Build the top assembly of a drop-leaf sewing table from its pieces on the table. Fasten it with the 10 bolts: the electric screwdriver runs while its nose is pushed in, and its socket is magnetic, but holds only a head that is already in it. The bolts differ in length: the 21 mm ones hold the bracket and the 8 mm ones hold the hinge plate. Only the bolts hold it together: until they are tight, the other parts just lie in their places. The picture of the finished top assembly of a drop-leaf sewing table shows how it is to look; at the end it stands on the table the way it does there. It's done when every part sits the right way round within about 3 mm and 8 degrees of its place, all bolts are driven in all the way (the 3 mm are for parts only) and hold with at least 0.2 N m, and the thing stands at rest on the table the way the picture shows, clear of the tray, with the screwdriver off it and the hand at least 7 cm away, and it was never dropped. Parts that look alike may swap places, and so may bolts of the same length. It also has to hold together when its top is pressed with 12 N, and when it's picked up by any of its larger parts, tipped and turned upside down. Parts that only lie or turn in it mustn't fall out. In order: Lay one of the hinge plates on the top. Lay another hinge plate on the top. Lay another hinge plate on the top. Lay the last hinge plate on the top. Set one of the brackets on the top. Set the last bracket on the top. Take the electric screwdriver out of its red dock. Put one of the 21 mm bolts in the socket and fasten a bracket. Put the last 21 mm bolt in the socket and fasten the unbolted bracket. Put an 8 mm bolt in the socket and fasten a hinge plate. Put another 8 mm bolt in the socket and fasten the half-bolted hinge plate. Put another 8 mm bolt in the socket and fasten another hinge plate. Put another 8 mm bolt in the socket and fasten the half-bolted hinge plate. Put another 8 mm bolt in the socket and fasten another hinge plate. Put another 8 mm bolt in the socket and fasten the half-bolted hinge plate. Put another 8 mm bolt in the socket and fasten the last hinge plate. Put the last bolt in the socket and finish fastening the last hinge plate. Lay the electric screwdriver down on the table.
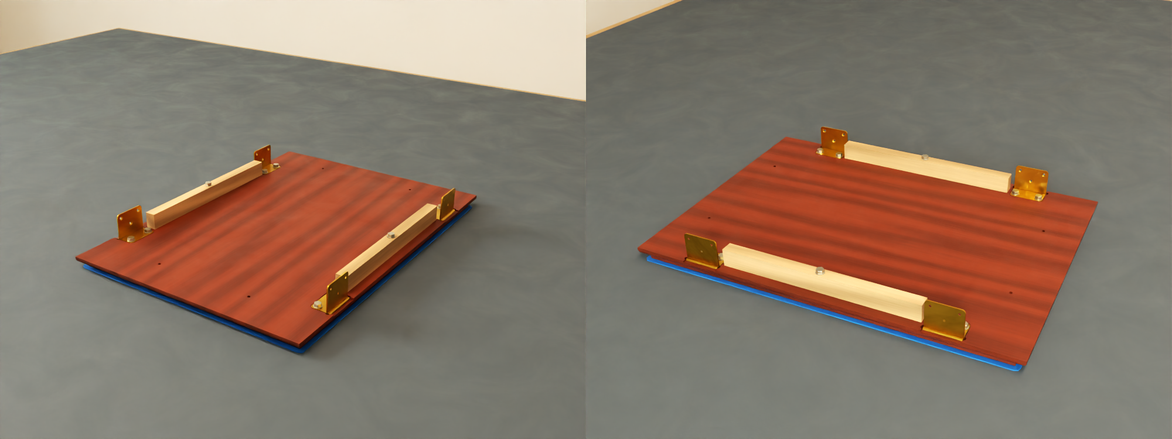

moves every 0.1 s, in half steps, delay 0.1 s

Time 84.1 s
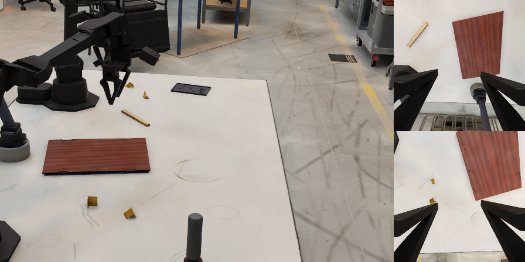C524 R452643615498600498504502600066 L438637673499600502494502400066

R499480498505500496500 L498484501496500498500
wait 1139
R500482497505502496500 L501484504495502497500
R501480492506508495500 L510484512493506495500
R503484485506518495493 L521490524491512492500
R503494473507534496500 L537498540488520489500
R506508461509548495488 L551510553487526488500
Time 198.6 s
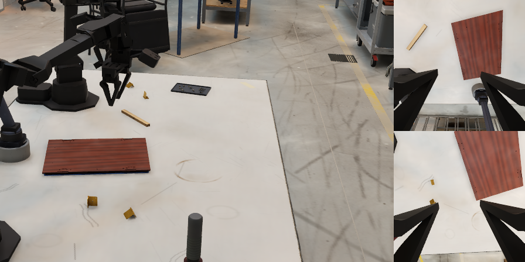C524 R453645615498600498509502600060 L439639674500600501489501401066

R505528451509562495500 L563528567487534485500
R503542442508572493492 L565542579487540482500
R499550438508576493500 L561548590489544481500
R492554433509578495492 L554552596490546479500
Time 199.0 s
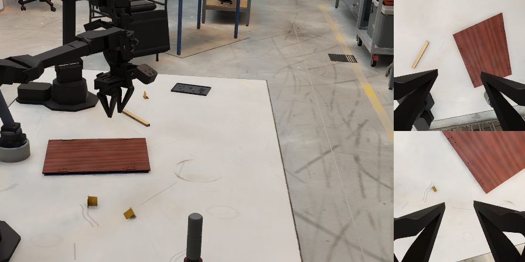C524 R453653608499600500543500590044 L449647684506600496469498405066

R488558428507578496500 L544554600492546478500
R481562426507580496492 L535556599495544478500
R474566424507580496500 L527550590496540477500
R466570424507578496493 L521542577499534480500
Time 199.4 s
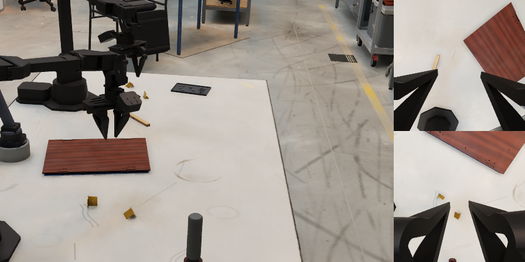C524 R451665597500600502578499562028 L456658699513599491444500417066

R460570423507576496500 L514530559497524484500
R457570426507574496495 L508516540498516489500
R459566435507564496500 L505502524
R464562446506552498500 L504492510496504493500
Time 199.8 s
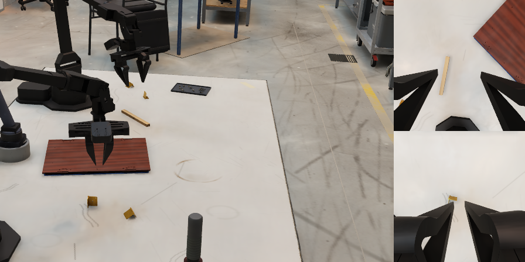C524 R444679585501600503597498524017 L458665708518598490433504426066

R472556458504538499500 L504488502
R482548470502526499500 L505486496
R491534481502514499500
R498518491503506497503
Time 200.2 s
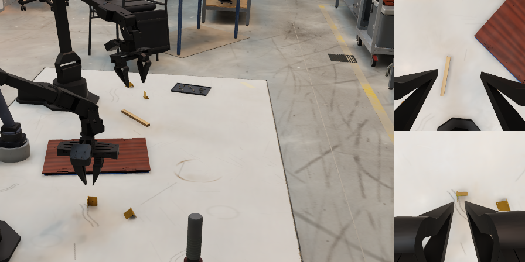C524 R439689579501600503600499504017 L458666709519598489433505426066

R504502499
R507494505503500497496
R507490505502500496500
hold
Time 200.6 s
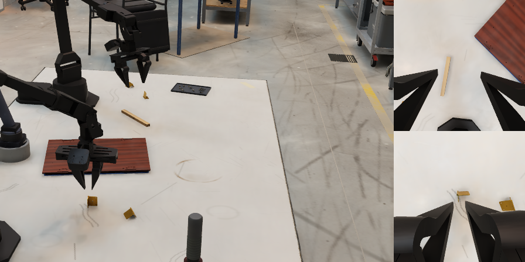C524 R439691578502600504600498503015 L458666709519598489433505426066

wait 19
R504496505503500497500
R500504503502500499500
R497516503
R494526502501502502500
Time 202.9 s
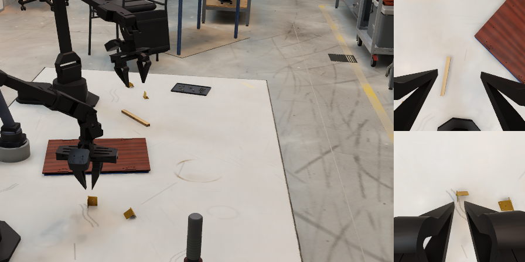C524 R439691578502600504600497503015 L458666709519598489433505426066

R494530502
R495530504
R495526504
R497522505
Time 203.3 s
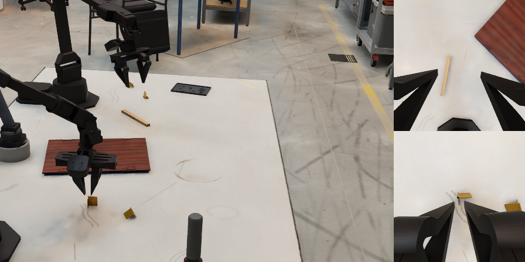C524 R439696578501600504600498502015 L458666709519598489433505426066

R498516504
R498510504
R503502503
R507494505502500496500
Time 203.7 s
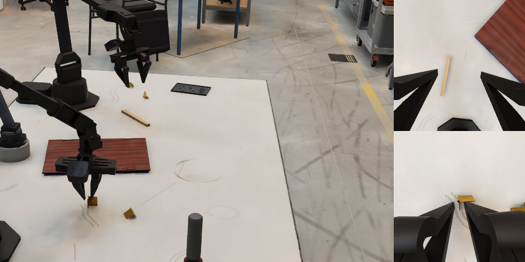C524 R438699578501600504600498502015 L458666709519598489433505426066

R510490505502500496485
hold
hold
hold
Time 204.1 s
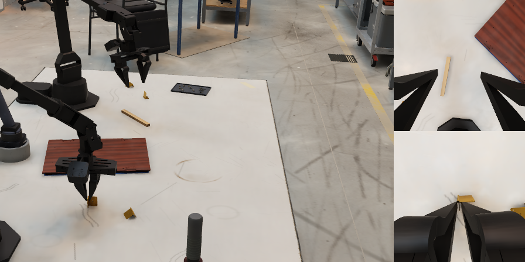C524 R439700578502600504600498502002 L458666709519598489433505426066

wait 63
L505484496497500497500
hold
hold
hold
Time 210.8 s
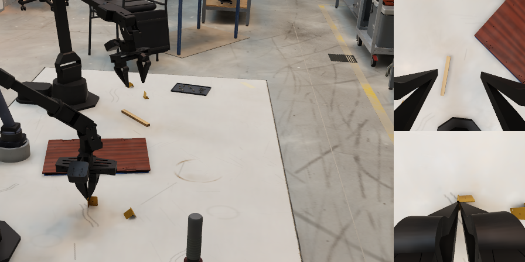C524 R439700578502600504600498502001 L458666709519598490433505426066

L506484495
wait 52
L505486496496500495497
R507482508505500496500 L504486486494498500500
R509468511 L505488472490494504491
R513462515501496492500 L504492449485484513500
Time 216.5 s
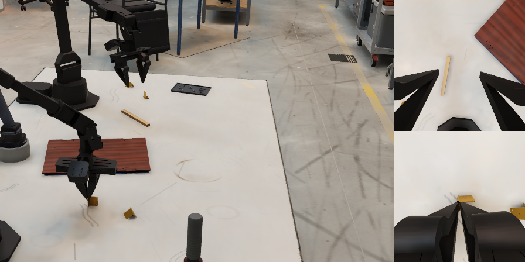C524 R439699578502600504600498502001 L458665709519598489433505426063

R520458523494490490500 L501496425478474524490
R528460539484480482500 L497498399475464535500
R538462560475472474500 L493500379470456545490
R545466583469464464500 L493500366469452553500
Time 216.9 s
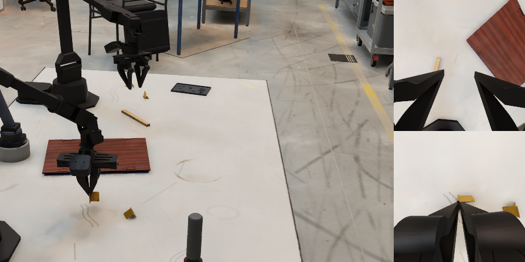C524 R440696580504600500600496506001 L458667700508598483443491418046

R552468606467458452500 L492500359469450559489
R549466624469454445500 L495498356471450562500
R544464639475454440500 L495496354473452563490
R533460646482458439500 L492494356475454563500
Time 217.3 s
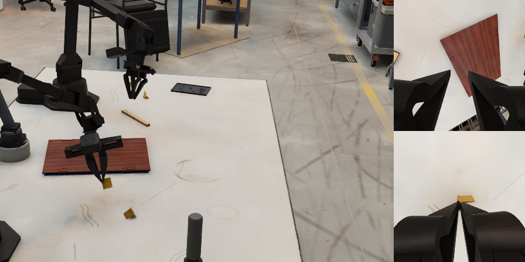C524 R447693593527595484593479528001 L457669680485593468476465409027

R523458646489460441500 L487492363478458564496
R509452645496462443500 L485494378480466557500
R497446643500464445500 L485498394482474547500
R486444636504468449500 L483504417488482535500
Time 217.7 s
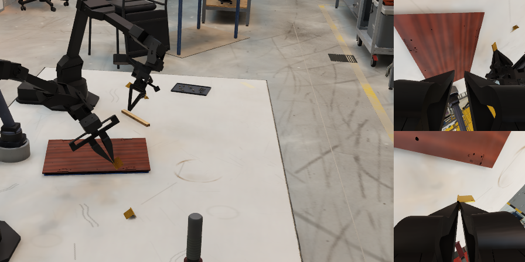C524 R450689614557580484575457551001 L455672660463580453514454412015

R475444627506470455500 L479510439493488522500
R475450612508476464500 L478510459
R478456591509482474500 L482502470495498504503
R485462568508488482500 L489496481494500500500
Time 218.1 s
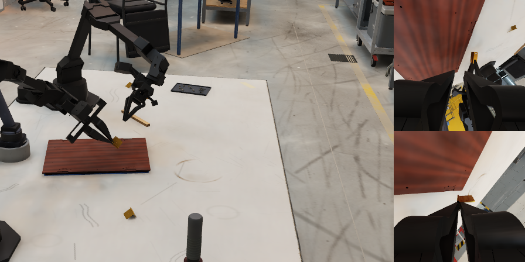C524 R447684633577564495553441561001 L452676650455572447529455415015

R495468546 L494494490497500500496
R501472528 L499486493496500498500
R505472515 L500476494495500497500
R505472509 L503472495
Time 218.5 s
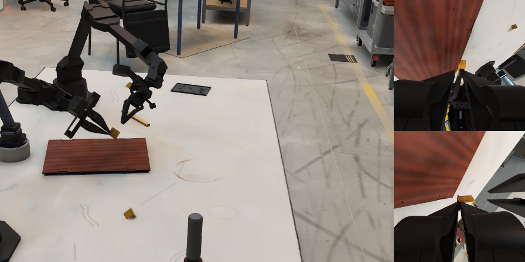C524 R445681641581559500546437563001 L451677648455571446529455416014

R505474506
hold
R505474506506500498500
hold
hold
hold
hold
hold
hold
hold
hold
hold
hold
hold
hold
hold
L503472495
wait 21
L499480493
L492490491497500500500
L485500486
L479508481498500501500
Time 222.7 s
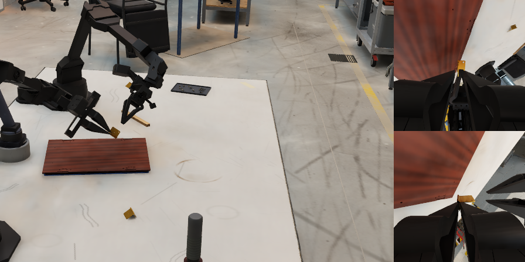C524 R445681641581559500546437563001 L451677648455571446529454416014

L476512478
L476512476
L480508477
L484504482
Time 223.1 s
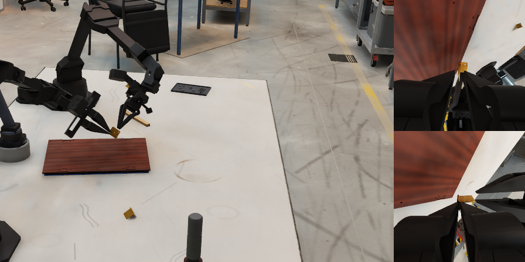C524 R445681641581559500546437563001 L448680645455571446529455416014

L488498486496502498500
L491494489
L495486491
L501476492495500497500
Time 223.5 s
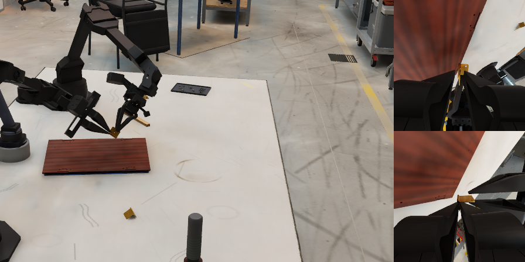C524 R445681641581559500546437563001 L447682644455571446529455416014

L502472493495500497486
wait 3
L503472492
hold
hold
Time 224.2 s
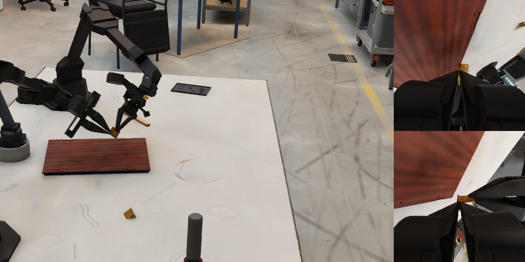C524 R445681641581559500546437563001 L447682644455571446529455416001

hold
hold
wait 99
R502476506506500498514
R502476506506500498506 L502472493
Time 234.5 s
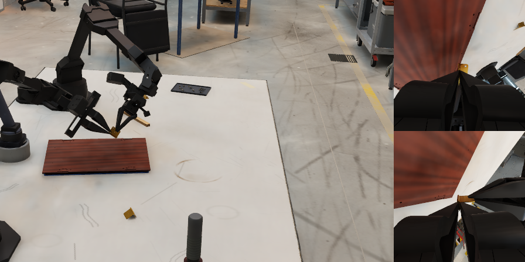C524 R445681641581559500546437562001 L447682644455572447529455416000

R502476506506500498505
hold
hold
hold
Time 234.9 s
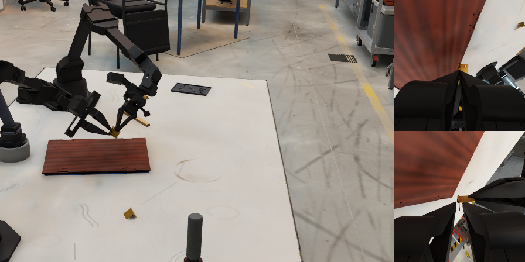C524 R445681641581559500546437562010 L447682644455572447529455415000

R502472506506500498504
R498466507506498498500
R491458508
R483452504 L499468496493500495500
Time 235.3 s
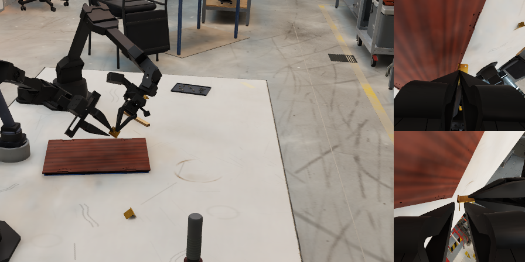C524 R445681641581559500546437562014 L447682644455572447529455415000

R479448500503498500500 L496470501496500493500
R488452484494496505500 L495476512505500488500
R506464461481494511505 L496484530514500480500
R533476437469492519500 L499496551529502470500
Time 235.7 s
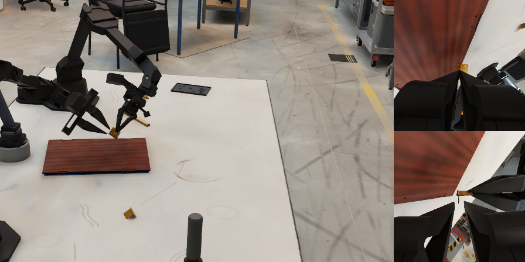C524 R443679640580560499546439565014 L447683645456573448529456415000

R559488418458490528506 L506506571538502459500
R574498402453486535500 L517506591546502447500
R576504392454482542504 L529500601547502438500
R568506386458478547500 L542486604546502431500
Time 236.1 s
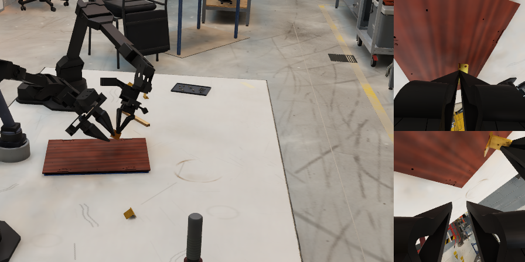C524 R448681629571570489547465581022 L448688656470589466522472407000

R559504385462474548503 L551474596539504429500
R551502390469468550500 L550470579532504433500
R543500394477466549503 L544472560521506442500
R539496398485462550500 L530482538513506457500
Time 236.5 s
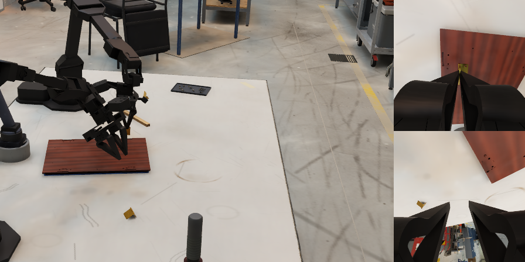C524 R458686611552583477538502593029 L454690672503600492515492402000

R534494402491462548503 L515494521506506471500
R532492406498460547500 L504508507504504483500
R528492410504458541503 L496516501501502492500
R523490414511456538500 L493512495
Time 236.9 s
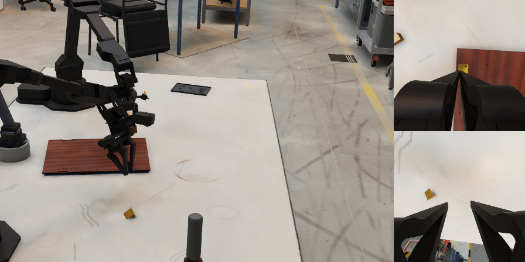C524 R464689594530593477511520597035 L458692678520598500512498401000

R522488418516454534503 L493510495
R521484424521454527500
R521482429524454522500 L499496496
R519484439526460515500 L503486495497500497500
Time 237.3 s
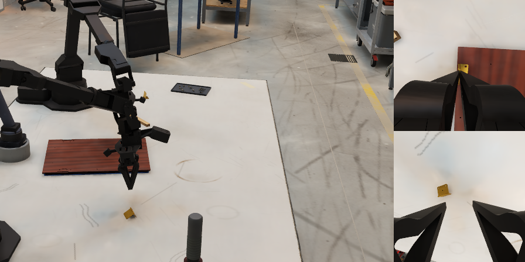C524 R467690581513598487479515597041 L457694678521598500512498401000

R515492450523466509503 L506480492495500497500
R511508464518476506500
R507518478511484504500
R504518489
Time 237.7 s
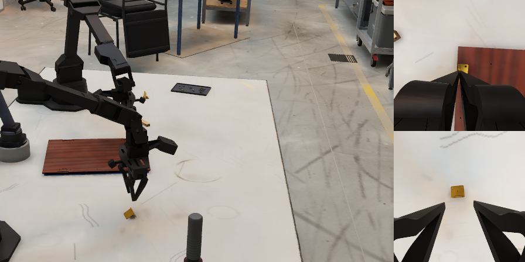C524 R469692571504600500458501591044 L457694678521598500512498401000

R502516496
R501500502503500497500
R505488503505500496500
R507484505
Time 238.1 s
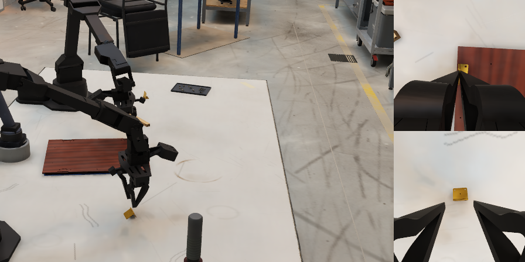C524 R469695570503600503455499589044 L457694678521598500512498401000

R505484503503500495500
R507484502
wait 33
L506480492
hold
hold
hold
hold
hold
hold
hold
hold
hold
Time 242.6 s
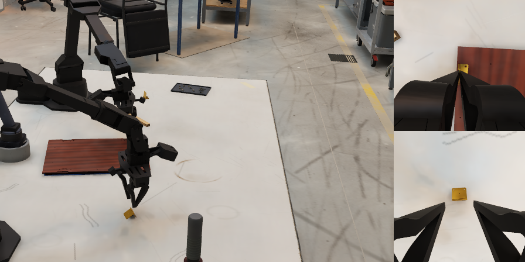C524 R469695570503600504455498589044 L457694678521598500512498401000

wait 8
L502488493496500498500
L495498494497500500500
L489506494
L485512495498500501500
L485514495
L489510494500500500500
L492506494
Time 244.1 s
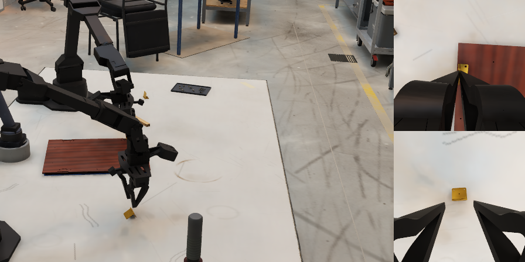C524 R469695570503600504455498589044 L455697678520598500512498401000

L493506495
L492500497
L492488494496502498500
L488486492
L484486490
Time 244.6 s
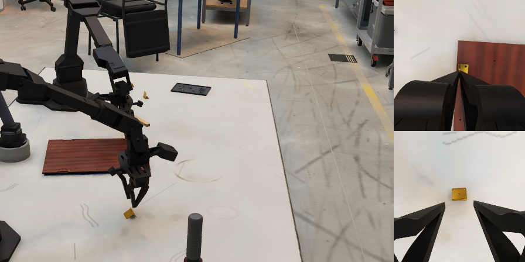C524 R469695570503600504455498589044 L455697677521598500512498401000

L484490490497502503500
L485498489498502507500
L489500491499502511500
L495502491499500517500
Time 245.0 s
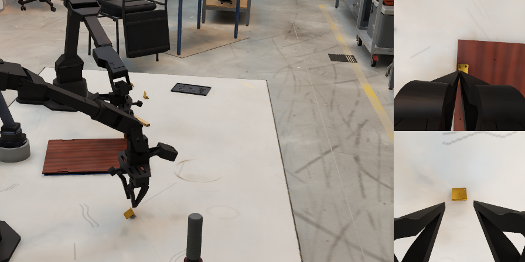C524 R469695570503600504455498589044 L454697677520598500512498401000

L499502493497500518500
L499502493497500518500
L499500493
hold
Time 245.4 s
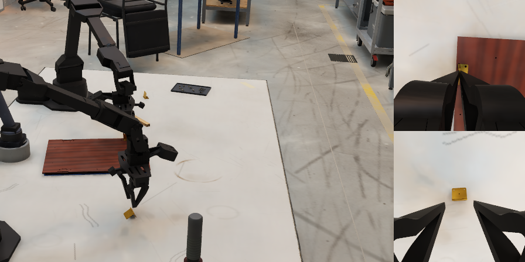C524 R469695570503600504455498589044 L454698678511599500512499401000

hold
hold
hold
hold
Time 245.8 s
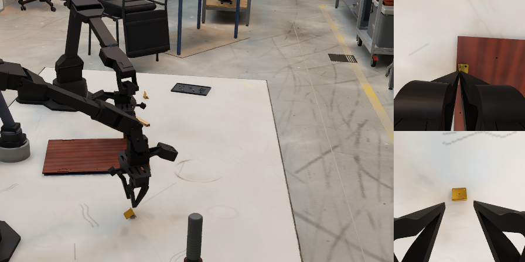C524 R469695570503600503455498589044 L454698678509600500512499401000

hold
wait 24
L501496492
L503494492497500500514
L506492492497500500507
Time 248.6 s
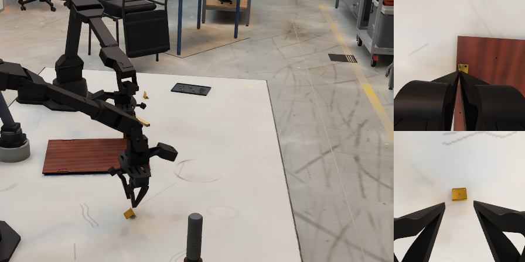C524 R469695570503600503455498589044 L454698678508600500512499401002

L509486492496500498504
L512482492
L512478492495500497500
L511468488492500494500
L509456487491500492500
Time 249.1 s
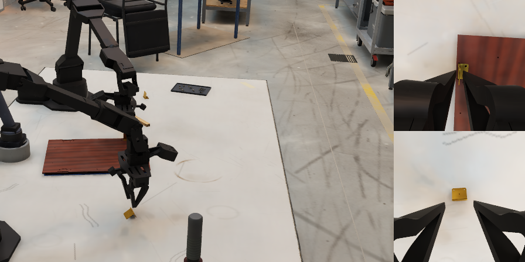C524 R469695570503600503455498589044 L454699678507600501512500401010

L509444487
L508434485
L507436486492498491500
L505444488
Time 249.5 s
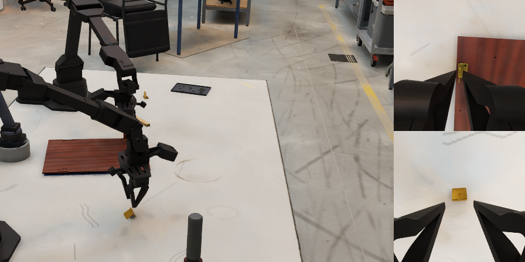C524 R469695570503600503455498589044 L454696678508600500512499401010

L504460489495500494500
L503472492
L503476492495500497500
hold
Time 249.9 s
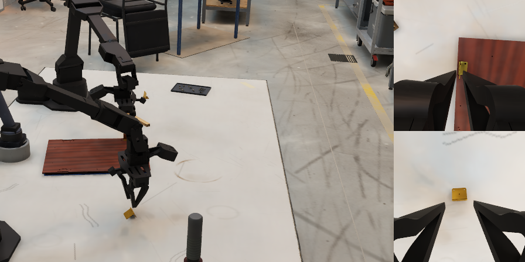C524 R469695570503600503455498589044 L454694678509600501513499401010

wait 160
R507488502502500496500
R504500502500500497500
R501510502
R498520501500500500500
R497526503
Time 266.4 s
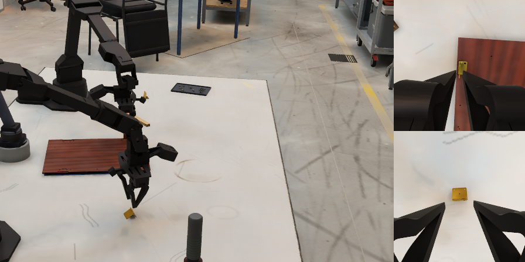C524 R469696570503600503455499589044 L454693678509600500513499401010

R498526504
R498524504
R498520504
R500514506
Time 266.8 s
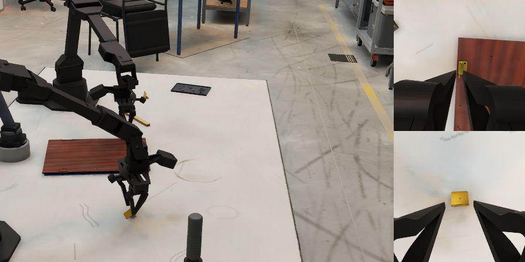C524 R468701570503600503455499589044 L454693678509600500513499401010

R500508506
R502500506
R505490506502500496500
R510484505503500495500
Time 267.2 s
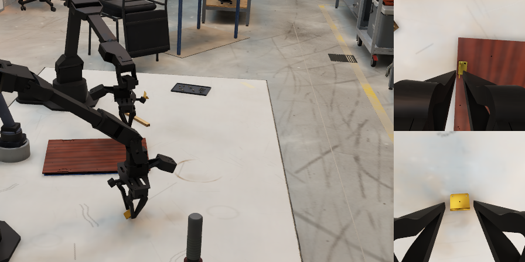C524 R468703570503600503455499589044 L454693678509600500513499401010

R510482505503500495460
R510482505503500495460
R510482505503500495460
hold
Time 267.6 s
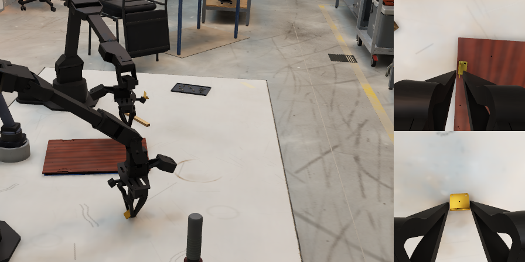C524 R468703570503600503455498589028 L454693678509600500513499401010

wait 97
R510480505 L505478490
R511468506 L505464488493500495500
R513456509505502493500 L507452481493500492500
R511446522510506496500 L509450474495496488500
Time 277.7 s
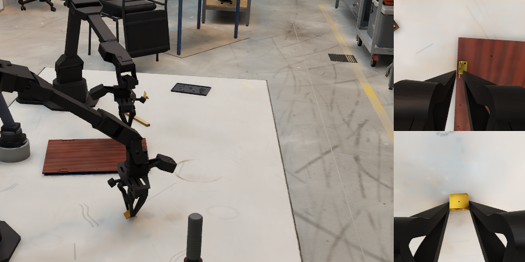C524 R468703570502600503455498589028 L454693678509600501513499401010

R509440538514514501500 L511448464497492481500
R500450558519524516500 L512442447497488469500
R491460579525530529500 L515436429496482456504
R481470601534536542500 L512434407491478444500
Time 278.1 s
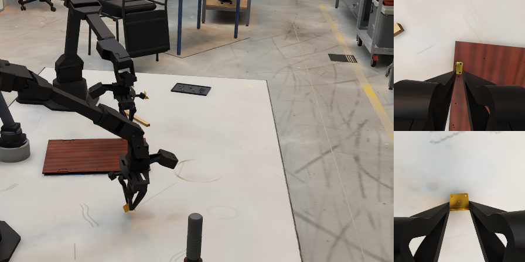C524 R468699573498600507461492592028 L456688675516599502518499402010

R476472616539540551500 L508430390485476436500
R478460627541542557500 L499424379475478434500
R480446633544540560500 L488418376468482435500
R482432635545534561500 L478414376461486439500
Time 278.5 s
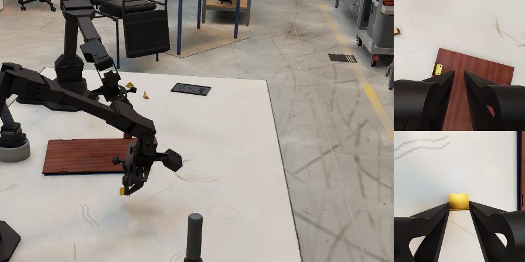C524 R463696589475593528488469594028 L457680660545589502531487406014

R483418631548530562500 L468412377454488444500
R487406625549524563500 L458410381450492448503
R493396617549520563500 L450408387447494454500
R497394603547514557500 L447410395448498458500
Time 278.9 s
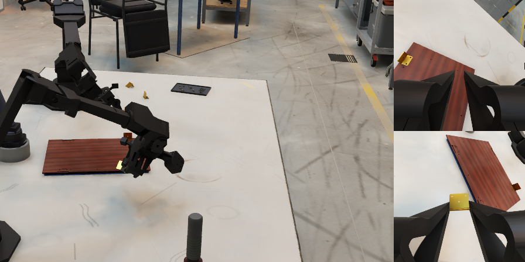C524 R460687608453570554520449584028 L452670642570571490531457415015

R499396588543508550500 L452416407452502465497
R499408569534504537500 L463432424458504473500
R502424554527500525500 L480448440465504480500
R501444538518500511500 L506466458475502487500
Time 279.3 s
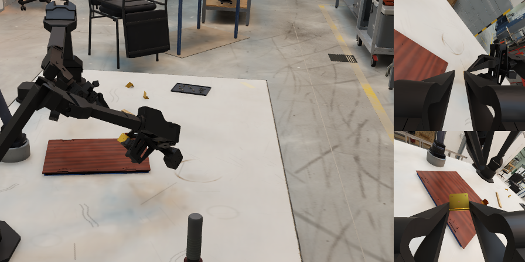C524 R459674622440540570543443570028 L444661628582552475521432429014

R502460527 L525476473484500490500
L529480485
R502474511 L530480492493498495500
R500472506 L520472496
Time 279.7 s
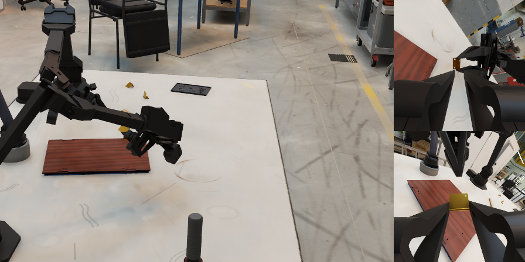C524 R459669626438532572547441566028 L445660623584545470517426435014

R500470503505500496500 L509466498493500498500
hold
L502466499
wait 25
L509472498
L516478494493498498500
L525486492
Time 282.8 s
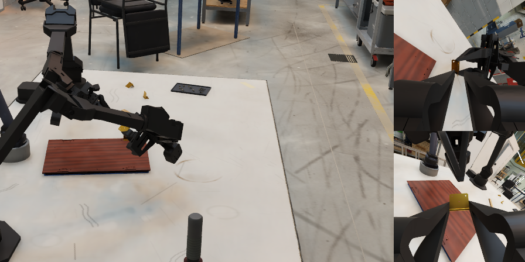C524 R459669626438532572547441566028 L447660622584545471517426435014

L533492490
L536496490
L536494490
L532490491
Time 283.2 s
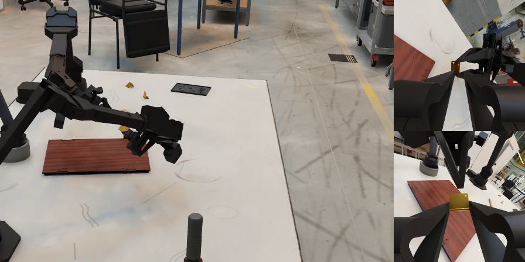C524 R459669626438532572547441566028 L450663622584545471518426436014

L526486491495500497500
L519480491
L515476493
L509470495
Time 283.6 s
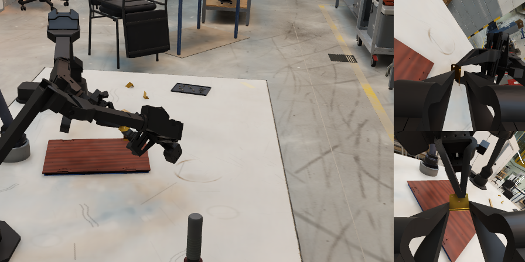C524 R459669626438532572547441566028 L453665621585545471518426436014

L506464498493500498500
L504464499493500498486
hold
hold
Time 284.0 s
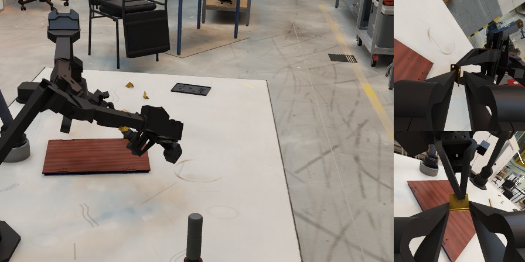C524 R459669626438532572547441566028 L454665621585545471518425436007

hold
hold
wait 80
R500472503505500496514
R500472503506500495503 L503464497
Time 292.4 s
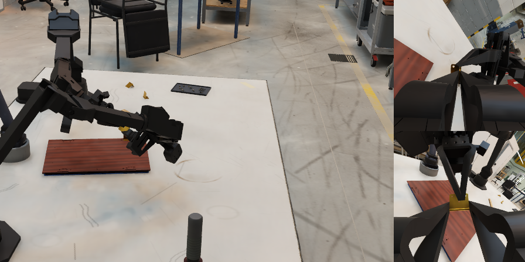C524 R459669626438532572547441566028 L454665621584545471518425436000

R501474502506500495509
hold
hold
hold
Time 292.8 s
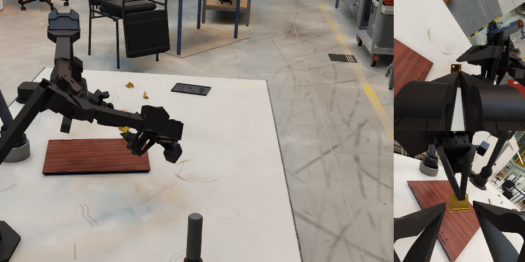C524 R459669626438532572547441566042 L454665621584545471518425436000

R501474502505500496504
R507476499
R512478495
R519466486503500492500 L500470494496500498500
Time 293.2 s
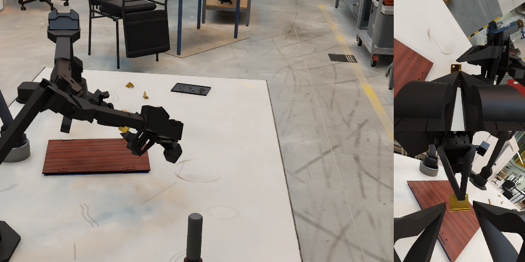C524 R459669626438532572547441566041 L454665621584545471518425436000

R526454475502502487500 L496478493497500500500
R521454463499500480500 L491490492505498506500
R510460457494498468500 L483508493516496515500
R488464452487490451500 L465524493528496529500
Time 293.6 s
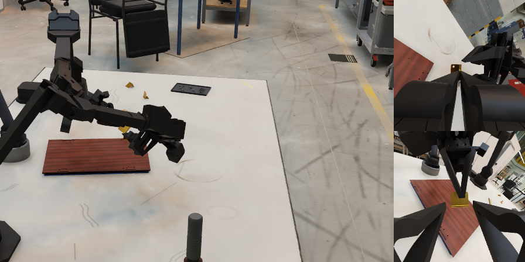C524 R461668623439534571545441567041 L454665621584547473519427435000

R467476452480484438500 L445540492537498542500
R453484445476478426500 L420552487541508554500
R451488440473472420500 L399556484544518563500
R453490430473468417500 L385550480539528567500
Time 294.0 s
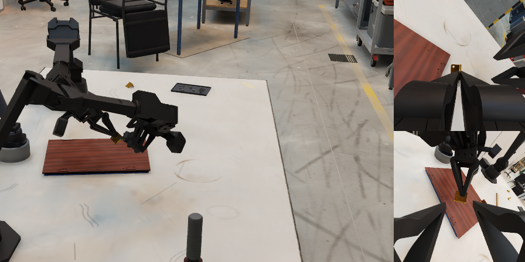C524 R459668615447557563524439576041 L448674620573567486532448421000

R463490421473466417500 L378540481535536568500
R471488411473464420500 L381528481527542562500
R478484408473462420500 L388522483520542554500
R484480405473458423500 L406524486513536542500
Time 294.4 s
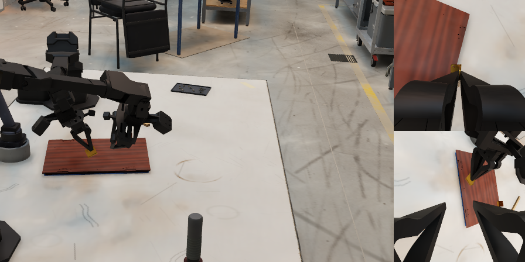C524 R452669603468584543485451586041 L430685619543590496530481406000

R491474407473456423500 L427528492508528530500
R495472415475456429500 L449510493500518518500
R498470425476460436500 L468486493494508508500
R500470442482466449500 L481474493
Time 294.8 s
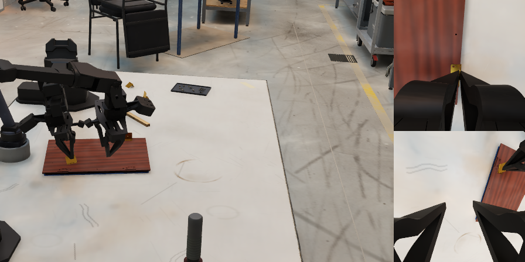C524 R450668588496597524450478583041 L418692618523597498516494401000

R500472457486474462500 L487462491490502501500
R502478475 L492460491
R504482489497494487500 L498466491492500499500
R503484497501498492500
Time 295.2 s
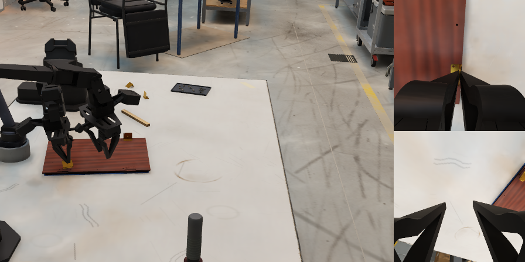C524 R450666580514598515435498576041 L416695618522598498515495401000

hold
L501460492
R500486503
hold
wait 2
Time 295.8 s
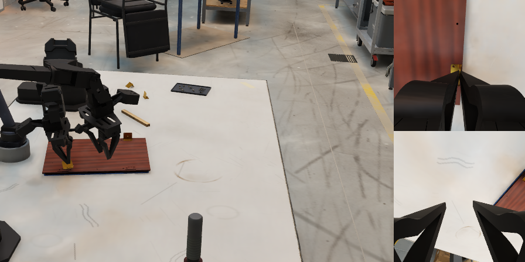C524 R451666579516598514434500575041 L416695618521598499515495401000

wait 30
L498466491
L494480490494500500500
L488490492496500498500
L482498494
L479502494499498498500
L480502496
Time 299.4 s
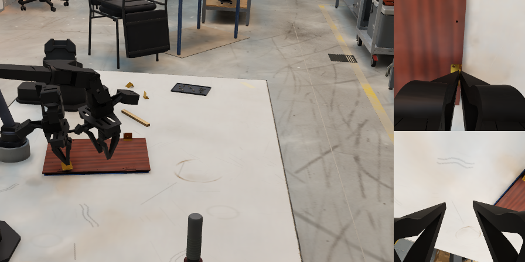C524 R451666579516598514434500575041 L415697618522598499515495401000

L485500495
L488496495
L486498496
L485502497498502501500
L480502496
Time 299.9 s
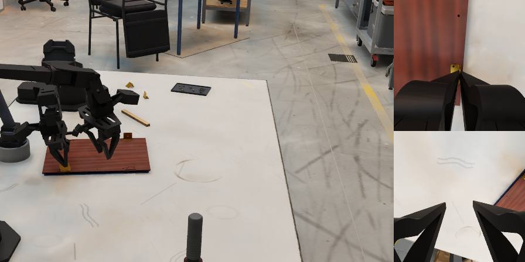C524 R451666579516598514434500575041 L414698618522597499516496401000

L475496492498504501500
L470494489497504503500
L461492489
L458488488494506505500
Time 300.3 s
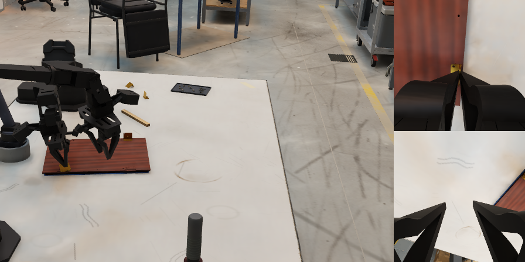C524 R451666579516598514434500575041 L414698618522597499516496401000

L462476490494506508500
L465468490492506512500
L468468491492508518500
L475470492491506521500
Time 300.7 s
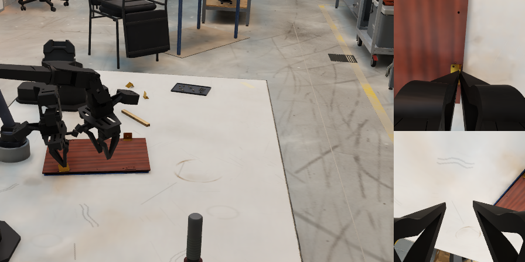C524 R451666579516598514434500575041 L412698618519598499516496401000

L483470493490504519500
L483470493
L483468493492504509500
hold
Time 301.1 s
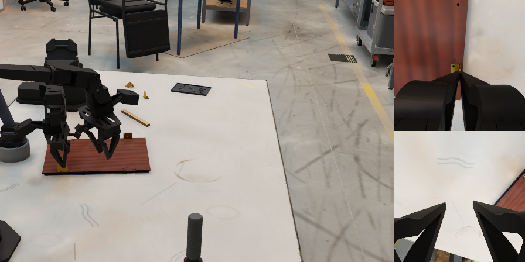C524 R451666579516598514434500575041 L412698618511599497516496401000

hold
hold
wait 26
L485464492
L491462492491502502514
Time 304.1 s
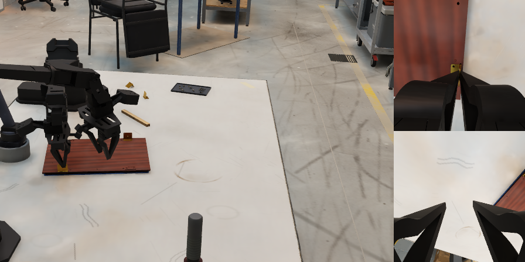C524 R451666579516598514434500575041 L412699618510599497516496401000

L495460491490502504507
L503454492490500504506
L509448489
L515444490489498499500
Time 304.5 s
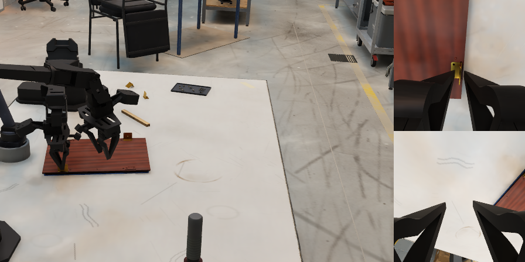C524 R451666579516598514434500575041 L411699618508600498515496401014

L517438486487498498500
L513436484
L503442485489500496500
L496458490495500497500
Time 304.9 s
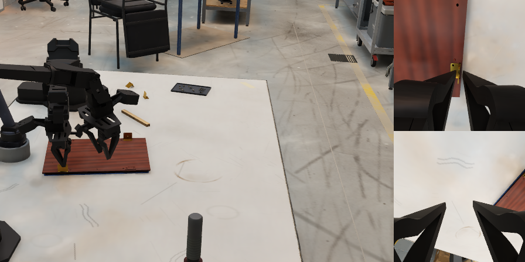C524 R451666579516598514434500575041 L413697617508600496516495401010

L493464492
L491462492
L493460492
L496458493493500498500
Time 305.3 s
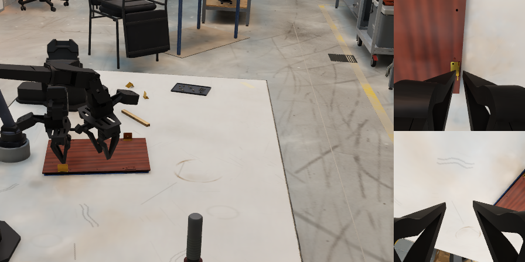C524 R451666579516598514434500575041 L413694617509600497516496401010

L499462493
hold
hold
hold
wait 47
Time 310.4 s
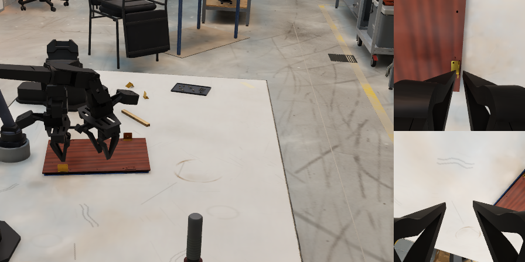C524 R450666579516598514434500575041 L412693617509600497516496401010

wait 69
L499468493
L501466492
L506460492494500500500
L520450496494496500500
L539444506494492500500
L568430518494484500500
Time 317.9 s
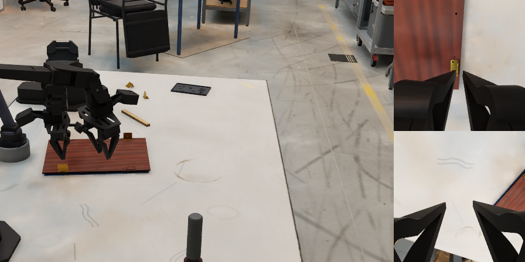C524 R450666579516598514434500575041 L413690617509600497516495401010

L596422528492478499500
L619416534490474498500
L630420541489472499500
L632430549492470499500
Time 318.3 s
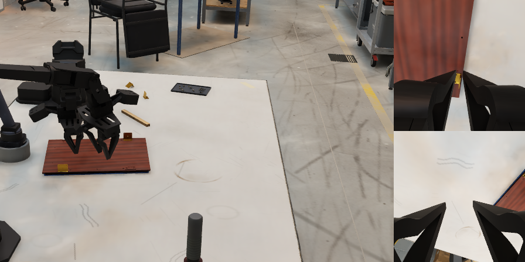C524 R450666579516598514434500575041 L424687621509600499525497403010

L629440561492470499500
L624442567493470498500
L618442572493470498504
L613442576493472498500
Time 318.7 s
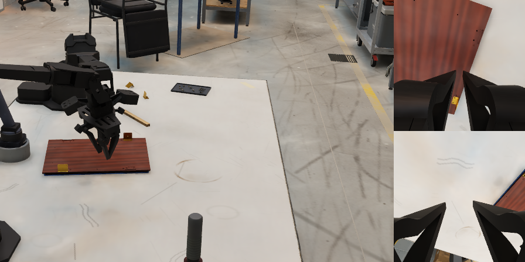C524 R450666579516598514434500575041 L444684630508600501540498408010

L607446582493472498500
L604448587492470497497
L600452591492470497500
L595454598493470498500
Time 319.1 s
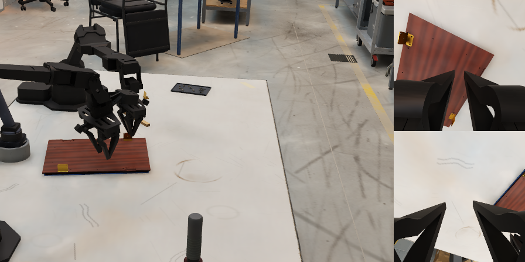C524 R450666579516598514434500575041 L461682643507600503553499415013

L592454603495470497500
L587454607495470497500
L581454609493470495500
L577456613493470495500
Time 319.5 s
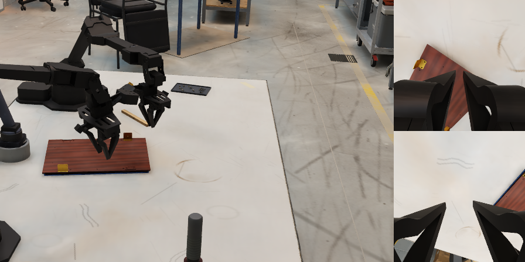C524 R450666579516598514434500575041 L476681659505600505566500425011

L569456617495468497504
L565458621495468497500
L559460626495468497500
L553464629496468495500
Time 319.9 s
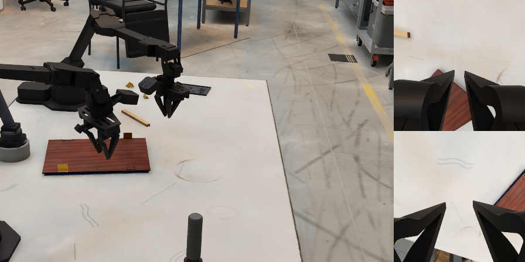C524 R450666579516598514434500575041 L487680678503600507577502436015

L546468632496468495500
L537470632496468495500
L530472633496468495500
L521474632496466495503
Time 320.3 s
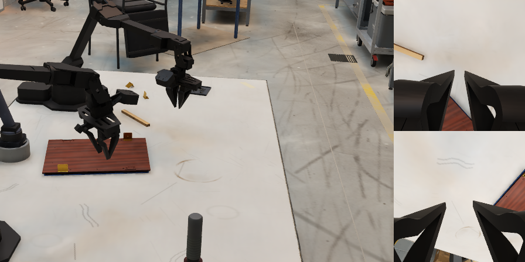C524 R450666579516598514434500575041 L494680699501600508587503450015

L512476633496466495500
L502476633496466495496
L492474634496466495500
L482476635496466495500
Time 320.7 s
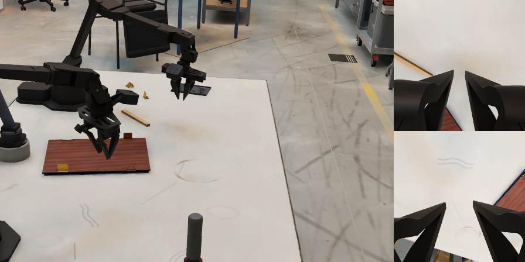C524 R450666579516598514434500575041 L496681720498600508594504466014

L473480634497466497500
L465484634499464496500
L458488629499464496500
L447492625499464496500
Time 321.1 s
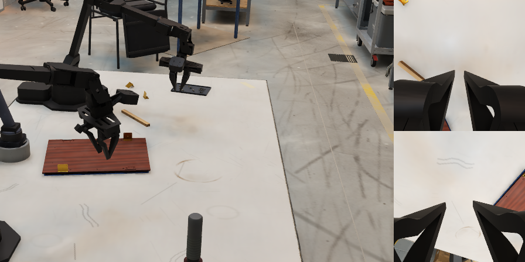C524 R450666579516598514434500575041 L492682742495600507599506484014

L439494622497462497504
L433496616497462497500
L428498610497462497500
L422500602500462497497
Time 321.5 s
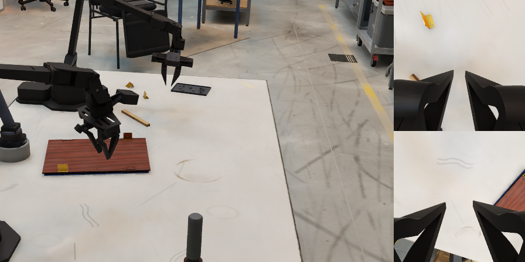C524 R450666579516598514434500575041 L483683761492600505600507504018

L418504595500462497500
L419512581500464497500
L427520566500470497500
L444522546499478496500
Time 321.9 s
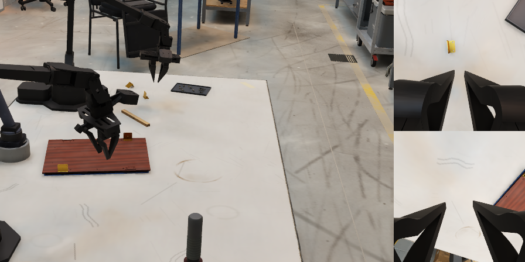C524 R450666579516598514434500575041 L470686777490599503597509524015

L460522527499486496500
L478522514499492498500
L490518506
L501506502500500497500
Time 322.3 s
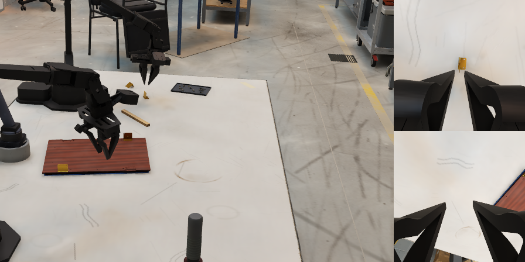C524 R450666579516598514434500575041 L462692783489599502594510533015

L507498502
L507494502502502496500
hold
hold
hold
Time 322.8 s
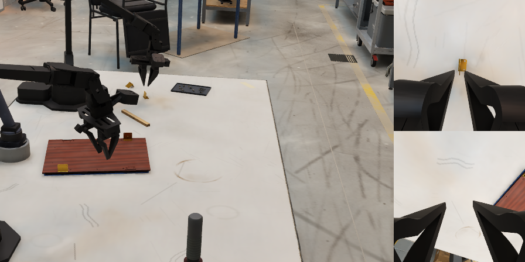C524 R450666579516598514434500575041 L462693783490599502594509533015

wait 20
L501498502
L497506503500500500500
L494514502
L494522502498500501500
L494528502
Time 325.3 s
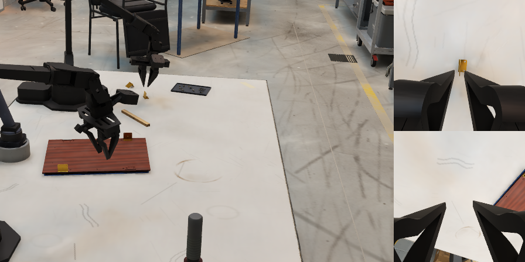C524 R450666579516598514434500575041 L461694783489599502594509533015

L494532502
L496528501500502500500
L498524501
L498516501
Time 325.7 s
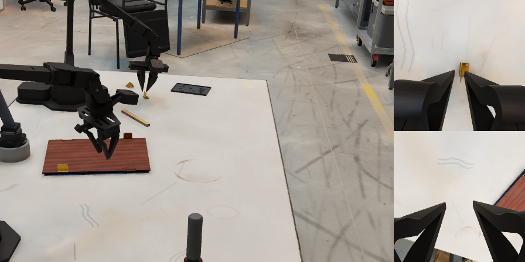C524 R450666579516598514434500575041 L460699783489599501594510533015

L498510501
L503502503
L510494502502500496500
L513490502
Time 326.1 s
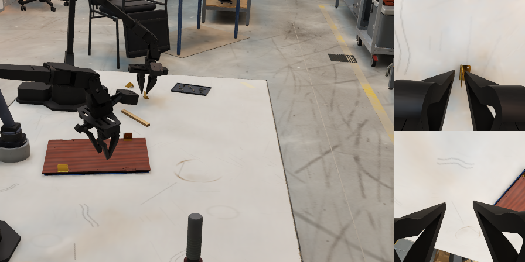C524 R450666579516598514434500575041 L460701783488599501594511533015

L513490502500500494485
hold
hold
hold
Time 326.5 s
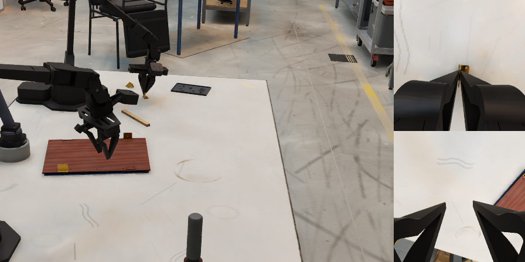C524 R450666579516598514434500575041 L460701783488599501594511533001

hold
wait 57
L510486502
L511476501502502493500
L516464497502504493500
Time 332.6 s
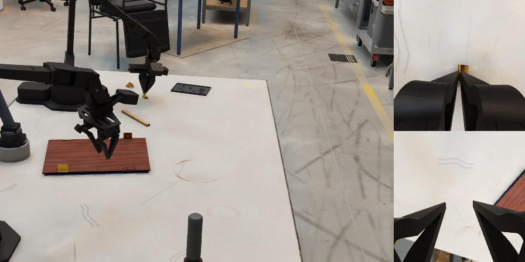C524 R450666579516598514434500575041 L460701783489599501594510533000

L525452486503508492500
L535446470503516492500
L542442445505528490500
L548444421505538490500
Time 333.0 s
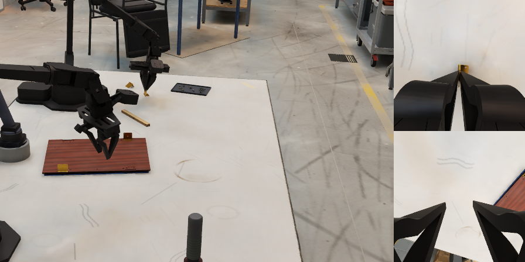C524 R450666579516598514434500575041 L462697780489599502595510529000

L549454397506546492500
L544462380505552493500
L535466369505554493500
L525468367505554493500
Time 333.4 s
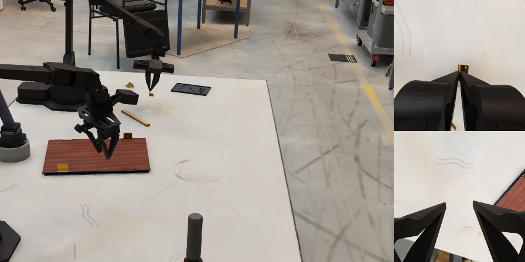C524 R450666579516598514434500575041 L467692764492599507600508505000

L517470367505554490500
L508468366505554490500
L497468365502552490500
L486468364502552490500
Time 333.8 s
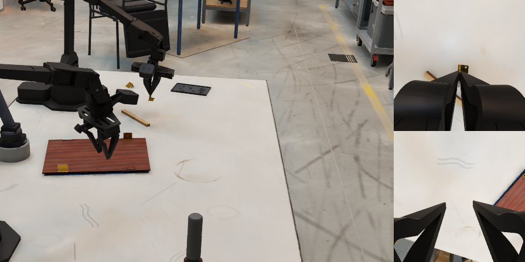C524 R450666579516598514434500575041 L469688743497599511597505475000

L476470365501550492500
L466472366501550492500
L459476367499550490500
L452482367499550490500
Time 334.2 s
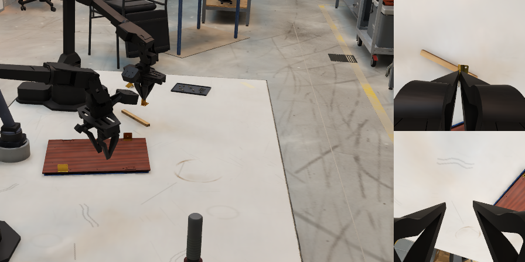C524 R450666579516598514434500575041 L463685722503599512586503450000

L441488371498550489500
L434492375496548490500
L426492381496548490500
L419492388496546490500
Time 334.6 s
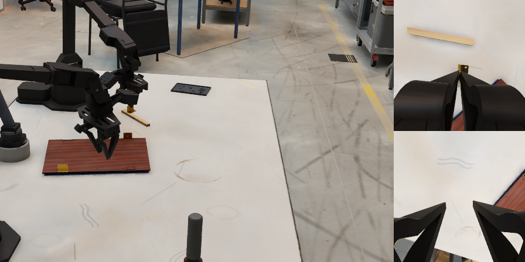C524 R450666579516598514434500575041 L453685703510599511569501428000

L413492393495546491500
L407494398495546491500
L404494404493546492500
L398494409493546492500
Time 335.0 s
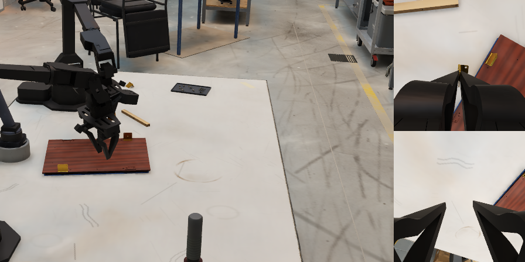C524 R450666579516598514434500575041 L438686687516598507548499413000

L391494414493544492500
L389498424495542494500
L395508440496538495500
L410518456497532497500
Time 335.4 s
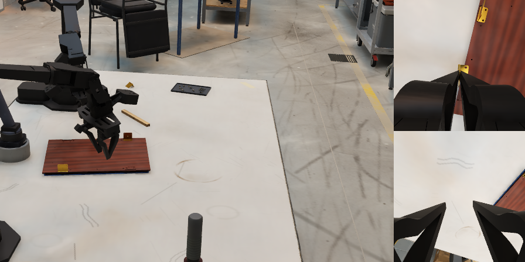C524 R450666579516598514434500575041 L421687676520598502526497403000

L433524468497522497500
L452528478497514497500
L471526488
L481520493497504500500
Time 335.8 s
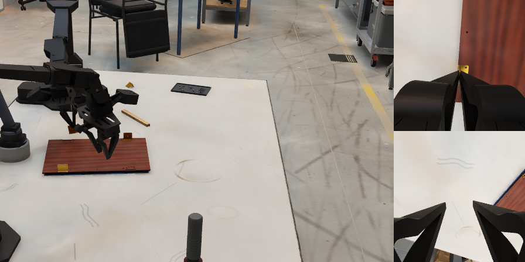C524 R450666579516598514434500575041 L410692671521598499513496401000

L488514495
hold
L498494491494500500500
L499484490
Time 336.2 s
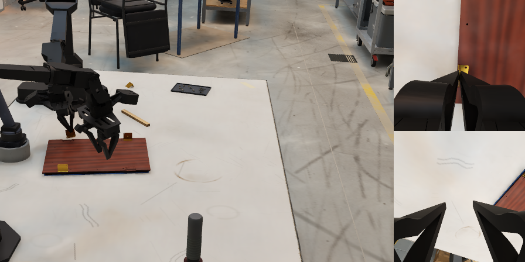C524 R450666579516598514434500575041 L408695671521598499512496401000

hold
L501484492494500500500
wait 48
L496490493
L490500495498502501500
L487510498500502503500
L483516499501502504500
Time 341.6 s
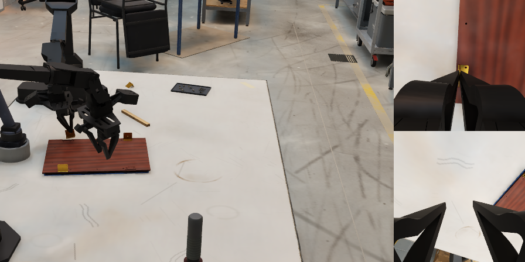C524 R450666579516598514434500575041 L408695670520598498512496401000

L483516499500502506500
L487512498
L490508498500500503500
L492506499
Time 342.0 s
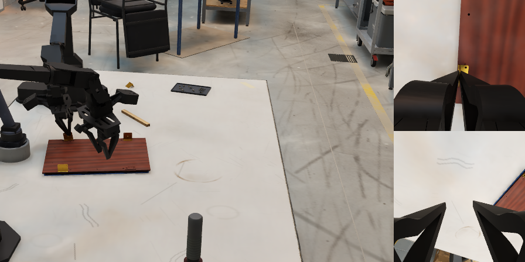C524 R450666579516598514434500575041 L406698670518598499512497401000

L489508499
L486508499
L483506496
L478502490498502501500
L478498490497502503500
L482490494495502507500
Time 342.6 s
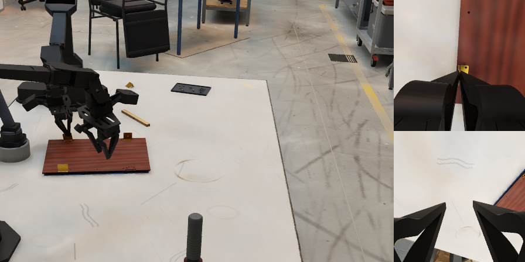C524 R450666579516598514434500575041 L406698670518598499513496401000

L483488496495504510500
L486490499494504518500
L492490499494502518500
L494490500494500518500
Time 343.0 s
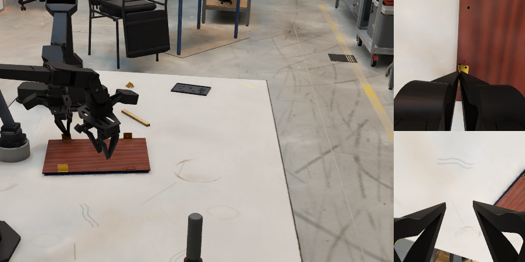C524 R450666579516598514434500575041 L405699670513599498512497401000

L493490498496500514500
L493488498
hold
hold
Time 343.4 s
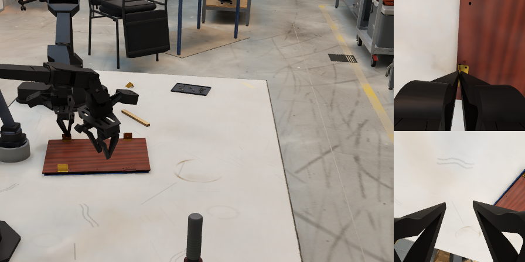C524 R450666579516598514434500575041 L406699670507600498513497401000

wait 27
L495490494
L498490494496502501514
L501488492496500501507
L505488490496500501506
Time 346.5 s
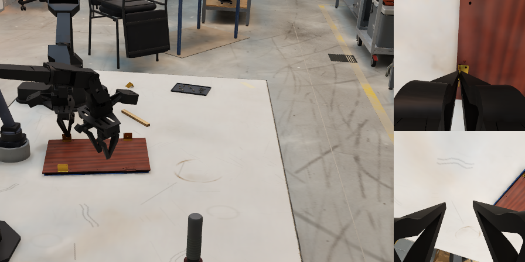C524 R450666579516598514434500575041 L405699670506600498513497401004

L506486492494500500500
L506482489
L503474485493500498500
L498464483492500497500
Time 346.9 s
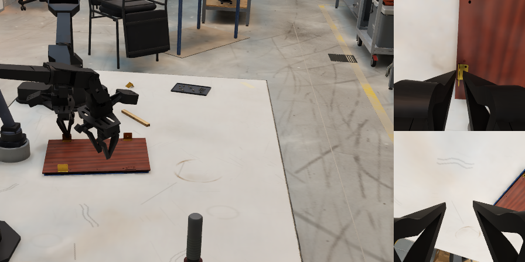C524 R450666579516598514434500575041 L405699670506600497512497401010

L498452483
L498444483
L498442483
L500450484492500497500
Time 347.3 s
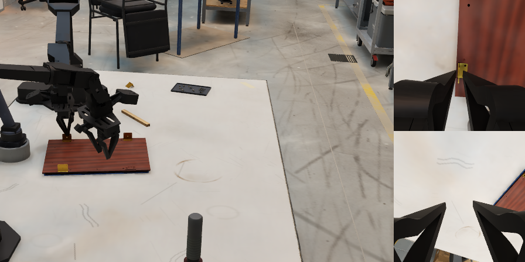C524 R450666579516598514434500575041 L405697670506600498513497401010

L501466489493500498500
L502478493496500498500
L502482493
hold
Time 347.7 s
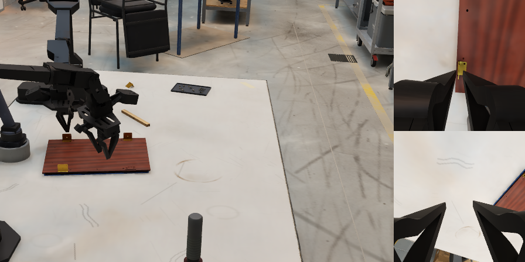C524 R450666579516598514434500575041 L406694670507600498513497401010

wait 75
L501484492
hold
hold
hold
hold
hold
hold
hold
hold
hold
hold
hold
hold
hold
hold
hold
hold
hold
hold
hold
hold
hold
hold
hold
hold
hold
hold
hold
hold
L501480492
L504470489492500499500
L509456487
L521444487
L537440494490496498505
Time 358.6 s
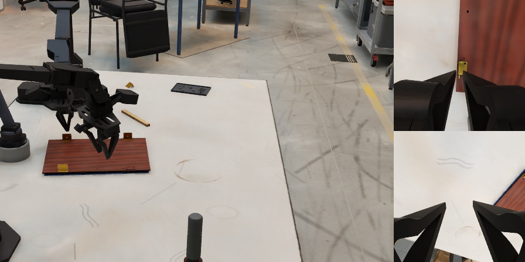C524 R450666579516598514434500575041 L406693670507600498512498401010

L560446509493494498500
L583458523496492498503
L605466536496492498500
L621474546496490498500
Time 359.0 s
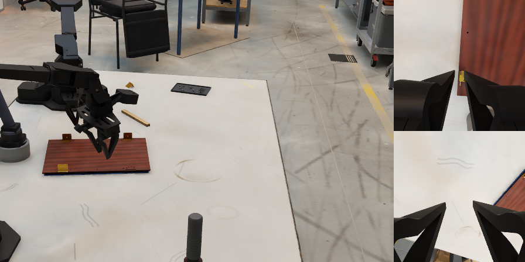C524 R450666579516598514434500575041 L414689673507600499514498401014

L625480559496490498500
L623484569496488498504
L616482577497488497500
L610480582497488497506
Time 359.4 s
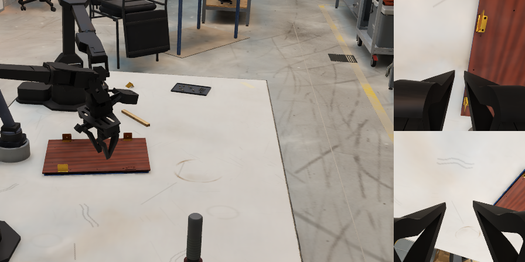C524 R450666579516598514434500575041 L434688683507600500519499402018

L604480587497490497500
L598482592497490497500
L593482599497490497500
L587482604497488497504
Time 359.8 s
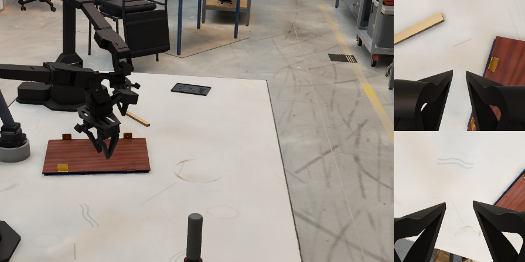C524 R450666579516598514434500575041 L450688697507600502524500403020

L583482611497488497500
L575484615497488497500
L566484620499490496500
L557486625499490496504
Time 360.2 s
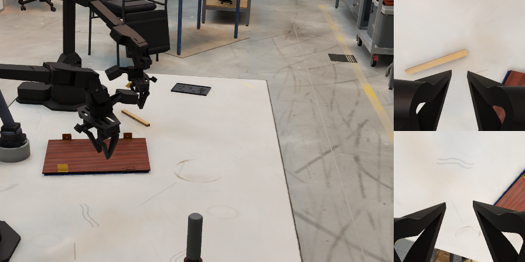C524 R450666579516598514434500575041 L463688715506600503530501405024

L550488626499490496500
L544488628499488496500
L536488630499488496500
L527484630499488496504
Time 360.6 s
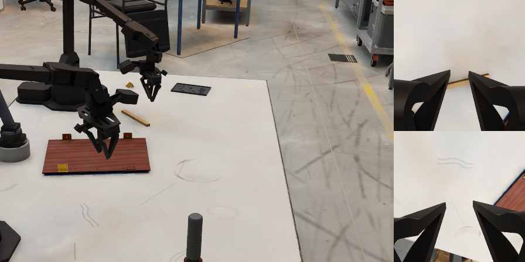C524 R450666579516598514434500575041 L470688736505600505535503406028

L516484632499488496500
L506484632500488497500
L497486635502488496500
L487488635502488496504
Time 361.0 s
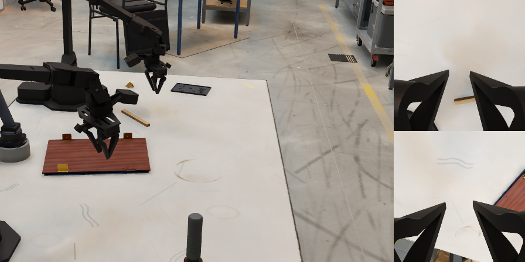C524 R450666579516598514434500575041 L472688757504600505540503408032

L477492636502488496500
L469492635502488496500
L461492632503488497500
L451490627502486499504
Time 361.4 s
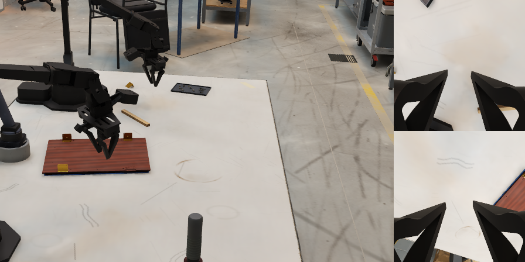C524 R450666579516598514434500575041 L468689779503600506545504411036

L443490623502488499500
L436490619503488497500
L427492611503486497500
L422496599503486497504
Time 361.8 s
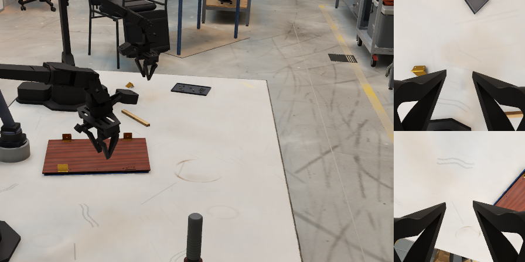C524 R450666579516598514434500575041 L458689798501600507551505414040

L423506585500488500500
L433516569500490500500
L450522549500494500500
L465524530
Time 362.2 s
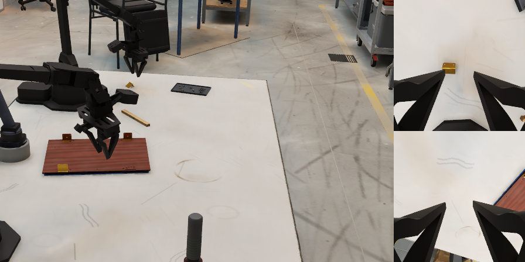C524 R450666579516598514434500575041 L446691811499600506556506417044

L480524517
L492516509
L501504507502500496500
L507494508
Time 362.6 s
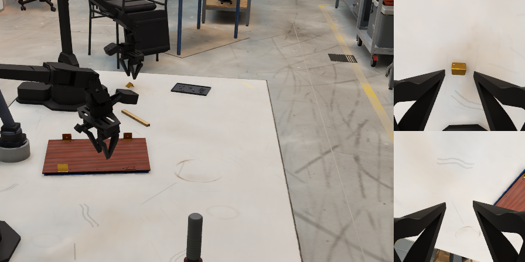C524 R450666579516598514434500575041 L443695814499600506557506418044

hold
L505492506503500497500
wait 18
L501500504502498499500
L500508503
L498518501500498500500
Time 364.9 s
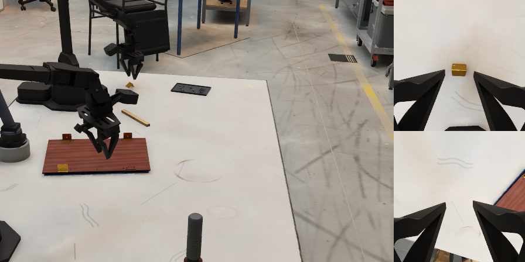C524 R450666579516598514434500575041 L443695814500600507557506418044

L498524501
L500526503
L500526503
L500524503
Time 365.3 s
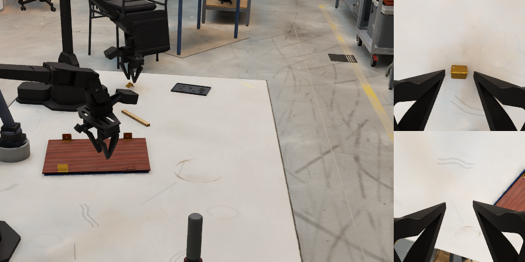C524 R450666579516598514434500575041 L443699814499600506557505418044

L498520501
L500514503
hold
L504500505500498497500
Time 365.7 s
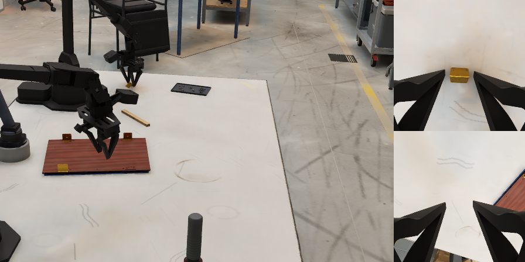C524 R450666579516598514434500575041 L443703814499600506557505418044

L508492506502500496500
L509490508
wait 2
L508488509505500496460
L508488509505500496460
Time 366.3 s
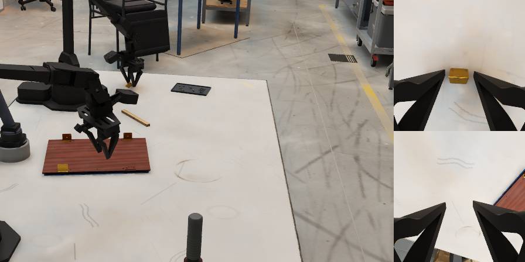C524 R450666579516598514434500575041 L443703814499600506557505418044

L508490509505500496460
hold
hold
hold
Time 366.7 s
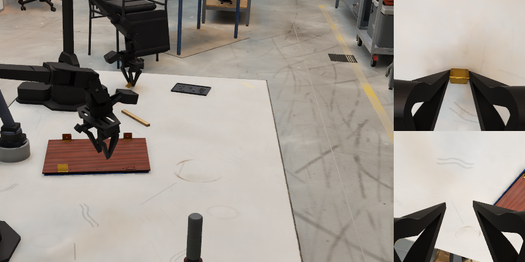C524 R450666579516598514434500575041 L443703814500600506557505418028

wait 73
R508486509500498494500 L508484506
R513486521498494491500 L512472505505500496500
R522484541494488487503 L518462503503500495500
R532482568489480481500 L530452495502498493500
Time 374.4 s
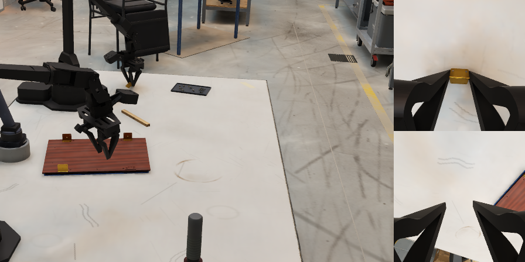C524 R451666579517598513434501575041 L443703814499600506557505418028

R539478591485472473492 L544452478496498495500
R540476614480466467500 L557460453490496501500
R534476629480462462494 L569468430483496504500
R525474639482460460500 L578474409480496507500
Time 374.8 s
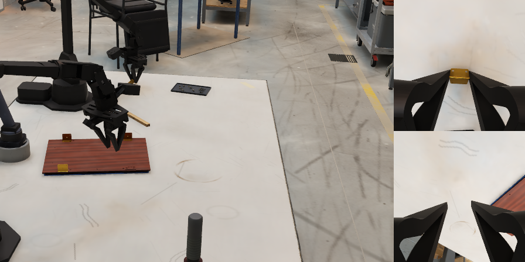C524 R455665590525597507425515565036 L447698810499600503558503419028

R515474643484462461497 L579480395477496510500
R508472647487464461500 L575478385475498511500
R499470649490466461500 L569478377475498514500
R488470648493466461500 L562476373476498515500
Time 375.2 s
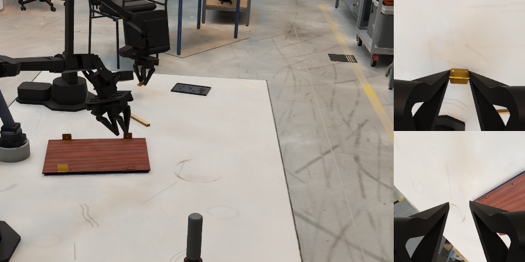C524 R458664611542591503418537545031 L457696794492599490560497420028

R478472646496466461495 L555476368479500518500
R467472642500468463500 L547474364480502520500
R457470640501468465497 L536474361481502521500
R450468635504470465500 L526472359483504523500
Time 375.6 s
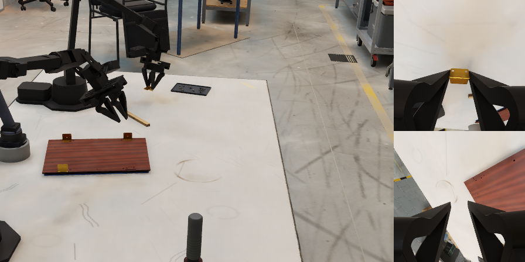C524 R455664633558581507420554527026 L465693774481596478562494421028

R442466632504470465500 L515470358484504524500
R434464628507470465500 L505468356485506526500
R424464626508470467495 L495468356487508527500
R416466623509472468500 L485466357488510529500
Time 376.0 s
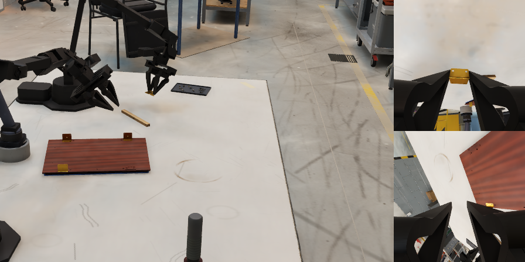C524 R446662653569571516428568514023 L467690752467589470561496421028

R409466615511472470500 L478464361491510529500
R407466607512474471500 L470462367492512531500
R418468595512476474496 L464460373494514529500
R436472582513480478500 L454458376495516531500
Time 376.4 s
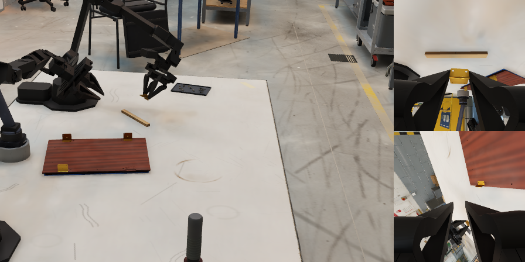C524 R433661671576559529438578504018 L463686730450580468557503418028

R466476564511486482500 L445454375498516531500
R500482545508492488500 L435452376502518533500
R522484529 L428452380503520531500
R527482519 L421452384505524533500
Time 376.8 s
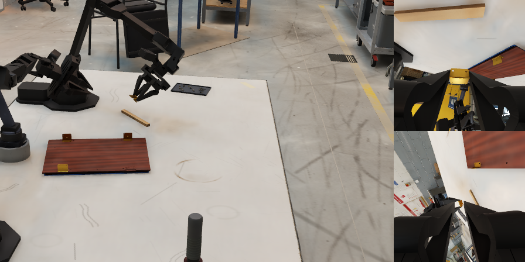C524 R425662682578551537445583501014 L454681711433569473549513414028

R526478512 L419454393505524530500
R519474507 L422456406506522529500
R510470505 L432460421505520522500
R503462503509500498500 L451464440503514516500
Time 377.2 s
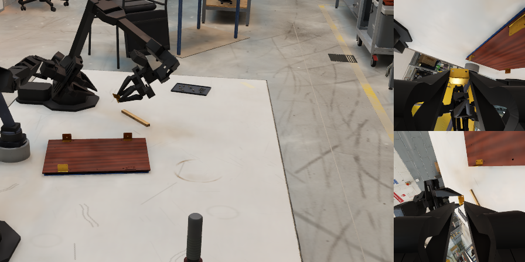C524 R427664683578550537446584500014 L441676694419556485534525410028

R501460502 L468470454501510510500
L485476468
R500460500 L496480480
L502482490
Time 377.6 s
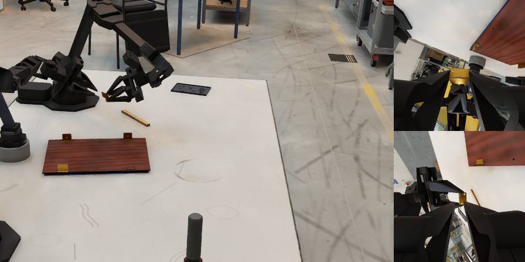C524 R428664683578550537446584500014 L434672686414550492526530408028

L503482495496500498500
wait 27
R505466503
R512472508506500498500
R520478511
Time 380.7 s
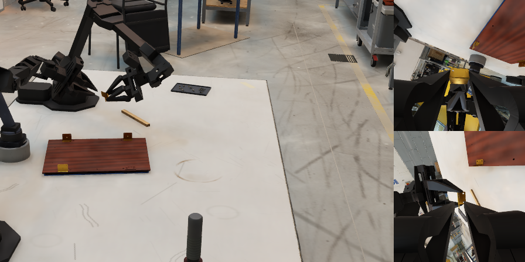C524 R428664683578550538446584501014 L434672686413550493525530408028

R526482515
R533484514
R533484514
R530482514
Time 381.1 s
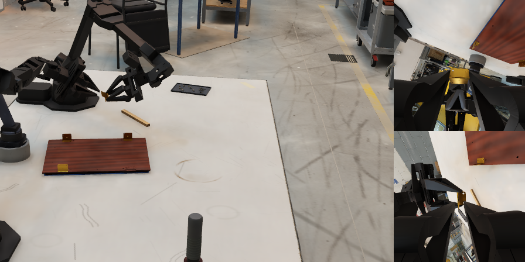C524 R430665685578550538446584500014 L434672686413550493525530408028

R523480512
R516476510
R512474508
R508466506509500498500
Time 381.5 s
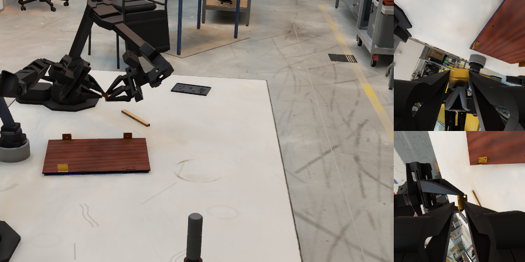C524 R433667686578550537446584500014 L434672686413550493525530408028

R504460505509500498486
R503458503
hold
R503458503
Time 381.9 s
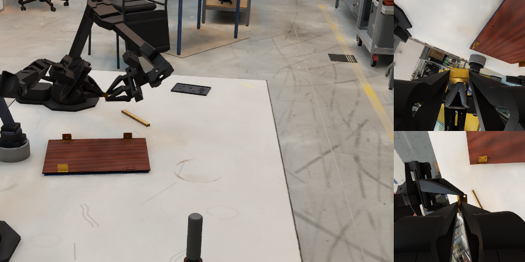C524 R433667687578550538446584500001 L434672686413550493525530408028

hold
hold
hold
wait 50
L503486497497500497514
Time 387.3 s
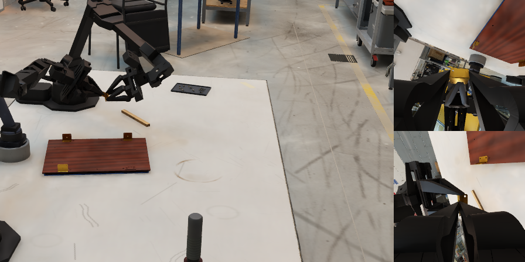C524 R433666686578550537446584501000 L434672686413549492525530408028

L502486496497500497503
R503458503 L499486496495500497504
hold
hold
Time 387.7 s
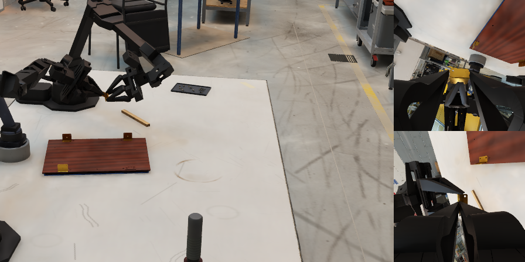C524 R433666686578550537446584501000 L434672686413550492525530408036

L497484497
L497484497496500498504
L503484497
L511486498
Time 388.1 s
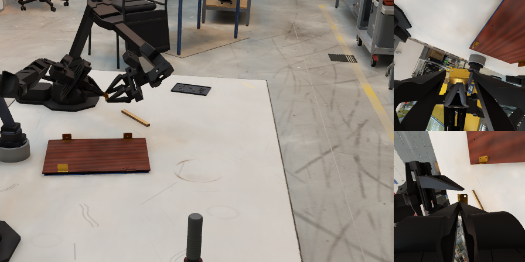C524 R433666686578550537446584501000 L434672686414550492526530408041

L520482499497500497500
L533476501
L535460510491502487500
L535442520482508476500
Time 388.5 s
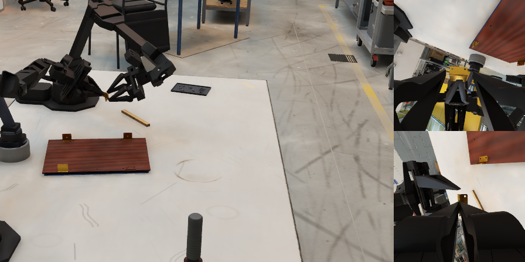C524 R433666686578550537446584501000 L436670686414550493525530408041

L520430533473518463500
L504420544467526449500
L490422556465534441500
L484430564465538435500
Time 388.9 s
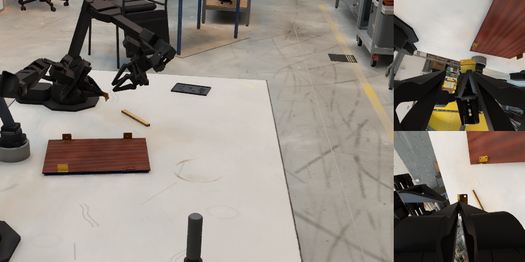C524 R433666686578550537446584501000 L439663691423564494519514403041

L484448570467544434500
L488470571468546432497
L495506573472550434507
L502538572476552436505
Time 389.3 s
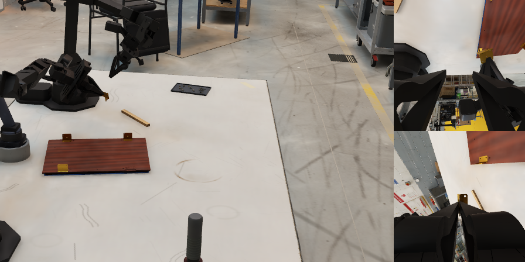C524 R433666686578550537446584501000 L437657702448585496496493400038

R504454499509500498500 L507566573480558440500
R512450492510504499500 L509582572484562442507
R524454482512510505500 L509588574489566444500
R542462469515516514500 L507588573491568447500
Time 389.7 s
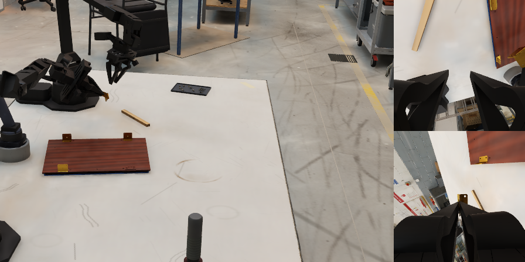C524 R433666686578550537446584501000 L438669714476597499461489408033

R563472448518528524500 L507582566495566454500
R582480429523538533500 L505576554497562460497
R591490413527548540500 L503568540498550470500
R594496403528554545500 L498560525500536479500
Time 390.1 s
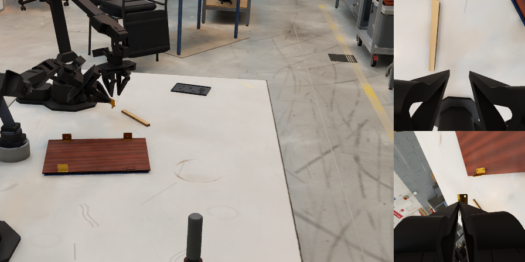C524 R441670679575559529436575514000 L439683724499600502430500429030

R588500397531558548500 L499546514501522489500
R580500394531560548500 L500532506
R570498395532564549500 L500520500
R562496394532566549500 L502510499
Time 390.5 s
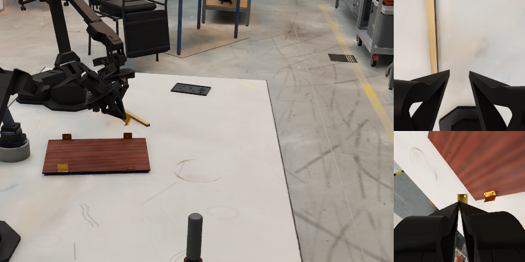C524 R455678663564576514428553544000 L439691727505600502422505437030

R553494396533568548500 L505500496497502497500
R544490398534568545500 L507492496497500497500
R537486402532568543500 L509490495496500495500
R531484407532568543500
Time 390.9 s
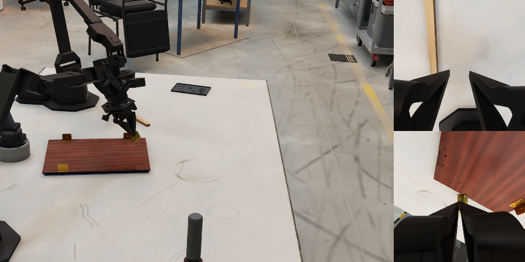C524 R463684646544590505440526576000 L439692727506600502422505438030

R524484418531564539500
R518486429530558535500
R508490448525546526500
R500494466520534517500
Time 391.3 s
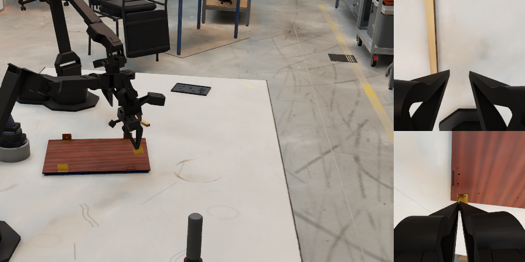C524 R466688632524597505467503594000 L439692727506600502422505438030

R491504484513520509500
R483516499507508505500
R485514505503502500500
R490506506
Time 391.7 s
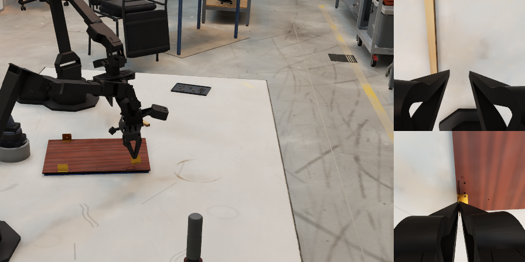C524 R465693628517598506478497597000 L439692727506600502422506438030

R495494510503500497500
R501480510505500496500
R505474509
hold
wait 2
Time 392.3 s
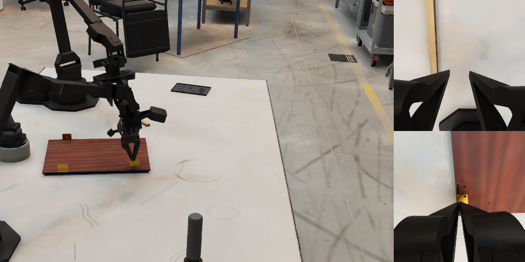C524 R464694629517598506478498597000 L439692727506600501422506438030

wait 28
R502472509506500495500
R497472508508500493500
R491476508
R487482506
R488490508505500496500
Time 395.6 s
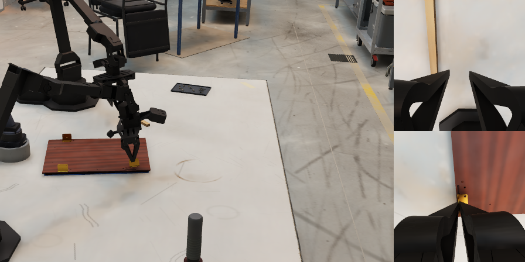C524 R463696628517598506478498598000 L439692727506600501422506438030

R490502506503500497500
R494492505
R495480507505500496500
R494474508
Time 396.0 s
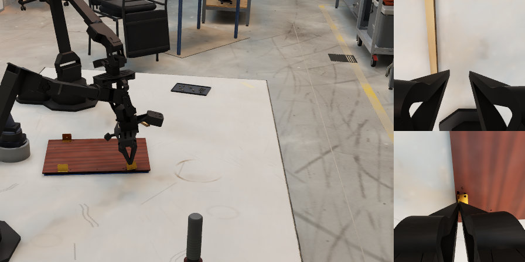C524 R462698628517598506478498598000 L439692727506600501422506438030

R492474509
R488476510
R485478510504498499500
R487488509503498503500
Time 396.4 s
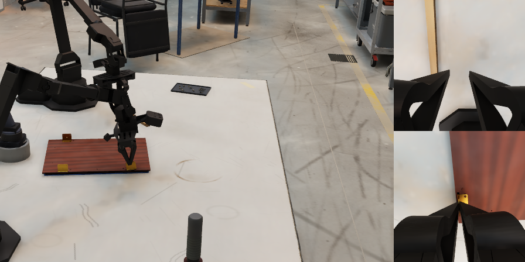C524 R461698628518598506479498598000 L439692727506600501422506438030

R491496508501498507500
R494500508499498511500
R499500508499498517500
R499500508499498517500
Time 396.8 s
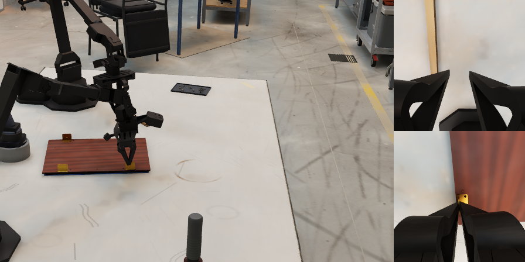C524 R461698628514599506478497598000 L439692727506600501422506438030

R501500507499498517500
R498498507
hold
hold
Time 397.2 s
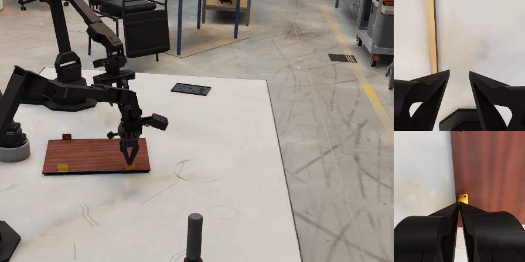C524 R461698628506600505478497598000 L439692727506600501422506438030

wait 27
R500494506501498502500
R502492506501498502514
R505490506503500503507
R510486505503500503510
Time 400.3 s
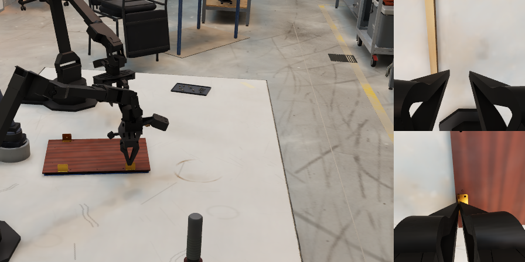C524 R461698628505600504478497598000 L439692727506600501422506438030

R515476508504500499500
R519472507
R518460508508502493500
R516448510509502492500
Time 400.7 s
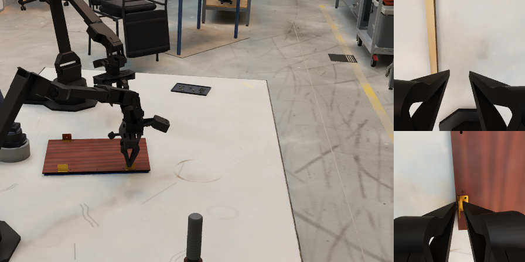C524 R461699628502600503478497598010 L439692727506600501422506438030

R510436512511502491500
R506426516509500489500
R506420516
R503426516
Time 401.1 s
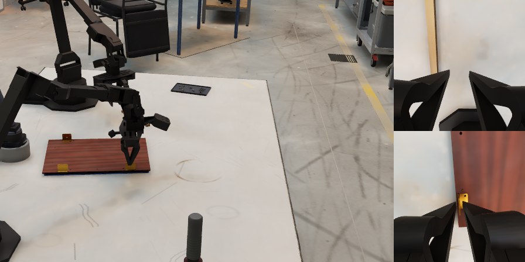C524 R462697628503600504479497598010 L439692727506600501422506438030

R500444513
R502462509506500495500
R504470507
hold
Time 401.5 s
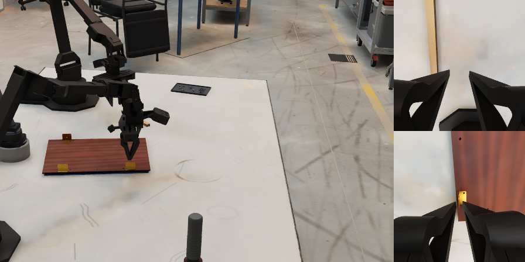C524 R461693629504600504478497598010 L439692727506600501422506438030

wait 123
L507492496
L514494498
L524498503
L536504514
L547508523500500497500
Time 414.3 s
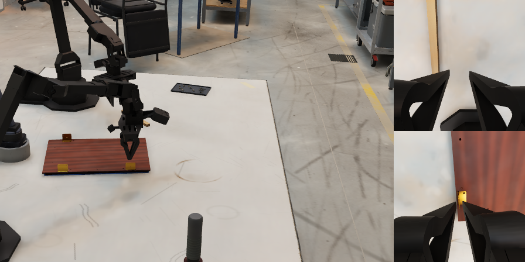C524 R461693629504600504478497598010 L440692728506600501422506438030

L555514530
L557520533
L546528532500500500500
L533534529
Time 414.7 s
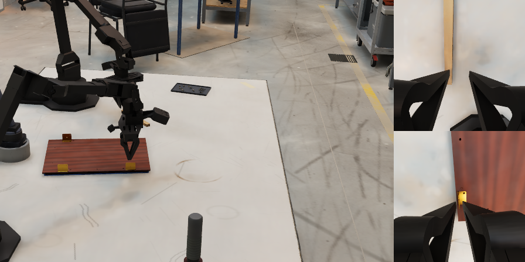C524 R461693629504600504478497598010 L447696733506600502422506438030

L519534518500500500500
L511534509
L503528503
L503522500
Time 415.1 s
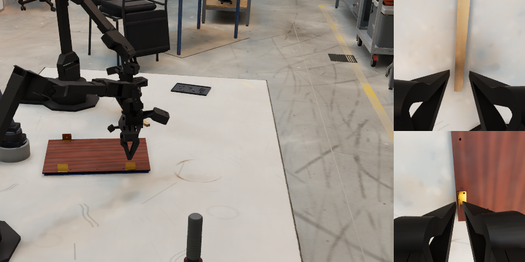C524 R461693629504600504478497598010 L449702736505600503422505438030

L503514500
hold
L506500498499500498500
L509494495497500497500
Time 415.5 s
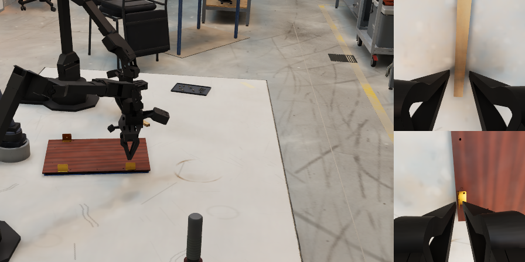C524 R461693629504600504478497598010 L449704736505600503421505438030

L510492494497500497470
hold
hold
hold
hold
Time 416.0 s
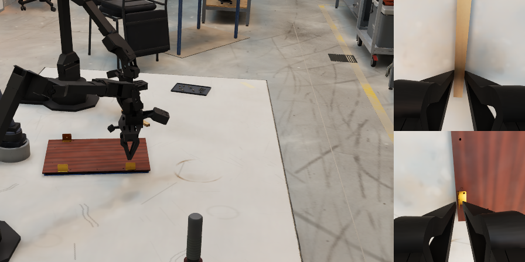C524 R461693629504600504478497598010 L449705736505600502422505438014

hold
hold
hold
hold
hold
hold
hold
hold
hold
hold
hold
hold
hold
hold
hold
hold
L509492495
hold
hold
hold
hold
hold
hold
hold
hold
hold
hold
hold
hold
hold
hold
hold
hold
hold
hold
L509492495
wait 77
R505468506506500495500 L509488495
R506452510508500493500 L512478492498500494500
R508436512510504494500 L515464490499504493500
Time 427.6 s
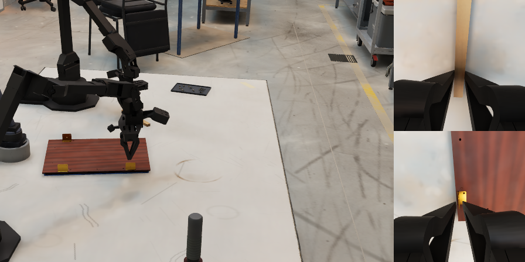C524 R461693629504600504478497598010 L450704736505600502422505438013

R510422515512510495500 L519446486503508492500
R513412521514522498500 L524428482511514491500
R514420525517536504500 L526414481523524490500
R516426531518548508500 L530406477534532487500
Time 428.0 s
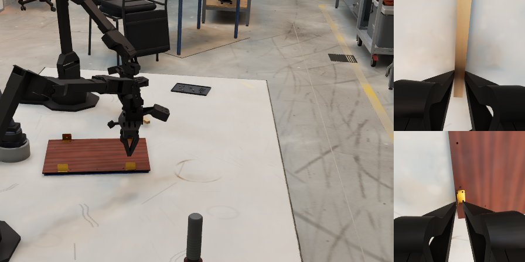C524 R461690629503600505483496598010 L450700735505600505420508441013

R519428537520560514500 L537408473547538484500
R517430541521568519500 L547414465556540476500
R514426544524572522500 L555428453559542467500
R513424542524572524505 L560442438557542459500
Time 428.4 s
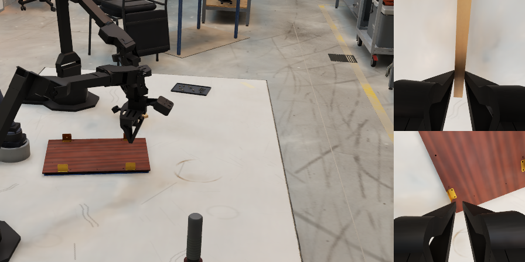C524 R462681634498599512514488598010 L455687732514595527411524460013

R511424541522572526500 L561452418550544451500
R513432539522572529500 L558458399544544446500
R511438541522572531500 L550460380538546443500
R511446541520570533505 L538460369531546441500
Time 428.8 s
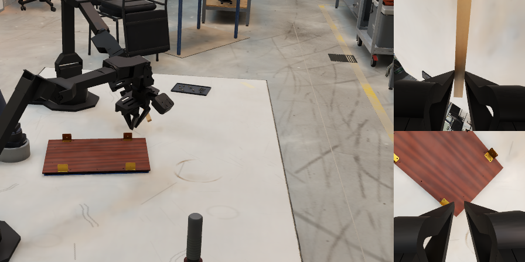C524 R463673640490596525555485582015 L463681722542577547414551493013

R511450538519568537500 L524460363524546442500
R513454536519566537504 L512462360517546446500
R513458536516562537500 L500462360511546448500
R510466536515556532500 L488464360507546449500
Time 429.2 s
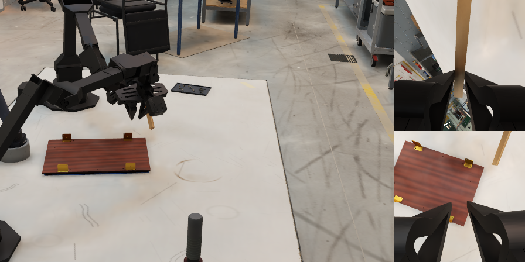C524 R464668646483591537585495553024 L467677702573553544435573522013

R499482535511544528500 L476464362502544451500
R490494535508530522500 L467466367499542456500
R488504532507518515500 L462468377496538461500
R487506527507508508505 L465470393494532468500
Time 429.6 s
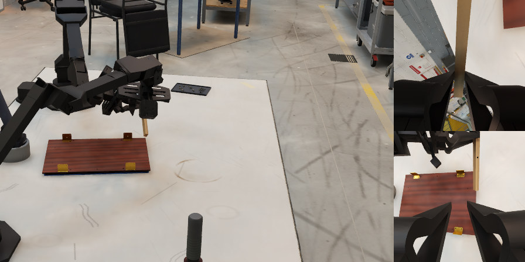C524 R464668651478586546596510527024 L464674682592530525462584538013

R487504522 L471470414495524476500
R489500515 L479472436497516484500
R491496511503500497497 L487474458496510490500
R495486507 L493476474
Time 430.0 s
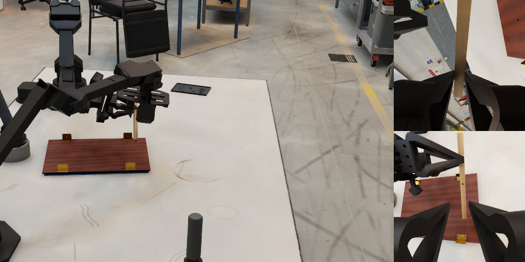C524 R463671654477585548596513524029 L459672668598518511479588542013

R500472506505500496500 L498476486496502495500
R501462504506500495500 L499476493495500497500
R501460504 L500476494
hold
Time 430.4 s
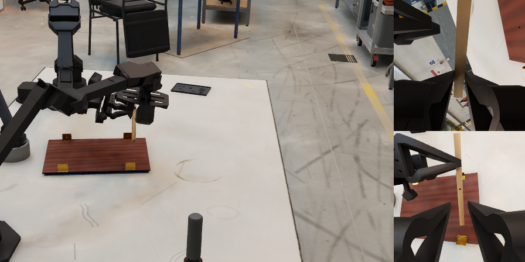C524 R463672654477585548596513524026 L458671666598516510481589542013

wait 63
R501466504
R497478508506500498500
R493492514506498498500
R490504516504498499500
R487516519
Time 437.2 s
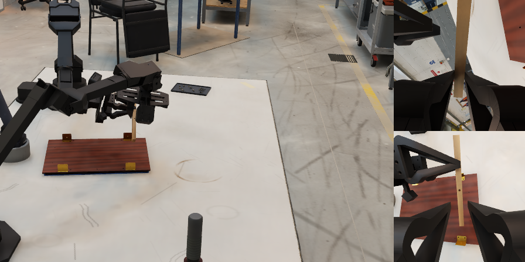C524 R463672655477584549596512524026 L458671666598516510481589542013

R487520522
R488516523
R490510522
R490502519
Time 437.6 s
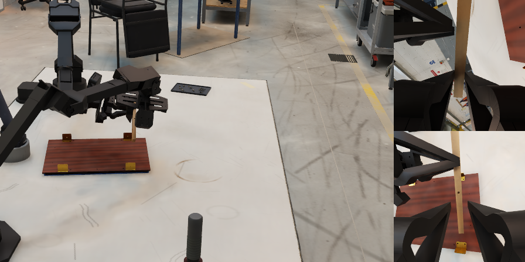C524 R462677657477584548596513524026 L458671666598516510481589542013

R493494517
R495484512
R501470510507500496500
R504456507509500495474
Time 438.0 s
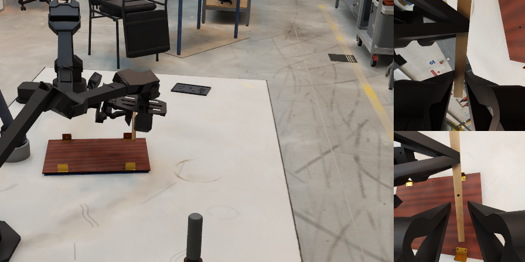C524 R461680658476585548596513524026 L458671666598516510481589542013

R504454507
hold
hold
hold
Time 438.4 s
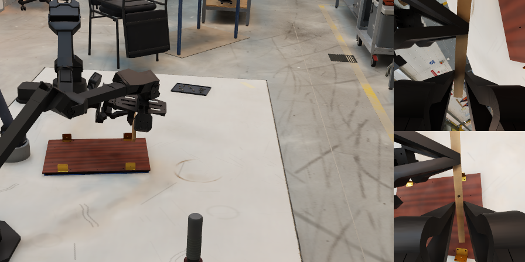C524 R461679658476584548596513524010 L458671666598516510481589542013

hold
hold
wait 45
L500480497495500497514
R502460506 L500480497495500497503
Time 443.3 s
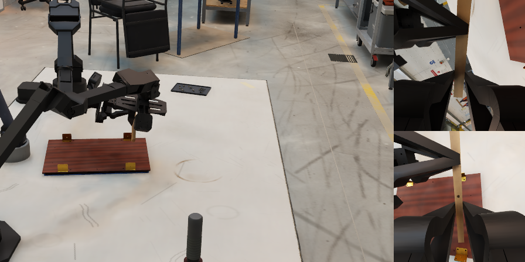C524 R461679658476584548596513524009 L458670666598516510481589542013

R502462506 L500480497495500497508
R501464504506500495500
hold
hold
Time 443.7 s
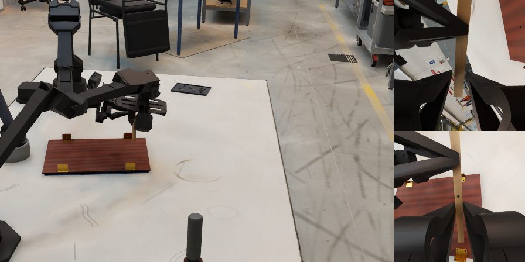C524 R461679659477584548596513524009 L458670666598516510481589542022

L500480497495500497505
L496472493493502498500
L489466491490502498500
L480462489
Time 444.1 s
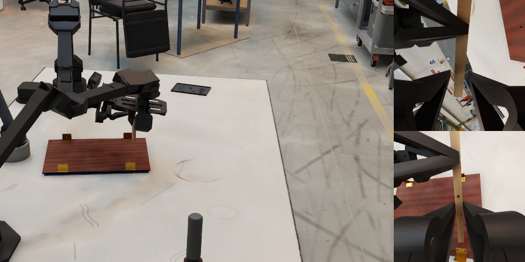C524 R461679658477584548596513524009 L458670666598516510481589542027

L468458491490500498500
L458454507492498499500
R498462504 L454452526491494502500
R497458505506498495500 L455444555492490507500
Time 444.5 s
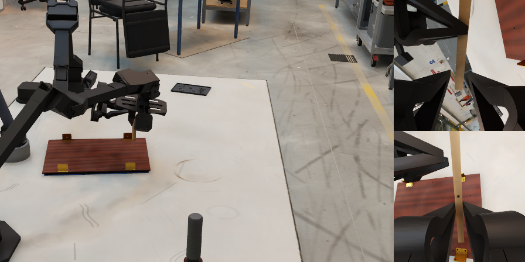C524 R461679658477584548596513524009 L454669666598516510481589541027

R493452504506496492500 L459438578491488511500
R489454502507488486500 L465434597489484515500
R485458497506478479500 L471436610487482516500
R475462492504464470500 L478444622487476522500
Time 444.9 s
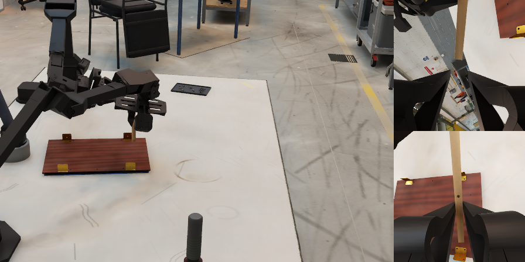C524 R461680658477585547596511527009 L448662678596523517472589537027

R468470485501452465500 L485456629485474526500
R462474477499442459500 L492472628482468531500
R458478473496434456500 L502486625476462537500
R458478467495430454500 L507494613467456542500
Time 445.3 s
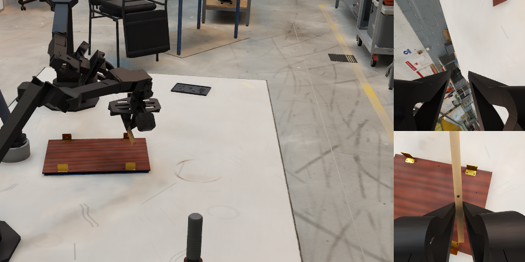C524 R456682654480590538585497552009 L445657697588538528454585526027

R459478464495428454500 L510494600458452547500
R459478462495426457500 L504494587451452547500
R462478459493424461500 L494494576448452547500
R465478456493424464500 L487488561443454544500
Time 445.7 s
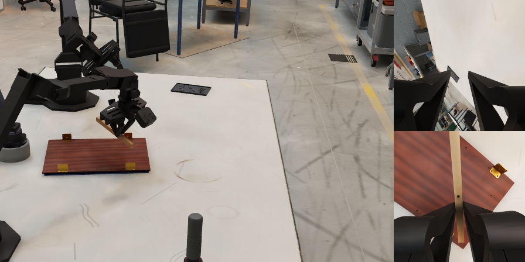C524 R450685648487596526555486582009 L446659714566565539431572495027

R468478454491424465500 L483484551439456542500
R469480455491424468500 L483478536435458538500
R471482457489426469500 L486474520432462532500
R476488460491432474500 L500480494436466526500
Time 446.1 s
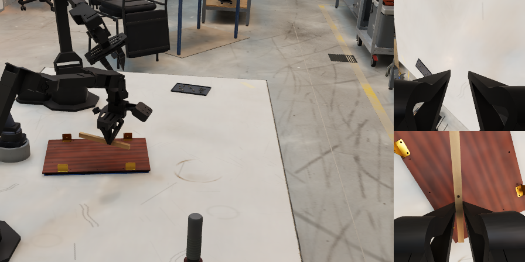C524 R445688640494599513513488598009 L443659723538588528422547458027

R481494466493444477500 L518488469442472521500
R491500474498460483500 L542502445448476516500
R496506480500474487500 L562512431454480511500
R501516483499486493500 L575520428461484507500
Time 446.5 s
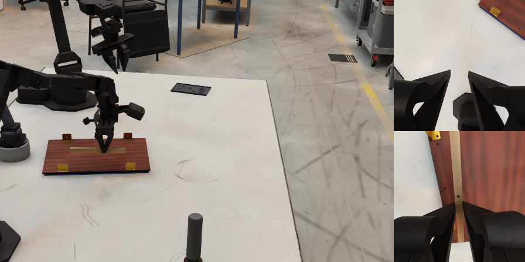C524 R442692634500600505482495598009 L446659719523597505426521436027

R505524485500494497500 L579522435469486503500
R505518490 L568516450474488501500
R506510495 L551508464482490500500
R506494500503500497500
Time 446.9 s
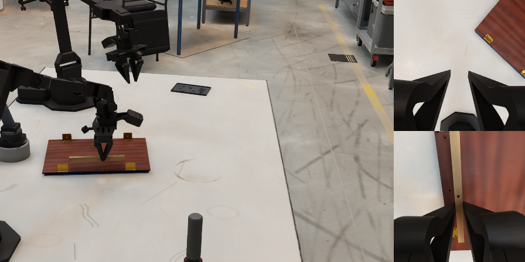C524 R441697631501600504478496597009 L456665710519598492431508428027

R505480506505500496500 L514492488
R504478507 L506488492495500497500
hold
hold
hold
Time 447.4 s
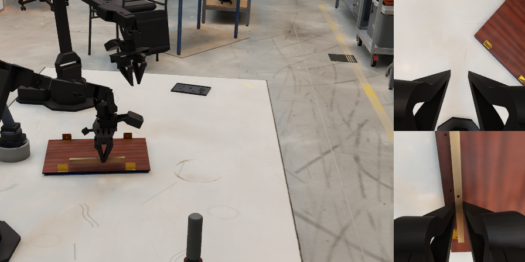C524 R442698631501600504478496597009 L458665708519598490433505426027

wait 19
R504476507
R507474505507500496500
R510472499
R512476492
R512478487506502495500
R512480487
R509484489
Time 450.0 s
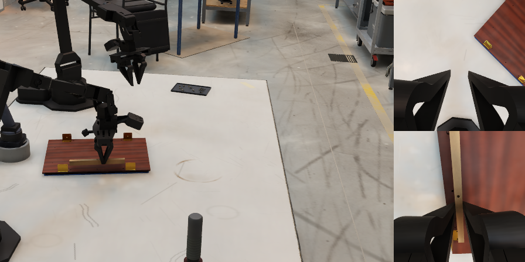C524 R442699630501600504478496597009 L458665708519598490433505426027

R506496492505500496500
R503510492500500500500
R502512493
R502514493498500501500
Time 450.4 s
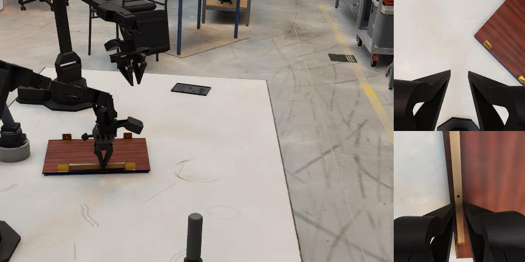C524 R442701628501600504478496598009 L458665708519598490433505426027

R503510495
hold
R503510495
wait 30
R503508495
R503500500500500500500
R505490506503500497500
R507484508
R507480508505500496515
R508478509505500496505
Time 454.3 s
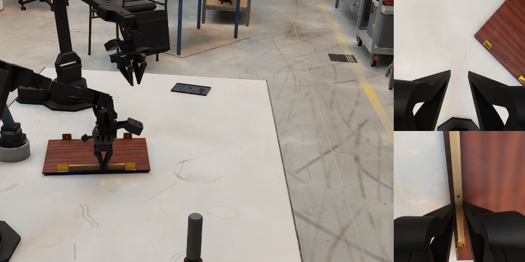C524 R442701628501600504478497598010 L458665708519598490433505426027

R506478510506500498508
hold
hold
hold
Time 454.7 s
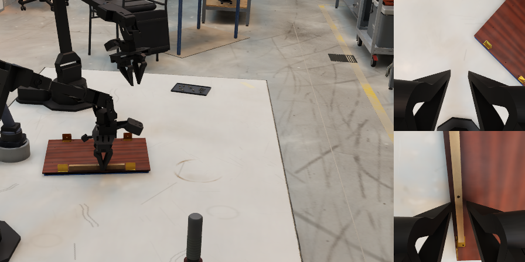C524 R442701628501600504478497598022 L458665708519598490433505426027

R508476509
R509466511508500493500
R512454514
R510442515510500494500
R509428516
R507424518510500494500
R505430515
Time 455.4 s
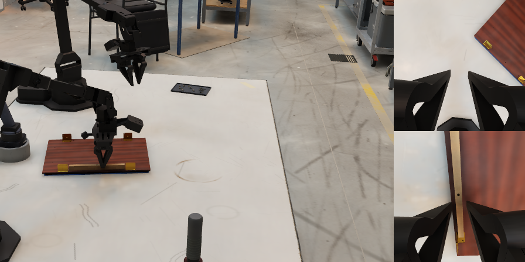C524 R442698628501600504478496598022 L458665708519598490433505426027

R505450512507500496500
R505466509505500496500
R505472509
hold
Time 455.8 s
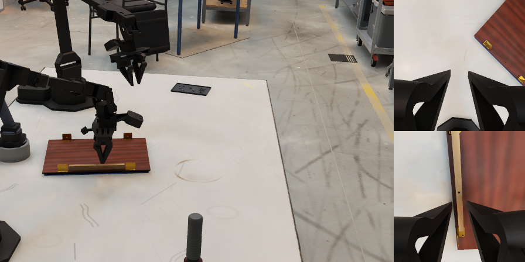C524 R442696627501600503478497598022 L458665708519598490433505426027

hold
hold
hold
hold
R505474512
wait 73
R505474509
R508462509507500496500
R514448507509502495500
R523436502509506495500
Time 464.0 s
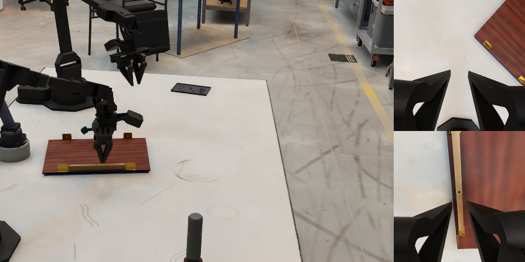C524 R442695627501600503478497598022 L458665708519598490433505426027

R534426494510512494500
R554424477510522494500
R571428460510532494500
R585438437509540495500
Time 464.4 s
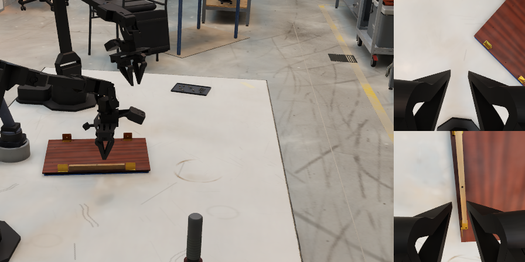C524 R444691625501600503482497598022 L458665708519598490433505426027

R594448419506548498500
R598454405505550496500
R597456398505552496500
R591456395506552495500
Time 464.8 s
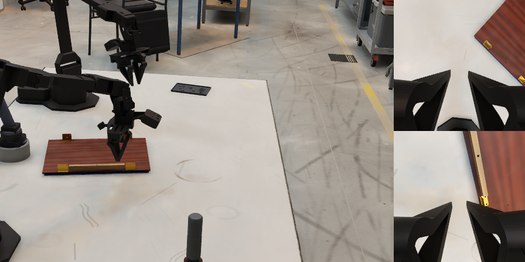C524 R457687613501600503506497600022 L458665708519598490433505426027

R586456391505552496500
R578458388505552496500
R569458385505552496500
R564460381505552493500
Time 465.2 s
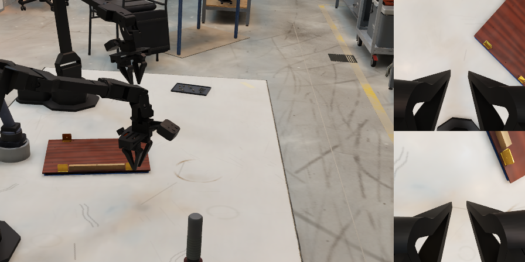C524 R471685596502600503534497594022 L458665708519598490433505426027

R559460378505554493500
R553462375505554493500
R549460373503554495500
R542460371503554495500
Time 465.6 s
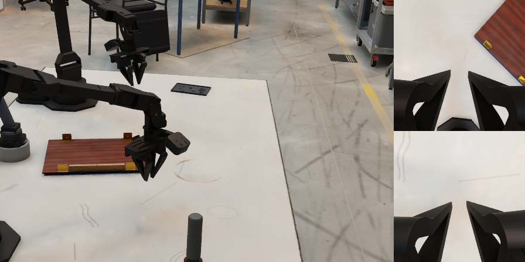C524 R480683577503600503559496580022 L458665708519598490433505426027

R535460369503554495500
R528460367503552495500
R523460367503554495500
R517460367503554495500
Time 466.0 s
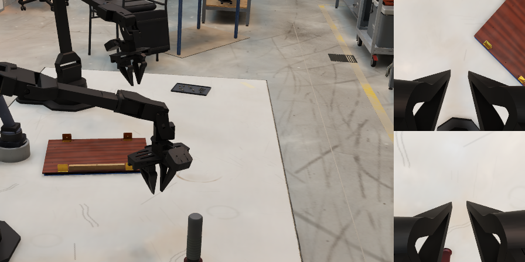C524 R486681556503600502580496560022 L458665708519598490433505426027

R510462367502554493500
R503462368502554493500
R494464368500554494500
R487464369500556494500
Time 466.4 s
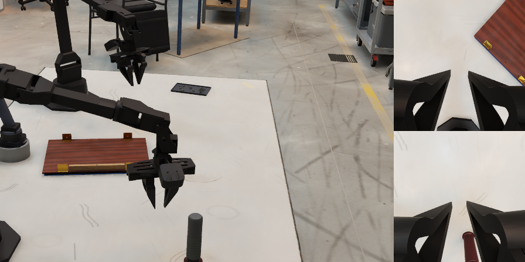C524 R488678535503600502594496533022 L458665708519598490433505426027

R479464368500556494500
R473462370500556494500
R467462370500554494500
R460466371499556493500
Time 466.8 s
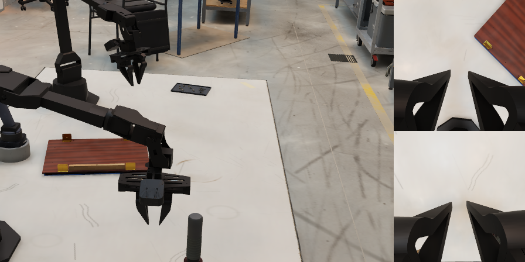C524 R485677515503600501600496503022 L458665708519598490433505426027

R456472372499556493500
R450480374499556493500
R444490377499556493504
R441508382499556496500
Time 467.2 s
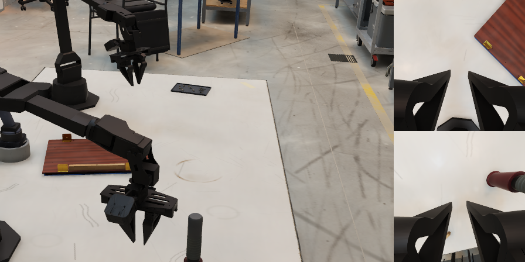C524 R478675494504600500596496473022 L458665708519598490433505426027

R435526387500556497500
R430532394500554497500
R424536397500554497500
R418536402499556498500
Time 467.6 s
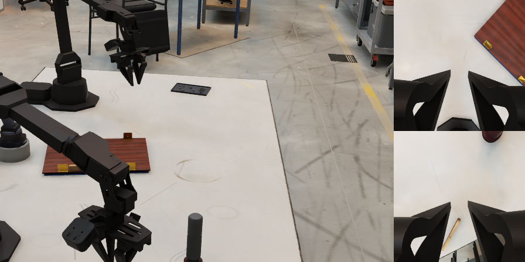C524 R468680476504600500584497445026 L458665708519598490433505426027

R413538409500556500500
R415538420500550500500
R423540432499542498500
R440540449499532498500
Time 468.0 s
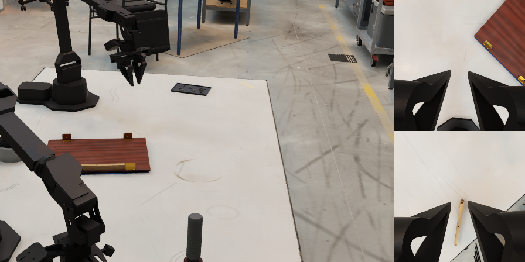C524 R454687462503600499563497423026 L458665708519598490433505426027

R459538464499524498500
R477530480
R488520489
R499502493497502497500
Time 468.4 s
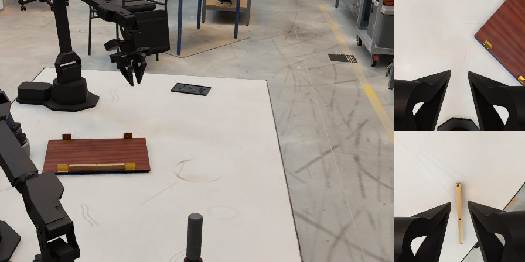C524 R446694455503600499551497414026 L458665708519598490433505426027

R505490493496502495500
R505484493
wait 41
R503488495
R499498496499502498500
R496508495
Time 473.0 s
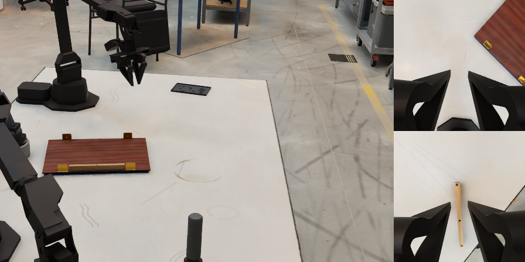C524 R446695455504600498551497414026 L458665708519598490433505426027

R493518498500502500500
R492526497
R493528495
R495528494
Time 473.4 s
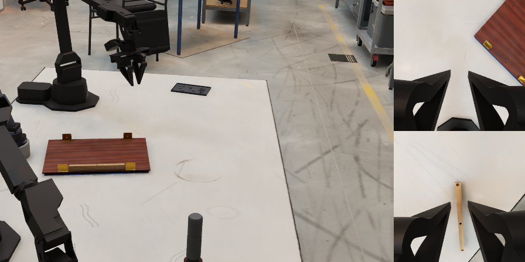C524 R445699455503600499551497414026 L458665708519598490433505426027

R496522495
R497516497
R499510496
hold
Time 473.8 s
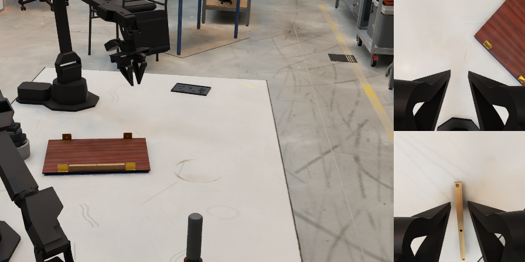C524 R445703455503600499550497414026 L458665708519598490433505426027

R505492493497500497500
R508484493496500495500
R508484493496500495474
hold
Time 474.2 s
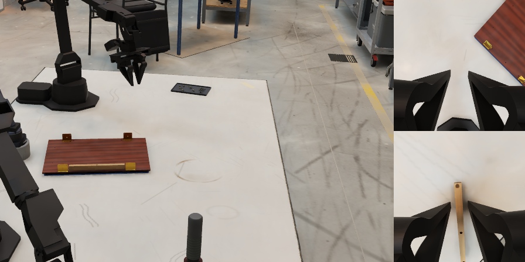C524 R445704455503600499550497414025 L458665708519598490433505426027

hold
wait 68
R506482492 L503488495
R509470489 L503490479492496499500
R512454490495500494500 L500492457485490505500
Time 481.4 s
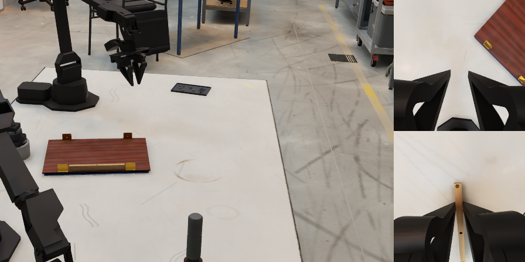C524 R445704455504600499550497413009 L458665708519598490433505426027

R521440497495498491500 L497494429476480515500
R532426509496494490500 L493494403466470524500
R544418533502490487500 L492496380459462535500
R554414556508486485500 L493498363454454542500
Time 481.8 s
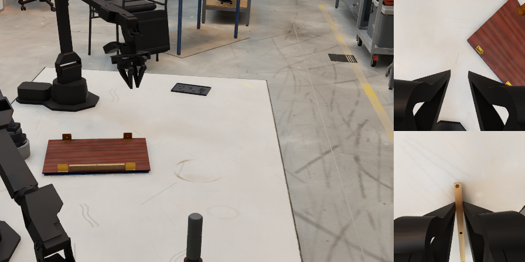C524 R446700456504600500550498413009 L457667701512598482440493420027

R564412577514482480500 L492496353452450549500
R570414593519478479500 L493492351454448553500
R571414600520476477500 L494486352455448555500
R569416607523476478500 L495480356457448558500
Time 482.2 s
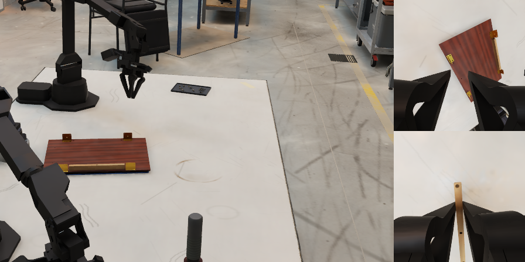C524 R453691467509599510557503418009 L455669680495592461470462413027

R563414610523474478500 L497474362459450559500
R555412613524474476500 L503472368461450562500
R552412616523472475500 L509470373464450563500
R547416618525472473500 L515470376467452566500
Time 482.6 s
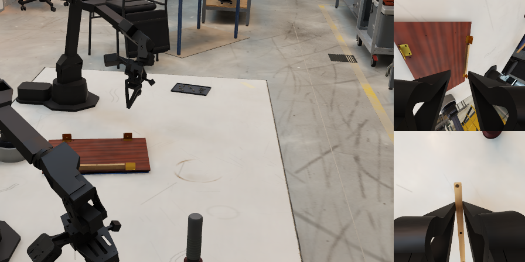C524 R461682485515595527568510427009 L455669660480578440513442420027

R541428624526470475500 L519470381468454567500
R534442629530468477500 L521470384469456569500
R528462634534466478500 L528468389469456569500
R524476638537466479500 L529468393471458570500
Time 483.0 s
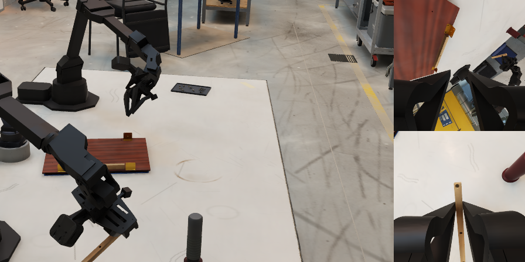C524 R468673504519588544579512441009 L457668642473558424555444438027

R521480641539468477500 L533468400471460570500
R517478642540470476500 L534468407474464568500
R514476641540470476500 L530470416477470559500
R512472640540472473500 L524472424480476547500
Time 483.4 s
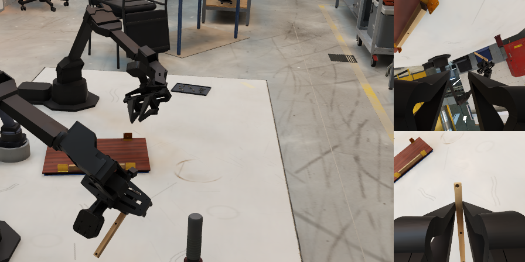C524 R471670525519574564590513459009 L462667627473537411586467460027

R508470638542474472500 L512476434484484530500
R504466636543476473500 L500476445487490516500
R500462635545480472500 L493474456491496508500
R494458634546482474500 L493472467
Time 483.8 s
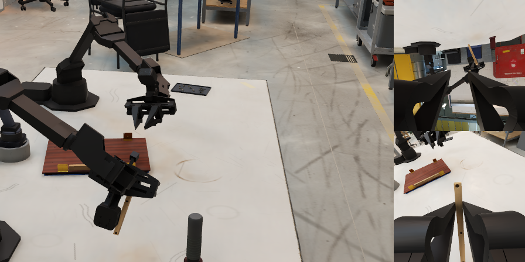C524 R472667547517556581597506476009 L465668617477525406595484472027

R490454635547484472500 L495472478
R487454638547488472500 L500470487
R483454636550492472500 L502466493
R479456632550498472500 L503458497493498495500
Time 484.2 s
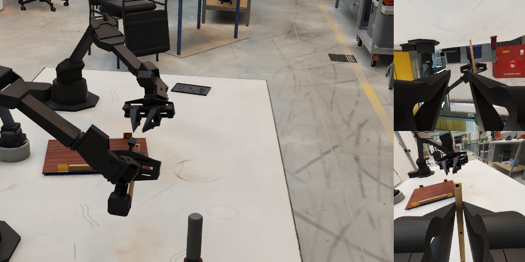C524 R471662568514532594599496486009 L464668614476524406595486473027

R475458627550504472500
R473460619550510472500
R472466609544516478500
R475474593537520481500
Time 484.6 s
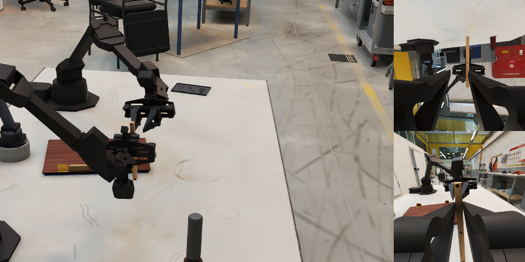C524 R467656589517504599597483484009 L465668613477524406595486473027

R481478572526520488500
R489482554519516491500
R499480535
R505478522509506495500
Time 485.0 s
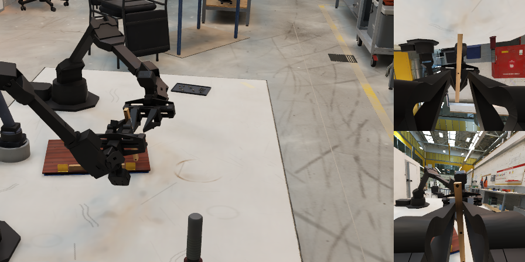C524 R464653602525486596594479472009 L465668613477524406595486473027

R506478510
R505478503
R503478500502502493500
hold
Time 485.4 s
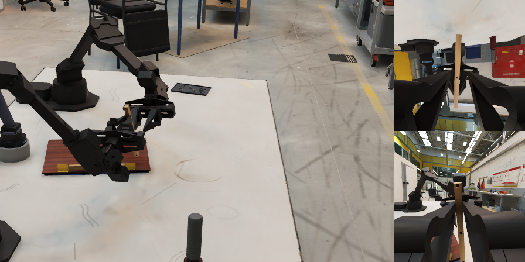C524 R464652605528484595593480469009 L465668613477524406595486473027

hold
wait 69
L499464493
L495472485493500498500
L493476477
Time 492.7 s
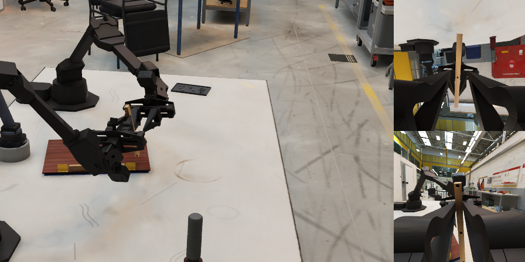C524 R464653605528484595593479469009 L465668613477524406595486474027

L488480468493502501500
L483480462
L483478459
L486476462
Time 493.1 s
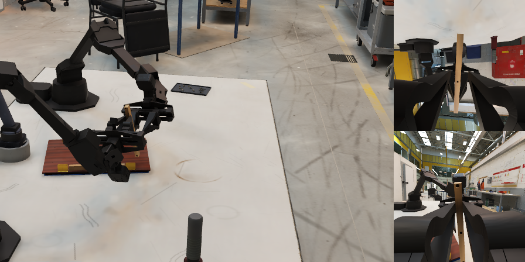C524 R464653605528484595593479469009 L463669610477523406595487473027

L488474468
L492474475
L496472483
L499466490
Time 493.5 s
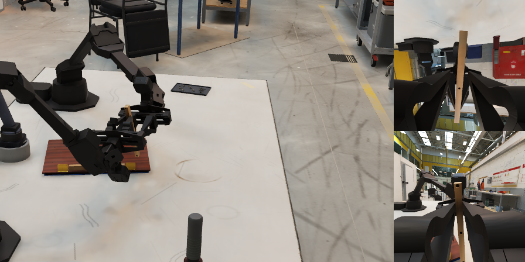C524 R464653605528484595593479469009 L462669606476523406595487473027

L502458496493500495500
L503456497
L503456497492500497473
hold
hold
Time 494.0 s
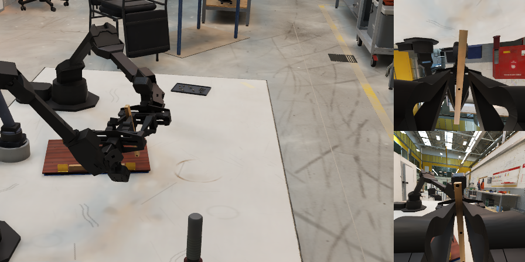C524 R464653605528484595593479469009 L462669605476523406595487473023

hold
hold
hold
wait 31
R502480499503500495514
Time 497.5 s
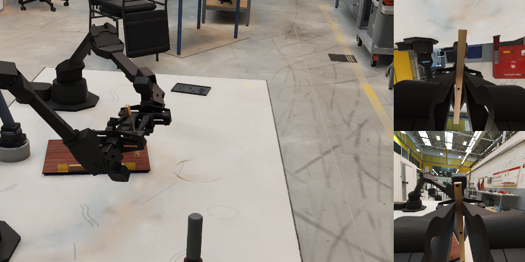C524 R464652605528484595593479469009 L462669605476523406595487473009

R500480500503500495503
R500482500503500495507
L502458499
R500480497503500495505
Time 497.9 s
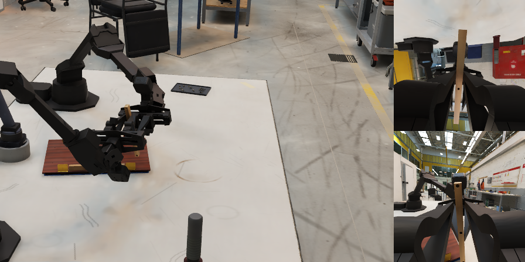C524 R464652605528484595593479469017 L462669605476523406596487473009

R498480494
R495480485 L499456498
R495482473503502495500 L492450499493502495500
R497482457 L482450500496504493500
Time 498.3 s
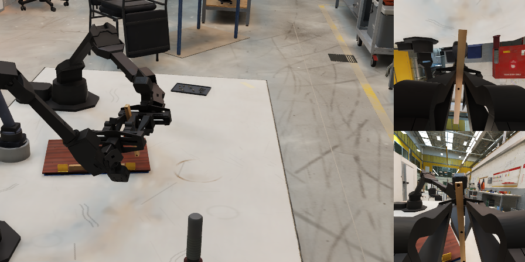C524 R463653604527484595593479470022 L462669605477523405596487473009

R506480442503504495500 L466456506502510487500
R517474427503506495500 L445462513509518479500
R533462413505510493500 L422472525516528470500
R546452400506512492500 L406486538525536462500
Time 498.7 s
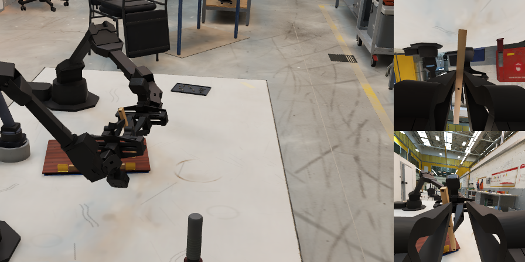C524 R465652596529484594592479468022 L458672607473530408593484467009

R552448389506514492500 L398498556533542456500
R554444382503516492500 L400506573539546450500
R549446376502516493500 L408510590542546448500
R542448374499516493500 L422514602545546445500
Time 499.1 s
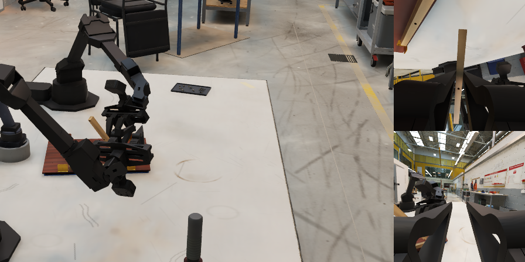C524 R473648578537482591590481460022 L443679616463555425578476443009

R535450372498516494500 L438512612544546444500
R528452370498516494500 L453510620545546442500
R520454370496516495500 L469504627544544441500
R511456369495516497500 L485498629544542441500
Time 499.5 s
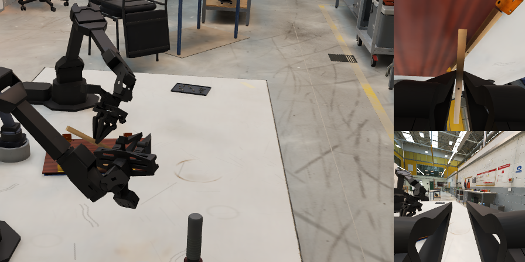C524 R479645558545483588586482452022 L433687635467583455553476419009

R503456368493516498500 L499490630543542439500
R498460367493518501505 L512484624541538441500
R498472367493518504500 L520480609537534445500
R501484367494518505500 L522484590528528452500
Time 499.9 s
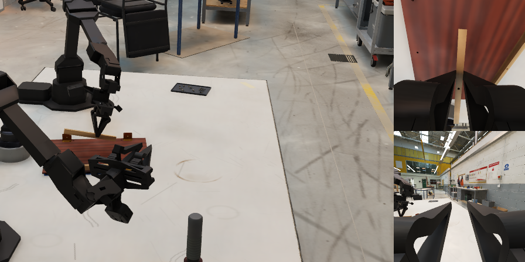C524 R480642537554487583582484445027 L432690656488598485527488404009

R505492371494516505500 L518494567517520464500
R516504375495514507505 L514504546509514477500
R536516382495514507500 L513518531505508488500
R552528386494514505506 L511522519
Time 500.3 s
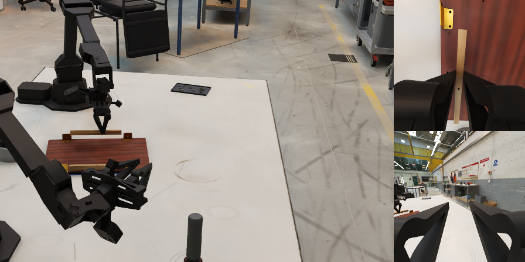C524 R481643517562492578577487438032 L435693668505600498514498401009

R561538387495514504500 L509516511500502497500
R564546387495512504505 L508510506
R559550385495512504500
R553550390494512502504 L506496500
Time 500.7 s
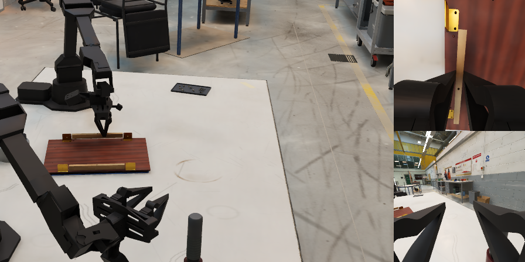C524 R490651500567496574574490433043 L435697670506600500513499401009

R547546407496512501500 L503486495496500498500
R541538431496510501500 L503480492495500497500
R538524462 L502480490
R535510486497502500500
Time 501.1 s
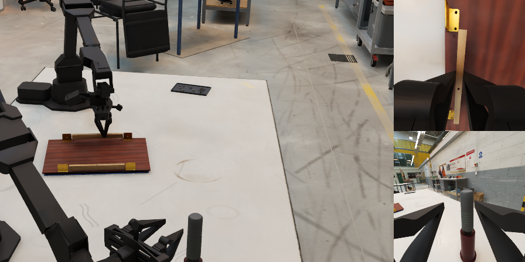C524 R497661486571499570570491429047 L435697670506600500513499401009

R527500503499500498500 L502478490
R522492513500500497504
R513478509499500496500
R508470501496500493500
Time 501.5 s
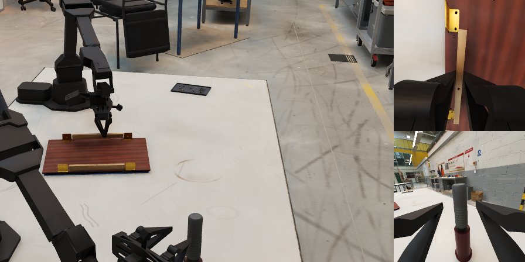C524 R500664486572500570570492429051 L435697670506600500513499401009

R505470496496500493497
hold
hold
hold
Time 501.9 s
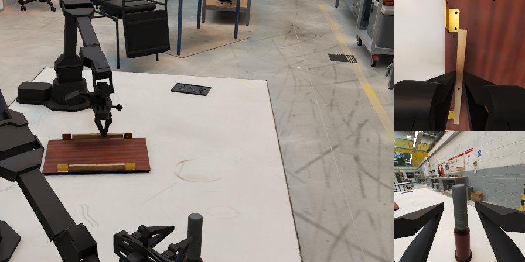C524 R501663486571500570570492429048 L435697670506600500513499401009

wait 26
L502480490
hold
hold
hold
hold
hold
hold
L503480492493500498500
L504480499
L504482505
L503484513493500498500
L505486515
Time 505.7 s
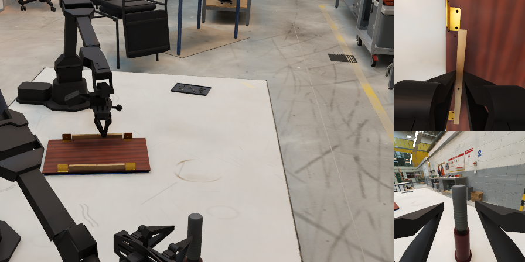C524 R501663486571500570570491429048 L435698670506600500513499401009

L504488510490500498500
L502496509493502498500
L501506507497502500500
L500514506500500503500
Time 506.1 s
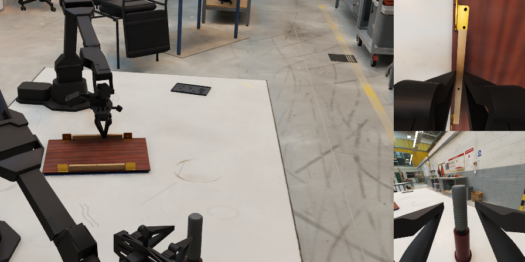C524 R501663486571500570570491429048 L435700673506600499513498401009

L501514504501500502500
L501514504
hold
L501512507
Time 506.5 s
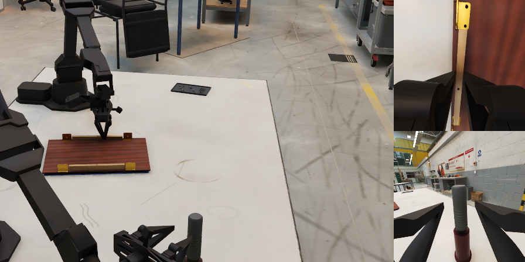C524 R501663486571500570570491429048 L435701673505600498512498401009

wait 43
L497506503
L496498498499500498500
L493496498
L492498499
hold
L493498498
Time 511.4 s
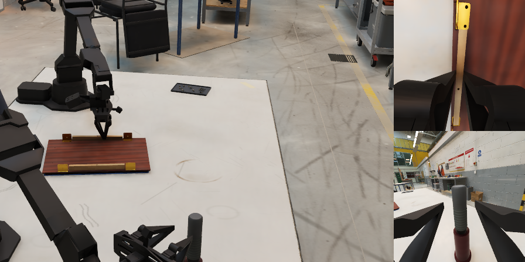C524 R501663486571500570570491429048 L435701673506600498512497401009

L492498497
L493500495499498498500
L492502497
L492506497500498500500
L492508497
L492508494
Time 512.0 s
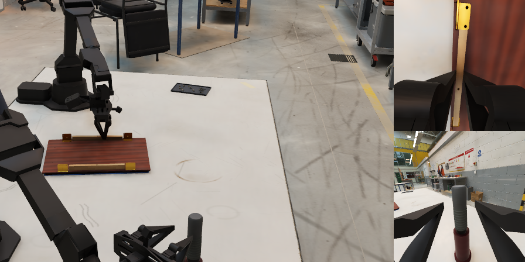C524 R501663486571500570570491429048 L435701673506600498513497401009

hold
L492506494
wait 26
R502476499
hold
hold
hold
hold
hold
hold
hold
hold
hold
hold
hold
hold
hold
hold
hold
L493502492497500500500
L499492490496500498500
L502488490
L502484490
L503484492495500497515
L503484492495500497506
hold
hold
hold
hold
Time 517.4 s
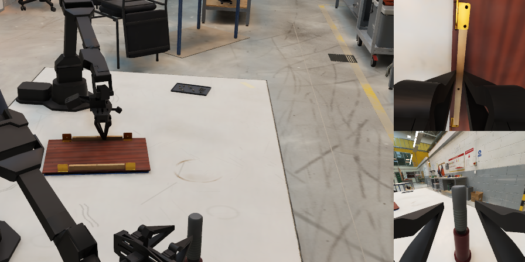C524 R501663486571500570570491429048 L435701673507600498513497401009

hold
L502484493496500498500
L502484493496500498507
hold
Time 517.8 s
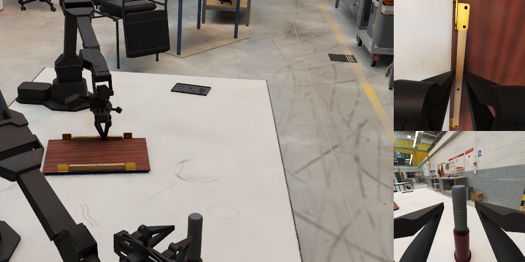C524 R501663486571500570570491429048 L435701673507600498513497401015

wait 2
L503478492
L505470488492500497500
L507458486
L507444486
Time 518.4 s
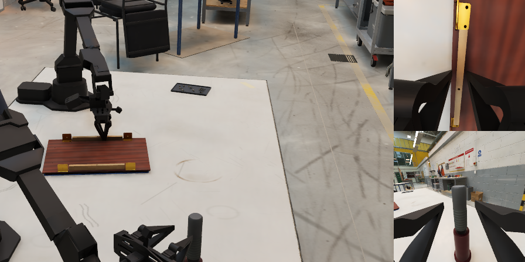C524 R501663486571500570570491429048 L435701673507600498513497401022

L507434486
L507434486
L506448489492500497500
L505466490495500497500
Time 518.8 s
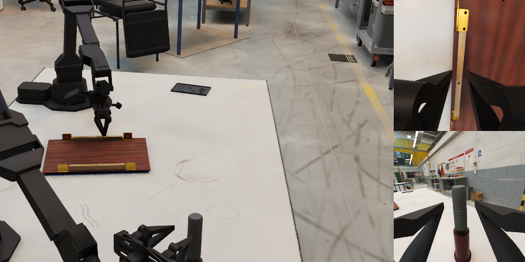C524 R501663486571500570570491429048 L435696673507600498514497401022

L503478492
L505480490
hold
hold
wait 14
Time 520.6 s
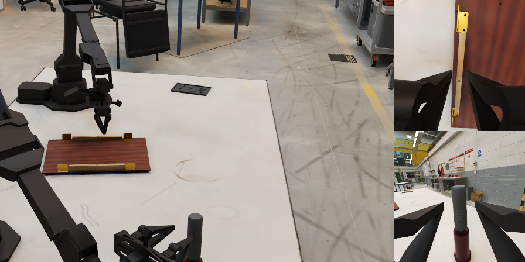C524 R501663486571500570570491429048 L435695673507600498514497401022

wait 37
L503480492496500498500
hold
hold
hold
hold
hold
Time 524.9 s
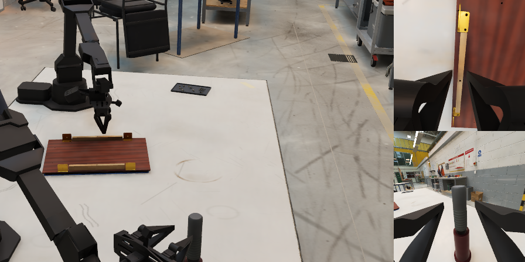C524 R501663486571500570570491429048 L435695673507600499514498401022

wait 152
R504476502
R507478508
R510478515
R518478524
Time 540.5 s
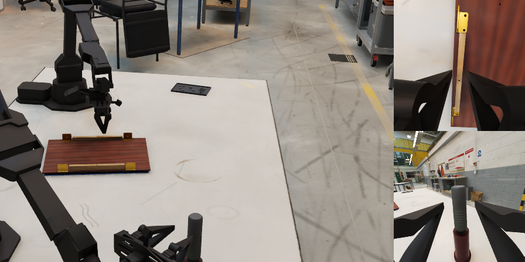C524 R501663486572500570569491429048 L435695673507600498514497401022

R523480533499500496500
R527486535
R530486532500500497500
R531482526499500496500
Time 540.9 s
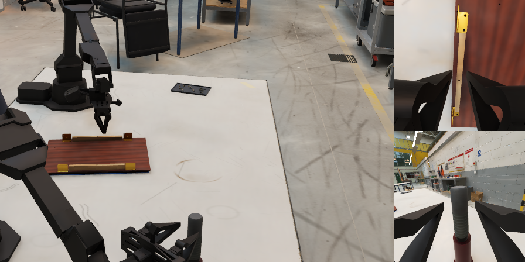C524 R504663490572500570569492429048 L435695673507600498514497401022

R530478522
R526478517
R522478513
R516480510
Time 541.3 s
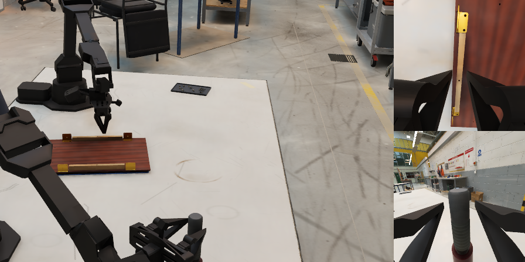C524 R508663494572500570569492429048 L435695673507600498514497401022

R511478506
R504472502499500493500
R502468499
R502468499498500491460
R502470499496500493460
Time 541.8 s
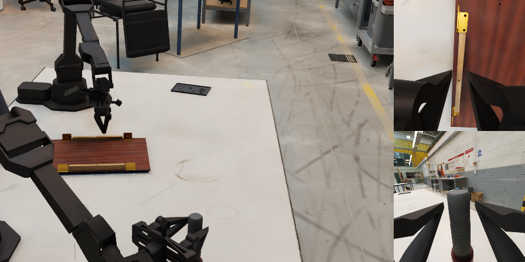C524 R509663495572499570569492429048 L435695673507600498514497401022

R502470499496500493460
R502470499496500493461
hold
hold
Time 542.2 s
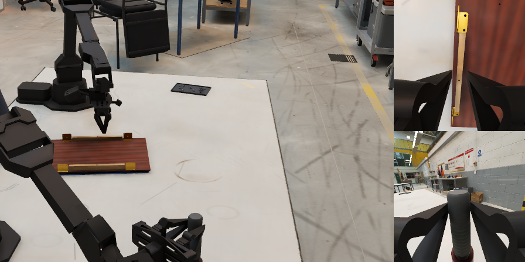C524 R509663495572499570569492429030 L435695673507600498514497401022

hold
hold
hold
hold
hold
hold
L503484492
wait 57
R500468497 L505480490
R500454497496502490500 L508468491492500497500
R500440497 L514454488
R500430497495502488500 L526440491490502495500
R500416497 L544432496492502494500
R500404500 L566442509496504495500
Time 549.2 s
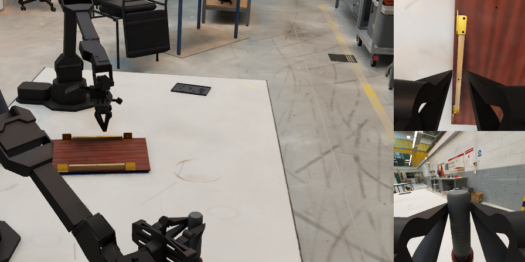C524 R509661495572499570569492428030 L436692673507600498513497401022

R500392500 L586454521500504497503
R497376497 L607460535502506496500
R496364495 L620468544503508497497
R496354495494502487500 L626472555503508497500
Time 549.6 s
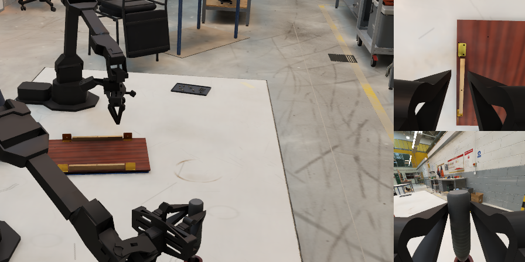C524 R509653495572499569569492428030 L448687677507600500509499400025

R497350500495502485500 L627474562503508497500
R496350511495500485500 L624474567503508497500
R497356527495496485500 L620474571503508497500
R499370551494492484500 L613474576503508497500
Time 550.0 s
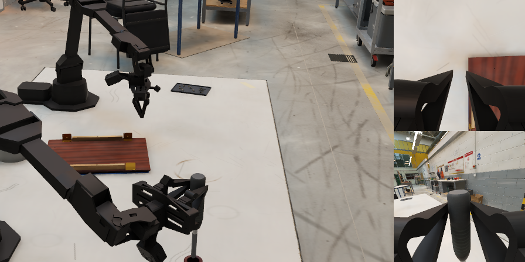C524 R509638495572498569569493428030 L467685688507600503503503400020

R503386577496486483500 L610476585502508499500
R508410607496482483500 L608476592502508499503
R511426626497478481500 L605474600502508499497
R508436638499476480500 L600474604502508499500
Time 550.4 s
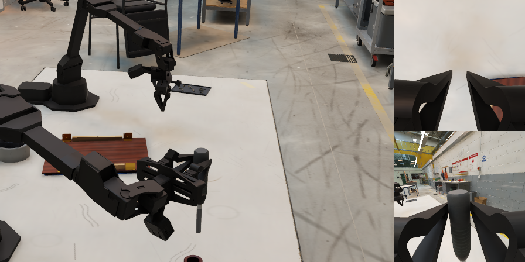C524 R511629505567496574573490433030 L483684702506600505497506400022

R504442645499476480500 L593472608502508499500
R496444646500476479500 L587470610502508499500
R491444645500476479500 L580470614504508499500
R487444644501476480500 L572468617504508499500
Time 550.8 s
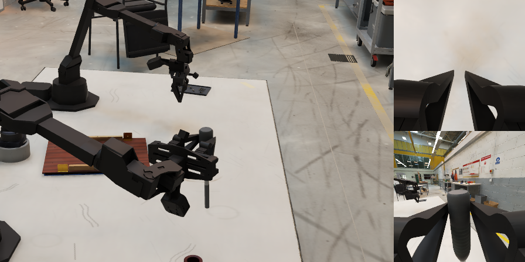C524 R513627526556493582581486443030 L497682719504600507491507401017

R482444642504478480500 L566468620503508500500
R474446641504478480500 L561470622502508499503
R468448641504478480500 L553470626502508499497
R461448639504476480500 L546474630503508500500
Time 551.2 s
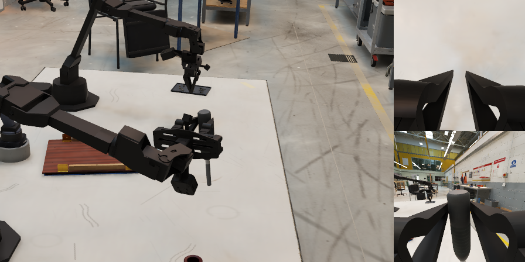C524 R512626548545490589587483454030 L506679738502600509486509402020

R456448639506476482500 L540474632501508502500
R450446635506476482500 L534474634501506502500
R445446635506478482500 L528474637501506502500
R439446632508478482500 L524474638503506500500
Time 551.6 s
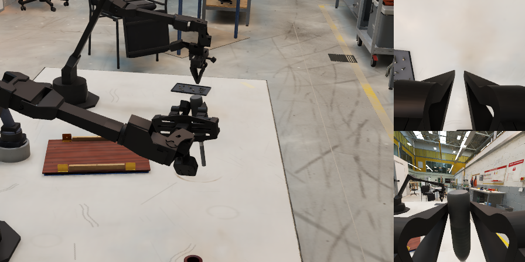C524 R508625570532487594592480466030 L511678759499599510480510403014

R434446628508478482500 L518474637503508500500
R428446625510478484500 L511474638500508500503
R423444622510478484500 L503474638500508500497
R416446617510478484500 L494474640500506500500
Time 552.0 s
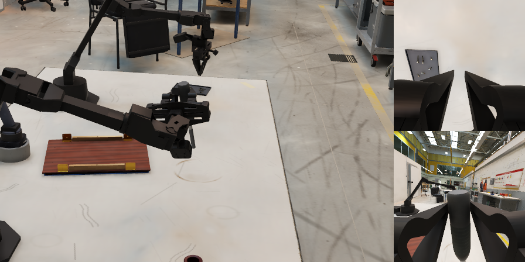C524 R499624591520483597594477477030 L513677780497599511474510404016

R412446613510478484500 L489474637501506502500
R407448609511478485500 L485474624501506502500
R404450606511478485500 L484476607
R399450603512478487500 L487478583502504499500
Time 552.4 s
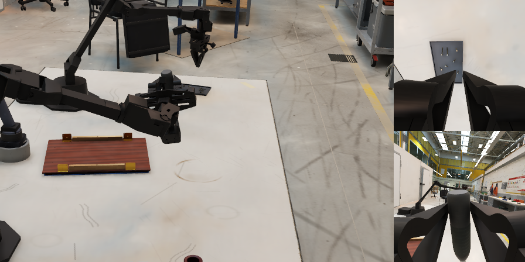C524 R488623609507481598596474488030 L510675801494599511470508405011

R393448600512478487500 L492478558
R389446595512478487500 L498478534
R388446591512478487500
R384448587514478488500 L505476503
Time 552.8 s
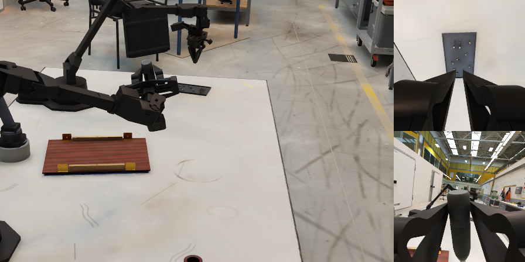C524 R473623626494478597596471499030 L508675810493599511469508405011

R382450581512478490500 L504474499502500493500
R378450576513478491500 L504474499
R377450569513478491500
R382452559513480491500
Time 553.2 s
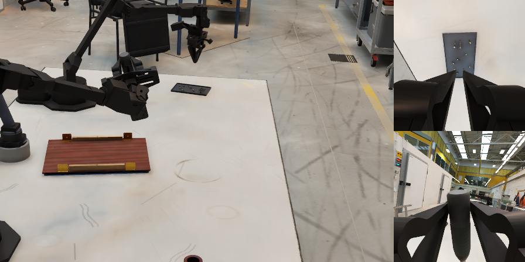C524 R456622641481476595595469511030 L508675810493599511469508405011

R395452546513484491500
R414452529513488491500
R439452515513492494500
R466456503
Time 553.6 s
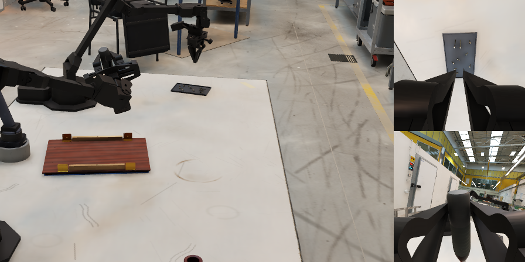C524 R441622650472474592593467519030 L508675810493599511469508405011

R486458496510500496500
hold
R495460491
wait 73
L504474499
hold
hold
hold
hold
hold
hold
hold
hold
hold
hold
hold
hold
hold
L511484498
L521500497502498493500
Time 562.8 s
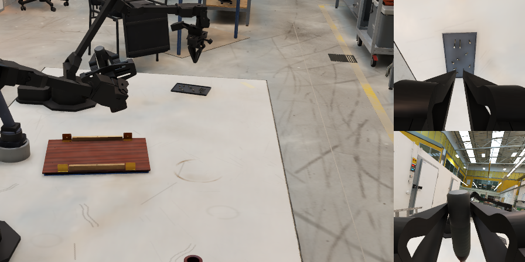C524 R439622651471473592593468520030 L508675810493599511469508405011

L533520495502494493500
L543542492500492494500
L548558488500490494500
L549568484499490493500
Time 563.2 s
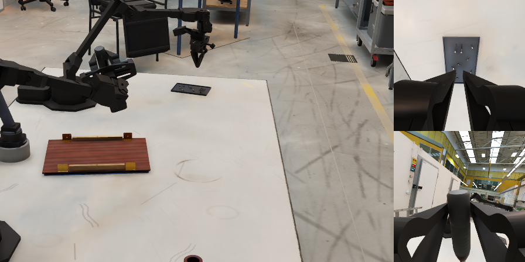C524 R439622651471473592593468520030 L511681810493599510473508404011

L541570483500490494500
L531564484499494496500
L521548487500496497500
L513534491
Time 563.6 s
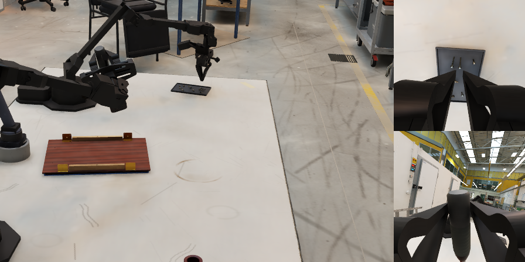C524 R439622651471473592593468520030 L516694808493599509477507403011

L508520493
L506508495
L507490499502500496500
L510476502502500493500
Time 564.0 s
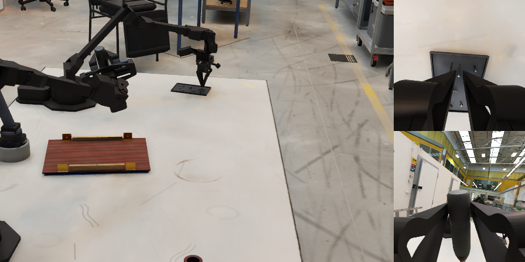C524 R439622651471473592593468520030 L517699807493599509478507403011

L510470502
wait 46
L508472503502500493503
L508470501503506492500
L510470496503516492496
L510472496503526492500
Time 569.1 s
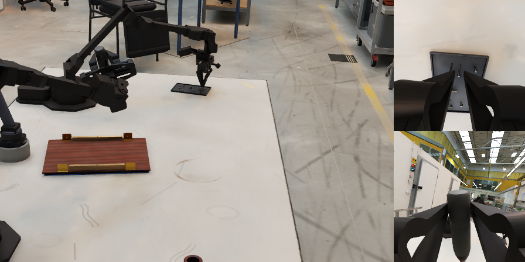C524 R439622651471473592593468520030 L517699807493599509478507403014

L510474496503534492500
L509486495503530495500
L505504496502520499500
L505506496502512499500
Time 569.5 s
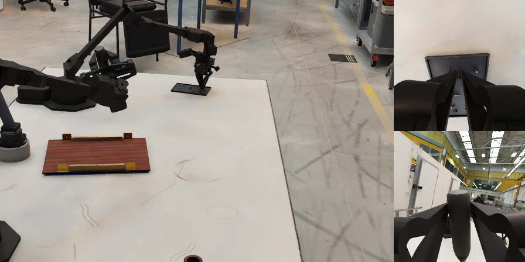C524 R439622651471473592593468520030 L516702807494599510463507407008

L506506498
L507496499500502497500
L510478502502500493500
L511474504
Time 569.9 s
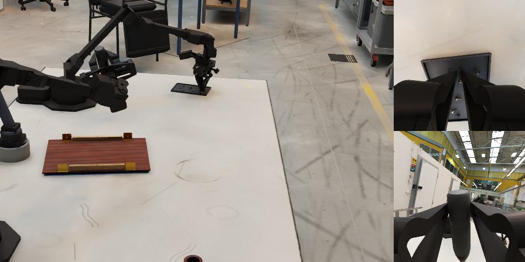C524 R439622651471473592593468520030 L516704807494599511460507409008

hold
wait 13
L510474505502500493503
L508472503502500493503
L508470503502500493489
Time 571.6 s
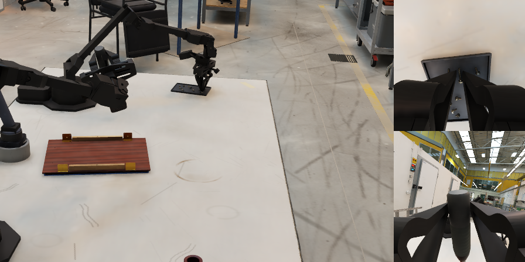C524 R439622651471473592593468520030 L516703807494599511460507409011

hold
hold
hold
hold
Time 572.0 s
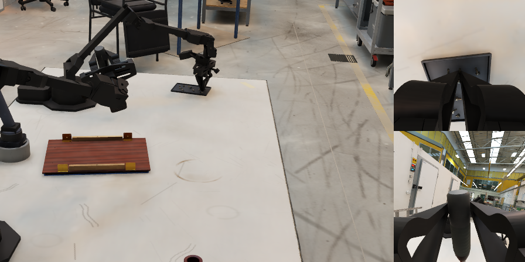C524 R439622651471473592593468520030 L517703807494599511460507409002

hold
hold
hold
hold
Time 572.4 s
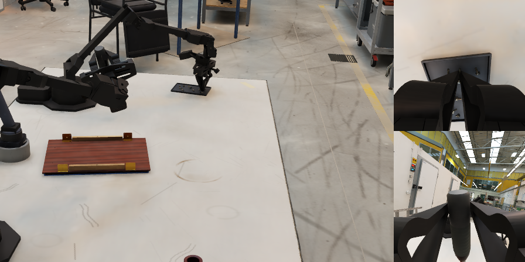C524 R439622651471473592593468520030 L517703807494599511460507409002

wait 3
L508464503
L512450505502500490500
L515432505504500489500
L517418507
L517408507
L515408505
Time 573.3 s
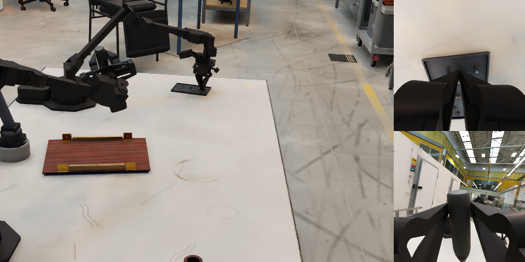C524 R439622651471473592593468520030 L516702807493599511460507409002

L514420504
L510442502502500490500
L507460502502500493500
L507466502
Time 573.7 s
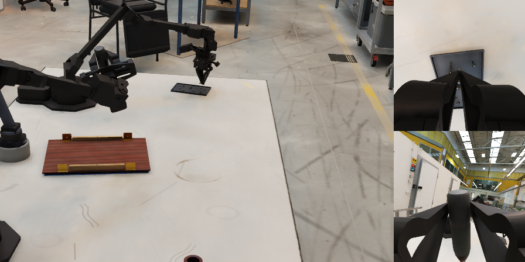C524 R439622651471473592593468520030 L516696807494599511460507409002

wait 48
L508468501
hold
hold
hold
hold
L508466501
R494460487 L511454501502500490500
R493460482 L516438497504500489500
R497474484 L519426486501500486500
R502488487506502498500 L523420472498498486500
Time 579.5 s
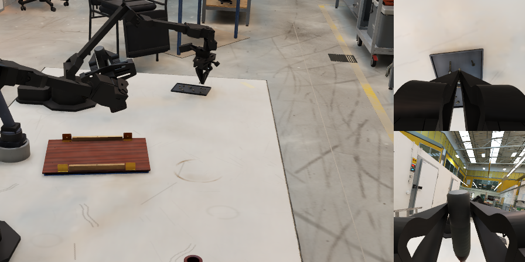C524 R439622650471473592593468520030 L516696807493599511460507409002

R502492493 L523428444490498485500
R499496498506500498500 L518442416485496486500
R496496501 L515454389478496487500
R496492501 L511466369474494488500
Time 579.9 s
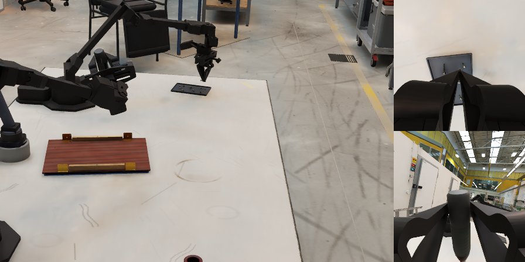C524 R439624650471474592593467520030 L518692801495600506462504408002

L509470357471494488500
L505470353468492488500
R495472497 L502466353467490489500
R495462494507500496500 L499464355467488492500
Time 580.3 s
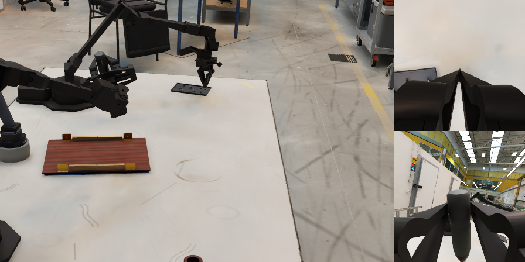C524 R439626650471474592592468520030 L518692780497599490466490407002

R495460494509500495500 L492462356466486495500
L485462357466486495500
L479460357466486498500
L474456356467486499500
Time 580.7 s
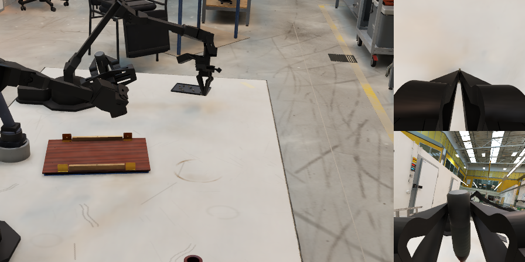C524 R439626650471474592592468520030 L516693758498596472473473408002

L468454359467484502500
L462452358466482503500
L456452361466480506500
L453452363465480509500
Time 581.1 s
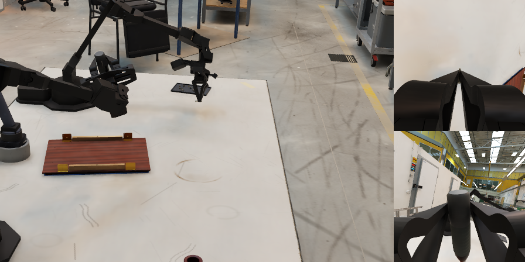C524 R439626650471474592592468520030 L510691736496590456483456412002

L450450366465480512500
L446448367465478514500
L441446374466476519500
L438444376466476522500
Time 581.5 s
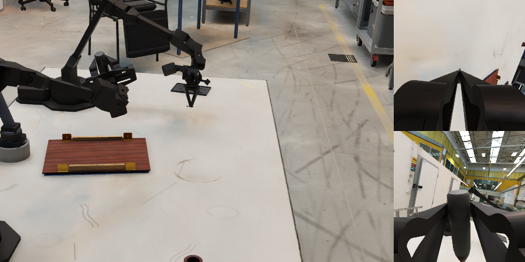C524 R439626650471474592592468520030 L502689715494580440498440420002

L432444382466474524500
L428444383468472527500
L423444387469470532500
L419444391469470535500
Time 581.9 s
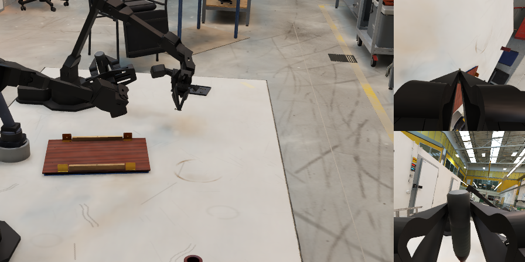C524 R439626650471474592592468520030 L491685697491567427520429432002

L413444396469468540500
L409446401470466545500
L405450408472464550500
L399456413475462556500
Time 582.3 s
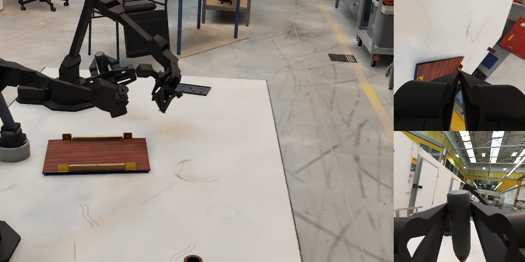C524 R439626650471474592592468520030 L477681680490554416548429449002

L393462426477460562500
L390468437481458567500
L394474454485458566500
L403478467490460562500
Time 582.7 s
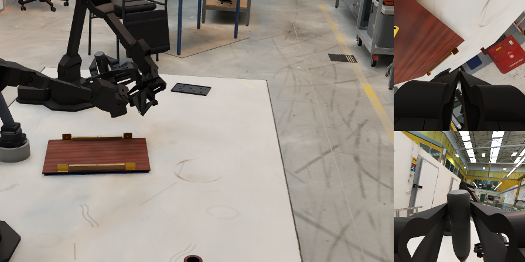C524 R439626650471474592592468520030 L460678668493541409580448470002

L421476479492466552500
L439472487494472542500
L463460487492480525500
L483448483
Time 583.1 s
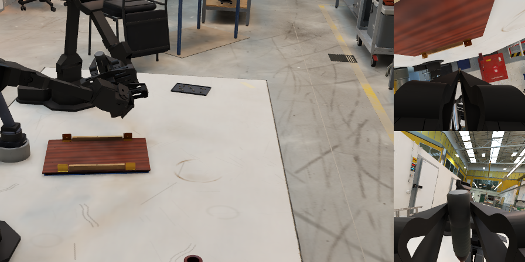C524 R439626650471474592592467520030 L446678664498538407597477488002

L494446484491494502500
L498452486
L502462490495498497500
L503474495
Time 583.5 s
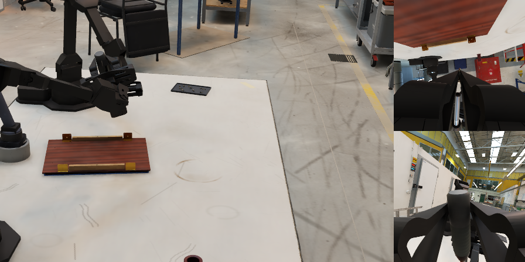C524 R439626650471474592592467520030 L443675662500537407598483493002

L502478496496500498500
L502478496495500497500
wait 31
L502474493
L501466492
L500456487493500495500
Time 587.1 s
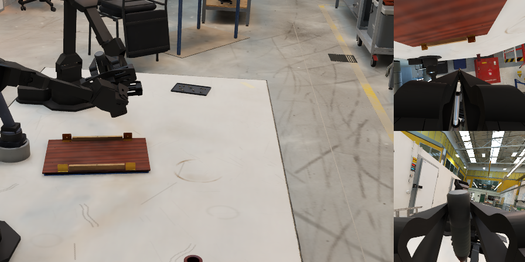C524 R439626650471474592592467520030 L443675662501537407598484494002

L498446486
L497442484493500492500
L498446486
L498452486
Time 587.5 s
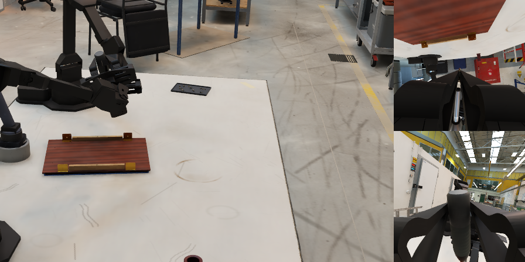C524 R439626650471474592592467520030 L443672662501537407599484495002

L500456487
L500458487
L498458489
L498460489492502497500
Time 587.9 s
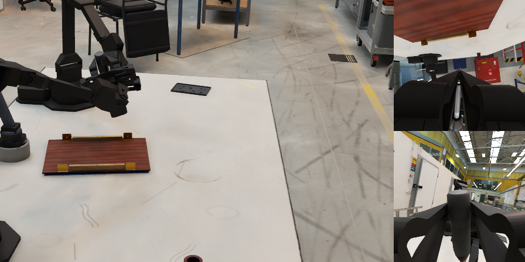C524 R439626650471474592592467520030 L442670661502538407598483495002

L504468489493506498500
L508478491496510501500
R498462494 L509480492497514503500
L509480492498516504500
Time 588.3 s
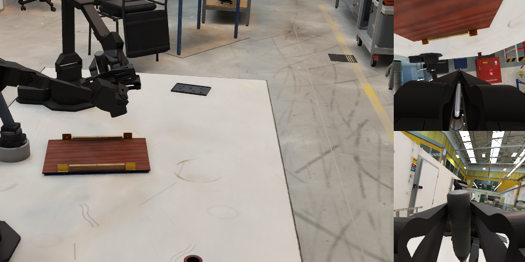C524 R439625650471473592592467520030 L442669660500538408598484493002

L508480493500518506500
L509480495500520506500
L509480495500520506500
L509480495498520504500
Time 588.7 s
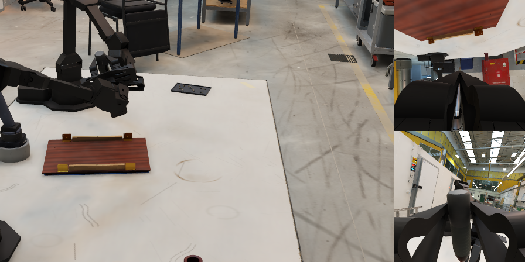C524 R439625650471473592592467520030 L443669660489539409598489483000

L509480495500520503500
L507480496501520504500
L507480496501520504500
L507480496500520506500
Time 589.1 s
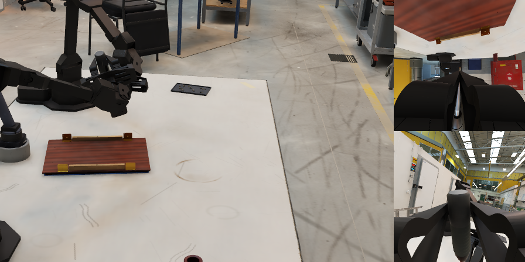C524 R440625650471473592592467520030 L443669660477541412596493472000

L507480496498516504500
L507480496498512501500
L503478495496508498500
L500476494
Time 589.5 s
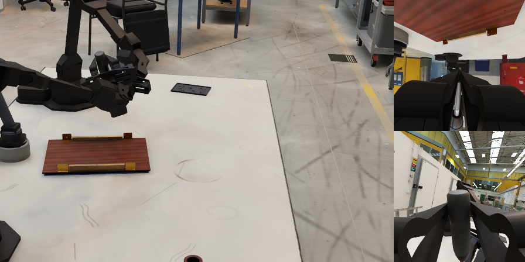C524 R439625650471473592592467520030 L443669661467542415593497463002

hold
L500476494
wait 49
L500476494495500497500
L499474493
L500476494
L500478494495500497514
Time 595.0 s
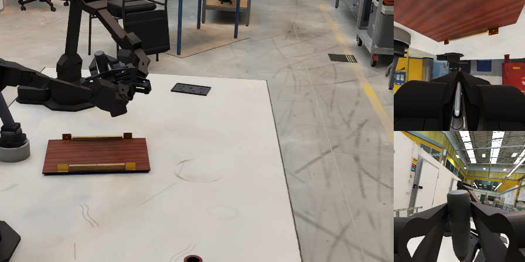C524 R439625650471473592592467520030 L443669661466542416592497462002

L500480494495500497506
R496464493 L502480496495500497504
L501478502
R496462493 L502474506495498497500
R495456491509500495500 L511466509493500492500
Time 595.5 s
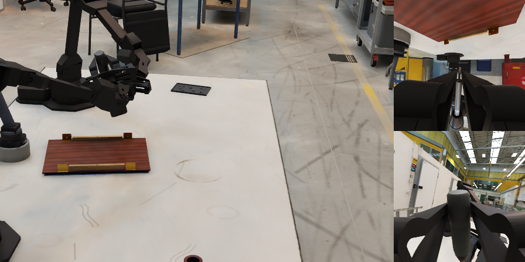C524 R439625650471473592592467520030 L443669661466542416592497462007

R492448491 L522466516494502487503
R489444494 L543476526495504478500
R487446503507500496500 L565490536497508469500
R487466525500502500500 L589500545497514457500
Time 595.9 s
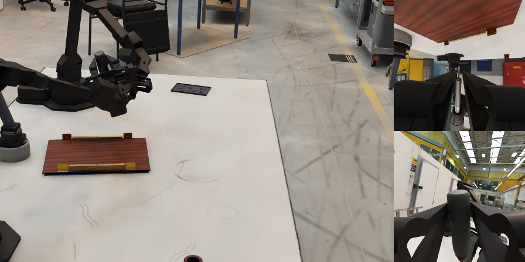C524 R439625650471473592593468520030 L444668663466543416592495460010

R485486547492504507500 L605512555501518449500
R481504572484506512500 L616518564503522442500
R476522589477508517500 L620520571506524439500
R470532597475512517500 L619520580509526440500
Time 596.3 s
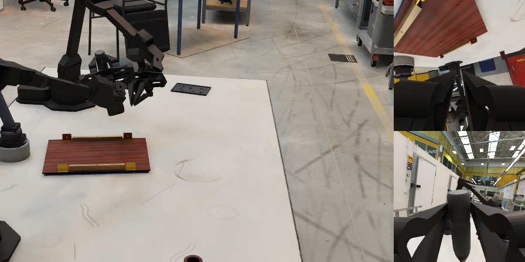C524 R439627656474478594594474520030 L458672671470551420583473452010

R466536595475512517500 L614518586511526443500
R464538584478512514500 L611518592513528444500
R471536567484510512500 L609516596514528449500
R480536547490508506500 L605516600516526452500
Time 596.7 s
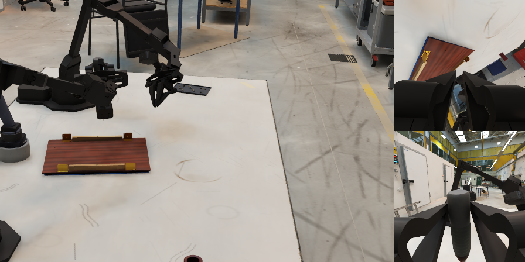C524 R434639671482494598598487517030 L475677684477564427563453438010

R489530528495506504500 L602516602516526454500
R496516514 L596516608519526457500
R498504507 L590516613520526459500
R497494503506500500500 L582512617521526463500
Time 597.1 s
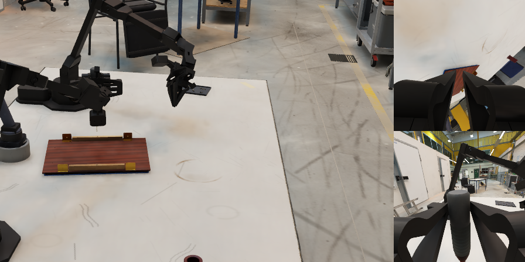C524 R431648677486501599599492515030 L491682701483576437540447425010

R494488502 L579510619522526465500
L575506623522526468500
R496472501 L573504627524526469500
R498460501509500498500 L567504633525524471500
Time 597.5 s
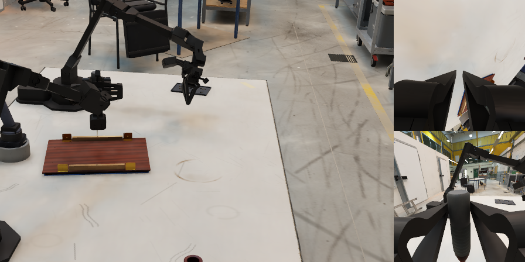C524 R431651677486501599599493514030 L502687719489585449518452414010

R500450500510500496500 L564504635525524473500
L558504638527524476500
R500448500 L552502637527524479500
L546498640527524482500
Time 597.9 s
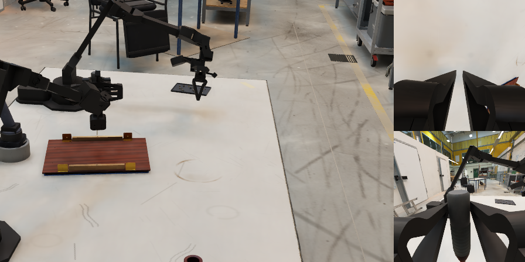C524 R431651677486501599599493514030 L511690740494593463500463407010

L541496642528522484500
L535492647528522486500
L530490651529522488500
L523488652529522491500
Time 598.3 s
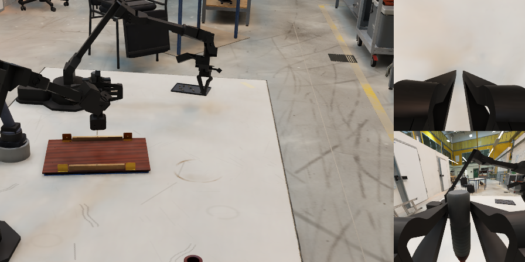C524 R431651677486501599599493514030 L516692762496597478484477404010

L519488653529520494500
L514486651529520494500
L510484647529520496500
L505482641527518498500
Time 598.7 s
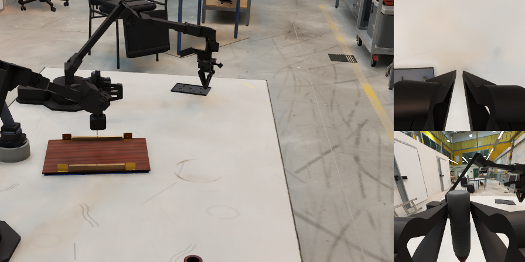C524 R431651677486501599599493514030 L518693785496600493472492404010

L503486629526516499500
L502492609521512500500
L502500582517510498500
L499512551510506499500
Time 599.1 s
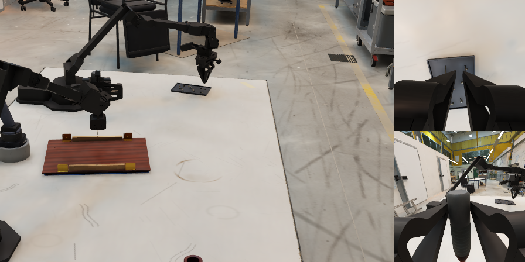C524 R431651677486501599599493514030 L518694805495600507463504407010

L499518527
L499516511
L501506504502500499500
L507484502502500496500
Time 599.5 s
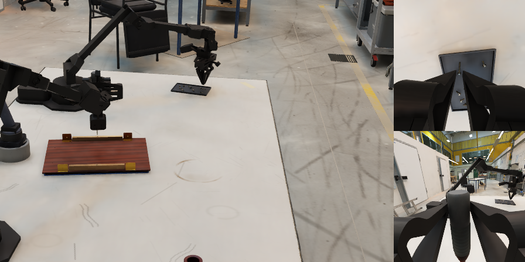C524 R431651677486501599599493514030 L517698811494599511460507408010

L511470501503500495500
hold
L514466501503502492500
hold
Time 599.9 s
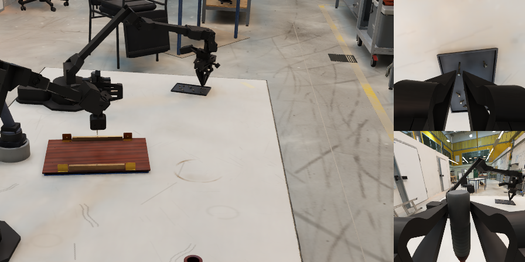C524 R431651677486501599599493514030 L517699811493599511460507409010

L513470500
hold
hold
hold
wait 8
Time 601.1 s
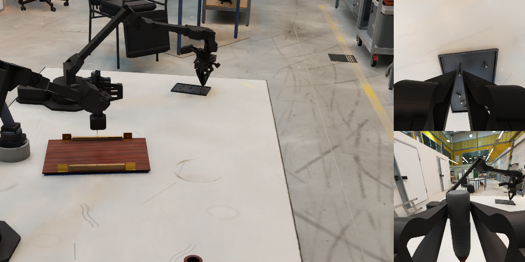C524 R432651677486501599599493514030 L517699812494599511460508409010

hold
hold
hold
hold
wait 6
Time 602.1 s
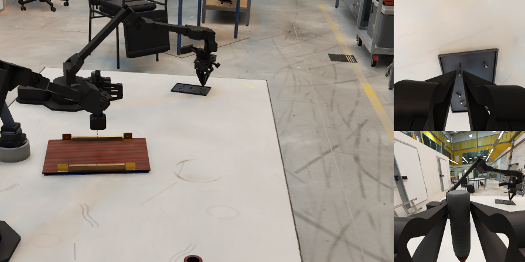C524 R432651677486501599599493514030 L517699811494599511460508409010

hold
hold
hold
hold
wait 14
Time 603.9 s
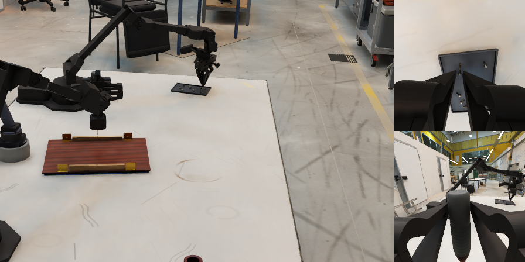C524 R432651677486501599599493514030 L517699811494599511460508409010

hold
hold
hold
hold
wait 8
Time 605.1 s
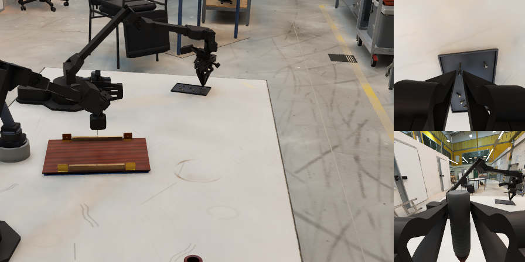C524 R432651677486501599599492514030 L517699811494599511460508409010

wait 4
R500452500 L510472499502500493500
R501462502509500498500 L511480498502498493500
R501474502 L515490495502496493500
R501480502507500499500 L516498494500494494500
R503484503 L515506493500492494500
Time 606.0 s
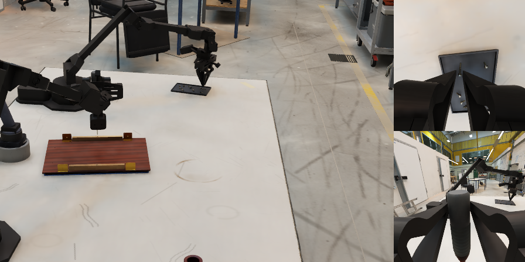C524 R432651677486501599599492514030 L518699812495599511461508408010

R501484504 L510510494500494497500
R501484504 L506510495500496497500
R500482503506500498500 L503508495
R500482503 L503504495
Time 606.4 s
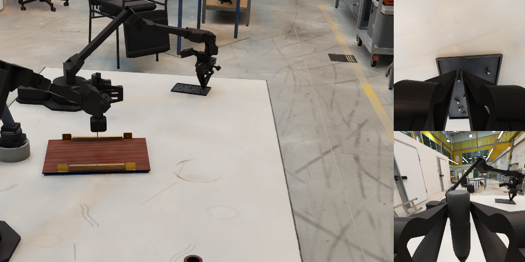C524 R432653677486501599599493514030 L518702811494599511464508407010

R500486503
hold
R498478501 L507486499
R497470500506500498500 L510476502502500493500
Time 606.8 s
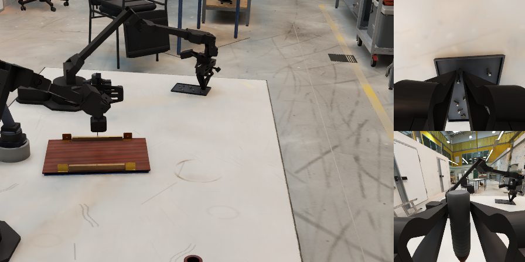C524 R432653677486500599599493514030 L518704811494599511465508407010

R497468500 L510472502
hold
hold
hold
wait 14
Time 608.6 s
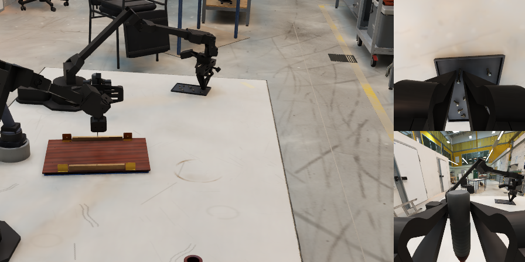C524 R432653677486500599599493514030 L518703811494599511465508407010

hold
hold
hold
hold
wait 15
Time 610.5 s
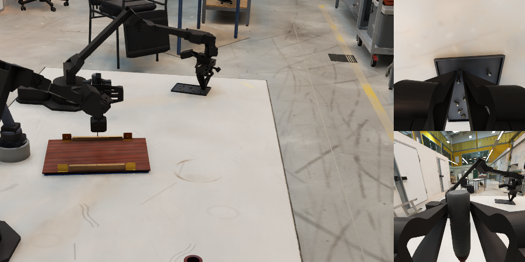C524 R432653677486500599599493514030 L518703811494599511465508407010

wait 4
R496458498507500496500
R496440495510500496500
R495432494512500495500
hold
R493444495507498496500
R496470498506498498500
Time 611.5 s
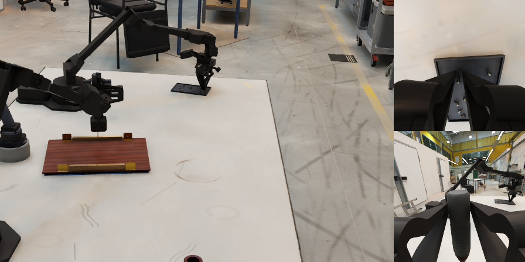C524 R432652677486500599599492514030 L518703811494599511465508407010

R496484501504498499500
R498486501
R500488503504500499500
R500486503
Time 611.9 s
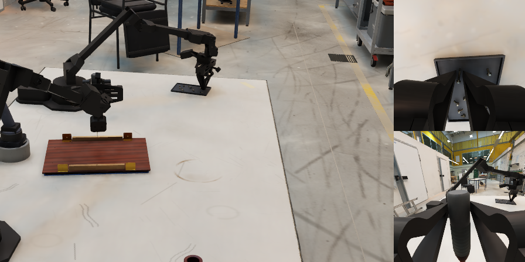C524 R431653677486501599599493514030 L518703811494599511465508407010

R500482503
R500474500506500498500
R500470500
hold
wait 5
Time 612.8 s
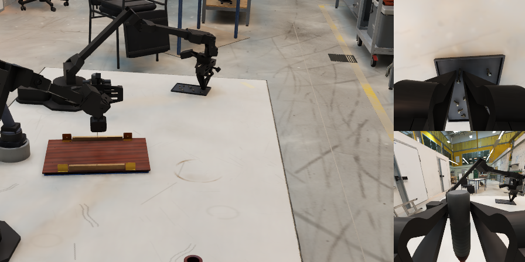C524 R432653677486500599599493514030 L518703811494599511465508407010

hold
hold
hold
hold
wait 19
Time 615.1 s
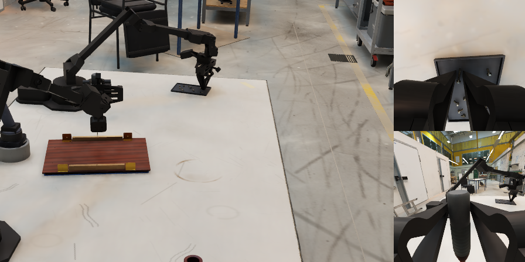C524 R432653677486501599599493514030 L518703811494599511465508407010

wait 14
R499460498507500496500
R499442496510500496500
R498432494
R498430494
R498440494
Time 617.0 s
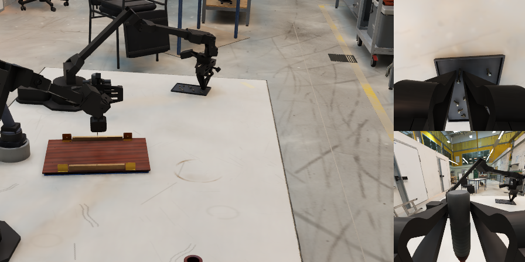C524 R432653677486501599599493514030 L518703811494599511465508407010

R497464497507500496500
R497480500506500498500
R498486501
R500486503
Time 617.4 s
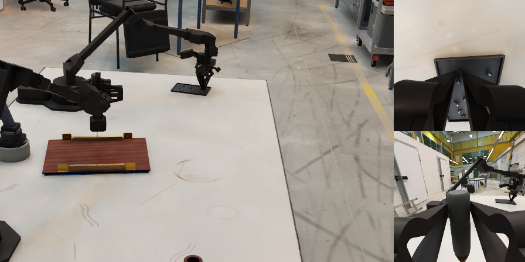C524 R431653677486501599599493514030 L518703811494599511465508407010

R500486503
R497484503
R497476503
R498470501506500498500
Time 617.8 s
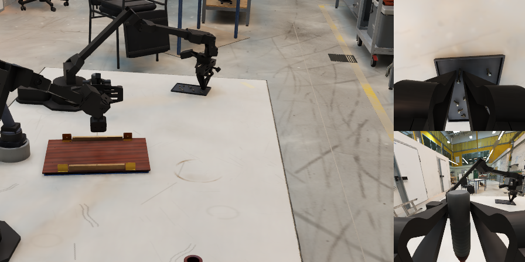C524 R432653677486500599599493514030 L518703811494599511465508407010

hold
hold
hold
hold
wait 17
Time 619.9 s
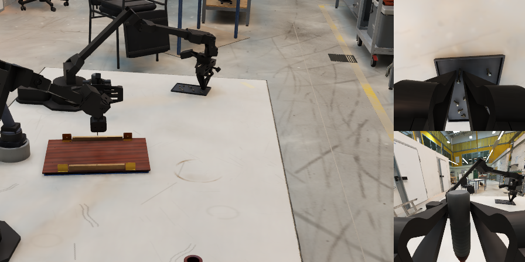C524 R432653677486500599599493514030 L518703811494599511465508407010

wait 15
R496468501
hold
hold
R496464501
R497448500510500496500
R496432498512500495500
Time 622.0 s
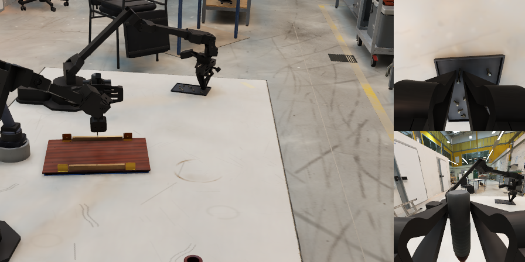C524 R432653677486500599599493514030 L518703811494599511465508407010

R497430497
R496436495510500496500
R496454498507500496500
R496472501506498498500
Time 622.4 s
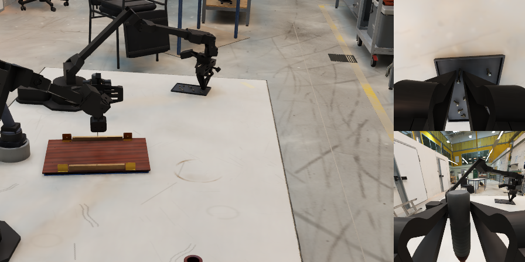C524 R432653677486501599599493514030 L518703811494599511465508407010

R497480503
R497482503
R497486503
R500484503504500499500
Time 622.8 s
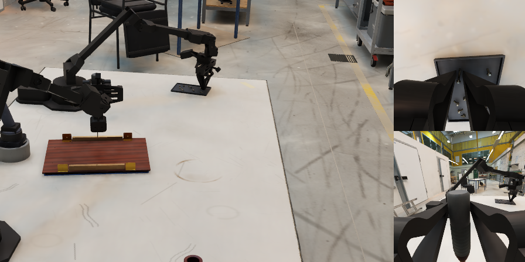C524 R432653677486500599599492514030 L518703811494599511465508407010

R498478501504500499500
R498470501506500498500
R498468501
hold
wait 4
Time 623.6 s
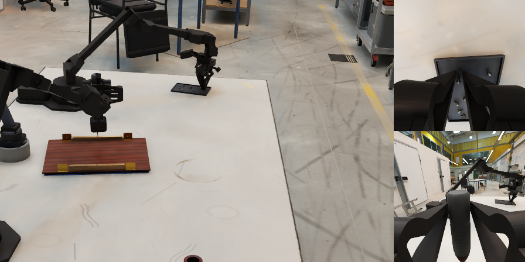C524 R432653677486500599599492514030 L518703811494599511465508407010

hold
hold
hold
hold
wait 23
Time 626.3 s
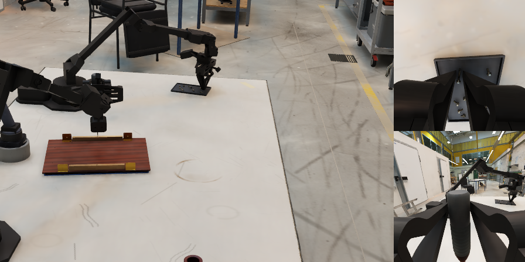C524 R432653677486500599599492514030 L518703811494599511465508407010

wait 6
R497468500
R496456498507500496500
R495438497510500496500
R496432495
hold
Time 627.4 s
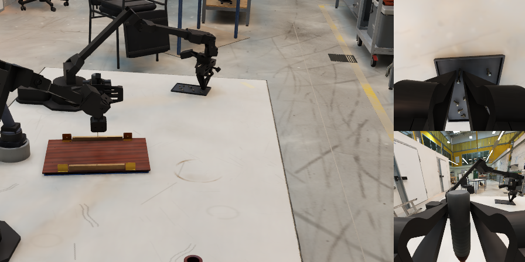C524 R432653677486500599599492514030 L518703811494599511465508407010

R496444498510500496500
R497468503506500498500
R498480504
R498484504
R498486504506498498500
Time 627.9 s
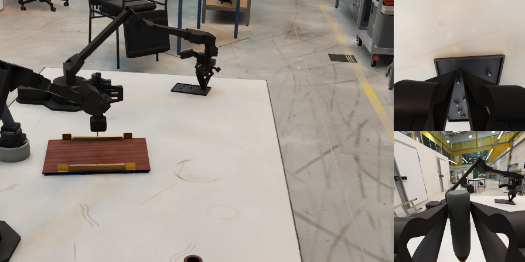C524 R432653677486501599599493514030 L518703811494599511465508407010

R498486504504498499500
R497482503
R498472501506500498500
R498468501
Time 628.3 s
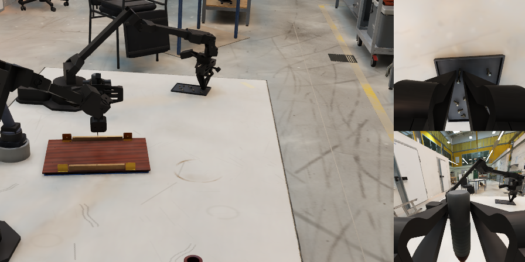C524 R432653677486500599599493514030 L518703811494599511465508407010

hold
hold
hold
hold
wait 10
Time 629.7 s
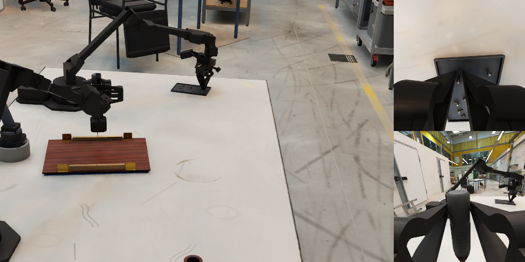C524 R432653677486500599599493514030 L518703811494599511465508407010

hold
hold
hold
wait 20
R497462500
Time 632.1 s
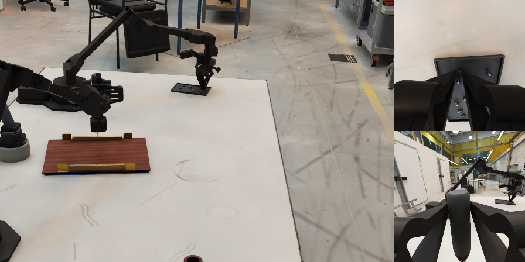C524 R432653677486500599599493514030 L518703811494599511465508407010

R496446498510500496500
R496434495512500495500
R495432494
R495438494509500495500
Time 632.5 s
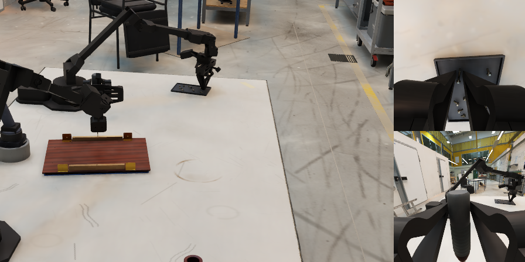C524 R432653677486500599599493514030 L518703811494599511465508407010

R496460498506498498500
R497480500504498499500
R498486501
R501488502
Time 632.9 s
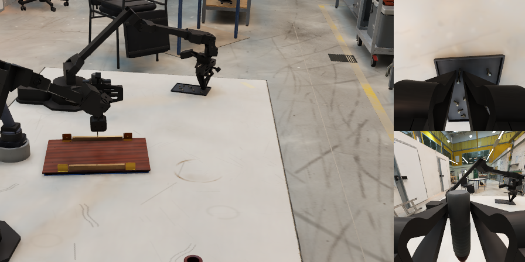C524 R432653677486501599599492514030 L518703811494599511465508407010

R501486502
hold
R500478500
R500470500
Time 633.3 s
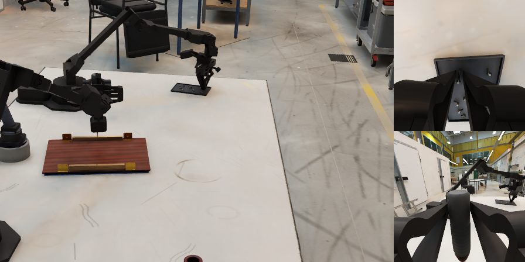C524 R432653677486500599599493514030 L518703811494599511465508407010

hold
hold
hold
R497468500
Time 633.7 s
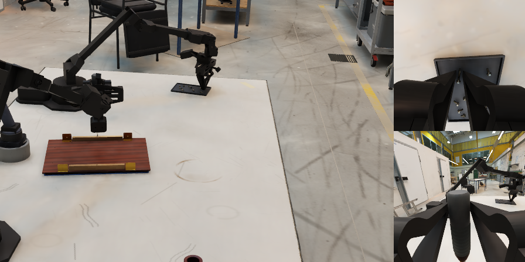C524 R432653677486500599599493514030 L518703811494599511465508407010

hold
hold
hold
hold
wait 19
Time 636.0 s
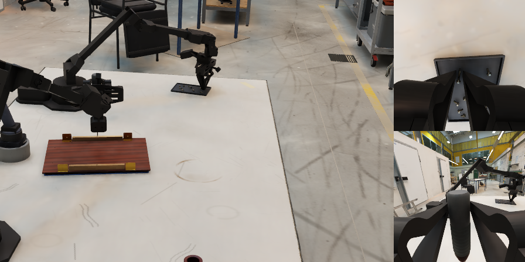C524 R432653677486500599599493514030 L518703811494599511465508407010

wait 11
R497460500507500496500
R497444497510500496500
R496436495512500495500
R496434495
R495446497510500496500
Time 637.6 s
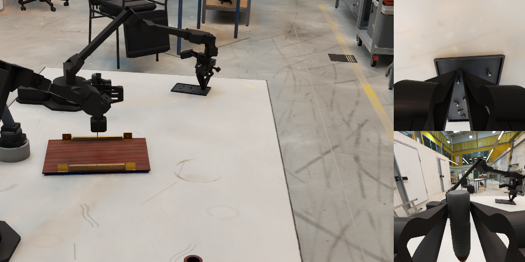C524 R432653677486500599599493514030 L518703811494599511465508407010

R494468500506500498500
R496480501
R497484503
R497486503504498499500
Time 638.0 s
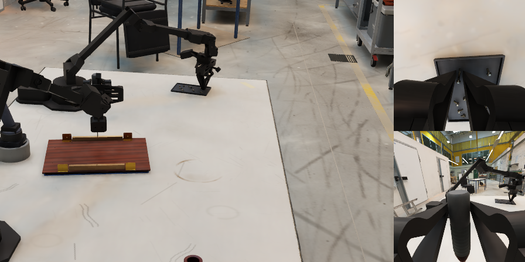C524 R432653677486500599599493514030 L518703811494599511465508407010

R497488503
R497484503504498499500
R498474501
R498470501506500498500
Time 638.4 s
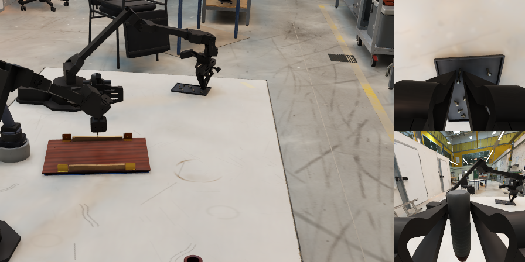C524 R432653677486500599599493514030 L518703811494599511465508407010

hold
hold
hold
hold
hold
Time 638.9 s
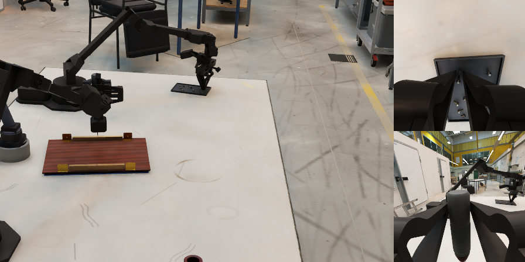C524 R432653677486500599599493514030 L518703811494599511465508407010

hold
hold
hold
hold
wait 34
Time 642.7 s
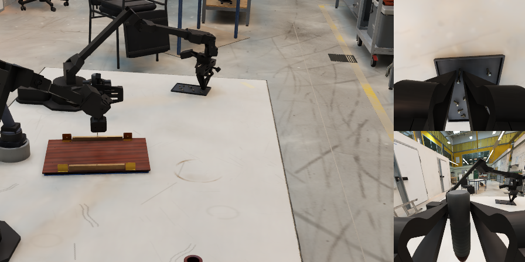C524 R432653677486500599599493514030 L518703811494599511465508407010

R499460498
R497442497510500496500
R496432495
R498432494
R497442497509500495500
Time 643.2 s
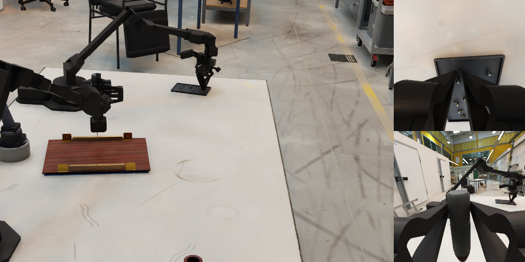C524 R432653677486500599599493514030 L518703811494599511465508407010

R500464500507500496500
R501478502506500498500
R501482502
R503486503
hold
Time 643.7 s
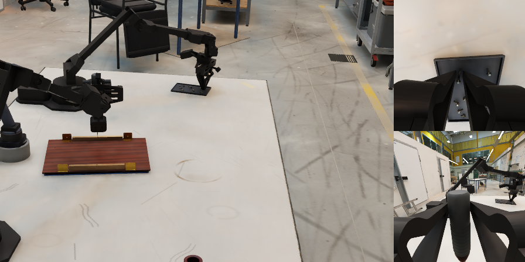C524 R432653677486500599599493514030 L518703811494599511465508407010

R503482503
R500474503
R498470501506500498500
R498468501
hold
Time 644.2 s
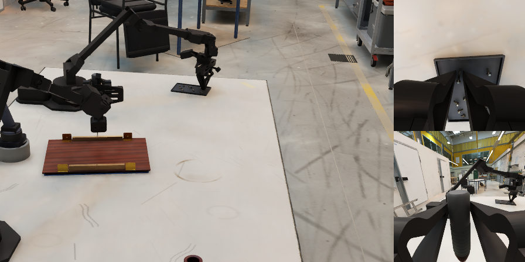C524 R432653677486500599599493514030 L518703811494599511465508407010

hold
hold
hold
hold
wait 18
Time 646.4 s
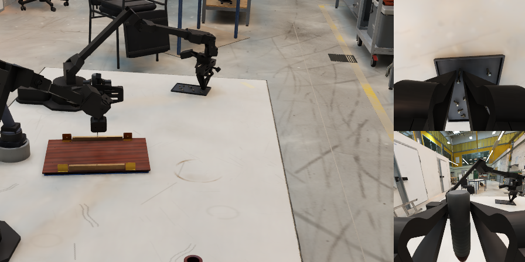C524 R432653677486500599599493514030 L518703811494599511465508407010

hold
R498468501
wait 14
R500456500507500496500
R499438498510500496500
R497432497
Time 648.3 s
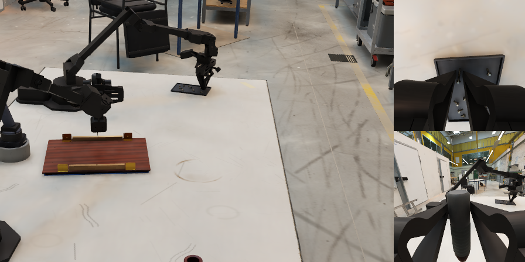C524 R432653677486500599599493514030 L518703811494599511465508407010

hold
R499446498509500495500
R498466501507498496500
R500478503506498498500
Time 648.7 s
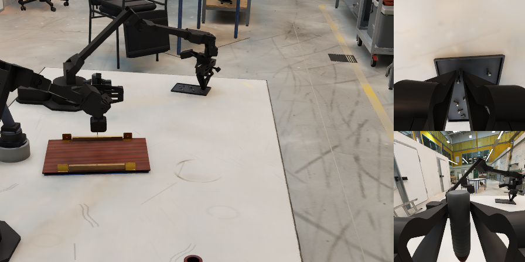C524 R432653677486501599599493514030 L518703811494599511465508407010

R500482503
R501484504
R501478502
R501466502
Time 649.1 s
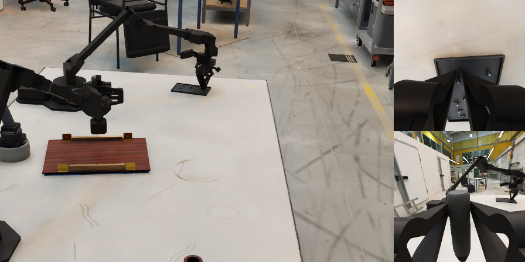C524 R432655677485501599599493515030 L518703811494599511465508407010

R500456500509500498500
R500452500
R500450500510500496500
hold
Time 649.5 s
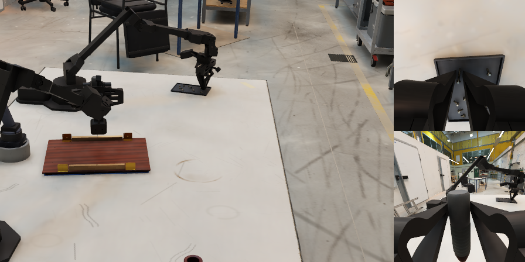C524 R432655677485502599599493515030 L518703811494599511465508407010

hold
hold
hold
hold
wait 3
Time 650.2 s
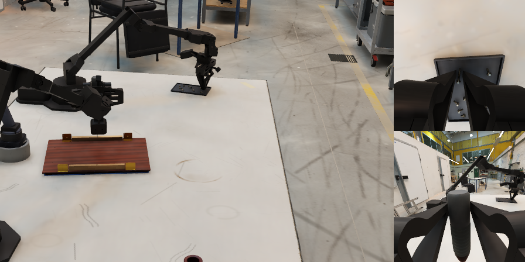C524 R432655677485502599599493515030 L518703811494599511465508407010

hold
hold
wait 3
R499452498 L510474502
R497466500509500498500 L507482502502500496500
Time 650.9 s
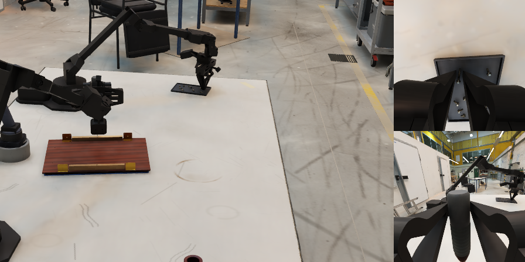C524 R432655677485502599599493515030 L518703811494599511465508407010

R493482501506500498500 L503490500500500497500
R491494502 L503494500
R490500501504500499500 L503496500500500497496
R491506502
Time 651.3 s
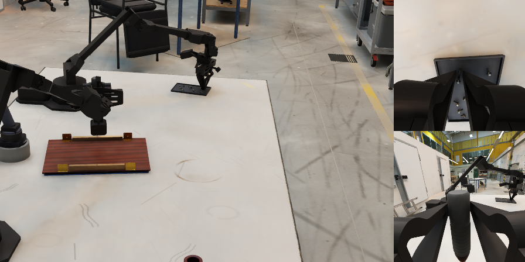C524 R431656677486501599599492514030 L518704811494599511465508407010

R493512501501500502500 L504496502502500499494
R491524502498500501500
R491534502494498502500 L503496503
R490542501493498501500
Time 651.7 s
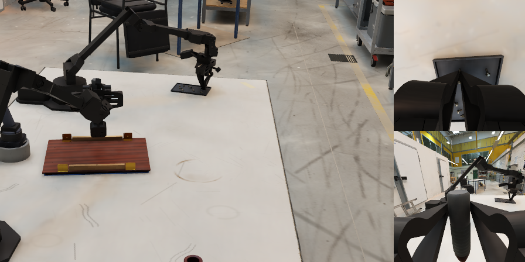C524 R432657677487500599599493513030 L518704811494599510464508407002

R489548499490498501500
R490550501
R489552499
R489552499487498500500
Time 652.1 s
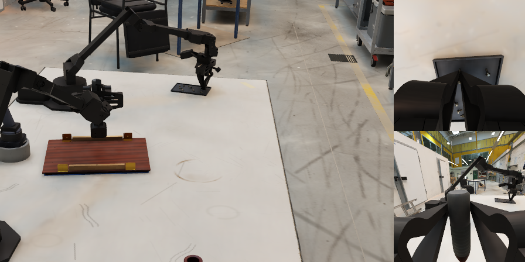C524 R432658677487499599599493513030 L518704811494599510464508407002

R489552499487498500500 L503494503500500497500
L510474505502500493500
L515452508504500489500
L515440508
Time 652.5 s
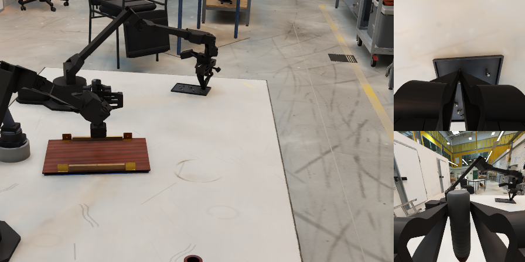C524 R432658677486499599599493513030 L518704811494599510464508407002

L515432508
L515422508
L515414508
L514410507
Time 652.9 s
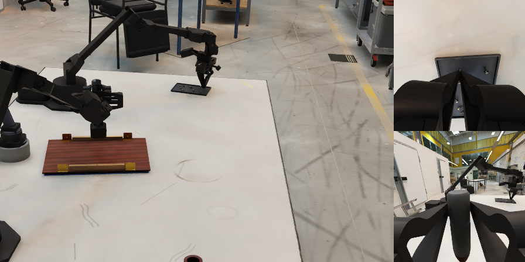C524 R432658677486499599599493513030 L518701811493599510465507407002

L512414505
L512424505
hold
hold
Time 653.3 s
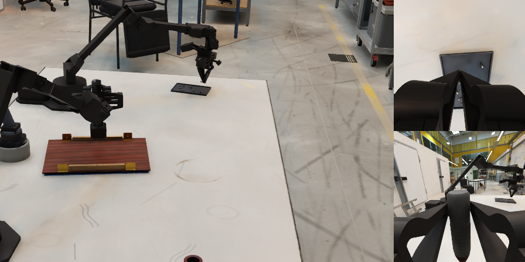C524 R432658677486499599599493513030 L518696811494599511465508407002

L512448505
hold
hold
hold
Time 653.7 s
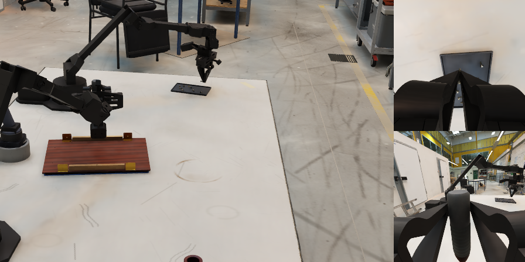C524 R432658677486499599599493513030 L518696811494599511465508407002

R489546499
hold
R489546499
R489546499490498501500
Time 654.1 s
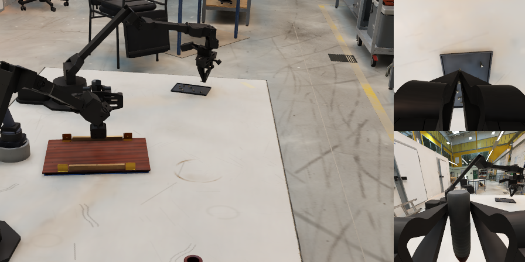C524 R432658677486499599599493513030 L518696811494599511465508407002

hold
hold
hold
hold
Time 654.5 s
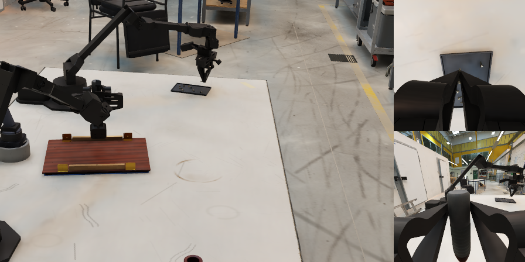C524 R432658677486499599599493513030 L518695811494599511465508407002

hold
hold
hold
hold
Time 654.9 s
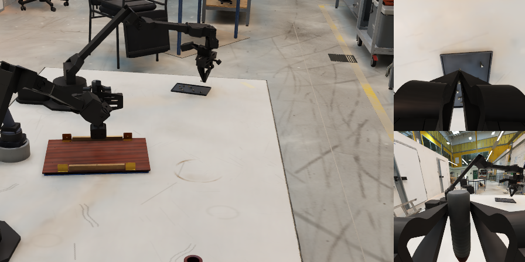C524 R432659677487499599599493513030 L518695811494599511465508407002

hold
hold
hold
hold
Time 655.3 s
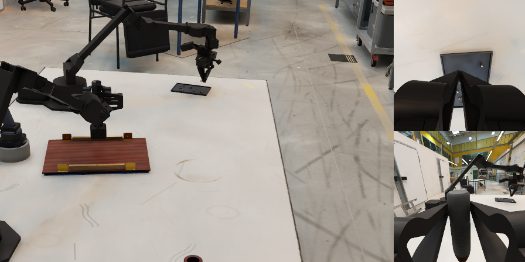C524 R432659677487499599599493513030 L518695811494599511465508407002

hold
hold
hold
R490534498
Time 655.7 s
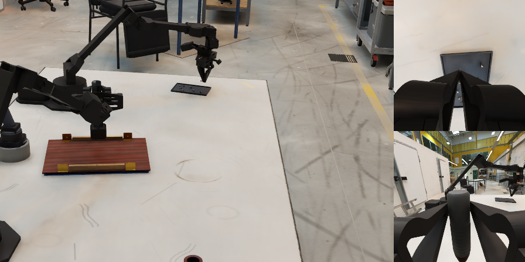C524 R432659677487499599599493513030 L518695811494599511465508407002

R494514500494500500500
R499502498496500498500
R502508496494500500500
R503514492493500498500
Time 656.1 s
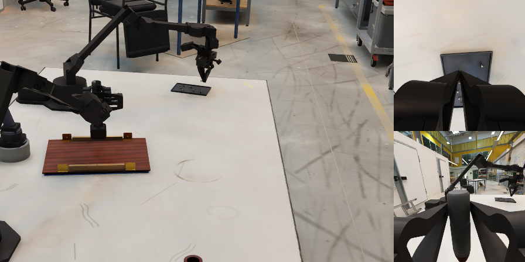C524 R432659677487500599599493513030 L518695811494599511465508407002

R503518492
R503518492492502499500
hold
hold
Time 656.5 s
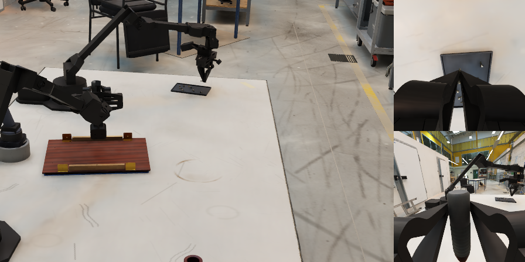C524 R432659677487500599599492513030 L518695811494599511465508407002

R503518492
hold
hold
R503516492494500500500
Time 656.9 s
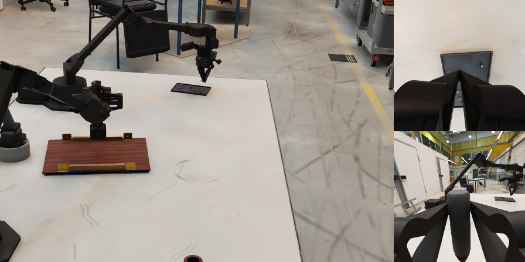C524 R432659677487501599599493513030 L518695811494599511465508407002

hold
hold
hold
hold
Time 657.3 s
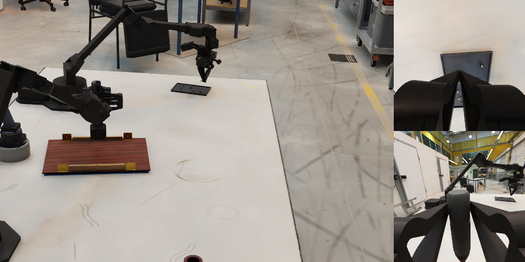C524 R432659677487501599599492513030 L518695811494599511465508407002

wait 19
R503514495
R502510499496500498500
R501496502499500498500
R504470502505500496500
R506446500509500495500
R506432498512500495500
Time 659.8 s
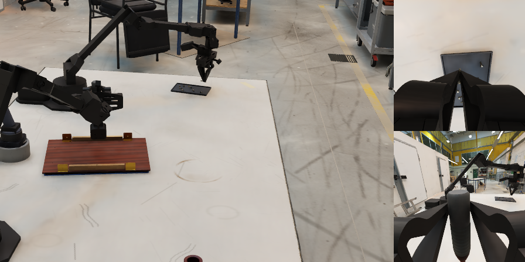C524 R432659677486501599599493514030 L518695811494599511465508407002

R506424498513502494500
R506420498
R506412498
R507402496
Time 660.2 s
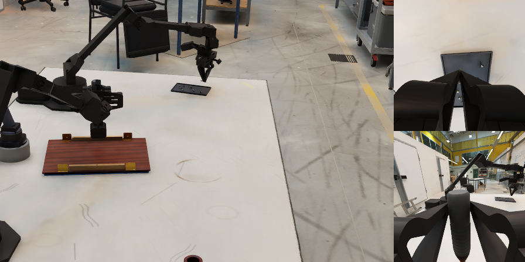C524 R432658677487501599599493514030 L518695811494599511465508407002

R506388498516500494500
R505370496
R503354495
R503362495
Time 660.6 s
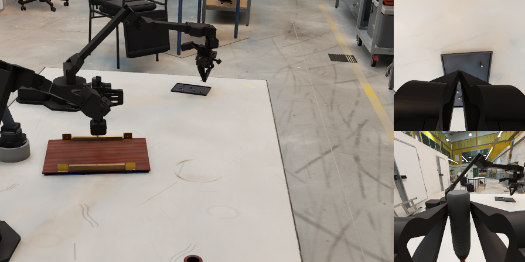C524 R432654677486501599599493514030 L518695811494599511465508407002

R500394494
R497426497512500495500
R496444498510500496500
R496446498
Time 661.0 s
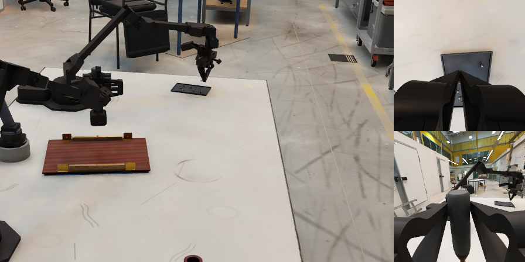C524 R432648677486500599599492514030 L518695811494599511465508407002

hold
hold
hold
hold
hold
hold
hold
hold
hold
hold
hold
hold
hold
hold
hold
hold
hold
hold
hold
hold
hold
hold
hold
hold
hold
hold
R496448498
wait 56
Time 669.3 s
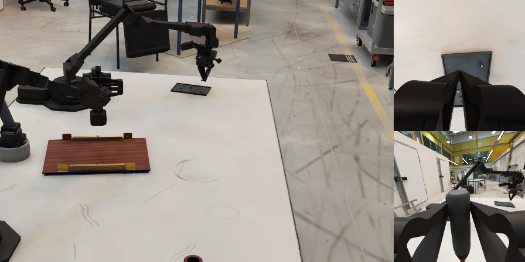C524 R432648677486500599599492514030 L518694811495599511465508407002

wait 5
R496446495 L510456502
R499434490513502497500 L510448499504500489500
R503418479516504494500 L513436494
R508396464523506490500 L516428478501498489500
R514374449529508488500 L516424460497496487500
R522360431536512487500 L518432432491494487500
R526358414539514484500 L514444406485492489500
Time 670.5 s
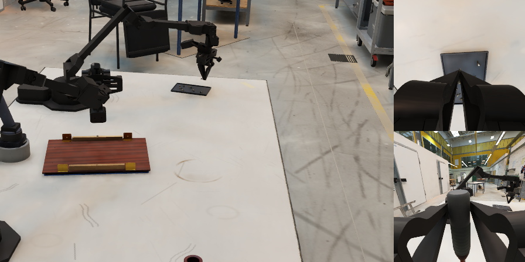C524 R432642674488496599599490511030 L518692809494599510466507406002

R527368400544518483500 L512460382481488490500
R528386394542520482500 L513470365477486491500
R524408400539522484500 L511470356475484490500
R521426411532520485500 L507470352474484491500
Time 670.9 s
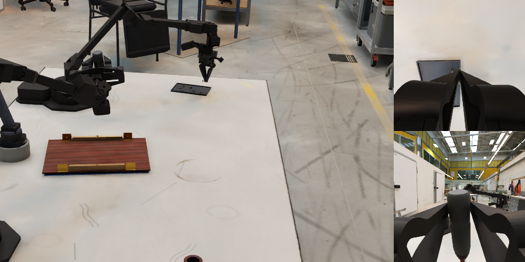C524 R437629662495480598598481501030 L519691793495600500473498404002

R514438430525514489500 L498468351474482494500
R505446448 L493466351473482497500
R503448463515502495500 L485466351473480499500
L480464354473480502500
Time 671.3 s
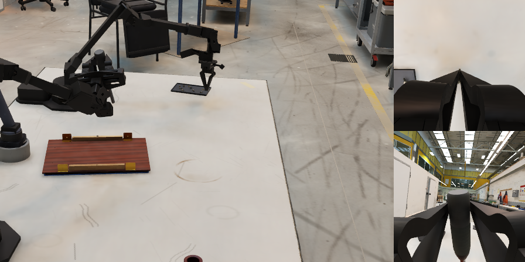C524 R440626651502470595597477490030 L519692770495599485483484403002

L475464358473480502500
L471462359473478505500
R495460488509500495500 L464460360472478508500
R496464493 L456460361474478509500
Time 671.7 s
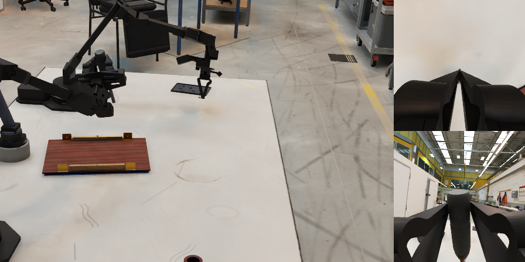C524 R440625650503469595597477490030 L514692748492595470496470405002

L449458362474476512500
L445456363476476515500
L438456366476476518500
L432456369476476521500
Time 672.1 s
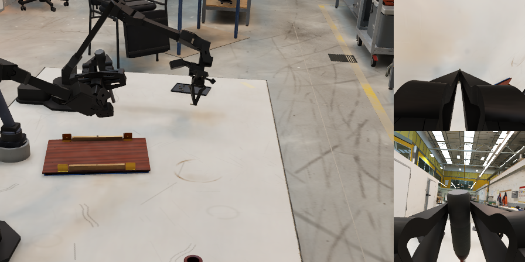C524 R440625650502469595597477490030 L506691727487589457513458410002

L427454373477474522500
L423454377477474525500
L421454381479474528500
L416454385479474531500
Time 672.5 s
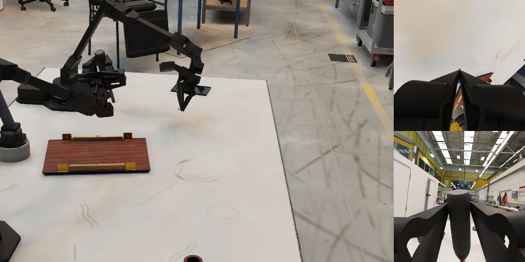C524 R440625650502469595597477490030 L494689707480581445533453418002

L415452389482472534500
L410448393483472536500
L406448397486472539500
L402450402487472543500
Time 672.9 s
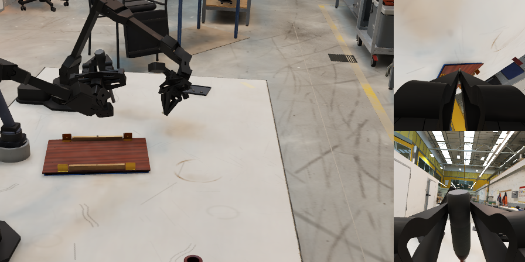C524 R440625650502469595597477490030 L480687690473571435556457429002

L398452406490470546500
L394452411491470548500
L394452420492472549500
L396452429494474548500
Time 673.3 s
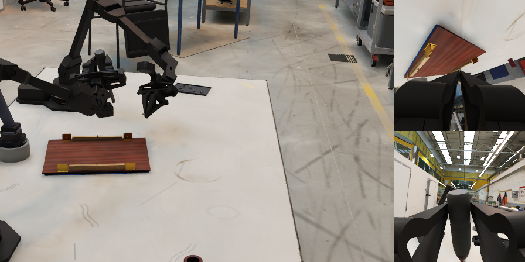C524 R440625650502469595597477490030 L464683675466560428577473441002

L408452442497476542500
L425448453496480532500
L453442464494486518500
L477436470
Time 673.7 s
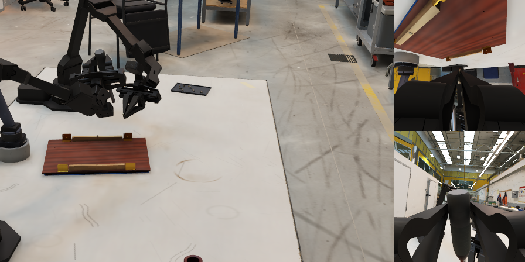C524 R440625650502469595597477490030 L448680666461551423588496453002

L492440478
L497450484
L499464490495500497500
L502476496495500497500
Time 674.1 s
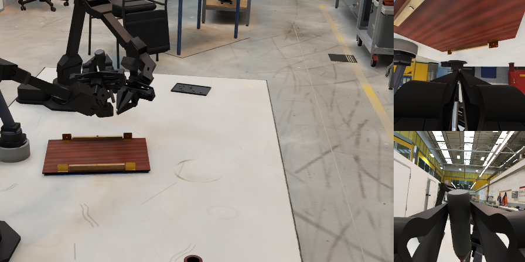C524 R440625650502469595597477490030 L445675663461549422590500456002

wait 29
L500472494
L501460492493500495500
L498448489
L497440487490502495500
L494438487490502495500
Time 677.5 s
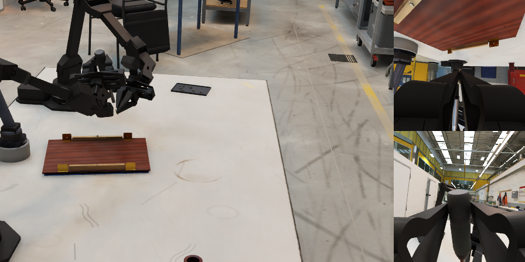C524 R440625650502469595597477490030 L445674663461548422590501456002

L494442487492502497500
L495446488
L496450490
L496454490
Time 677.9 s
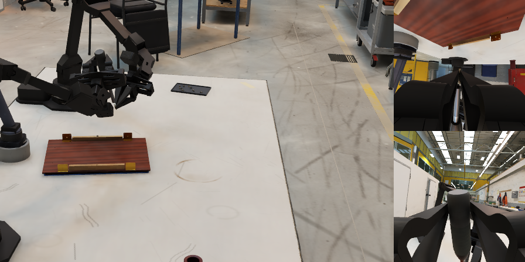C524 R440625650502469595597477490030 L444670662460547421590502456002

L498454491
L498462491493502495500
L496472490493504498500
L499476490494506500500
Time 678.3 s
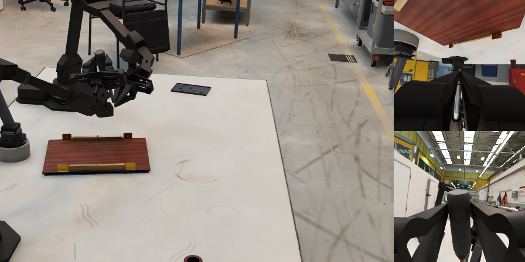C524 R440625650502469595597477490030 L443669662460547421590502456002

L505476490497508503500
L508478491498512504500
L508478491498516504500
L506478492498518504500
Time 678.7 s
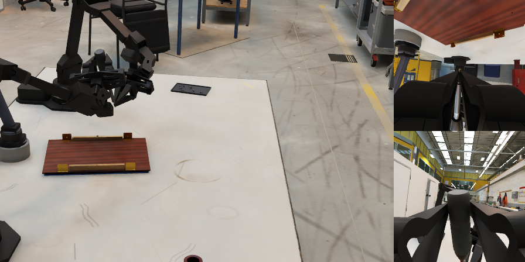C524 R440625650502468595597477490030 L443669661456547423588504452002

L505476490500518506500
L505480493500516506500
L505480493498514504500
L502476493496510501500
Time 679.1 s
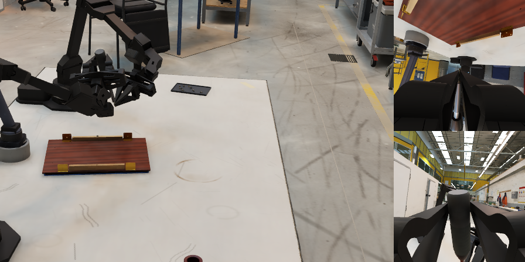C524 R440625650503468595597477490030 L444668661447546429582509444002

L500474494496506498500
L498472494495504497500
hold
hold
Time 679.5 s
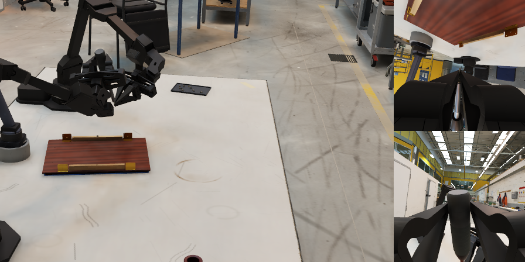C524 R440625650502468595597477490030 L443668661443546432580510440002

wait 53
R498468494
R498466494 L499472493
R496464495507500496500 L499474493492500497500
hold
L500476494495498497514
L502478496495498497506
L502476496495498497504
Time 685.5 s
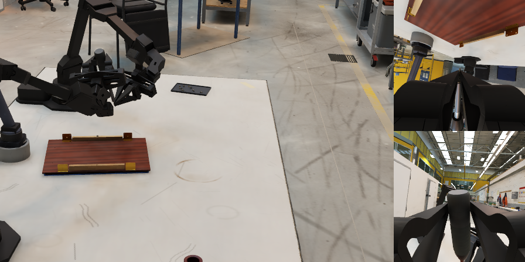C524 R440624650502468595597477490030 L443668661443546432579509440004

R496462495 L503466500493500495500
R495460494 L507460502492500494500
R492452491509500495500 L512460508492500491500
R491450487 L523460514490500485503
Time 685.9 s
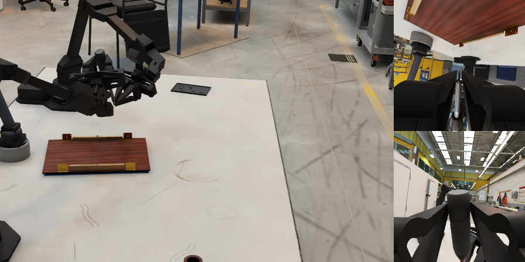C524 R440625650503469595597477490030 L443668661443546432579509440007

R493454480506500498500 L538464523486504475500
R494464466500500500500 L556478534484508463500
R497482447490500504500 L573500545481514450500
R501504428482502507500 L588520556480520440500
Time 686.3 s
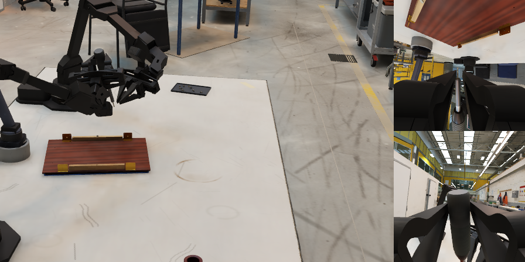C524 R440624649502470595597478491030 L447667664445548432578501438010

R501528412472504511500 L597530564480524430500
R497548408468504515500 L601536571481528426500
R492560414469504513500 L599530575483532422500
R491562428475504511500 L597526582486536422500
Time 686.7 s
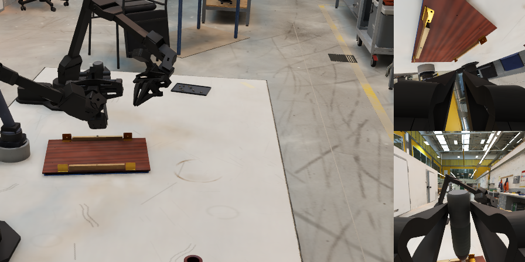C524 R440633638505486599599486493030 L460673674454558433563468429010

R492562448482504507500 L596524586489540423500
R495552467490502506500 L594522593493544424500
R497536481 L592520600494546426500
R499522493 L589518606498548428500
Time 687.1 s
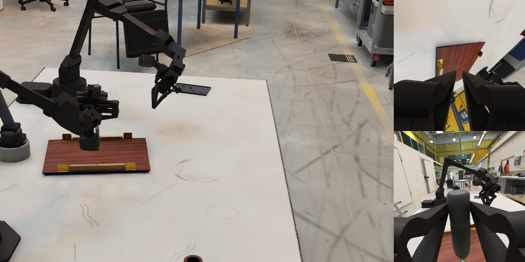C524 R439646629507502600599492493030 L474680688466571438527444422010

R502510496 L585518611500550429500
R504498499 L584516615504552431500
L578514618506554434500
R504484499 L573514622510556436500
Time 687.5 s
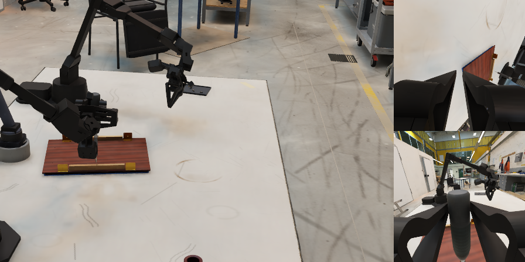C524 R438651628507503600600493494030 L486685705478581445480441422010

R503476500506500495500 L567514627514560440500
R501470502 L563512631517562443500
L561508632518562447500
L559502636521564450500
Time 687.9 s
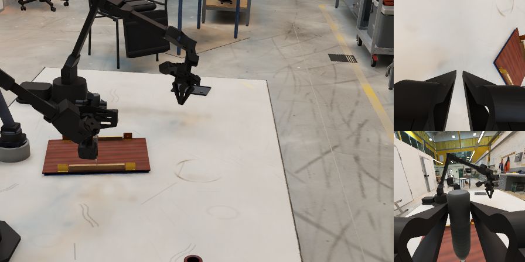C524 R438652628507503600600493494030 L495689725489589456437460433010

L555500637523564453500
L551498638524566458500
L544496639527566461500
L538494642528568465500
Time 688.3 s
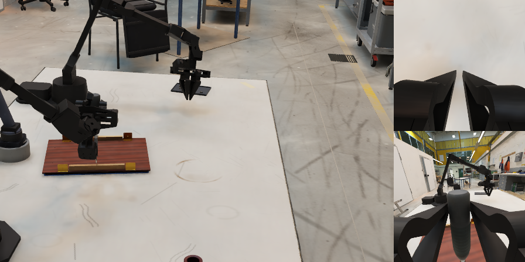C524 R438652628507503600600493494030 L503692746498595469410485460010

L532490644531568468500
L528486645532568473500
L520484646533568477500
L516484647534568481500
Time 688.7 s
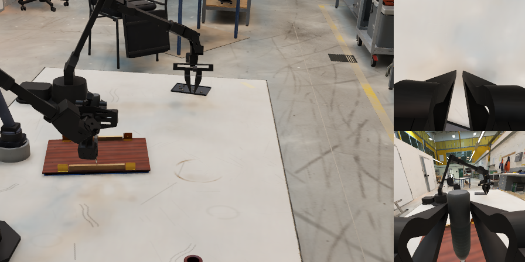C524 R438652628507503600600493494030 L506693768504599484400504499010

L509484648534570487500
L504484645535568491500
L500486638534566494500
L495492623531558497500
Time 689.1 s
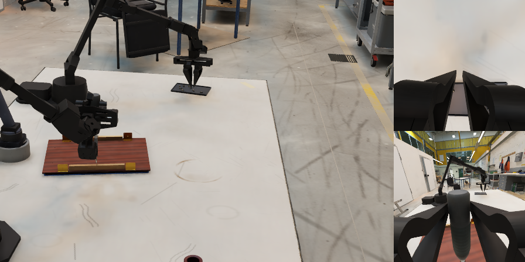C524 R438652628507503600600493494030 L507693791507600499409507540010

L491502597524548500500
L490512572517534501500
L494518545511520501500
L498520525506510500500
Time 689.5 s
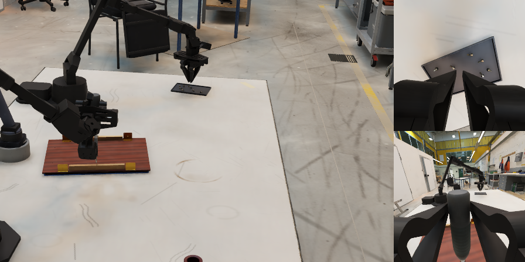C524 R438652628507503600600493494030 L505695807508599511424499565010

L503516513
hold
L508488506503500495500
L511476504503502492500
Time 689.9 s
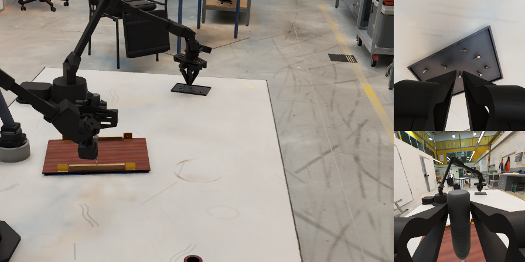C524 R438652628507503600600493494030 L504699810507599512427496568010

L511474504
hold
hold
hold
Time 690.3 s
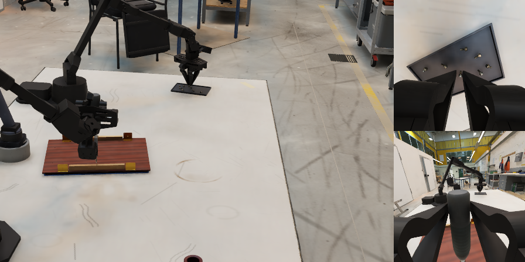C524 R438652628507503600600493494030 L505699810508599513427497568010

hold
hold
hold
hold
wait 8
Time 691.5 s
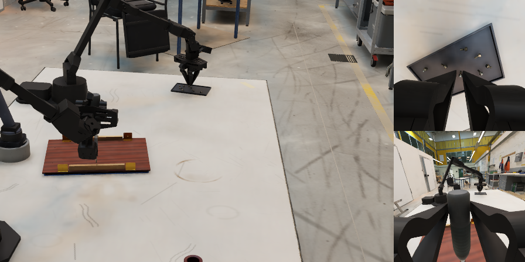C524 R438652628507503600600493494030 L505699810508599513427497568010

hold
hold
hold
hold
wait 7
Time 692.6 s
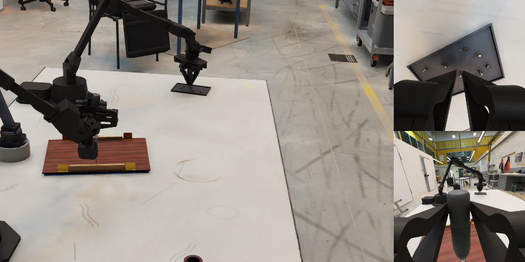C524 R438652628507503600600492494030 L505699810508599513427497568010

hold
hold
hold
hold
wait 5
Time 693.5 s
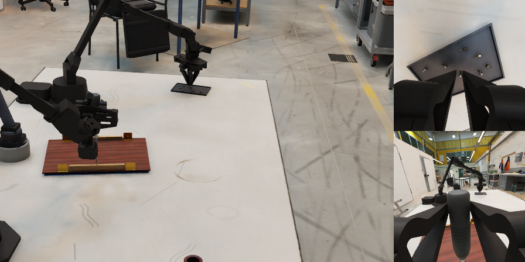C524 R438652628507503600600492494030 L505699810508599513427497568010

hold
hold
hold
hold
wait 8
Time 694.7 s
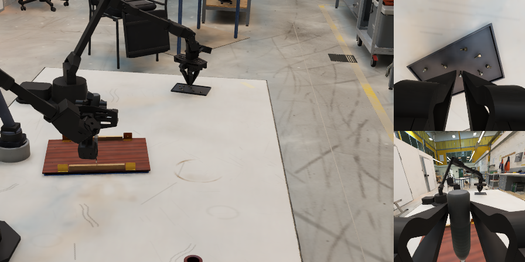C524 R438652628507503600600492494030 L505699810508599513427497568010

hold
hold
hold
hold
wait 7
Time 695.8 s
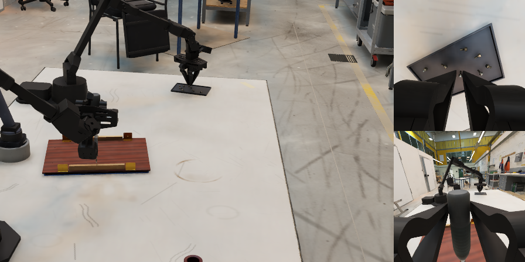C524 R438652628507503600600492494030 L505699810508599513427497568010

hold
hold
hold
hold
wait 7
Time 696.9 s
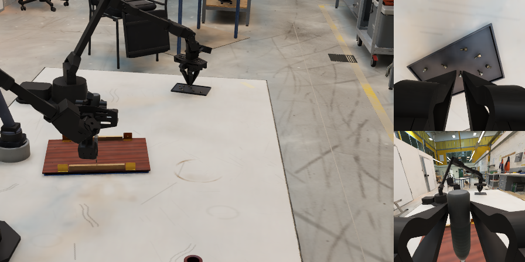C524 R438652628507503600600492494030 L505699810508599513427497568010

hold
hold
hold
hold
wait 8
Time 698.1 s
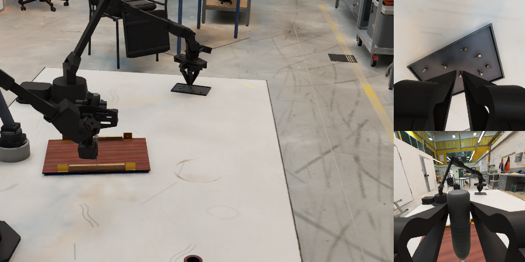C524 R438651628507503600600492494030 L505699810508599513427497568010

hold
hold
hold
hold
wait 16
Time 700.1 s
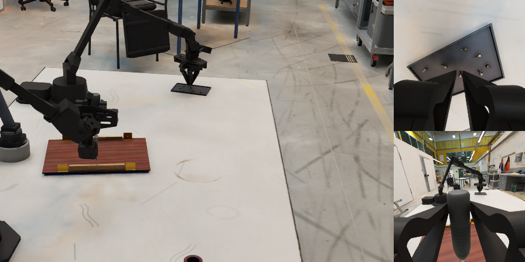C524 R438651628507503600600492494030 L505699810508599513427497568010

hold
hold
hold
hold
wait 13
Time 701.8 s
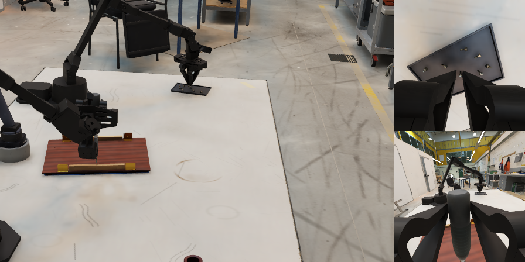C524 R438651628507503600600492494030 L505699810508599513427497568010

hold
hold
hold
hold
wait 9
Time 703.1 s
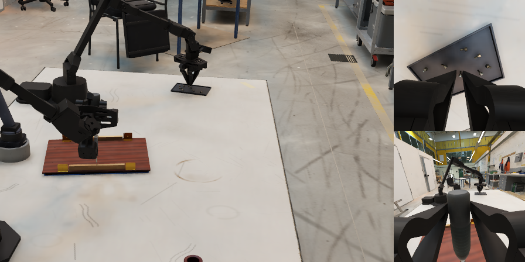C524 R438651628507503600600492494030 L505699810508599513427497568010

hold
hold
hold
hold
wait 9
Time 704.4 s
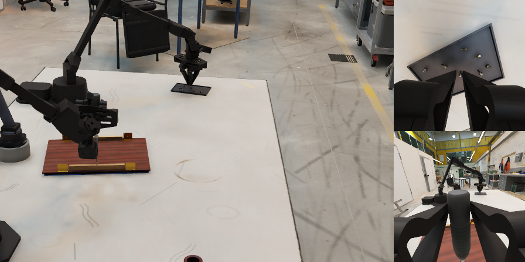C524 R438651628507503600600492494030 L505699810508599513427497568010

hold
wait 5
R501476502 L505480503
R500486503505500496500 L500494503500502497500
R501494504503500497500 L495506504500502500500
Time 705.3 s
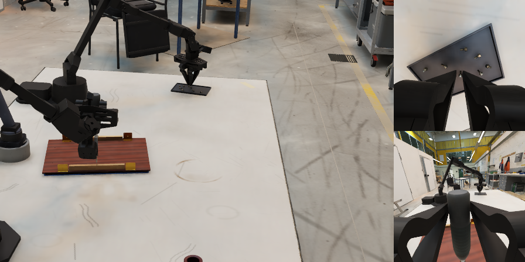C524 R438651628507503600600492494030 L505699810508599513427497568010

R501498504 L494512505
R501500504502500499500 L495516507
R500496503 L498514507500502497500
R500496503 L501510507
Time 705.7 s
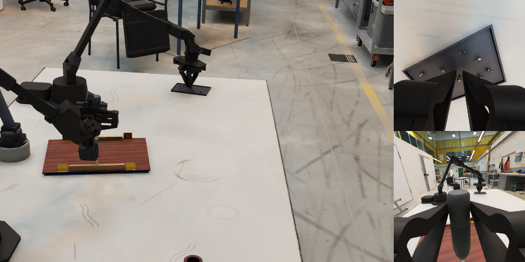C524 R439653628507504600599492494030 L504702810507599512428497569010

R500496503 L502506506500500497500
R498494504503498497500 L505496506502498496500
R498490504 L508486506
R498488504 L511480504503500495500
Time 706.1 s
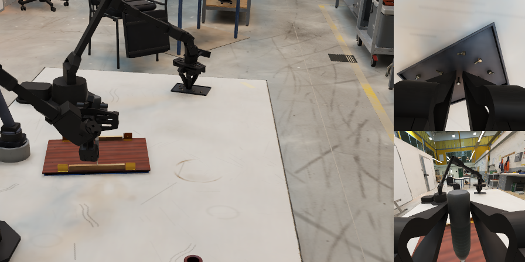C524 R439654628507504600599492494030 L504703810508599512428497570010

hold
L511478504
R500486503503500497500
hold
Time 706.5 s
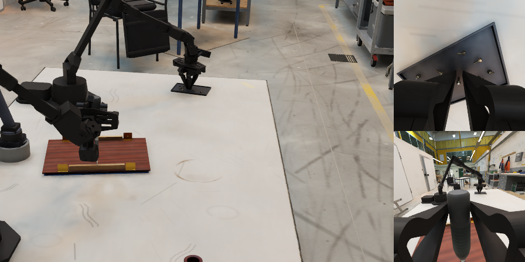C524 R439654628506504600599492494030 L504703810508599512428497570010

hold
hold
hold
hold
hold
hold
L511480504
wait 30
R498478501505500496500
R497466500506500495500
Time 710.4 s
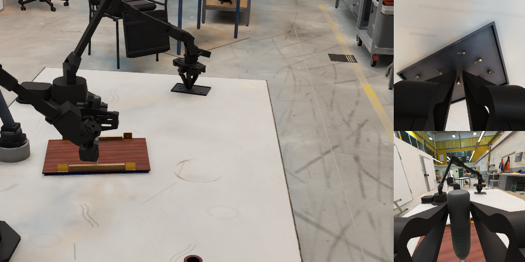C524 R439654629507504600599492494030 L504703810508599513428497570010

R496464498
R496466498
R497476500505500496500
R498490501502498499500
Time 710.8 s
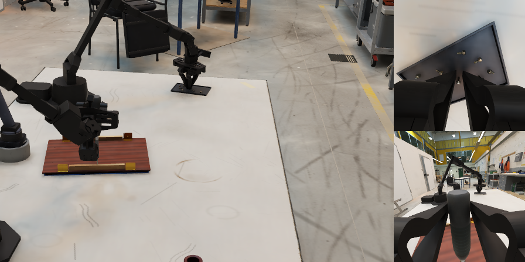C524 R439653628507504600599492494030 L504703810508599513428497570010

R500496503
R500496503
R501492502
R501488502503500497500
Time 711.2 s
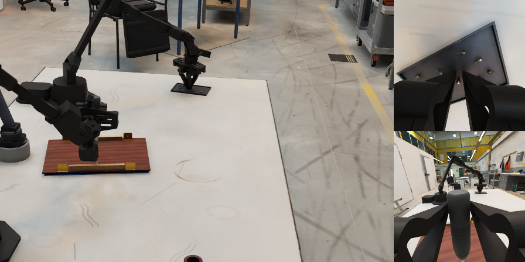C524 R438654628506504600600492494030 L504703810508599513428497570010

R501486502
hold
hold
hold
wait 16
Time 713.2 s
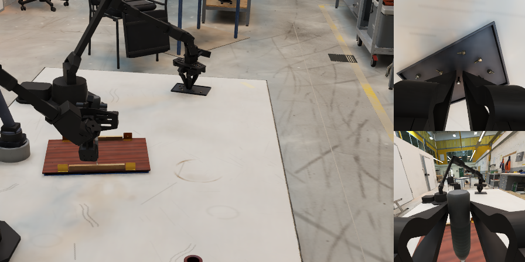C524 R438654628506504600600492494030 L504703810508599513428497570010

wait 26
R500484500
R500474500505500496500
R500464500506502495500
R500472500505502496500
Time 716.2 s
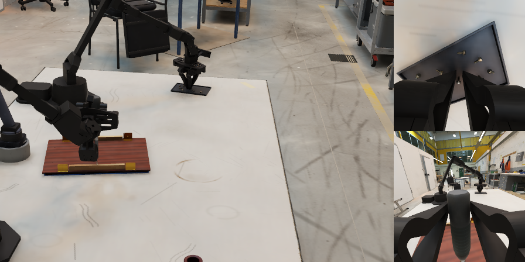C524 R439654628506504600600492494030 L504703810508599513428497570010

R501482502503500500500
R500486503
R500490503
R501492504
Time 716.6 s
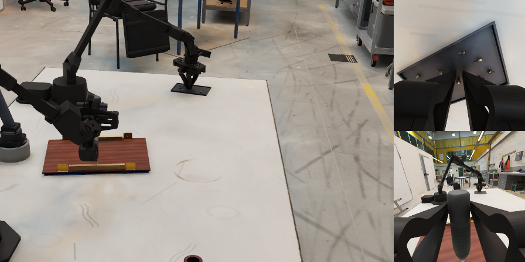C524 R439654628507505600600492494030 L504703810508599513428497570010

R501494504503498497500
R500490503
R500486503502500496500
hold
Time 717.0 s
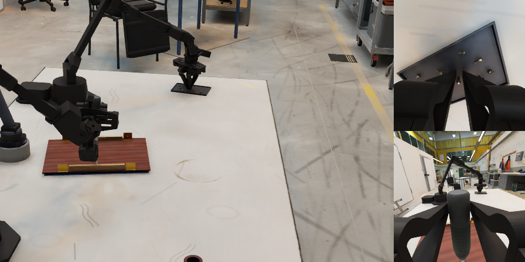C524 R439654629506504600600493494030 L504703810508599513428497570010

hold
hold
R498484501
hold
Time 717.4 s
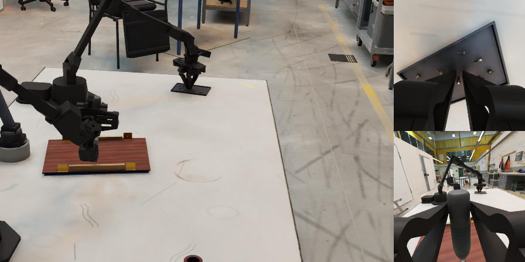C524 R439654629507504600600493494030 L504703810508599513428497570010

hold
hold
hold
hold
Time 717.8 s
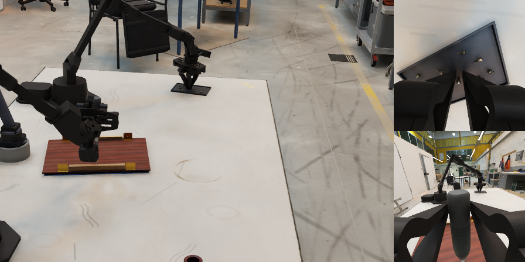C524 R439654628506505600600492494030 L504703810508599513428497570010

hold
hold
hold
hold
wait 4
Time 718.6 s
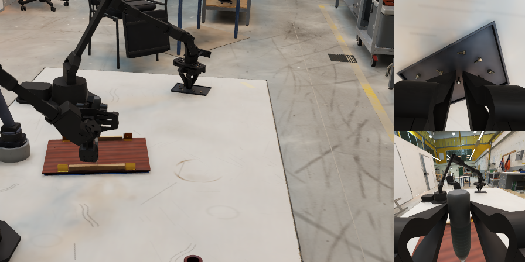C524 R439654628506505600600492494030 L504703810508599513428497570010

hold
hold
hold
hold
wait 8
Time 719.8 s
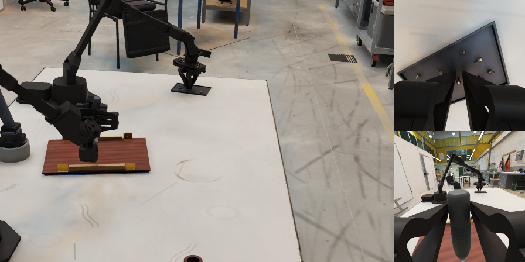C524 R439654628506505600600492494030 L504703810508599513428497570010

hold
hold
hold
hold
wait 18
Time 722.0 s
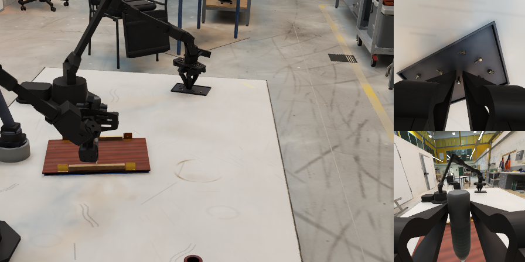C524 R439654628506506600600492494030 L504703810508599513428497570010

hold
hold
hold
hold
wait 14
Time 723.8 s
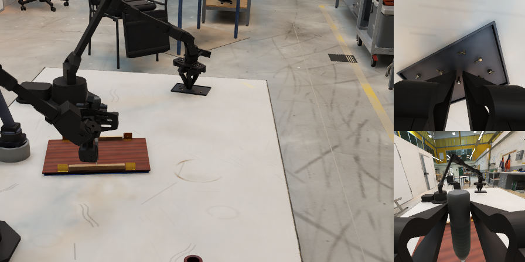C524 R439654628506506600600492494030 L504703810508599513428497570010

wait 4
R501472502507500496500
R500460500509500495500
R502454499
R500450497
R500460500
R503476503507500496500
R504486505506500498500
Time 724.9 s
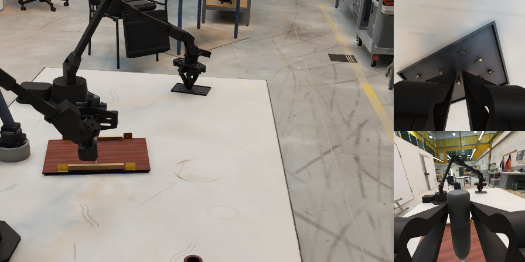C524 R438653628506505600600492494030 L504703810508599513428497570010

R504490505
R504492505
R504488505
R503484503
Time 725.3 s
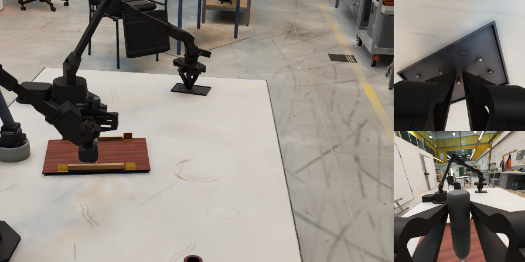C524 R438655629506505600600493495030 L504703810508599513428497570010

R501478502
R501474502
hold
hold
hold
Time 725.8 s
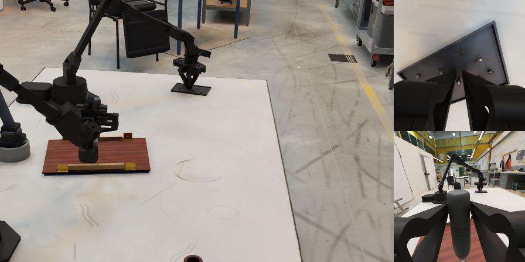C524 R439655629506505600600493495030 L504703810508599513428497570010

hold
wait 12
R501476502 L508482503
R502484499 L504488502500500497500
R503492497506502498500 L500494500
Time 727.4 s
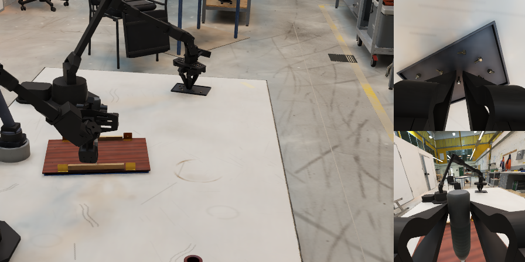C524 R438655629506505600600493495030 L504703810508599513428497570010

R502500496 L499498498
R503506495 L499498498502500499497
R503506495
R505504493 L500500500500500500491
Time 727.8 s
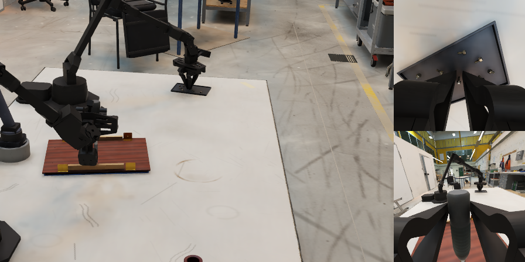C524 R438657628506505600600492494030 L504703810508599513428497570005

R505510493503502500500
R503518495498502501500
R500526494496502501500
R499530493494500502500
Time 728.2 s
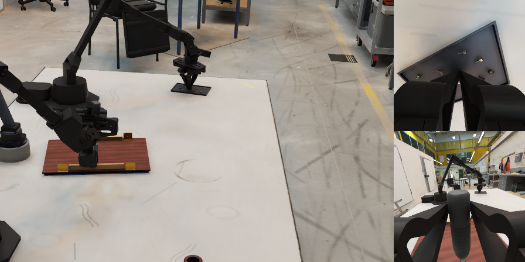C524 R439658628507503600600493494030 L504703810509599513429497570002

R496534493491500502500
R496536493
R496536493
L500494500
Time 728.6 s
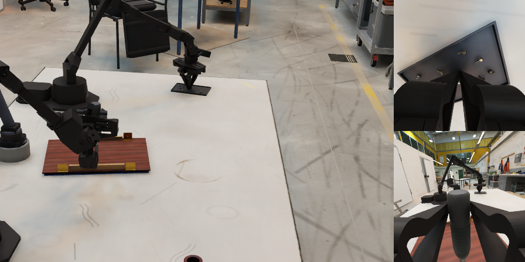C524 R439658628507502600600493493030 L504703810509599513429497570002

L507476502502500496500
R498538494 L512456505503500492500
L514446507
L514438507
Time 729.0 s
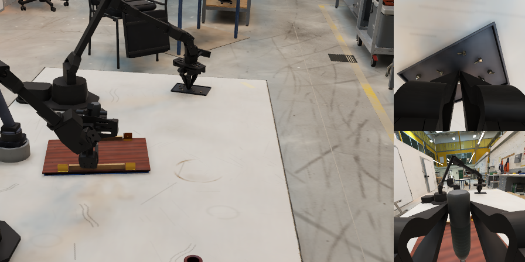C524 R439658628507502600600492494030 L504703810508599513429497570002

L517426507
L517420507
L515422505
L514426507
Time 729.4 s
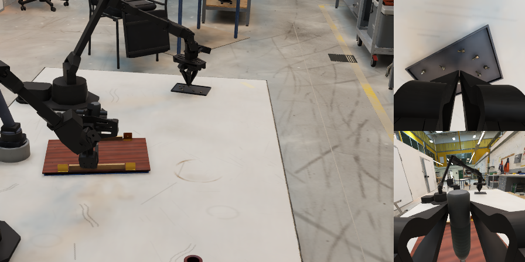C524 R439658628507502600600492493030 L504698810508599513428496570002

hold
hold
hold
hold
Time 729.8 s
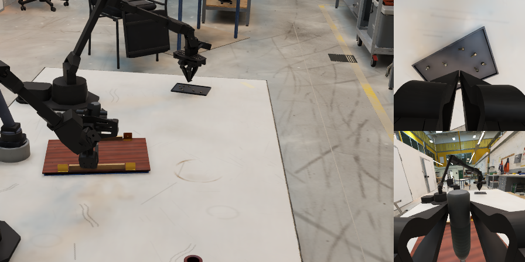C524 R439658628507501600600492493030 L504695810508599513428496570002

hold
R497540497
hold
hold
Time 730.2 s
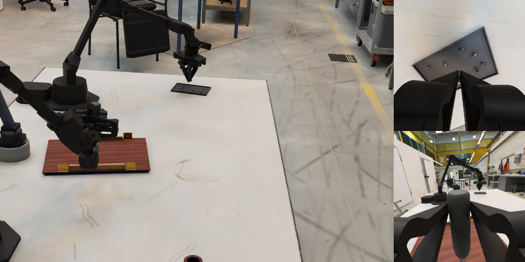C524 R439658628507501600600493493030 L504695810508599513428496570002

hold
R497540497
hold
R496540495
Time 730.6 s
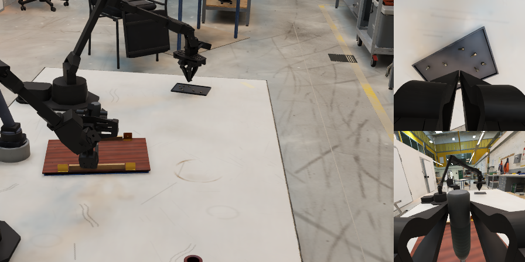C524 R439658628507501600600493493030 L504695810508599513428496570002

hold
hold
hold
hold
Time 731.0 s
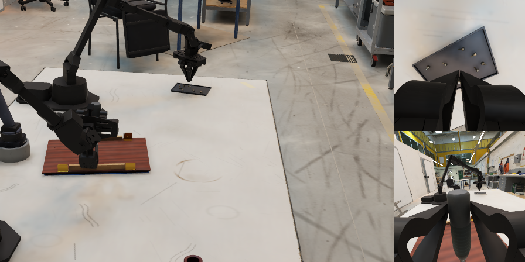C524 R439658628507501600600493493030 L504695810508599513428496570002

hold
hold
hold
hold
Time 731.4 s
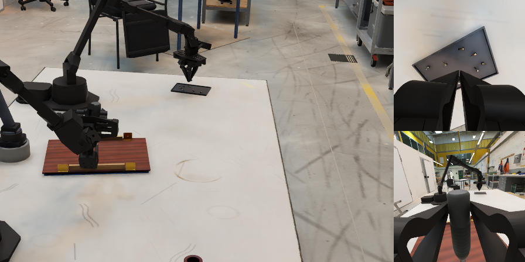C524 R439658628507501600600493493030 L504695810508599513428497570002

hold
hold
hold
hold
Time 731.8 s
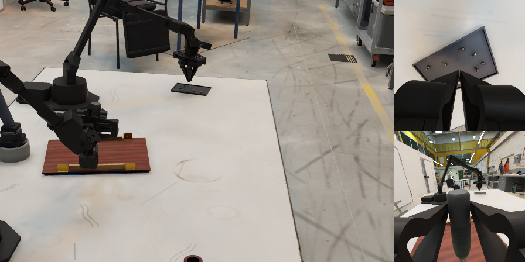C524 R439658628507501600600493493030 L504695810508599513428497570002

hold
hold
R496536498
R493532501491498502500
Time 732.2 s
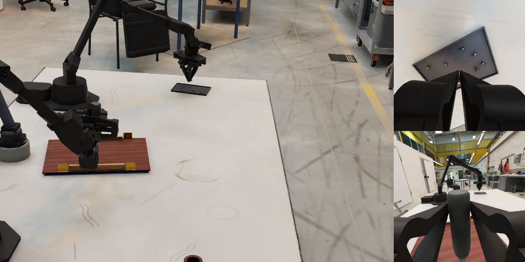C524 R439658628507501600600493493030 L504695810508599513428497570002

R493532504
R493534504490498501500
R493536504
R493538504487496500500
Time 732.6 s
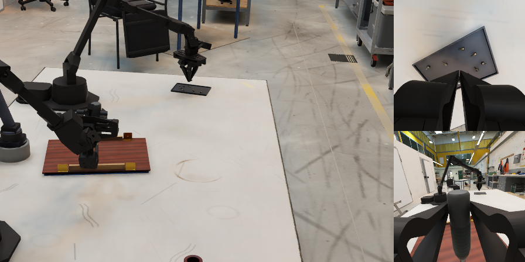C524 R439658628507501600600493493030 L504695810508599513428497570002

R493540504
hold
L512460505
hold
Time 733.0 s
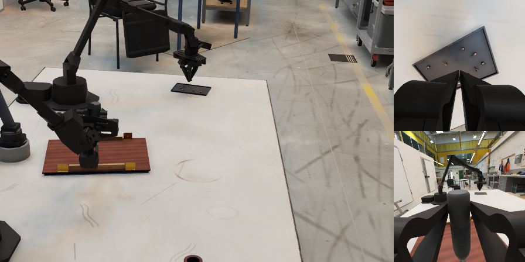C524 R439658628506501600600492494030 L504695810508599513428497570002

hold
hold
hold
hold
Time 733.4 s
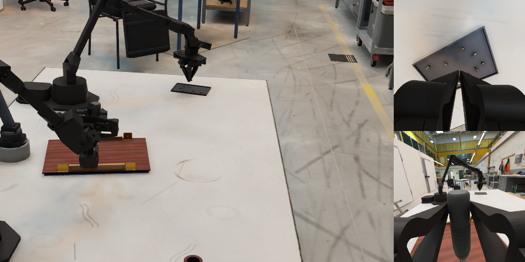C524 R439658628506501600600492494030 L504695810508599513428497570002

hold
hold
hold
hold
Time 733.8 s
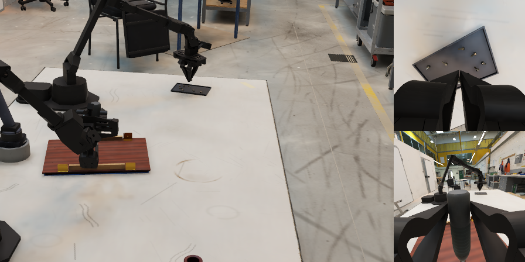C524 R439658628506501600600492494030 L504695810508599513428497570002

hold
hold
hold
hold
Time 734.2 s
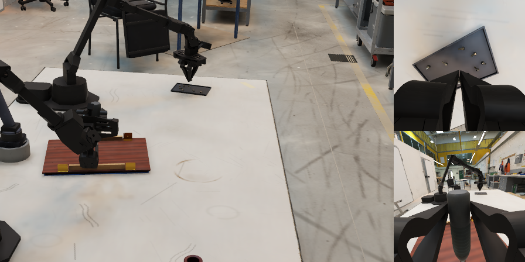C524 R439658628506501600600492494030 L504695810508599513428497570002

hold
hold
hold
hold
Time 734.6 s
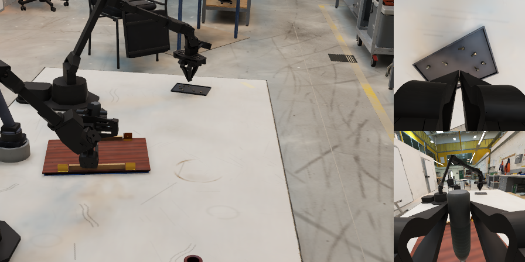C524 R439658628506501600600492494030 L504695810508599513428497570002

hold
R496542498
R496542495488500505500
R496546493
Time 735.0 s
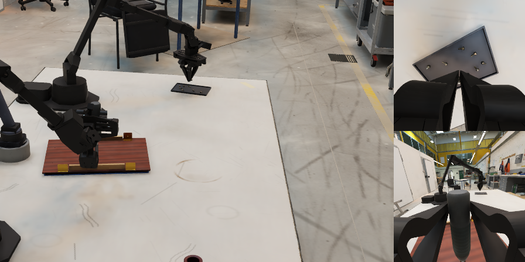C524 R438658628506501600600492494030 L504695810508599513428497570002

R498552491485502505500
R499554490
R496556490483502504500
R496558490
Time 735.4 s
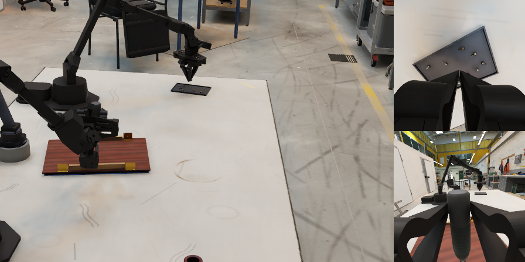C524 R439658628506501600600492494030 L504695810508599513428497570002

hold
hold
hold
hold
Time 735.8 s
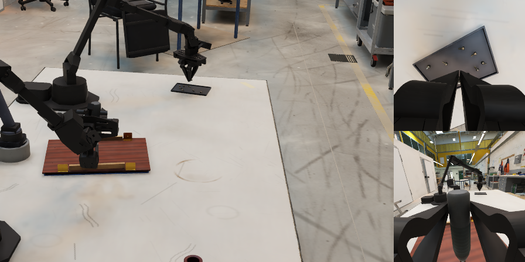C524 R439658628506501600599492494030 L504695810508599513428497570002

hold
hold
hold
hold
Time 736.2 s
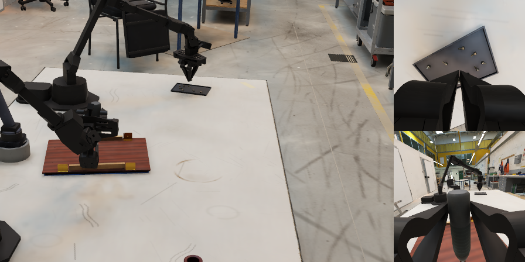C524 R439658628507501600599492494030 L504695810508599513428497570002

hold
hold
hold
hold
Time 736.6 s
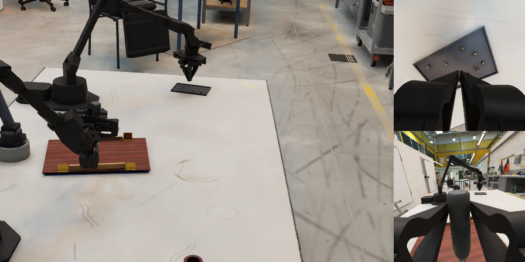C524 R439658628507501600599492493030 L504695810508599513428497570002

hold
hold
hold
hold
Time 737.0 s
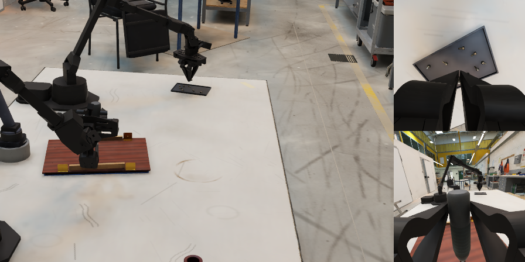C524 R439658628507501600599492493030 L504695810508599513428497570002

hold
hold
hold
hold
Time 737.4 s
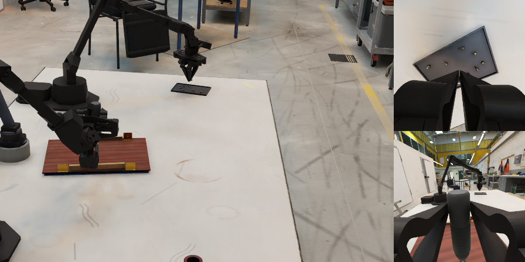C524 R439658628507501600599492493030 L504695810508599513428497570002

R498554491484500506500
R498552491
R496554490
R496560490482500507500
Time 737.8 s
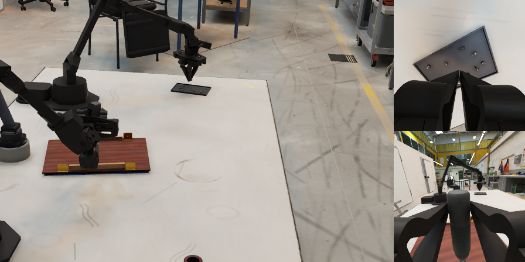C524 R439658628507501600599492493030 L504694810508599513428497570002

R495562488
R495564488481500509500
hold
hold
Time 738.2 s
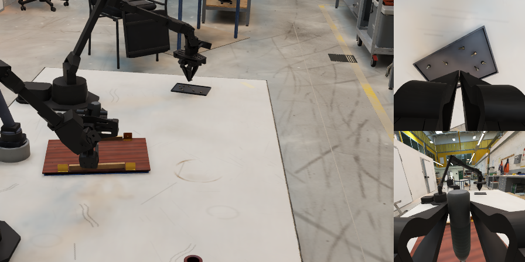C524 R439658628507501600599492493030 L504694810508599513428497570002

hold
hold
hold
hold
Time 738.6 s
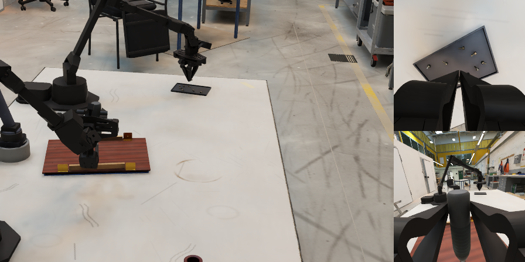C524 R439658628507501600599493493030 L504694810508599513428497570002

hold
hold
hold
hold
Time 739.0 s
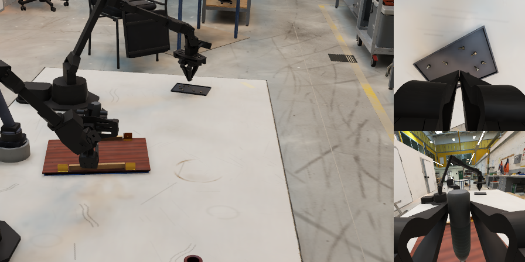C524 R439658628507501600600493493030 L504694810508599513428497570002

hold
hold
hold
hold
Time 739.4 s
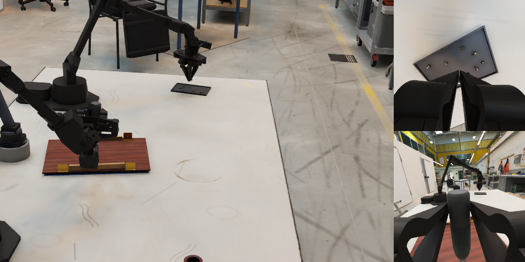C524 R439658628507501600600493493030 L504694810508599513428497570002

hold
hold
hold
hold
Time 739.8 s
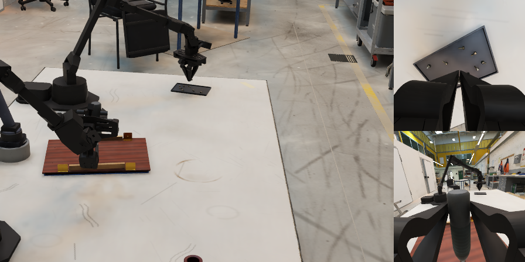C524 R439658628507501600600493493030 L504694810508599513428497570002

hold
hold
hold
hold
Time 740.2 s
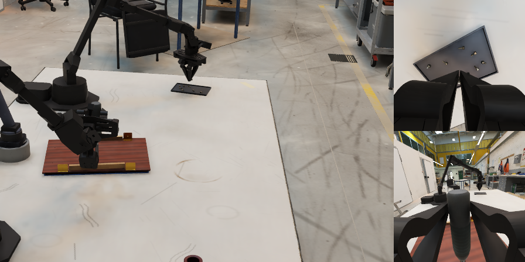C524 R439658628507501600600493493030 L504694810508599513428497570002

hold
hold
hold
hold
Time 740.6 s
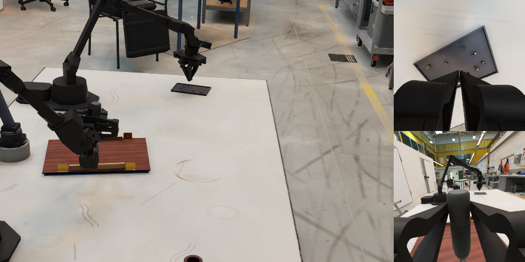C524 R439658628507501600600493493030 L504694810508599513428497570002

hold
hold
hold
hold
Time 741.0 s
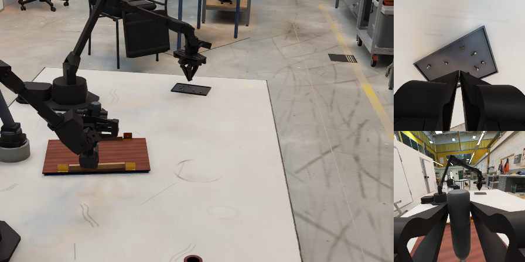C524 R439658628507501600600493493030 L504694810508599513428497570002

hold
hold
hold
hold
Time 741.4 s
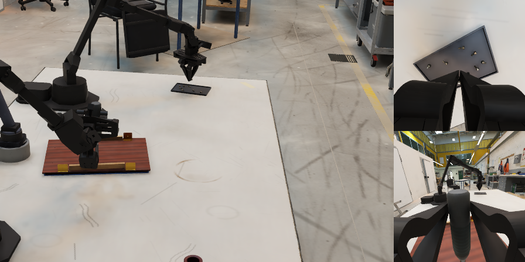C524 R439658628507501600600493493030 L504694810508599513428497570002

hold
hold
hold
hold
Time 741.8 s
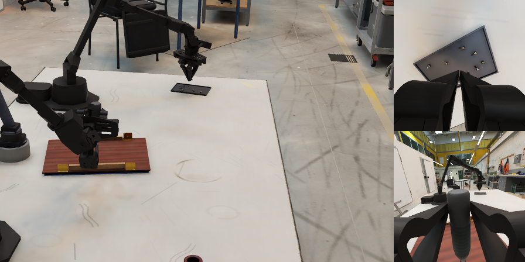C524 R439658628507501600600493493030 L504694810509599513428497570002

hold
hold
hold
hold
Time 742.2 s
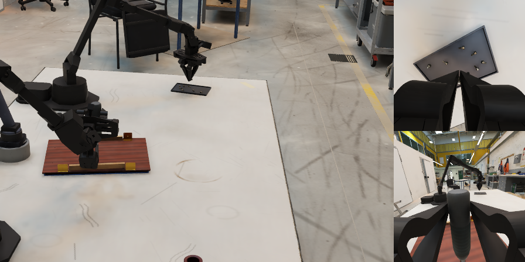C524 R439658628507501600600493493030 L504694810509599513428497570002

hold
hold
hold
hold
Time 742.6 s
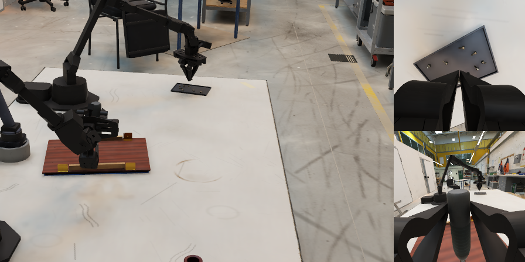C524 R439658628507501600600493493030 L504694810509599513428497570002

hold
hold
hold
hold
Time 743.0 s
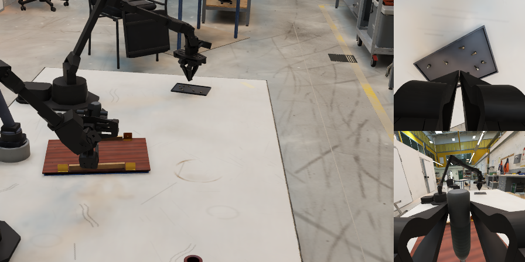C524 R439658628507501600600493493030 L504694810509599513428497570002

hold
hold
hold
hold
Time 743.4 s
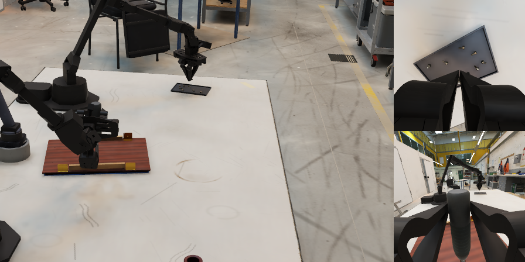C524 R439658628507501600600493493030 L504694810509599513428497570002

hold
hold
hold
hold
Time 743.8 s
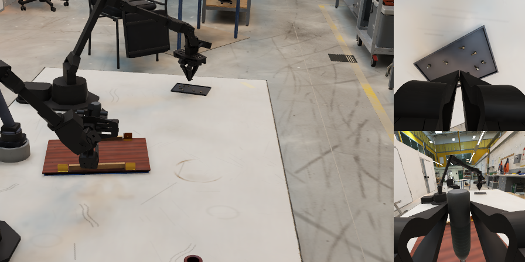C524 R439658628507501600600493493030 L504694810509599513428497570002

hold
hold
hold
hold
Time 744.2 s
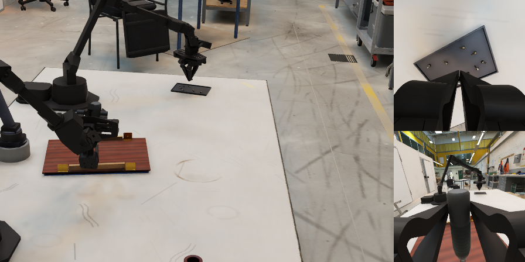C524 R439658628507501600600493493030 L504694810509599513428497570002

hold
hold
hold
hold
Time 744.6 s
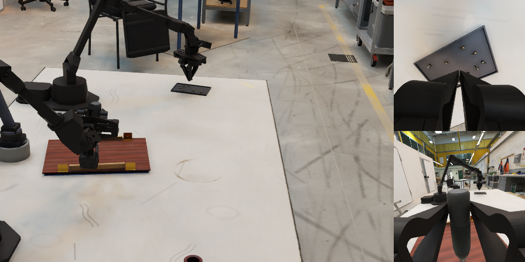C524 R439658628507501600600493493030 L504694810509599513428497570002

hold
hold
hold
hold
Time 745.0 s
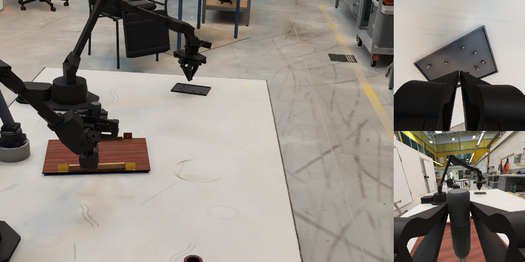C524 R439658628507501600600493493030 L504694810509599513428497570002

hold
hold
hold
hold
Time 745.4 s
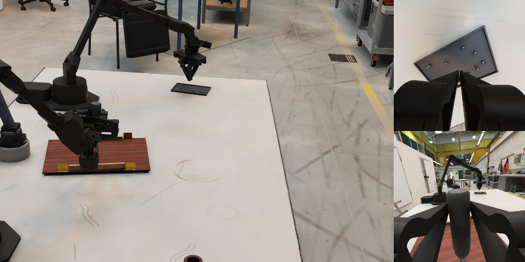C524 R439658628507501600600493493030 L504694810509599513428497570002

hold
hold
hold
hold
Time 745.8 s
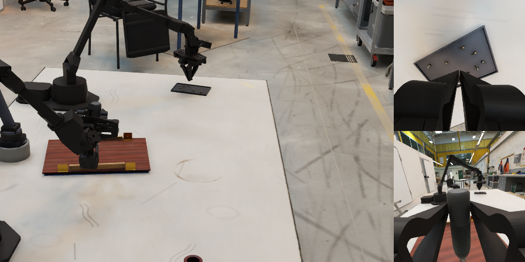C524 R439658628507501600600493493030 L504694810509599513428497570002

hold
hold
hold
hold
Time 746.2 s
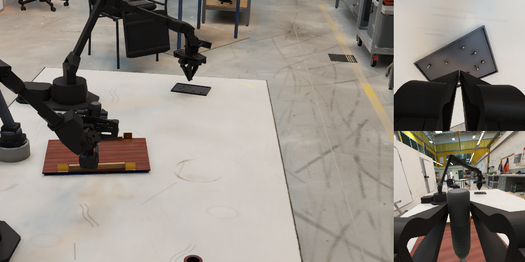C524 R439658628507501600600493493030 L504694810509599513428497570002

hold
hold
hold
hold
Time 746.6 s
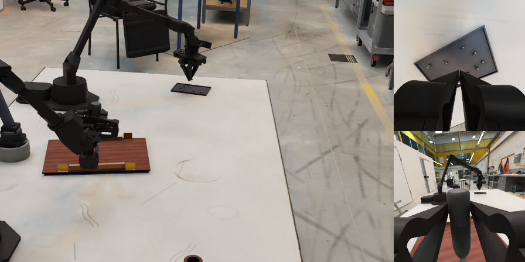C524 R439659628507501600600493493030 L504694810509599513428497570002

hold
hold
hold
hold
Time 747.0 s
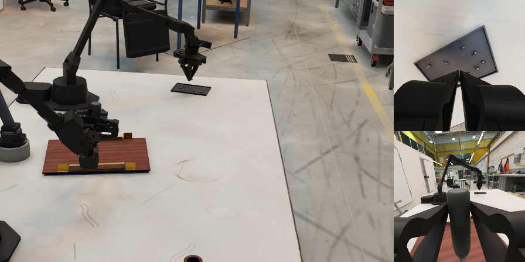C524 R439659628507501600600493493030 L504694810509599513428497570002

hold
hold
hold
hold
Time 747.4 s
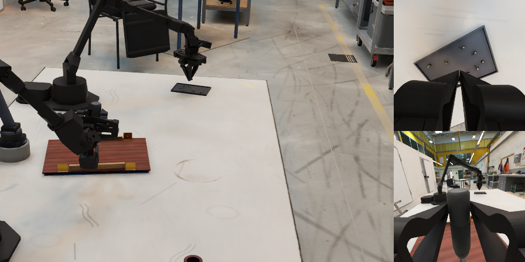C524 R439659628507501600600493493030 L504694810509599513428497570002

hold
hold
hold
hold
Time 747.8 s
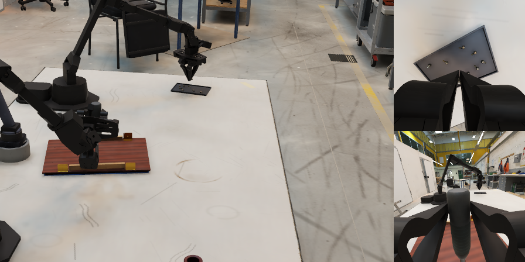C524 R439659628507501600600493493030 L504694810509599513428497570002

hold
hold
hold
hold
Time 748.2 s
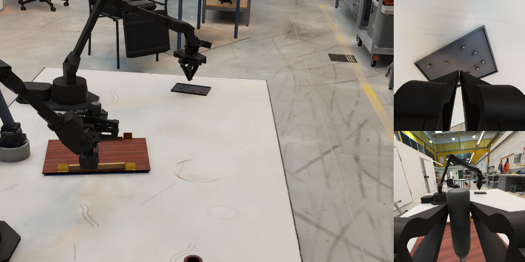C524 R439659628507501600600493493030 L504694810509599513428497570002

hold
hold
hold
hold
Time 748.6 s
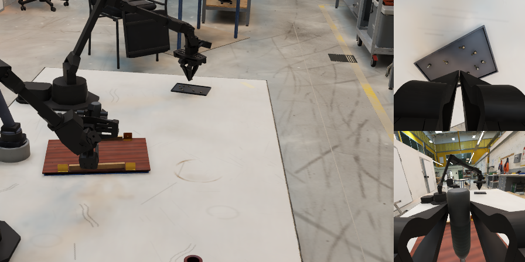C524 R439659628507501600600493493030 L504694810509599513428497570002

hold
hold
hold
hold
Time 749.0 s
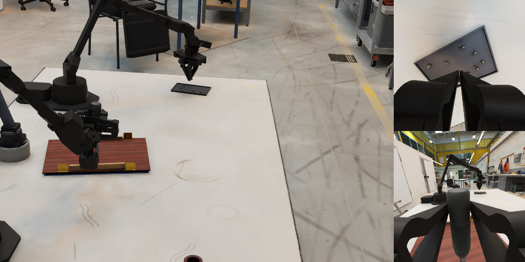C524 R439659628507501600600493493030 L504694810509599513428497570002

hold
hold
hold
hold
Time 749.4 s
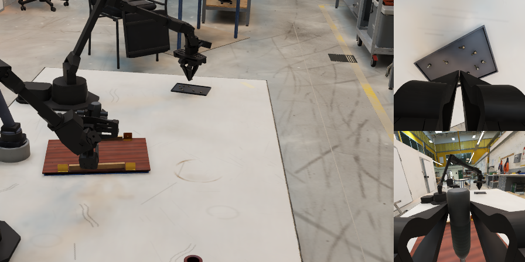C524 R439659628507501600600493493030 L504694810509599513428497570002

hold
hold
hold
hold
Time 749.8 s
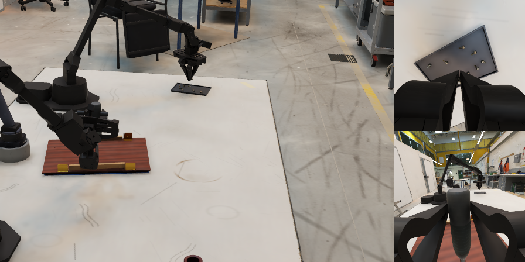C524 R439659628507501600600493493030 L504694810509599513428497570002

hold
hold
hold
hold
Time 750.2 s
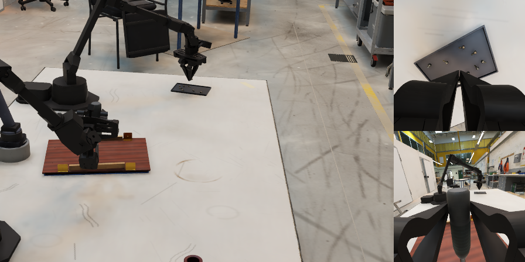C524 R439659628507502600600493493030 L504694810509599513428497570002

hold
hold
hold
hold
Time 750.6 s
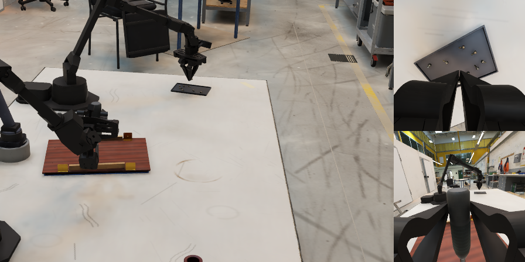C524 R439659628507502600600493493030 L504694810509599513428497570002

hold
hold
hold
hold
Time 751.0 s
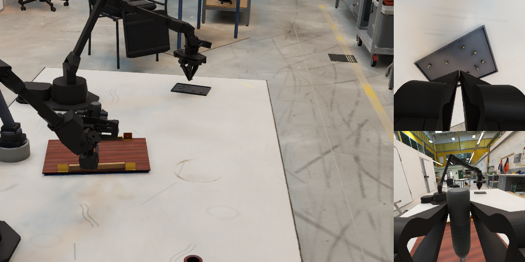C524 R439659628507502600600493493030 L504694810509599513428497570002

hold
hold
hold
hold
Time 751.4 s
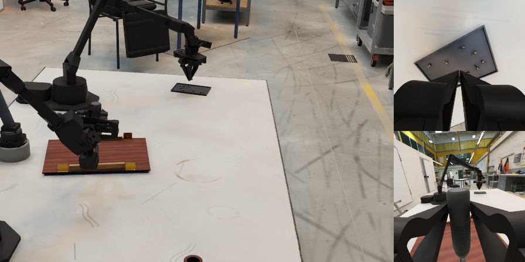C524 R439659628507502600600493493030 L504694810509599513428497570002

hold
hold
hold
hold
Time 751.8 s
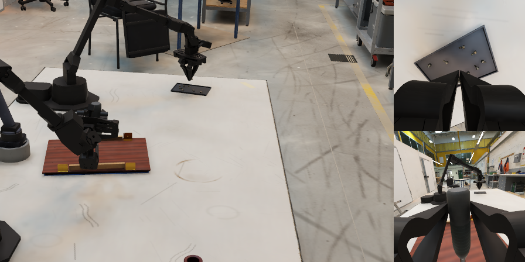C524 R439659628507502600600493493030 L504694810509599513428497570002

hold
hold
hold
hold
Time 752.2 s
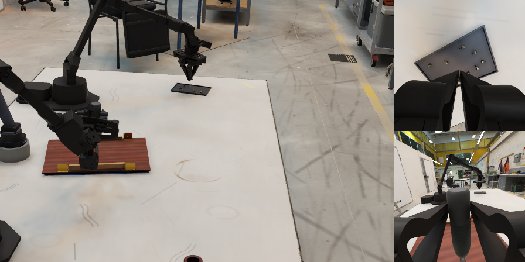C524 R439659628507502600600493493030 L504694810509599513428497570002

hold
hold
hold
hold
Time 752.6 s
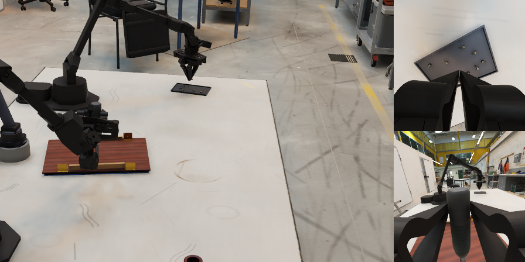C524 R439659628507502600600493493030 L504694810509599513428497570002

hold
hold
hold
hold
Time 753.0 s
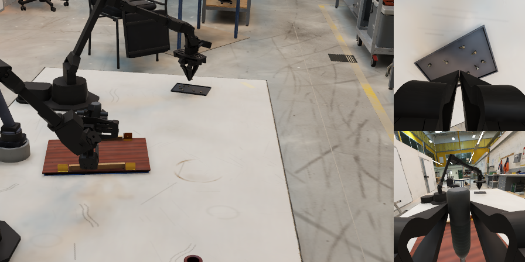C524 R439659628507502600600493493030 L504694810509599513428497570002

hold
hold
hold
hold
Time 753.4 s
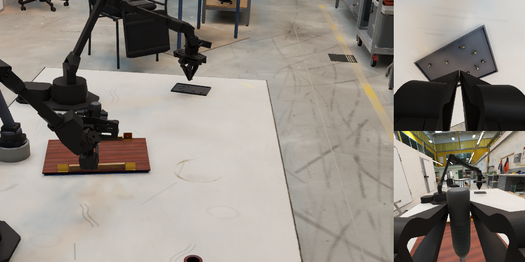C524 R439659628507502600600493493030 L504694810509599513428497570002

hold
hold
hold
hold
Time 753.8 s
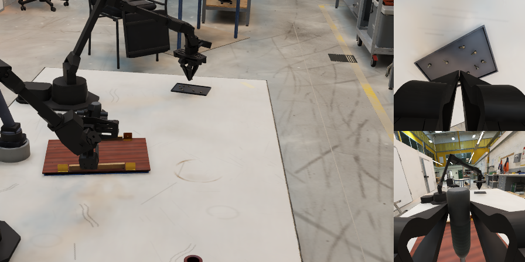C524 R439659628507502600600493493030 L504694810509599513428497570002

hold
hold
hold
hold
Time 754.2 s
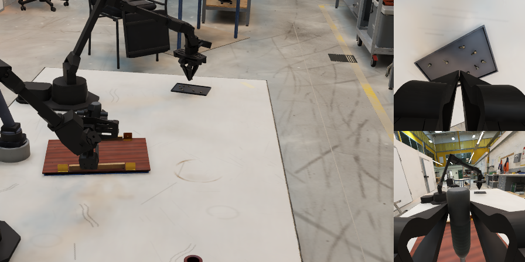C524 R439659628507502600600493493030 L504694810509599513428497570002

hold
hold
hold
hold
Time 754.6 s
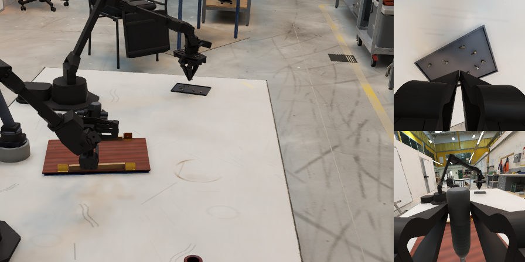C524 R439659628507502600600493493030 L504694810509599513428497570002

hold
hold
hold
hold
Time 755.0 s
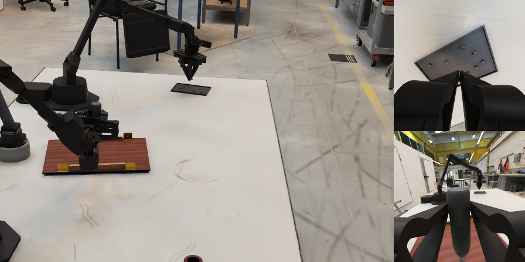C524 R439659628507502600600493493030 L504694810509599513428497570002

hold
hold
hold
hold
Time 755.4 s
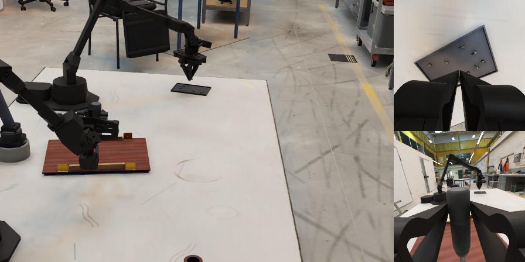C524 R439659628507502600600493493030 L504694810509599513428497570002

hold
hold
hold
hold
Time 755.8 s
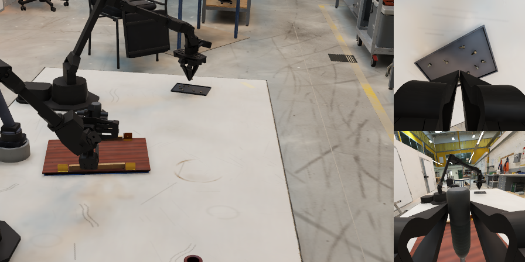C524 R439659628507502600600493493030 L504694810509599513428497570002

hold
hold
hold
hold
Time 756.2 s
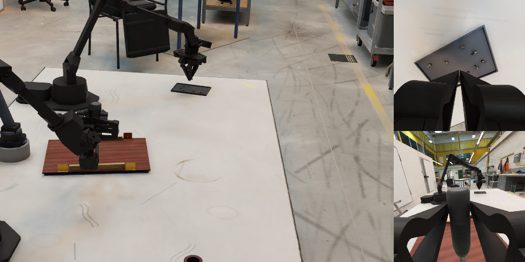C524 R439659628507502600600493493030 L504694810509599513428497570002

hold
hold
hold
hold
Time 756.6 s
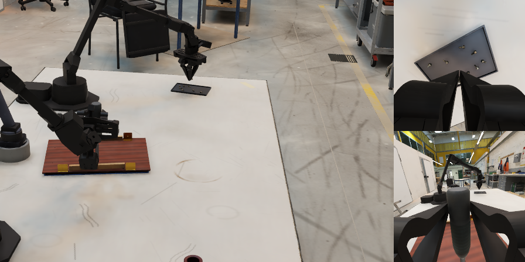C524 R439659628507502600600493493030 L504694810509599513428497570002

hold
hold
hold
hold
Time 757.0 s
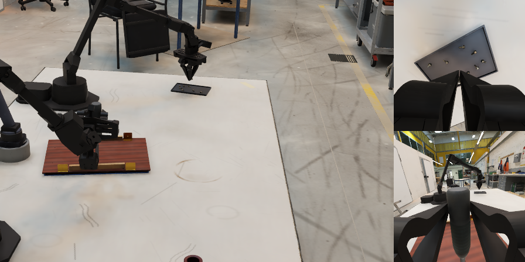C524 R439659628507502600600493493030 L504694810509599513428497570002

hold
hold
hold
hold
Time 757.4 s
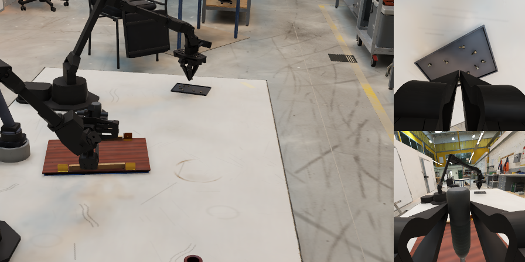C524 R439659628507502600600493493030 L504694810509599513428497570002

hold
hold
hold
hold
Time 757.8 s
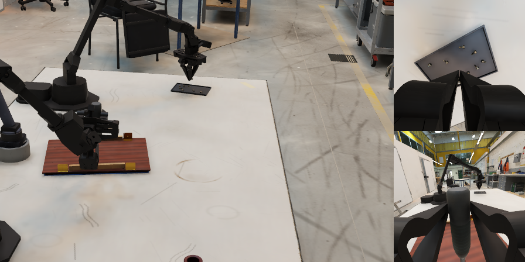C524 R439659628507502600600493493030 L504694810509599513428497570002

hold
hold
hold
hold
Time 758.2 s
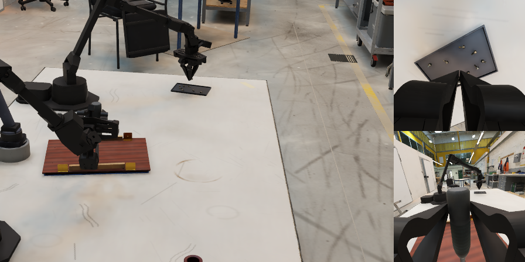C524 R439659628507502600600493493030 L504694810509599513428497570002

hold
hold
hold
hold
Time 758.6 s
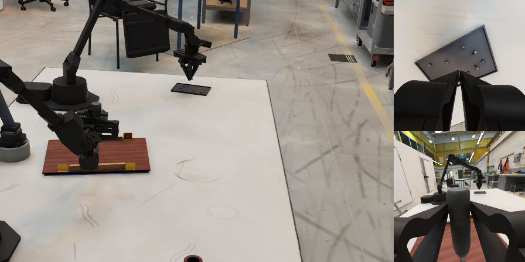C524 R439659628507502600600493493030 L504694810509599513428497570002

hold
hold
hold
hold
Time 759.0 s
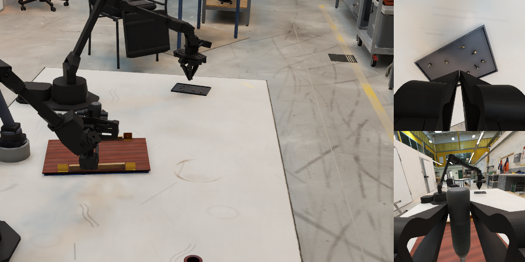C524 R439659628507502600600493493030 L504694810509599513428497570002

hold
hold
hold
hold
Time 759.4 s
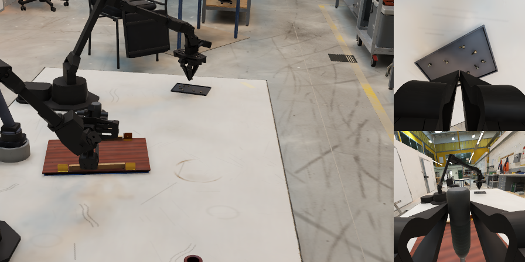C524 R439659628507502600600493493030 L504694810509599513428497570002

hold
hold
hold
hold
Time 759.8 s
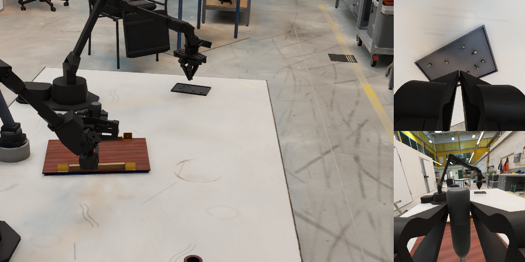C524 R439659628507502600600493493030 L504693810509599513428497570002

hold
hold
hold
hold
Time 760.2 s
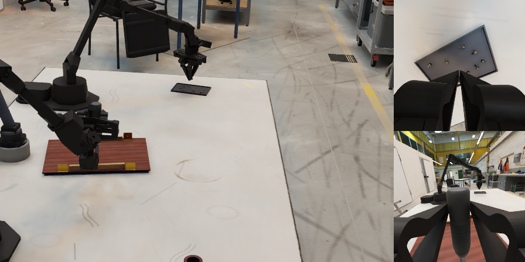C524 R439659628507502600600493493030 L505693810509599513428497570002

hold
hold
hold
hold
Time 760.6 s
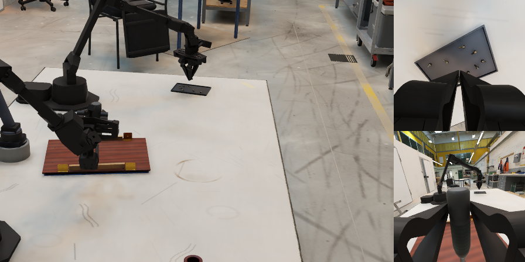C524 R439659628507502600600493493030 L505693810509599513428497570002

hold
hold
hold
hold
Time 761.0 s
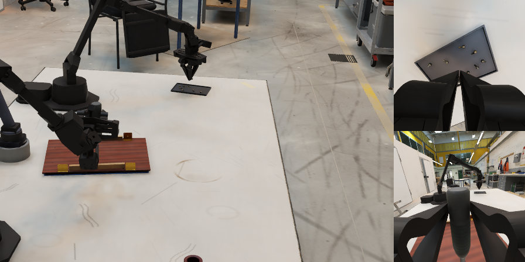C524 R439659628507502600600493493030 L505693810509599513428497570002

hold
hold
hold
hold
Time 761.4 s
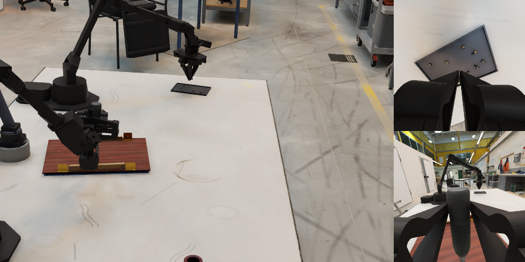C524 R439659628507502600600493493030 L505693810509599513428497570002

hold
hold
hold
hold
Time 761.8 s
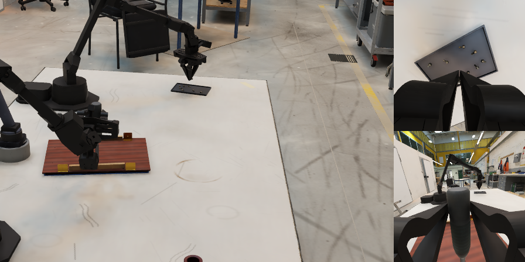C524 R439659628507502600600493493030 L505693810509599513428497570002

hold
hold
hold
R491550492485500505500
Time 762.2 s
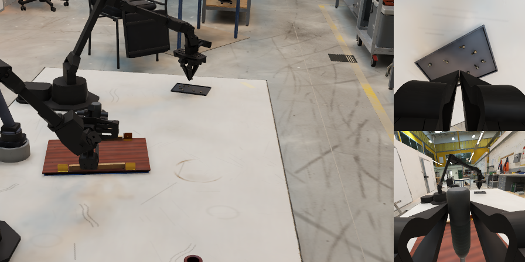C524 R439659628507502600600493493030 L505693810509599513428497570002

R490532495489500502500
R492518497491500502500
R492508499494498500500
R494502500
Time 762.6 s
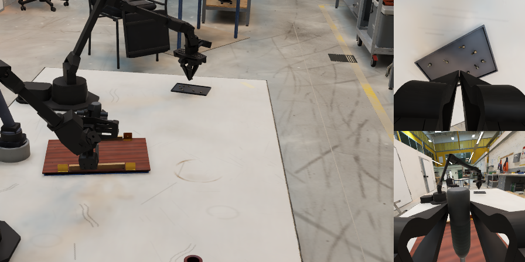C524 R439659628508502600599493493030 L505693810509599513428497570002

R496498501499498498500
R497494503
R500490503502500499500
R500484503
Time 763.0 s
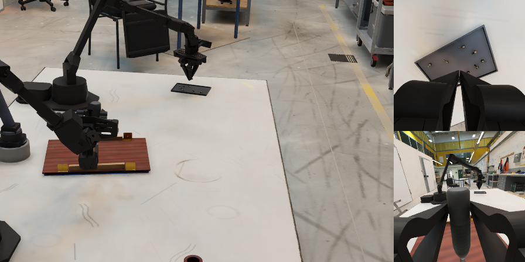C524 R439658628507502600599493493030 L505693810509599513428497570002

R500480503503500497500
R500476503
R500472503505498496500
R500468503506498495500
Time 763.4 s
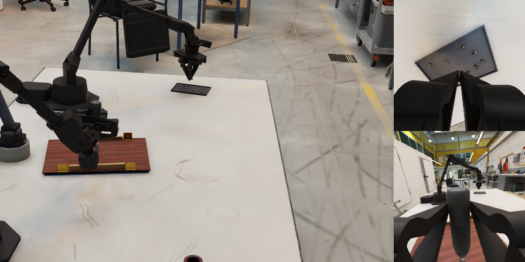C524 R439658628508502600599493493030 L505693810509599513428497570002

R501464504509500495500
R503460503
R503458503510500494500
hold
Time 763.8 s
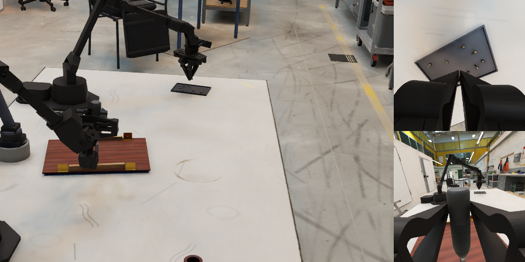C524 R439658628507502600599493493030 L505693810509599513428497570002

R500466503509500495500
R501470502507500496500
R501472502
hold
hold
hold
hold
hold
hold
hold
hold
hold
hold
hold
hold
hold
hold
hold
hold
hold
hold
hold
hold
hold
hold
L508472503
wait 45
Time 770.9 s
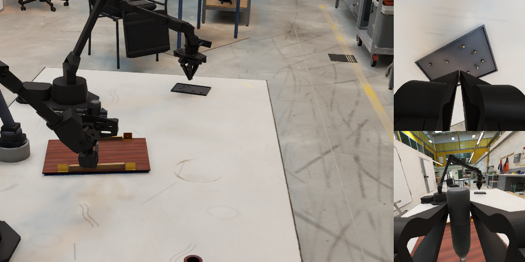C524 R439658628507502600600493493030 L505693810509599513428497570002

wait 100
R501472502 L507480502
R498466501508500493500 L503496503502500496500
R497462500 L500514500502500499500
R497460500 L498528501500500500500
R496458498 L500538500
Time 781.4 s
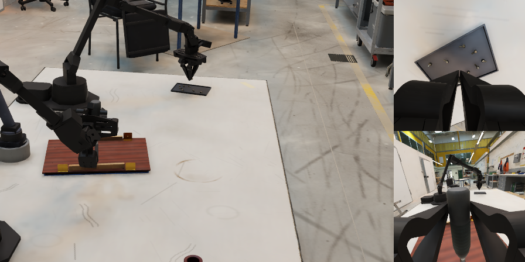C524 R439657628507502600599493493030 L505694810510599514429497570002

R496460498506500492500 L503536500
R496460498 L503530500
R497462500508500493500 L504522502
R497460500 L504512502500500497514
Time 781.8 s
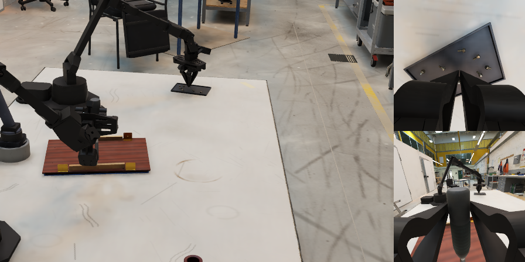C524 R438656627507501600599491493030 L504701810509599513429497570002

R497460500 L504504502500500497505
R496456498 L504500502
R496456498 L504498502500500497504
R496456498509500495500
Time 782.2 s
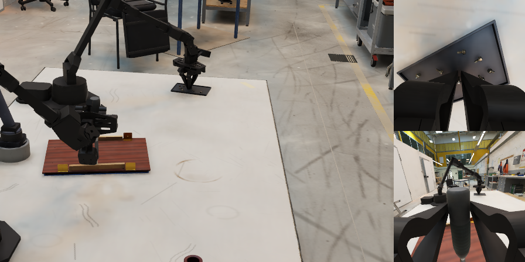C524 R438655627507501600599491493030 L504703810509599513429497570004

R496458498
L502492506
R499464498 L508472509502500493500
L515452511505500490500
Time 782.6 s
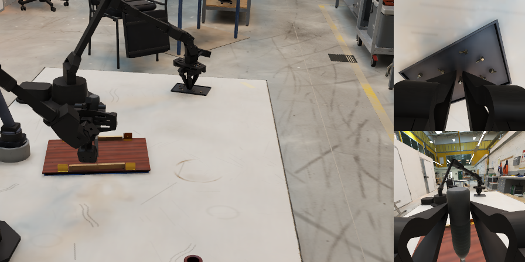C524 R438653627507500600599491493030 L505703810510599513429498570009

R500472500 L515440511
R500474500 L513432509
L515430508
hold
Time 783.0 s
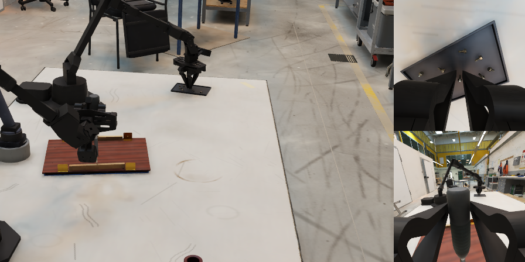C524 R438653627507500600599491493030 L505701810509599513429497570009

R500476500 L511458506503500492500
L508472503502500493500
L508474503
hold
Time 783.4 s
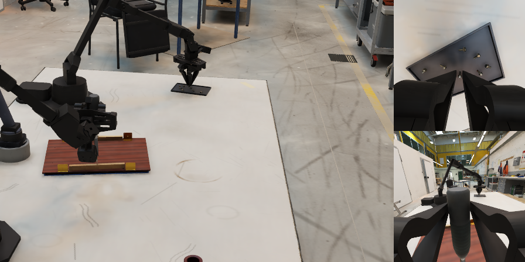C524 R438653627507500600599491493030 L505699810509599513429497570009

hold
hold
hold
hold
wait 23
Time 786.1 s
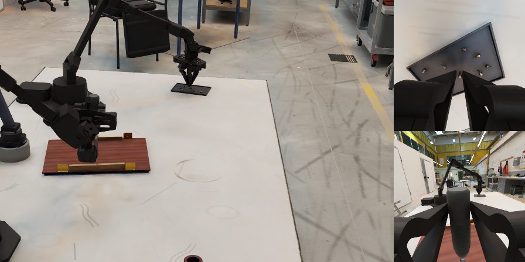C524 R438653627507500600599491493030 L505699810510599513429498570009

hold
hold
hold
hold
R501476502
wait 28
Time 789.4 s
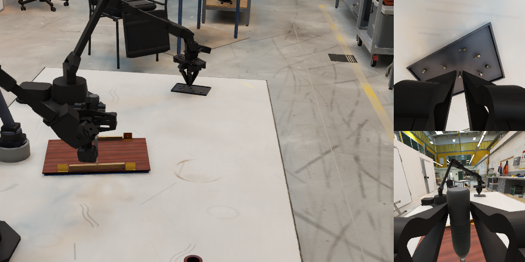C524 R438653627507500600599491493030 L505699810510599513429498570009

hold
hold
hold
hold
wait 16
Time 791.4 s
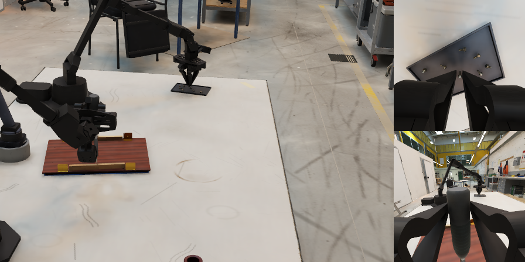C524 R438653627507500600599491493030 L505699810510599513429498570009

hold
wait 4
R501464502 L511462501
R501448502508500493500 L514446498505502490500
R501432502509500492500 L522434489504502489500
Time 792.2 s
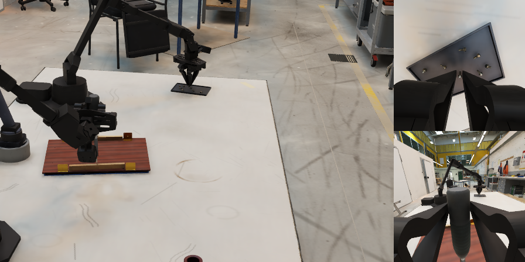C524 R438653627507500600599491493030 L504699810509599513429497570009

R503414500 L533424477
R510406494511504491500 L543434452502504490500
R521404482509508492500 L552452426500506494505
R541416462508514493500 L560462401499508496500
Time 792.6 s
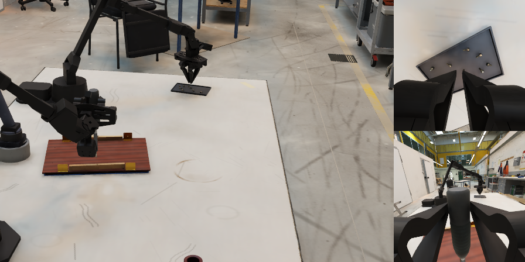C524 R438648627507500600599491493030 L506695807510599513429498570009

R561430439506522495500 L565470383498510494500
R577442418505528496500 L563476371496512495497
R585450403505532496500 L561474368498512494500
R583456388505534496500 L555474365498512494500
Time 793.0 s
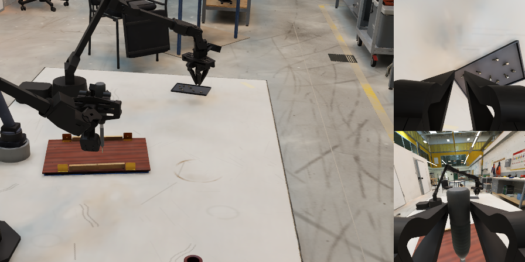C524 R445641620516500599598492484030 L514692791511599511432499574012

R577460378503536497500 L550474365498512494500
R566462380503534497500 L544474364496510495500
R555466389502532496500 L538474364496510495503
R539470411503526495500 L531474362496510495500
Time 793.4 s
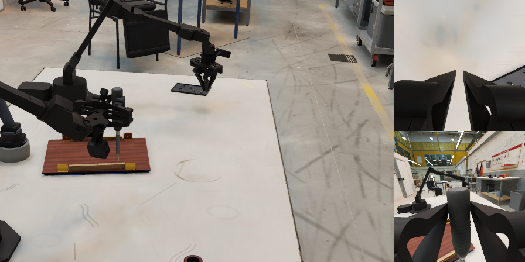C524 R459638602535501594593492465030 L521691770511599509437500578011

R526474435503518495500 L524474360496512495500
R513474460503512495500 L518476355496512495500
L509476352496510495500
R499476493 L501478351496510495500
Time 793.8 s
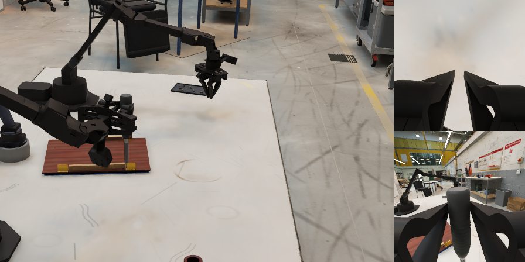C524 R465638590546502589588492454030 L524690748511599507442501581014

R500478500503500495500 L495476351496510495505
L488476354496512495500
L483474358496510495500
L476474359495510497500
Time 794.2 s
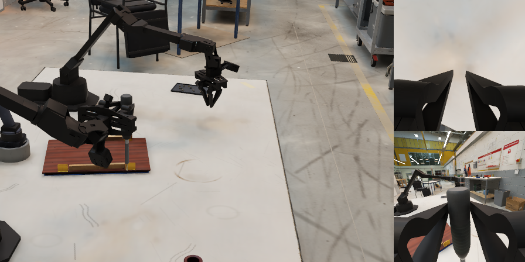C524 R465638589547502588588492453030 L522690726511599505446502584019

L471474359495510497500
L464472360495510497500
L458474362495512497500
L449474364495512497500
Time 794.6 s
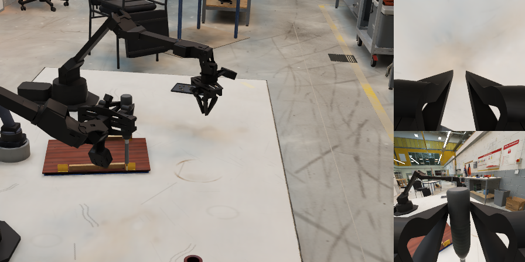C524 R465638589547502588588492453030 L517689704511599503451502587019

L444478368495510497500
L439476371495510497500
L434474372496510498504
L428474374496510498500
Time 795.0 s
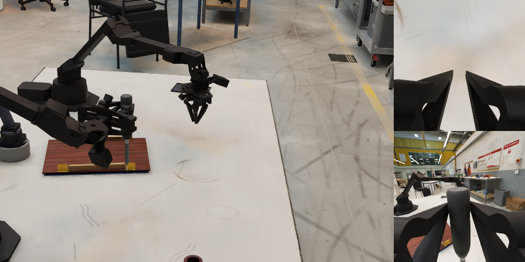C524 R465638589547502588588492453030 L508688684510599502456503590019

L424476378496510498500
L418478383495510497500
L412478386493512498500
L407476390493512498500
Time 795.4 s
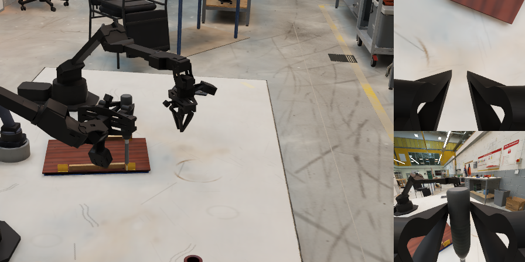C524 R465638589547502588588492453030 L496688666509600501461503592023

L404474395494510500500
L400474399494510500500
L396476404494510500500
L390478410494510500500
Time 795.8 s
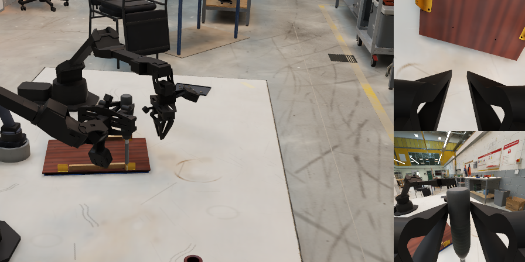C524 R465638589547502588588492453030 L481687650508600500466503594023

L385478412494510500504
L378478417494510500500
L374476421494512500500
L371476427494512500500
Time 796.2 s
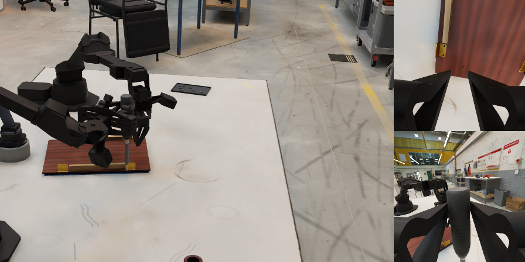C524 R465638589547502588588492453030 L463687637507600499471503596027

L370476432494510500500
L378486441496510501500
L393498452497508500500
L419492464494508500503
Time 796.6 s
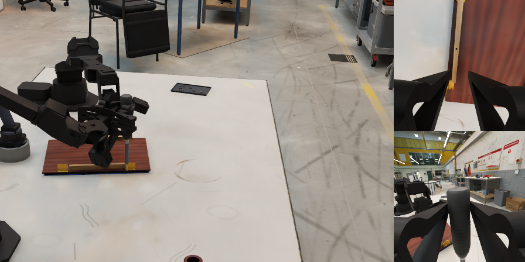C524 R465638589547502588588492453030 L443687627506600499477503597027

L445476473490504498500
L472470482487502498496
L490470488
L501466492490500498500
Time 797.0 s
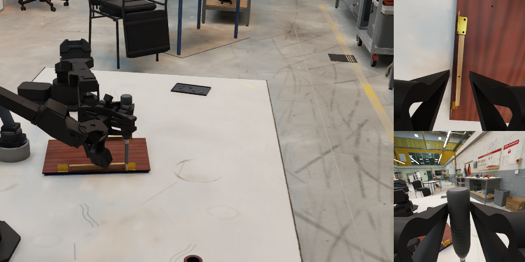C524 R465638589547502588588492453030 L431691623506600499480502598029

L505468493
L506468495
L506468495493500498500
hold
hold
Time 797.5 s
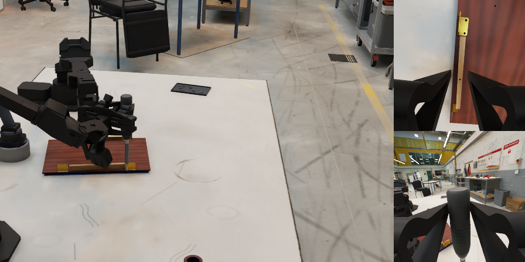C524 R465638589547502588588492453030 L431692622506600498481503598025

hold
L506468495
hold
hold
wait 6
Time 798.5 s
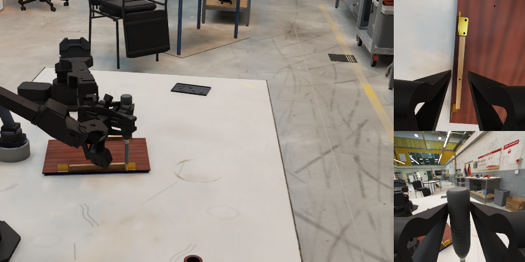C524 R465638589547502588588492453030 L431692623506600498480503598025

hold
hold
hold
hold
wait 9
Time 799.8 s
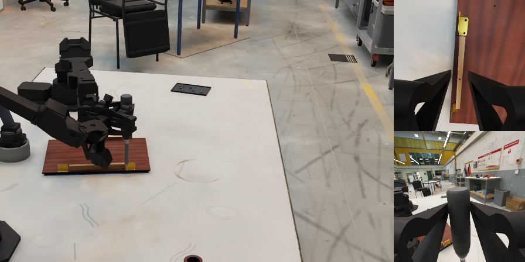C524 R465638589547502588588492453030 L431692623506600498480503598025

hold
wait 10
L506464495
L509460495490498498500
L512464495
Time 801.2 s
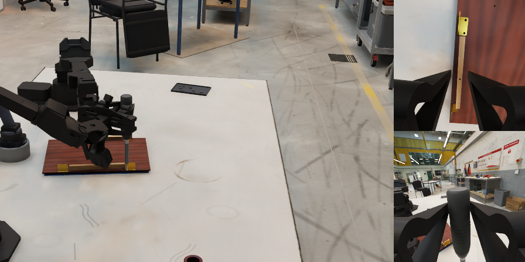C524 R465638589547502588588492453030 L431692623506600498480503598025

L513474497490500498500
L516478497
L515480495
L511492498493500498500
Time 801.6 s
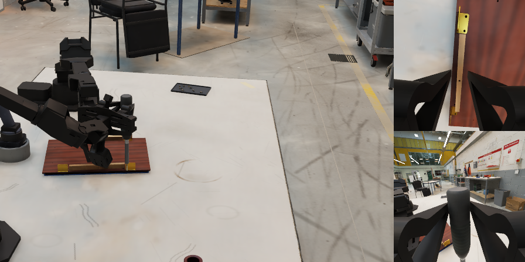C524 R465638589547502588588492453030 L432695623506600498480503598025

L508508501496500498500
L504510502497500500500
L504500499
L503480495
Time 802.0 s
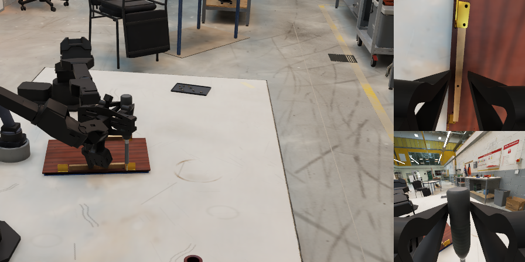C524 R465638589547502588588492453030 L433700624506600499480502598025

L502462487490500498500
L502454487490500498475
L503454485
hold
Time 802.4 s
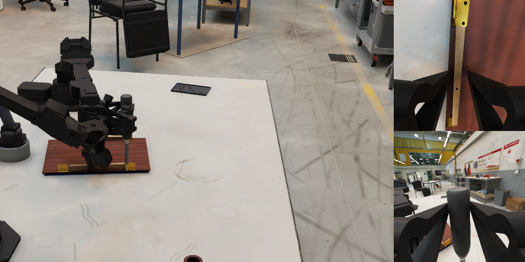C524 R465638589547502588588492453030 L433701624506600499481502598023

hold
hold
hold
hold
hold
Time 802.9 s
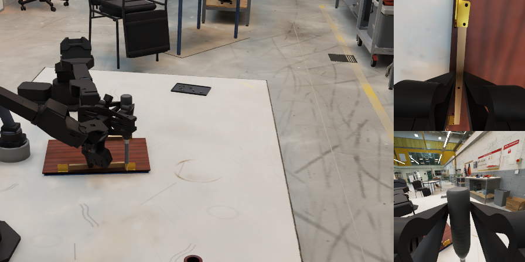C524 R465638589547502588588492453030 L433700624506600499480502598009

hold
hold
hold
hold
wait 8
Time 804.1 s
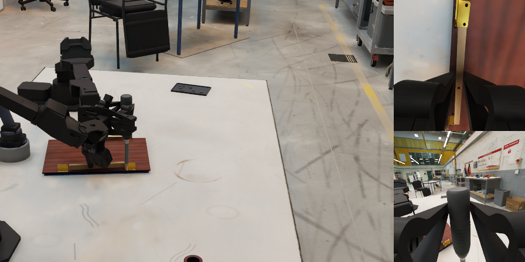C524 R465638589547502588588492453030 L433700624506600499480502598009

hold
hold
hold
hold
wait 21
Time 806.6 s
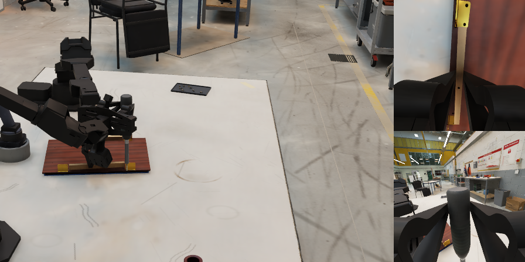C524 R465638589547502588588492454030 L433700623506600499480502598009

hold
hold
hold
hold
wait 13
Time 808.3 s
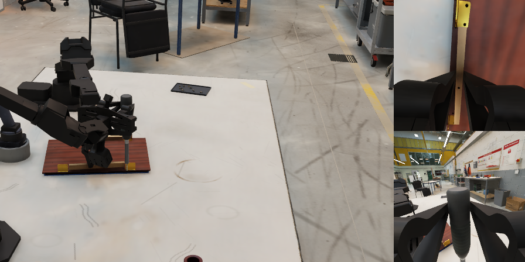C524 R465638589547502588588492454030 L433700623506600499480503598009

hold
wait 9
L504454489490500498500
L505438488489500496500
L506430489487502498500
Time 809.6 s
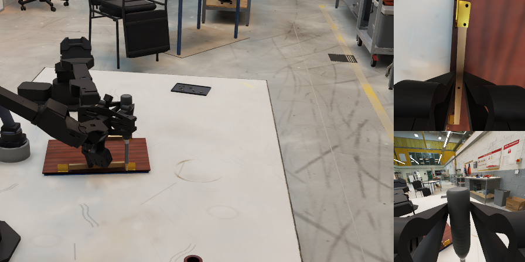C524 R465638589547502588588492454030 L433700623506600499480503598009

L507428486
L507428486486504496500
L508428485486506496500
L509430487488506495500
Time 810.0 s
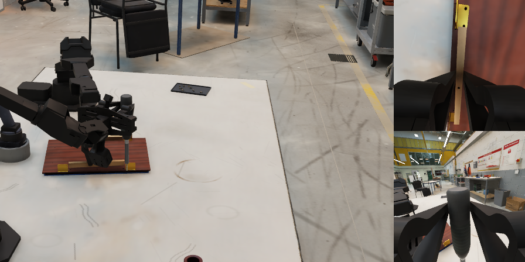C524 R465638589547502588588492454030 L433698623506600498481503598009

L511432488488506495500
L511446491489504496500
L506462492493502498500
L505468493
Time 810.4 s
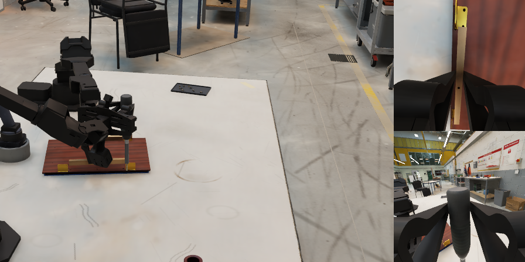C524 R465638589547502588588492454030 L433697623506600498485503599009

hold
L505472493
hold
hold
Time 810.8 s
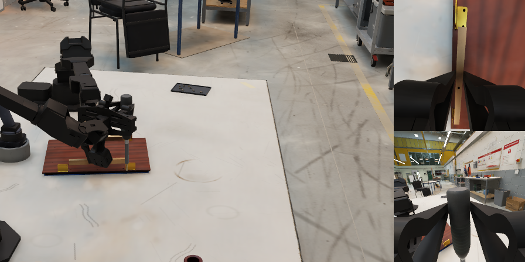C524 R465638589547502588588492454030 L433696623506600498485503599009

hold
hold
hold
hold
hold
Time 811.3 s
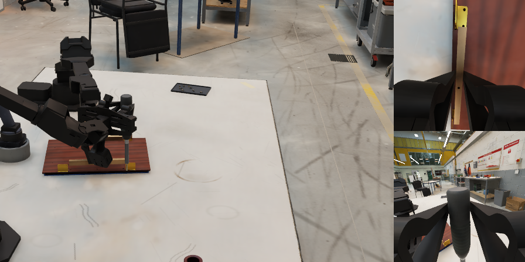C524 R465638589547502588588492454030 L433697623506600498485503599009

hold
hold
hold
hold
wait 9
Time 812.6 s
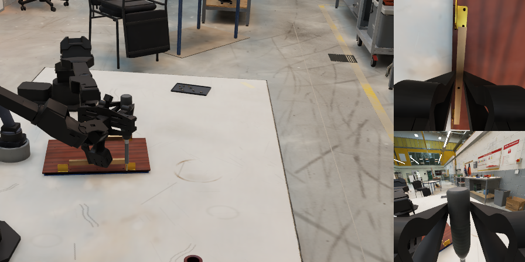C524 R465638589547502588588492454030 L433697623506600498485503599009

hold
hold
hold
hold
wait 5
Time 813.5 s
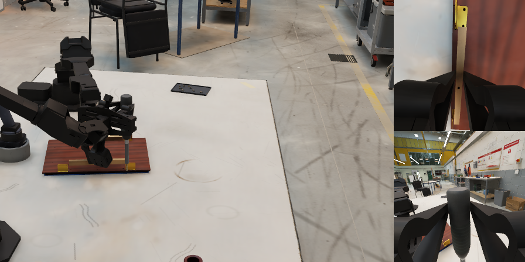C524 R465638589547502588588492454030 L433697623506600498485503599009

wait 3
L505474493
L506482492494500500500
L508492493496500501500
L507504496498500501500
L507512499498500501500
L506512500498500501500
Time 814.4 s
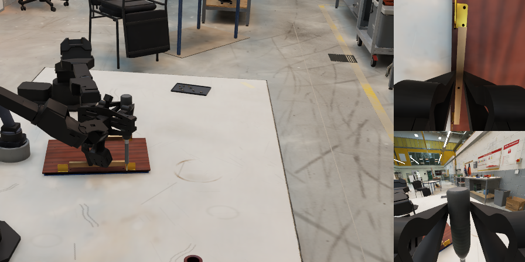C524 R465638589547502588588492454030 L433699623506600499485502599009

L503512500498500501500
L503514503501500502500
L503518503
hold
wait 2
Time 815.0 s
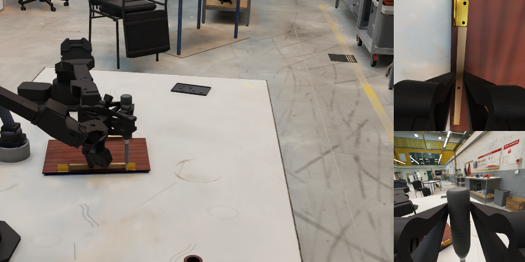C524 R465638589547502588588492454030 L433700623505600498485502599009

hold
hold
hold
hold
hold
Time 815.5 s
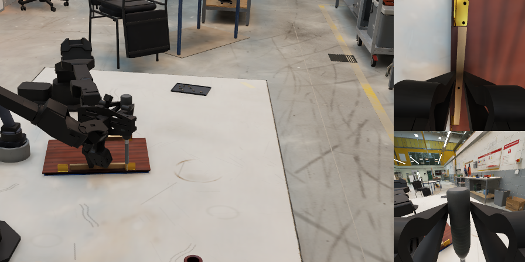C524 R465638589547502588588492454030 L433700623505600498485502599009

hold
hold
hold
hold
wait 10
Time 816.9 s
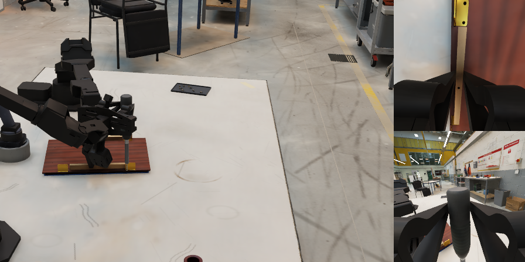C524 R465638589547502588588492454030 L433700623505600498485503599009

hold
hold
hold
hold
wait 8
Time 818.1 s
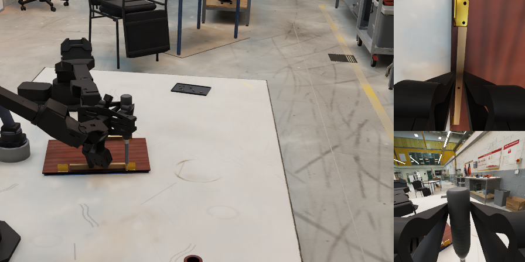C524 R465638589547502588588492454030 L433700623505600498485503599009

hold
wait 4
L501510502
L500494500498500501500
L497494497
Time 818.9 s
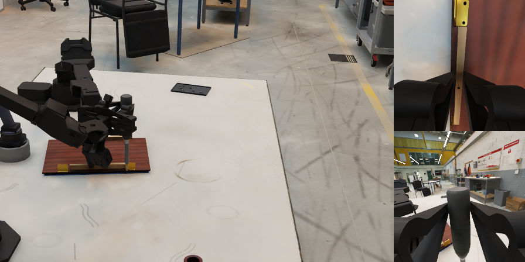C524 R465638589547502588588492454030 L433700623505600498485503599009

L492502494
L488506492
L485506489498502501500
L482508489
L478506487
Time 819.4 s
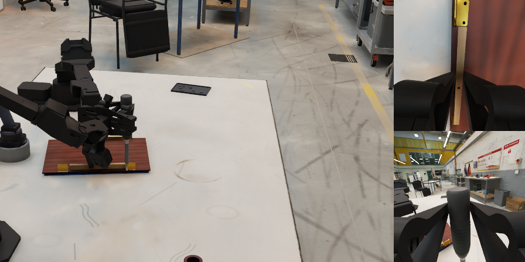C524 R465638589547502588588492454030 L433700623505600498485503599009

L475508487497502503500
hold
L473508487497504503500
L470506486
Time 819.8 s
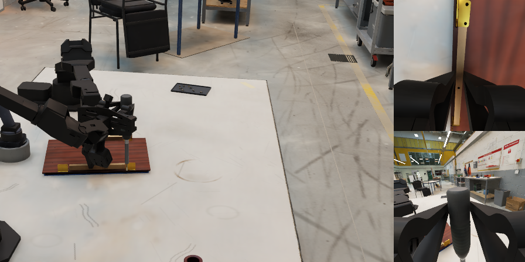C524 R465638589547502588588492454030 L433701622505600498484503599009

L470506486
L468506485
hold
hold
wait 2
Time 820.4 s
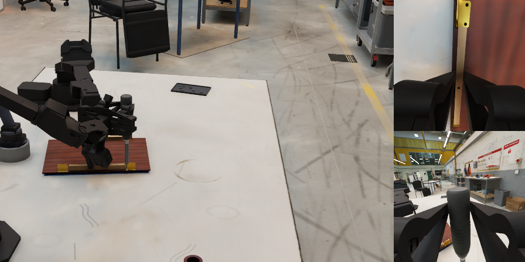C524 R465638589547502588588492454030 L433701622505600498484503599009

hold
hold
hold
hold
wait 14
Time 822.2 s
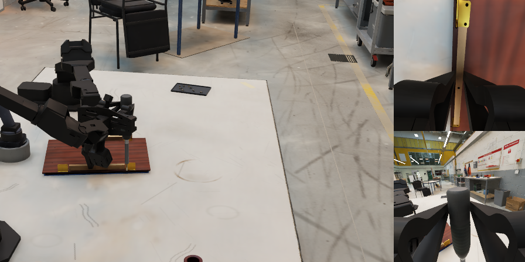C524 R465638589547502588588492454030 L433701622505600498484503599009

hold
hold
hold
hold
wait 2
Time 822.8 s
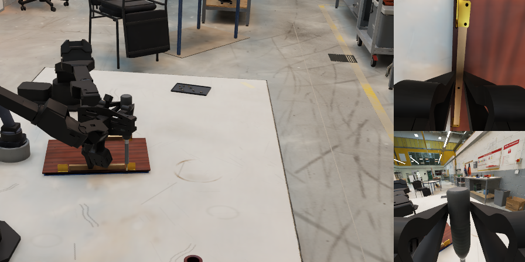C524 R465638589547502588588492454030 L433701622505600498484503599009

hold
hold
hold
hold
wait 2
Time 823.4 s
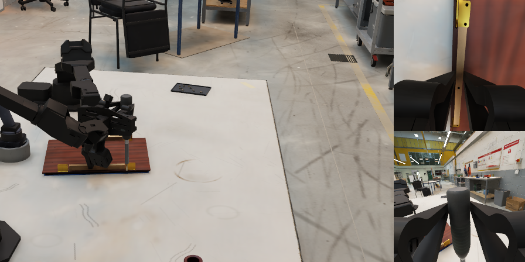C524 R465638589547502588588492454030 L433701622505600498484502599009

hold
L475494487496504501500
L482482489
L491474489494502500500
L496468490493500498514
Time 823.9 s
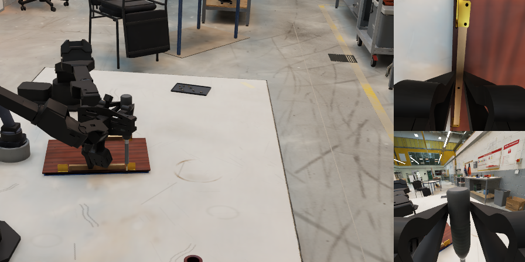C524 R465638589547502588588492454030 L433701623505600498484502599009

L502464490493500498506
L504462489493500498508
hold
L505468490
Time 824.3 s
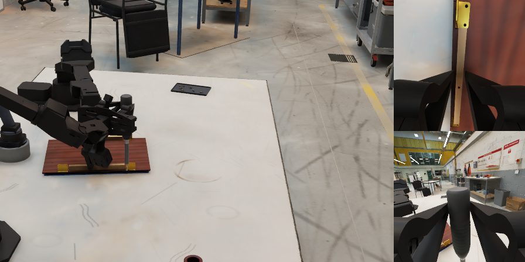C524 R465638589547502588588492454030 L433700623505600498484502599020

L503474492493500498500
hold
L503472492
L505466493493500498500
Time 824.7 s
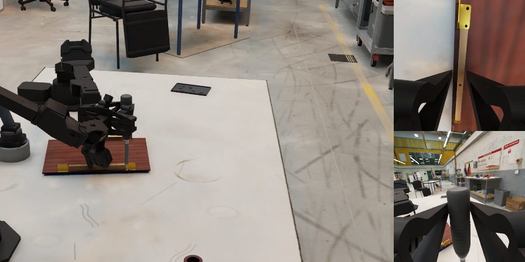C524 R465638589547502588588492454030 L433699622505600497484503599022

L505448493490500498500
L505426490
L508430493490498498500
L512444495494496500500
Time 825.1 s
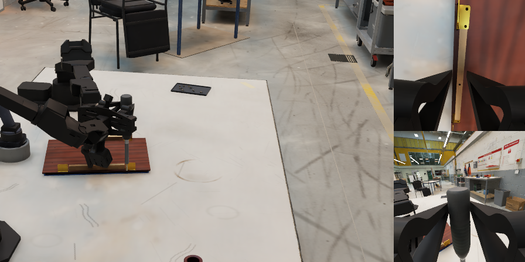C524 R465638589547502588588492454030 L433698622505600498484503599022

L510454494494498500500
L508454493493498498500
L503466495493500498500
hold
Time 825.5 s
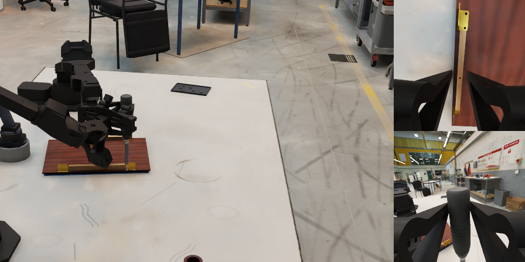C524 R465638589547502588588492454030 L433694622505600498483503599022

hold
hold
hold
hold
hold
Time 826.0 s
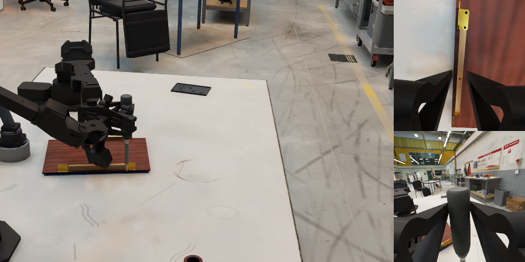C524 R465638589547502588588492454030 L433695622505600498484503599022

hold
hold
hold
hold
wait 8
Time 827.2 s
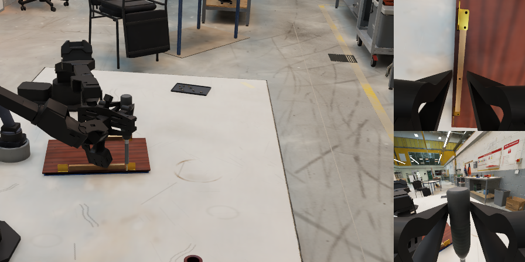C524 R465638589547502588588492454030 L433695622505600498484503599022

hold
hold
hold
hold
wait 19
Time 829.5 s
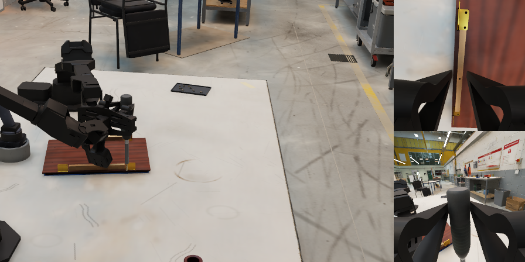C524 R465638589547502588588492454030 L433695622505600498484503599022

hold
hold
hold
hold
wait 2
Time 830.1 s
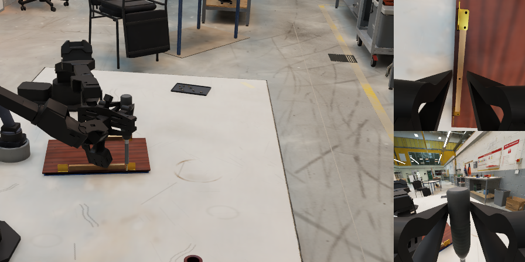C524 R465638589547502588588492454030 L433695622505600498484503599022

hold
hold
hold
hold
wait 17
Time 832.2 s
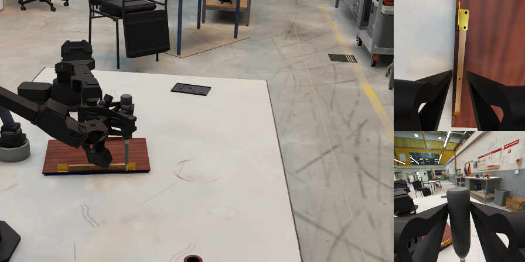C524 R465638589547502588588492454030 L433695622505600498484503599022

hold
hold
hold
hold
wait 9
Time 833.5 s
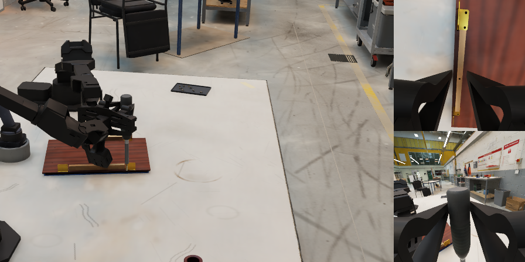C524 R465638589547502588588492454030 L433695622505600498484503599022

hold
hold
hold
hold
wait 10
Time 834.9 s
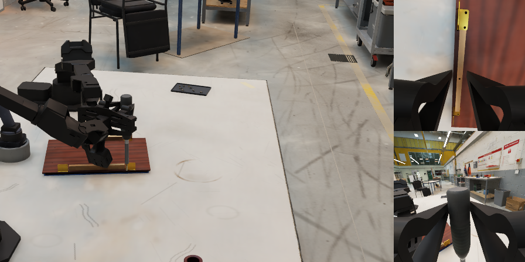C524 R465638589547502588588492454030 L433695622505600498484503599022

hold
hold
hold
hold
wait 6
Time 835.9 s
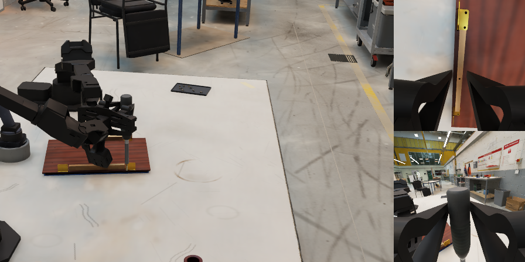C524 R465638589547502588588492454030 L433695622505600498484503599022

hold
hold
hold
hold
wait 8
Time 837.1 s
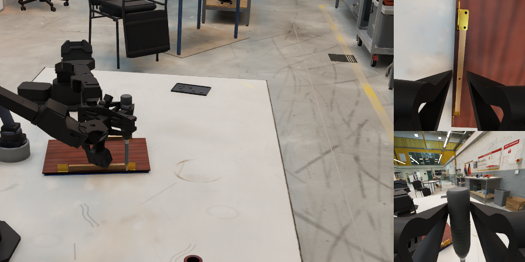C524 R465638589547502588588492454030 L433695622505600498484503599022

hold
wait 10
L505464493493500498500
R500474500 L508464493494498500500
L516462497
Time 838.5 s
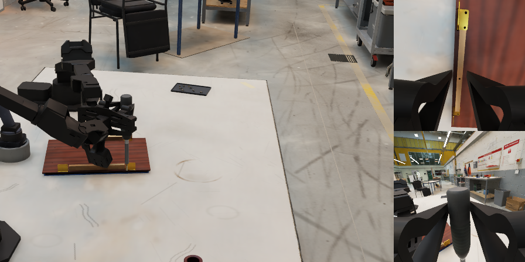C524 R465638589547502588588492454030 L433695622505600498484503599022

L527460501
R498474504 L546450508495496497500
R496474514503496495500 L570426514490494495500
R492476531503492495500 L595418524488492495503
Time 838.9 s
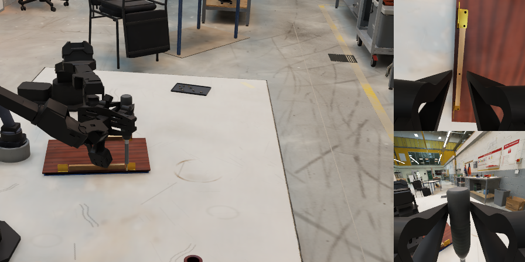C524 R465638589547502588588492453030 L435692623504600498483503599022

R480478554503484495500 L613436540490490495500
R469482574503478495500 L628454553493488495496
R455486595505472493500 L632458561493488495500
R445486608506470495500 L630454565492488494500
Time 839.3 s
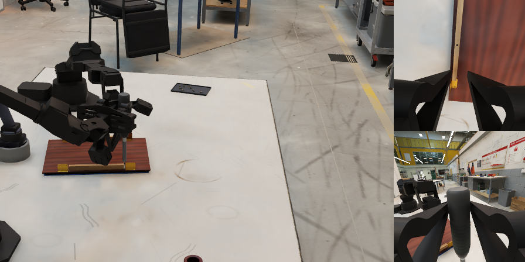C524 R462639595541503591591492459030 L450688628505600498479503598021

R438488612506468495500 L625452569491488492500
R431490610506466495500 L621450573492488491500
R429492604506468495500 L619452577492490491500
R428496594505470496500 L616452582493490492503
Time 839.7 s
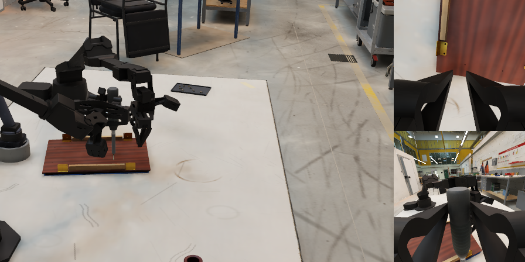C524 R452641612525503597597492476030 L469688640506600498472503596020

R430504579506474498500 L612454591493490492500
R442512561506478498500 L608454597493488492495
R462516538506486498500 L603452601492488491500
R478518524 L599452602494488490500
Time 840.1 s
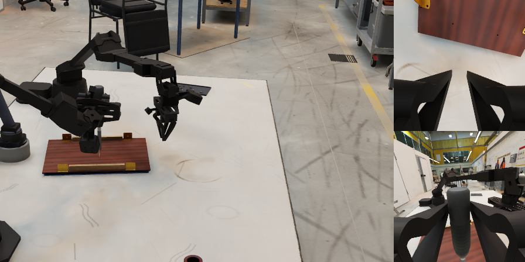C524 R441646625509504600599492491030 L487689654507600500467503594022

R491516511 L592452603494490490500
R494514505 L584454607495490491500
R495506504 L583456611495490491500
L581458615496488490500
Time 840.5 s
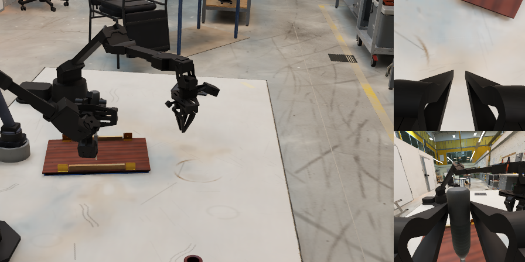C524 R438651628506503600599492494030 L501689671509600500462503592018

L579458619496488490503
R497484503 L573456622496488490500
R501476502505500496500 L566456625496490490497
R503472500506500495500 L560454628496490490495
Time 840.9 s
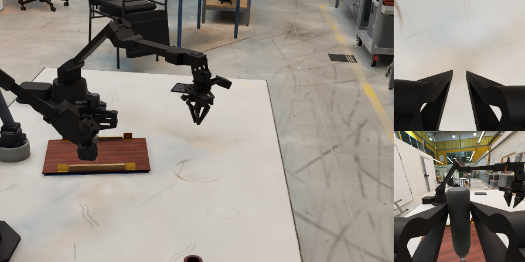C524 R438652628507503600600492494030 L512689689509600502456502590021

L551454630499490490500
L546454632499488490500
L540456635499490490500
L537458637499490490500
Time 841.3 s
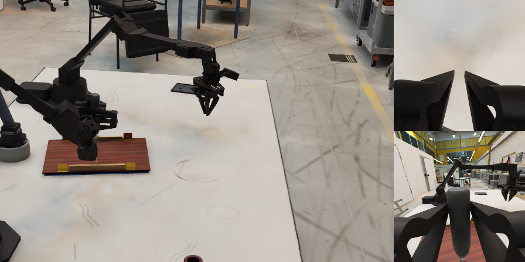C524 R438652628506504600600492494030 L520689710510599504451502587016

L531460637499490490500
L524462638499488490503
L517462636501488489500
L510464637502488490495
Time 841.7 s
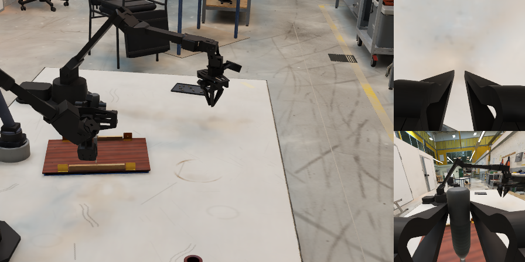C524 R438652628506504600600492494030 L525689731510599505446501584018

L504464636502490490500
L498464639502490490496
L493464638502490490500
L487466638502488490500
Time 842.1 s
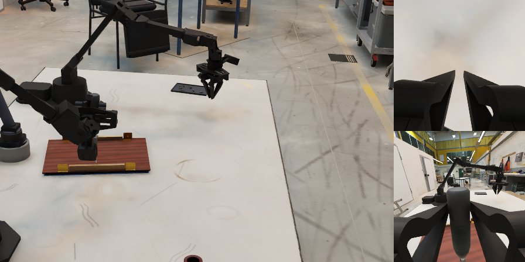C524 R438652628506504600600492494030 L525690753510599507442500581013

L480468636503488492500
L476468634503488492500
L469468632503488492503
L463468632503490492500
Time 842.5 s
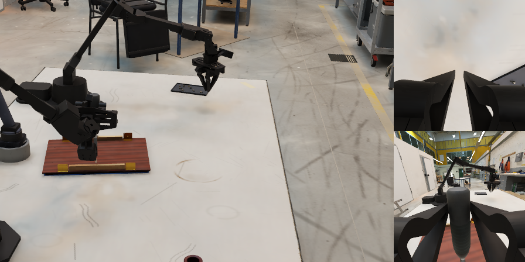C524 R438652628506504600600492494030 L521691774510599509437499577013

L458468632503490492495
L452470628505488493500
L449474618505488493500
L450480604506490492500
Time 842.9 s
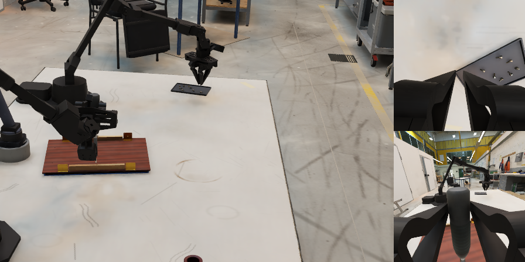C524 R438652628506504600600492494030 L514692795509599511432498573011

L457486582
L469498559505496493500
L482514534503498497500
L490522516500498500500
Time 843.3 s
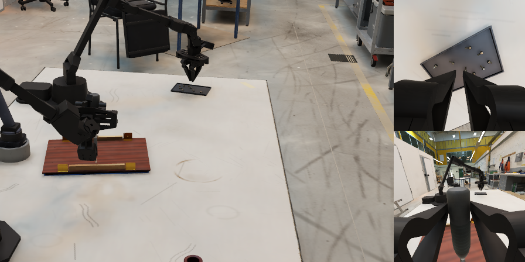C524 R438652628506504600600492494030 L506694809508599513429497570011

L497520508
L500512503
L505490503500500494500
L510478502502500493500
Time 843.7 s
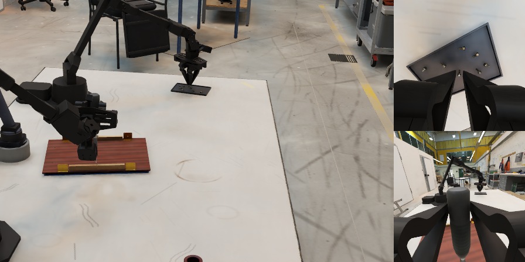C524 R438652628506504600600492494030 L504699811507599513428496569011

L510476502
hold
hold
hold
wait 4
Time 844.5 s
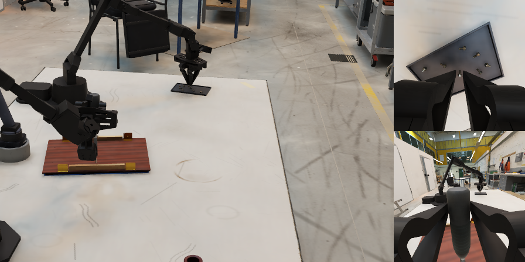C524 R438652628506503600600492494030 L505699811507599512428497569011

hold
hold
hold
hold
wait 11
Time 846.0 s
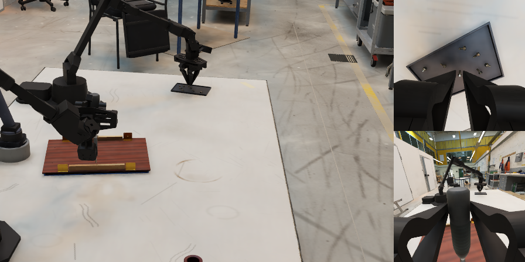C524 R438652628506503600600492494030 L505699811507599512428497569011

hold
hold
hold
hold
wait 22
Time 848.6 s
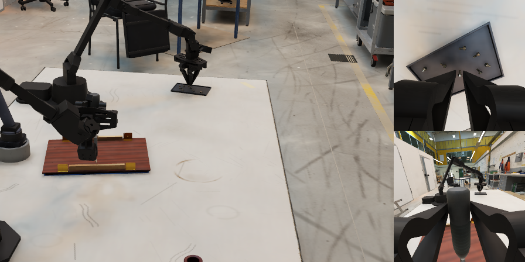C524 R438652628506503600599492494030 L505699811507599512428497569011

hold
hold
hold
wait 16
R504474502
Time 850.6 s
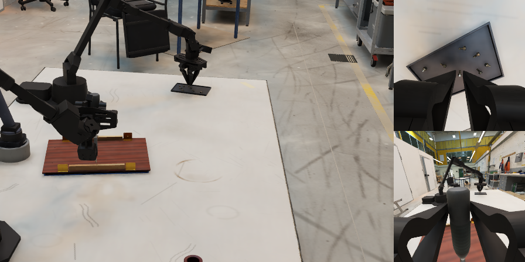C524 R438652628506503600599492494030 L505699811507599512428497569011

R504482502505500496500
R503488503
R503492503
R504492502
R504490502504500499500
hold
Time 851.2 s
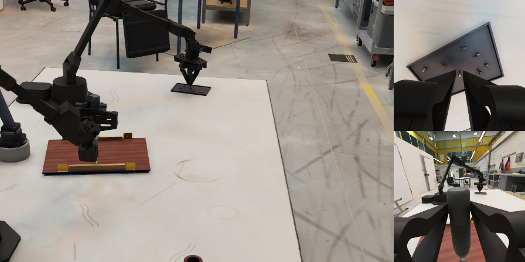C524 R438654628506504600599492494030 L505699811507599512428497569011

R504480502506502498500
R503476500
hold
hold
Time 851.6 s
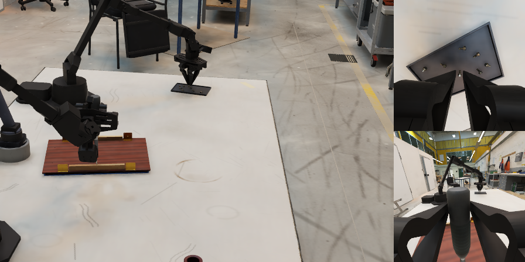C524 R439654628507504600599492494030 L505699811507599512428497569011

hold
hold
hold
hold
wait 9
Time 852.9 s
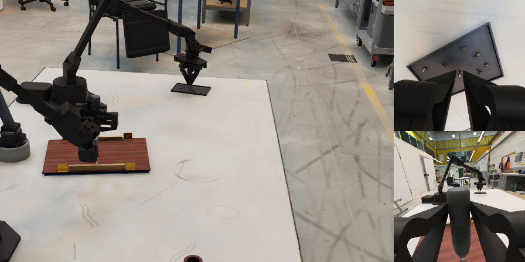C524 R438654628507504600599492494030 L505699811507599512428497569011

hold
hold
hold
hold
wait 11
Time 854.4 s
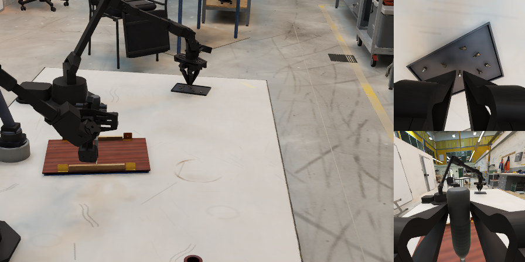C524 R438654628507504600599492494030 L505699811507599512428497569011

hold
hold
hold
hold
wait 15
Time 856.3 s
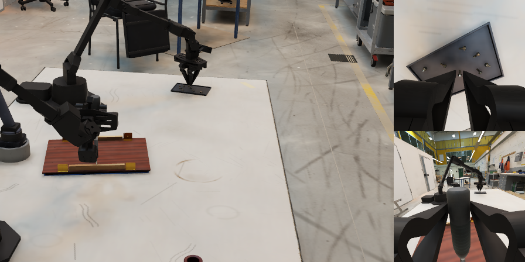C524 R438654628507504600599492494030 L505699811507599512428497569011

hold
hold
hold
hold
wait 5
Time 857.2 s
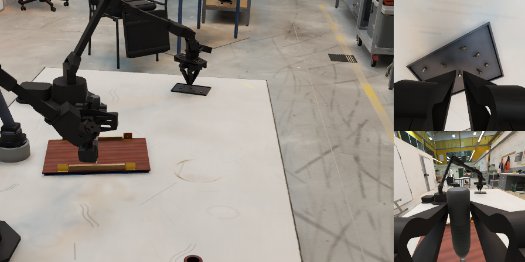C524 R438654628507504600599492494030 L505699811507599512428497569011

hold
hold
hold
hold
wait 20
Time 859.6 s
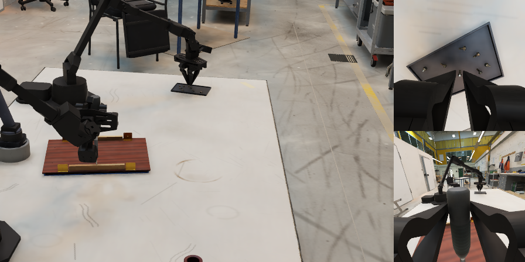C524 R438654628507504600599492494030 L505699811507599512428497569011

hold
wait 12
R501476502
R503480503
R503484503
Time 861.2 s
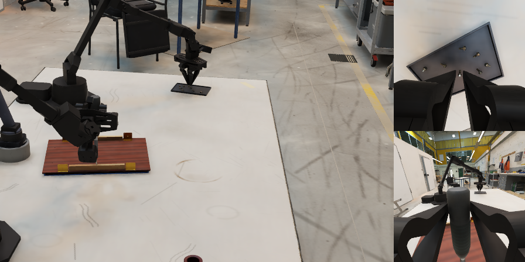C524 R438654628507504600599492494030 L505699811507599512428497569011

R503488503505500496500
hold
R500488503
R500488503
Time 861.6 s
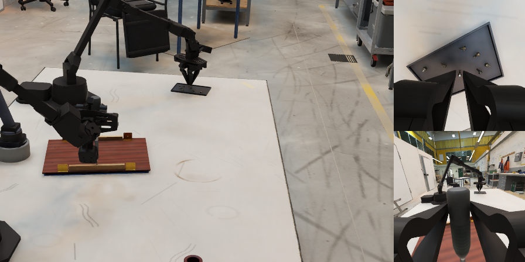C524 R439655628507504600599492493030 L505699811507599512428497569011

R501488504
hold
R501482502
R501476502
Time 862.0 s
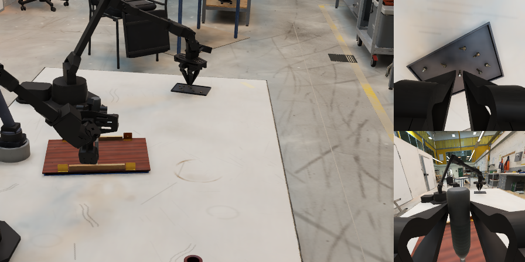C524 R439655628507504600599492493030 L505699811507599512428497569011

hold
hold
R501474502
hold
hold
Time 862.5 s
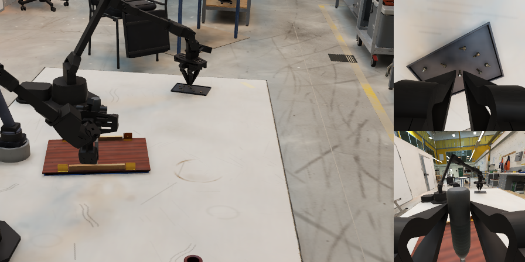C524 R439655628507504600599492494030 L505699811507599512428497569011

hold
hold
hold
hold
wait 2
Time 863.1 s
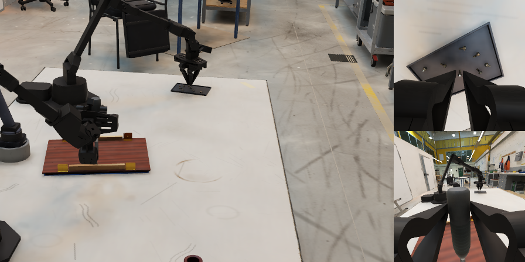C524 R439656628507504600599492494030 L505699811507599512428497569011

hold
hold
hold
hold
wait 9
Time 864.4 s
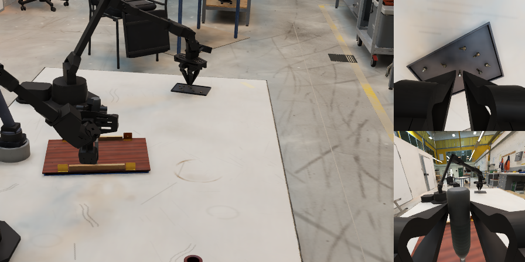C524 R439656628507504600599492494030 L505699811508599512428497569011

hold
hold
hold
hold
hold
hold
hold
hold
hold
R501474502
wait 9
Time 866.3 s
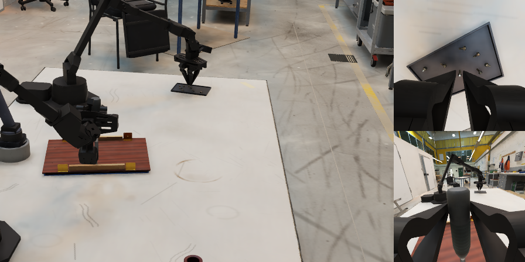C524 R439656628507504600599492494030 L505699811508599512428497569011

hold
hold
hold
hold
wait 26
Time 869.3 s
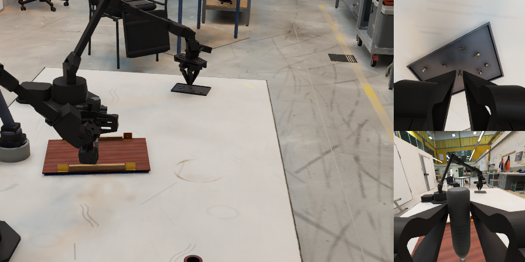C524 R439656628507504600599492494030 L505699810508599512428497569011

hold
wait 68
R501476502 L505484503
R501482502 L501498504502500496500
R503486503506500498500 L500508506502500499500
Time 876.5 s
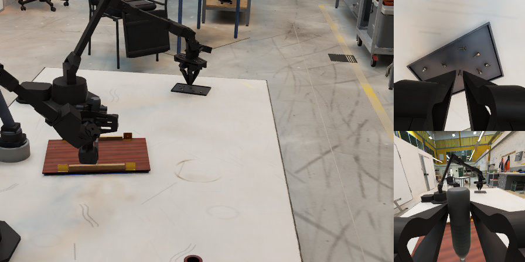C524 R439656628507505600599492494030 L505699811508599513428497569011

R503488503 L498514504
R503492503 L498518504
R501492504 L500516506
R501492504 L501512507500498497500
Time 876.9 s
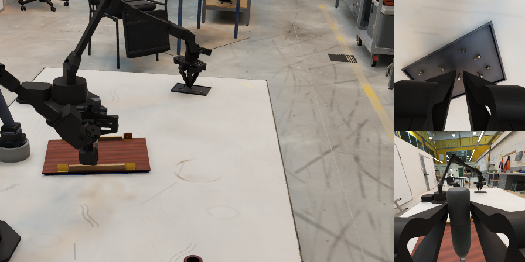C524 R439656628507504600599492494030 L504702810507599513428496570011

R501490504 L501506507
R500490503503498497500
R500492503
L502496506500498497500
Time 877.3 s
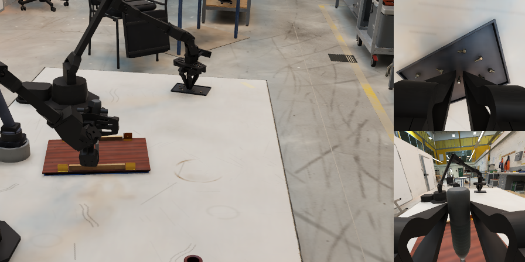C524 R439658628507504600600492494030 L504703811508599513428497570011

R501490504 L507486505502500496500
R500486503 L510480505502500493500
R501484502
R501480502
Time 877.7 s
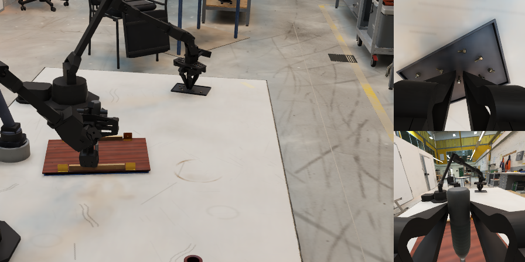C524 R439658628506505600600492494030 L504703810508599512428497570011

R501480502505500496500 L510480505
hold
hold
hold
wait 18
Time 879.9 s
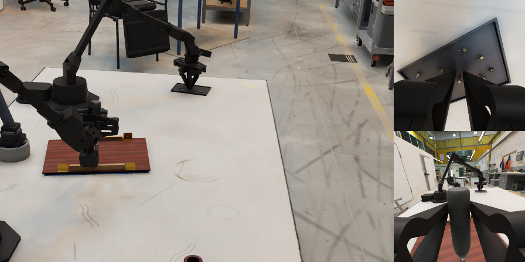C524 R439658628506505600600492494030 L505703811508599513428497570011

hold
hold
hold
hold
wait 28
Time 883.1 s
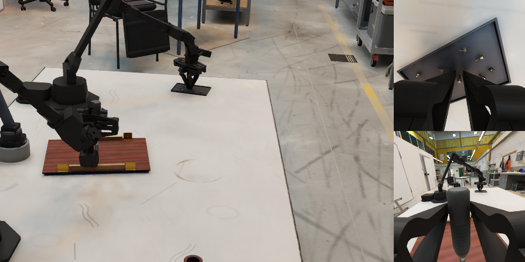C524 R439658628506505600600492494030 L505703811508599513428497570011

hold
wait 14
R500478500
R500470500506500495500
R500464500
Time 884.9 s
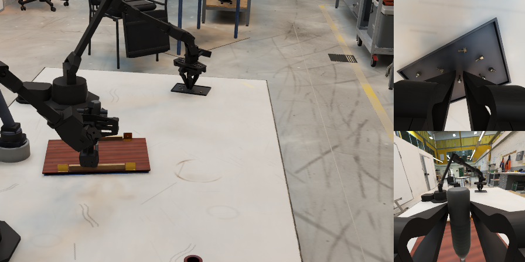C524 R439658628506505600600492494030 L505703811508599513428497570011

hold
hold
R502464499
hold
R503464500509502495500
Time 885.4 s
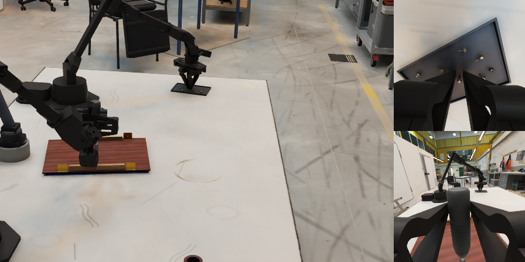C524 R438658628506505600600492495030 L505703811508599513428497570011

R503466500507502496500
R503470500
R501472502
R501472502
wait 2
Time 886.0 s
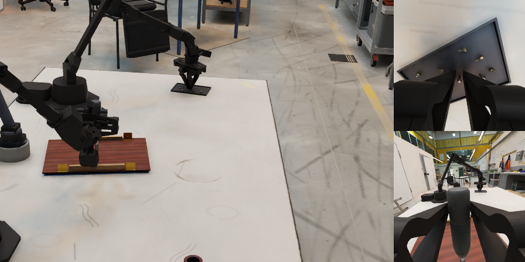C524 R439658628506505600600492494030 L505703811508599513428497570011

hold
hold
hold
hold
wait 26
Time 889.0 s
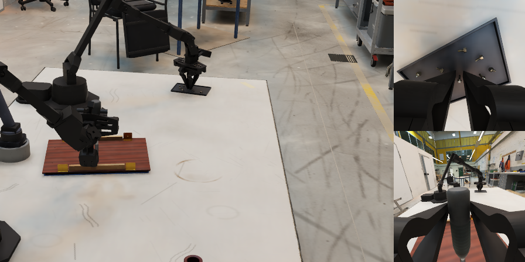C524 R439658628506505600600492494030 L505703811508599513428497570011

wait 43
R501476502
R501480502505500496500
R503484503
R503486503
R503488503
R503488503
R503490503504500499500
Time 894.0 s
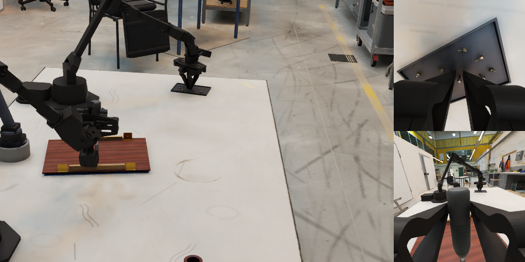C524 R439658628506505600599492494030 L505703811508599513428497570011

hold
hold
R501486502503500497500
R501482502
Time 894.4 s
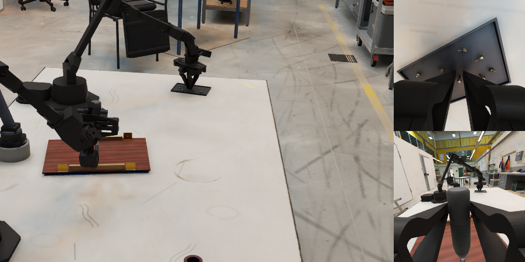C524 R439658628506504600600492494030 L505703811508599513428497570011

hold
hold
hold
hold
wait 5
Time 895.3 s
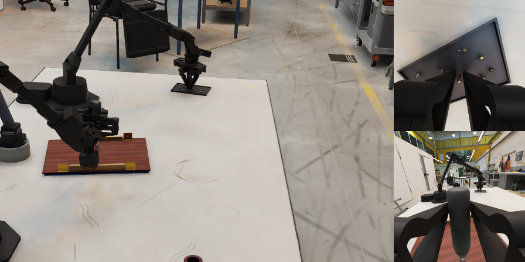C524 R439658628506504600600492494030 L505703811508599513428497570011

hold
hold
hold
R501482502505500496500
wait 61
R500474500
R500466500506500495500
R499462498
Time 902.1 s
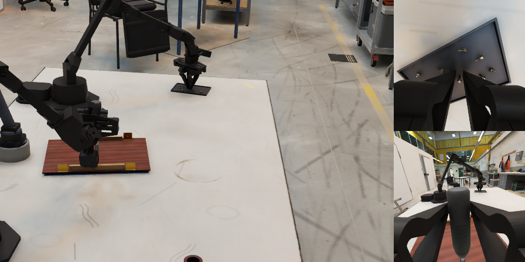C524 R439658628506504600600492494030 L505703811508599512428497570011

R499458498
R499458498
hold
R500474500
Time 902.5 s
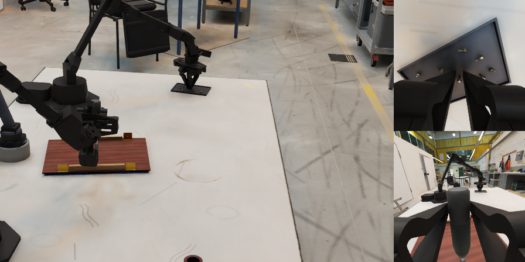C524 R439657628506505600600492494030 L505703811508599512428497570011

R501484502506500498500
R503486503
R503488503
R503484503
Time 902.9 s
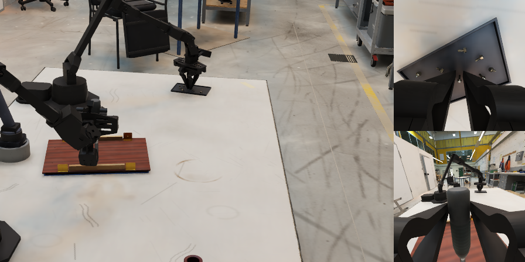C524 R438657628506505600600492494030 L505703811509599512428497570011

R501476502
hold
hold
hold
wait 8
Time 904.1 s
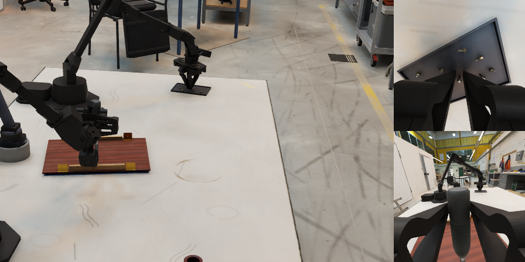C524 R439658628506505600600492494030 L505703811509599512428497570011

hold
hold
hold
hold
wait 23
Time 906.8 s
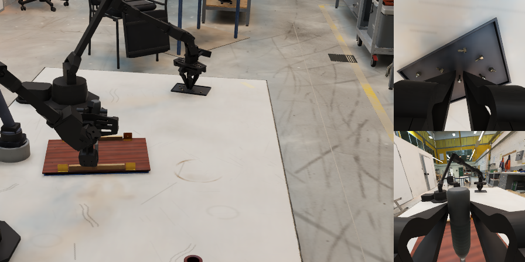C524 R439658628506505600600492494030 L505703811509599512428497570011

hold
hold
hold
hold
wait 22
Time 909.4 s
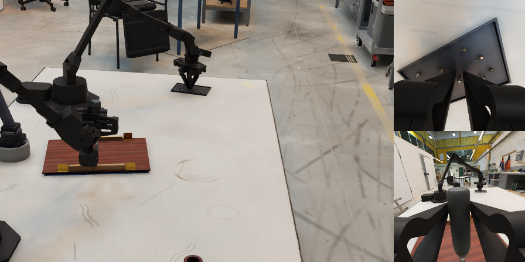C524 R439658628506505600600492494030 L505703811509599512428497570011

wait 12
R501478502
R501482502
R503484503
R503486503
hold
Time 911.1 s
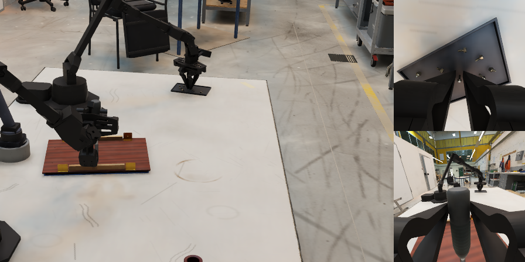C524 R439658628506505600600492494030 L505703811509599512428497570011

R503486503
R503486503
R503486503
R503488503503500497500
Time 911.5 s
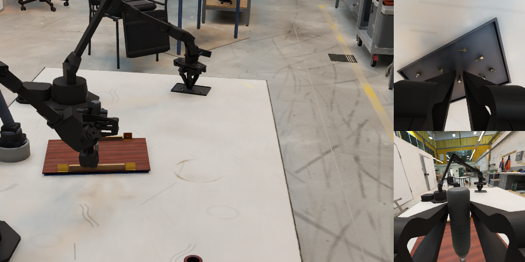C524 R439658628506504600600492494030 L505703811509599512428497570011

hold
R503486503
R501482502
R501480502505500496500
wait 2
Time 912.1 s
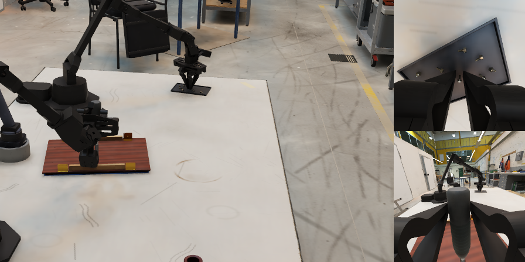C524 R439658628506504600600492494030 L505703811509599512428497570011

hold
hold
hold
hold
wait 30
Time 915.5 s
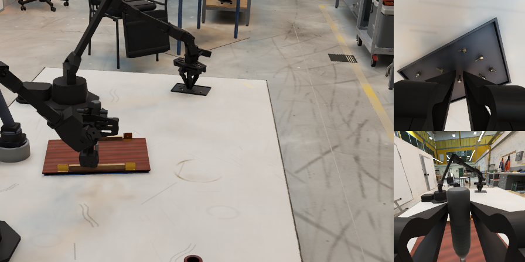C524 R439658628506504600600492494030 L505703811509599512428497570011

hold
hold
hold
hold
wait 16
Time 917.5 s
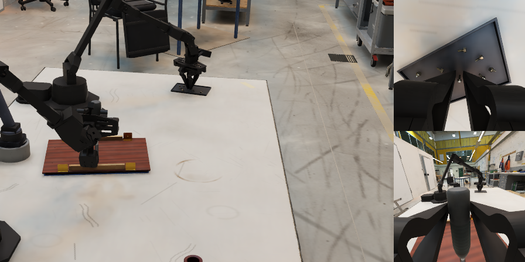C524 R439658628506504600600492494030 L505703811509599512428497570011

hold
hold
hold
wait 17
R501476502
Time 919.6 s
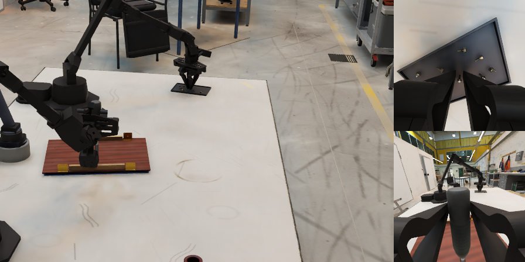C524 R439658628506504600600492494030 L505703811509599512428497570011

hold
R501478502
R501480502503500497500
R501482502
R500480500
R500476500
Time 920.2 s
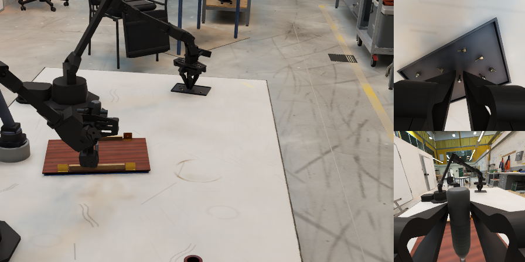C524 R439658628506504600600492494030 L505703811509599512428497570011

R499476498505500496500
hold
R499478498505500496500
R499480498
R499482498503500497500
hold
R499484498
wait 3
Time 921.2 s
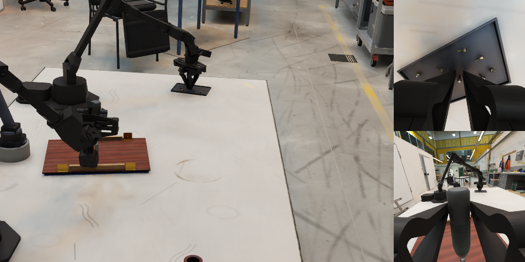C524 R439658628506505600600492494030 L505703811509599512428497570011

hold
hold
hold
hold
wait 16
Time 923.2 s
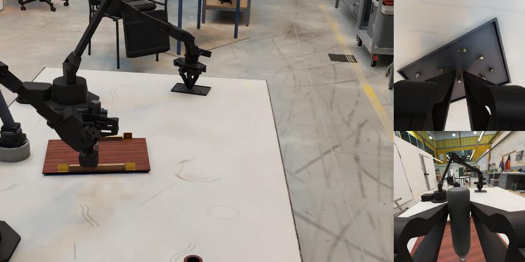C524 R439658628506505600600492494030 L505703811509599512428497570011

hold
hold
hold
hold
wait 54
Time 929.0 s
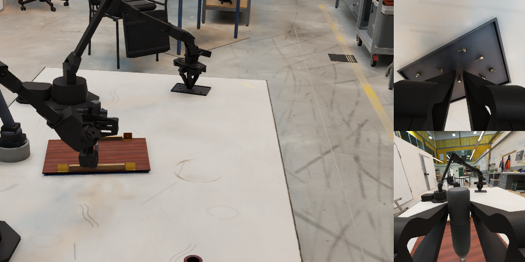C524 R439658628506505600600492494030 L505703811509599512428497570011

hold
hold
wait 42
R500488500502500499500
R501496502
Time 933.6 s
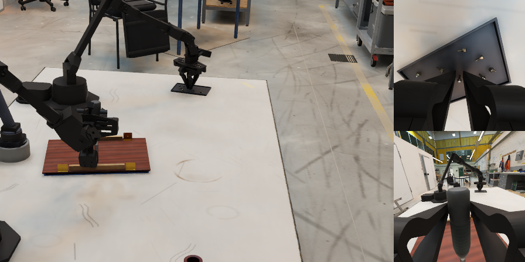C524 R439658628506505600600492494030 L505703811509599512428497570011

R501502502500500500500
R500504503
R500506503
R498506501
R498506501
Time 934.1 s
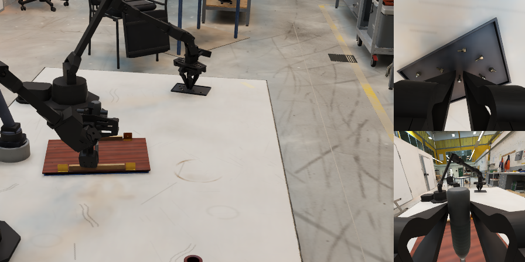C524 R439658628507505600600493494030 L505703811509599512428497570011

R497508503497498500500
R498510501
R496510501
R498510501
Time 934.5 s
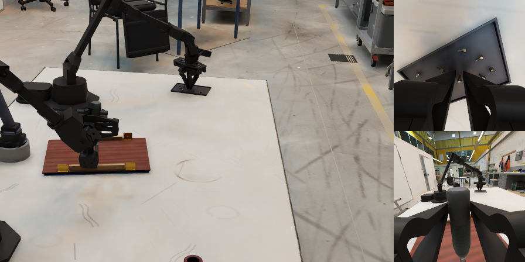C524 R439659628506504600600493494030 L505703811509599512428497570011

R497512503496500501500
R498514501
hold
R497514500
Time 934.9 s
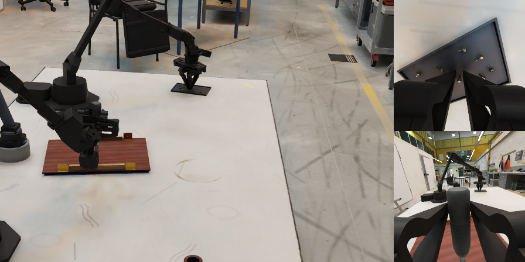C524 R439659628507505600600493494030 L505703811509599512428497570011

hold
hold
hold
hold
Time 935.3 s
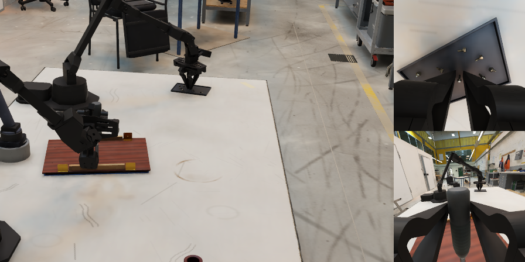C524 R439659628507505600600493494030 L505703811509599512428497570011

hold
hold
hold
hold
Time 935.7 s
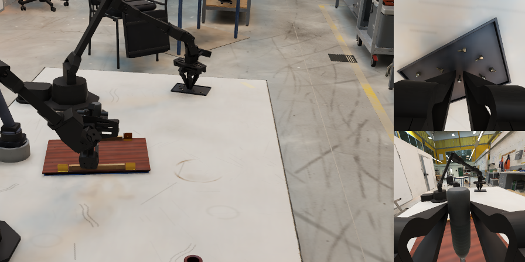C524 R439659628507505600600493494030 L505703811509599512428497570011

hold
hold
hold
hold
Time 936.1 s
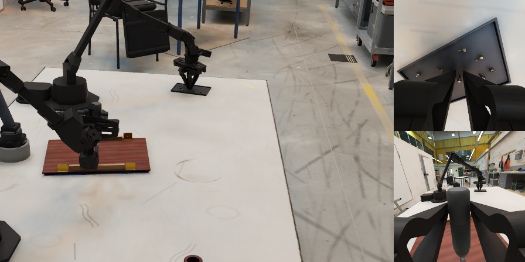C524 R439659628507505600600493494030 L505703811509599512428497570011

hold
hold
hold
hold
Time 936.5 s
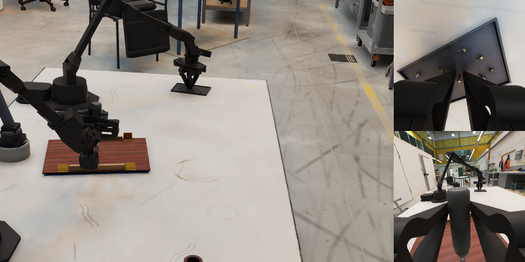C524 R439659628507505600600493494030 L505703811509599512428497570011

hold
hold
hold
hold
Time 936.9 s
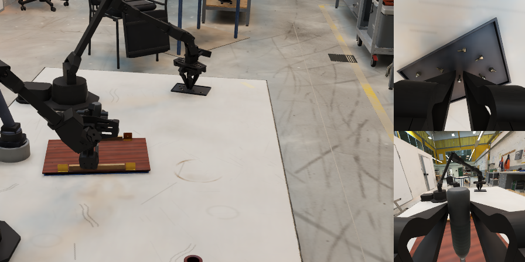C524 R439659628507505600600493494030 L505703811509599512428497570011

hold
hold
hold
hold
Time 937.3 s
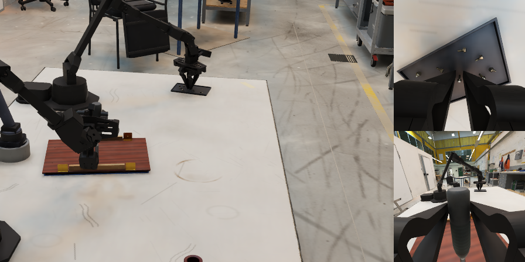C524 R439659628507505600600493494030 L505703811509599512428497570011

hold
hold
hold
hold
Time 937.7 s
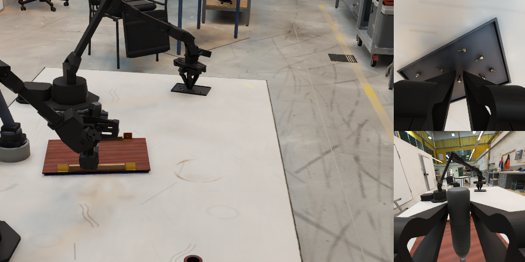C524 R439660628507505600600493494030 L505703811509599512428497570011

hold
hold
hold
hold
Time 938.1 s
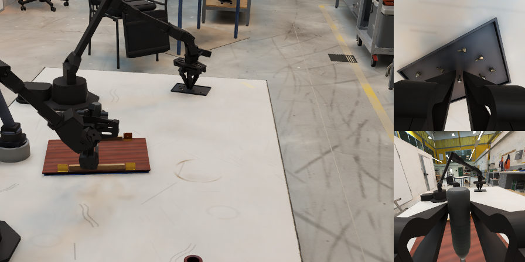C524 R439660628507505600600493494030 L505703811509599512428497570011

hold
hold
hold
hold
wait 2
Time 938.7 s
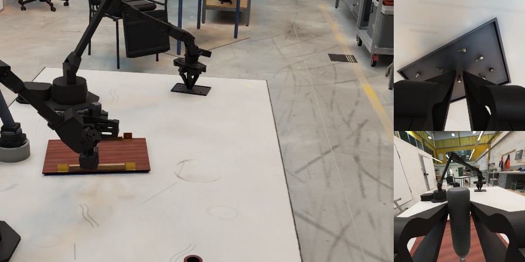C524 R439660628507505600600493494030 L505703811509599512428497570011

hold
hold
hold
hold
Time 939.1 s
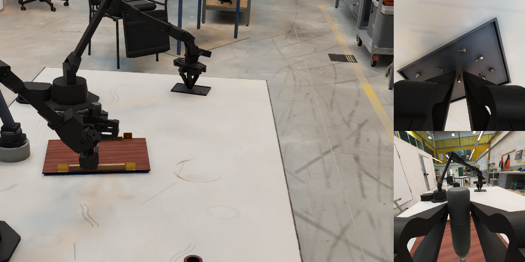C524 R439660628507505600600493494030 L505703811509599512428497570011

hold
hold
hold
hold
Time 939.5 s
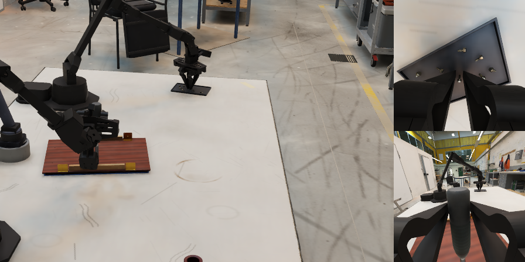C524 R439660628507505600600493494030 L505703811509599512428497570011

hold
hold
hold
hold
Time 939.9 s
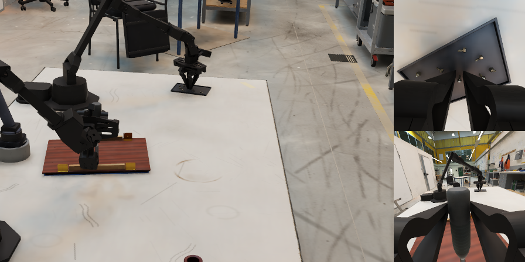C524 R439660628507505600600493494030 L505703811509599512428497570011

hold
hold
hold
hold
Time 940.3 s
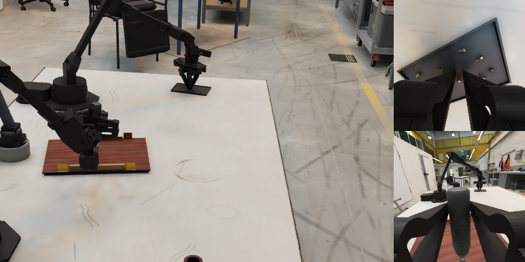C524 R439660628507505600600493494030 L505703811509599512428497570011

hold
hold
hold
hold
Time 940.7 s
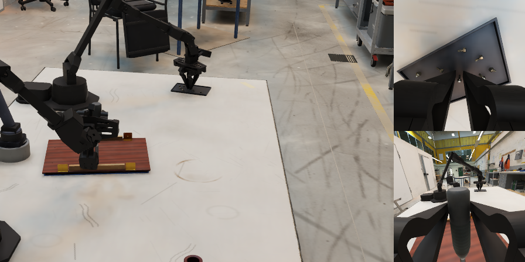C524 R439660628507505600600493494030 L505703811509599512428497570011

hold
hold
hold
hold
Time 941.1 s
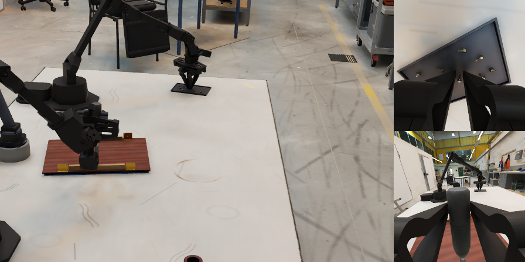C524 R439660628507505600600493494030 L505703811509599512428497570011

hold
hold
hold
hold
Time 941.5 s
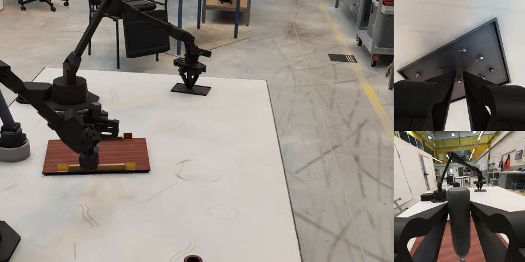C524 R439660628507505600600493494030 L505703811509599512428497570011

hold
hold
hold
hold
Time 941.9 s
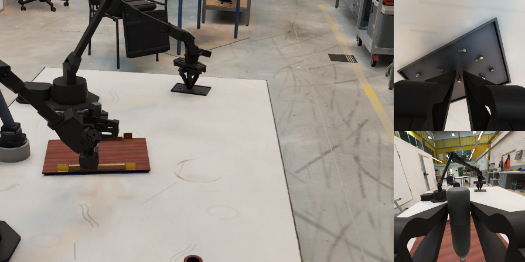C524 R439660628507505600600493494030 L505703811509599512428497570011

hold
hold
hold
hold
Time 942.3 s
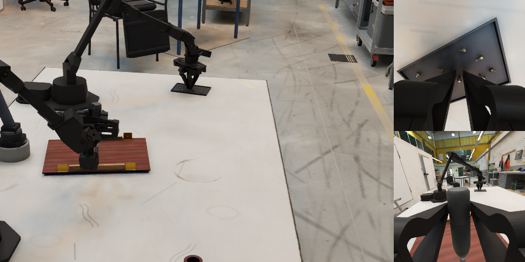C524 R439660628507505600600493494030 L505703811509599512428497570011

hold
hold
hold
hold
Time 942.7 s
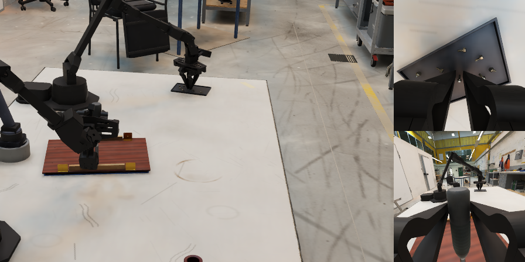C524 R439660628507505600600493494030 L505703811509599512428497570011

hold
L510470505503500495500
L510460505503500492500
L508470503503502495500
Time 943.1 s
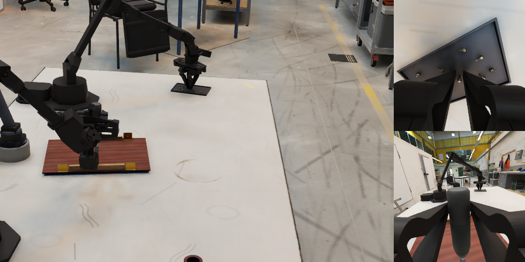C524 R439660628507505600600493494030 L505703811509599512428497570011

L507488502500502497500
L506494500
L507496502
L507490502
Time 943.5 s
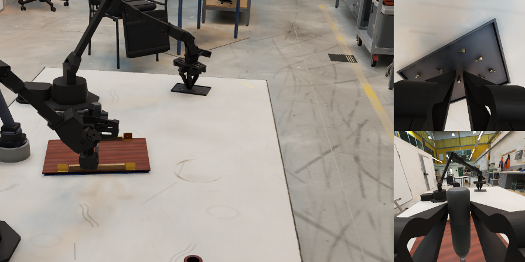C524 R439660628507505600600493494030 L504703810508599512429497570011

L508482503502500496500
L508480503
hold
hold
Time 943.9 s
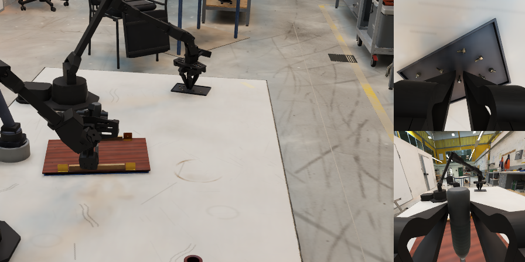C524 R439660628507505600600493494030 L505703810508599512429497570011

hold
hold
hold
hold
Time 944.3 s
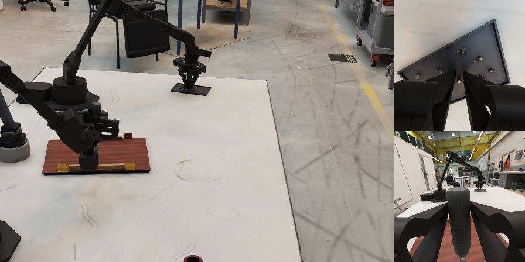C524 R439660628507505600600493494030 L504703810508599512429497570011

hold
hold
hold
hold
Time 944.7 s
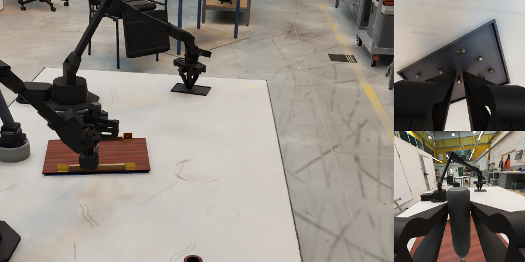C524 R439660628507505600600493494030 L504703810508599512429497570011

hold
hold
hold
hold
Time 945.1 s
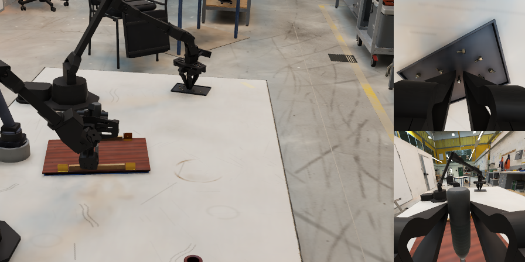C524 R439660628507505600600493494030 L504703810508599512429497570011

hold
hold
hold
hold
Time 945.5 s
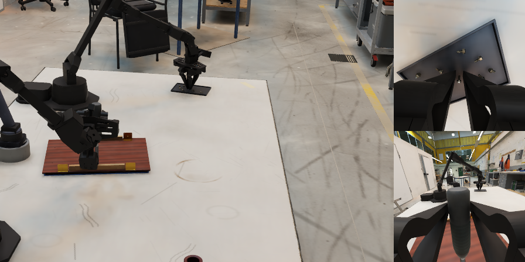C524 R439660628507505600600493494030 L504703810508599512429497570011

hold
L508484503
R499510496 L504492502500500497500
R499514493496500501500 L501498502502500499503
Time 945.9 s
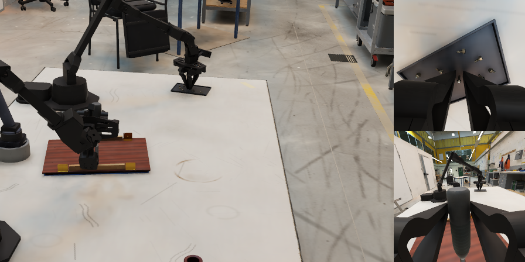C524 R439660628507505600600493494030 L504703810508599512429497570011

R498520491 L500500500
R498524491 L501500502502500499493
R498526491
R499526490 L500500500500500500488
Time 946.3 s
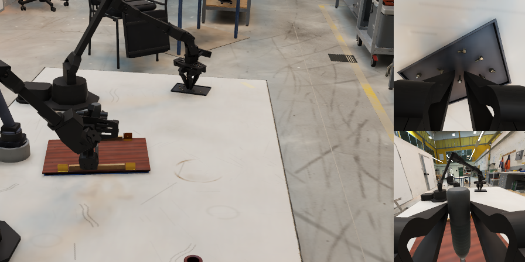C524 R439660628506505600600492494030 L505703810508599512429497570012

R499526490
hold
hold
R499524493
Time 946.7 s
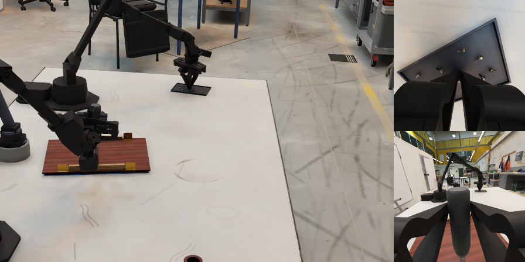C524 R439660628506504600600492494030 L505703810508599513429497570002

hold
hold
R499524493
L504490502500500497500
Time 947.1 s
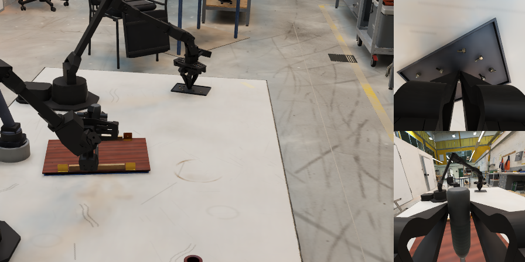C524 R439661628506504600600492494030 L505703810508599513429497570002

L511470504502500493500
L514454507503500492500
L515446508
R496524493 L517436507
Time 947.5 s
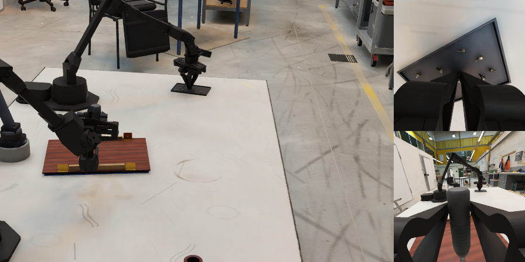C524 R439661628506504600600492494030 L505703810508599513429497570002

L517426507504500489500
L517420507
R498524494 L515420505
L514428507
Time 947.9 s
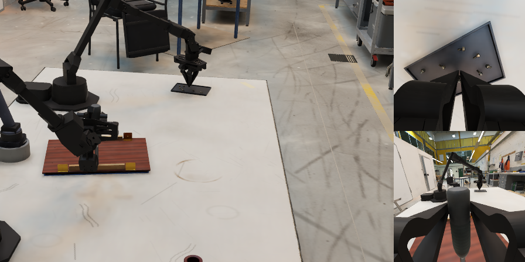C524 R439661628507504600600492494029 L505699810508599512429497570002

L512440505
hold
hold
hold
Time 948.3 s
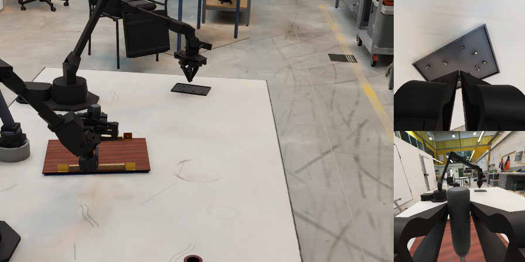C524 R439661628507504600600492494029 L505695810508599512429497570002

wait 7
R498524494
hold
hold
hold
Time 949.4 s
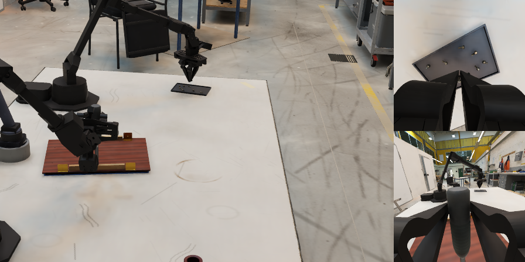C524 R439661628507504600600492494029 L505695810508599513429497570002

hold
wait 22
R499520496494500502500
R499506498497500500500
R500490500500500497500
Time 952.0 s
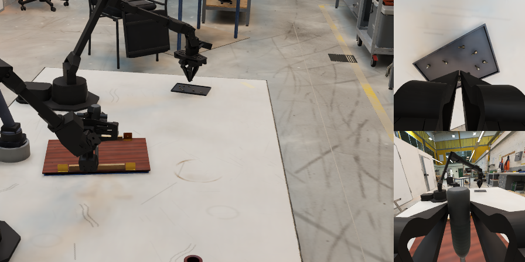C524 R439661628507504600600492494029 L505695810508599513429497570002

R498480504502500496500
R497470505505500496500
R498466507506498495500
R498460507508498493500
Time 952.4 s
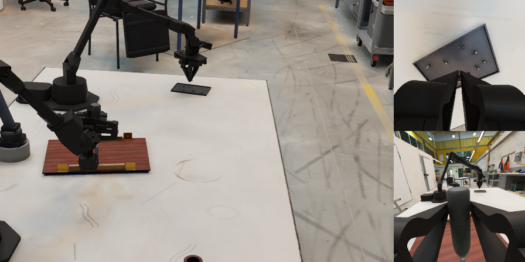C524 R439660628507504600599492493029 L505695811508599513429497570002

R498456507
R498450507
R498440507
R498428504510500494500
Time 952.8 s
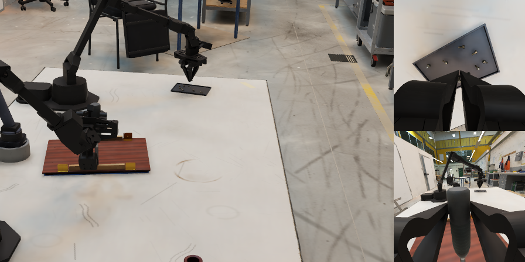C524 R438660628507505600599492494029 L505695811508599513429497570002

R498414501
R500408503510500494500
R500410503
R503422503
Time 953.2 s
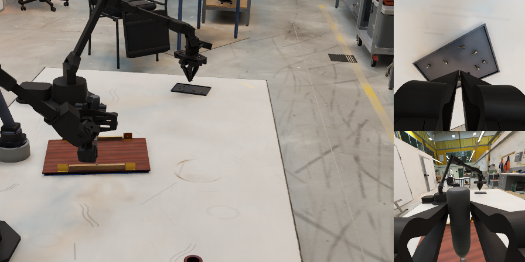C524 R438653628507504600600493493029 L505695811508599513429497570002

R503444500508500493500
R504460499
hold
hold
hold
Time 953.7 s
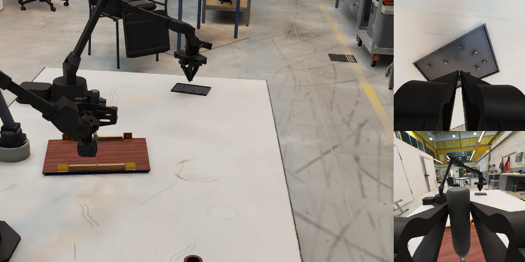C524 R438650628506504600600493494029 L505695811508599513429497570002

hold
hold
hold
hold
L512462505
hold
hold
hold
hold
hold
hold
hold
R506466498 L512462505
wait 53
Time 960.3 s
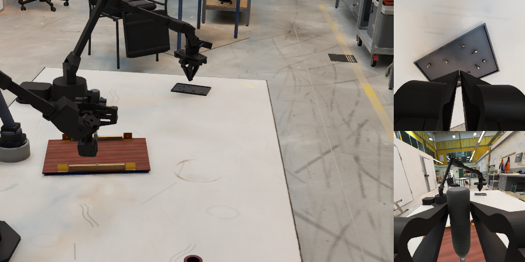C524 R438649628507503600600492494029 L505694811509599513429497570002

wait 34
R504468502
R502466509509498495500 L513458502503500492500
R501462520512494492500 L514448498502498490500
R503444534518488487500 L517438486501494489500
R503428550523484483500 L521430472498488486500
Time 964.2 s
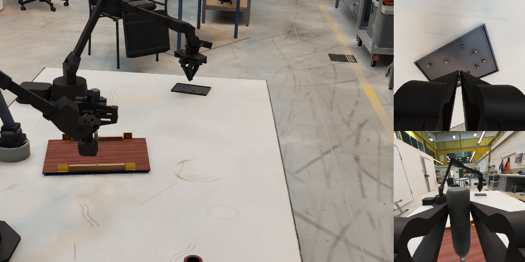C524 R439649628506502600600492494029 L505694811508599513429497570002

R502406564531478478500 L518436445491476487500
R500390574537474473500 L516446418484466487500
R496386575540472470500 L518460392478454487500
R494388569539472472500 L518470374473446487500
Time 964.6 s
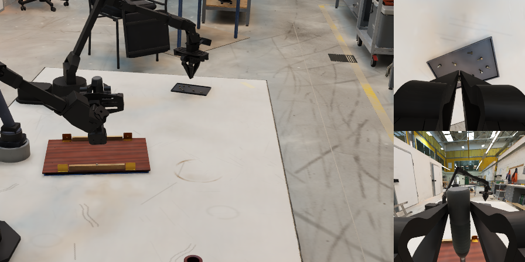C524 R439640636496491600599484503029 L506690804509599509420502560002

R493402559534476476500 L517478364470440489500
R492418549528482481500 L513478359468436493500
R496438538 L508478359466436498500
R498452528 L502476358466434500500
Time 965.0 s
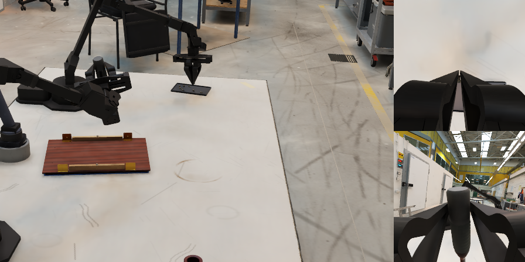C524 R439629646481477595595472512029 L507690784510599496405511529002

R499460520 L495476359467434505500
R500464513 L489474359467434507500
L485470360468434512500
R500464503 L483468361468434515500
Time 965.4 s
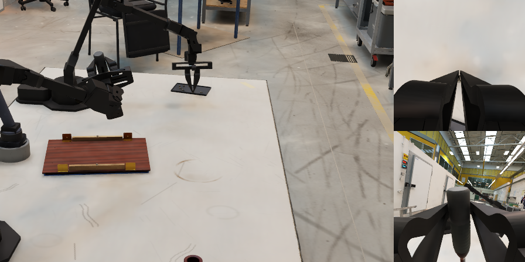C524 R439627650479475594594469513029 L506692762508598482401506488002

R499462498 L479466362467434520500
R499458496510500496500 L475466363467434523500
R499458493 L467464364470434526500
L462462367471434530500
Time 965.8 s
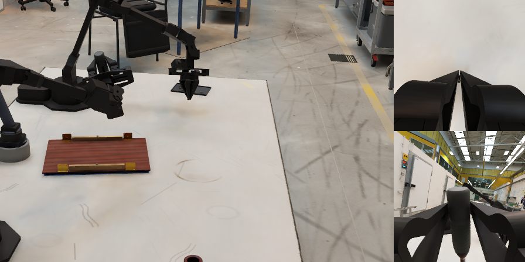C524 R439627650479475594594470513029 L502691741504595468413488452002

L454460370472436535500
L448458373475436538500
L442460378476436542500
L439460378477438544500
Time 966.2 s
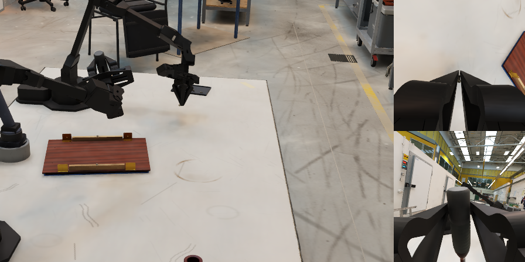C524 R439627650478475594594470513029 L495689721498590456443463426002

L436460383480440547500
L433460386481442548500
L430458391485444550500
L427456394488444553500
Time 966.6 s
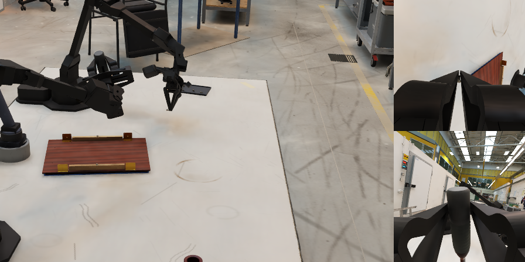C524 R439627650478475594594470513029 L484688703490583446486445418002

L424456399489446554500
L420456405490448556500
L420456410493450559500
L420456413494450561500
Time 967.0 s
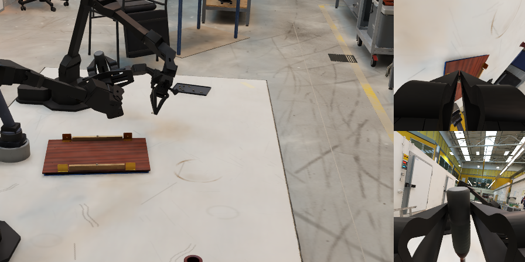C524 R439627650478475594594470513029 L472685687482577438532445423002

L419456419495452562500
L418456423498454562500
L420454429500456561500
L423452435503460558500
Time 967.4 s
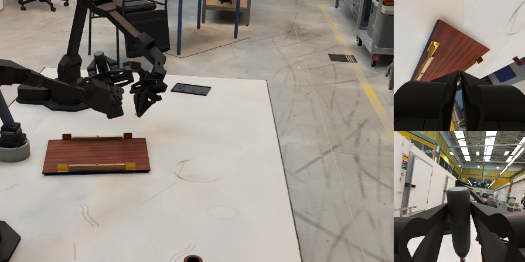C524 R439627650478475594594470513029 L459682675473568432570465437002

L435444443501468547500
L450436451499476535500
L467434462497486521500
L481438472495492510500
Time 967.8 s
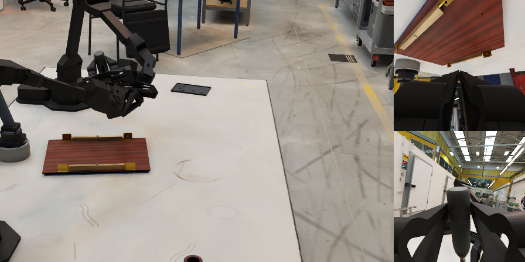C524 R439626650478475594594470513029 L448678666467562429588492452002

L490442479493496501500
L497446484
L501460489495498497500
L502474493
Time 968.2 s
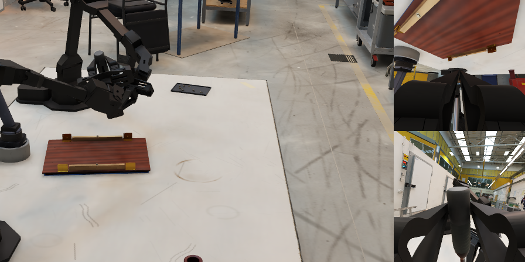C524 R439626650478475594594470513029 L445674663465561428590499456002

L503478495
L502480496495500497500
hold
hold
L502480496
hold
hold
hold
R499460493509500495500
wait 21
L500472494
L499460490493500495500
L495450485
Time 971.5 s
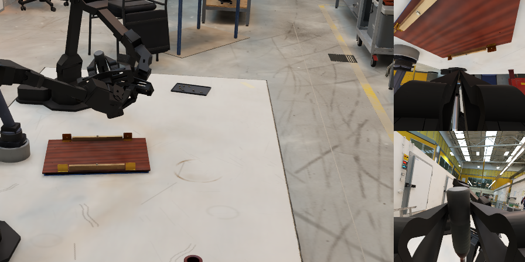C524 R439626650478474594594469513029 L445674663466560428590499456002

L493442482490502495500
L491440481
L494444484
L497448487
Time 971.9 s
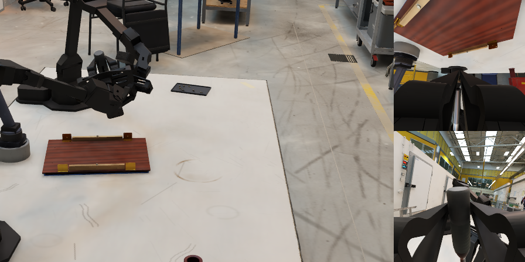C524 R439626650478474594594469513029 L444671662465560428590499456002

L498452489493500495500
L498454489
L498456489
L499460490493504495500
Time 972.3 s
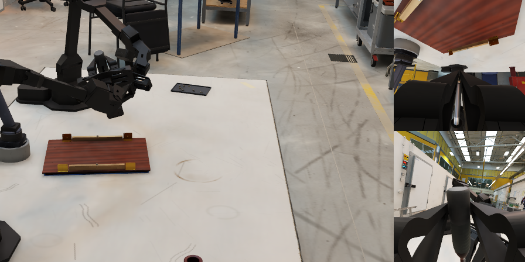C524 R439626650478474594594469513029 L444669661465559428590500456002

L503470492494508500500
L506476492497512503500
L506480489498514507500
L506480489498516507500
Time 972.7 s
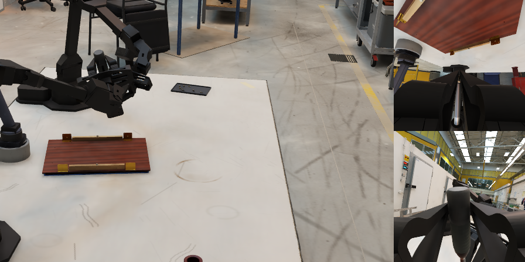C524 R439626650478474594594469513029 L444668661462560429588501453002

L508478491500518506500
L506478492500518506500
L506476492498516504500
L505474493497512503500
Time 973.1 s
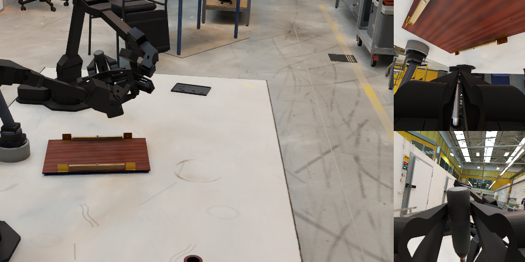C524 R439626650478474594594469513029 L444669661452559435583506445002

L500470494
L499470493495504497500
hold
L499470490
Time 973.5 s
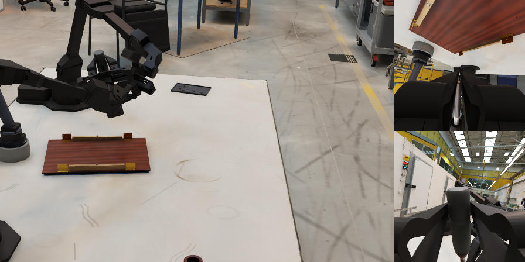C524 R439626650478474594594469513029 L444668661448559439580509440002

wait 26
L498468491
L498460489490500495500
L498452489489500494500
L497450487491500492500
L494452487
L492456488492498494500
L489460491493498495500
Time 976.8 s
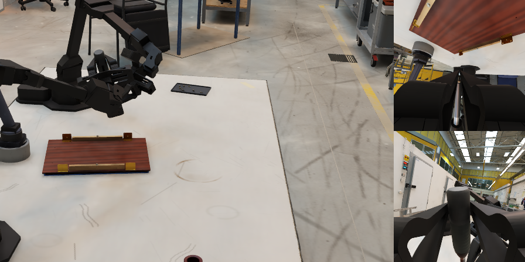C524 R439626650478474594594469513029 L444668661448560439580508441002

L487462491492494494500
L487460491489490491500
L488460489488486489500
L491460492487484488500
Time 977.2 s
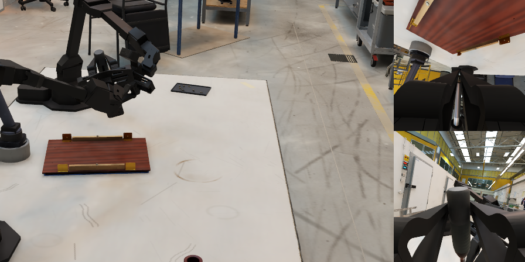C524 R439626650478474594594469513029 L444668661452560436583507444002

L491462492487482488500
L491464492487482488500
L491462492488486489500
L493464492488490492500
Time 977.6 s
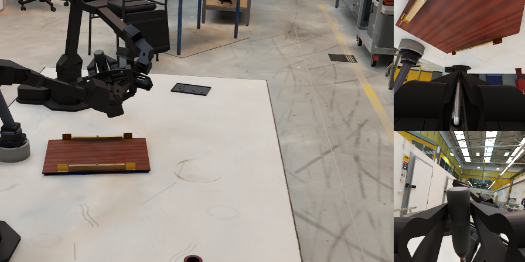C524 R439626650478474594594469513029 L444668661462561430588502453002

L495466491489494494500
L498468491492496497500
hold
hold
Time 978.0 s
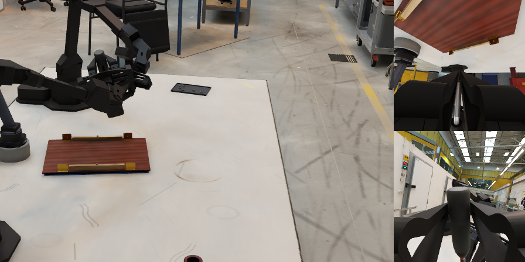C524 R440626650478474594594469513029 L444668661465560428590500456002

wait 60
L498470491
R498466494507500496500 L499470493
R498464494 L502472493
L500474494
L502476496495500497515
L502478496495500497506
L503476497495500497506
L504470499
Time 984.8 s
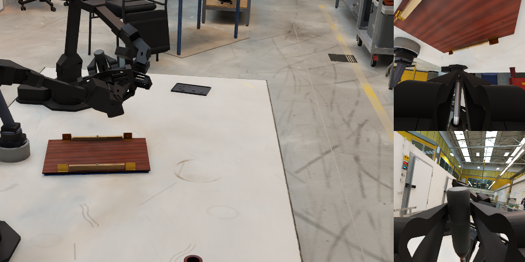C524 R439625650478474594594469513029 L444667661465560428590500456006

R496460493 L508464503493500495503
R495454491509500495500 L514458507492500491500
R492452488 L529462515493502485500
R494454484507502496500 L545474525493506480500
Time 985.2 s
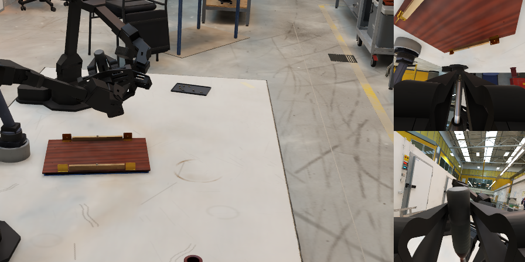C524 R439626650478474594594469513029 L444667662464560428590501456009

R486460478506502498500 L564490537494512468500
R472470471500502500500 L581502551496520456500
R458486460494504505500 L596514562498526446500
R446504446487506509500 L605518573500532439500
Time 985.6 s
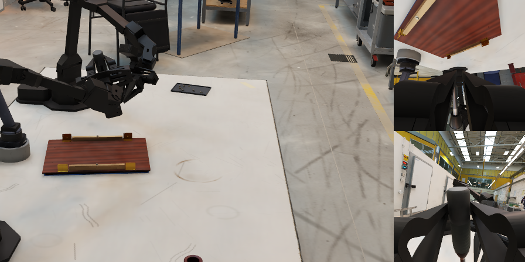C524 R438626649479475594595471513029 L451667667468564430586488450009

R435524437482506510500 L612522581503534436500
R428542432478506511500 L613522588505536438500
R424554431478506511500 L609522593509538440500
R423558429478506511500 L605520597511540443500
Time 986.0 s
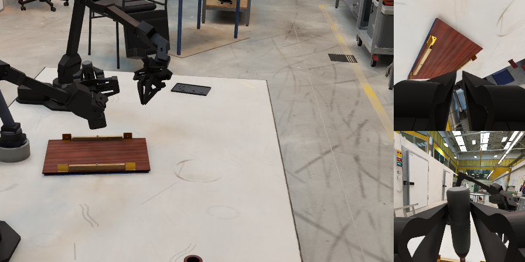C524 R430634641484486598597479513029 L467673679478574436566463434009

R427558434479506510500 L602518602514542446500
R438556440485506507500 L596516608514542449500
R452554454488504505500 L592516613516542452500
R470550468494502505500 L591518617516544454500
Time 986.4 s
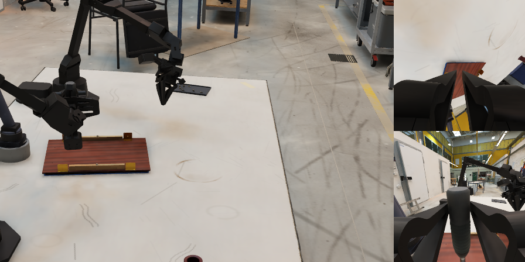C524 R420647630488499599599489512029 L482679696487583446535453419009

R483542480 L588518620519544457500
R492530491501500502500 L583514624521544460500
R497520497 L576512628521544463500
R502508499 L567510630524546466500
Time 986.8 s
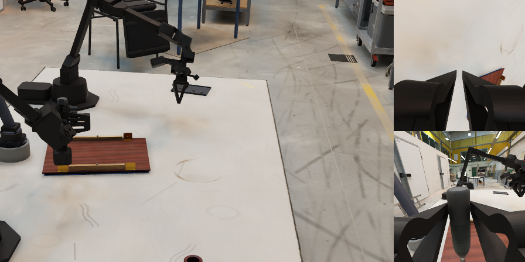C524 R416657626488504599599492512029 L494684715494590458502458409009

R503498500 L558508632524546469500
L555506635526546472500
R504486502 L552506637526546475500
R507480502507502496500 L549504640527546479500
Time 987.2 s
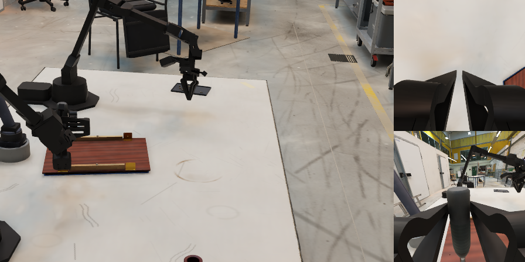C524 R415660626488505599599492512029 L503688735499596471471472408009

R508476501 L544502639527546482500
L539498640527546485500
L532496641528546486500
L523494644529546491500
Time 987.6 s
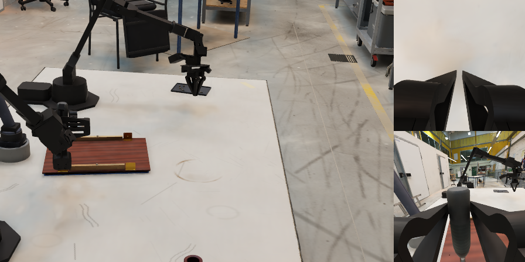C524 R415659626488505599599492512029 L509691757501599485445488417009

L518492646529544494500
L512490646529544496500
L508490644527544498500
L503492638525542502500
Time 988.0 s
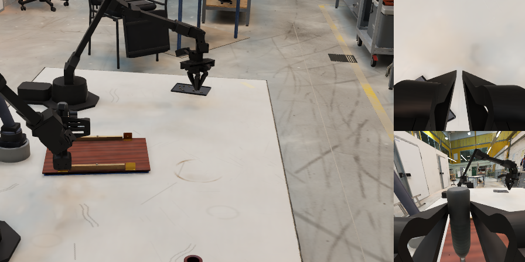C524 R416659626488505599599492512029 L511693779501600499425501434009

L502496622523536502500
L503500598520528501500
L503506571514522501500
L501516541508514501500
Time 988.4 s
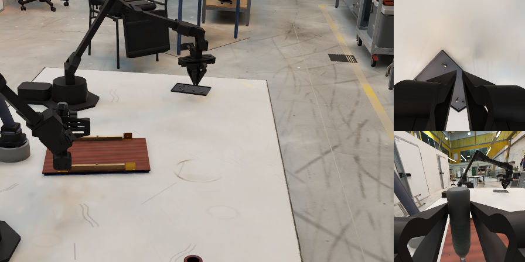C524 R416659626488505599599492512029 L509694799499599511412505452009

L500518521
L501514510502502499500
L501504504500500497500
L507484502502500496500
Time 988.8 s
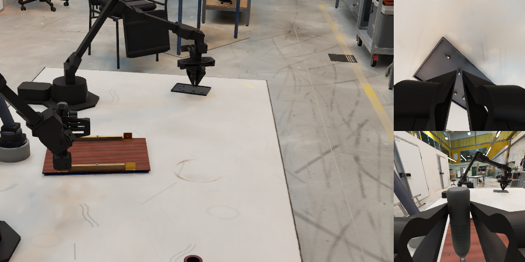C524 R416659626488505599599492512029 L509699803498599515410505458009

L510474502502500493500
L510472502
hold
hold
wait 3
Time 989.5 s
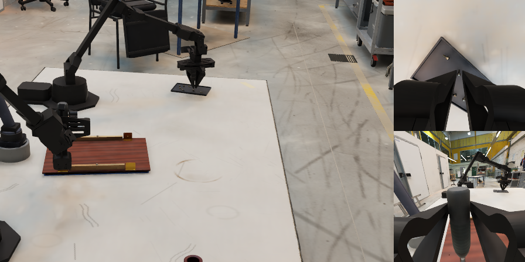C524 R416659626488505599599492512029 L509699803498599514410505458009

hold
hold
hold
hold
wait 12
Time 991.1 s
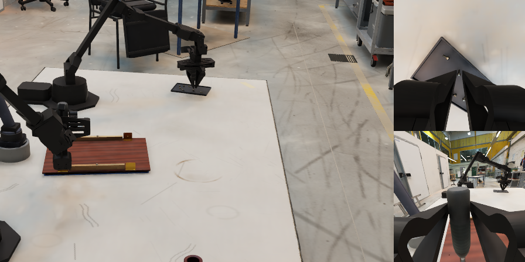C524 R416659626488505599599492512029 L509699803498599514410505458009

hold
hold
hold
hold
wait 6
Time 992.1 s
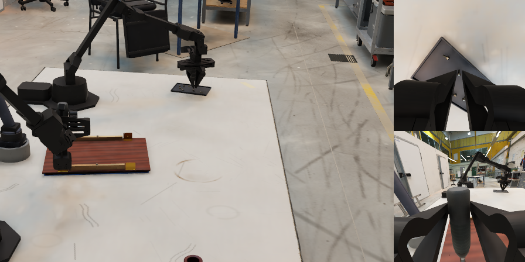C524 R416659626489505599599492512029 L509699803498599514410505458009

hold
hold
hold
hold
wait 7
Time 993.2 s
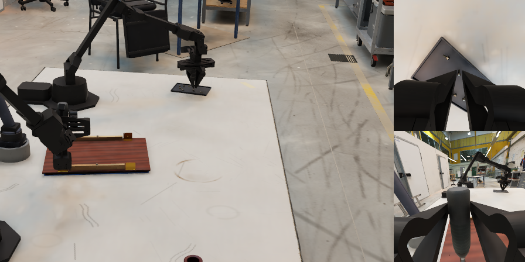C524 R416659626489505599599492512029 L509699803498599514410505458009

hold
hold
R507478502
hold
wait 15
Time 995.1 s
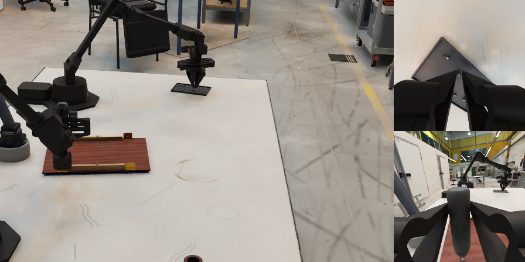C524 R416659626489505599599492512029 L509699803498599514410505458009

hold
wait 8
L508476501
R505486503506502498500 L507490496502500496500
R505492503503502497500 L506502495500500497500
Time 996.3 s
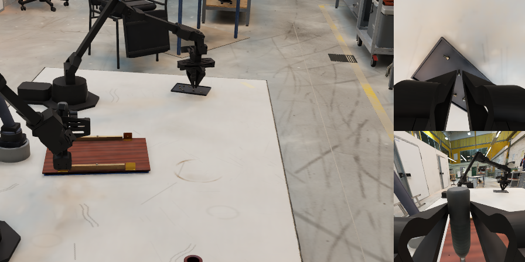C524 R416659626489504599599492512029 L509699803498599515410505458009

R505498503 L505512493
R505500503 L503518492
R504500505 L506514492
R504496505 L508510493
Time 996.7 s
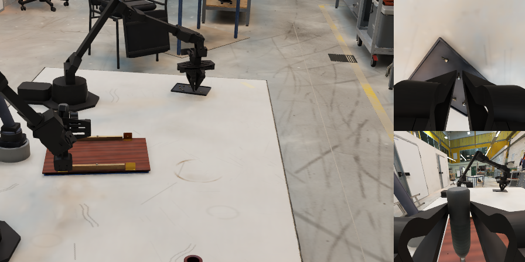C524 R416661626489505599599492511029 L509702803498599514410505457009

R501496504504500499500 L506506495
R501496504 L506502495
L505500496
R500494503 L506498498
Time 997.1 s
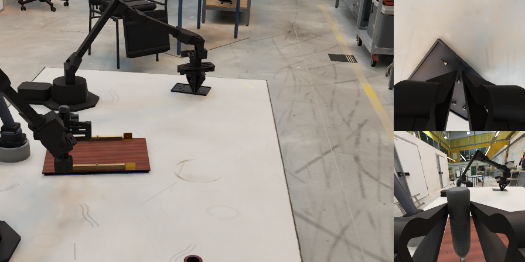C524 R417662626489506599599492511029 L509703802499599514410505458009

R500488503 L510490499502500496500
R500484503 L511482501502500493500
L513480502
hold
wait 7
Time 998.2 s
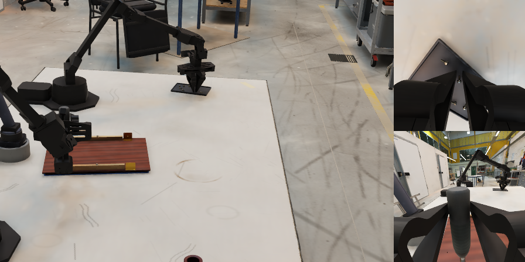C524 R416663626489505599599492511029 L509703803499599515410505458009

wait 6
R503488500503500497500 L508484501
R503494497502502499500 L506492500500500497500
R502502496 L503496500500500500500
R503512495500502500500 L502498499
R500518494498500501500 L503500500500498500503
R499524493494500502500 L503500500502498499503
R498526494 L503500500502498499489
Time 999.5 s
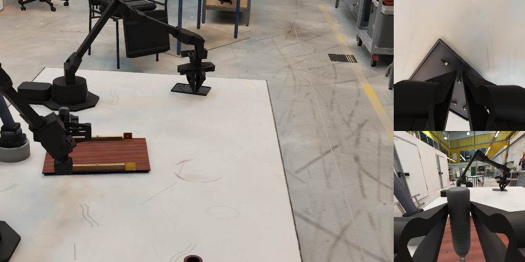C524 R417663626489505599599492511029 L509703803499599515410505458011

R496528493
L503500500
hold
hold
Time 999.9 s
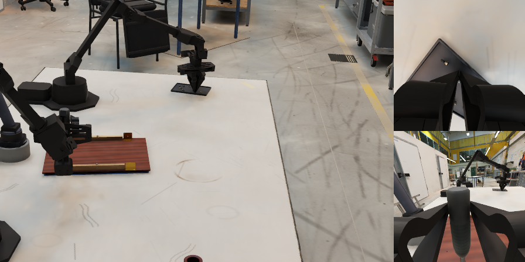C524 R417664626489504599599492511029 L509703803499599515410505457002

hold
hold
hold
L507488502500500497500
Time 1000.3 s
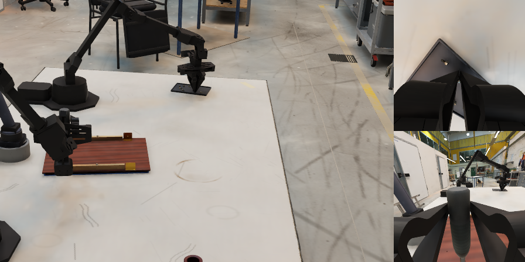C524 R417664626489504599599492511029 L509703803499599515410505457002

R498526494 L514466504501500492500
L517450504502500490500
L518444506504502489500
L518434506
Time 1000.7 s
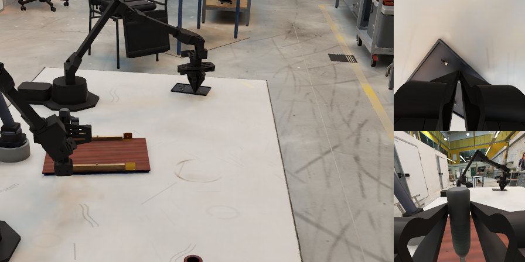C524 R417664626489504599599493511029 L509703802498599515410505457002

R498524494 L518424506
L515418505
L515420505
L514428504
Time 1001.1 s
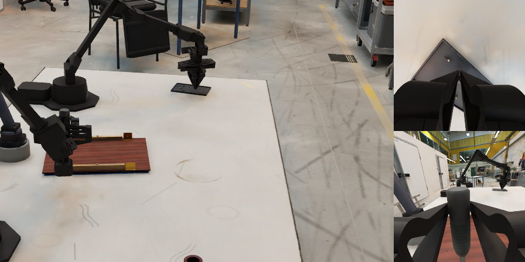C524 R417664626489504599599493511029 L510699803499599515410505457002

R498524494 L514440504
hold
L514454504
hold
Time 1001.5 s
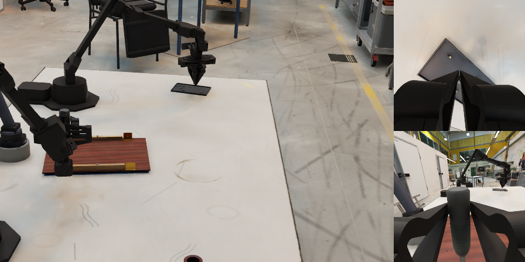C524 R417664626489504599599493511029 L510695803499599515410506457002

hold
hold
hold
hold
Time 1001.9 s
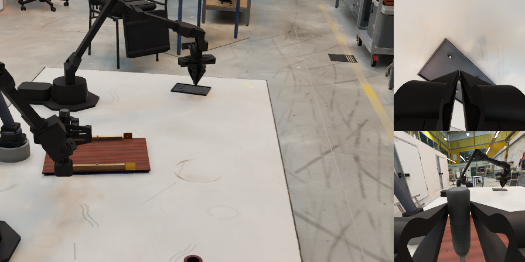C524 R417665626489504599599493511029 L510695803499599515410506457002

hold
hold
hold
hold
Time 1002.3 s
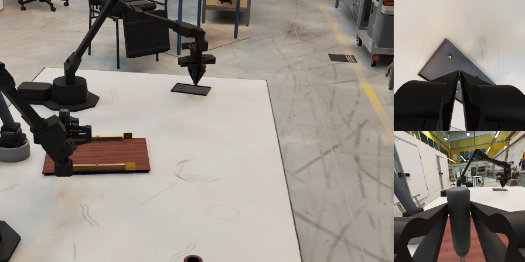C524 R417665626489504599599492511029 L510695803499599515410506457002

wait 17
R500514497494500500500
R501500502499500498500
R501488504500500497500
R500478506503500495500
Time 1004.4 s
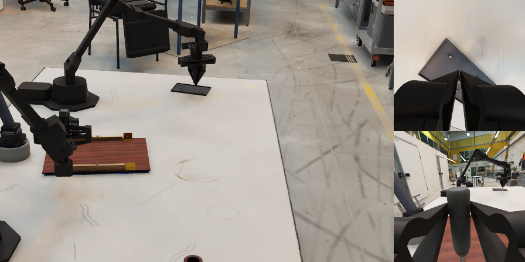C524 R417665626489504599599492511029 L510695803499599515410506457002

R500472506506498495500
R500468506
R500464506508498493500
R501460504
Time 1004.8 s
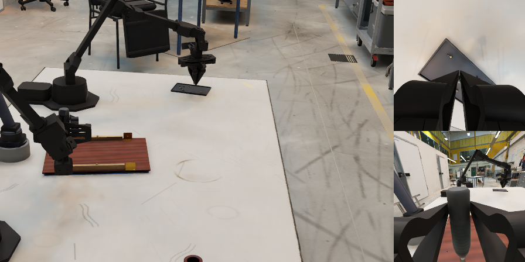C524 R416664626489504599599492511029 L510695803499599515410506457002

R501452504509500495500
R503440503
R503428503
R503420503
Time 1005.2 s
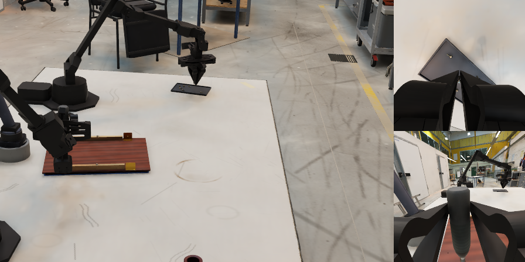C524 R416661626489504599599492511029 L510695803499599515410506457002

R504418505
R504424505
R505438503509500495500
R507458502507502496500
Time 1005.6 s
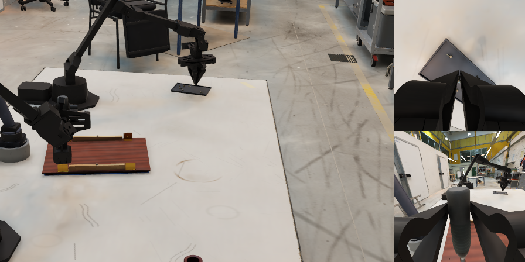C524 R416654626489504599599492512029 L510695803499599515410506457002

R508470501
hold
hold
hold
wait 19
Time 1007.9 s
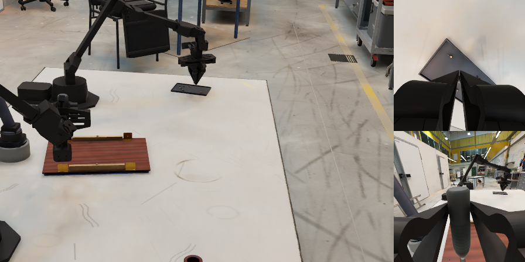C524 R416653626489504599599492511029 L510695803499599515410506458002

hold
hold
hold
hold
hold
hold
hold
R506472500
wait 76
R511470509510502496500 L513454500502500490500
R517464520513506494500 L516444497
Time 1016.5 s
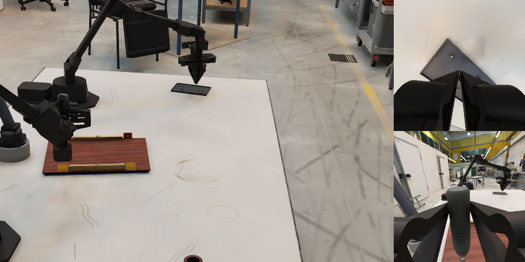C524 R416653626489504599599492511029 L510694803500599515410507458002

R534446537521510490500 L517436483500496487500
R547426555526516488500 L518430466497492487500
R562404568535522486500 L516438439491484487500
R571390576539526484500 L512450410485478489500
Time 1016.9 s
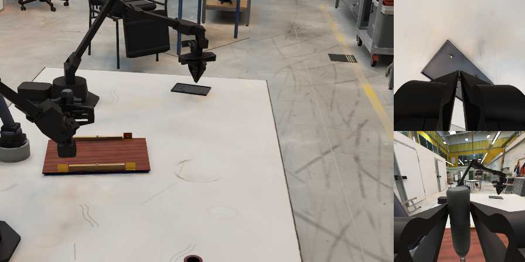C524 R420649629494499600599489506029 L510692802500599514411506455002

R574382579544530486500 L510460386480470489500
R571382576542530487500 L507470367475466487500
R563392567538528491500 L505474359472464489500
R553406555530522495500 L502474356471462491500
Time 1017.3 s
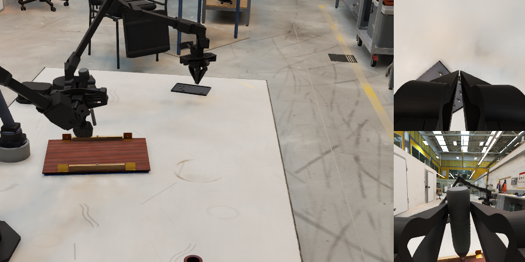C524 R431636641508480598598482488029 L511690786500600504419503441002

R541424541524514498500 L495474356470460496500
R529440530517508498500 L489474356470458499500
R521454519 L481474355470458502500
R519460510509504495500 L475472355471458504500
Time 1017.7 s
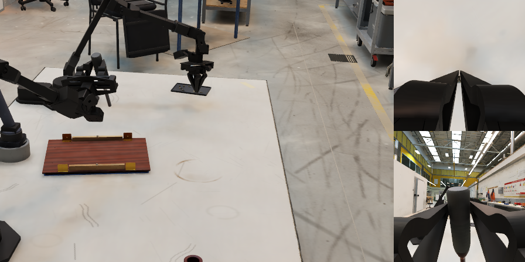C524 R439628649518470594596483477029 L509692764500599489435492424002

R514464504 L469470357472456508500
L465468358472456511500
R505462496509502495500 L459466364472456514500
R499460493 L453464366472456516500
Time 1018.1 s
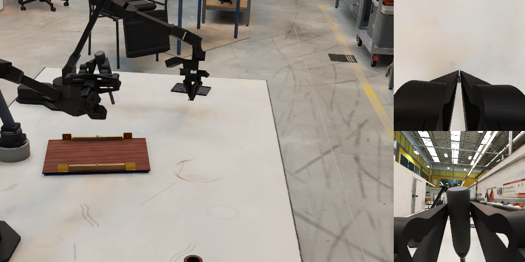C524 R441627650518470594596483476029 L504692742497597474458475413002

R498458494 L447462369473456521500
R498458494510500494500 L444460368473456524500
L440458369474456528500
R496458493510500494500 L434458372476454531500
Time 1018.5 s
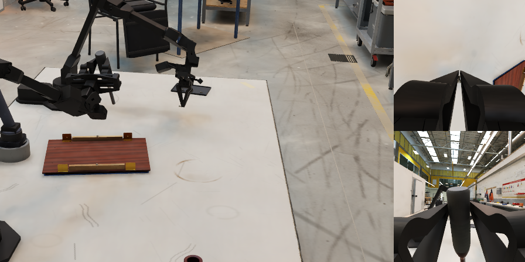C524 R441627650519470594595483475029 L495691722492591460486459410002

L430456373478454535500
L427456376480454538500
L422454379480456541500
L418454381483456544500
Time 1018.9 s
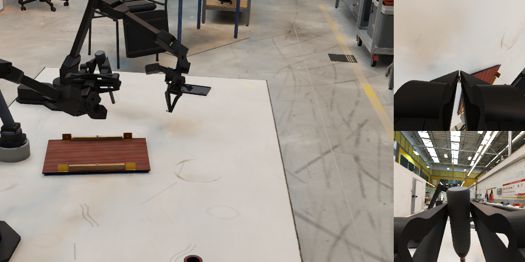C524 R441627650519469593596483476029 L484689702484584448520451415002

L413452387484456548500
L407452392486456551500
L401450401487456556500
L398446406490456559500
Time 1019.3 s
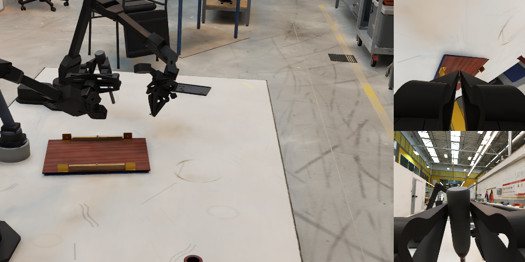C524 R441627650519469593596483476029 L470686685476574438555458428002

L399444413494458561500
L402444421496462559500
L418444433498468549500
L435442446496474538500
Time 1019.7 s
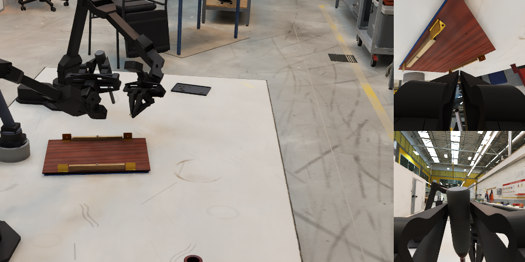C524 R441627650518469593596483476029 L454681671467563430582482445002

L458436457496484522500
L477432467492492509500
L490438477
L498444483492498497500
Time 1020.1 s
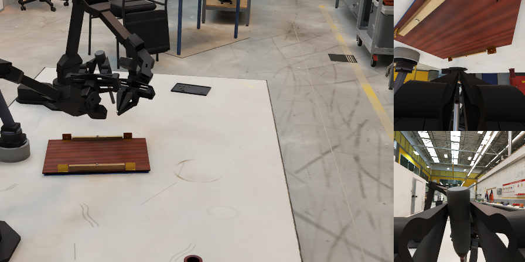C524 R441627650518469593596483476029 L445676664464558427589499455002

L502460490493498495500
L503474495495498497500
L503480495
hold
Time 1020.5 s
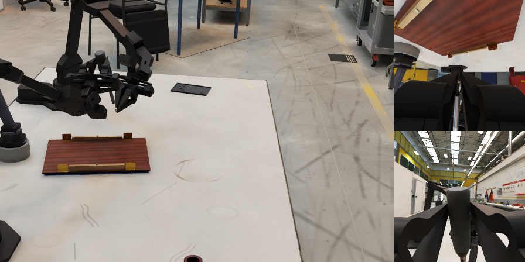C524 R441627650518469593596483476029 L445674663464557426590500456002

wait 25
R498462494
hold
L502480496
L502468493495500497500
L499456490493500495500
L497446487
L494438484492502494500
L493442485
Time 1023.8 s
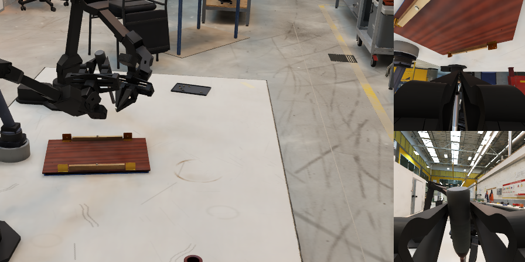C524 R441627650518469593595483476029 L445673663464557426590500457002

L494448487
L498452489
L499454490493500495500
L499454490
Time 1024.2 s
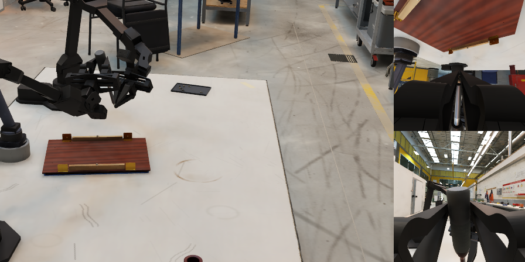C524 R441627650518469593595483476029 L444669662464556426590500456002

L499456490493502495500
L502464490493504498500
L508476491496508501500
L508480491497512505500
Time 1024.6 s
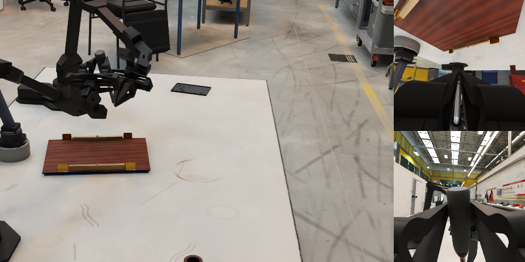C524 R441627650518469593595483475029 L444668661463557426590500456002

L508482491498516507500
L506480492500518506500
L506480492500520506500
L506480495501518504500
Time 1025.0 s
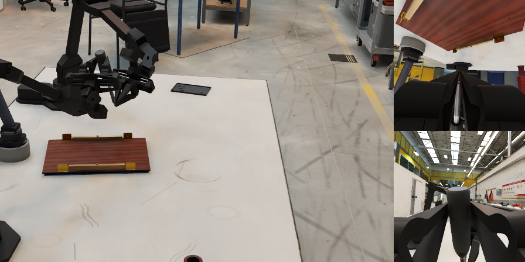C524 R441627650519469593595483475029 L444668661455556430586505448002

L506480495500514503500
L503478495
L499474496496506498500
L498472494
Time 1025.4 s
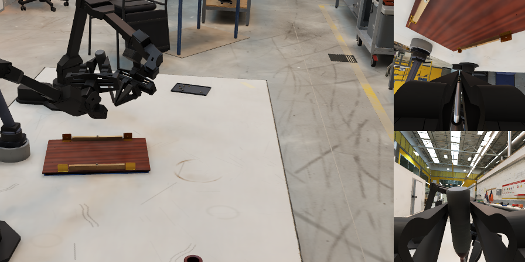C524 R441627650519469593595483475029 L444668661447556436581509441002

hold
hold
hold
hold
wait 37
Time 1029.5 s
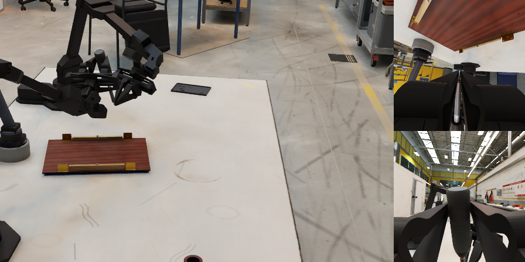C524 R441626650518468593595483475029 L444668661446556437580509440002

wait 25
R499466496 L499474493
R499464496507500496500 L500472494493500498514
L500472494495500497504
L502476496
R498464494509500495500
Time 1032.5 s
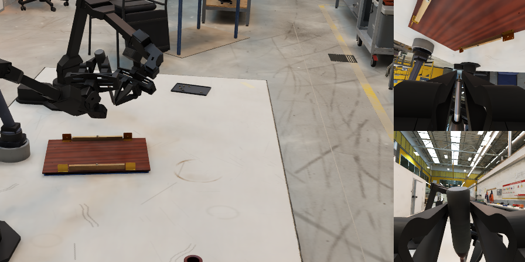C524 R441626650518469593595483476029 L444668661446555437580509440007

L503478497
L507472499493498495500
R499462493 L511462501493498492503
R498458491 L517458504492498491500
R496452490510500494500 L522458510
R495452485509500495500 L537470521494500487500
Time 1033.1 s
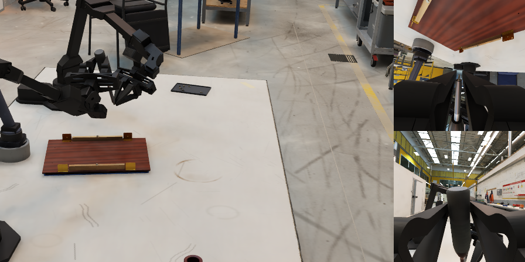C524 R441626650518469593595483476029 L444667662446556437580509440009

R494454481507500496500 L554490532496502483500
R484462469505496496500 L576504548495504473500
R471472457500490497500 L593516562497504466500
R451492447493482498500 L602522576499504459500
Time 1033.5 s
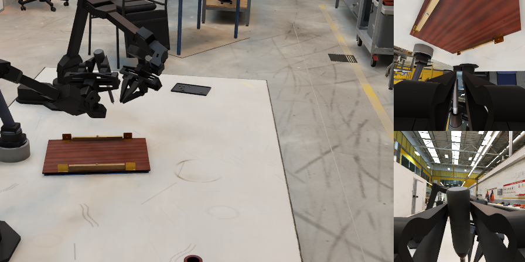C524 R440626649517469594596483477029 L450668666449559437579503439009

R435510437486476499500 L607524584502506456500
R421528430482472500500 L605524591503510455500
R415542426477470501500 L603524598505512456500
R413550424477470504500 L600524604506512458500
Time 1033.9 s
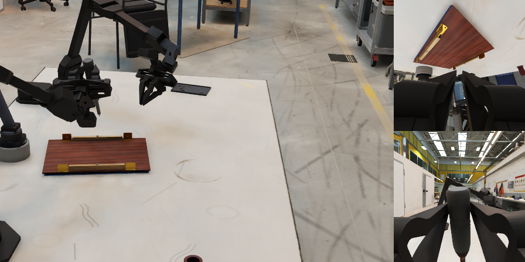C524 R431632642507480598598484490029 L465674679460569440575487436009

R413554424476472505500 L597522609506512458500
R421554430478476505500 L592520616510514460500
R435552440483480504500 L586516621511514461500
R455552457489486502500 L582514625513516463500
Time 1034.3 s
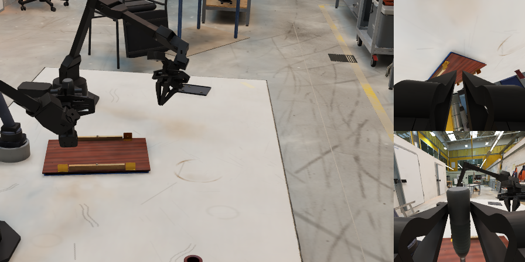C524 R418645631492496600599489508029 L479680696471579445566475429009

R476550473494492502500 L579514628514516464500
R490540485497496500500 L574514629517518467500
R498532494 L569514628518518469500
R500516497 L560510631518520472500
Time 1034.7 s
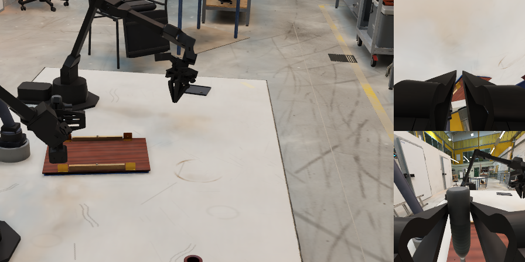C524 R412655625485504599598492515029 L490684717481587454553470421009

R502506499 L555506635519520473500
L548504638520520475500
R503492500 L544504639522520476500
R503484503 L536502640521520479500
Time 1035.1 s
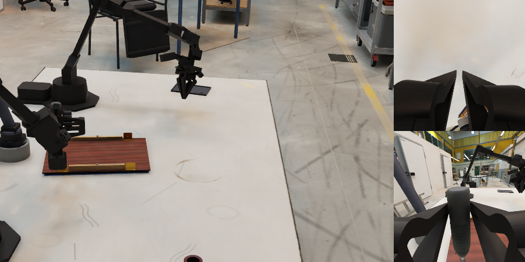C524 R411659625485505599598492516029 L498688737488593466539473412009

R501478504506500498500 L532502641523522480500
L526500644523522483500
L522500645524522485500
L515496646524522488500
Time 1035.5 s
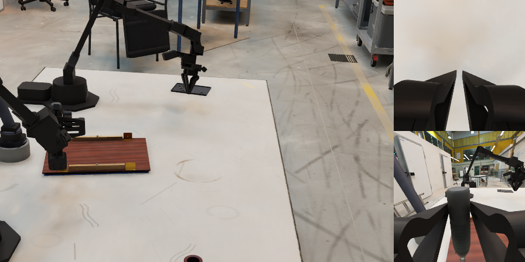C524 R411659625485505599598492515029 L502691759493597478525481405009

L509494648525522489500
L502494649525524492500
L495494650523524493500
L489494644523522496500
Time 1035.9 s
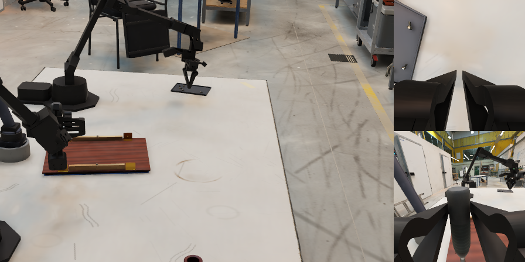C524 R411659625485505599598492515029 L502692782494599491511492401009

L486494636521520497500
L482500614520518499500
L481510588514514501500
L486518557510510502500
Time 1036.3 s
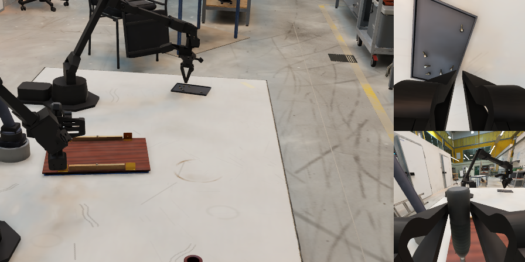C524 R411659625485505599598492515029 L499694803493600503499503400009

L489524530
L496518514
L502510506
L507496505502502496500
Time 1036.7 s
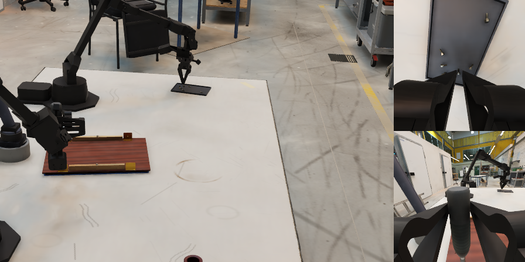C524 R411659625485505599598492515029 L496698810492599507495507400009

L511484504503502495500
L511478504503502492500
hold
hold
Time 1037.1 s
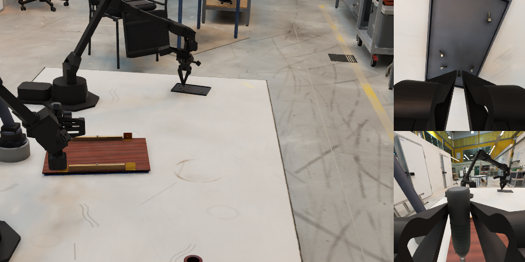C524 R411659625485505599598492515029 L497699810492599507495507400009

L508478501
hold
hold
hold
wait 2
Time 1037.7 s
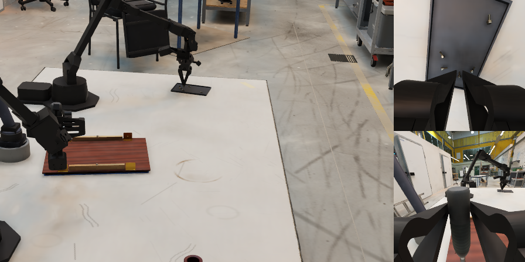C524 R411659625485505599598492515029 L497699810493599508495507400009

hold
hold
hold
hold
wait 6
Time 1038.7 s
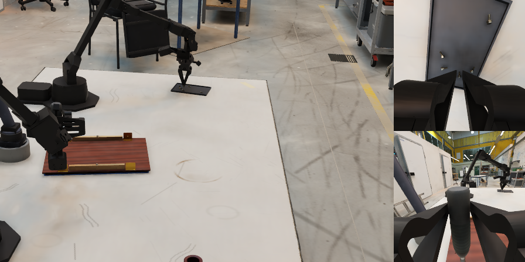C524 R411659625485505599598492515029 L497699810493599508495507400009

hold
hold
hold
hold
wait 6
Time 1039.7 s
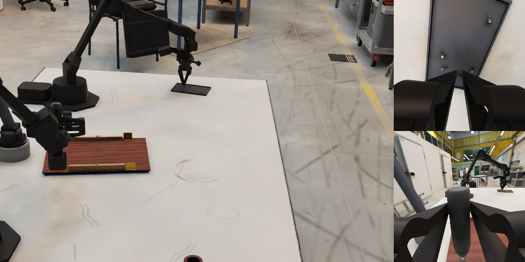C524 R411659625485505599598492515029 L497699810493599508495507400009

hold
hold
hold
hold
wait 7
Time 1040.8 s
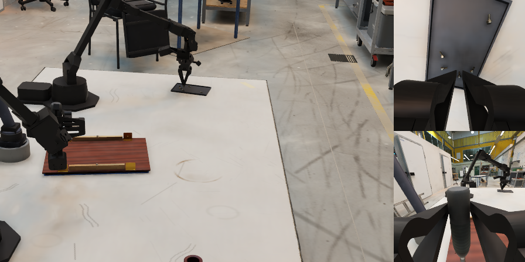C524 R411659625485505599598492515029 L497699810493599508495507400009

hold
hold
hold
hold
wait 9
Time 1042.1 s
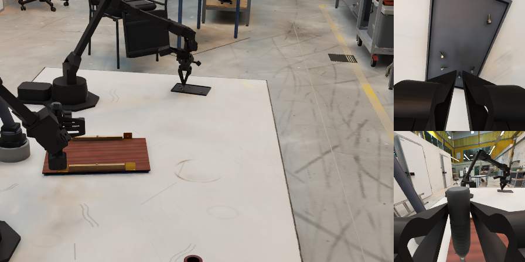C524 R411659625485505599598492515029 L497699810493599508495507400009

hold
hold
hold
hold
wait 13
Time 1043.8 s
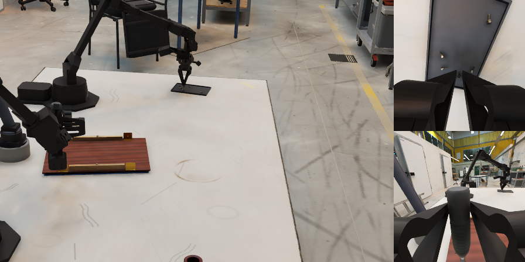C524 R411659625485505599598492515029 L497699810493599508495507400009

hold
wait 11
L507480502502500496500
R501484504 L503492503500494497500
R503490503 L500504503500490497500
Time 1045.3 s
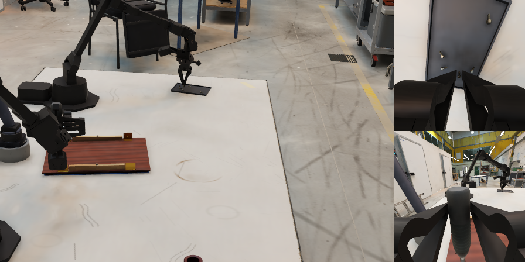C524 R411659625485505599598492515029 L497699810493599508495507400009

R501496504506498500500 L498512504500486497500
R501498504 L497518505500486500500
R501498504 L500516506500488500500
R503496503504500499500 L501512507
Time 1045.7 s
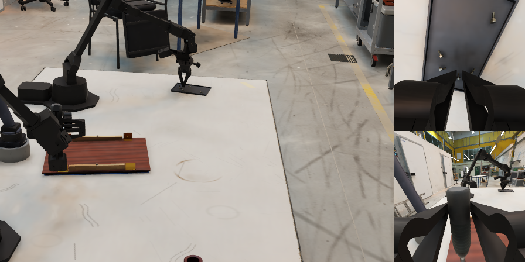C524 R411661625484505599598492516029 L497701810492599507500507400009

R504496505 L502506506
R504496505 L502502506
R504498505503500497500
L502498506502498496500
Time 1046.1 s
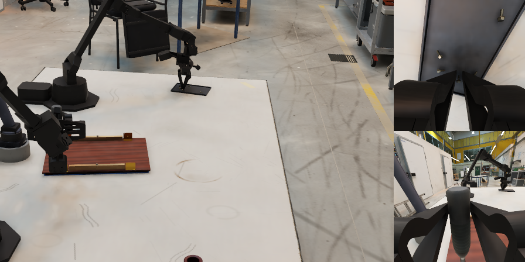C524 R411662625484505599598493516029 L496704810492599507502507400009

R503488503 L508490506502500493500
R501484502 L512482505
L512480505502500493500
hold
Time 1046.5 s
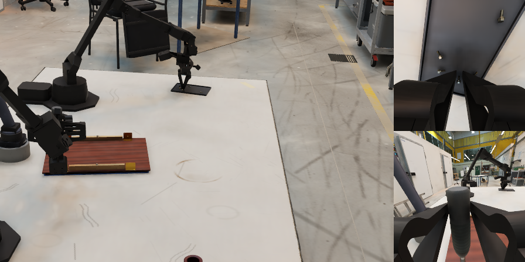C524 R411663625484505599598493517029 L497704810492599507502507400009

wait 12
R501486502 L510480505502500493503
R498492501 L510478505503500495503
R494500500503500500500 L511478504503500495490
R493508498500500500500 L511478504
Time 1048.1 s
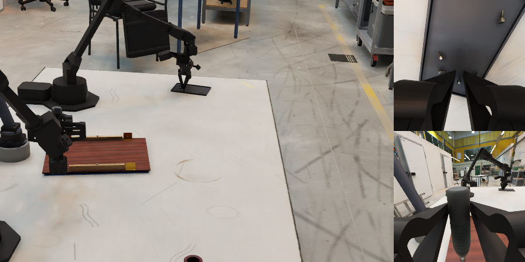C524 R411663625484505599598492517029 L497704810492599507502507400007

R492516497498500501500
R492522497496498501500
R490526498493498501500
R490526498
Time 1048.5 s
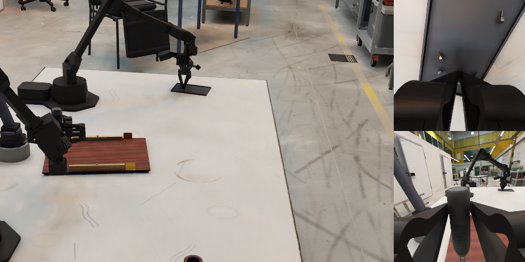C524 R411664625484505599598492516029 L497704810492599507502507400002

R489524496
R489524496
hold
L510476505
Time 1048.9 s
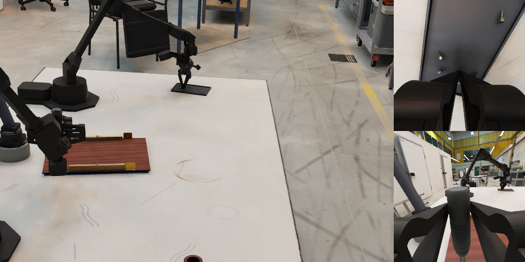C524 R411664625485505599598492516029 L497704810492599507502507400002

L510474505
L512460505503500492500
L517444507
L518430506504500489500
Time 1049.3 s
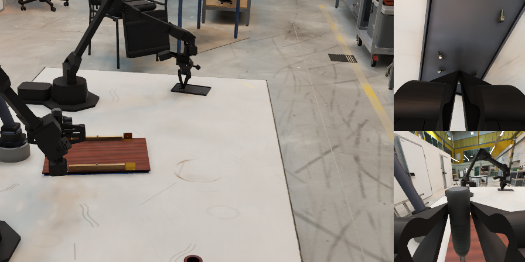C524 R411664625485505599598492516029 L496703810492599507502507400002

L518418506
L517420504
L515428505
R489522496 L514440504
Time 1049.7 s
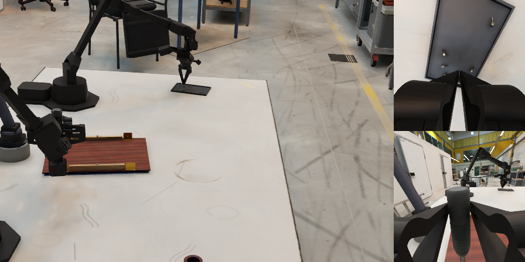C524 R411664625485505599598492516029 L497697810493599507502507400002

hold
hold
hold
R489522496
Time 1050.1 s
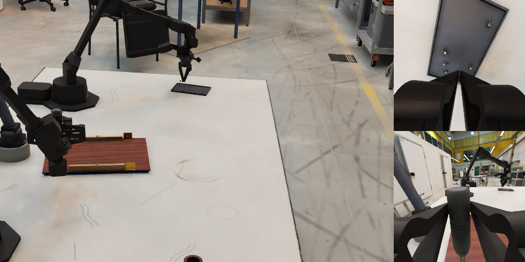C524 R411664625485505599598492516029 L497696810492599507502507400002

hold
hold
R489522496
hold
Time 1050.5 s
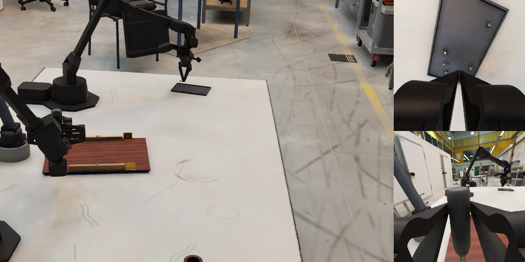C524 R411665625485505599598492516029 L497696810492599507502507400002

hold
hold
hold
hold
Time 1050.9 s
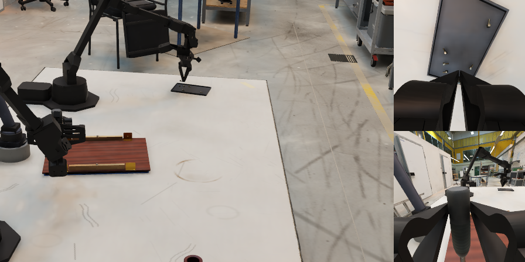C524 R411665625485505599598492516029 L497696810492599507502507400002

R490520498
hold
hold
hold
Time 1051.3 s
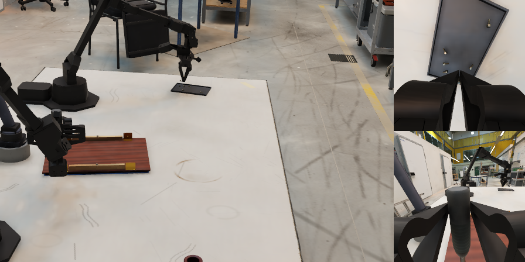C524 R411665625485505599598492516029 L497695810492599507502507400002

hold
hold
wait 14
R492516497
R497504500497498500500
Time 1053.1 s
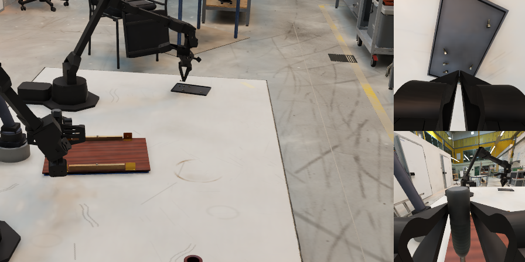C524 R411665625485505599598492516029 L497695810493599507502507400002

R501492502500500497500
R504482502502500496500
R508476503505502496500
R508472503506502495500
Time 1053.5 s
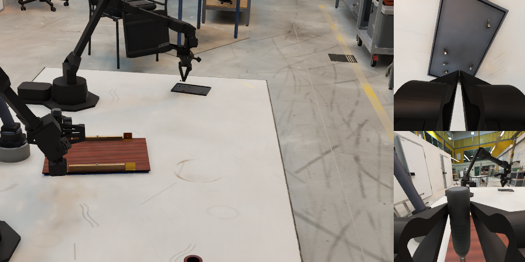C524 R411664625485505599598492516029 L497695810493599507502507400002

R510468505
R510464505509502495500
R510456505
R510448502
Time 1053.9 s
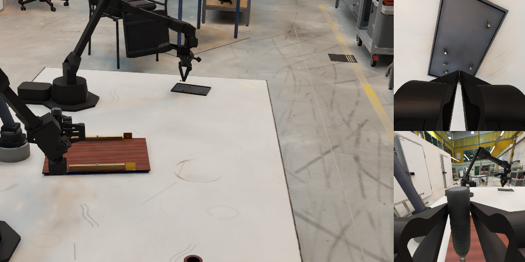C524 R411664625485505599598492516029 L497695810493599507502507400002

R510434502
R510420502
R510418502
R508420503
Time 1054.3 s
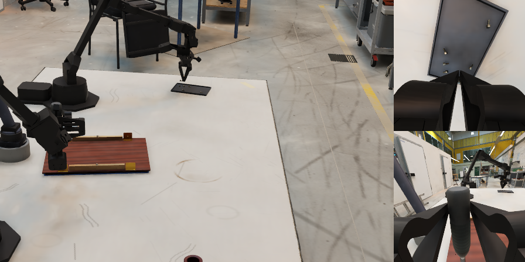C524 R411659625485504599598492515029 L497695810493599507502507400002

R505430503509502495500
R503450503507500496500
R500466503
hold
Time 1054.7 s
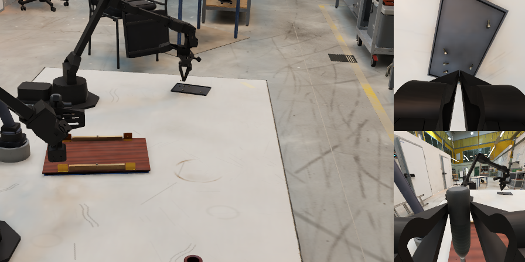C524 R412653625485504599599492515029 L497695810493599507502507400002

hold
hold
hold
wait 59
R508472509 L514458501
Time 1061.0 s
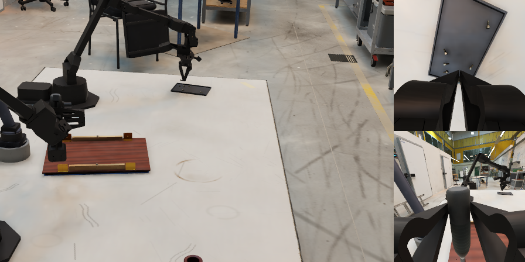C524 R411653625485504599598492515029 L497695810493599507502507400002

R516470518510502496500 L517448498504500489500
R530456532515506493500 L521438487502498487500
R546442545521510490500 L525434471500496487500
R560420557528514486500 L524438442494494490500
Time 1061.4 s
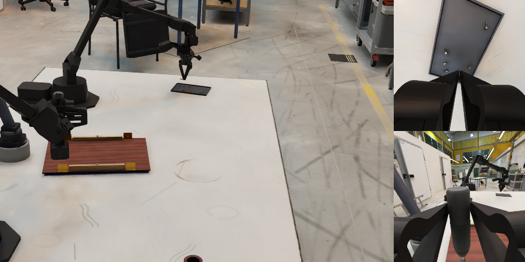C524 R414651627487502599599491514029 L497693809493600507503507400002

R570404566534516487500 L522448415488492489500
R577394571536520487500 L525462391482488489500
R580390571538520486500 L525472373480486489500
R577396568536520487500 L521480363478484490500
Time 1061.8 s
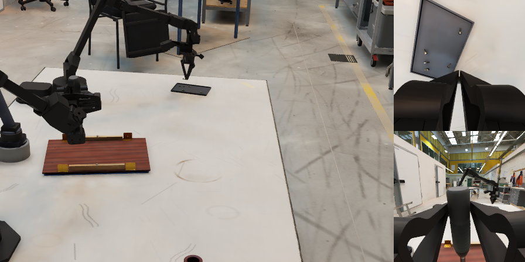C524 R425641637496489599599483503029 L500690797495600499509499400002

R572402562535518488500 L516480357477484491500
R560414554531516489500 L511478353475484492500
R548422543526512491500 L506476354474482494500
R537436531519508494500 L501476354473482497500
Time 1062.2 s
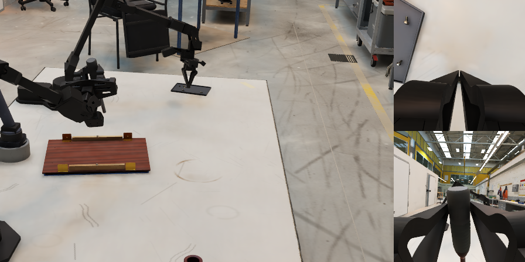C524 R436631646504475597597479490029 L502691775496599485519486403002

R530446519515506495500 L495474356473482499500
R522456510 L488470357474482501500
R515462505 L482468357474480504500
R510464502 L475466355474480507500
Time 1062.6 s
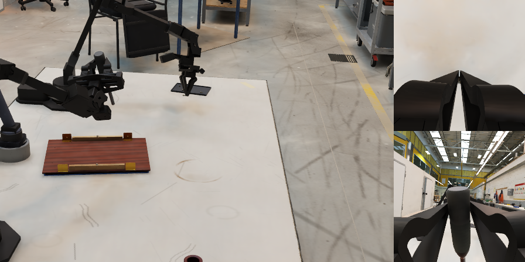C524 R440627650507471596597478487029 L500692752495596471530474408002

L470464355472480508500
R503462497 L464464357474480509500
R496458495510500496500 L459464361474480512500
L452462365475480517500
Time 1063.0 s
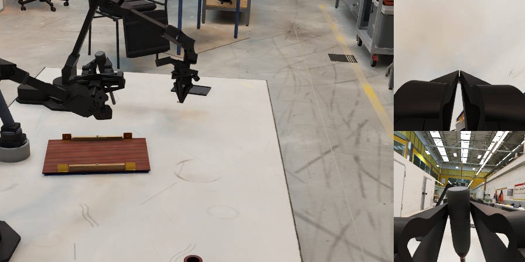C524 R441627650507471596597478486029 L494691730491590458543465417002

R495456494 L445460365476480518500
L437456369476478521500
L432456369477478522500
L427454373477478525500
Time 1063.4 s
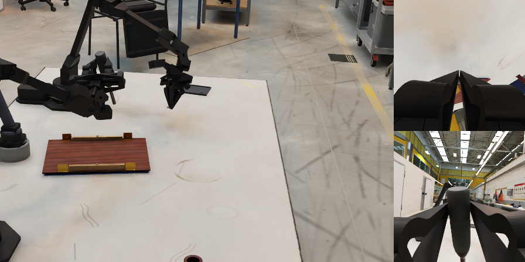C524 R441627650507471595597479486029 L485689709484583446558463427002

L421454375479480528500
L418454378481480530500
L414454382481480533500
L408456387483480536500
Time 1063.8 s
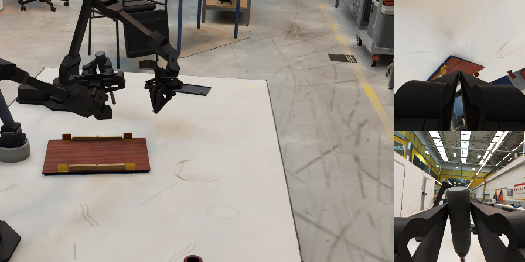C524 R441627650507471595597479486029 L472686690477574437572470438002

L403454391485478537500
L401452401486480539500
L402450408489480539500
L413446424490484535500
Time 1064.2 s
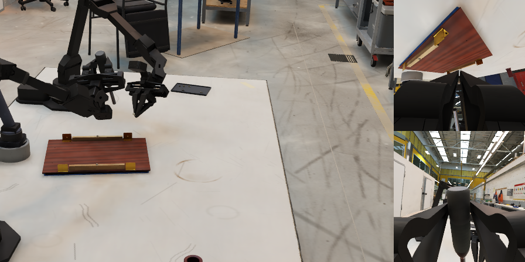C524 R441627650507471595597479486029 L456682674468563429585485449002

L431444438491486526500
L454438453490492516500
L477434464
L491440474
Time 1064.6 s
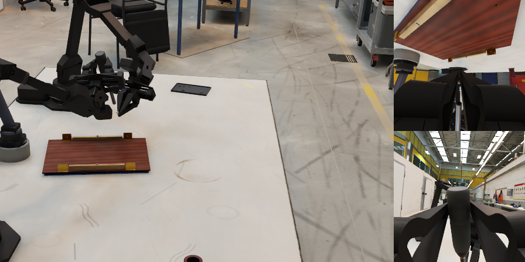C524 R441627650507471595597479486029 L445678665463557426589499455002

L499444480492498497500
L502458487
L503472495495498497500
L505478496
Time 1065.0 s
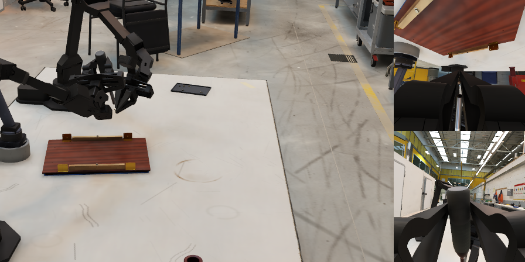C524 R441627650507471595597479486029 L444675663463556426590500456002

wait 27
L503474495
L502462490493500495500
L501450486492500494500
L501442483492502494500
L500438482
L500444484
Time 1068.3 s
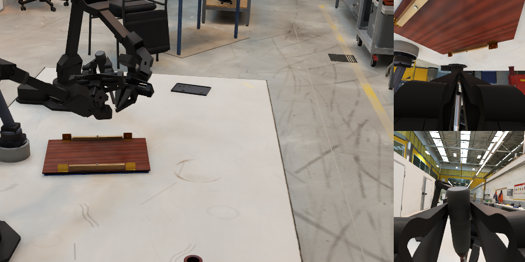C524 R441627650507471595597479486029 L445673662463555425590500456002

L500450487
L501454489
L499456490
L499454490
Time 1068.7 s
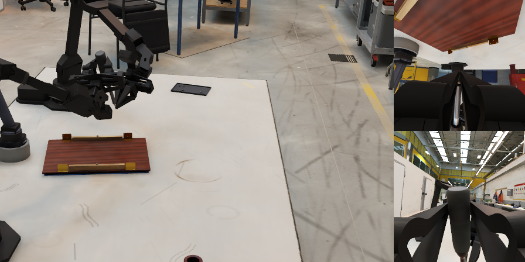C524 R441627650507471595597479486029 L445670661463555425590500456002

L499458490493502495500
L504468489496506498500
L506476489496510501500
L506478489497514505500
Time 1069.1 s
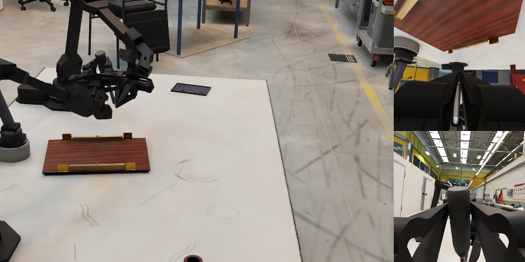C524 R441627650507470595597479486029 L445669661462556426589500455002

L505480490498518507500
L505478493500520506500
L505478493500518506500
L505478493498516504500
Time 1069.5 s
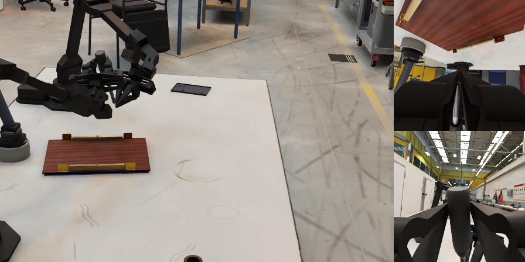C524 R441626650507470595597479486029 L445669661453555431585505447002

L503476495498512501500
L500472494
L498470494495504497500
L498470491
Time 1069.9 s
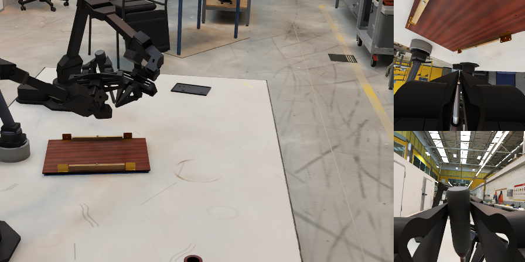C524 R441626650507470595597479486029 L445669661447555436580508441002

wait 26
L498470491493500495500
L495464491491496492500
L493462492489490491500
L491460492488484489500
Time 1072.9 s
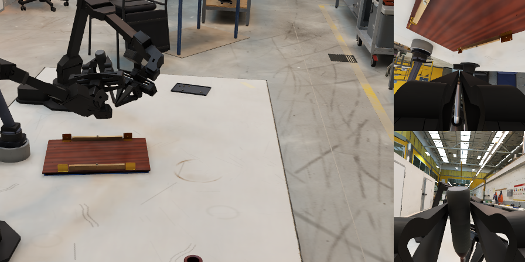C524 R441626650507470595597479486029 L445669661447555436580508441002

L491460492487482488500
L493464492488480486500
L493464492488482486500
L495464494490484488500
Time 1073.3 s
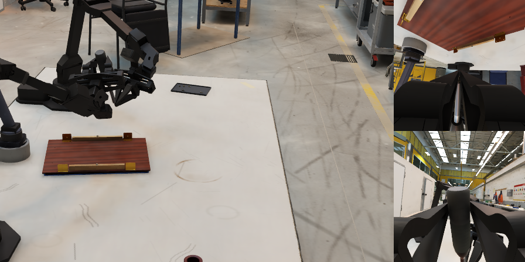C524 R441626650507470595597479486029 L444668661456556430586504449002

L495466494489488491500
L498468494
L500470494492496497500
hold
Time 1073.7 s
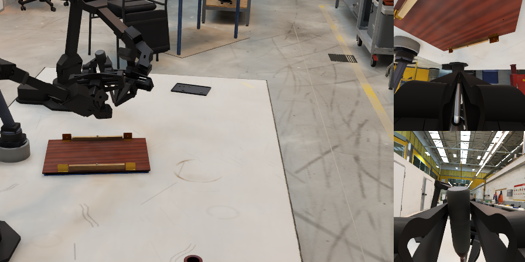C524 R441626650507470595597479486029 L444668661463556426589500455002

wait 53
L500472494
R496464495
L502474496
L502476496495500497500
L503478497495500497515
L503480497495500497506
L504478499495500497507
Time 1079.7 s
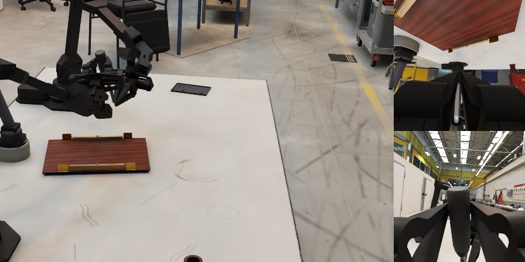C524 R441626650507470595597479486029 L444668661463556426590500456002

L506472500
R496460495509500495500 L511466504493498495500
R493454492 L518460508492500491500
R489448494 L530464514494500487500
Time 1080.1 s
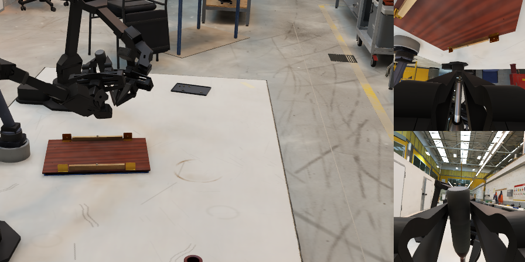C524 R441626650507470595597478486029 L444668661463556426589500455008

R482442497509496495500 L547476523496504483500
R470448508507492496500 L568490536498508476506
R457468527502486499500 L590504549501510467500
R440488544494480502500 L606514562504512462500
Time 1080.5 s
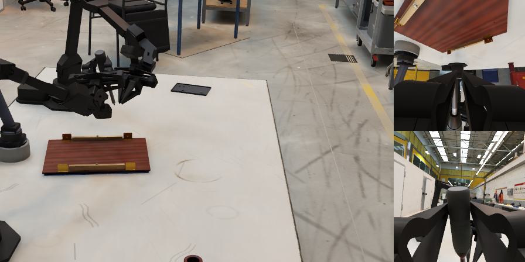C524 R440627650507472596597479487029 L449667665465558426588494453011

R425510560488472505500 L615516569505516456497
R413530570482468507500 L619518577508518454500
R402538574481466506500 L620518584509518455500
R397542573480468504500 L617518589512518458500
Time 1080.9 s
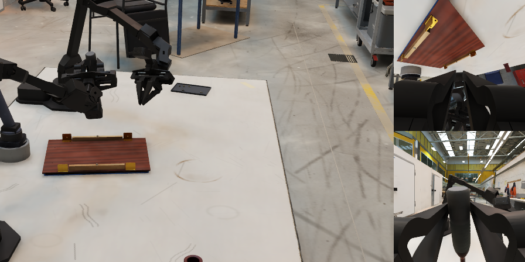C524 R431632658496480598599483501029 L465672675471567431581479445011

R391542570479468503500 L611518595513518460500
R395542562479470503500 L606516599514520461500
R407542551483474502500 L600514604515520463500
R426540537487480500500 L597512606518520466500
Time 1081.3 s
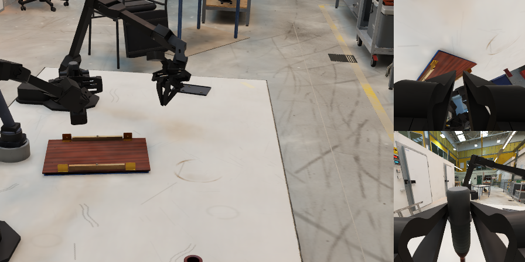C524 R414644669479495598597489520029 L482678690480577440569467435011

R450540522494486500500 L594510612518518469500
R469532511499492498500 L591508614519518470500
R485520505 L585508620518520472500
R493508501 L582508622519520473500
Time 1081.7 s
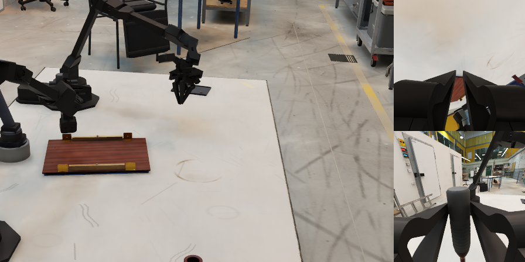C524 R404655673470504595595492530029 L496682708486586450555465424011

R494498500 L576508625522520476500
R496488501 L570506627523518478500
L566504628524518479500
R498474501 L558502632524518482500
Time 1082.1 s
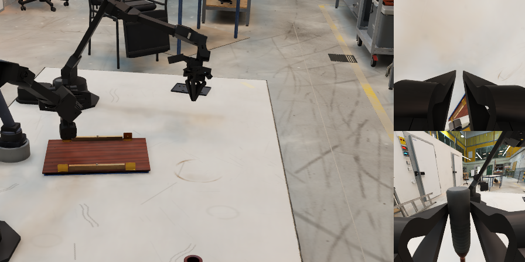C524 R404659673470505595595492531029 L507686727492592462541468415011

R500462500507500499500 L554502636523518483500
R503456500510500499500 L546502640524518485500
R503454500 L541500642524518488500
L536500643525516489500
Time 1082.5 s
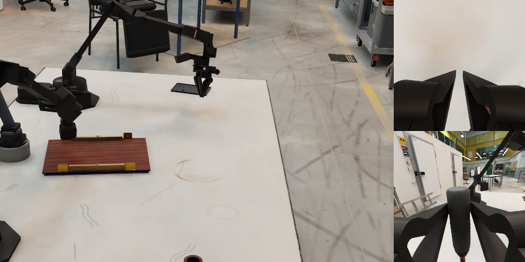C524 R404659673470505595595492531029 L514689748495597475530477407011

L531498643525516492500
L526496644526516493500
L516494644524516495500
L511492644526516496500
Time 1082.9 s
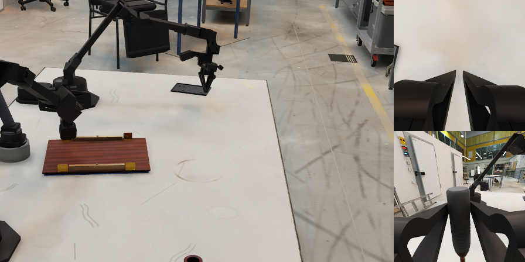C524 R404659673470505595595492531029 L518692770496599488520489403011

L507494639524514498500
L506496627523512499500
L505500604517510498500
L504506575513508497500
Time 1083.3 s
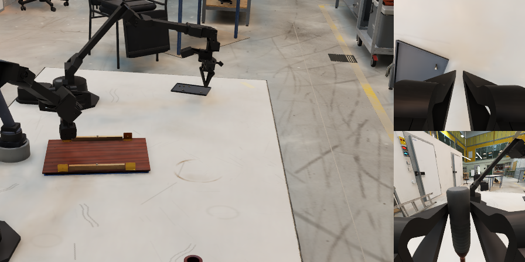C524 R404659673470505595595492531029 L519694791494600501511502401011

L500514545507506499500
L500516524
L499514511
L502502506
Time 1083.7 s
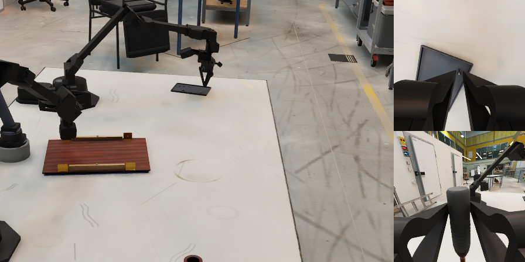C524 R404659673470505595595492531029 L518698800493600506508507401011

L505482503503500495500
L508470501502500493500
hold
hold
hold
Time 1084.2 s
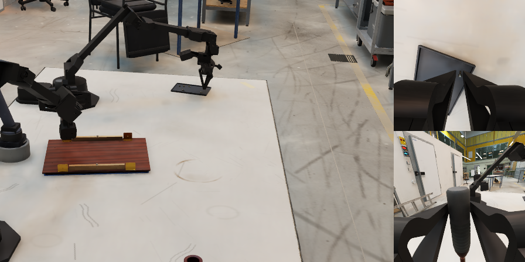C524 R404659673470505595595492531029 L518699801493600507507507401011

hold
hold
hold
hold
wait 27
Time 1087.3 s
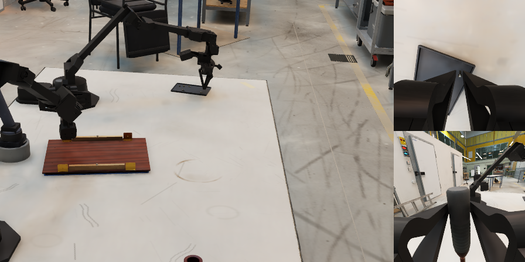C524 R404659673470505595595492531029 L518699801493600507507507401011

hold
hold
hold
hold
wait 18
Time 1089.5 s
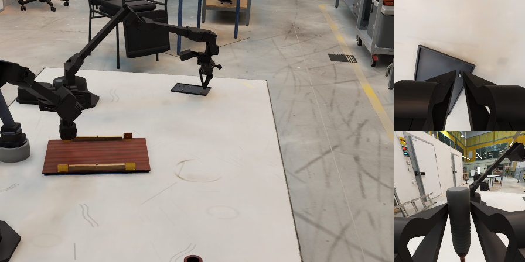C524 R404659673470505595595492531029 L518699801493600507507507401011

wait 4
R503462500509500498500 L507476499
R504474502506502498500 L506492498502500496500
R504484505504502499500 L505504496500500497500
R504488505503502497500 L506510495
R504490505 L505514493
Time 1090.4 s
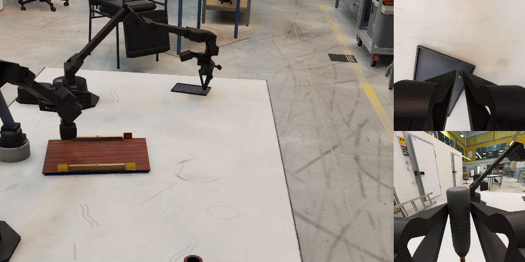C524 R404660673470505595595492530029 L518700801493600507507507400011

R501488504504500499500 L505512493
R500486503 L505506493
R500484503 L506502495
R500486503 L506498495
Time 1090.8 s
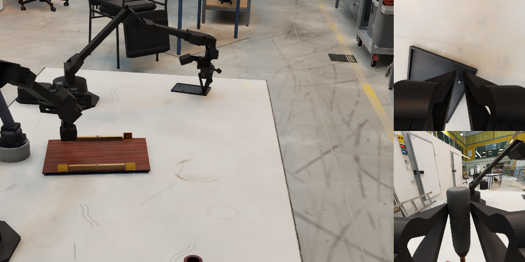C524 R404661673470506595595492530029 L518704800493600506507507400011

R500488503
R500482503 L507492496
R500470503507500499500 L511482498502502493500
R498466501 L513476500
L513474500
R498464501
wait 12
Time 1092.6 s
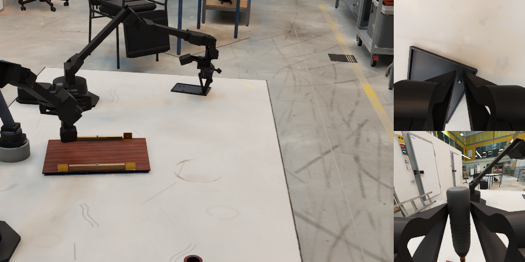C524 R404662673470506595595492530029 L518704800493600507507507401011

hold
R500472500 L511474501502500493497
R502488499504500499500 L511472501
R505502496503500500500 L511470501502500493494
R503514495500500500500
R505526493497502503500
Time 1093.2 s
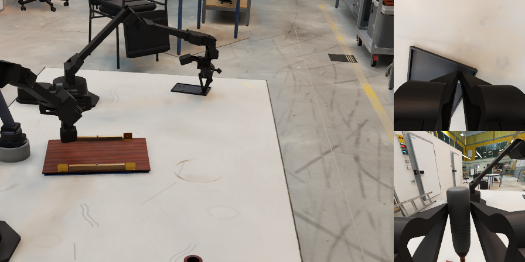C524 R404663673470506595595492530029 L518704800493600507507507401002

R503536492494502500500
R503540492493500501500
R502540493492500499500
R503540495
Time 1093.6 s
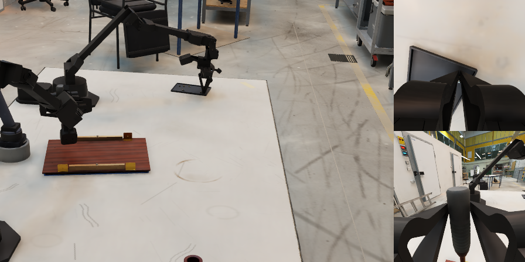C524 R405664673470504595595493530029 L518704800493600506507507401002

hold
hold
L510470502
L513460502
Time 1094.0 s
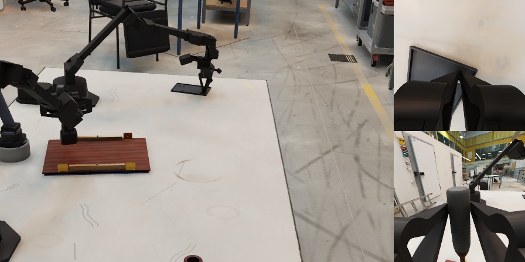C524 R405664673470504595595493530029 L518704800493600506507507401002

L515444503504500489500
R500538494 L518428506
L518414506504500486500
L518406506
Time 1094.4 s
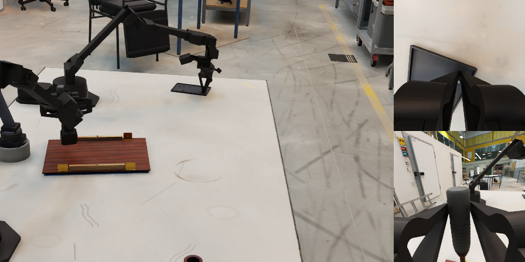C524 R405664673470504595595493530029 L518703800492600506507507401002

L517410504
L514422504
hold
hold
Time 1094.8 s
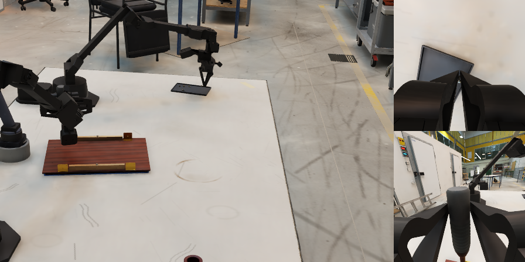C524 R405664673470504595595493530029 L518696801494600507508507401002

L514448504
hold
hold
hold
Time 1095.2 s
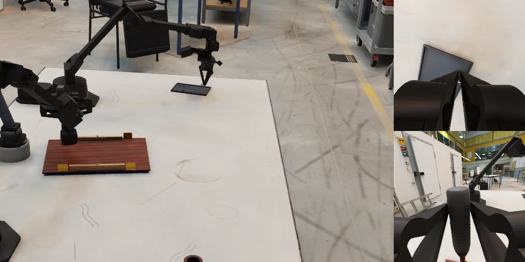C524 R405664673470504595595493530029 L518696801494600507508507401002

hold
hold
R500534494
hold
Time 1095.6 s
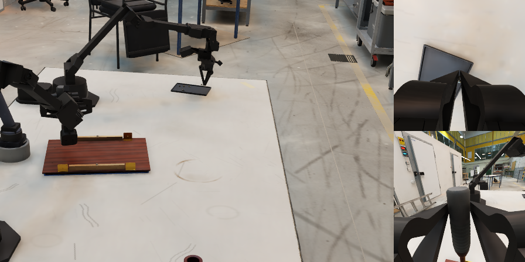C524 R405664673470504595595493530029 L518695801494600507508507401002

hold
hold
hold
R502532496492500499500
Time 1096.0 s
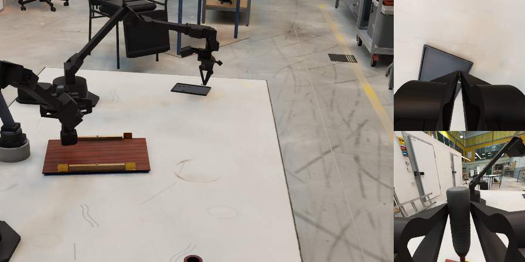C524 R405664673470504595595493530029 L518695801494600507508507401002

hold
hold
hold
hold
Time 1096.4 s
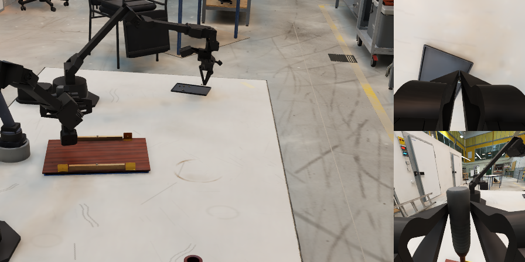C524 R405664673470504595595493530029 L518695801494600507508507401002

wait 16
R502528496493500498500
R500506500497500497500
R500482503502500496500
R497468505505500496500
R495454507507498496500
R495446507510498496500
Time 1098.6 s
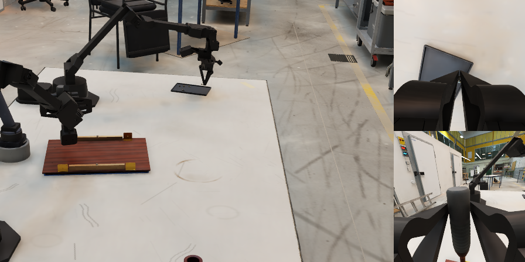C524 R405664673470504595595493530029 L518695801494600507508507401002

R494438505513498497500
R495434504
R494426505
R494416505
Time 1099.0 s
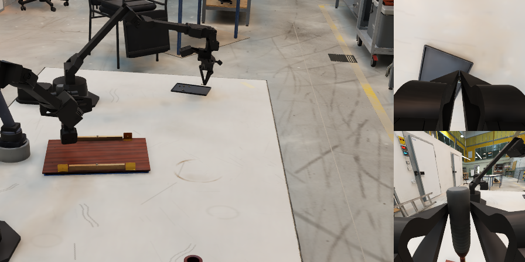C524 R405663673470505595595492530029 L518695801494600507508507401002

R493404504
R494386502
R494378502
R496388501
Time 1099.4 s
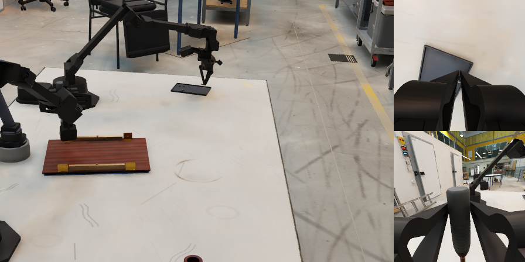C524 R404659673470505595595493530029 L518695801494600507508507401002

R496400501515500495500
R498426501513500497500
R501444502511500498500
R501452502
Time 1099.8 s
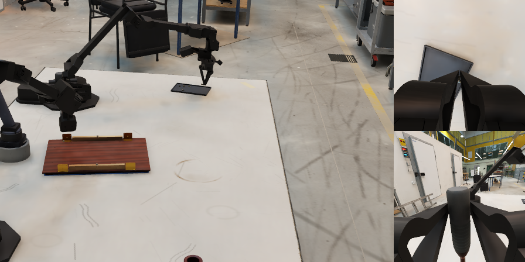C524 R404653673470505595595493530029 L518695801494600507508507401002

hold
hold
hold
hold
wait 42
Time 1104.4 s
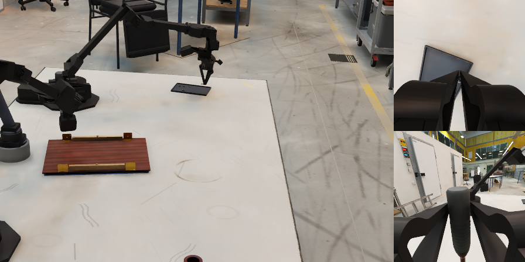C524 R404653673470504595595492530029 L518695801494600507508507401002

hold
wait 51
R506450498511502498500 L513454500
R515440490514504498500 L516442497504500489500
R531426481520508496500 L518432487501498489500
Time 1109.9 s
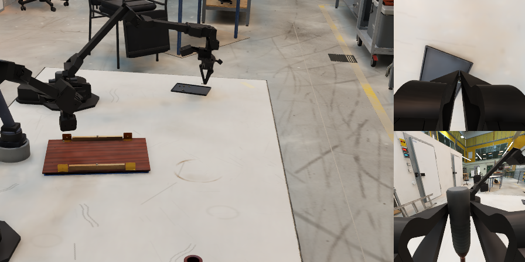C524 R404652673470504595595492530029 L518694801494600507508507401002

R552408468526512493500 L518424472500498487500
R574392457533518493500 L517426446494496487500
R590382446538524491500 L513436417490494488500
R597380435539526490500 L511446390484492487500
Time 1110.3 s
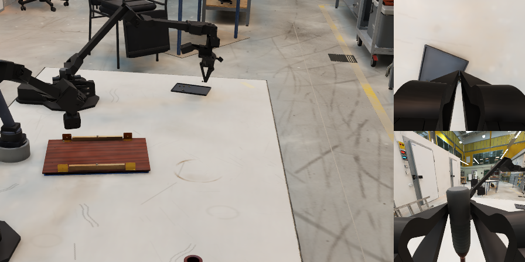C524 R410648670474498597596489526029 L519691798495600505509506401002

R599378425541528489500 L505458369480492489500
R595382420539528487500 L501464354478490490500
R590388420538528486500 L495466351477490491500
R576398426534526487500 L490466350475488492500
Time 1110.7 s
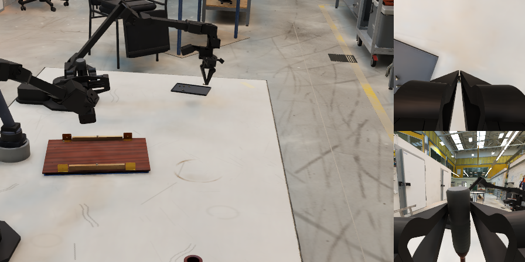C524 R426636661488484598598481509029 L519689780496600495515496401002

R561410436529520488500 L487464353474486494500
R545418451523514490500 L481464355473484497500
R530424464519508491500 L475464358475484498500
R520438477 L468464359474484501500
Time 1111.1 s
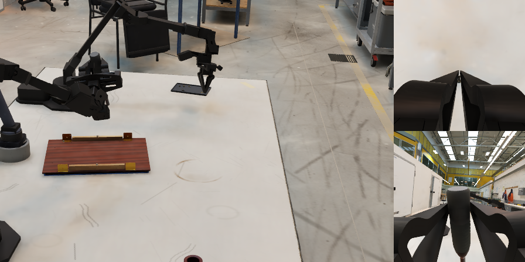C524 R437628652498473596597477495029 L516690757496598481523483404002

R515456487512502495500 L464462360474484501500
R510464494507500496500 L459460361474484504500
R509468495507500496500 L455458365474482507500
R505468496 L447458366474482509500
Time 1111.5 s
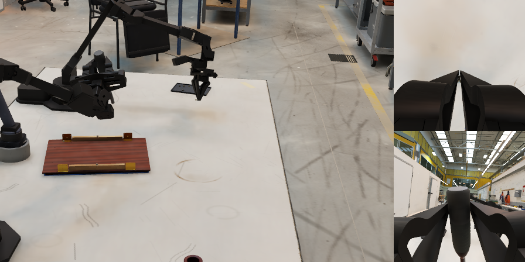C524 R440627650500471596597476493029 L510689735493595468533472410002

R499464496 L439456368475482511500
R496462495 L433454370476480512500
L430454373476480515500
L424454375476480518500
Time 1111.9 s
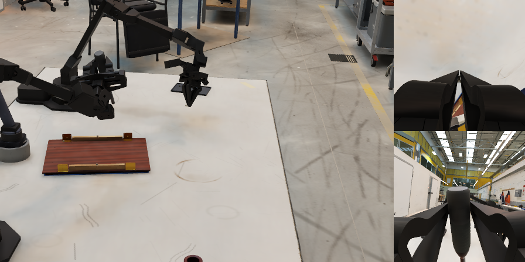C524 R440627650500472596597476493029 L501688715488589456546466418002

R495460494 L418456381477480520500
L412454386479478521500
L407452390480478525500
L404450395481476527500
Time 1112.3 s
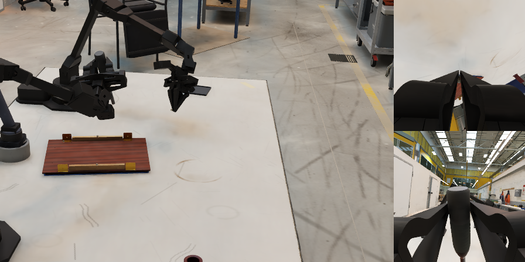C524 R440627650500472596597476493029 L488686697482582446560466428002

L401452398482476531500
L397454402483476533500
L388454404485476534500
L383454411488476535500
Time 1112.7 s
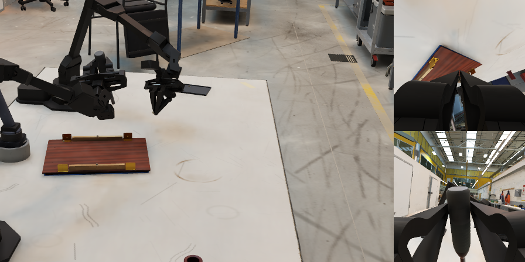C524 R440627650500472596597476493029 L472683681474573437575474440002

L383452419489476536500
L394452433490480535500
L413450448494482529500
L439446463493486519500
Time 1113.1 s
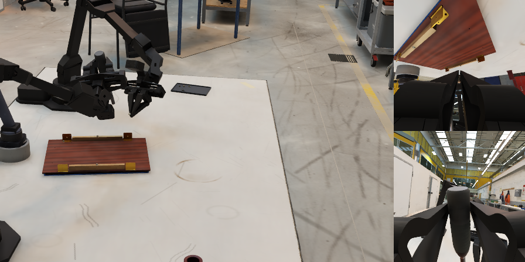C524 R440627650500472596597476493029 L453680668468565431587491451002

L464438470
L483438477490496501500
L493444482
L500456487
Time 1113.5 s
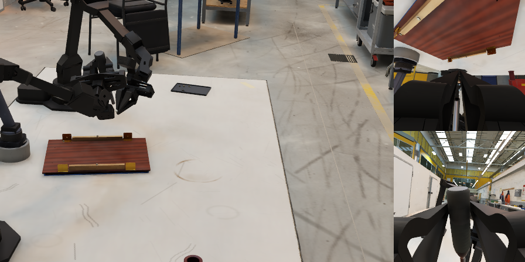C524 R440627650500472596597476493029 L445675664465561429590499456002

L502470490495498497500
L503476495496498498500
L503478495
hold
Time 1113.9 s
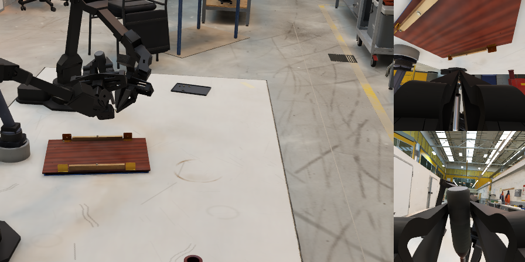C524 R440627650500472596597476493029 L445674663465560428590500457002

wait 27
L502476493
L501466492495500497500
L498454486493500495500
L496444483492502494500
L494438481
L496442483
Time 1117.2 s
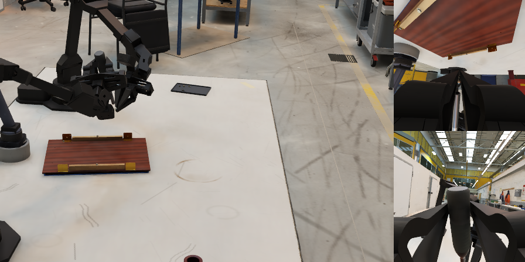C524 R440627650500472596597476493029 L445673663465560428590500457002

L498448486
L498452489
L499454490
L498454489
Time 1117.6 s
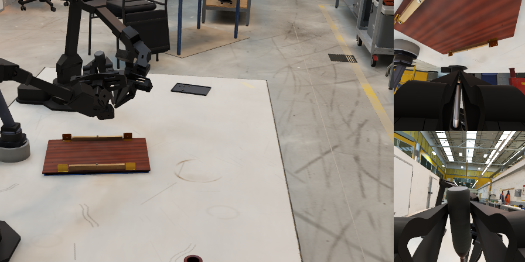C524 R440627650500472596597476493029 L444669661465560428590500456002

L498454489492502497500
L501464489493506498500
L504474489494508502500
L506480489497512505500
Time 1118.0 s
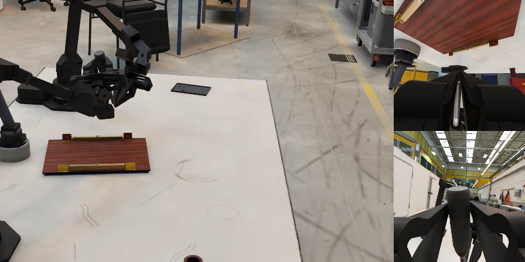C524 R440627650500471596597476493029 L444669661464560429590500456002

L506482489498516507500
L506480489501518507500
L505480490500520506500
L505478490498516504500
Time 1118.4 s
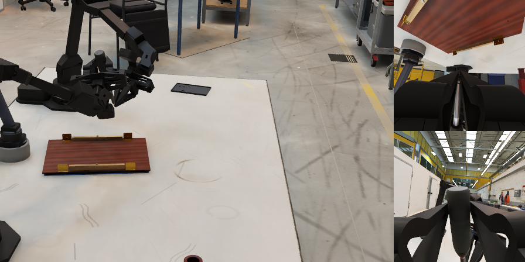C524 R440626650500471596597476493029 L444669661456560433586505448002

L503478492497514503500
L501474492
L499472493496506498500
L496472493495502497500
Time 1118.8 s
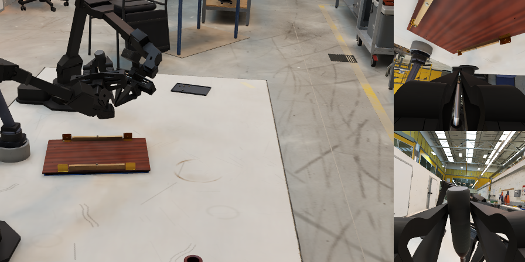C524 R440626650500471596597476493029 L444669661449559438581508442002

hold
L499474493
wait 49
R496464495 L499472493
R495464494509500495500
L502474493
L503476495495500497514
L502478496495500497505
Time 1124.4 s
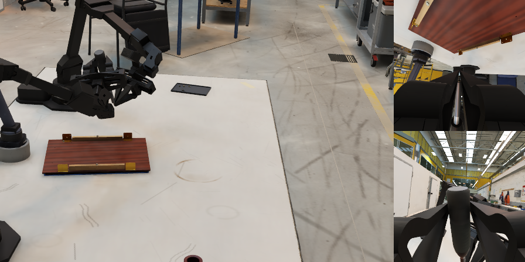C524 R440626650500471596597476493029 L444668661448559438580508441002

L505474496
L509466498492500494505
R495462494 L513458500
R493456492 L517456504493498492500
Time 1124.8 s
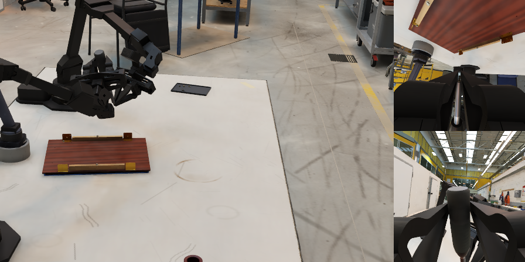C524 R440626650500471596597476493029 L444668661448559438580509441006

R491450492509500495500 L526464512
R485444495509498495500 L540478521496498490500
R476450505507494496500 L558490534497498484500
R466470522500490500500 L577500547497500479500
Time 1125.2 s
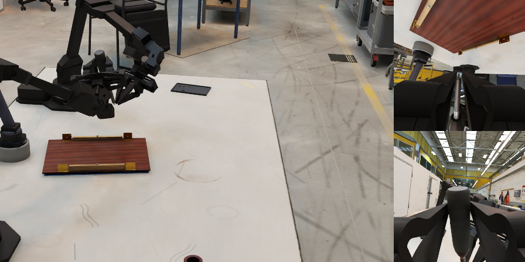C524 R440626650500472596597476493029 L446667663449560438580508441008

R453490541493484504500 L595508558499500474505
R436510558487480506500 L607514566501500470500
R424530568482476507500 L612516575504500468500
R414540574480474507500 L612518581505500466497
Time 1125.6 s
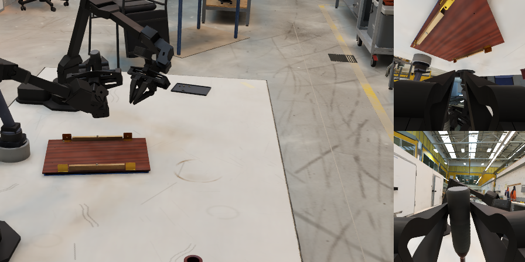C524 R435629655495478597598480500029 L458670671455566439580499440013

R408544574480474507500 L607518587505500466500
R408546571478476505500 L602516594507502468500
R415544563480478504500 L599512599508502469500
R422540554484480503500 L594510603509502471500
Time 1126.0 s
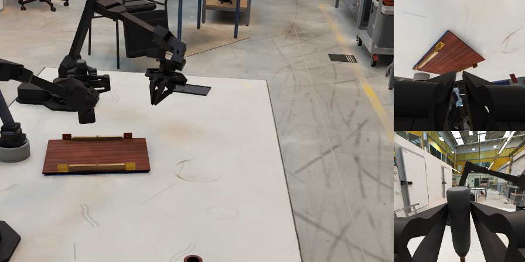C524 R422641666483492598598487516029 L474675685466574442579489439010

R437538541489486502500 L590510607511502472500
R456536525493490501500 L585510611511504472500
R472530514 L584510615513504473500
R487518506 L582510619515504474500
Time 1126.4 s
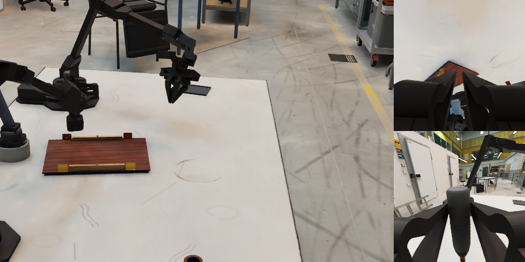C524 R410653673474503597596492526029 L488679702476582448576482437010

R494508502 L579510622516504476500
R497498503 L573508624516504478500
R497488503506498500500 L566506625516506478500
L560504628517506480500
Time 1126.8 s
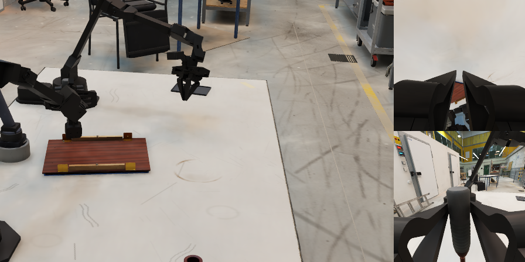C524 R409659673473505596596492527029 L499684721484588456571479433010

R498472501 L551504630518506481500
R503458503509500498500 L547504634517506483500
R505452503 L541502636518506484500
R508450503511502498500 L538502642519504486500
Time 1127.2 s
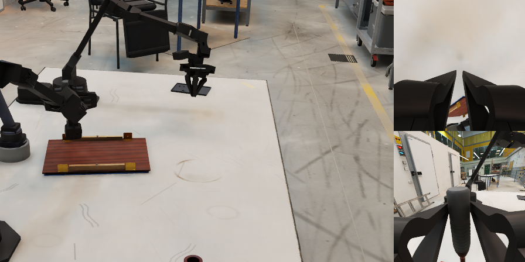C524 R409660673472505596596493528029 L507687741490593465567480428010

L532500641519504486500
L527498641521506487500
L521496641521506487500
L517496642521506490500
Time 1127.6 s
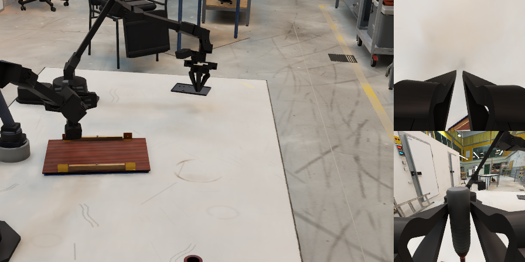C524 R409660673473505596596493528029 L511690763494597475564484425010

L512496643522506492500
L505496644520506493500
L499492643522506495500
L492488641520506496500
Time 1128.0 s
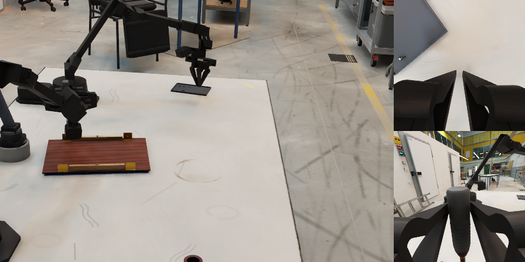C524 R409660673473505596596493528029 L511692785496599486560491421010

L487488638521506497500
L486490631521506497500
L484498617517504498500
L482508592513504500500
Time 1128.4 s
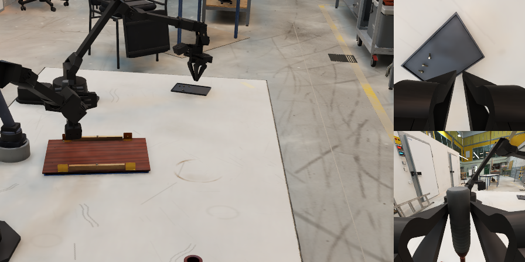C524 R409660673473505596596493528029 L509693806495600497557500418010

L482518565508502501500
L490520540507502499500
R505450503 L496518520
L499514508
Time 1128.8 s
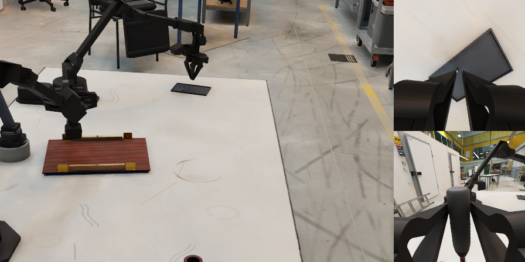C524 R409660673473505596596493528029 L505697818493600502556505418010

L504500505
L508484503503502495500
L513474502
L513472502503502492500
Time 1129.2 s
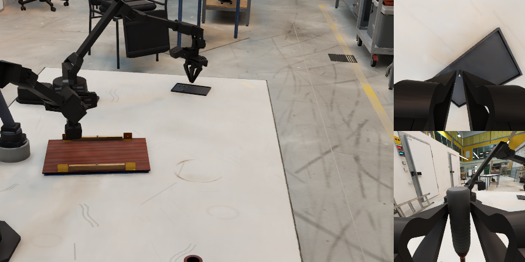C524 R409660673473505596596493528029 L505699818493600503556506417010

hold
hold
hold
hold
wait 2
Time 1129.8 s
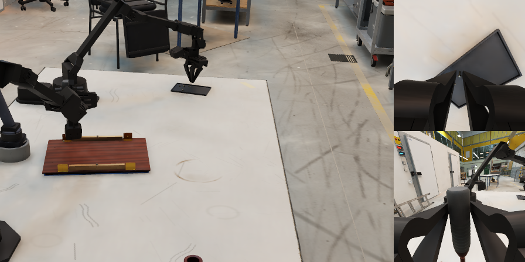C524 R409659673473505596596493527029 L505699818493600503556506417010

hold
hold
hold
hold
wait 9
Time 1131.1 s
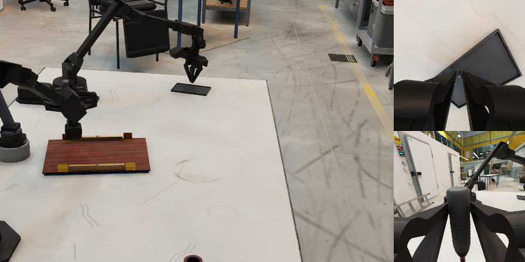C524 R409659673473505596596493527029 L505699818493600503556506417010

hold
hold
hold
hold
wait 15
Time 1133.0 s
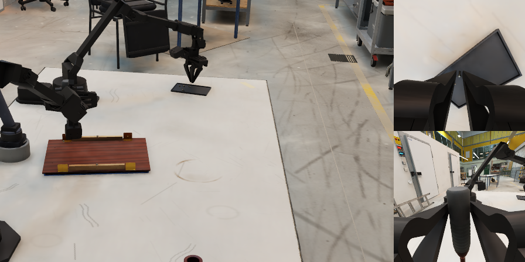C524 R409659673473505596596493527029 L505699818493600503556506417010

hold
hold
hold
hold
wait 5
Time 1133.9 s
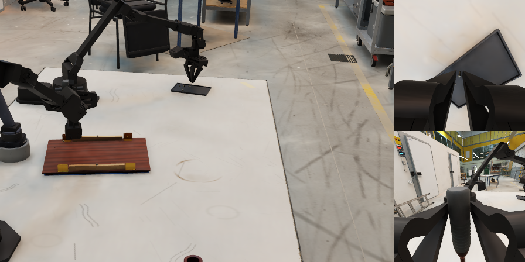C524 R409659673473505596596493527029 L505699818493600503556506417010

hold
hold
hold
hold
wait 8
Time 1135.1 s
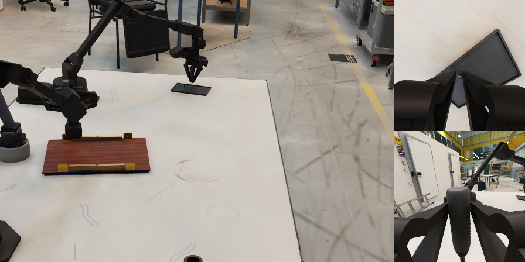C524 R409659673473505596596493527029 L505699818493600503556506417010

hold
hold
hold
hold
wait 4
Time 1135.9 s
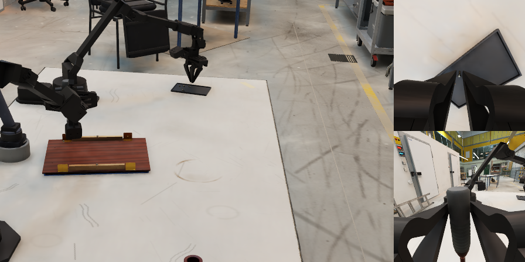C524 R409659673473505596596493527029 L505699818493600503556506417010

hold
hold
hold
hold
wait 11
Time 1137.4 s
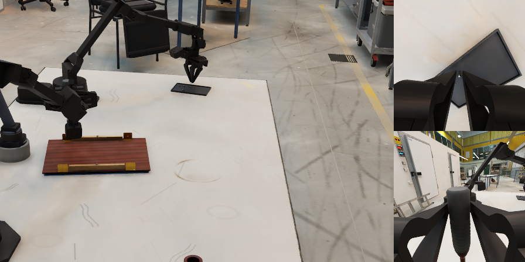C524 R409659673473505596596493527029 L505699818494600503556506417010

hold
R504456502 L510474502
R504466502509500498500 L509486498502502496500
R505478503506502498500 L507500496500504497503
R504484505 L508510493500504497503
R505488506 L505518493500506500503
R504488505 L505516493500504500496
R501486504506500498500 L505512496
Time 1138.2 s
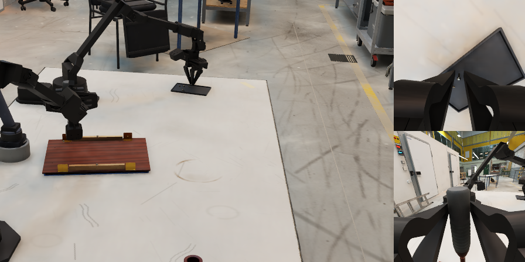C524 R410661674474505596596492527029 L505702818493600503555506417013

R500482503 L506506498
R500482503 L506502498
R500484503
R500486503 L506498498
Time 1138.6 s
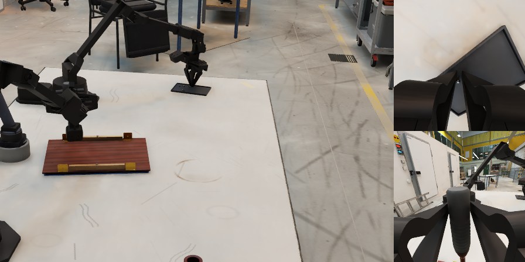C524 R410661674474505596596492527029 L506704818493600503554506416007

R500480503 L508490501502502496500
R500474500 L511480506502500493500
R500472500 L511476506503500492500
hold
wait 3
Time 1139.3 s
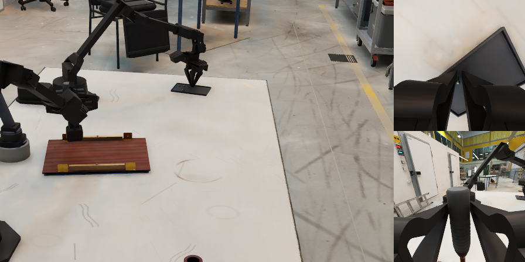C524 R410661674473505596596492527029 L506704818494600503555506416007

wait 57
R500466500507500499500
R502450499510500496500
R500440497511500498500
R500438497
R499446498509500498500
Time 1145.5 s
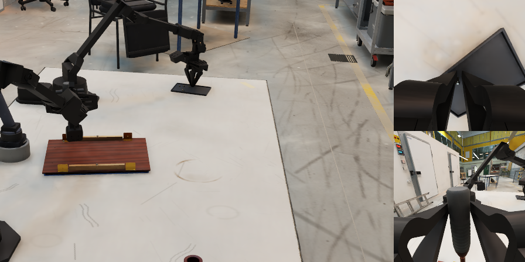C524 R410661674473505596596492527029 L506704818494600503555506416007

R500464500506500498500
R498480501504500499500
R500482503
R500484503
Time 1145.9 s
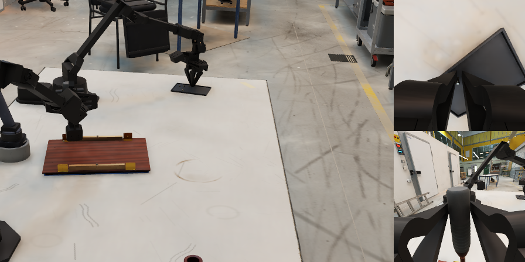C524 R410661674473506596596492527029 L506704818494600503555506416007

R500486503
R500482503
R501472502
R501466502507500499500
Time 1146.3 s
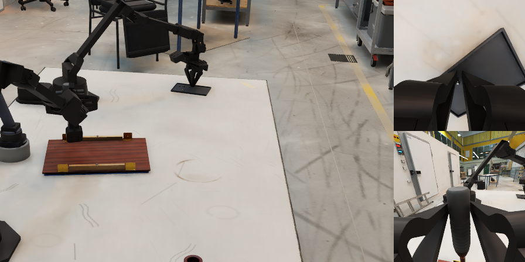C524 R410662674473506596596492527029 L506704818494600503555506416007

hold
hold
hold
hold
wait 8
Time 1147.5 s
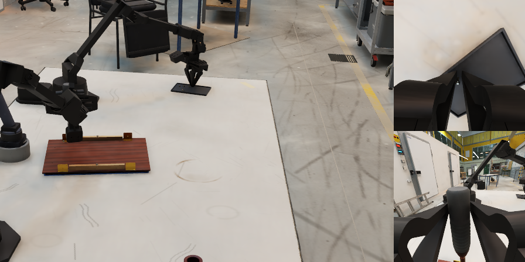C524 R410662674473506596596492527029 L506704818494600503555506416007

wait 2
R501464502 L508468506
L511456506503500492500
L508466506503500495500
L504482505503502497500
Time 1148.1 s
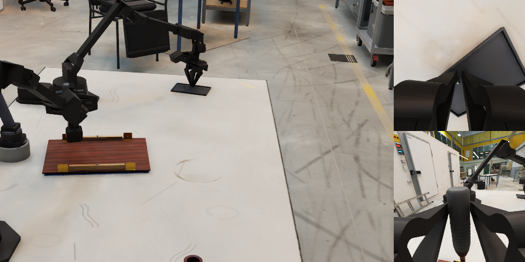C524 R410662674473506596596492527029 L506704818494600503555506416007

L504490505502502499500
L503494503
L505488503
L507480505502502496500
L508478506503500495500
hold
L510478505503500495500
hold
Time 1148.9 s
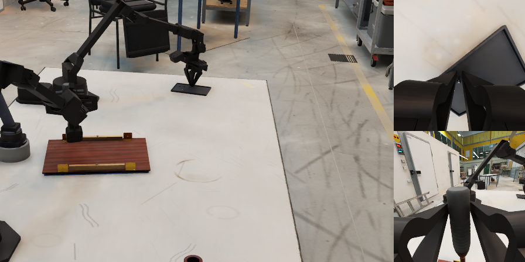C524 R409662674473506596596492527029 L505704818493600503554506416007

hold
hold
hold
hold
hold
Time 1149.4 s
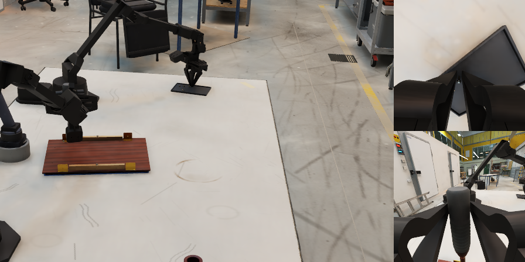C524 R409662674473506596596492527029 L505704818493600503554506416007

hold
hold
hold
R501464502
hold
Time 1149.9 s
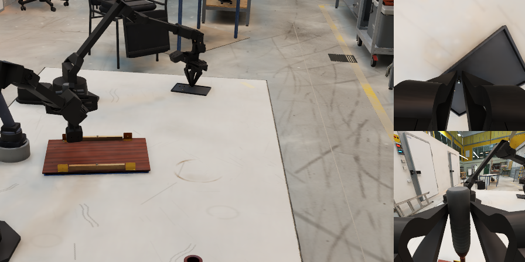C524 R409662674473506596596492527029 L505704818493600503554506416007

hold
L508478503503500495503
R503472500 L510476505503500495503
R504486499504500499500 L511474504502500493492
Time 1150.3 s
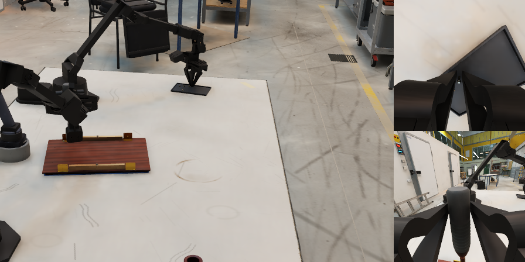C524 R409662674473506596596492527029 L505704818493600503554507416010

R506498498503502500500 L511472504
R507512496500502500500
R506524495497502503500
R503536495493500501500
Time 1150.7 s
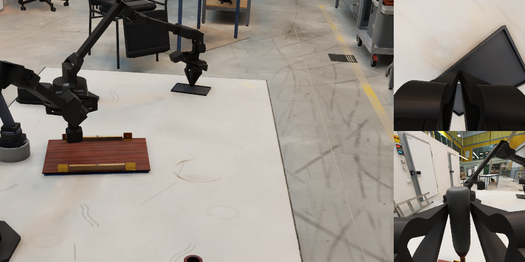C524 R410663674473505596596492527029 L505704818493600503554506416002

R503538495
R502540493
hold
R500540494
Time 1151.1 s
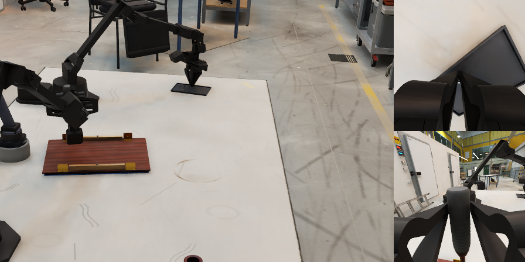C524 R410664673473505596596493527029 L505704818493600503554506416002

hold
L510472505503500495500
L512462505503500492500
L517446507505500490500
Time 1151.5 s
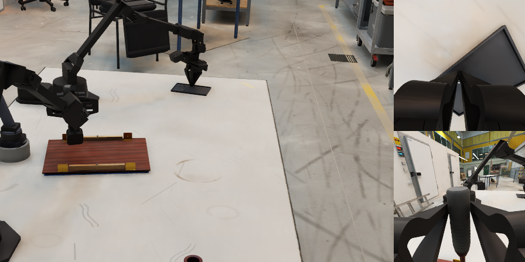C524 R410664673473504596596493527029 L505704818493600503554506416002

L518430508505500488500
L518416508
L517412507
L515416505
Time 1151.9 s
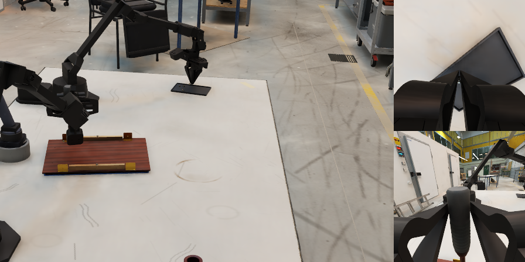C524 R410664673473504596596493527029 L506700818493600503554506416002

L512426505
L512438505505500490500
hold
hold
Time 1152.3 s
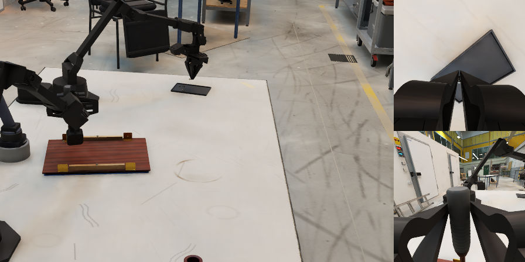C524 R410664674473504596596493527029 L506696818493600503554506416002

hold
hold
hold
hold
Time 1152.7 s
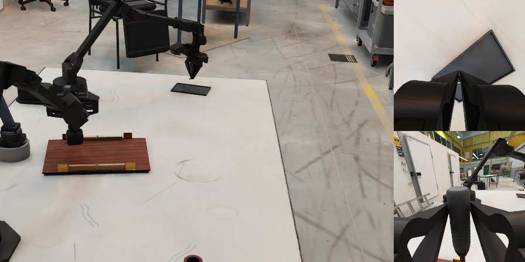C524 R410664674473504596596493527029 L506695818493600503554507416002

hold
hold
hold
hold
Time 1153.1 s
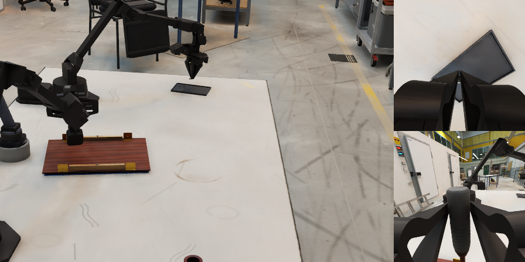C524 R410664674473504596596493527029 L506695818493600503554507416002

hold
hold
hold
hold
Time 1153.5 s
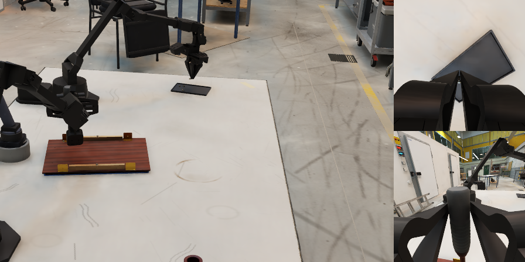C524 R410664674473504596596493527029 L506695818493600503554507416002

hold
hold
hold
hold
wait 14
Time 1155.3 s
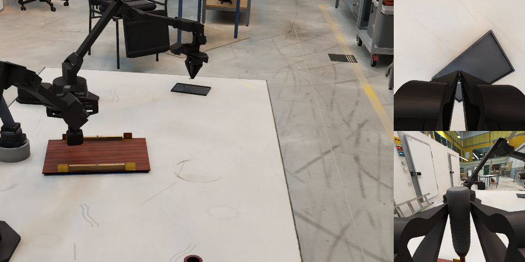C524 R410664674473504596596493527029 L506695818493600503554507416002

R499524496493500498500
R496500498497500497500
R494480500500500497500
R493466501505500496500
R494454502507498496500
R494444502510498496500
R495434504512498495500
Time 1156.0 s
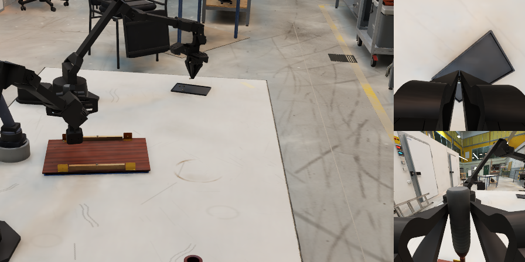C524 R410663674473505596596492527029 L506695818493600503554507416002

R495428504513500497500
R495420504
R497410503
R497398500
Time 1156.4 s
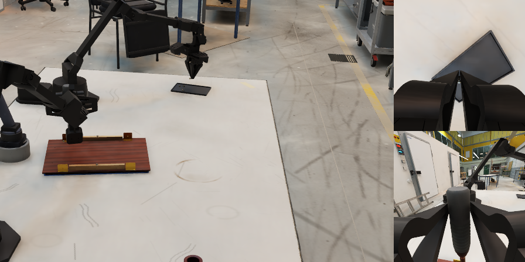C524 R409663674473506596596492527029 L506695818493600503554507416002

R496378501
R496366501519498497500
R496382501
R497406500
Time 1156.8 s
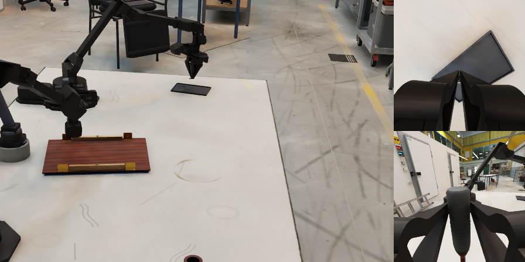C524 R409657674473505596596493527029 L506695818493600503554507416002

R502432499511500498500
R504448499
R506452500510502499500
hold
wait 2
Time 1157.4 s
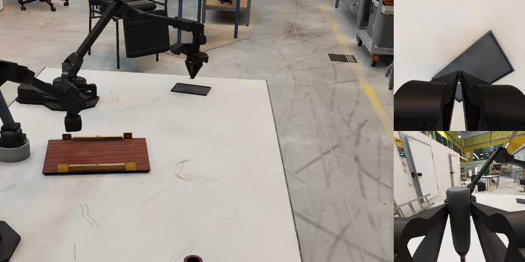C524 R409653674473505596596492527029 L506695818493600504554507416002

hold
hold
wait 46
R510450499511498498500 L513452502
R520446499516496497500 L516442500504500489500
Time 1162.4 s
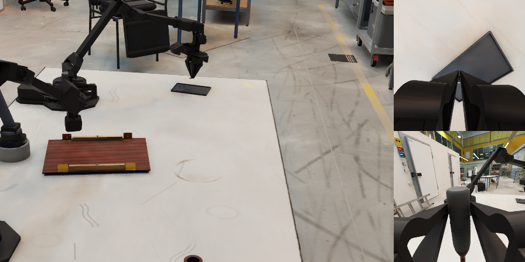C524 R409653674473504596596492527029 L506695818494600504554506416002

R537428494523492493500 L521432490
R556410489529490491500 L526426475501500486500
R571394475535486486500 L527430448497498487500
R579382460538480483500 L529440420491498487500
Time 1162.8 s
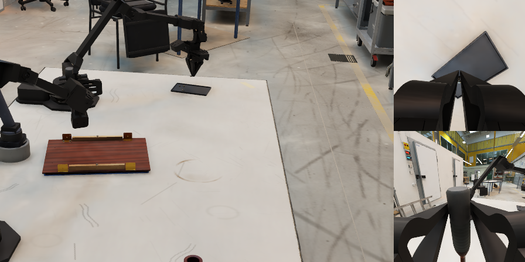C524 R414647672468498595594488531029 L507692817494600503555505417002

R584380444537476479500 L530450394487498488500
R583384431534474476500 L532460375484500487500
R578398422530474474500 L531466362481498487500
R570414419525476473500 L529466356481498487500
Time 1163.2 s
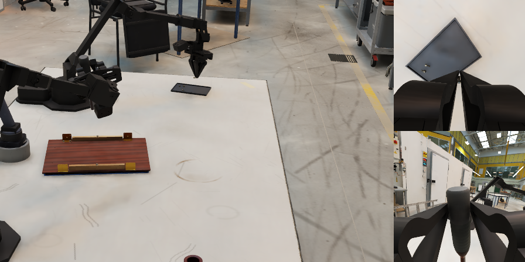C524 R426634664455487589588473540029 L510690801497600494556497417002

R559430425520480477500 L521464355480496489500
R547442435516484481500 L513464356481496490500
R535452454 L505464359479496491500
R522458470508494491500 L500464360478496493500
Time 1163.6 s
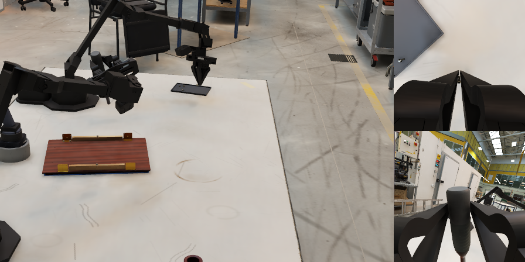C524 R436627653445485582580461546029 L513690778498599483558487420002

R513462484 L493464361478496493500
R508466491 L488462360478494496500
L483462358479494497500
L478464358477494498500
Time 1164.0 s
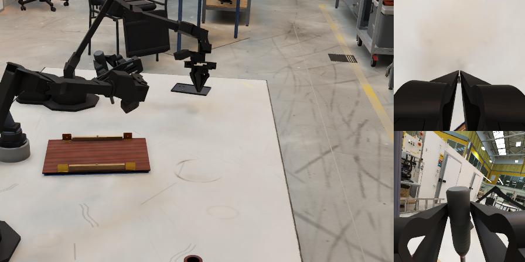C524 R438626651443486581578460548029 L511689757498596471561479423002

R500464494507500496500 L472462360477494501500
R496460495509500495500 L466462366477492501500
R495458494 L461462370477492504500
L454462370477492504500
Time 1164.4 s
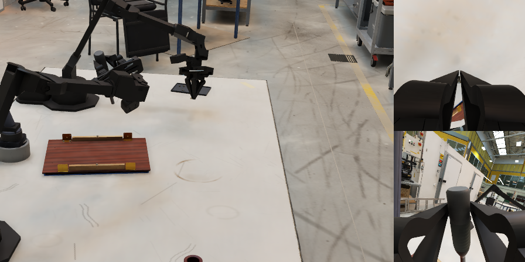C524 R438626651443486581578460548029 L505689735495592461565473429002

L449462370477492507500
L444462371478492508500
L438460374478490511500
L433458376479490513500
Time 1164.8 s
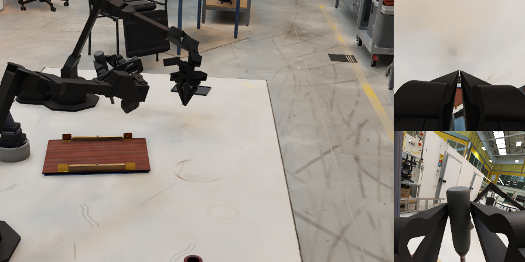C524 R438626651443486581578460548029 L497688716490586450570471435002

L428456380479490513500
L423454384481490514500
L417456389480490517500
L411458394482490519500
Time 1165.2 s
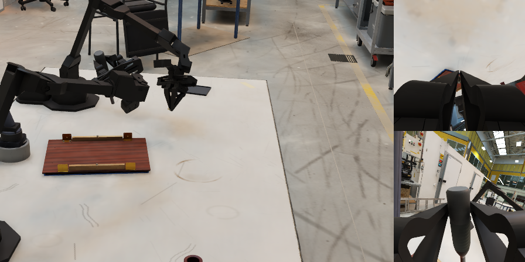C524 R438626651443486581578460548029 L485685697484580442577474442002

L407458398481490521500
L402458402483490523500
L398458406484490524500
L394458411485490526500
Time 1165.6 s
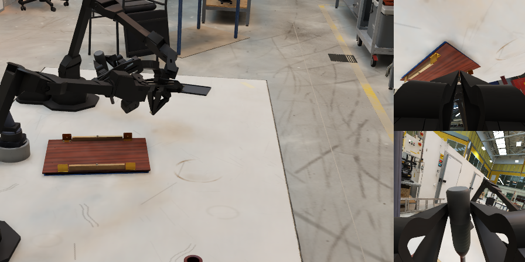C524 R438626651443486581578460548029 L470683682476572435584482448002

L396458416487490525500
L401456425490490525500
L414452437491490521500
L428446451490492516500
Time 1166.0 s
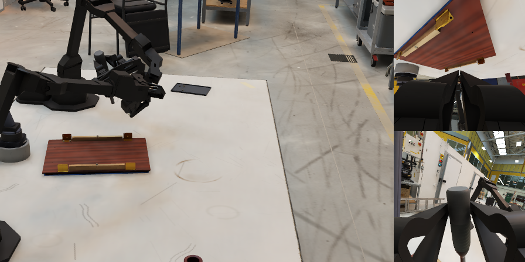C524 R438626651443486581578460548029 L453681669468565431588494453002

L453440461
L474434470490496501500
L488440476
L496446483
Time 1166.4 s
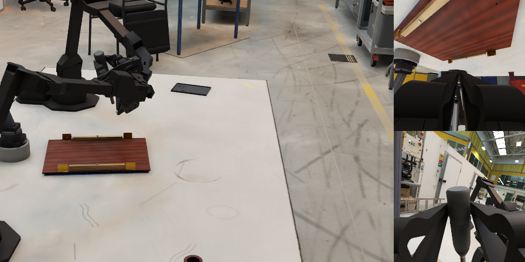C524 R438626651443486581578460548029 L445676664466562429590499456002

L502462487493500495500
R495460494 L505474493495500497500
L505478496
L505480496
hold
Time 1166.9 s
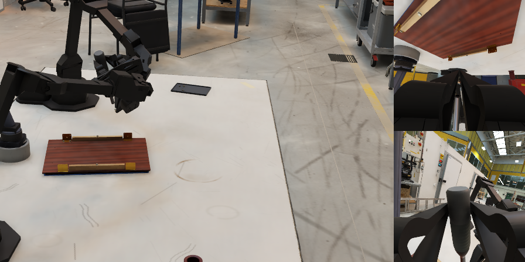C524 R438626651443486581578459548029 L445674663466561429590499456002

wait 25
L505474493
L501460489493500495500
L500450484
L498442483
L496440483
L495444485492500494500
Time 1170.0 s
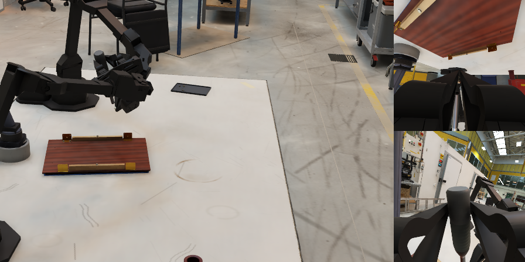C524 R438626651443486581578459548029 L445672663466561429590500457002

L497448487
L498452489
L498454489
L498454489
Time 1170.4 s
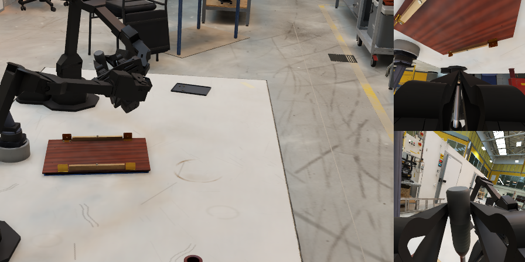C524 R438626651443486581578459548029 L444669661466561428590500457002

L499460490493504498500
L503468492496506501500
L505474490495510504500
L506478489497514505500
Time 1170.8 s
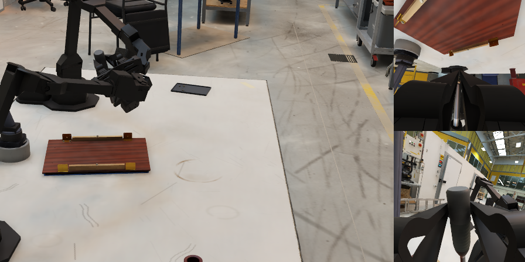C524 R438625650443485581578459548029 L444668662465561429590500456002

L506478489498518507500
L506478489500520506500
L506476492500518506500
L506476492498516504500
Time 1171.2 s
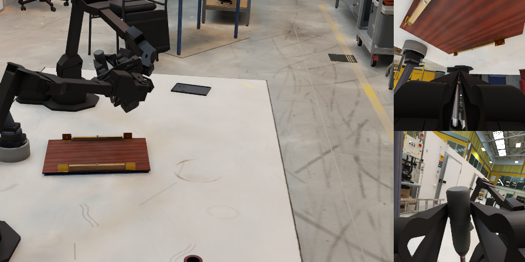C524 R438625650443486581578459548029 L444669661455560434585505448002

L503474492
L499470493494506500500
L499468493
L498468491493502495500
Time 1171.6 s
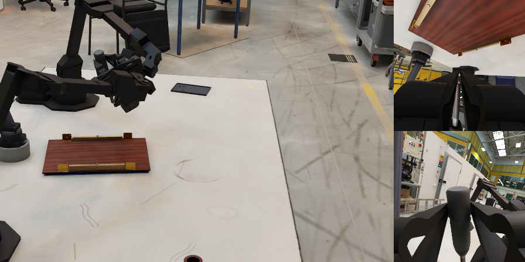C524 R438625650443486581578459548029 L444669661449560438581509442002

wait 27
L499468490
L500466487
L498464489
L497462487
L494462487493500498500
L491462489
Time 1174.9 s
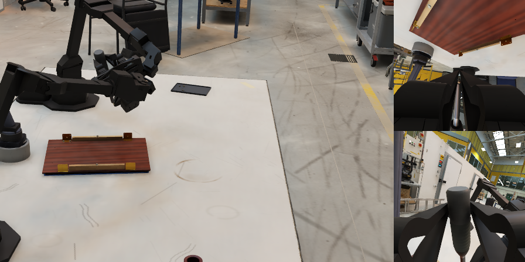C524 R438625650443486581578459548029 L444668661449561439581509441002

L489462491492498494500
L489462491491494492500
L489462491488488489500
L489460491487484488500
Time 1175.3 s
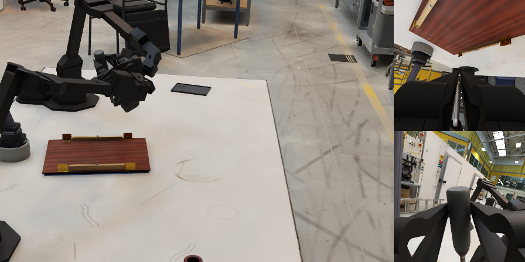C524 R438625650443486581578459548029 L444668661450561438582509443002

L492462491487482488500
L492462491487482488500
L492464494488484489500
L492464494488486489500
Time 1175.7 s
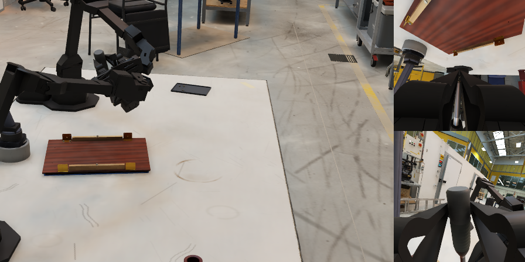C524 R438625650443486581578459548029 L444668661459561432587504451002

L495464494
L499468493490494495500
L501470492
hold
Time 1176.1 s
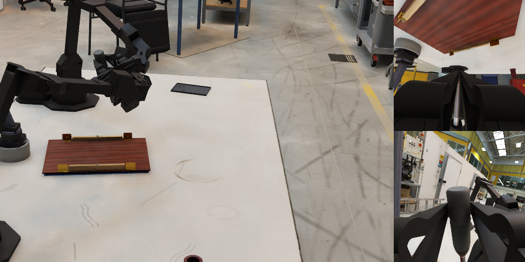C524 R438625650443486581578459548029 L444668661465561429590501457001

hold
hold
hold
hold
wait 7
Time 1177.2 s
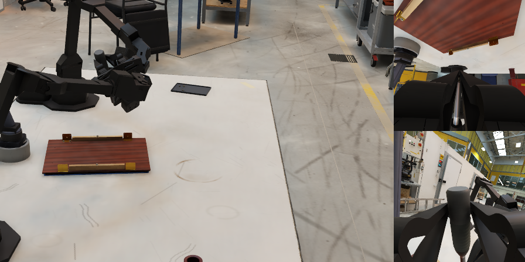C524 R438625650443486581578459548029 L444668661466561429590501457001

hold
L499472496
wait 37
R493464495 L500472494
R495462494509500495500
L503474495495500497500
L503476495495500497515
L503478495495500497506
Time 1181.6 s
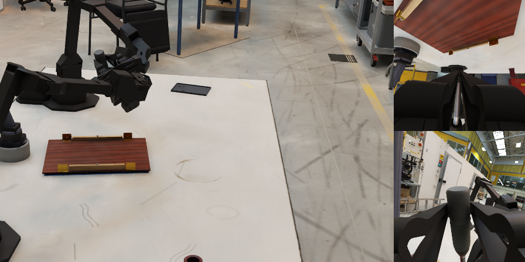C524 R438625650443486581578459548029 L444667661466561428590501457002

L505480496496500495503
L504476499
R495460494 L507470502496498495504
R492456491 L510462505493498495500
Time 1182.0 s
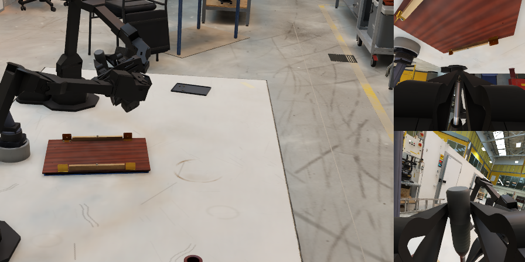C524 R438625650443486581578459548029 L444668661466561429590501457007

R490448488 L515452508492498494500
R488446489 L520434517491502489500
R486446493509502498500 L525418526490504485500
R495460510504508502500 L527398537486508481500
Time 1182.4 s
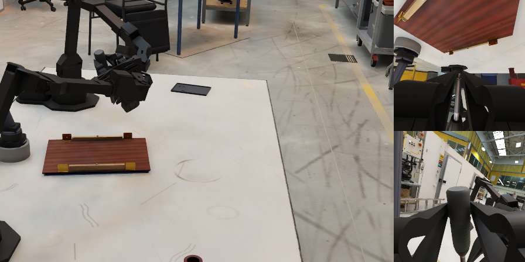C524 R438625650443486581578459548029 L445666662466561429590500457009

R506480532501516507500 L528382547485510476500
R516498555495524512500 L526368557486512472500
R526512576492532518500 L522358565488512468500
R536534591486540523500 L513356573490512467500
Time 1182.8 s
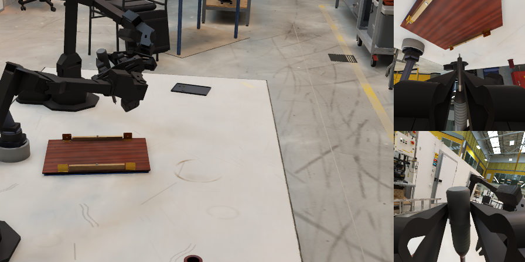C524 R440625654449486585582463543029 L448653669467561428588491452009

R543548595484546524500 L505360580491512465500
R544558591481548524500 L496364588496512464500
R545568586478548524500 L489368591498510464500
R539568570479544521500 L486378594501510462500
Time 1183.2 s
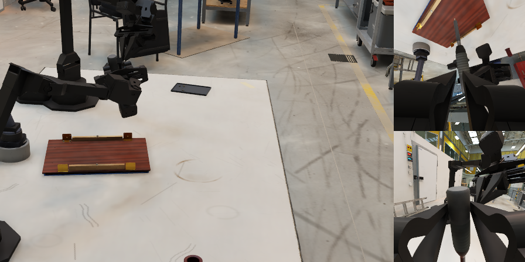C524 R447636669472491596594478525029 L450635681471564429582478447009

R530564550482536519500 L486392594503510461500
R520550533489526512500 L497418595505516454500
R511538519494516508500 L513442595507520447500
R505524512 L538474594510528441500
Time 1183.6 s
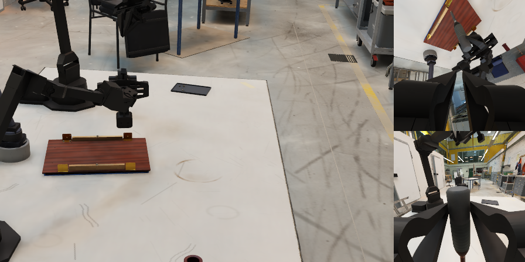C524 R453651678494503600599490507029 L448621696479570432573465441009

R498508507 L561502592515536437500
R495496504 L575518596518542435500
R494486502 L581526600522548436500
L577526605524550439500
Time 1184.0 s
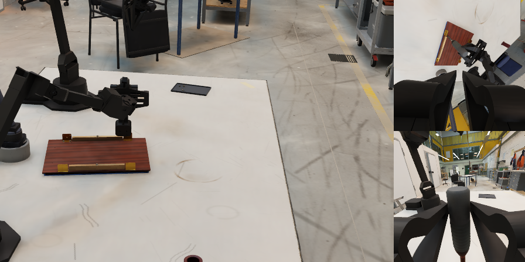C524 R454658679497506600600492503029 L456621710491580441545450426009

L570524611527554442500
R496462501509500498500 L561522617530556445500
R498450501510500496500 L553522623533558450500
R500446500 L547520628536562456500
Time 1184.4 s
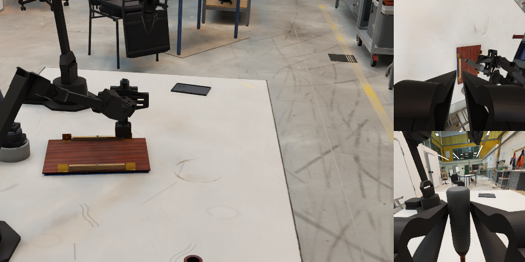C524 R454659679498506600600493503029 L467627727501589454502454411009

L544518634537564460500
L537516637539566466500
L530512638540566473500
L522508639541568478500
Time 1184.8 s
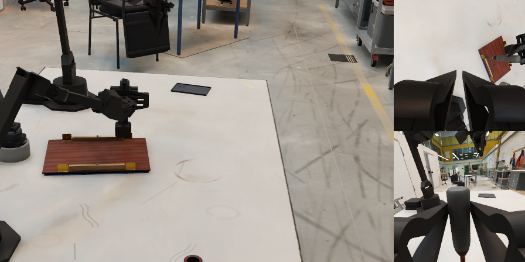C524 R454659679498506600600493503029 L474633748507595471459476412009

L515504640541568483500
L514508636539564490500
L519516629534558494500
L528536616528550499500
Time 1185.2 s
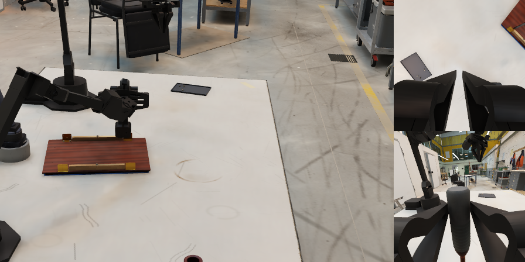C524 R454659679498506600600493503029 L477636770508599489426499433009

L535556605523540502500
L546574590518532503500
L554586581515526503500
L556594574513522502500
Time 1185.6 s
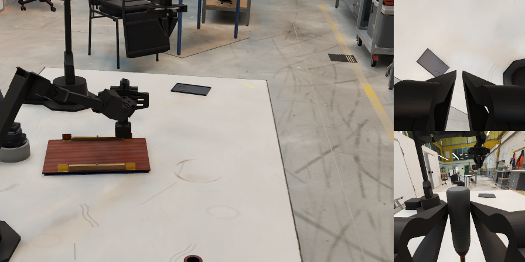C524 R454659679498506600600493503029 L482645787505600501411505455009

L554596572513520502500
L549598572513520502500
L543600571513522502500
L539604570511522504500
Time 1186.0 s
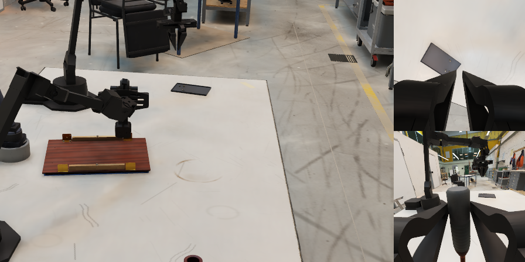C524 R454659679498506600600493503029 L490661798503600507406505467009

L533606569510524502500
L528604566508524503500
L524600561508522503500
L518592551508518503500
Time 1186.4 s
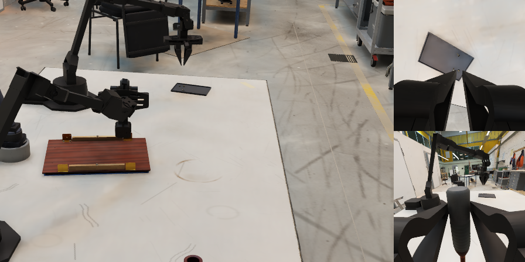C524 R454659679498506600600493503029 L496679808502599512402504481009

L513582539507516502500
L508564528
L506548519
L503530513
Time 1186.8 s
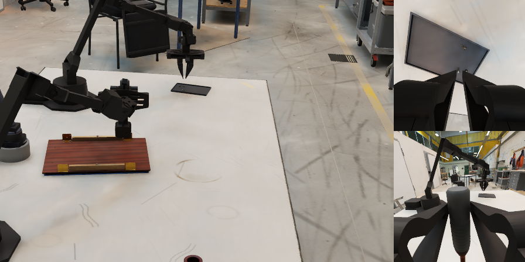C524 R454659679498506600600493503029 L498694814500599515401502490009

L504516510
L507498505502500496500
L511480504502500493500
L511476504
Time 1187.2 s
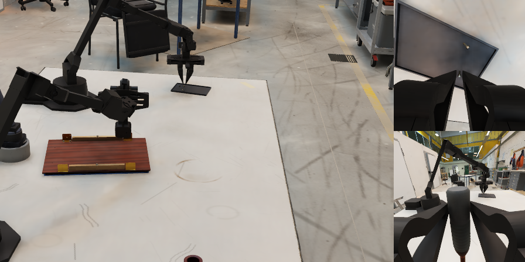C524 R454659679498506600600493503029 L499699815500599515400502491009

hold
L511474504
hold
hold
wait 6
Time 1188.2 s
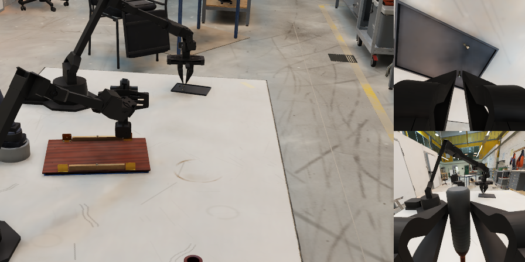C524 R454659679498506600600493503029 L499699815500599515400502491009

hold
hold
hold
hold
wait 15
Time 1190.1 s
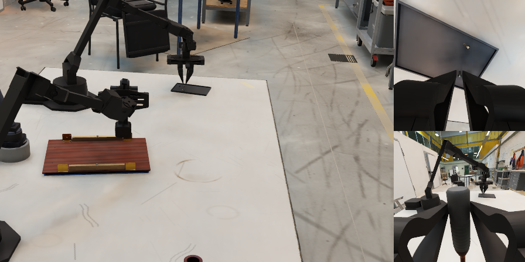C524 R454659679498506600600493503029 L499699815500599515400502491009

hold
hold
hold
L511476504
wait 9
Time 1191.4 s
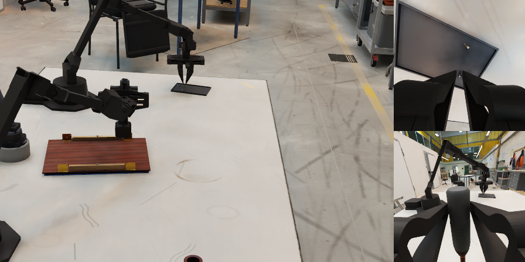C524 R454659679498506600600493503029 L499699815500599515400502491009

hold
hold
hold
hold
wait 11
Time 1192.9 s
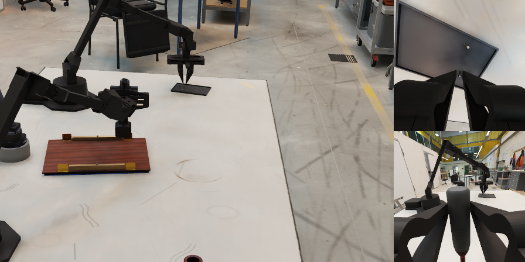C524 R454658679498506600600493503029 L499699815500599515400502491009

hold
hold
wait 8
R501458502 L507488502502502496500
R501470502507500496500 L503502500500500497500
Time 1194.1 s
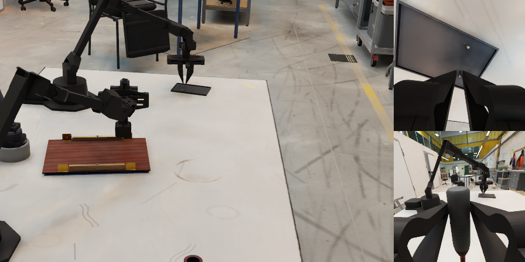C524 R454658679498506600600493503029 L499699815500599515400502491009

R503478503506500498500 L500512500
R500484503 L499520498
R500484503 L500518500
R500480503 L501512502
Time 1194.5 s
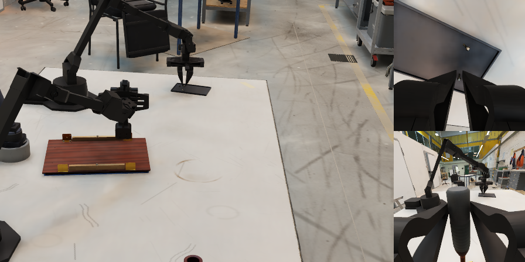C524 R454660679498506600600493503029 L498702815501599515400502491009

R500480503 L504506502
R500480503504498499500 L504504502
R498480501
hold
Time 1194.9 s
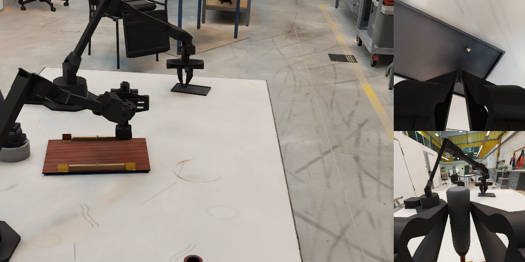C524 R454661679498506600600492503029 L499703815501599515400502491009

R498474501 L505494503502500499500
R498464501506500498500 L510484505502500496500
R498462501 L511482506503500495500
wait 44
R498458501507500496500
R499440498510500496500
R499424498512500495500
R497422497
R497428497
R497448500509500495500
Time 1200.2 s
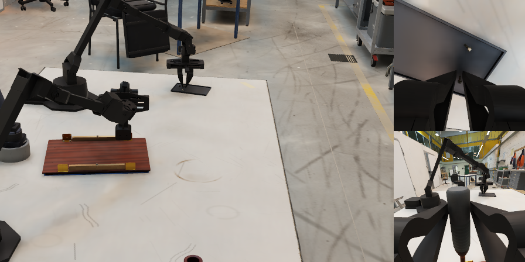C524 R454661679497506600600493503029 L499703815501599515400503491009

R498470501506498498500
R500478503
R500480503
R501480504
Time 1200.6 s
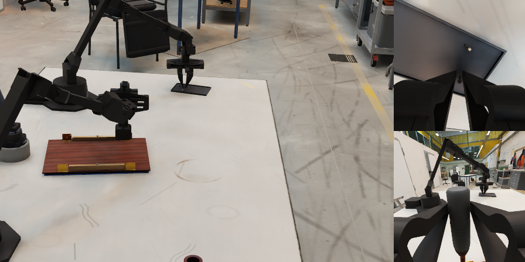C524 R454661679497506600600493503029 L499703815501599515400503491009

R503474503
R501462502
R500454500507500496500
R500452500
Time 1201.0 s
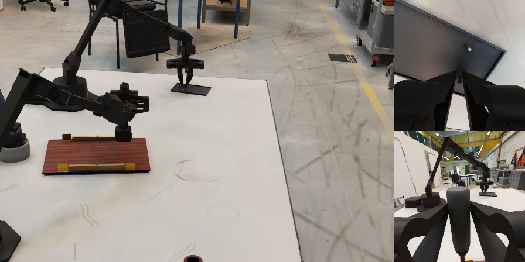C524 R454662679497506600600493504029 L499703815501599515400503491009

hold
hold
hold
hold
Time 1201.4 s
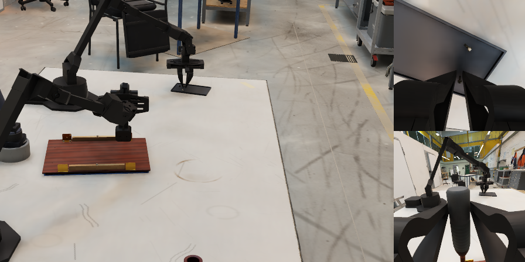C524 R454662679497506600600493504029 L499703815501599515400503491009

hold
hold
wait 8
R497458500 L507488502502500496500
R494466500 L503496500500500497500
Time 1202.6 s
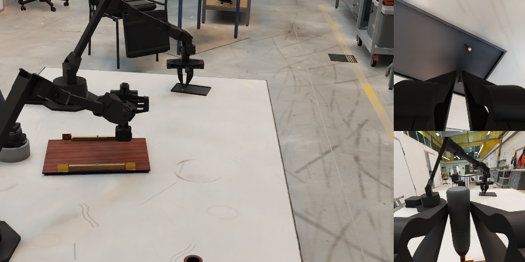C524 R454662679497506600600493504029 L499703815501599515400503491009

R493478501505500496500 L501500502
R492494499502500499500 L500502500500500500497
R492514499497500500500
R492538499493500501500 L500502500500498500490
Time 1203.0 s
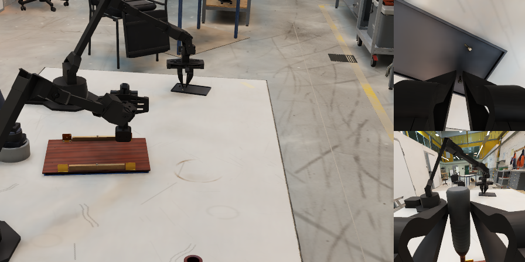C524 R454662679497506600600493503029 L499703815501599515400503491005

R492548499
R492552499491500502500
L504502499
hold
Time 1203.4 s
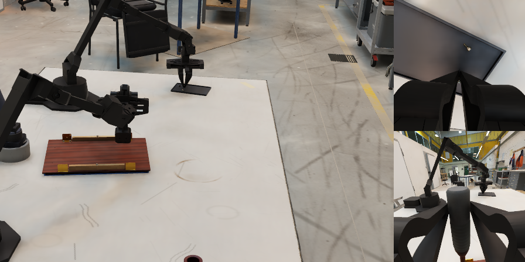C524 R454663679498505600600493502029 L499703815501599515400502491002

R489548499
hold
hold
L504500499500500497500
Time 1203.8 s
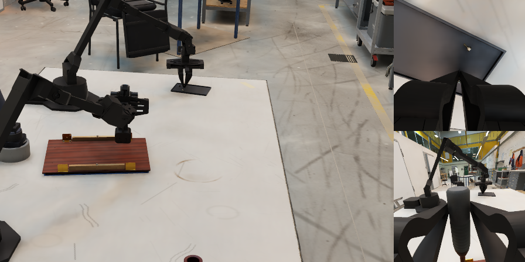C524 R454663679498505600600493502029 L499703815501599515400503491002

L510488502502500496500
R489546499 L518468506503500492500
L521454506504500489500
L521448506504502489500
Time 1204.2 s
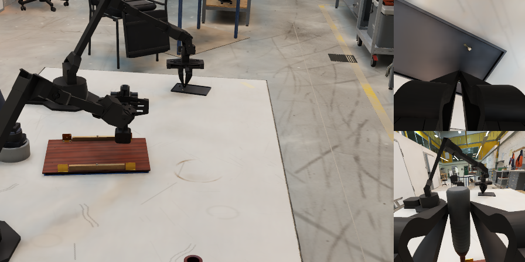C524 R454663679498505600600493502029 L499703815501599515400503491002

L518438506
R489544499 L517426507
L515420508
R487544498 L514422507505500490500
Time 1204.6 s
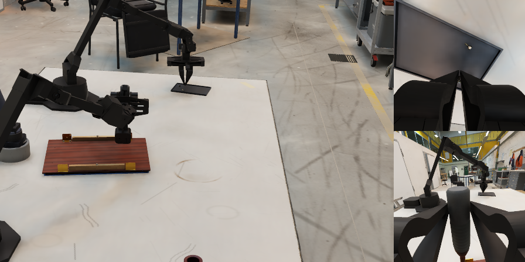C524 R454664679498505600600493502029 L499700815502599515400503492002

L512432508
hold
hold
R489542499
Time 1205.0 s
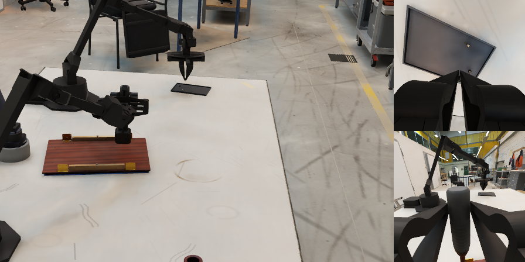C524 R454664679498505600600493502029 L499695815502599516400503491002

hold
R489542499
R489542499491498502500
hold
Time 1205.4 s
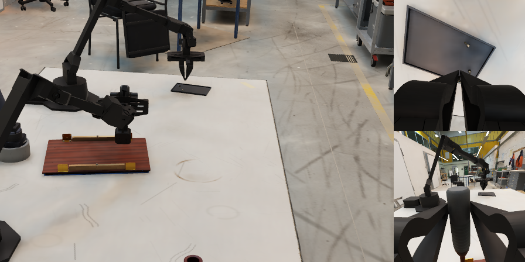C524 R454664679498505600600493502029 L499695815502599516400503491002

R489540499
hold
hold
hold
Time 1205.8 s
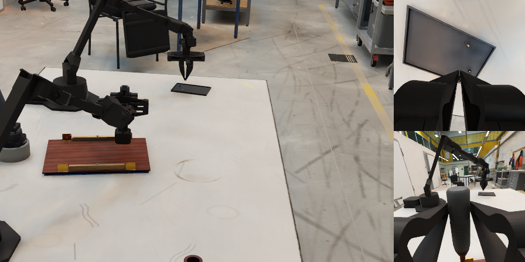C524 R454664679498505600600493502029 L499695815502599516400503491002

hold
hold
hold
hold
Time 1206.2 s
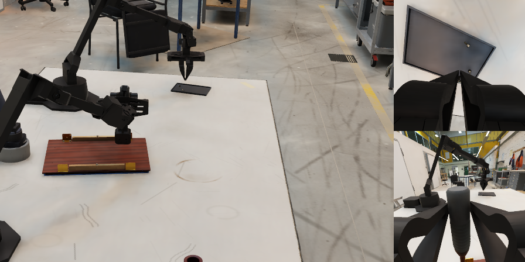C524 R454664679498505600600493502029 L499695815502599516400503491002

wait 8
L512460505
hold
hold
hold
hold
hold
R490536501
R493512501494500500500
R496484501500500497500
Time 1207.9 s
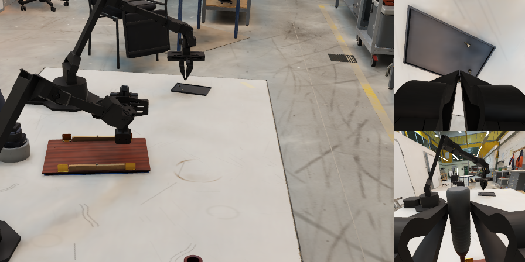C524 R454664679498505600600493502029 L499695815502599516400503491002

R498462501503500495500
R497442503508500493500
R497432503509500492500
R498422501512500492500
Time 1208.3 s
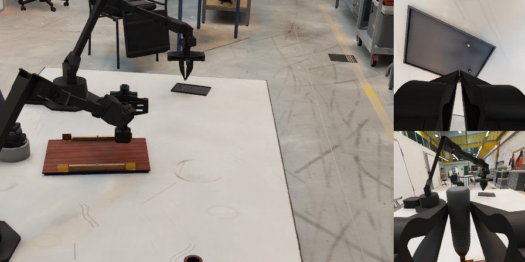C524 R454663679499505600600493502029 L499695815502599516400503491002

R498416501
R500410500
R499400498
R500388497
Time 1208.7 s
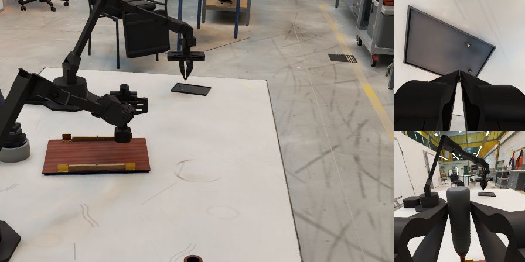C524 R453663679498506600600492502029 L499695815502599516400503491002

R500370497516500494500
R497352497
R497342497
R497362497
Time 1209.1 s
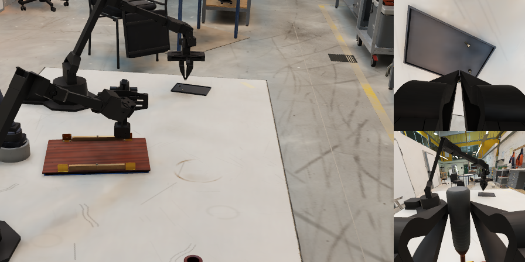C524 R454657679499506600600493502029 L499695815502599516400503491002

R499404498512500492500
R499432498510500494500
R499440498
R499438498512498495500
hold
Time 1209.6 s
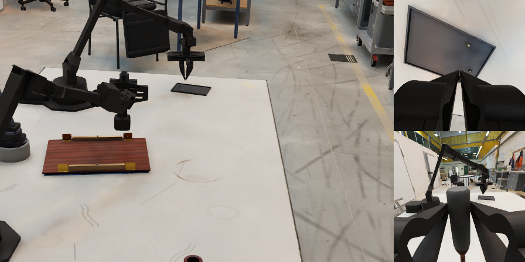C524 R453653679498506600600493502029 L499695815502599516400503491002

hold
hold
hold
hold
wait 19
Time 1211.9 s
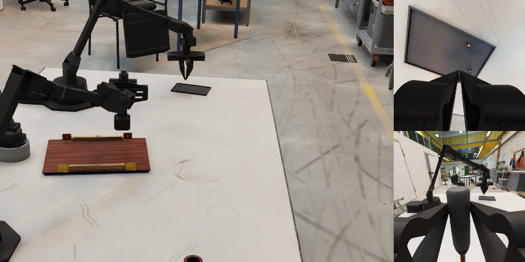C524 R453652679498505600600493503029 L499695815502599516400504491002

hold
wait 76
R500442497 L510466505
R500422494513500494500 L513456502
R498398491518496493500 L516446500504498489500
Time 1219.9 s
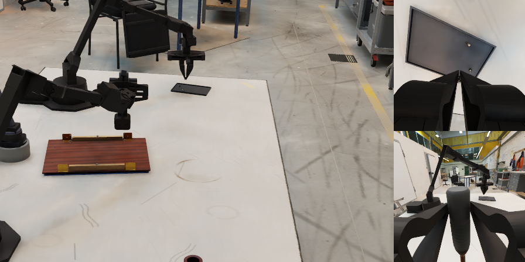C524 R453652679498505600600493503029 L500694815502599516400504491002

R494368487523492490500 L521438487502494487500
R493336482526488488500 L524432469498490486500
R488308474532486485500 L524440439493482485500
R483292465532482483500 L523452414485474486500
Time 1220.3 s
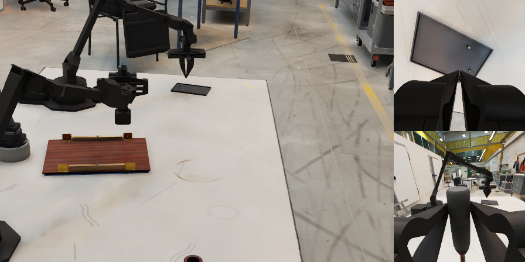C524 R452645679493501600599492507029 L500691813503599515401505487002

R476288454532480483500 L527466390480466486500
R471288445528478481500 L526476371477460486500
R465294438527478479500 L523480364474456488500
R458300433526478478500 L519480360472454489500
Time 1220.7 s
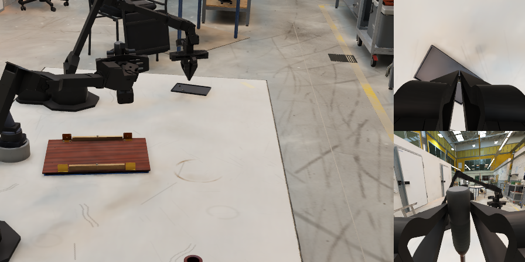C524 R449624674482491598598486517029 L503690796505600504406506466002

R454316429522476476500 L513478359471454491500
R450338427519476476500 L508476359471452494500
R458390433515474474500 L503474357472452498500
R469448445509472474500 L501472354470452502500
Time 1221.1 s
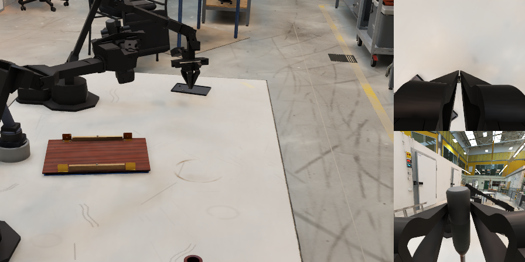C524 R444606666468488594593477529029 L504692774506599490419499441002

R476506454506466474500 L492470353470452505500
R483552459508464475500 L485470354470450508500
R487582461509462477500 L478468358471450512500
R489582457513462481500 L473468359471450515500
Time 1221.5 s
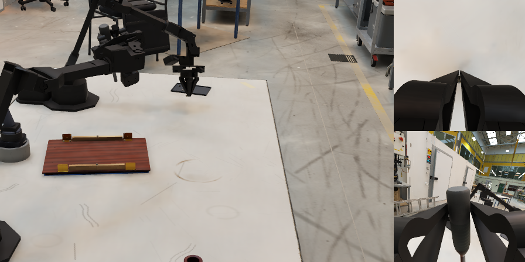C524 R440611660450492586583466545029 L502692752504597476440483422002

R489566454514468485500 L469466363472450516500
R488544455513474491500 L465464364473450521500
R487504458513484491500 L459462367473452524500
R484470461513492491500 L452462367474452528500
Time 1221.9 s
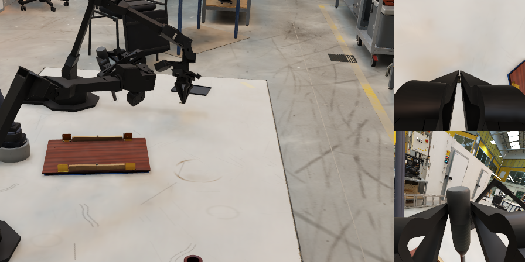C524 R439625654435493575571458557029 L496691731499593463469465412002

R487456469 L446462370475452532500
R488448474 L441462371476450534500
L436460373477452538500
R490448482 L433458376479452540500
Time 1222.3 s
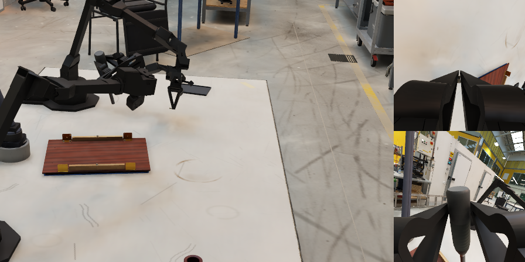C524 R438626651433492574569457558029 L487689711492587451504451413002

R492456488 L428458380481452545500
R493460492509500495500 L425458382484452548500
R495460494 L419454385486454551500
L413448390488456553500
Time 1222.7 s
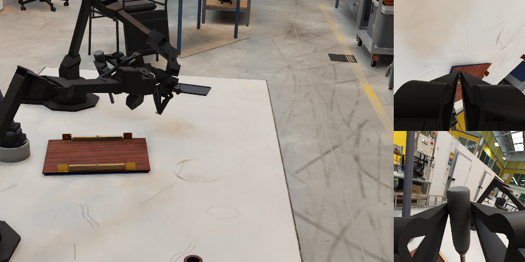C524 R437626651433492574569457558029 L475687692483579441542452423002

L407448392489456557500
L403450396491456560500
L404450404494458561500
L407448414497462558500
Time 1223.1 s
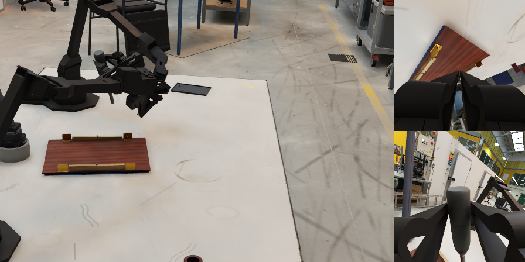C524 R437626651433492574569457558029 L460683676473570434575471440002

L419444430496470548500
L435440446497478537500
L459434462496486522500
L480432470492492509500
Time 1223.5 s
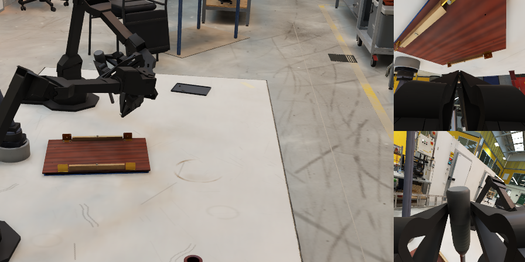C524 R437626651433492574569457558029 L448678665466562430588496453002

L492438478
L500444482
L502460487493498495500
L502474493495498497500
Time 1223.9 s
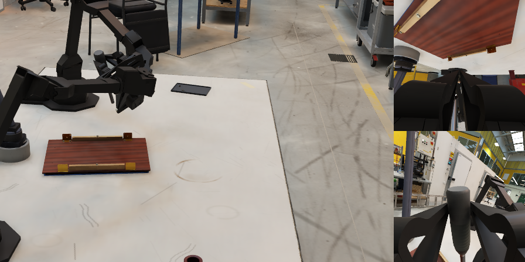C524 R437626651433492574569457558029 L446674663465561429590499456002

L502478496
L502478496
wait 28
L500470494
L499458490493500495500
L497448487
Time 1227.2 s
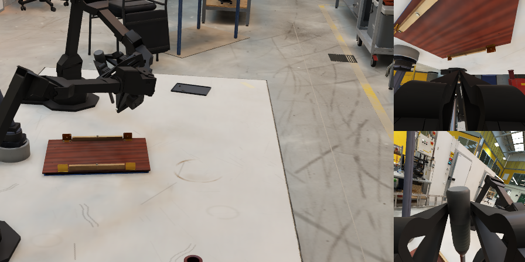C524 R437625651433492574569457558029 L446674663465560428590500456002

L493440485
L490440485
L488444486
L491450487
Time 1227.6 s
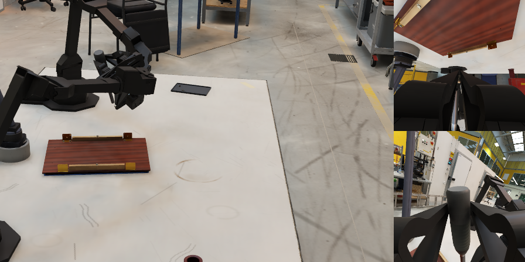C524 R437625651433492574569457558029 L445671662465560428590500457002

L495454488493500495500
L496456490
L499456490
L499462490493500495500
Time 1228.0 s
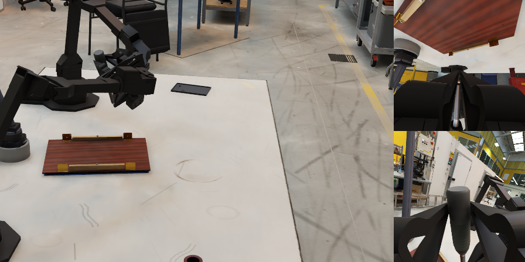C524 R437625651433492574569457558029 L444669662465560428590500457002

L503472492496500498500
L505476490496504501500
L505476490497508503500
L505478490498514504500
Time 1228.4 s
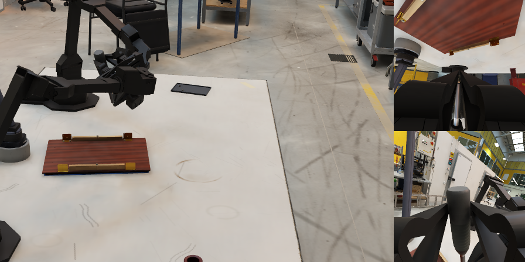C524 R437625651433492574569457558029 L443668661464560429590501456002

L505478490498516504500
L505476490498518504500
L506476492500518506500
L505478493500516506500
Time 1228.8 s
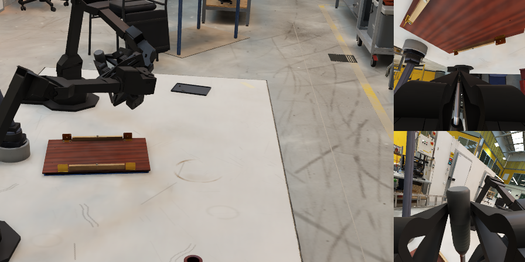C524 R437625651433492574569457558029 L443668661455560434585505448002

L505478493498512504500
L503476495496508501500
L500472494496506498500
L498472494495504497500
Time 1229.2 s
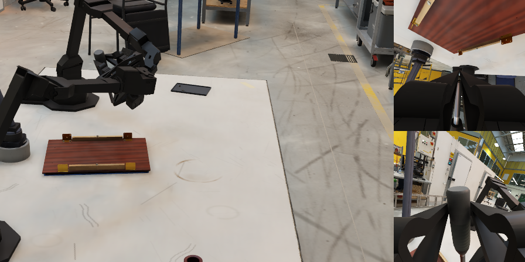C524 R437625651433492574569457558029 L443668661449560438581509442001

L499472493
hold
hold
hold
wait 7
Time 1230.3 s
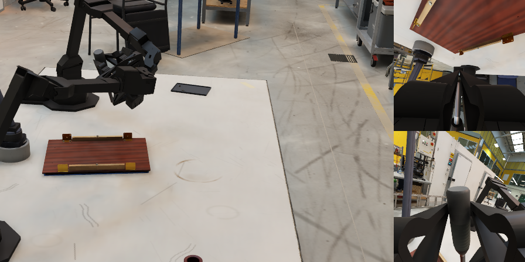C524 R437625651433491573569457558029 L443668661448560439580509441001

hold
hold
hold
hold
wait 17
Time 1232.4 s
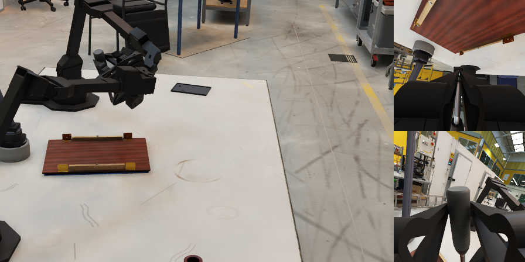C524 R437625651433492573569457558029 L443668661448560439580509441001

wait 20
R495464494 L499472493
R495462494509500498500
hold
L500474494495500497515
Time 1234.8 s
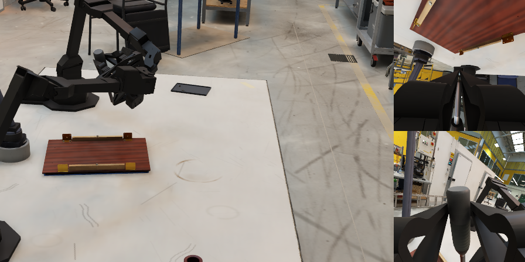C524 R437625651433492573569457558029 L443668661448560439580509441002

L500476494495500497506
R493462495 L502476496495500497505
L505468496493498495500
R492460494 L507460499492498494503
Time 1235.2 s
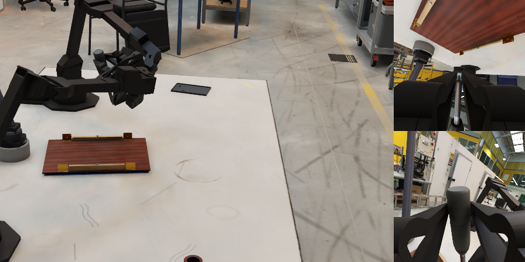C524 R437625651433491573569457558029 L443667661448560439580509441007

R491454492509500495500 L511454504
R489446491 L516446510
R486444493510502496500 L525432520493496492500
R489448502507506499500 L529412530
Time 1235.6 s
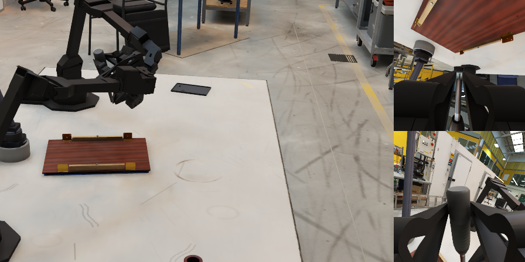C524 R437625651433491573569457558029 L444666662448559439580509441009

R500464521504514505500 L529394543492494491500
R512482545499524511500 L529378555494494490500
R525498568496536517500 L526366564494492490500
R538514586491546521500 L522362571495492488500
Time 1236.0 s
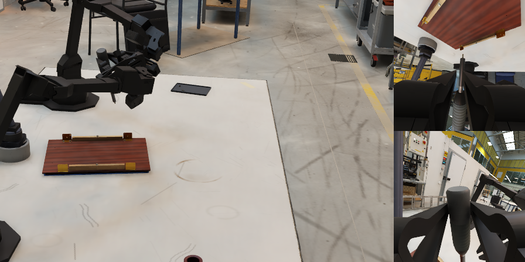C524 R440625655440491579576461553029 L448654669451560437582508443009

R550532594487554525500 L511362577497492487500
R556546592484558527500 L502364582500492487500
R558558582481560527500 L495366586501490486500
R559566571480558525500 L491372590503490485500
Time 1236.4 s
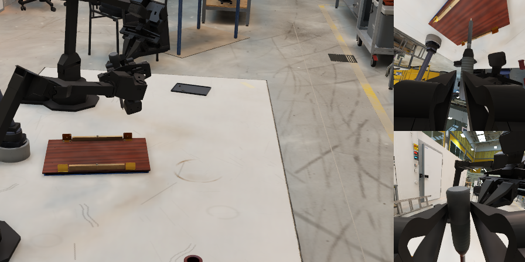C524 R448634670467493594592476531029 L450637681455562436584506447009

R551570556480552523500 L489382594504488483500
R539568543483542517500 L493398596507486483500
R526556527489530512500 L504422597510484481500
R516542515495518507500 L520448596513482478500
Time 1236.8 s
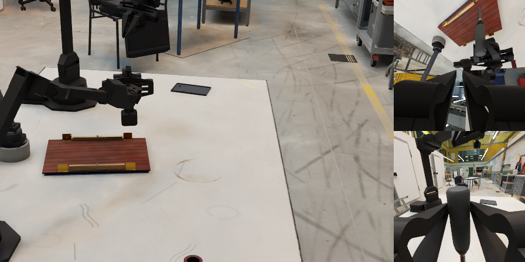C524 R456649679494504600599490506029 L449622695463567436588504453009

R507524508 L544480597516480478500
R501508504 L564506598519478479500
R497494503 L575518605520478477500
R495482504 L577522611522476476500
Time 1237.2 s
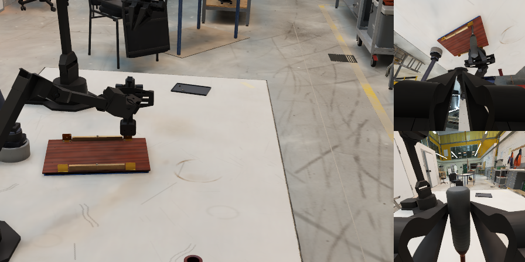C524 R458658680500508600600492501029 L457622711475576440593500462009

L572524617523476478500
R495468504 L568526621524478479500
R498456501507500496500 L559526626525478483500
R502444499509500495500 L550526631527480485500
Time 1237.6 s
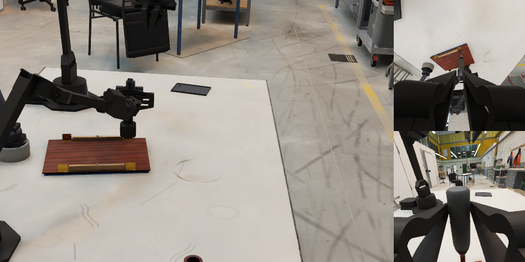C524 R458659680500508600600493500029 L468627729491585449596495474009

R503442497 L541522636526480488500
L532520641528480489500
L523516644528480492500
L516512644529482494500
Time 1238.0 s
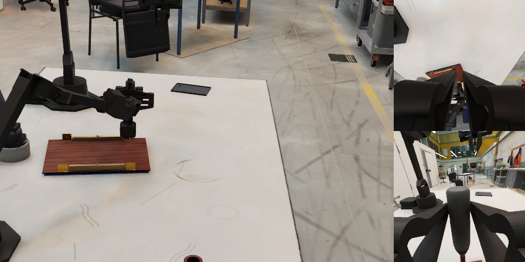C524 R458659680500508600600493501029 L474632750500592462598493483009

L508510644529482496500
L501512639529484496500
L499522630526484499500
L503534619523486502500
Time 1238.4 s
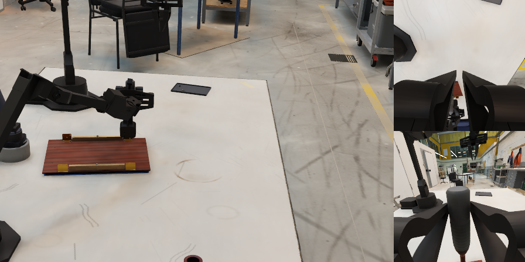C524 R458659680500508600600493501029 L475636773503597476599495491009

L513552607518488503500
L527566596515490503500
L541580584513492502500
L548590577511494501500
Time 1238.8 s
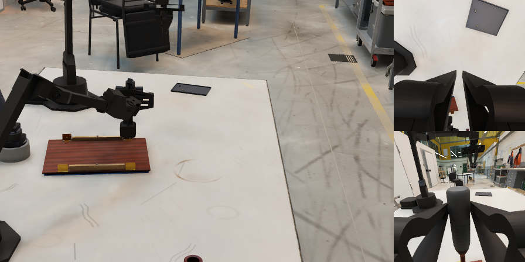C524 R458659680500508600600493501029 L478644790502599486600497498009

L548596574510494499500
L543598574510496499500
L540600574508496501500
L539604572508498501500
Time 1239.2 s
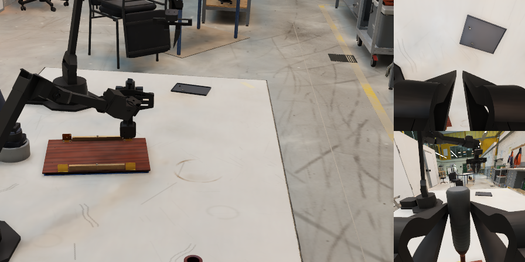C524 R458659680500508600600493501029 L485661801502600491600499500009

L536606572508498501500
L532606570509498498500
L524604564509498498500
L517600557507500499500
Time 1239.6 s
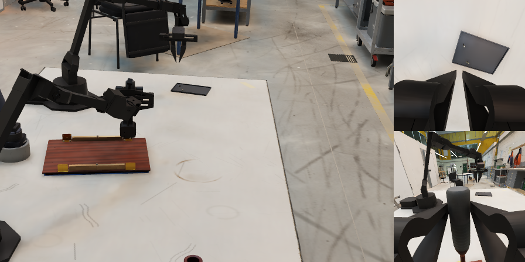C524 R458659680500508600600493501029 L491679811500600495600500501009

L511590546507500499500
L507576536
L505556524
L503540516
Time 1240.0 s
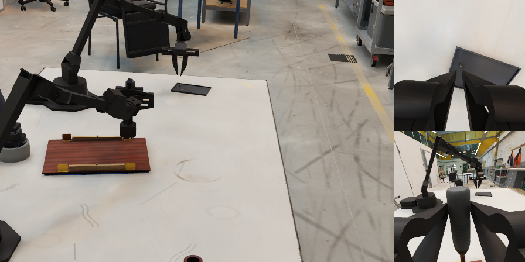C524 R458659680500508600600493501029 L493694818500600498600500502009

L502524509502502499500
L502512506
L507492505503502497500
L511478506505500493500
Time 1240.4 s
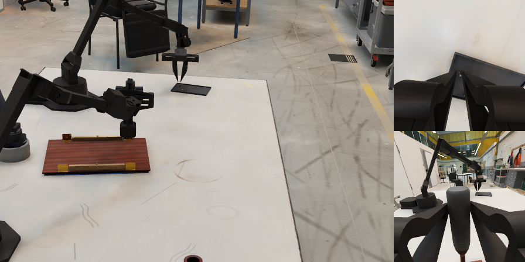C524 R458659680500508600600493501029 L493700819499600498600501501009

L512474505
hold
hold
hold
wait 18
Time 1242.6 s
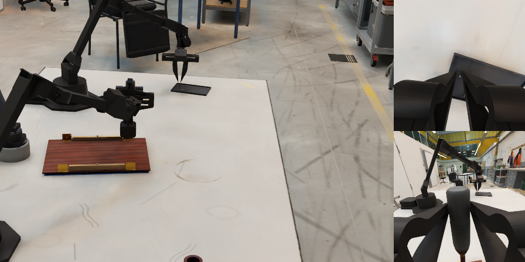C524 R458659680500508600600493501029 L493699819500600498600500501009

hold
hold
hold
hold
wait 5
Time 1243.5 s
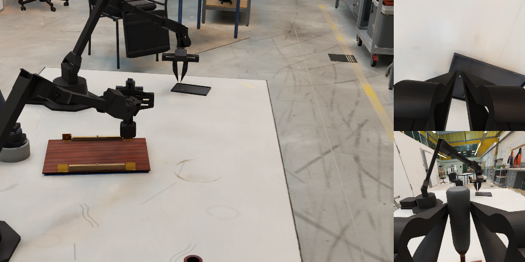C524 R458659680500508600600493501029 L493699819500600498600500501009

hold
hold
hold
hold
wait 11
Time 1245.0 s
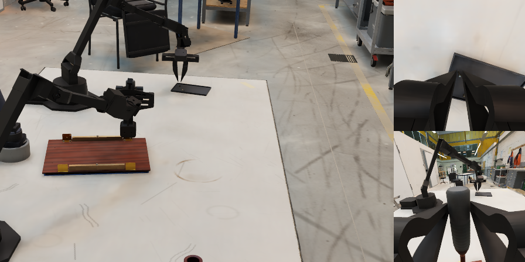C524 R458659680500508600600493501029 L493699819500600498600500501009

hold
hold
hold
hold
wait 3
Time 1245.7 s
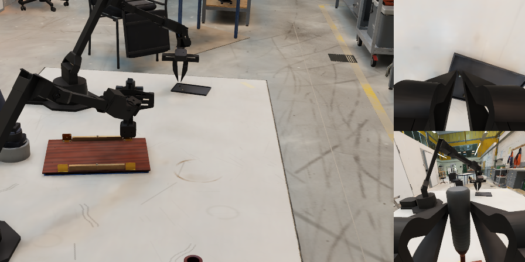C524 R458659680500508600600493501029 L493699819500600498600500501009

hold
hold
hold
hold
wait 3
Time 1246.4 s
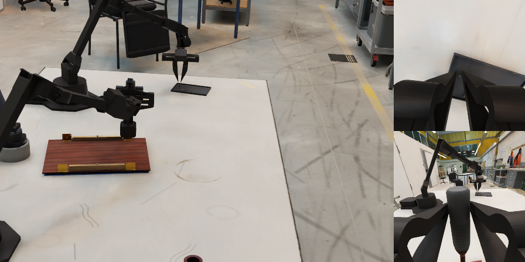C524 R458659680500508600600493501029 L493699819500600498600500501009

hold
hold
hold
hold
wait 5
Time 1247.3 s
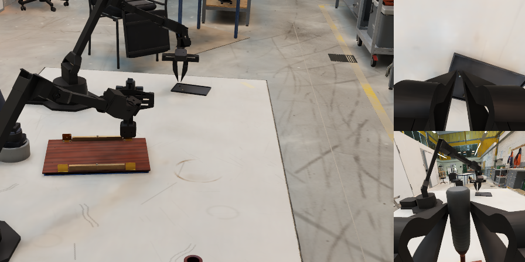C524 R458659680500508600600493501029 L493699819500600498600500501009

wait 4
R503448500 L507482502503500495500
R503464500507502496500 L504496499502500496500
R504474502 L502506496502502499500
R504478502 L500514494
R503484503 L502516493
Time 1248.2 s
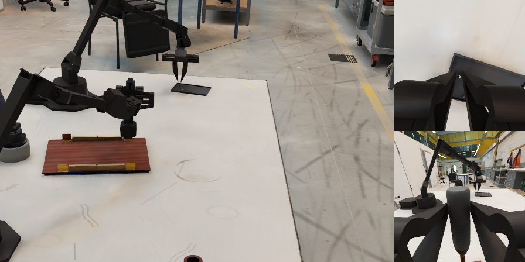C524 R459659680501508600600492500029 L493700819500600499600500501009

R500484503504500499500 L505514493
R500482503 L506510495
R498480504 L506506498500502497500
R498480504 L506506498
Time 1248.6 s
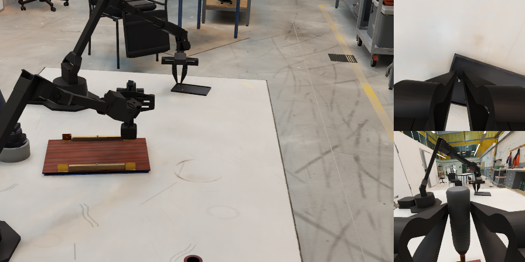C524 R459661680501508600600492500029 L493703818500600499600500501010

R498480504
R498476504 L507502499
R497468503506498495500 L508492503502500496500
R497462503 L510488505
R497460503 L510486505503500495500
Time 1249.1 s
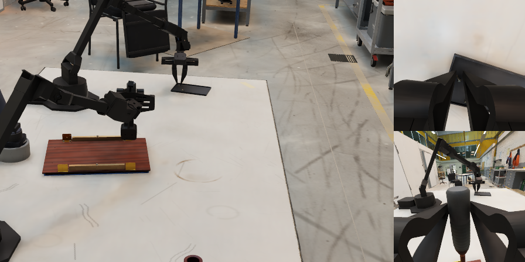C524 R459661680501507600600492500029 L493703818500600499600500501010

hold
hold
R500460503507500496500
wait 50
R500458503
R498440501509500495500
R497424500510500494500
R497420500
R497424500510500494500
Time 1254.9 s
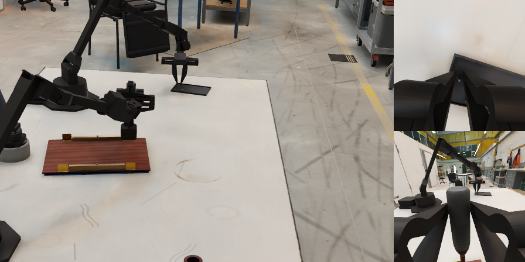C524 R459661680501508600600492500029 L493703818500600499600500501010

R497442503509500495500
R498464504507500496500
R498470504
R500474503
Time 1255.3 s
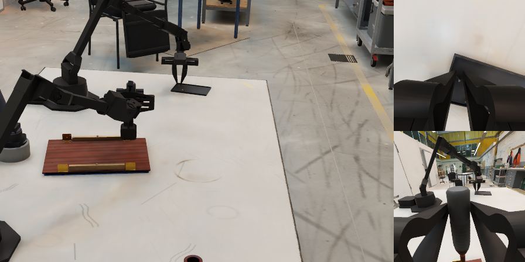C524 R459661680501508600600492500029 L493703818500600499600500501010

R500478503506498498500
hold
R498464501507500496500
R500454500
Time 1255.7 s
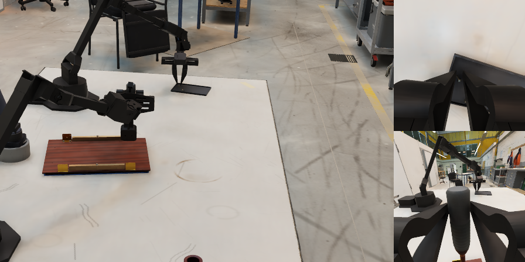C524 R459662680500508600600492500029 L493703818500600499600500501010

R500452500
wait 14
L510476505
L508464503505498493500
L505472503503498495500
L504486502503496497500
L504494502502494499500
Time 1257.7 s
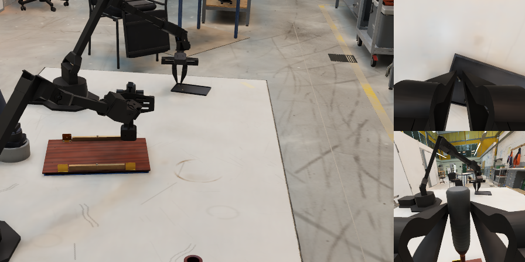C524 R459662680501508600600492500029 L493703818500600499600500501009

L504500502502494499500
L504502502502494499500
L504504502
L504498502
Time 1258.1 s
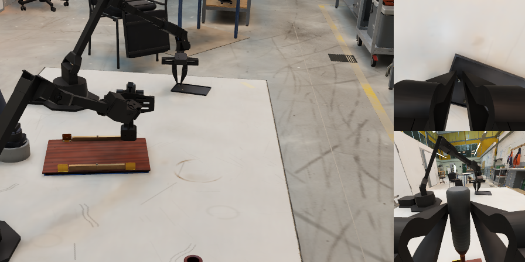C524 R459662680501508600600492500029 L493703819500600499600500504009

L505490503
L505488503502500496500
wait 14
L505478503503500495500
L508464503505498493500
L505470503503498495500
L504484502502498499500
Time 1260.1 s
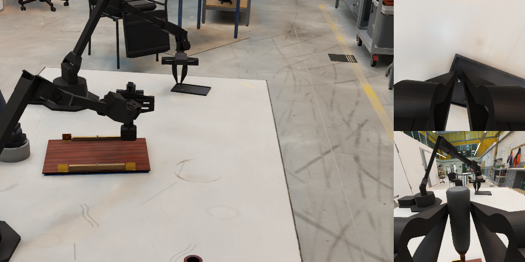C524 R459662680501508600600492500029 L493703819500600499600500505009

L504492502502498499500
L505498503502496499500
L505502503
L505502503502496499500
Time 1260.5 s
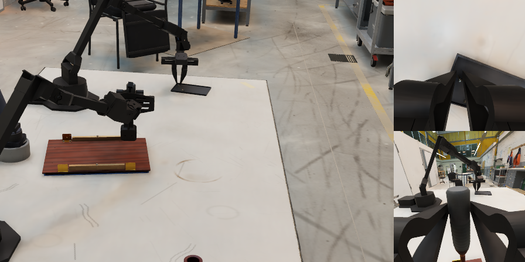C524 R459662680501508600600492500029 L492703819499600499600501506009

L505498503
L507492502502498496500
L507488502502500496500
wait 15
R498456501
R498472501506500498500
R497490500504500499500
R500506497500500500500
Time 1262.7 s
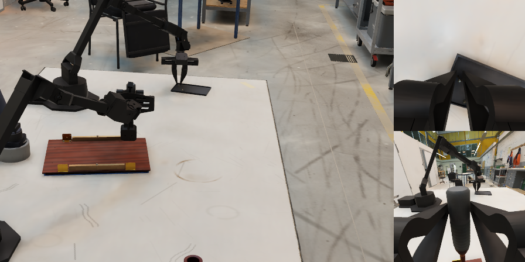C524 R459662680501508600600492500029 L492703819499600499600501508009

R502520496498500501500
R503534495494500502500
R502544493
R502546493491502502500
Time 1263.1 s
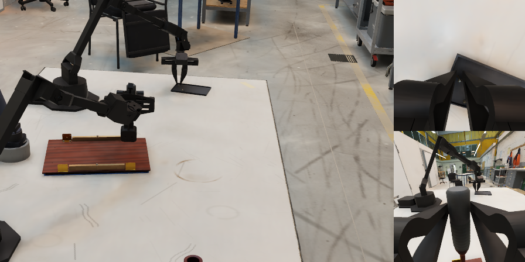C524 R459663680501508600600493500029 L492703819499600499600501508009

R502546493
hold
R499548496490500501500
hold
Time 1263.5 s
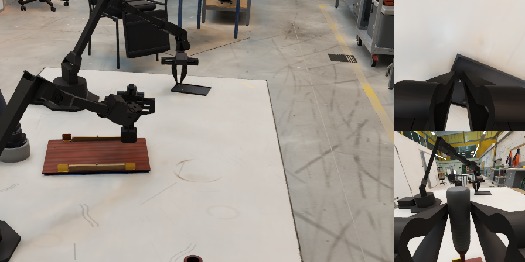C524 R459663679501507600600494499029 L492703819499600499600501508009

hold
R499546496
hold
hold
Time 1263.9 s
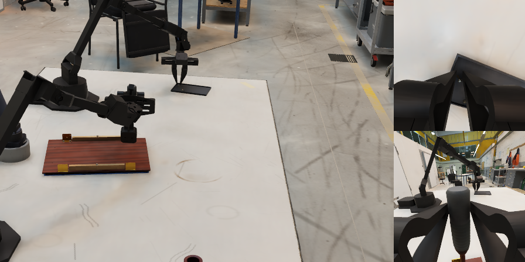C524 R459663679501507600600494499029 L492703819499600499600501508009

hold
hold
hold
hold
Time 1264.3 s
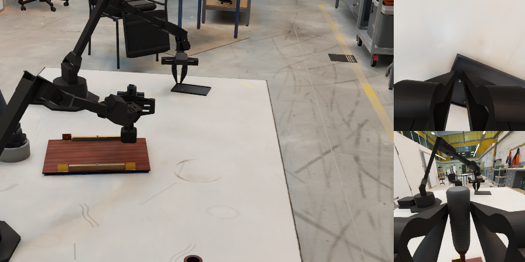C524 R459663679501507600600494499029 L492703819499600499600501508009

hold
hold
hold
hold
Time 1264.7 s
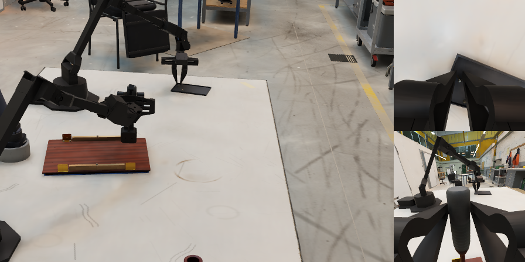C524 R459664679501507600600494499029 L492703819499600499600501508009

hold
hold
hold
hold
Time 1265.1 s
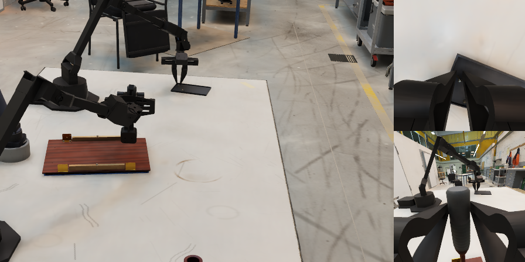C524 R459664680501507600600494499029 L492703819499600499600501508009

R500542494492500499500
hold
hold
hold
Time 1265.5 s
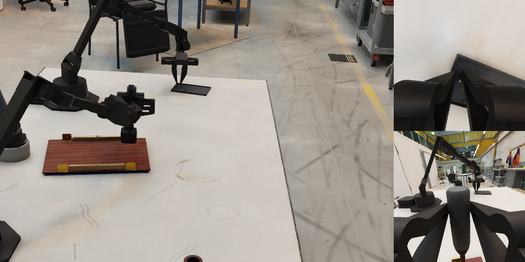C524 R459664680501507600600494500029 L492703819499600499600501508009

hold
hold
hold
hold
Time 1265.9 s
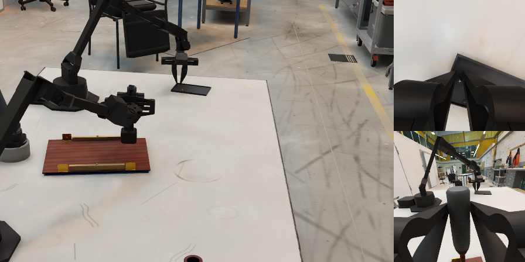C524 R459664679501507600600494500029 L492703819499600499600501508009

hold
hold
hold
hold
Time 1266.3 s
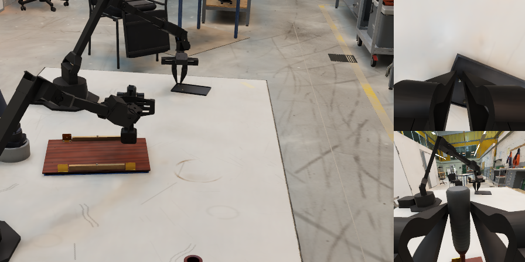C524 R459664680501507600600493500029 L492703819499600499600501508009

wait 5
R499520496494500500500
R494488500499500496500
R491462502503500495500
R490444504506498492500
R491434505509498492500
R491424505
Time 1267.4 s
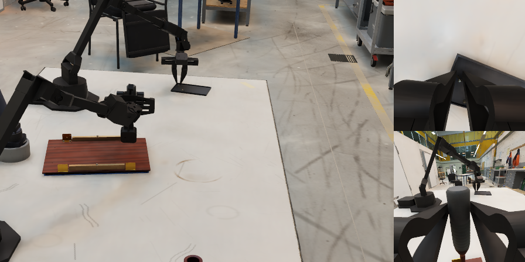C524 R459663680501507600600493500029 L492703819499600499600501508009

R491414505512498492500
R491408505
R493400504
R491390502
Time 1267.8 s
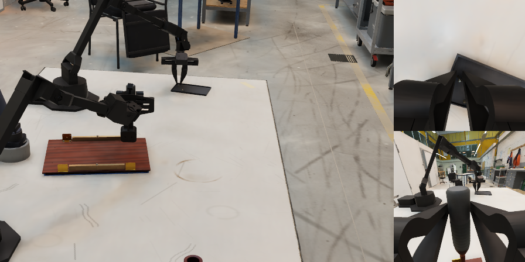C524 R459663680501508600600492500029 L492703819499600499600501508009

R493376501
R492356499
R492342499
R492336499
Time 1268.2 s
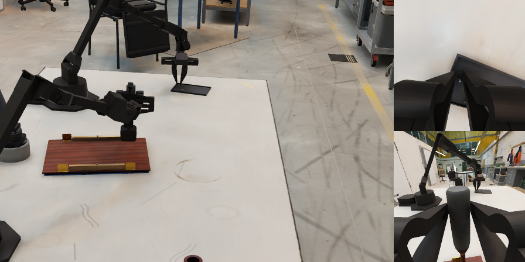C524 R459662680501511599600493500029 L492703819499600499600501508009

R494374500
R497420500512500492500
R499440498512500495500
hold
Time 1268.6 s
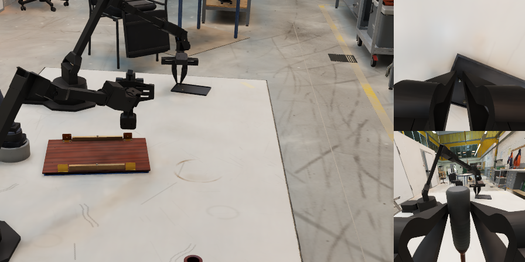C524 R458652680500508600600492500029 L492703819499600499600501508009

hold
R499442498509500495500
hold
hold
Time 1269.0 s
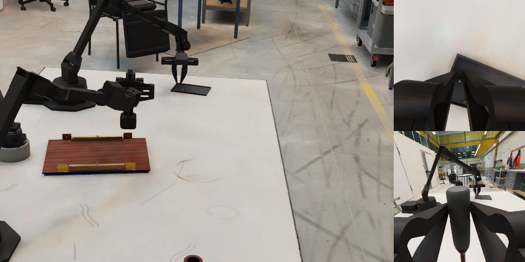C524 R458652680500507600600493500029 L492703819499600499600501508009

hold
hold
hold
hold
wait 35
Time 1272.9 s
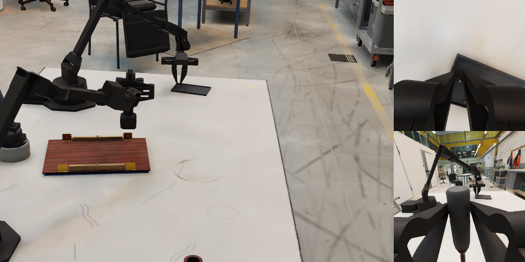C524 R458652680500507600600492500029 L492703819500600499600501508009

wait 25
R498436494512500495500 L510480505503500495500
R493422482515498493500 L511458509505500493500
R485404468518494490500 L515440511508504491500
R475382450523488483500 L518428508508514491500
R465362432527484479500 L521420506509526489503
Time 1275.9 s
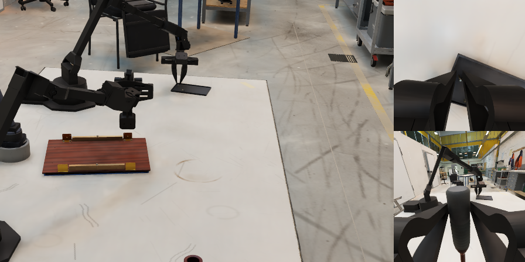C524 R457651678498506600600491503029 L492702819499600499600501507009

R457352416533480477500 L520422504509542489503
R446350407534480476500 L521426503511556491495
R439352399536478474500 L521434503512568492500
R437360396534480476500 L521438503512576492500
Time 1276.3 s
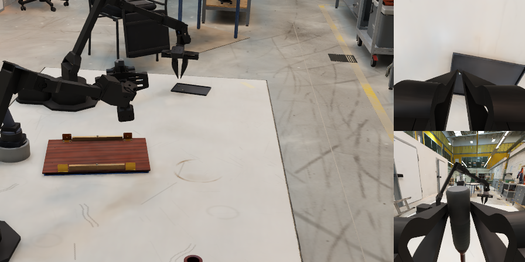C524 R450637667487495599597481512029 L493695819500600502598500483005

R439374402533482477500 L523442502513580494500
R447390414530486480500 L523444502513578494495
R457410432525488483500 L523448502515574493500
R468426451 L518464500512566495500
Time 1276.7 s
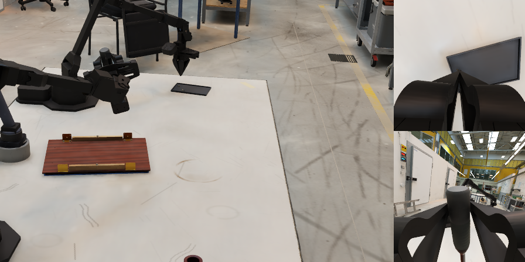C524 R442625654476485596593469519029 L494692819500600505581503442000

R480440467516496491500 L510490496507552499500
R489450481 L503512495504536502500
R494458490509500495500 L499522493501522502500
R495462494 L500524494
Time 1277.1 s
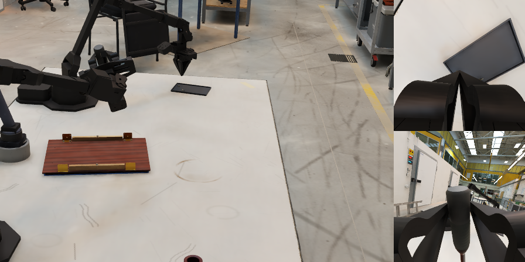C524 R439622651473482594592467520029 L495693819501600508562505422000

L503516497
L506504500
L510488505503502495500
L511478506
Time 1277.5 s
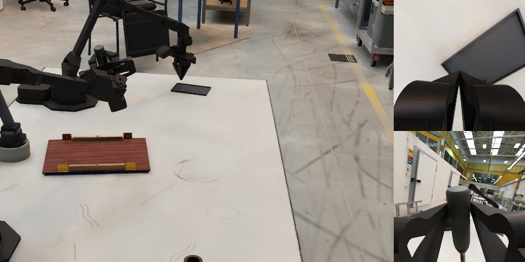C524 R439622651473482595592467520029 L494697818500600507560505420000

L509476508502500493500
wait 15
L505476503505500493500
L502476499
L496482495
L493486492
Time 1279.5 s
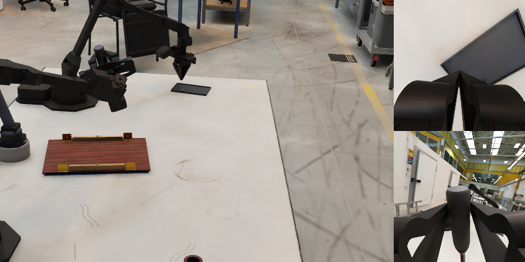C524 R439622651473482595592467520029 L494697818501600507560505420000

L495498494503500495500
L498512494500500497500
L500512497
L504512499
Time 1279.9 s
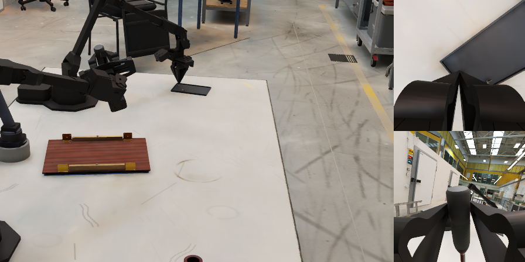C524 R439622651473482595592467520029 L492700817500600507560505420000

L504510499
L504504499
L509498498
L513494494500500497500
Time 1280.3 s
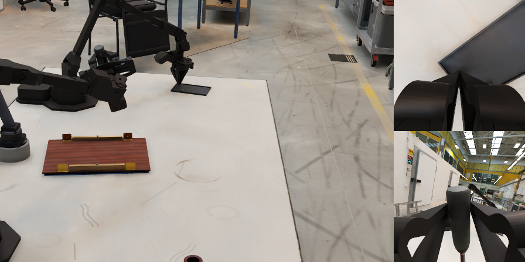C524 R439622651473482595592467520029 L493702817501600507560505420000

L518492490
L521492487
L524490485
L524492482502502496500
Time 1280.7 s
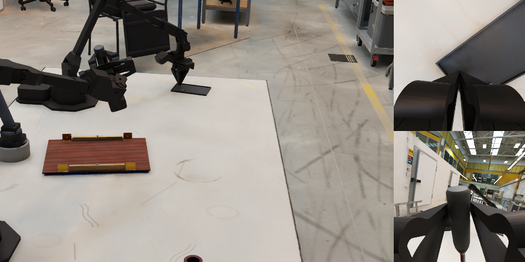C524 R439622651473482595592467520029 L493702816501600507560505420000

L526490481
L524490482
L523490483
L521486485
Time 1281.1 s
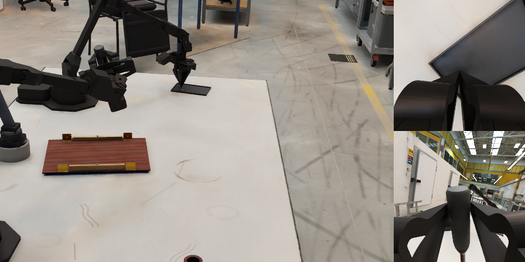C524 R439622651473482595592467520029 L495702814501600507560505420000

L522466489503500495500
L522442495505500490500
L524420506
L526402517
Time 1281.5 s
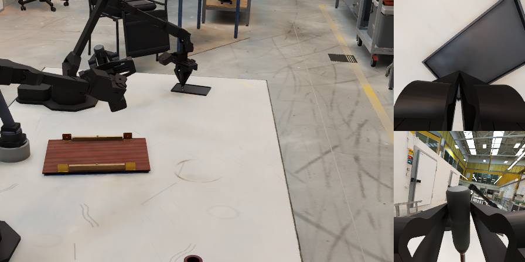C524 R439622651473482595592467520029 L496701812501600507560505420000

L527398522505498488500
L524408522
L517432517503498492500
L512458511503500495500
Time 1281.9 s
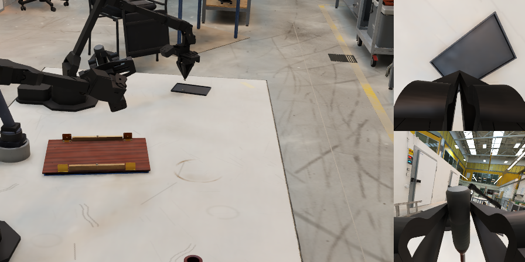C524 R439622651473482595592467520029 L499693813502600508560505420000

L508470506502500496500
L508476506
hold
hold
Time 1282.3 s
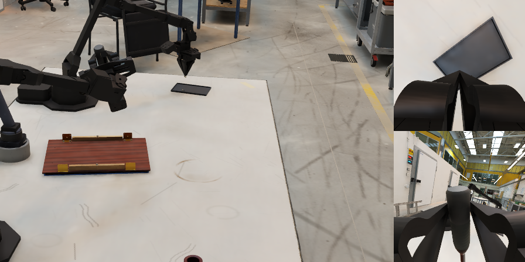C524 R439622651473482595592467520029 L499691814501600507560505420000

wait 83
L508478503
L510462502503502492500
L513446500505504490500
L512442490503512492500
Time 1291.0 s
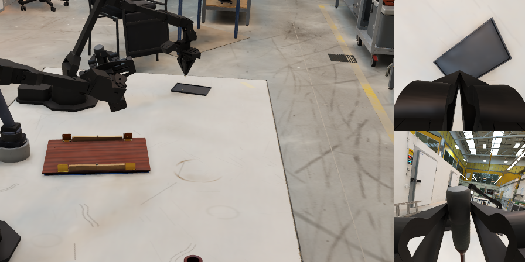C524 R439622651473482595592467520029 L499690814501600507560505420000

L511444480505520493500
L514458467505534493500
L517476456503544495500
L515506453503546497500
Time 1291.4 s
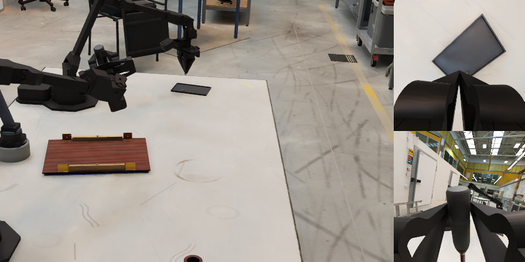C524 R439622651473482595592467520029 L499688811501600507550506414000

L513532457500542500500
L509538468500532500500
L506540482
L502528490
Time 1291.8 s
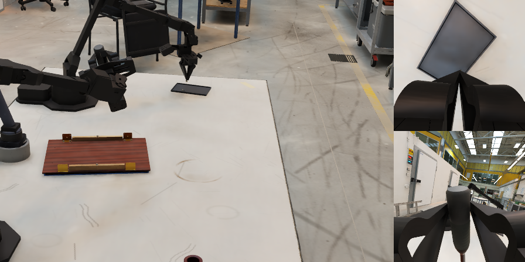C524 R439622651473482595592467520029 L501693805501600507530506405000

L503514495
L507496499502502496500
L510480502502500493500
L510476502
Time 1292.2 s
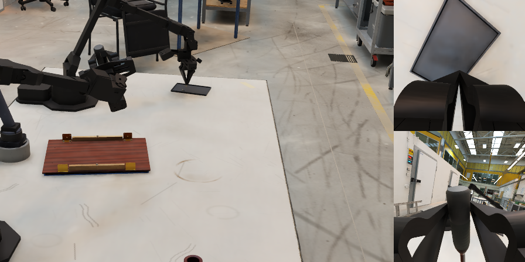C524 R439622651473482595592467520029 L500697804501600507529506405000

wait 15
L508476503
L505476503502500493500
L500476503503500492500
L494484502
L489490502
L489502502500500494500
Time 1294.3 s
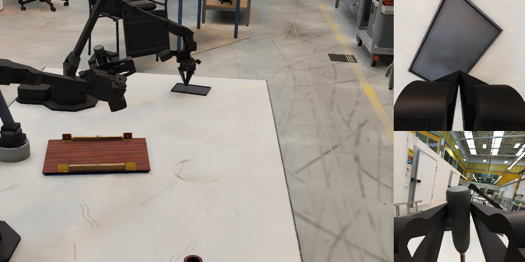C524 R439622651473482595592467520029 L499698804502600507529506404000

L491512502499500498500
L495510504
L498510504
L501508504
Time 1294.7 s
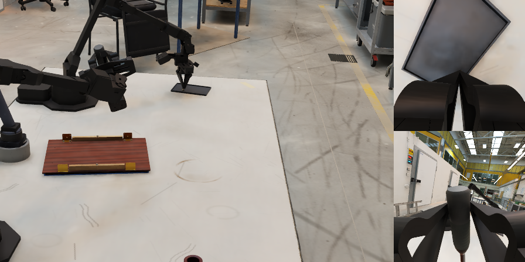C524 R439622651473482595592467520029 L498701804502600506529506404000

L500508506
L502502509502500499500
L508494512502500496500
L506494516
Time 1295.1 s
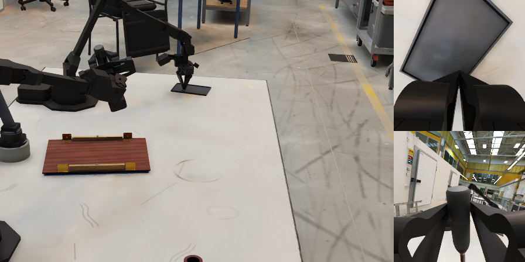C524 R439622651473482595592467520029 L498702804502600507529506404000

L501494520502500499500
L498494525
L495494528
L493494532
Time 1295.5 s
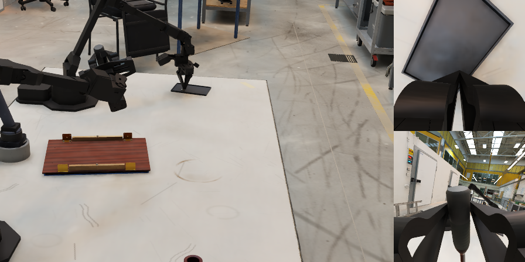C524 R439622651473482595592467520029 L498702805503600507528506404000

L495492534
L498478534502498496500
L503464531503500492500
L508452525
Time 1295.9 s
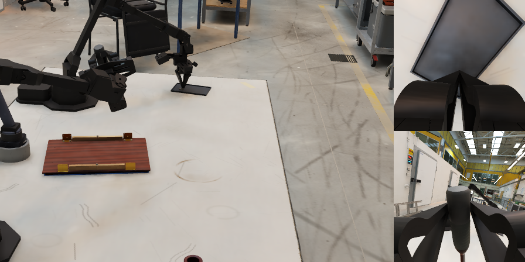C524 R439622651473482595592467520029 L496702808502600507529506404000

L513440518505500490500
L522420510505498490500
L531406508
L532404507
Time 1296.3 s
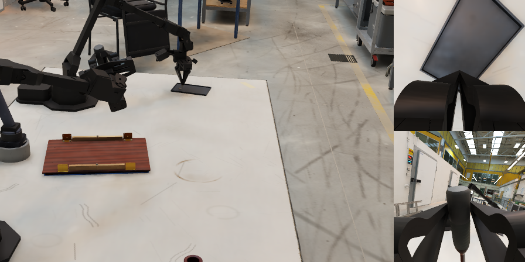C524 R439622651473482595592467520029 L496698810502600507529506404000

L529414506
L520438504503500492500
L513462502503500495500
L510472502
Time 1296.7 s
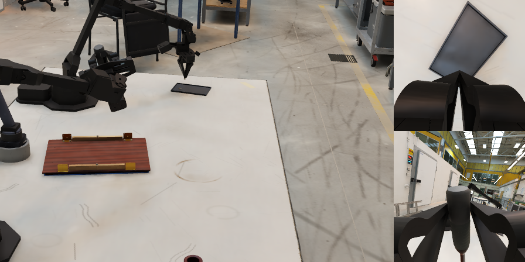C524 R439622651473482595592467520029 L498692811501600507529506405000

hold
hold
hold
hold
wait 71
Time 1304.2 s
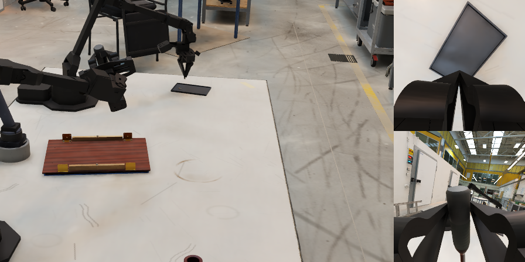C524 R439622651473482595592467520029 L498691811501600507529507405000

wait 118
L510480502
L520492501
L533504501
L545518500
L551524498
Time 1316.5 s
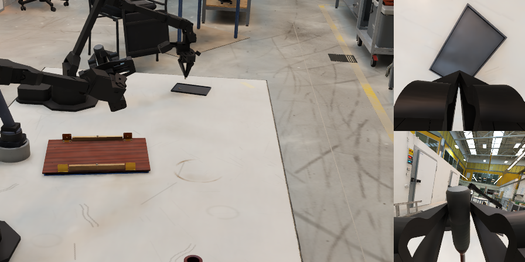C524 R439622651473482595592467520029 L499692811502600507529507405000

L548522498
L543516497
L527514498502500496500
L513512497500500497500
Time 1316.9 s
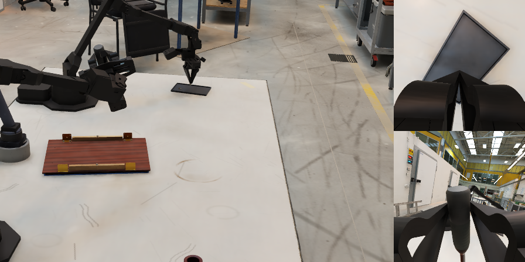C524 R439622651473482595592467520029 L505698811502600507529507405000

L507508499
L504504499500500497514
L504504499500500497507
L504500499500500497507
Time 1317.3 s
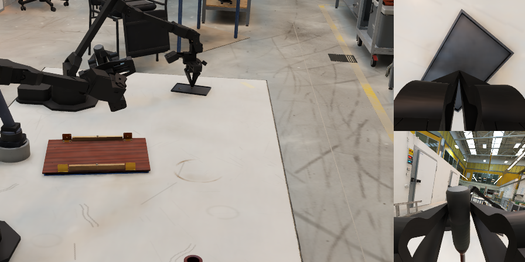C524 R439622651473482595592467520029 L506702810501600507529507405004

hold
L503496500
hold
hold
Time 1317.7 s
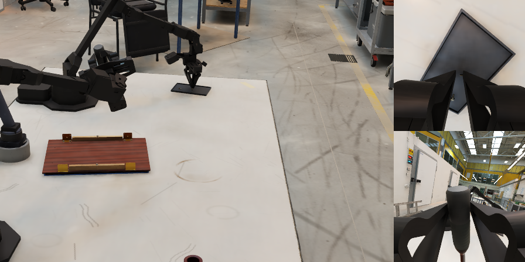C524 R439622651473482595592467520029 L506702810502600507529506405011

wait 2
L502496499500500500504
L503490500502500499500
L510466502503500495497
L517444504505500490500
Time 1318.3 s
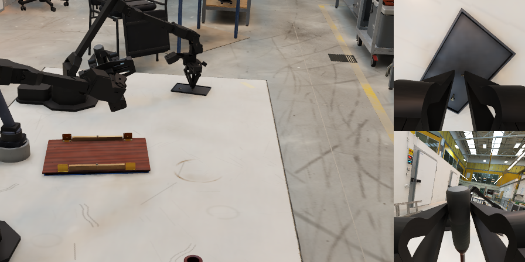C524 R439622651473482595592467520029 L506702810502600507529506405015

L518434506504500489500
L519426507
L518428506
L515438505
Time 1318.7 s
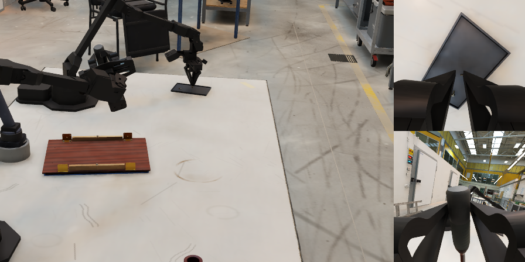C524 R439622651473482595592467520029 L506699810502600507529507405012

L511456506503500492500
L507470508503500495500
L507472508
hold
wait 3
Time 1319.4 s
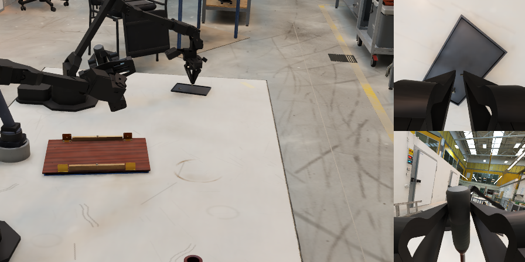C524 R439622651473482595592467520029 L506697810501600508529507405012

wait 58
L508474506
L508476506
L502486506502500496500
L498500507500500497500
L492510509
L491516511
L491518511502500499500
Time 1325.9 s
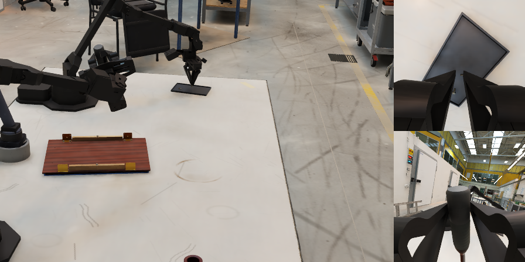C524 R439622651473482595592467520029 L505699811502600507529507405012

L492514509500500500500
L495510507
L497506505
L504500507
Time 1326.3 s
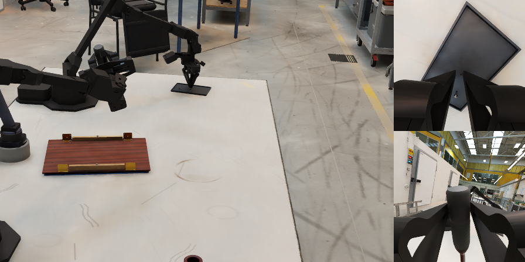C524 R439622651473482595592467520029 L504702811501600507529507405012

L508496509502500496500
L512494508
L515494503
L517494501
L517494501
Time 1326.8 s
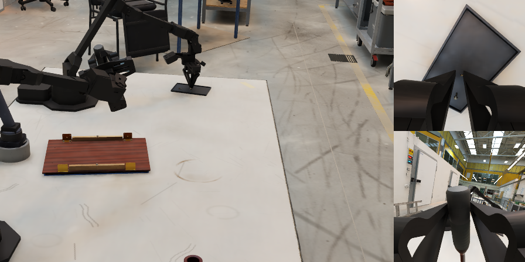C524 R439622651473482595592467520029 L505702811502600507529507405012

L520494501
L520494501
L520494501
L518494503
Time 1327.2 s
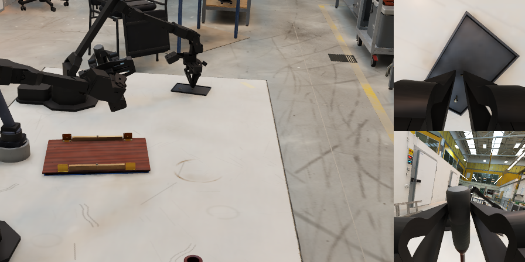C524 R439622651473482595592467520029 L506702812502600507529507405012

L518494503
L520494501
L520494501
L520494501
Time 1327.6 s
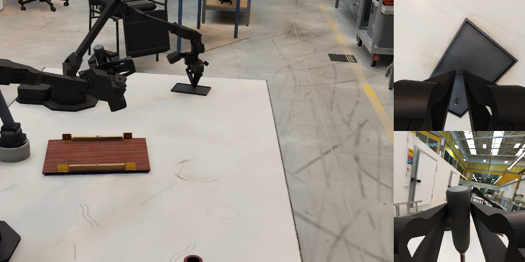C524 R439622651473482595592467520029 L508702813502600508529507405012

L520494501
L520494501
L520492501
L520492501
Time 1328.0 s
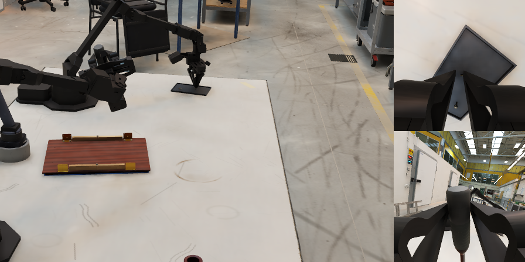C524 R439622651473482595592467520029 L510702813502600508529507405012

L520492501
L518494500
L518492500
L518490500
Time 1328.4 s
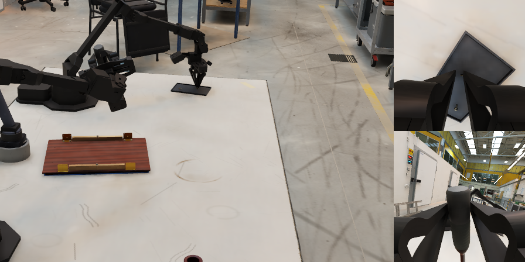C524 R439622651473482595592467520029 L511702814502600508529507405012

L518484500
L518474500502500496500
L521450500503500492500
L523424502505500488500
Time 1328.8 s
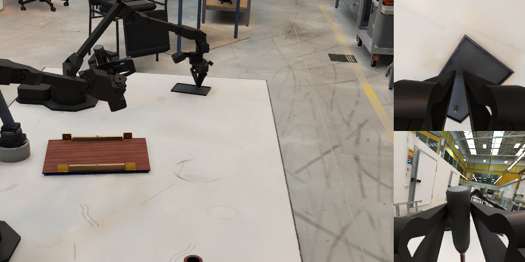C524 R439622651473482595592467520029 L512702814501600507529507405012

L521416503
L520418504
L517436504504500489500
L510460505503500492500
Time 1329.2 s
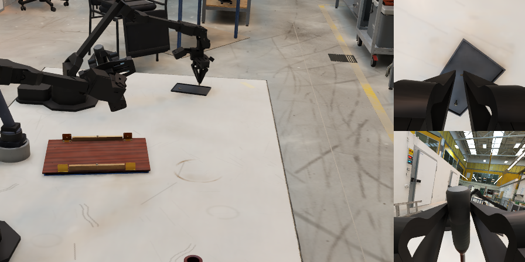C524 R439622651473482595592467520029 L513697814502600508530507405012

L510468505502500493500
L510470505
hold
hold
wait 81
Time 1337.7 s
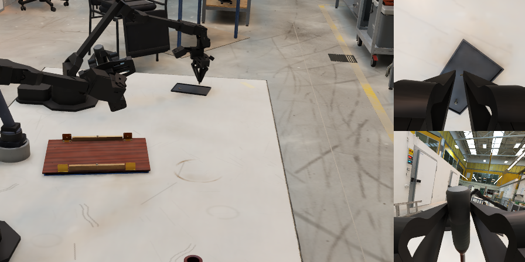C524 R439622651473482595592467520029 L513697814502600508530507405012

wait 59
L507468499503504492500
L506462492503510492500
L504460480503520492500
L501456467503530492500
L497460457505538493500
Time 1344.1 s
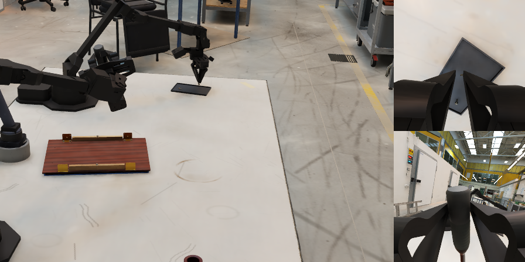C524 R439622651473482595592467520029 L513697814502600508526507404012

L492464451503544495500
L489466451503546495500
L486468454503548495500
L488470455503544495500
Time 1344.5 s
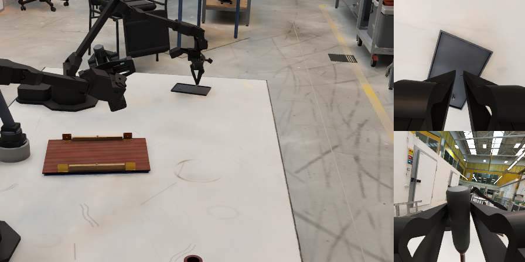C524 R439622651473482595592467520029 L510697807502600507503507400012

L489472459503540495500
L494474466503532495500
L498478476502524493500
L500488484502514496500
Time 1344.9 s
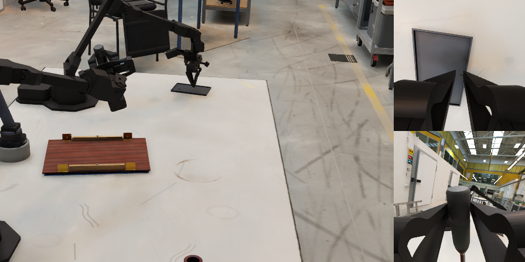C524 R439622651473482595592467520029 L507698800502600507481507402012

L501504492500508497500
L503508495502504499500
L505508496
L504498499500502497500
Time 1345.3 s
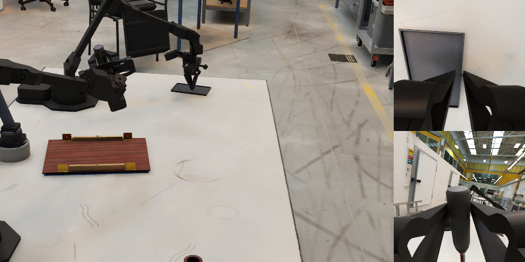C524 R439622651473482595592467520029 L506700799502600507475507403012

L507482502500500494500
L510474505502500493500
hold
hold
hold
hold
hold
hold
hold
hold
hold
hold
hold
hold
hold
hold
hold
hold
hold
hold
hold
L510474505
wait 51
L508484503500498494500
L507492502502498496500
L507496502
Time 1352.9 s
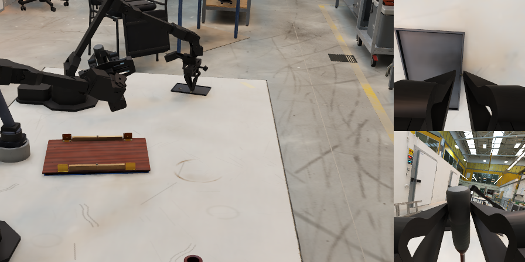C524 R439622651473482595592467520029 L506701799502600507475507403012

L507498502500498497500
L504498502
L504496502
L504496502
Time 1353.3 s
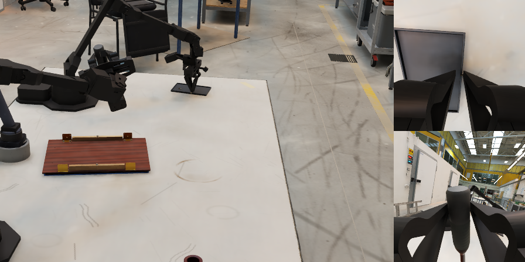C524 R439622651473482595592467520029 L506702799502600507476507403012

L503496503502498499500
L503496503
L501498502
L501498502500500500500
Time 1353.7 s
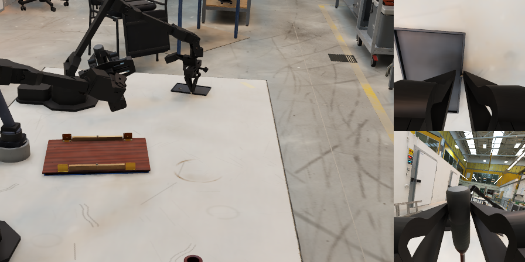C524 R439622651473482595592467520029 L506702799502600507476507403012

hold
hold
hold
hold
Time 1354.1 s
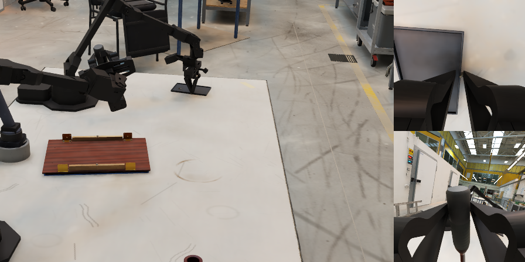C524 R439622651473482595592467520029 L506703798501600506476506403012

hold
hold
hold
hold
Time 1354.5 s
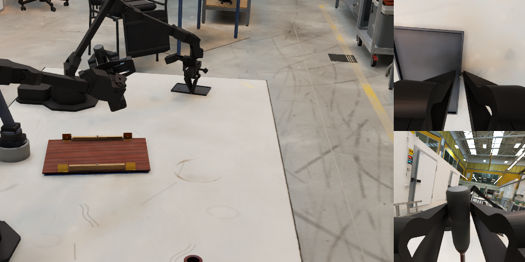C524 R439622651473482595592467520029 L506703798501600506476506403012

hold
hold
hold
hold
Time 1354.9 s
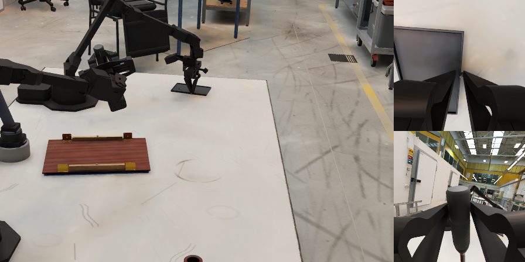C524 R439622651473482595592467520029 L506703798501600506476506403012

hold
hold
hold
hold
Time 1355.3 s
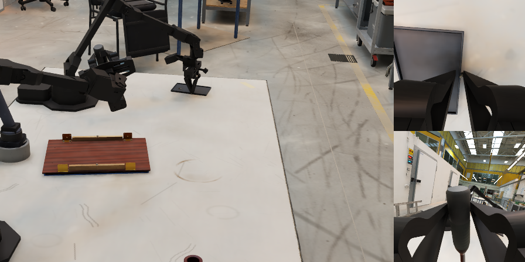C524 R439622651473482595592467520029 L506703798501600506476506403012

hold
hold
hold
hold
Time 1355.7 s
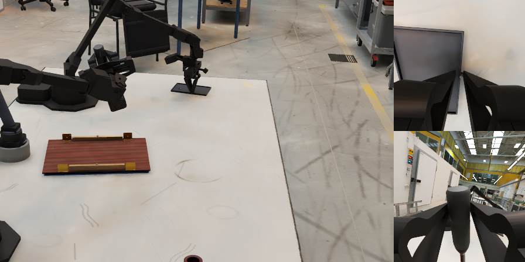C524 R439622651473482595592467520029 L506703798501600506476506403012

hold
hold
hold
hold
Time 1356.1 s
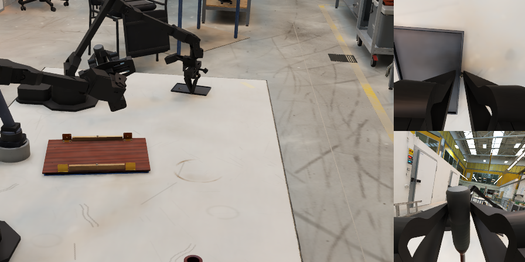C524 R439622651473482595592467520029 L506703798501600506476506403012

hold
hold
hold
hold
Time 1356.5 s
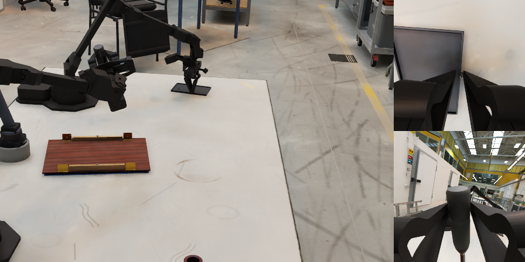C524 R439622651473482595592467520029 L506703798501600506476506403012

hold
hold
hold
hold
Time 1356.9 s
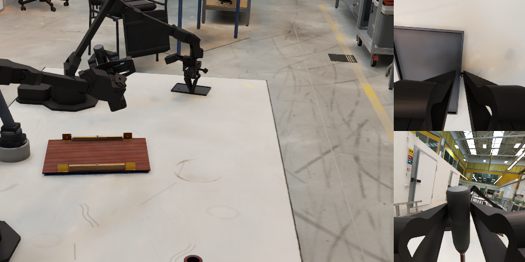C524 R439622651473482595592467520029 L506703798501600506476506403012

hold
hold
hold
hold
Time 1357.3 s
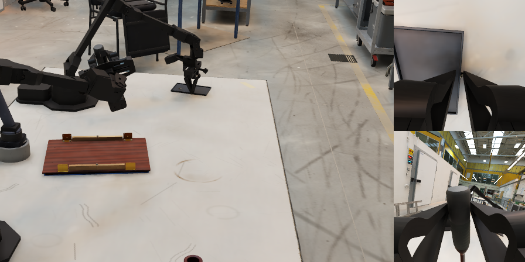C524 R439622651473482595592467520029 L506703798501600506476506403012

hold
hold
hold
hold
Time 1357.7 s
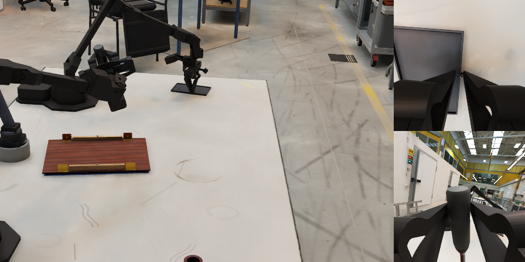C524 R439622651473482595592467520029 L506703798501600506476506403012

hold
hold
hold
hold
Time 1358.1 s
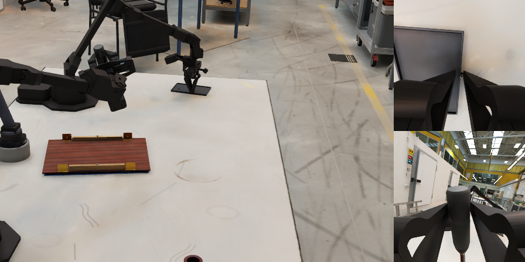C524 R439622651473482595592467520029 L506703798501600506476506403012

hold
hold
hold
hold
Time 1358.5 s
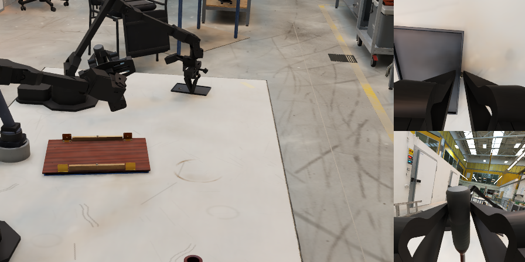C524 R439622651473482595592467520029 L506703798501600506476506403012

hold
hold
hold
hold
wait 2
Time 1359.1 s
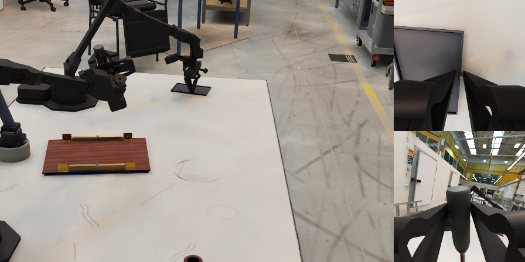C524 R439622651473482595592467520029 L506703798501600506476506403012

hold
hold
hold
hold
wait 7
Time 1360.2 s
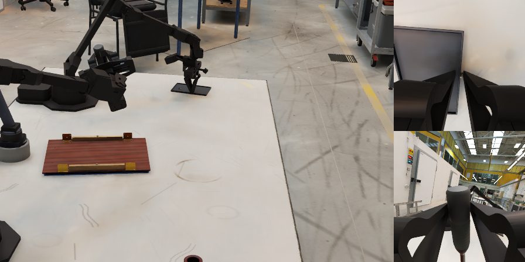C524 R439622651473482595592467520029 L506703798501600506476506403012

hold
L505490506
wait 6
L505486503502500496500
L507480502
L511468504502500493500
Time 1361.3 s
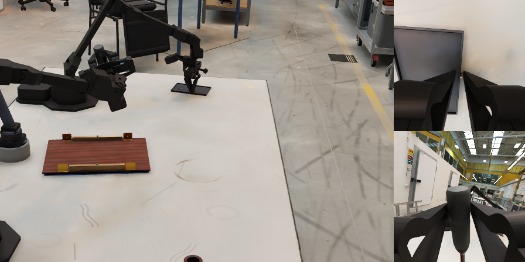C524 R439622651473482595592467520029 L506703798501600506476506403012

L517456507504500489500
L519452507
L519448507
L519446507
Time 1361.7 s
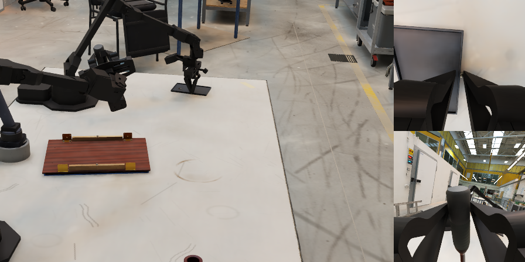C524 R439622651473482595592467520029 L506703798501600506476506403012

L518444506502500487500
L515440505
L515436505
L515434505
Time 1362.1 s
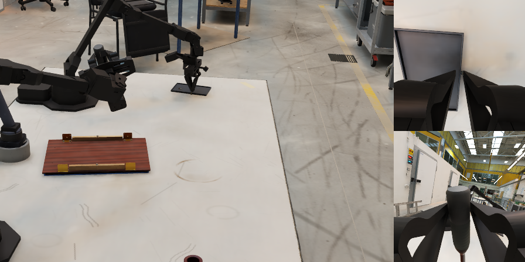C524 R439622651473482595592467520029 L506701798502600506476507403012

L514438507
L510454505503500492500
L508470503502500493500
L508476503
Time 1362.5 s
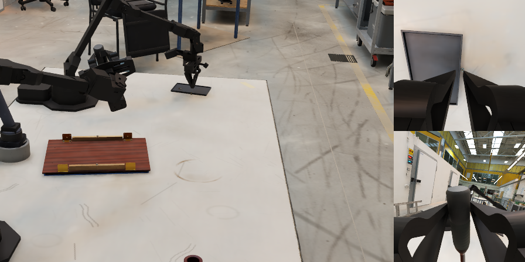C524 R439622651473482595592467520029 L506697798502600506476507403012

hold
hold
L507476505502500496500
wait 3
L511476504
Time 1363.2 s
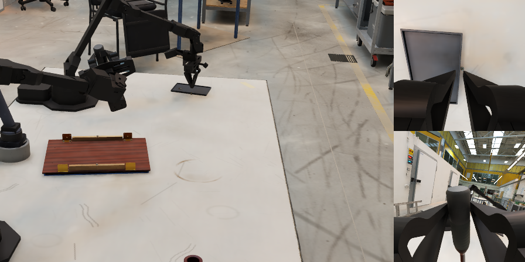C524 R439622651473482595592467520029 L506697798501600506476507403012

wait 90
L510476502502500493505
L508474501
L508470493502500490506
L506472489
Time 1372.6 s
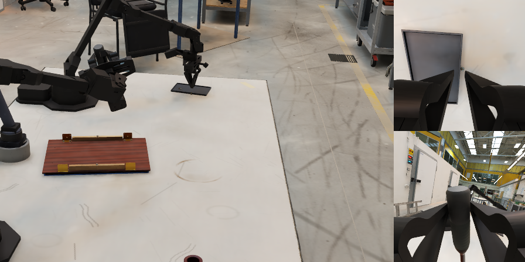C524 R439622651473482595592467520029 L506697798501600507476507403018

L507476483502500490503
L506488479502502493500
L503506479502502496500
L503510485500500497500
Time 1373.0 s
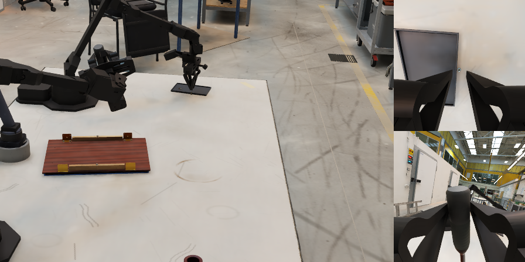C524 R439622651473482595592467520029 L506699796502600507476507403021

L504508489500500497500
L503506495
L505506496
L505502496
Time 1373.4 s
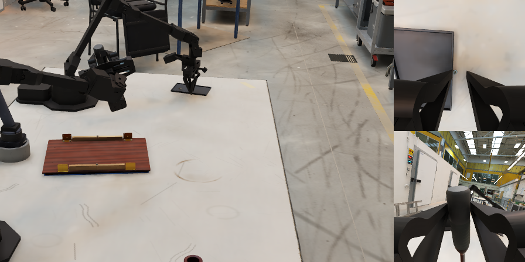C524 R439622651473482595592467520029 L505702795502600507476507403021

L506500498
L508488501502500496500
L513478502502500493500
L513474502
hold
hold
hold
hold
hold
hold
hold
L513474502
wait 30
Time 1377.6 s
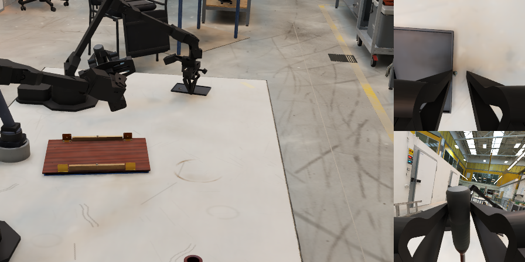C524 R439622651473482595592467520029 L505702795502600507476507403021

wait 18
L511474504
hold
hold
hold
L510470499
L509468495502500490500
L506466492
L506466489
L508466488
L508468488
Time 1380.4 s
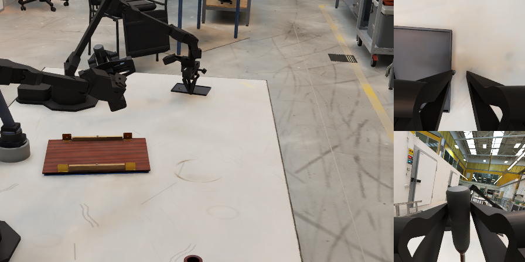C524 R439622651473482595592467520029 L505702794503600507476507403021

L509468489
L509468489
L509468489
hold
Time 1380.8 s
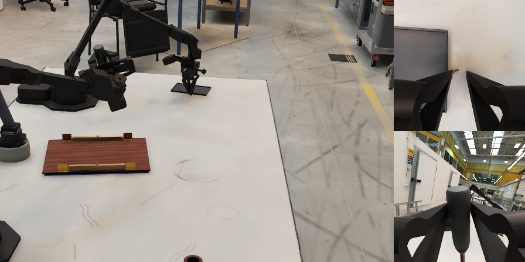C524 R439622651473482595592467520029 L505702793503600507476507403021

L513462494502500490500
L517456498
L517450498
L517442501
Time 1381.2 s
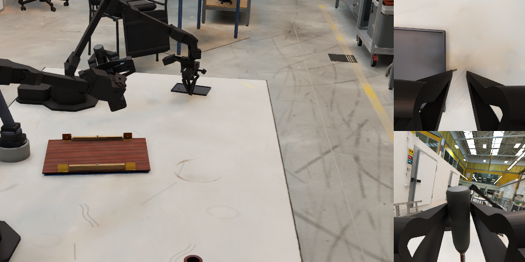C524 R439622651473482595592467520029 L505702792502600507476507403021

L518430508
L516422513
L515422514
L512432514
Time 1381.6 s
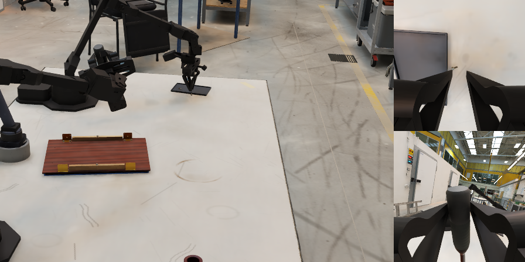C524 R439622651473482595592467520029 L505697792502600507475507403021

L508452509502498493500
L508468503
L510472502502500493500
L510474502
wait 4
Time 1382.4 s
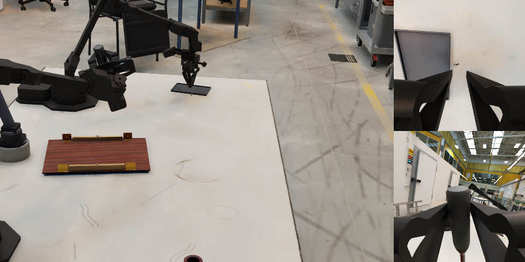C524 R439622651473482595592467520029 L504695793502600507476507403021

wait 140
L510464502
L513450502502502490500
L515438503504506489500
L520430501505514488503
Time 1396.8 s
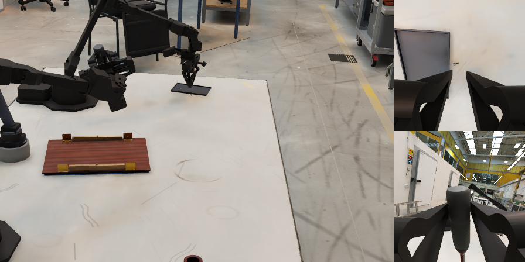C524 R439622651473482595592467520029 L504694793501600507476507403021

L518430500506528489500
L517438498508542493495
L515460495509558498500
L509490492507568505491
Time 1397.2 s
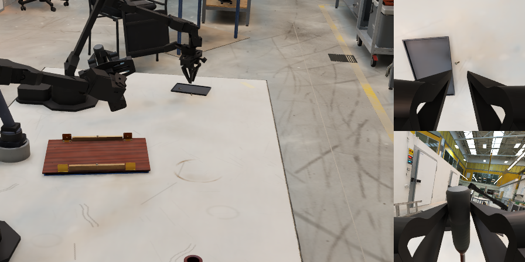C524 R439622651473482595592467520029 L505690793502600508460508409019

L506504492508576506500
L508510493507580508500
L509510495507580508500
L509506498507580508496
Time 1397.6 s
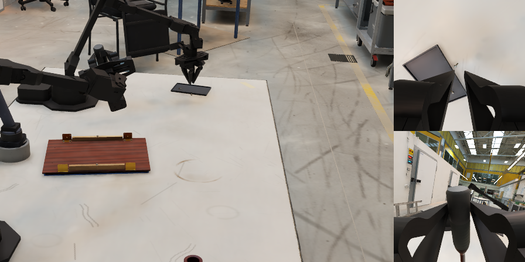C524 R439622651473482595592467520029 L505692792502599511425508434015

L509506498508578506500
L510506496508572506500
L509512495507562505500
L508516493505548503500
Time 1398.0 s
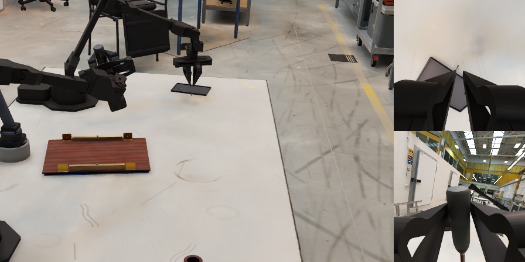C524 R439622651473482595592467520029 L506694793501599513404505472011

L506520495504532502500
L506520498503518500500
L506516498
L504510499
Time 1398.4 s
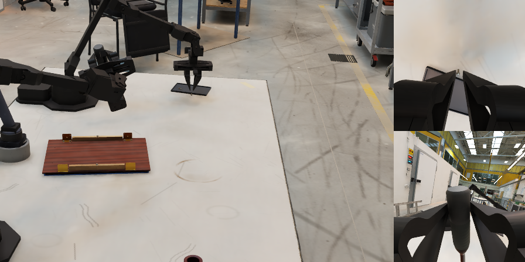C524 R439622651473482595592467520029 L506698792502599515401503489011

L507498499500502497500
L510484502500502494500
L511476504502500493500
hold
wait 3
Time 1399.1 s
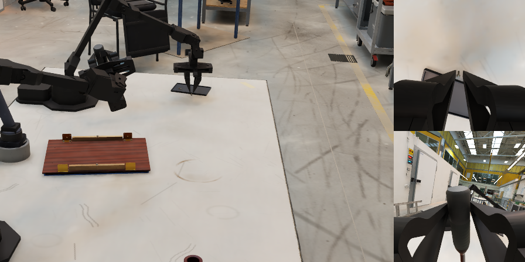C524 R439622651473482595592467520029 L506700792502599515401503489011

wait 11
L507486502500500494500
L503500500500502497500
L501510502
L500516503
L501516504499500498500
L502514506
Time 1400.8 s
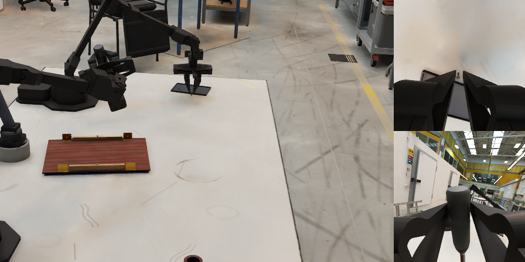C524 R439622651473482595592467520029 L506702792502599515401504490011

L502508506
L502504506500498497500
L505496503
L510486502500500494500
L513482502502500493500
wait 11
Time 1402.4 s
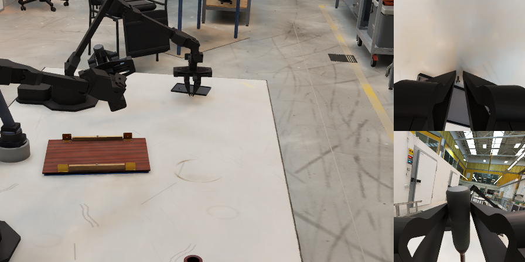C524 R439622651473482595592467520029 L506704792502599514401503490010

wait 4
L511482501502500493503
L510480502500500494503
L510478502500500494490
hold
hold
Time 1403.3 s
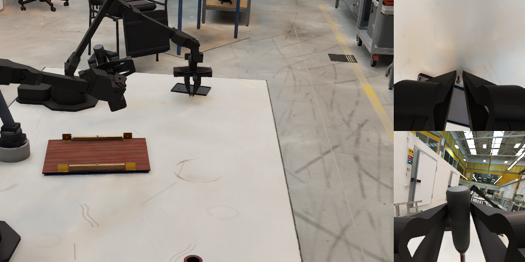C524 R439622651473482595592467520029 L506704792502599514401504490005

hold
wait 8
L511472504
L515458503502500490500
L518442503
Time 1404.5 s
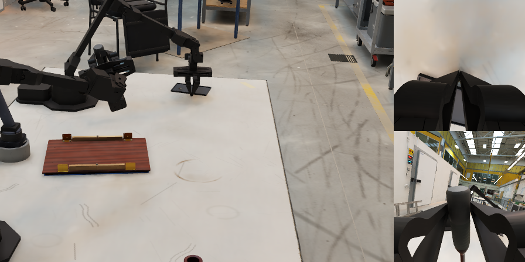C524 R439622651473482595592467520029 L506704792502599514401503490002

L520426504
L520416504502500487500
L515420503
L513432502
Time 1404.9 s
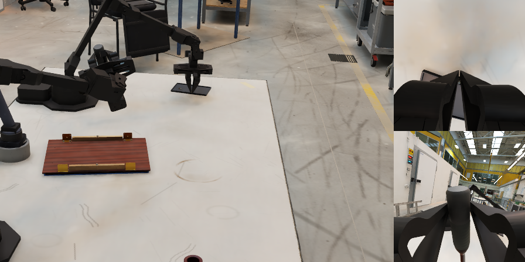C524 R439622651473482595592467520029 L506700792502599515401503490002

L510454502502500493500
L508468501500500494500
L510472502
hold
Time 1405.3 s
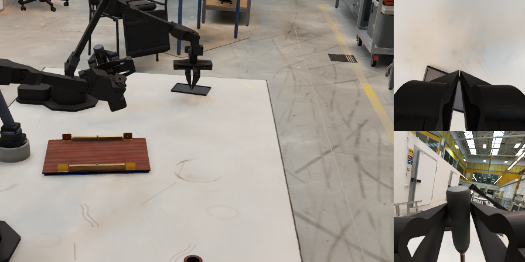C524 R439622651473482595592467520029 L506697792502599515401503489002

hold
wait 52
R497464497509494495500 L513464500501500492500
R499462498508488493500 L515448495501500489500
R498462501505474488500 L514436483500494487500
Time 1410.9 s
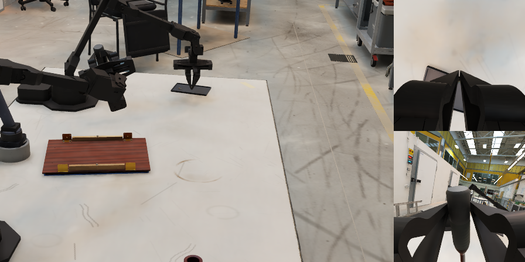C524 R439622651472482594592467521029 L506697792502599514401503489002

R499466498503462482500 L515428468495490485500
R499476493501458480500 L510436441490480488500
R499486490499460480500 L503452415484472490500
R501492489500470482500 L500466389477462491500
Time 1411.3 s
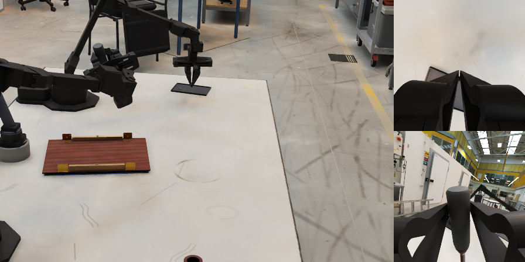C524 R438621651455485588585462537029 L506693789502599512401504483002

R502494490501480486500 L498476369472454492500
R502492493 L495480359469450495500
R503492495505496496500 L491476355468446496500
R502488496 L484474353469444501500
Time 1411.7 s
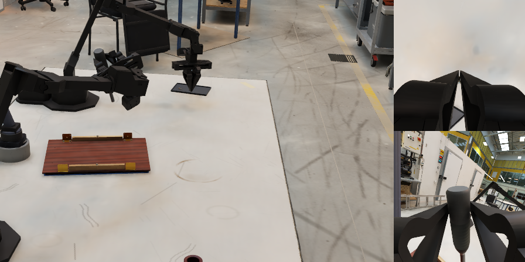C524 R438625651442491581576459550029 L505693771501600499409500459002

L478476352469444503500
R499470496 L472476355470444508500
R495460494509500495500 L468474359468444512500
R493456495 L463470363469442516500
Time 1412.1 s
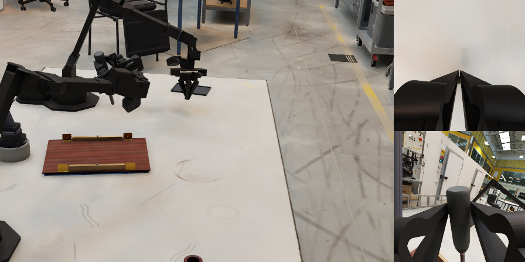C524 R438626651442491581576459550029 L501694748499598483427487432002

L457470365470442520500
L453466366471442525500
L446462367474442528500
L442458368474442531500
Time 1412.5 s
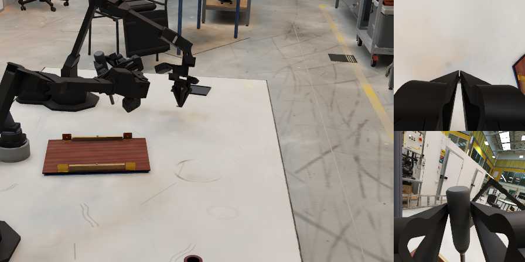C524 R438626651442491581576459550029 L494693727493594467457467416002

L439456371475442535500
L434456375476444539500
L431456380478444545500
L423454384481444548500
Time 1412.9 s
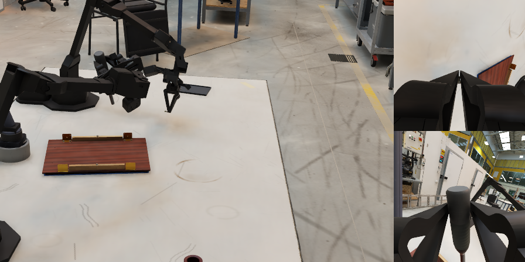C524 R438626651442491581576459550029 L483691707487587453496452412002

L418452383482444553500
L413450387485444556500
L412450391487446559500
L412448399490448562500
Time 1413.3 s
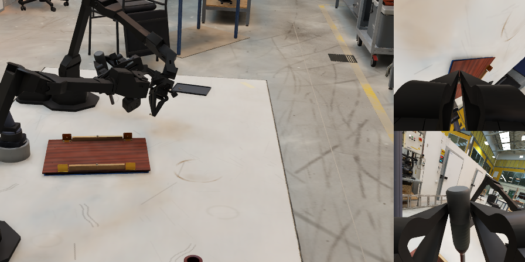C524 R438626651442491581576459550029 L470688689478577441540452422002

L414448403493450562500
L416446412495454562500
L418446420497458561500
L427444434496466554500
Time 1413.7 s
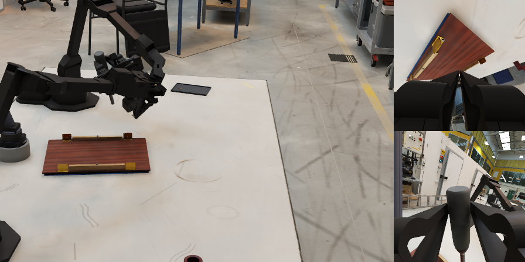C524 R438626651442491581576459550029 L456684674470567432576473440002

L442442445497472542500
L462436456495482525500
L480432464494490511500
L493436474
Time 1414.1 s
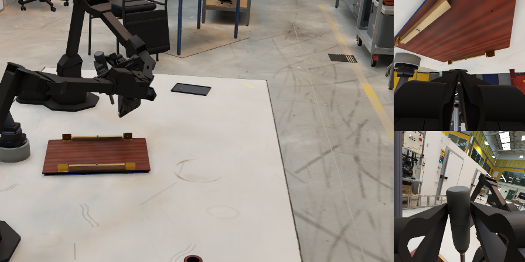C524 R438626651442491581576459550029 L446679666464559427589498454002

L501442480
L502456487492498497500
L502472493495498497500
L502480496
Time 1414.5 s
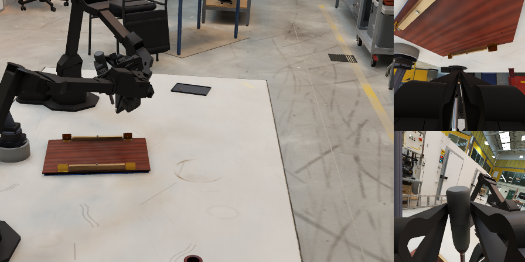C524 R438626651442491581576459550029 L445675663464557426590500456002

L502480496496500498500
L502480496496500498500
hold
L502480496
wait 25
L500474494
L498462489493500495500
L497450484
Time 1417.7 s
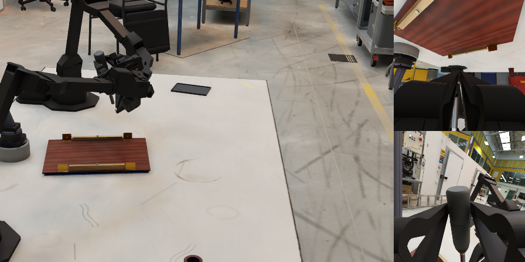C524 R438626651442491581576459550029 L445675663464557426590500456002

L494440481
L493438482492500494500
L493444485
L494450487
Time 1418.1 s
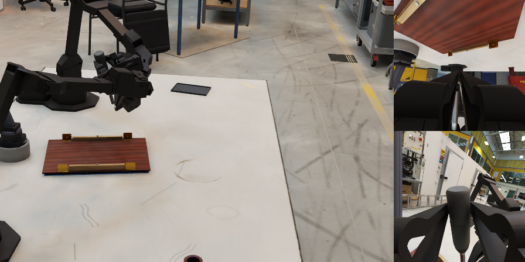C524 R438626651442491581576459550029 L444672662464557426590501457002

L498454489
L498456489
L498454489490500495500
L499460490492502497500
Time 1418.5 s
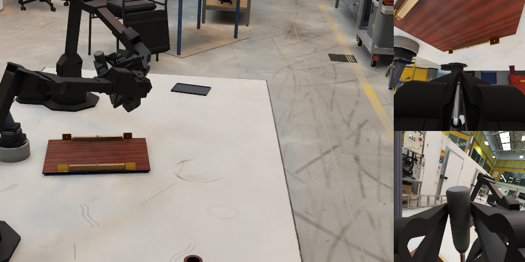C524 R438626651442491581576459550029 L443669661464557426590500457002

L502470490496506501500
L506476489497510505500
L506480489498514507500
L508478491498518507500
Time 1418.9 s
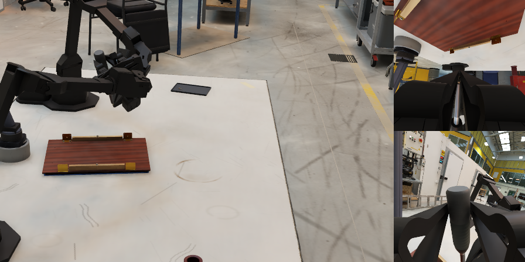C524 R438626651442491581576459550029 L443669661461557427589502455002

L506478492500520506500
L506478492500518506500
L506480495498516504500
L503478495
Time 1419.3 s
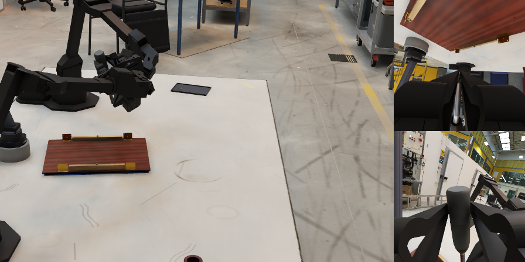C524 R438626651442491581576459550029 L443669661451556433584507446002

L500474494496506498500
L499472496495504497500
hold
hold
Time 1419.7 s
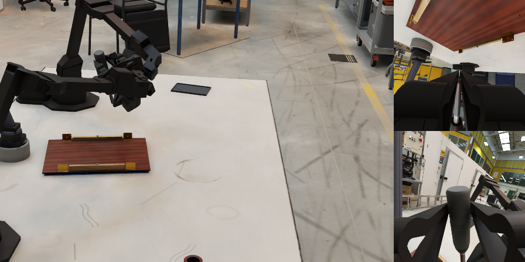C524 R438626651442491581576459550029 L443669661447556436581509442002

hold
hold
hold
hold
hold
hold
hold
hold
hold
hold
hold
hold
hold
hold
hold
hold
hold
hold
L502474493
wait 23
L501474492
R493462495507500496500 L499472493
hold
L500474494495500497515
L500476494495500497506
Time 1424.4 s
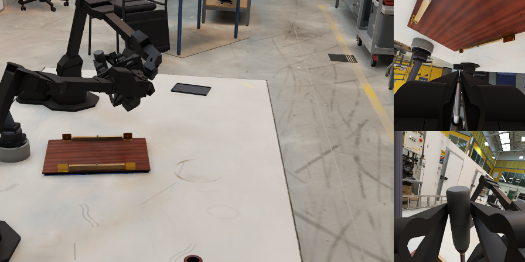C524 R438625651442491581576459550029 L443669661447555436580509441002

L500478494495500497505
L503472495
L507464496493498495503
R492456494509500495500 L511460501493498492500
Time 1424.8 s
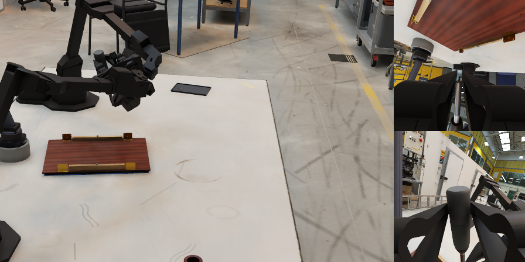C524 R438625651442491581576459550029 L443668661447555436580509441009

R489448491 L519458507492500491500
R492446488510502496500 L533466519492500488500
R498444486509506498500 L550482533494500484500
R511446482508516501500 L570498548498500476500
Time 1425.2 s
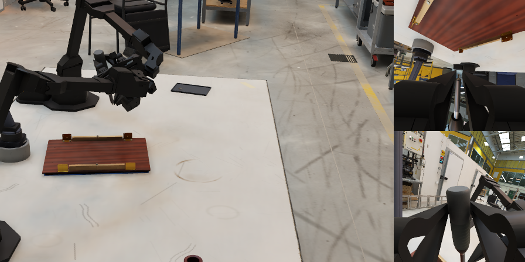C524 R438625651442491581576459550029 L445668663447556436580508441009

R528452481508528506500 L589506560498502467500
R551466477505544512500 L601514571499504462500
R573486471500558516500 L606522583502506459500
R587506460496568520500 L607526593503506458500
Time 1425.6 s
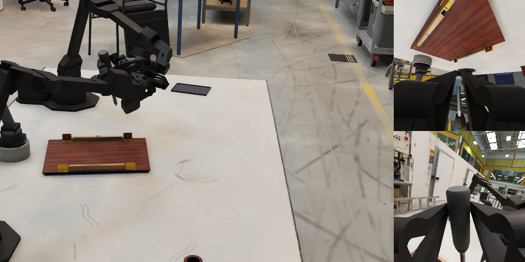C524 R443626650455489589585465539029 L457671673456564437579495439009

R593526446490574522500 L605526600506508458500
R589540434486572523500 L602524602507508459500
R579546424483568523500 L597520606509510461500
R564550424484560519500 L593520610511510461500
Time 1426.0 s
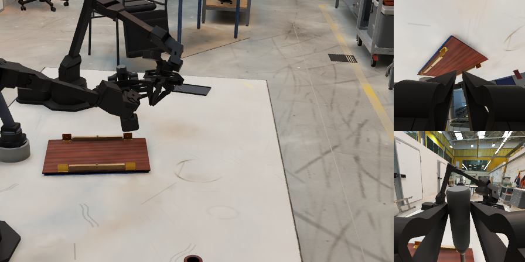C524 R457637643493496600598481506029 L472678689467575442573482435009

R548548430486550515500 L587520616513512463500
R532550446488536510500 L581520618514512464500
R520552465492524507500 L578520621514514467500
R511540480498514504500 L575516623515514468500
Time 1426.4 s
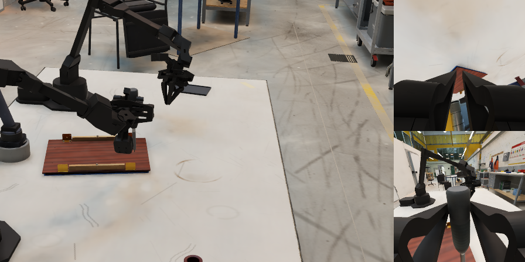C524 R465651633518508598598491482029 L485683707477584450564474428009

R506526489501506502500 L570514627516516470500
R506516495 L564510632518516472500
R505502496 L558508635519516473500
L552506637520516475500
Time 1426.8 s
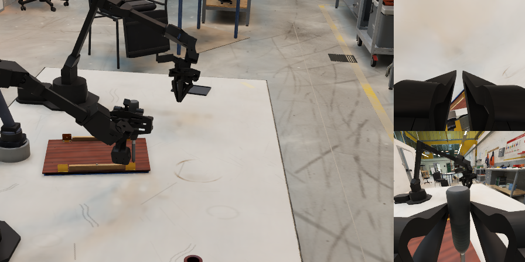C524 R465659631521511597598492479029 L494687727485590460553473420009

R506486498 L549504640522516476500
R504476499 L542502641521518479500
R504466502506502495500 L535500644523518480500
R503462503508500493500 L528498645523518483500
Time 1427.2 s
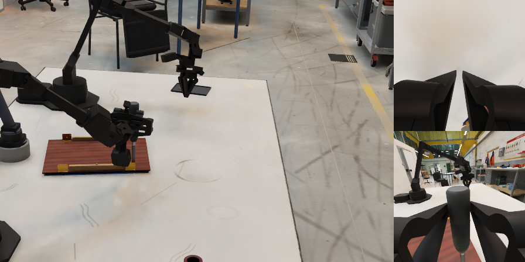C524 R465660631521511597598493479029 L500690749491596472542478412009

L522498645524518485500
R503462503508500493500 L516496644524518488500
R503462503 L509496645525518489500
L503494648525518492500
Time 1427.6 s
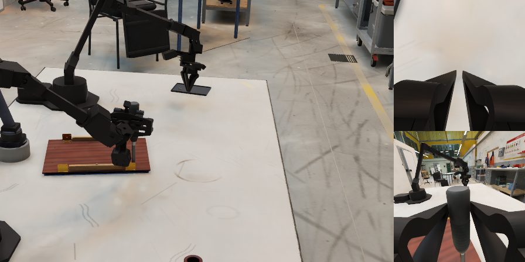C524 R465660631522511597598493479029 L501692772494599484531487406009

L497492650524520495500
L492492647523518496500
L487492641523518496500
L483498621520516499500
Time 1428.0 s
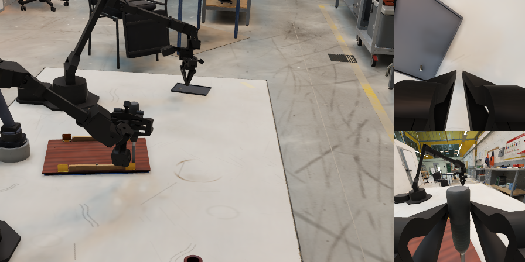C524 R465660631522511597598493479029 L499694794494600497520498402009

L480508596516514500500
L485514566511510501500
L491518539
L496518520
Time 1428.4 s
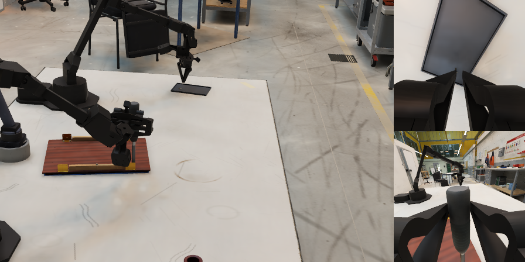C524 R465660631522511597598493479029 L496696809493600505513506401009

L498514510
L502500506
L508484503503500495500
L510476502
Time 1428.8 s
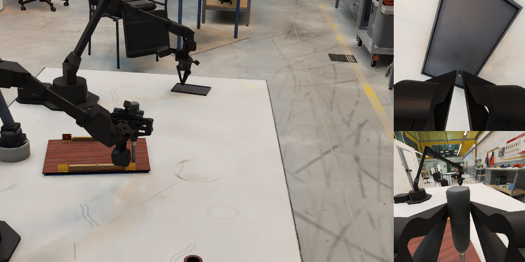C524 R465660631522511597598493479029 L496699810493600506512507401009

hold
L510476502
L510476502502500493500
hold
hold
hold
L510476502
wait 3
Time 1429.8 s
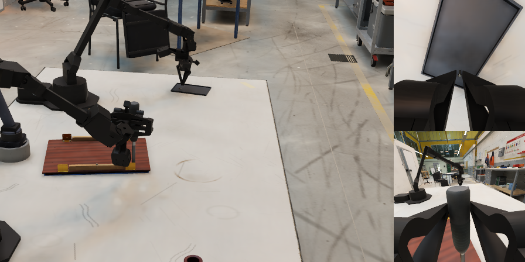C524 R465660631522511597598493479029 L496699810493600506512507401009

hold
hold
hold
hold
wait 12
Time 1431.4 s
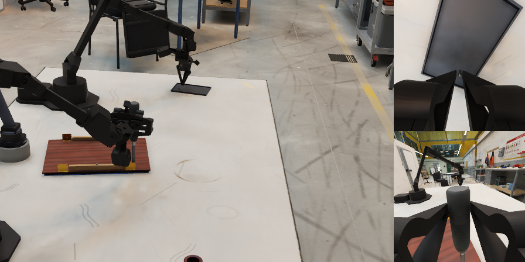C524 R465659631522511597598493479029 L496699810493600506512507401009

hold
hold
hold
hold
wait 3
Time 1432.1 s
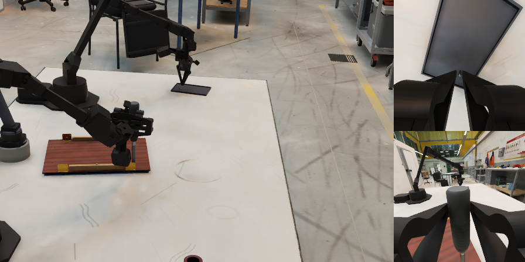C524 R465659631522511597598493479029 L496699810493600506512507401009

hold
hold
hold
hold
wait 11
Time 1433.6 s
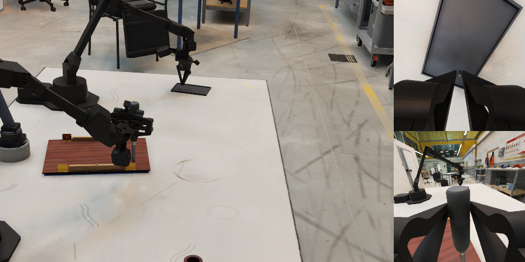C524 R465659631522511597598493479029 L496699810493600506512507401009

hold
hold
hold
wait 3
R503466503 L508480501
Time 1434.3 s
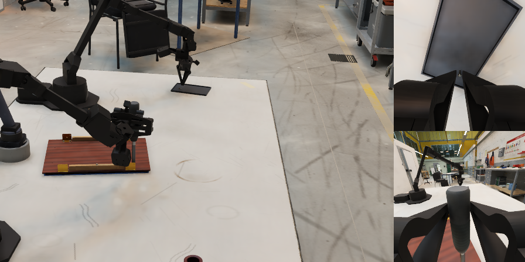C524 R465659631522511597598493479029 L496699810493600506512507401009

R503474503506500495500 L506494498502502496500
R503484503505500496500 L503506495500504497500
R503488503 L502514493500504500500
R504492505 L503518495
R504490505 L505516493
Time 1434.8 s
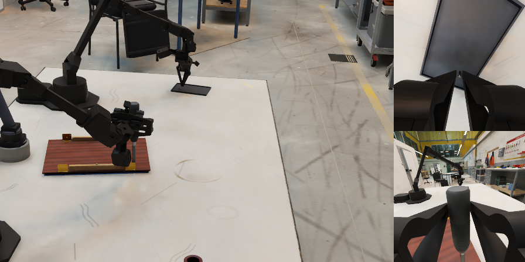C524 R466660631522511597598492479029 L495701810493600506511507401009

R503488503 L505510496
R501486504503500497500 L505506496
R503486503 L506502498
R503488503
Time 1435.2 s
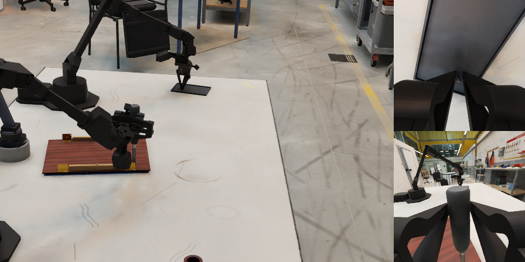C524 R466662632522511597597492479029 L495704809492600506511507401009

L507496499
R501482504505500496500 L510488502500500494500
R500478503 L511480504502500493500
L512480505
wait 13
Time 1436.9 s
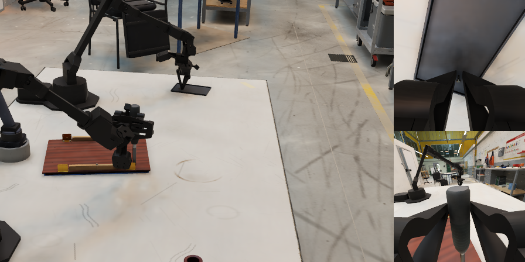C524 R466662632522511597597492479029 L496704809493600506511507401009

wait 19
R500468503506500495500
R500456500508500493500
R499450498
R497448500
R498458501506500495500
R500478503505498496500
R501488504503498497500
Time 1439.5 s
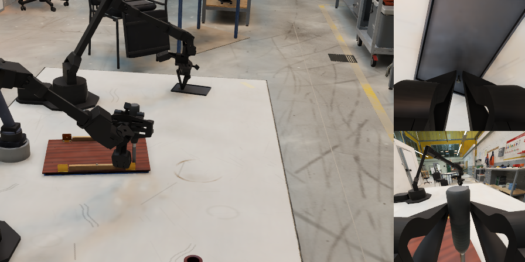C524 R466661632522511597597492479029 L496704809493600506511507401009

R503490503
R504490505
R505488503
R504484505
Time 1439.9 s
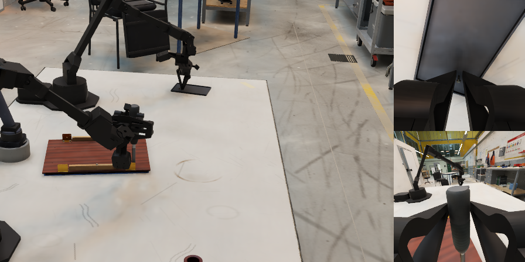C524 R466662632521511597598493480029 L496704809493600506511507401009

R503474503505500496500
R500470503
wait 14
L511480504502500493503
R498478504 L511478504502500493503
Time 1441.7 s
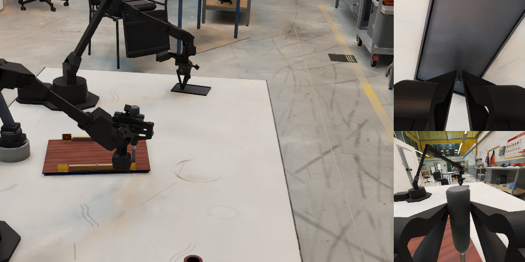C524 R466663632521512597598493480029 L496704809493600506511507401009

R495490504503500497500 L510476502502500493488
R493502504500500500500
R491514502498500501500
R490526501497500503500
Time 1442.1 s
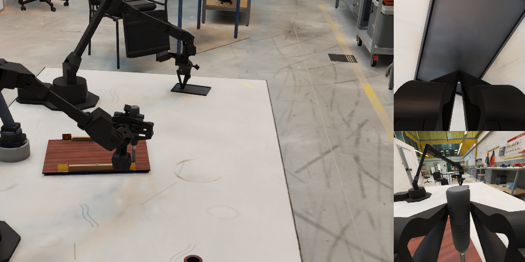C524 R465663632521512597598492480029 L496704809493600506511507401002

R489534499495498504500
R489536499494498505500
R489534499
hold
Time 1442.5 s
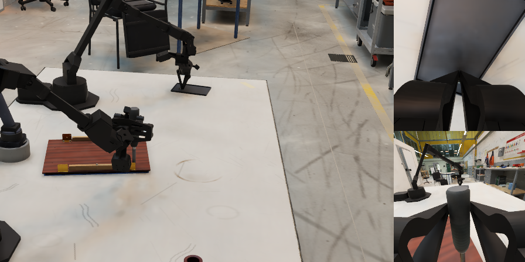C524 R465664632522511597597492479029 L496704809493600506511507401002

hold
hold
L507476502
L511464504
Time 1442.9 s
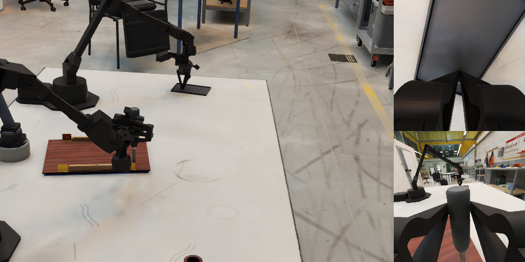C524 R466664632522511597597493479029 L496704809493600506511507401002

L514450504505500490500
L515434505
L518420506505500488500
R487534500 L515418505
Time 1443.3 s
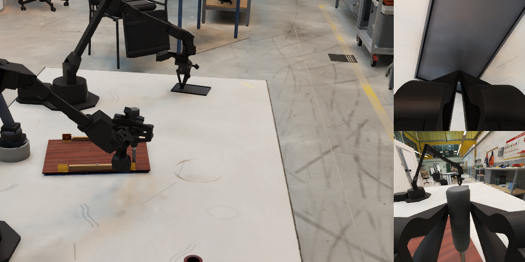C524 R466664632522511597597493479029 L495702809492600506511507401002

L514426504
L514438504
L514448504
hold
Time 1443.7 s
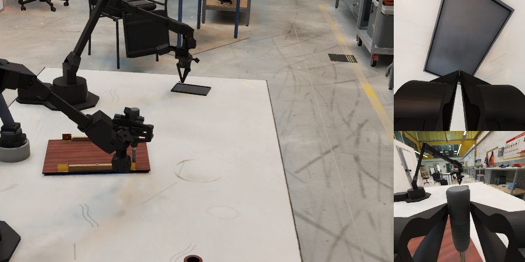C524 R466664632522511597597493479029 L496696809493600507511507401002

hold
R487532500493498504500
hold
R489532502
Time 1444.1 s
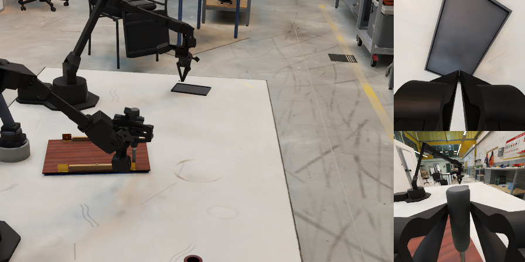C524 R466664632522511597597493479029 L495695809493600507511507401002

hold
hold
hold
hold
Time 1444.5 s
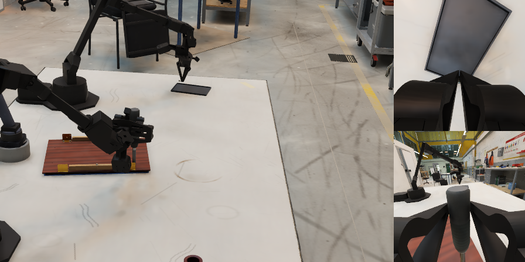C524 R466665631522511597597493478029 L496695809493600507511507401002

hold
hold
hold
hold
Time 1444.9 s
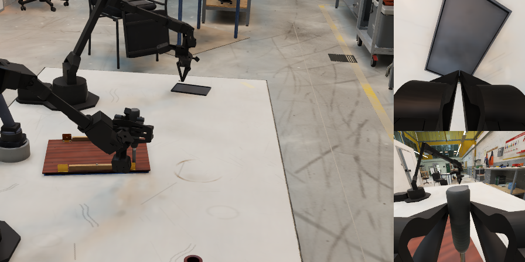C524 R466665631522511597597493478029 L496695809493600507511507401002

hold
hold
hold
hold
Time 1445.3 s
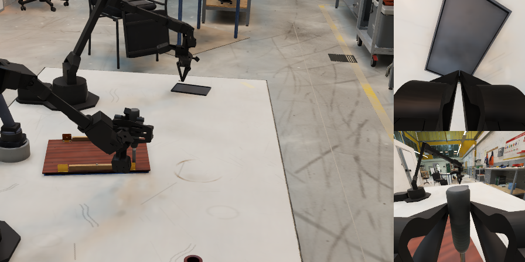C524 R466665632522511597597493479029 L496695809493600507511507401002

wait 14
R489528502
R493514501496498501500
R498494501499500498500
R500478503500500494500
R501464504503500495500
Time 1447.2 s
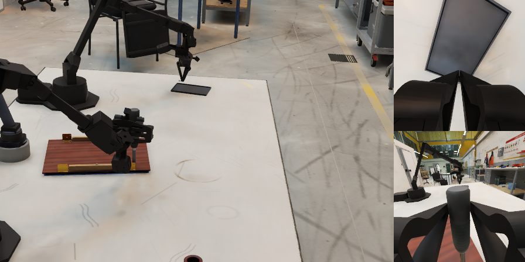C524 R466665631522511597597493479029 L496695809493600507511507401002

R500456506505500493500
R499448508506498492500
R498442507508498491500
R498436507
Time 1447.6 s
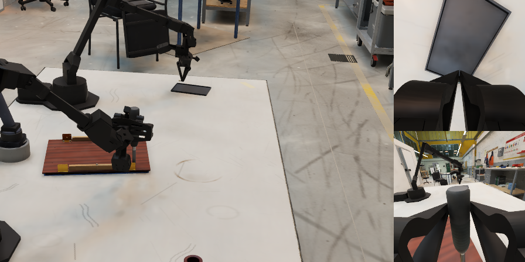C524 R466664632522511597597492479029 L496695809493600507511507401002

R498428507
R500418506
R498402504
R498384504
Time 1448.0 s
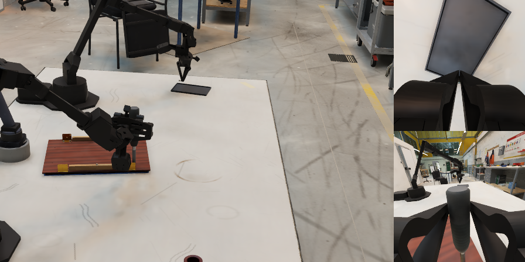C524 R465663632522513597597492479029 L496695809494600507511507401002

R498390501
R498402501
R500424500509500492500
R504446499
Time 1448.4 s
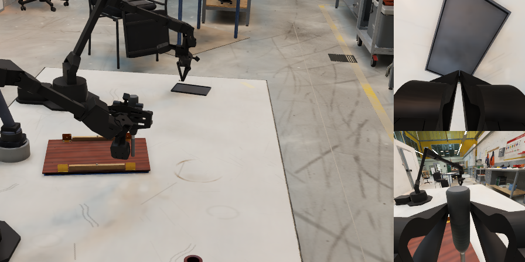C524 R465654632521511597598493479029 L496695809494600507511507401002

R506458500508502493500
hold
hold
hold
R504458499
R504458499508500493500
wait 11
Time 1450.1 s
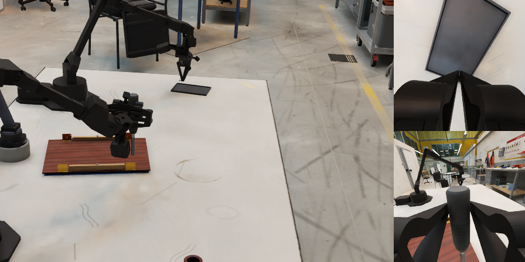C524 R465653632522511597598493479029 L496695809494600507511507401002

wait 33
L511468504
hold
hold
hold
hold
hold
hold
hold
hold
hold
hold
hold
hold
hold
hold
hold
hold
hold
hold
hold
hold
hold
hold
hold
hold
hold
hold
hold
hold
hold
hold
hold
R503460503508500493500 L511466504
R495456512509494492500 L511456501503500492500
R484446527513486491500 L513446497504498489500
R470426545520474483500 L518438484501498489500
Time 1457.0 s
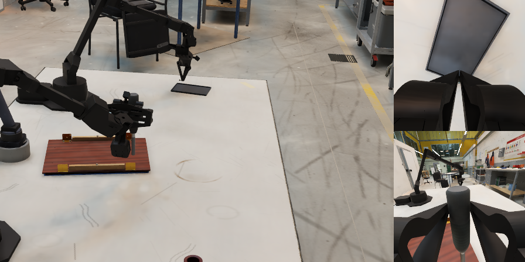C524 R465653632521511597598492479029 L496694809494600507511507401002

R454408560526462478500 L522436465498496486500
R437388568530450471500 L525446434492494488500
R423374569534442468500 L524456405488490489500
R410374561534438468500 L524468381482488489500
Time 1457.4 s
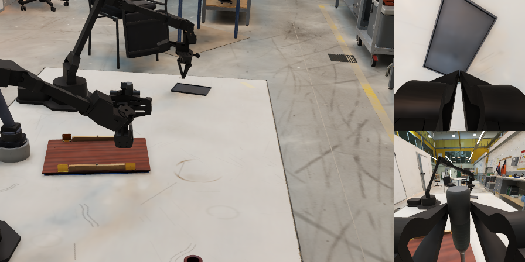C524 R460645639505501600599485495029 L497691805495600504514505401002

R405384553531438468500 L523476367478488490500
R411400540526444472500 L520478358475486490500
R423414527522456476500 L518476355477486491500
R442420516518472481500 L514476354475484492500
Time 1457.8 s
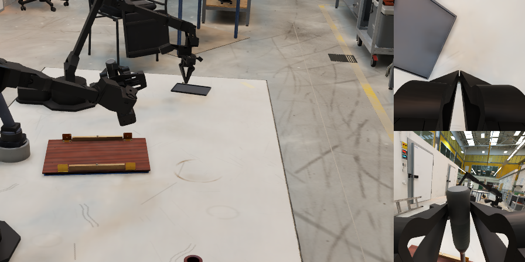C524 R446631648472489595592470523029 L499691786497600493521494403002

R458424507517486486500 L509474352475484495500
R473434505 L502472353473484497500
R482440500 L496472355473482499500
R486442499 L488470357474482501500
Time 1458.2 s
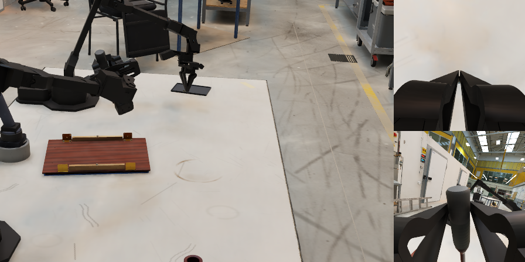C524 R439625650460487591587463533029 L500691763497598479531481407002

R489446496 L482470360474482504500
R493454495509500495500 L473468359474482507500
R496462495 L466466360472482508500
R496464495 L458464362474482509500
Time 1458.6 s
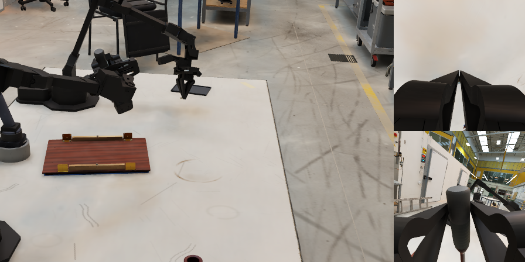C524 R439625651460487591587463533029 L497691741495594466542471414002

L453462366474482512500
L447462366476482515500
L443460367476480518500
L438458366476480521500
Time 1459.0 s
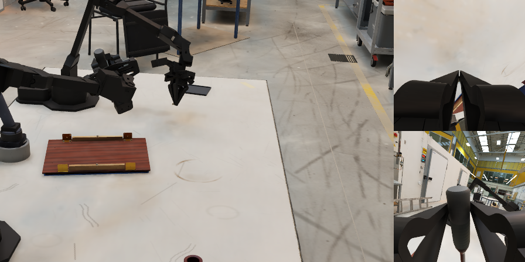C524 R439625651460487591587463533029 L489689720490588453554465423002

L432456369476482521500
L428456374478482524500
L425456380478482527500
L419456385481480530500
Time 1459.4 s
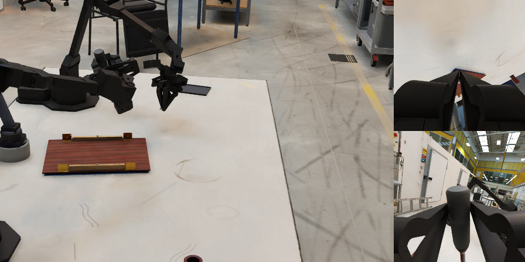C524 R439625651460487591587463533029 L478687700483580442567467434002

L415456389481480533500
L410456393482480534500
L406456397483482536500
L405454405486482536500
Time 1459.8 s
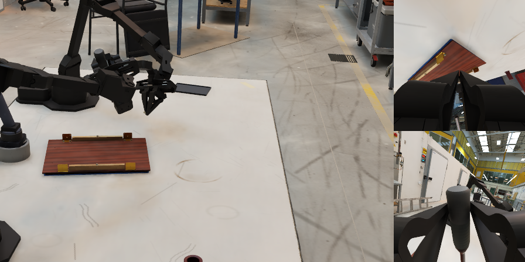C524 R439625651460487591587463533029 L465684683474570434580477444002

L408452415488484535500
L420448429489486530500
L436442441491490523500
L461436455492494512500
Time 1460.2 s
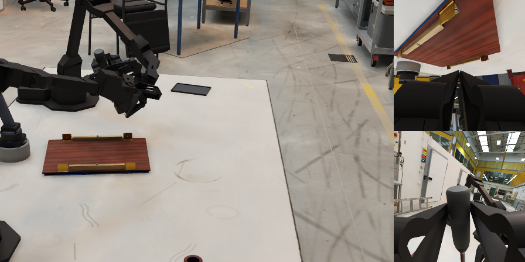C524 R439625651460487591587463533029 L450681669466561428588493453002

L480434464491496502500
L493438474
L501444480
L504460489493498495500
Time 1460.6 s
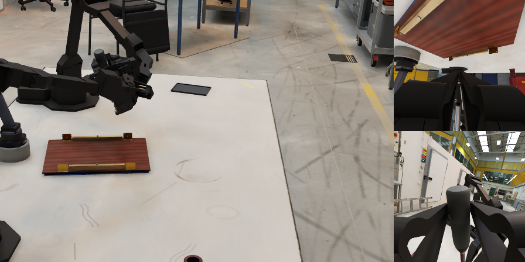C524 R439625651460487591587463533029 L444676664464558427589499455002

L503474495495498497500
L503478495
hold
hold
L502480496
R496464495507500496500
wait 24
L500474494
L501462492493500495500
L498450489
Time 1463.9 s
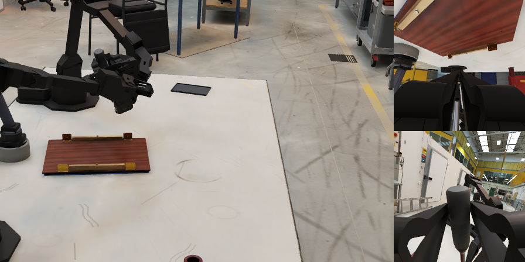C524 R439625651460487591587463533029 L445674663465557426590499456002

L497440487492500494500
L495436485
L495438485
L497444487
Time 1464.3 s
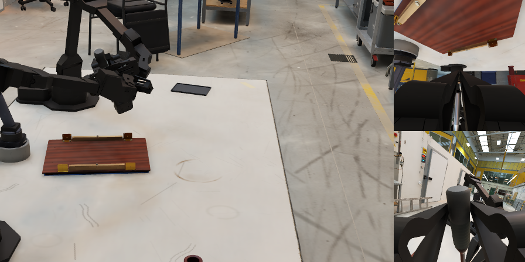C524 R439625651460487591587463533029 L444671662465557426590499457002

L497448487
L498452489
L496454490
L496460490492502497500
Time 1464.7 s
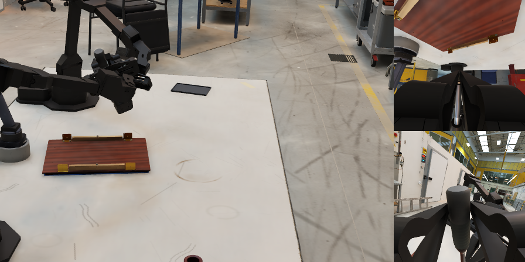C524 R439625651460487591587463533029 L444668662465557426590499457002

L498470489493502498500
L500474487494504500500
L504474489496508501500
L508476491497512505500
L508476491497514505500
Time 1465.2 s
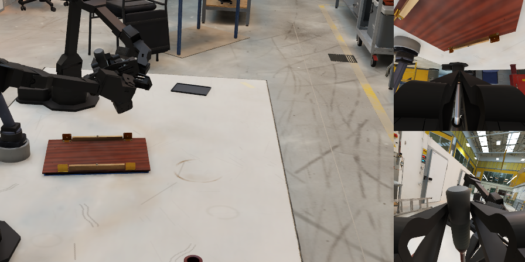C524 R439625651460486591587463533029 L443668661463557427589500455002

L508476491500516506500
L508476491498518504500
L506476492498516504500
L506478492498514504500
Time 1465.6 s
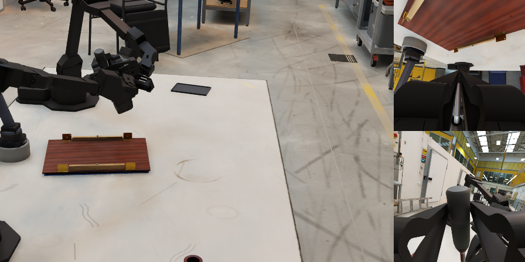C524 R439625651460486591587463533029 L444667661454556431585505447002

L505476493497510503500
L502472493496506498500
L499468493
hold
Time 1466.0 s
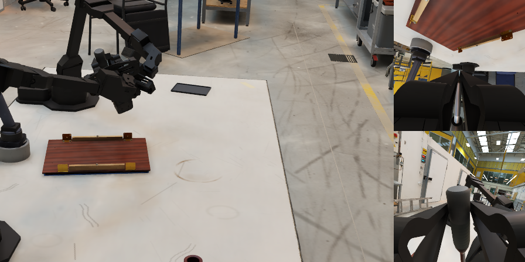C524 R439625651460486591587463533029 L444667661448556436581508441002

hold
L499470493493502495500
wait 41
R496464495
R496460495507500496500 L499470493493500498514
L499472493495500497504
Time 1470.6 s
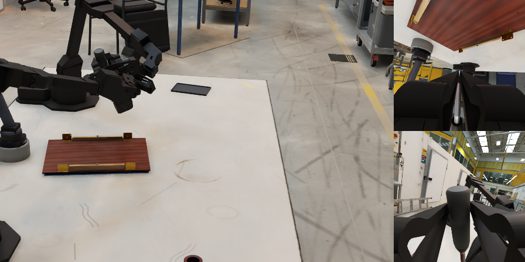C524 R439625651460486591587463533029 L444667661448556436580508441002

L500474494495498497504
R496458495 L503478495
L502478496496498495505
L503470497
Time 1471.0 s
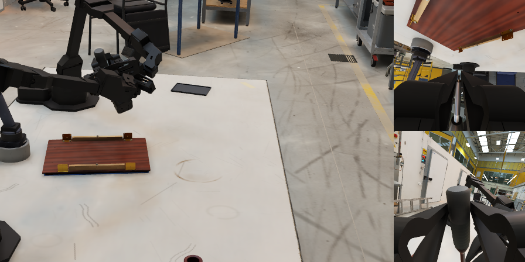C524 R439625651460486591587464533029 L444667661448556436581508441005

L507462499493500495500
R495452494510500494500 L511456506492500491500
R492448491 L516454513490502488503
R497448487509504495500 L519460528490506479500
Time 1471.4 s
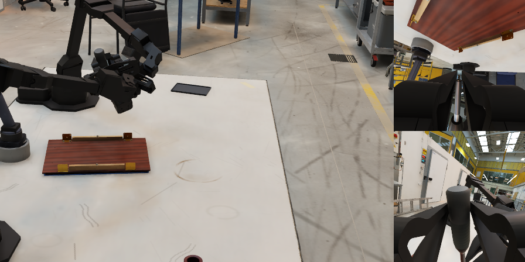C524 R439625651460486591587464533029 L444667661447556436580508441007

R507452483507510499500 L519468547491512471500
R523462475503520503500 L522476565492518454500
R544478465499532508500 L527484580492526441500
R563504454492546515500 L532486592492534430500
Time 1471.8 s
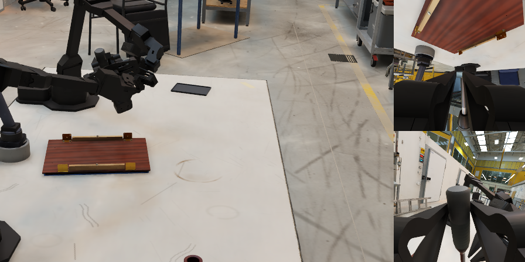C524 R440625650463487592589465530029 L446665667451561438577497436009

R575526443487556519500 L532488599494540426500
R577546433481560521500 L532488604497544423500
R574558426480558523500 L531488606501546425500
R562562425482552519500 L529488610504550425500
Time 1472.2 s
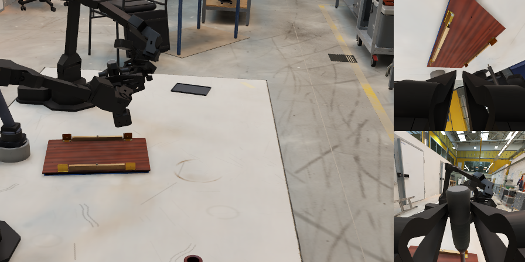C524 R451634644490495599597478509029 L451667682464575445554469422009

R549560431485544516500 L526490613508552427500
R534558444489532512500 L523490615512554431500
R520558462492522509500 L521490616516556433500
R512542477 L521490616519558436500
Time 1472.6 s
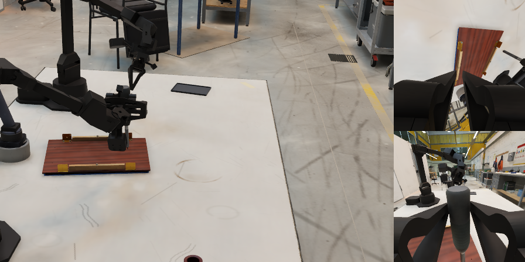C524 R459650633515509599599490486029 L455667699481588457514459410009

R506530489 L521488619523560438500
R506516495 L519484621527560442500
R506500498504502499500 L517482620531562447500
L514480612533558453500
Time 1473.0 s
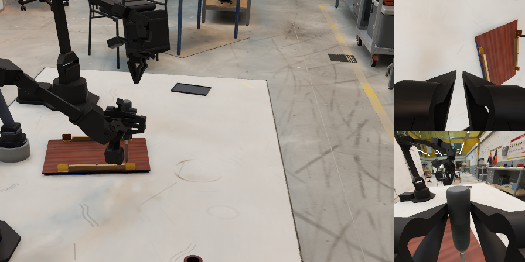C524 R460659631519512597598492482029 L457668718499596472469473409009

L512480600533552458500
R504476499 L508482580528540468500
R501466502506500495500 L507484560520530477500
R501464502 L504488536513518484500
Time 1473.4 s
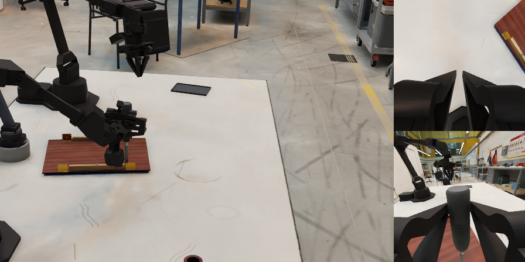C524 R460660631519512597598493482029 L459666734514598488439499421009

L506488516
hold
R503462503508500493500 L503488500499502496500
hold
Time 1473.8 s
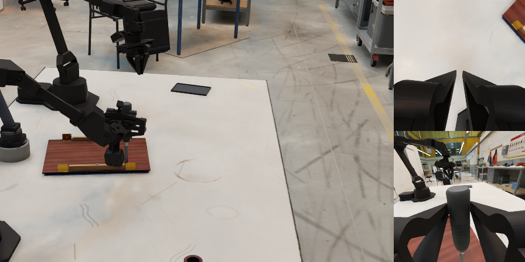C524 R460660631519513597598493482029 L460666738518598492433506426009

hold
hold
hold
hold
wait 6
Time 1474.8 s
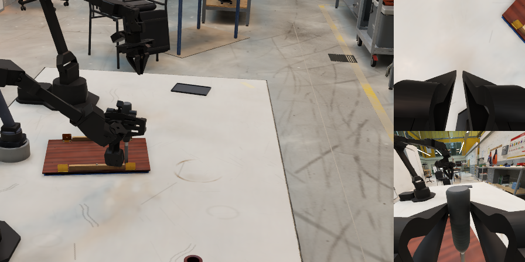C524 R460660631519513597598493482029 L459666738518598492433506426009

hold
hold
hold
hold
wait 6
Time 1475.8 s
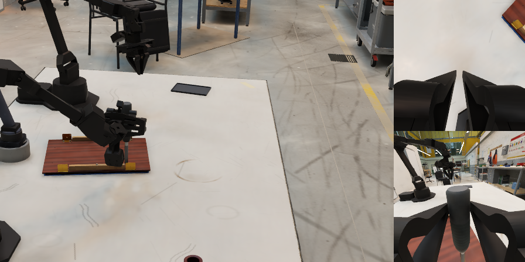C524 R460660631519512597598493482029 L459666738518598492433506426009

hold
hold
hold
hold
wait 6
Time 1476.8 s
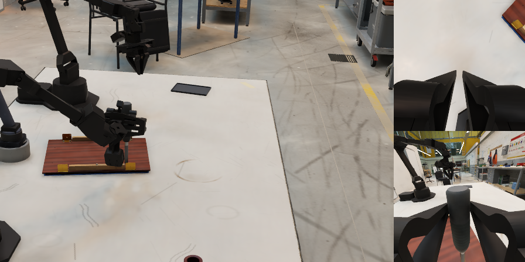C524 R460660631519512597598493482029 L459666738518598492433506426009

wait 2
R503464503
R503474503506500495500
R504482502
R503486503505500496500
R503492503503500497500
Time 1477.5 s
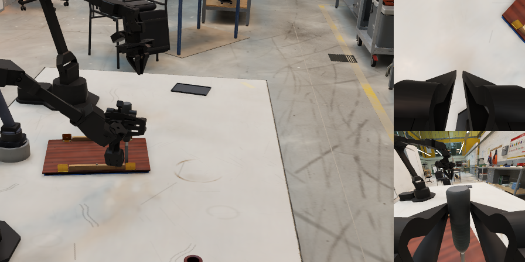C524 R460660631519512597598492482029 L459666738518598492433506426009

R501492504
R501492504
R501492504
R501490504
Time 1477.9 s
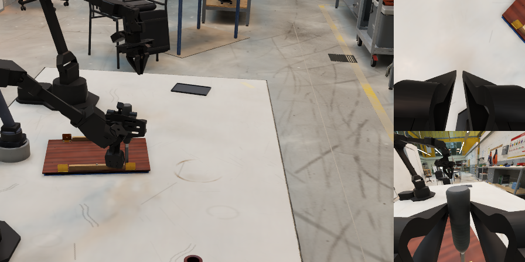C524 R460661631519513597598492482029 L459666738518598492433506426009

R501488504
hold
R500480503
R501474502
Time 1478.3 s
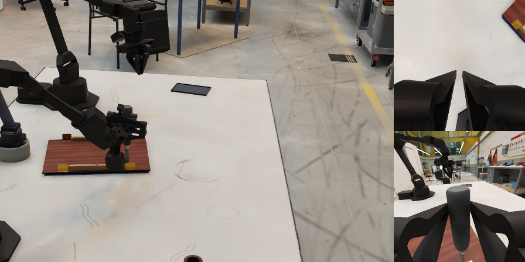C524 R460663631519513597598492482029 L459666738518598492433506426009

R501472502
hold
hold
hold
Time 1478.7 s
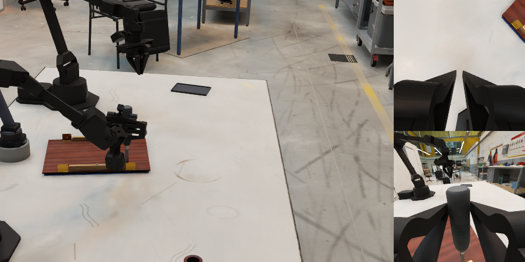C524 R460663631519513597598492482029 L459666738518598492433506426009

hold
R501472502
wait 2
R501476502
R500486500503500497500
R499498498502500499500
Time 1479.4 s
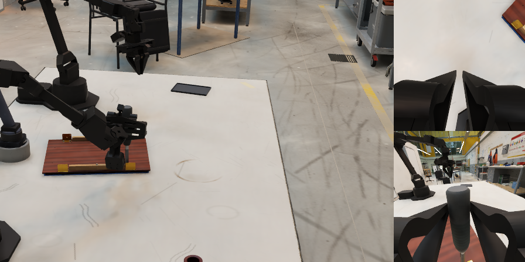C524 R460663631519513597598492482029 L459666738518598492433506426009

R500508494500502500500
R499518493498502501500
R499528493495502504500
R498534491
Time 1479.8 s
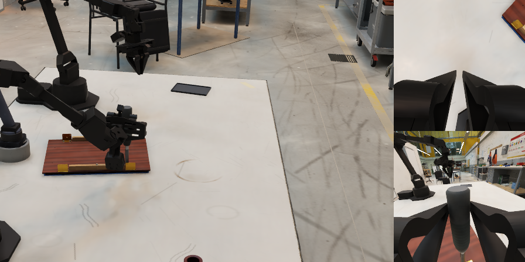C524 R460663631519513597598492482029 L459666738518598492433506426009

R496534493494500505500
R496532493
R498532494
hold
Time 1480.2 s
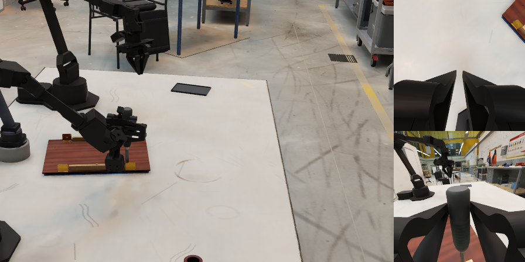C524 R461664631520512597598493481029 L459666738518598492433506426009

R496534495
hold
hold
hold
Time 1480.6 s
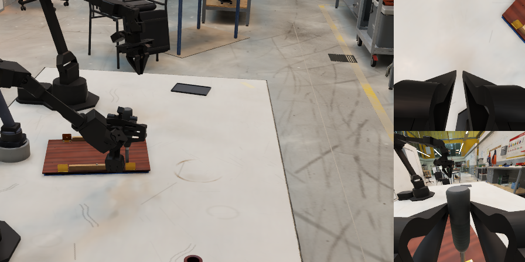C524 R461664631520512597598493481029 L459666738518598492433506426009

R496532495
hold
R496532495
hold
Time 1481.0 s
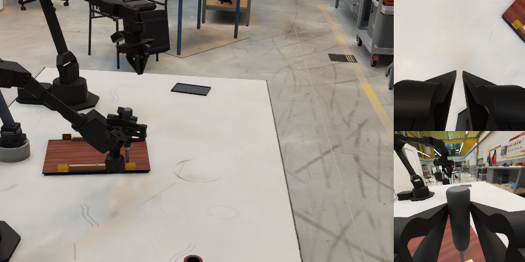C524 R461664631520512597598493481029 L459666738518598492433506426009

hold
hold
hold
hold
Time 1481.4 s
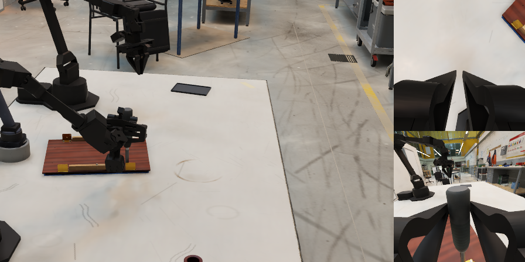C524 R461664631520512597598493481029 L459666738518598492433506426009

hold
hold
R496530495
hold
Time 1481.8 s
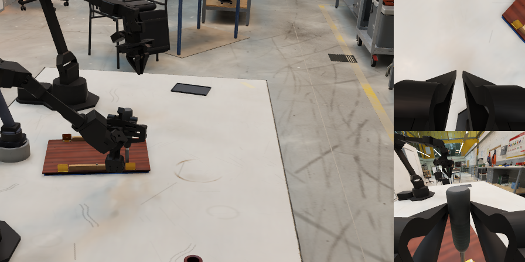C524 R461665631520512597598493481029 L459666738518598492433506426009

hold
hold
hold
hold
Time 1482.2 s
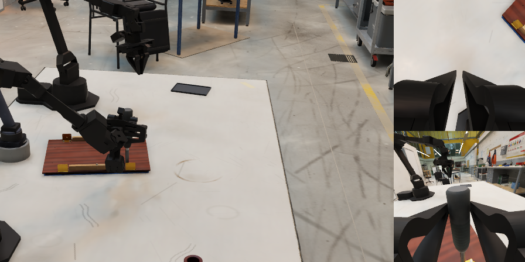C524 R461665631520512597598493481029 L459666738518598492433506426009

hold
hold
hold
hold
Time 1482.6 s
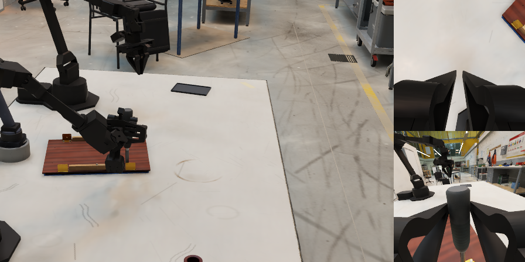C524 R461665631520512597598493481029 L459666738518598492433506426009

hold
hold
hold
hold
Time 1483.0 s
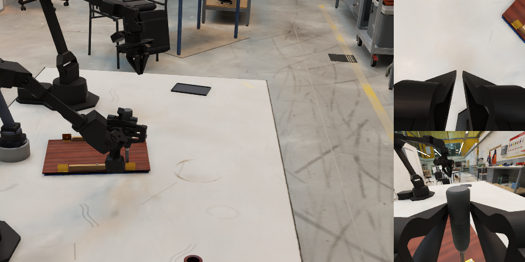C524 R461665631519512597598493481029 L459666738518598492433506426009

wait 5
R496526495493500501500
R499508498496500498500
R498490501499500496500
R498476504500500494500
R497464508503498492500
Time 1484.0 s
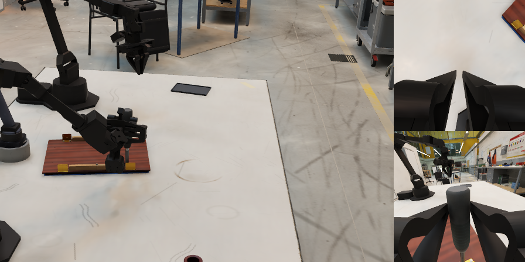C524 R461665631519512597598493481029 L459666738518598492433506426009

R497458508506498492500
R499450508
R499446508508498491500
R499440508
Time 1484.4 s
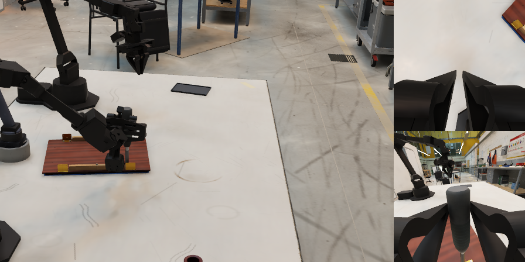C524 R460664631519512597598492482029 L459666738518598492433506426009

R500430506
R501418504
R500402503512500492500
R501396502
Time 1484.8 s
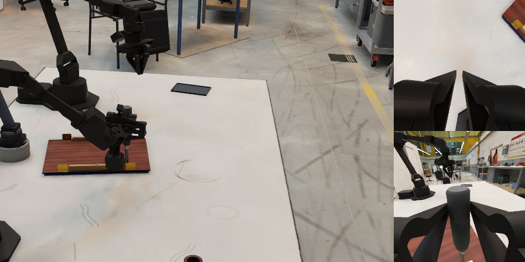C524 R460662631519513597598492482029 L459666738518598492433506426009

R501400502
R503410503
R504430502509500492500
R504452499508500493500
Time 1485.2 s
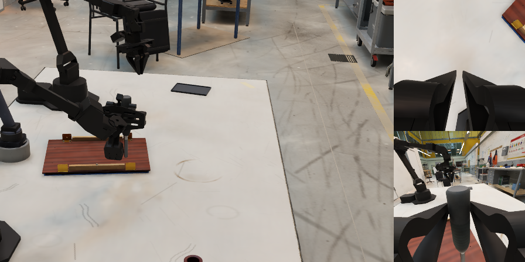C524 R460654631519512597598493482029 L459666738518598492433506426009

R506460498
hold
R506460498506502495500
hold
hold
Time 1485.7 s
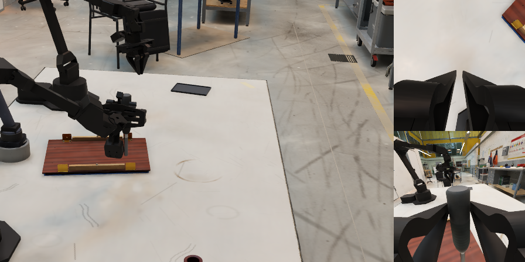C524 R460654631519512597598493482029 L459666738518598492433506426009

hold
hold
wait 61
L504490499
hold
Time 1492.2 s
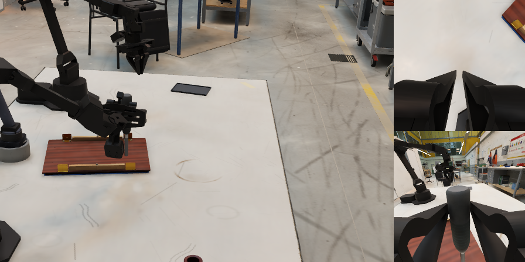C524 R460654631519513597598493482029 L459666738518598492433506426009

hold
hold
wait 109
R495456504506496495500
R487452506505488496500
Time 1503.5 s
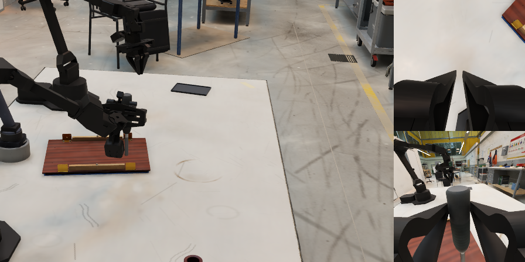C524 R460653631519512597598493482029 L459666739518598492433506426009

R468450509498476501500
R452450512491466505500
R442462503477458510500
R438476490462456511500
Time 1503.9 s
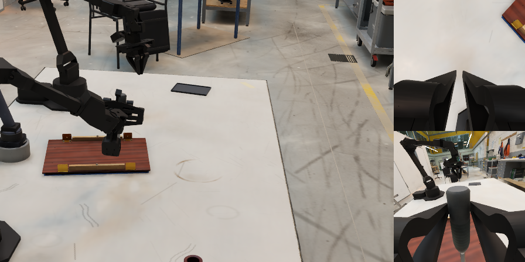C524 R455654632505519598600500495029 L459666739518598492433506426009

R447492469448460510500
R463506450437468510500
R488528431429482506500
R509550418425492504500
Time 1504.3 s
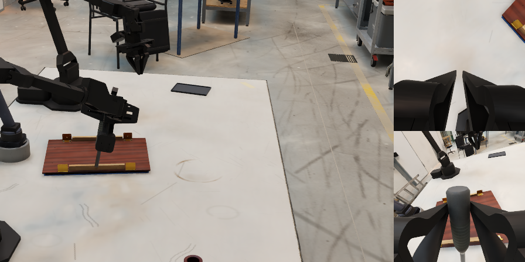C524 R445659628480548586598516514029 L459666739518598492433506426009

R528562410423502500500
R541570407425508496500
R551576403427512492500
R560572401429514488500
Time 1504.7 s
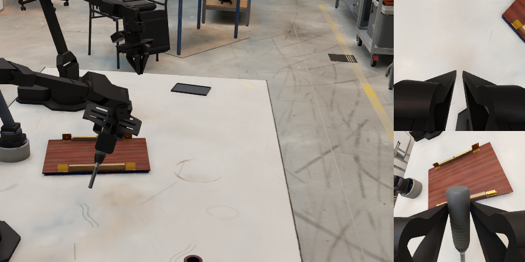C524 R447672614477579557597524505029 L459666739518598492433506426009

R567566394430518484500
R572558388431520481500
R576550392437520475500
R575540401442518473500
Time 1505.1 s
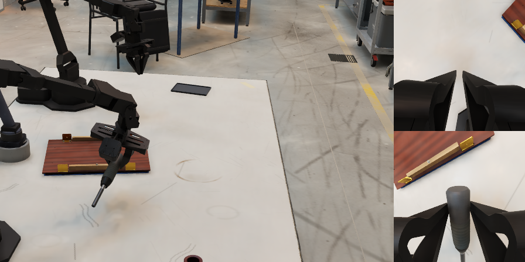C524 R455686596486597522598517487029 L459666739518598492433506426009

R564540421455514475500
R548542440466510482500
R531544463480506489500
R517546477
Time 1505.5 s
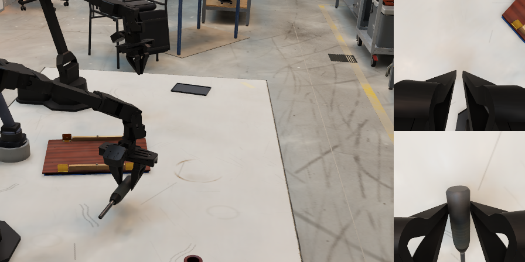C524 R463695584497600497597503477029 L459666739518598492433506426009

R508540488496502495500
R506530495
R506518498
R504510499
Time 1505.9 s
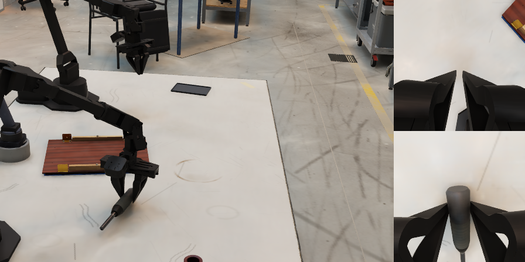C524 R464702582498600494597501476029 L459666739518598492433506426009

R504504499
R504500499
R508492503502500496500
R509484508503500495500
R511482509
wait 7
R509482508
R508480506
R507480505
hold
hold
hold
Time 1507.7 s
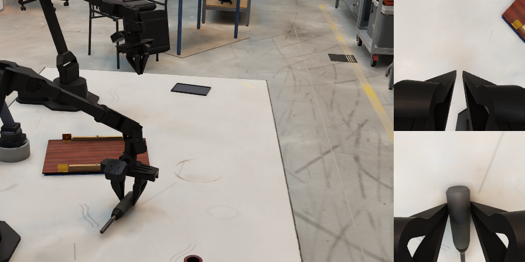C524 R464704582498600494597501476029 L459666739518598492433506426009

R507480505503500495509
hold
R507480505503500495514
hold
R505480503502500496495
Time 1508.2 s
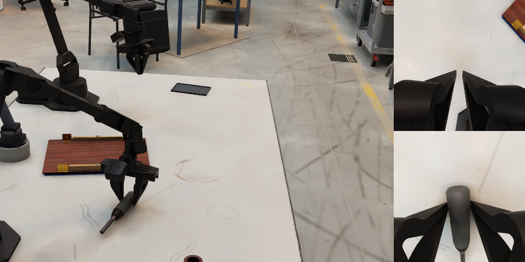C524 R464704582498600494597500476038 L459666739518598492433506426009

hold
hold
hold
R508480506503500495504
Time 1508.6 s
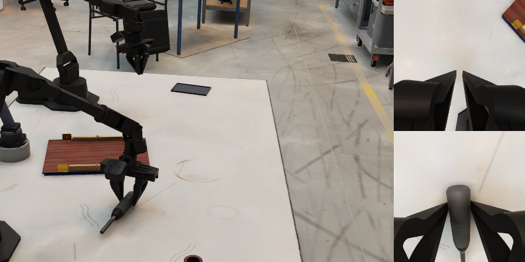C524 R464704582498600494597501476033 L459666739518598492433506426009

hold
hold
hold
R508478506503500495507
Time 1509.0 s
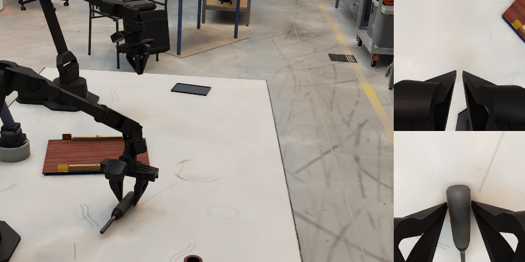C524 R464704582498600493597501476037 L459666739518598492433506426009

R512468508505500493500
R513458509506498492504
R515450511
R515438511
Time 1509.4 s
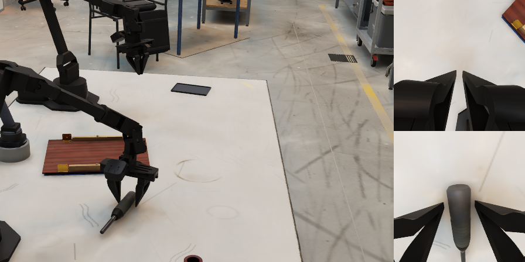C524 R464704582497600493597501476048 L459666739518598492433506426009

R513424509
R512406508506500492500
R514390507
R514378504
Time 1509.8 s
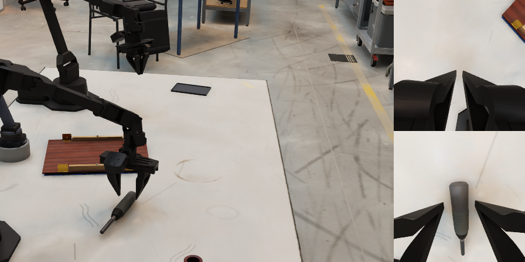C524 R464697582498600494597501477048 L459666739518598492433506426009

R513374502
R510380499
R507398499
R506422500
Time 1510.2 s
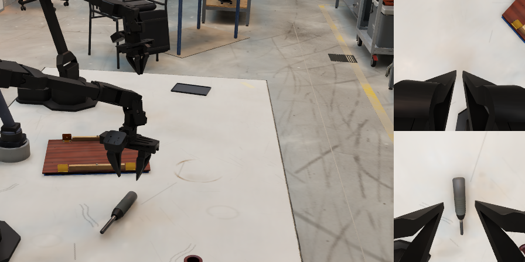C524 R464683582498600494597501477048 L459666739518598492433506426009

R504450502503500495500
R505470503
hold
hold
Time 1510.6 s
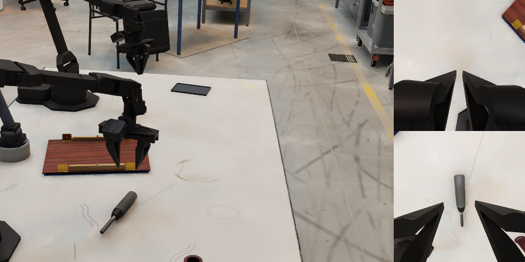C524 R464677581497600494597501477048 L459666739518598492433506426009

hold
hold
R507478505
hold
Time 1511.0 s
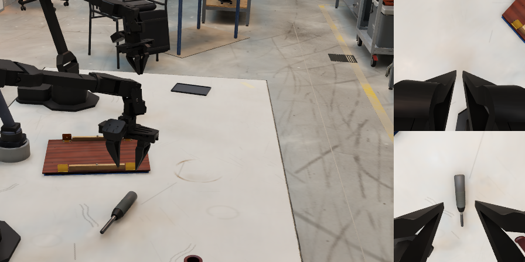C524 R464677581498600494597501477048 L459666739518598492433506426009

hold
hold
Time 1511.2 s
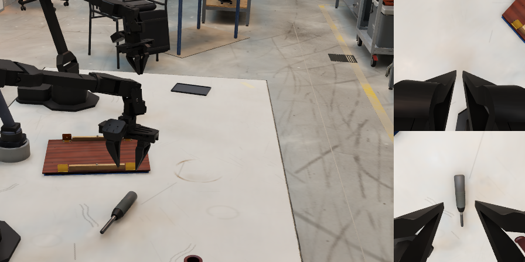C524 R464677581498600494597501477048 L459666739518598492433506426009

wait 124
R505480503
done
